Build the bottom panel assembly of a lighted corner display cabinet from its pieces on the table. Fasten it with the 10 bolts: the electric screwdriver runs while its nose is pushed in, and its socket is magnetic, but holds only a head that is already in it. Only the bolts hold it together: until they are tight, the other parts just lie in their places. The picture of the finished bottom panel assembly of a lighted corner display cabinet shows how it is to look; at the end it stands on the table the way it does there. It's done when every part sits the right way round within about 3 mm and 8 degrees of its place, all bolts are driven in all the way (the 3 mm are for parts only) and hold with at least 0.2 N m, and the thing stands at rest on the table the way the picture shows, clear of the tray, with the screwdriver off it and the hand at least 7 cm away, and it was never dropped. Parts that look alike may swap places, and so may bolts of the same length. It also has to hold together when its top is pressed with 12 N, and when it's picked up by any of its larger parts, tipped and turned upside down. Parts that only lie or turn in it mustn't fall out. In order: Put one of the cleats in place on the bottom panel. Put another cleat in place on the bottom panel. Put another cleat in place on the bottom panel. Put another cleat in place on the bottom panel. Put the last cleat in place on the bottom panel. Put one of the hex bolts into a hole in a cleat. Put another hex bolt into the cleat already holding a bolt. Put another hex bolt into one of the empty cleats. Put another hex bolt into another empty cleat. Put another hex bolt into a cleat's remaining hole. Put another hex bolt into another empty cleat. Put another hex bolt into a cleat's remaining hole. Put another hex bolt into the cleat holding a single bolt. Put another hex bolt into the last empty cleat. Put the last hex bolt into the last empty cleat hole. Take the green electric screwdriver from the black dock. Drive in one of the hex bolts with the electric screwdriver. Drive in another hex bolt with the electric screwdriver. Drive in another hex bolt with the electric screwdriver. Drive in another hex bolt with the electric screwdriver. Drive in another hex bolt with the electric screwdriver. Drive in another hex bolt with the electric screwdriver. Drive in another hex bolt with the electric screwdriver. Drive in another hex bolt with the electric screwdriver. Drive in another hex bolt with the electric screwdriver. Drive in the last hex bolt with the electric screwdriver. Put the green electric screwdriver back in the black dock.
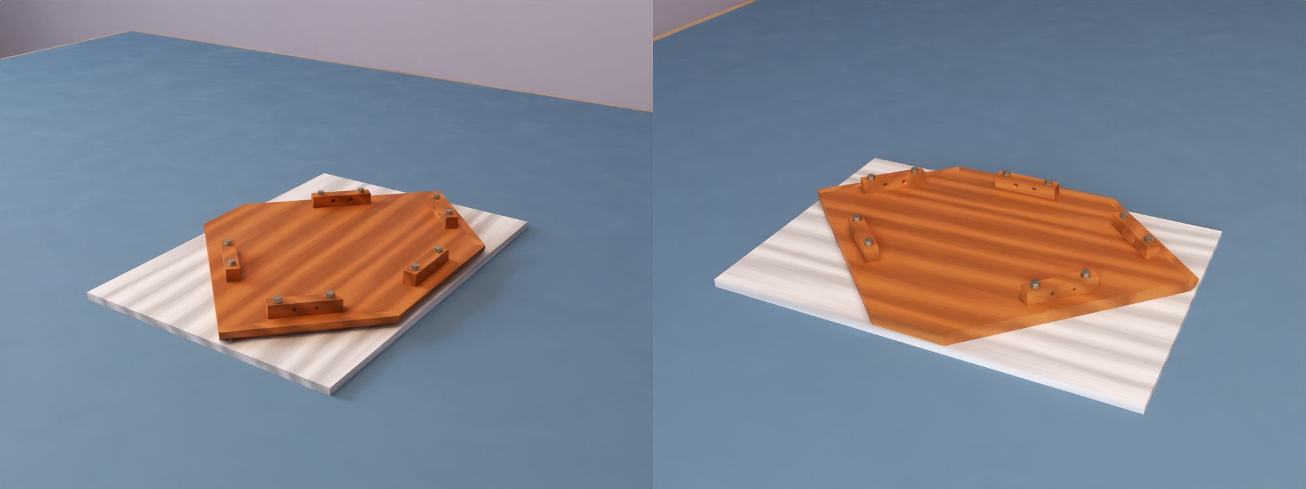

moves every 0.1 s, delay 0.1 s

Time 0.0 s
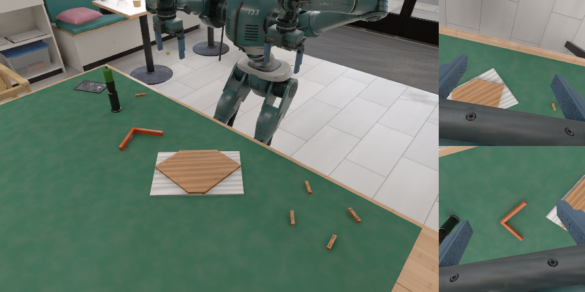C539 R454622540500600499575500434110e434595606 L553623511500600500575500434110e626577528

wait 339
B504504500
B511510500
B518517500
B524523500
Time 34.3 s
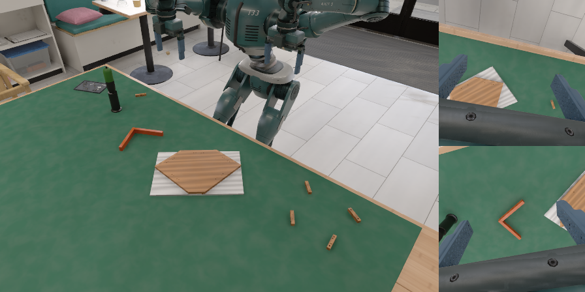C539 R454622536500600499575499434110e434595604 L553623508500600500575499434110e626577526

B530528500
B533531500
B536534500
B537535501
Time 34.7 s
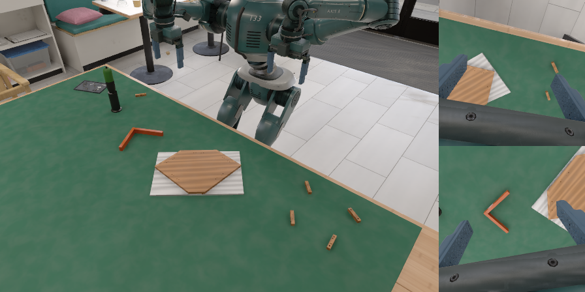C539 R455622518500600499575500434110e434595587 L553623490501600500575499434110e626577509

B536535501
B535533500
B532530500
B527526500
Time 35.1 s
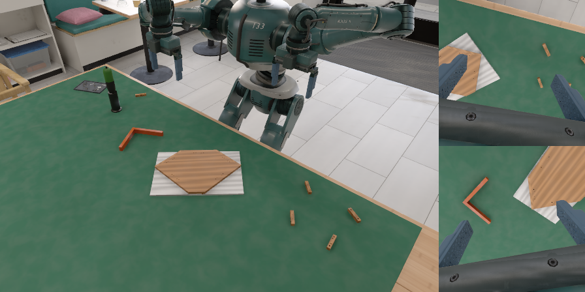C539 R456622496500600499575500434110e435595565 L554623468500600500575500434110e627577488

B521520500
B515514500
B509507500
hold
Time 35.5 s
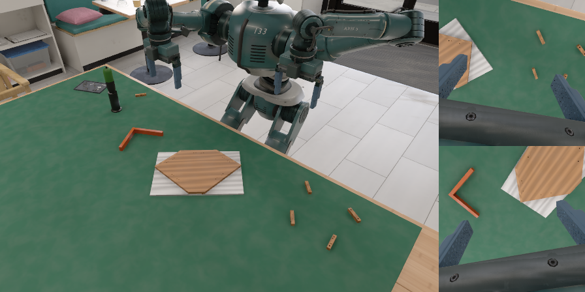C539 R456622484500600500575500434110e435595551 L554623456500600500575500434110e627577473

hold
hold
hold
hold
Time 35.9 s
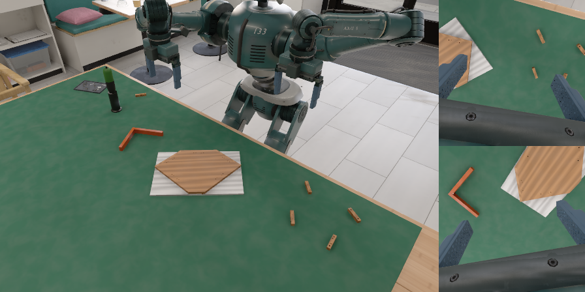C539 R456622485500600499575500434110e435595551 L554623457500600500575500434110e627577474

hold
hold
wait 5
R500505500 L500505500
R500513500e500513500 L500513500e500513500
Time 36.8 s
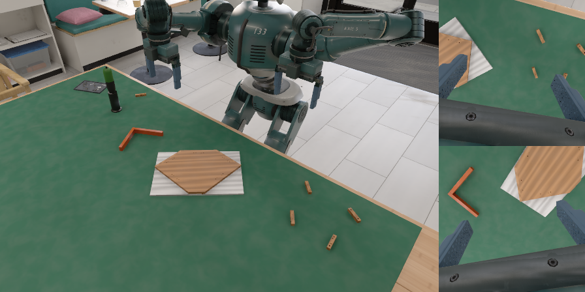C539 R456622485500600499575500434110e435595551 L554623456500600500575499434110e627577474

R500522500e501523500 L500521500e500523501
R500526500e501527500 L500526500e499528501
R500525500e501526500 L500526500e499528502
R500525500e502525500 L500525500e499527502
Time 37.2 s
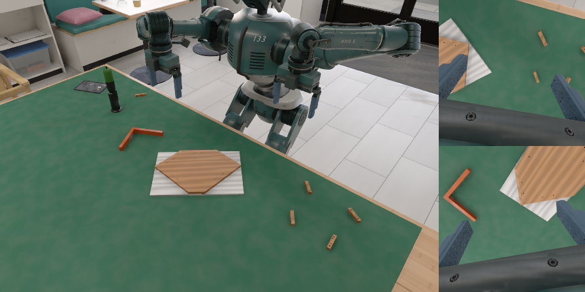C539 R456632485500600499575500434110e435603551 L554633457500600500575500434110e627585473

R500519500e502520500 L500519500e499521503
R500511500 L500511500
hold
hold
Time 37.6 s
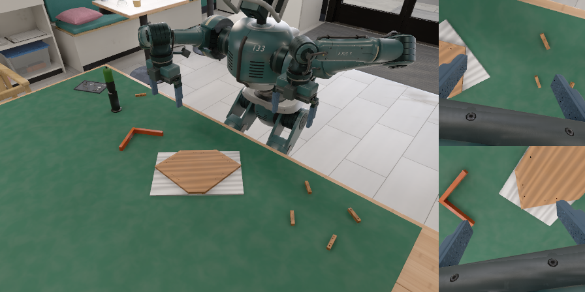C539 R456638485500600499575500434110e435611551 L554639457500600500575500434110e627593473

hold
hold
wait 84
L499500499
L499500496499500501500
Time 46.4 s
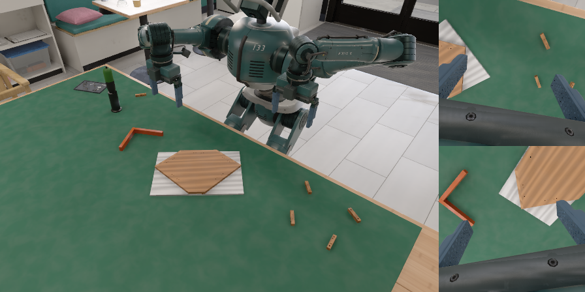C539 R456638485500600499575500434110e435611551 L554639456500600500575500434110e627593473

L497501491497499503500
L496501485495498505500e504504501
L495501479494498506500
L494500473492498508500e505505502
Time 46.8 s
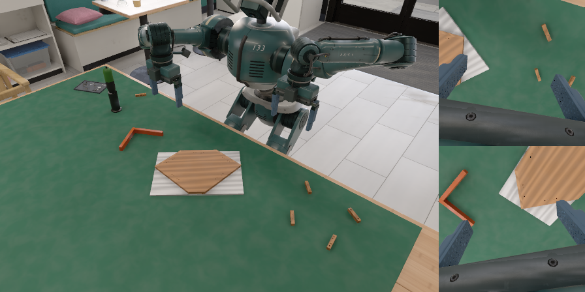C539 R456638485500600499575500434110e435611551 L553640452495600495576500435110e628594473

L494499467489498509500
L494498461487498510500e507509501
L495497455485498511500e507510501
L496495451483498511500e508512502
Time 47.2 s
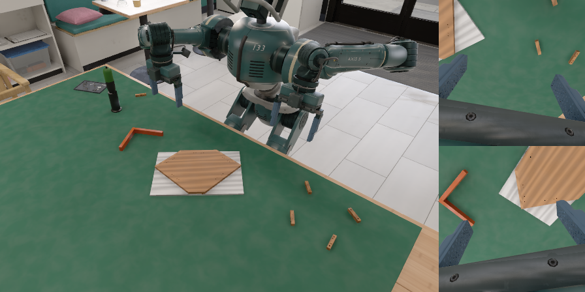C539 R456638485500600499575500434110e435611551 L550639437482596479578500437110e630597473

L498493447481498511500e508514501
L501490443479499511500e508515500
L503488442477500510500e508517500
L505487442475501508500e507518499
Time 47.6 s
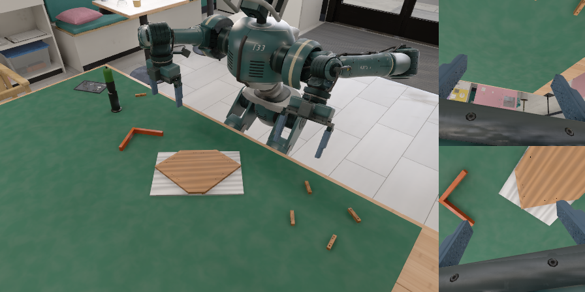C539 R456638485500600499575500434110e435611551 L550636414468582453579496439110e633603474

L507485442473502506500
L508483444471503504500
L508484448470505502500
L505484454469507499500e502518498
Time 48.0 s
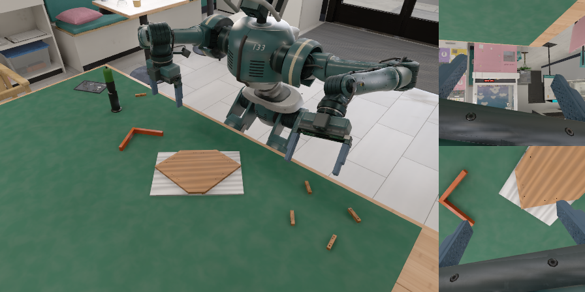C539 R456638485500600499575500434110e434611551 L553629390460555427578478441110e636611473

L502485462469509496500e500520496
L497488469468511493500
L491490476468513490500
L484494486469515488500
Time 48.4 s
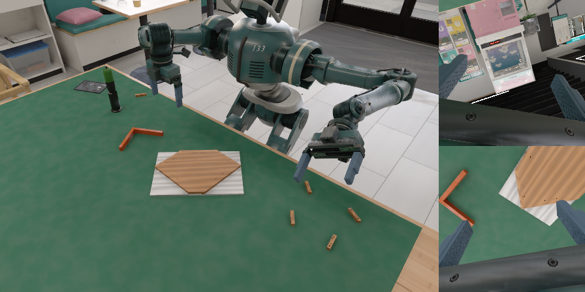C539 R456638485500600499575500434110e435611551 L553623374449518416564442449110e636621470

L478498493469517486500
L473502501469519484500
L471507508471520482500e491516491
L468511514471522479500
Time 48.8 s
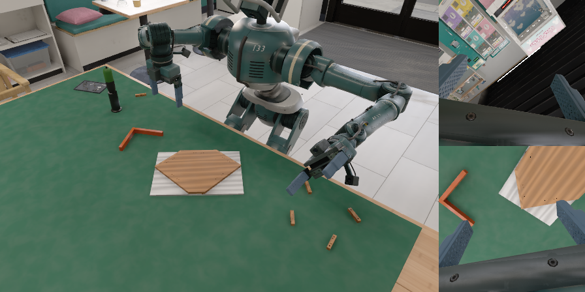C539 R456638485500600499575500434110e435611551 L544624373432498427539415466110e633628467

L469516518473523477500
L471525521475524476500e488507490
Re501502499 L477532523478524474500
L483538523480524472500e488501490
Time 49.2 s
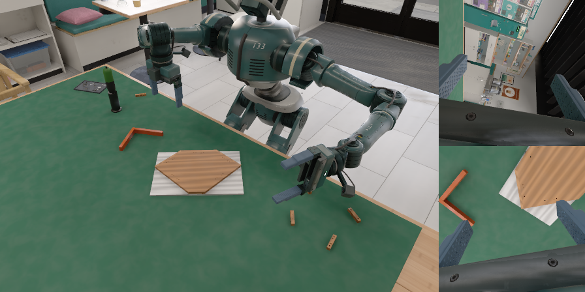C539 R456638485500600499575500434110e434611551 L530634382409505459495400501110e627633462

L491545520483523470500
L501544516484522470500e488494490
L509550513487521468500
L518546509490519468500e489494491
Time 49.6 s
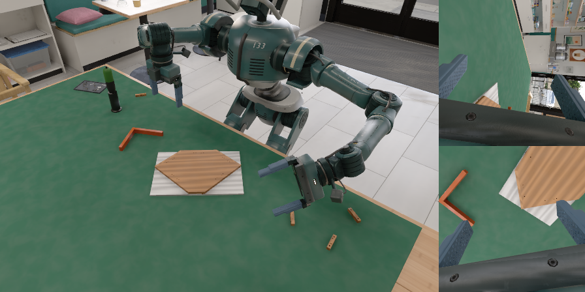C539 R456639485500600499575500434110e434610551 L529652389408535482461412528110e623632459

L526544506493516468500
L534536501494514468500e490491493
L539532499495512468500
L542524496497509470500
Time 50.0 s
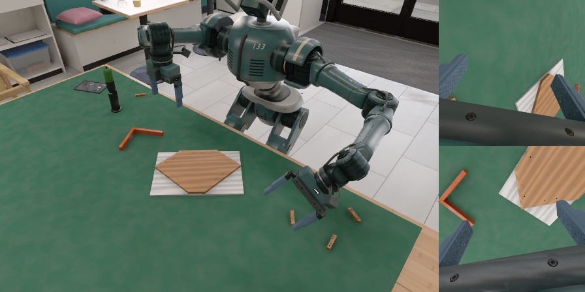C539 R456638485500600499575500434110e434611551 L541669391432573496435442549110e619630456

L543518495498507472500e491491495
Re502502500 L544511495499506474500
L542506496500504476500e494490497
Re502504499 L539502496500502479500
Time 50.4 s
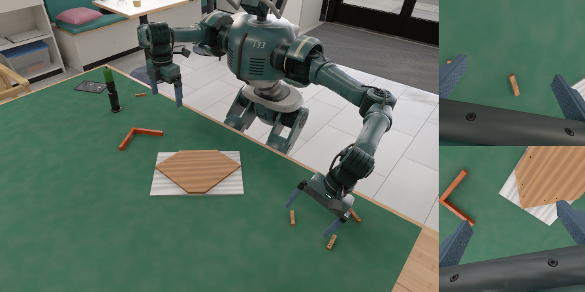C539 R456639485500600499575500434110e434610551 L559676389465594499423472557110e615627454

L535496496500501482500e495487498
Re502503500 L531498497501500484500
L523494497500500487500e495490499
L519497499501500490500
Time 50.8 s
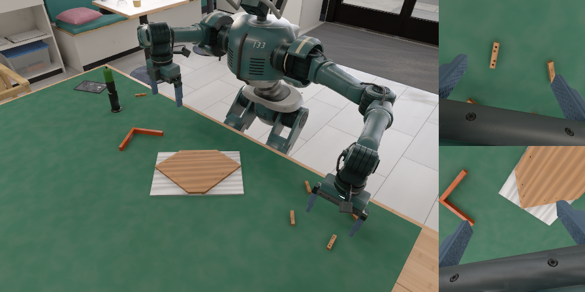C539 R456639485500600499575500434110e434610551 L574675388491600500419492558110e613623453

L512494499500500494500
L507499500500500496500
hold
L500500500
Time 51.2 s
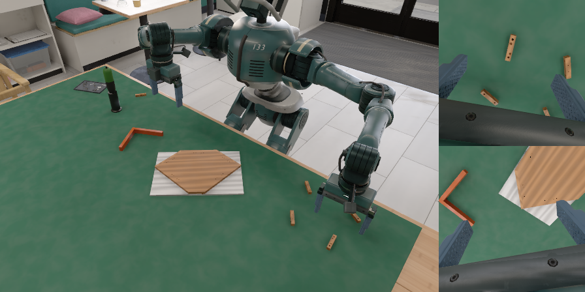C539 R456638485500600499575500434110e434611551 L578673387499600500419499558110e613622453

hold
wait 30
L501501500500500500460
L503505498500499500460
L505509496500499500460
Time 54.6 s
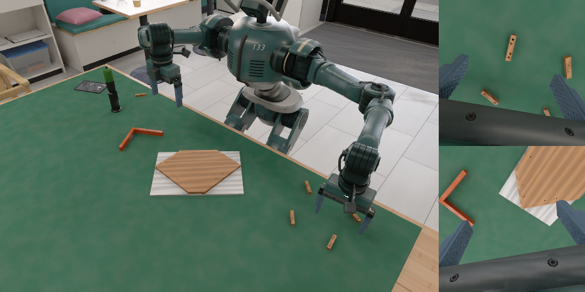C539 R456638485500600499575500434110e434611551 L578674387499600500419499558103e613622453

L508515494500500500460
L510519493500500500460
L512523492500500500460
L512524491500500500460
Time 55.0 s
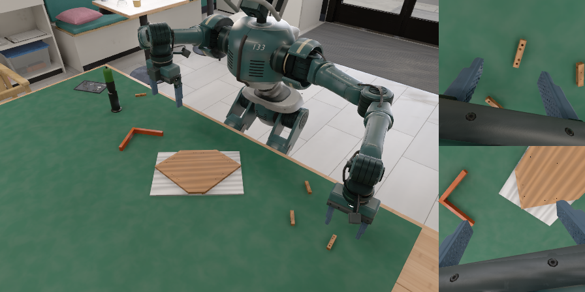C539 R456638485500600499575500434110e434611551 L582681384499600500418499557067e612623453

L510522492500500500468
L508517494
L506511496
L503507498
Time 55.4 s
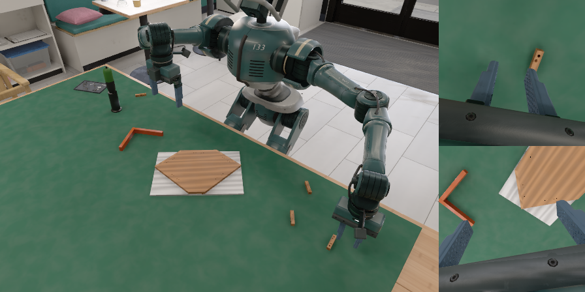C539 R456638485500600499575500434110e434611551 L586689381499600500418499557031e610626451

L501503499
hold
hold
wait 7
L498501501
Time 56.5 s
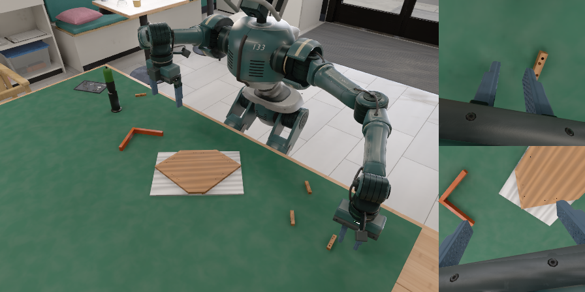C539 R456638485500600499575500434110e434611551 L587690381499600500418499557030e609627451

L496502503
L492504507
L488506510
L486509511
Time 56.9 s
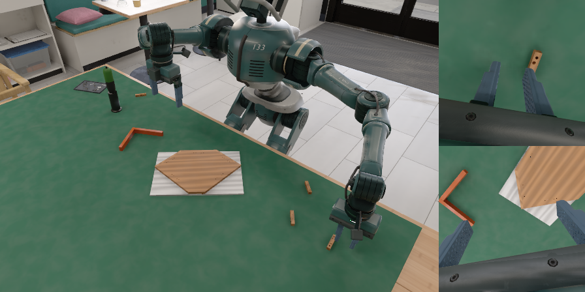C539 R456638485500600499575500434110e434611551 L583692384499600500418499557030e611627452

L487511510500500501492
L490511508
L494510504
L497508502
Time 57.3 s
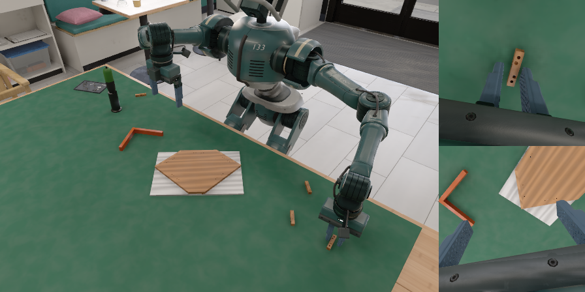C539 R456638485500600499575500434110e434611551 L579696387499600500418499557022e612628453

L499506501
L500503500
hold
hold
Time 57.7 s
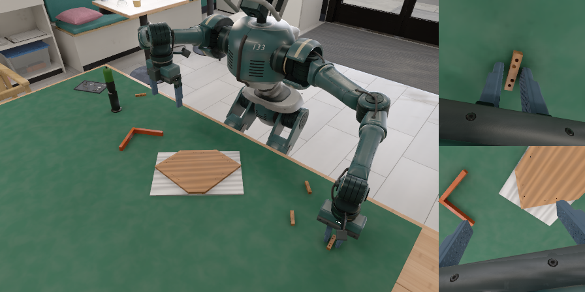C539 R456638485500600499575500434110e434611551 L579698387498600500418499557022e612629452

L500500500500501500478
hold
hold
hold
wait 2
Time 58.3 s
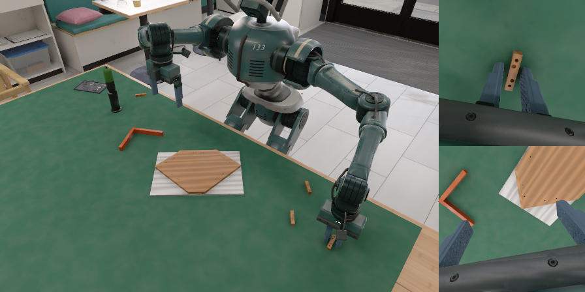C539 R456638485500600499575500434110e434611551 L579698387498600500419499558022e612629452

hold
hold
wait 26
R500500500500501500460 L500499500
R501502500498504498460e497496506 L500496500
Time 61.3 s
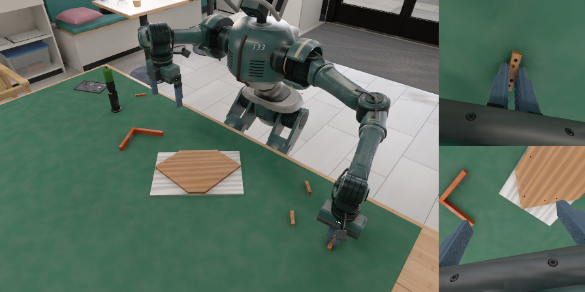C539 R456638485500600499575500434110e434611551 L579698387498600500419499558009e612629452

R502503500496509495460e493494512 L499492500e500495500
R502505500493515491500e488495519 L497487502501499501500
R503507500491521486500 L493483505502499502500
R503510500490528481500 L487482511505500504500
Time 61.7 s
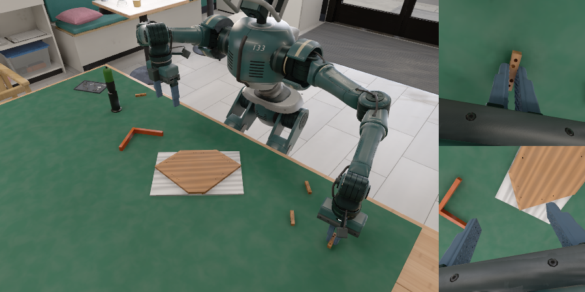C539 R457640485509599491562488423077e430611558 L578694388497600501418497557009e612627453

R504511499490532477500 L480481516507500506500
R504511500492532474500 L472484524510499509500
R505510500493532472500 L464486530513498512500
R504509500495531469500 L460488533515498514500
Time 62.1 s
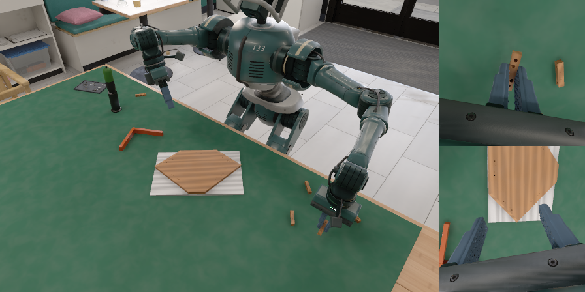C539 R458644485530591472520465409069e423619568 L570687394489599510419485556009e613626453

R504509500497529467500 L457489534516499514500
R504509501499527465500 L456489535516499514500e496500498
R504509501501524464500 L457489535515498514500
R503508501502522462500 L457488536516498515500
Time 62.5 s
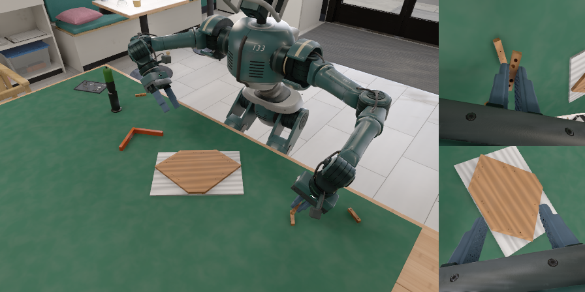C539 R460648485551570450463465414069e418633582 L553682408470590531423458548009e611627452

R502509501503519462500 L458488535516499514500
R503507500504515463500 L457487533516499514500
R505507498504512465500 L458487533516499514500
R509507494504509471500 L458487533516498514500
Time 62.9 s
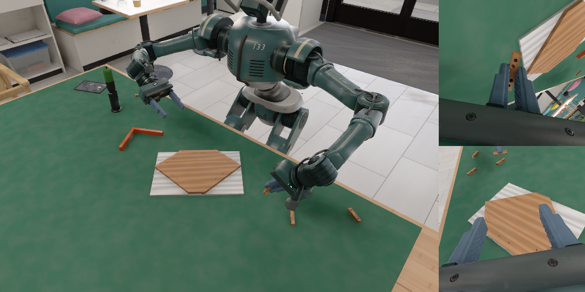C539 R461652485566535434428506431069e419649595 L532676425450570551435430532009e609629451

R511507491503506478500 L459487533516498514500e492505497
R513505488502503486500e505516492 L459486533516499514500
R513504488501501494500 L459486532515499514500e489509496
R510503490500500498500 L459486532516499513500
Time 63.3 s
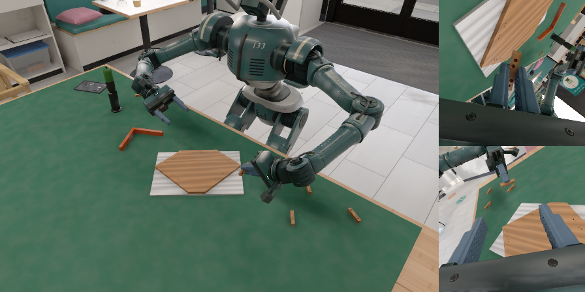C539 R465654481568519430428529437069e421655594 L516671437438548563449415515009e606632450

R507499493 L459484532516499514500
L460487533516500514500
R501501499 L461486532516500513500
L461485532516499513500
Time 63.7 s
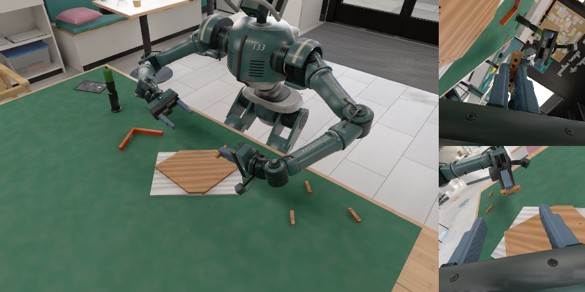C539 R468655478569518430428530437069e422657590 L499665451431519570467406493009e600638449

R500500500 L461486531515499512500e476518498
L465488529512500510500
L468490527510500509500
L475492523507499506500
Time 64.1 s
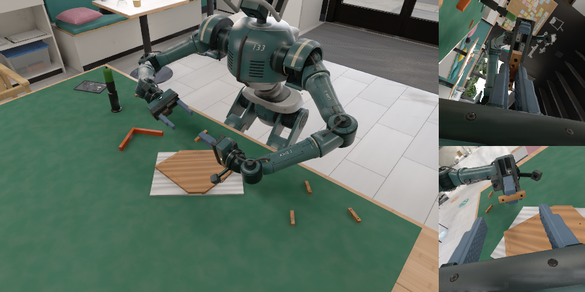C539 R468655478569518430428530437069e422657590 L483659464430492571483405473009e589645448

L481494518504500504500
L488496512502500502500
L493498506
hold
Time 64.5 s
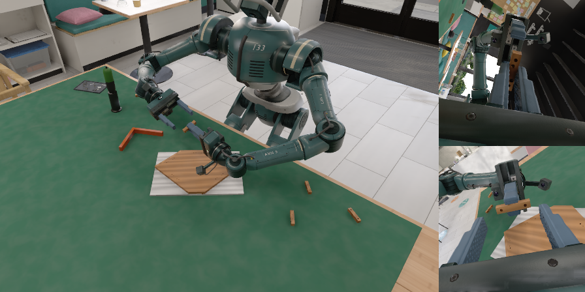C539 R468655478569518430428530437069e422657590 L474656472431482570490407465009e583650448

L499500501
hold
hold
hold
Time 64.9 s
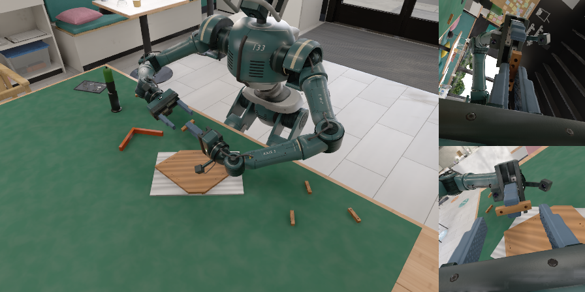C539 R468655478569518430428530437069e422657590 L473656473431482570490407465009e582650448

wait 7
R500500500500500500494
R502501498
R504501496
R506502493
R507503491
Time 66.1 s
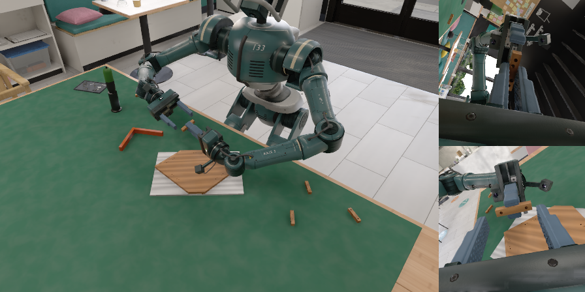C539 R469655477569518430428530437063e422657589 L473656473431482570490407465009e583650448

R508503490
R508502491500501500500
R505501493
R503501496
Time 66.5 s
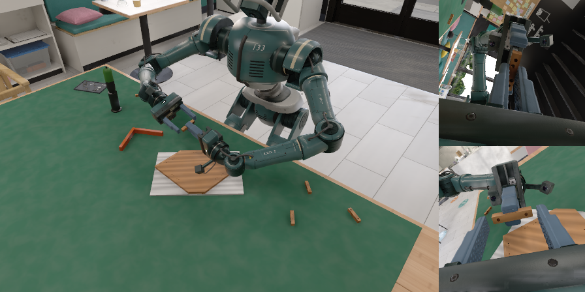C539 R472656473568518429428530438063e423657585 L473656473431482570490407465009e583650448

hold
hold
R500500500500500500480
hold
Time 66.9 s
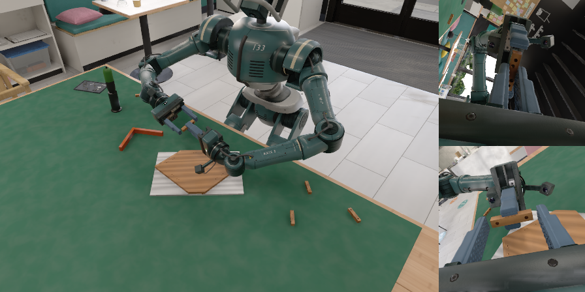C539 R473656472568518429428530438063e423657584 L473656473431482570490407465009e583650448

hold
hold
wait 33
L500500500500500500515
hold
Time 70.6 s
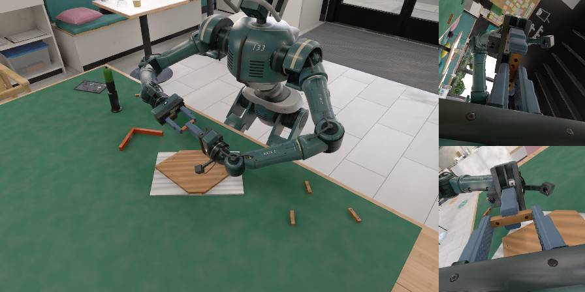C539 R473656472568518429428530438051e423657584 L473656473431482570490407465009e583650448

hold
hold
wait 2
L501500499
L503501497
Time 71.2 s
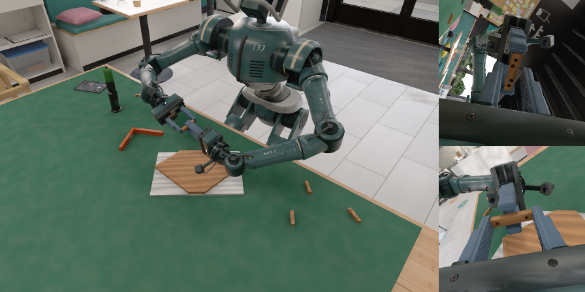C539 R473656472568518429428530438051e423657584 L473656473431482570490407465024e583650448

R500500501 L507502493499500500500
R499500502 L511503489496500501500
R499500502500499502500 L515504486491499502500
R500502503500498506500 L519507482484499504500
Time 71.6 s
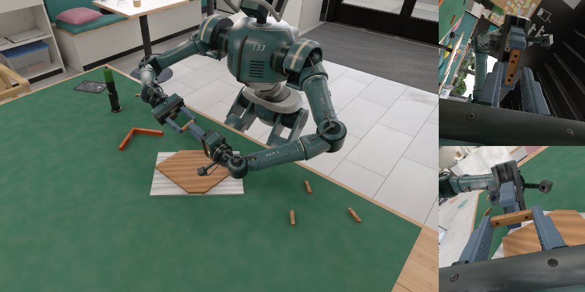C539 R473656473568518429428530438051e423657585 L477657469431484570491405469024e586649448

R503504503499497512500 L523509479476500506506
R507508502498495519500 L525511477469501508500e516482498
R513511501497492527500 L527512476463503509500
R517515499496489533500 L528514476460505510500
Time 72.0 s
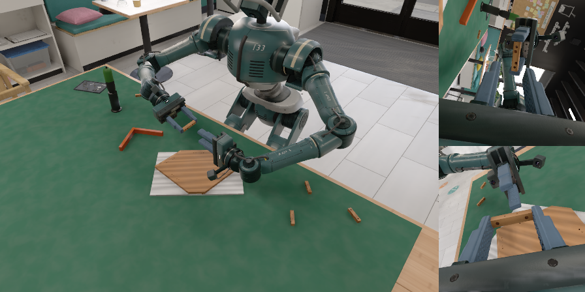C539 R474658474568528432427517434051e422653584 L485661462431501572499400500030e591644448

R520517498496486537500 L528514476460507510500
R521517498497482538500 L529513475461510510500
R521517499498479537500 L530513474461514509500
R521518499500477535500 L529513473461516507500
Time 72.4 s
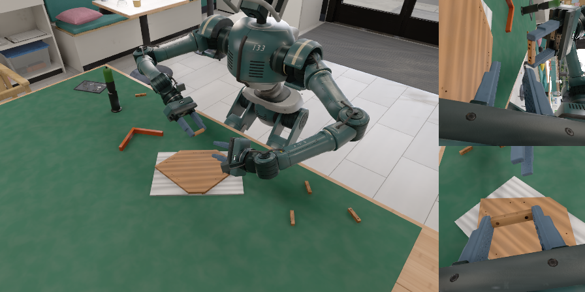C539 R483665473558558443444477420051e421641573 L498667451436534569516418555030e598638448

R521518499501475534500 L529513474462519506500
R520516499503473532500 L530513474464521506500e507488501
R520516499504471531500 L530512473465524504500
R520516500506470528500 L531512473467526502500
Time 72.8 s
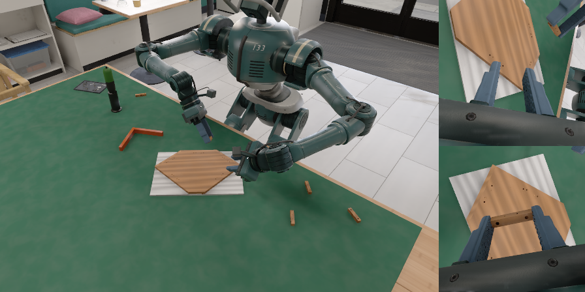C539 R492673473540584462493462408051e429631556 L510672440448564557542461582030e602634449

R520516501508469526500 L531512473469528501500
R519515500510469523500 L531511473470530499500
R517515500510471519500 L531510472471532497500
R513516500509477515500 L531510472474533495500
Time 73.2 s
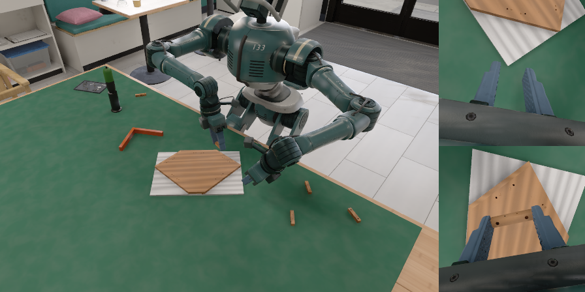C539 R500680473516598486548480414051e445623539 L524677428466586539574499567030e604631449

R509518500507483511500 L531510472476534494500
R506517500504489506500 L530510473478533492500
R503514500502494503500 L527511476481531491500
R501510500 L521513481486525492500
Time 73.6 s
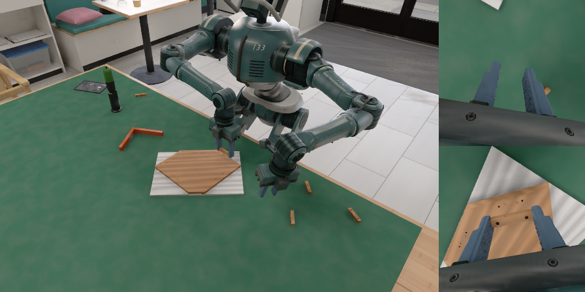C539 R504687473501600499571498430051e457624531 L537681416488598516597509522030e605629450

R500507500 L516515485490519494500e503498501
L511516491494512496500
L505513495496506498500
L502511499
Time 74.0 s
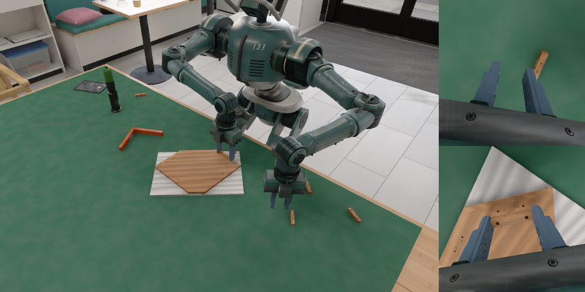C539 R505690473500600499572500431051e458625530 L544687409499600502600501491030e607629450

L500507500
hold
hold
hold
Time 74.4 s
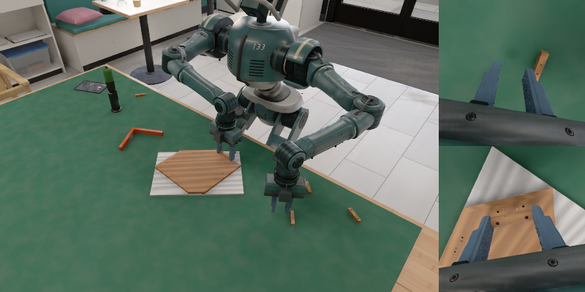C539 R505690473500600499572500431051e457625530 L544690409500600500599500490030e607630450

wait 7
R500503501
R501505502501500499500
R501507502
R501507501
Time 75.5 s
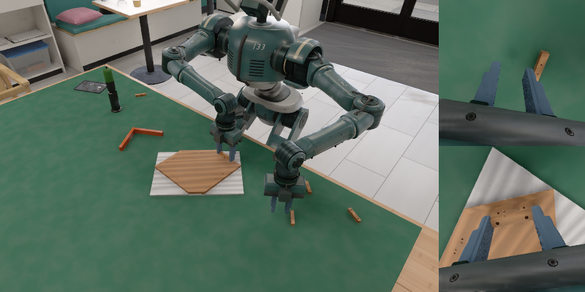C539 R505691473500600500572499431051e457626530 L544690409500600500599500490030e607630450

R500506501500500499500
R500504501
R500503500
R500503500
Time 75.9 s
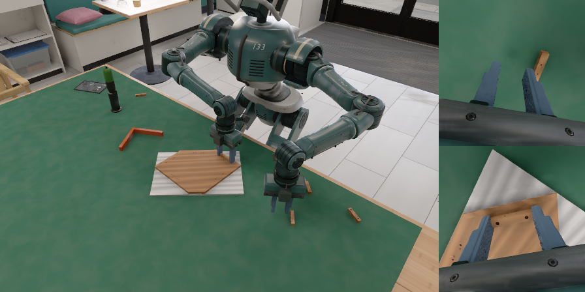C539 R505693473502600500572499431051e457628530 L544690409500600500599500490030e607630450

R500503500
R500503500
R500503500
hold
hold
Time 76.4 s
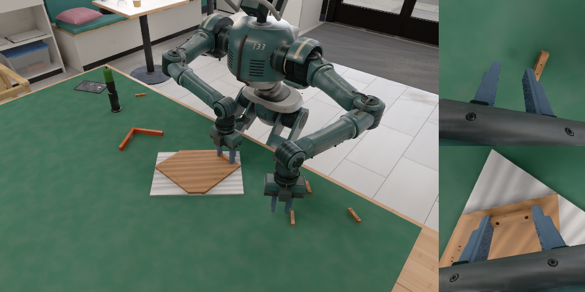C539 R505694473501600500572499431051e457628530 L544690409500600500599500490030e607630450

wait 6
R500503500500500500514
hold
hold
hold
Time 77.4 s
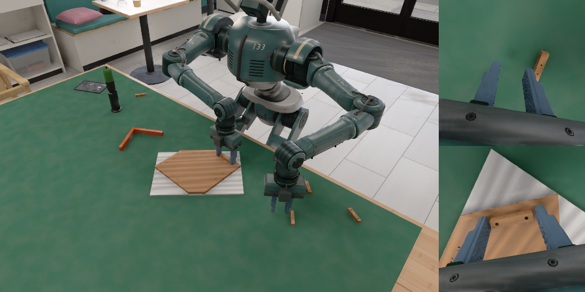C539 R505695473501600500572499431064e458628530 L544690409500600500599500490030e607630450

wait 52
L502501500
L505502499
L511504498
L517507498
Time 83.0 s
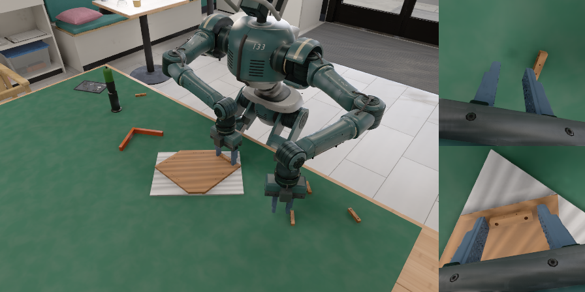C539 R505695473501600500572499431065e457628530 L545691409500600500599500490030e607630451

L519509498
L517510498500501500492
L513511498
L508511499
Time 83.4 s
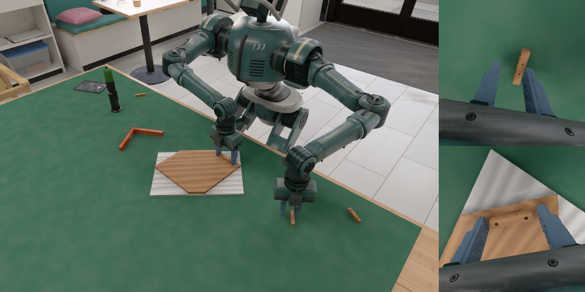C539 R505695473501600500572499431065e457628530 L552694408500600500599500489027e612631453

L503508499
L501505500
L500503500
hold
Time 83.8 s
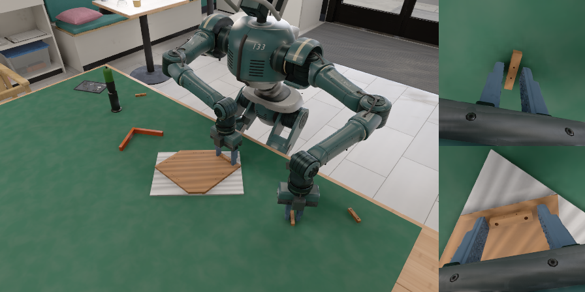C539 R505695473501600500572499431065e457628530 L554698407500600500599500489022e613631453

hold
L500500500500500500478
hold
hold
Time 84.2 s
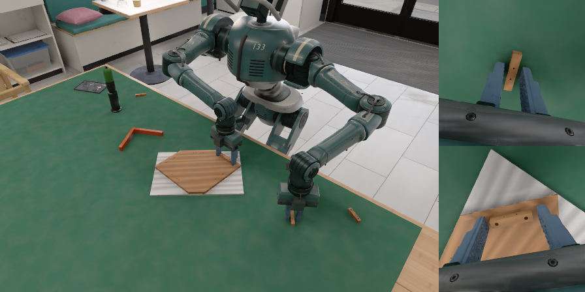C539 R505695473501600500572499431065e457628530 L555698407500600500599500489017e613631453

hold
hold
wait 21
R500499501 L500497500
R500496501 L500494500
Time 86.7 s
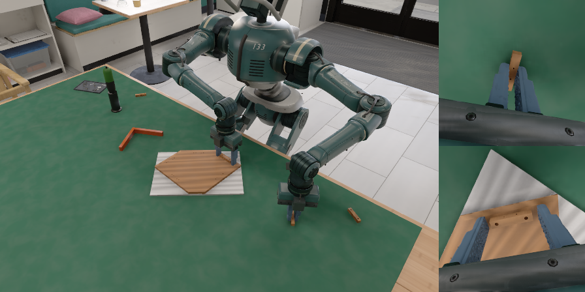C539 R505695473501600500572499431065e457628530 L555698407500600500599500489009e613631453

R499489500 L498488502501498500500
R499483500500501500500 L495483504503496501500
R496477500499506499500 L488480509505491503500
R491471500498511498500 L481478515509484506500
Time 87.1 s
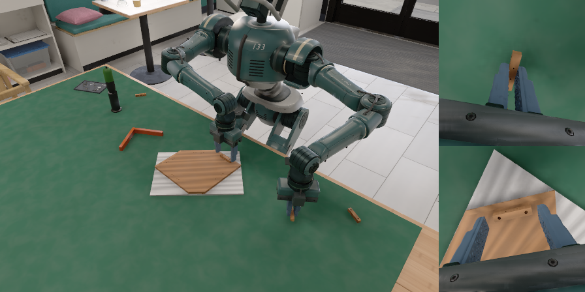C539 R505689474501600500571499430065e457626531 L553692409499600503600501493009e613631453

R485467502497518497500 L473479522513477508500
R482464503496525497503 L466481527518471509500
R477462504496532496500 L461483531522467508500
R473462504495536494500 L458484533525465507500
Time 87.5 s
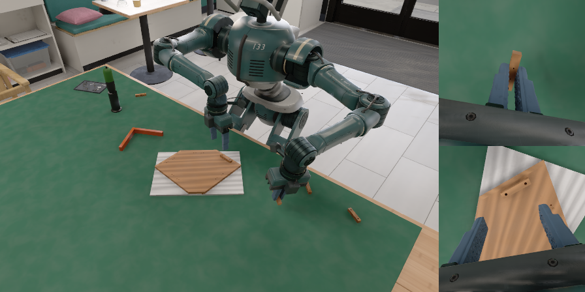C539 R498675474505600494546492412068e450619535 L541684419483596521595510531009e611630452

R471462504495538492500 L457484534527466505500e492500496
R471462504496539491500e478481527 L457483535529467504500
R471461504497540490500 L457481534531469501500
R472461504497539489500 L458481533533471500500
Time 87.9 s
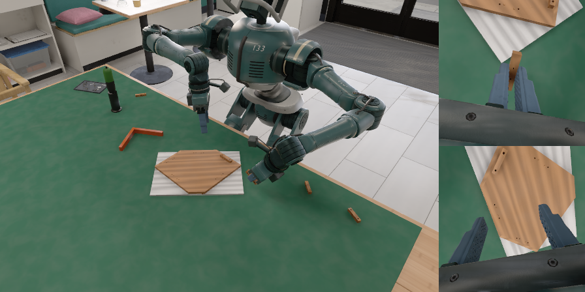C539 R486658476510598483490484402068e439611546 L523677433461581544567493574009e607631450

R473466503497536488500 L457482533535473498500
R476472502498532489500 L457481533537475496500
R482483500499525491500 L458481533538478494500
R487494497499519494500 L459481532539480493500e485507496
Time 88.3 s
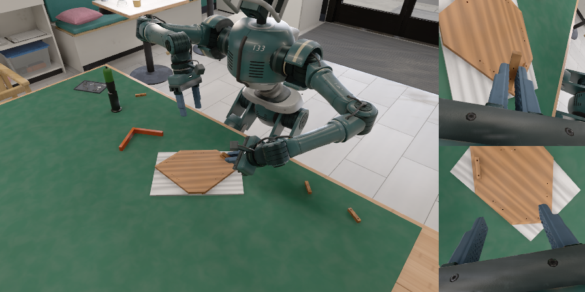C539 R475645477515595473441487420068e432606557 L505668448444555562535449578009e602634449

R493505496499513496500 L459481532540483492500
R498511496500507498500 L460481531540486491500
R500512496500502499500 L463483529536490492500
R501509496 L466486528530493493500
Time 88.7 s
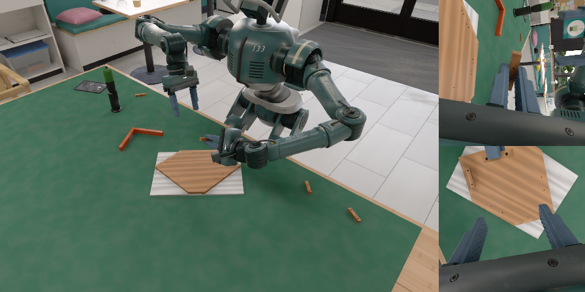C539 R473647475515594470428490431068e431607559 L485660463433520571510407536009e592639447

R501506498 L471490525523495495500
L477493520516497497500
L484497514508498498500
L490499510503499499500
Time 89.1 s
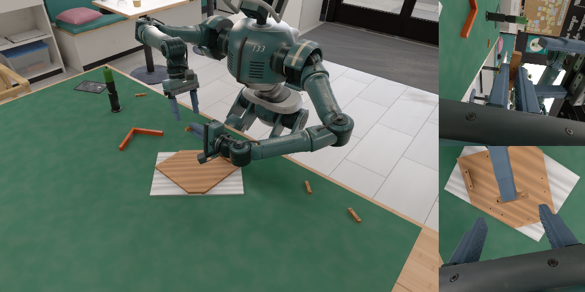C539 R473649475515594470428490431068e431608558 L476656471430506571503401512009e587643447

L495500505
hold
hold
hold
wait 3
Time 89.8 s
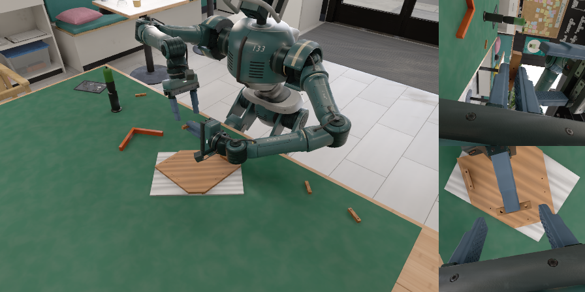C539 R473649475515594470428490431068e431608558 L474656473430506571503401511009e585643447

hold
R500500500500500500494
R500502499
R500505498
R501510497501499500500
R501513496
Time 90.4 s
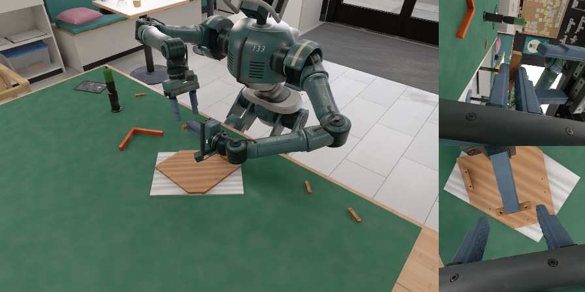C539 R473650475515594470428490431062e431608558 L474656473430506571503401511009e585643447

R501513496501499500500
R501511496
R501508497
R500505499
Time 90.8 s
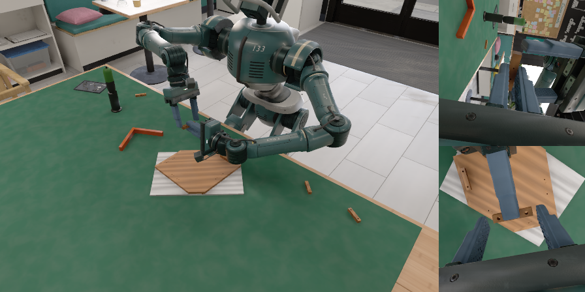C539 R474655473516595472429491430062e431611556 L474656473430506571503401511009e585643447

R500502500
hold
R500500500500500501480
hold
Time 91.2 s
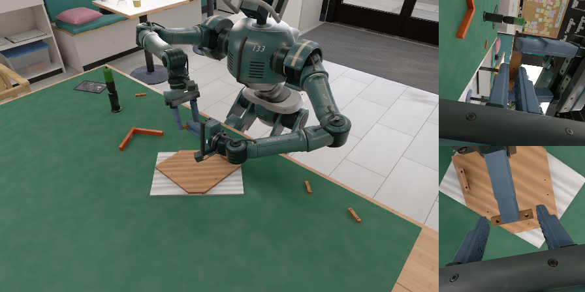C539 R474656473516595471429491430062e431612556 L474656473430506571503401511009e585643447

hold
hold
hold
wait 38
L500500500500500500514
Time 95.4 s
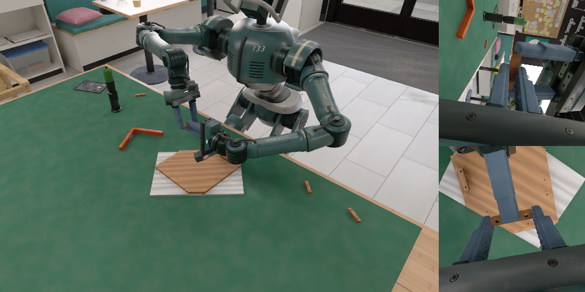C539 R474656473515595471429490430051e432611555 L474656473430506571503401511009e585643447

hold
hold
hold
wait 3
L502500498
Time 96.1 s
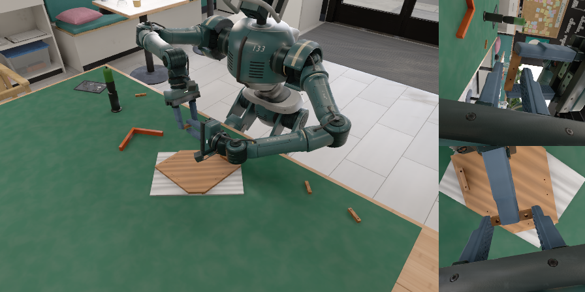C539 R474656473515595471430490430051e432611555 L474656473430506571503401511023e585643447

L506500495
R499500501 L512501491499500498500
R499501501 L518502488498500495500e514488500
R500503500 L527505486497499490500
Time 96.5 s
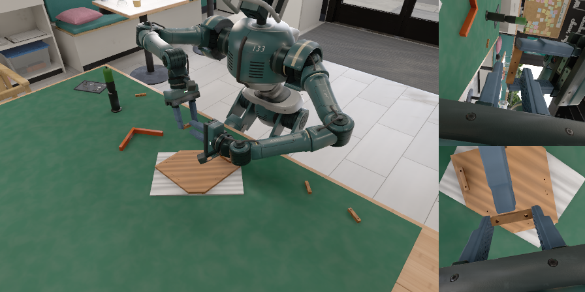C539 R473656473515595471430490430051e431611556 L477657470430508571500401512023e587643447

R502507498501500499500 L535509484496498485506
R508512494502500499500 L543514484495497480500
R513516490502500499500 L548516485494496476500
R519521485502499500500 L550517486493495475500
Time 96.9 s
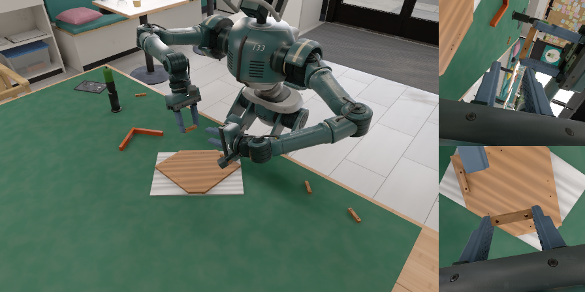C539 R476661470516595474429492430051e433613552 L496662463433533566472406518029e603632449

R525525480503499499500 L552518486493494474500
R529528476503499499500 L552519485492493474500
R529529476503500500500 L551518484491492474500
R528529477503500500500 L552517484491491474500
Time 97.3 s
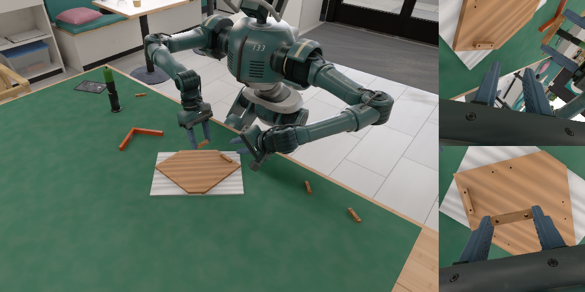C539 R488673461517596479430497428051e444619540 L518669457445564554437426523029e617627455

R525528480502500499500 L553517484491490475500
R520527483502499499500 L554516483489488476500
R514524487 L554515484488488477500
R509520492 L553514484488487478500
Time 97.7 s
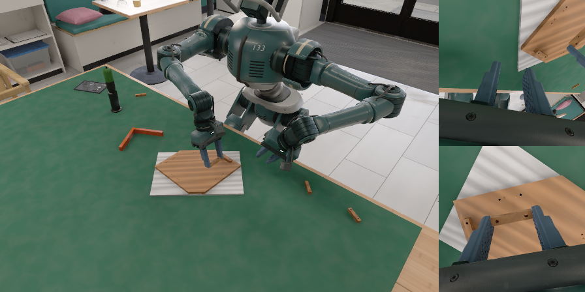C539 R496683454518597482431500428051e453625533 L538675451461584537414452519029e625627461

R505516496500500500500 L553514484487487479500
R502511499 L553514483487487480500
R501508500 L551515484487487481500
L542516486488489484500
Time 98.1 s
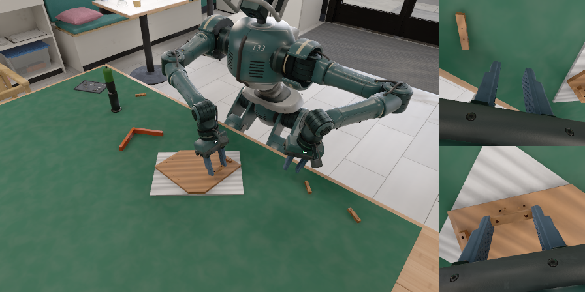C539 R498689453518597482431500428051e457629531 L563682443486598512401485504029e637629471

L533518489490492488500
L522518494494494492500e506505507
Re500497500 L513516497496496495500
L506512498
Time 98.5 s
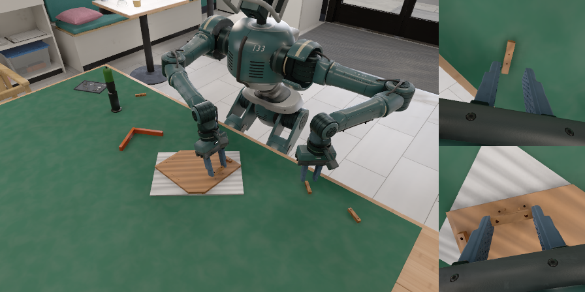C539 R498690453518597482431500428051e457630531 L572689440498600501400498496029e639630474

L501508499
R500501500
hold
hold
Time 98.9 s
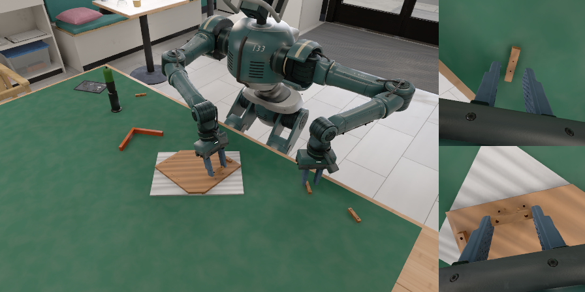C539 R498690452518597482431500428051e457629531 L573692440499600500400499495029e640630474

L500500500
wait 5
R500501500
R501502499
R502505498
R503507498
R503507498501500500500
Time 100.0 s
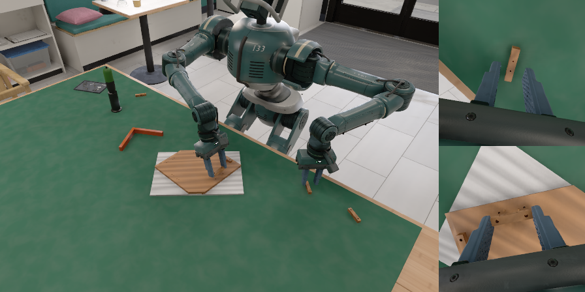C539 R498691452518597482431500428051e458630530 L573692440499600500400499495029e640630474

R502505498
R502503499
R500503499
R500503500
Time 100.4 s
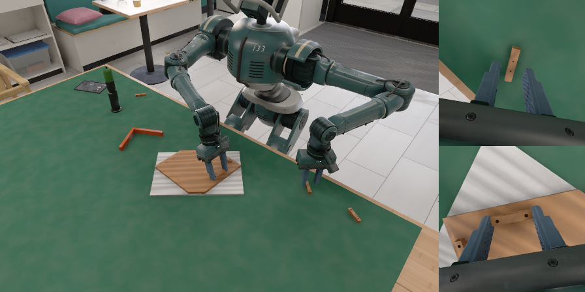C539 R499693451518597483431501428051e459631529 L573692440499600500400499495029e640630474

R500503500
R500502500
R500503500
hold
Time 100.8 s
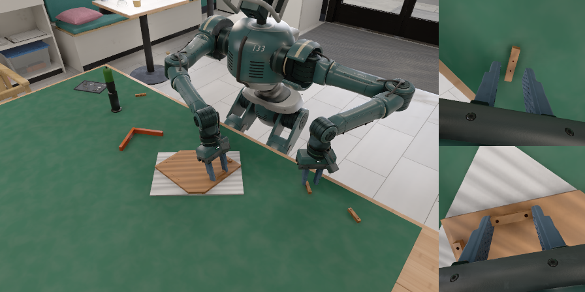C539 R499694451518597483431500428051e459631529 L573692440499600500400499495029e640630474

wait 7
R500503500500500500514
hold
hold
hold
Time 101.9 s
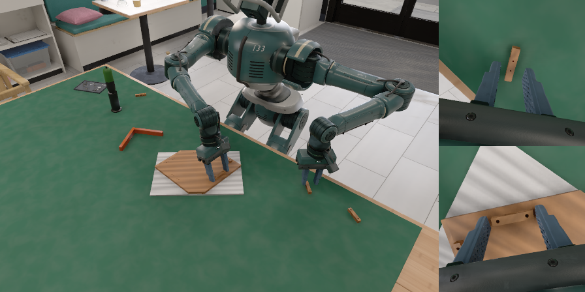C539 R500694451518597483431500428064e459631529 L573692440499600500400499495029e640630474

hold
hold
hold
hold
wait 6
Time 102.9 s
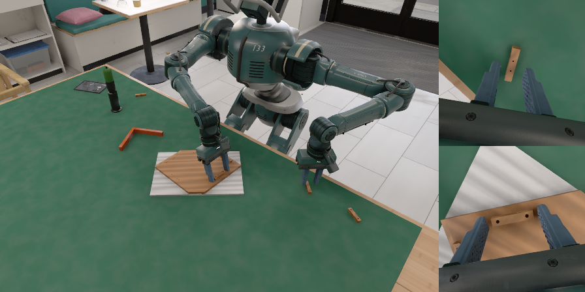C539 R499694451518597483431500428065e459631529 L573692440499600500400499495029e640630474

hold
hold
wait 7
L500501500500500500492
L500503500
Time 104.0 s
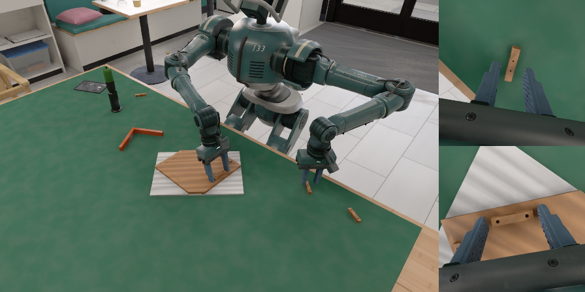C539 R499694451518597483431500428065e459631529 L573692440499600500400499495029e640630474

L500506500
L500509500
L500511501
L500511501500501500500
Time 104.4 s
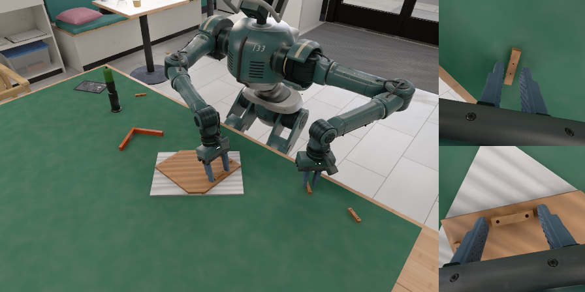C539 R499694451518597483431500428065e459631529 L573695440499600500400499495021e640630474

L499509500
L500506499
L500504500
L500502500
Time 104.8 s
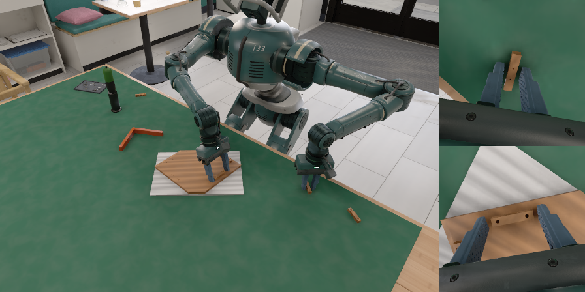C539 R499694451518597483431500428065e459631529 L573698440499600500400499496021e639630474

hold
L500500500500500500478
hold
hold
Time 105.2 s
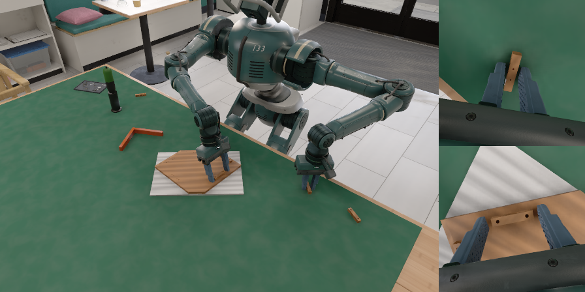C539 R499694451518597483431500428065e459631529 L573698440499600500400499496014e639630474

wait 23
L500500499
R499499500 L500497499
R499495501 L500493500
R499486501500499499500 L498488501500502500500
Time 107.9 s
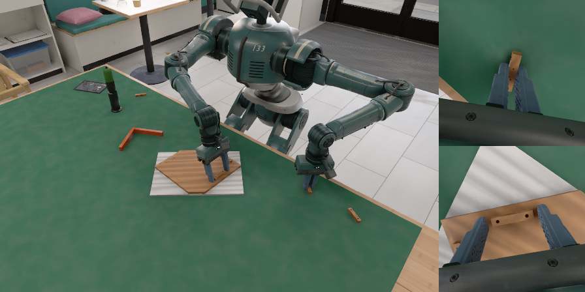C539 R499694451518597483431500428065e459631529 L573698440499600500400499496010e639630474

R498479503501498498500 L496483502500504501500
R495473507501494497500 L489480506499511503500
R491468513501489495503 L482477510498518504500
R486464519502483492500 L474477514497526506500
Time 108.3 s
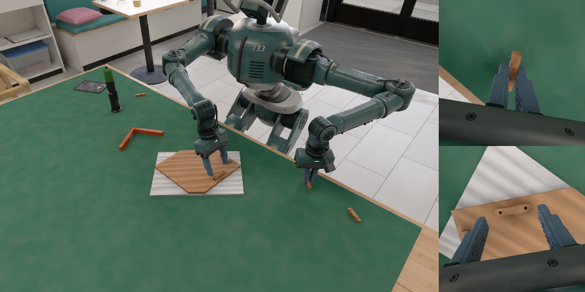C539 R498686453521596484434502425065e457628531 L571691441497600499400497504010e640629475

R482463524502479489500 L466478516496534508500
R480464527501476487500 L460480517494539509500
R478463530500474485500 L456481518492542510500
R477462531499474483500 L454482518490542510500
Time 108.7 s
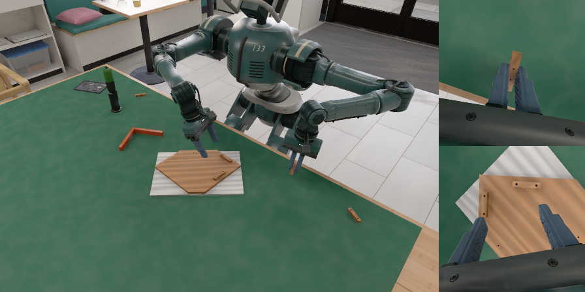C539 R490668464541591496464512407068e444625539 L555681449483599496418488557010e636629470

R477462531498474482500 L453482517489542509500
R479465530498476483500 L454482517487541509500
R481468529497478484500 L454481518486541509500
R489478525497483486500 L455481520484539509500e476491481
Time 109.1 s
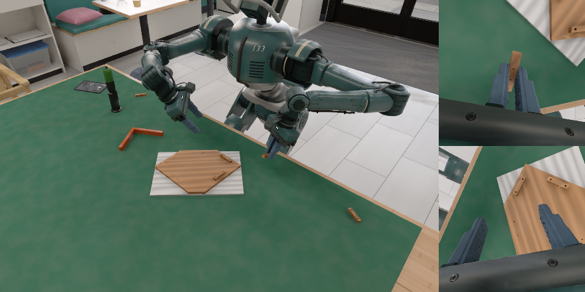C539 R481654476559580510499513401068e439625543 L538674456469595495462493592010e629628464

R496489520498487489500 L456481522483538508500
R504500514499492493500 L457482524481537508500e471490482
R509507509500496496500 L458483525480536508500
R510507506500498498500 L459481527478536508500e466489484
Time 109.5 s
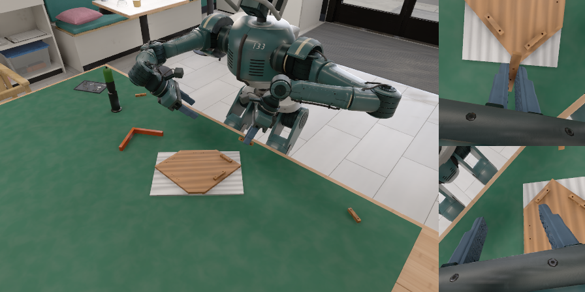C539 R479649485569570520521507402068e436628547 L517665466453588493523521595010e614623453

R507507504 L462481529477534507500
L464482530476533507500
R501502500 L465484531476532507500e461488491
L468488527478527506500
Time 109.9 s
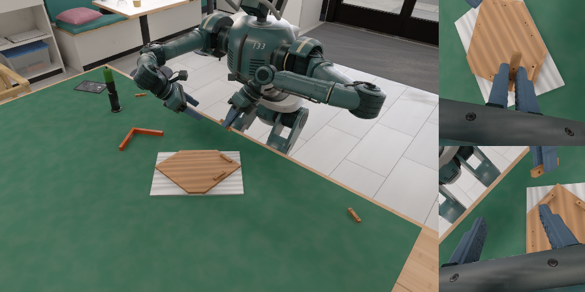C539 R481651486569569520522507403068e435630548 L501657478440579491561553559010e597618448

L472494522481522505500
L477499515487516504500
L482503509492510502500
L488505503496505501500
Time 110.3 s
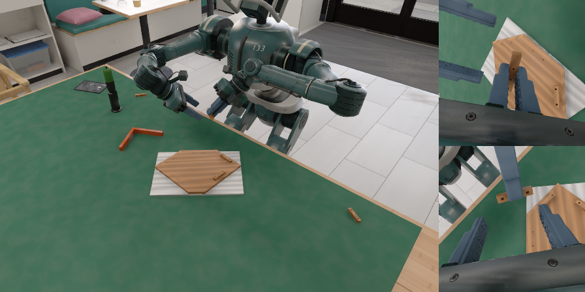C539 R482651486569569520522507403068e435630547 L489655486432573491569568525010e585616446

L493506500
L497504500
hold
hold
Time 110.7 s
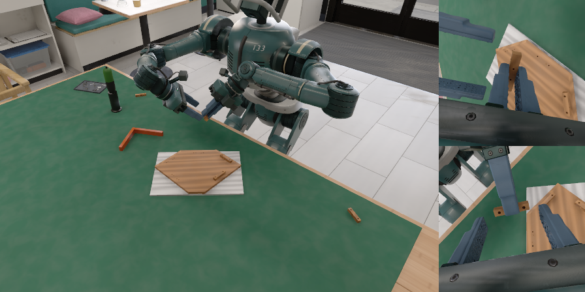C539 R482651486569569520522507403068e435630547 L487657487432572491570569521010e583617446

hold
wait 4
R501501500500500500494
R502502501
R504505501
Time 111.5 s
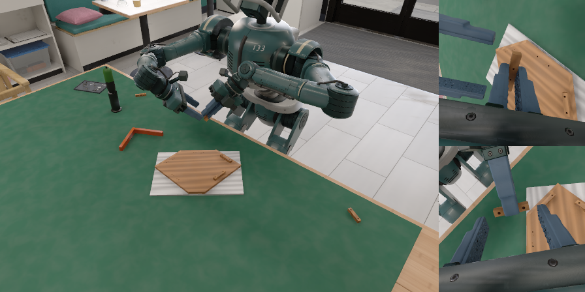C539 R482651486569569520522507403062e435630548 L487657487432572491570568522010e583617446

R506507502
R508509503501499500500
R509510504
R508509503
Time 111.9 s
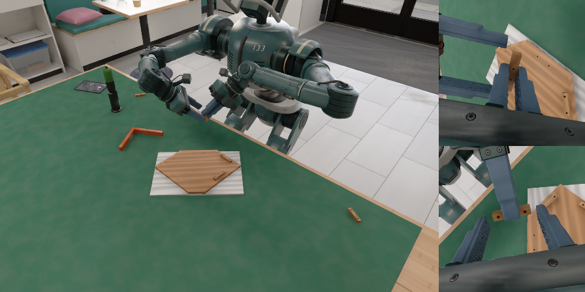C539 R485654487569569521522508403062e435632548 L487657487432572491570568522010e583617446

R505506502
R503503501
hold
hold
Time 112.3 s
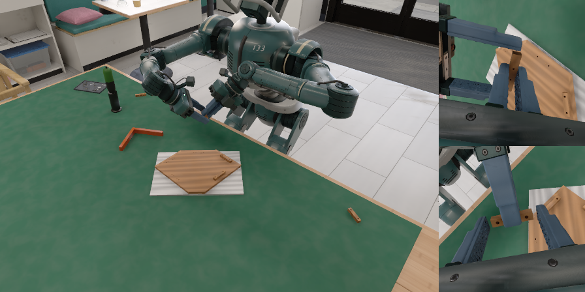C539 R487656488569569522523508403062e435634548 L487657487432572491570568522010e583617446

R500500500500500500480
hold
hold
hold
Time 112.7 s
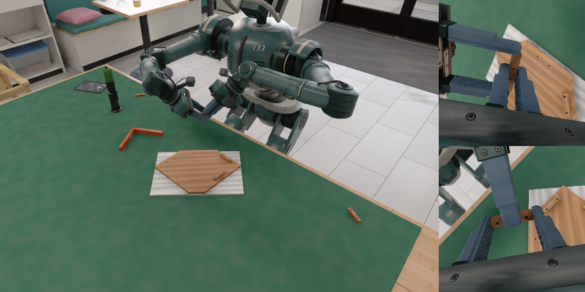C539 R487656488569569522523508403051e435634548 L487657487432572491570568522010e583617446

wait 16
L500500500499500500514
hold
hold
hold
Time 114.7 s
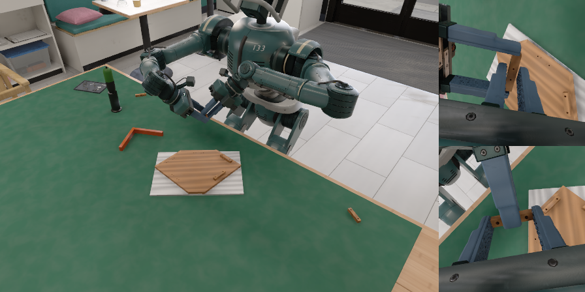C539 R487656488569569521523508403051e435634548 L487657487432572490570569521019e583617446

hold
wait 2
L502498500
L505495500
R499501500 L510493498501499500500
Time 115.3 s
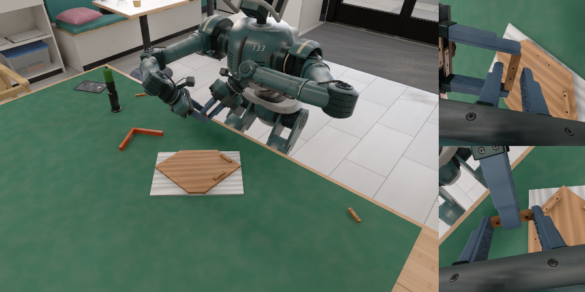C539 R487656488569569522523508403051e435634548 L487657487432572490570569521024e583617446

R498502500 L515493494503497499500
R497505499497498501500 L521496488505495497500e528497504
R496509499494494503500 L526500482507493496540
R495513498490489505500 L530504475509491495540
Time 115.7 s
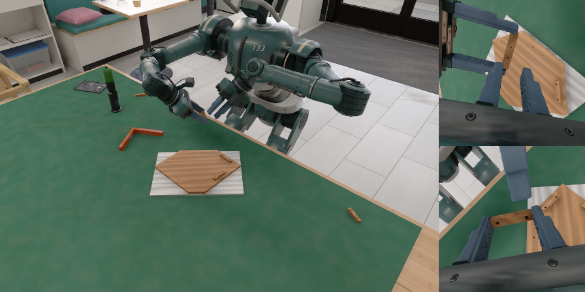C539 R486658488568571521525505403051e435634548 L495654483434575491570565528025e591616447

R495516497485485507500 L534509469510489494540
R495519496480479510500 L537511468511487494533
R495521496477474512500 L540512469511486494500
R495521495477470513500 L543513471511485493500
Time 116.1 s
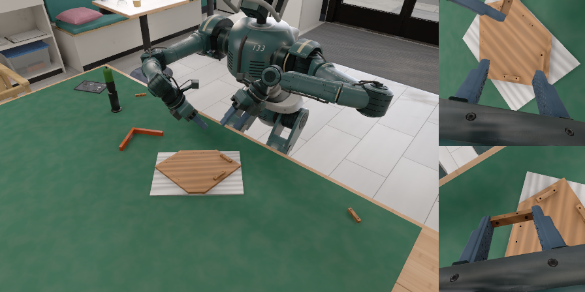C539 R483666487553583518549487414051e435634548 L510658471442581492568554550061e610621452

R495521495479468514500 L544513473510485493500
R495521495481466515500 L545513475510485493500
R495521495483466516500 L546513476510485492500
R495521495486467516500 L546513476509485492500
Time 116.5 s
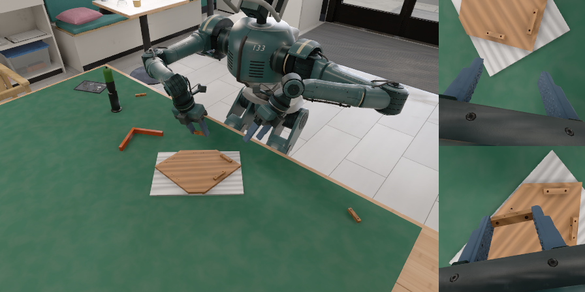C539 R481676484523597509589482459051e437633546 L531664458453588494558536573072e631626465

R495521495488470515500 L545513476509484492500
R496521496492475512500 L545513474508483492500e519509521
R497520496494481509500e502500498 L544513472508483492500
R498517498497489506500 L542512471507483493500e512506515
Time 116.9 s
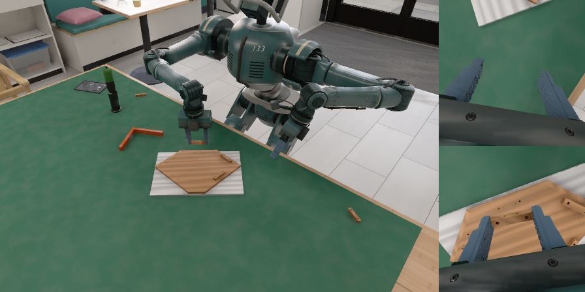C539 R479685482503600501600497497051e438634545 L550670447465593495541520589072e639629474

R499514499498494503500 L543513471507483492500
R500512500 L543513471506483492500
R500506500 L543511470505483492500
R500504500 L544512470505482492500
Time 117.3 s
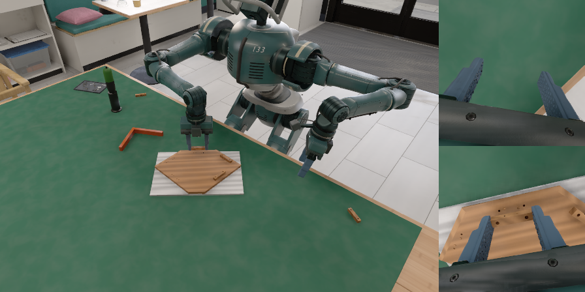C539 R479689482501600499600499502051e438635545 L566674436474597497522509597072e642630478

L542513470505482492500
L542513470504482491500e499502498
Re500496500 L541512470503483491500
L541513471503483492500e497501495
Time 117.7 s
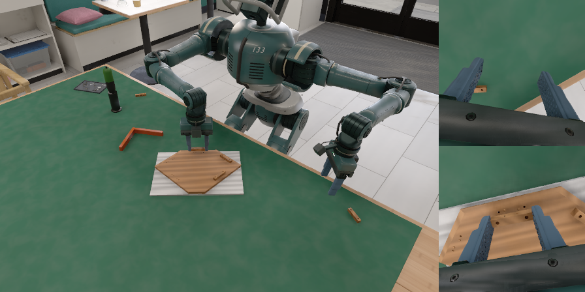C539 R479690482501600499600499502051e438636545 L587680422488599499493500600072e643630478

R500499500 L539515473502484492500
L532517478501487493500
L524516483500490495500
L515516489500493497500
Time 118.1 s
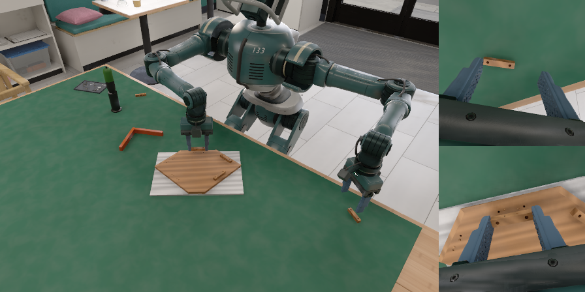C539 R479690482501600499600499502051e438636545 L601687413497600501473499596072e641630476

L509515493500496498500
L504511496
L501508499
hold
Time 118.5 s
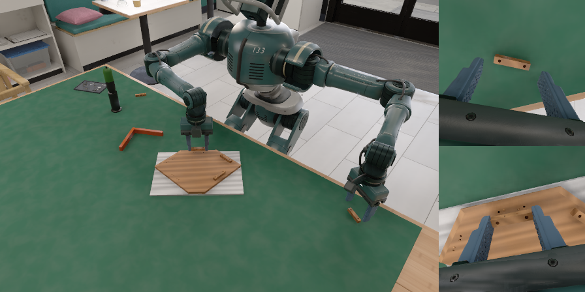C539 R479690482501600499600499502051e438636545 L603692411499600501469499595072e640630475

hold
hold
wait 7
R500502501
R500505501
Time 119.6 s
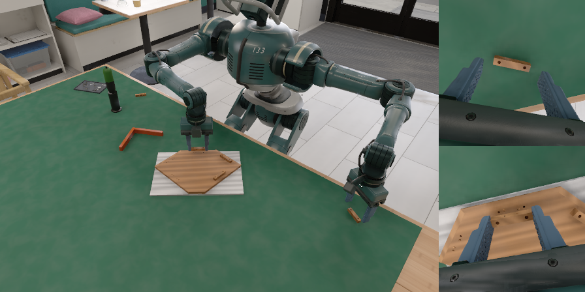C539 R479690482501600499600499502051e438636545 L603692411499600501470499595072e640630475

R500507501501499500500
R500507501
R500505501
R500504500
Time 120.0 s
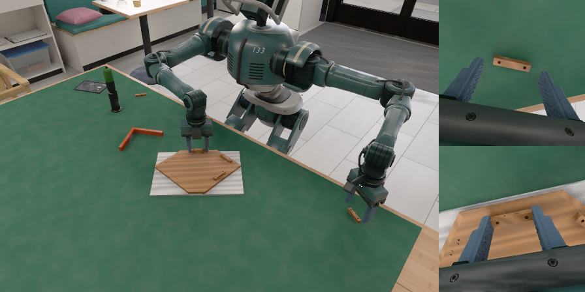C539 R479693482501600500600499503051e438637545 L603692411499600501470499595072e640630475

R500503500
R500503500
R500503500
hold
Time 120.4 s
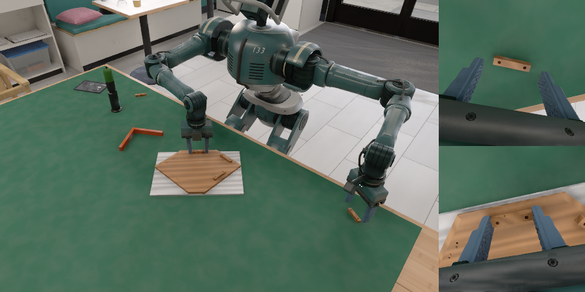C539 R479694483501600500600499503051e438637545 L603692411499600501470499595072e640630475

R500502500
hold
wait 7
R500503500500500500514
R500503500500500500513
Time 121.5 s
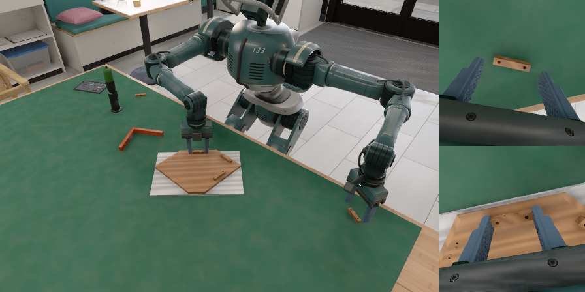C539 R479694483500600500600500503051e438638545 L603692411499600500470499595072e640630475

hold
hold
hold
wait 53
L500501500500500500492
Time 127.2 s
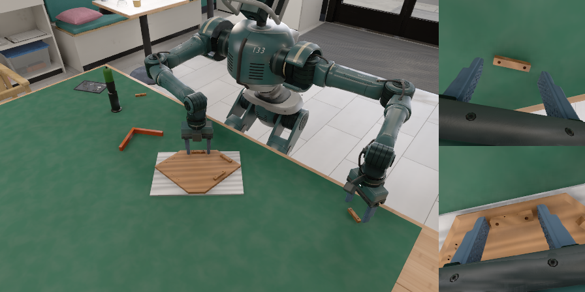C539 R479695483500600500600500503064e438638545 L603692411499600501470499595072e640630475

L500503500
L500505500
L499507500
L499509500
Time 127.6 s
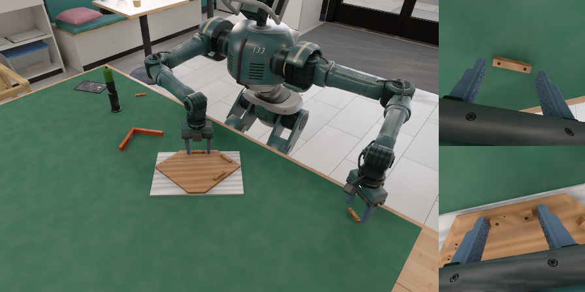C539 R479695483500600500600500503064e438638545 L603694411499600500469499595064e640630475

L500510500500501500500
L500509499
L500506500
L500503500
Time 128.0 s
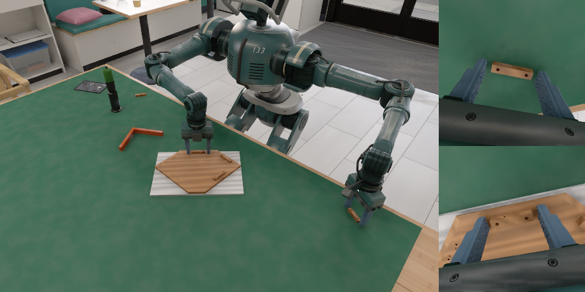C539 R479695483500600500600500503064e438638545 L603698411499600501470499595064e640630474

L500501500
hold
L500500500500500500478
hold
hold
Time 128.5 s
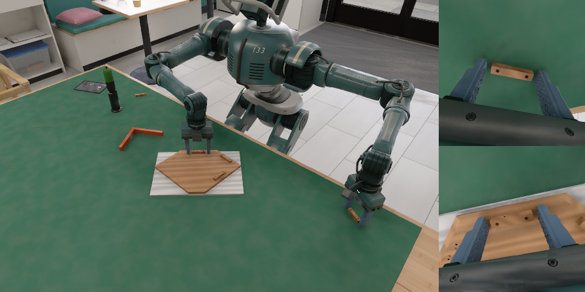C539 R479695483500600500600500503064e438638545 L603698411499600501470499595058e640630474

hold
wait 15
R500498500 L499499500
R499495500 L499495500
R499490501500501499500 L498491500
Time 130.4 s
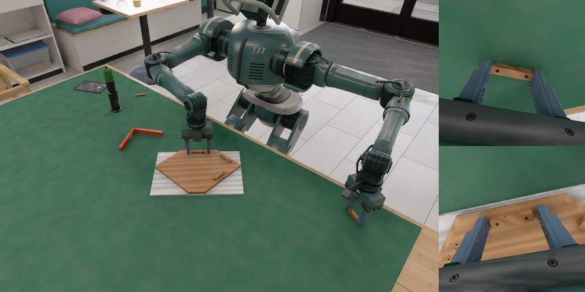C539 R479694483500600500600500503064e438637545 L603698411499600501470499595051e640630474

R499485502500502499500 L497487501
R497482506500504500500 L491484503500499500500
R492481513500509501500 L482483505500498500500
R487484522500516500508 L471485508500497499500
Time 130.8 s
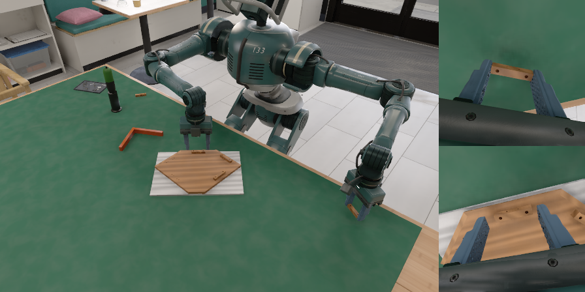C539 R478688484501600500600499498064e436634547 L600692412499600500469499595051e639630474

R482490531500522500500 L462490510500496499500
R479495538500527500500 L456494512500495500500
R476498543500530500500 L452496514501495501500
R475500545501532500500 L450497515501495501500
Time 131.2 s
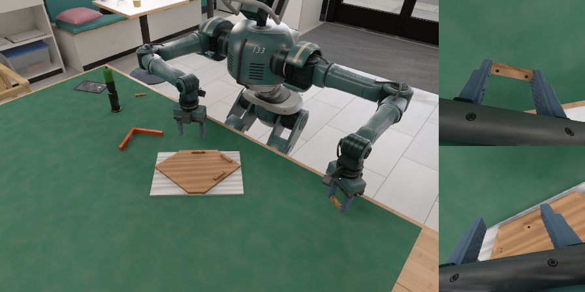C539 R472684496500600499595500470072e428633557 L586688415500600500464500593051e636630470

R473501546501533500500 L449498515500495500500
R473501546501534500500 L449498515500495500500
R473501545500533500500 L450498514500495500500
R473501546500533500500 L449498514500495500500e470499478
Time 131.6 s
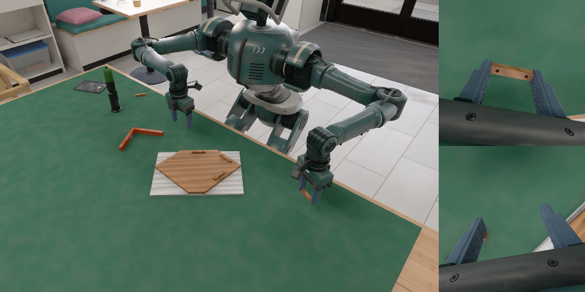C539 R461684516500600500570500429072e419633578 L565687422500600501457499591051e627631462

R473501545501533500500 L450498514500495500500
R474500545501533500500 L450497514500495501500
R473500546501533500500 L450498514500494501500
R473500546500533500500 L450498513500494500500e460498483
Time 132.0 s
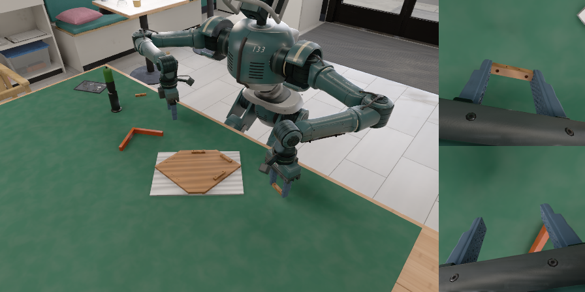C539 R450684535500600500528500404072e416633602 L543686428500600501451499587051e613631453

R473501545500533500500 L450498514500495500500
R473500545501532500500 L450497514500495500500
R472499545501532500500 L450497515500495500500
R472500545500533500500 L450498515500495501500
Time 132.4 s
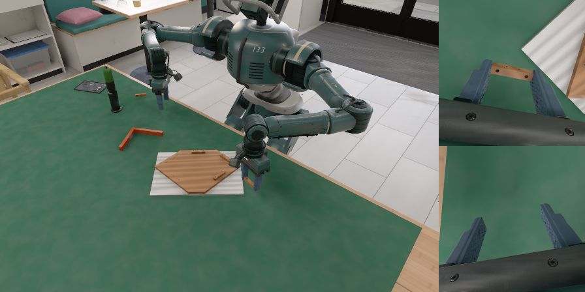C539 R438684554500600500480500402072e421632628 L521685434500600501444499583051e595631447

R472501544500533500500 L450498515499495501500
R471500543501533500500 L450498515499495500500
R470500542501532500500e528498534 L450497514500495500500e452496503
R468501540500531500500 L451498514500495501500
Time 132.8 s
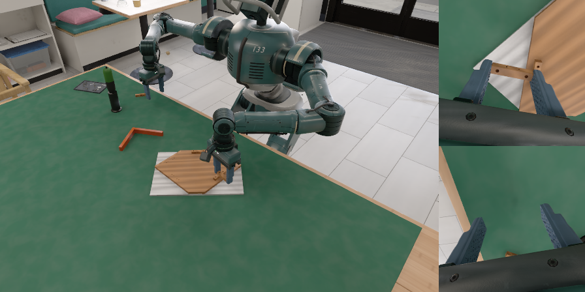C539 R424684575500600500431500428072e436629652 L497684441500600501437500577051e569631446

R466501536500530500500 L451498514500495501500
R467503530501527500500 L452498514500495501500
R470508524501522501500 L453500513500495500500
R478512516500516501500 L458503511499496500500
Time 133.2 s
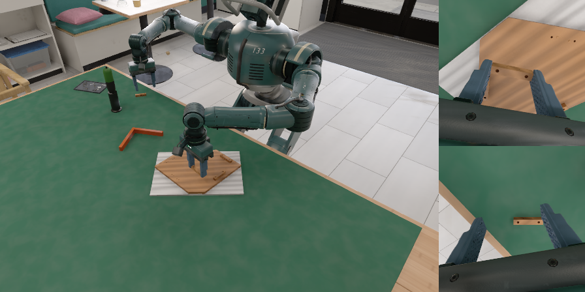C539 R412685589501600500409501459072e442628657 L479683447500600501432499573051e553630449

R486513510500510500500 L466507509499497500500
R492512505500505500500 L477510506500498501500
R497510501500502501500 L486512503500498501500
R500507500 L492512502
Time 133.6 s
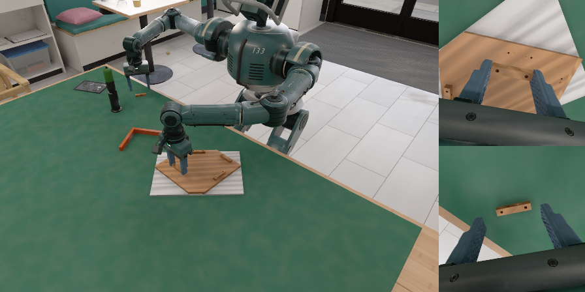C539 R405690594500600500403500476072e443628658 L463686451500600501428499569051e537632457

L497510501
L500506500
hold
L500501500
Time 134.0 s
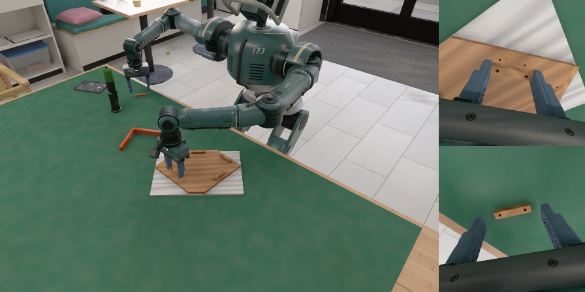C539 R405692594500600500403500476072e443628658 L462690451499600501427499569051e537633458

hold
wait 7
L500503500
L499506500
L499508500499501501500
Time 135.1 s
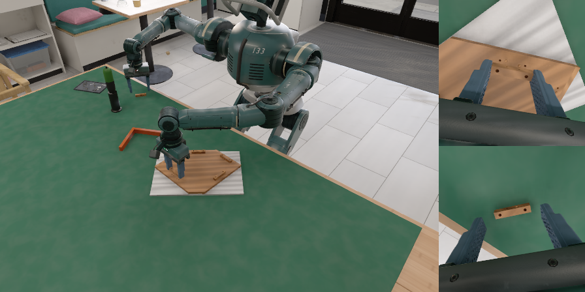C539 R405692594500600500403500476072e443628658 L462690451499600501427499569051e537634458

L499507500
L500506499
L499504500
L500503500
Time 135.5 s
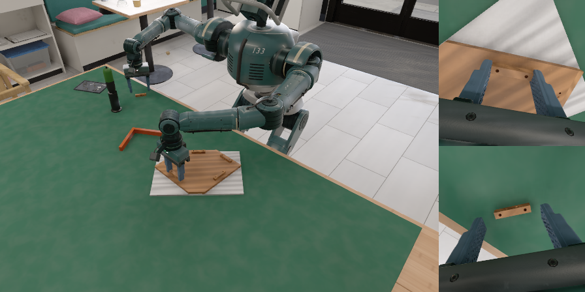C539 R405692594500600500403500476072e443628658 L462693451498600500428499569051e537635458

L500503500
L500503500
L500502500
L500503500
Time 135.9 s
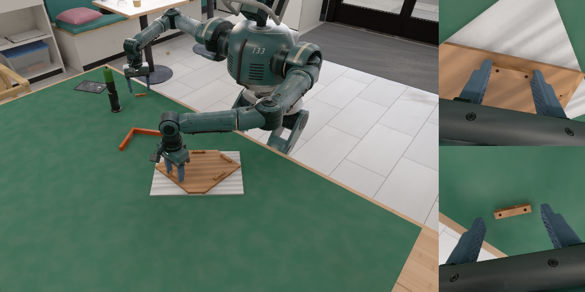C539 R405692594500600500403500476072e443628658 L461694451499600500428499569051e536636458

hold
hold
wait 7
L500503500501500500514
L500503500501500500513
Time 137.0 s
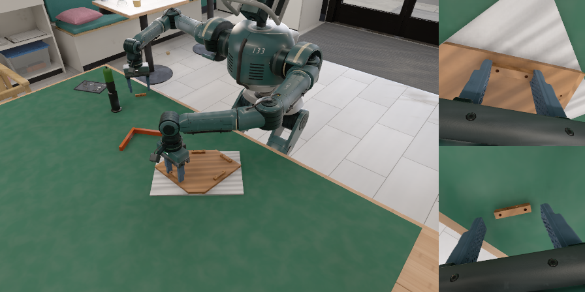C539 R405692594500600500403500476072e443628658 L461694451499600500428499569051e536636458

hold
hold
hold
hold
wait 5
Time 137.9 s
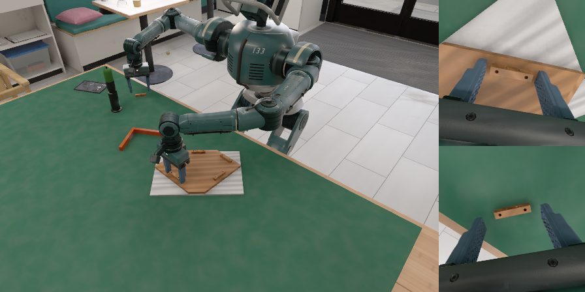C539 R405692594500600500403500476072e443628658 L461695451499600500428499569064e536636458

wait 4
R500500500500500500492
R500502500
R500505500
R500508501
R500510501e499504500
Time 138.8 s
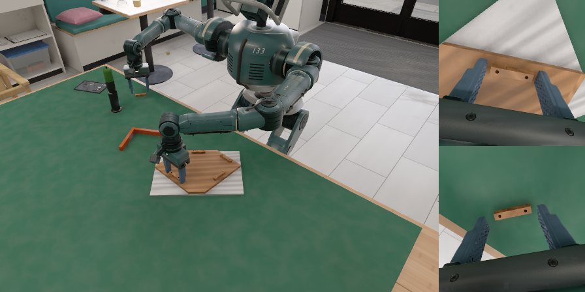C539 R405693594500600500403500476064e443628658 L461695451499600500428499569064e536636458

R500511501
R499510500
R500507500
R500504500
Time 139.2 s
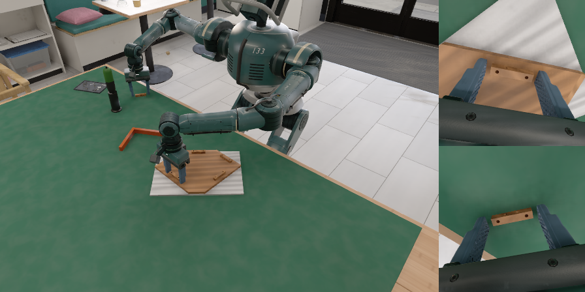C539 R405698594500600500403500476064e442629658 L461695451499600500428499569064e536636458

hold
hold
R500500500500500500478
hold
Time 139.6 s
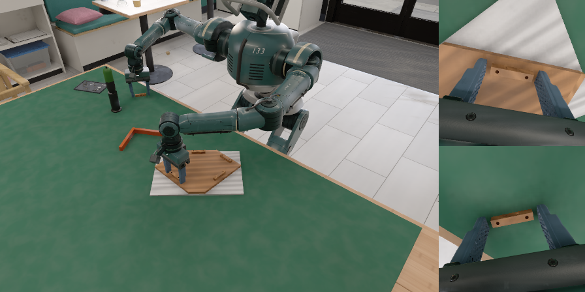C539 R405698594500600500403500476061e442629658 L461695451499600500428499569064e536636458

hold
hold
hold
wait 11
R500498500 L500499500
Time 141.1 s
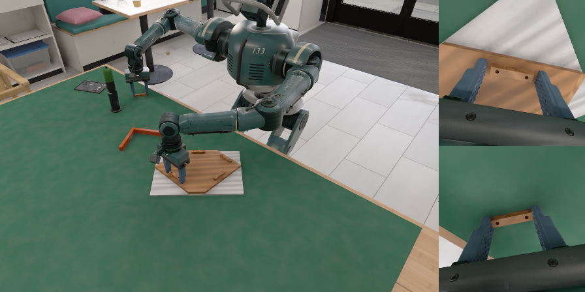C539 R405698594500600500403500476051e442629658 L461695451499600500428499569064e536636458

R500495500 L500496500
R500491499 L501491500
R502488497500499500500 L502486500
R506485493 L505482500
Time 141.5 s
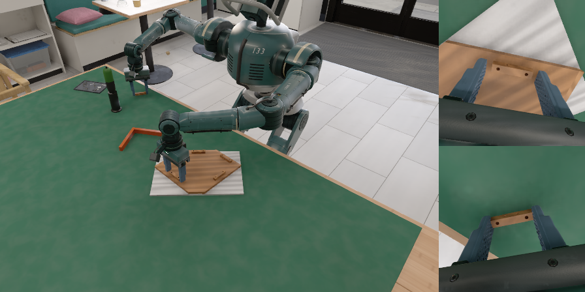C539 R405695594500600500403500475051e443629658 L462692451499600500428499569064e537635458

R512484487500498500500 L512480500
R517485479500497500500 L522480500500501500500
R522489470500496500500 L531483500500502500500
R525493464500495499500 L539486500
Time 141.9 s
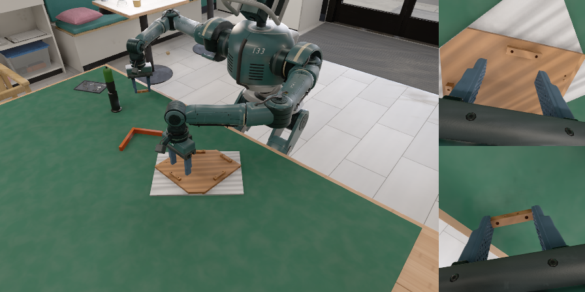C539 R411689587500600500404500472051e441629657 L468684451498600500429499570064e542631454

R526496459500494499500 L546489500500502499500
R524498457500494500500 L549491500501502499500
R522498455500494500500e472503462 L550491501501502499500
R521498453500493500500 L551491501501502499500
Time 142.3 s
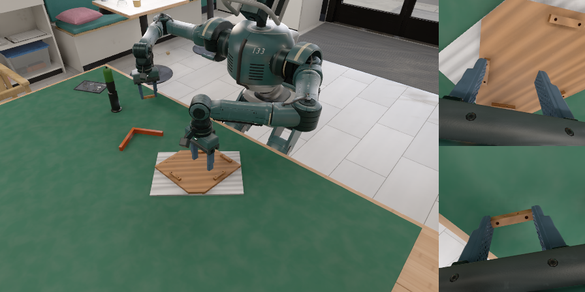C539 R421687569500600501407500464051e432631646 L488679451499600500431499572064e560629447

R519498452500493500500e475502453 L551491501500503500500
R518498452500494500500 L551492501
R518497452499494500500e482502450 L551492501501502499500
R518498452499494500500 L551492500501502499500
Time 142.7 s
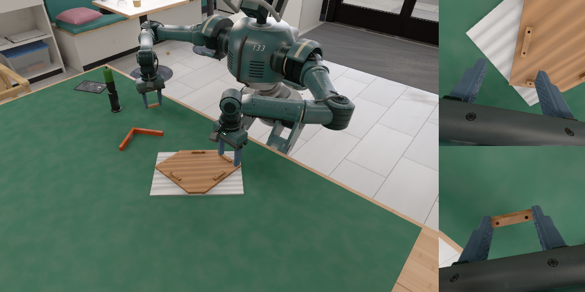C539 R429686549500600501411501455051e421633626 L510675452498600500433499574064e582626445

R517497451500494500500 L551491500501502499500
R517497451500494500500 L551491501500503499500
R516497451499494500500 L550492501
R516497451499493500500e502497448 L547492501501502499500
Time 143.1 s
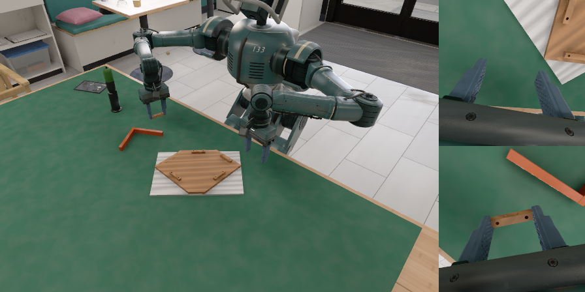C539 R437685528500600501415501447051e416634603 L532672452499600500436499577064e603627449

R516498452499493500500 L539493501501502499500
R517499451499494500500 L531495501e528503516
R516499452500494500500e512499451 L521497500500501500500
R515497451500494500500 L513498500
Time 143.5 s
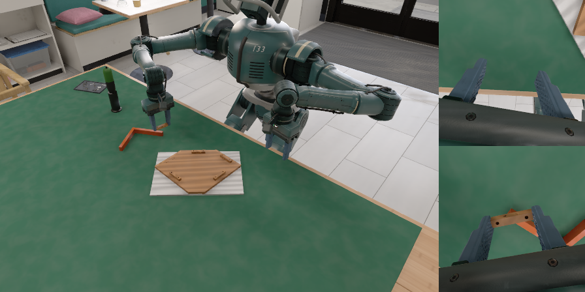C539 R444685507501600501421501439051e418634581 L547669452499600500437499578064e620627457

R515495452499494500500 L506499500
R515498454499494500500 L501500500
R514500456499494501500
R512503459499495501500
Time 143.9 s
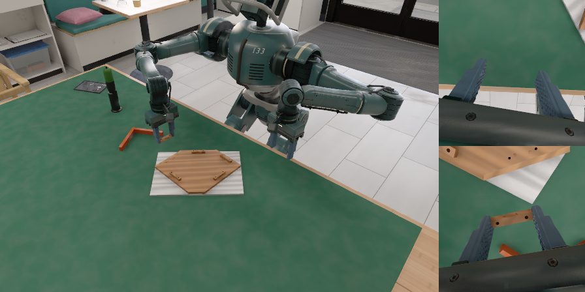C539 R450683487500600501426501432051e426632561 L549669452499600500438499578064e623628459

R510507467499496500500
R507511476500497500500
R504513485500498500500
R502512492
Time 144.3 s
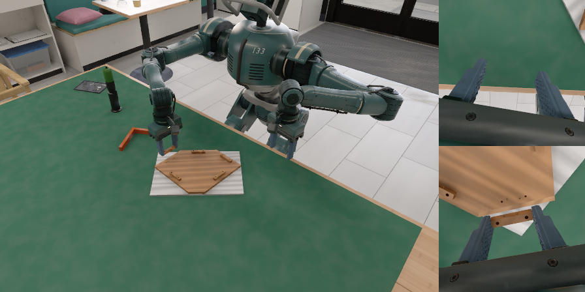C539 R454686474500600501430501428051e435633548 L549669452499600500438499578064e623628459

R500509497
R499506499
R499503500
hold
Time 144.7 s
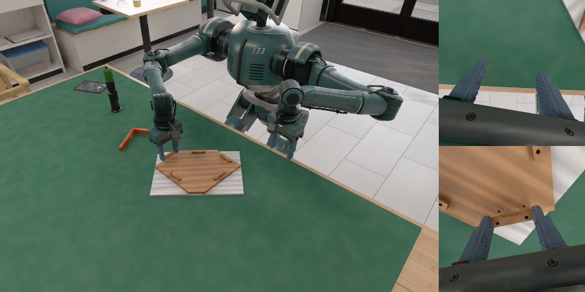C539 R454690473500600501431500428051e437635546 L549669452499600500438499578064e623628459

hold
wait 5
R501501500
R501503500499499500500
R501506499
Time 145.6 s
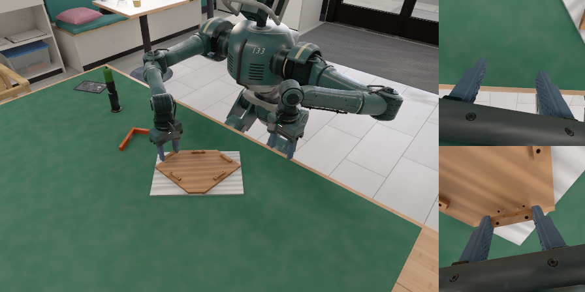C539 R454690473500600500431500428051e437635546 L549669452499600500438499578064e623628459

R501507499499499500500
R502507499499500500500
R501505500499500501500
R500504500
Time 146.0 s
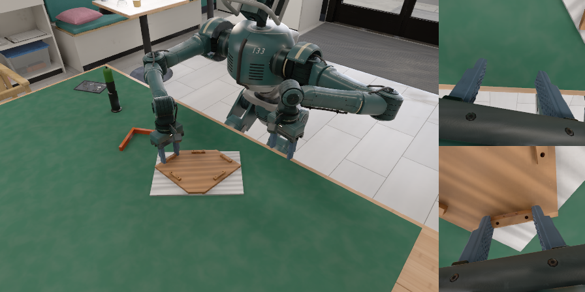C539 R455693472499600499431499427051e437637546 L549669452499600500438499578064e623628459

R500503500
R500503500
R500503500
R500503500
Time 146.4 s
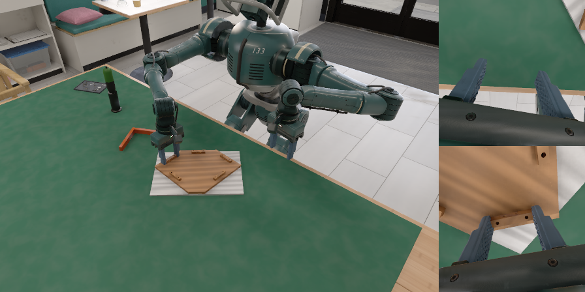C539 R455694472499600499431498427051e437637546 L549669452499600500438499578064e623628459

R500503500
R500503500
hold
hold
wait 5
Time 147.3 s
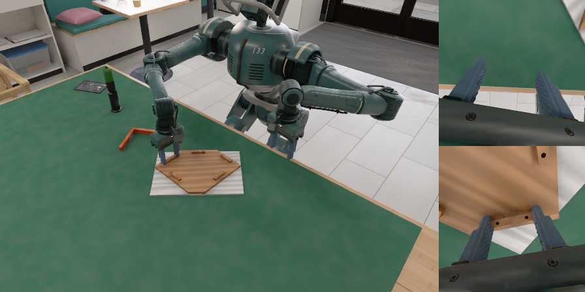C539 R455694472499600499431499427051e437637546 L549669452499600500438499578064e623628459

R500503500500500500514
R500503500500500500513
hold
hold
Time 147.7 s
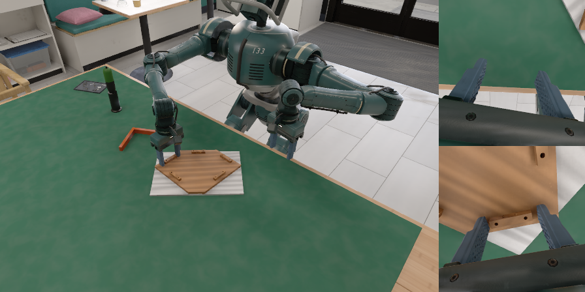C539 R455695472499600499431499427064e437637546 L549669452499600500438499578064e623628459

hold
hold
hold
hold
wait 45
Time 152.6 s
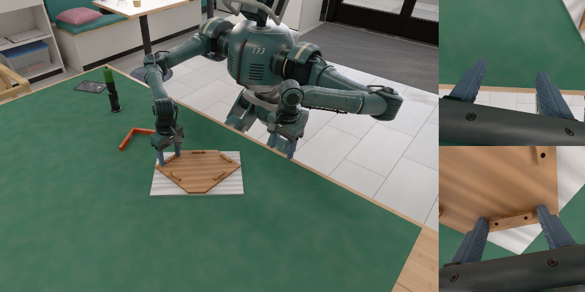C539 R455695472499600499431499427064e437637546 L549669452499600500438499578064e623628459

hold
hold
hold
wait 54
R501498501
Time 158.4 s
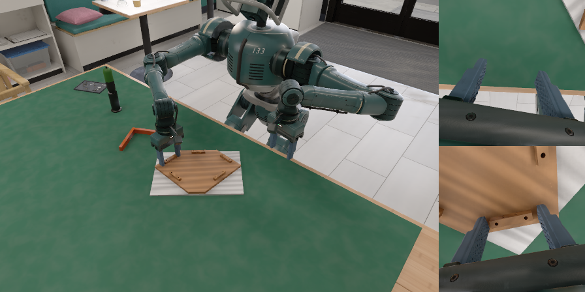C539 R455695472499600499431499427064e437637546 L549669452499600500438499578064e623628459

R501493501
R499486501
R498481502499501500500
R497479508499503501500
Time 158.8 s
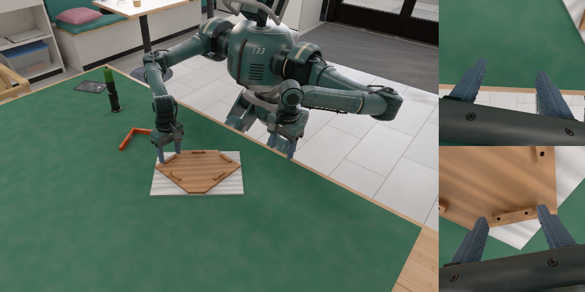C539 R455691473499600499431499427064e437636546 L549669452499600500438499578064e623628459

R496481517499505502464
R493485527499508502500
R490490535498510503500
R487496542497512504500
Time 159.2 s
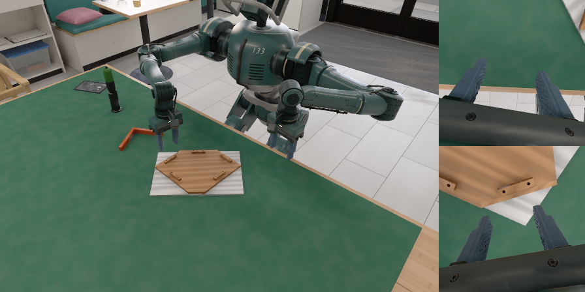C539 R452683481496600497425495434050e431632553 L549669452499600500438499578064e623628459

R485500548497514504500
R484501550497515504500
R484501551497515504500
R484501550497514504500
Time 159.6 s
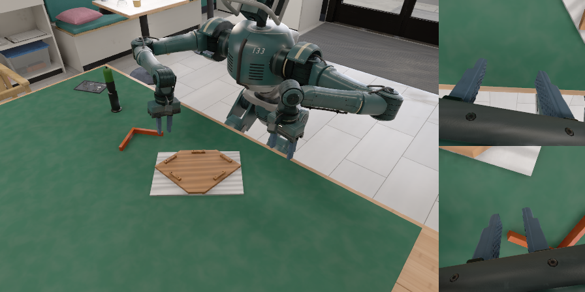C539 R446683502489599493414487451028e421631571 L549669452499600501438499578064e623628459

R483501550496514504500
R482501550496515504500
R481501550496515504500
R480501550495515503500
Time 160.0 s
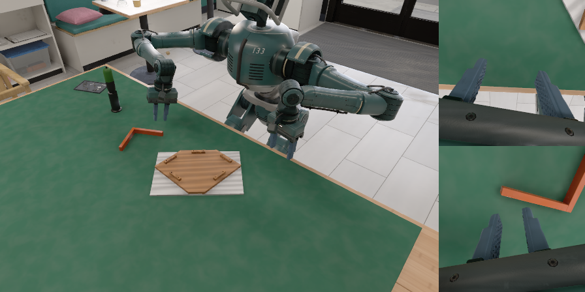C539 R439683523481598490406479472028e416632593 L549669452499600501438499578064e623628459

R479501549495515503500
R478500548495515503500
R477500547494515504500
R477500547494514504500
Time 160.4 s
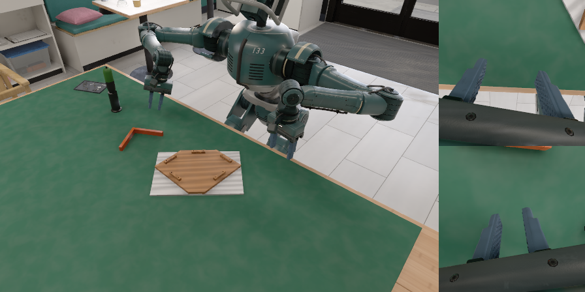C539 R430683544474596486404473495028e419632620 L549669452499600501438499578064e623628459

R475500547493514503500
R474500546493514503500
R473501546493515503500
R471500545492515503500
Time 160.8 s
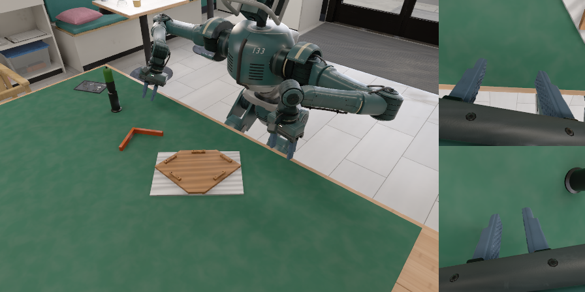C539 R419683564466592483407469519028e431631646 L549669452499600500438499578064e623628459

R469500543492514503500
R466500542492514503500e541498532
R464500540491514502500 Le500498500
R462500538490514502500e531501519
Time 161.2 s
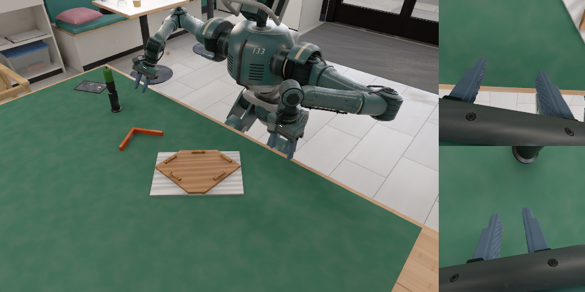C539 R405683582458589480415469542028e450628663 L549669452499600500438499578064e623629459

R461501535491513503500
R459501532491513503500
R456500531491513502500e507504504
R456499529490512502500
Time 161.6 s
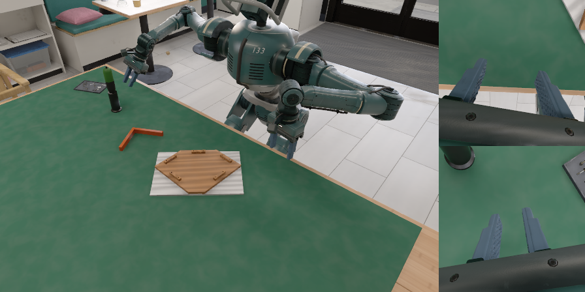C539 R388684597451584477426474562028e460628669 L549669452499600500438499578064e623628459

R455499527490512502500
R454499525490511502500
R452500524490511502500e487506493
R452500523490511502500 Le500498500
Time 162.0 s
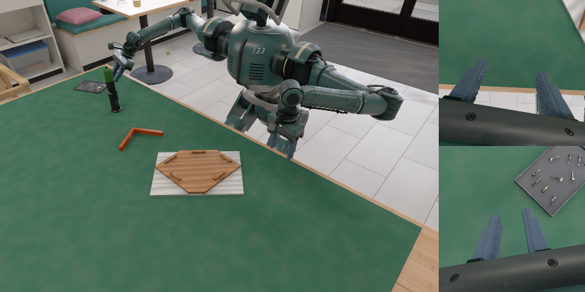C539 R369683608445579473438483577028e459630669 L549669452499600500438499578064e623628459

R451500521490511501500e480505489
R454501519491510501500 Le500498500
R458503516492509501500e479505486
R465507513493507502500 Le500497500
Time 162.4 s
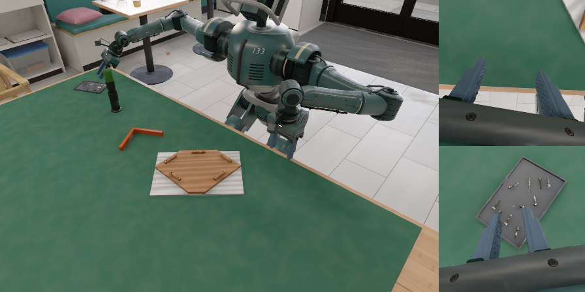C539 R348683618439574471451494587028e451632664 L549669452499600500438499578064e623628459

R473513510494505501500e484504487
R483515506496504501500
R492517503
R497513501
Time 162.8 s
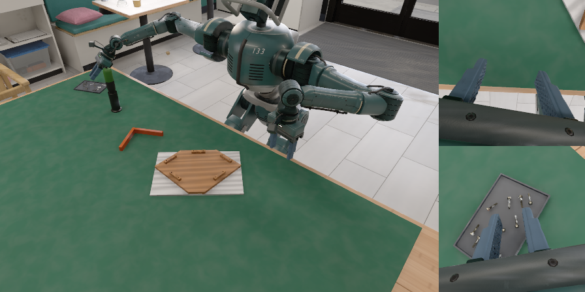C539 R338690622436571470458500591028e443633658 L549669452499600500438499578064e623628459

R499510500
hold
hold
R501500500
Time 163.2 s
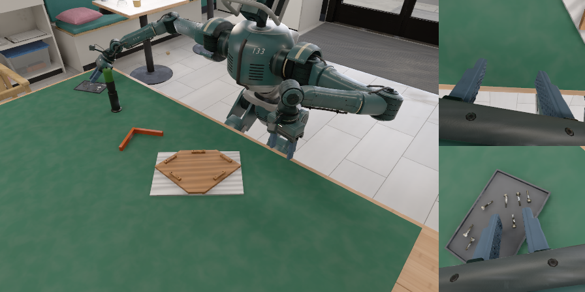C539 R338692622436571471458500591028e442633657 L549669452499600500438499578064e623628459

hold
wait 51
R500500500500500500484
R500502500
R500504500500501500500
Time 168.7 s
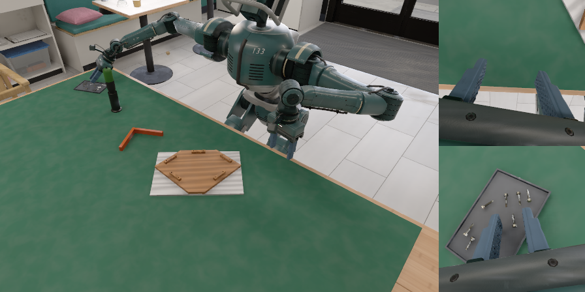C539 R338692622436571471458500591027e442633657 L549669452499600500438499578064e623628459

R500506500
R500506500500501500500
R500506500
R501506500500501500500
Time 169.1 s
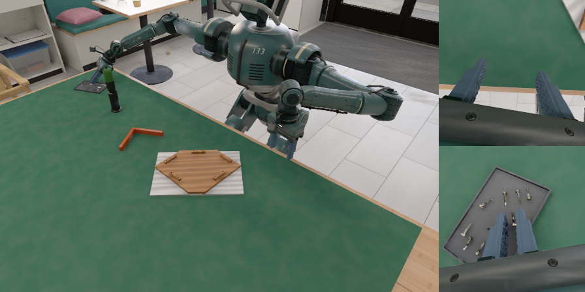C539 R338694622436571471459500591012e442633657 L549669452499600500438499578064e623628459

R500504500
R500502500
hold
R500502500500500500488
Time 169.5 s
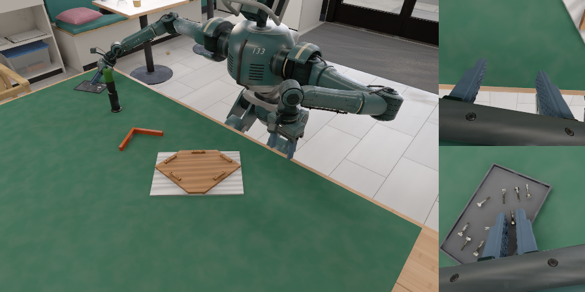C539 R338696622435571472460500592012e441633657 L549669452499600500438499578064e623628459

hold
hold
hold
R500502500500500499500
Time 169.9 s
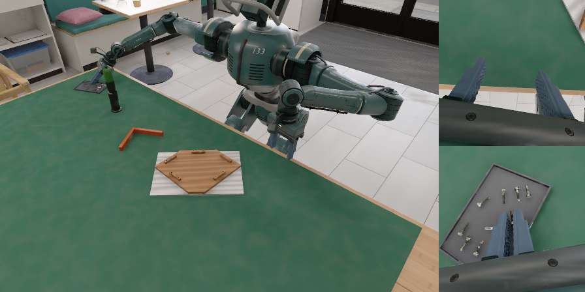C539 R338696622435570472460500592006e441633657 L549669452499600500438499578064e623628459

hold
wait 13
R500501500
R500499500
R501495500
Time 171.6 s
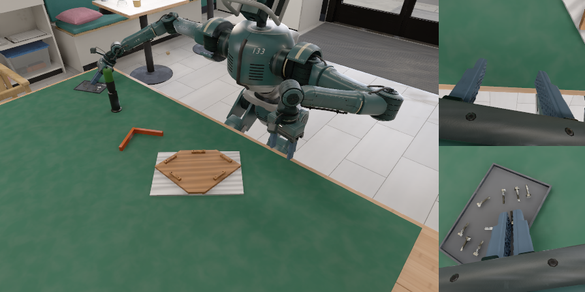C539 R338696622435571472460500592006e441633657 L549669452499600500438499578064e623628459

R501488500
R502482499501499500500
R508480496503496501500
R516480493504494502500
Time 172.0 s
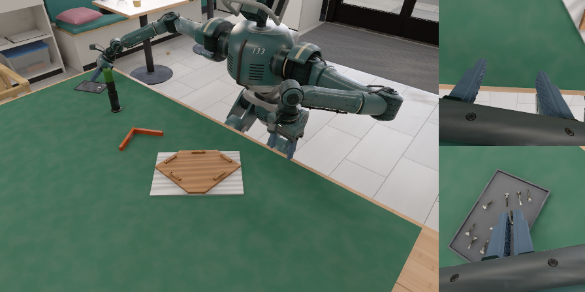C539 R339690621436571472459499591006e443632658 L549669452499600500438499578064e623628459

R527485489507491503500e520501516
R535490484509487504500 Le500497500
R542494481511484504500e525499516
R546497479513482504500 Le500497500
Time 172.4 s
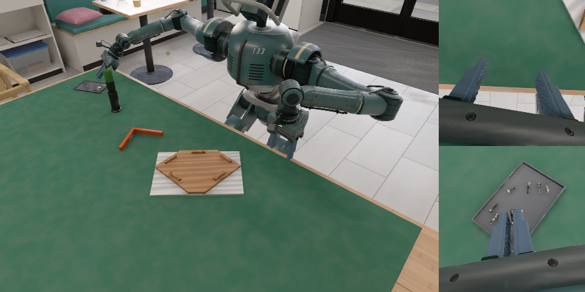C539 R351684616437571470446486583006e451631664 L549668452499600500438499578064e623628459

R549499478514481505500e525501514
R549499477513481505500
R548500477513480505500
R547499475513479505500e518495508
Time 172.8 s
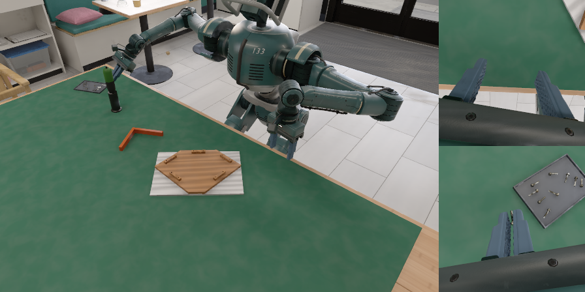C539 R372684607440573468428467560006e461631670 L549669452499600500438499578064e623629459

R546499473513479506500
R544499471513479506500
R540500468514479506500
R535500463514478507500e490498496
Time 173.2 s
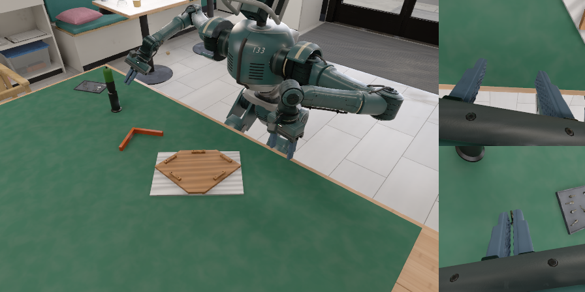C539 R391683595443574465418450528006e468628672 L549669452499600500438499578064e623628459

R530500458514477508500 Le500499500
R524500456513477508500e469503486
R521500453512478508500
R521501451512479507500
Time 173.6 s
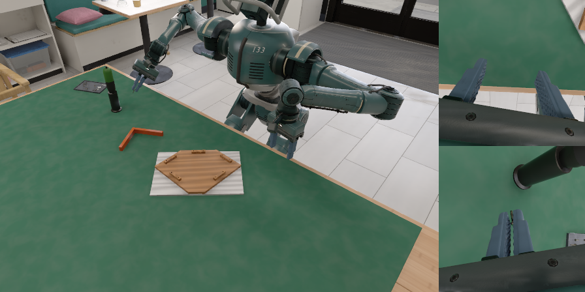C539 R403683577447575461422439489006e459627669 L549669452499600500438499578064e623627459

R521499452511481507500
R522499452510482507500
R525499453509483506500
R528499454509484506500
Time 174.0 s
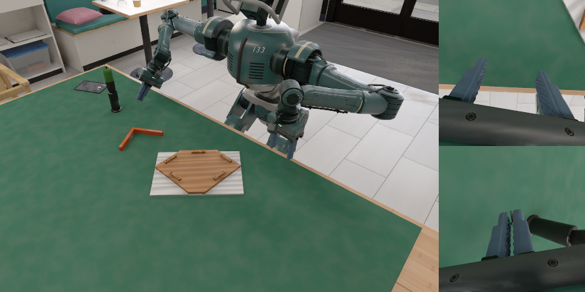C539 R413683557450576459436436458006e440629656 L549669452499600500438499578064e623627459

R530499455508484506500
R532499457508484506500
R534499459507485506500
R536499461507486506500e477505437
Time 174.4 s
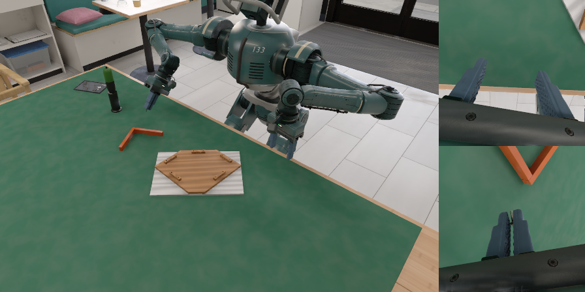C539 R426683538453577457454437437006e424633634 L549669452499600500438499578064e623627459

R538499463507485506500
R539499465507484507500e488500434
R542499468507484507500 Le499503500
R544498470508484507500
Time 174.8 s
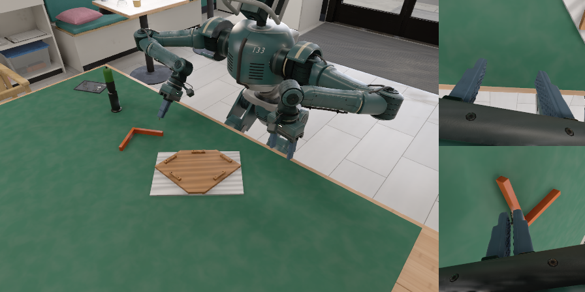C539 R444683521455577455479442421006e416634599 L549669452499600500438499578064e623629459

R546497473508483507500
R546500475508482507500
R547499476508481508500
R549499478508479509500
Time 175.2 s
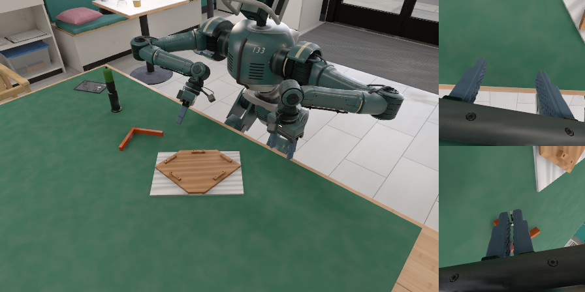C539 R462682511458578453503450413006e419633578 L549669452499600500438499578064e623628459

R548499479509477510500
R547499478509476511500
R545499473509476511500
R543498469509476511500
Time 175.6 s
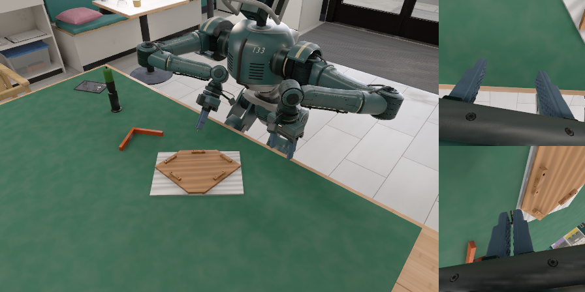C539 R484681500463578450544468416006e433629550 L549669452499600500438499578064e623628459

R541498465509475512500
R537498463508476512500
R533499462507478510500
R530501462506480509500
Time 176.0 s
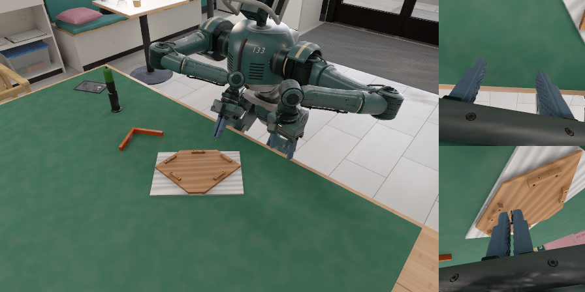C539 R498681486466579448572486432006e445624539 L549669452499600500438499578064e623628459

R524506468505484508500
R517510475503487506500
R511512483502491504500
R505513490
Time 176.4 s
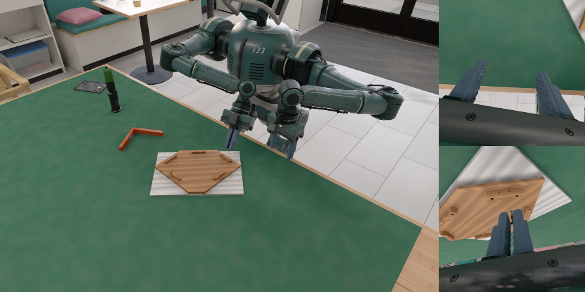C539 R508684473470579446587499450006e457623531 L549669452499600500438499578064e623628459

R502512496500498500500
R501509499500499500500
R500505500
hold
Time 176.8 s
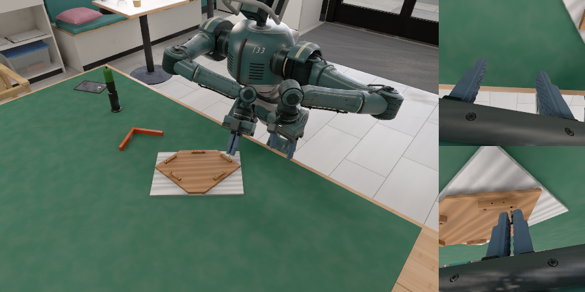C539 R509688472470579446587500451006e459625530 L549669452499600500438499578064e623628459

hold
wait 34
R500501499
R500502498
R500503499
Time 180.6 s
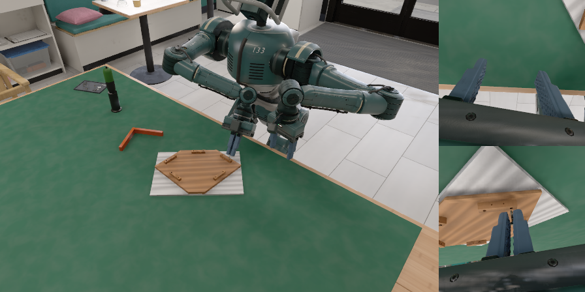C539 R509689471470579446587500451006e459626530 L549669452499600500438499578064e623628459

Re500505500
R500502500
R500502500
hold
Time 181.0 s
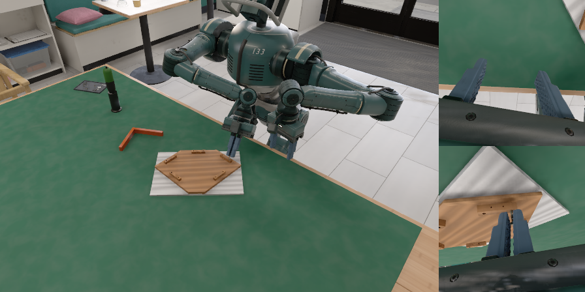C539 R509690471470579446587500451006e458627530 L549669452499600500438499578064e623629459

R500502500
R500502500
R500502500
R501502500
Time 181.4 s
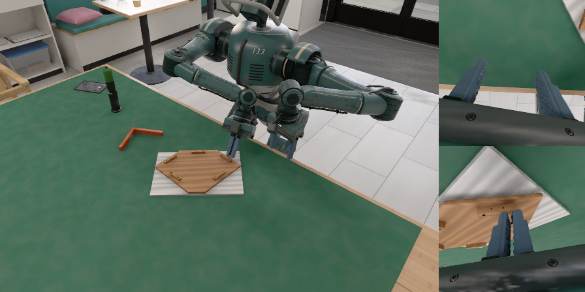C539 R509690471470579446587500451006e459627530 L549669452499600500438499578064e623628459

R500503500
R500503500
R500502500
R500501500
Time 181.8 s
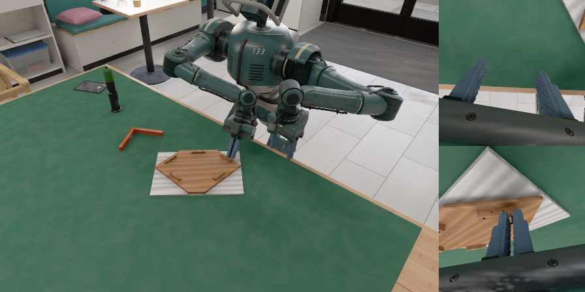C539 R509691471470579446587500451006e459628530 L549669452499600500438499578064e623628459

hold
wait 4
R500500500500500500514
R500500500500500500507
hold
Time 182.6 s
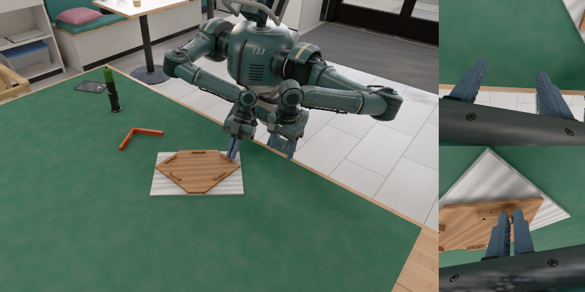C539 R509691471470579446587500451014e459628530 L549669452499600500438499578064e623628459

hold
hold
hold
hold
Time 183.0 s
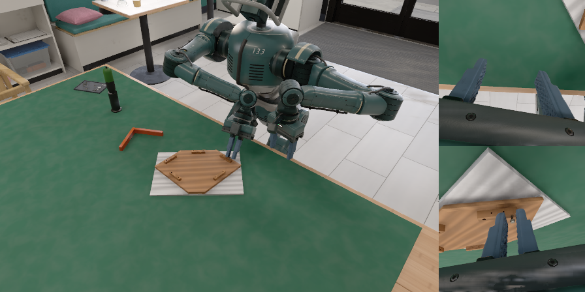C539 R509691471470579446587500451013e459628530 L549669452499600500438499578064e623628459

hold
hold
hold
hold
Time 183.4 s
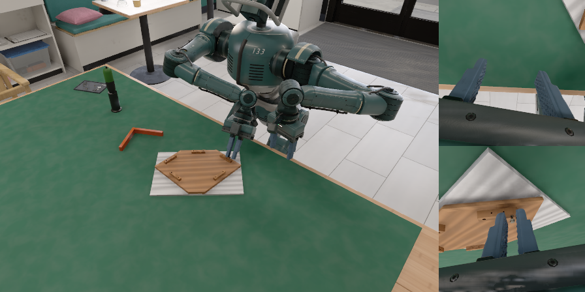C539 R509691471470579446587500451013e459628530 L549669452499600500438499578064e623628459

hold
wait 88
R500499500
R500497501
R500494502
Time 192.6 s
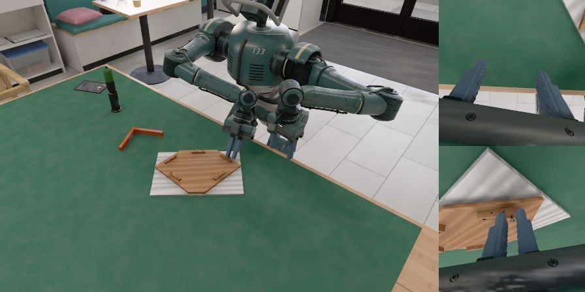C539 R509691471470579446587500451013e459628530 L549669452499600500438499578064e623628459

R500490502500501500500
R497487505499503499500
R492486510499506497500
R486487517498511495504
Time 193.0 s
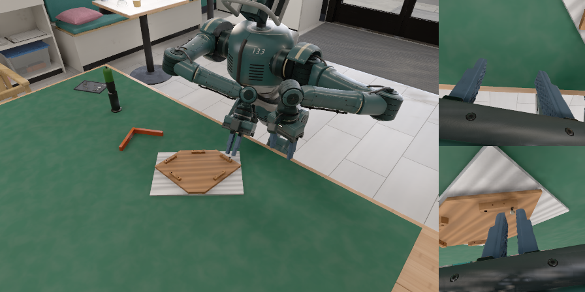C539 R508687473470579446586499450013e458626530 L549669452499600500438499578064e623628459

R481490523496516493500
R475494530495520491500
R471499537495524489500
R469501540494526489500
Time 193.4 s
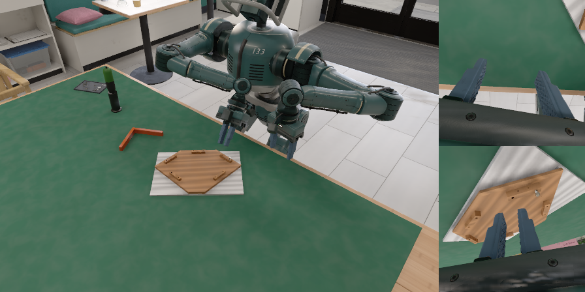C539 R501683482466579449573488433017e450625535 L549669452499600500438499578064e623628459

R468501541494527489500
R465501539493528489500
R462501537492530489500e472500530
R459501534491531490500e473491533 Le499500500
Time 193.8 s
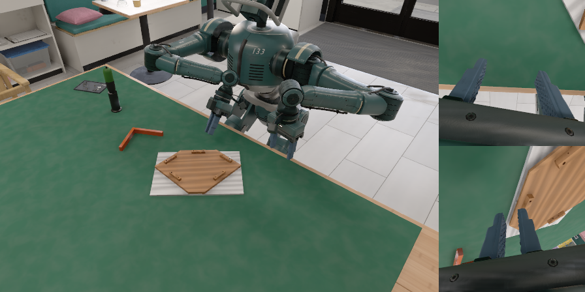C539 R487683499461581456539470413017e437629546 L549669452499600500438499578064e623628459

R458501529491531490500e475489536
R455502527490532490500
R454500525490531491500
R454502526490529492500
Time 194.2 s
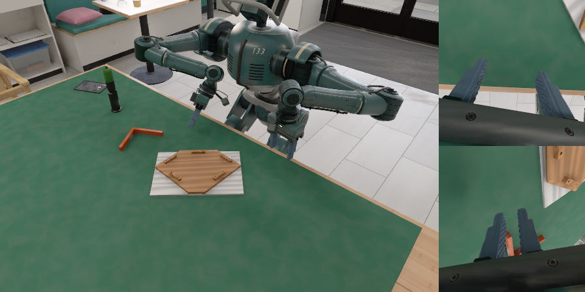C539 R469683512455581463491455411017e425626562 L549669452499600500438499578064e623628459

R454501526490528493500
R455500528490526494500
R456500530491524495500
R457500532491523496500
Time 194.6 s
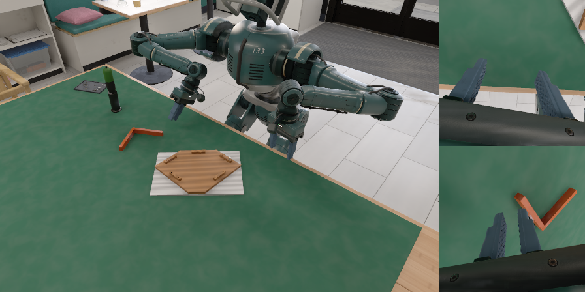C539 R450684524450582471451446431017e417630585 L549669452499600500438499578064e623628459

R460500533491522497500
R461500536491522497500
R462500537491522497500
R463500539490522497500
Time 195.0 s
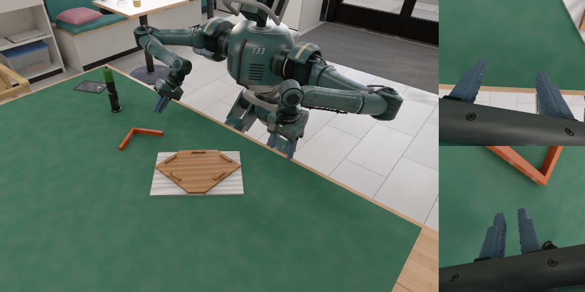C539 R430684540446581478427442463017e418632618 L549669452499600501438499578064e623628459

R465500540490522498500
R469500542490521498500
R471500543490522498500
R473500544489522499500
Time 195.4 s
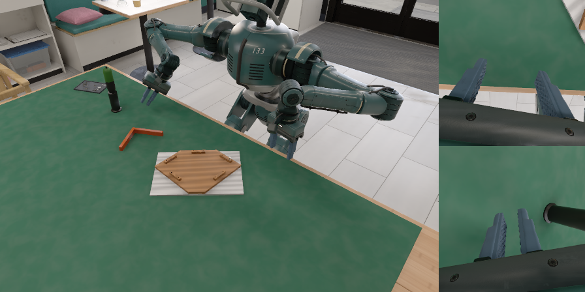C539 R417684555443581483419442493017e425632636 L549669452499600501438499578064e623628459

R474500545488523499500
R475500546488524499500e536500539
R474500547487526500500
R473499545486527500500
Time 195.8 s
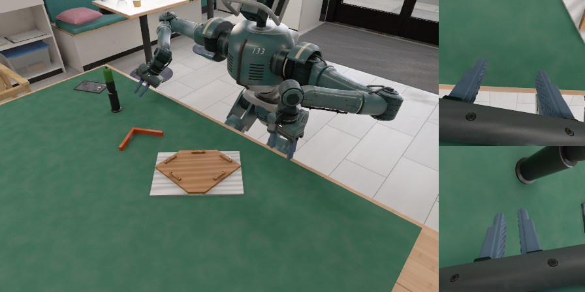C539 R406684574440579489422445531017e440631655 L549669452499600500438499578064e623629459

R472499545484528501500e532501524
R469500541484528502500
R465500537484527502500
R460500532484527502500
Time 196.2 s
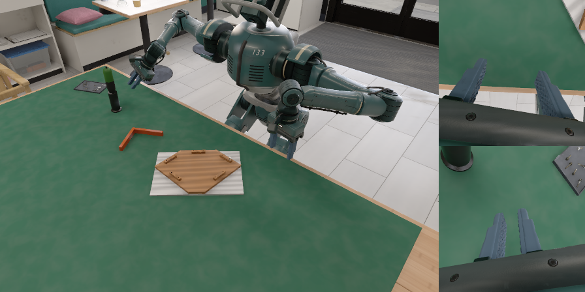C539 R394684593436577497444456570017e453632665 L549669452499600500438499578064e622629459

R457500526485525503500e496507498
R454500521485524504500 Le500496500
R452500518486523504500e484505490
R453500516486522504500 Le500496500
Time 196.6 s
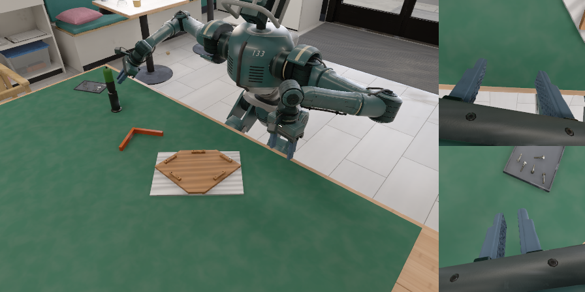C539 R375684605434575504477474594017e453633665 L549669452499600500438499578064e622629458

R455503514487521504500e481506486
R461504511488518505500 Le500496500
R470511508491514504500e485503488
R478513506494509503500 Le500497500
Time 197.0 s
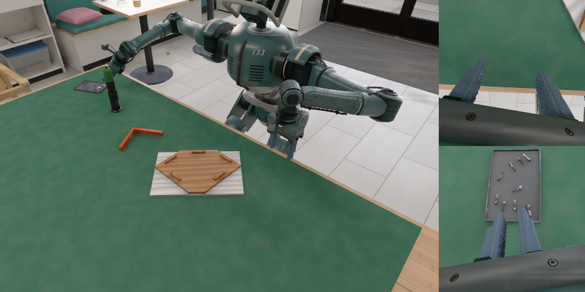C539 R356685611432572510508493599017e445634660 L549669452499600501438499578064e622629459

R488517503497505501500e491502492
R494514501
R498512500500501500500
R500507499 L500499500
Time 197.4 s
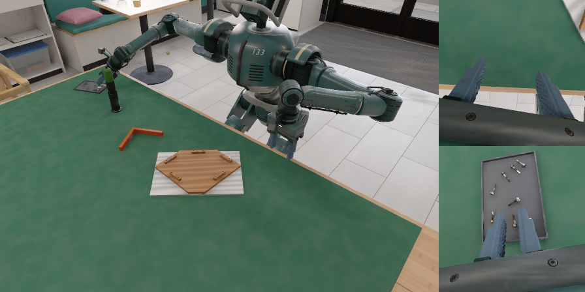C539 R350691613431571513518500598017e441634656 L549669452499600500438499578064e622629459

hold
hold
hold
hold
hold
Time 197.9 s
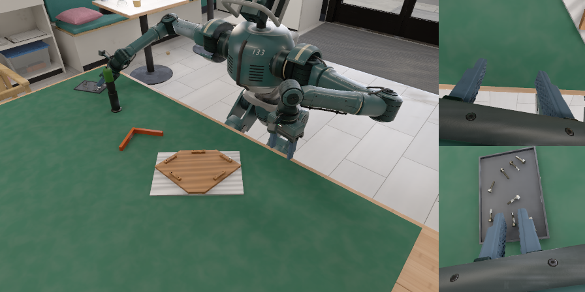C539 R350693613431571513518500598017e440634656 L549669452499600500438499578064e622629459

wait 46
R500500500500500500495
R500501500
R500503500
R500505500
R500506500
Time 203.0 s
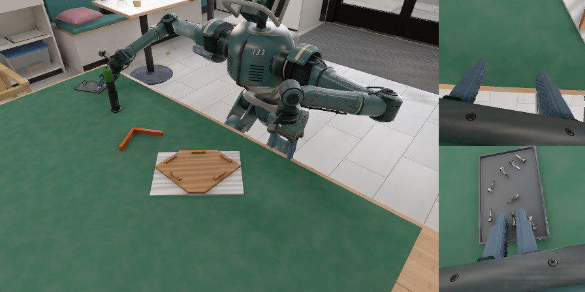C539 R350694613431571513518500598012e440634656 L549669452499600500438499578064e622629459

R500506500
R500505501
R500504501
R500503500
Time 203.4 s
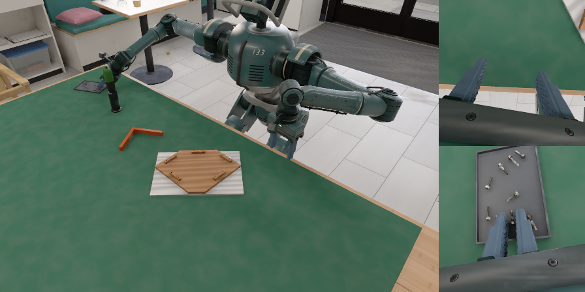C539 R350696613431571513518500598012e440634655 L549669452499600500438499578064e622629459

hold
hold
R500502500500500500488
hold
hold
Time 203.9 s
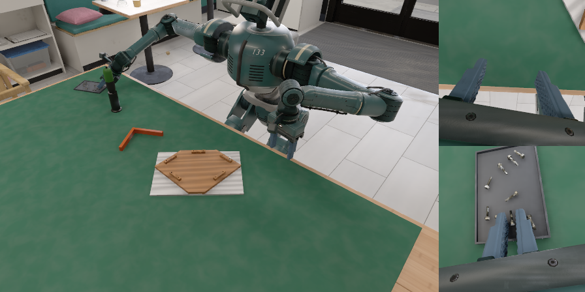C539 R350696613431571513518500598007e440634655 L549669452499600500438499578064e622629459

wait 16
R500501499
R500498499
R500492499
R501485500500499500500
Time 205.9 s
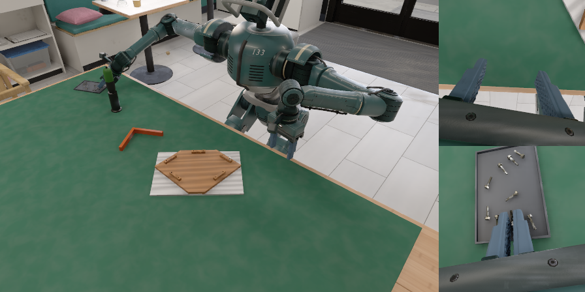C539 R350696613431571513518500598006e440634655 L549669452499600500438499578064e622629459

R505481498501497499500
R511480495503495499500
R519482491507491498500
R528487487510487497500e512503510
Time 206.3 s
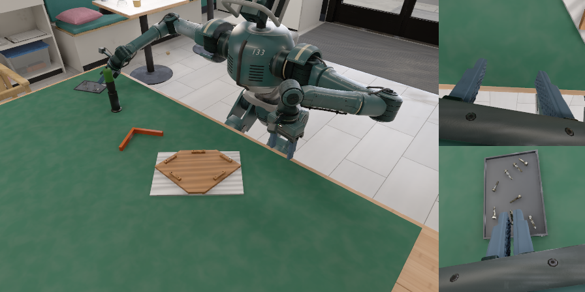C539 R353688612431571511513496599006e443633658 L549669452499600500438499578064e622629459

R536493482512483497500 Le500496500
R542496478514480496500e513501510
R546499476515478496500
R546500474515477496500
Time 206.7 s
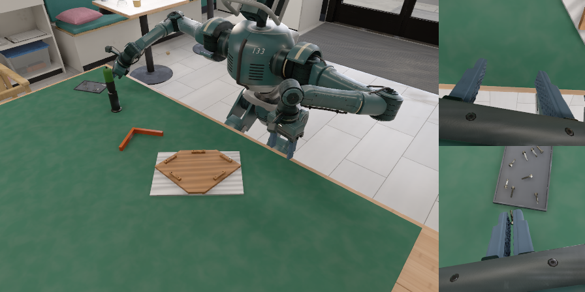C539 R367684605432573508490480597006e447633661 L549668452499600500438499578064e622629459

R543499472516476496500
R539500468517475497500
R535500463517474497500
R530499458516474498500
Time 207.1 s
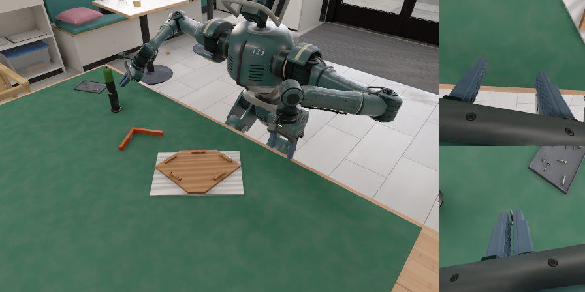C539 R386684593434575501456460580006e448632662 L549669452499600500438499578064e622629459

R527499455516474498500
R524499453515475499500
R523499453514476499500
R524499453513477500500e468499459
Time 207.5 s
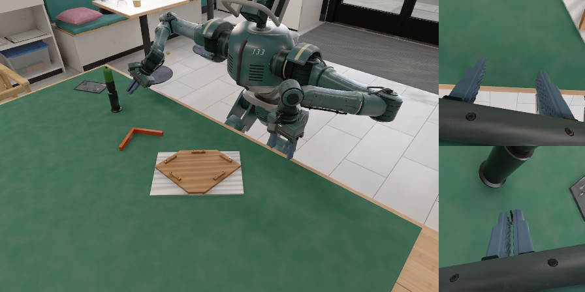C539 R398684574436577495430446547006e437632652 L549669452499600500438499578064e622629459

R526499454513478500500
R528499455512479501500e473498453
R530500457511479501500 Le499501500
R532499459511480501500e480496449
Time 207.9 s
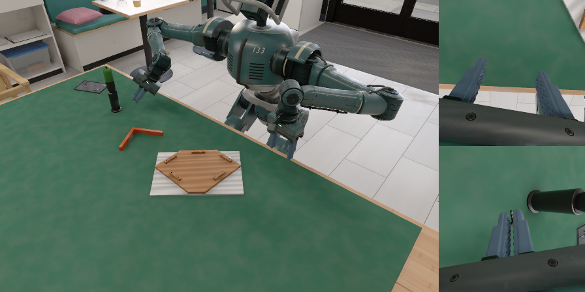C539 R409683554439578489421440510006e424632633 L549669452499600500438499578064e623628459

R535499460511480501500 Le499503499
R536498462510480502500e488493445
R538500465510480502500
R540498467510480503500
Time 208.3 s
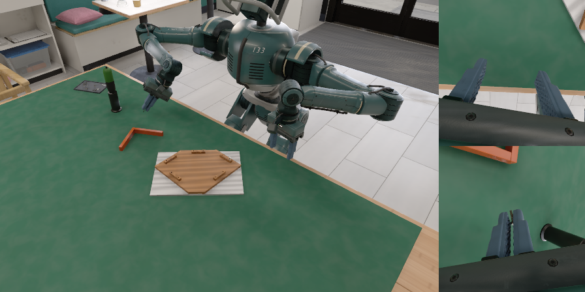C539 R424683537441579484424439476006e417631611 L549669452499600500438499578064e623629459

R542499469511480503500
R544499470511478503500e506493442
R544499472511477503500 Le499500500
R546499475511476504500e515486446
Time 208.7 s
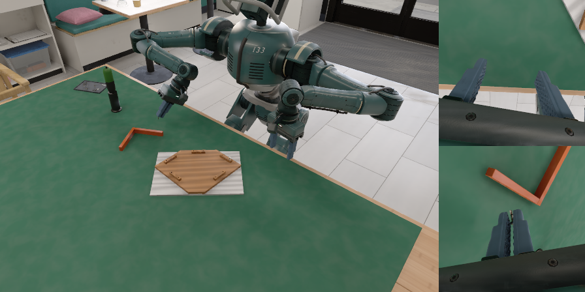C539 R441683524443580479439442446006e417629587 L549669452499600500438499578064e623628459

R547499477512475505500e521478446
R547497478512473506500
R548498478513472507500
R547498476513471507500
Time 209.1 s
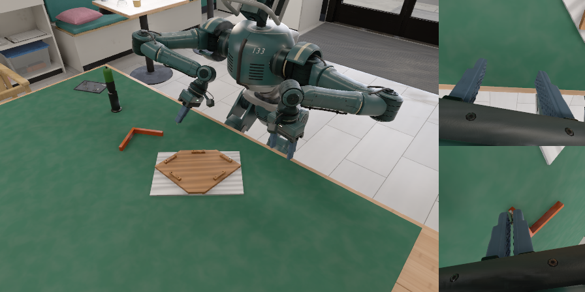C539 R461682514446580472469451418006e425622564 L549669452499600500438499578064e623629459

R545498473513471507500
R542499470512472508500
R539499466511473508500
R537498463510474508500
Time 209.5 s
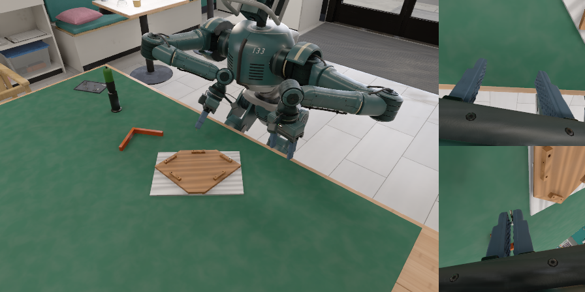C539 R480681503450580466513467406006e438618546 L549669452499600500438499578064e623629459

R534498462509475508500
R532500463508476508500
R528503467507479508500
R523507473506482507500e522508486
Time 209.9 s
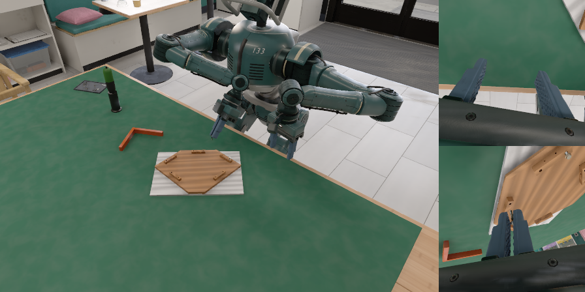C539 R495681487455579460549484414006e452616535 L549669452499600500438499578064e623629459

R517511480504487504500 Le500498500
R509513488502493502500
R505512494501496501500
R502510499
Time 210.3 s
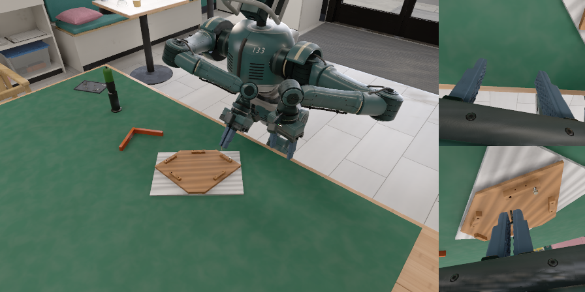C539 R503685478457579456566494425006e460618530 L549668452499600500438499578064e623628459

R500507500
hold
hold
hold
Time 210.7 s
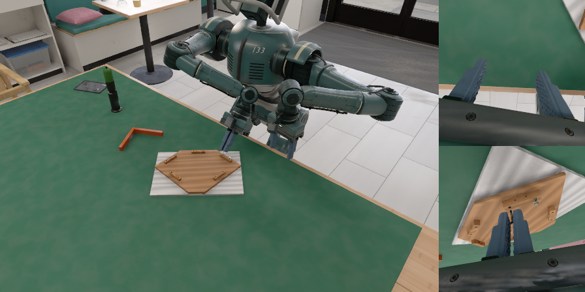C539 R503688478457579456567495426006e461620529 L549669452499600500438499578064e623629459

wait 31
R500501500501499501500
R499502499502498502500
R499502499502497502500
R500502500
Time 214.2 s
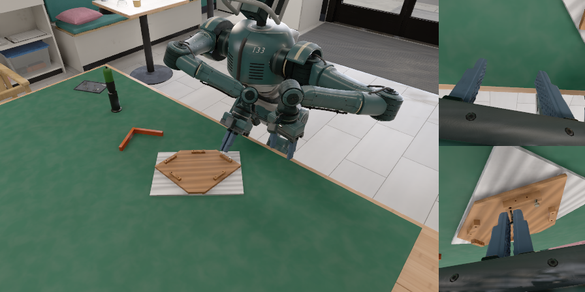C539 R503688477457579456568497427006e461620529 L549669452499600500438499578064e623629459

R500502500
R500502500
R500502500
R500502500
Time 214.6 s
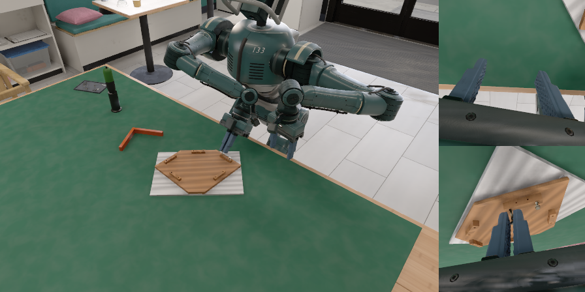C539 R503689477457579456569498428006e461620529 L549669452499600500438499578064e623629459

hold
R500501500
R500502501
R500503500
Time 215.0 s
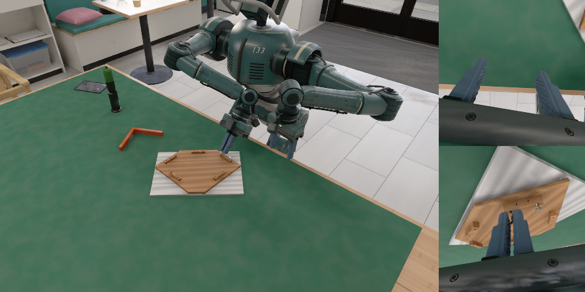C539 R503690477457579456569498428006e461620529 L549669452499600500438499578064e623629459

R500504500
R500504500
R500504500
hold
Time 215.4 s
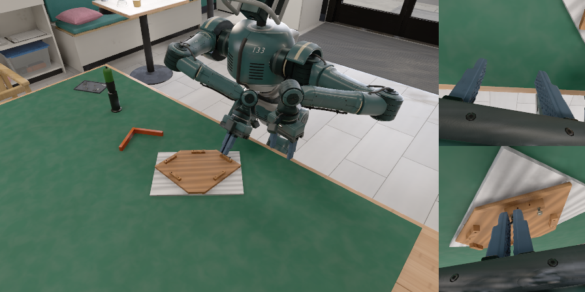C539 R503691477457579456569498428006e461621529 L549669452499600500438499578064e623629459

hold
hold
hold
hold
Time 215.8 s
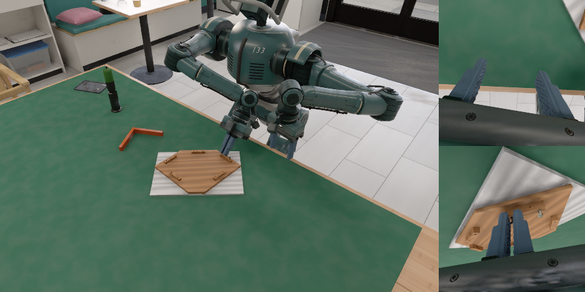C539 R503692477457579456569498428006e462622529 L549669452499600500438499578064e623629459

hold
R499500500500500500514
R499500500500500500507
R500500500
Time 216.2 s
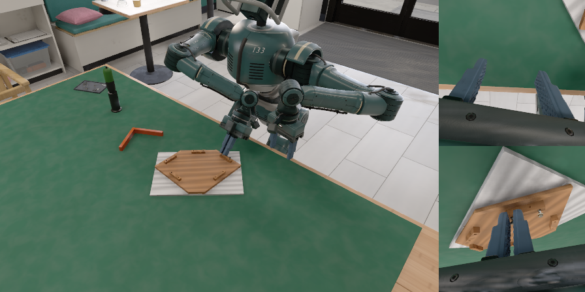C539 R503692477457579456569498428011e461622529 L549669452499600500438499578064e623629459

hold
hold
hold
hold
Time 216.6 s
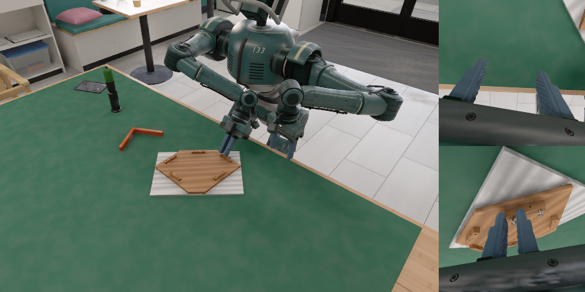C539 R503692477457579456569498428013e461622529 L549669452499600500438499578064e623629459

hold
hold
hold
hold
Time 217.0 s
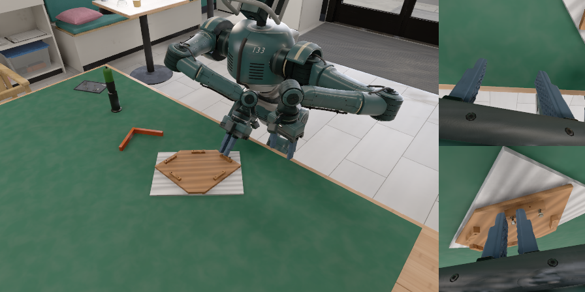C539 R503692477457579456569498428013e461622529 L549669452499600500438499578064e623629459

hold
hold
hold
hold
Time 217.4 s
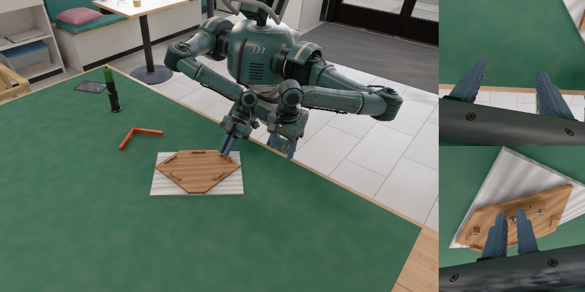C539 R503692477457579456569498428013e461622529 L549669452499600500438499578064e623629459

hold
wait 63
R500499501
R501497501
R501493501
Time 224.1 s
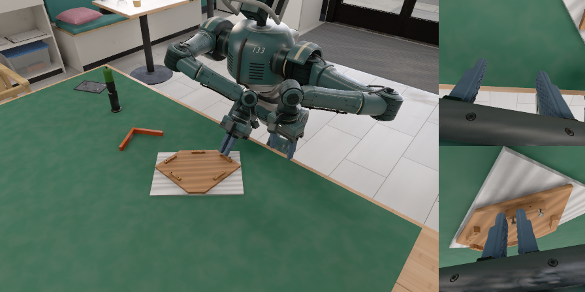C539 R503691478457579456569498428013e461621529 L549669452499600500438499578064e623629459

R500489502
R497486505499502499500
R492485510497505498500
R486487517496508496504
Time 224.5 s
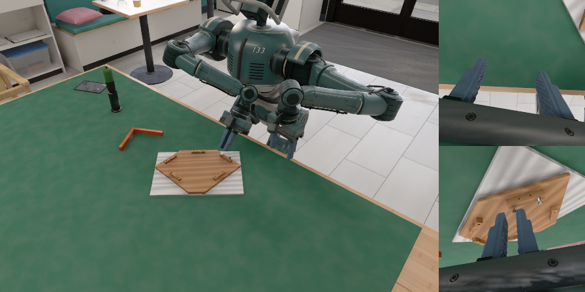C539 R501686480457579456567495426013e459618530 L549669452499600500438499578064e623629459

R479490525495511495500
R472494532493515494500
R468497536491518492500
R464500537490521491500
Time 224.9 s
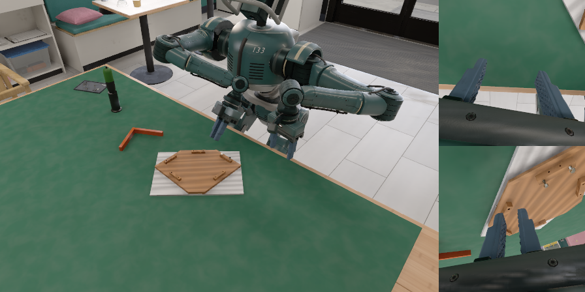C539 R492683491455578457552484416017e450617536 L549669452499600500438499578064e623629459

R461502536490522491500
R458502533489522491500
R456501529488522491500
R454501526489522491500
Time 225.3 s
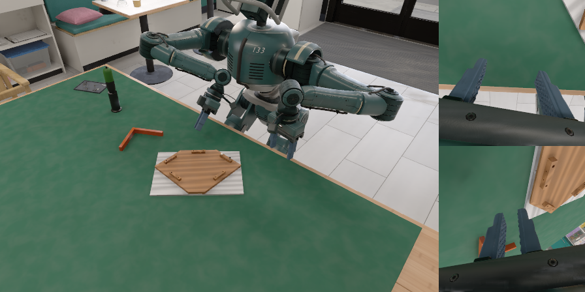C539 R476683505453578458521464409017e435619550 L549669452499600500438499578064e623629459

R452501524489521492500
R452500523490519492500
R452500524490518493500
R453500525491517494500
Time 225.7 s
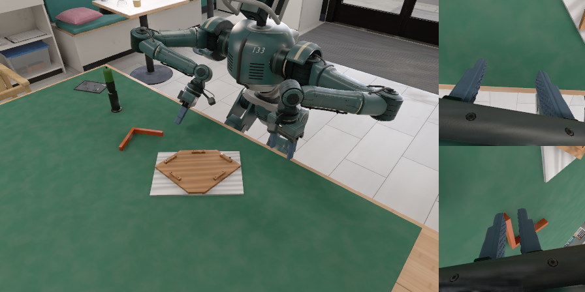C539 R455683516451578460488449415017e421622572 L549669452499600500438499578064e623629459

R454500527491516494500
R455500529491515494500
R457500533492514495500
R460500535492513495500
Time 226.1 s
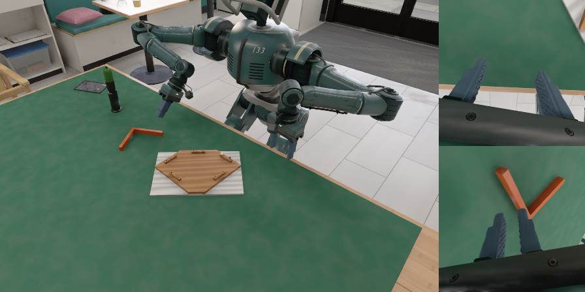C539 R436683528449577462465440428017e416625602 L549669452499600500438499578064e623629459

R461500537492514495500
R464500539492514495500
R467499540492514495500
R469500543491514495500
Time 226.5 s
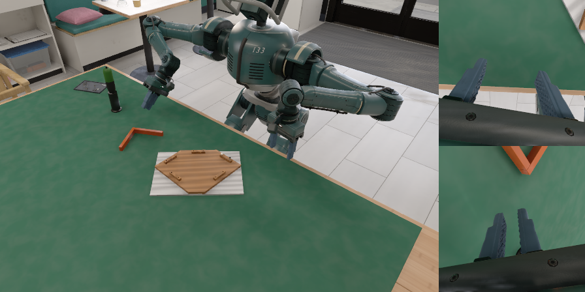C539 R420683544447576463447436444017e423629631 L549669452499600500438499578064e623629459

R471501546491515495500
R474500547490515494500e546510551
R477499546490516494500
R477500548489517494500e550511538
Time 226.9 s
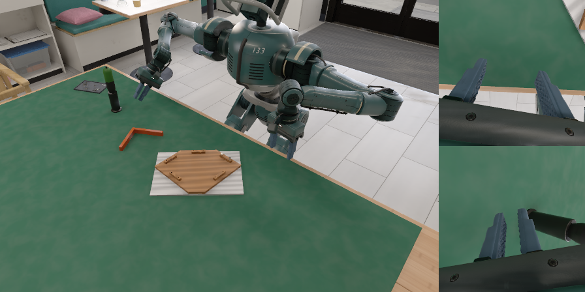C539 R408683563446576464431435467017e440633655 L549669452499600500438499578064e623629459

R477501549488518493500 Le500497500
R476502547487519493500e544509524
R474502546487520493500
R469500544486521493500
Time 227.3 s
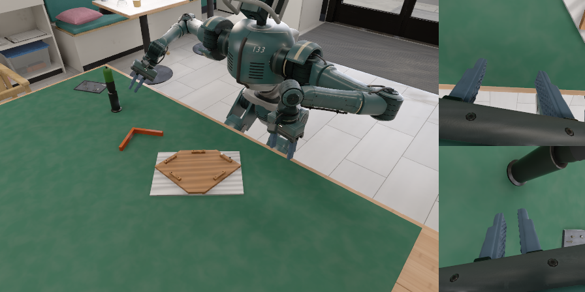C539 R398683583443575465420439499017e460638669 L549669452499600500438499578064e623628459

R466501539486520493500e515507506
R462500534486520493500 Le499502499
R457500531487519494500e495506497
R454499527487518494500
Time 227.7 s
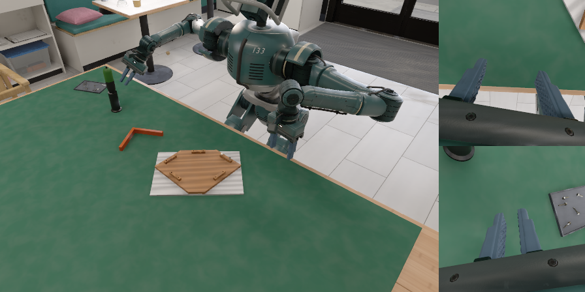C539 R383683599441574467420452535017e467639672 L549668452499600500438499578064e623629459

R453500525487517494500e482505492
R452499524488517495500
R452500523488517495500
R450500522487517495500e473498486
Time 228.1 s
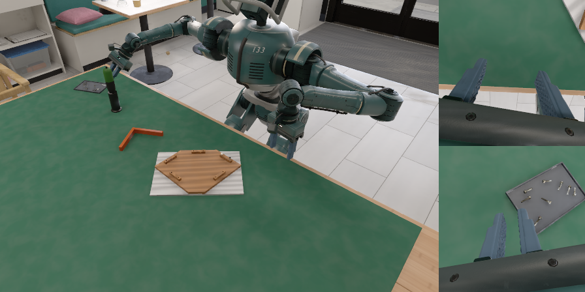C539 R362683610439573468429468563017e460640668 L549669452499600500438499578064e623629459

R450500521487517495500
R452501519488516495500
R455503518489515495500
R459506516490514496500
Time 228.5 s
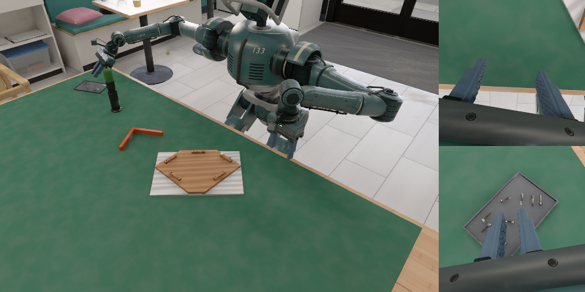C539 R341683619438572469445487582017e448638661 L549669452499600500438499578064e623629459

R467511513492511497500
R476514509494508498500
R486516505497505499500
R493516502499503500500
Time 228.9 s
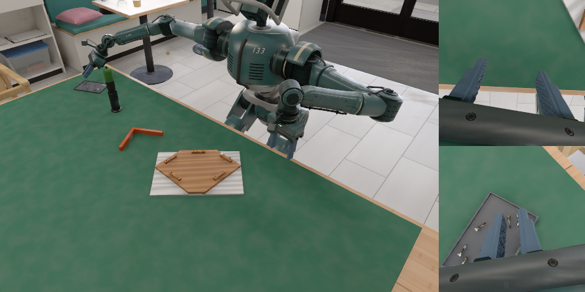C539 R328689624436571470458500591017e435634651 L549669452499600500438499578064e623629459

R497512501
R499508501
hold
hold
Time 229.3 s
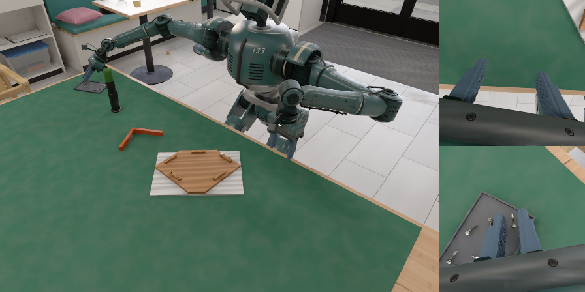C539 R327693625436571471459500591017e434633649 L549669452499600500438499578064e622629459

hold
hold
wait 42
R500501500500499500495
R501502500500496500500
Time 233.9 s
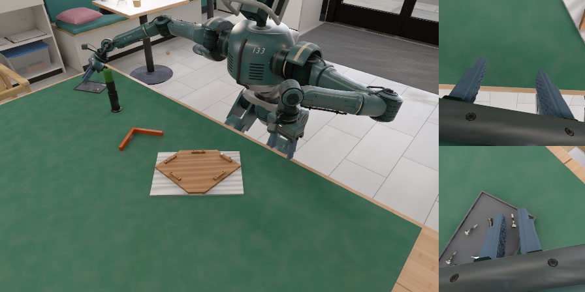C539 R327693625436571471459500591017e434633649 L549669452499600500438499578064e622629459

R501504500500494500500
R500506500500492499500
R499506500500492500500
R499503500
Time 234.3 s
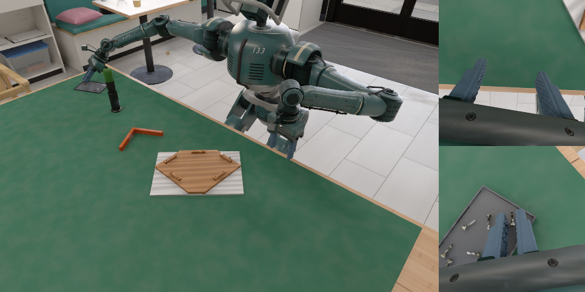C539 R327694625439571465451500587012e432633647 L549669452499600500438499578064e622629459

R500502501
R500502501
R500503501
R499503501
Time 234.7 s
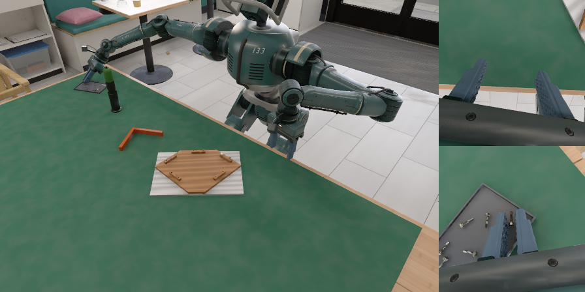C539 R327696625440571464449500586012e431632645 L549669452499600500438499578064e622629459

R500502500
hold
hold
R500502500500499500488
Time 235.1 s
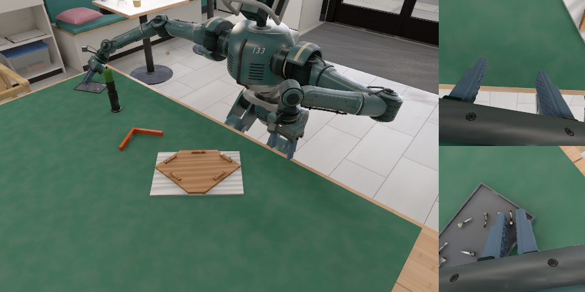C539 R327696625439571464449500586012e431632645 L549669452499600500438499578064e622629459

hold
hold
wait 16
R500501500
R500498500
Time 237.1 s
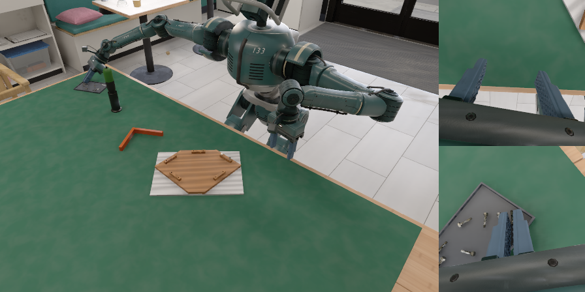C539 R327696625439571463448500585006e431633645 L549669452499600500438499578064e622629459

R500493500
R501486499
R504482497501499500500
R510481493503495501500
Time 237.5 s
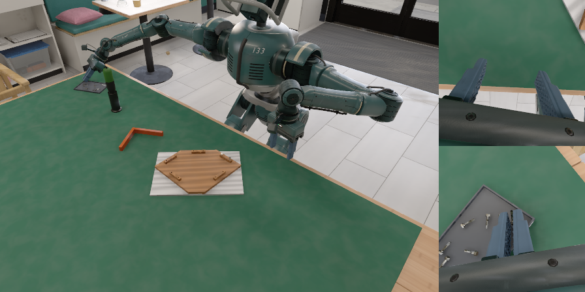C539 R327693625440571463448500585006e432633646 L549669452499600500438499578064e622629459

R518481488505491502500
R527485482508487503500
R534489477511483505500
R540494473512480506500
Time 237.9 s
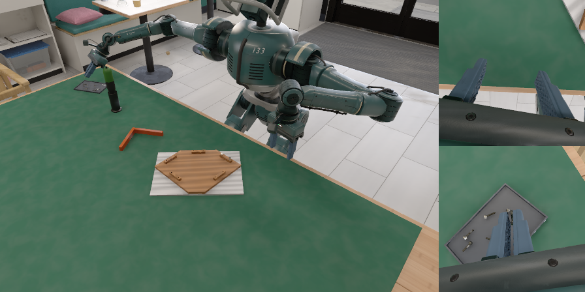C539 R335686620442572462438492578006e439635655 L549669452499600500438499578064e622629458

R545497470513478506500
R546499468513478506500
R546501468513477506500
R546502468512476506500
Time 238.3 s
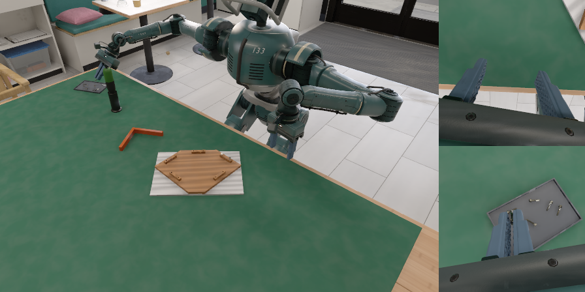C539 R353683608447574459420472553006e449636663 L549669452499600500438499578064e622629459

R545501468512476506500e512501508
R544501467511477506500 Le499500500
R544501466511476507500e506500503
R543500465510476507500
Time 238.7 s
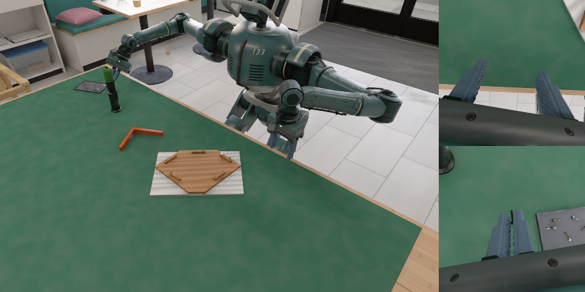C539 R372684594454577456411457518006e455636666 L549669452499600501438499578064e622630458

R543501466510476507500
R543500465510475508500e497499498
R542499464509475508500
R540498462508475508500
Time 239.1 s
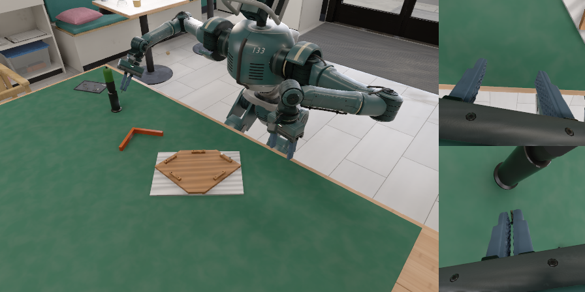C539 R393683578462579452420446474006e454635666 L549669452499600500438499578064e623629459

R539499461508476508500
R538499459508476509500e476498484
R536499459507475509500
R534499457507474509500
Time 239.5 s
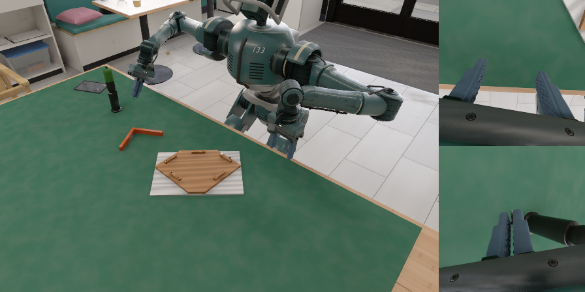C539 R407683563469581450439443446006e448633662 L549669452499600500438499578064e623629459

R533499456506474509500
R532500455505476509500
R532499454505476510500
R533499455504476510500
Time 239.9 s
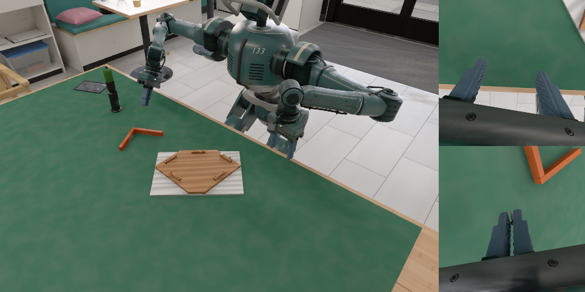C539 R421683545477582448472443423006e433631648 L549669452499600500438499578064e622629459

R534499458504476509500e473492452
R536498460503476509500 Le499500500
R537498461502477509500e481492447
R540499462502476510500 Le499503499
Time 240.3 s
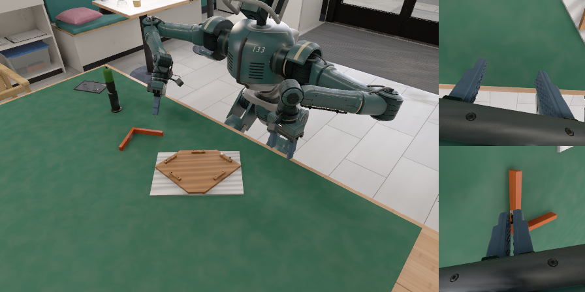C539 R438683524485582445514447416006e419629621 L549669452499600500438499578064e623628459

R542498464502476510500e490490443
R542500465502476510500 Le499505499
R541497464501475510500
R540498464500475510500
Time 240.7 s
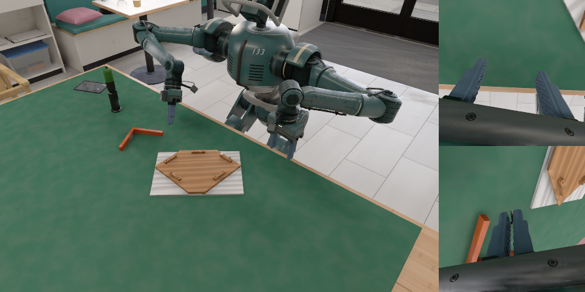C539 R453682510491582444546453424006e416625602 L549669452499600501438499578064e622630458

R541499463499475511500
R539498462499475511500
R538498460499475511500
R536498458498476510500
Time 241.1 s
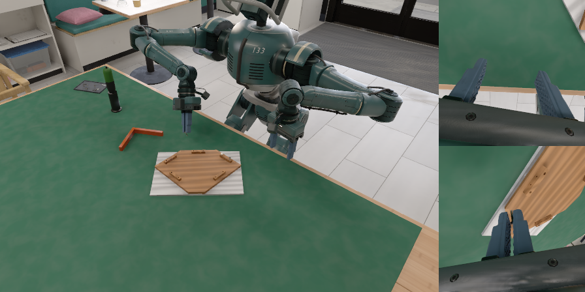C539 R470681495499582442577464448006e419622578 L549669452499600500438499578064e622629458

R535498458497476511500
R534498458497475511500e525491458
R534498458497475511500
R532499459496477510500
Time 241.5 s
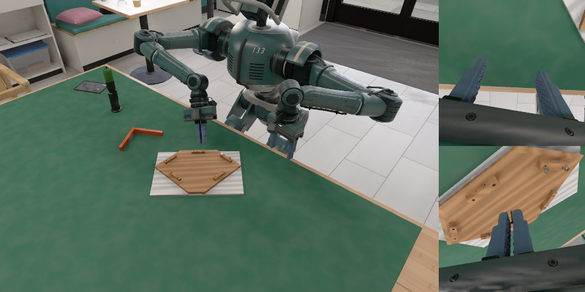C539 R485681476508580441595477481006e428619558 L549669452499600500438499578064e622630458

R530500462496479510500
R525506468496482508500
R519510476497486506500
R511513485498491504500
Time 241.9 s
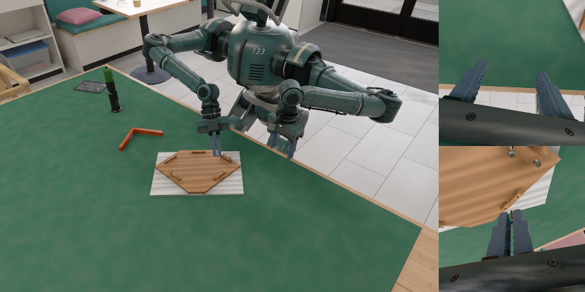C539 R498681460515579441599491512006e440619544 L549669452499600500438499578064e622630458

R506513492499496502500
R502511497
R500508499
R499505500500500500500
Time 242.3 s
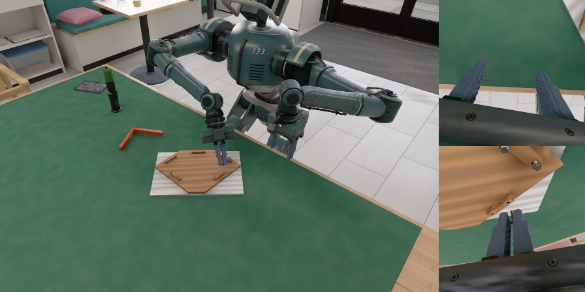C539 R502687456517579441598495521006e443623540 L549669452499600500438499578064e622630458

hold
hold
hold
hold
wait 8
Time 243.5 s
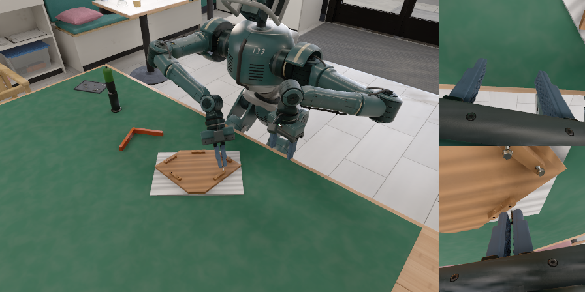C539 R501688456517579441598495521006e443623540 L549669452499600500438499578064e622630458

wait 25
R500501500499497502500
R499502500498491506500
R499503500498491507500
R500502499
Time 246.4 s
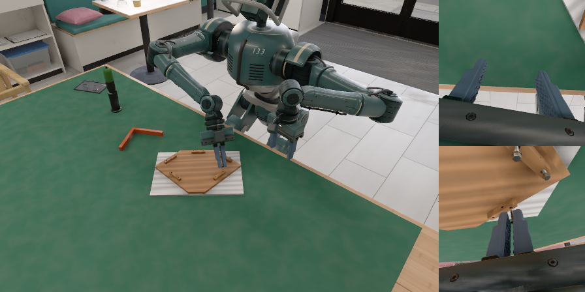C539 R501688456517579441596501529006e443623540 L549669452499600500438499578064e622630458

R501502500
R500503500
hold
R500501500
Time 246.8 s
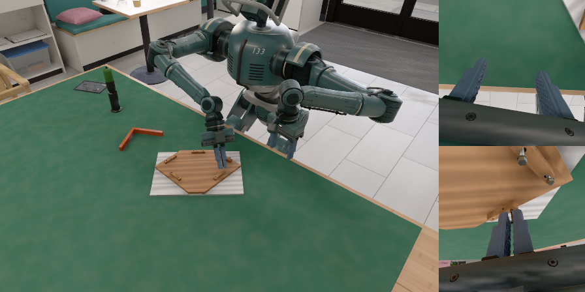C539 R501689456517579441595502530006e444623540 L549669452499600500438499578064e622630458

R501501500
R501502500
R500503500
R499503500
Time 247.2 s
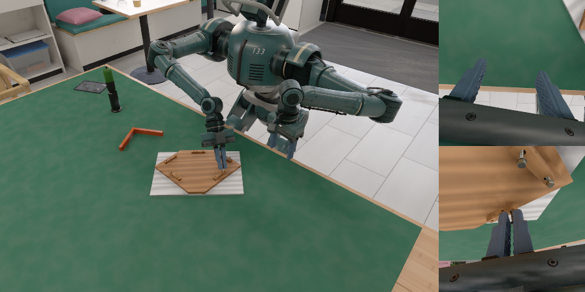C539 R501690456517579441595502530006e444624540 L549669452499600500438499578064e622630458

R500503500
R500503500
R500503500
hold
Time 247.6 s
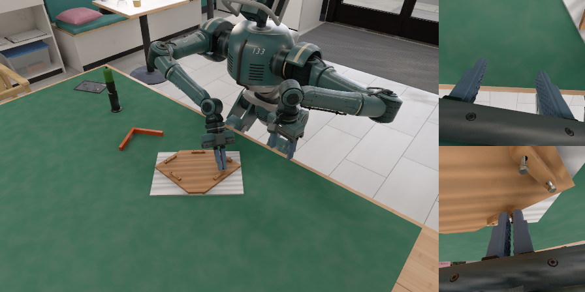C539 R501691456517579440595502530006e444624540 L549669452499600500438499578064e622630458

hold
hold
hold
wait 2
R500500500500500500515
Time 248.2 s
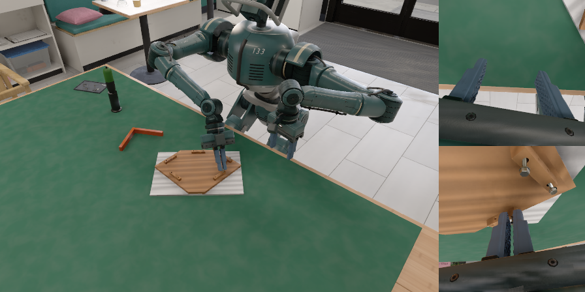C539 R501692456517579440595502530006e444625540 L549669452499600500438499578064e622630458

R500500500500500500507
hold
hold
hold
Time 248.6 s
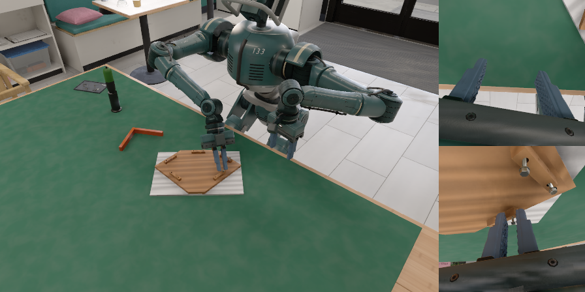C539 R501692456517579440595502530013e444625540 L549669452499600500438499578064e622630458

hold
hold
hold
hold
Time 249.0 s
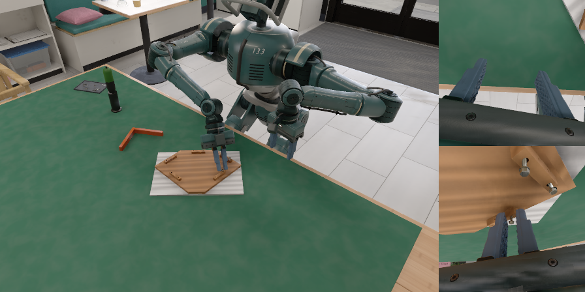C539 R501692456517579440595502530013e444625540 L549669452499600500438499578064e622630458

hold
hold
hold
hold
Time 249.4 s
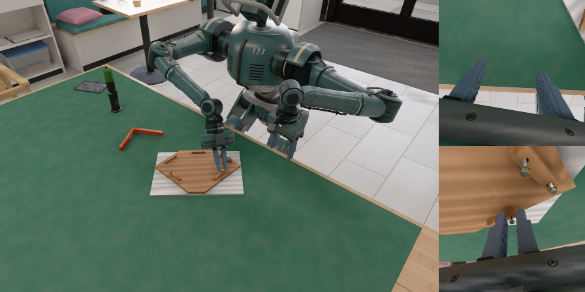C539 R501692456517579440595502530013e444625540 L549669452499600500438499578064e622630458

hold
hold
hold
hold
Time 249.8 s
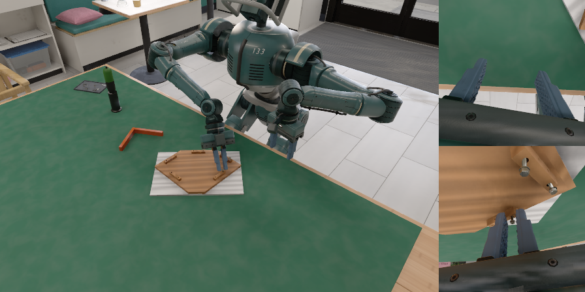C539 R501692456517579440595502530013e444625540 L549669452499600500438499578064e622630458

hold
hold
hold
hold
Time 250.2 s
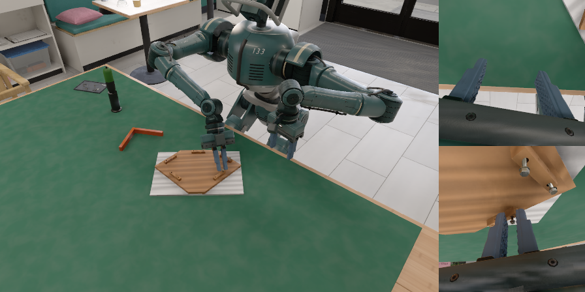C539 R501692456517579440595502530013e444625540 L549669452499600500438499578064e622630458

hold
hold
hold
hold
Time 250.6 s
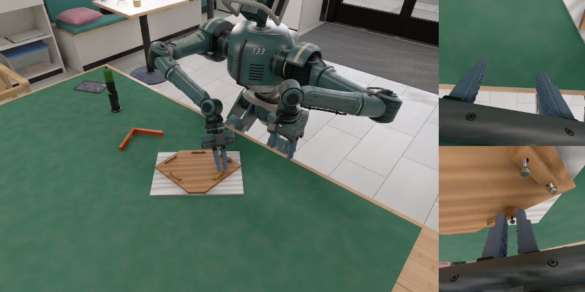C539 R501692456517579440595502530013e444625540 L549669452499600500438499578064e622630458

hold
hold
hold
hold
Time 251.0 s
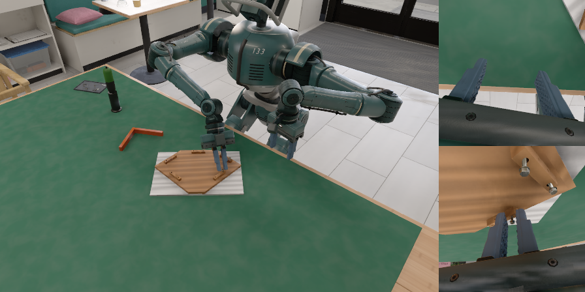C539 R501692456517579440595502530013e444625540 L549669452499600500438499578064e622630458

hold
hold
hold
hold
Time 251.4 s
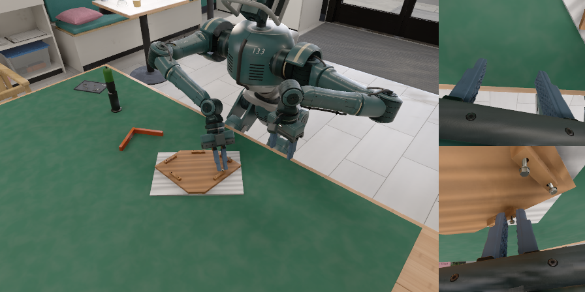C539 R501692456517579440595502530013e444625540 L549669452499600500438499578064e622630458

hold
hold
hold
hold
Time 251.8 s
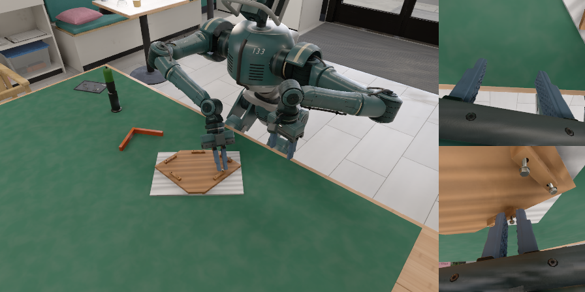C539 R501692456517579440595502530013e444625540 L549669452499600500438499578064e622630458

hold
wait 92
R500498500
R499495501
R499489502
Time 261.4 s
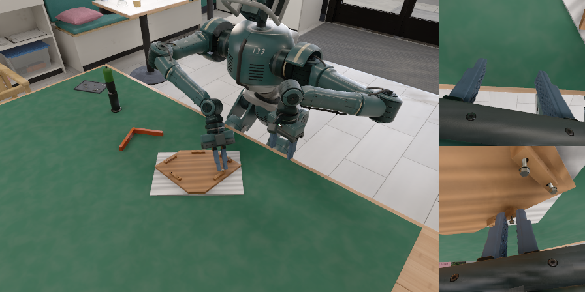C539 R501692456517579441595502530013e444624540 L549669452499600500438499578064e622630458

R498485503501501499500
R493481507502506497500
R487478511504511495504
R480476517506516492500
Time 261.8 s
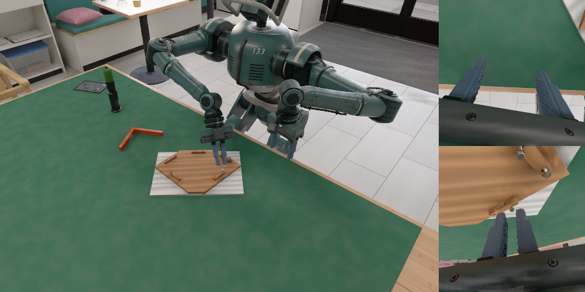C539 R500685457516579441596500527013e442621542 L549669452499600500438499578064e622630458

R473476523508522489500
R468477528509526487500e480483527
R465477531509530487500
R463477533509532487500
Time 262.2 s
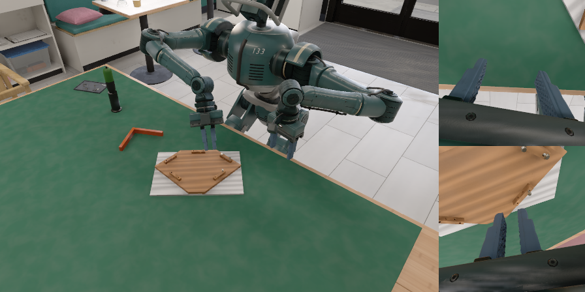C539 R489675467511583445599484496017e435614551 L549669452499600500438499578064e622630458

R462478533509532487500
R462478534509532487500
R462479535509533488500
R463479534508534489500
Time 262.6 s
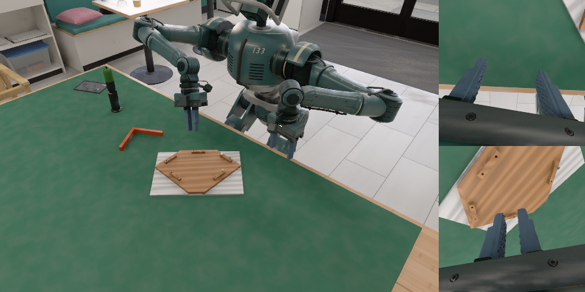C539 R474665481504588453581470450017e427609566 L549669452499600500438499578064e622630458

R462478534507535489500e491487537
R462479534506535490500
R462479535506535491500
R462480535505535492500
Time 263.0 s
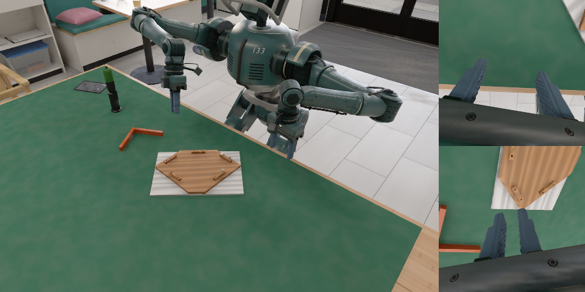C539 R458656496497592462540466415017e423604582 L549669452499600500438499578064e622630458

R461480535504536493500e498492534
R461482535504536494500
R461482535504536495500
R461483535503537495500
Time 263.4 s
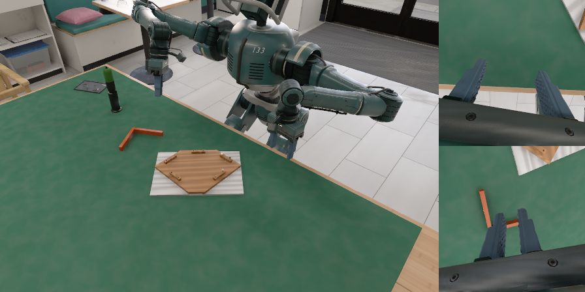C539 R442647511490595471489470405017e421601596 L549669452499600500438499578064e622629459

R461483535502537496500e503497528
R460484535501538497500
R460484536500538498500
R460485536500538500500
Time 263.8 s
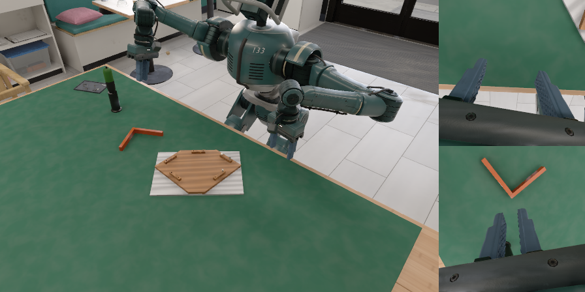C539 R426640525483597481439475425017e422601609 L549669452499600500438499578064e622629459

R460486536500538500500
R459487536499539501500e504501519
R459488536498539502500
R459489537497539504500
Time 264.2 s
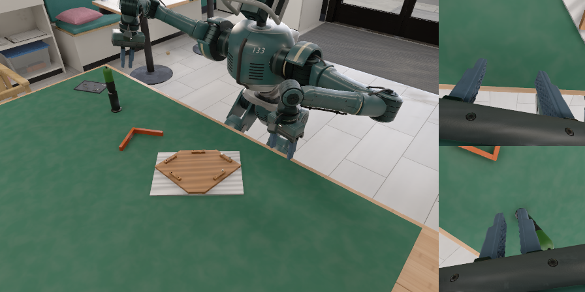C539 R409634541477597492408475470017e423602618 L549669452499600500438499578064e622629459

R460490537497538505500
R459491537496538505500
R459492537495538506500
R459494537495538508500e503503510
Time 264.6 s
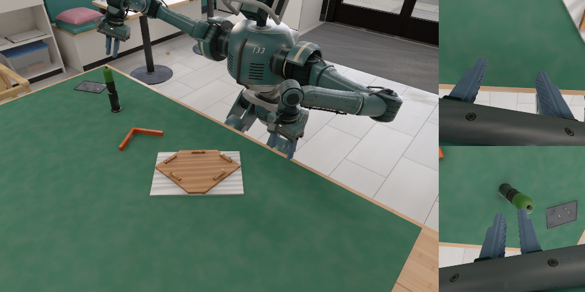C539 R391630556470595503408470526017e424605624 L549669452499600500438499578064e622629459

R459496537494538509500
R460500537493537509500
R461505536493536510500
R463512534493533510500
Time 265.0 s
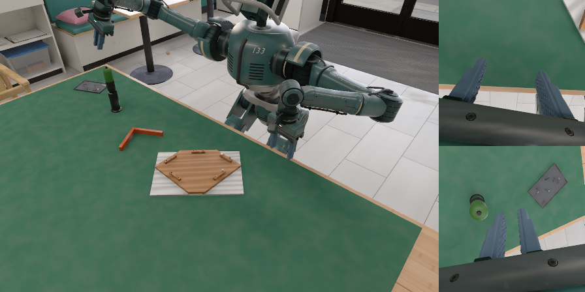C539 R374628572464592513440467573017e425607628 L549669452499600500438499578064e622630458

R464518532493532511500
R467526530493529511500
R469531529494527511500e501512508
R471536527494525510500
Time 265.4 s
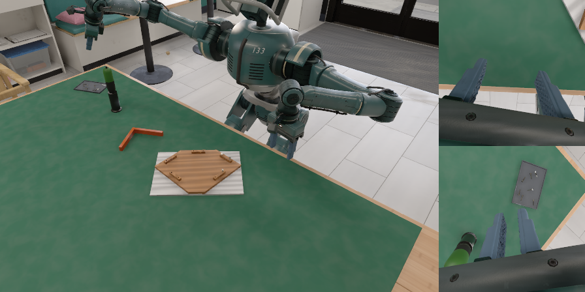C539 R359635586459588522486470595017e425612631 L549669452499600500438499578064e622630458

R473537523493523510500
R476542521494520509500
R478544519495518509500
R480545518495516509500
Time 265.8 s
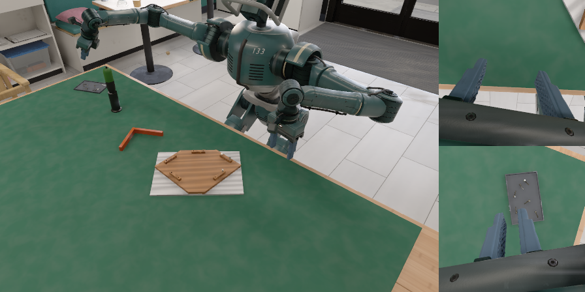C539 R347652597456585529524480595017e425618633 L549669452499600500438499578064e622630458

R480546518494515509500
R482546517494515508500
R484544515495514507500
R486541512496511506500
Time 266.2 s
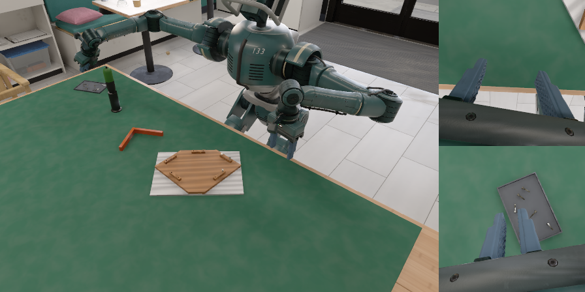C539 R338672605453582534548492587017e424623633 L549669452499600500438499578064e622630458

R489538510497509505500
R493531506498506504500
R497524503
R499516501
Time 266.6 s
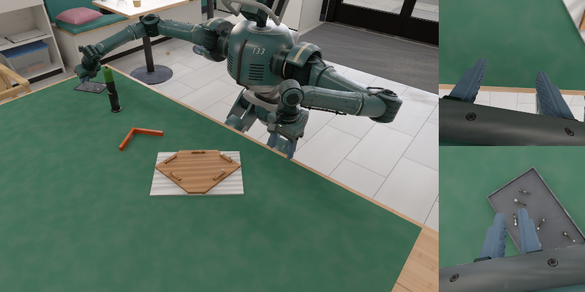C539 R334688610452580537560499580017e422626629 L549669452499600500438499578064e622630458

R500511500500500500500
R500505500
hold
R500500500
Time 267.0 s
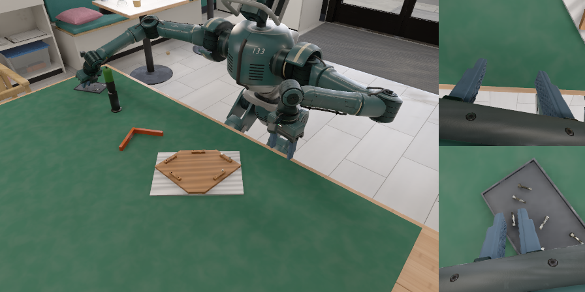C539 R333693610452579537561500580017e421628627 L549669452499600500438499578064e622630458

hold
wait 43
R500500500500500500495
R500501500
R500503500500498500500
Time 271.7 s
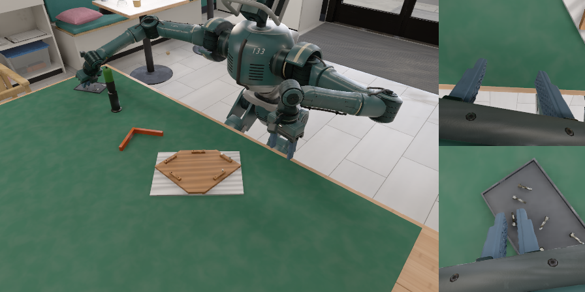C539 R333693610452579537560500580012e421628627 L549669452499600500438499578064e622630458

R500505500500497500500
R501507501500497500500
R501507500
R500505500
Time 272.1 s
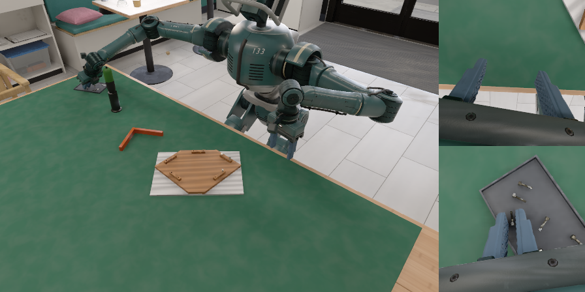C539 R334696610450579535557500582012e422629628 L549669452499600500438499578064e622630458

R499503499
R500503500
hold
hold
R500502500500500500488
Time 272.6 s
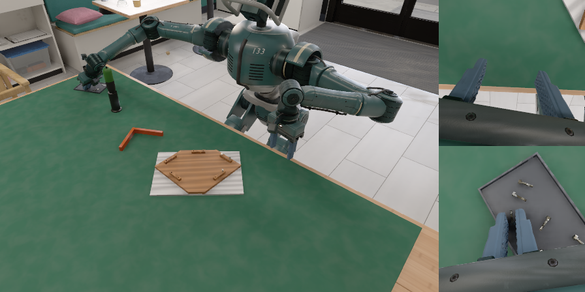C539 R333696610450579535557500582012e421629628 L549669452499600500438499578064e622630458

hold
hold
hold
R500502500
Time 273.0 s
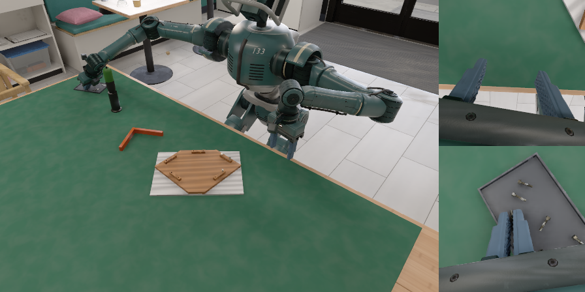C539 R333696610450579535557500582006e421629628 L549669452499600500438499578064e622630458

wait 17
R500501500
R500498500
R500492500
R500484499500499499500
R499478496500498499500
R499474490501496499500
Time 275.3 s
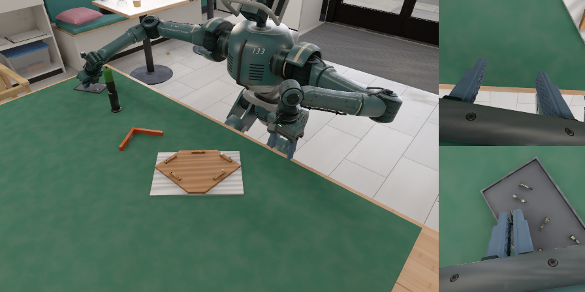C539 R333693610450579535557500582006e422628629 L549669452499600500438499578064e622630458

R498471483503494498500
R497468475504491497500
R496468468505488496500
R496469462505486495500
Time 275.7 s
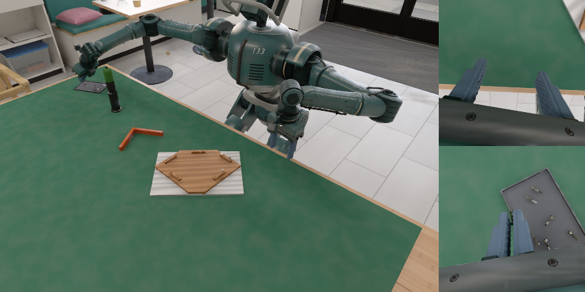C539 R332679601449580532547494588006e421624626 L549669452499600500438499578064e622630458

R497471458506484495500
R499471457506483495500
R501473457507482495500
R504475456508480495500
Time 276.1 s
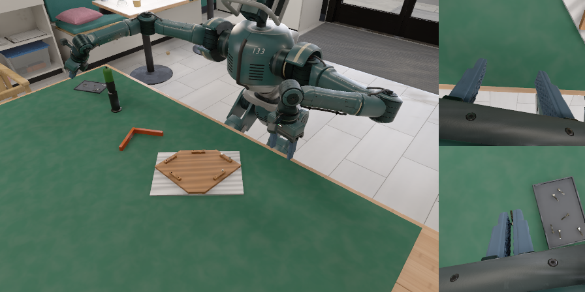C539 R331668586448581528527485595006e419620617 L549669452499600500438499578064e622630458

R507478455508478495500
R513481454509477494500
R518485455510475494500
R523489455510473495500
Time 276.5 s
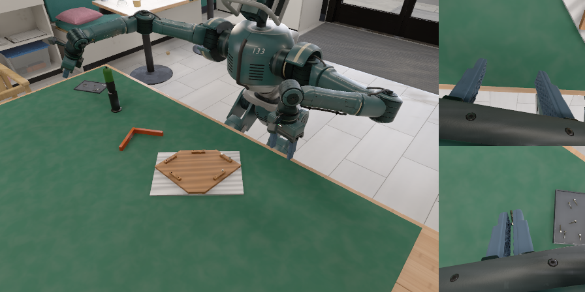C539 R335658566447582521495472596006e418615608 L549669452499600500438499578064e622630458

R526493458510473496500
R530497458511472496500
R533500458512471496500
R534502460512471497500
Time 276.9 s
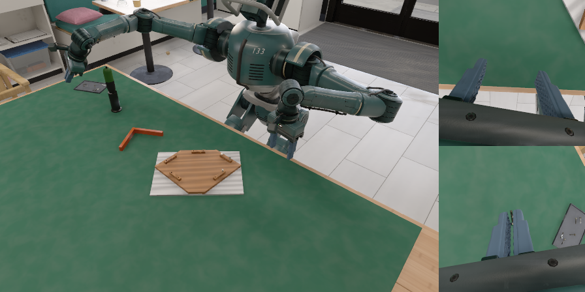C539 R346655548446583513456459580006e418613604 L549669452499600500438499578064e622630458

R535503461511471498500e501492492
R537504462511471498500
R537504463511471499500
R538505463512471500500
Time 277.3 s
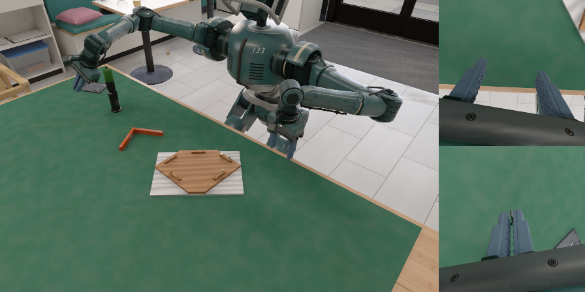C539 R363656529445583502424449540006e419609599 L549669452499600500438499578064e622629458

R538505464512472501500
R539506463512471501500
R538507465511471502500
R539508466511471503500e505493480
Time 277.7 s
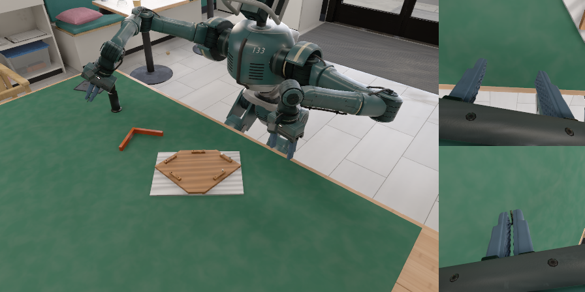C539 R378658515444583494417444501006e419608593 L549669452499600500438499578064e622629458

R540508466511472503500
R540508466512472504500
R539509467511472505500
R540510467511472506500
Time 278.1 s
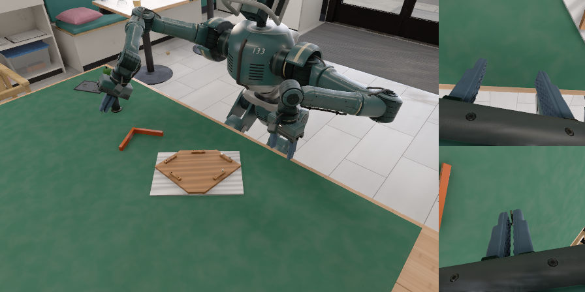C539 R395661501445582485429444458006e421606584 L549669452499600500438499578064e622630458

R541509467511473506500
R541510467511473507500
R540510468511473507500
R540510468510473508500e515497470
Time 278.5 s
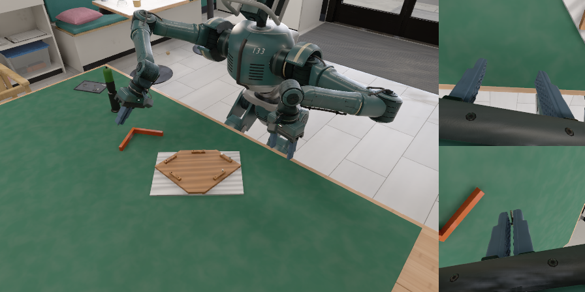C539 R412666487445580475458448425006e425606572 L549669452499600500438499578064e622630458

R542510468510473509500
R542511469510474510500
R542512470511474510500
R541512470510475510500
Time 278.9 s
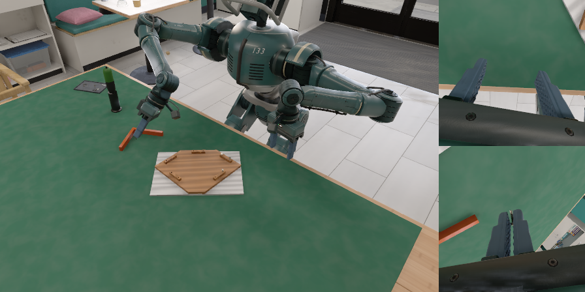C539 R432671472446577465504461408006e435606555 L549669452499600500438499578064e622630458

R542512471510475511500
R542512471510475512500
R541511471509475512500
R539512472508477512500
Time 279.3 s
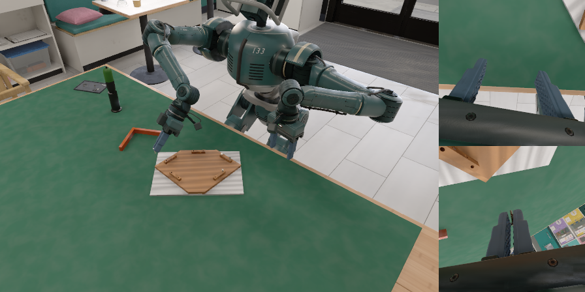C539 R447676461448574458538477411006e443607545 L549669452499600500438499578064e622630458

R535514476508479511500
R528517481506484509500
R520517486504488506500
R512517492502493503500
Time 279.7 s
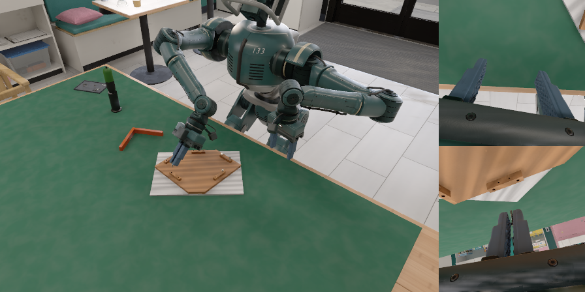C539 R462682451450571451566495425006e454611535 L549669452499600500438499578064e622630458

R506514496501496502500
R502511499
R501507500
R500503500
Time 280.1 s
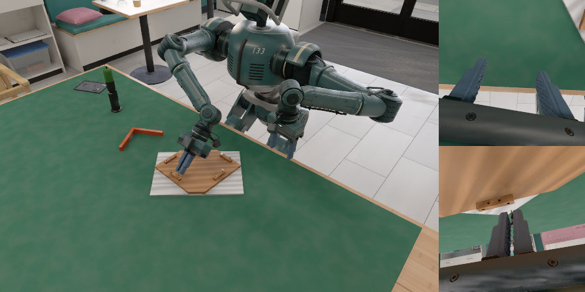C539 R465688448451571449571499430006e456615533 L549669452499600500438499578064e622630458

hold
hold
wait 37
R500501500501500500500
R499501500501499501500
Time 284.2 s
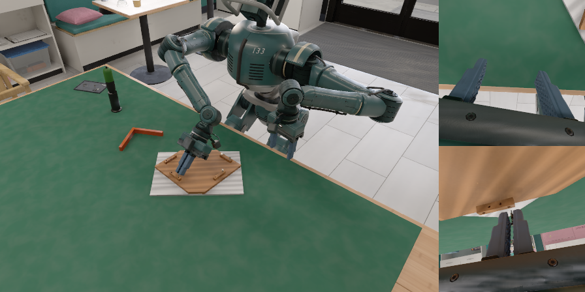C539 R465689448451571449571499430006e457616532 L549669452499600500438499578064e622630458

R499502501501498501500
R499502501
R500503500
hold
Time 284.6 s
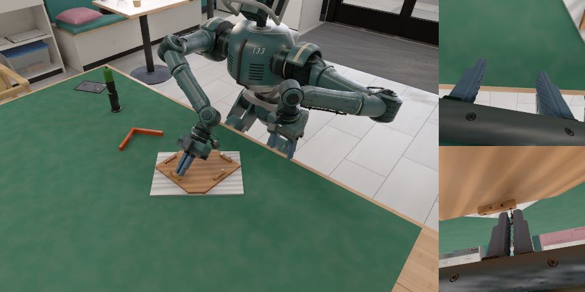C539 R465689448451571449572500431006e456616532 L549669452499600500438499578064e622630458

R500502500
hold
R500502500
R500502500
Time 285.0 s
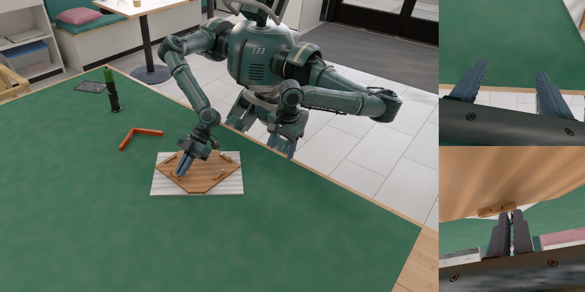C539 R465690448451571449572500431006e456616532 L549669452499600500438499578064e622630458

R500502500
R500502501
R500504501
R500504500
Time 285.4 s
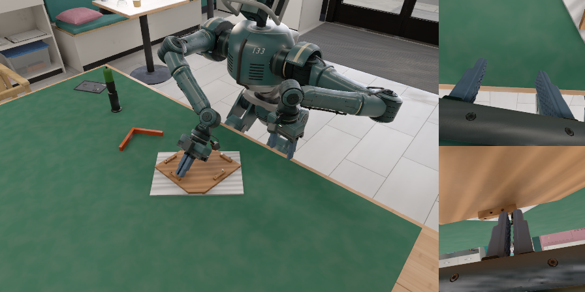C539 R465691449451571449572500431006e456617532 L549669452499600500438499578064e622630458

R500503499
hold
hold
hold
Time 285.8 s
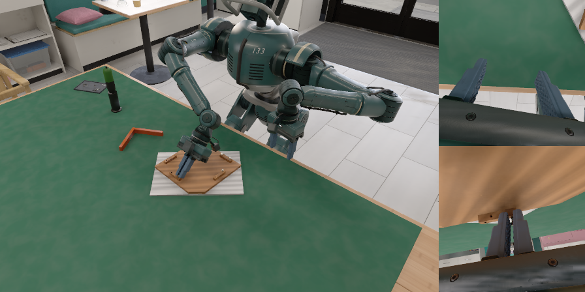C539 R465692448451571449572500431006e457618532 L549669452499600500438499578064e622630458

hold
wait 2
R500500500500500500514
R500500500500500500507
hold
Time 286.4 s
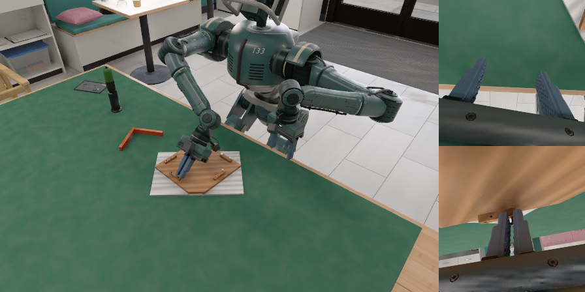C539 R465692448451571449572500431011e457618532 L549669452499600500438499578064e622630458

hold
hold
hold
hold
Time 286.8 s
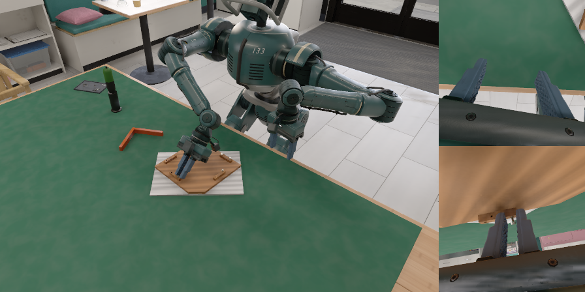C539 R465692448451571449572500431013e457618532 L549669452499600500438499578064e622630458

hold
hold
hold
hold
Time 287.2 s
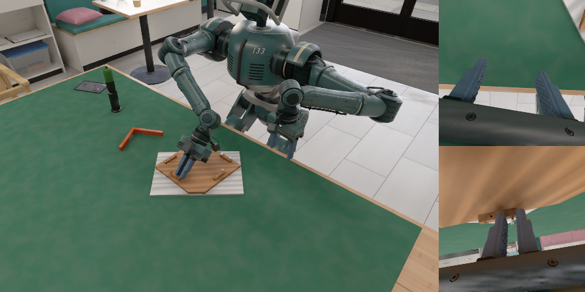C539 R465692448451571449572500431013e457618532 L549669452499600500438499578064e622630458

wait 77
R501498501
R501495502
R500490502
R498486502500501500500
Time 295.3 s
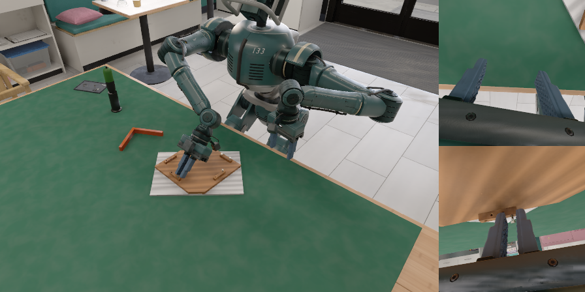C539 R465691449451571449572500431013e456617532 L549669452499600500438499578064e622630458

R493481505498504498500
R485479508496508496504
R475478513495513493500
R468479517493516492500
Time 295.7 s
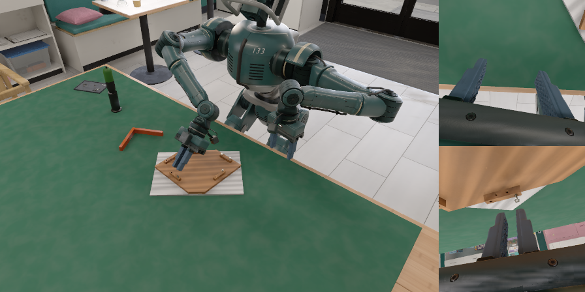C539 R462684451450571450568496427015e453612535 L549669452499600500438499578064e622630458

R461481521491519490500
R457482524490522489500
R455483526490524489500
R457482527490524490500
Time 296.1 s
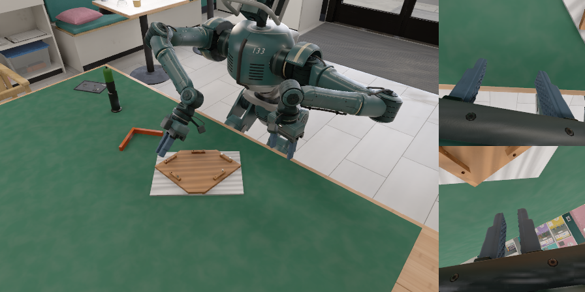C539 R446675460447572455544478413017e442608545 L549669452499600500438499578064e622630458

R456482528489524490500
R456482528488524490500
R456484527489524491500
R455483527488524491500
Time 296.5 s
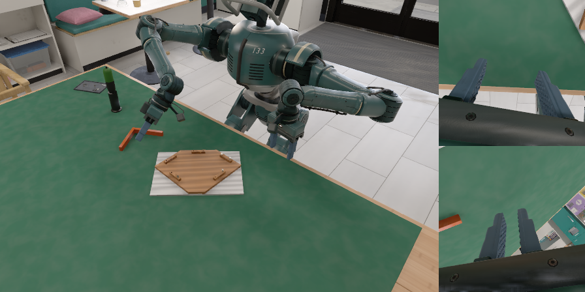C539 R428668471444574463507459409017e432606559 L549669452499600500438499578064e622630458

R456483528488524492500
R457484529488524493500
R457485529488525493500
R457485531487525493500
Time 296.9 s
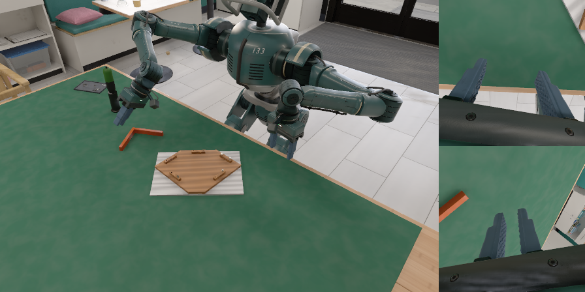C539 R409660483441575470470445422017e425606572 L549669452499600500438499578064e622630458

R458485531487525494500
R457485532487526495500
R458486532486526495500e495500524
R459488532486525495500
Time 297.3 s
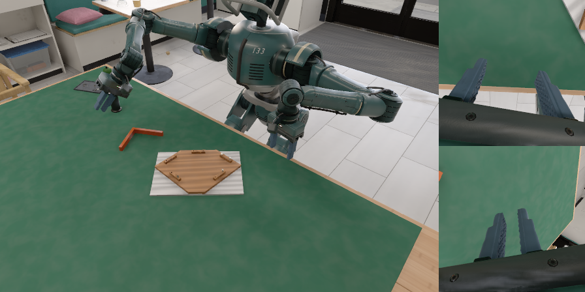C539 R389653498438576479437436456017e421607586 L549669452499600500438499578064e622630458

R459488533485526496500
R459489535485527497500
R460490537485527497500
R462491537485526497500
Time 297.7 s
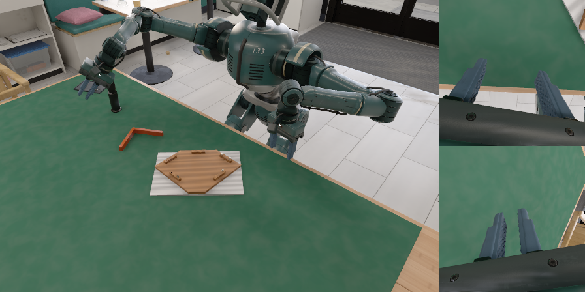C539 R373649511436576486424435493017e419608593 L549669452499600500438499578064e622630458

R462492538485527498500
R462492538485527499500e499502515
R462494540484527500500
R463495541484527501500
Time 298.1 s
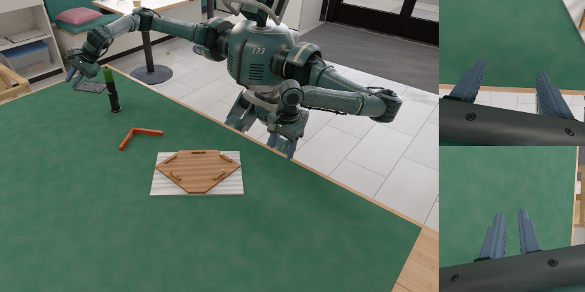C539 R355645528435576495430443542017e418610602 L549669452499600500438499578064e622629458

R465499542484527501500
R469501542484526502500
R474506545485525502500
R480511546486523502500
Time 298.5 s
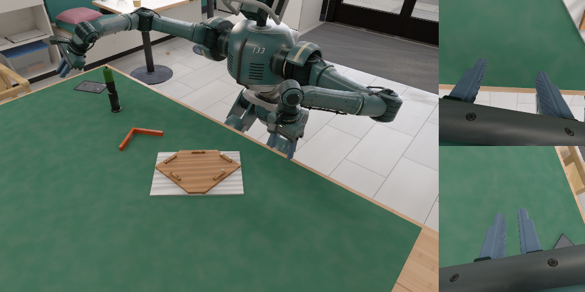C539 R342644544434575502451455575017e418613607 L549669452499600500438499578064e622629458

R487517546486522503500
R492522546487521503500
R497526545489518503500
R501529546490516503500
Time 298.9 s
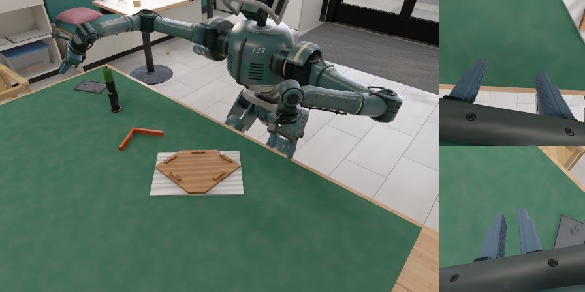C539 R336651564433574509481471594017e419618618 L549669452499600500438499578064e622629459

R506531543491514502500
R508532541491513502500
R511533540492512503500
R512535539493512503500
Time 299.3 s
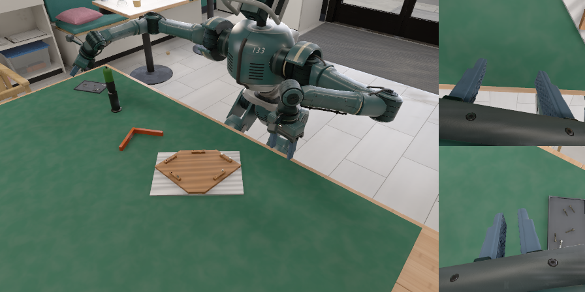C539 R338665585432572514505486599017e425627636 L549669452499600500438499578064e622629459

R513535538493511502500
R512534535493510502500
R510533530495508502500
R507532523496506501500
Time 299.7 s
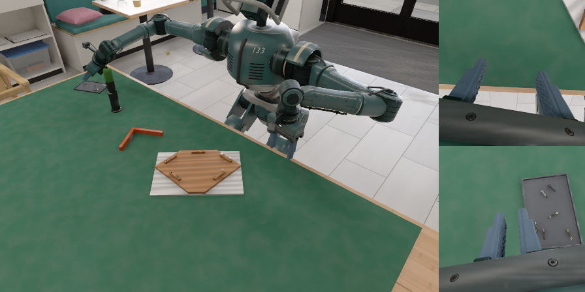C539 R342678599432571517520496598017e431630645 L549669452499600500438499578064e622629459

R505528514497504500500
R503522508499502500500
R501516504500501500500
R500510501
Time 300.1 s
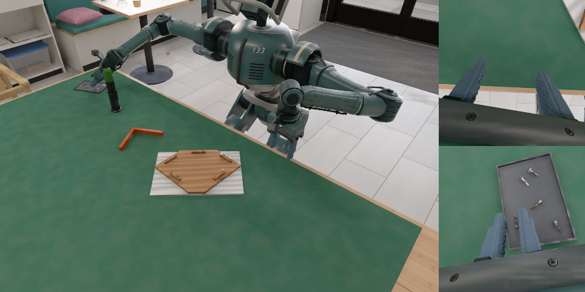C539 R345691606433571519526500596017e433632647 L549669452499600500438499578064e622629458

hold
hold
R500500499
hold
hold
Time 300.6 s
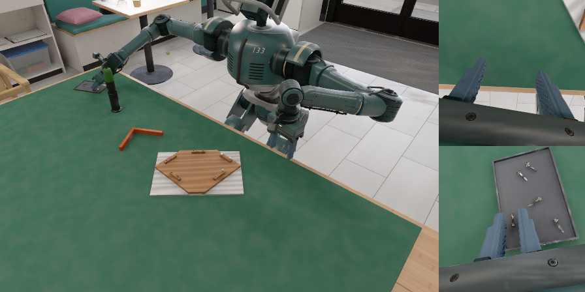C539 R345693606433571519527500596017e433632647 L549669452499600500438499578064e622629458

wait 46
R500500500500500500495
R499501501
R497502501
R495504501
R494505502
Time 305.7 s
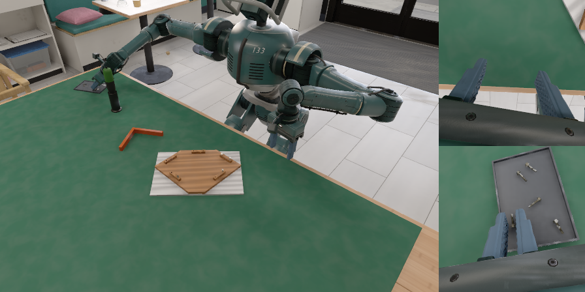C539 R344693606433571519527500596012e432632647 L549669452499600500438499578064e622629458

R495505503
R497505502
R498505500
hold
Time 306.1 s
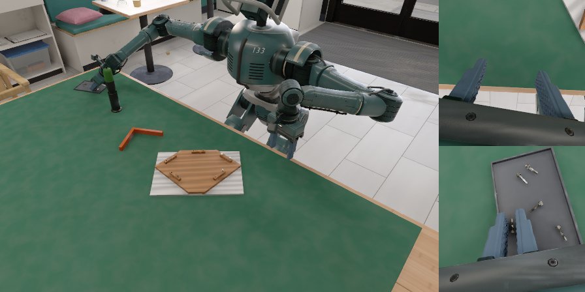C539 R342695607433572519527500596012e431632646 L549669452499600500438499578064e622629458

R500501499
R500501500500501500488
hold
R500501500500500500500
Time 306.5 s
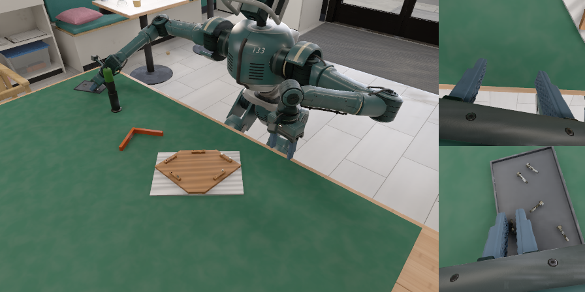C539 R342696607433571519527500596012e431632645 L549669452499600500438499578064e622629458

hold
hold
hold
hold
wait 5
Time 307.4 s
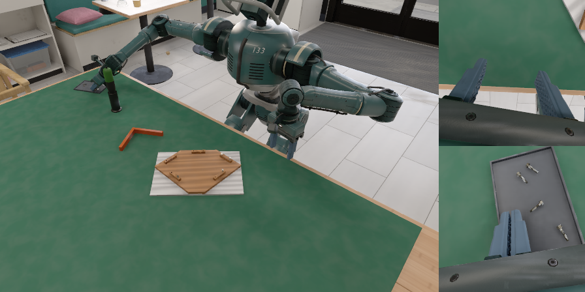C539 R342696607432571519527500596002e431632645 L549669452499600500438499578064e622629458

hold
R500500500
R499499501
R497498501
R495498502
R494499502
R494501502
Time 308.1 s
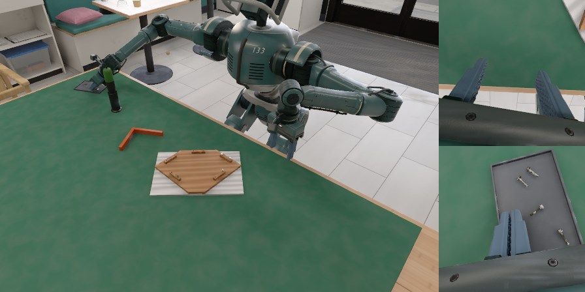C539 R341695608433571519527500596002e431632645 L549669452499600500438499578064e622629458

R495501502
hold
R499500501500500500514
R499501500500500500510
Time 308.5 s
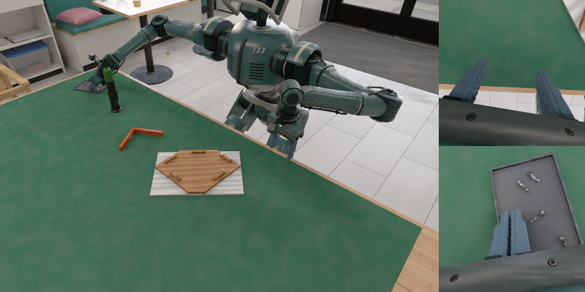C539 R339696608433571519527500596008e430632644 L549669452499600500438499578064e622629458

hold
R500500500
R501499500
R501497500
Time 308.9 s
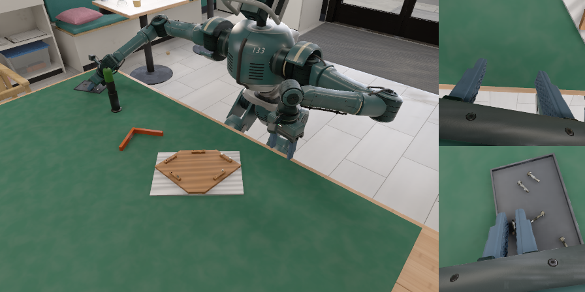C539 R339696608433571519527500596012e430632644 L549669452499600500438499578064e622629458

R501496500500500500505
R503494499
R506494499
R506495498
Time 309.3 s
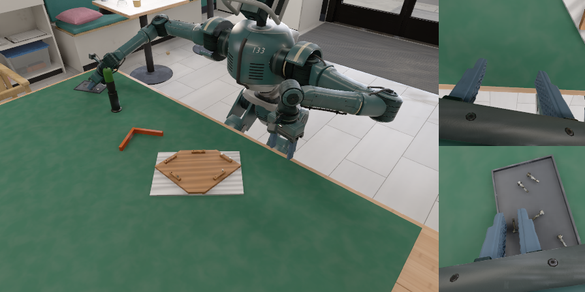C539 R340694608433571519527500596017e431632645 L549669452499600500438499578064e622629458

R504497498
R502498499
hold
R500500500
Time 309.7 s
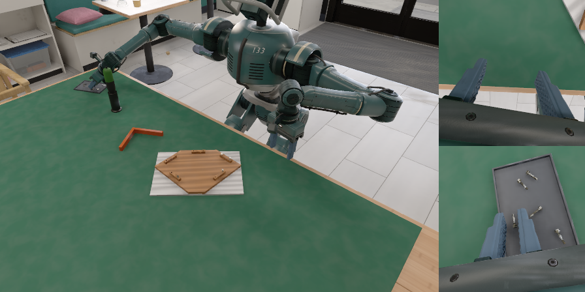C539 R342693608433571519527500596017e431632646 L549669452499600500438499578064e622629458

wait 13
R500501500500500500495
R500502500
R500504500500499500500
R501506500500499500505
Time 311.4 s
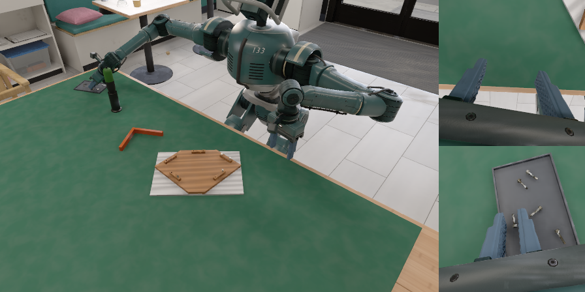C539 R342693608433571519527500596017e431632646 L549669452499600500438499578064e622629458

R501507500500499500500
R500506500
R500504500
R500503500
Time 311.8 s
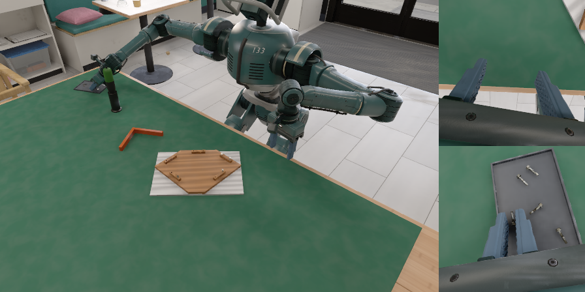C539 R342696608432571518526500597012e431632646 L549669452499600500438499578064e622629458

hold
hold
R500502500500500500488
hold
hold
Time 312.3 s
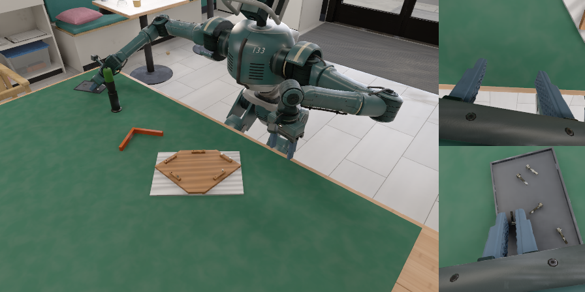C539 R342696608432571518526500597007e431632646 L549669452499600500438499578064e622629458

R500502499
hold
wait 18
R500500500
R500497500
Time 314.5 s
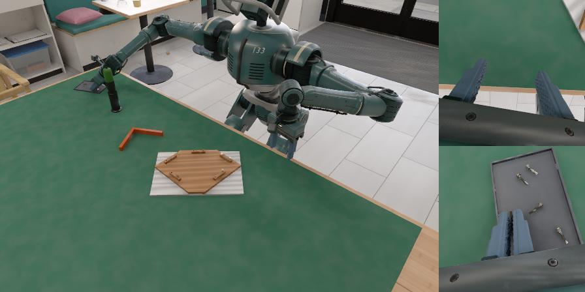C539 R342696608432571518526500597006e431632645 L549669452499600500438499578064e622629458

R500490500
R501482499
R503475497500500499500
R505469495499500498500
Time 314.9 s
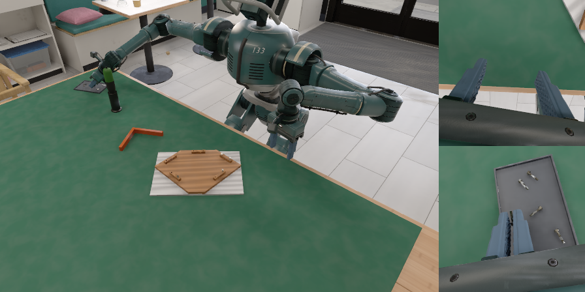C539 R342689607433572518526500597006e433632647 L549669452499600500438499578064e622629458

R507463492499500498500
R511459489499501498500
R514457486498501497500
R515456483498500496500
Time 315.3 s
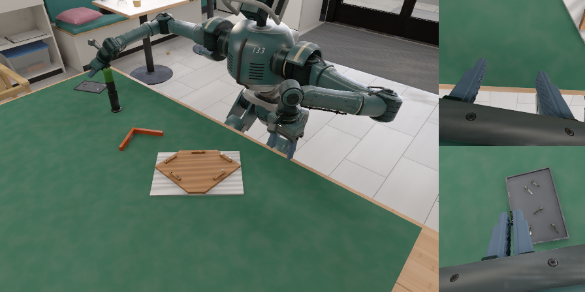C539 R347672602435574517526501597006e434631649 L549669452499600500438499578064e622629458

R516455482498500496500
R517455481498500496500
R518457481498501495500
R519458480497501495500
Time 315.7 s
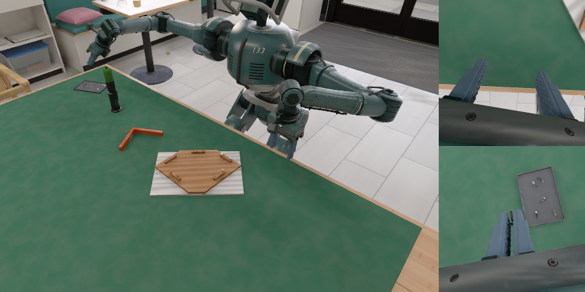C539 R353655596439578514526503597006e432629647 L549669452499600500438499578064e622629458

R521460477497501494500
R524464475497501494500e489485482
R526468473497501493500
R528471470496501493500
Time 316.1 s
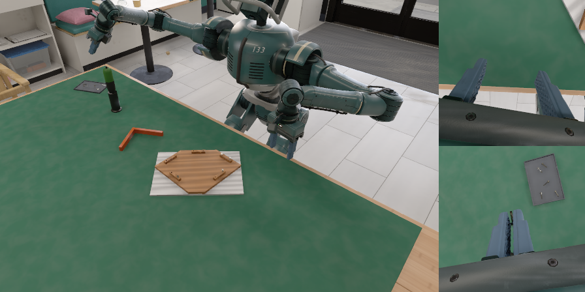C539 R363638586446583511527505596006e428625640 L549668452499600500438499578064e623629459

R530477467496500492500e491484478
R532482466496500492500
R534488465496501492500
R535496463496501491500
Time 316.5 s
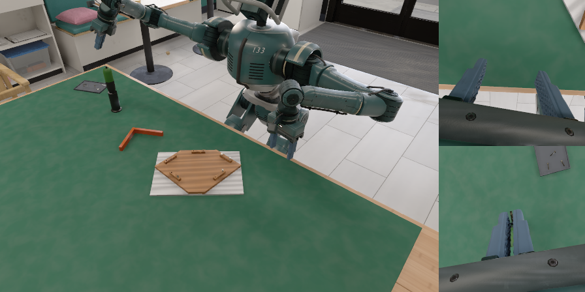C539 R376629572456589506529507596006e424618631 L549669452499600500438499578064e623629459

R537502461496501490500
R537504461495501490500e497485480
R537506461495501491500e500480483
R537507461495501491500
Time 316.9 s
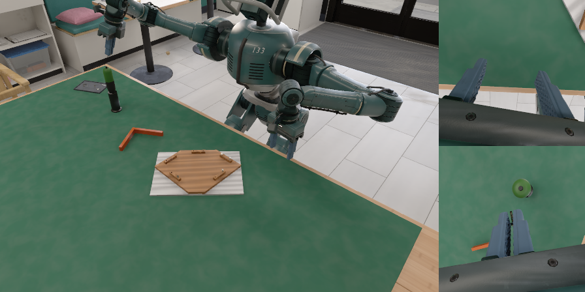C539 R392630555469595501531509595006e421613621 L549669452499600500438499578064e622629458

R536509461496501490500
R535510461496501490500
R536510461496501490500e498493475
R536511462496501491500
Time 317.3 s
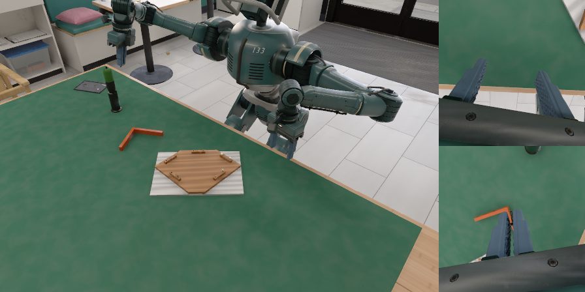C539 R409634536484599496535510593006e420608609 L549669452499600500438499578064e622629458

R537512462495501491500
R537514462495501490500
R537514463496501490500
R536515463496501490500
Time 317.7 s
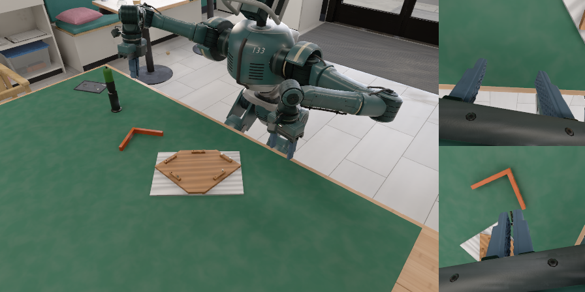C539 R423639522496599490538511592006e419607600 L549669452499600500438499578064e622629458

R535516463496501491500
R534517463496501491500
R535518463497501491500e503504471
R535519464497501491500
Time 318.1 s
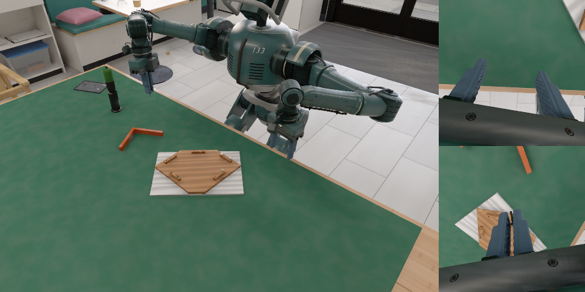C539 R438646506509599486540510591006e420609588 L549669452499600500438499578064e622629458

R535519465496501491500
R535520465496501491500
R534519464497501491500
R534519463497501491500
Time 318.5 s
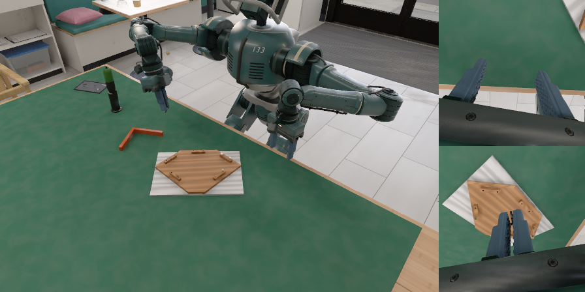C539 R453654491522596481543508590006e422613575 L549669452499600500438499578064e623629459

R534520464496501491500
R534520465496501491500
R534521465497501491500
R534522465497501491500
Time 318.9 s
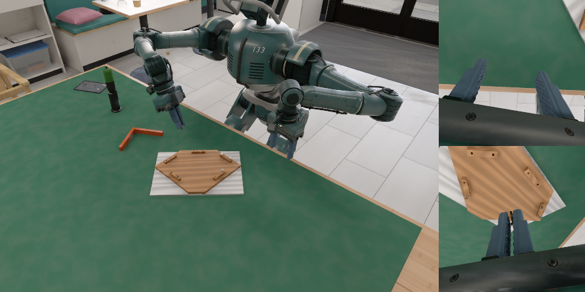C539 R469664474536590476545505589006e428621558 L549669452499600500438499578064e623629459

R533522465497501491500
R533522465497501491500
R532522465497501492500
R530522468497501492500
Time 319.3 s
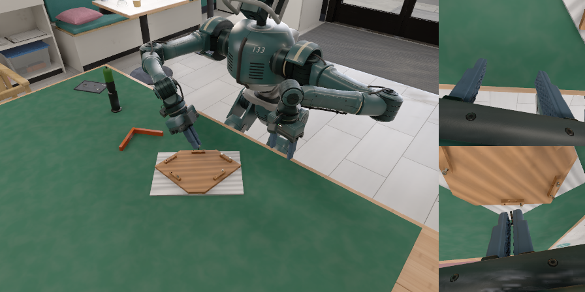C539 R482672460546585473547502588006e435628548 L549669452499600500438499578064e623629459

R525522473498501493500
R520523478498501495500
R514522484498501497500
R508519491499500498500
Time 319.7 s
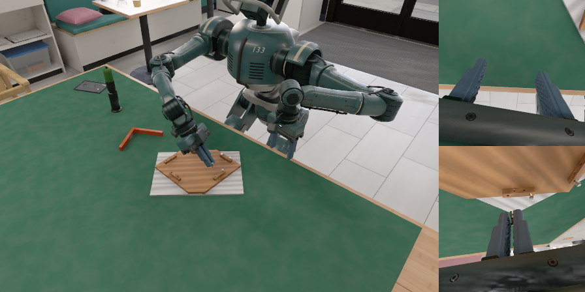C539 R492682450553579471548500588006e445636539 L549669452499600500438499578064e623629459

R503515496
R501511498
R500506500
hold
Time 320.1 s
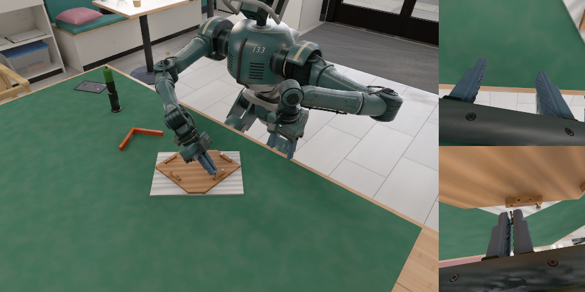C539 R494688448554579470548500588006e448641537 L549669452499600500438499578064e623629459

hold
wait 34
R500500500500501500500
R501501500501503499500
R501502500502504498500
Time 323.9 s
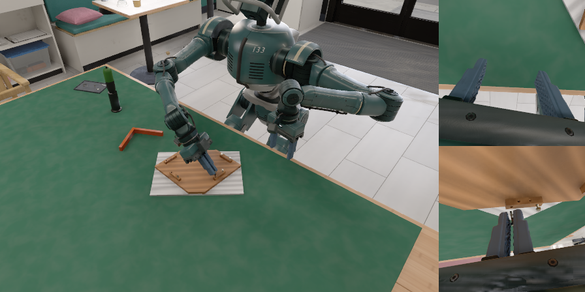C539 R494688448554579470549500587006e448641537 L549669452499600500438499578064e623629459

hold
R500502500501501500500
R500502501
R500502501
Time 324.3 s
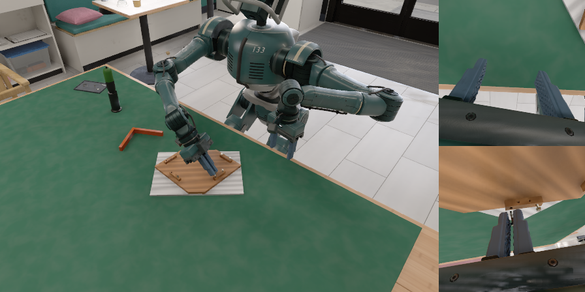C539 R494689448554578469552498585006e447641537 L549669452499600500438499578064e623629459

R500502500
R500502500
hold
R500501500
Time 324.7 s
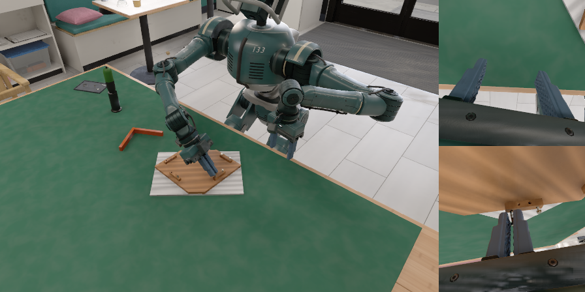C539 R494690448554579470552498585006e448642537 L549669452499600500438499578064e623629459

R500502500
hold
R500502500
R500503500
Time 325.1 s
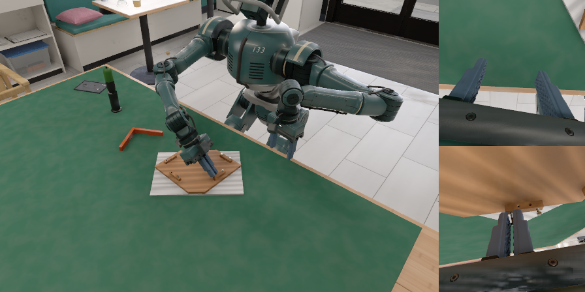C539 R494690448554579470552498585006e448642537 L549669452499600500438499578064e623629459

R500505500
R500504500
R500502500
hold
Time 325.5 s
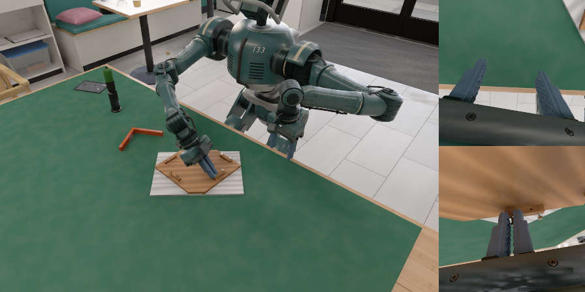C539 R494692448554579470552498585006e448643538 L549669452499600500438499578064e623629459

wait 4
R500500500500500500515
R500500500500500500507
hold
hold
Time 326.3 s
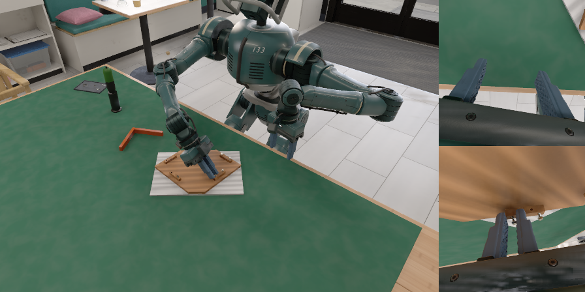C539 R494692448554579470552498585013e448643538 L549669452499600500438499578064e623629459

hold
hold
hold
hold
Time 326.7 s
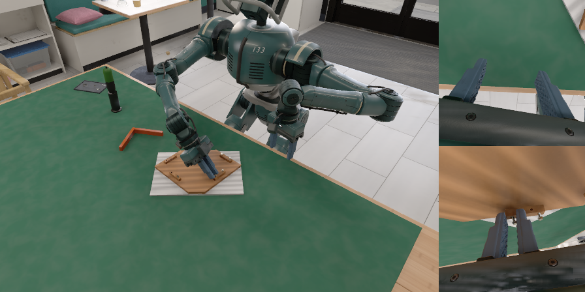C539 R494692448554579470552498585013e448643538 L549669452499600500438499578064e623629459

hold
hold
hold
hold
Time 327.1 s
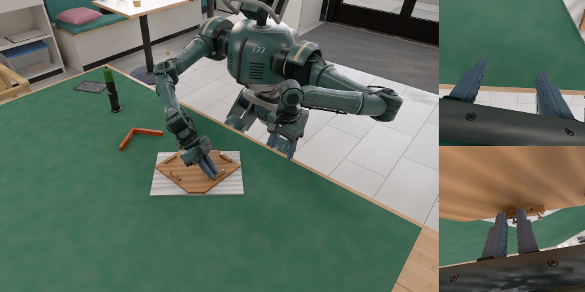C539 R494692448554579470552498585013e448643538 L549669452499600500438499578064e623629459

hold
hold
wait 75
R500499500
R499498500
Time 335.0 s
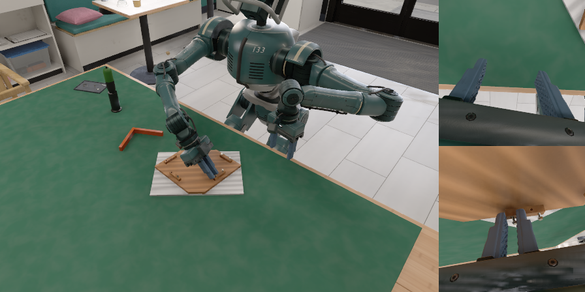C539 R494692448554579470552498585013e448643538 L549669452499600500438499578064e623629459

R499495501
R499491501
R499488500
R498486500
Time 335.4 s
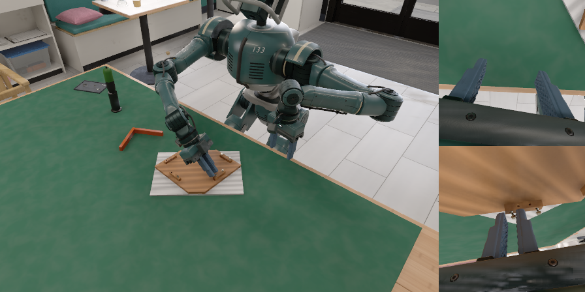C539 R494689448554579469552498585013e447642538 L549669452499600500438499578064e623629459

R499486500
R500486500
R501488499
R502491499
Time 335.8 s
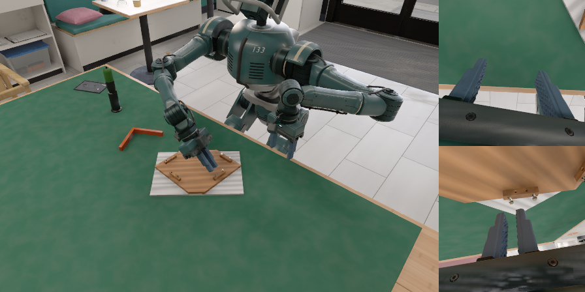C539 R494683448554579470552498585013e446638538 L549669452499600500438499578064e623629459

R502495499
hold
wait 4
B500499500
B502495500
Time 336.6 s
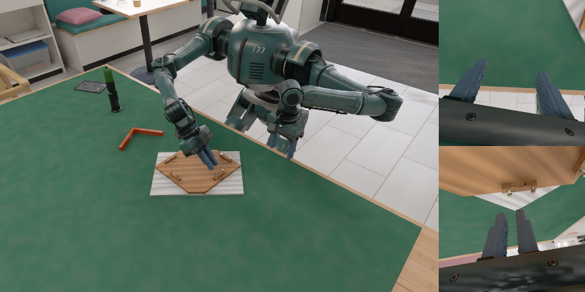C539 R494681448554579470552498586013e447637537 L549669452499600500438499578064e623629459

B504488500
B506480500
B508474500
B510470500
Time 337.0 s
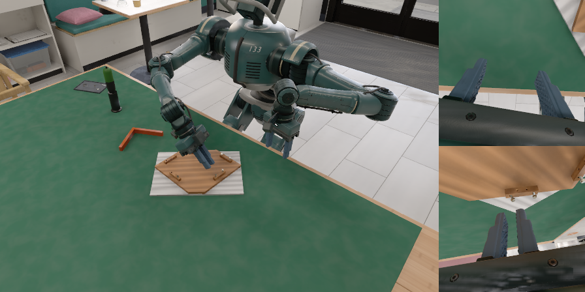C539 R490681450554579470552498586013e442637539 L545669454499600500438499578064e618629461

B511468500
B510468500
B510469500
B508473500
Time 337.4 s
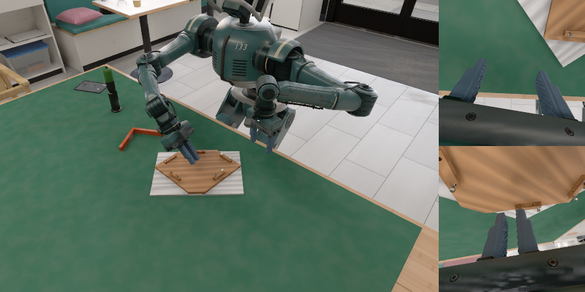C539 R477681456554579470552498585013e429637545 L532669460499600500438499578064e605629466

B507479500
B504487500
hold
B500499500
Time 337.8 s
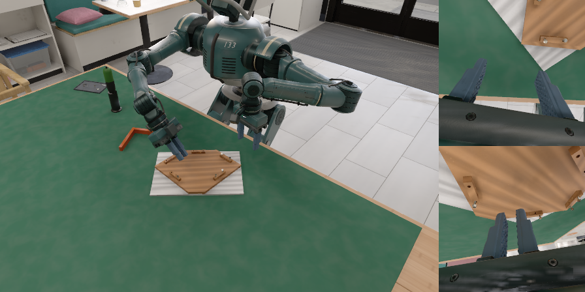C539 R467681460554578470552497585013e420637549 L523669464499600500438499578064e596629470

hold
B501498500
B501497500
B502496500
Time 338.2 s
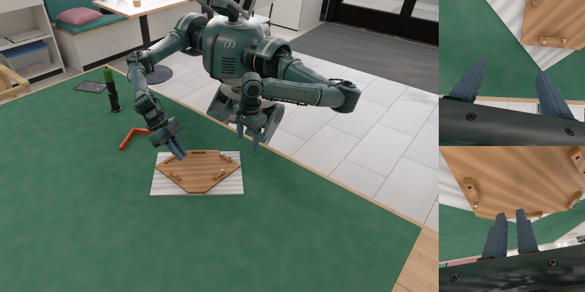C539 R467681460554579470552498586013e420637549 L523669464499600500438499578064e596629470

B502495500
B502494500
B502494500
B502493500
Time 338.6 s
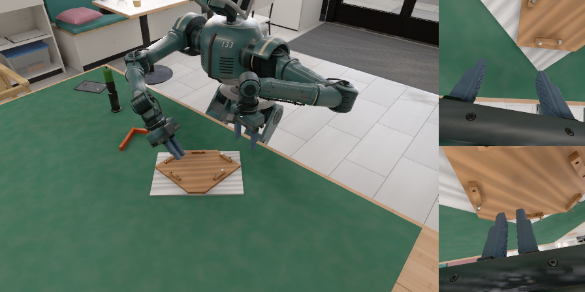C539 R465681461554579470552498586013e418637550 L521669465499600500438499578064e594629471

B502493500
B502492500
B503492500
B503491500
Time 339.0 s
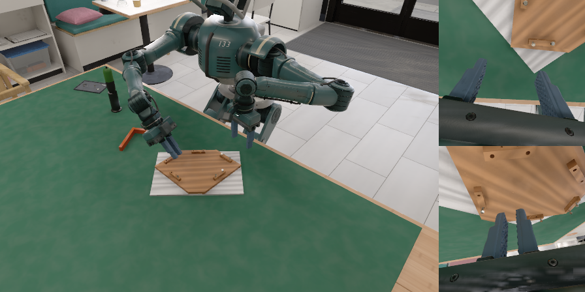C539 R462681462554579470552498586013e415637551 L518669466499600500438499578064e591629473

B503490500
B503490500
B503490500
B503490500
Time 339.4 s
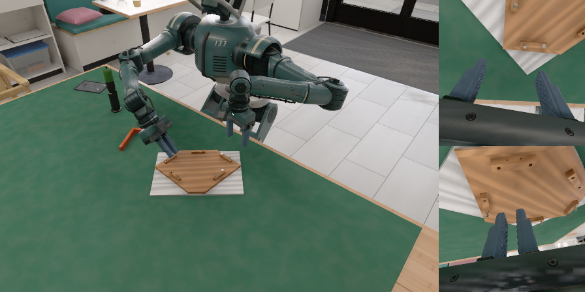C539 R459681464554579470552498586013e411637553 L514669468499600500438499578064e587629474

B503490500
B504490500
B504490500
B503489500
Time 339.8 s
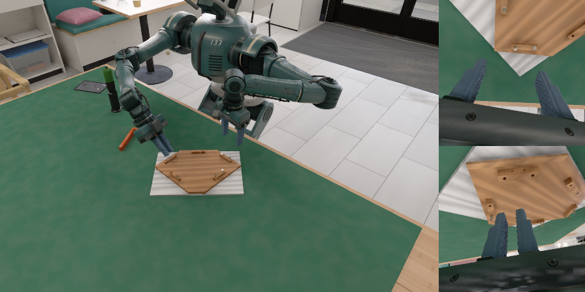C539 R454681466554579470552498586013e406637555 L509669470499600500438499578064e582629477

B503489500
B503490500
B503491500
B503491500
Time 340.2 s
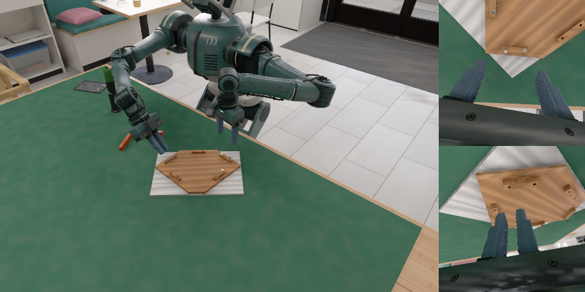C539 R450681468554579470552498586013e403637557 L505669472499600500438499578064e579629478

B503491500
B503491500
B503492500
B503492500
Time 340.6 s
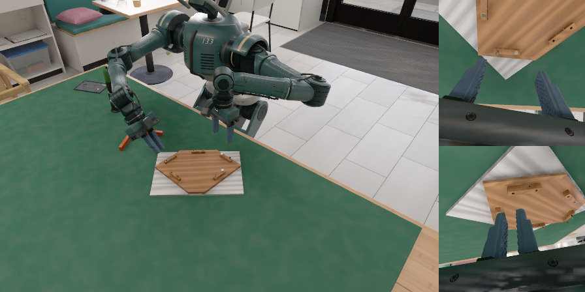C539 R446681469554579470552498586013e398637559 L501669474499600500438499578064e574629480

B502493500
B502494500
B502494500
B501495500
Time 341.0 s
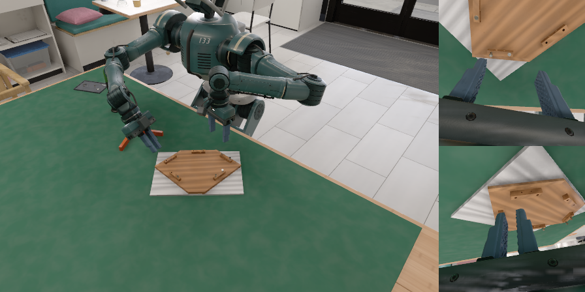C539 R443681471554579470552498586013e396637560 L499669475499600500438499578064e572629481

B501496500
B501497500
B501498500
B501498500
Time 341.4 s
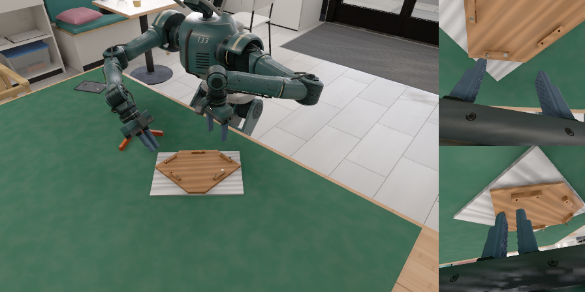C539 R442681471554579470552498586013e394637561 L497669476499600500438499578064e570629482

hold
hold
hold
hold
hold
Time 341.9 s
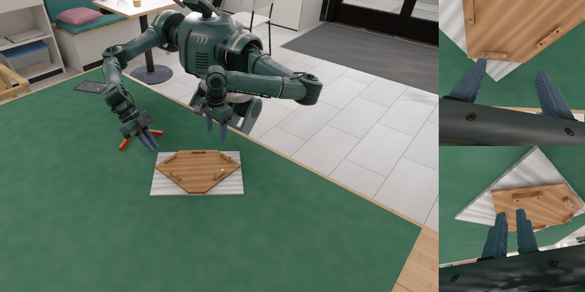C539 R441681471554579470552498586013e394637561 L497669476499600500438499578064e570629482

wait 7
R500498500 L500498500
R500492500e500492500 L500492500e500492500
R500484500e500484500 L500485500e500484500
R500482500 L500482500e500481500
R500488500 L500488500
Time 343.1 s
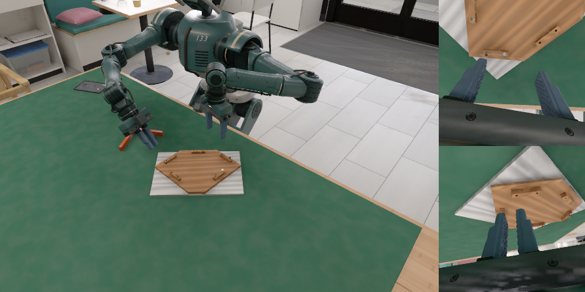C539 R441676471554579470552498586013e394632561 L497664476499600500438499578064e570624482

L500495500
hold
hold
hold
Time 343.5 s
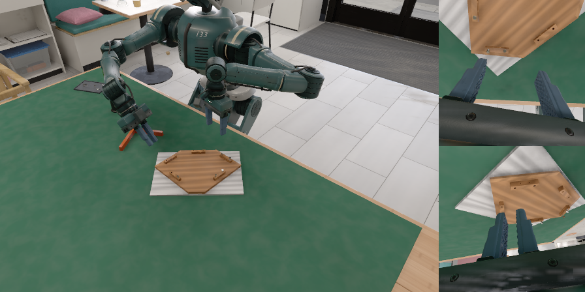C539 R441675471554579470552498585013e394631561 L497662476499600500438499578064e570623482

hold
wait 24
R499500500500500500504 L500500499
R495498502499499501500 L503501497500497500500
R489495505497497502500 L508502495500494500500
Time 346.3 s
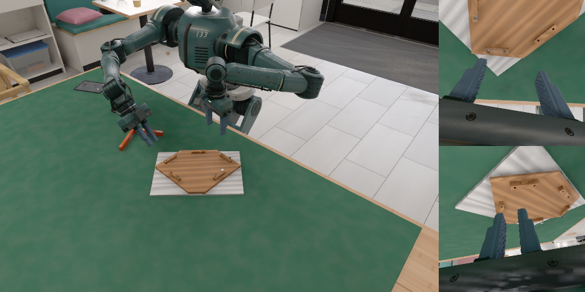C539 R441675471554579470552498586017e394631561 L497662475499600500437499578064e570623482

R481491510495495503500 L515504491500490500500
R474488514493493504500 L522505486500486500500
R466484518491491506500 L529507481500481500500
R461481521490489508500 L533508477500477500500
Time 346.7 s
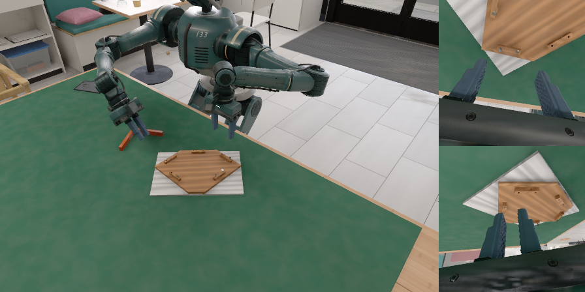C539 R432670476552579467544508589017e387629566 L504664471499600500425499566064e575623486

R457479524489488508500 L536508475500475500500
R457480525489488508500 L535507477500476500500
R457481526488488509500 L531507481500479499500
R457483526489487510500 L526506484500483499500
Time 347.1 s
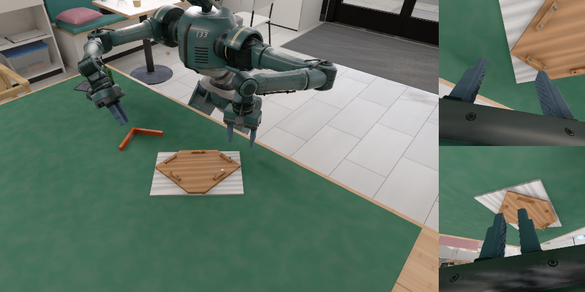C539 R411661488548579462524531592017e374626583 L520667460499600501405499532064e585623496

R457484526489487509500 L518504489500488500500
R458484528489487509500 L511503493499492500500
R460486530489487510500 L505501497
R461488531489487511500
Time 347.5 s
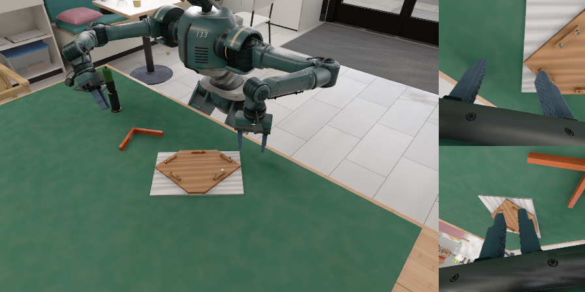C539 R393653500544579457500548588017e367625598 L525669457499600500402499520064e587622498

R461491534489487512500
R461492536489486512500
R463494537489486512500e494499540
R464496538489486513500
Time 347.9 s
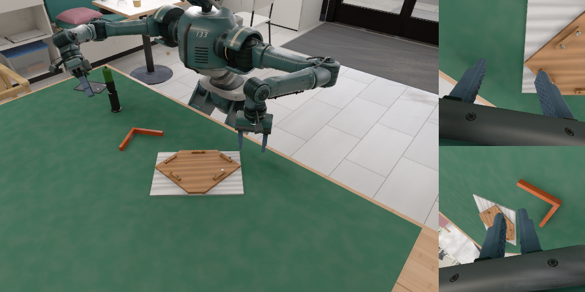C539 R377650515539579452474559576017e363625615 L525669456499600500402499520064e587622498

R466499540489486513500
R469502541490486513500
R472504543490486514500
R474506545490486514500
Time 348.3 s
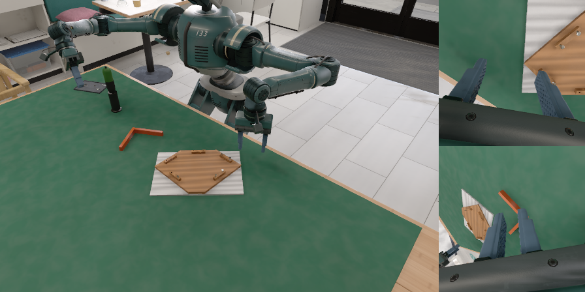C539 R365650531534578447451563561017e363626629 L525669457499600500402499520064e587621498

R475509546491486514500
R478511545491486514500
R480513547491487514500
R483514548492487514500
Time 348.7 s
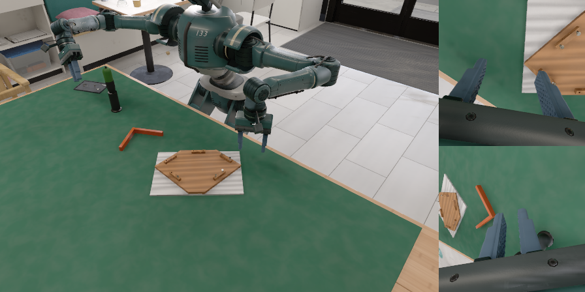C539 R355654551529577442428557540017e367628648 L525669456499600500402499520064e587621499

R484516548492488514500
R486518548493488514500
R487519548493488514500
R489520547493488514500
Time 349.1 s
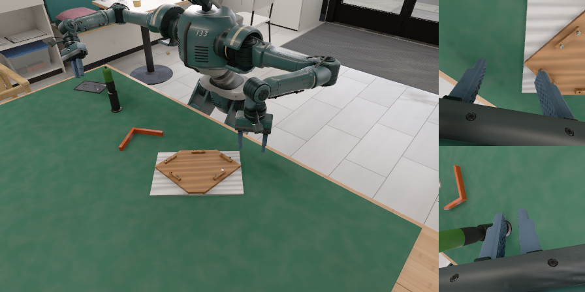C539 R349661571523575438412543520017e376625666 L525669457499600500402499520064e587621498

R491522547494488513500
R492523548494489514500
R493523547494489514500e522491521
R493524547495489514500
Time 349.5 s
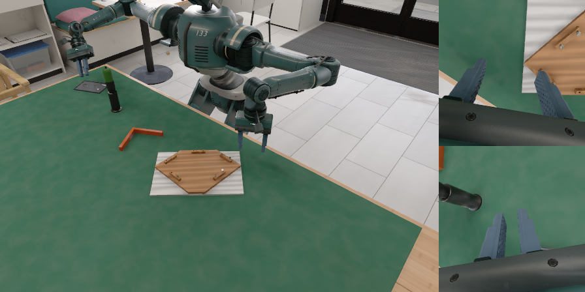C539 R345672594518573434403523499017e389617680 L525669456499600500402499520064e587621498

R494524544495490513500
R495525542496491512500
R496525534496492510500
R496526526497494508500
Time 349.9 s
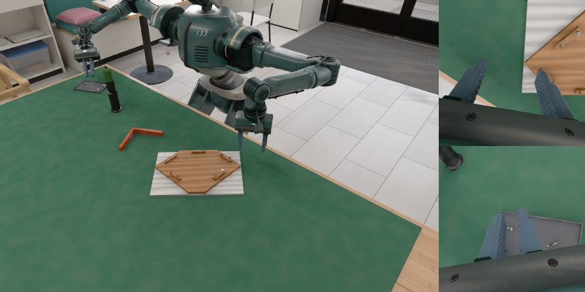C539 R343681610514572432401507487017e394616684 L525669457499600500402499520064e587621498

R498524516499496505500
R499521509500498503500
R500515503
R500511501
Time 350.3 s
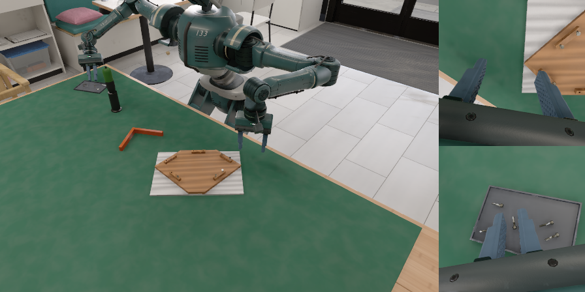C539 R342691617513571431402500482017e394617685 L525669457499600500402499520064e587621498

hold
hold
hold
hold
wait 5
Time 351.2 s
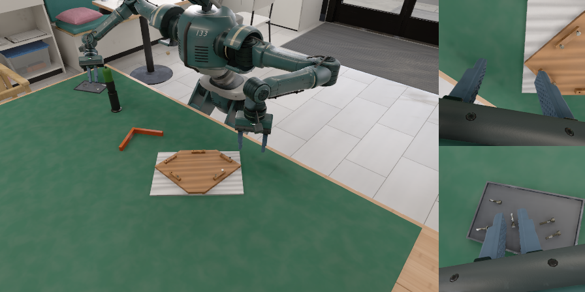C539 R342692617512571431402500482017e393617684 L525669457499600500402499520064e587621498

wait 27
R500500500500500500495
R500501500
R501503500
R501505500
R501507499
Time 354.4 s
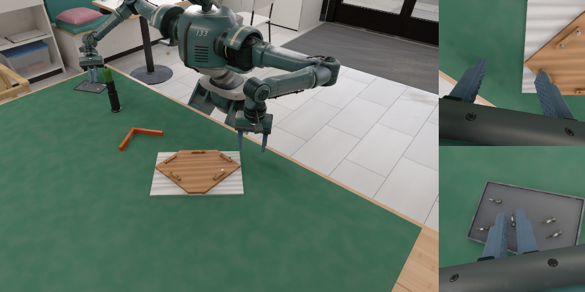C539 R342693617513571431402500482012e393618684 L525669457499600500402499520064e587621498

R501507499
R501506500
R500504500
R500503500
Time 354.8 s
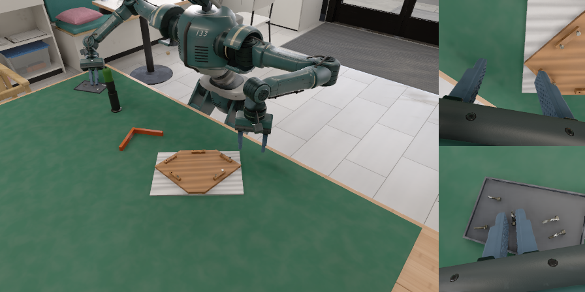C539 R343696617512571431402500482012e392618683 L525669457499600500402499520064e587621498

hold
hold
R500501500500500500488
hold
hold
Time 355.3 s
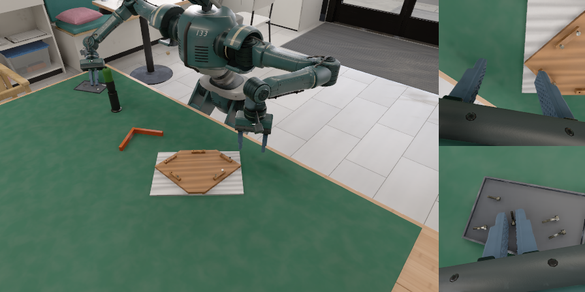C539 R343696616512571431402500482008e392618683 L525669457499600500402499520064e587621498

hold
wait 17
R500499500
R500496500
R500490500
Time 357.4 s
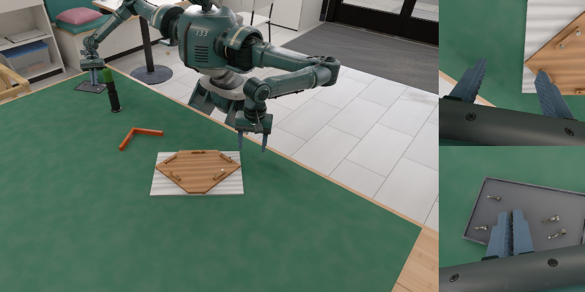C539 R343696617512571431402500482006e392618683 L525669457499600500402499520064e587621498

R501483498
R501477493501501498500
R502474486502502496500
R504473476502504494500
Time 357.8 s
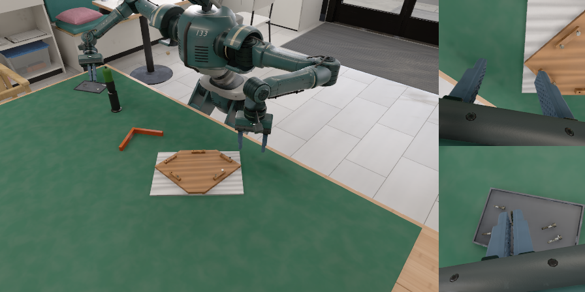C539 R343688615513572431401502483006e394616685 L525669457499600500402499520064e587621498

R505474467503506492500
R507476460505506489500
R508476454506507488500
R509478453506508488500
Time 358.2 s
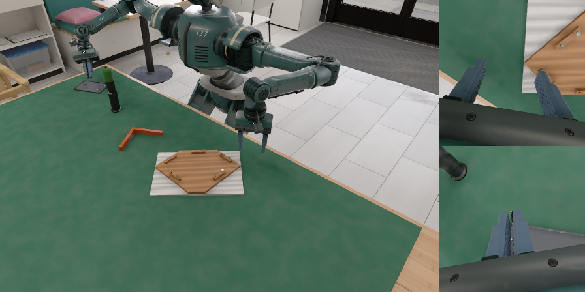C539 R345677600518574435402516491006e392616683 L525669457499600500402499520064e587621498

R509479453506509488500
R509479453506509488500
R510480453506509488500
R512481453507510488500
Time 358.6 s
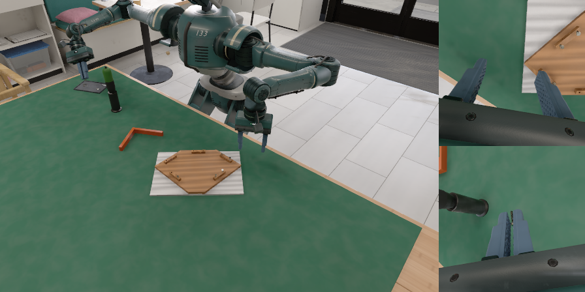C539 R349668579523576439406533506006e383621674 L525669457499600500402499520064e587621498

R513482453508510487500
R515482452508510487500e476511460
R516484452508510488500 Le500502499
R518485452508510488500e480504455
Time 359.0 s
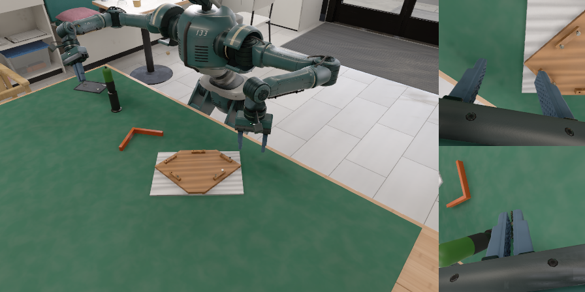C539 R356659556530578445417549525006e370628655 L525669457499600500402499520064e587621498

R521487452509511488500
R523487454510511488500
R525491455510511488500
R526494455510511488500
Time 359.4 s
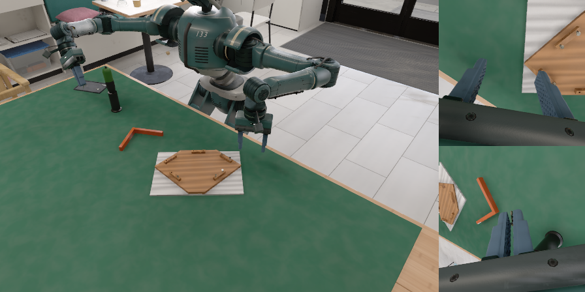C539 R364654538535580451430557543006e365628639 L525669457499600500402499520064e587622498

R529497456510511489500
R531499458511511489500
R534501459511512489500
R535502461511512490500
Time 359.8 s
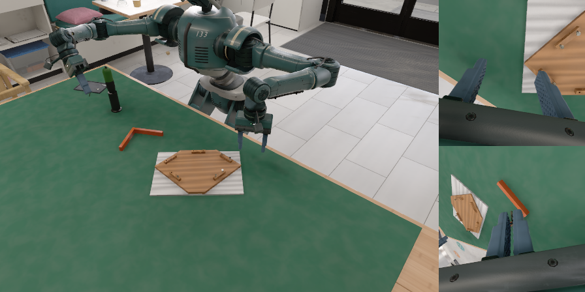C539 R376653520542580458449559562006e363627619 L525669457499600500402499520064e587622498

R536505463511511490500
R538507465512511490500
R539510467512511491500
R541511468512511491500
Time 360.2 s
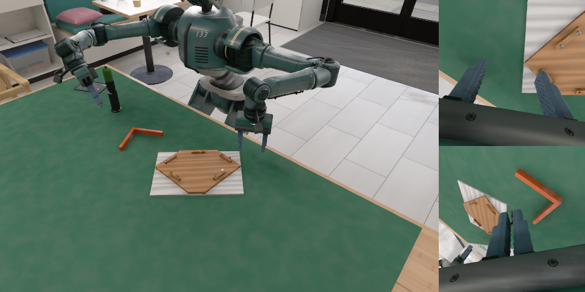C539 R392656504547581465469553579006e366627600 L525669457499600500402499520064e587622498

R542514469512511492500
R543516470511511492500
R543517471511511493500
R543517473512510493500
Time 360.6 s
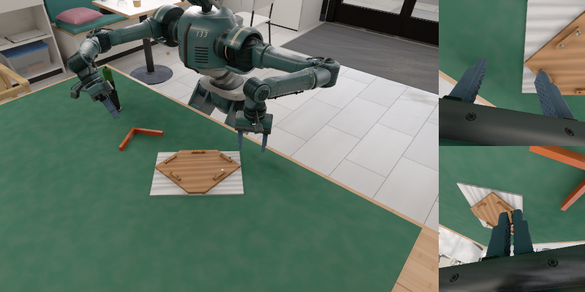C539 R410662491552580471488540591006e374628583 L525669457499600500402499520064e587622498

R543518475512510493500
R544520475511510494500
R544520476511510494500
R543520477511509494500
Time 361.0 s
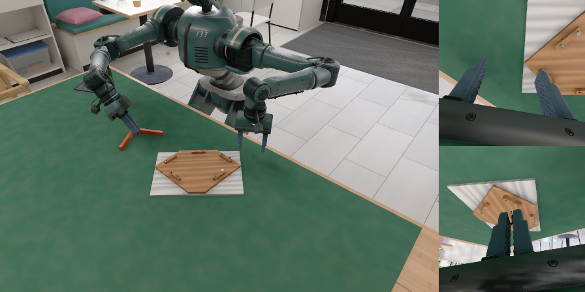C539 R429670480556580478505524597006e385630568 L525669457499600500402499520064e587622498

R541521478511509495500
R535521481510508496500
R528522486508506497500
R520522490505504498500
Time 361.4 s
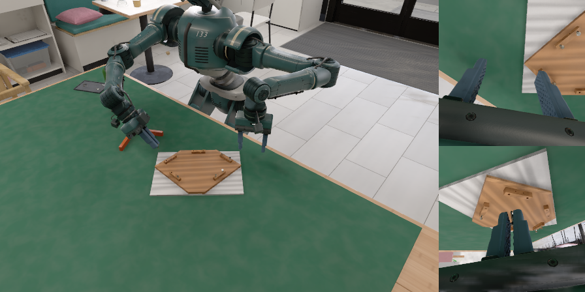C539 R446681470560579484519506598006e405634554 L525669457499600500402499520064e587622498

R512519493502502499500
R505515496501501499500
R501511499
R500507500
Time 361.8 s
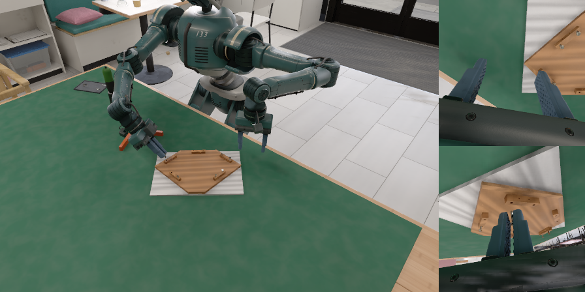C539 R449688469561578485521503598006e411638552 L525669456499600500402499520064e587622498

hold
R500500500
hold
hold
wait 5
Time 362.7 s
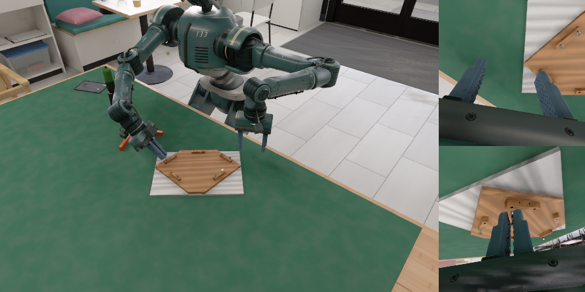C539 R449688469561578485521503598006e411638552 L525669457499600500402499520064e587622498

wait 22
R500501500501501500500
R500502501502502500500
R501502501
R500502500
R500502500
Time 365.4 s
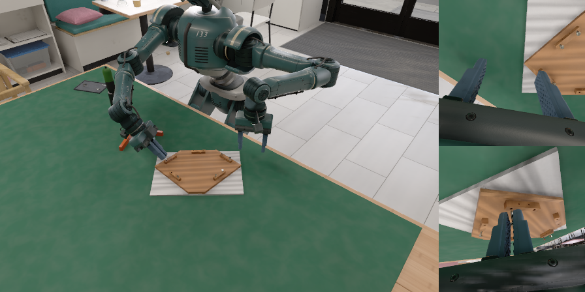C539 R450689469560578485523501597006e411638552 L525669457499600500402499520064e587622498

R500502500
R500502500
hold
R500502500
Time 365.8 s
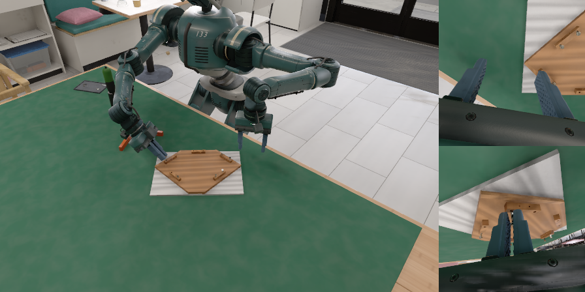C539 R450690469560578485523501597006e412638552 L525669457499600500402499520064e587622498

R500502500
R500502500
R500503500
R500503500
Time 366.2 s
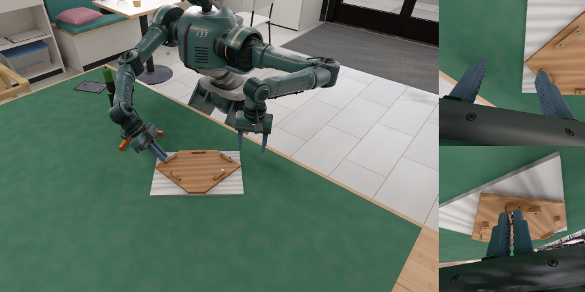C539 R449690469560578485523501597006e412639552 L525669457499600500402499520064e587622498

R500503500
hold
hold
hold
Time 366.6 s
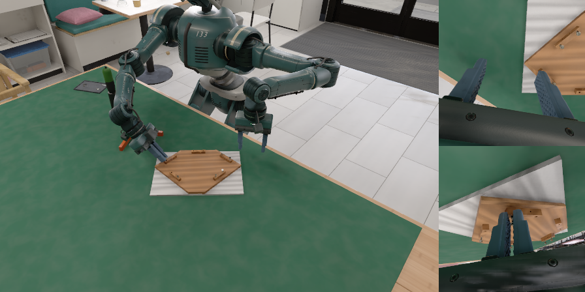C539 R450691469560578485523501597006e412639552 L525669457499600500402499520064e587622498

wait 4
R500500500500500500515
R500500500500500500507
hold
hold
hold
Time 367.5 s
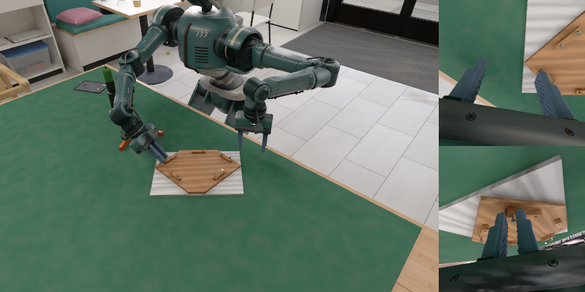C539 R450691469560578485523501597013e412639552 L525669457499600500402499520064e587622498

hold
hold
hold
hold
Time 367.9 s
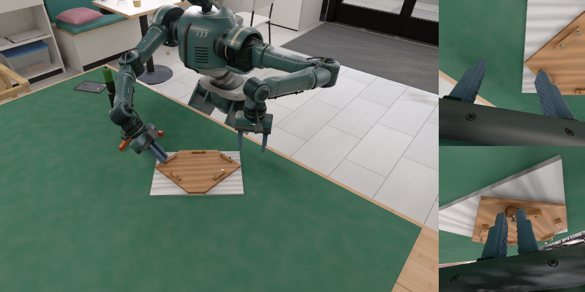C539 R450691469560578485523501597013e412639552 L525669457499600500402499520064e587622498

hold
hold
hold
hold
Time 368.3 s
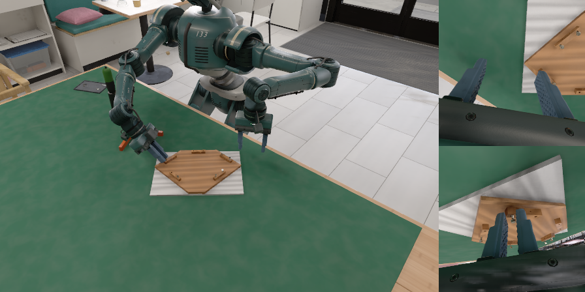C539 R449691469560578485523501597013e412639552 L525669457499600500402499520064e587622498

hold
hold
hold
hold
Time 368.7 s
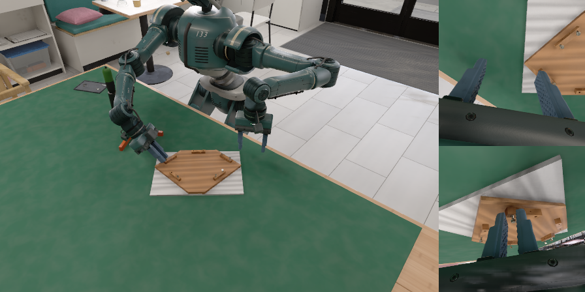C539 R450691469560578485523501597013e412639552 L525669457499600500402499520064e587622498

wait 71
R500499500
R499497500
R498494501
R497489501
R495484502499499500500
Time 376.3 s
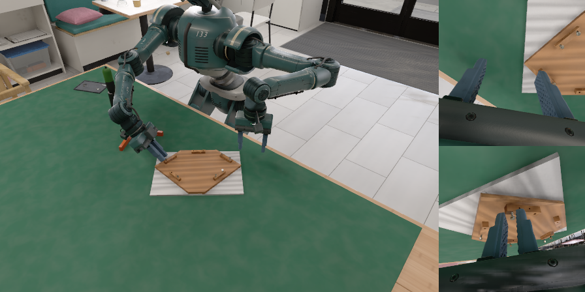C539 R449690469560578485523501597013e412639552 L525669457499600500402499520064e587622498

R490479504497497500500
R484477506495494501504
R476475510492490501500
R470475513490488502500
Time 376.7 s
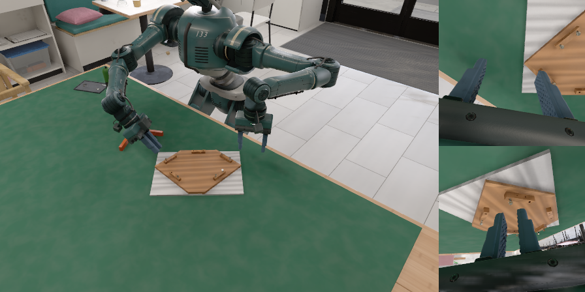C539 R444681471560578484516507598017e405635554 L525669457499600500402499520064e587622498

R462475516489486502500
R458476519488484502500
R456477520487483502500
R457477520487483503500
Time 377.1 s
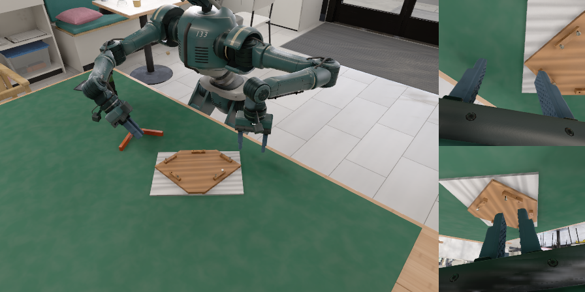C539 R427670478561577484495525597017e393631562 L525669456499600500402499520064e587622498

R458477520487483503500
R458478521486483502500
R457479521486483502500
R457479522486483503500
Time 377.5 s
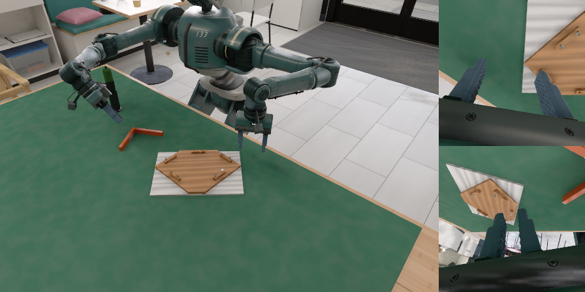C539 R409660487562576483471543585017e383628570 L525669457499600500402499520064e587622498

R457480524486483503500
R457480526485482503500
R458482527485482503500
R459484528485482504500
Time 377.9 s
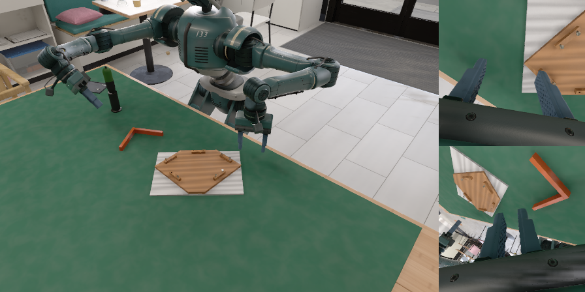C539 R391651498563575483449558564017e377625578 L525669457499600500402499520064e587622498

R458486530484481504500
R460487531484481504500
R461489532483481504500
R463491534483481504500
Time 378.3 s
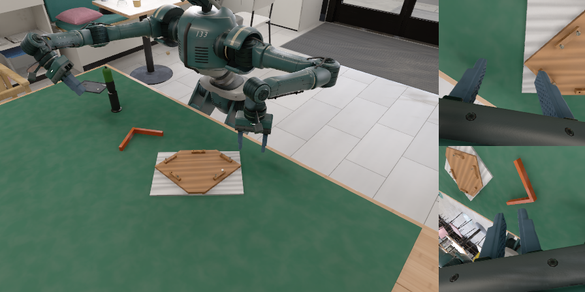C539 R373645511564575482432566532017e372622586 L525669457499600500402499520064e587622498

R465495537483480504500
R467497539483480504500
R470501541483480504500
R473504543483481504500e490502530
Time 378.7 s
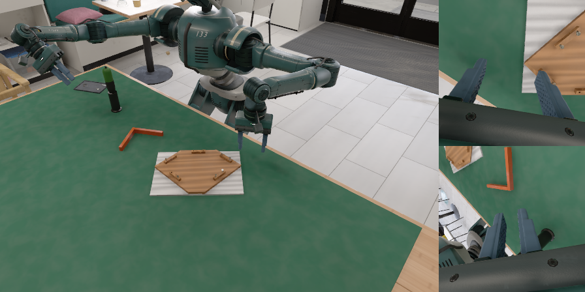C539 R357643529564574481424564489017e367622598 L525669457499600500402499520064e587622498

R477508546483481504500e490502537
R480512547483481504500
R485516546484482504500e493505542
R490518546485483504500
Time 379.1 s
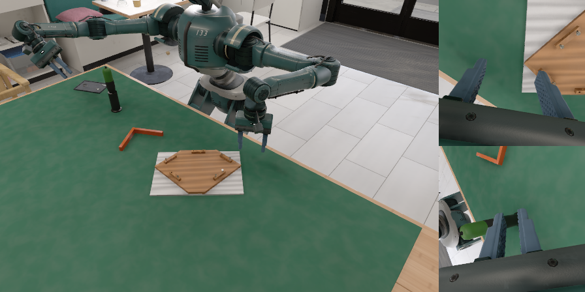C539 R349647547565573480427553458017e364623610 L525669457499600500402499520064e587621498

R493519547485484504500
R495522547486485503500
R497525547487486503500
R499527546487486503500
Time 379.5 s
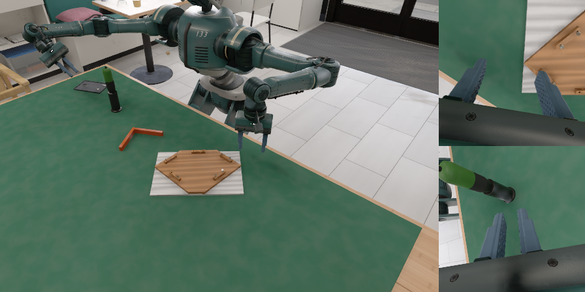C539 R347656567566573479437537432017e363628629 L525669457499600500402499520064e587622498

R500528546487486503500
R501528545488487503500
R502528544488488503500
R502530544488488503500
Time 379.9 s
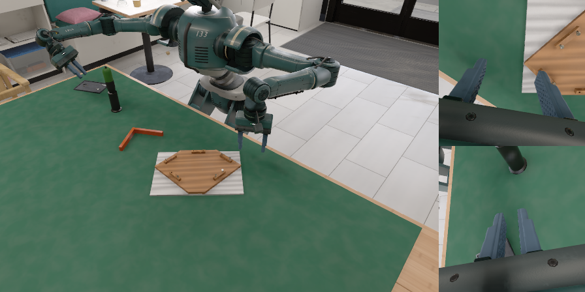C539 R347670589566572478452518414017e368632649 L525669456499600500402499520064e587622498

R503530542489488503500
R505530538491489503500
R504529530493492502500
R502529522494494502500
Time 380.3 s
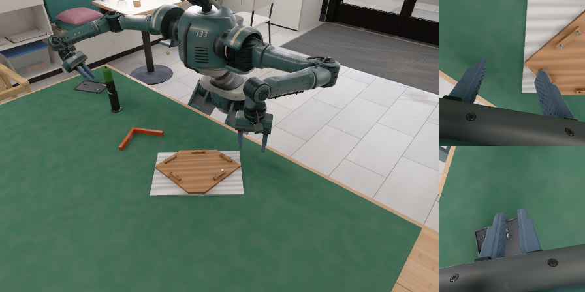C539 R349681604566571478464504407017e372632658 L525669457499600500402499520064e587622498

R501525513496496501500
R500520507
R500514502
R500509500
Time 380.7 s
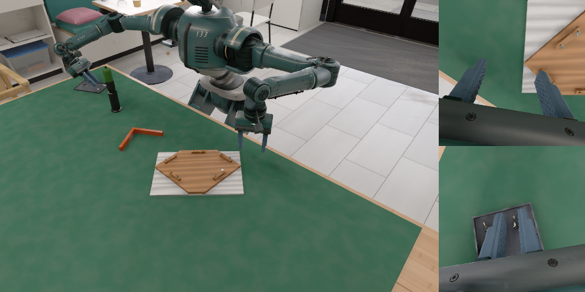C539 R349691609567571477469499405017e373633660 L525669457499600500402499520064e587622498

R500505500
hold
hold
hold
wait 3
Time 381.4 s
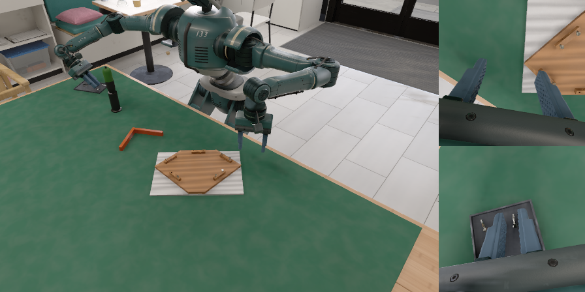C539 R349693609567571478469500405017e373634660 L525669457499600500402499520064e587622498

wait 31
R500500500500500500495
R500501500
R500503500500499500500
R500506500
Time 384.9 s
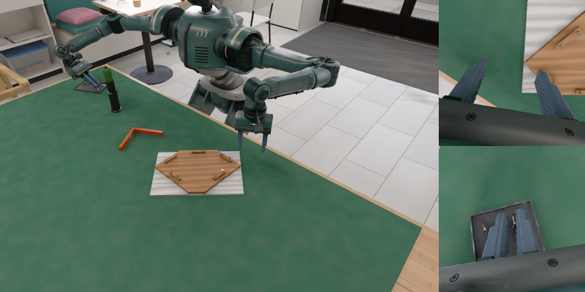C539 R349693609567571478469500405012e373634660 L525669457499600500402499520064e587622498

R500507500
R500506500e499498498
R500505500
R500503500
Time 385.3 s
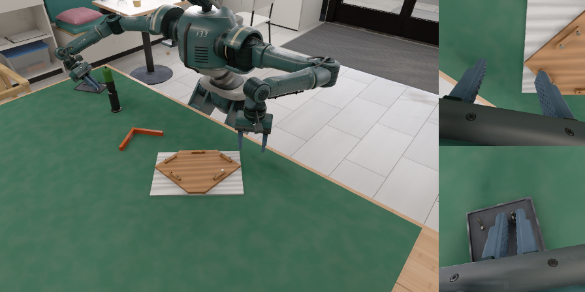C539 R349696609567571478469500405012e373634659 L525669457499600500402499520064e587622498

hold
R500501500
R500501500500500500488
hold
hold
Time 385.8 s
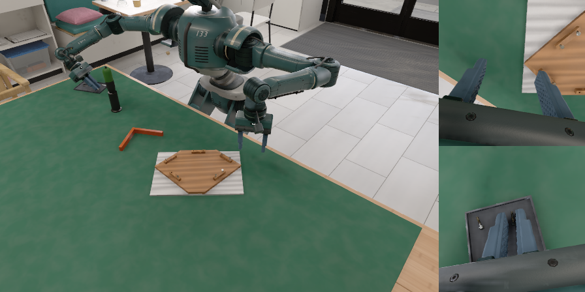C539 R349696609567571478469500405010e372634658 L525669457499600500402499520064e587622498

hold
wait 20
R500499500
R500496500
R500489500
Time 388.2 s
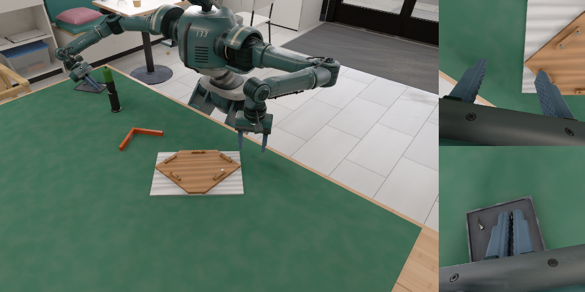C539 R349696609567571478469500405006e372634658 L525669457499600500402499520064e587622498

R501482499499500501500
R503475496498499501500
R505469493498498501500
R509464488497498503500
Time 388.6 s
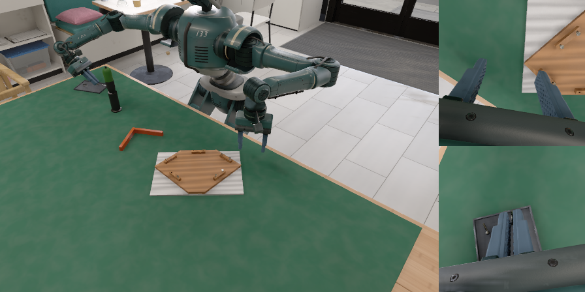C539 R350685608566572478471497404006e374631661 L525669457499600500402499520064e587622498

R514460484494497504500
R518460480493496505500
R520460477492495506500
R521460474492495506500
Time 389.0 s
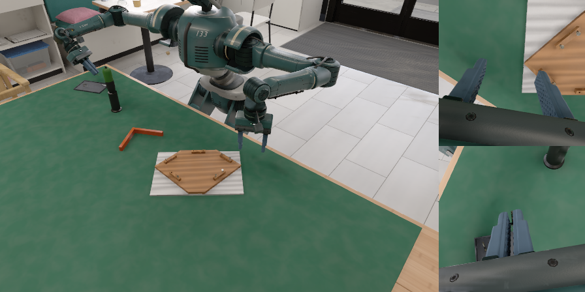C539 R356671601562574475476488404006e376627665 L525669457499600500402499520064e587622498

R521460474491495506500
R522461473491494507500
R522462473491494507500
R523462471491494508500
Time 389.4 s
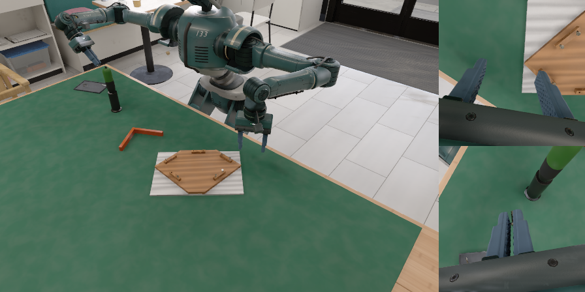C539 R365654589556577471486474405006e376625666 L525669457499600500402499520064e587622498

R524465471491494508500
R525467469491493508500
R525469468491493509500e488497479
R526471467491492510500
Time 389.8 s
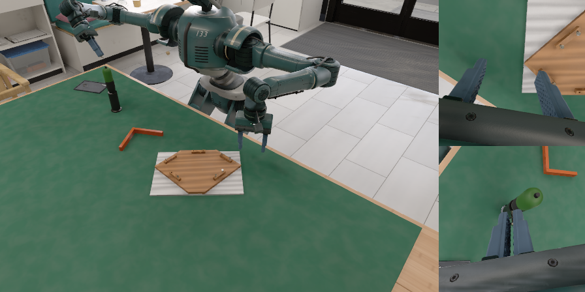C539 R376639577549580466499461408006e373625661 L525669457499600500402499520064e587622498

R529475466491492510500
R530481464491492511500
R531486462490491512500e488495466
R532491462490490513500 Le500502499
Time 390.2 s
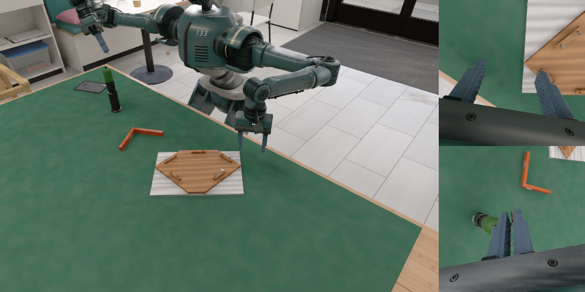C539 R388629562540583461518451415006e367623648 L525669457499600500402499520064e587621498

R532496461491490513500
R532502461492490513500e493495459
R533506460492490514500
R533511461492491514500
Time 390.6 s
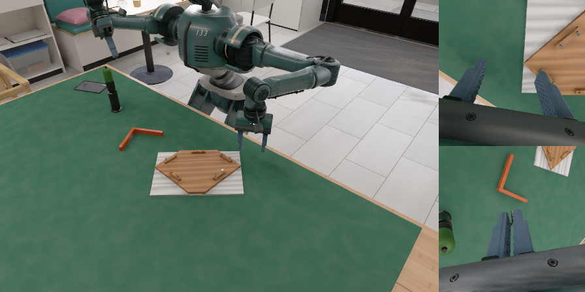C539 R402628545530584456540447426006e363622631 L525669456499600500402499520064e587621498

R532515461493491514500
R531517463493490513500
R531519463494490514500
R530522463494491514500e510497456
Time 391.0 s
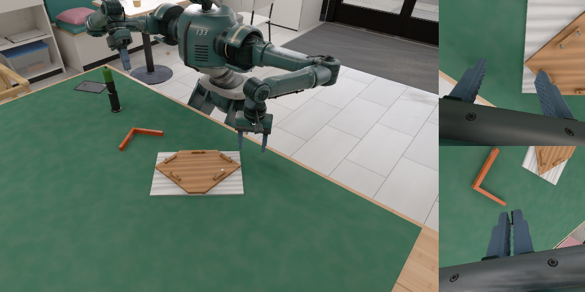C539 R417636527518585450563451440006e365621606 L525669457499600500402499520064e587621498

R529524463495491513500
R529526465496491513500
R528528466496492513500
R528529467496492514500
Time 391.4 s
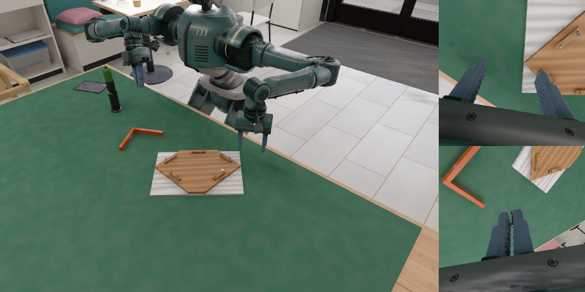C539 R429645513510584447577460451006e369620592 L525669457499600500402499520064e587621498

R527530467497492513500
R526531467497492513500
R525533467498492513500
R525534468498492513500
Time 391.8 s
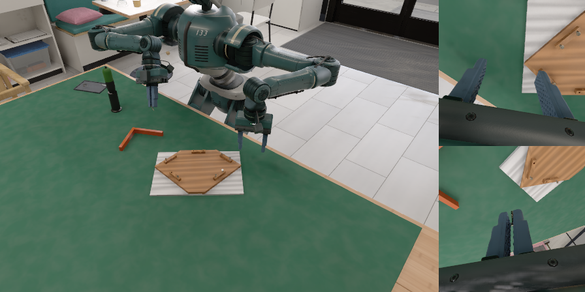C539 R440657499500583444589475462006e379621575 L525669456499600500402499520064e587621498

R525533468498492513500
R524533470499493513500
R522533472499494512500
R519533475499494510500
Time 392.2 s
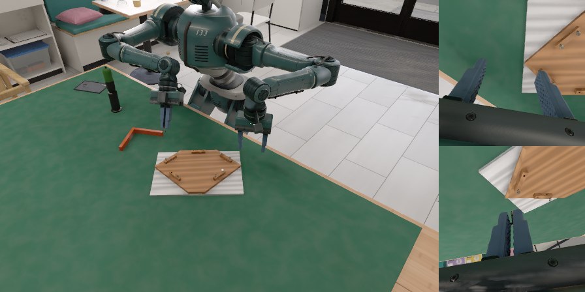C539 R451671486491581442596492473006e393624561 L525669457499600500402499520064e587621498

R515533480500495508500
R510529486500497506500
R505524492500499504500
R501518496
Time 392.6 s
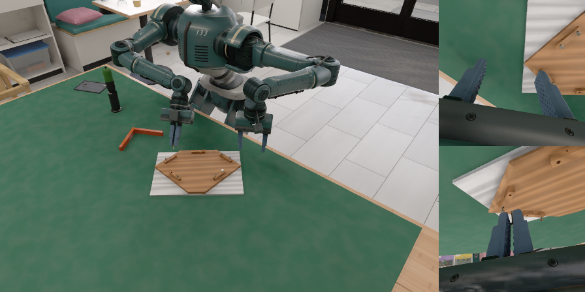C539 R458684478486579440598502479006e405628554 L525669456499600500402499520064e587621498

R499512499500500500500
R499507500
hold
hold
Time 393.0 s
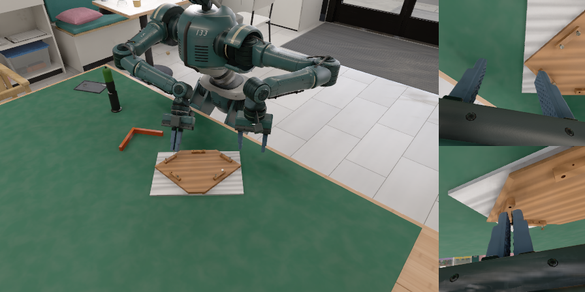C539 R458688477485579440598503480006e407631553 L525669457499600500402499520064e587621498

hold
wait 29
R500501500500499501500
R499502500500498502500
R499502500500498502500
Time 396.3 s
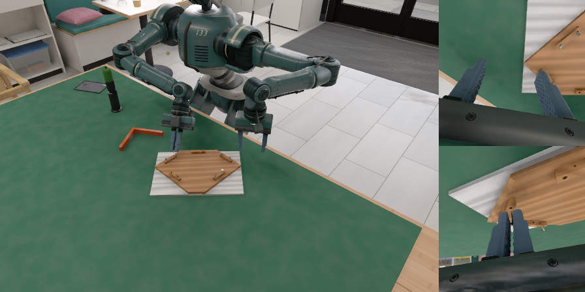C539 R458689477485579440598504481006e407631553 L525669457499600500402499520064e587621498

R499502500
R500502500
R500502500
R500502500
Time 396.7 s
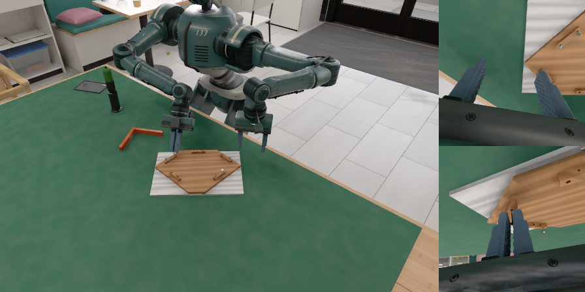C539 R457689477485579440598505482006e407631553 L525669457499600500402499520064e587621498

hold
R500501500
R500501500
R500502500
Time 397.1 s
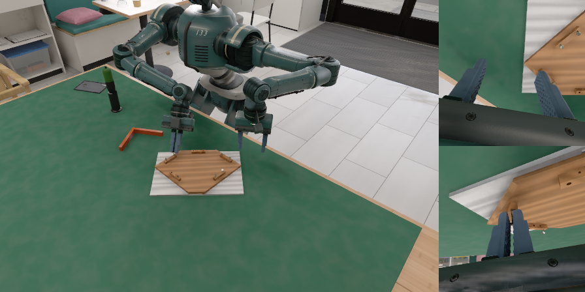C539 R457690477485579440598505482006e407632553 L525669457499600500402499520064e587621498

R500503500
R500503500
R500503500
R500503500
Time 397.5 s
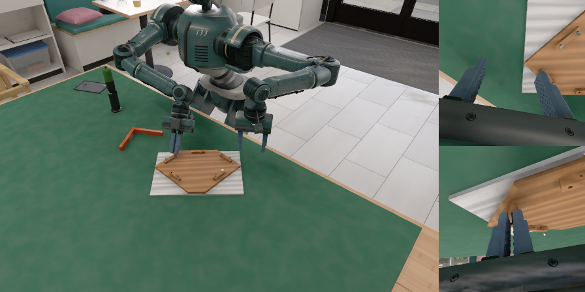C539 R457691477485579440598505482006e407632553 L525669457499600500402499520064e587621498

hold
R500501500
hold
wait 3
R500500500500500500514
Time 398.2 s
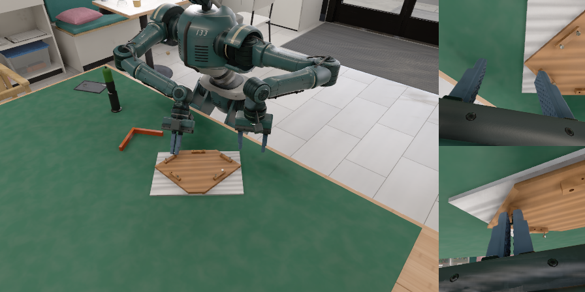C539 R457692477485579440598505482006e407633553 L525669457499600500402499520064e587621498

R500500500500500500507
hold
hold
hold
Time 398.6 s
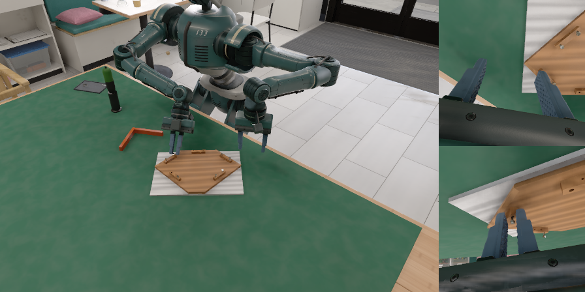C539 R457692477485579440598505482013e407633553 L525669457499600500402499520064e587621498

hold
hold
hold
hold
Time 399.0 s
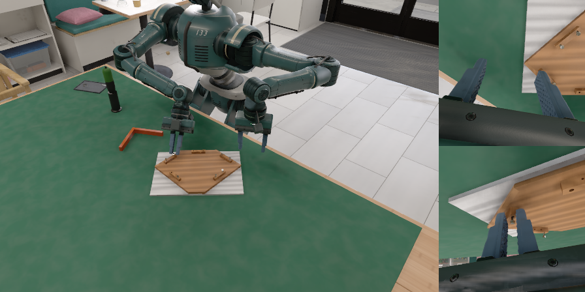C539 R457692477485579440598505482013e407633553 L525669457499600500402499520064e587621498

hold
hold
hold
hold
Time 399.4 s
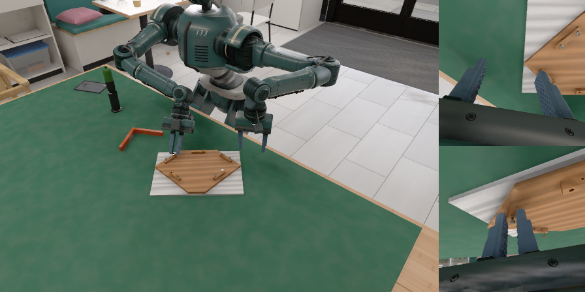C539 R457692477485579440598505482013e407633553 L525669457499600500402499520064e587621498

hold
hold
hold
hold
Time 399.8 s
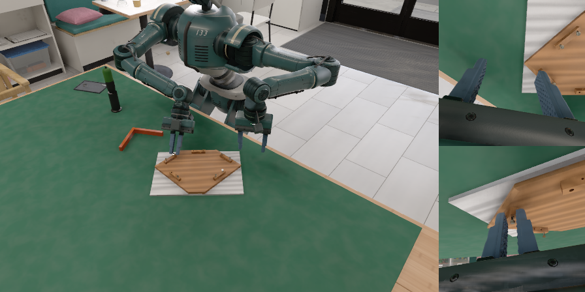C539 R457692477485579440598505482013e407633553 L525669457499600500402499520064e587621498

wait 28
R500498501
R500496501
R500491501
R499487502
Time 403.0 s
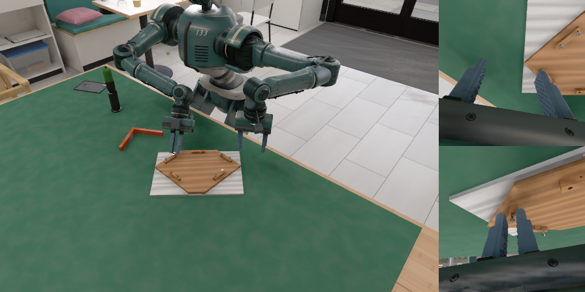C539 R457691478485579440598505482013e407632553 L525669457499600500402499520064e587621498

R497481505501500498500
R493476509501501496500e485491507
R488472514501503495500
R484470519502504493504
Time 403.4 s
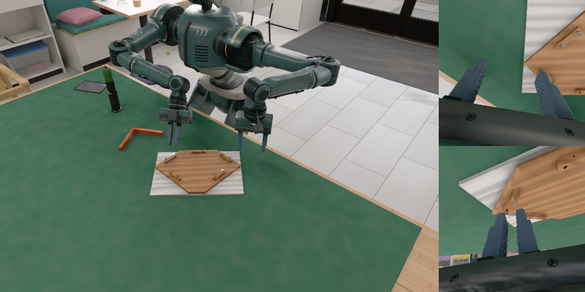C539 R455680482488580441598500480013e400627556 L525669456499600500402499520064e587621498

R481469524502504491500
R478468528503505490500
R477469532503506489500
R476469533504506488500
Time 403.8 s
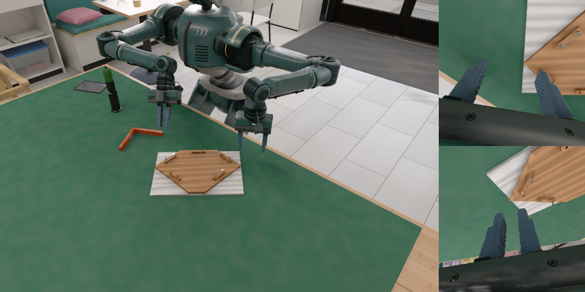C539 R446666493495583444595487473017e387622566 L525669457499600500402499520064e587621498

R476470533504506488500
R476470533504506489500
R475470534505506489500
R474471534505506488500
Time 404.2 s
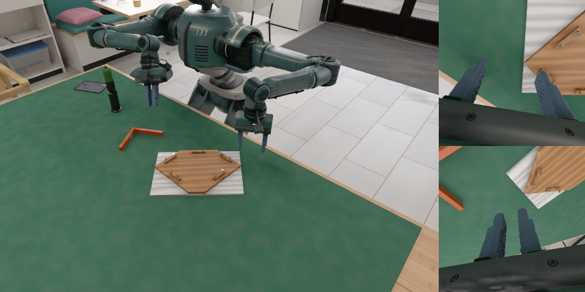C539 R436653508505586449589473464017e375619581 L525669457499600500402499520064e587621499

R473472535506506488500
R473474535506506489500
R473475535506507489500
R473476536507507488500
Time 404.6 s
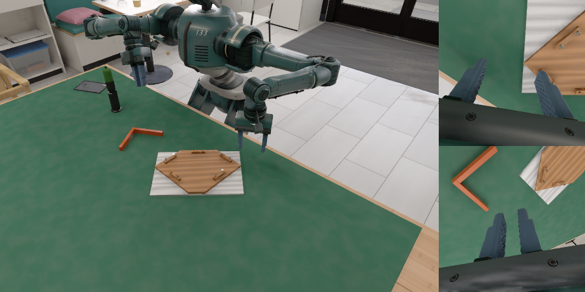C539 R426643521514588454581463455017e368617594 L525669457499600500402499520064e587621499

R473478537507507488500
R473480537508507489500
R472482539509508489500
R471484539509508488500
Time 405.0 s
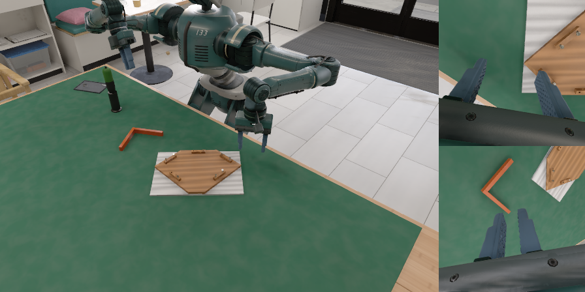C539 R413633539526589462567455441017e363617616 L525669457499600500402499520064e587621499

R470487540509508488500
R470489540509507488500
R469493541510507489500
R469498541511508489500
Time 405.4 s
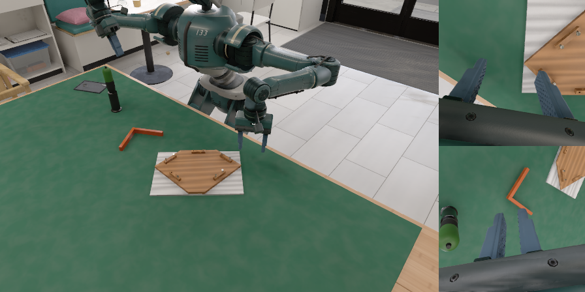C539 R402628554536588468554453430017e363619630 L525669457499600500402499520064e587621498

R469503541511508489500
R469508540511507489500
R470513539511507490500
R472518538511507491500
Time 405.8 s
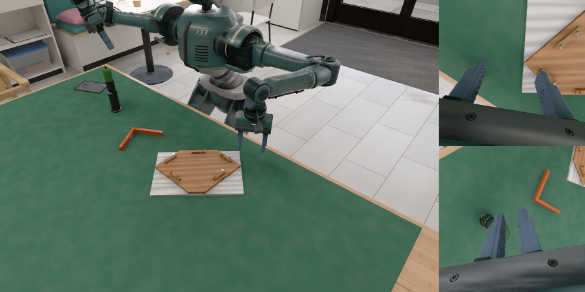C539 R389630571547585477538457418017e366621646 L525669457499600500402499520064e587621499

R473523537511506492500
R473527535511506493500
R475529533510506493500
R476531532510505493500
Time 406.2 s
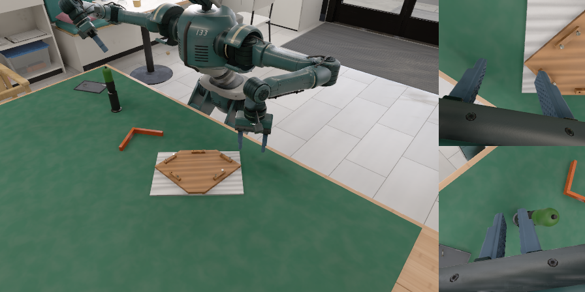C539 R377640586555582485525467409017e371623658 L525669457499600500402499520064e587621499

R477534531510505494500
R477536529510505495500
R478537529509504495500
R479537529509504495500
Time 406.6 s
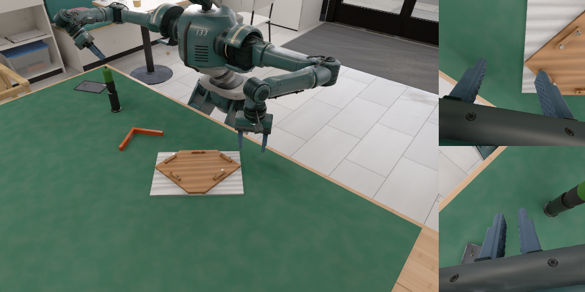C539 R367654599562578492516478404017e375624664 L525669457499600500402499520064e587621498

R479538528509504496500
R480539527509504496500
R482539525509503496500
R483539523508503497500
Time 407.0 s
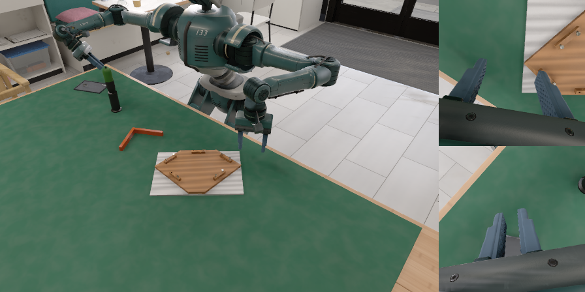C539 R358673613568574499508491401017e375627664 L525669457499600500402499520064e587621498

R486537519507502498500
R489534515505502498500
R493529510503501499500
R496524505502501500500
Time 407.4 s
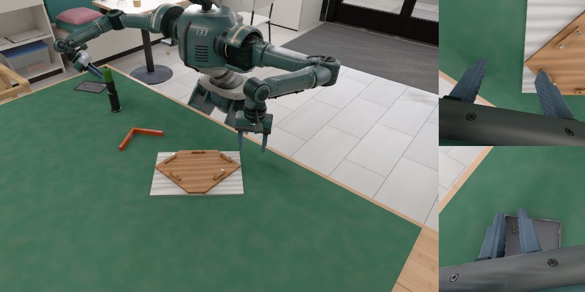C539 R353686619570571502505498400017e374630661 L525669457499600500402499520064e587621498

R499517501
R500511500
R500505500
hold
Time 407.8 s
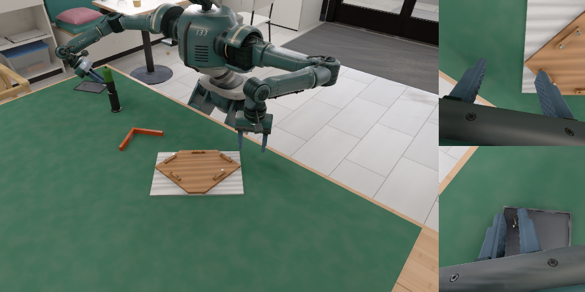C539 R353693620570571503505499400017e373632659 L525669457499600500402499520064e587621498

hold
hold
R500500500
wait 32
R500501500500500500495
R500502500
R500504500
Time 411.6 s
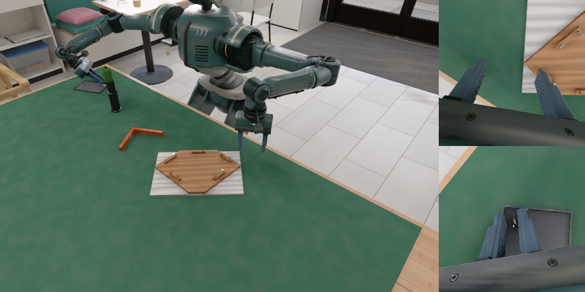C539 R353693620570571502505499400012e373633659 L525669457499600500402499520064e587621498

R500505500500499500500
R500506500
R500506500
R500505500
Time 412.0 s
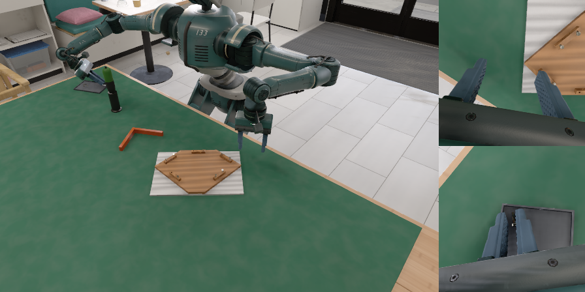C539 R353695620570571503505499400012e373634658 L525669457499600500402499520064e587621498

R501503500
R501502499
hold
hold
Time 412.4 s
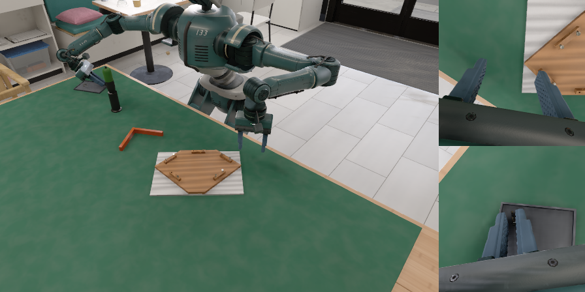C539 R353696620570571503505499400012e373634658 L525669457499600500402499520064e587621498

R500501500500500500488
hold
hold
hold
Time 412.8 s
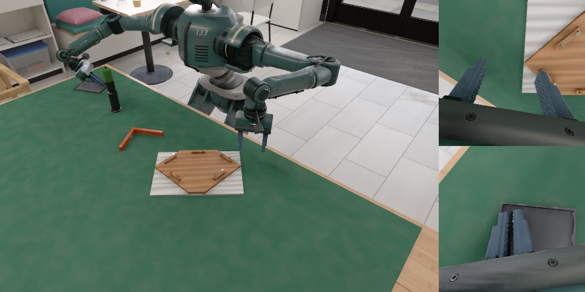C539 R353696620570571503505499400006e373634658 L525669457499600500402499520064e587621498

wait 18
R500500500
R500497500
R500491500
R501484499
R502478497499500500500
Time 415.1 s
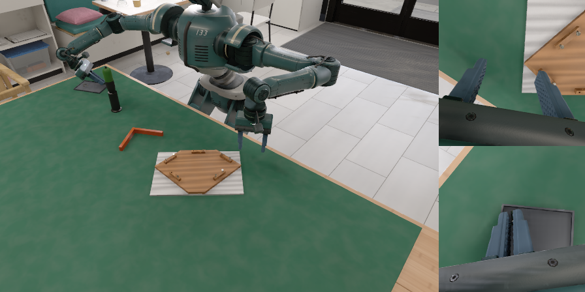C539 R353694620570571503505499400006e373633659 L525669457499600500402499520064e587621498

R505471493498499500500
R508466488496498501500
R511464482494497502500
R514463477493497502500
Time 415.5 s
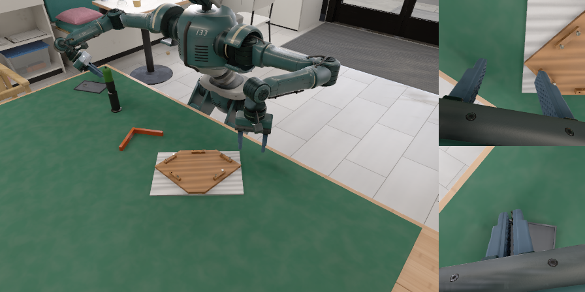C539 R355681616569573502508495400006e374630662 L525669457499600500402499520064e587621498

R517461474492496503500
R519461472491496503500
R520462470490496503500
R520463469490495503500
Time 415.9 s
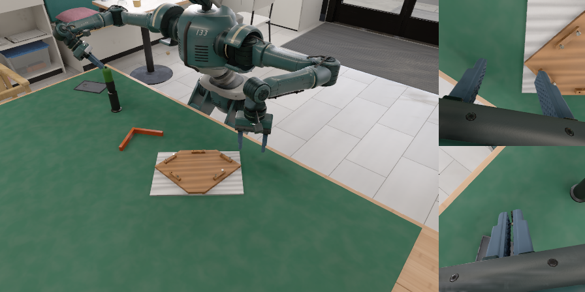C539 R363664604565576496514484402006e375626664 L525669457499600500402499520064e587621498

R520464469490495503500
R520465468490495503500
R521466468490495504500
R522467467490495505500
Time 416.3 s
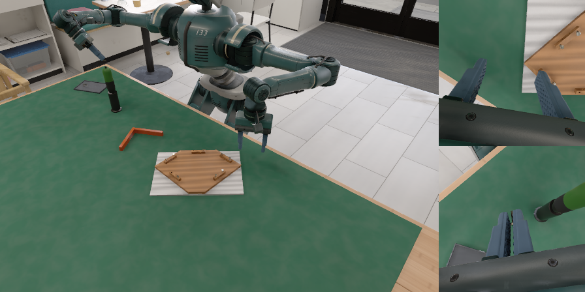C539 R372649591561578490523471407006e373626660 L525669457499600500402499520064e587621498

R522469466490494505500e490497479
R523471464490494505500 Le500500500
R524473462489494505500e489496471
R524477461489493506500 Le500503499
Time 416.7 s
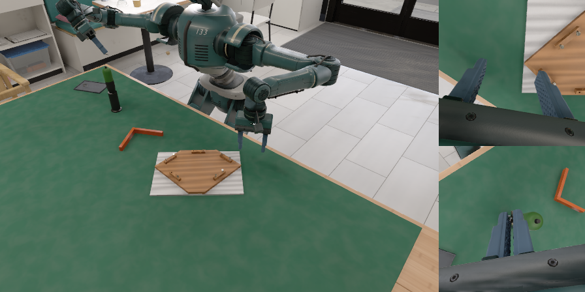C539 R381636576556581484533460415006e368625651 L525669457499600500402499520064e587620498

R524481460489493507500e490495466
R525486459489493507500
R527488457488492508500
R528493456488492508500
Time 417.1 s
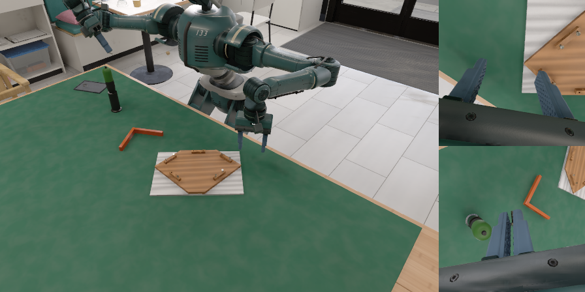C539 R392628559549584476547452426006e364624636 L525669457499600500402499520064e587622498

R528498457489492508500
R527502457489492509500e500496463
R527506456489492509500
R527509457490493509500
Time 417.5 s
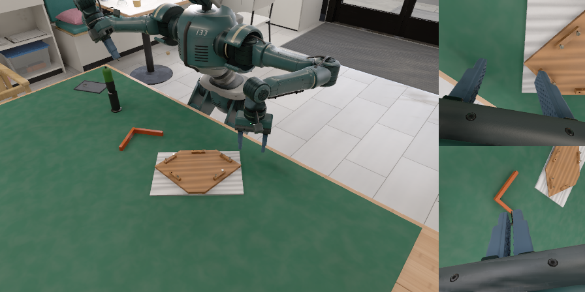C539 R404628540542585468562448441006e363623619 L525669456499600500402499520064e587621498

R527513457490492510500
R527514458490492510500
R527516459491493510500
R526519460491493510500
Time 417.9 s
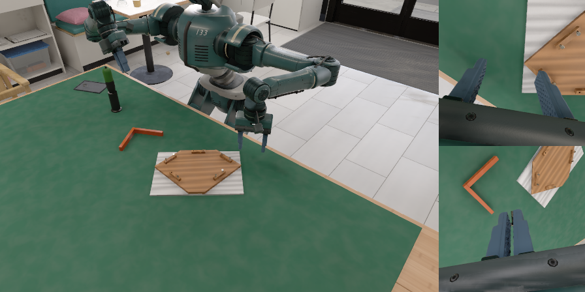C539 R417634520532586460577451458006e367623598 L525669457499600500402499520064e587621498

R525521460492492510500
R524522460492492510500
R524523461492493510500
R523525461493493510500
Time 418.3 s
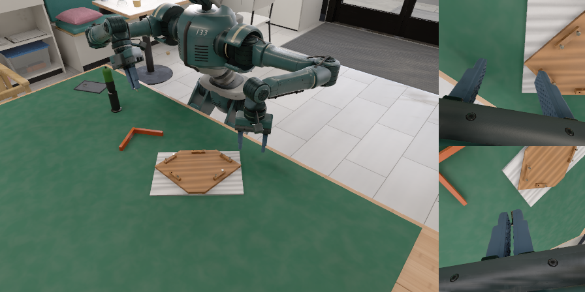C539 R427642505526585454586458471006e371624587 L525669456499600500402499520064e587621498

R523527461493493511500
R522528462493494511500
R522530463494494511500
R521530463495494510500
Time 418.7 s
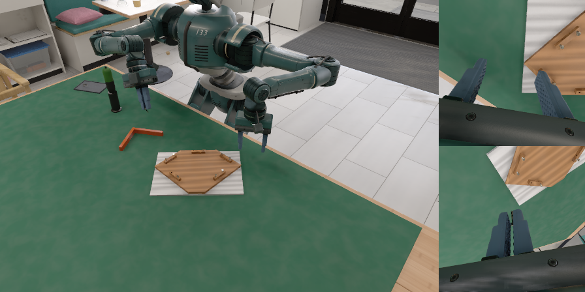C539 R437653488518584448594470484006e380626573 L525669457499600500402499520064e587621498

R521530463495493510500
R521530463494493511500
R521531464495494511500
R521531465495495511500
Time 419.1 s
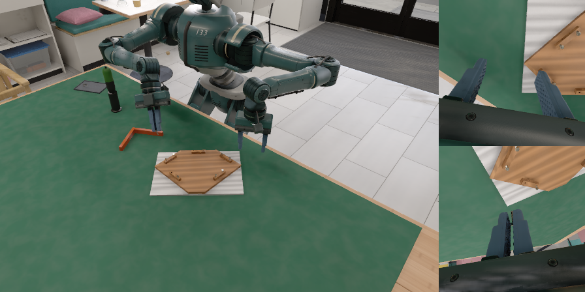C539 R447665472510582443599485496006e392629562 L525669457499600500402499520064e587621498

R520531466496495510500
R517531470496495509500
R513529477497496508500
R509527483498497506500
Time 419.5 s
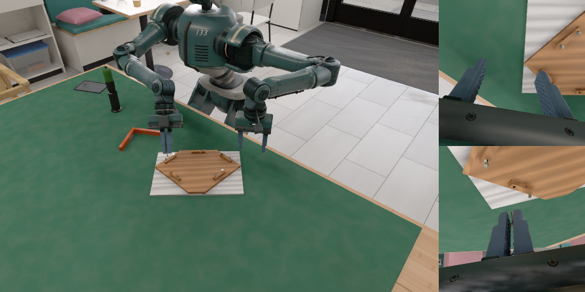C539 R455678459504579439600499504006e408632553 L525669456499600500402499520064e587621498

R504523490499499503500
R500519496499500501500
R499514499
R500508500
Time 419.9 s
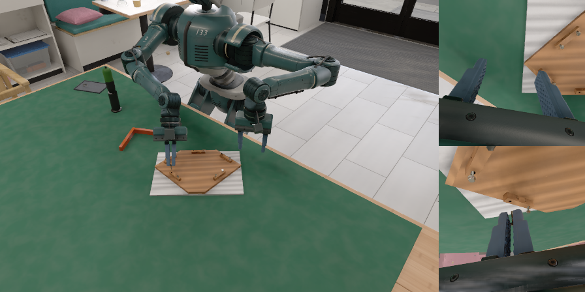C539 R457687455501578438600503506006e415637550 L525669457499600500402499520064e587621498

R500503500
hold
hold
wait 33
R500501500500499501500
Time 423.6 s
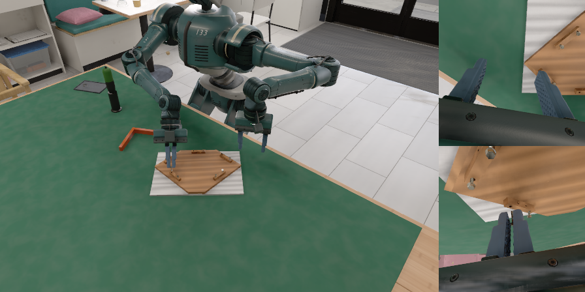C539 R457688455501578438600503506006e416637550 L525669457499600500402499520064e587621498

R499502500500498502500
R499502500500498502500
R500502500
R500502500500499500500
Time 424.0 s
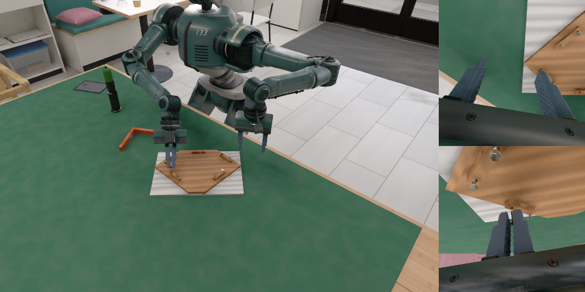C539 R457689455501578438600505508006e416637550 L525669457499600500402499520064e587621498

hold
R500502500
hold
R500502500
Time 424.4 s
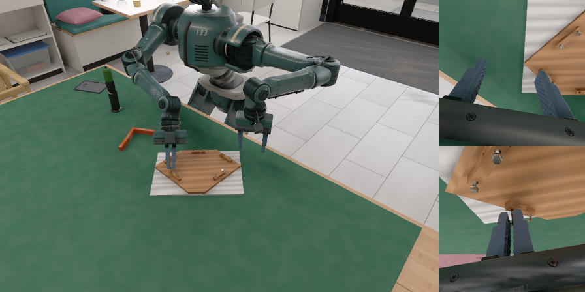C539 R457689455501578438599505509006e416637551 L525669457499600500402499520064e587621498

R500502500
R500502500
R500501500
R500502500
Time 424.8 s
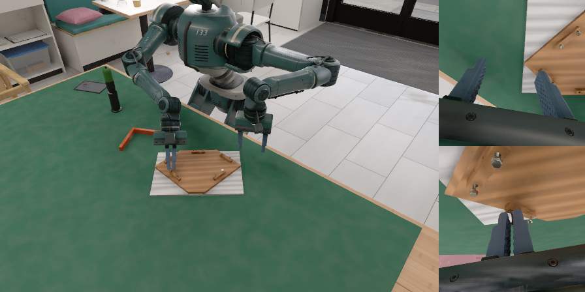C539 R457690455502578438599505509006e416638551 L525669457499600500402499520064e587621498

R500503501
R500503501
R500503500
R500503500
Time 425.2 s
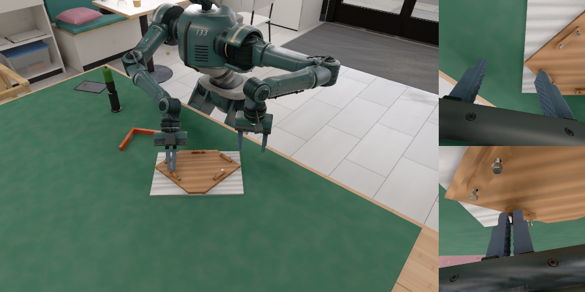C539 R457691455502578438600505509006e416638551 L525669457499600500402499520064e587621498

R500502500
hold
hold
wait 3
R500500500500500500514
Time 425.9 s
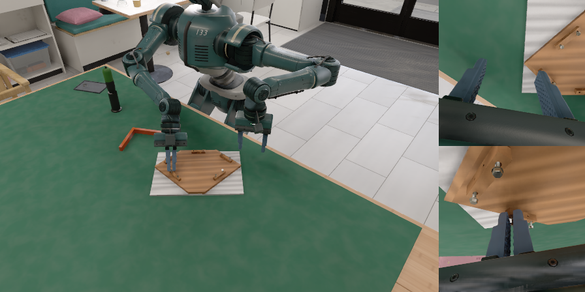C539 R457692455502578438599505509006e416639551 L525669457499600500402499520064e587621498

R500500500500500500507
hold
hold
hold
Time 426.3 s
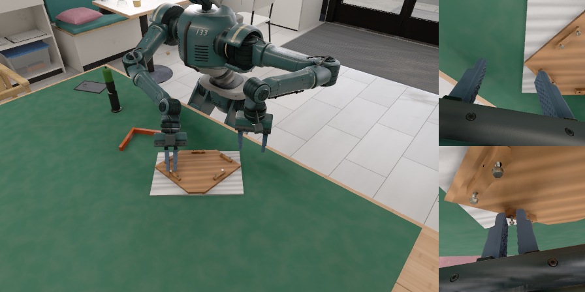C539 R457692455502578438599505509013e416639551 L525669457499600500402499520064e587621498

hold
hold
hold
hold
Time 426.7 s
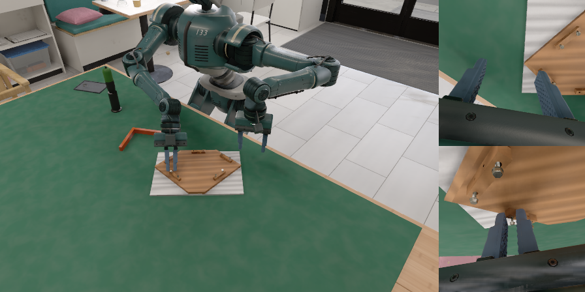C539 R457692455502578438599505509013e416639551 L525669457499600500402499520064e587621498

hold
hold
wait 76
R500498501
R500495501
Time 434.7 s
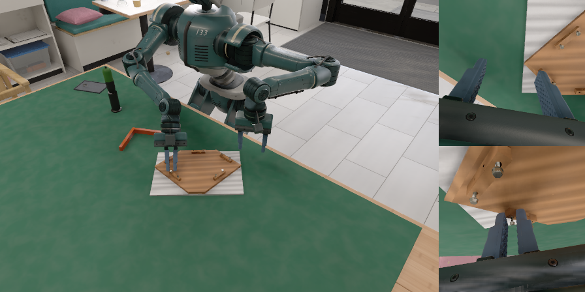C539 R457692455502578438599505509013e416639551 L525669457499600500402499520064e587621498

R499490502
R498486503
R492482506501501498500
R486481510502503496504
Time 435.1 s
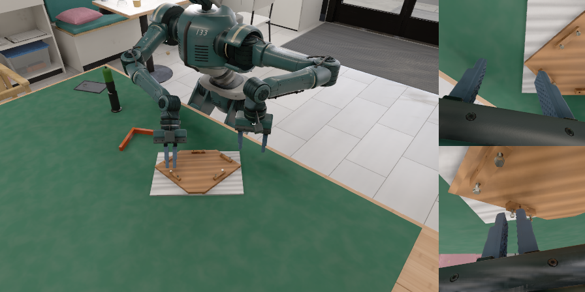C539 R457688456501578438599505509013e414637551 L525669457499600500402499520064e587621498

R477482515503504495500
R471483520504505493500e467497516
R464486525505506492500
R460488530506506491500
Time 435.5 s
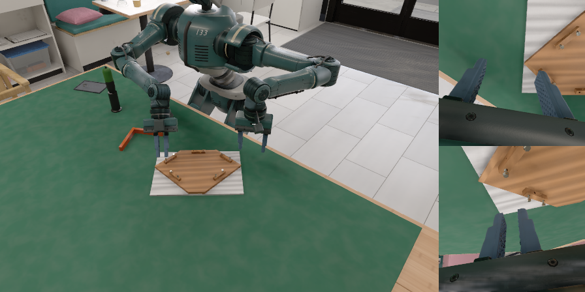C539 R448680462504581441600497503017e403633555 L525669457499600500402499520064e587621498

R459489532507506490500
R459489532507507490500
R459489532507507491500
R459489532507507491500
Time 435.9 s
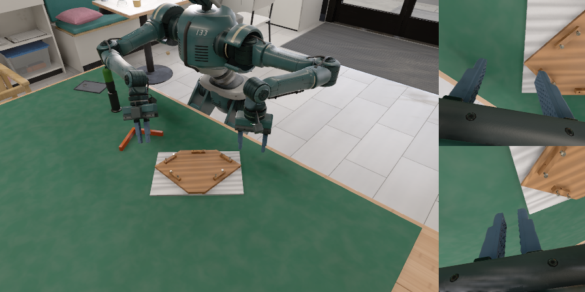C539 R431675476510584447598483493017e386633568 L525669457499600500402499520064e587621498

R458490533507508491500
R458491534508508491500
R459491534508507491500
R460491535508507492500
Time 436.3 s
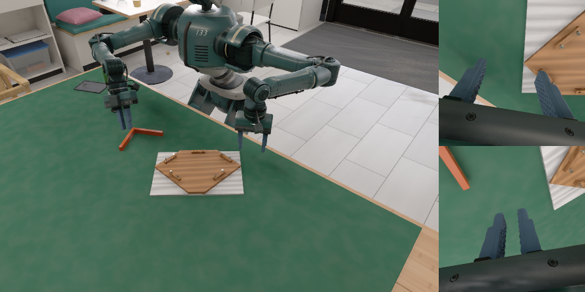C539 R411670491517588456593471478017e373631586 L525669457499600500402499520064e587621498

R461492536508508492500
R461493536509508492500
R462494537509508492500
R462494538509508493500
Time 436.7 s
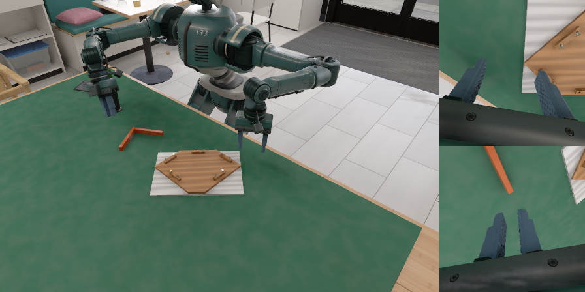C539 R397666505522590463587464466017e368630597 L525669457499600500402499520064e587621498

R462495538509508493500
R463496538509508493500
R463497539509508493500
R465497540509508494500
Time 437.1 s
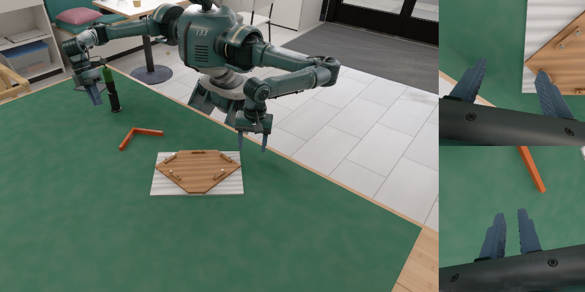C539 R380664521528591471578461451017e364629610 L525669456499600500402499520064e587621498

R466499541510508494500
R467500541510508494500
R468502542510509494500
R470503544510509495500
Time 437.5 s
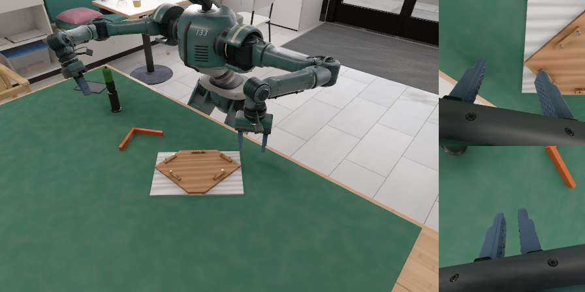C539 R366663539534592480567461437017e363628621 L525669457499600500402499520064e587621498

R472505545510508495500
R473506545511507496500
R474509548511508496500
R475510548510508496500
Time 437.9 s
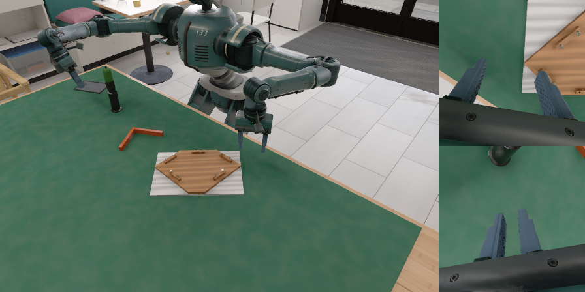C539 R353665558539591489556467424017e363628630 L525669457499600500402499520064e587621498

R477512548510508496500
R479513547511507497500
R481515548511507497500
R482516549510507497500
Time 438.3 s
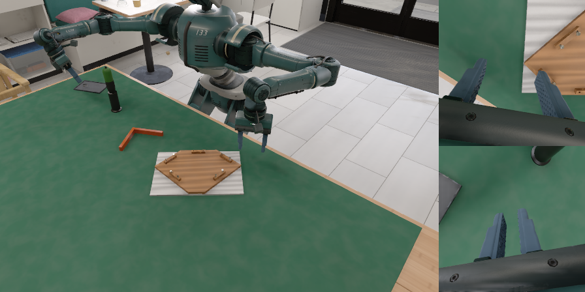C539 R344670578543590498545476414017e365628639 L525669457499600500402499520064e587621498

R483517548510507497500
R483518547510507498500
R484519546510506498500e503499509
R486519544509505499500
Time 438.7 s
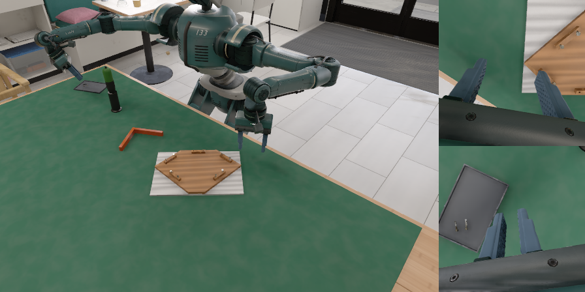C539 R335678602548587507533489406017e367629646 L525669456499600500402499520064e587621498

R489521536508505499500
R492523528506504499500
R494522517504502499500
R496519509502501500500
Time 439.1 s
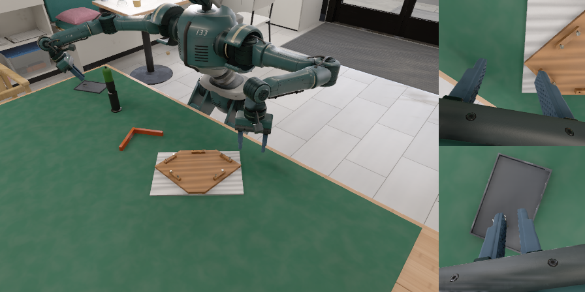C539 R331686615551585512527497404017e367630646 L525669457499600500402499520064e587621498

R499515503
R500510501
hold
hold
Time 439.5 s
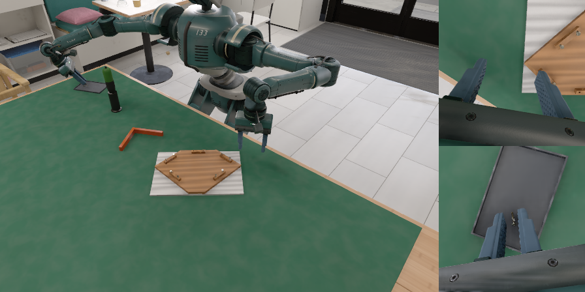C539 R330693617551585513526499404017e367632645 L525669457499600500402499520064e587621498

hold
hold
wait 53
R500499500
hold
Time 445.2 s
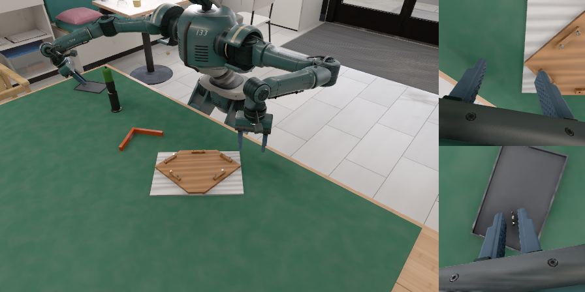C539 R330693617551585513526499404017e367632645 L525669457499600500402499520064e587621498

hold
R500501501
hold
R499501500
hold
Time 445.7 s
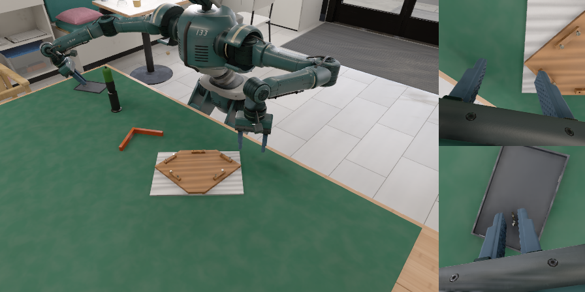C539 R330693618551585513526499404017e367632645 L525669457499600500402499520064e587621498

hold
hold
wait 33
R500501500500500500495
R501502500500498500500
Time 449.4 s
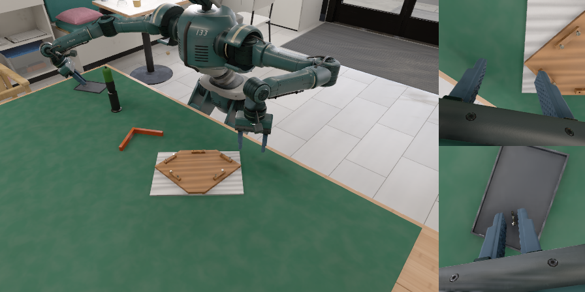C539 R330693617551585513526499404017e367632645 L525669457499600500402499520064e587621498

R501503500500495500500
R500505499500494500500
R500507498500495500500
R500507499500497500500
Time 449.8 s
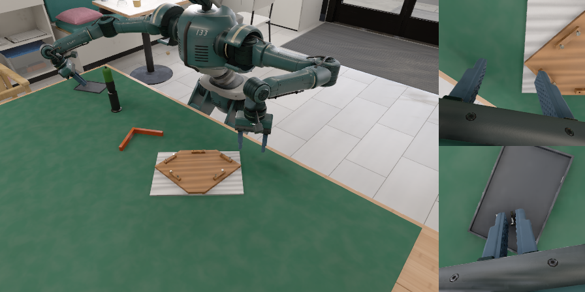C539 R330695617550585516533499405012e367633644 L525669457499600500402499520064e587621498

R500505500500498500500
R500503500
R500502500
hold
hold
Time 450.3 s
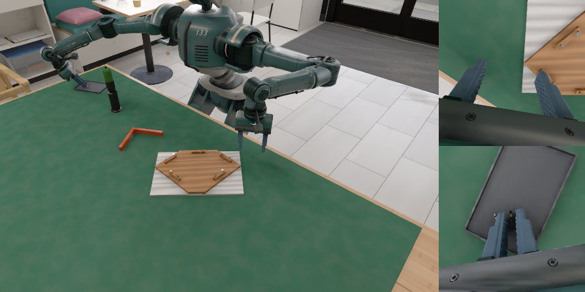C539 R330696617549585518535499406012e367634643 L526669457499600500402499520064e587621498

R500502500500500500488
hold
R501502499
hold
hold
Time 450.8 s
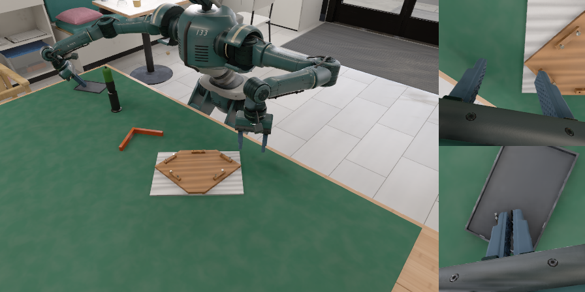C539 R330696617549585518535499406006e367634643 L525669457499600500402499520064e587621498

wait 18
R500500500
R501496500
R501489500
R501482499
R503475497499500500500
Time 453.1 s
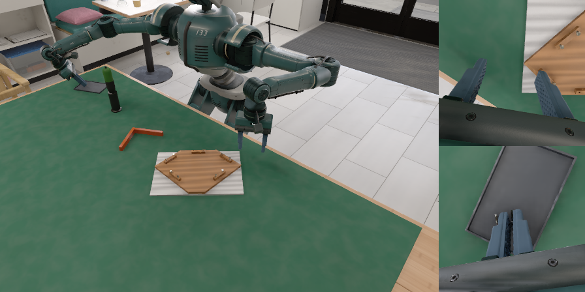C539 R331693617549585518535499406006e367632645 L525669457499600500402499520064e587621498

R507469493498499500500
R513465489496498500500
R518463485494497500500
R523461480493497501500e505486516
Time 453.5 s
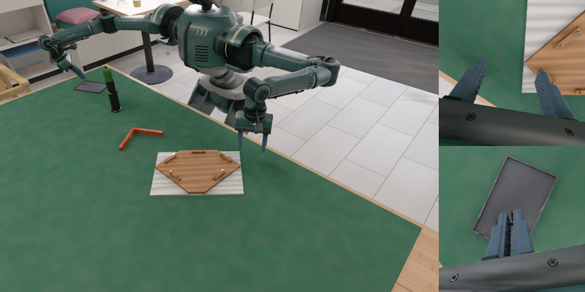C539 R335680613548586515537495407006e368628651 L525669456499600500402499520064e587621498

R526461477492496501500
R528462475491496500500e504486511
R530462475491496500500
R530463475491496501500
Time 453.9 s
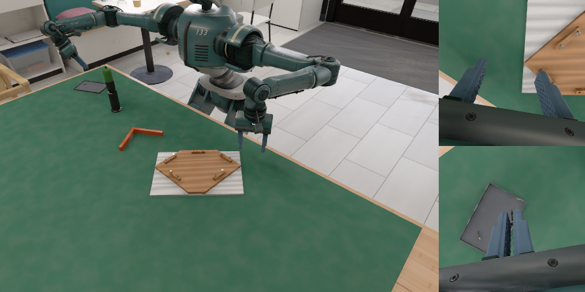C539 R344665605546588508542487410006e370623655 L525669457499600500402499520064e587620498

R530464474490495501500
R530464472490495501500
R531466471490495501500
R532467471490495502500e498491495
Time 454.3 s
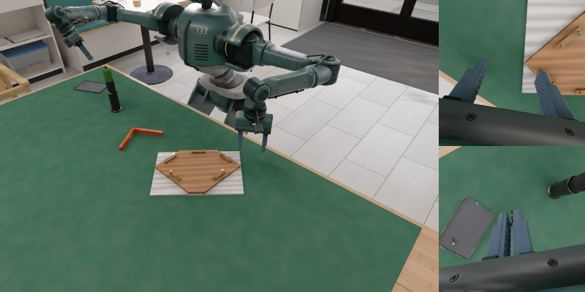C539 R357650594544590499548476416006e370620656 L525669457499600500402499520064e587620499

R533469472490495502500 Le499504499
R535471470489494503500e497491491
R536475469489494503500
R537478468489494503500
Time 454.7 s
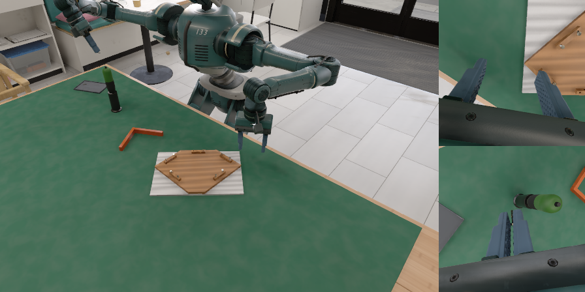C539 R371637582540591489556466424006e369618653 L525669457499600500402499520064e587621498

R538484466489494503500
R538488464488494504500
R537493463488494505500e495492480
R536497462488493506500
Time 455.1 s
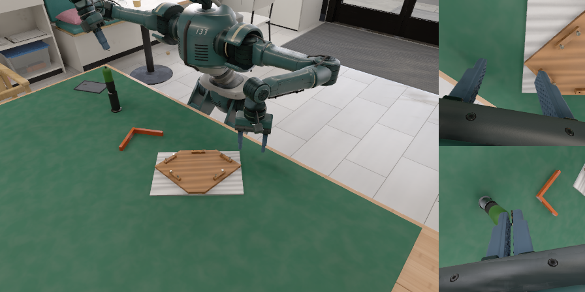C539 R387629568536591478565459436006e367614645 L525669456499600500402499520064e587620499

R535500461488493506500
R534503460489494505500
R533506459489494506500e497494467
R534509459489494506500
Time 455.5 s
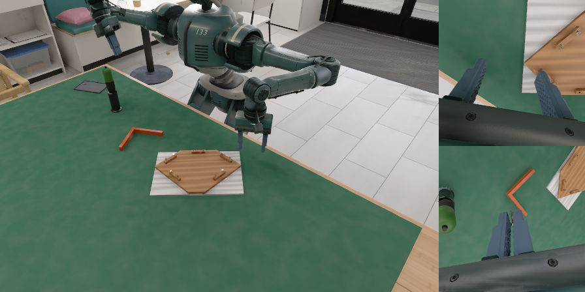C539 R403629551531589467574455450006e364612633 L525669457499600500402499520064e587621498

R535511460490495507500
R535513461490495507500
R536515463490494507500
R538517467490494507500e506496460
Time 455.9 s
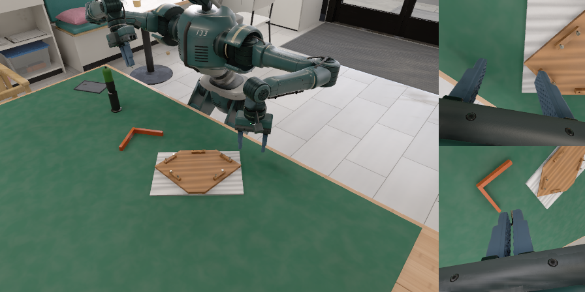C539 R418633534525586456582457463006e364609617 L525669457499600500402499520064e587622498

R539519470490495507500
R540521472490495508500
R540524474491495508500
R539525475491495508500
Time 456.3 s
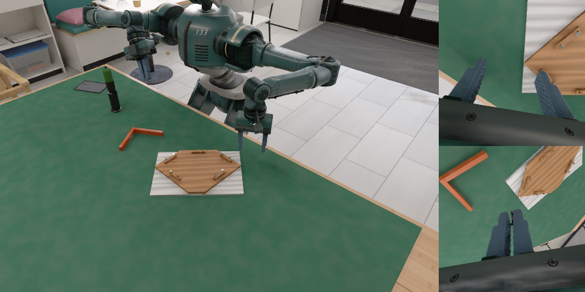C539 R437642520520582446590463477006e370608594 L525669457499600500402499520064e587621498

R538527475491495509500
R538528475491496509500
R537529474491496509500
R535530473492496509500
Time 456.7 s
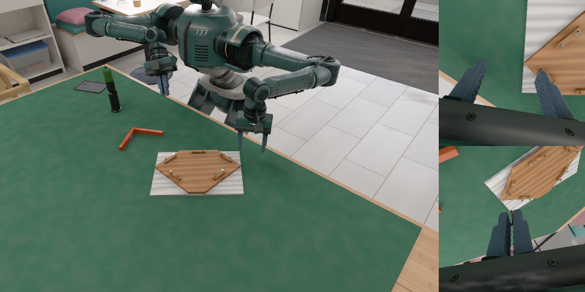C539 R453654510514577437595473487006e380611575 L525669457499600500402499520064e587621498

R534530472492496510500
R533530471492496509500
R532530470492496509500
R531531471493497509500
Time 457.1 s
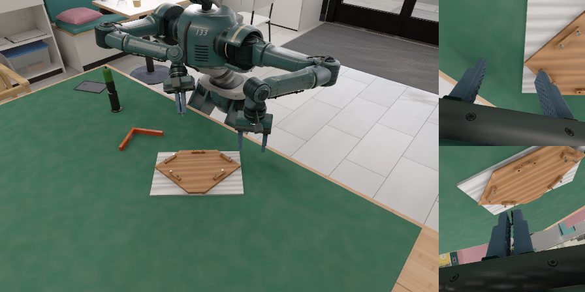C539 R468666498508571430599485496006e396617559 L525669457499600500402499520064e587621498

R529530473493498509500
R526530476494498508500
R521529480495498507500
R514526486497498505500
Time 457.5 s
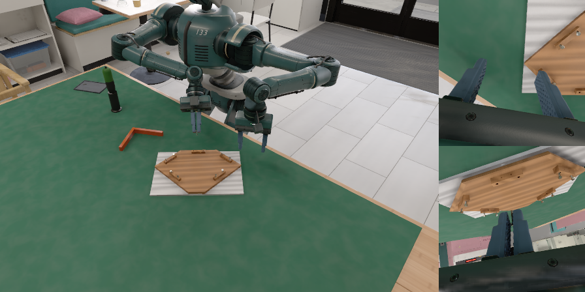C539 R479678488503565424600495500006e409622552 L525669456499600500402499520064e587621498

R508523491498499503500
R503517495
R500512498
R499507500
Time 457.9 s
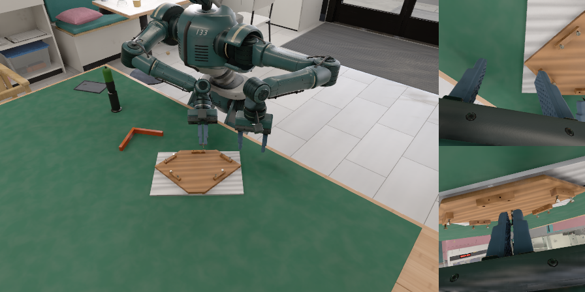C539 R484687484501563422600500502006e416628549 L525669457499600500402499520064e587621498

R500503500
hold
hold
hold
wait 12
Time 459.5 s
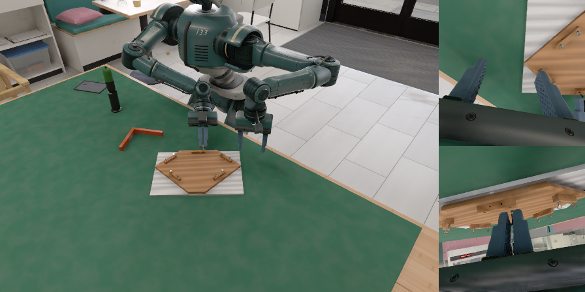C539 R484689484501563422600500502006e416629549 L525669457499600500402499520064e587621498

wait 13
R500500500500500501500
R500501500500497504500
R499502500499495506500
R499502500499496505500
R500502500
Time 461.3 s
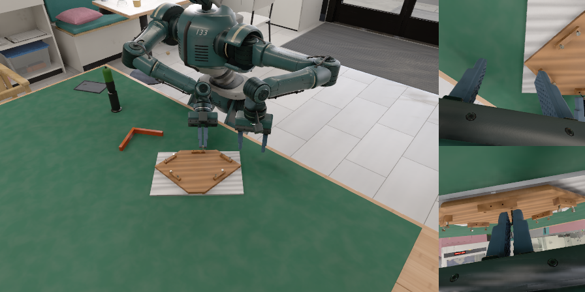C539 R483689484501562422600506506006e417628549 L525669457499600500402499520064e587621498

hold
R500502500
hold
R500501500
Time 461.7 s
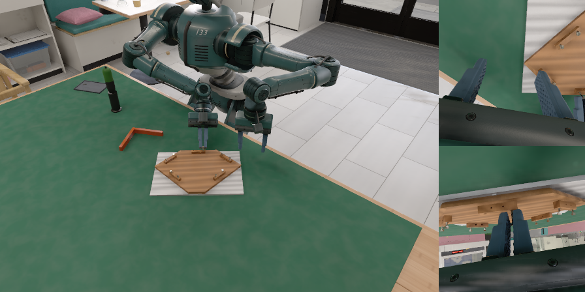C539 R483690484501562422599507507006e417628549 L525669457499600500402499520064e587621498

R500501500
R500502500
R500502500
R500502500
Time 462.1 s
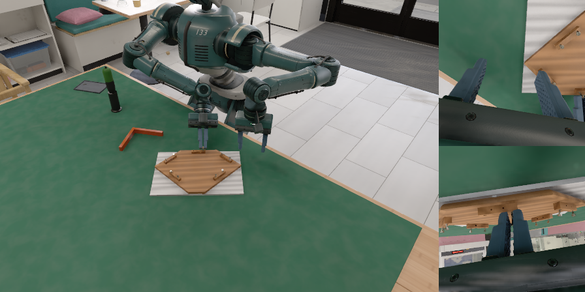C539 R483691484501562422600507507006e417628549 L525669457499600500402499520064e587621498

R500502500
R500502500
R500502500
hold
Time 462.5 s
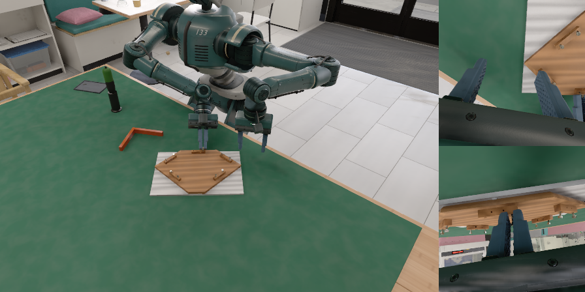C539 R483692484501562422600507507006e418628549 L525669457499600500402499520064e587621498

hold
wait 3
R500500500500500500515
R500500500500500500507
hold
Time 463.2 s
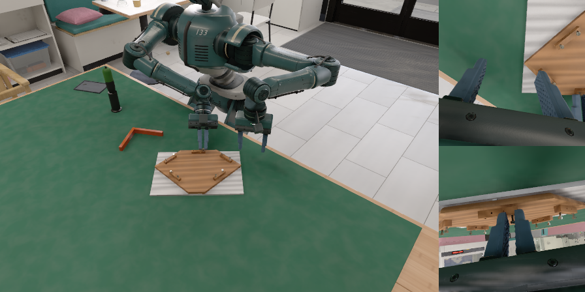C539 R483692484501562422600507507013e418629549 L525669457499600500402499520064e587621498

hold
hold
hold
hold
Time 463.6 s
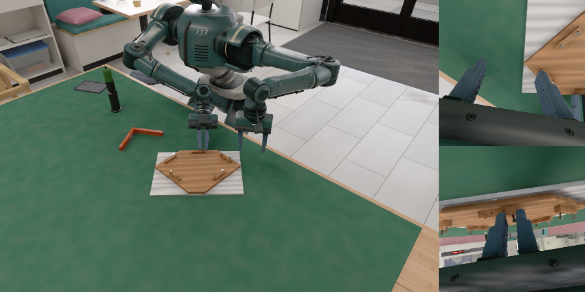C539 R483692484501562422600507507013e418629549 L525669457499600500402499520064e587621498

hold
hold
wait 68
R500498501
R500496502
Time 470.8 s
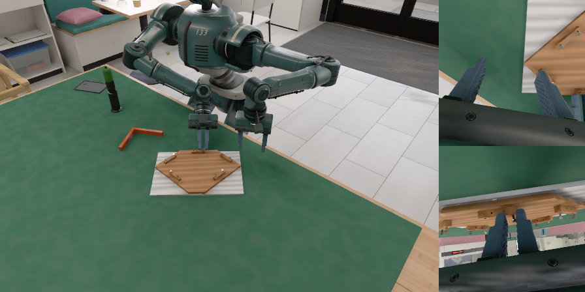C539 R483692484501562422600507507013e418629549 L525669457499600500402499520064e587621498

R499493502
R498489501500501500500
R492487502501504499500
R485486504502508499500
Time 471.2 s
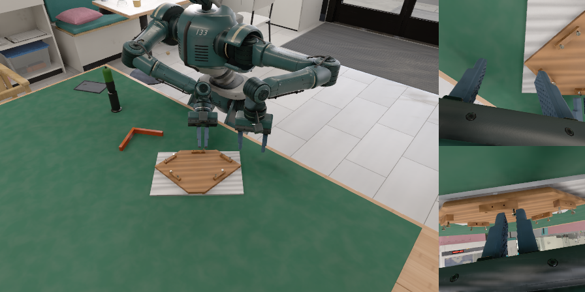C539 R483688485500562422600507506013e416626549 L525669457499600500402499520064e587621498

R475489506504513498500
R466493507505518498504
R456497510505523497500
R450500514506526496500
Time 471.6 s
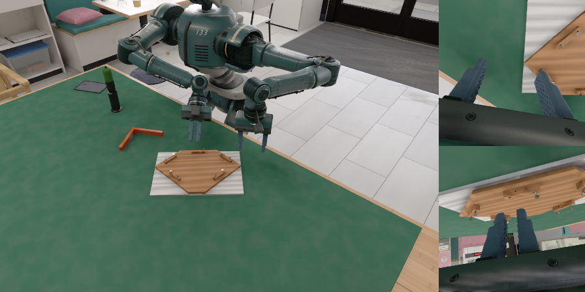C539 R473684487488566426599505489017e412624550 L525669457499600500402499520064e587621498

R447501517506528496500
R445501518506530497500
R445501518505531497500
R447501517504530497500e480507512
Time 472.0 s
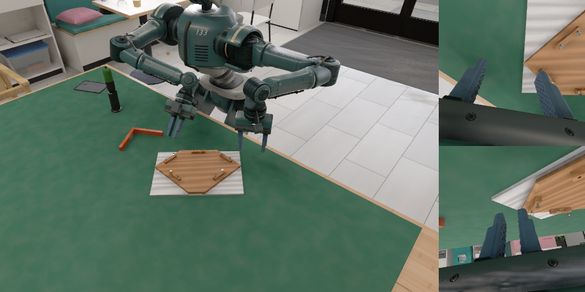C539 R451684494465573442587502450017e404624554 L525669457499600500402499520064e587621498

R448501518503530497500
R449501519503530497500
R449500520502531497500
R450500521502531498500e482495513
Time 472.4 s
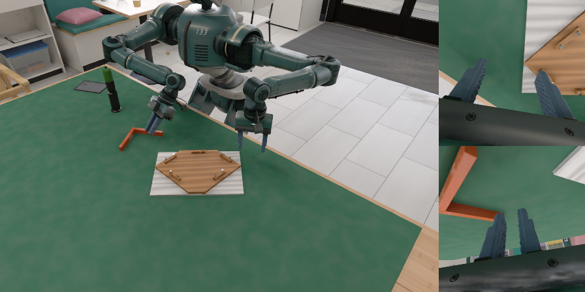C539 R429684502448578465557501418017e395626560 L525669457499600500402499520064e587621499

R450500522501531498500e484482512 Le499501499
R451499522501531498500e485479513
R451498523500532498500e486481514 Le500494500
R452502526500532499500e485488515
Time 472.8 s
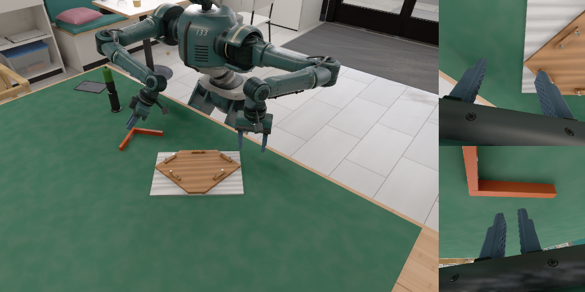C539 R408684511441581493515502401017e388621565 L525668456499600500402499520064e587620498

R454500525500532499500e486489516 Le499504499
R454499525500532499500
R455500527500532500500e485498518
R456499528499532500500e487492517 Le500500499
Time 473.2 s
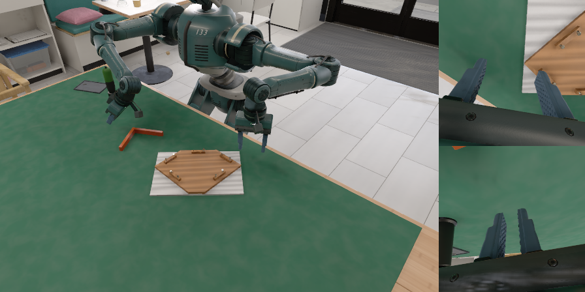C539 R388684521446582520467502406017e381617573 L526669457499600500402499520064e587621498

R457500529499532500500
R459501528499532500500
R459500529499533500500
R461501530500532501500
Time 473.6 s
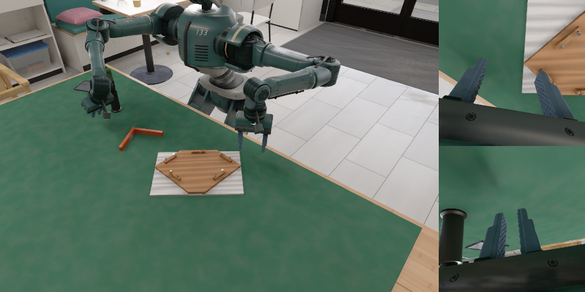C539 R369684533462582542427501432017e375616581 L525669456499600500402499520064e587621498

R462501531500532501500
R463501532500532501500
R464499533500531501500
R466499536500531500500
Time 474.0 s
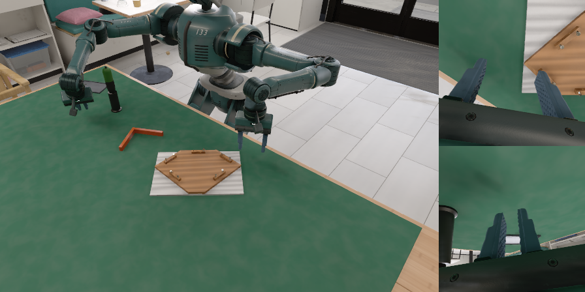C539 R351684548488582556402500479017e370619590 L525669457499600500402499520064e587621498

R470499538500531500500
R474499539501530501500
R478500541501528500500
R481501544500527500500
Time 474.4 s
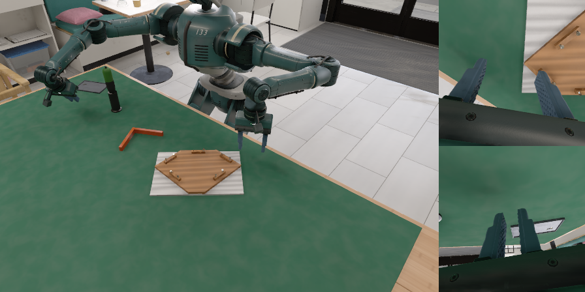C539 R339684562511582556402499520017e367621597 L525669457499600500402499520064e587621498

R484500547500526500500
R488499547501526500500
R491499548501525499500
R493500548501523498500
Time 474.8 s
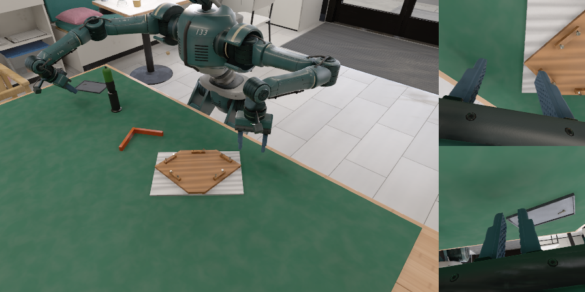C539 R332684584535581547420499560017e363623614 L525669457499600500402499520064e587621498

R494500549501522498500
R495500549501521499500
R497501546501520499500
R498503544501519498500
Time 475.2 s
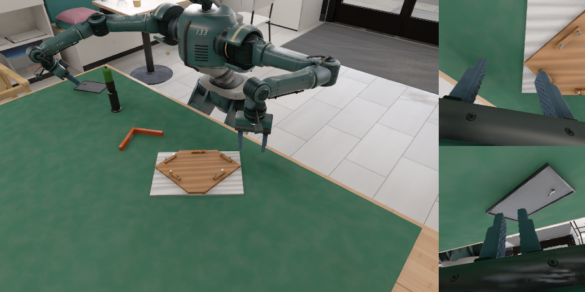C539 R329684605550580533444500583017e363624630 L525669457499600500402499520064e587621498

R498507536500515498500
R499512529500512499500
R499515519501508500500
R499516510500504500500
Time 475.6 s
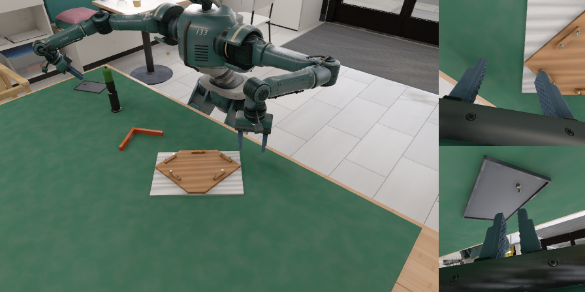C539 R329687618557579523462501592017e364626636 L525669457499600500402499520064e587621498

R499514504500501500500
R500510501
R500505500
hold
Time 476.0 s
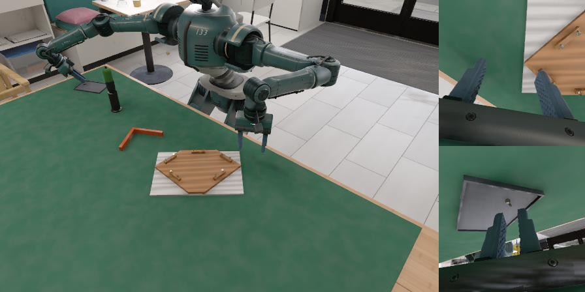C539 R328693621558579521465501594017e364628636 L525669457499600500402499520064e587621498

R500501500
hold
hold
hold
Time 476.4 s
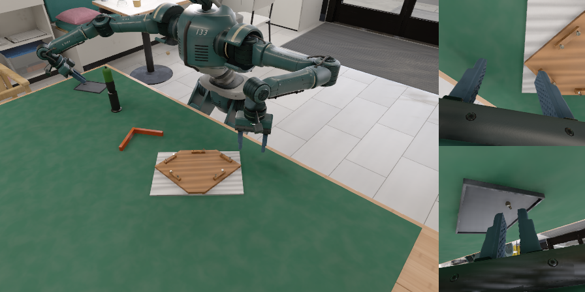C539 R328693621558579521465501594017e364629636 L525669457499600500402499520064e587621498

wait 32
R500500500500500500495
R500501499500499500500
R501503499500498500500
R501506500500496500500
R501507501500496500500
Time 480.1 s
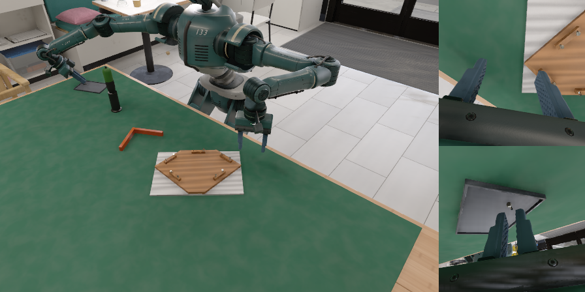C539 R328694621558579522464501593012e364629636 L525669457499600500402499520064e587621498

R501506500500497500500
R501505500
R500503500
R500502500
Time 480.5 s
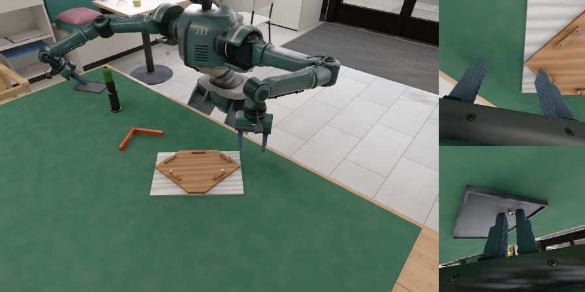C539 R329696621557579525459501591012e364630636 L525669457499600500402499520064e587621498

hold
R500502500500500500488
hold
hold
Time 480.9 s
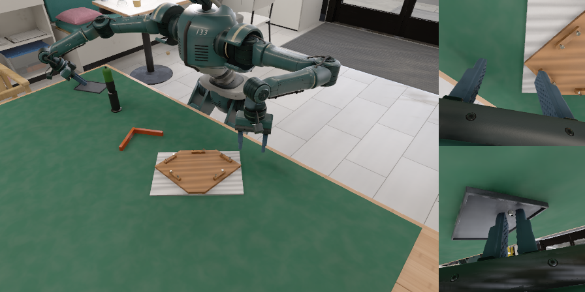C539 R329697621557579525460500591008e364630635 L526669457499600500402499520064e587621498

hold
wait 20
R500499499
R500496499
R500489500
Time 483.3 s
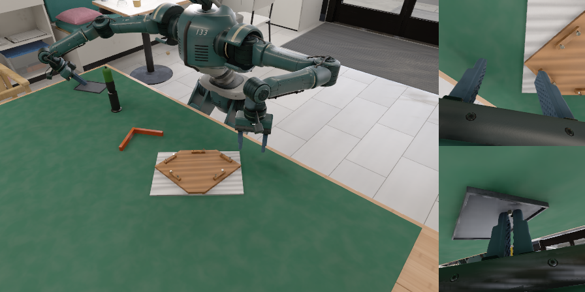C539 R329696621557579525459501591006e364629635 L525669457499600500402499520064e587621498

R501482500
R504475496499500500500e501484512
R508468493497499500500 Le500500500
R514464488495498500500e505484521
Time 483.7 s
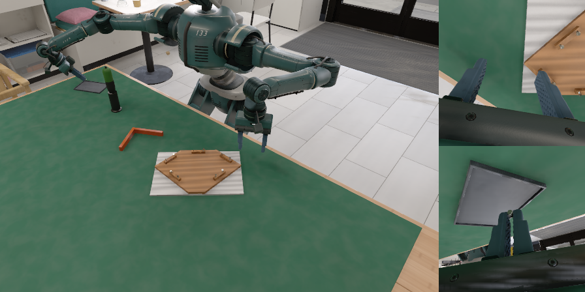C539 R331686619556579523459502591006e365623641 L525669457499600500402499520064e587622498

R518463483494498500500 Le500496500
R522464480493497500500e507490521
R525461477492497500500e507488519 Le500494500
R527463476491497500500
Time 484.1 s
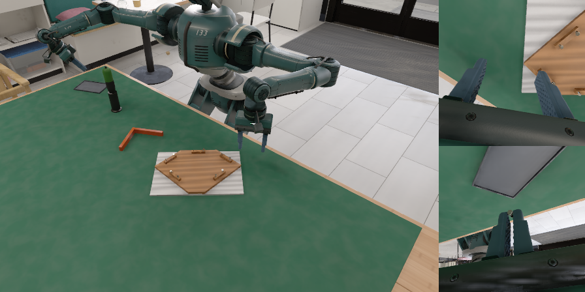C539 R338672613554582518455510589006e367618648 L525669457499600500402499520064e587622498

R527462474491496501500e506486512
R528465474491496501500
R528464473490496501500
R529464473490496501500
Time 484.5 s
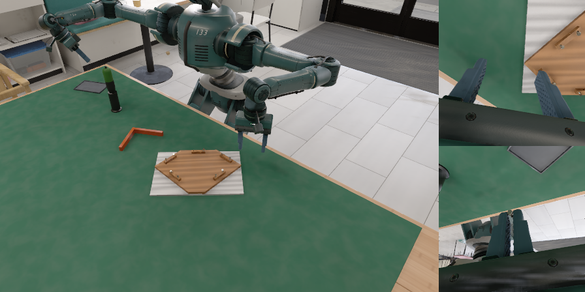C539 R351654600551585509449522583006e370613654 L525669457499600500402499520064e587621498

R529465472490496501500
R530467471490496502500
R531469471490495502500e501488497
R533472470490495503500
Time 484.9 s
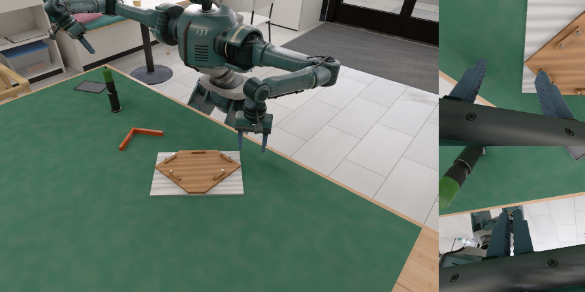C539 R363641590548587501444530577006e371612655 L525669457499600500402499520064e587621498

R533475469489495503500
R534479467489494503500
R536482465488494503500
R537487463488494504500
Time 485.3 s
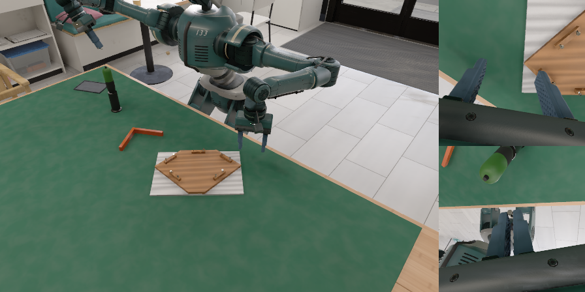C539 R377631576544589491436538566006e370606652 L525669457499600500402499520064e587622498

R537491464488494505500e498487486
R538496463488494505500
R538500463488494506500
R538504462489494506500
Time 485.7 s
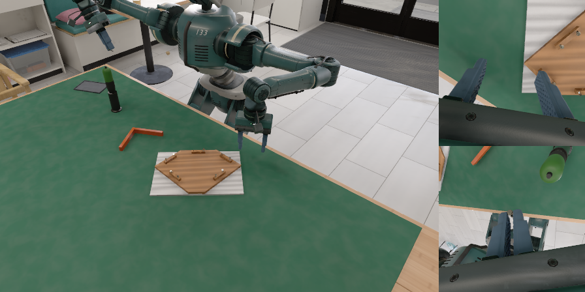C539 R396627559538590478426543551006e369600643 L525669457499600500402499520064e587621498

R536507462489494506500e499487475
R535510461488494506500
R534512462489494507500
R535515462489494507500
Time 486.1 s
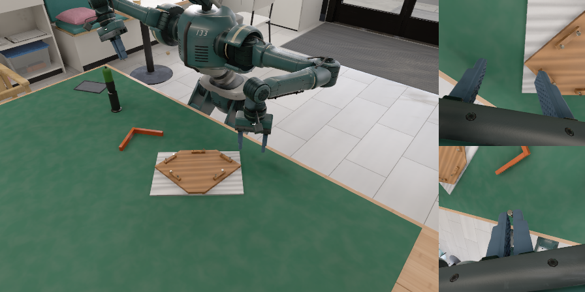C539 R411631543531589468418542538006e368595631 L525669457499600500402499520064e587622498

R535517463489495507500
R535518465490495507500e506486462
R536520466490495508500
R535521467490495508500
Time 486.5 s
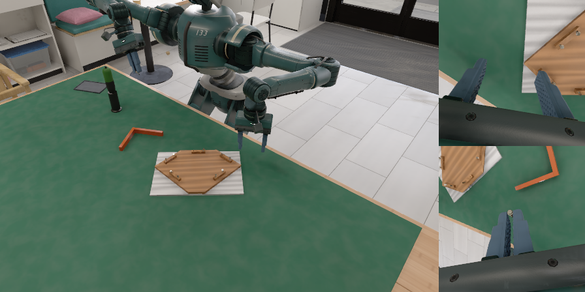C539 R425638530526588459412538527006e370591618 L525669457499600500402499520064e587622498

R535523468491494508500
R534525468491495508500
R533527468491495508500
R533528468491495509500e528495450
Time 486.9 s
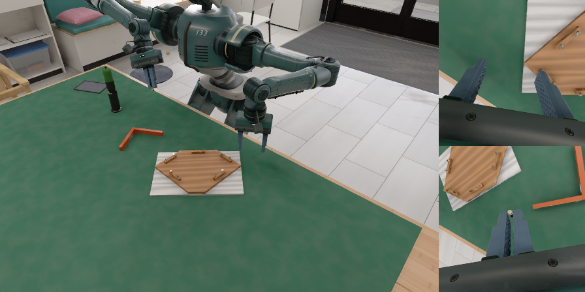C539 R442649515518584449405529514006e379586593 L525669457499600500402499520064e587622498

R532528469492495509500
R533528469492496509500
R532528469492496508500
R532529469492496509500e536516455
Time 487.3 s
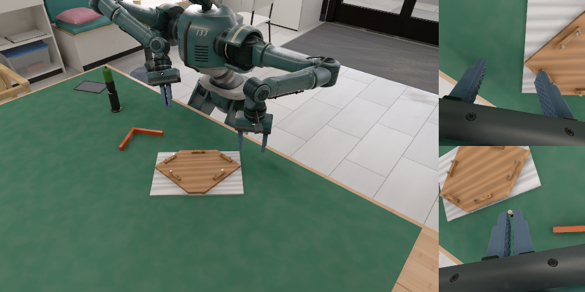C539 R454660504512580442402519506006e388586578 L525669457499600500402499520064e587622498

R531530469492496509500
R530530470493496509500
R527530472493497509500e538524468
R523529476494497508500e531528474
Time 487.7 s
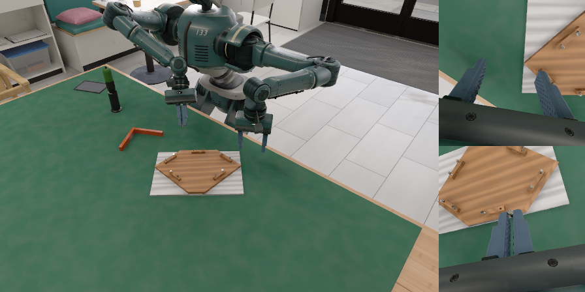C539 R468672491506576435400506498006e404595560 L525669456499600500402499520064e587621498

R519528480495498506500e518539480
R512526486497499504500e507542487
R507522491498499503500
R503516495e502522496
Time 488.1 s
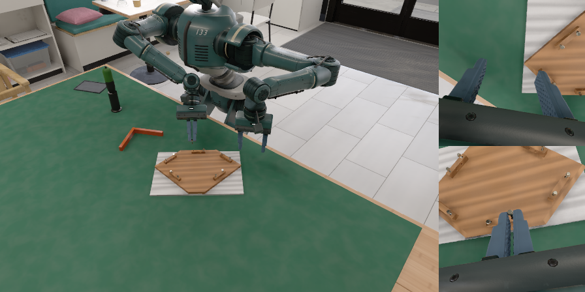C539 R475685484502572431400498495006e413612550 L525669457499600500402499520064e587621498

R500511498
R499507500e497512500
R500503500
hold
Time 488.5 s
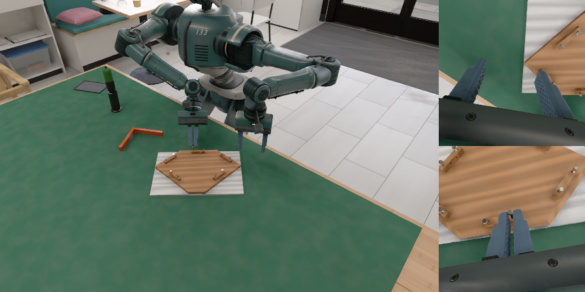C539 R475688484501572430400497495006e413616550 L525669457499600500402499520064e587621498

hold
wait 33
R500501500499499501500
R500503500
hold
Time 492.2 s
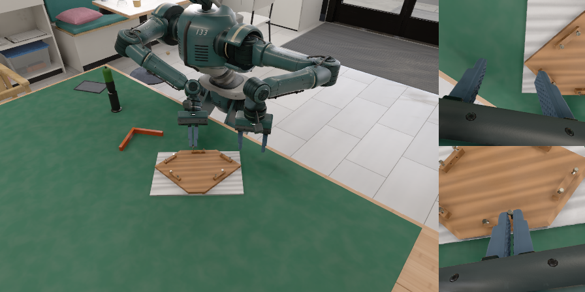C539 R475688484501571430400496494006e413617550 L525669457499600500402499520064e587621498

R500503500
R501503500
hold
R500502500
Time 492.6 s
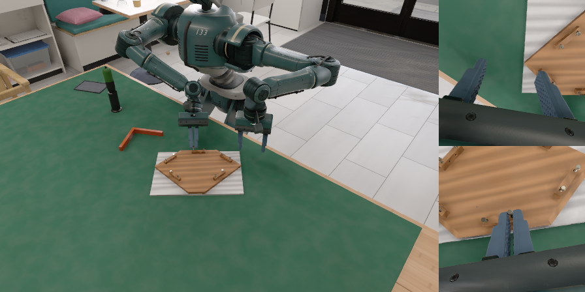C539 R476690484501571430400496494006e413618550 L525669457499600500402499520064e587621498

hold
hold
R500501500
R500502500
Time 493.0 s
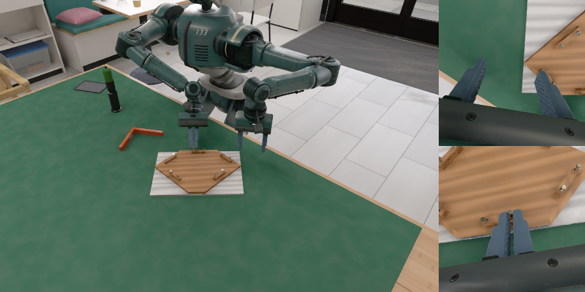C539 R475690484501571430400496494006e413618550 L525669457499600500402499520064e587621498

R500502500
R500502500e498506501
R500502500e496510501 Le500500500
R500502500e495511501
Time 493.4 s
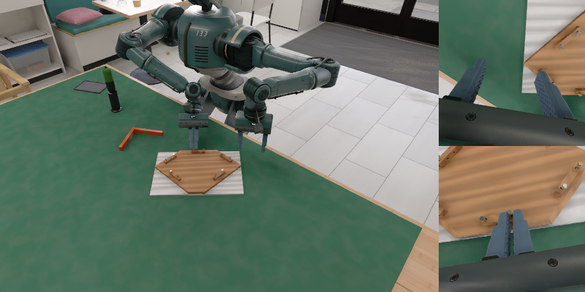C539 R475692484501571430400496494006e413619550 L525669457499600500402499520064e587622498

R500501500
hold
hold
hold
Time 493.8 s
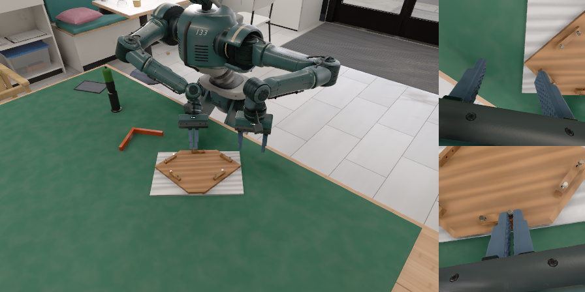C539 R475692484501571430400496494006e412622550 L525669456499600500402499520064e587621498

hold
hold
hold
R500500500500500500514
R500500500500500500507
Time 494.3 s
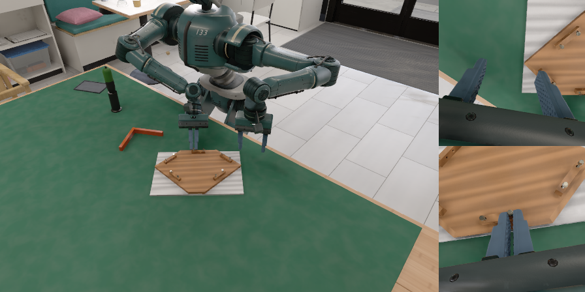C539 R475692484501571430400496494006e412622550 L525669457499600500402499520064e587621498

hold
hold
hold
hold
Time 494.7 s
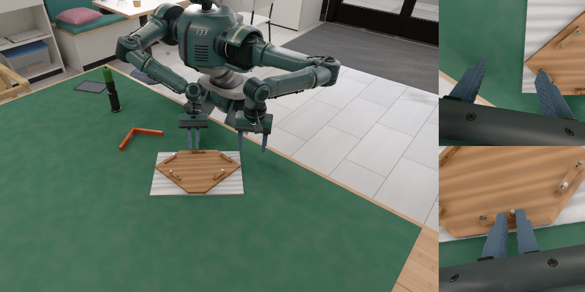C539 R475692484501571430400496494013e412622550 L525669457499600500402499520064e587621498

hold
hold
hold
hold
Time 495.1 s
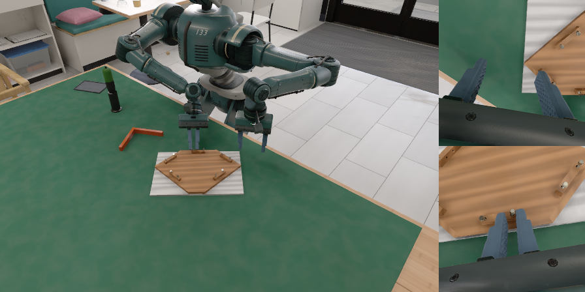C539 R475692484501571430400496494013e412622550 L525669457499600500402499520064e587621498

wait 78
R500499500
R499497501
R499494502
R500489502
R501484501
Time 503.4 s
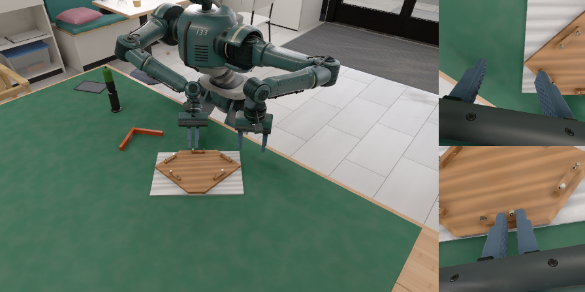C539 R475690484501571430400496494013e411621550 L525669457499600500402499520064e587621498

R500482500
R500484499
R500487498
R500491498
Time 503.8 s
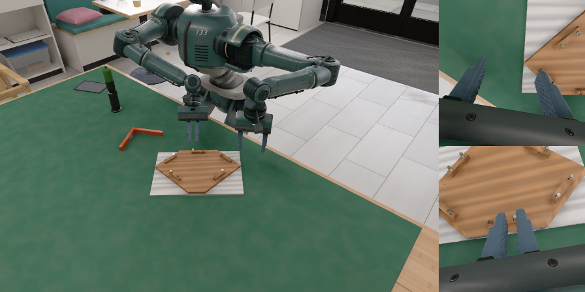C539 R475682484501571430400496494013e410617551 L525669457499600500402499520064e587621498

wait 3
R500500500
hold
hold
B500502500
B499505500
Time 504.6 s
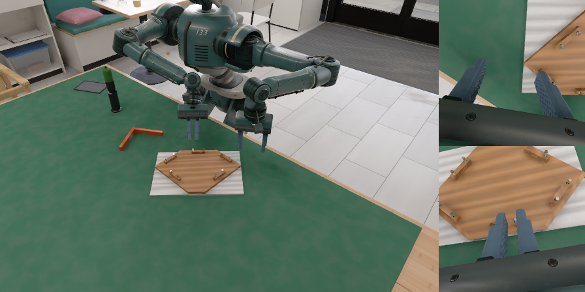C539 R475681484501571430400496494013e410616551 L525669457499600500402499520064e587621498

B498509500
B497513500
B496517500
B495521500
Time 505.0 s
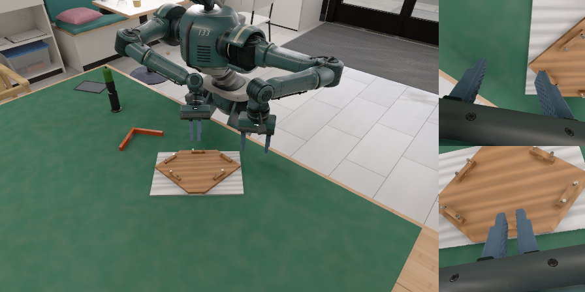C539 R479681482501571430400496494013e415616548 L529669454499600500402499520064e592621496

B494524500
B494527500
B493530500
B493533500
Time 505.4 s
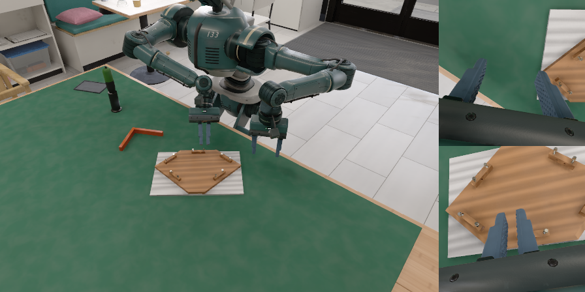C539 R487681477501571430400496494013e422616545 L537669450499600500402499520064e599621492

B492535500
B492536500
B492537500
B491538500
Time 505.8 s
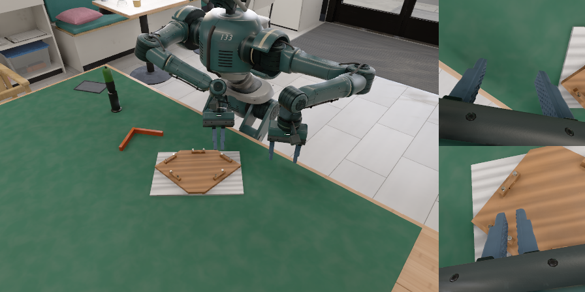C539 R501681470501571430400496494013e435616537 L551669442499600500402499520064e612621484

B491539500
B491539500
B491539500
B491538500
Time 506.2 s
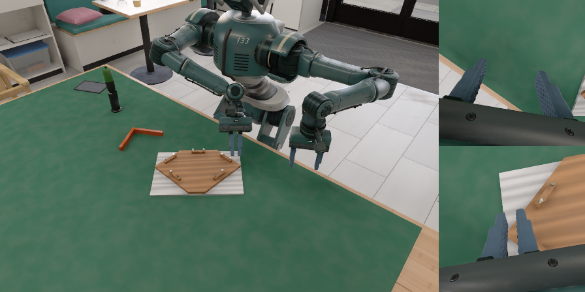C539 R516681461501571430400496494013e450616529 L566669434499600500402499520064e627621476

B492537500
B492535500
B493533500
B493531500
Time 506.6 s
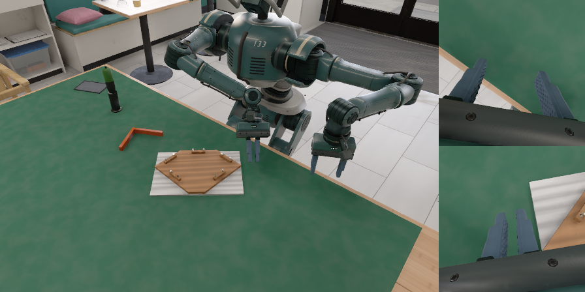C539 R531681453501571430400496494013e468616519 L581669425499600500402499520064e645621467

B494528500
B494525500
B495522500
B496519500
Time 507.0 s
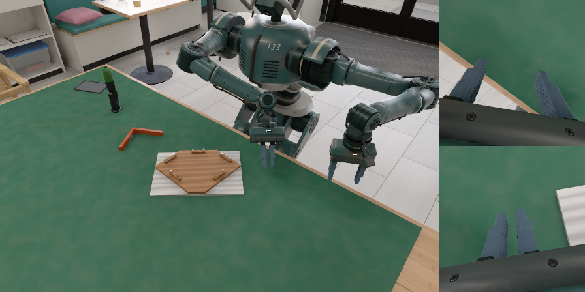C539 R541681447501571430400496494013e476616515 L591669420499600500402499520064e653621462

B497515500
B497511500
B498507500
hold
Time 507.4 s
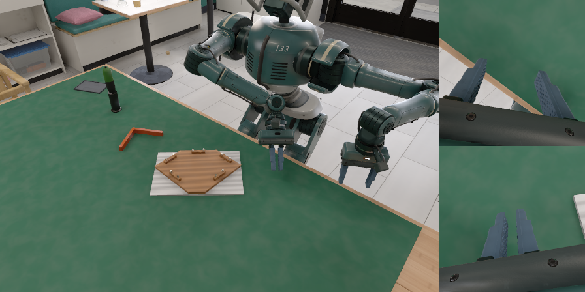C539 R547681444501571430400496494013e482616512 L597669417499600500402499520064e659621459

hold
hold
hold
hold
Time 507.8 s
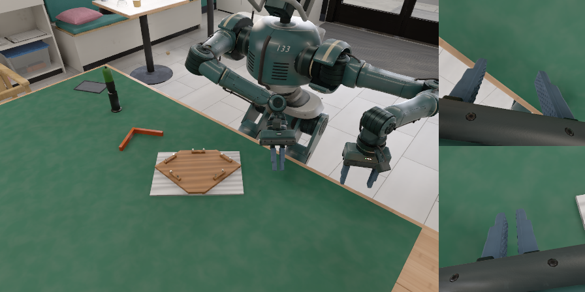C539 R547681444501571430400496494013e482616511 L597669417499600500402499520064e659621458

hold
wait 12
L499500500500500500460
R498498502 L495501501501499501460
R495495504501500500500 L490502503502497501460
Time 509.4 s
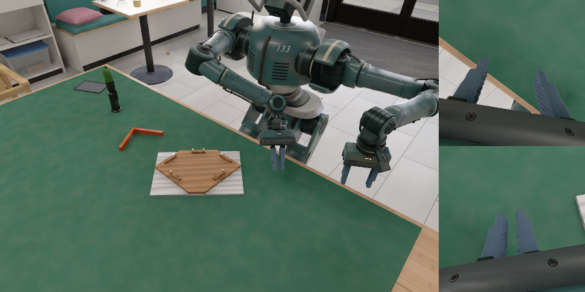C539 R547681444501571430400496494013e482616511 L597669417499600500402499520049e659621458

R488493507502501500500 L481504506503494502460
R482492512503501499540 L471505509505492503460
R473490517504501499540 L461506512507489505500
R466489522505501499540e469484521 L455508514508487505500
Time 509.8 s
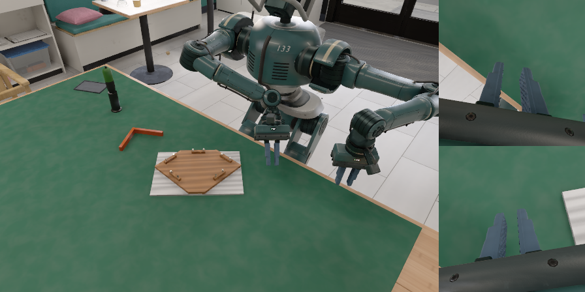C539 R542678448501573432400497495020e477614514 L587671419495600506401495510018e656621454

R461489525506502499535 L451509516509486505500
R459490527507502499500 L450509517510486505500
R458490528508502499500e466483534 L449508517511485505500
R457490528507502498500 L449508516511485505500
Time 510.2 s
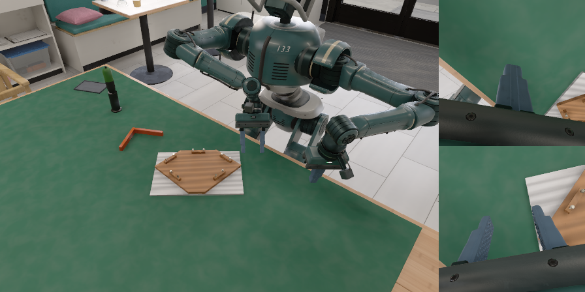C539 R525673459501579439400499497056e463608525 L566674426486597517401488488000e646623445

R457490528507502499500 L450509516511486504500e470503482
R457490528507502499500 L450509516511486504500
R457490528508502499500 L450509516512487503500
R457491528508502499500 L451509516512487503500
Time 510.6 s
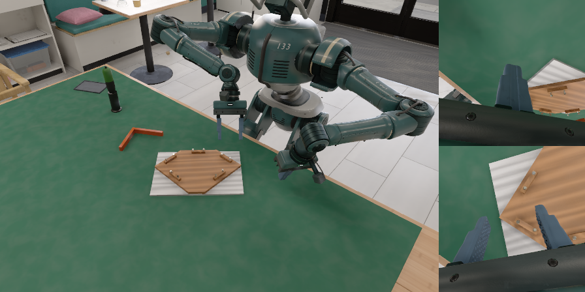C539 R507669471501585447400502500060e450601541 L545678433475592529407486465000e632625437

R457489528507502499500 L449507516512487502500e466508487
R458489529507502499500e486495549 L450506516512487502500
R458489529507502499500 L452507514512488502500
R459488528507502500500 L458509513511489501500
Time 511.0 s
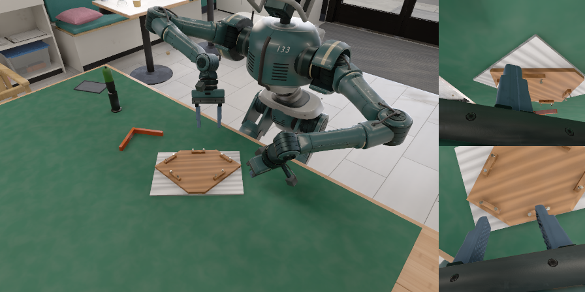C539 R488664483501590456400503503060e441599562 L523681440467585540416493446000e617629431

R458490529508502500500 L466515510509491501500
R456489529508503499500e496502541 L474517508507494501500
R456489529507503499500 L485518505504496500500
R457490528507502500500 L493517502502498500500
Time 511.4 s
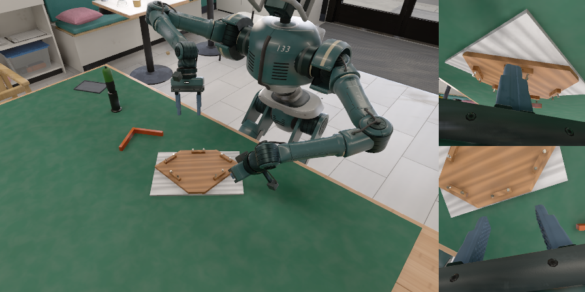C539 R468659497501594466400504508060e438600585 L509688444461579547423500436000e604635430

R457489528507502500500 L498514500
R457489528507502500500e503503528 L499509500
R457489529508503500500 L500505500
R457488529508503500500
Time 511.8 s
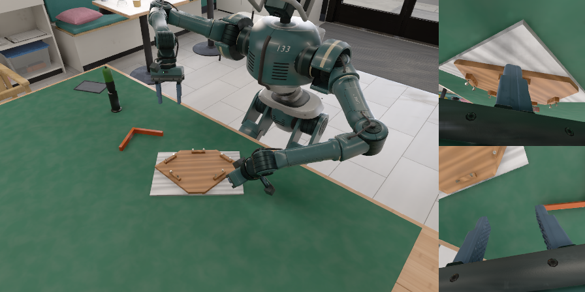C539 R452655508501597474401504510060e439602595 L508692444460579547424500436000e603637430

R457488528507502500500
R458489529507502500500
R458489529507503500500
R457489529507503500500e503498508
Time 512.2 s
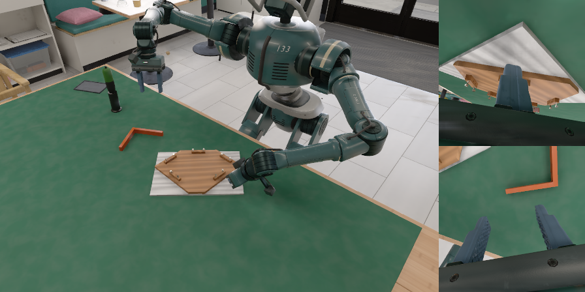C539 R434650520501599485401504514060e440604603 L508693444460579547424500436000e603637430

R457489528507502501500
R457489528507502501500
R458490529507503501500
R458489531506503501500
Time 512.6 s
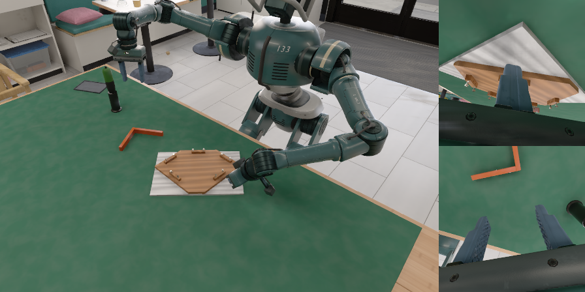C539 R416645532501600494402502517060e441604606 L508692444460579547424500436000e603637430

R460488532505501501500
R461488533504501500500
R464490533e501496502
R466494532
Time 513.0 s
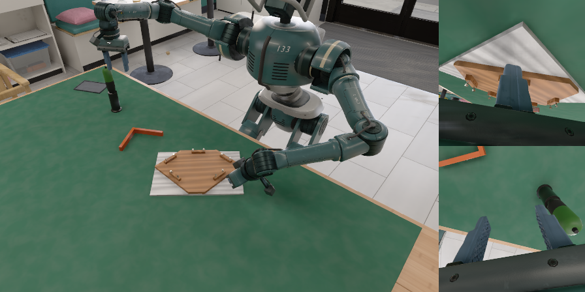C539 R399640546501600500402501520060e441604606 L508692444460579547424500436000e603637430

R470498529
R474503527
R480505521
R484507516
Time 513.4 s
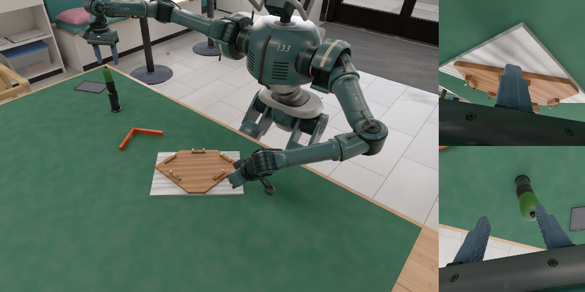C539 R387640559501600500402501520060e441604607 L508693444461579547423500436000e603637430

R489506511
R493505507
R497502503
hold
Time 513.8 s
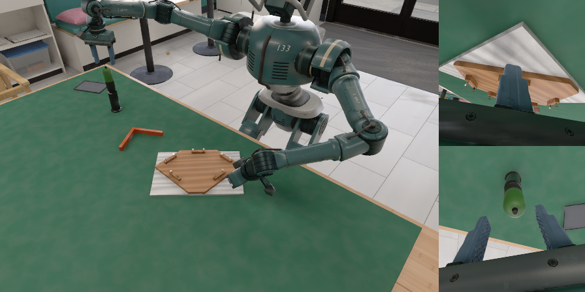C539 R383642563501600500402501520060e441605607 L508692444460579547424500436000e603637430

hold
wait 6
R499503500
R499507500
R499514501499500499500
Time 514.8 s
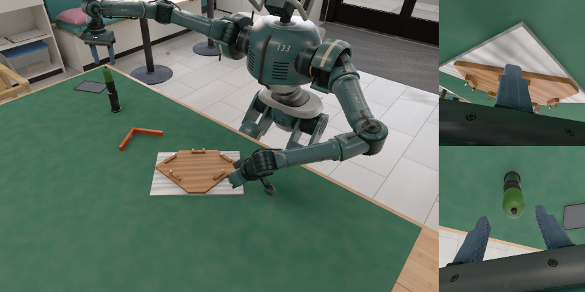C539 R382643563500600500402500520060e441605607 L508692444460579547424500436000e603637430

R500523501499500498500
R500529500499500498488
R500532500
R500530500
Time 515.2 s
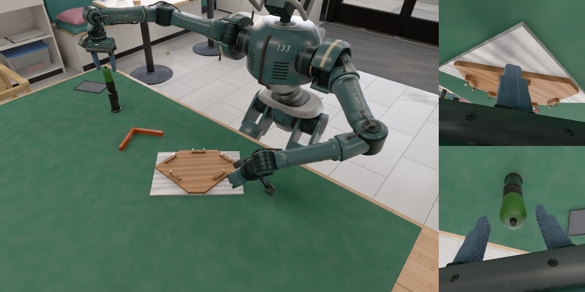C539 R382653563503600499402503520054e440609608 L508692444460579547424500436000e603637430

R501525500
R501518500499500500500
R500511500
R500506500
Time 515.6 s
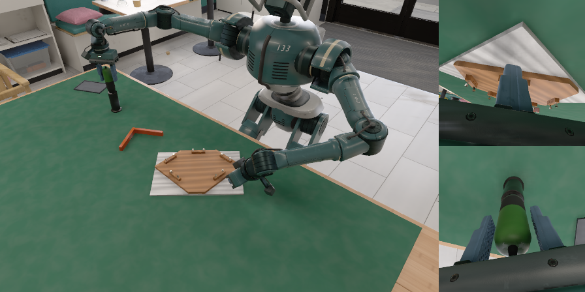C539 R382662563503600499402503520048e441612610 L508692444460579547424500436000e603637430

hold
hold
R500500500500500500472
hold
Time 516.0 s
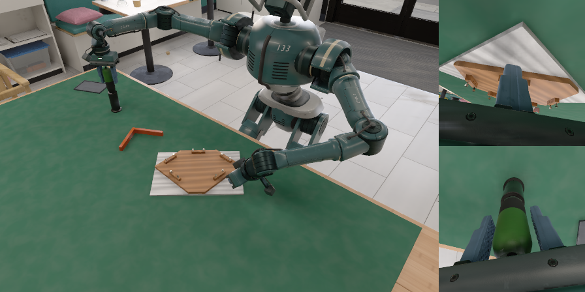C539 R382664563503600498402503520047e441612610 L508692444460579547424500436000e603637430

hold
hold
hold
hold
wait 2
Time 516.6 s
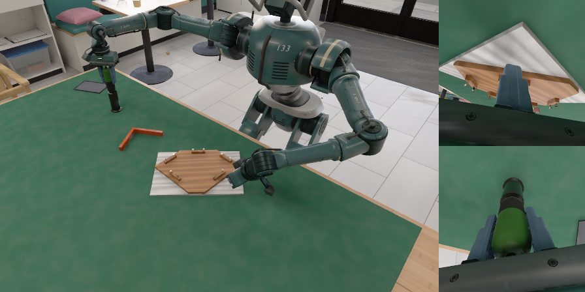C539 R382664563503600498402503520036e441612610 L508692444460579547424500436000e603637430

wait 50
R501497500
R501492500
R501484500
R501475499500500501500
R501469499501500501500e501488497
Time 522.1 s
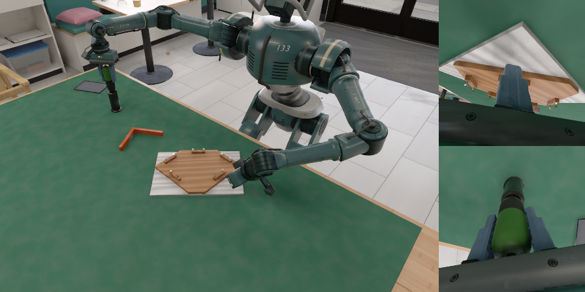C539 R383660563503600498402503520036e441611610 L508692444460579547424500436000e603637430

R501464499501500501500
R502463498501500501500
R505465495501500502500
R510471490
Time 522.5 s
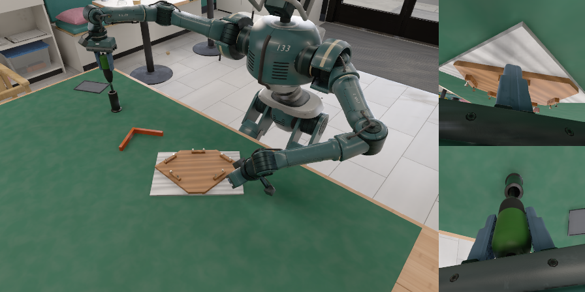C539 R383647563502600500402502520036e441607608 L508692444460579547424500436000e603637430

R516478483
R523489475
R530498469e501496498
R533505466500501500500
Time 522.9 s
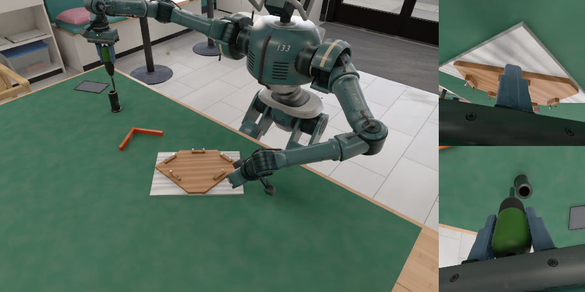C539 R390638556500600500402500520036e441604607 L508692444460579547424500436000e603637430

R535507464500503500500
R536508462500507500500
R536507461500511500500
R534505460500515499500e498490481
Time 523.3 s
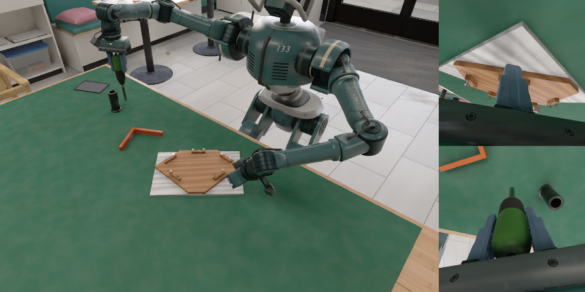C539 R404641540500600501403500525036e441603604 L508692444460579547424500436000e603637430

R533502459500519499500
R534500458500523500500
R534500460499523500500
R533500461499524500500
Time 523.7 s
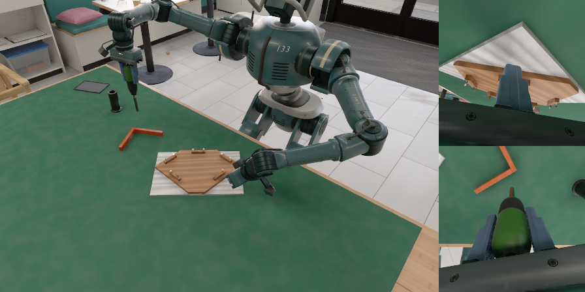C539 R419643523501600501414500550036e440599594 L508693444461579547424500436000e603637430

R534500460500524500500e503486467
R534500459500524500500
R535500459500524500500
R535500460500524500500
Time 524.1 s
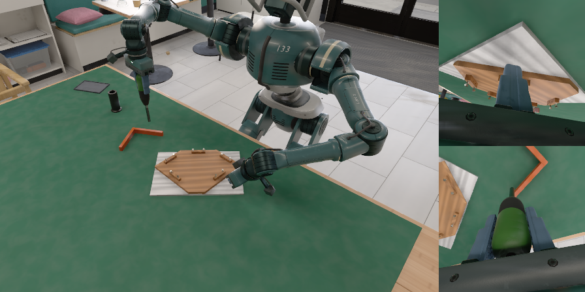C539 R433643505501600501436500577036e440593580 L508693444461579547423500436000e603637430

R534499460500524500500
R533500461499524500500e513489462
R532501462499523500500
R527503467500520500500
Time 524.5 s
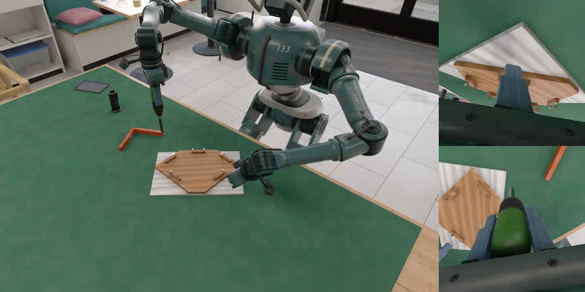C539 R448644488501600501467500594036e445589564 L508692444461579547424500436000e603637430

R523507472500516500500
R516510481500511500500
R510512489500507500500
R504510494499504500500
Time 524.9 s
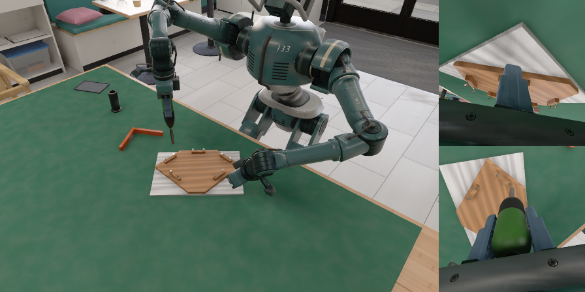C539 R457647476501600501490500600036e450589551 L508693444461579547424500436000e603637430

R501507498
R501504501
hold
R500499500
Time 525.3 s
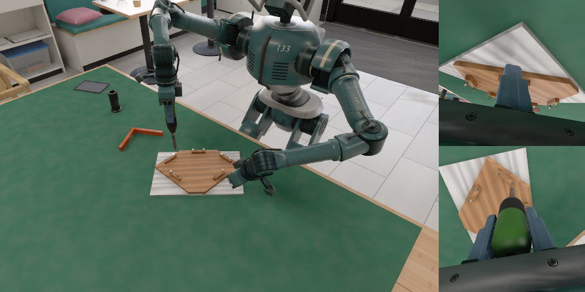C539 R459651475501600500494500600036e450590550 L508692444460579547423500436000e603637430

hold
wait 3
L500502500
L500506500
L500509500
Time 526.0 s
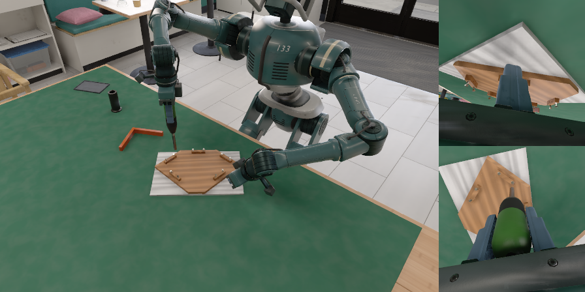C539 R459651475501600500494500600036e450590550 L508693444460579547424500436000e603638430

L500510500
L500509500
L500509500
L500510500
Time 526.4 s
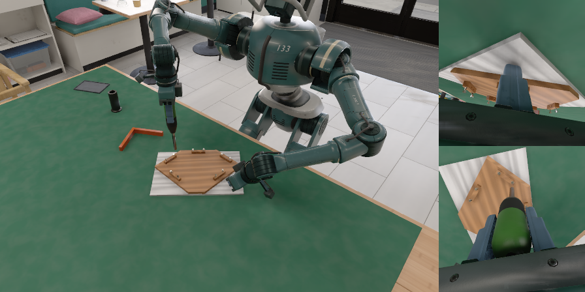C539 R459651475501600500494500600036e450590550 L508696444460579547423500436000e603639430

L500511500
hold
L500512500
hold
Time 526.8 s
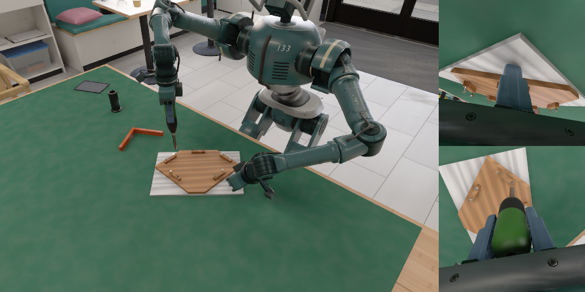C539 R459651475501600500494501600036e450590550 L508696444460578548423500436000e603639431

hold
L500511500
hold
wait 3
Le501512503
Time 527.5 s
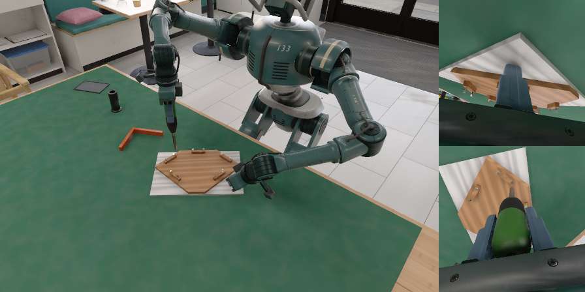C539 R459651475501600500494501600036e450590550 L508696444460578548423500436000e603639431

hold
hold
hold
hold
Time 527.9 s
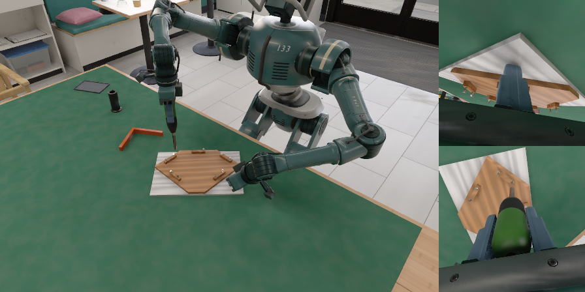C539 R459651475501600500494501600036e450590550 L508696444460578548423500436000e603641431

hold
hold
hold
hold
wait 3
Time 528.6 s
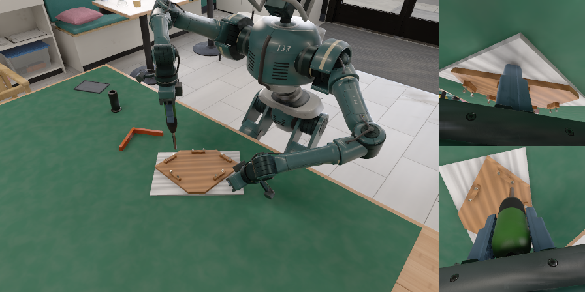C539 R459651475501600500494501600036e450590550 L508696444460578548423500436000e603641431

hold
hold
hold
hold
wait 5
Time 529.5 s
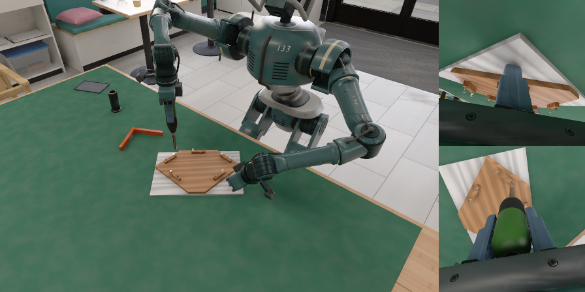C539 R459651475501600500494501600036e450590550 L508696444460578548423500436000e603641431

hold
hold
hold
hold
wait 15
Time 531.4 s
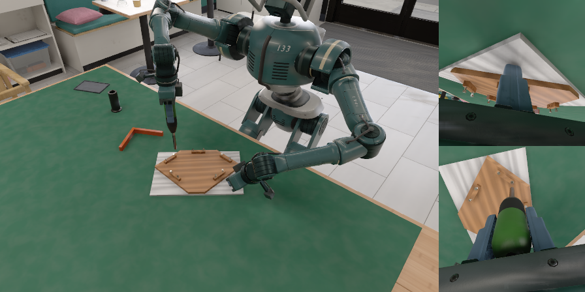C539 R459651475501600500494501600036e450590550 L508695444460578548423500436000e603641431

hold
hold
hold
hold
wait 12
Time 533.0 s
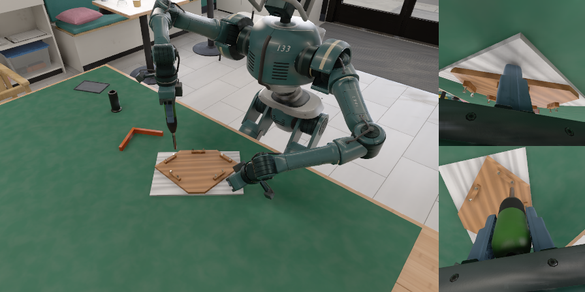C539 R459651475501600500494501600036e450590550 L508695444460578548423500436000e603641431

hold
hold
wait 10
R499501499
R498503499
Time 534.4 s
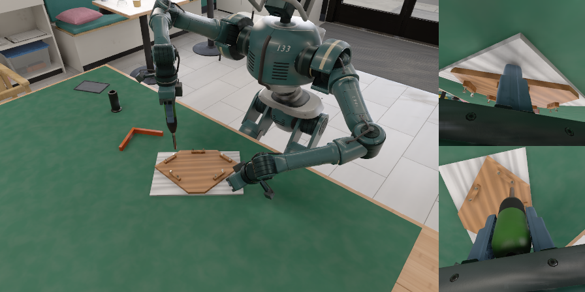C539 R459651475501600500494501600036e450590550 L508695444460578548423500436000e603641431

R497505500
R495509500
R495511500
R496510500 L501512500
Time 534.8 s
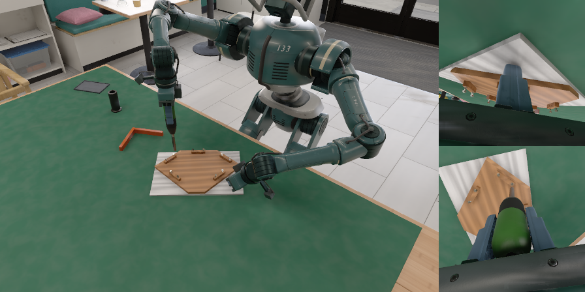C539 R458653475501600499494501600036e449591550 L508695444460578548423500436000e603641431

R497507499
R498504499
R499502499
R500501499
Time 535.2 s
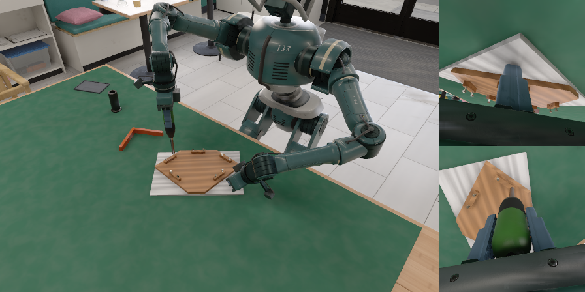C539 R457656475501600500494501600036e448593550 L508695444460578548423500436000e603641431

R500501499
R499502499
hold
R500502498
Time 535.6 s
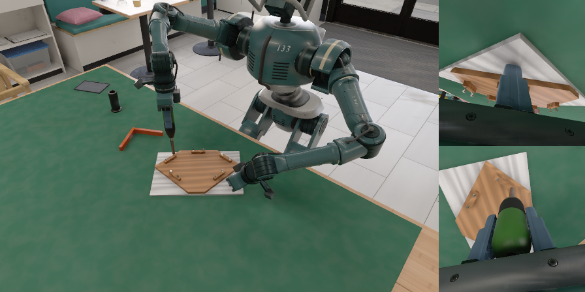C539 R456657475501600499494501600036e448593550 L508695444459578548423500436000e603641431

hold
R500503498
R500504498
R500505498
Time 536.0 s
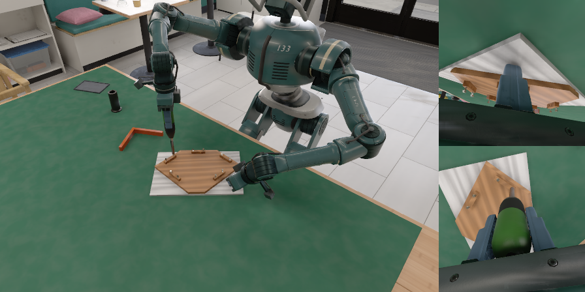C539 R457657475501600500494500600036e449593549 L508695444459578548423499436000e603641431

R500505498
R500506499
hold
R499505499
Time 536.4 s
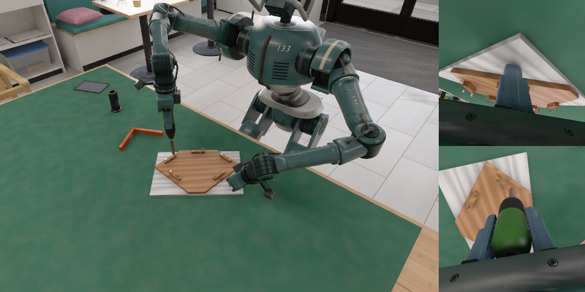C539 R457657475501600500494500600036e449593549 L508695444459578548423499436000e603641431

hold
hold
hold
hold
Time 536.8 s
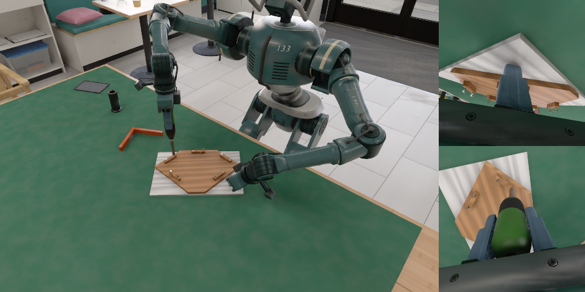C539 R457658475501600500494500600036e448593549 L508695444459578548423499436000e603641431

hold
hold
hold
hold
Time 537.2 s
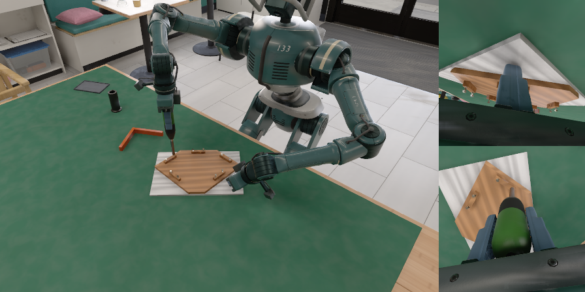C539 R457658475501600500494500600036e448593549 L508695444459578548423499436000e603641431

R500504499
R500505499
R499506498
R499506498
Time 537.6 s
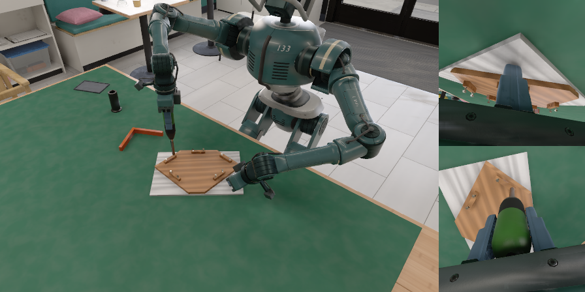C539 R457658475501600500494500600036e449594549 L508695444459578548423499436000e603641431

hold
R500505499
R500506499
hold
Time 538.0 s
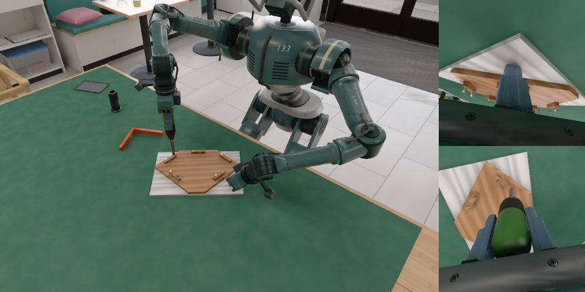C539 R457658475501600500494500600036e449594549 L508695444459578548423499436000e603641431

R499506499
hold
R499506499
hold
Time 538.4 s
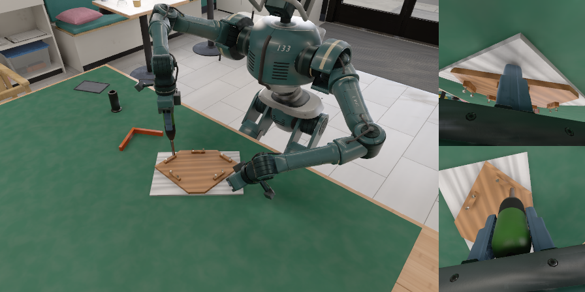C539 R457659475501600500494500600036e448594549 L508695444459578548423499436000e603641431

hold
R499506499
R499507499
hold
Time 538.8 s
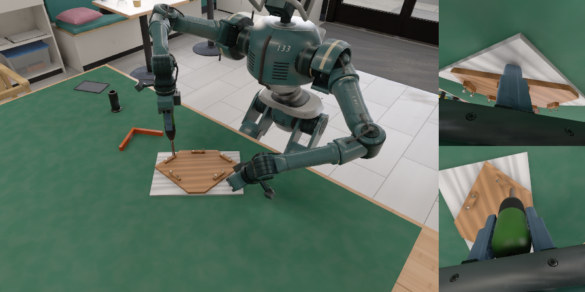C539 R457659475501600500494500600036e448594549 L508695444459578548423499436000e603641431

hold
L501513501
hold
hold
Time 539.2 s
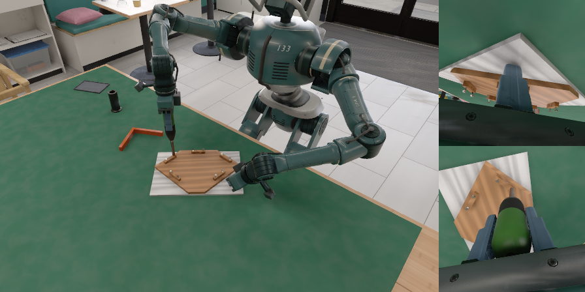C539 R457659475501600500494500600036e448594549 L508695444459578548423499436000e603641431

hold
R499507499
hold
hold
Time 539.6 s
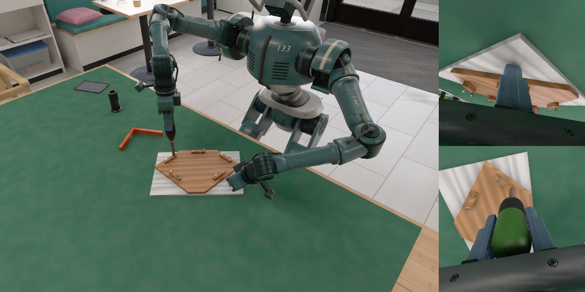C539 R457659475501600500494500600036e448594549 L508695444459578547424499436000e603641431

hold
hold
hold
R500507499
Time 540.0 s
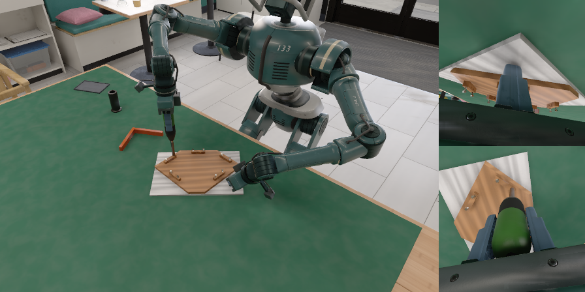C539 R457659475501600500494500600036e448594549 L508696444459578547424499436000e603641431

hold
hold
hold
hold
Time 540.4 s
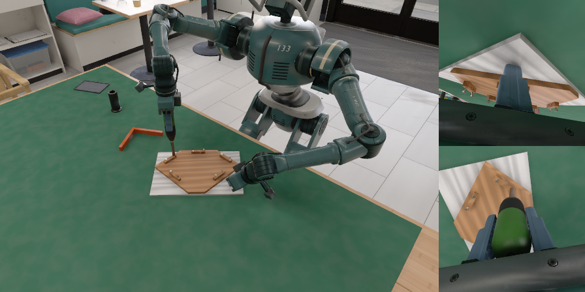C539 R457659475501600500494500600036e448594549 L508696444459578547424499436000e603641431

R499507498
hold
hold
hold
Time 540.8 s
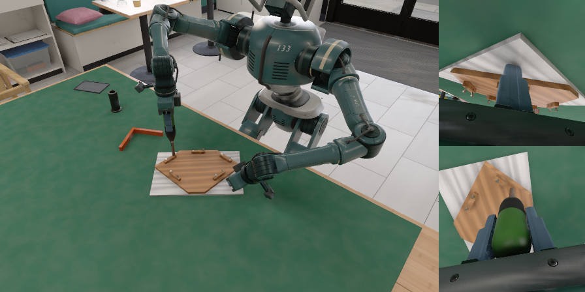C539 R457660475501600500494500600036e448594549 L508696444459578547424499436000e603641431

hold
hold
R499507499
hold
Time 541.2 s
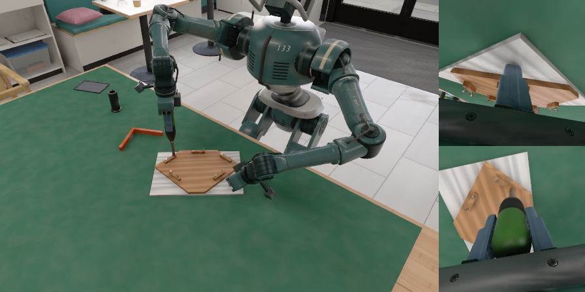C539 R457660475501600500494500600036e448594549 L508695444459578547424499436000e603641431

hold
hold
hold
hold
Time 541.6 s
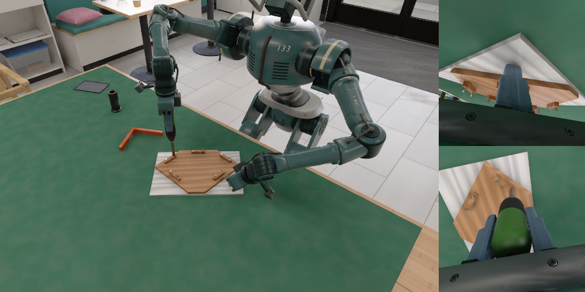C539 R457660475501600500494500600036e448594549 L508695444459578547424499436000e603641431

hold
hold
Re484548502
hold
hold
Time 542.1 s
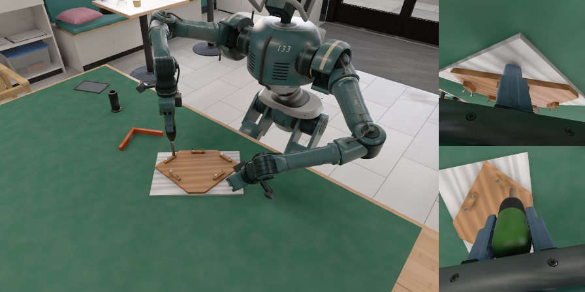C539 R457660475499600500493500600036e446600549 L508695444459578547424499436000e603642431

hold
hold
hold
hold
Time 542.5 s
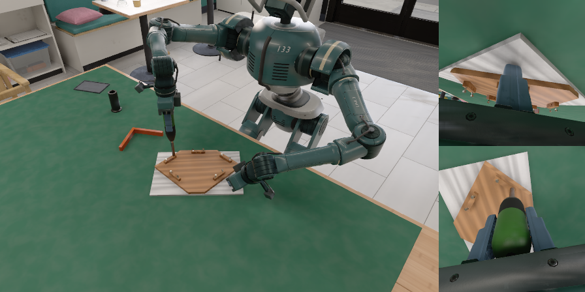C539 R457660475501600500494500600036e444606549 L508695444459578547424499436000e603642431

hold
hold
hold
hold
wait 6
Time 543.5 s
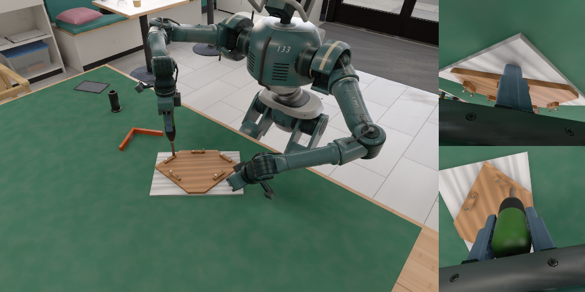C539 R457660475501600500494500600036e445606549 L508695444459578547424499436000e603642431

hold
hold
hold
hold
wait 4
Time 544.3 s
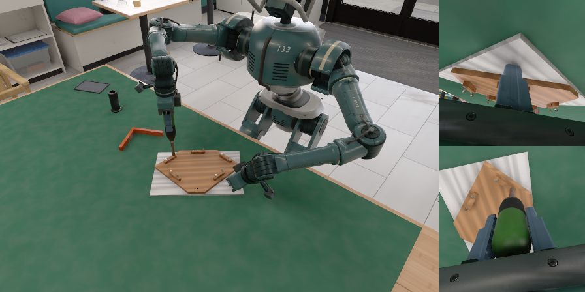C539 R457660475501600500494500600036e445606549 L508695444459578547424499436000e603642431

hold
hold
hold
hold
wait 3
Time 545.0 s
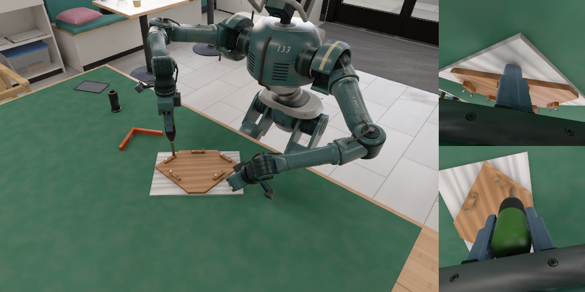C539 R457660475501600500494500600036e445606549 L508695444459578547424499436000e603642431

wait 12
R499506499
R499504499
R499501499
R499498499
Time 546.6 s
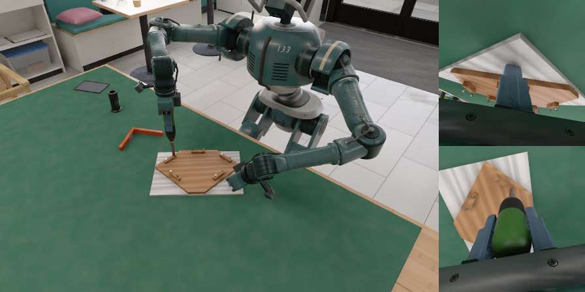C539 R457659475501600500494500600036e445605549 L508695444459578547424499436000e603642431

R499494498
R498490497
R496484495
R494485492 L501512501
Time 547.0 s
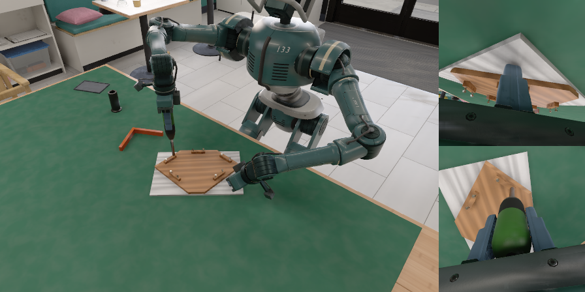C539 R456657475501600500494500600036e445605549 L508695444459578548424499436000e603642431

R492489490
R491492489
R491494489
R492497491
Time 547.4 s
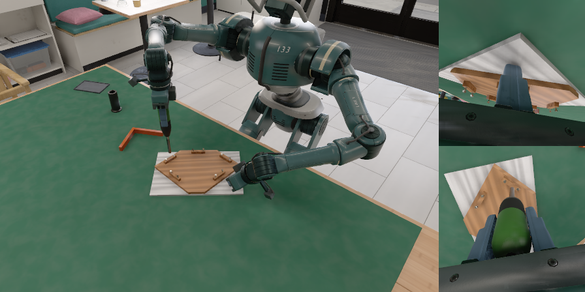C539 R453652471502600500494500600036e447603546 L508696444459578548424499436000e603642431

R495499493
hold
hold
hold
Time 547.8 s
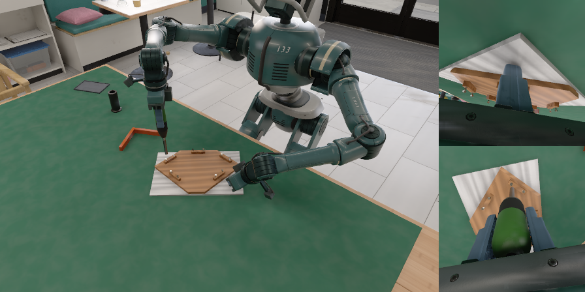C539 R451651468501600500494500600036e448603544 L508695444459578548424499436000e603642431

hold
R499500499
hold
hold
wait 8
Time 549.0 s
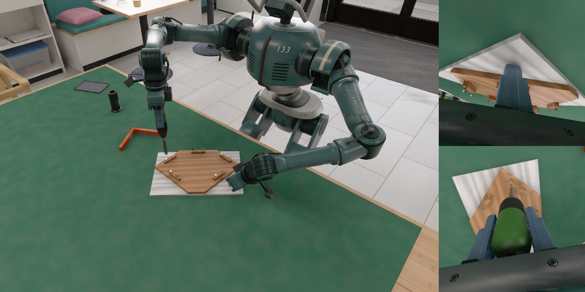C539 R451651469501600500494501600036e448603544 L508696444459578548423499436000e603642431

hold
hold
hold
hold
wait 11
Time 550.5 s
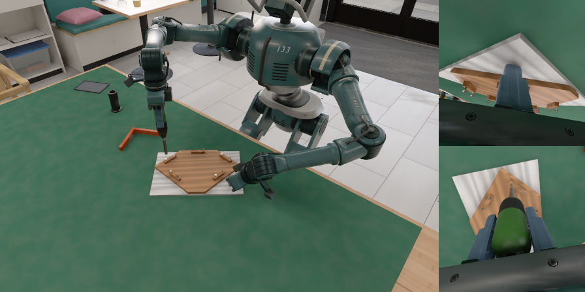C539 R451651469501600500494501600036e448603544 L508696444459578548423499436000e603642431

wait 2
R499502499
R498505499
R497509499
R497511498
R498510498
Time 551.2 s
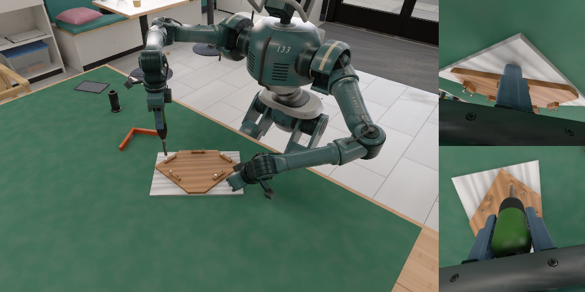C539 R451653468501600500494500600036e448604544 L508695444459578548423499436000e603642431

R499507498
R499504499
R499502499
R499501499
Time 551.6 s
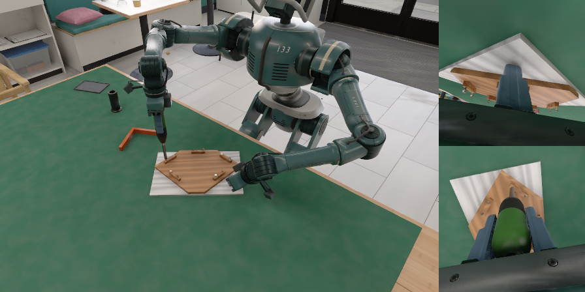C539 R450656468501600500494501600036e448606544 L508695444459578548423499436000e603642431

R500502499
hold
hold
R499503499
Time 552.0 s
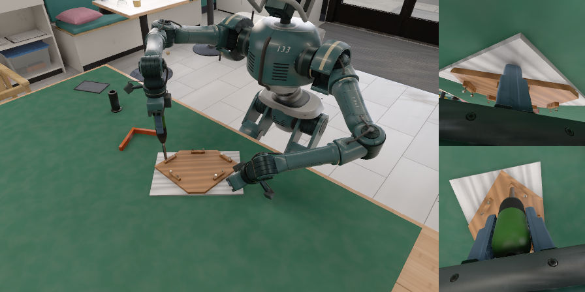C539 R450657468501600500494500600036e448606544 L508695444459578547423499436000e603642431

hold
R499504499
R499505499
R499506499
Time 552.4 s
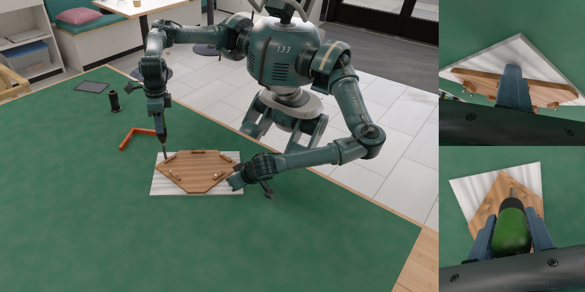C539 R450657468501600500494500600036e448606544 L508695444459578547423499436000e603642431

R499506499
R499506499
hold
hold
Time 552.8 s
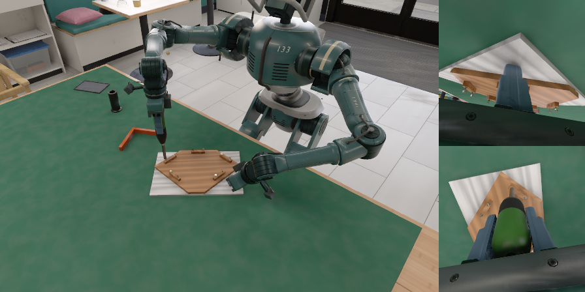C539 R450657469500600500494500600036e448606543 L508696444459578547424499436000e603642431

hold
hold
hold
hold
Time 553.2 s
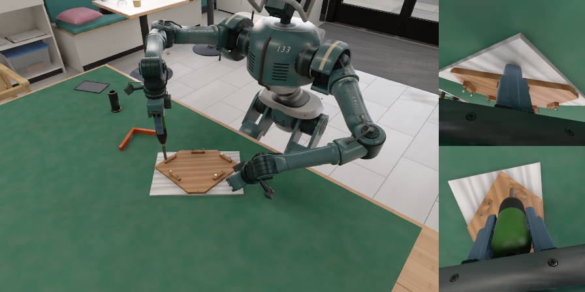C539 R450658468501600500494500600036e447606544 L508696444459578547424499436000e603642431

hold
hold
hold
R500505499
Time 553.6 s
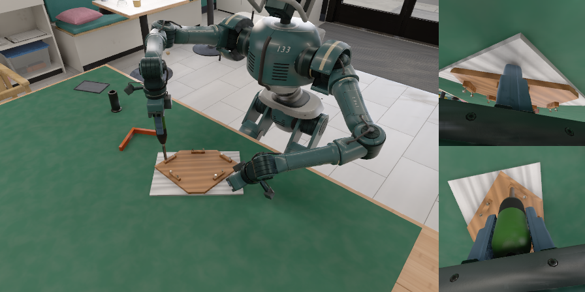C539 R450658468501600500494500600036e448606544 L508695444459578547424499436000e603642431

R500506499
hold
R499506499
hold
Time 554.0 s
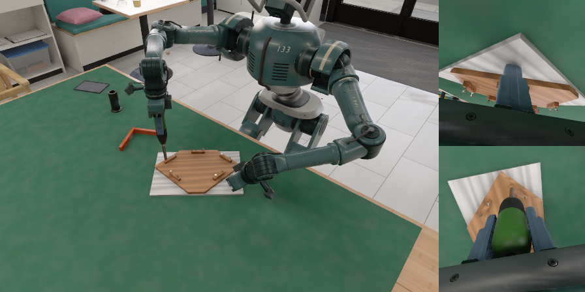C539 R450658468501600500494500600036e447606544 L508695444459578547424499436000e603642431

R499506499
hold
R499507499
hold
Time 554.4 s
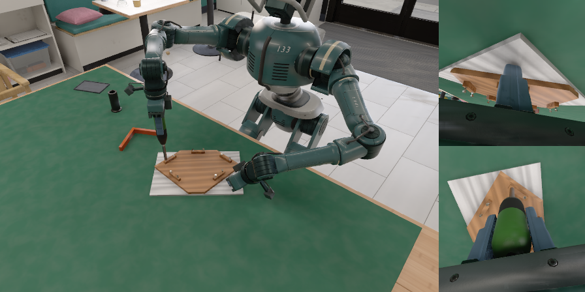C539 R450658469501600500494500600036e447607544 L508695444459578547424499436000e603642431

hold
hold
R500507499
hold
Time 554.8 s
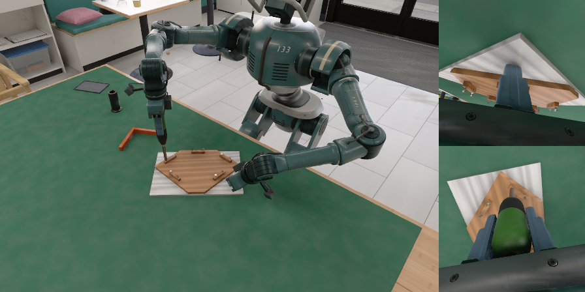C539 R450659469501600500494500600036e447607544 L508695444459578547424499436000e603642431

hold
R499507498
hold
hold
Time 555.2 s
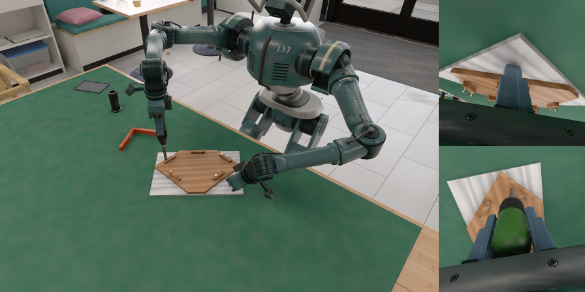C539 R450659469501600500494500600036e447607544 L508695444459578547424499436000e603642431

L501513501
hold
R499507499
hold
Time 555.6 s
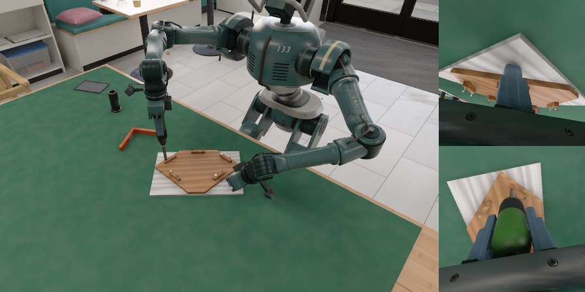C539 R450659468501600500494500600036e447607544 L508695444459578547424499436000e603642431

hold
R500507499
hold
R499507499
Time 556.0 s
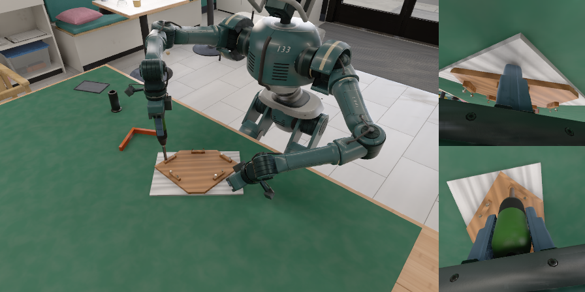C539 R450659469501600500494500600036e447607544 L508695444459578547424499436000e603642431

hold
hold
hold
R499507499
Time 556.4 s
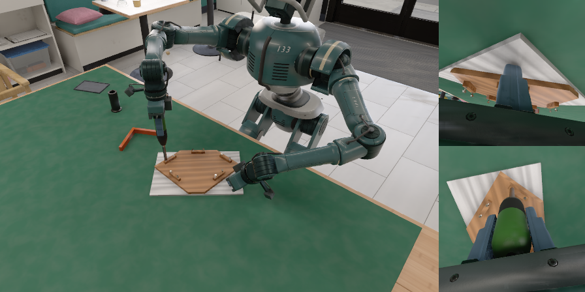C539 R450659469501600500494501600036e447607544 L508695444459578547424499436000e603642431

R499508499
hold
hold
hold
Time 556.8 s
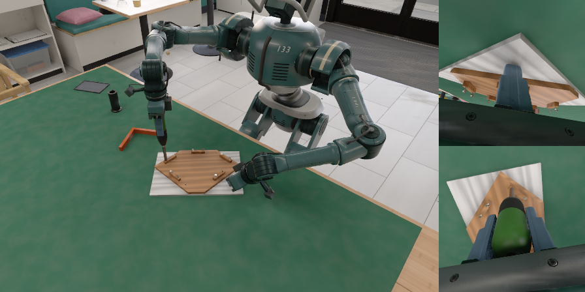C539 R450660469501600499494501600036e447607544 L508695444459578547424499436000e603642431

hold
hold
hold
hold
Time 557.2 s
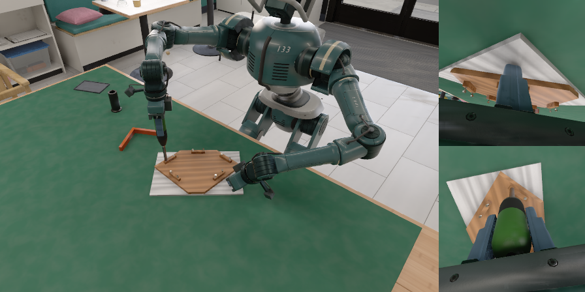C539 R450660469501600500494501600036e447607544 L508695444459578547424499436000e603642431

R500507499
hold
R499508499
hold
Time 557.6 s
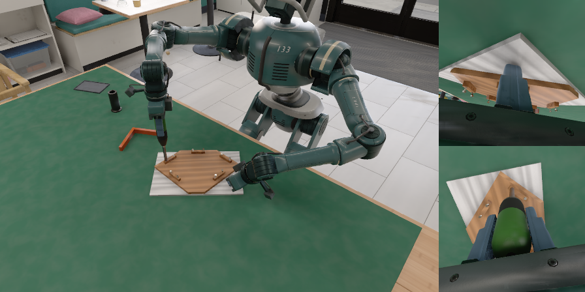C539 R450660469500600499493501600036e447607544 L508695444459578547424499436000e603642431

hold
hold
hold
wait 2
Re496526498
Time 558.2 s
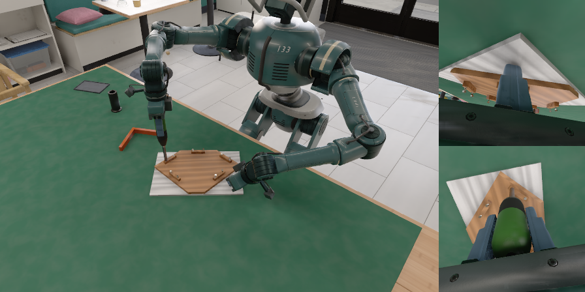C539 R450660469501600499494501600036e447607544 L508695444459578547424499436000e603642431

hold
hold
R499507499
R499506499
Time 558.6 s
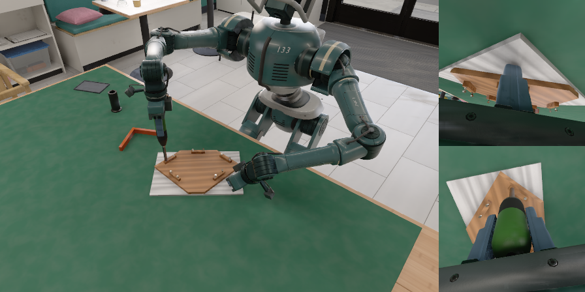C539 R450660469501600500494501600036e446613544 L508695444459578547424499436000e603642431

R499503499
R499499499
R500495498
R501492496
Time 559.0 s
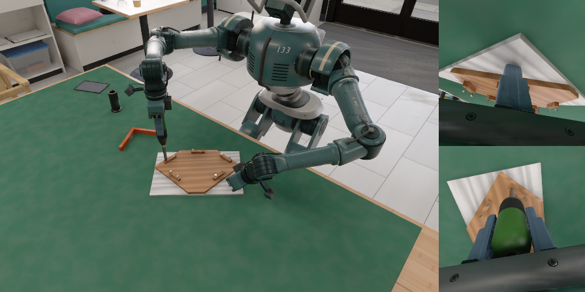C539 R450659469501600500494501600036e446613544 L508696444459578547424499436000e603642431

R503487493
R505484488
R507488483 L501512501
R510492478
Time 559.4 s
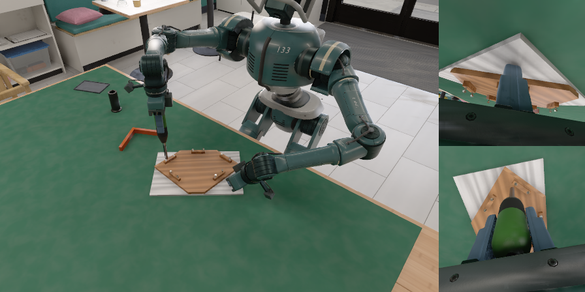C539 R452654465501600500494500600036e448610541 L508696444459578548423499436000e603642431

R511494476
R510496477
R509498480
R506499486
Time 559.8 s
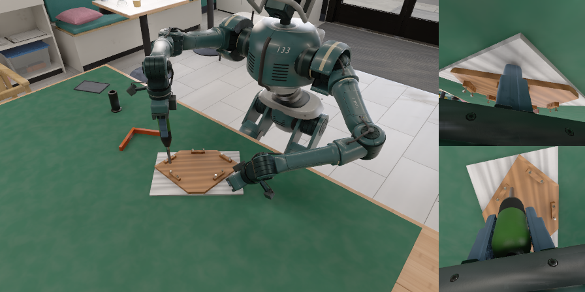C539 R456652456502600500494500600036e456609531 L508695444459578548423499436000e603642431

R503499491
R501500496
hold
hold
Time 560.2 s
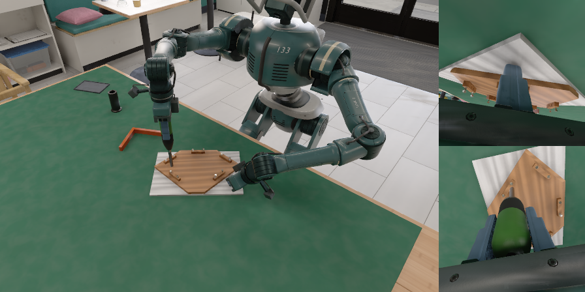C539 R458651453501600500494501600036e460609527 L508695444459578548423499436000e603642431

hold
hold
hold
hold
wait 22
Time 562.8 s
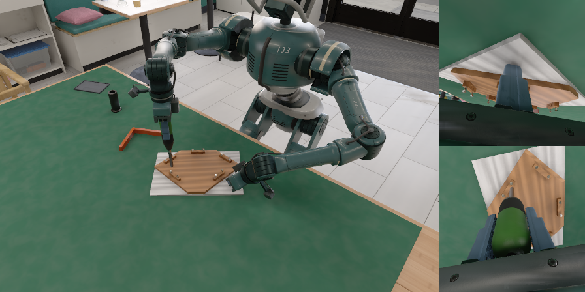C539 R458651453501600500494501600036e460609528 L508695444459578548423499436000e603642431

hold
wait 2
R499502499
R498505498
R496509498
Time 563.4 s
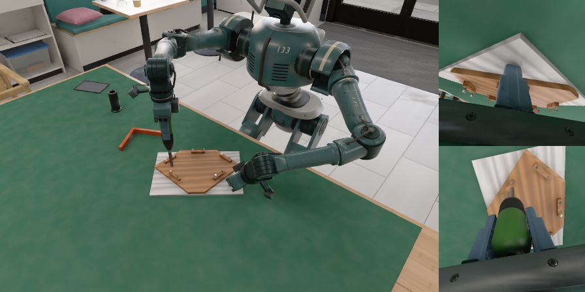C539 R458652453501600499494501600036e460609528 L508695444459578548423499436000e603642431

R496512498
R497510499
R498506499
R499503499
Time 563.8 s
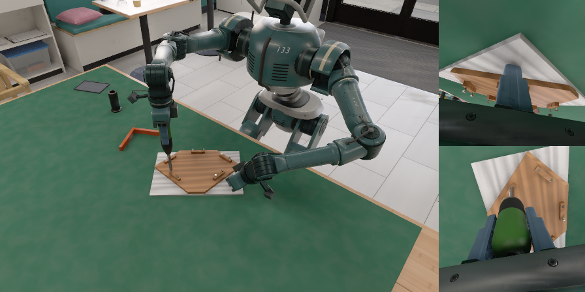C539 R457656453501600500494501600036e459611528 L508695444459578548423499436000e603642431

R499502499
R499502500
hold
R500503499
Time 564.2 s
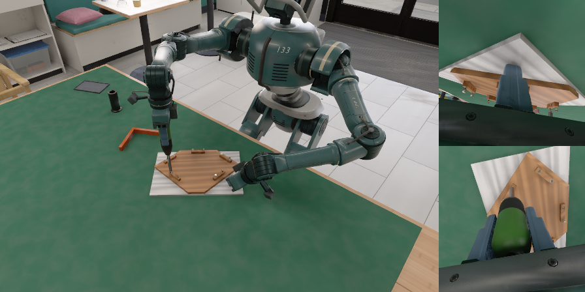C539 R456657453501600499494501600036e459611528 L508695444459578547423499436000e603642431

R500503499
R500501500
R500502500
R500503500
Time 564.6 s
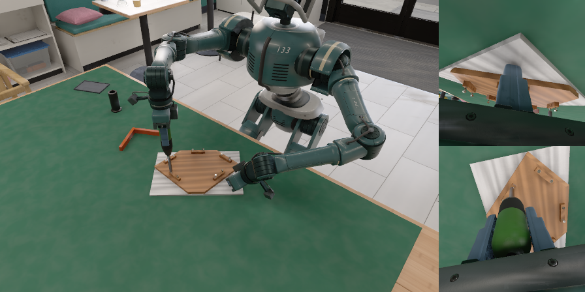C539 R457657453501600500494501600036e459612528 L508695444459578548423499436000e603642431

R500504499
R499505499
R499505499
hold
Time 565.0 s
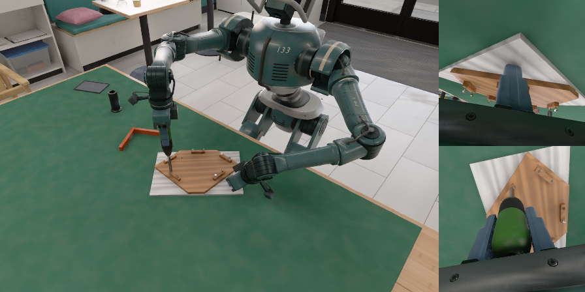C539 R457657453501600499494501600036e458612528 L508695444459578547423499436000e603642431

hold
hold
hold
hold
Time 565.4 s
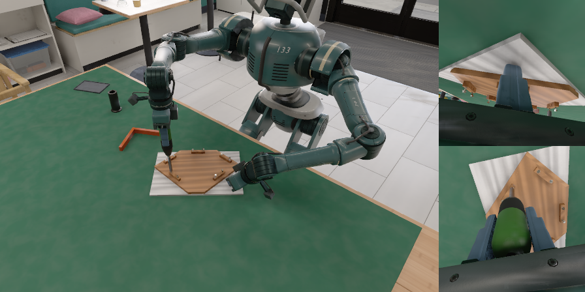C539 R457658453501600500494500600036e458612528 L508695444459578547424499436000e603642431

hold
hold
hold
hold
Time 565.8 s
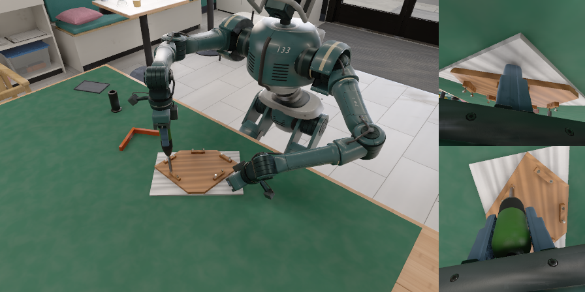C539 R457658453501600500494500600036e458612528 L508695444459578547424499436000e603642431

hold
R500505499
R500506499
hold
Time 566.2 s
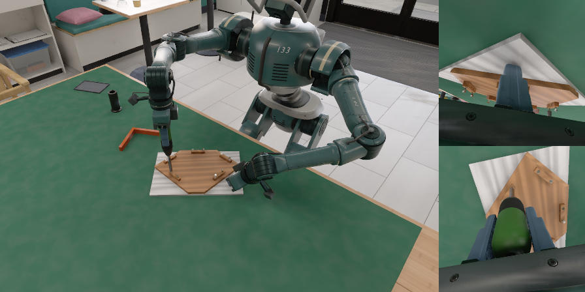C539 R457658453501600500494500600036e458612528 L508695444459578547424499436000e603642431

R499506498
hold
R500506498
R500506499
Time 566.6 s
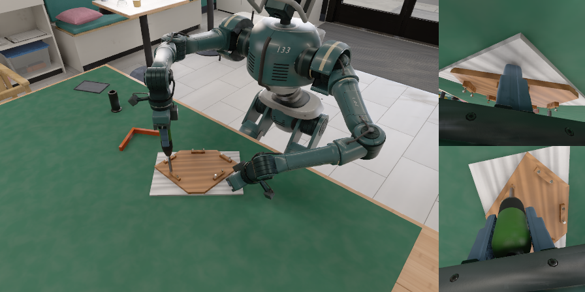C539 R457658453501600500494500600036e458612528 L508695444459578547424499436000e603642431

R499507499
hold
hold
hold
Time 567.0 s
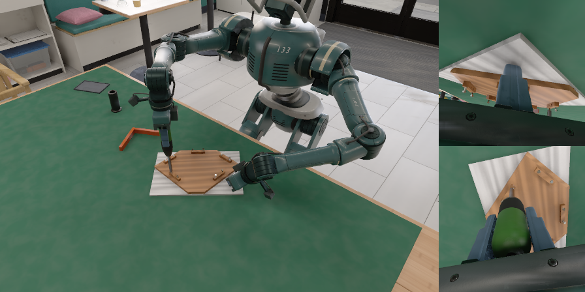C539 R457659453501600499494501600036e458612528 L508695444459578547424499436000e603642431

R500506498
R500507498
hold
hold
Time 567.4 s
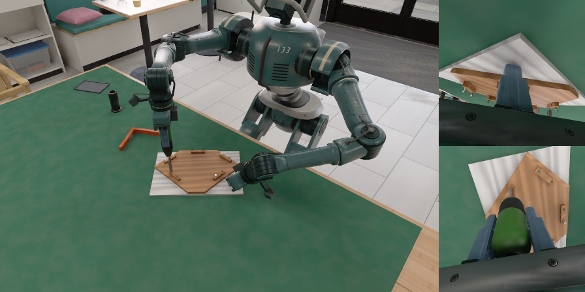C539 R457659453501600500494500600036e458612528 L508696444459578547424499436000e603642431

L501513501
R499507499
hold
hold
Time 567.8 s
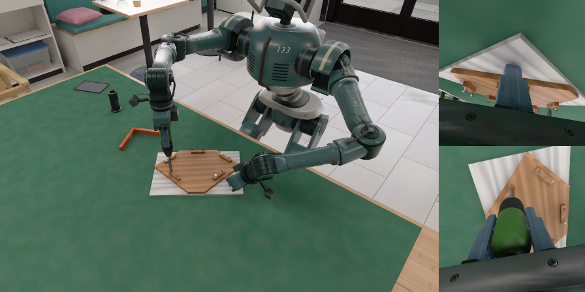C539 R457659453501600500494500600036e458613528 L508696444459578547424499436000e603642431

hold
R499507498
hold
hold
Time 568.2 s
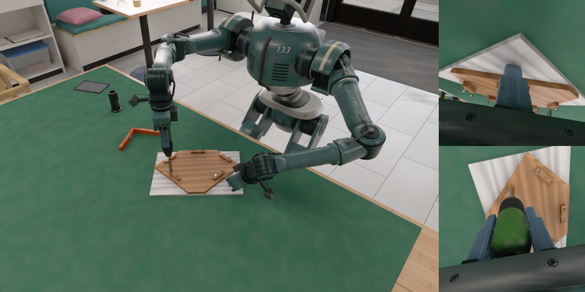C539 R457659453501600500494501600036e458613528 L508696444459578547424499436000e603642431

R500507499
hold
hold
R499507498
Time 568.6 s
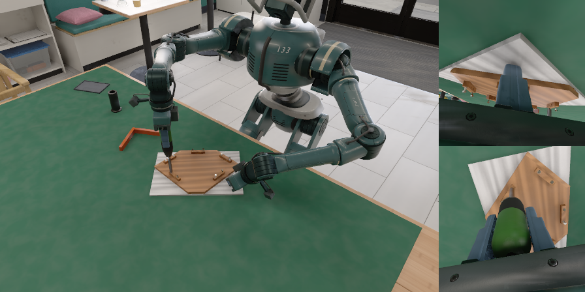C539 R457659453501600499494501600036e458613528 L508696444459578547424499436000e603642431

hold
hold
hold
R499507499
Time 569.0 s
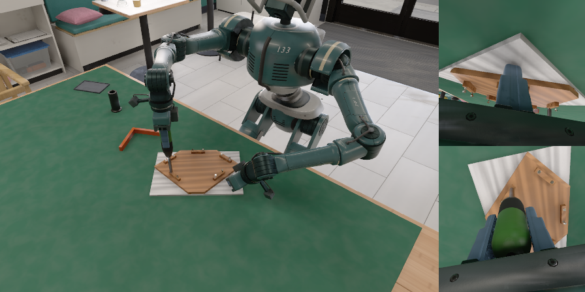C539 R457659453501600500494500600036e458613528 L508696444459578547424499436000e603642431

hold
hold
R499507498
hold
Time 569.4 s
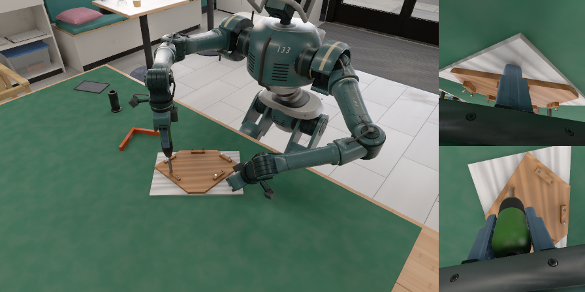C539 R457660453501600499494501600036e458613528 L508696444459578547424499436000e603642431

hold
R500507499
hold
R499507499
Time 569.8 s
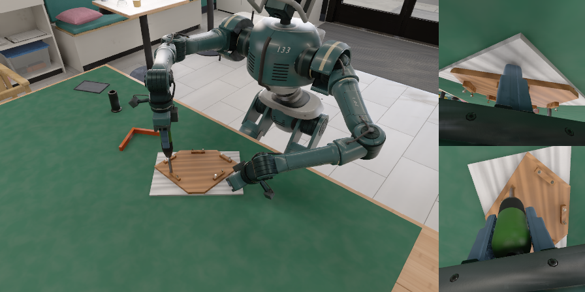C539 R457660453501600500494500600036e458613528 L508696444459578547424499436000e603642431

R499507498
hold
hold
R499508499
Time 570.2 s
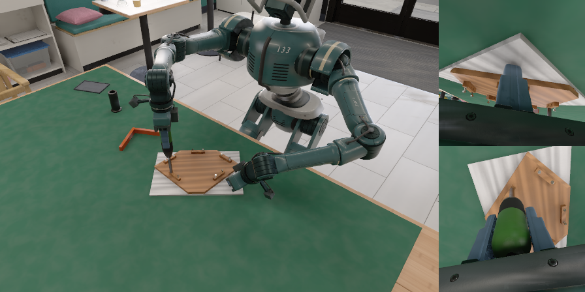C539 R457660453501600500493500600036e458613528 L508696444459578547424499436000e603642431

hold
hold
hold
hold
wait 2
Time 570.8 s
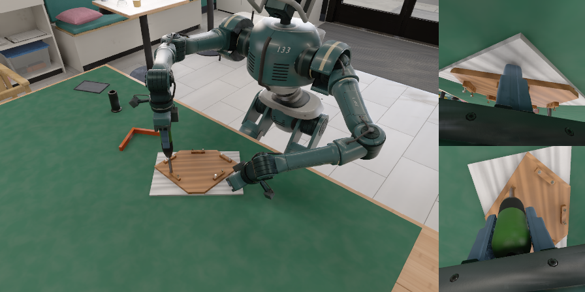C539 R457660453501600499494501600036e458613528 L508696444459578547424499436000e603642431

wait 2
R499507498
R499505498
R499501499
R499497499
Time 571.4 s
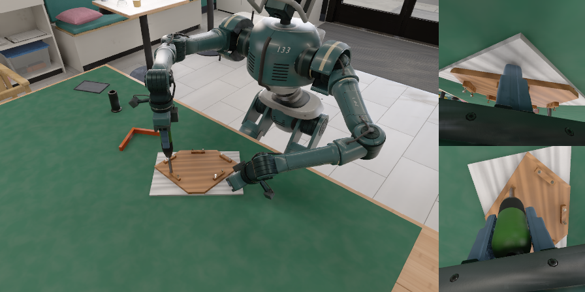C539 R457660453501600500494500600036e458613528 L508696444459578547424499436000e603642431

R500494497
R502489496
R506484494
R509485492 L502512501
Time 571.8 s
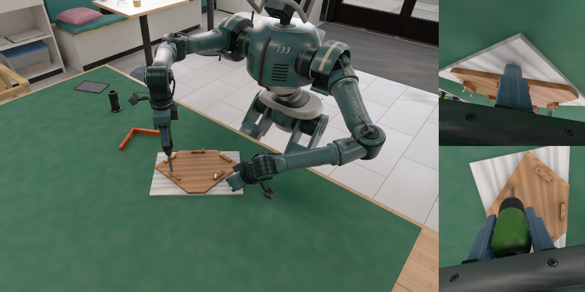C539 R457656452501600500494500600036e459612527 L508695444459578548423499436000e603642431

R511490490
R511492488
R511495489 L502513501
R509497492
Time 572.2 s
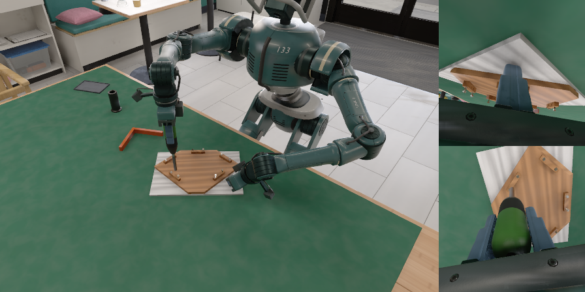C539 R463652448501600500494500600036e466609522 L508695444459578548424499436000e603642431

R505499495
hold
hold
hold
hold
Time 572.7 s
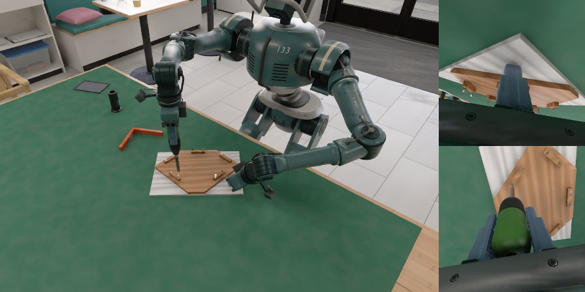C539 R464651447501600500494501600036e467609521 L508695444459578548424499436000e603642431

hold
hold
hold
hold
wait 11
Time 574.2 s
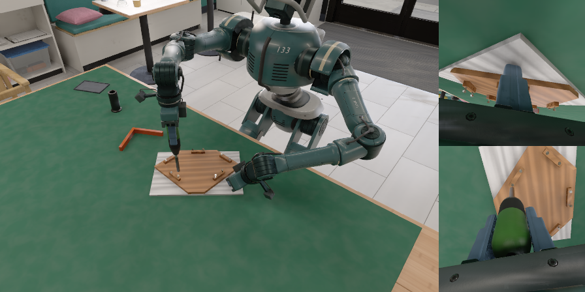C539 R464651447501600500494501600036e467609521 L508695444459578548424499436000e603642431

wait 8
R499502499
R499505499
R498509500
R498511500
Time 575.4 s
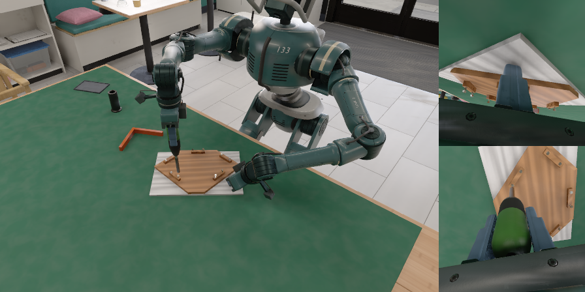C539 R464653447501600500494501600036e467609521 L508695444459578548424499436000e603642431

R498510500
R499507500
R499504499
R499502499
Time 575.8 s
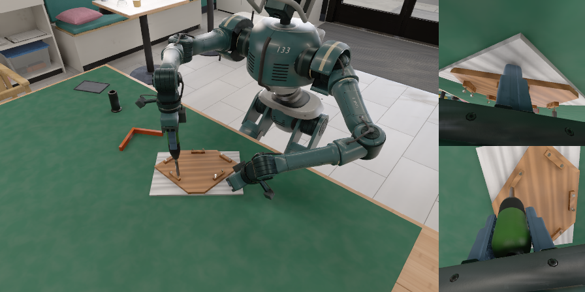C539 R463657447501600500494501600036e465611522 L508695444459578548424499436000e603642431

R499501499
R500502499
hold
hold
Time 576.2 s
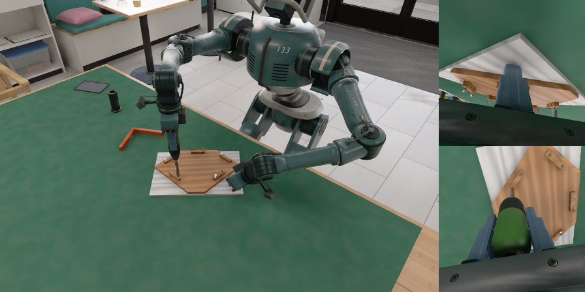C539 R463657447501600499494501600036e465612522 L508695444459578548424499436000e603642431

R499501499
R499502498
hold
R500504499
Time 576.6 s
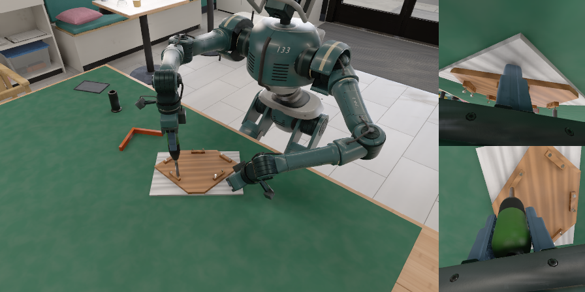C539 R463657447501600500494500600036e465612522 L508695444459578547424499436000e603642431

R499505499
R499505499
R499505499
hold
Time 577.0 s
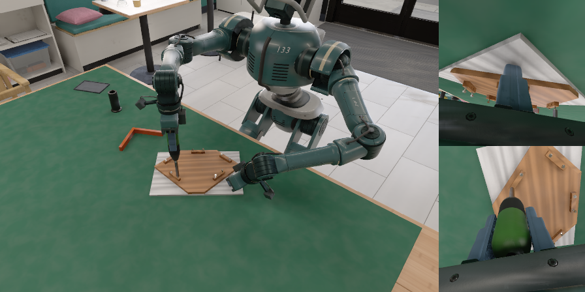C539 R463658447501600499494501600036e465612522 L508695444459578547424499436000e603642431

hold
hold
hold
hold
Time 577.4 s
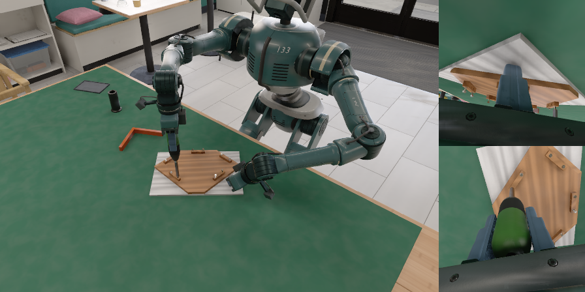C539 R463658447501600499494501600036e465612522 L508695444459578547424499436000e603642431

hold
hold
hold
R500504499
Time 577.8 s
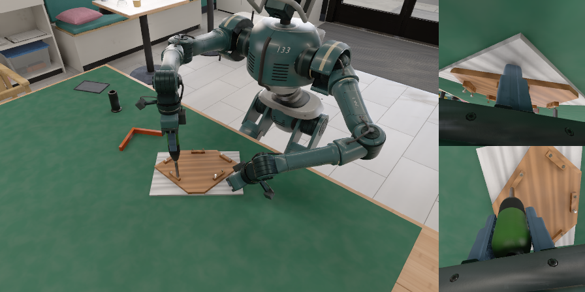C539 R463658447501600499494501600036e465612522 L508695444459578547424499436000e603642431

R500505499
R500506499
hold
R500506499
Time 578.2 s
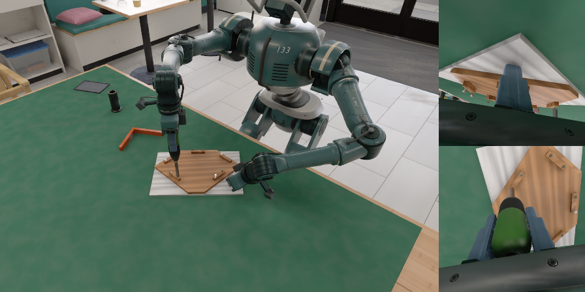C539 R463658447501600499494501600036e465612522 L508695444459578547424499436000e603642431

hold
R499507499
hold
hold
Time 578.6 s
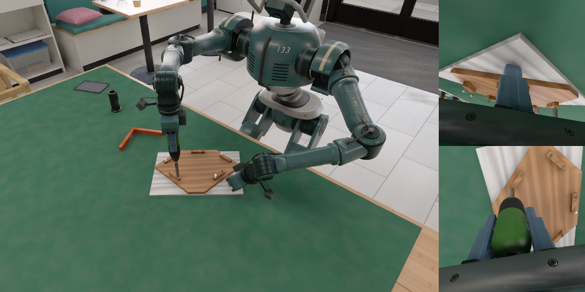C539 R463658447501600499494501600036e465612522 L508695444459578547424499436000e603642431

R500506499
R500507499
hold
hold
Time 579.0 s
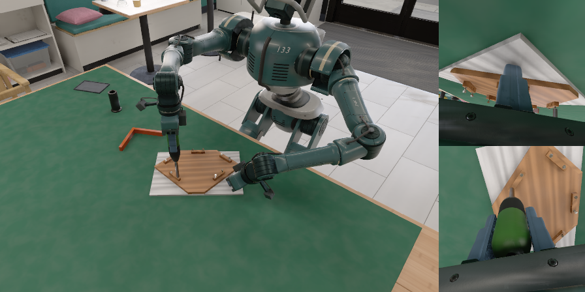C539 R463659447501600499494501600036e465612522 L508695444459578547424499436000e603642431

hold
R499507499
hold
hold
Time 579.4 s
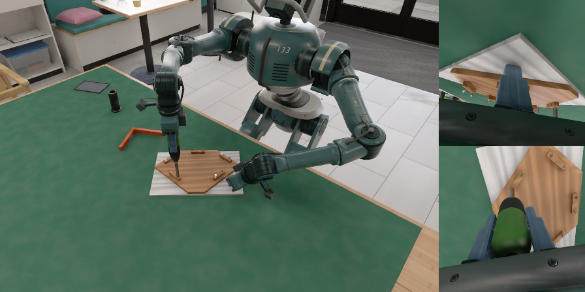C539 R463659447501600499494501600036e465613522 L508695444459578547424499436000e603642431

R500507499
hold
hold
R499507499
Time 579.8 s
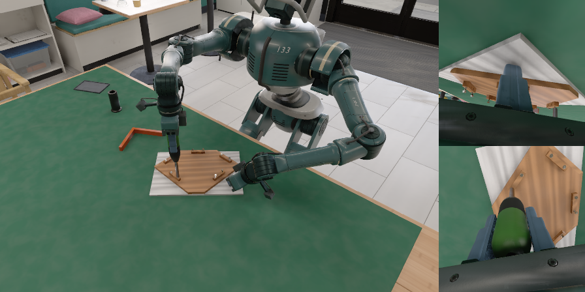C539 R463659447501600499494501600036e465613522 L508695444459578547424499436000e603642431

hold
hold
R500507499
hold
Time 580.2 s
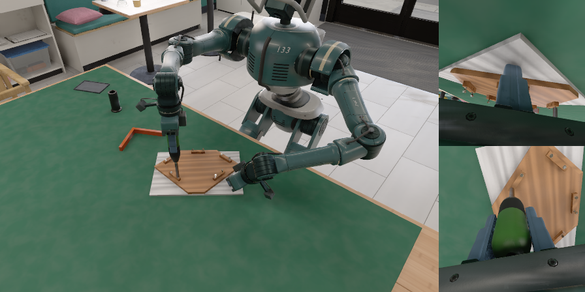C539 R463659447501600499494501600036e465613522 L508695444459578547424499436000e603642431

hold
R499507499
hold
hold
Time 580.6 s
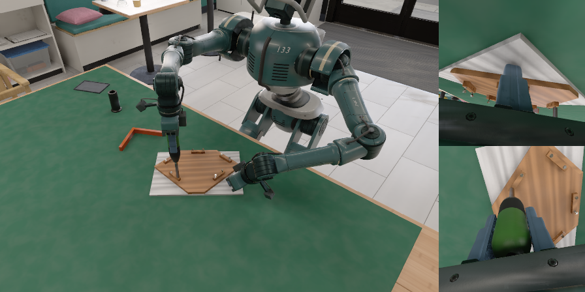C539 R463659447501600499494501600036e465613522 L508695444459578547424499436000e603642431

R500507499
hold
hold
R499507499
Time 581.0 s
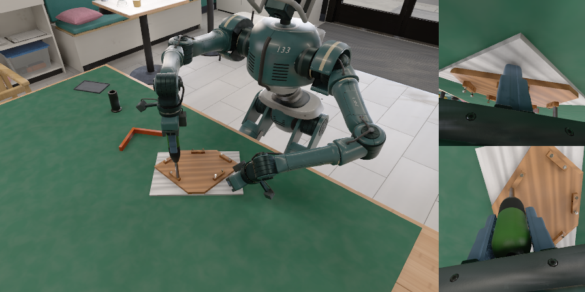C539 R463660447501600499494501600036e465613522 L508695444459578547424499436000e603642431

hold
R499507499
hold
hold
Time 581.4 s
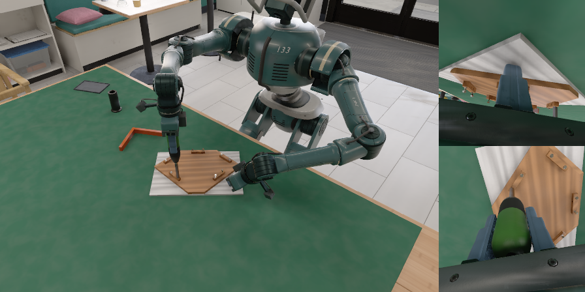C539 R463660447501600499494501600036e465613522 L508695444459578547424499435000e603642431

R500507499
hold
R499508499
hold
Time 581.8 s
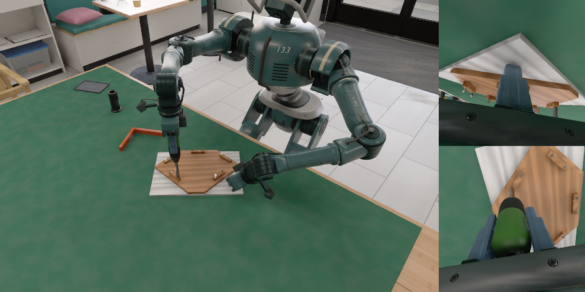C539 R463660447501600499493501600036e465613522 L508695444459578547424499435000e603642431

hold
hold
hold
hold
hold
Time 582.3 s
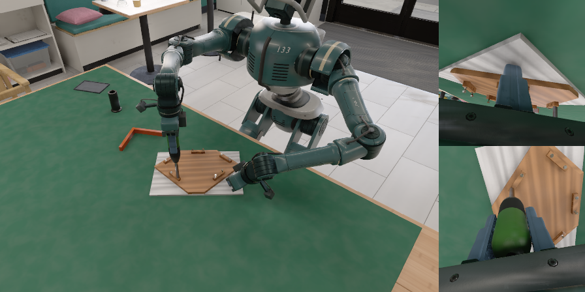C539 R463660447501600499494501600036e465613522 L508695444459578547424499435000e603642431

hold
hold
hold
hold
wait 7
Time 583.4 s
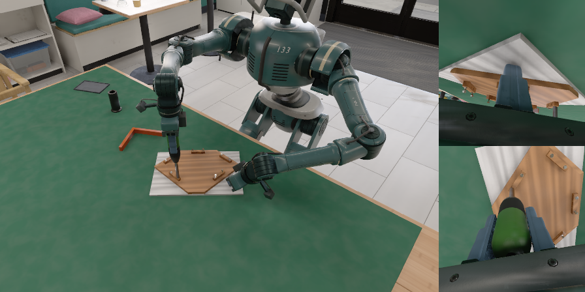C539 R463660447501600499494501600036e465613522 L508695444459578547424499435000e603642431

hold
hold
hold
hold
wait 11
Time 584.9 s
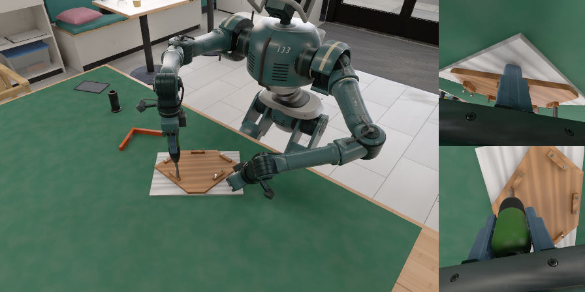C539 R463660447501600499494501600036e465613522 L508695444459578547424499435000e603642431

hold
hold
hold
hold
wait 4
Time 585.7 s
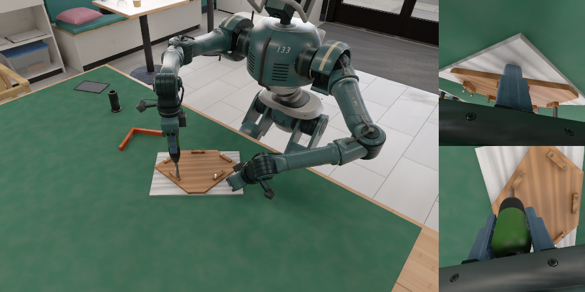C539 R463660447501600499494501600036e465613522 L508695444459578547424499435000e603642431

hold
hold
hold
hold
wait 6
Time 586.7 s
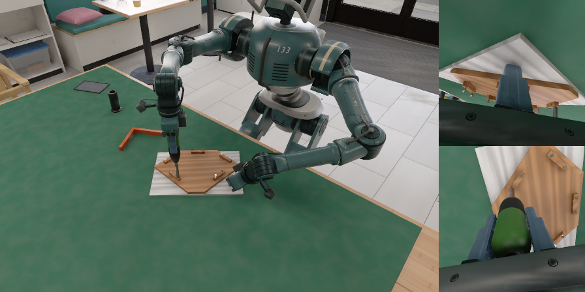C539 R463660447501600499494501600036e465613522 L508695444459578547424499435000e603642431

R500507499
R500505499
R499502499
R499498499
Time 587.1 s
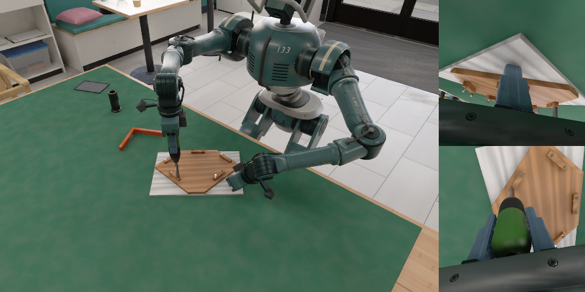C539 R463660447501600499494501600036e465613522 L508695444459578547424499435000e603642431

R501493499
R504489499
R509484500
R516487500
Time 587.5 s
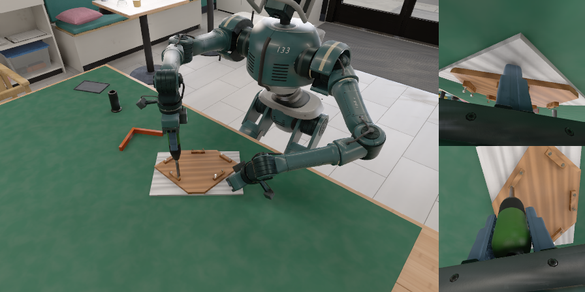C539 R464656447501600499494501600036e465612522 L508695444459578548424499436000e603642431

R523491499
R532494499 L502512501
R538496500 L502513501
R541497500
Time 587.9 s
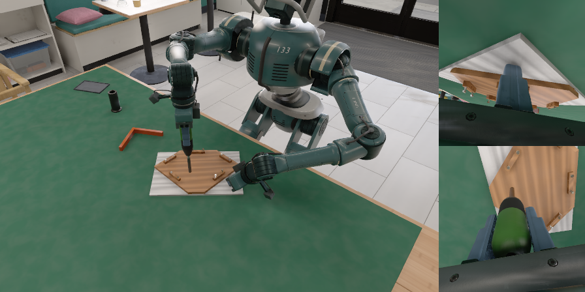C539 R476652447501600500494501600036e467609521 L508695444459578548424499436000e603642431

R539498500
R534499500
R526499500
R518499499
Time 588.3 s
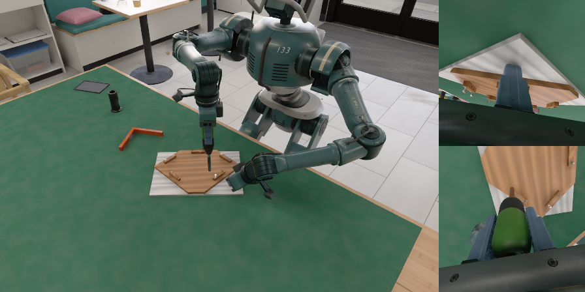C539 R492652448501600500494500600036e470608520 L508695444459578548424499436000e603642431

R511499499
hold
R501500499
hold
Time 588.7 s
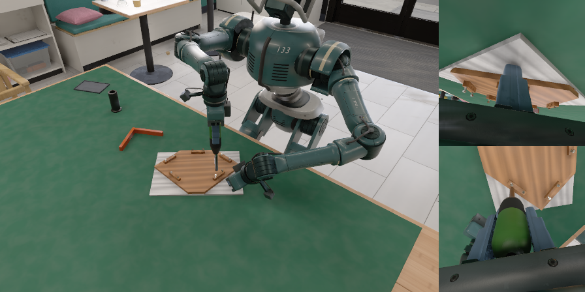C539 R496651447501600500494500600036e472607518 L508695444459578548424499436000e603642431

hold
hold
hold
hold
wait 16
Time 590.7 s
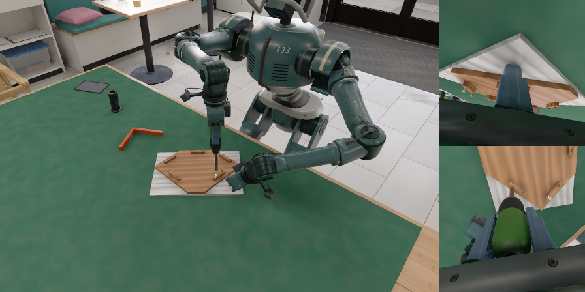C539 R496651447501600500494500600036e472608518 L508695444459578548424499436000e603642431

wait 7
R499501499
R498504499
R498508499
R498511500
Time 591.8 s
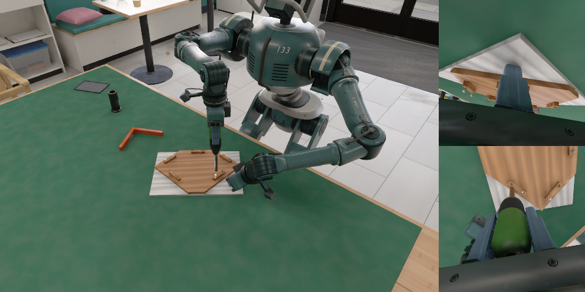C539 R496652447501600500494500600036e472608518 L508695444459578548424499436000e603642431

R498511500
R498508499
hold
R499502499
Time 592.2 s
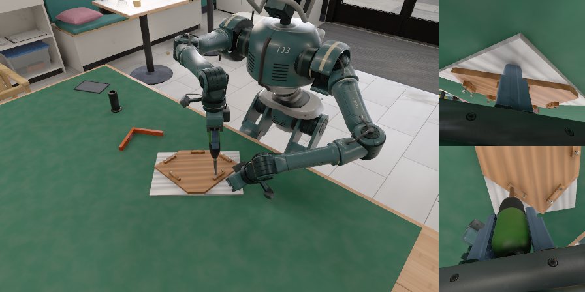C539 R495656448501600500494500600036e470610519 L508695444459578548424499436000e603642431

hold
R499502499
hold
hold
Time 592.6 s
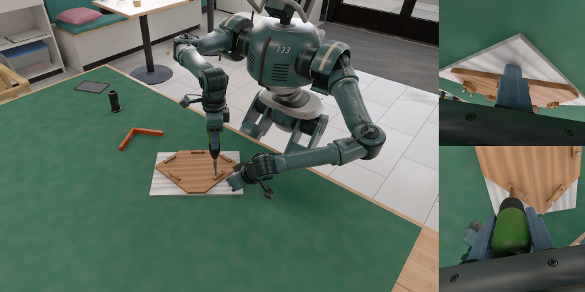C539 R495657448502600500494500600036e470610519 L508695444459578547424499436000e603642431

R499503498
hold
R499504498
R499505498
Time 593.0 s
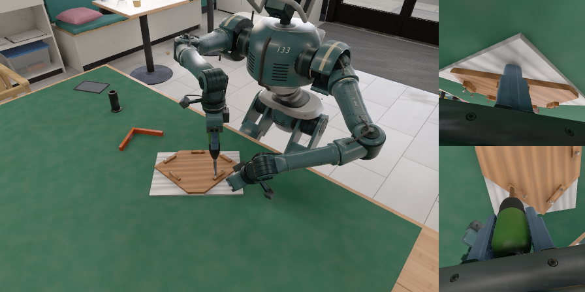C539 R495657447502600500494500600036e471610518 L508695444459578547424499436000e603642431

R499505498
R499506498
hold
hold
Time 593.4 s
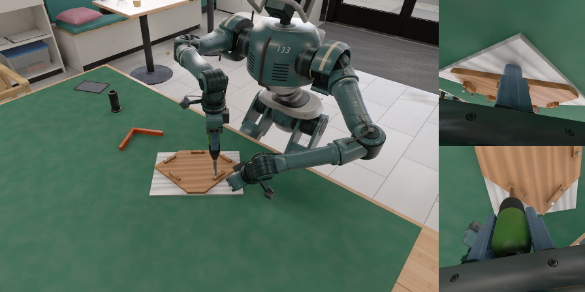C539 R495657447502600500494500600036e471611518 L508695444459578547424499436000e603642431

hold
hold
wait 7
R499503498
R499501498
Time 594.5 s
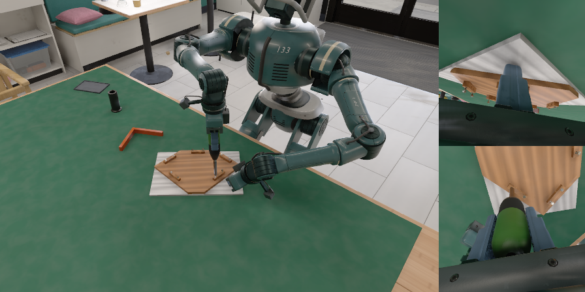C539 R495657447502600500494500600036e471611518 L508695444459578547424499436000e603642431

R499501498
R498502497
hold
R499503498
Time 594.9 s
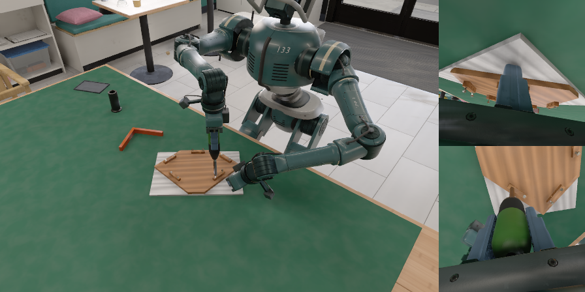C539 R494657447501600500494500600036e471610518 L508695444459578547424499436000e603642431

R500502499
R500504499
R499505498
R499505498
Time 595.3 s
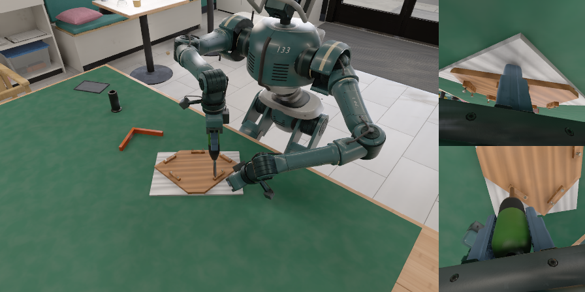C539 R495657447501600500494500600036e471611518 L508695444459578547424499436000e603642431

hold
hold
hold
hold
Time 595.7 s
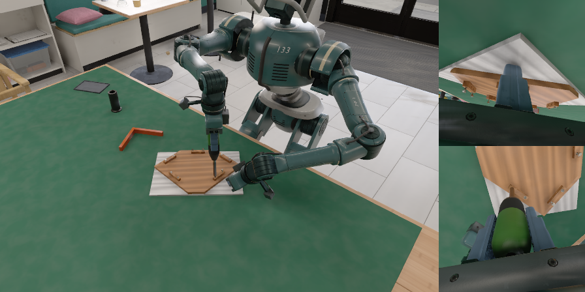C539 R494658447501600500494500600036e471611518 L508695444459578547424499436000e603642431

hold
hold
hold
hold
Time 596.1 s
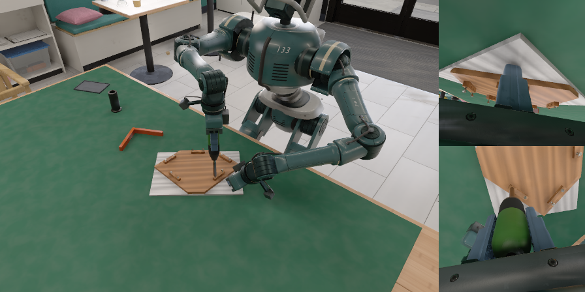C539 R494658447501600500494500600036e471611518 L508695444459578547424499436000e603642431

hold
R500504499
R500505499
R500506499
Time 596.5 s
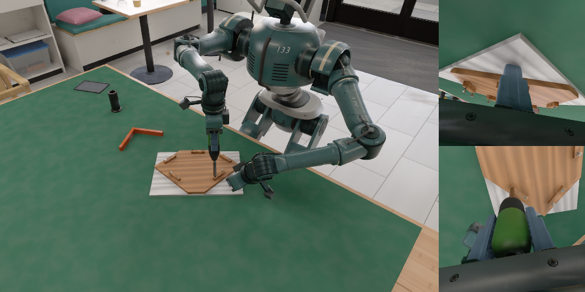C539 R495658447501600500494500600036e471611518 L508695444459578547424499436000e603642431

hold
hold
R500506499
hold
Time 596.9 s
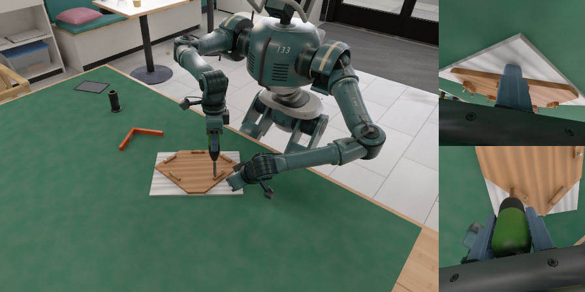C539 R495658447501600500494500600036e471611518 L508695444459578547424499436000e603642431

hold
R499506498
hold
R500506499
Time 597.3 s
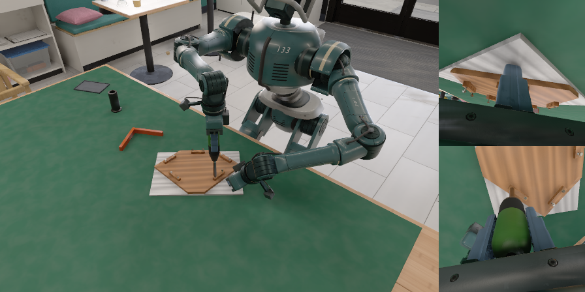C539 R495659447501600500494500600036e471611518 L508695444459578547424499436000e603642431

R500506499
hold
hold
R500506498
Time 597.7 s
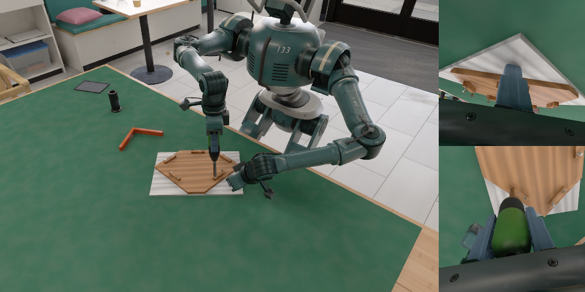C539 R495659447501600500494500600036e470611518 L508695444459578547424499436000e603642431

hold
R500506499
R500507499
hold
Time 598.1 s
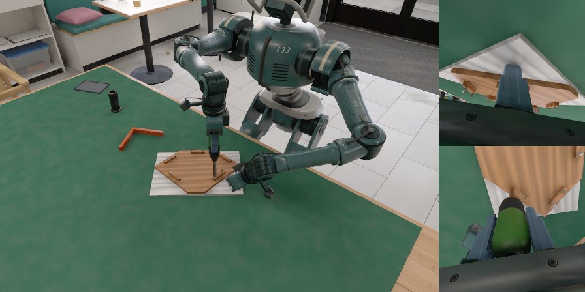C539 R495659447501600500494501600036e470611518 L508695444459578547424499436000e603642431

hold
hold
hold
hold
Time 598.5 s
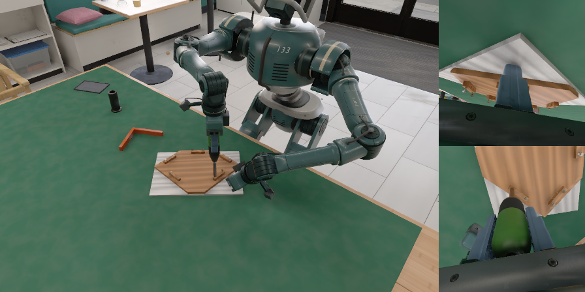C539 R495659447501600500494500600036e470611518 L508695444459578547424499436000e603642431

hold
hold
hold
R499506499
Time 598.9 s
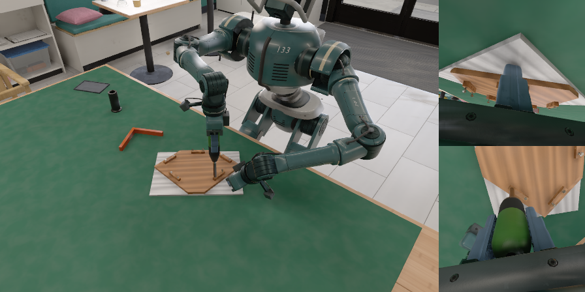C539 R495659447501600500494500600036e470612518 L508695444459578547424499436000e603642431

hold
R500507498
hold
R500506499
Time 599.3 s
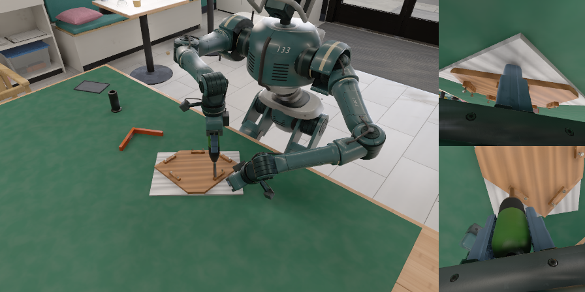C539 R495659447501600500494500600036e470612518 L508696444459578547424499436000e603642431

hold
hold
hold
R500506498
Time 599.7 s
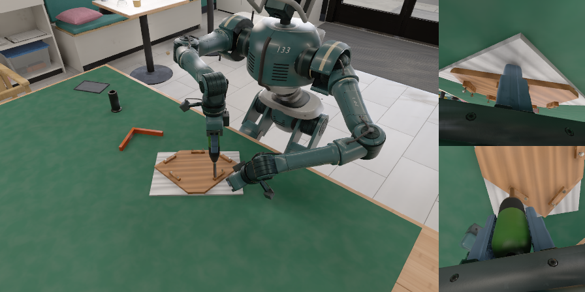C539 R495660447501600500494500600036e470612518 L508695444459578547424499435000e603642431

hold
R500506499
hold
R499506499
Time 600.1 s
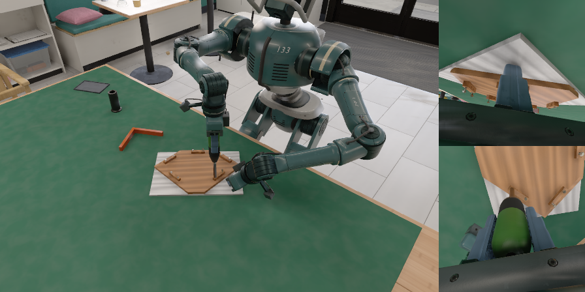C539 R495660447501600500494500600036e470612518 L508695444459578547424499435000e603642431

hold
R499507498
hold
hold
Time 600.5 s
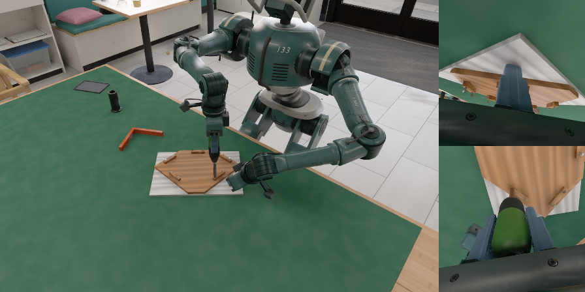C539 R495660447501600500494500600036e470612518 L508695444459578547424499435000e603642431

hold
hold
hold
hold
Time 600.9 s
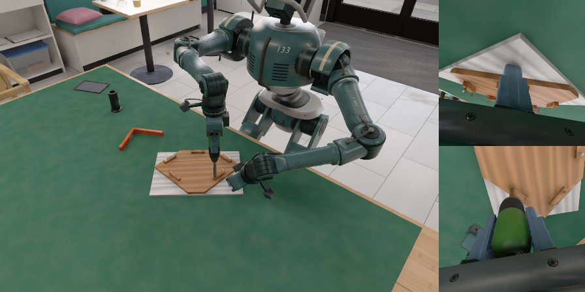C539 R495660447501600500494500600036e470612518 L508696444459578547424499435000e603642431

hold
hold
hold
R500505499
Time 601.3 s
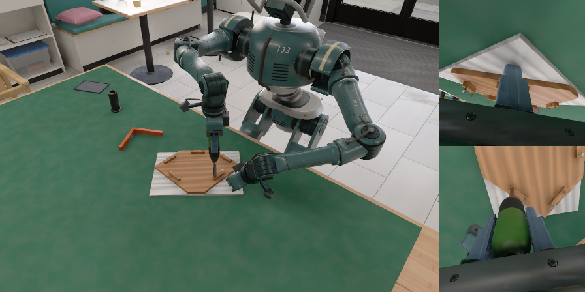C539 R495660447501600500494500600036e470612518 L508696444459578547424499435000e603642431

R500504499
R499501499
R499497498
R500493499
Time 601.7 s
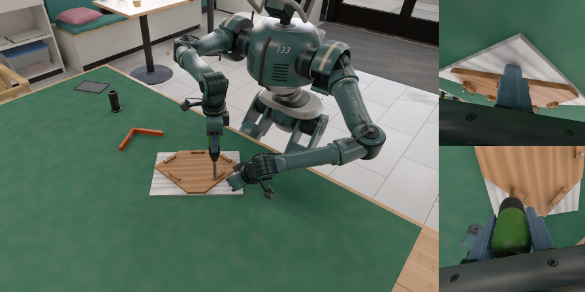C539 R495659447501600500494500600036e471611518 L508695444459578547424499435000e603642431

R502489501
R505484504
R508486507
R511489509
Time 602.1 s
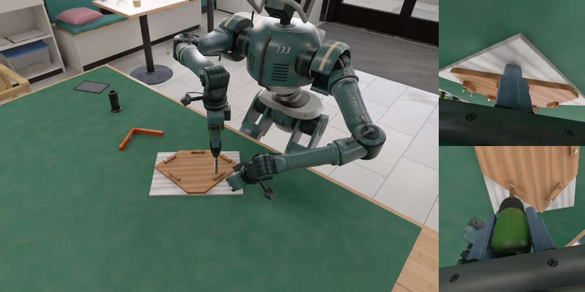C539 R496654449501600500494500600036e470609519 L508695444459578547424499436000e603642431

R512492510
R510495509
R508497507
R505498504
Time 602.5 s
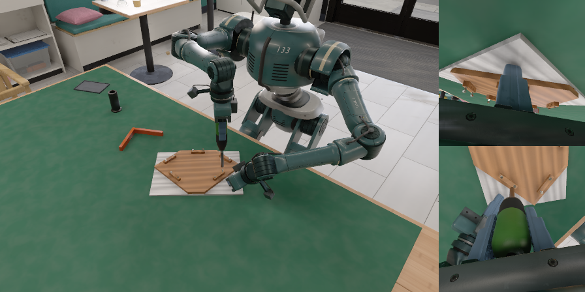C539 R501651453501600500494501600036e469607521 L508695444459578547424499436000e603642431

hold
hold
hold
hold
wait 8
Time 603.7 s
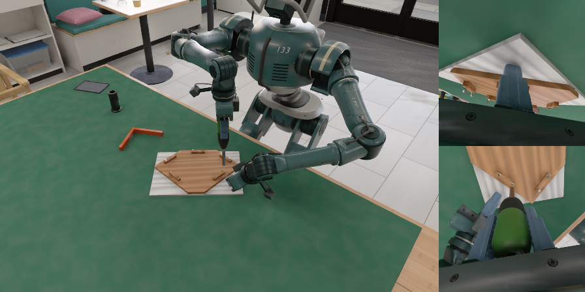C539 R502651454501600500494500600036e469607521 L508695444459578548424499436000e603642431

hold
hold
hold
hold
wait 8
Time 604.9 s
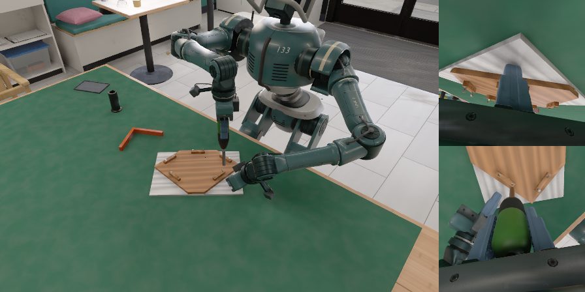C539 R502651454501600500494500600036e469607521 L508695444459578548424499436000e603642431

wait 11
R499501500
R499505500
R498509499
R497511499
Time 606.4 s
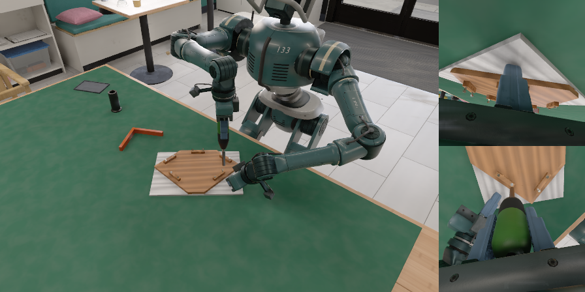C539 R502652454501600500494500600036e468607521 L508695444459578547424499436000e603642431

R497510500
R498508500
R499504499
R499502499
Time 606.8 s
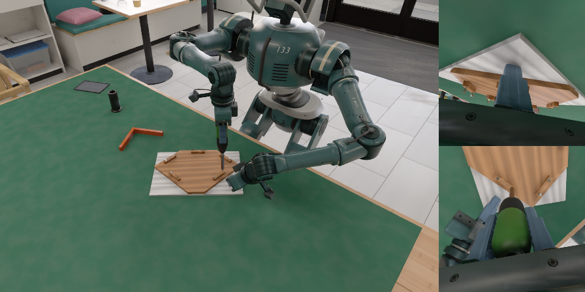C539 R501656454501600500494500600036e467609521 L508695444459578548424499436000e603642431

R499501499
R499502499
hold
R500503499
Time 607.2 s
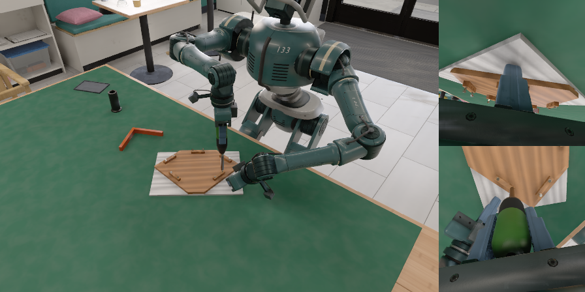C539 R501657454501600499494501600036e467609521 L508695444459578547424499436000e603642431

hold
R500503498
R500504498
R500505499
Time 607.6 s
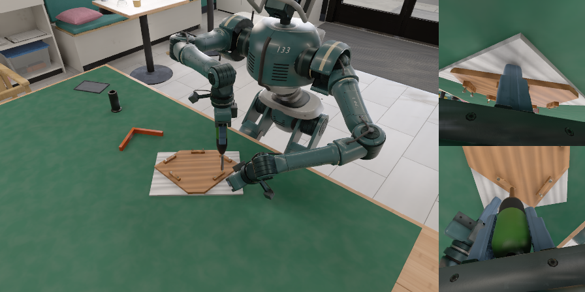C539 R501657454501600499494501600036e467610521 L508695444459578547424499436000e603642431

R500505499
R500506499
hold
hold
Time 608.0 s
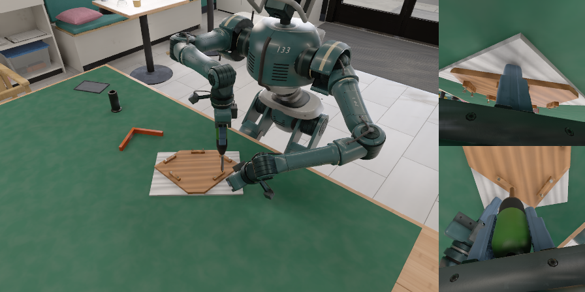C539 R501657454501600499494501600036e467610521 L508695444459578547424499436000e603642431

hold
hold
hold
hold
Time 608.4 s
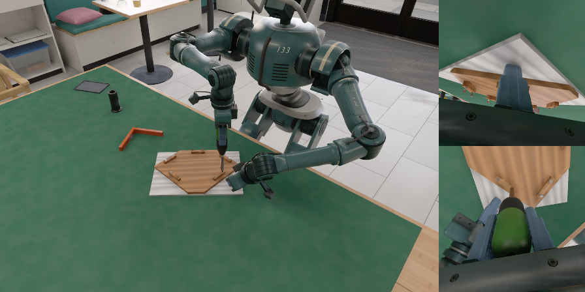C539 R501658454501600500494500600036e467610521 L508695444459578547424499436000e603642431

hold
hold
hold
hold
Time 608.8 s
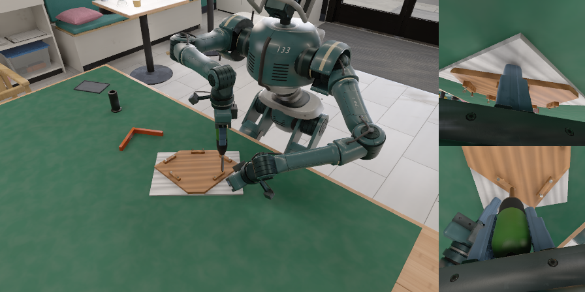C539 R501658454501600500494500600036e467610521 L508695444459578547424499436000e603642431

R500505499
R500506498
hold
hold
R500506499
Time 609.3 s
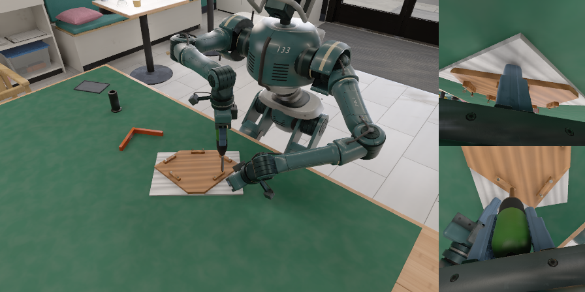C539 R501658454501600500494500600036e467610521 L508695444459578547424499436000e603642431

hold
R500506499
hold
R500506498
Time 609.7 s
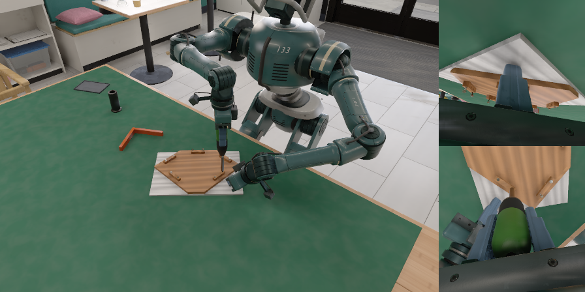C539 R501658454501600500494500600036e467610521 L508695444459578547424499436000e603642431

R500506498
R500507499
hold
hold
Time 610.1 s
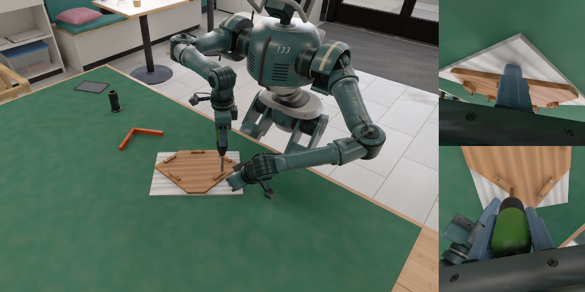C539 R501659454501600500494500600036e467611521 L508695444459578547424499436000e603642431

hold
hold
hold
R500506498
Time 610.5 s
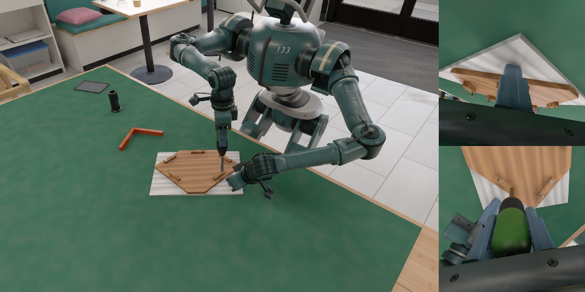C539 R501659454501600500494500600036e467611521 L508695444459578547424499436000e603642431

R500507498
hold
hold
hold
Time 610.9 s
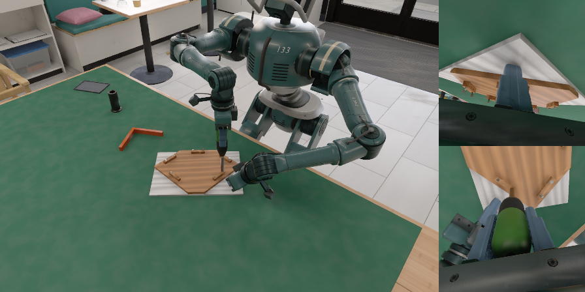C539 R501659454501600500494500600036e467611521 L508695444459578547424499436000e603642431

hold
hold
hold
R500507499
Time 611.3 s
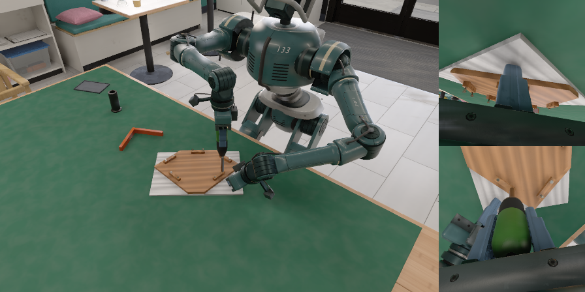C539 R501659454501600500494500600036e467611521 L508695444459578547424499436000e603642431

hold
hold
hold
hold
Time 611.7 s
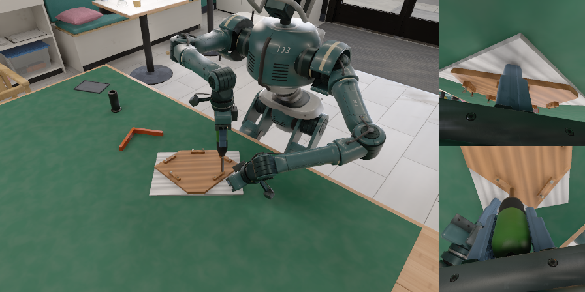C539 R501659454501600500494500600036e467611521 L508695444459578547424499435000e603642431

hold
hold
hold
R500507499
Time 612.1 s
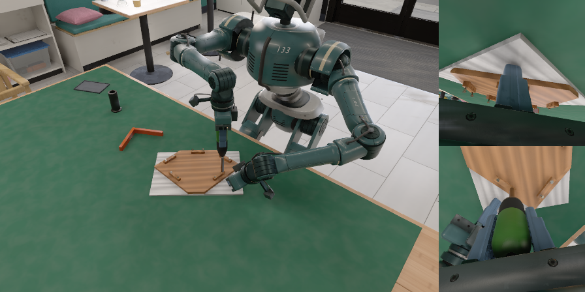C539 R501659454501600500494500600036e467611521 L508695444459578547424499435000e603642431

hold
hold
hold
hold
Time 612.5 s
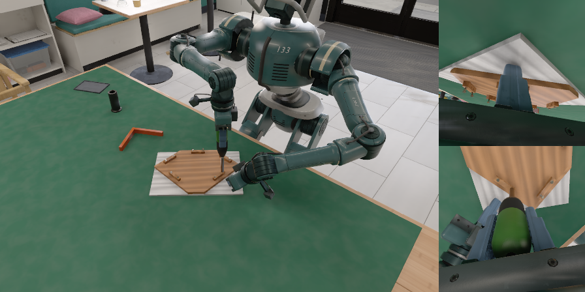C539 R501660454501600500494500600036e467611521 L508695444459578547424499435000e603642431

hold
hold
hold
R500507498
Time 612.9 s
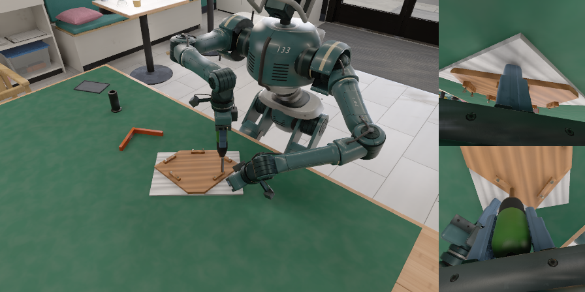C539 R501660454501600500494500600036e467611521 L508695444459578547424499435000e603642431

hold
hold
hold
hold
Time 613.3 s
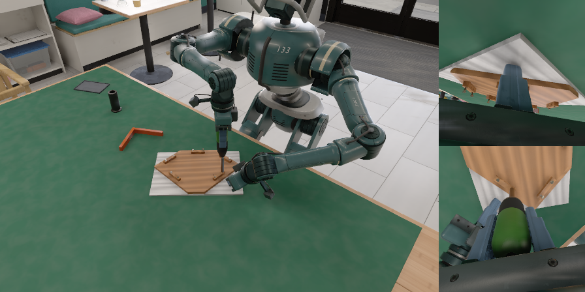C539 R501660454501600500494500600036e467611521 L508695444459578547424499435000e603642431

hold
Re500498501
hold
hold
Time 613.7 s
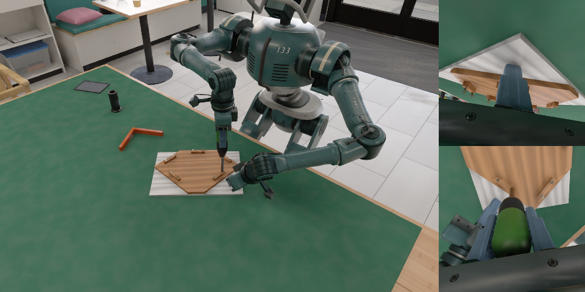C539 R501660454501600500494500600036e467610521 L508696444459578547424499435000e603642431

hold
R500505499
R500503499
R500500499
R500496499
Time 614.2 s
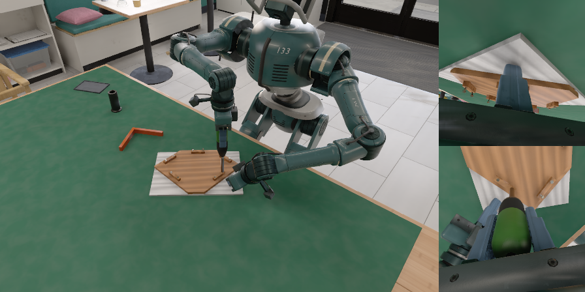C539 R501659454501600500494500600036e467610521 L508695444459578547424499435000e603643431

R500493500
R501488502
R504485508
R506487513
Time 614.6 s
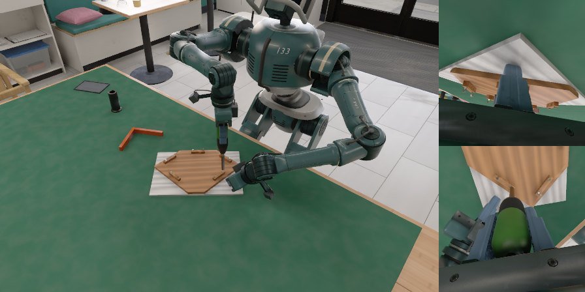C539 R502655455501600500494500600036e467607522 L508695444459578547424499436000e603643431

R508491518
R509493522
R509496522501500500500
R509497520
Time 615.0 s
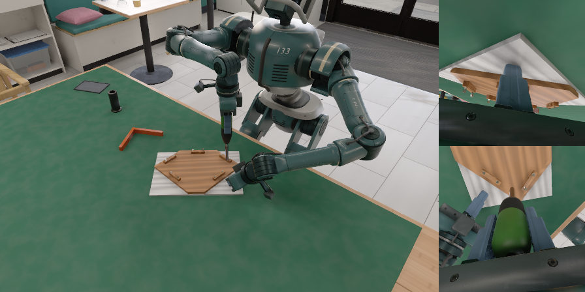C539 R505652463501600500494501600036e464605525 L508695444459578547424499436000e603643431

R507499515
R505499510
R502499504
hold
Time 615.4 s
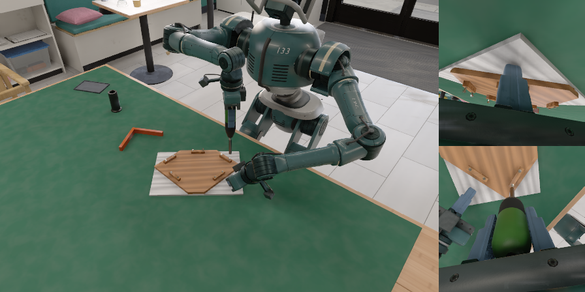C539 R508651469501600500494500600036e461604528 L508695444459578547424499436000e603643431

hold
hold
hold
hold
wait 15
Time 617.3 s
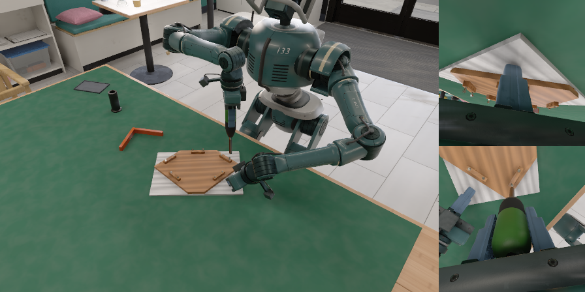C539 R508651469501600500494500600036e461604528 L508695444459578547424499436000e603643431

hold
hold
hold
hold
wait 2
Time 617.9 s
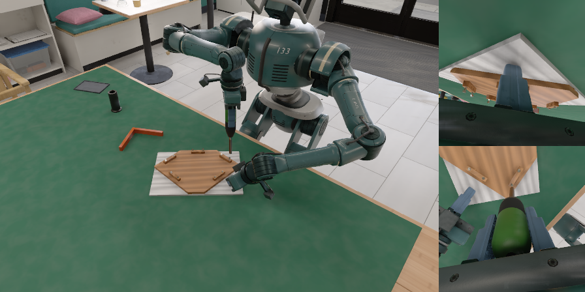C539 R508651469501600500494500600036e461604528 L508695444459578547424499436000e603643431

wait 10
R499503499
R499506499
R498509500
R498511500
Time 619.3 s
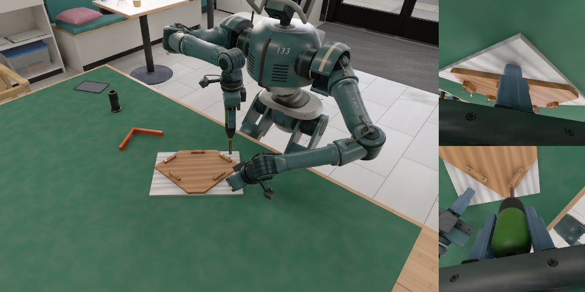C539 R508653469501600500494500600036e461605528 L508695444459578547424499436000e603643431

R498509500
R498505499
hold
R500501499
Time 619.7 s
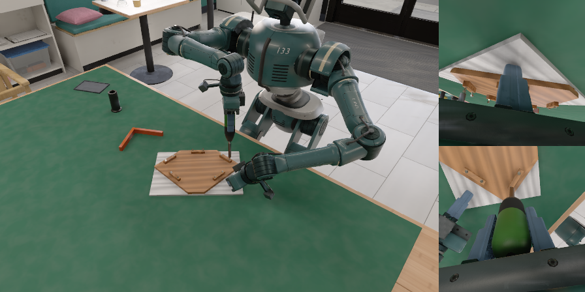C539 R507656470501600500494500600036e460606528 L508695444459578547424499436000e603643431

R500501499
R500501499
R499501499
R499501498
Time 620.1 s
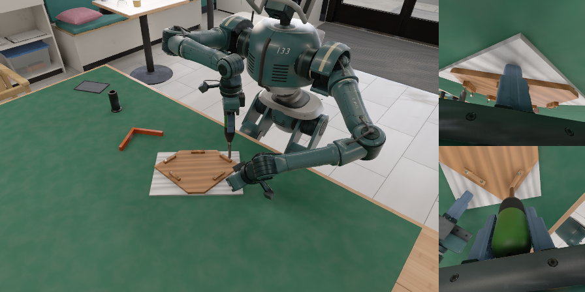C539 R507657470501600500494500600036e460607528 L508695444459578547424499436000e603643431

hold
R499501499
R499502499
R500503499
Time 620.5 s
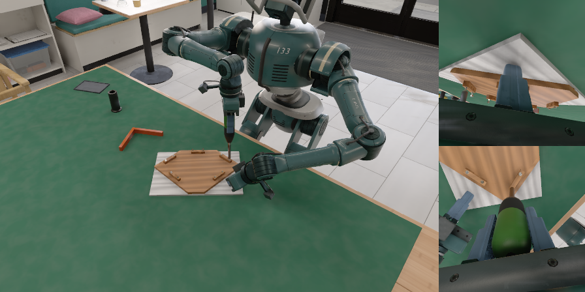C539 R507657469501600500494500600036e460607528 L508695444459578547424499436000e603643431

R500504499
R500504499
R500504499
hold
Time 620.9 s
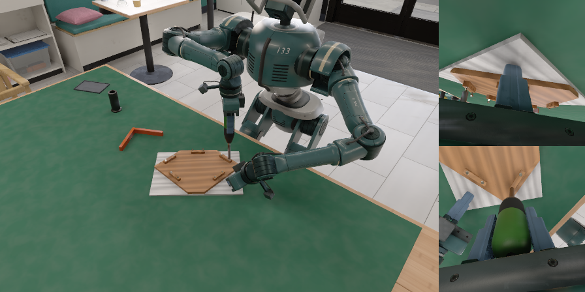C539 R507657469501600500494500600036e460607528 L508695444459578547424499436000e603643431

hold
hold
hold
hold
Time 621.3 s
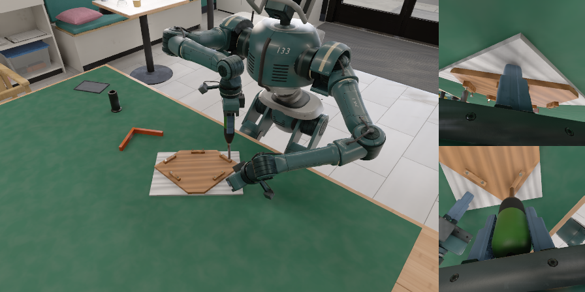C539 R507658469501600500494500600036e460607528 L508695444459578547424499436000e603643431

hold
hold
hold
hold
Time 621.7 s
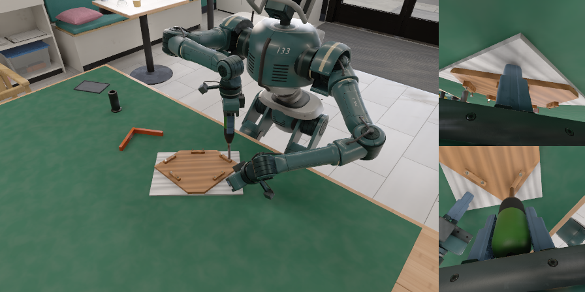C539 R507658469501600500494500600036e460607528 L508695444459578547424499436000e603643431

R500505499
hold
R500505499
R500505499
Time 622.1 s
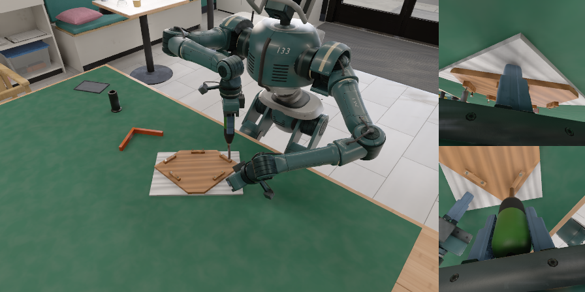C539 R507658469501600500494500600036e460607528 L508695444459578547424499436000e603643431

R500506499
hold
hold
R499505499
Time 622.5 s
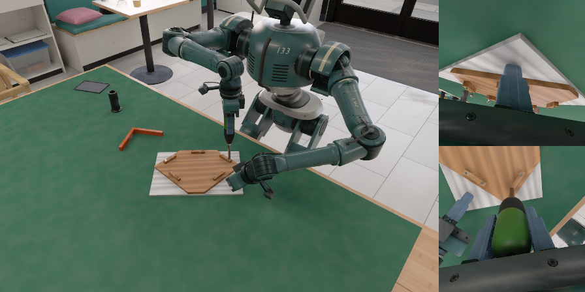C539 R507658469501600500494500600036e460607528 L508695444459578547424499436000e603643431

R499506499
hold
hold
R500505499
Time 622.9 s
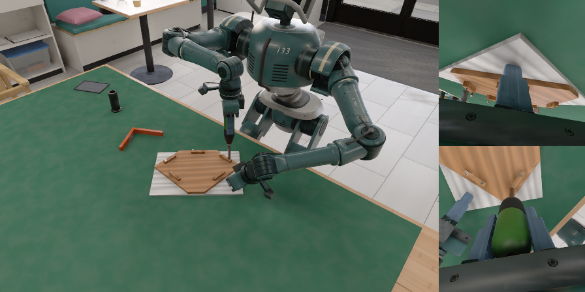C539 R507659469501600500494500600036e460608528 L508695444459578547424499436000e603643431

R500506499
hold
hold
hold
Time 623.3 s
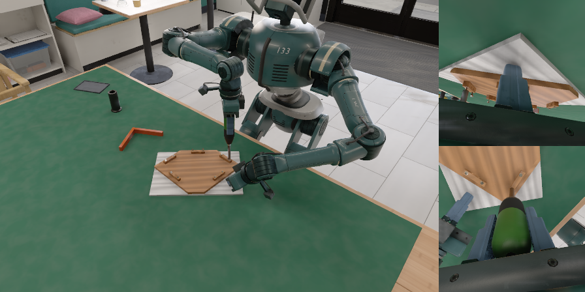C539 R507659469501600500494500600036e460608528 L508695444459578547424499436000e603643431

hold
R500506499
hold
hold
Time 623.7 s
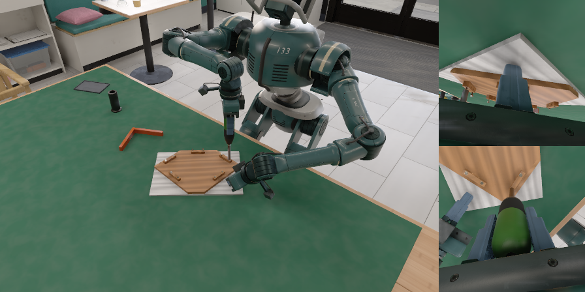C539 R507659469501600500494500600036e460608528 L508695444459578547424499436000e603643431

R499506499
hold
hold
R500506499
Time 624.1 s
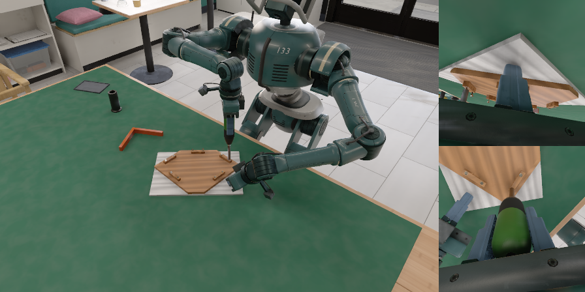C539 R507659469501600500494500600036e460608528 L508695444459578547424499435000e603643431

hold
hold
hold
R499506499
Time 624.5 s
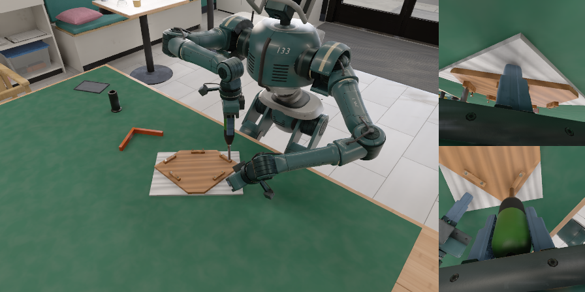C539 R507659469501600500494500600036e460608528 L508695444459578547424499435000e603643431

hold
R500506499
R500506499
hold
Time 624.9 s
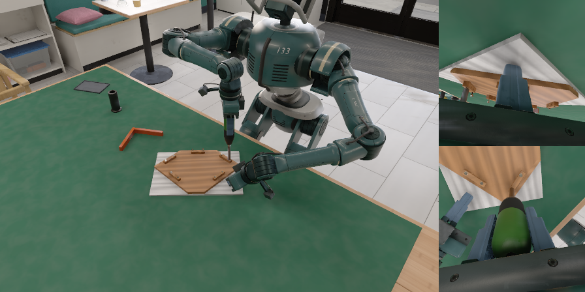C539 R507659469501600500494500600036e460608528 L508695444459578547424499435000e603643431

hold
hold
R499506499
hold
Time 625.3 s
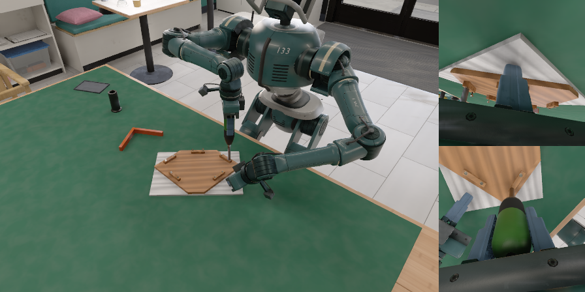C539 R507660469501600500494500600036e460608528 L508695444459578547424499435000e603643431

hold
R500506499
hold
R500506499
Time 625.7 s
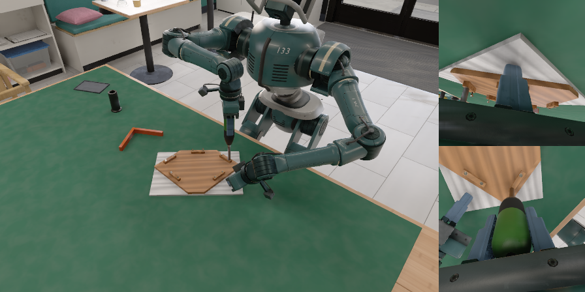C539 R507660469501600500494500600036e460608528 L508695444459578547424499435000e603643431

hold
hold
R499506499
hold
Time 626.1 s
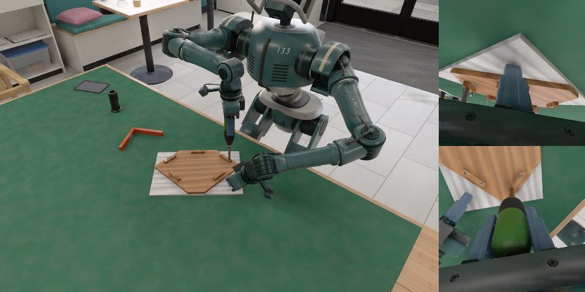C539 R507660469500600500493500600036e460608527 L508695444459578547424499435000e603643431

hold
hold
hold
hold
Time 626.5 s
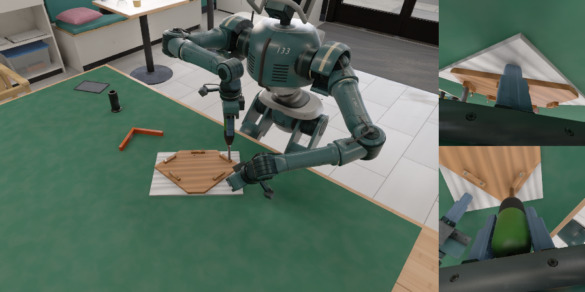C539 R507660469501600500494500600036e460608528 L508695444459578547424499435000e603643431

hold
hold
hold
hold
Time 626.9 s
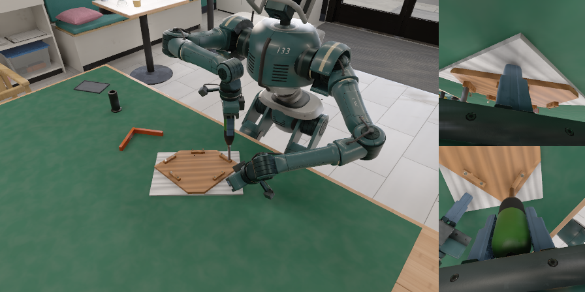C539 R507660469501600500494500600036e460608528 L508695444459578547424499435000e603643431

hold
hold
hold
hold
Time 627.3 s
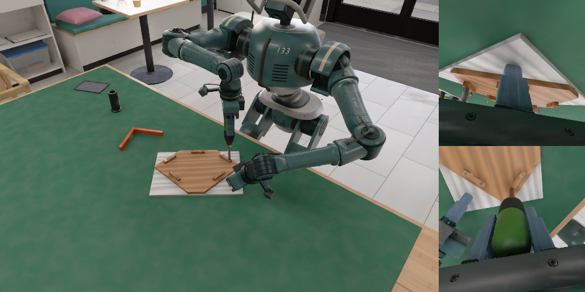C539 R507660469501600500494500600036e460608528 L508695444459578547424499435000e603643431

hold
hold
hold
hold
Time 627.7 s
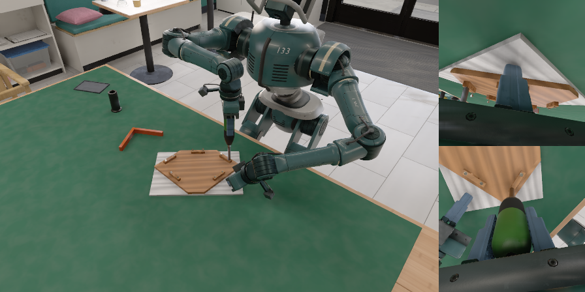C539 R507660469501600500494500600036e460608528 L508695444459578547424499435000e603643431

hold
hold
hold
hold
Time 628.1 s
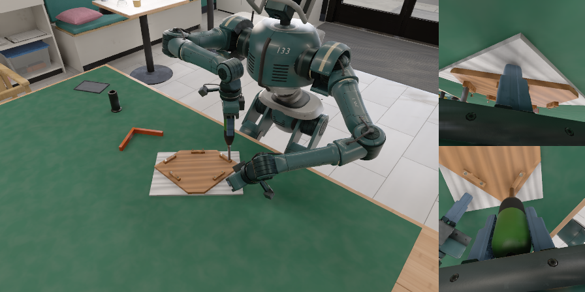C539 R507660469501600500494500600036e460608528 L508695444459578547424499435000e603643431

hold
hold
hold
hold
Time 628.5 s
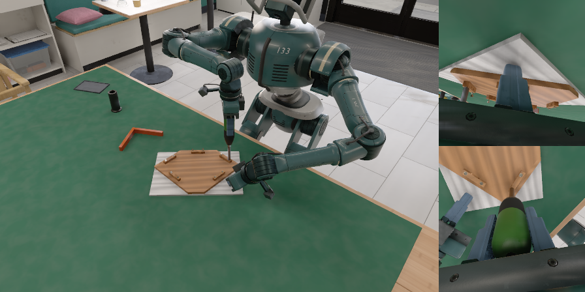C539 R507660469501600500494500600036e460608528 L508695444459578547424499435000e603643431

hold
hold
hold
hold
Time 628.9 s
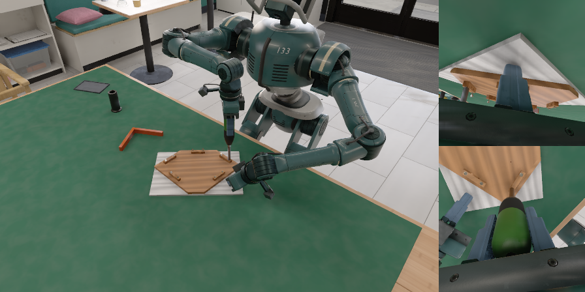C539 R507660469501600500494500600036e460608528 L508695444459578547424499435000e603643431

hold
hold
hold
hold
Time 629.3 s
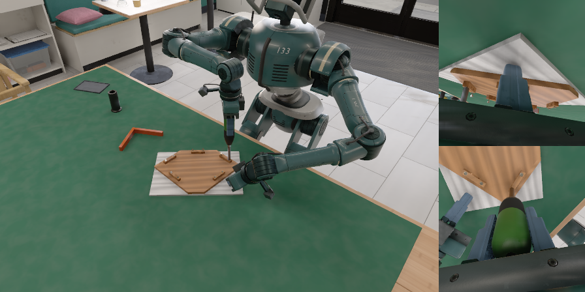C539 R507660469501600500494500600036e460608528 L508695444459578547424499435000e603643431

hold
hold
hold
hold
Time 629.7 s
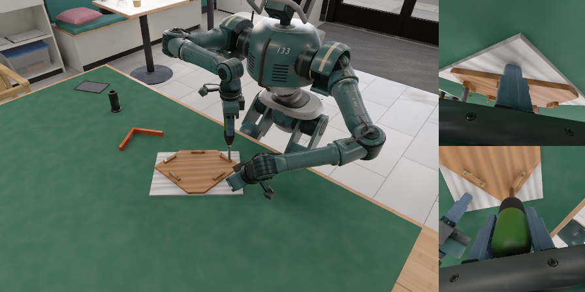C539 R507660469501600500494500600036e460608528 L508695444459578547424499435000e603643431

hold
hold
hold
hold
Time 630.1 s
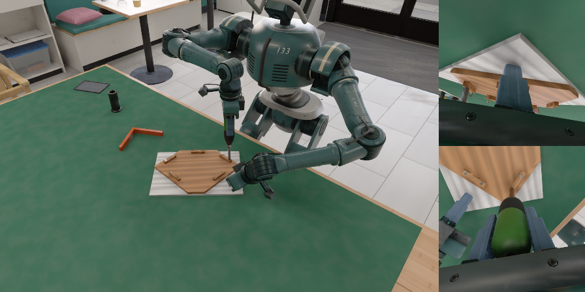C539 R507660469501600500494500600036e460608528 L508695444459578547424499435000e603643431

hold
hold
hold
hold
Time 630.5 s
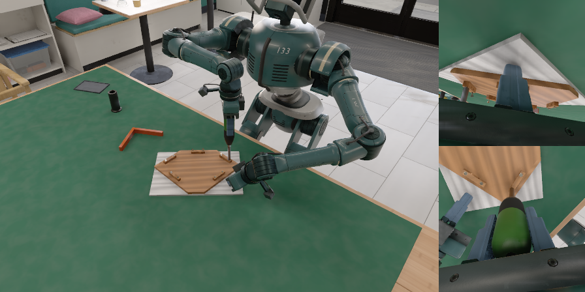C539 R507660469501600500494500600036e460608528 L508695444459578547424499435000e603643431

hold
R499505499
R499504499
R499501499
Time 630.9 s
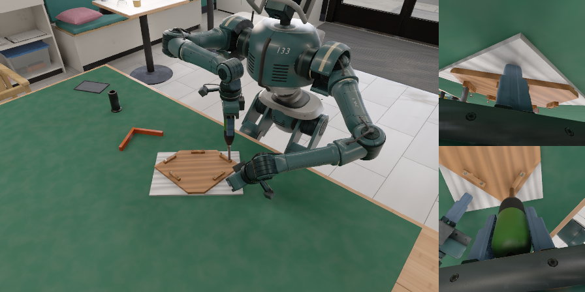C539 R507660469501600500494500600036e460608527 L508695444459578547424499435000e603643431

R500497499
R499493500
R498489501
R496485504
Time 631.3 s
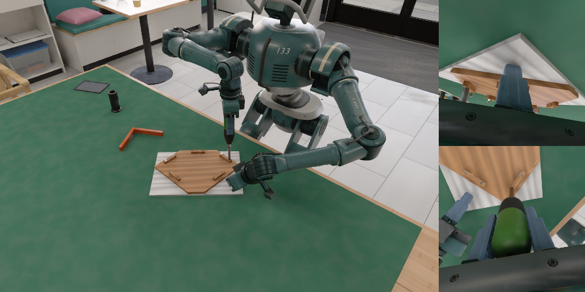C539 R507659469501600500494500600036e460608528 L508695444459578548424499436000e603643431

R493486506
R491489508
R491491509
R491494509
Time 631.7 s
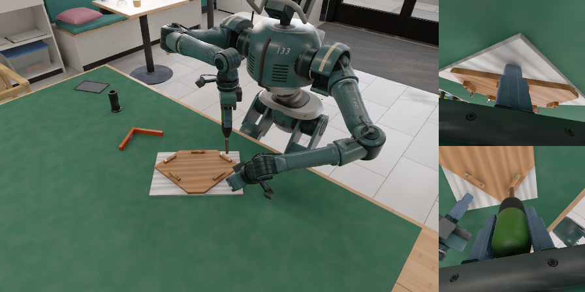C539 R505653472501600500494500600036e458605531 L508695444459578547424499436000e603643431

R493497507
R494499504
hold
hold
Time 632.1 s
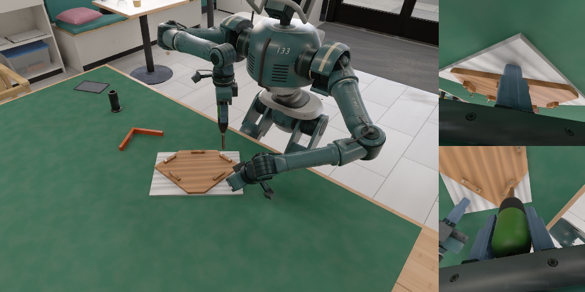C539 R502651475501600500494500600036e455604534 L508695444459578547424499436000e603643431

hold
hold
hold
hold
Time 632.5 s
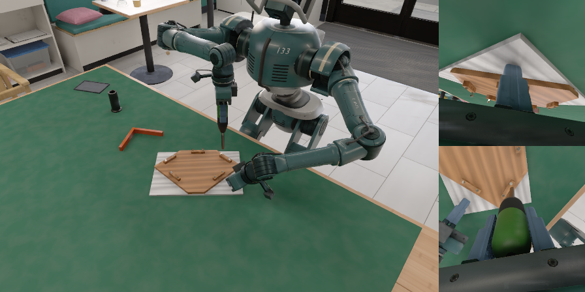C539 R502651475501600500494500600036e455604534 L508695444459578547424499436000e603643431

hold
hold
hold
hold
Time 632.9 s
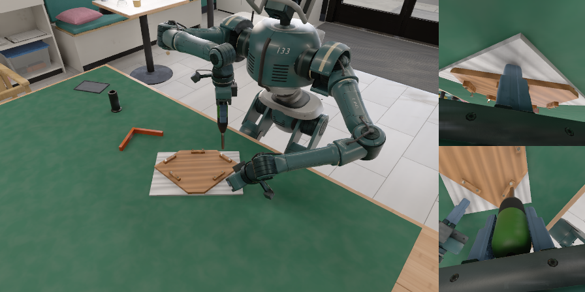C539 R502651475501600500494500600036e455604534 L508695444459578547424499436000e603643431

hold
hold
hold
hold
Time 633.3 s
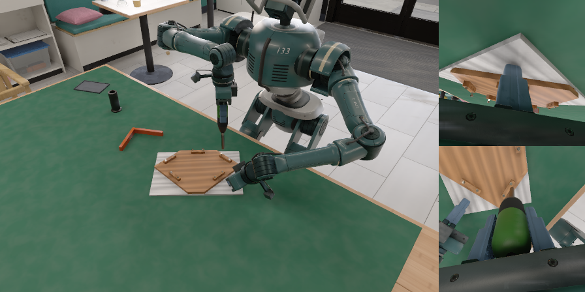C539 R502651475501600500494500600036e455604534 L508695444459578547424499436000e603643431

hold
hold
hold
hold
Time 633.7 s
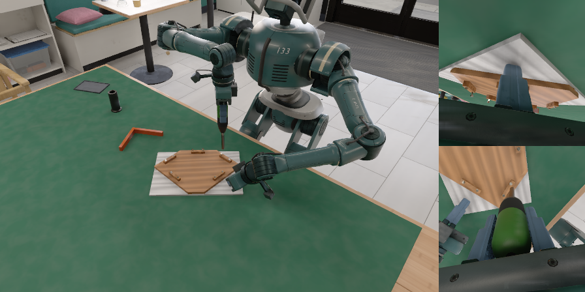C539 R502651475501600500494500600036e455604534 L508695444459578547424499436000e603643431

hold
hold
hold
hold
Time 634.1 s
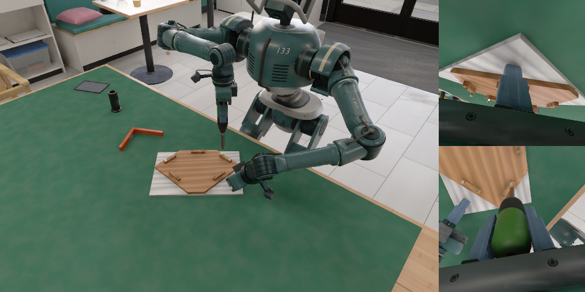C539 R502651475501600500494500600036e455604534 L508695444459578547424499436000e603643431

hold
hold
hold
hold
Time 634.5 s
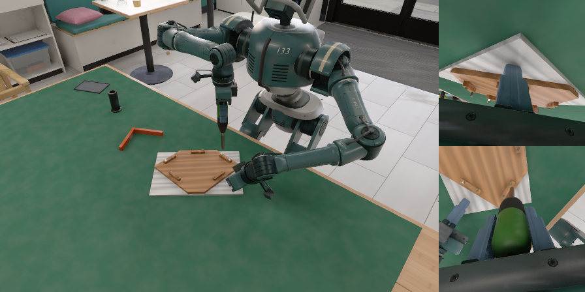C539 R502651475501600500494500600036e455604534 L508695444459578547424499436000e603643431

hold
hold
hold
hold
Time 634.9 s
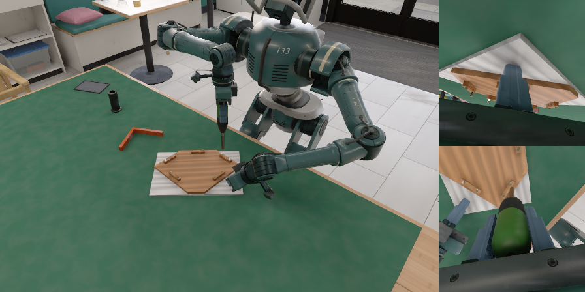C539 R502651475501600500494500600036e455604534 L508695444459578547424499436000e603643431

hold
hold
hold
R499502499
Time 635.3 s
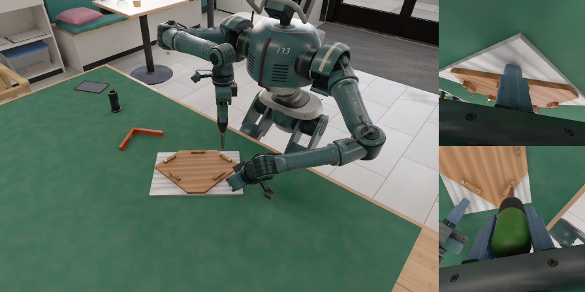C539 R502651475501600500494500600036e455604534 L508695444459578547424499436000e603643431

R498506499
R496510498
R496512498
R497509498
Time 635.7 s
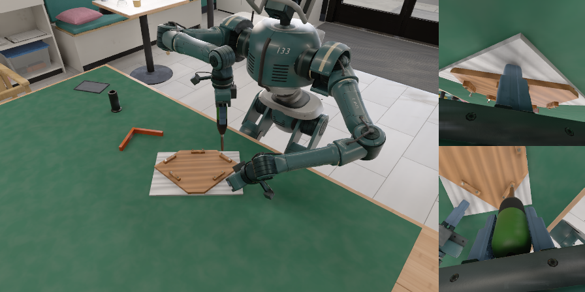C539 R501654475501600500494500600036e454606534 L508695444459578547424499436000e603643431

R499505499
R500503499
hold
R499501499
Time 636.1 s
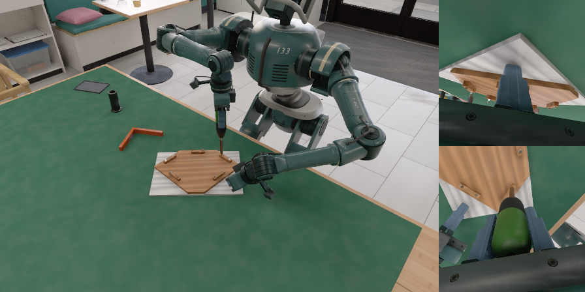C539 R500656475501600500494500600036e454607534 L508695444459578547424499436000e603643431

R499502499
hold
R500502500
R500503500
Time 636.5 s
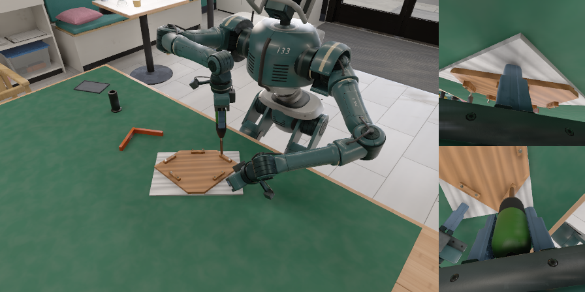C539 R500657475502600500494500600036e454607534 L508695444459578547424499436000e603643431

R500503500
R500504500
R500505499
R500505499
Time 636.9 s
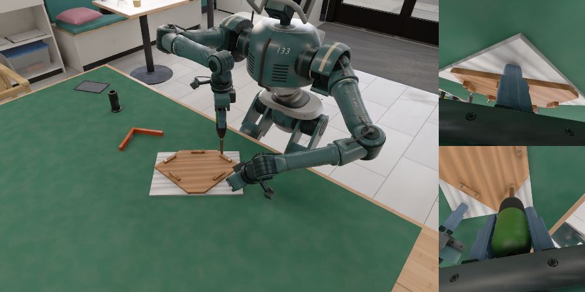C539 R501657475501600500494500600036e454607534 L508695444459578547424499436000e603643431

R500505499
hold
hold
hold
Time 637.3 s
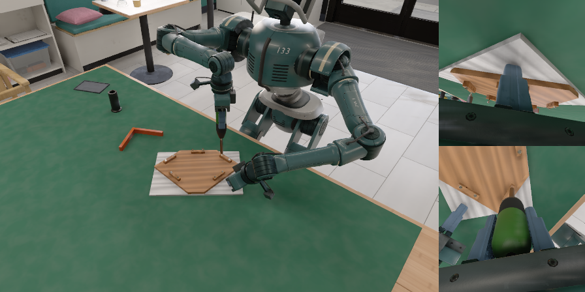C539 R501657475501600500494500600036e454607534 L508695444459578547424499436000e603643431

R500504499
hold
hold
hold
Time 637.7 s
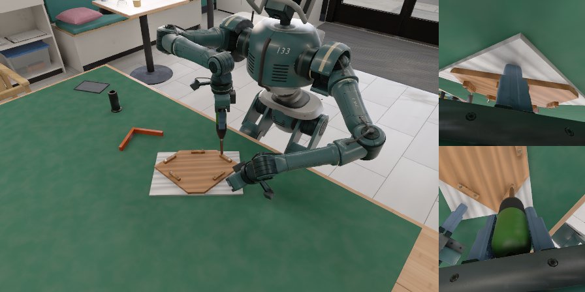C539 R501658475501600500494500600036e454608534 L508695444459578547424499436000e603643431

hold
hold
hold
R500504499
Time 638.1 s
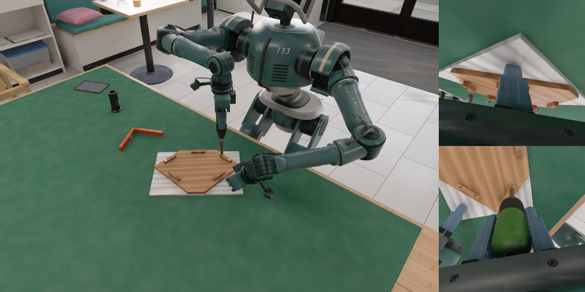C539 R501658475501600500494500600036e454608534 L508695444459578547424499436000e603643431

R500505499
R500505499
R500505499
R500505499
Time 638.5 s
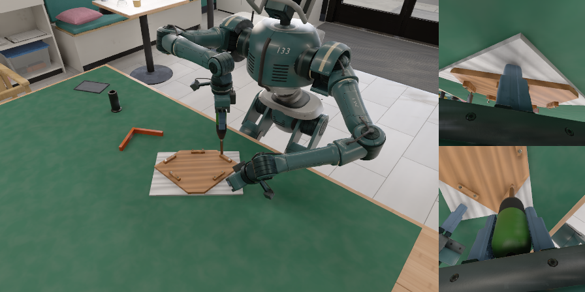C539 R501658475501600500494500600036e454608534 L508695444459578547424499436000e603643431

R500505499
R500505499
R500505499
R500505499
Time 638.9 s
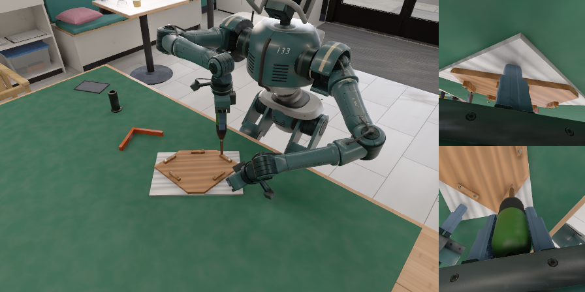C539 R501658475501600500494500600036e454608534 L508695444459578547424499436000e603643431

R500506499
hold
hold
hold
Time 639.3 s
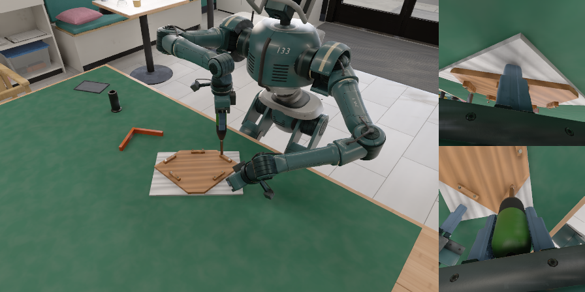C539 R501659475501600500494500600036e454608534 L508695444459578547424499436000e603643431

hold
R499506499
hold
hold
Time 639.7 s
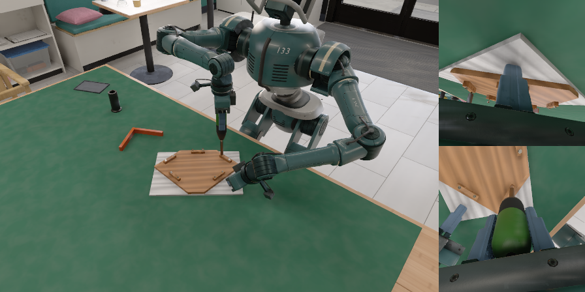C539 R501659475501600500494500600036e454608534 L508695444459578547424499435000e603643431

R500505499
hold
R500505499
R500506499
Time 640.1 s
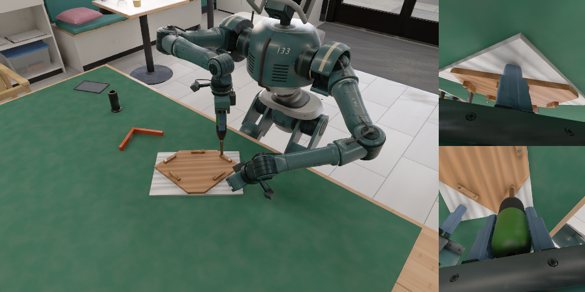C539 R501659475501600500494500600036e454608534 L508695444459578547424499435000e603643431

hold
hold
hold
hold
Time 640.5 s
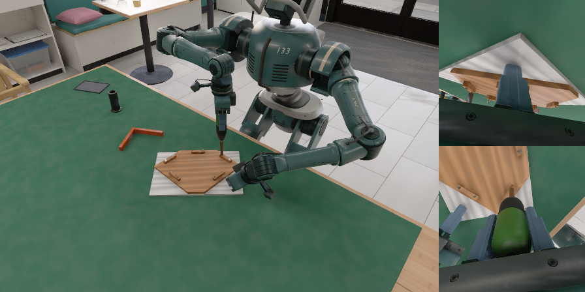C539 R501659475501600500494500600036e454608534 L508695444459578547424499435000e603643431

hold
hold
hold
R499506499
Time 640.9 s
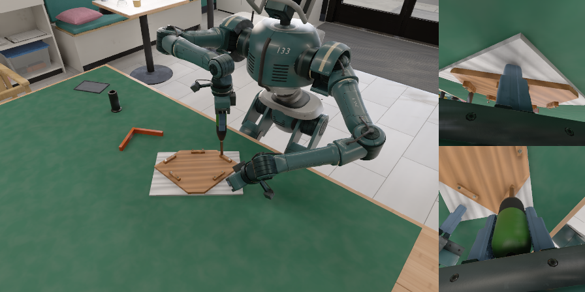C539 R501659475501600500494500600036e454608534 L508695444459578547424499435000e603643431

hold
hold
hold
hold
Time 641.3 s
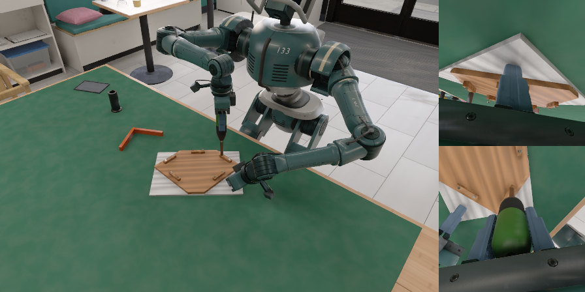C539 R501660475501600500494500600036e454609534 L508695444459578547424499435000e603643431

hold
R500506499
hold
hold
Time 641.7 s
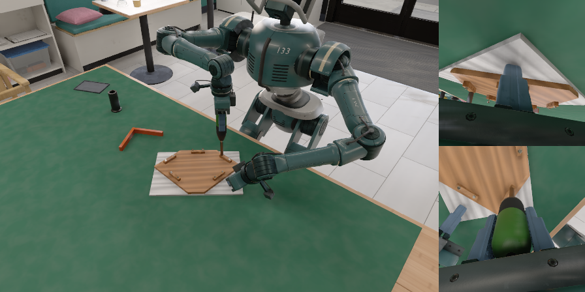C539 R501660475501600500494500600036e454609534 L508695444459578547424499435000e603643431

hold
hold
hold
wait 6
Re497514499
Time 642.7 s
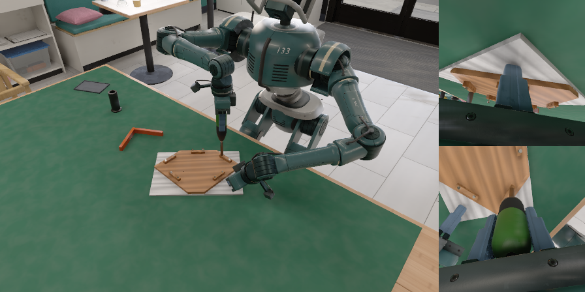C539 R501660475501600500494500600036e454609534 L508695444459578547424499435000e603643431

hold
hold
R499505499
R499503499
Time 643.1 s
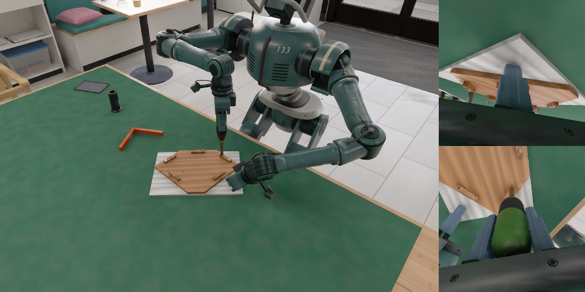C539 R501660475501600500494500600036e453611534 L508695444459578547424499435000e603642431

R499500499
R500496499
R499493499
R497489500
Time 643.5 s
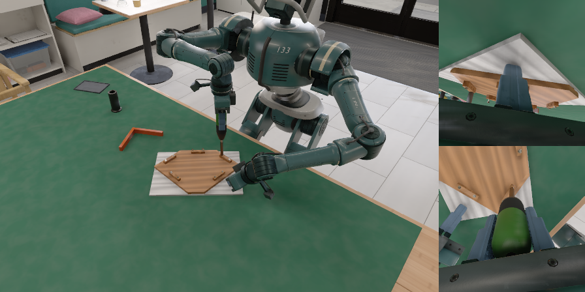C539 R501659475501600500494500600036e453611534 L508695444459578547424499435000e603642431

R492485502
R487486504
R481489506
R476492508
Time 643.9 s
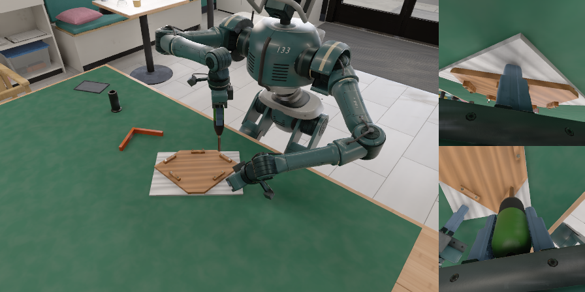C539 R498654477501600500494500600036e452609536 L508695444459578547424499436000e603642431

R475495508
R476497508
R481498506
R487499504
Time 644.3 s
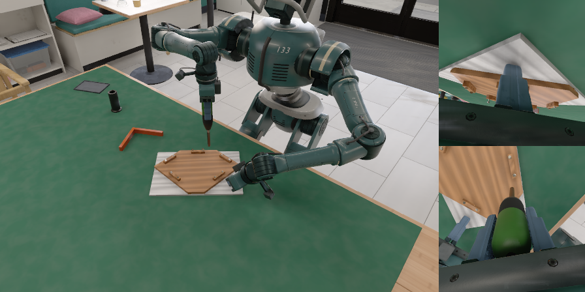C539 R488651480501600500494500600036e447608543 L508695444459578547424499436000e603642431

R492499502
hold
hold
hold
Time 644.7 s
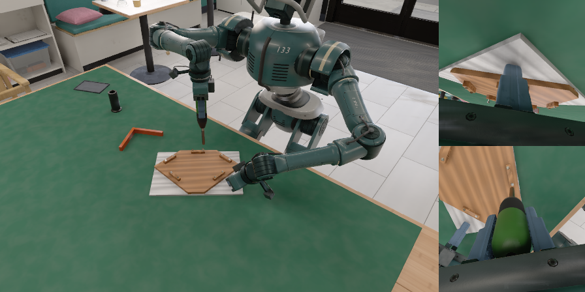C539 R484651482501600500494500600036e446609546 L508695444459578547424499436000e603642431

hold
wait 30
R499501499
R498504499
R498508500
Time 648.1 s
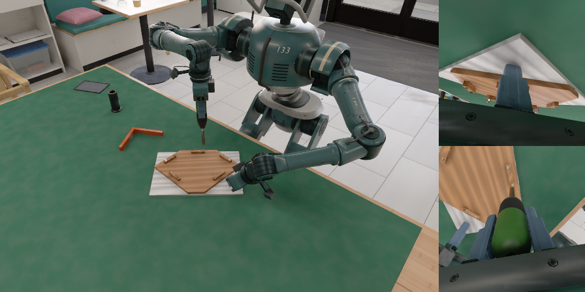C539 R484651482501600500494500600036e446609546 L508695444459578547424499436000e603642431

R498511501
R498511500
R499508500
R499504499
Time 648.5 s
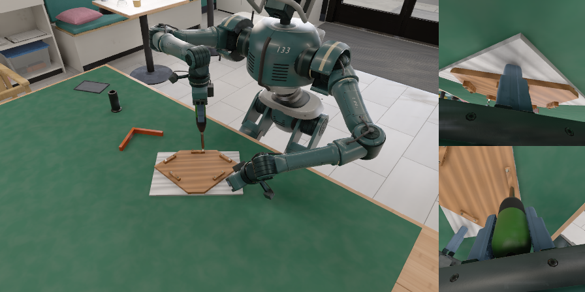C539 R483656482501600500494500600036e445611546 L508695444459578547424499436000e603642431

R499502499
hold
R500501499
R500501499
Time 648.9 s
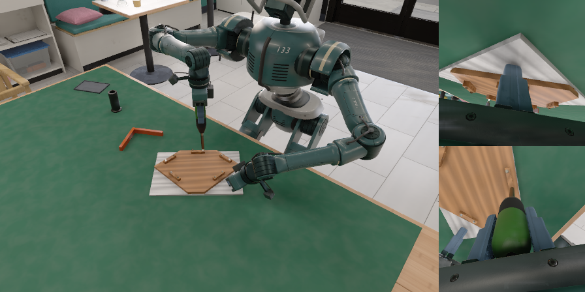C539 R483657482501600500494500600036e445612547 L508695444459578547424499436000e603642431

R500501499
R500502498
hold
R500501498
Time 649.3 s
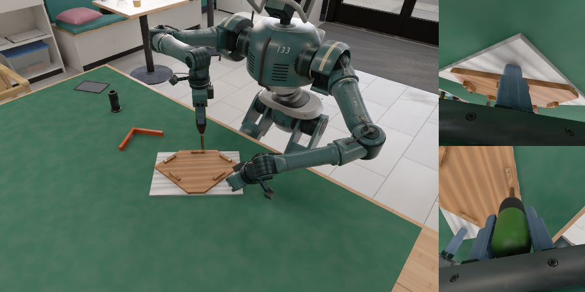C539 R483657482501600500494500600036e445612546 L508695444459578547424499436000e603642431

R500502499
R500503499
R500504499
R500504499
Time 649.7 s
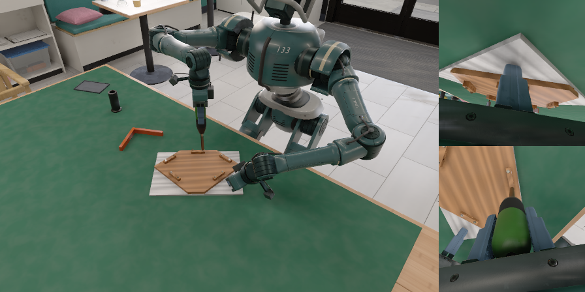C539 R483657482501600500494500600036e445612546 L508695444459578547424499436000e603642431

R500504499
hold
hold
hold
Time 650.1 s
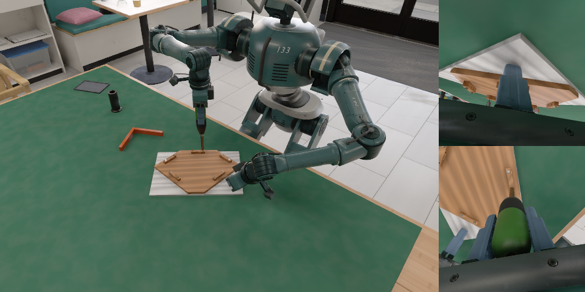C539 R483658482501600500494500600036e445612546 L508695444459578547424499436000e603642431

hold
hold
hold
hold
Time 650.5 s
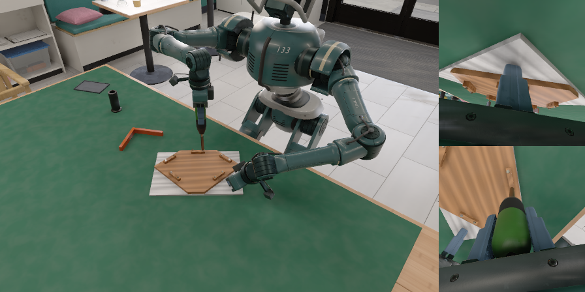C539 R483658482501600500494500600036e445612546 L508695444459578547424499436000e603642431

hold
R500504500
R500505500
hold
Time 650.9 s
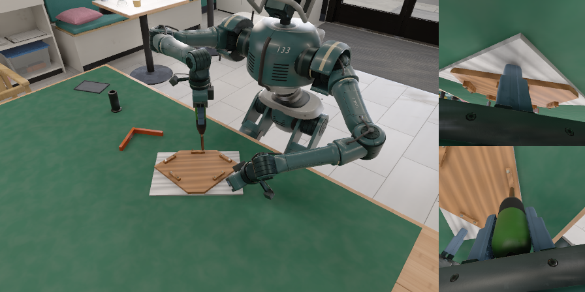C539 R483658482500600500494500600036e445612546 L508695444459578547424499436000e603642431

R499505499
R500506499
hold
hold
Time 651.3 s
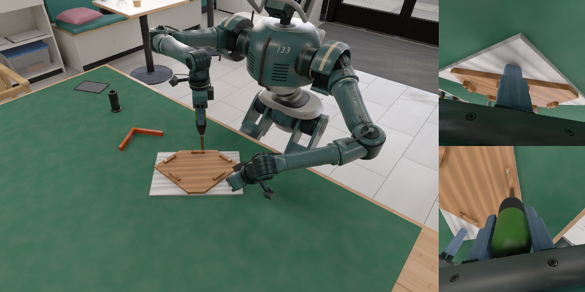C539 R483658482501600500494500600036e445612546 L508695444459578547424499436000e603642431

R499505499
R499506499
hold
hold
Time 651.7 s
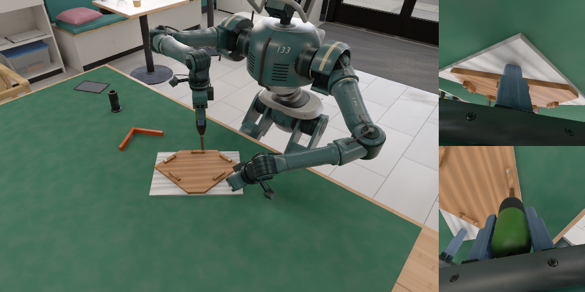C539 R483658482501600500494500600036e445612546 L508695444459578547424499436000e603642431

R500506500
hold
hold
hold
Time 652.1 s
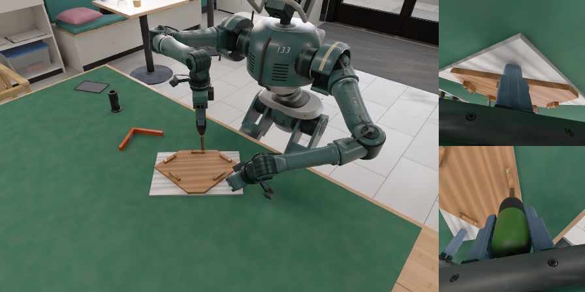C539 R483659482501600500494500600036e445612546 L508695444459578547424499436000e603642431

R500506499
hold
hold
hold
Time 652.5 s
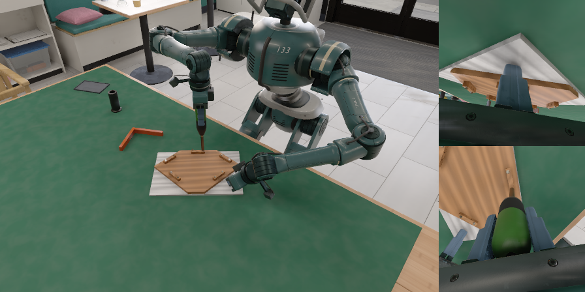C539 R483659482500600500494500600036e445613546 L508695444459578547424499435000e603642431

R499506499
hold
hold
R500506500
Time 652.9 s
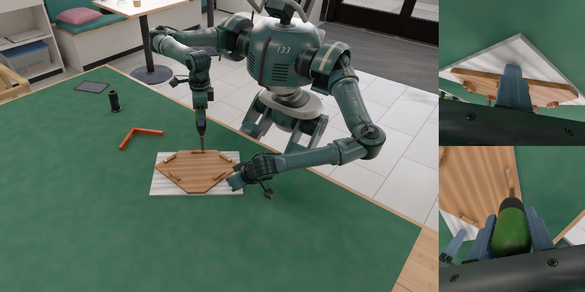C539 R483659482501600500494500600036e445613546 L508695444459578547424499435000e603642431

hold
hold
R499506499
hold
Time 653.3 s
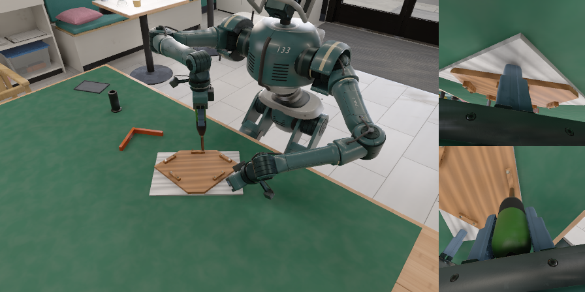C539 R483659482501600500494500600036e445613546 L508695444459578547424499435000e603642431

R500506499
hold
hold
R499506499
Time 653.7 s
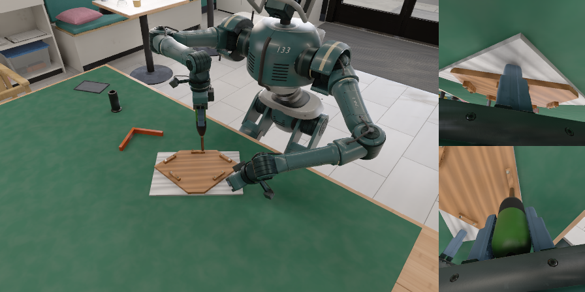C539 R483659482500600500494500600036e445613546 L508695444459578547424499435000e603642431

hold
R500506500
R500506500
hold
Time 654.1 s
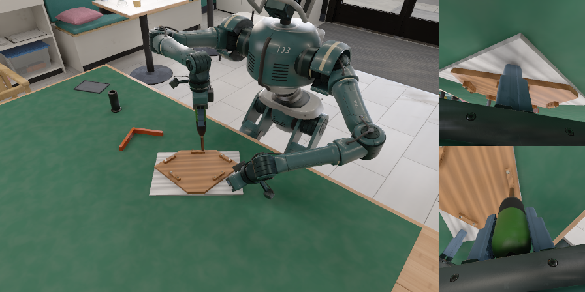C539 R483659482500600500494500600036e445613546 L508695444459578547424499435000e603642431

R499506499
hold
hold
R500507499
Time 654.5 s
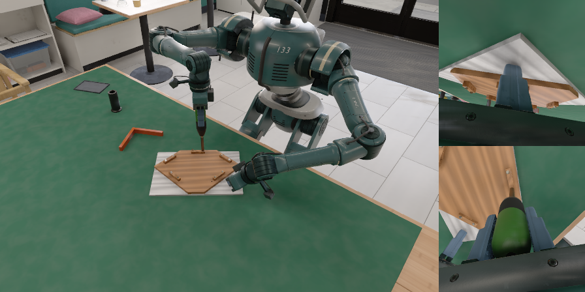C539 R483660482501600500494500600036e445613546 L508695444459578547424499435000e603642431

hold
hold
R499506500
hold
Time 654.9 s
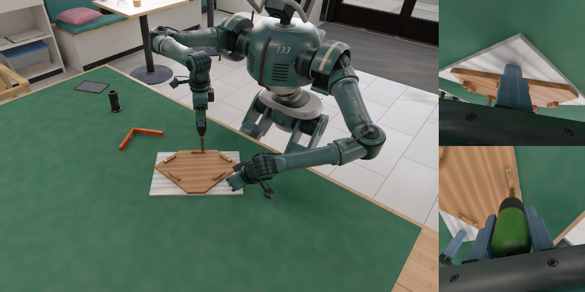C539 R483660482500600500493500600036e445613546 L508695444459578547424499435000e603642431

hold
hold
hold
hold
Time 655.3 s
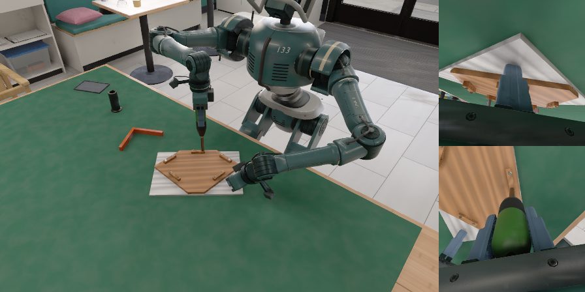C539 R483660482501600500494500600036e445613546 L508695444459578547424499435000e603642431

hold
Re499524497
hold
hold
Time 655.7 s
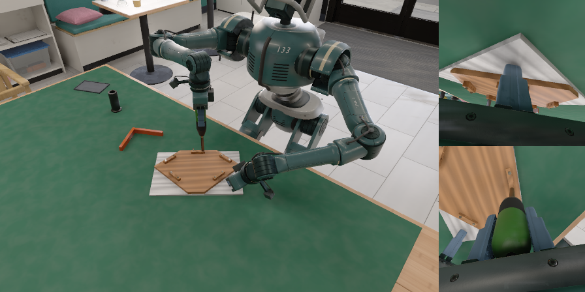C539 R483660482501600500494500600036e444616546 L508695444459578547424499435000e603642431

hold
R500505499
R500503499
R500500499
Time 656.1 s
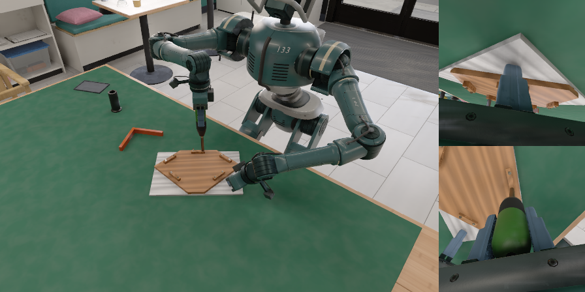C539 R483660482501600500494500600036e445618545 L508695444459578547424499435000e603642431

R499497499
R498493499
R497488500
R493484500
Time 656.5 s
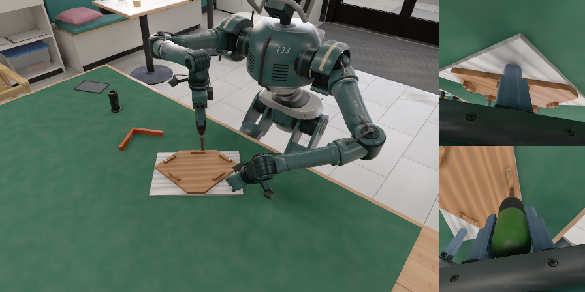C539 R483657482501600500494500600036e445618545 L508695444459578548424499435000e603642431

R489486499e499488505
R487490498e498486507
R487492499
R488494499e498492506
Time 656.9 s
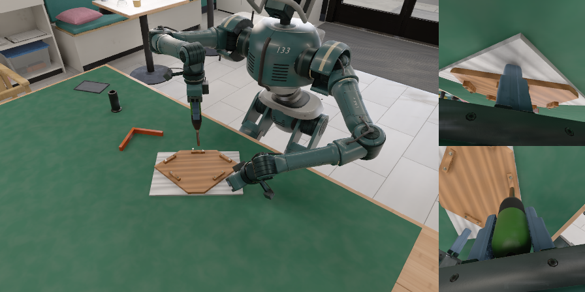C539 R479652482501600500494500600036e444613547 L508695444459578547424499436000e603642431

R490497499
R494499498
hold
hold
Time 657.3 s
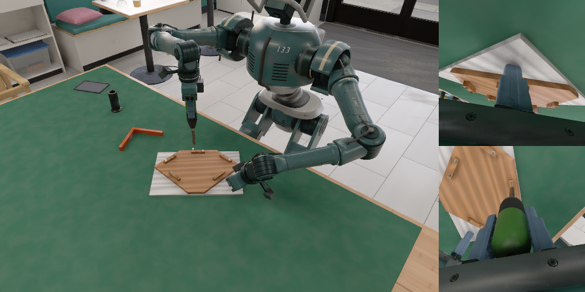C539 R475651482501600500494500600036e444611549 L508695444459578547424499436000e603642431

hold
hold
hold
hold
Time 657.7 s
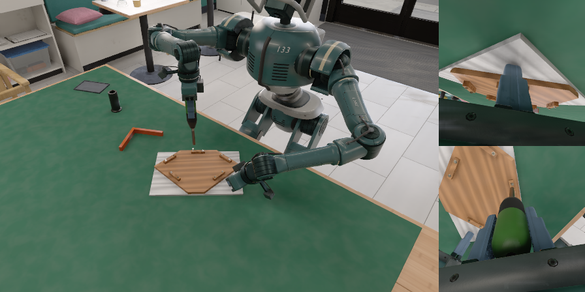C539 R475651482501600500494500600036e444611549 L508695444459578547424499436000e603642431

hold
hold
hold
hold
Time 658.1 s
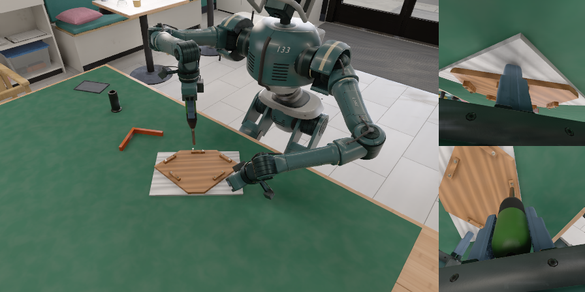C539 R475651482501600500494500600036e444611549 L508695444459578547424499436000e603642431

hold
hold
hold
hold
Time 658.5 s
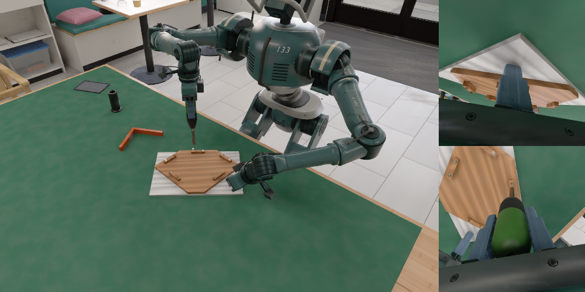C539 R475651482501600500494500600036e444611549 L508695444459578547424499436000e603642431

hold
hold
hold
hold
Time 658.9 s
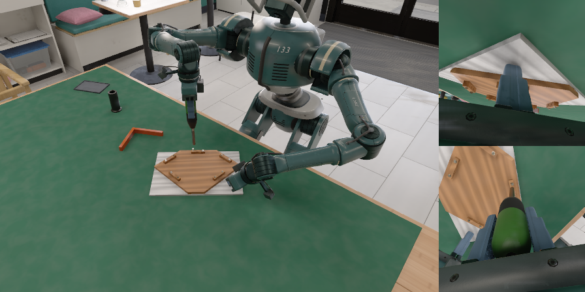C539 R475651482501600500494500600036e444611549 L508695444459578547424499436000e603642431

hold
hold
hold
hold
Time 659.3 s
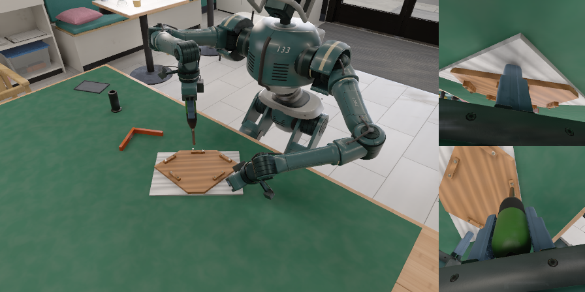C539 R475651482501600500494500600036e444611549 L508695444459578547424499436000e603642431

hold
hold
hold
hold
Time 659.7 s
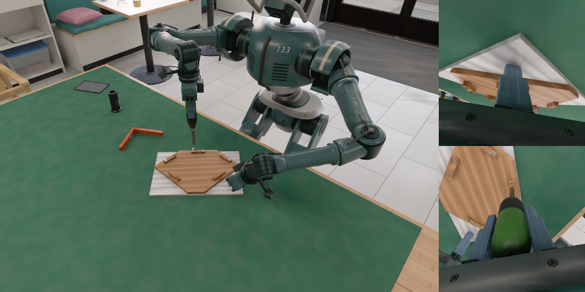C539 R475651482501600500494500600036e444611549 L508695444459578547424499436000e603642431

hold
hold
hold
hold
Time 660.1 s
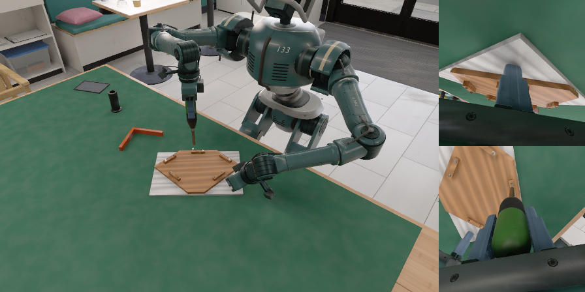C539 R475651482501600500494500600036e444611549 L508695444459578547424499436000e603642431

hold
hold
hold
hold
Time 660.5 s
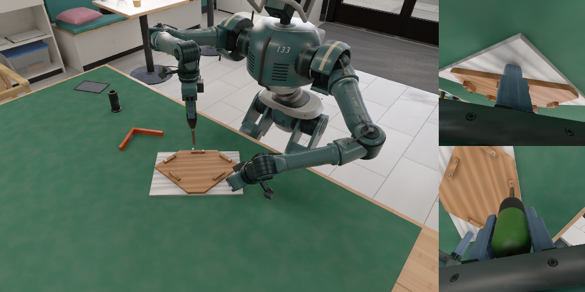C539 R475651482501600500494500600036e444611549 L508695444459578547424499436000e603642431

R499503500
R498507500
R496511500
R496511500
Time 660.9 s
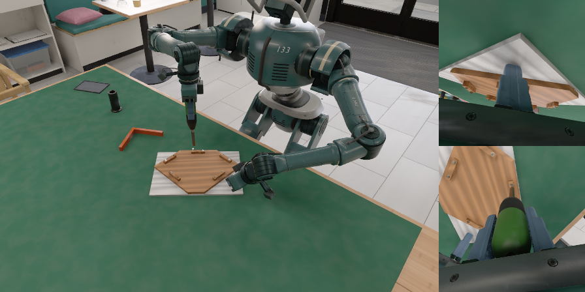C539 R475653482501600500494500600036e443612549 L508695444459578547424499436000e603642431

R498508500
R499504500
R499502499
hold
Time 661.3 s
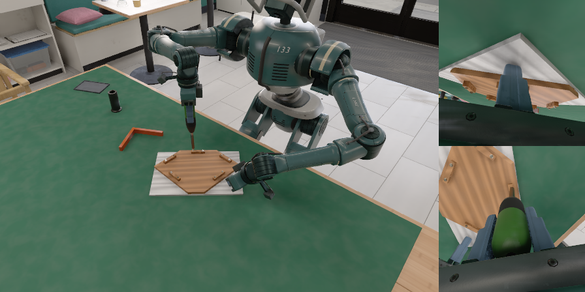C539 R474656482501600500494500600036e443614550 L508695444459578547424499436000e603642431

R500501499
R500501499
hold
R499501498
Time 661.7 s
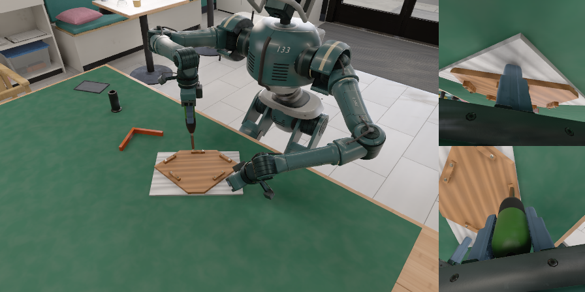C539 R474657482501600500494500600036e443614550 L508695444459578547424499436000e603642431

R500502498
R500502498
R500502499
R500503499
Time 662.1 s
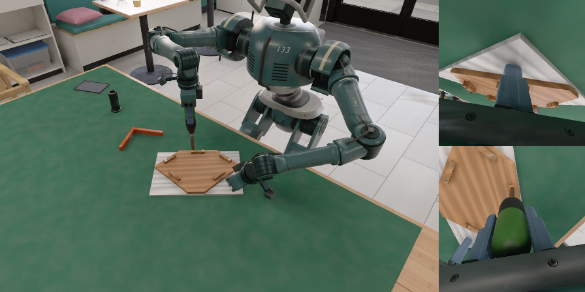C539 R474657482501600500494500600036e443614550 L508695444459578547424499436000e603642431

R500504499
R500505499
hold
hold
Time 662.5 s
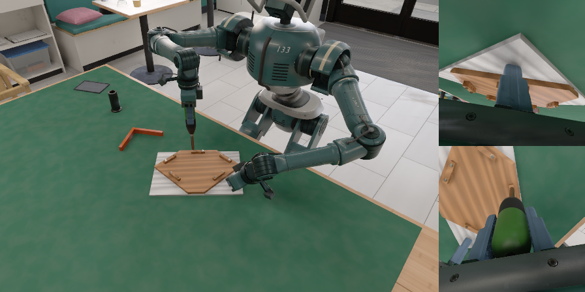C539 R474658482501600500494500600036e443615549 L508695444459578547424499436000e603642431

hold
hold
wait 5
R500504499
R500505499
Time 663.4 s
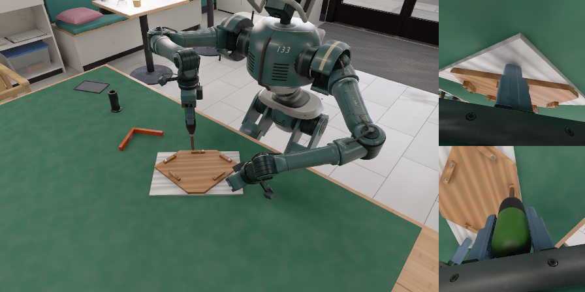C539 R474657482500600500494500600036e443615549 L508695444459578547424499436000e603642431

R500506499
hold
hold
R499506499
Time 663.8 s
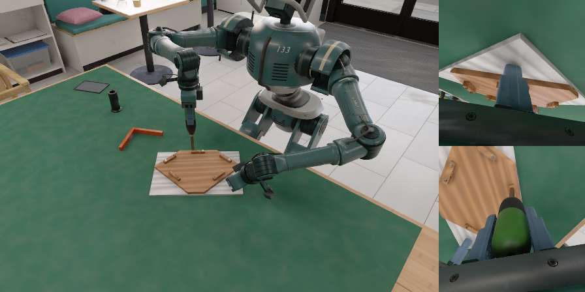C539 R474658482500600500494500600036e443615549 L508695444459578547424499436000e603642431

hold
hold
R500506499
hold
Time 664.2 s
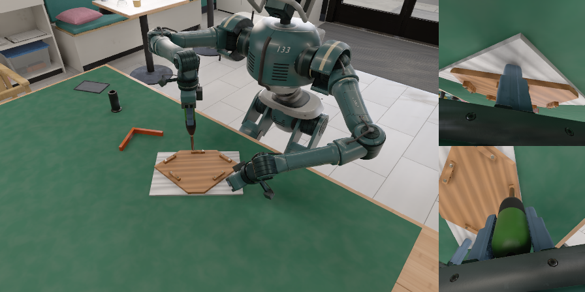C539 R474658482501600500494500600036e443615549 L508695444459578547424499435000e603642431

hold
hold
R500506499
hold
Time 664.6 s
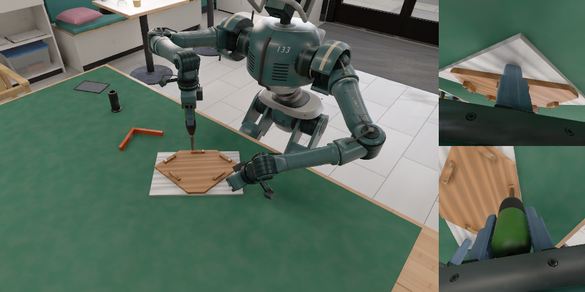C539 R474658482501600500494500600036e443615549 L508695444459578547424499435000e603642431

R500506499
hold
R499506499
R499507499
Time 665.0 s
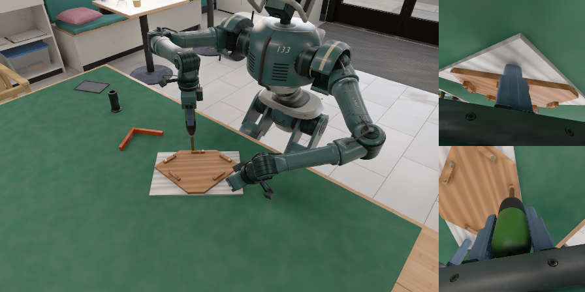C539 R474659482500600500494500600036e443615549 L508695444459578547424499435000e603642431

hold
R500506499
hold
R500506499
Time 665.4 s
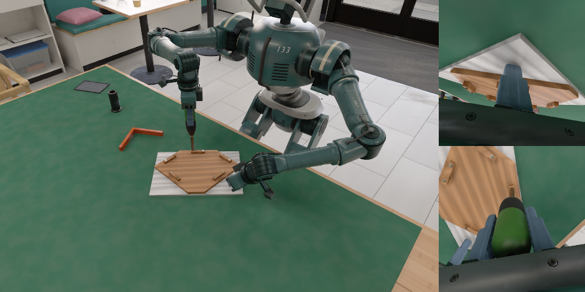C539 R474659482501600500494500600036e443615549 L508695444459578547424499435000e603642431

hold
hold
R500507499
hold
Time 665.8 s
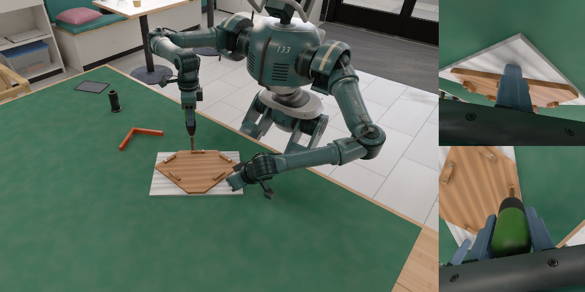C539 R474659482501600500494500600036e443615549 L508695444459578547424499435000e603642431

hold
hold
hold
hold
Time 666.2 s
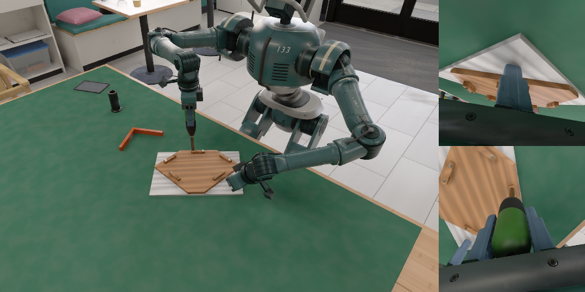C539 R474659482500600500494500600036e443615549 L508695444459578547424499435000e603642431

hold
R499507499
hold
hold
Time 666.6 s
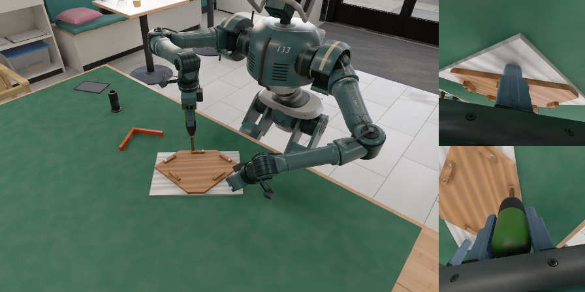C539 R474659482500600500494500600036e443615549 L508695444459578547424499435000e603642431

hold
hold
hold
hold
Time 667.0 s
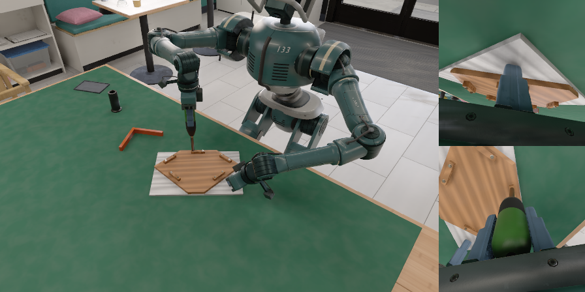C539 R474659482501600500494500600036e443616549 L508695444459578547424499435000e603642431

R500507499
hold
hold
hold
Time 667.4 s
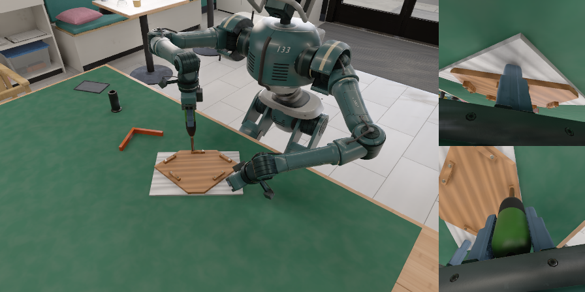C539 R474660482501600500494500600036e443616549 L508695444459578547424499435000e603642431

hold
hold
hold
R499507499
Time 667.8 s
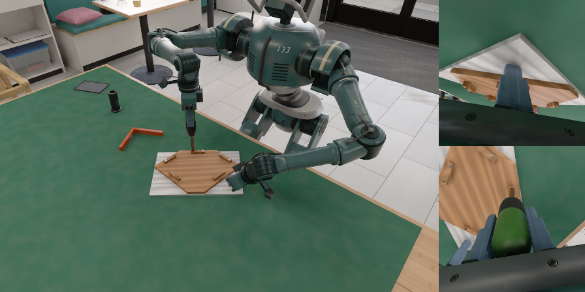C539 R474660482501600500494500600036e443616549 L508695444459578547424499435000e603642431

hold
hold
hold
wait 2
Re499525498
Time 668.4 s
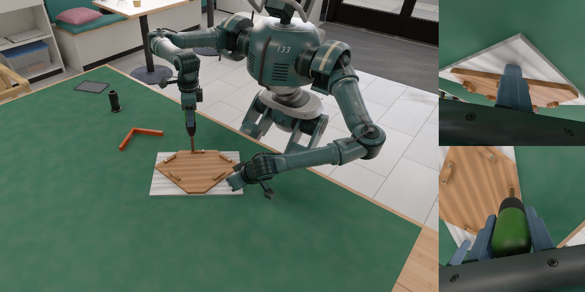C539 R474660482501600500494500600036e443616549 L508695444459578547424499435000e603642431

hold
hold
hold
hold
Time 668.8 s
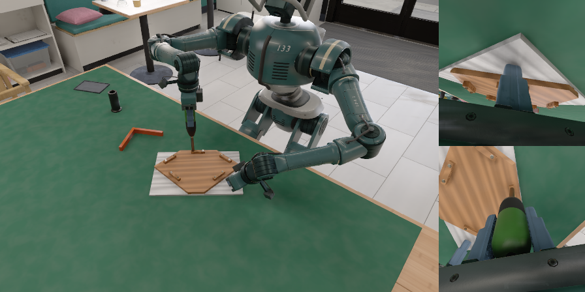C539 R474660482501600500494500600036e443621548 L508695444459578547424499435000e603642431

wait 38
R500506499
R500504499
R500500499
R500494499e499491502
R499489500e500483503 Le499503501
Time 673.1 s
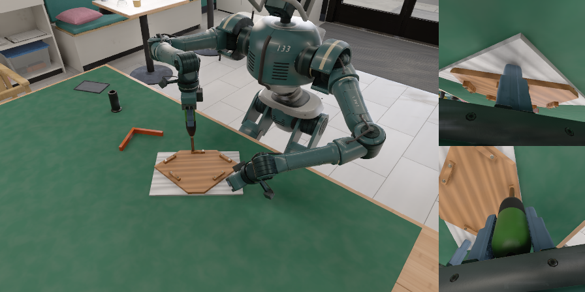C539 R474659482500600500494500600036e443621548 L508695444459578547424499435000e603642431

R498481501
R495478502e500482505 L502513501499500498530
R489479506 L502510501
R481484514e494483520 L503506502
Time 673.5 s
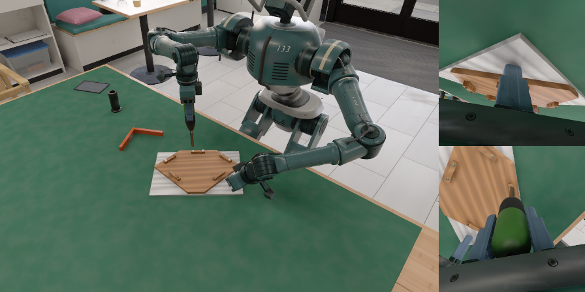C539 R473653482501600500494500600036e443614550 L508695443459578547424498435002e603642431

R473488521e491485530 L504499503
R467491527 L504490503
R463494531 L503479501
R459495534 L505473498498500499500
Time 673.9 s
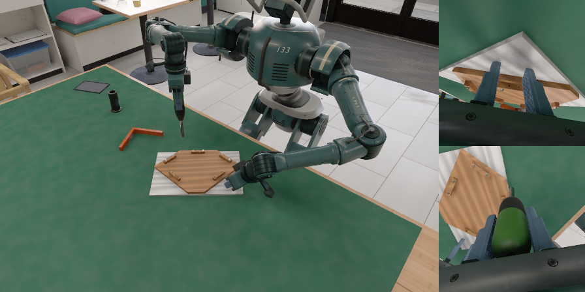C539 R463647491501600500494500600036e439609561 L508694444460579547423500436030e603641431

R458497534 L513474496495502497500
R459498533 L521476494492503495500
R460497533 L530480491489503493500
R460496534 L538483488486504491500
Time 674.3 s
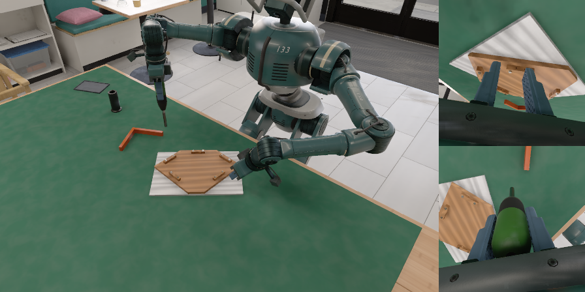C539 R445646505501600500494500600036e436611578 L514683442465583542422499437030e608634430

R459496535e501501533 L546485486484506489500
R459496534 L549486485483506488500
R459496533 L549487484483506488500
R459496534 L547487484484506488500
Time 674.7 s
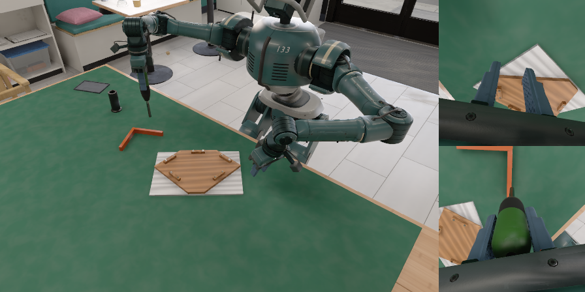C539 R428645520501600500494500600036e436612592 L532676437480595524418497443030e618627431

R459495535 L541488486486506489500e519487506
R460494535 L533490489489504491500
R461493535 L523493492493503494500
R462492535 L515496495496502496500
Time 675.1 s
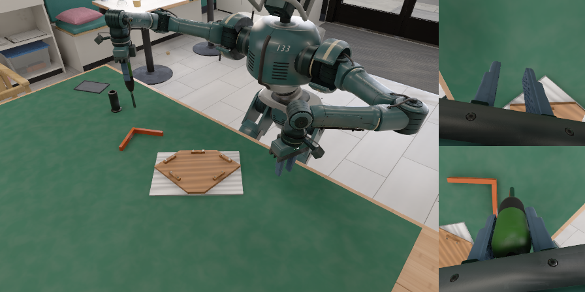C539 R410643535501600500494500600036e438613601 L549671431495600504413498450030e626622434

R465490535 L507498498498501498500
R467490534
R470491532
R472493530
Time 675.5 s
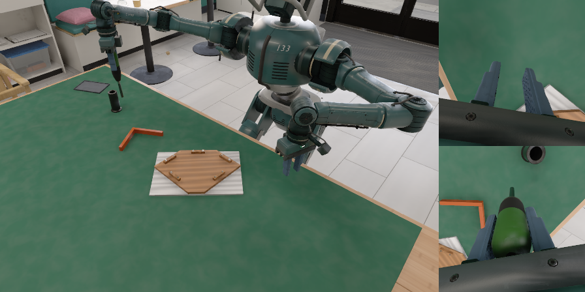C539 R395639550501600500494500600036e439613604 L553669430499600500412499452030e628621435

R477496524
R482497518
R489498511
R493499507
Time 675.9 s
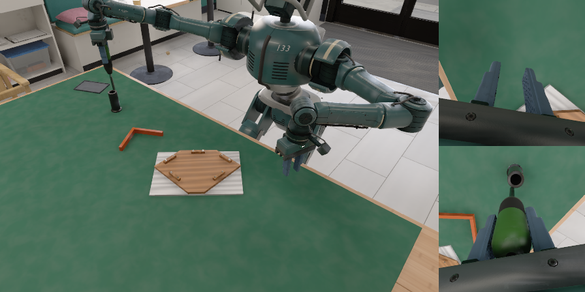C539 R384638561501600500494500600036e439612605 L553670430499600500412499452030e628621435

R497499503
hold
hold
hold
hold
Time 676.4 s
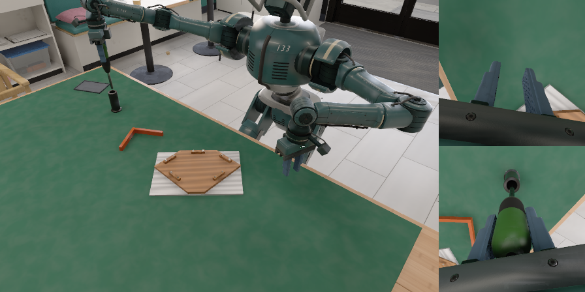C539 R382638563501600500494500600036e439612604 L553670430499600500412499452030e628621435

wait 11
R500500500
R500503500
R499509500
R499517500
R499525500
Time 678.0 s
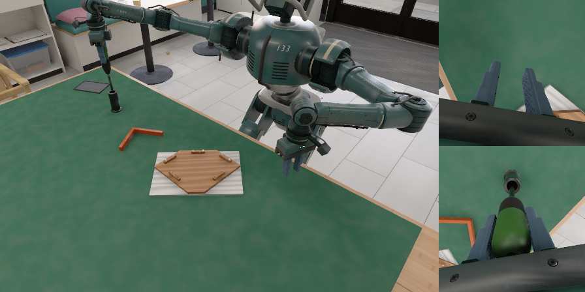C539 R382641563501600500494500600036e439613605 L553670430499600500412499452030e628621435

R499530500
R500531500
R501530500
R501526500
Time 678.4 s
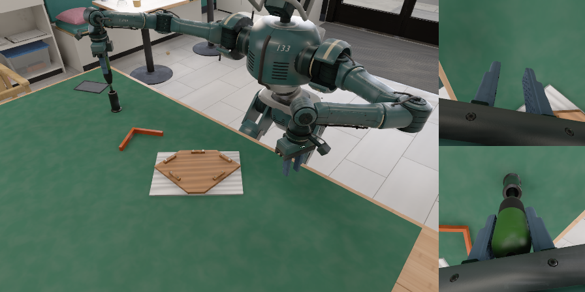C539 R382654563501600500494500600036e440618608 L553670430499600500412499452030e628621435

R500520500
R500513500
R501509500
R500506500
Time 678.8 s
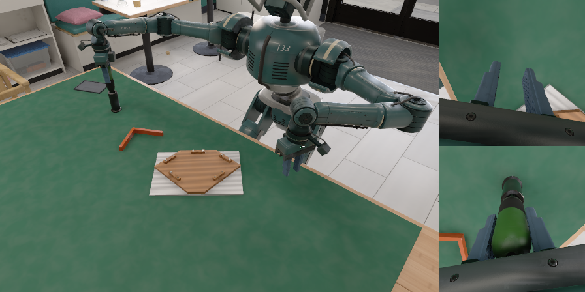C539 R382662563501600500494500600036e440619610 L553670430499600500412499452030e628621435

R500504500
R500502499
hold
hold
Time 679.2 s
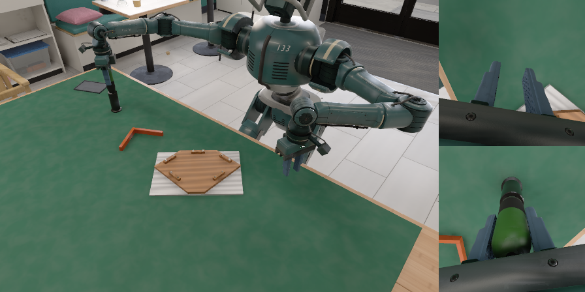C539 R382664563501600500494500600036e440620610 L553670430499600500412499452030e628621435

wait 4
R500502499499500500520
hold
hold
hold
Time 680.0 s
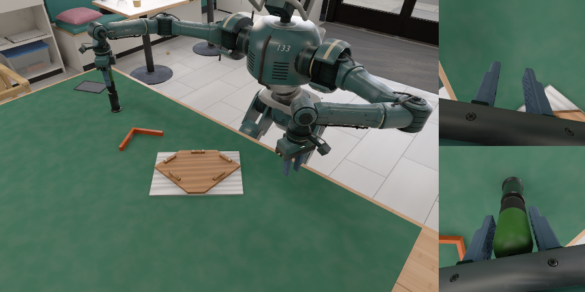C539 R382664562501600500494500600049e440620610 L553670430499600500412499452030e628621435

hold
hold
hold
R500497501
R500493501
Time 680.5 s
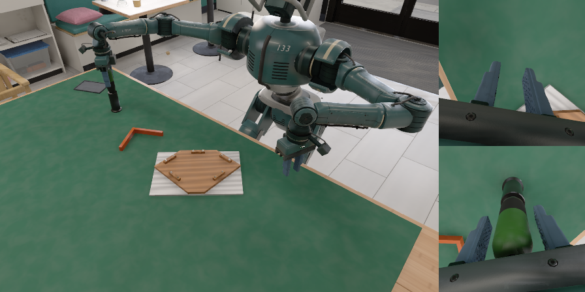C539 R382664563501600500494500600056e440620610 L553670430499600500412499452030e628621435

R500485500
R500478499
R500472499
R500467500
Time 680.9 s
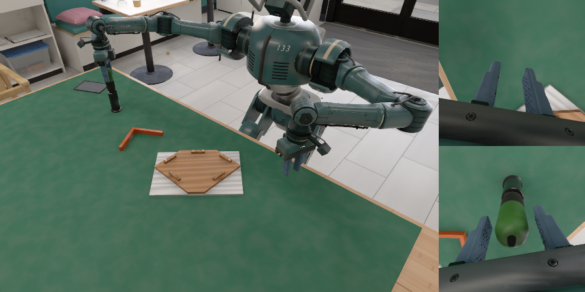C539 R382657563501600500494501600056e440619609 L553670430499600500412499452030e628621435

R500467500
R500470500e499487492
R500478500
R500484501
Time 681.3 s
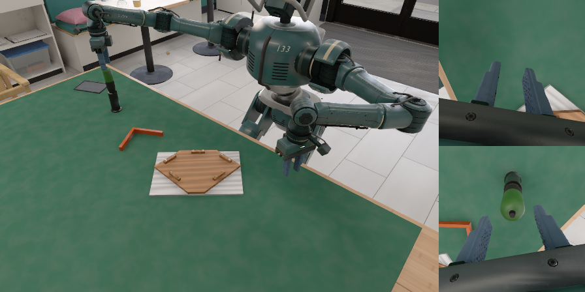C539 R382644563501600499494501600056e439614606 L553670430499600500412499452030e628622435

R500492500
hold
hold
hold
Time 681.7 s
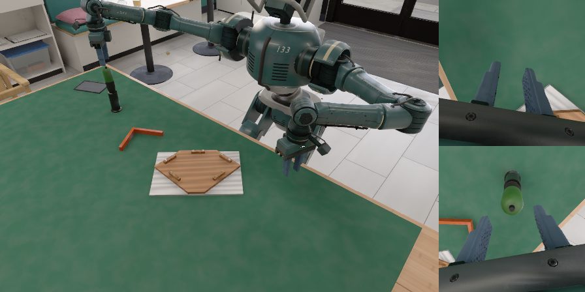C539 R382641563501600500494501600056e439612605 L553670430499600500412499452030e628622435

hold
hold
hold
hold
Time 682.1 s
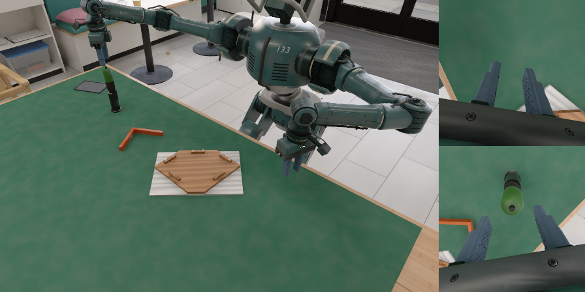C539 R382641563501600500494500600056e439612605 L553670430499600500412499452030e628622435

hold
hold
hold
hold
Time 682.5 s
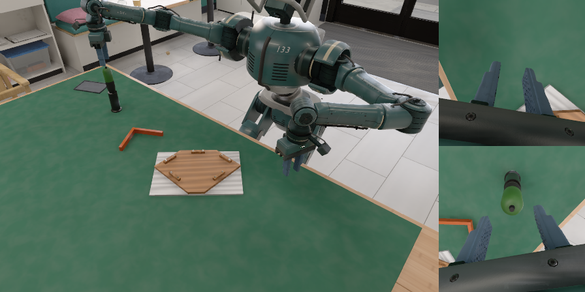C539 R382641563501600500494500600056e439612605 L553670430499600500412499452030e628622435

done
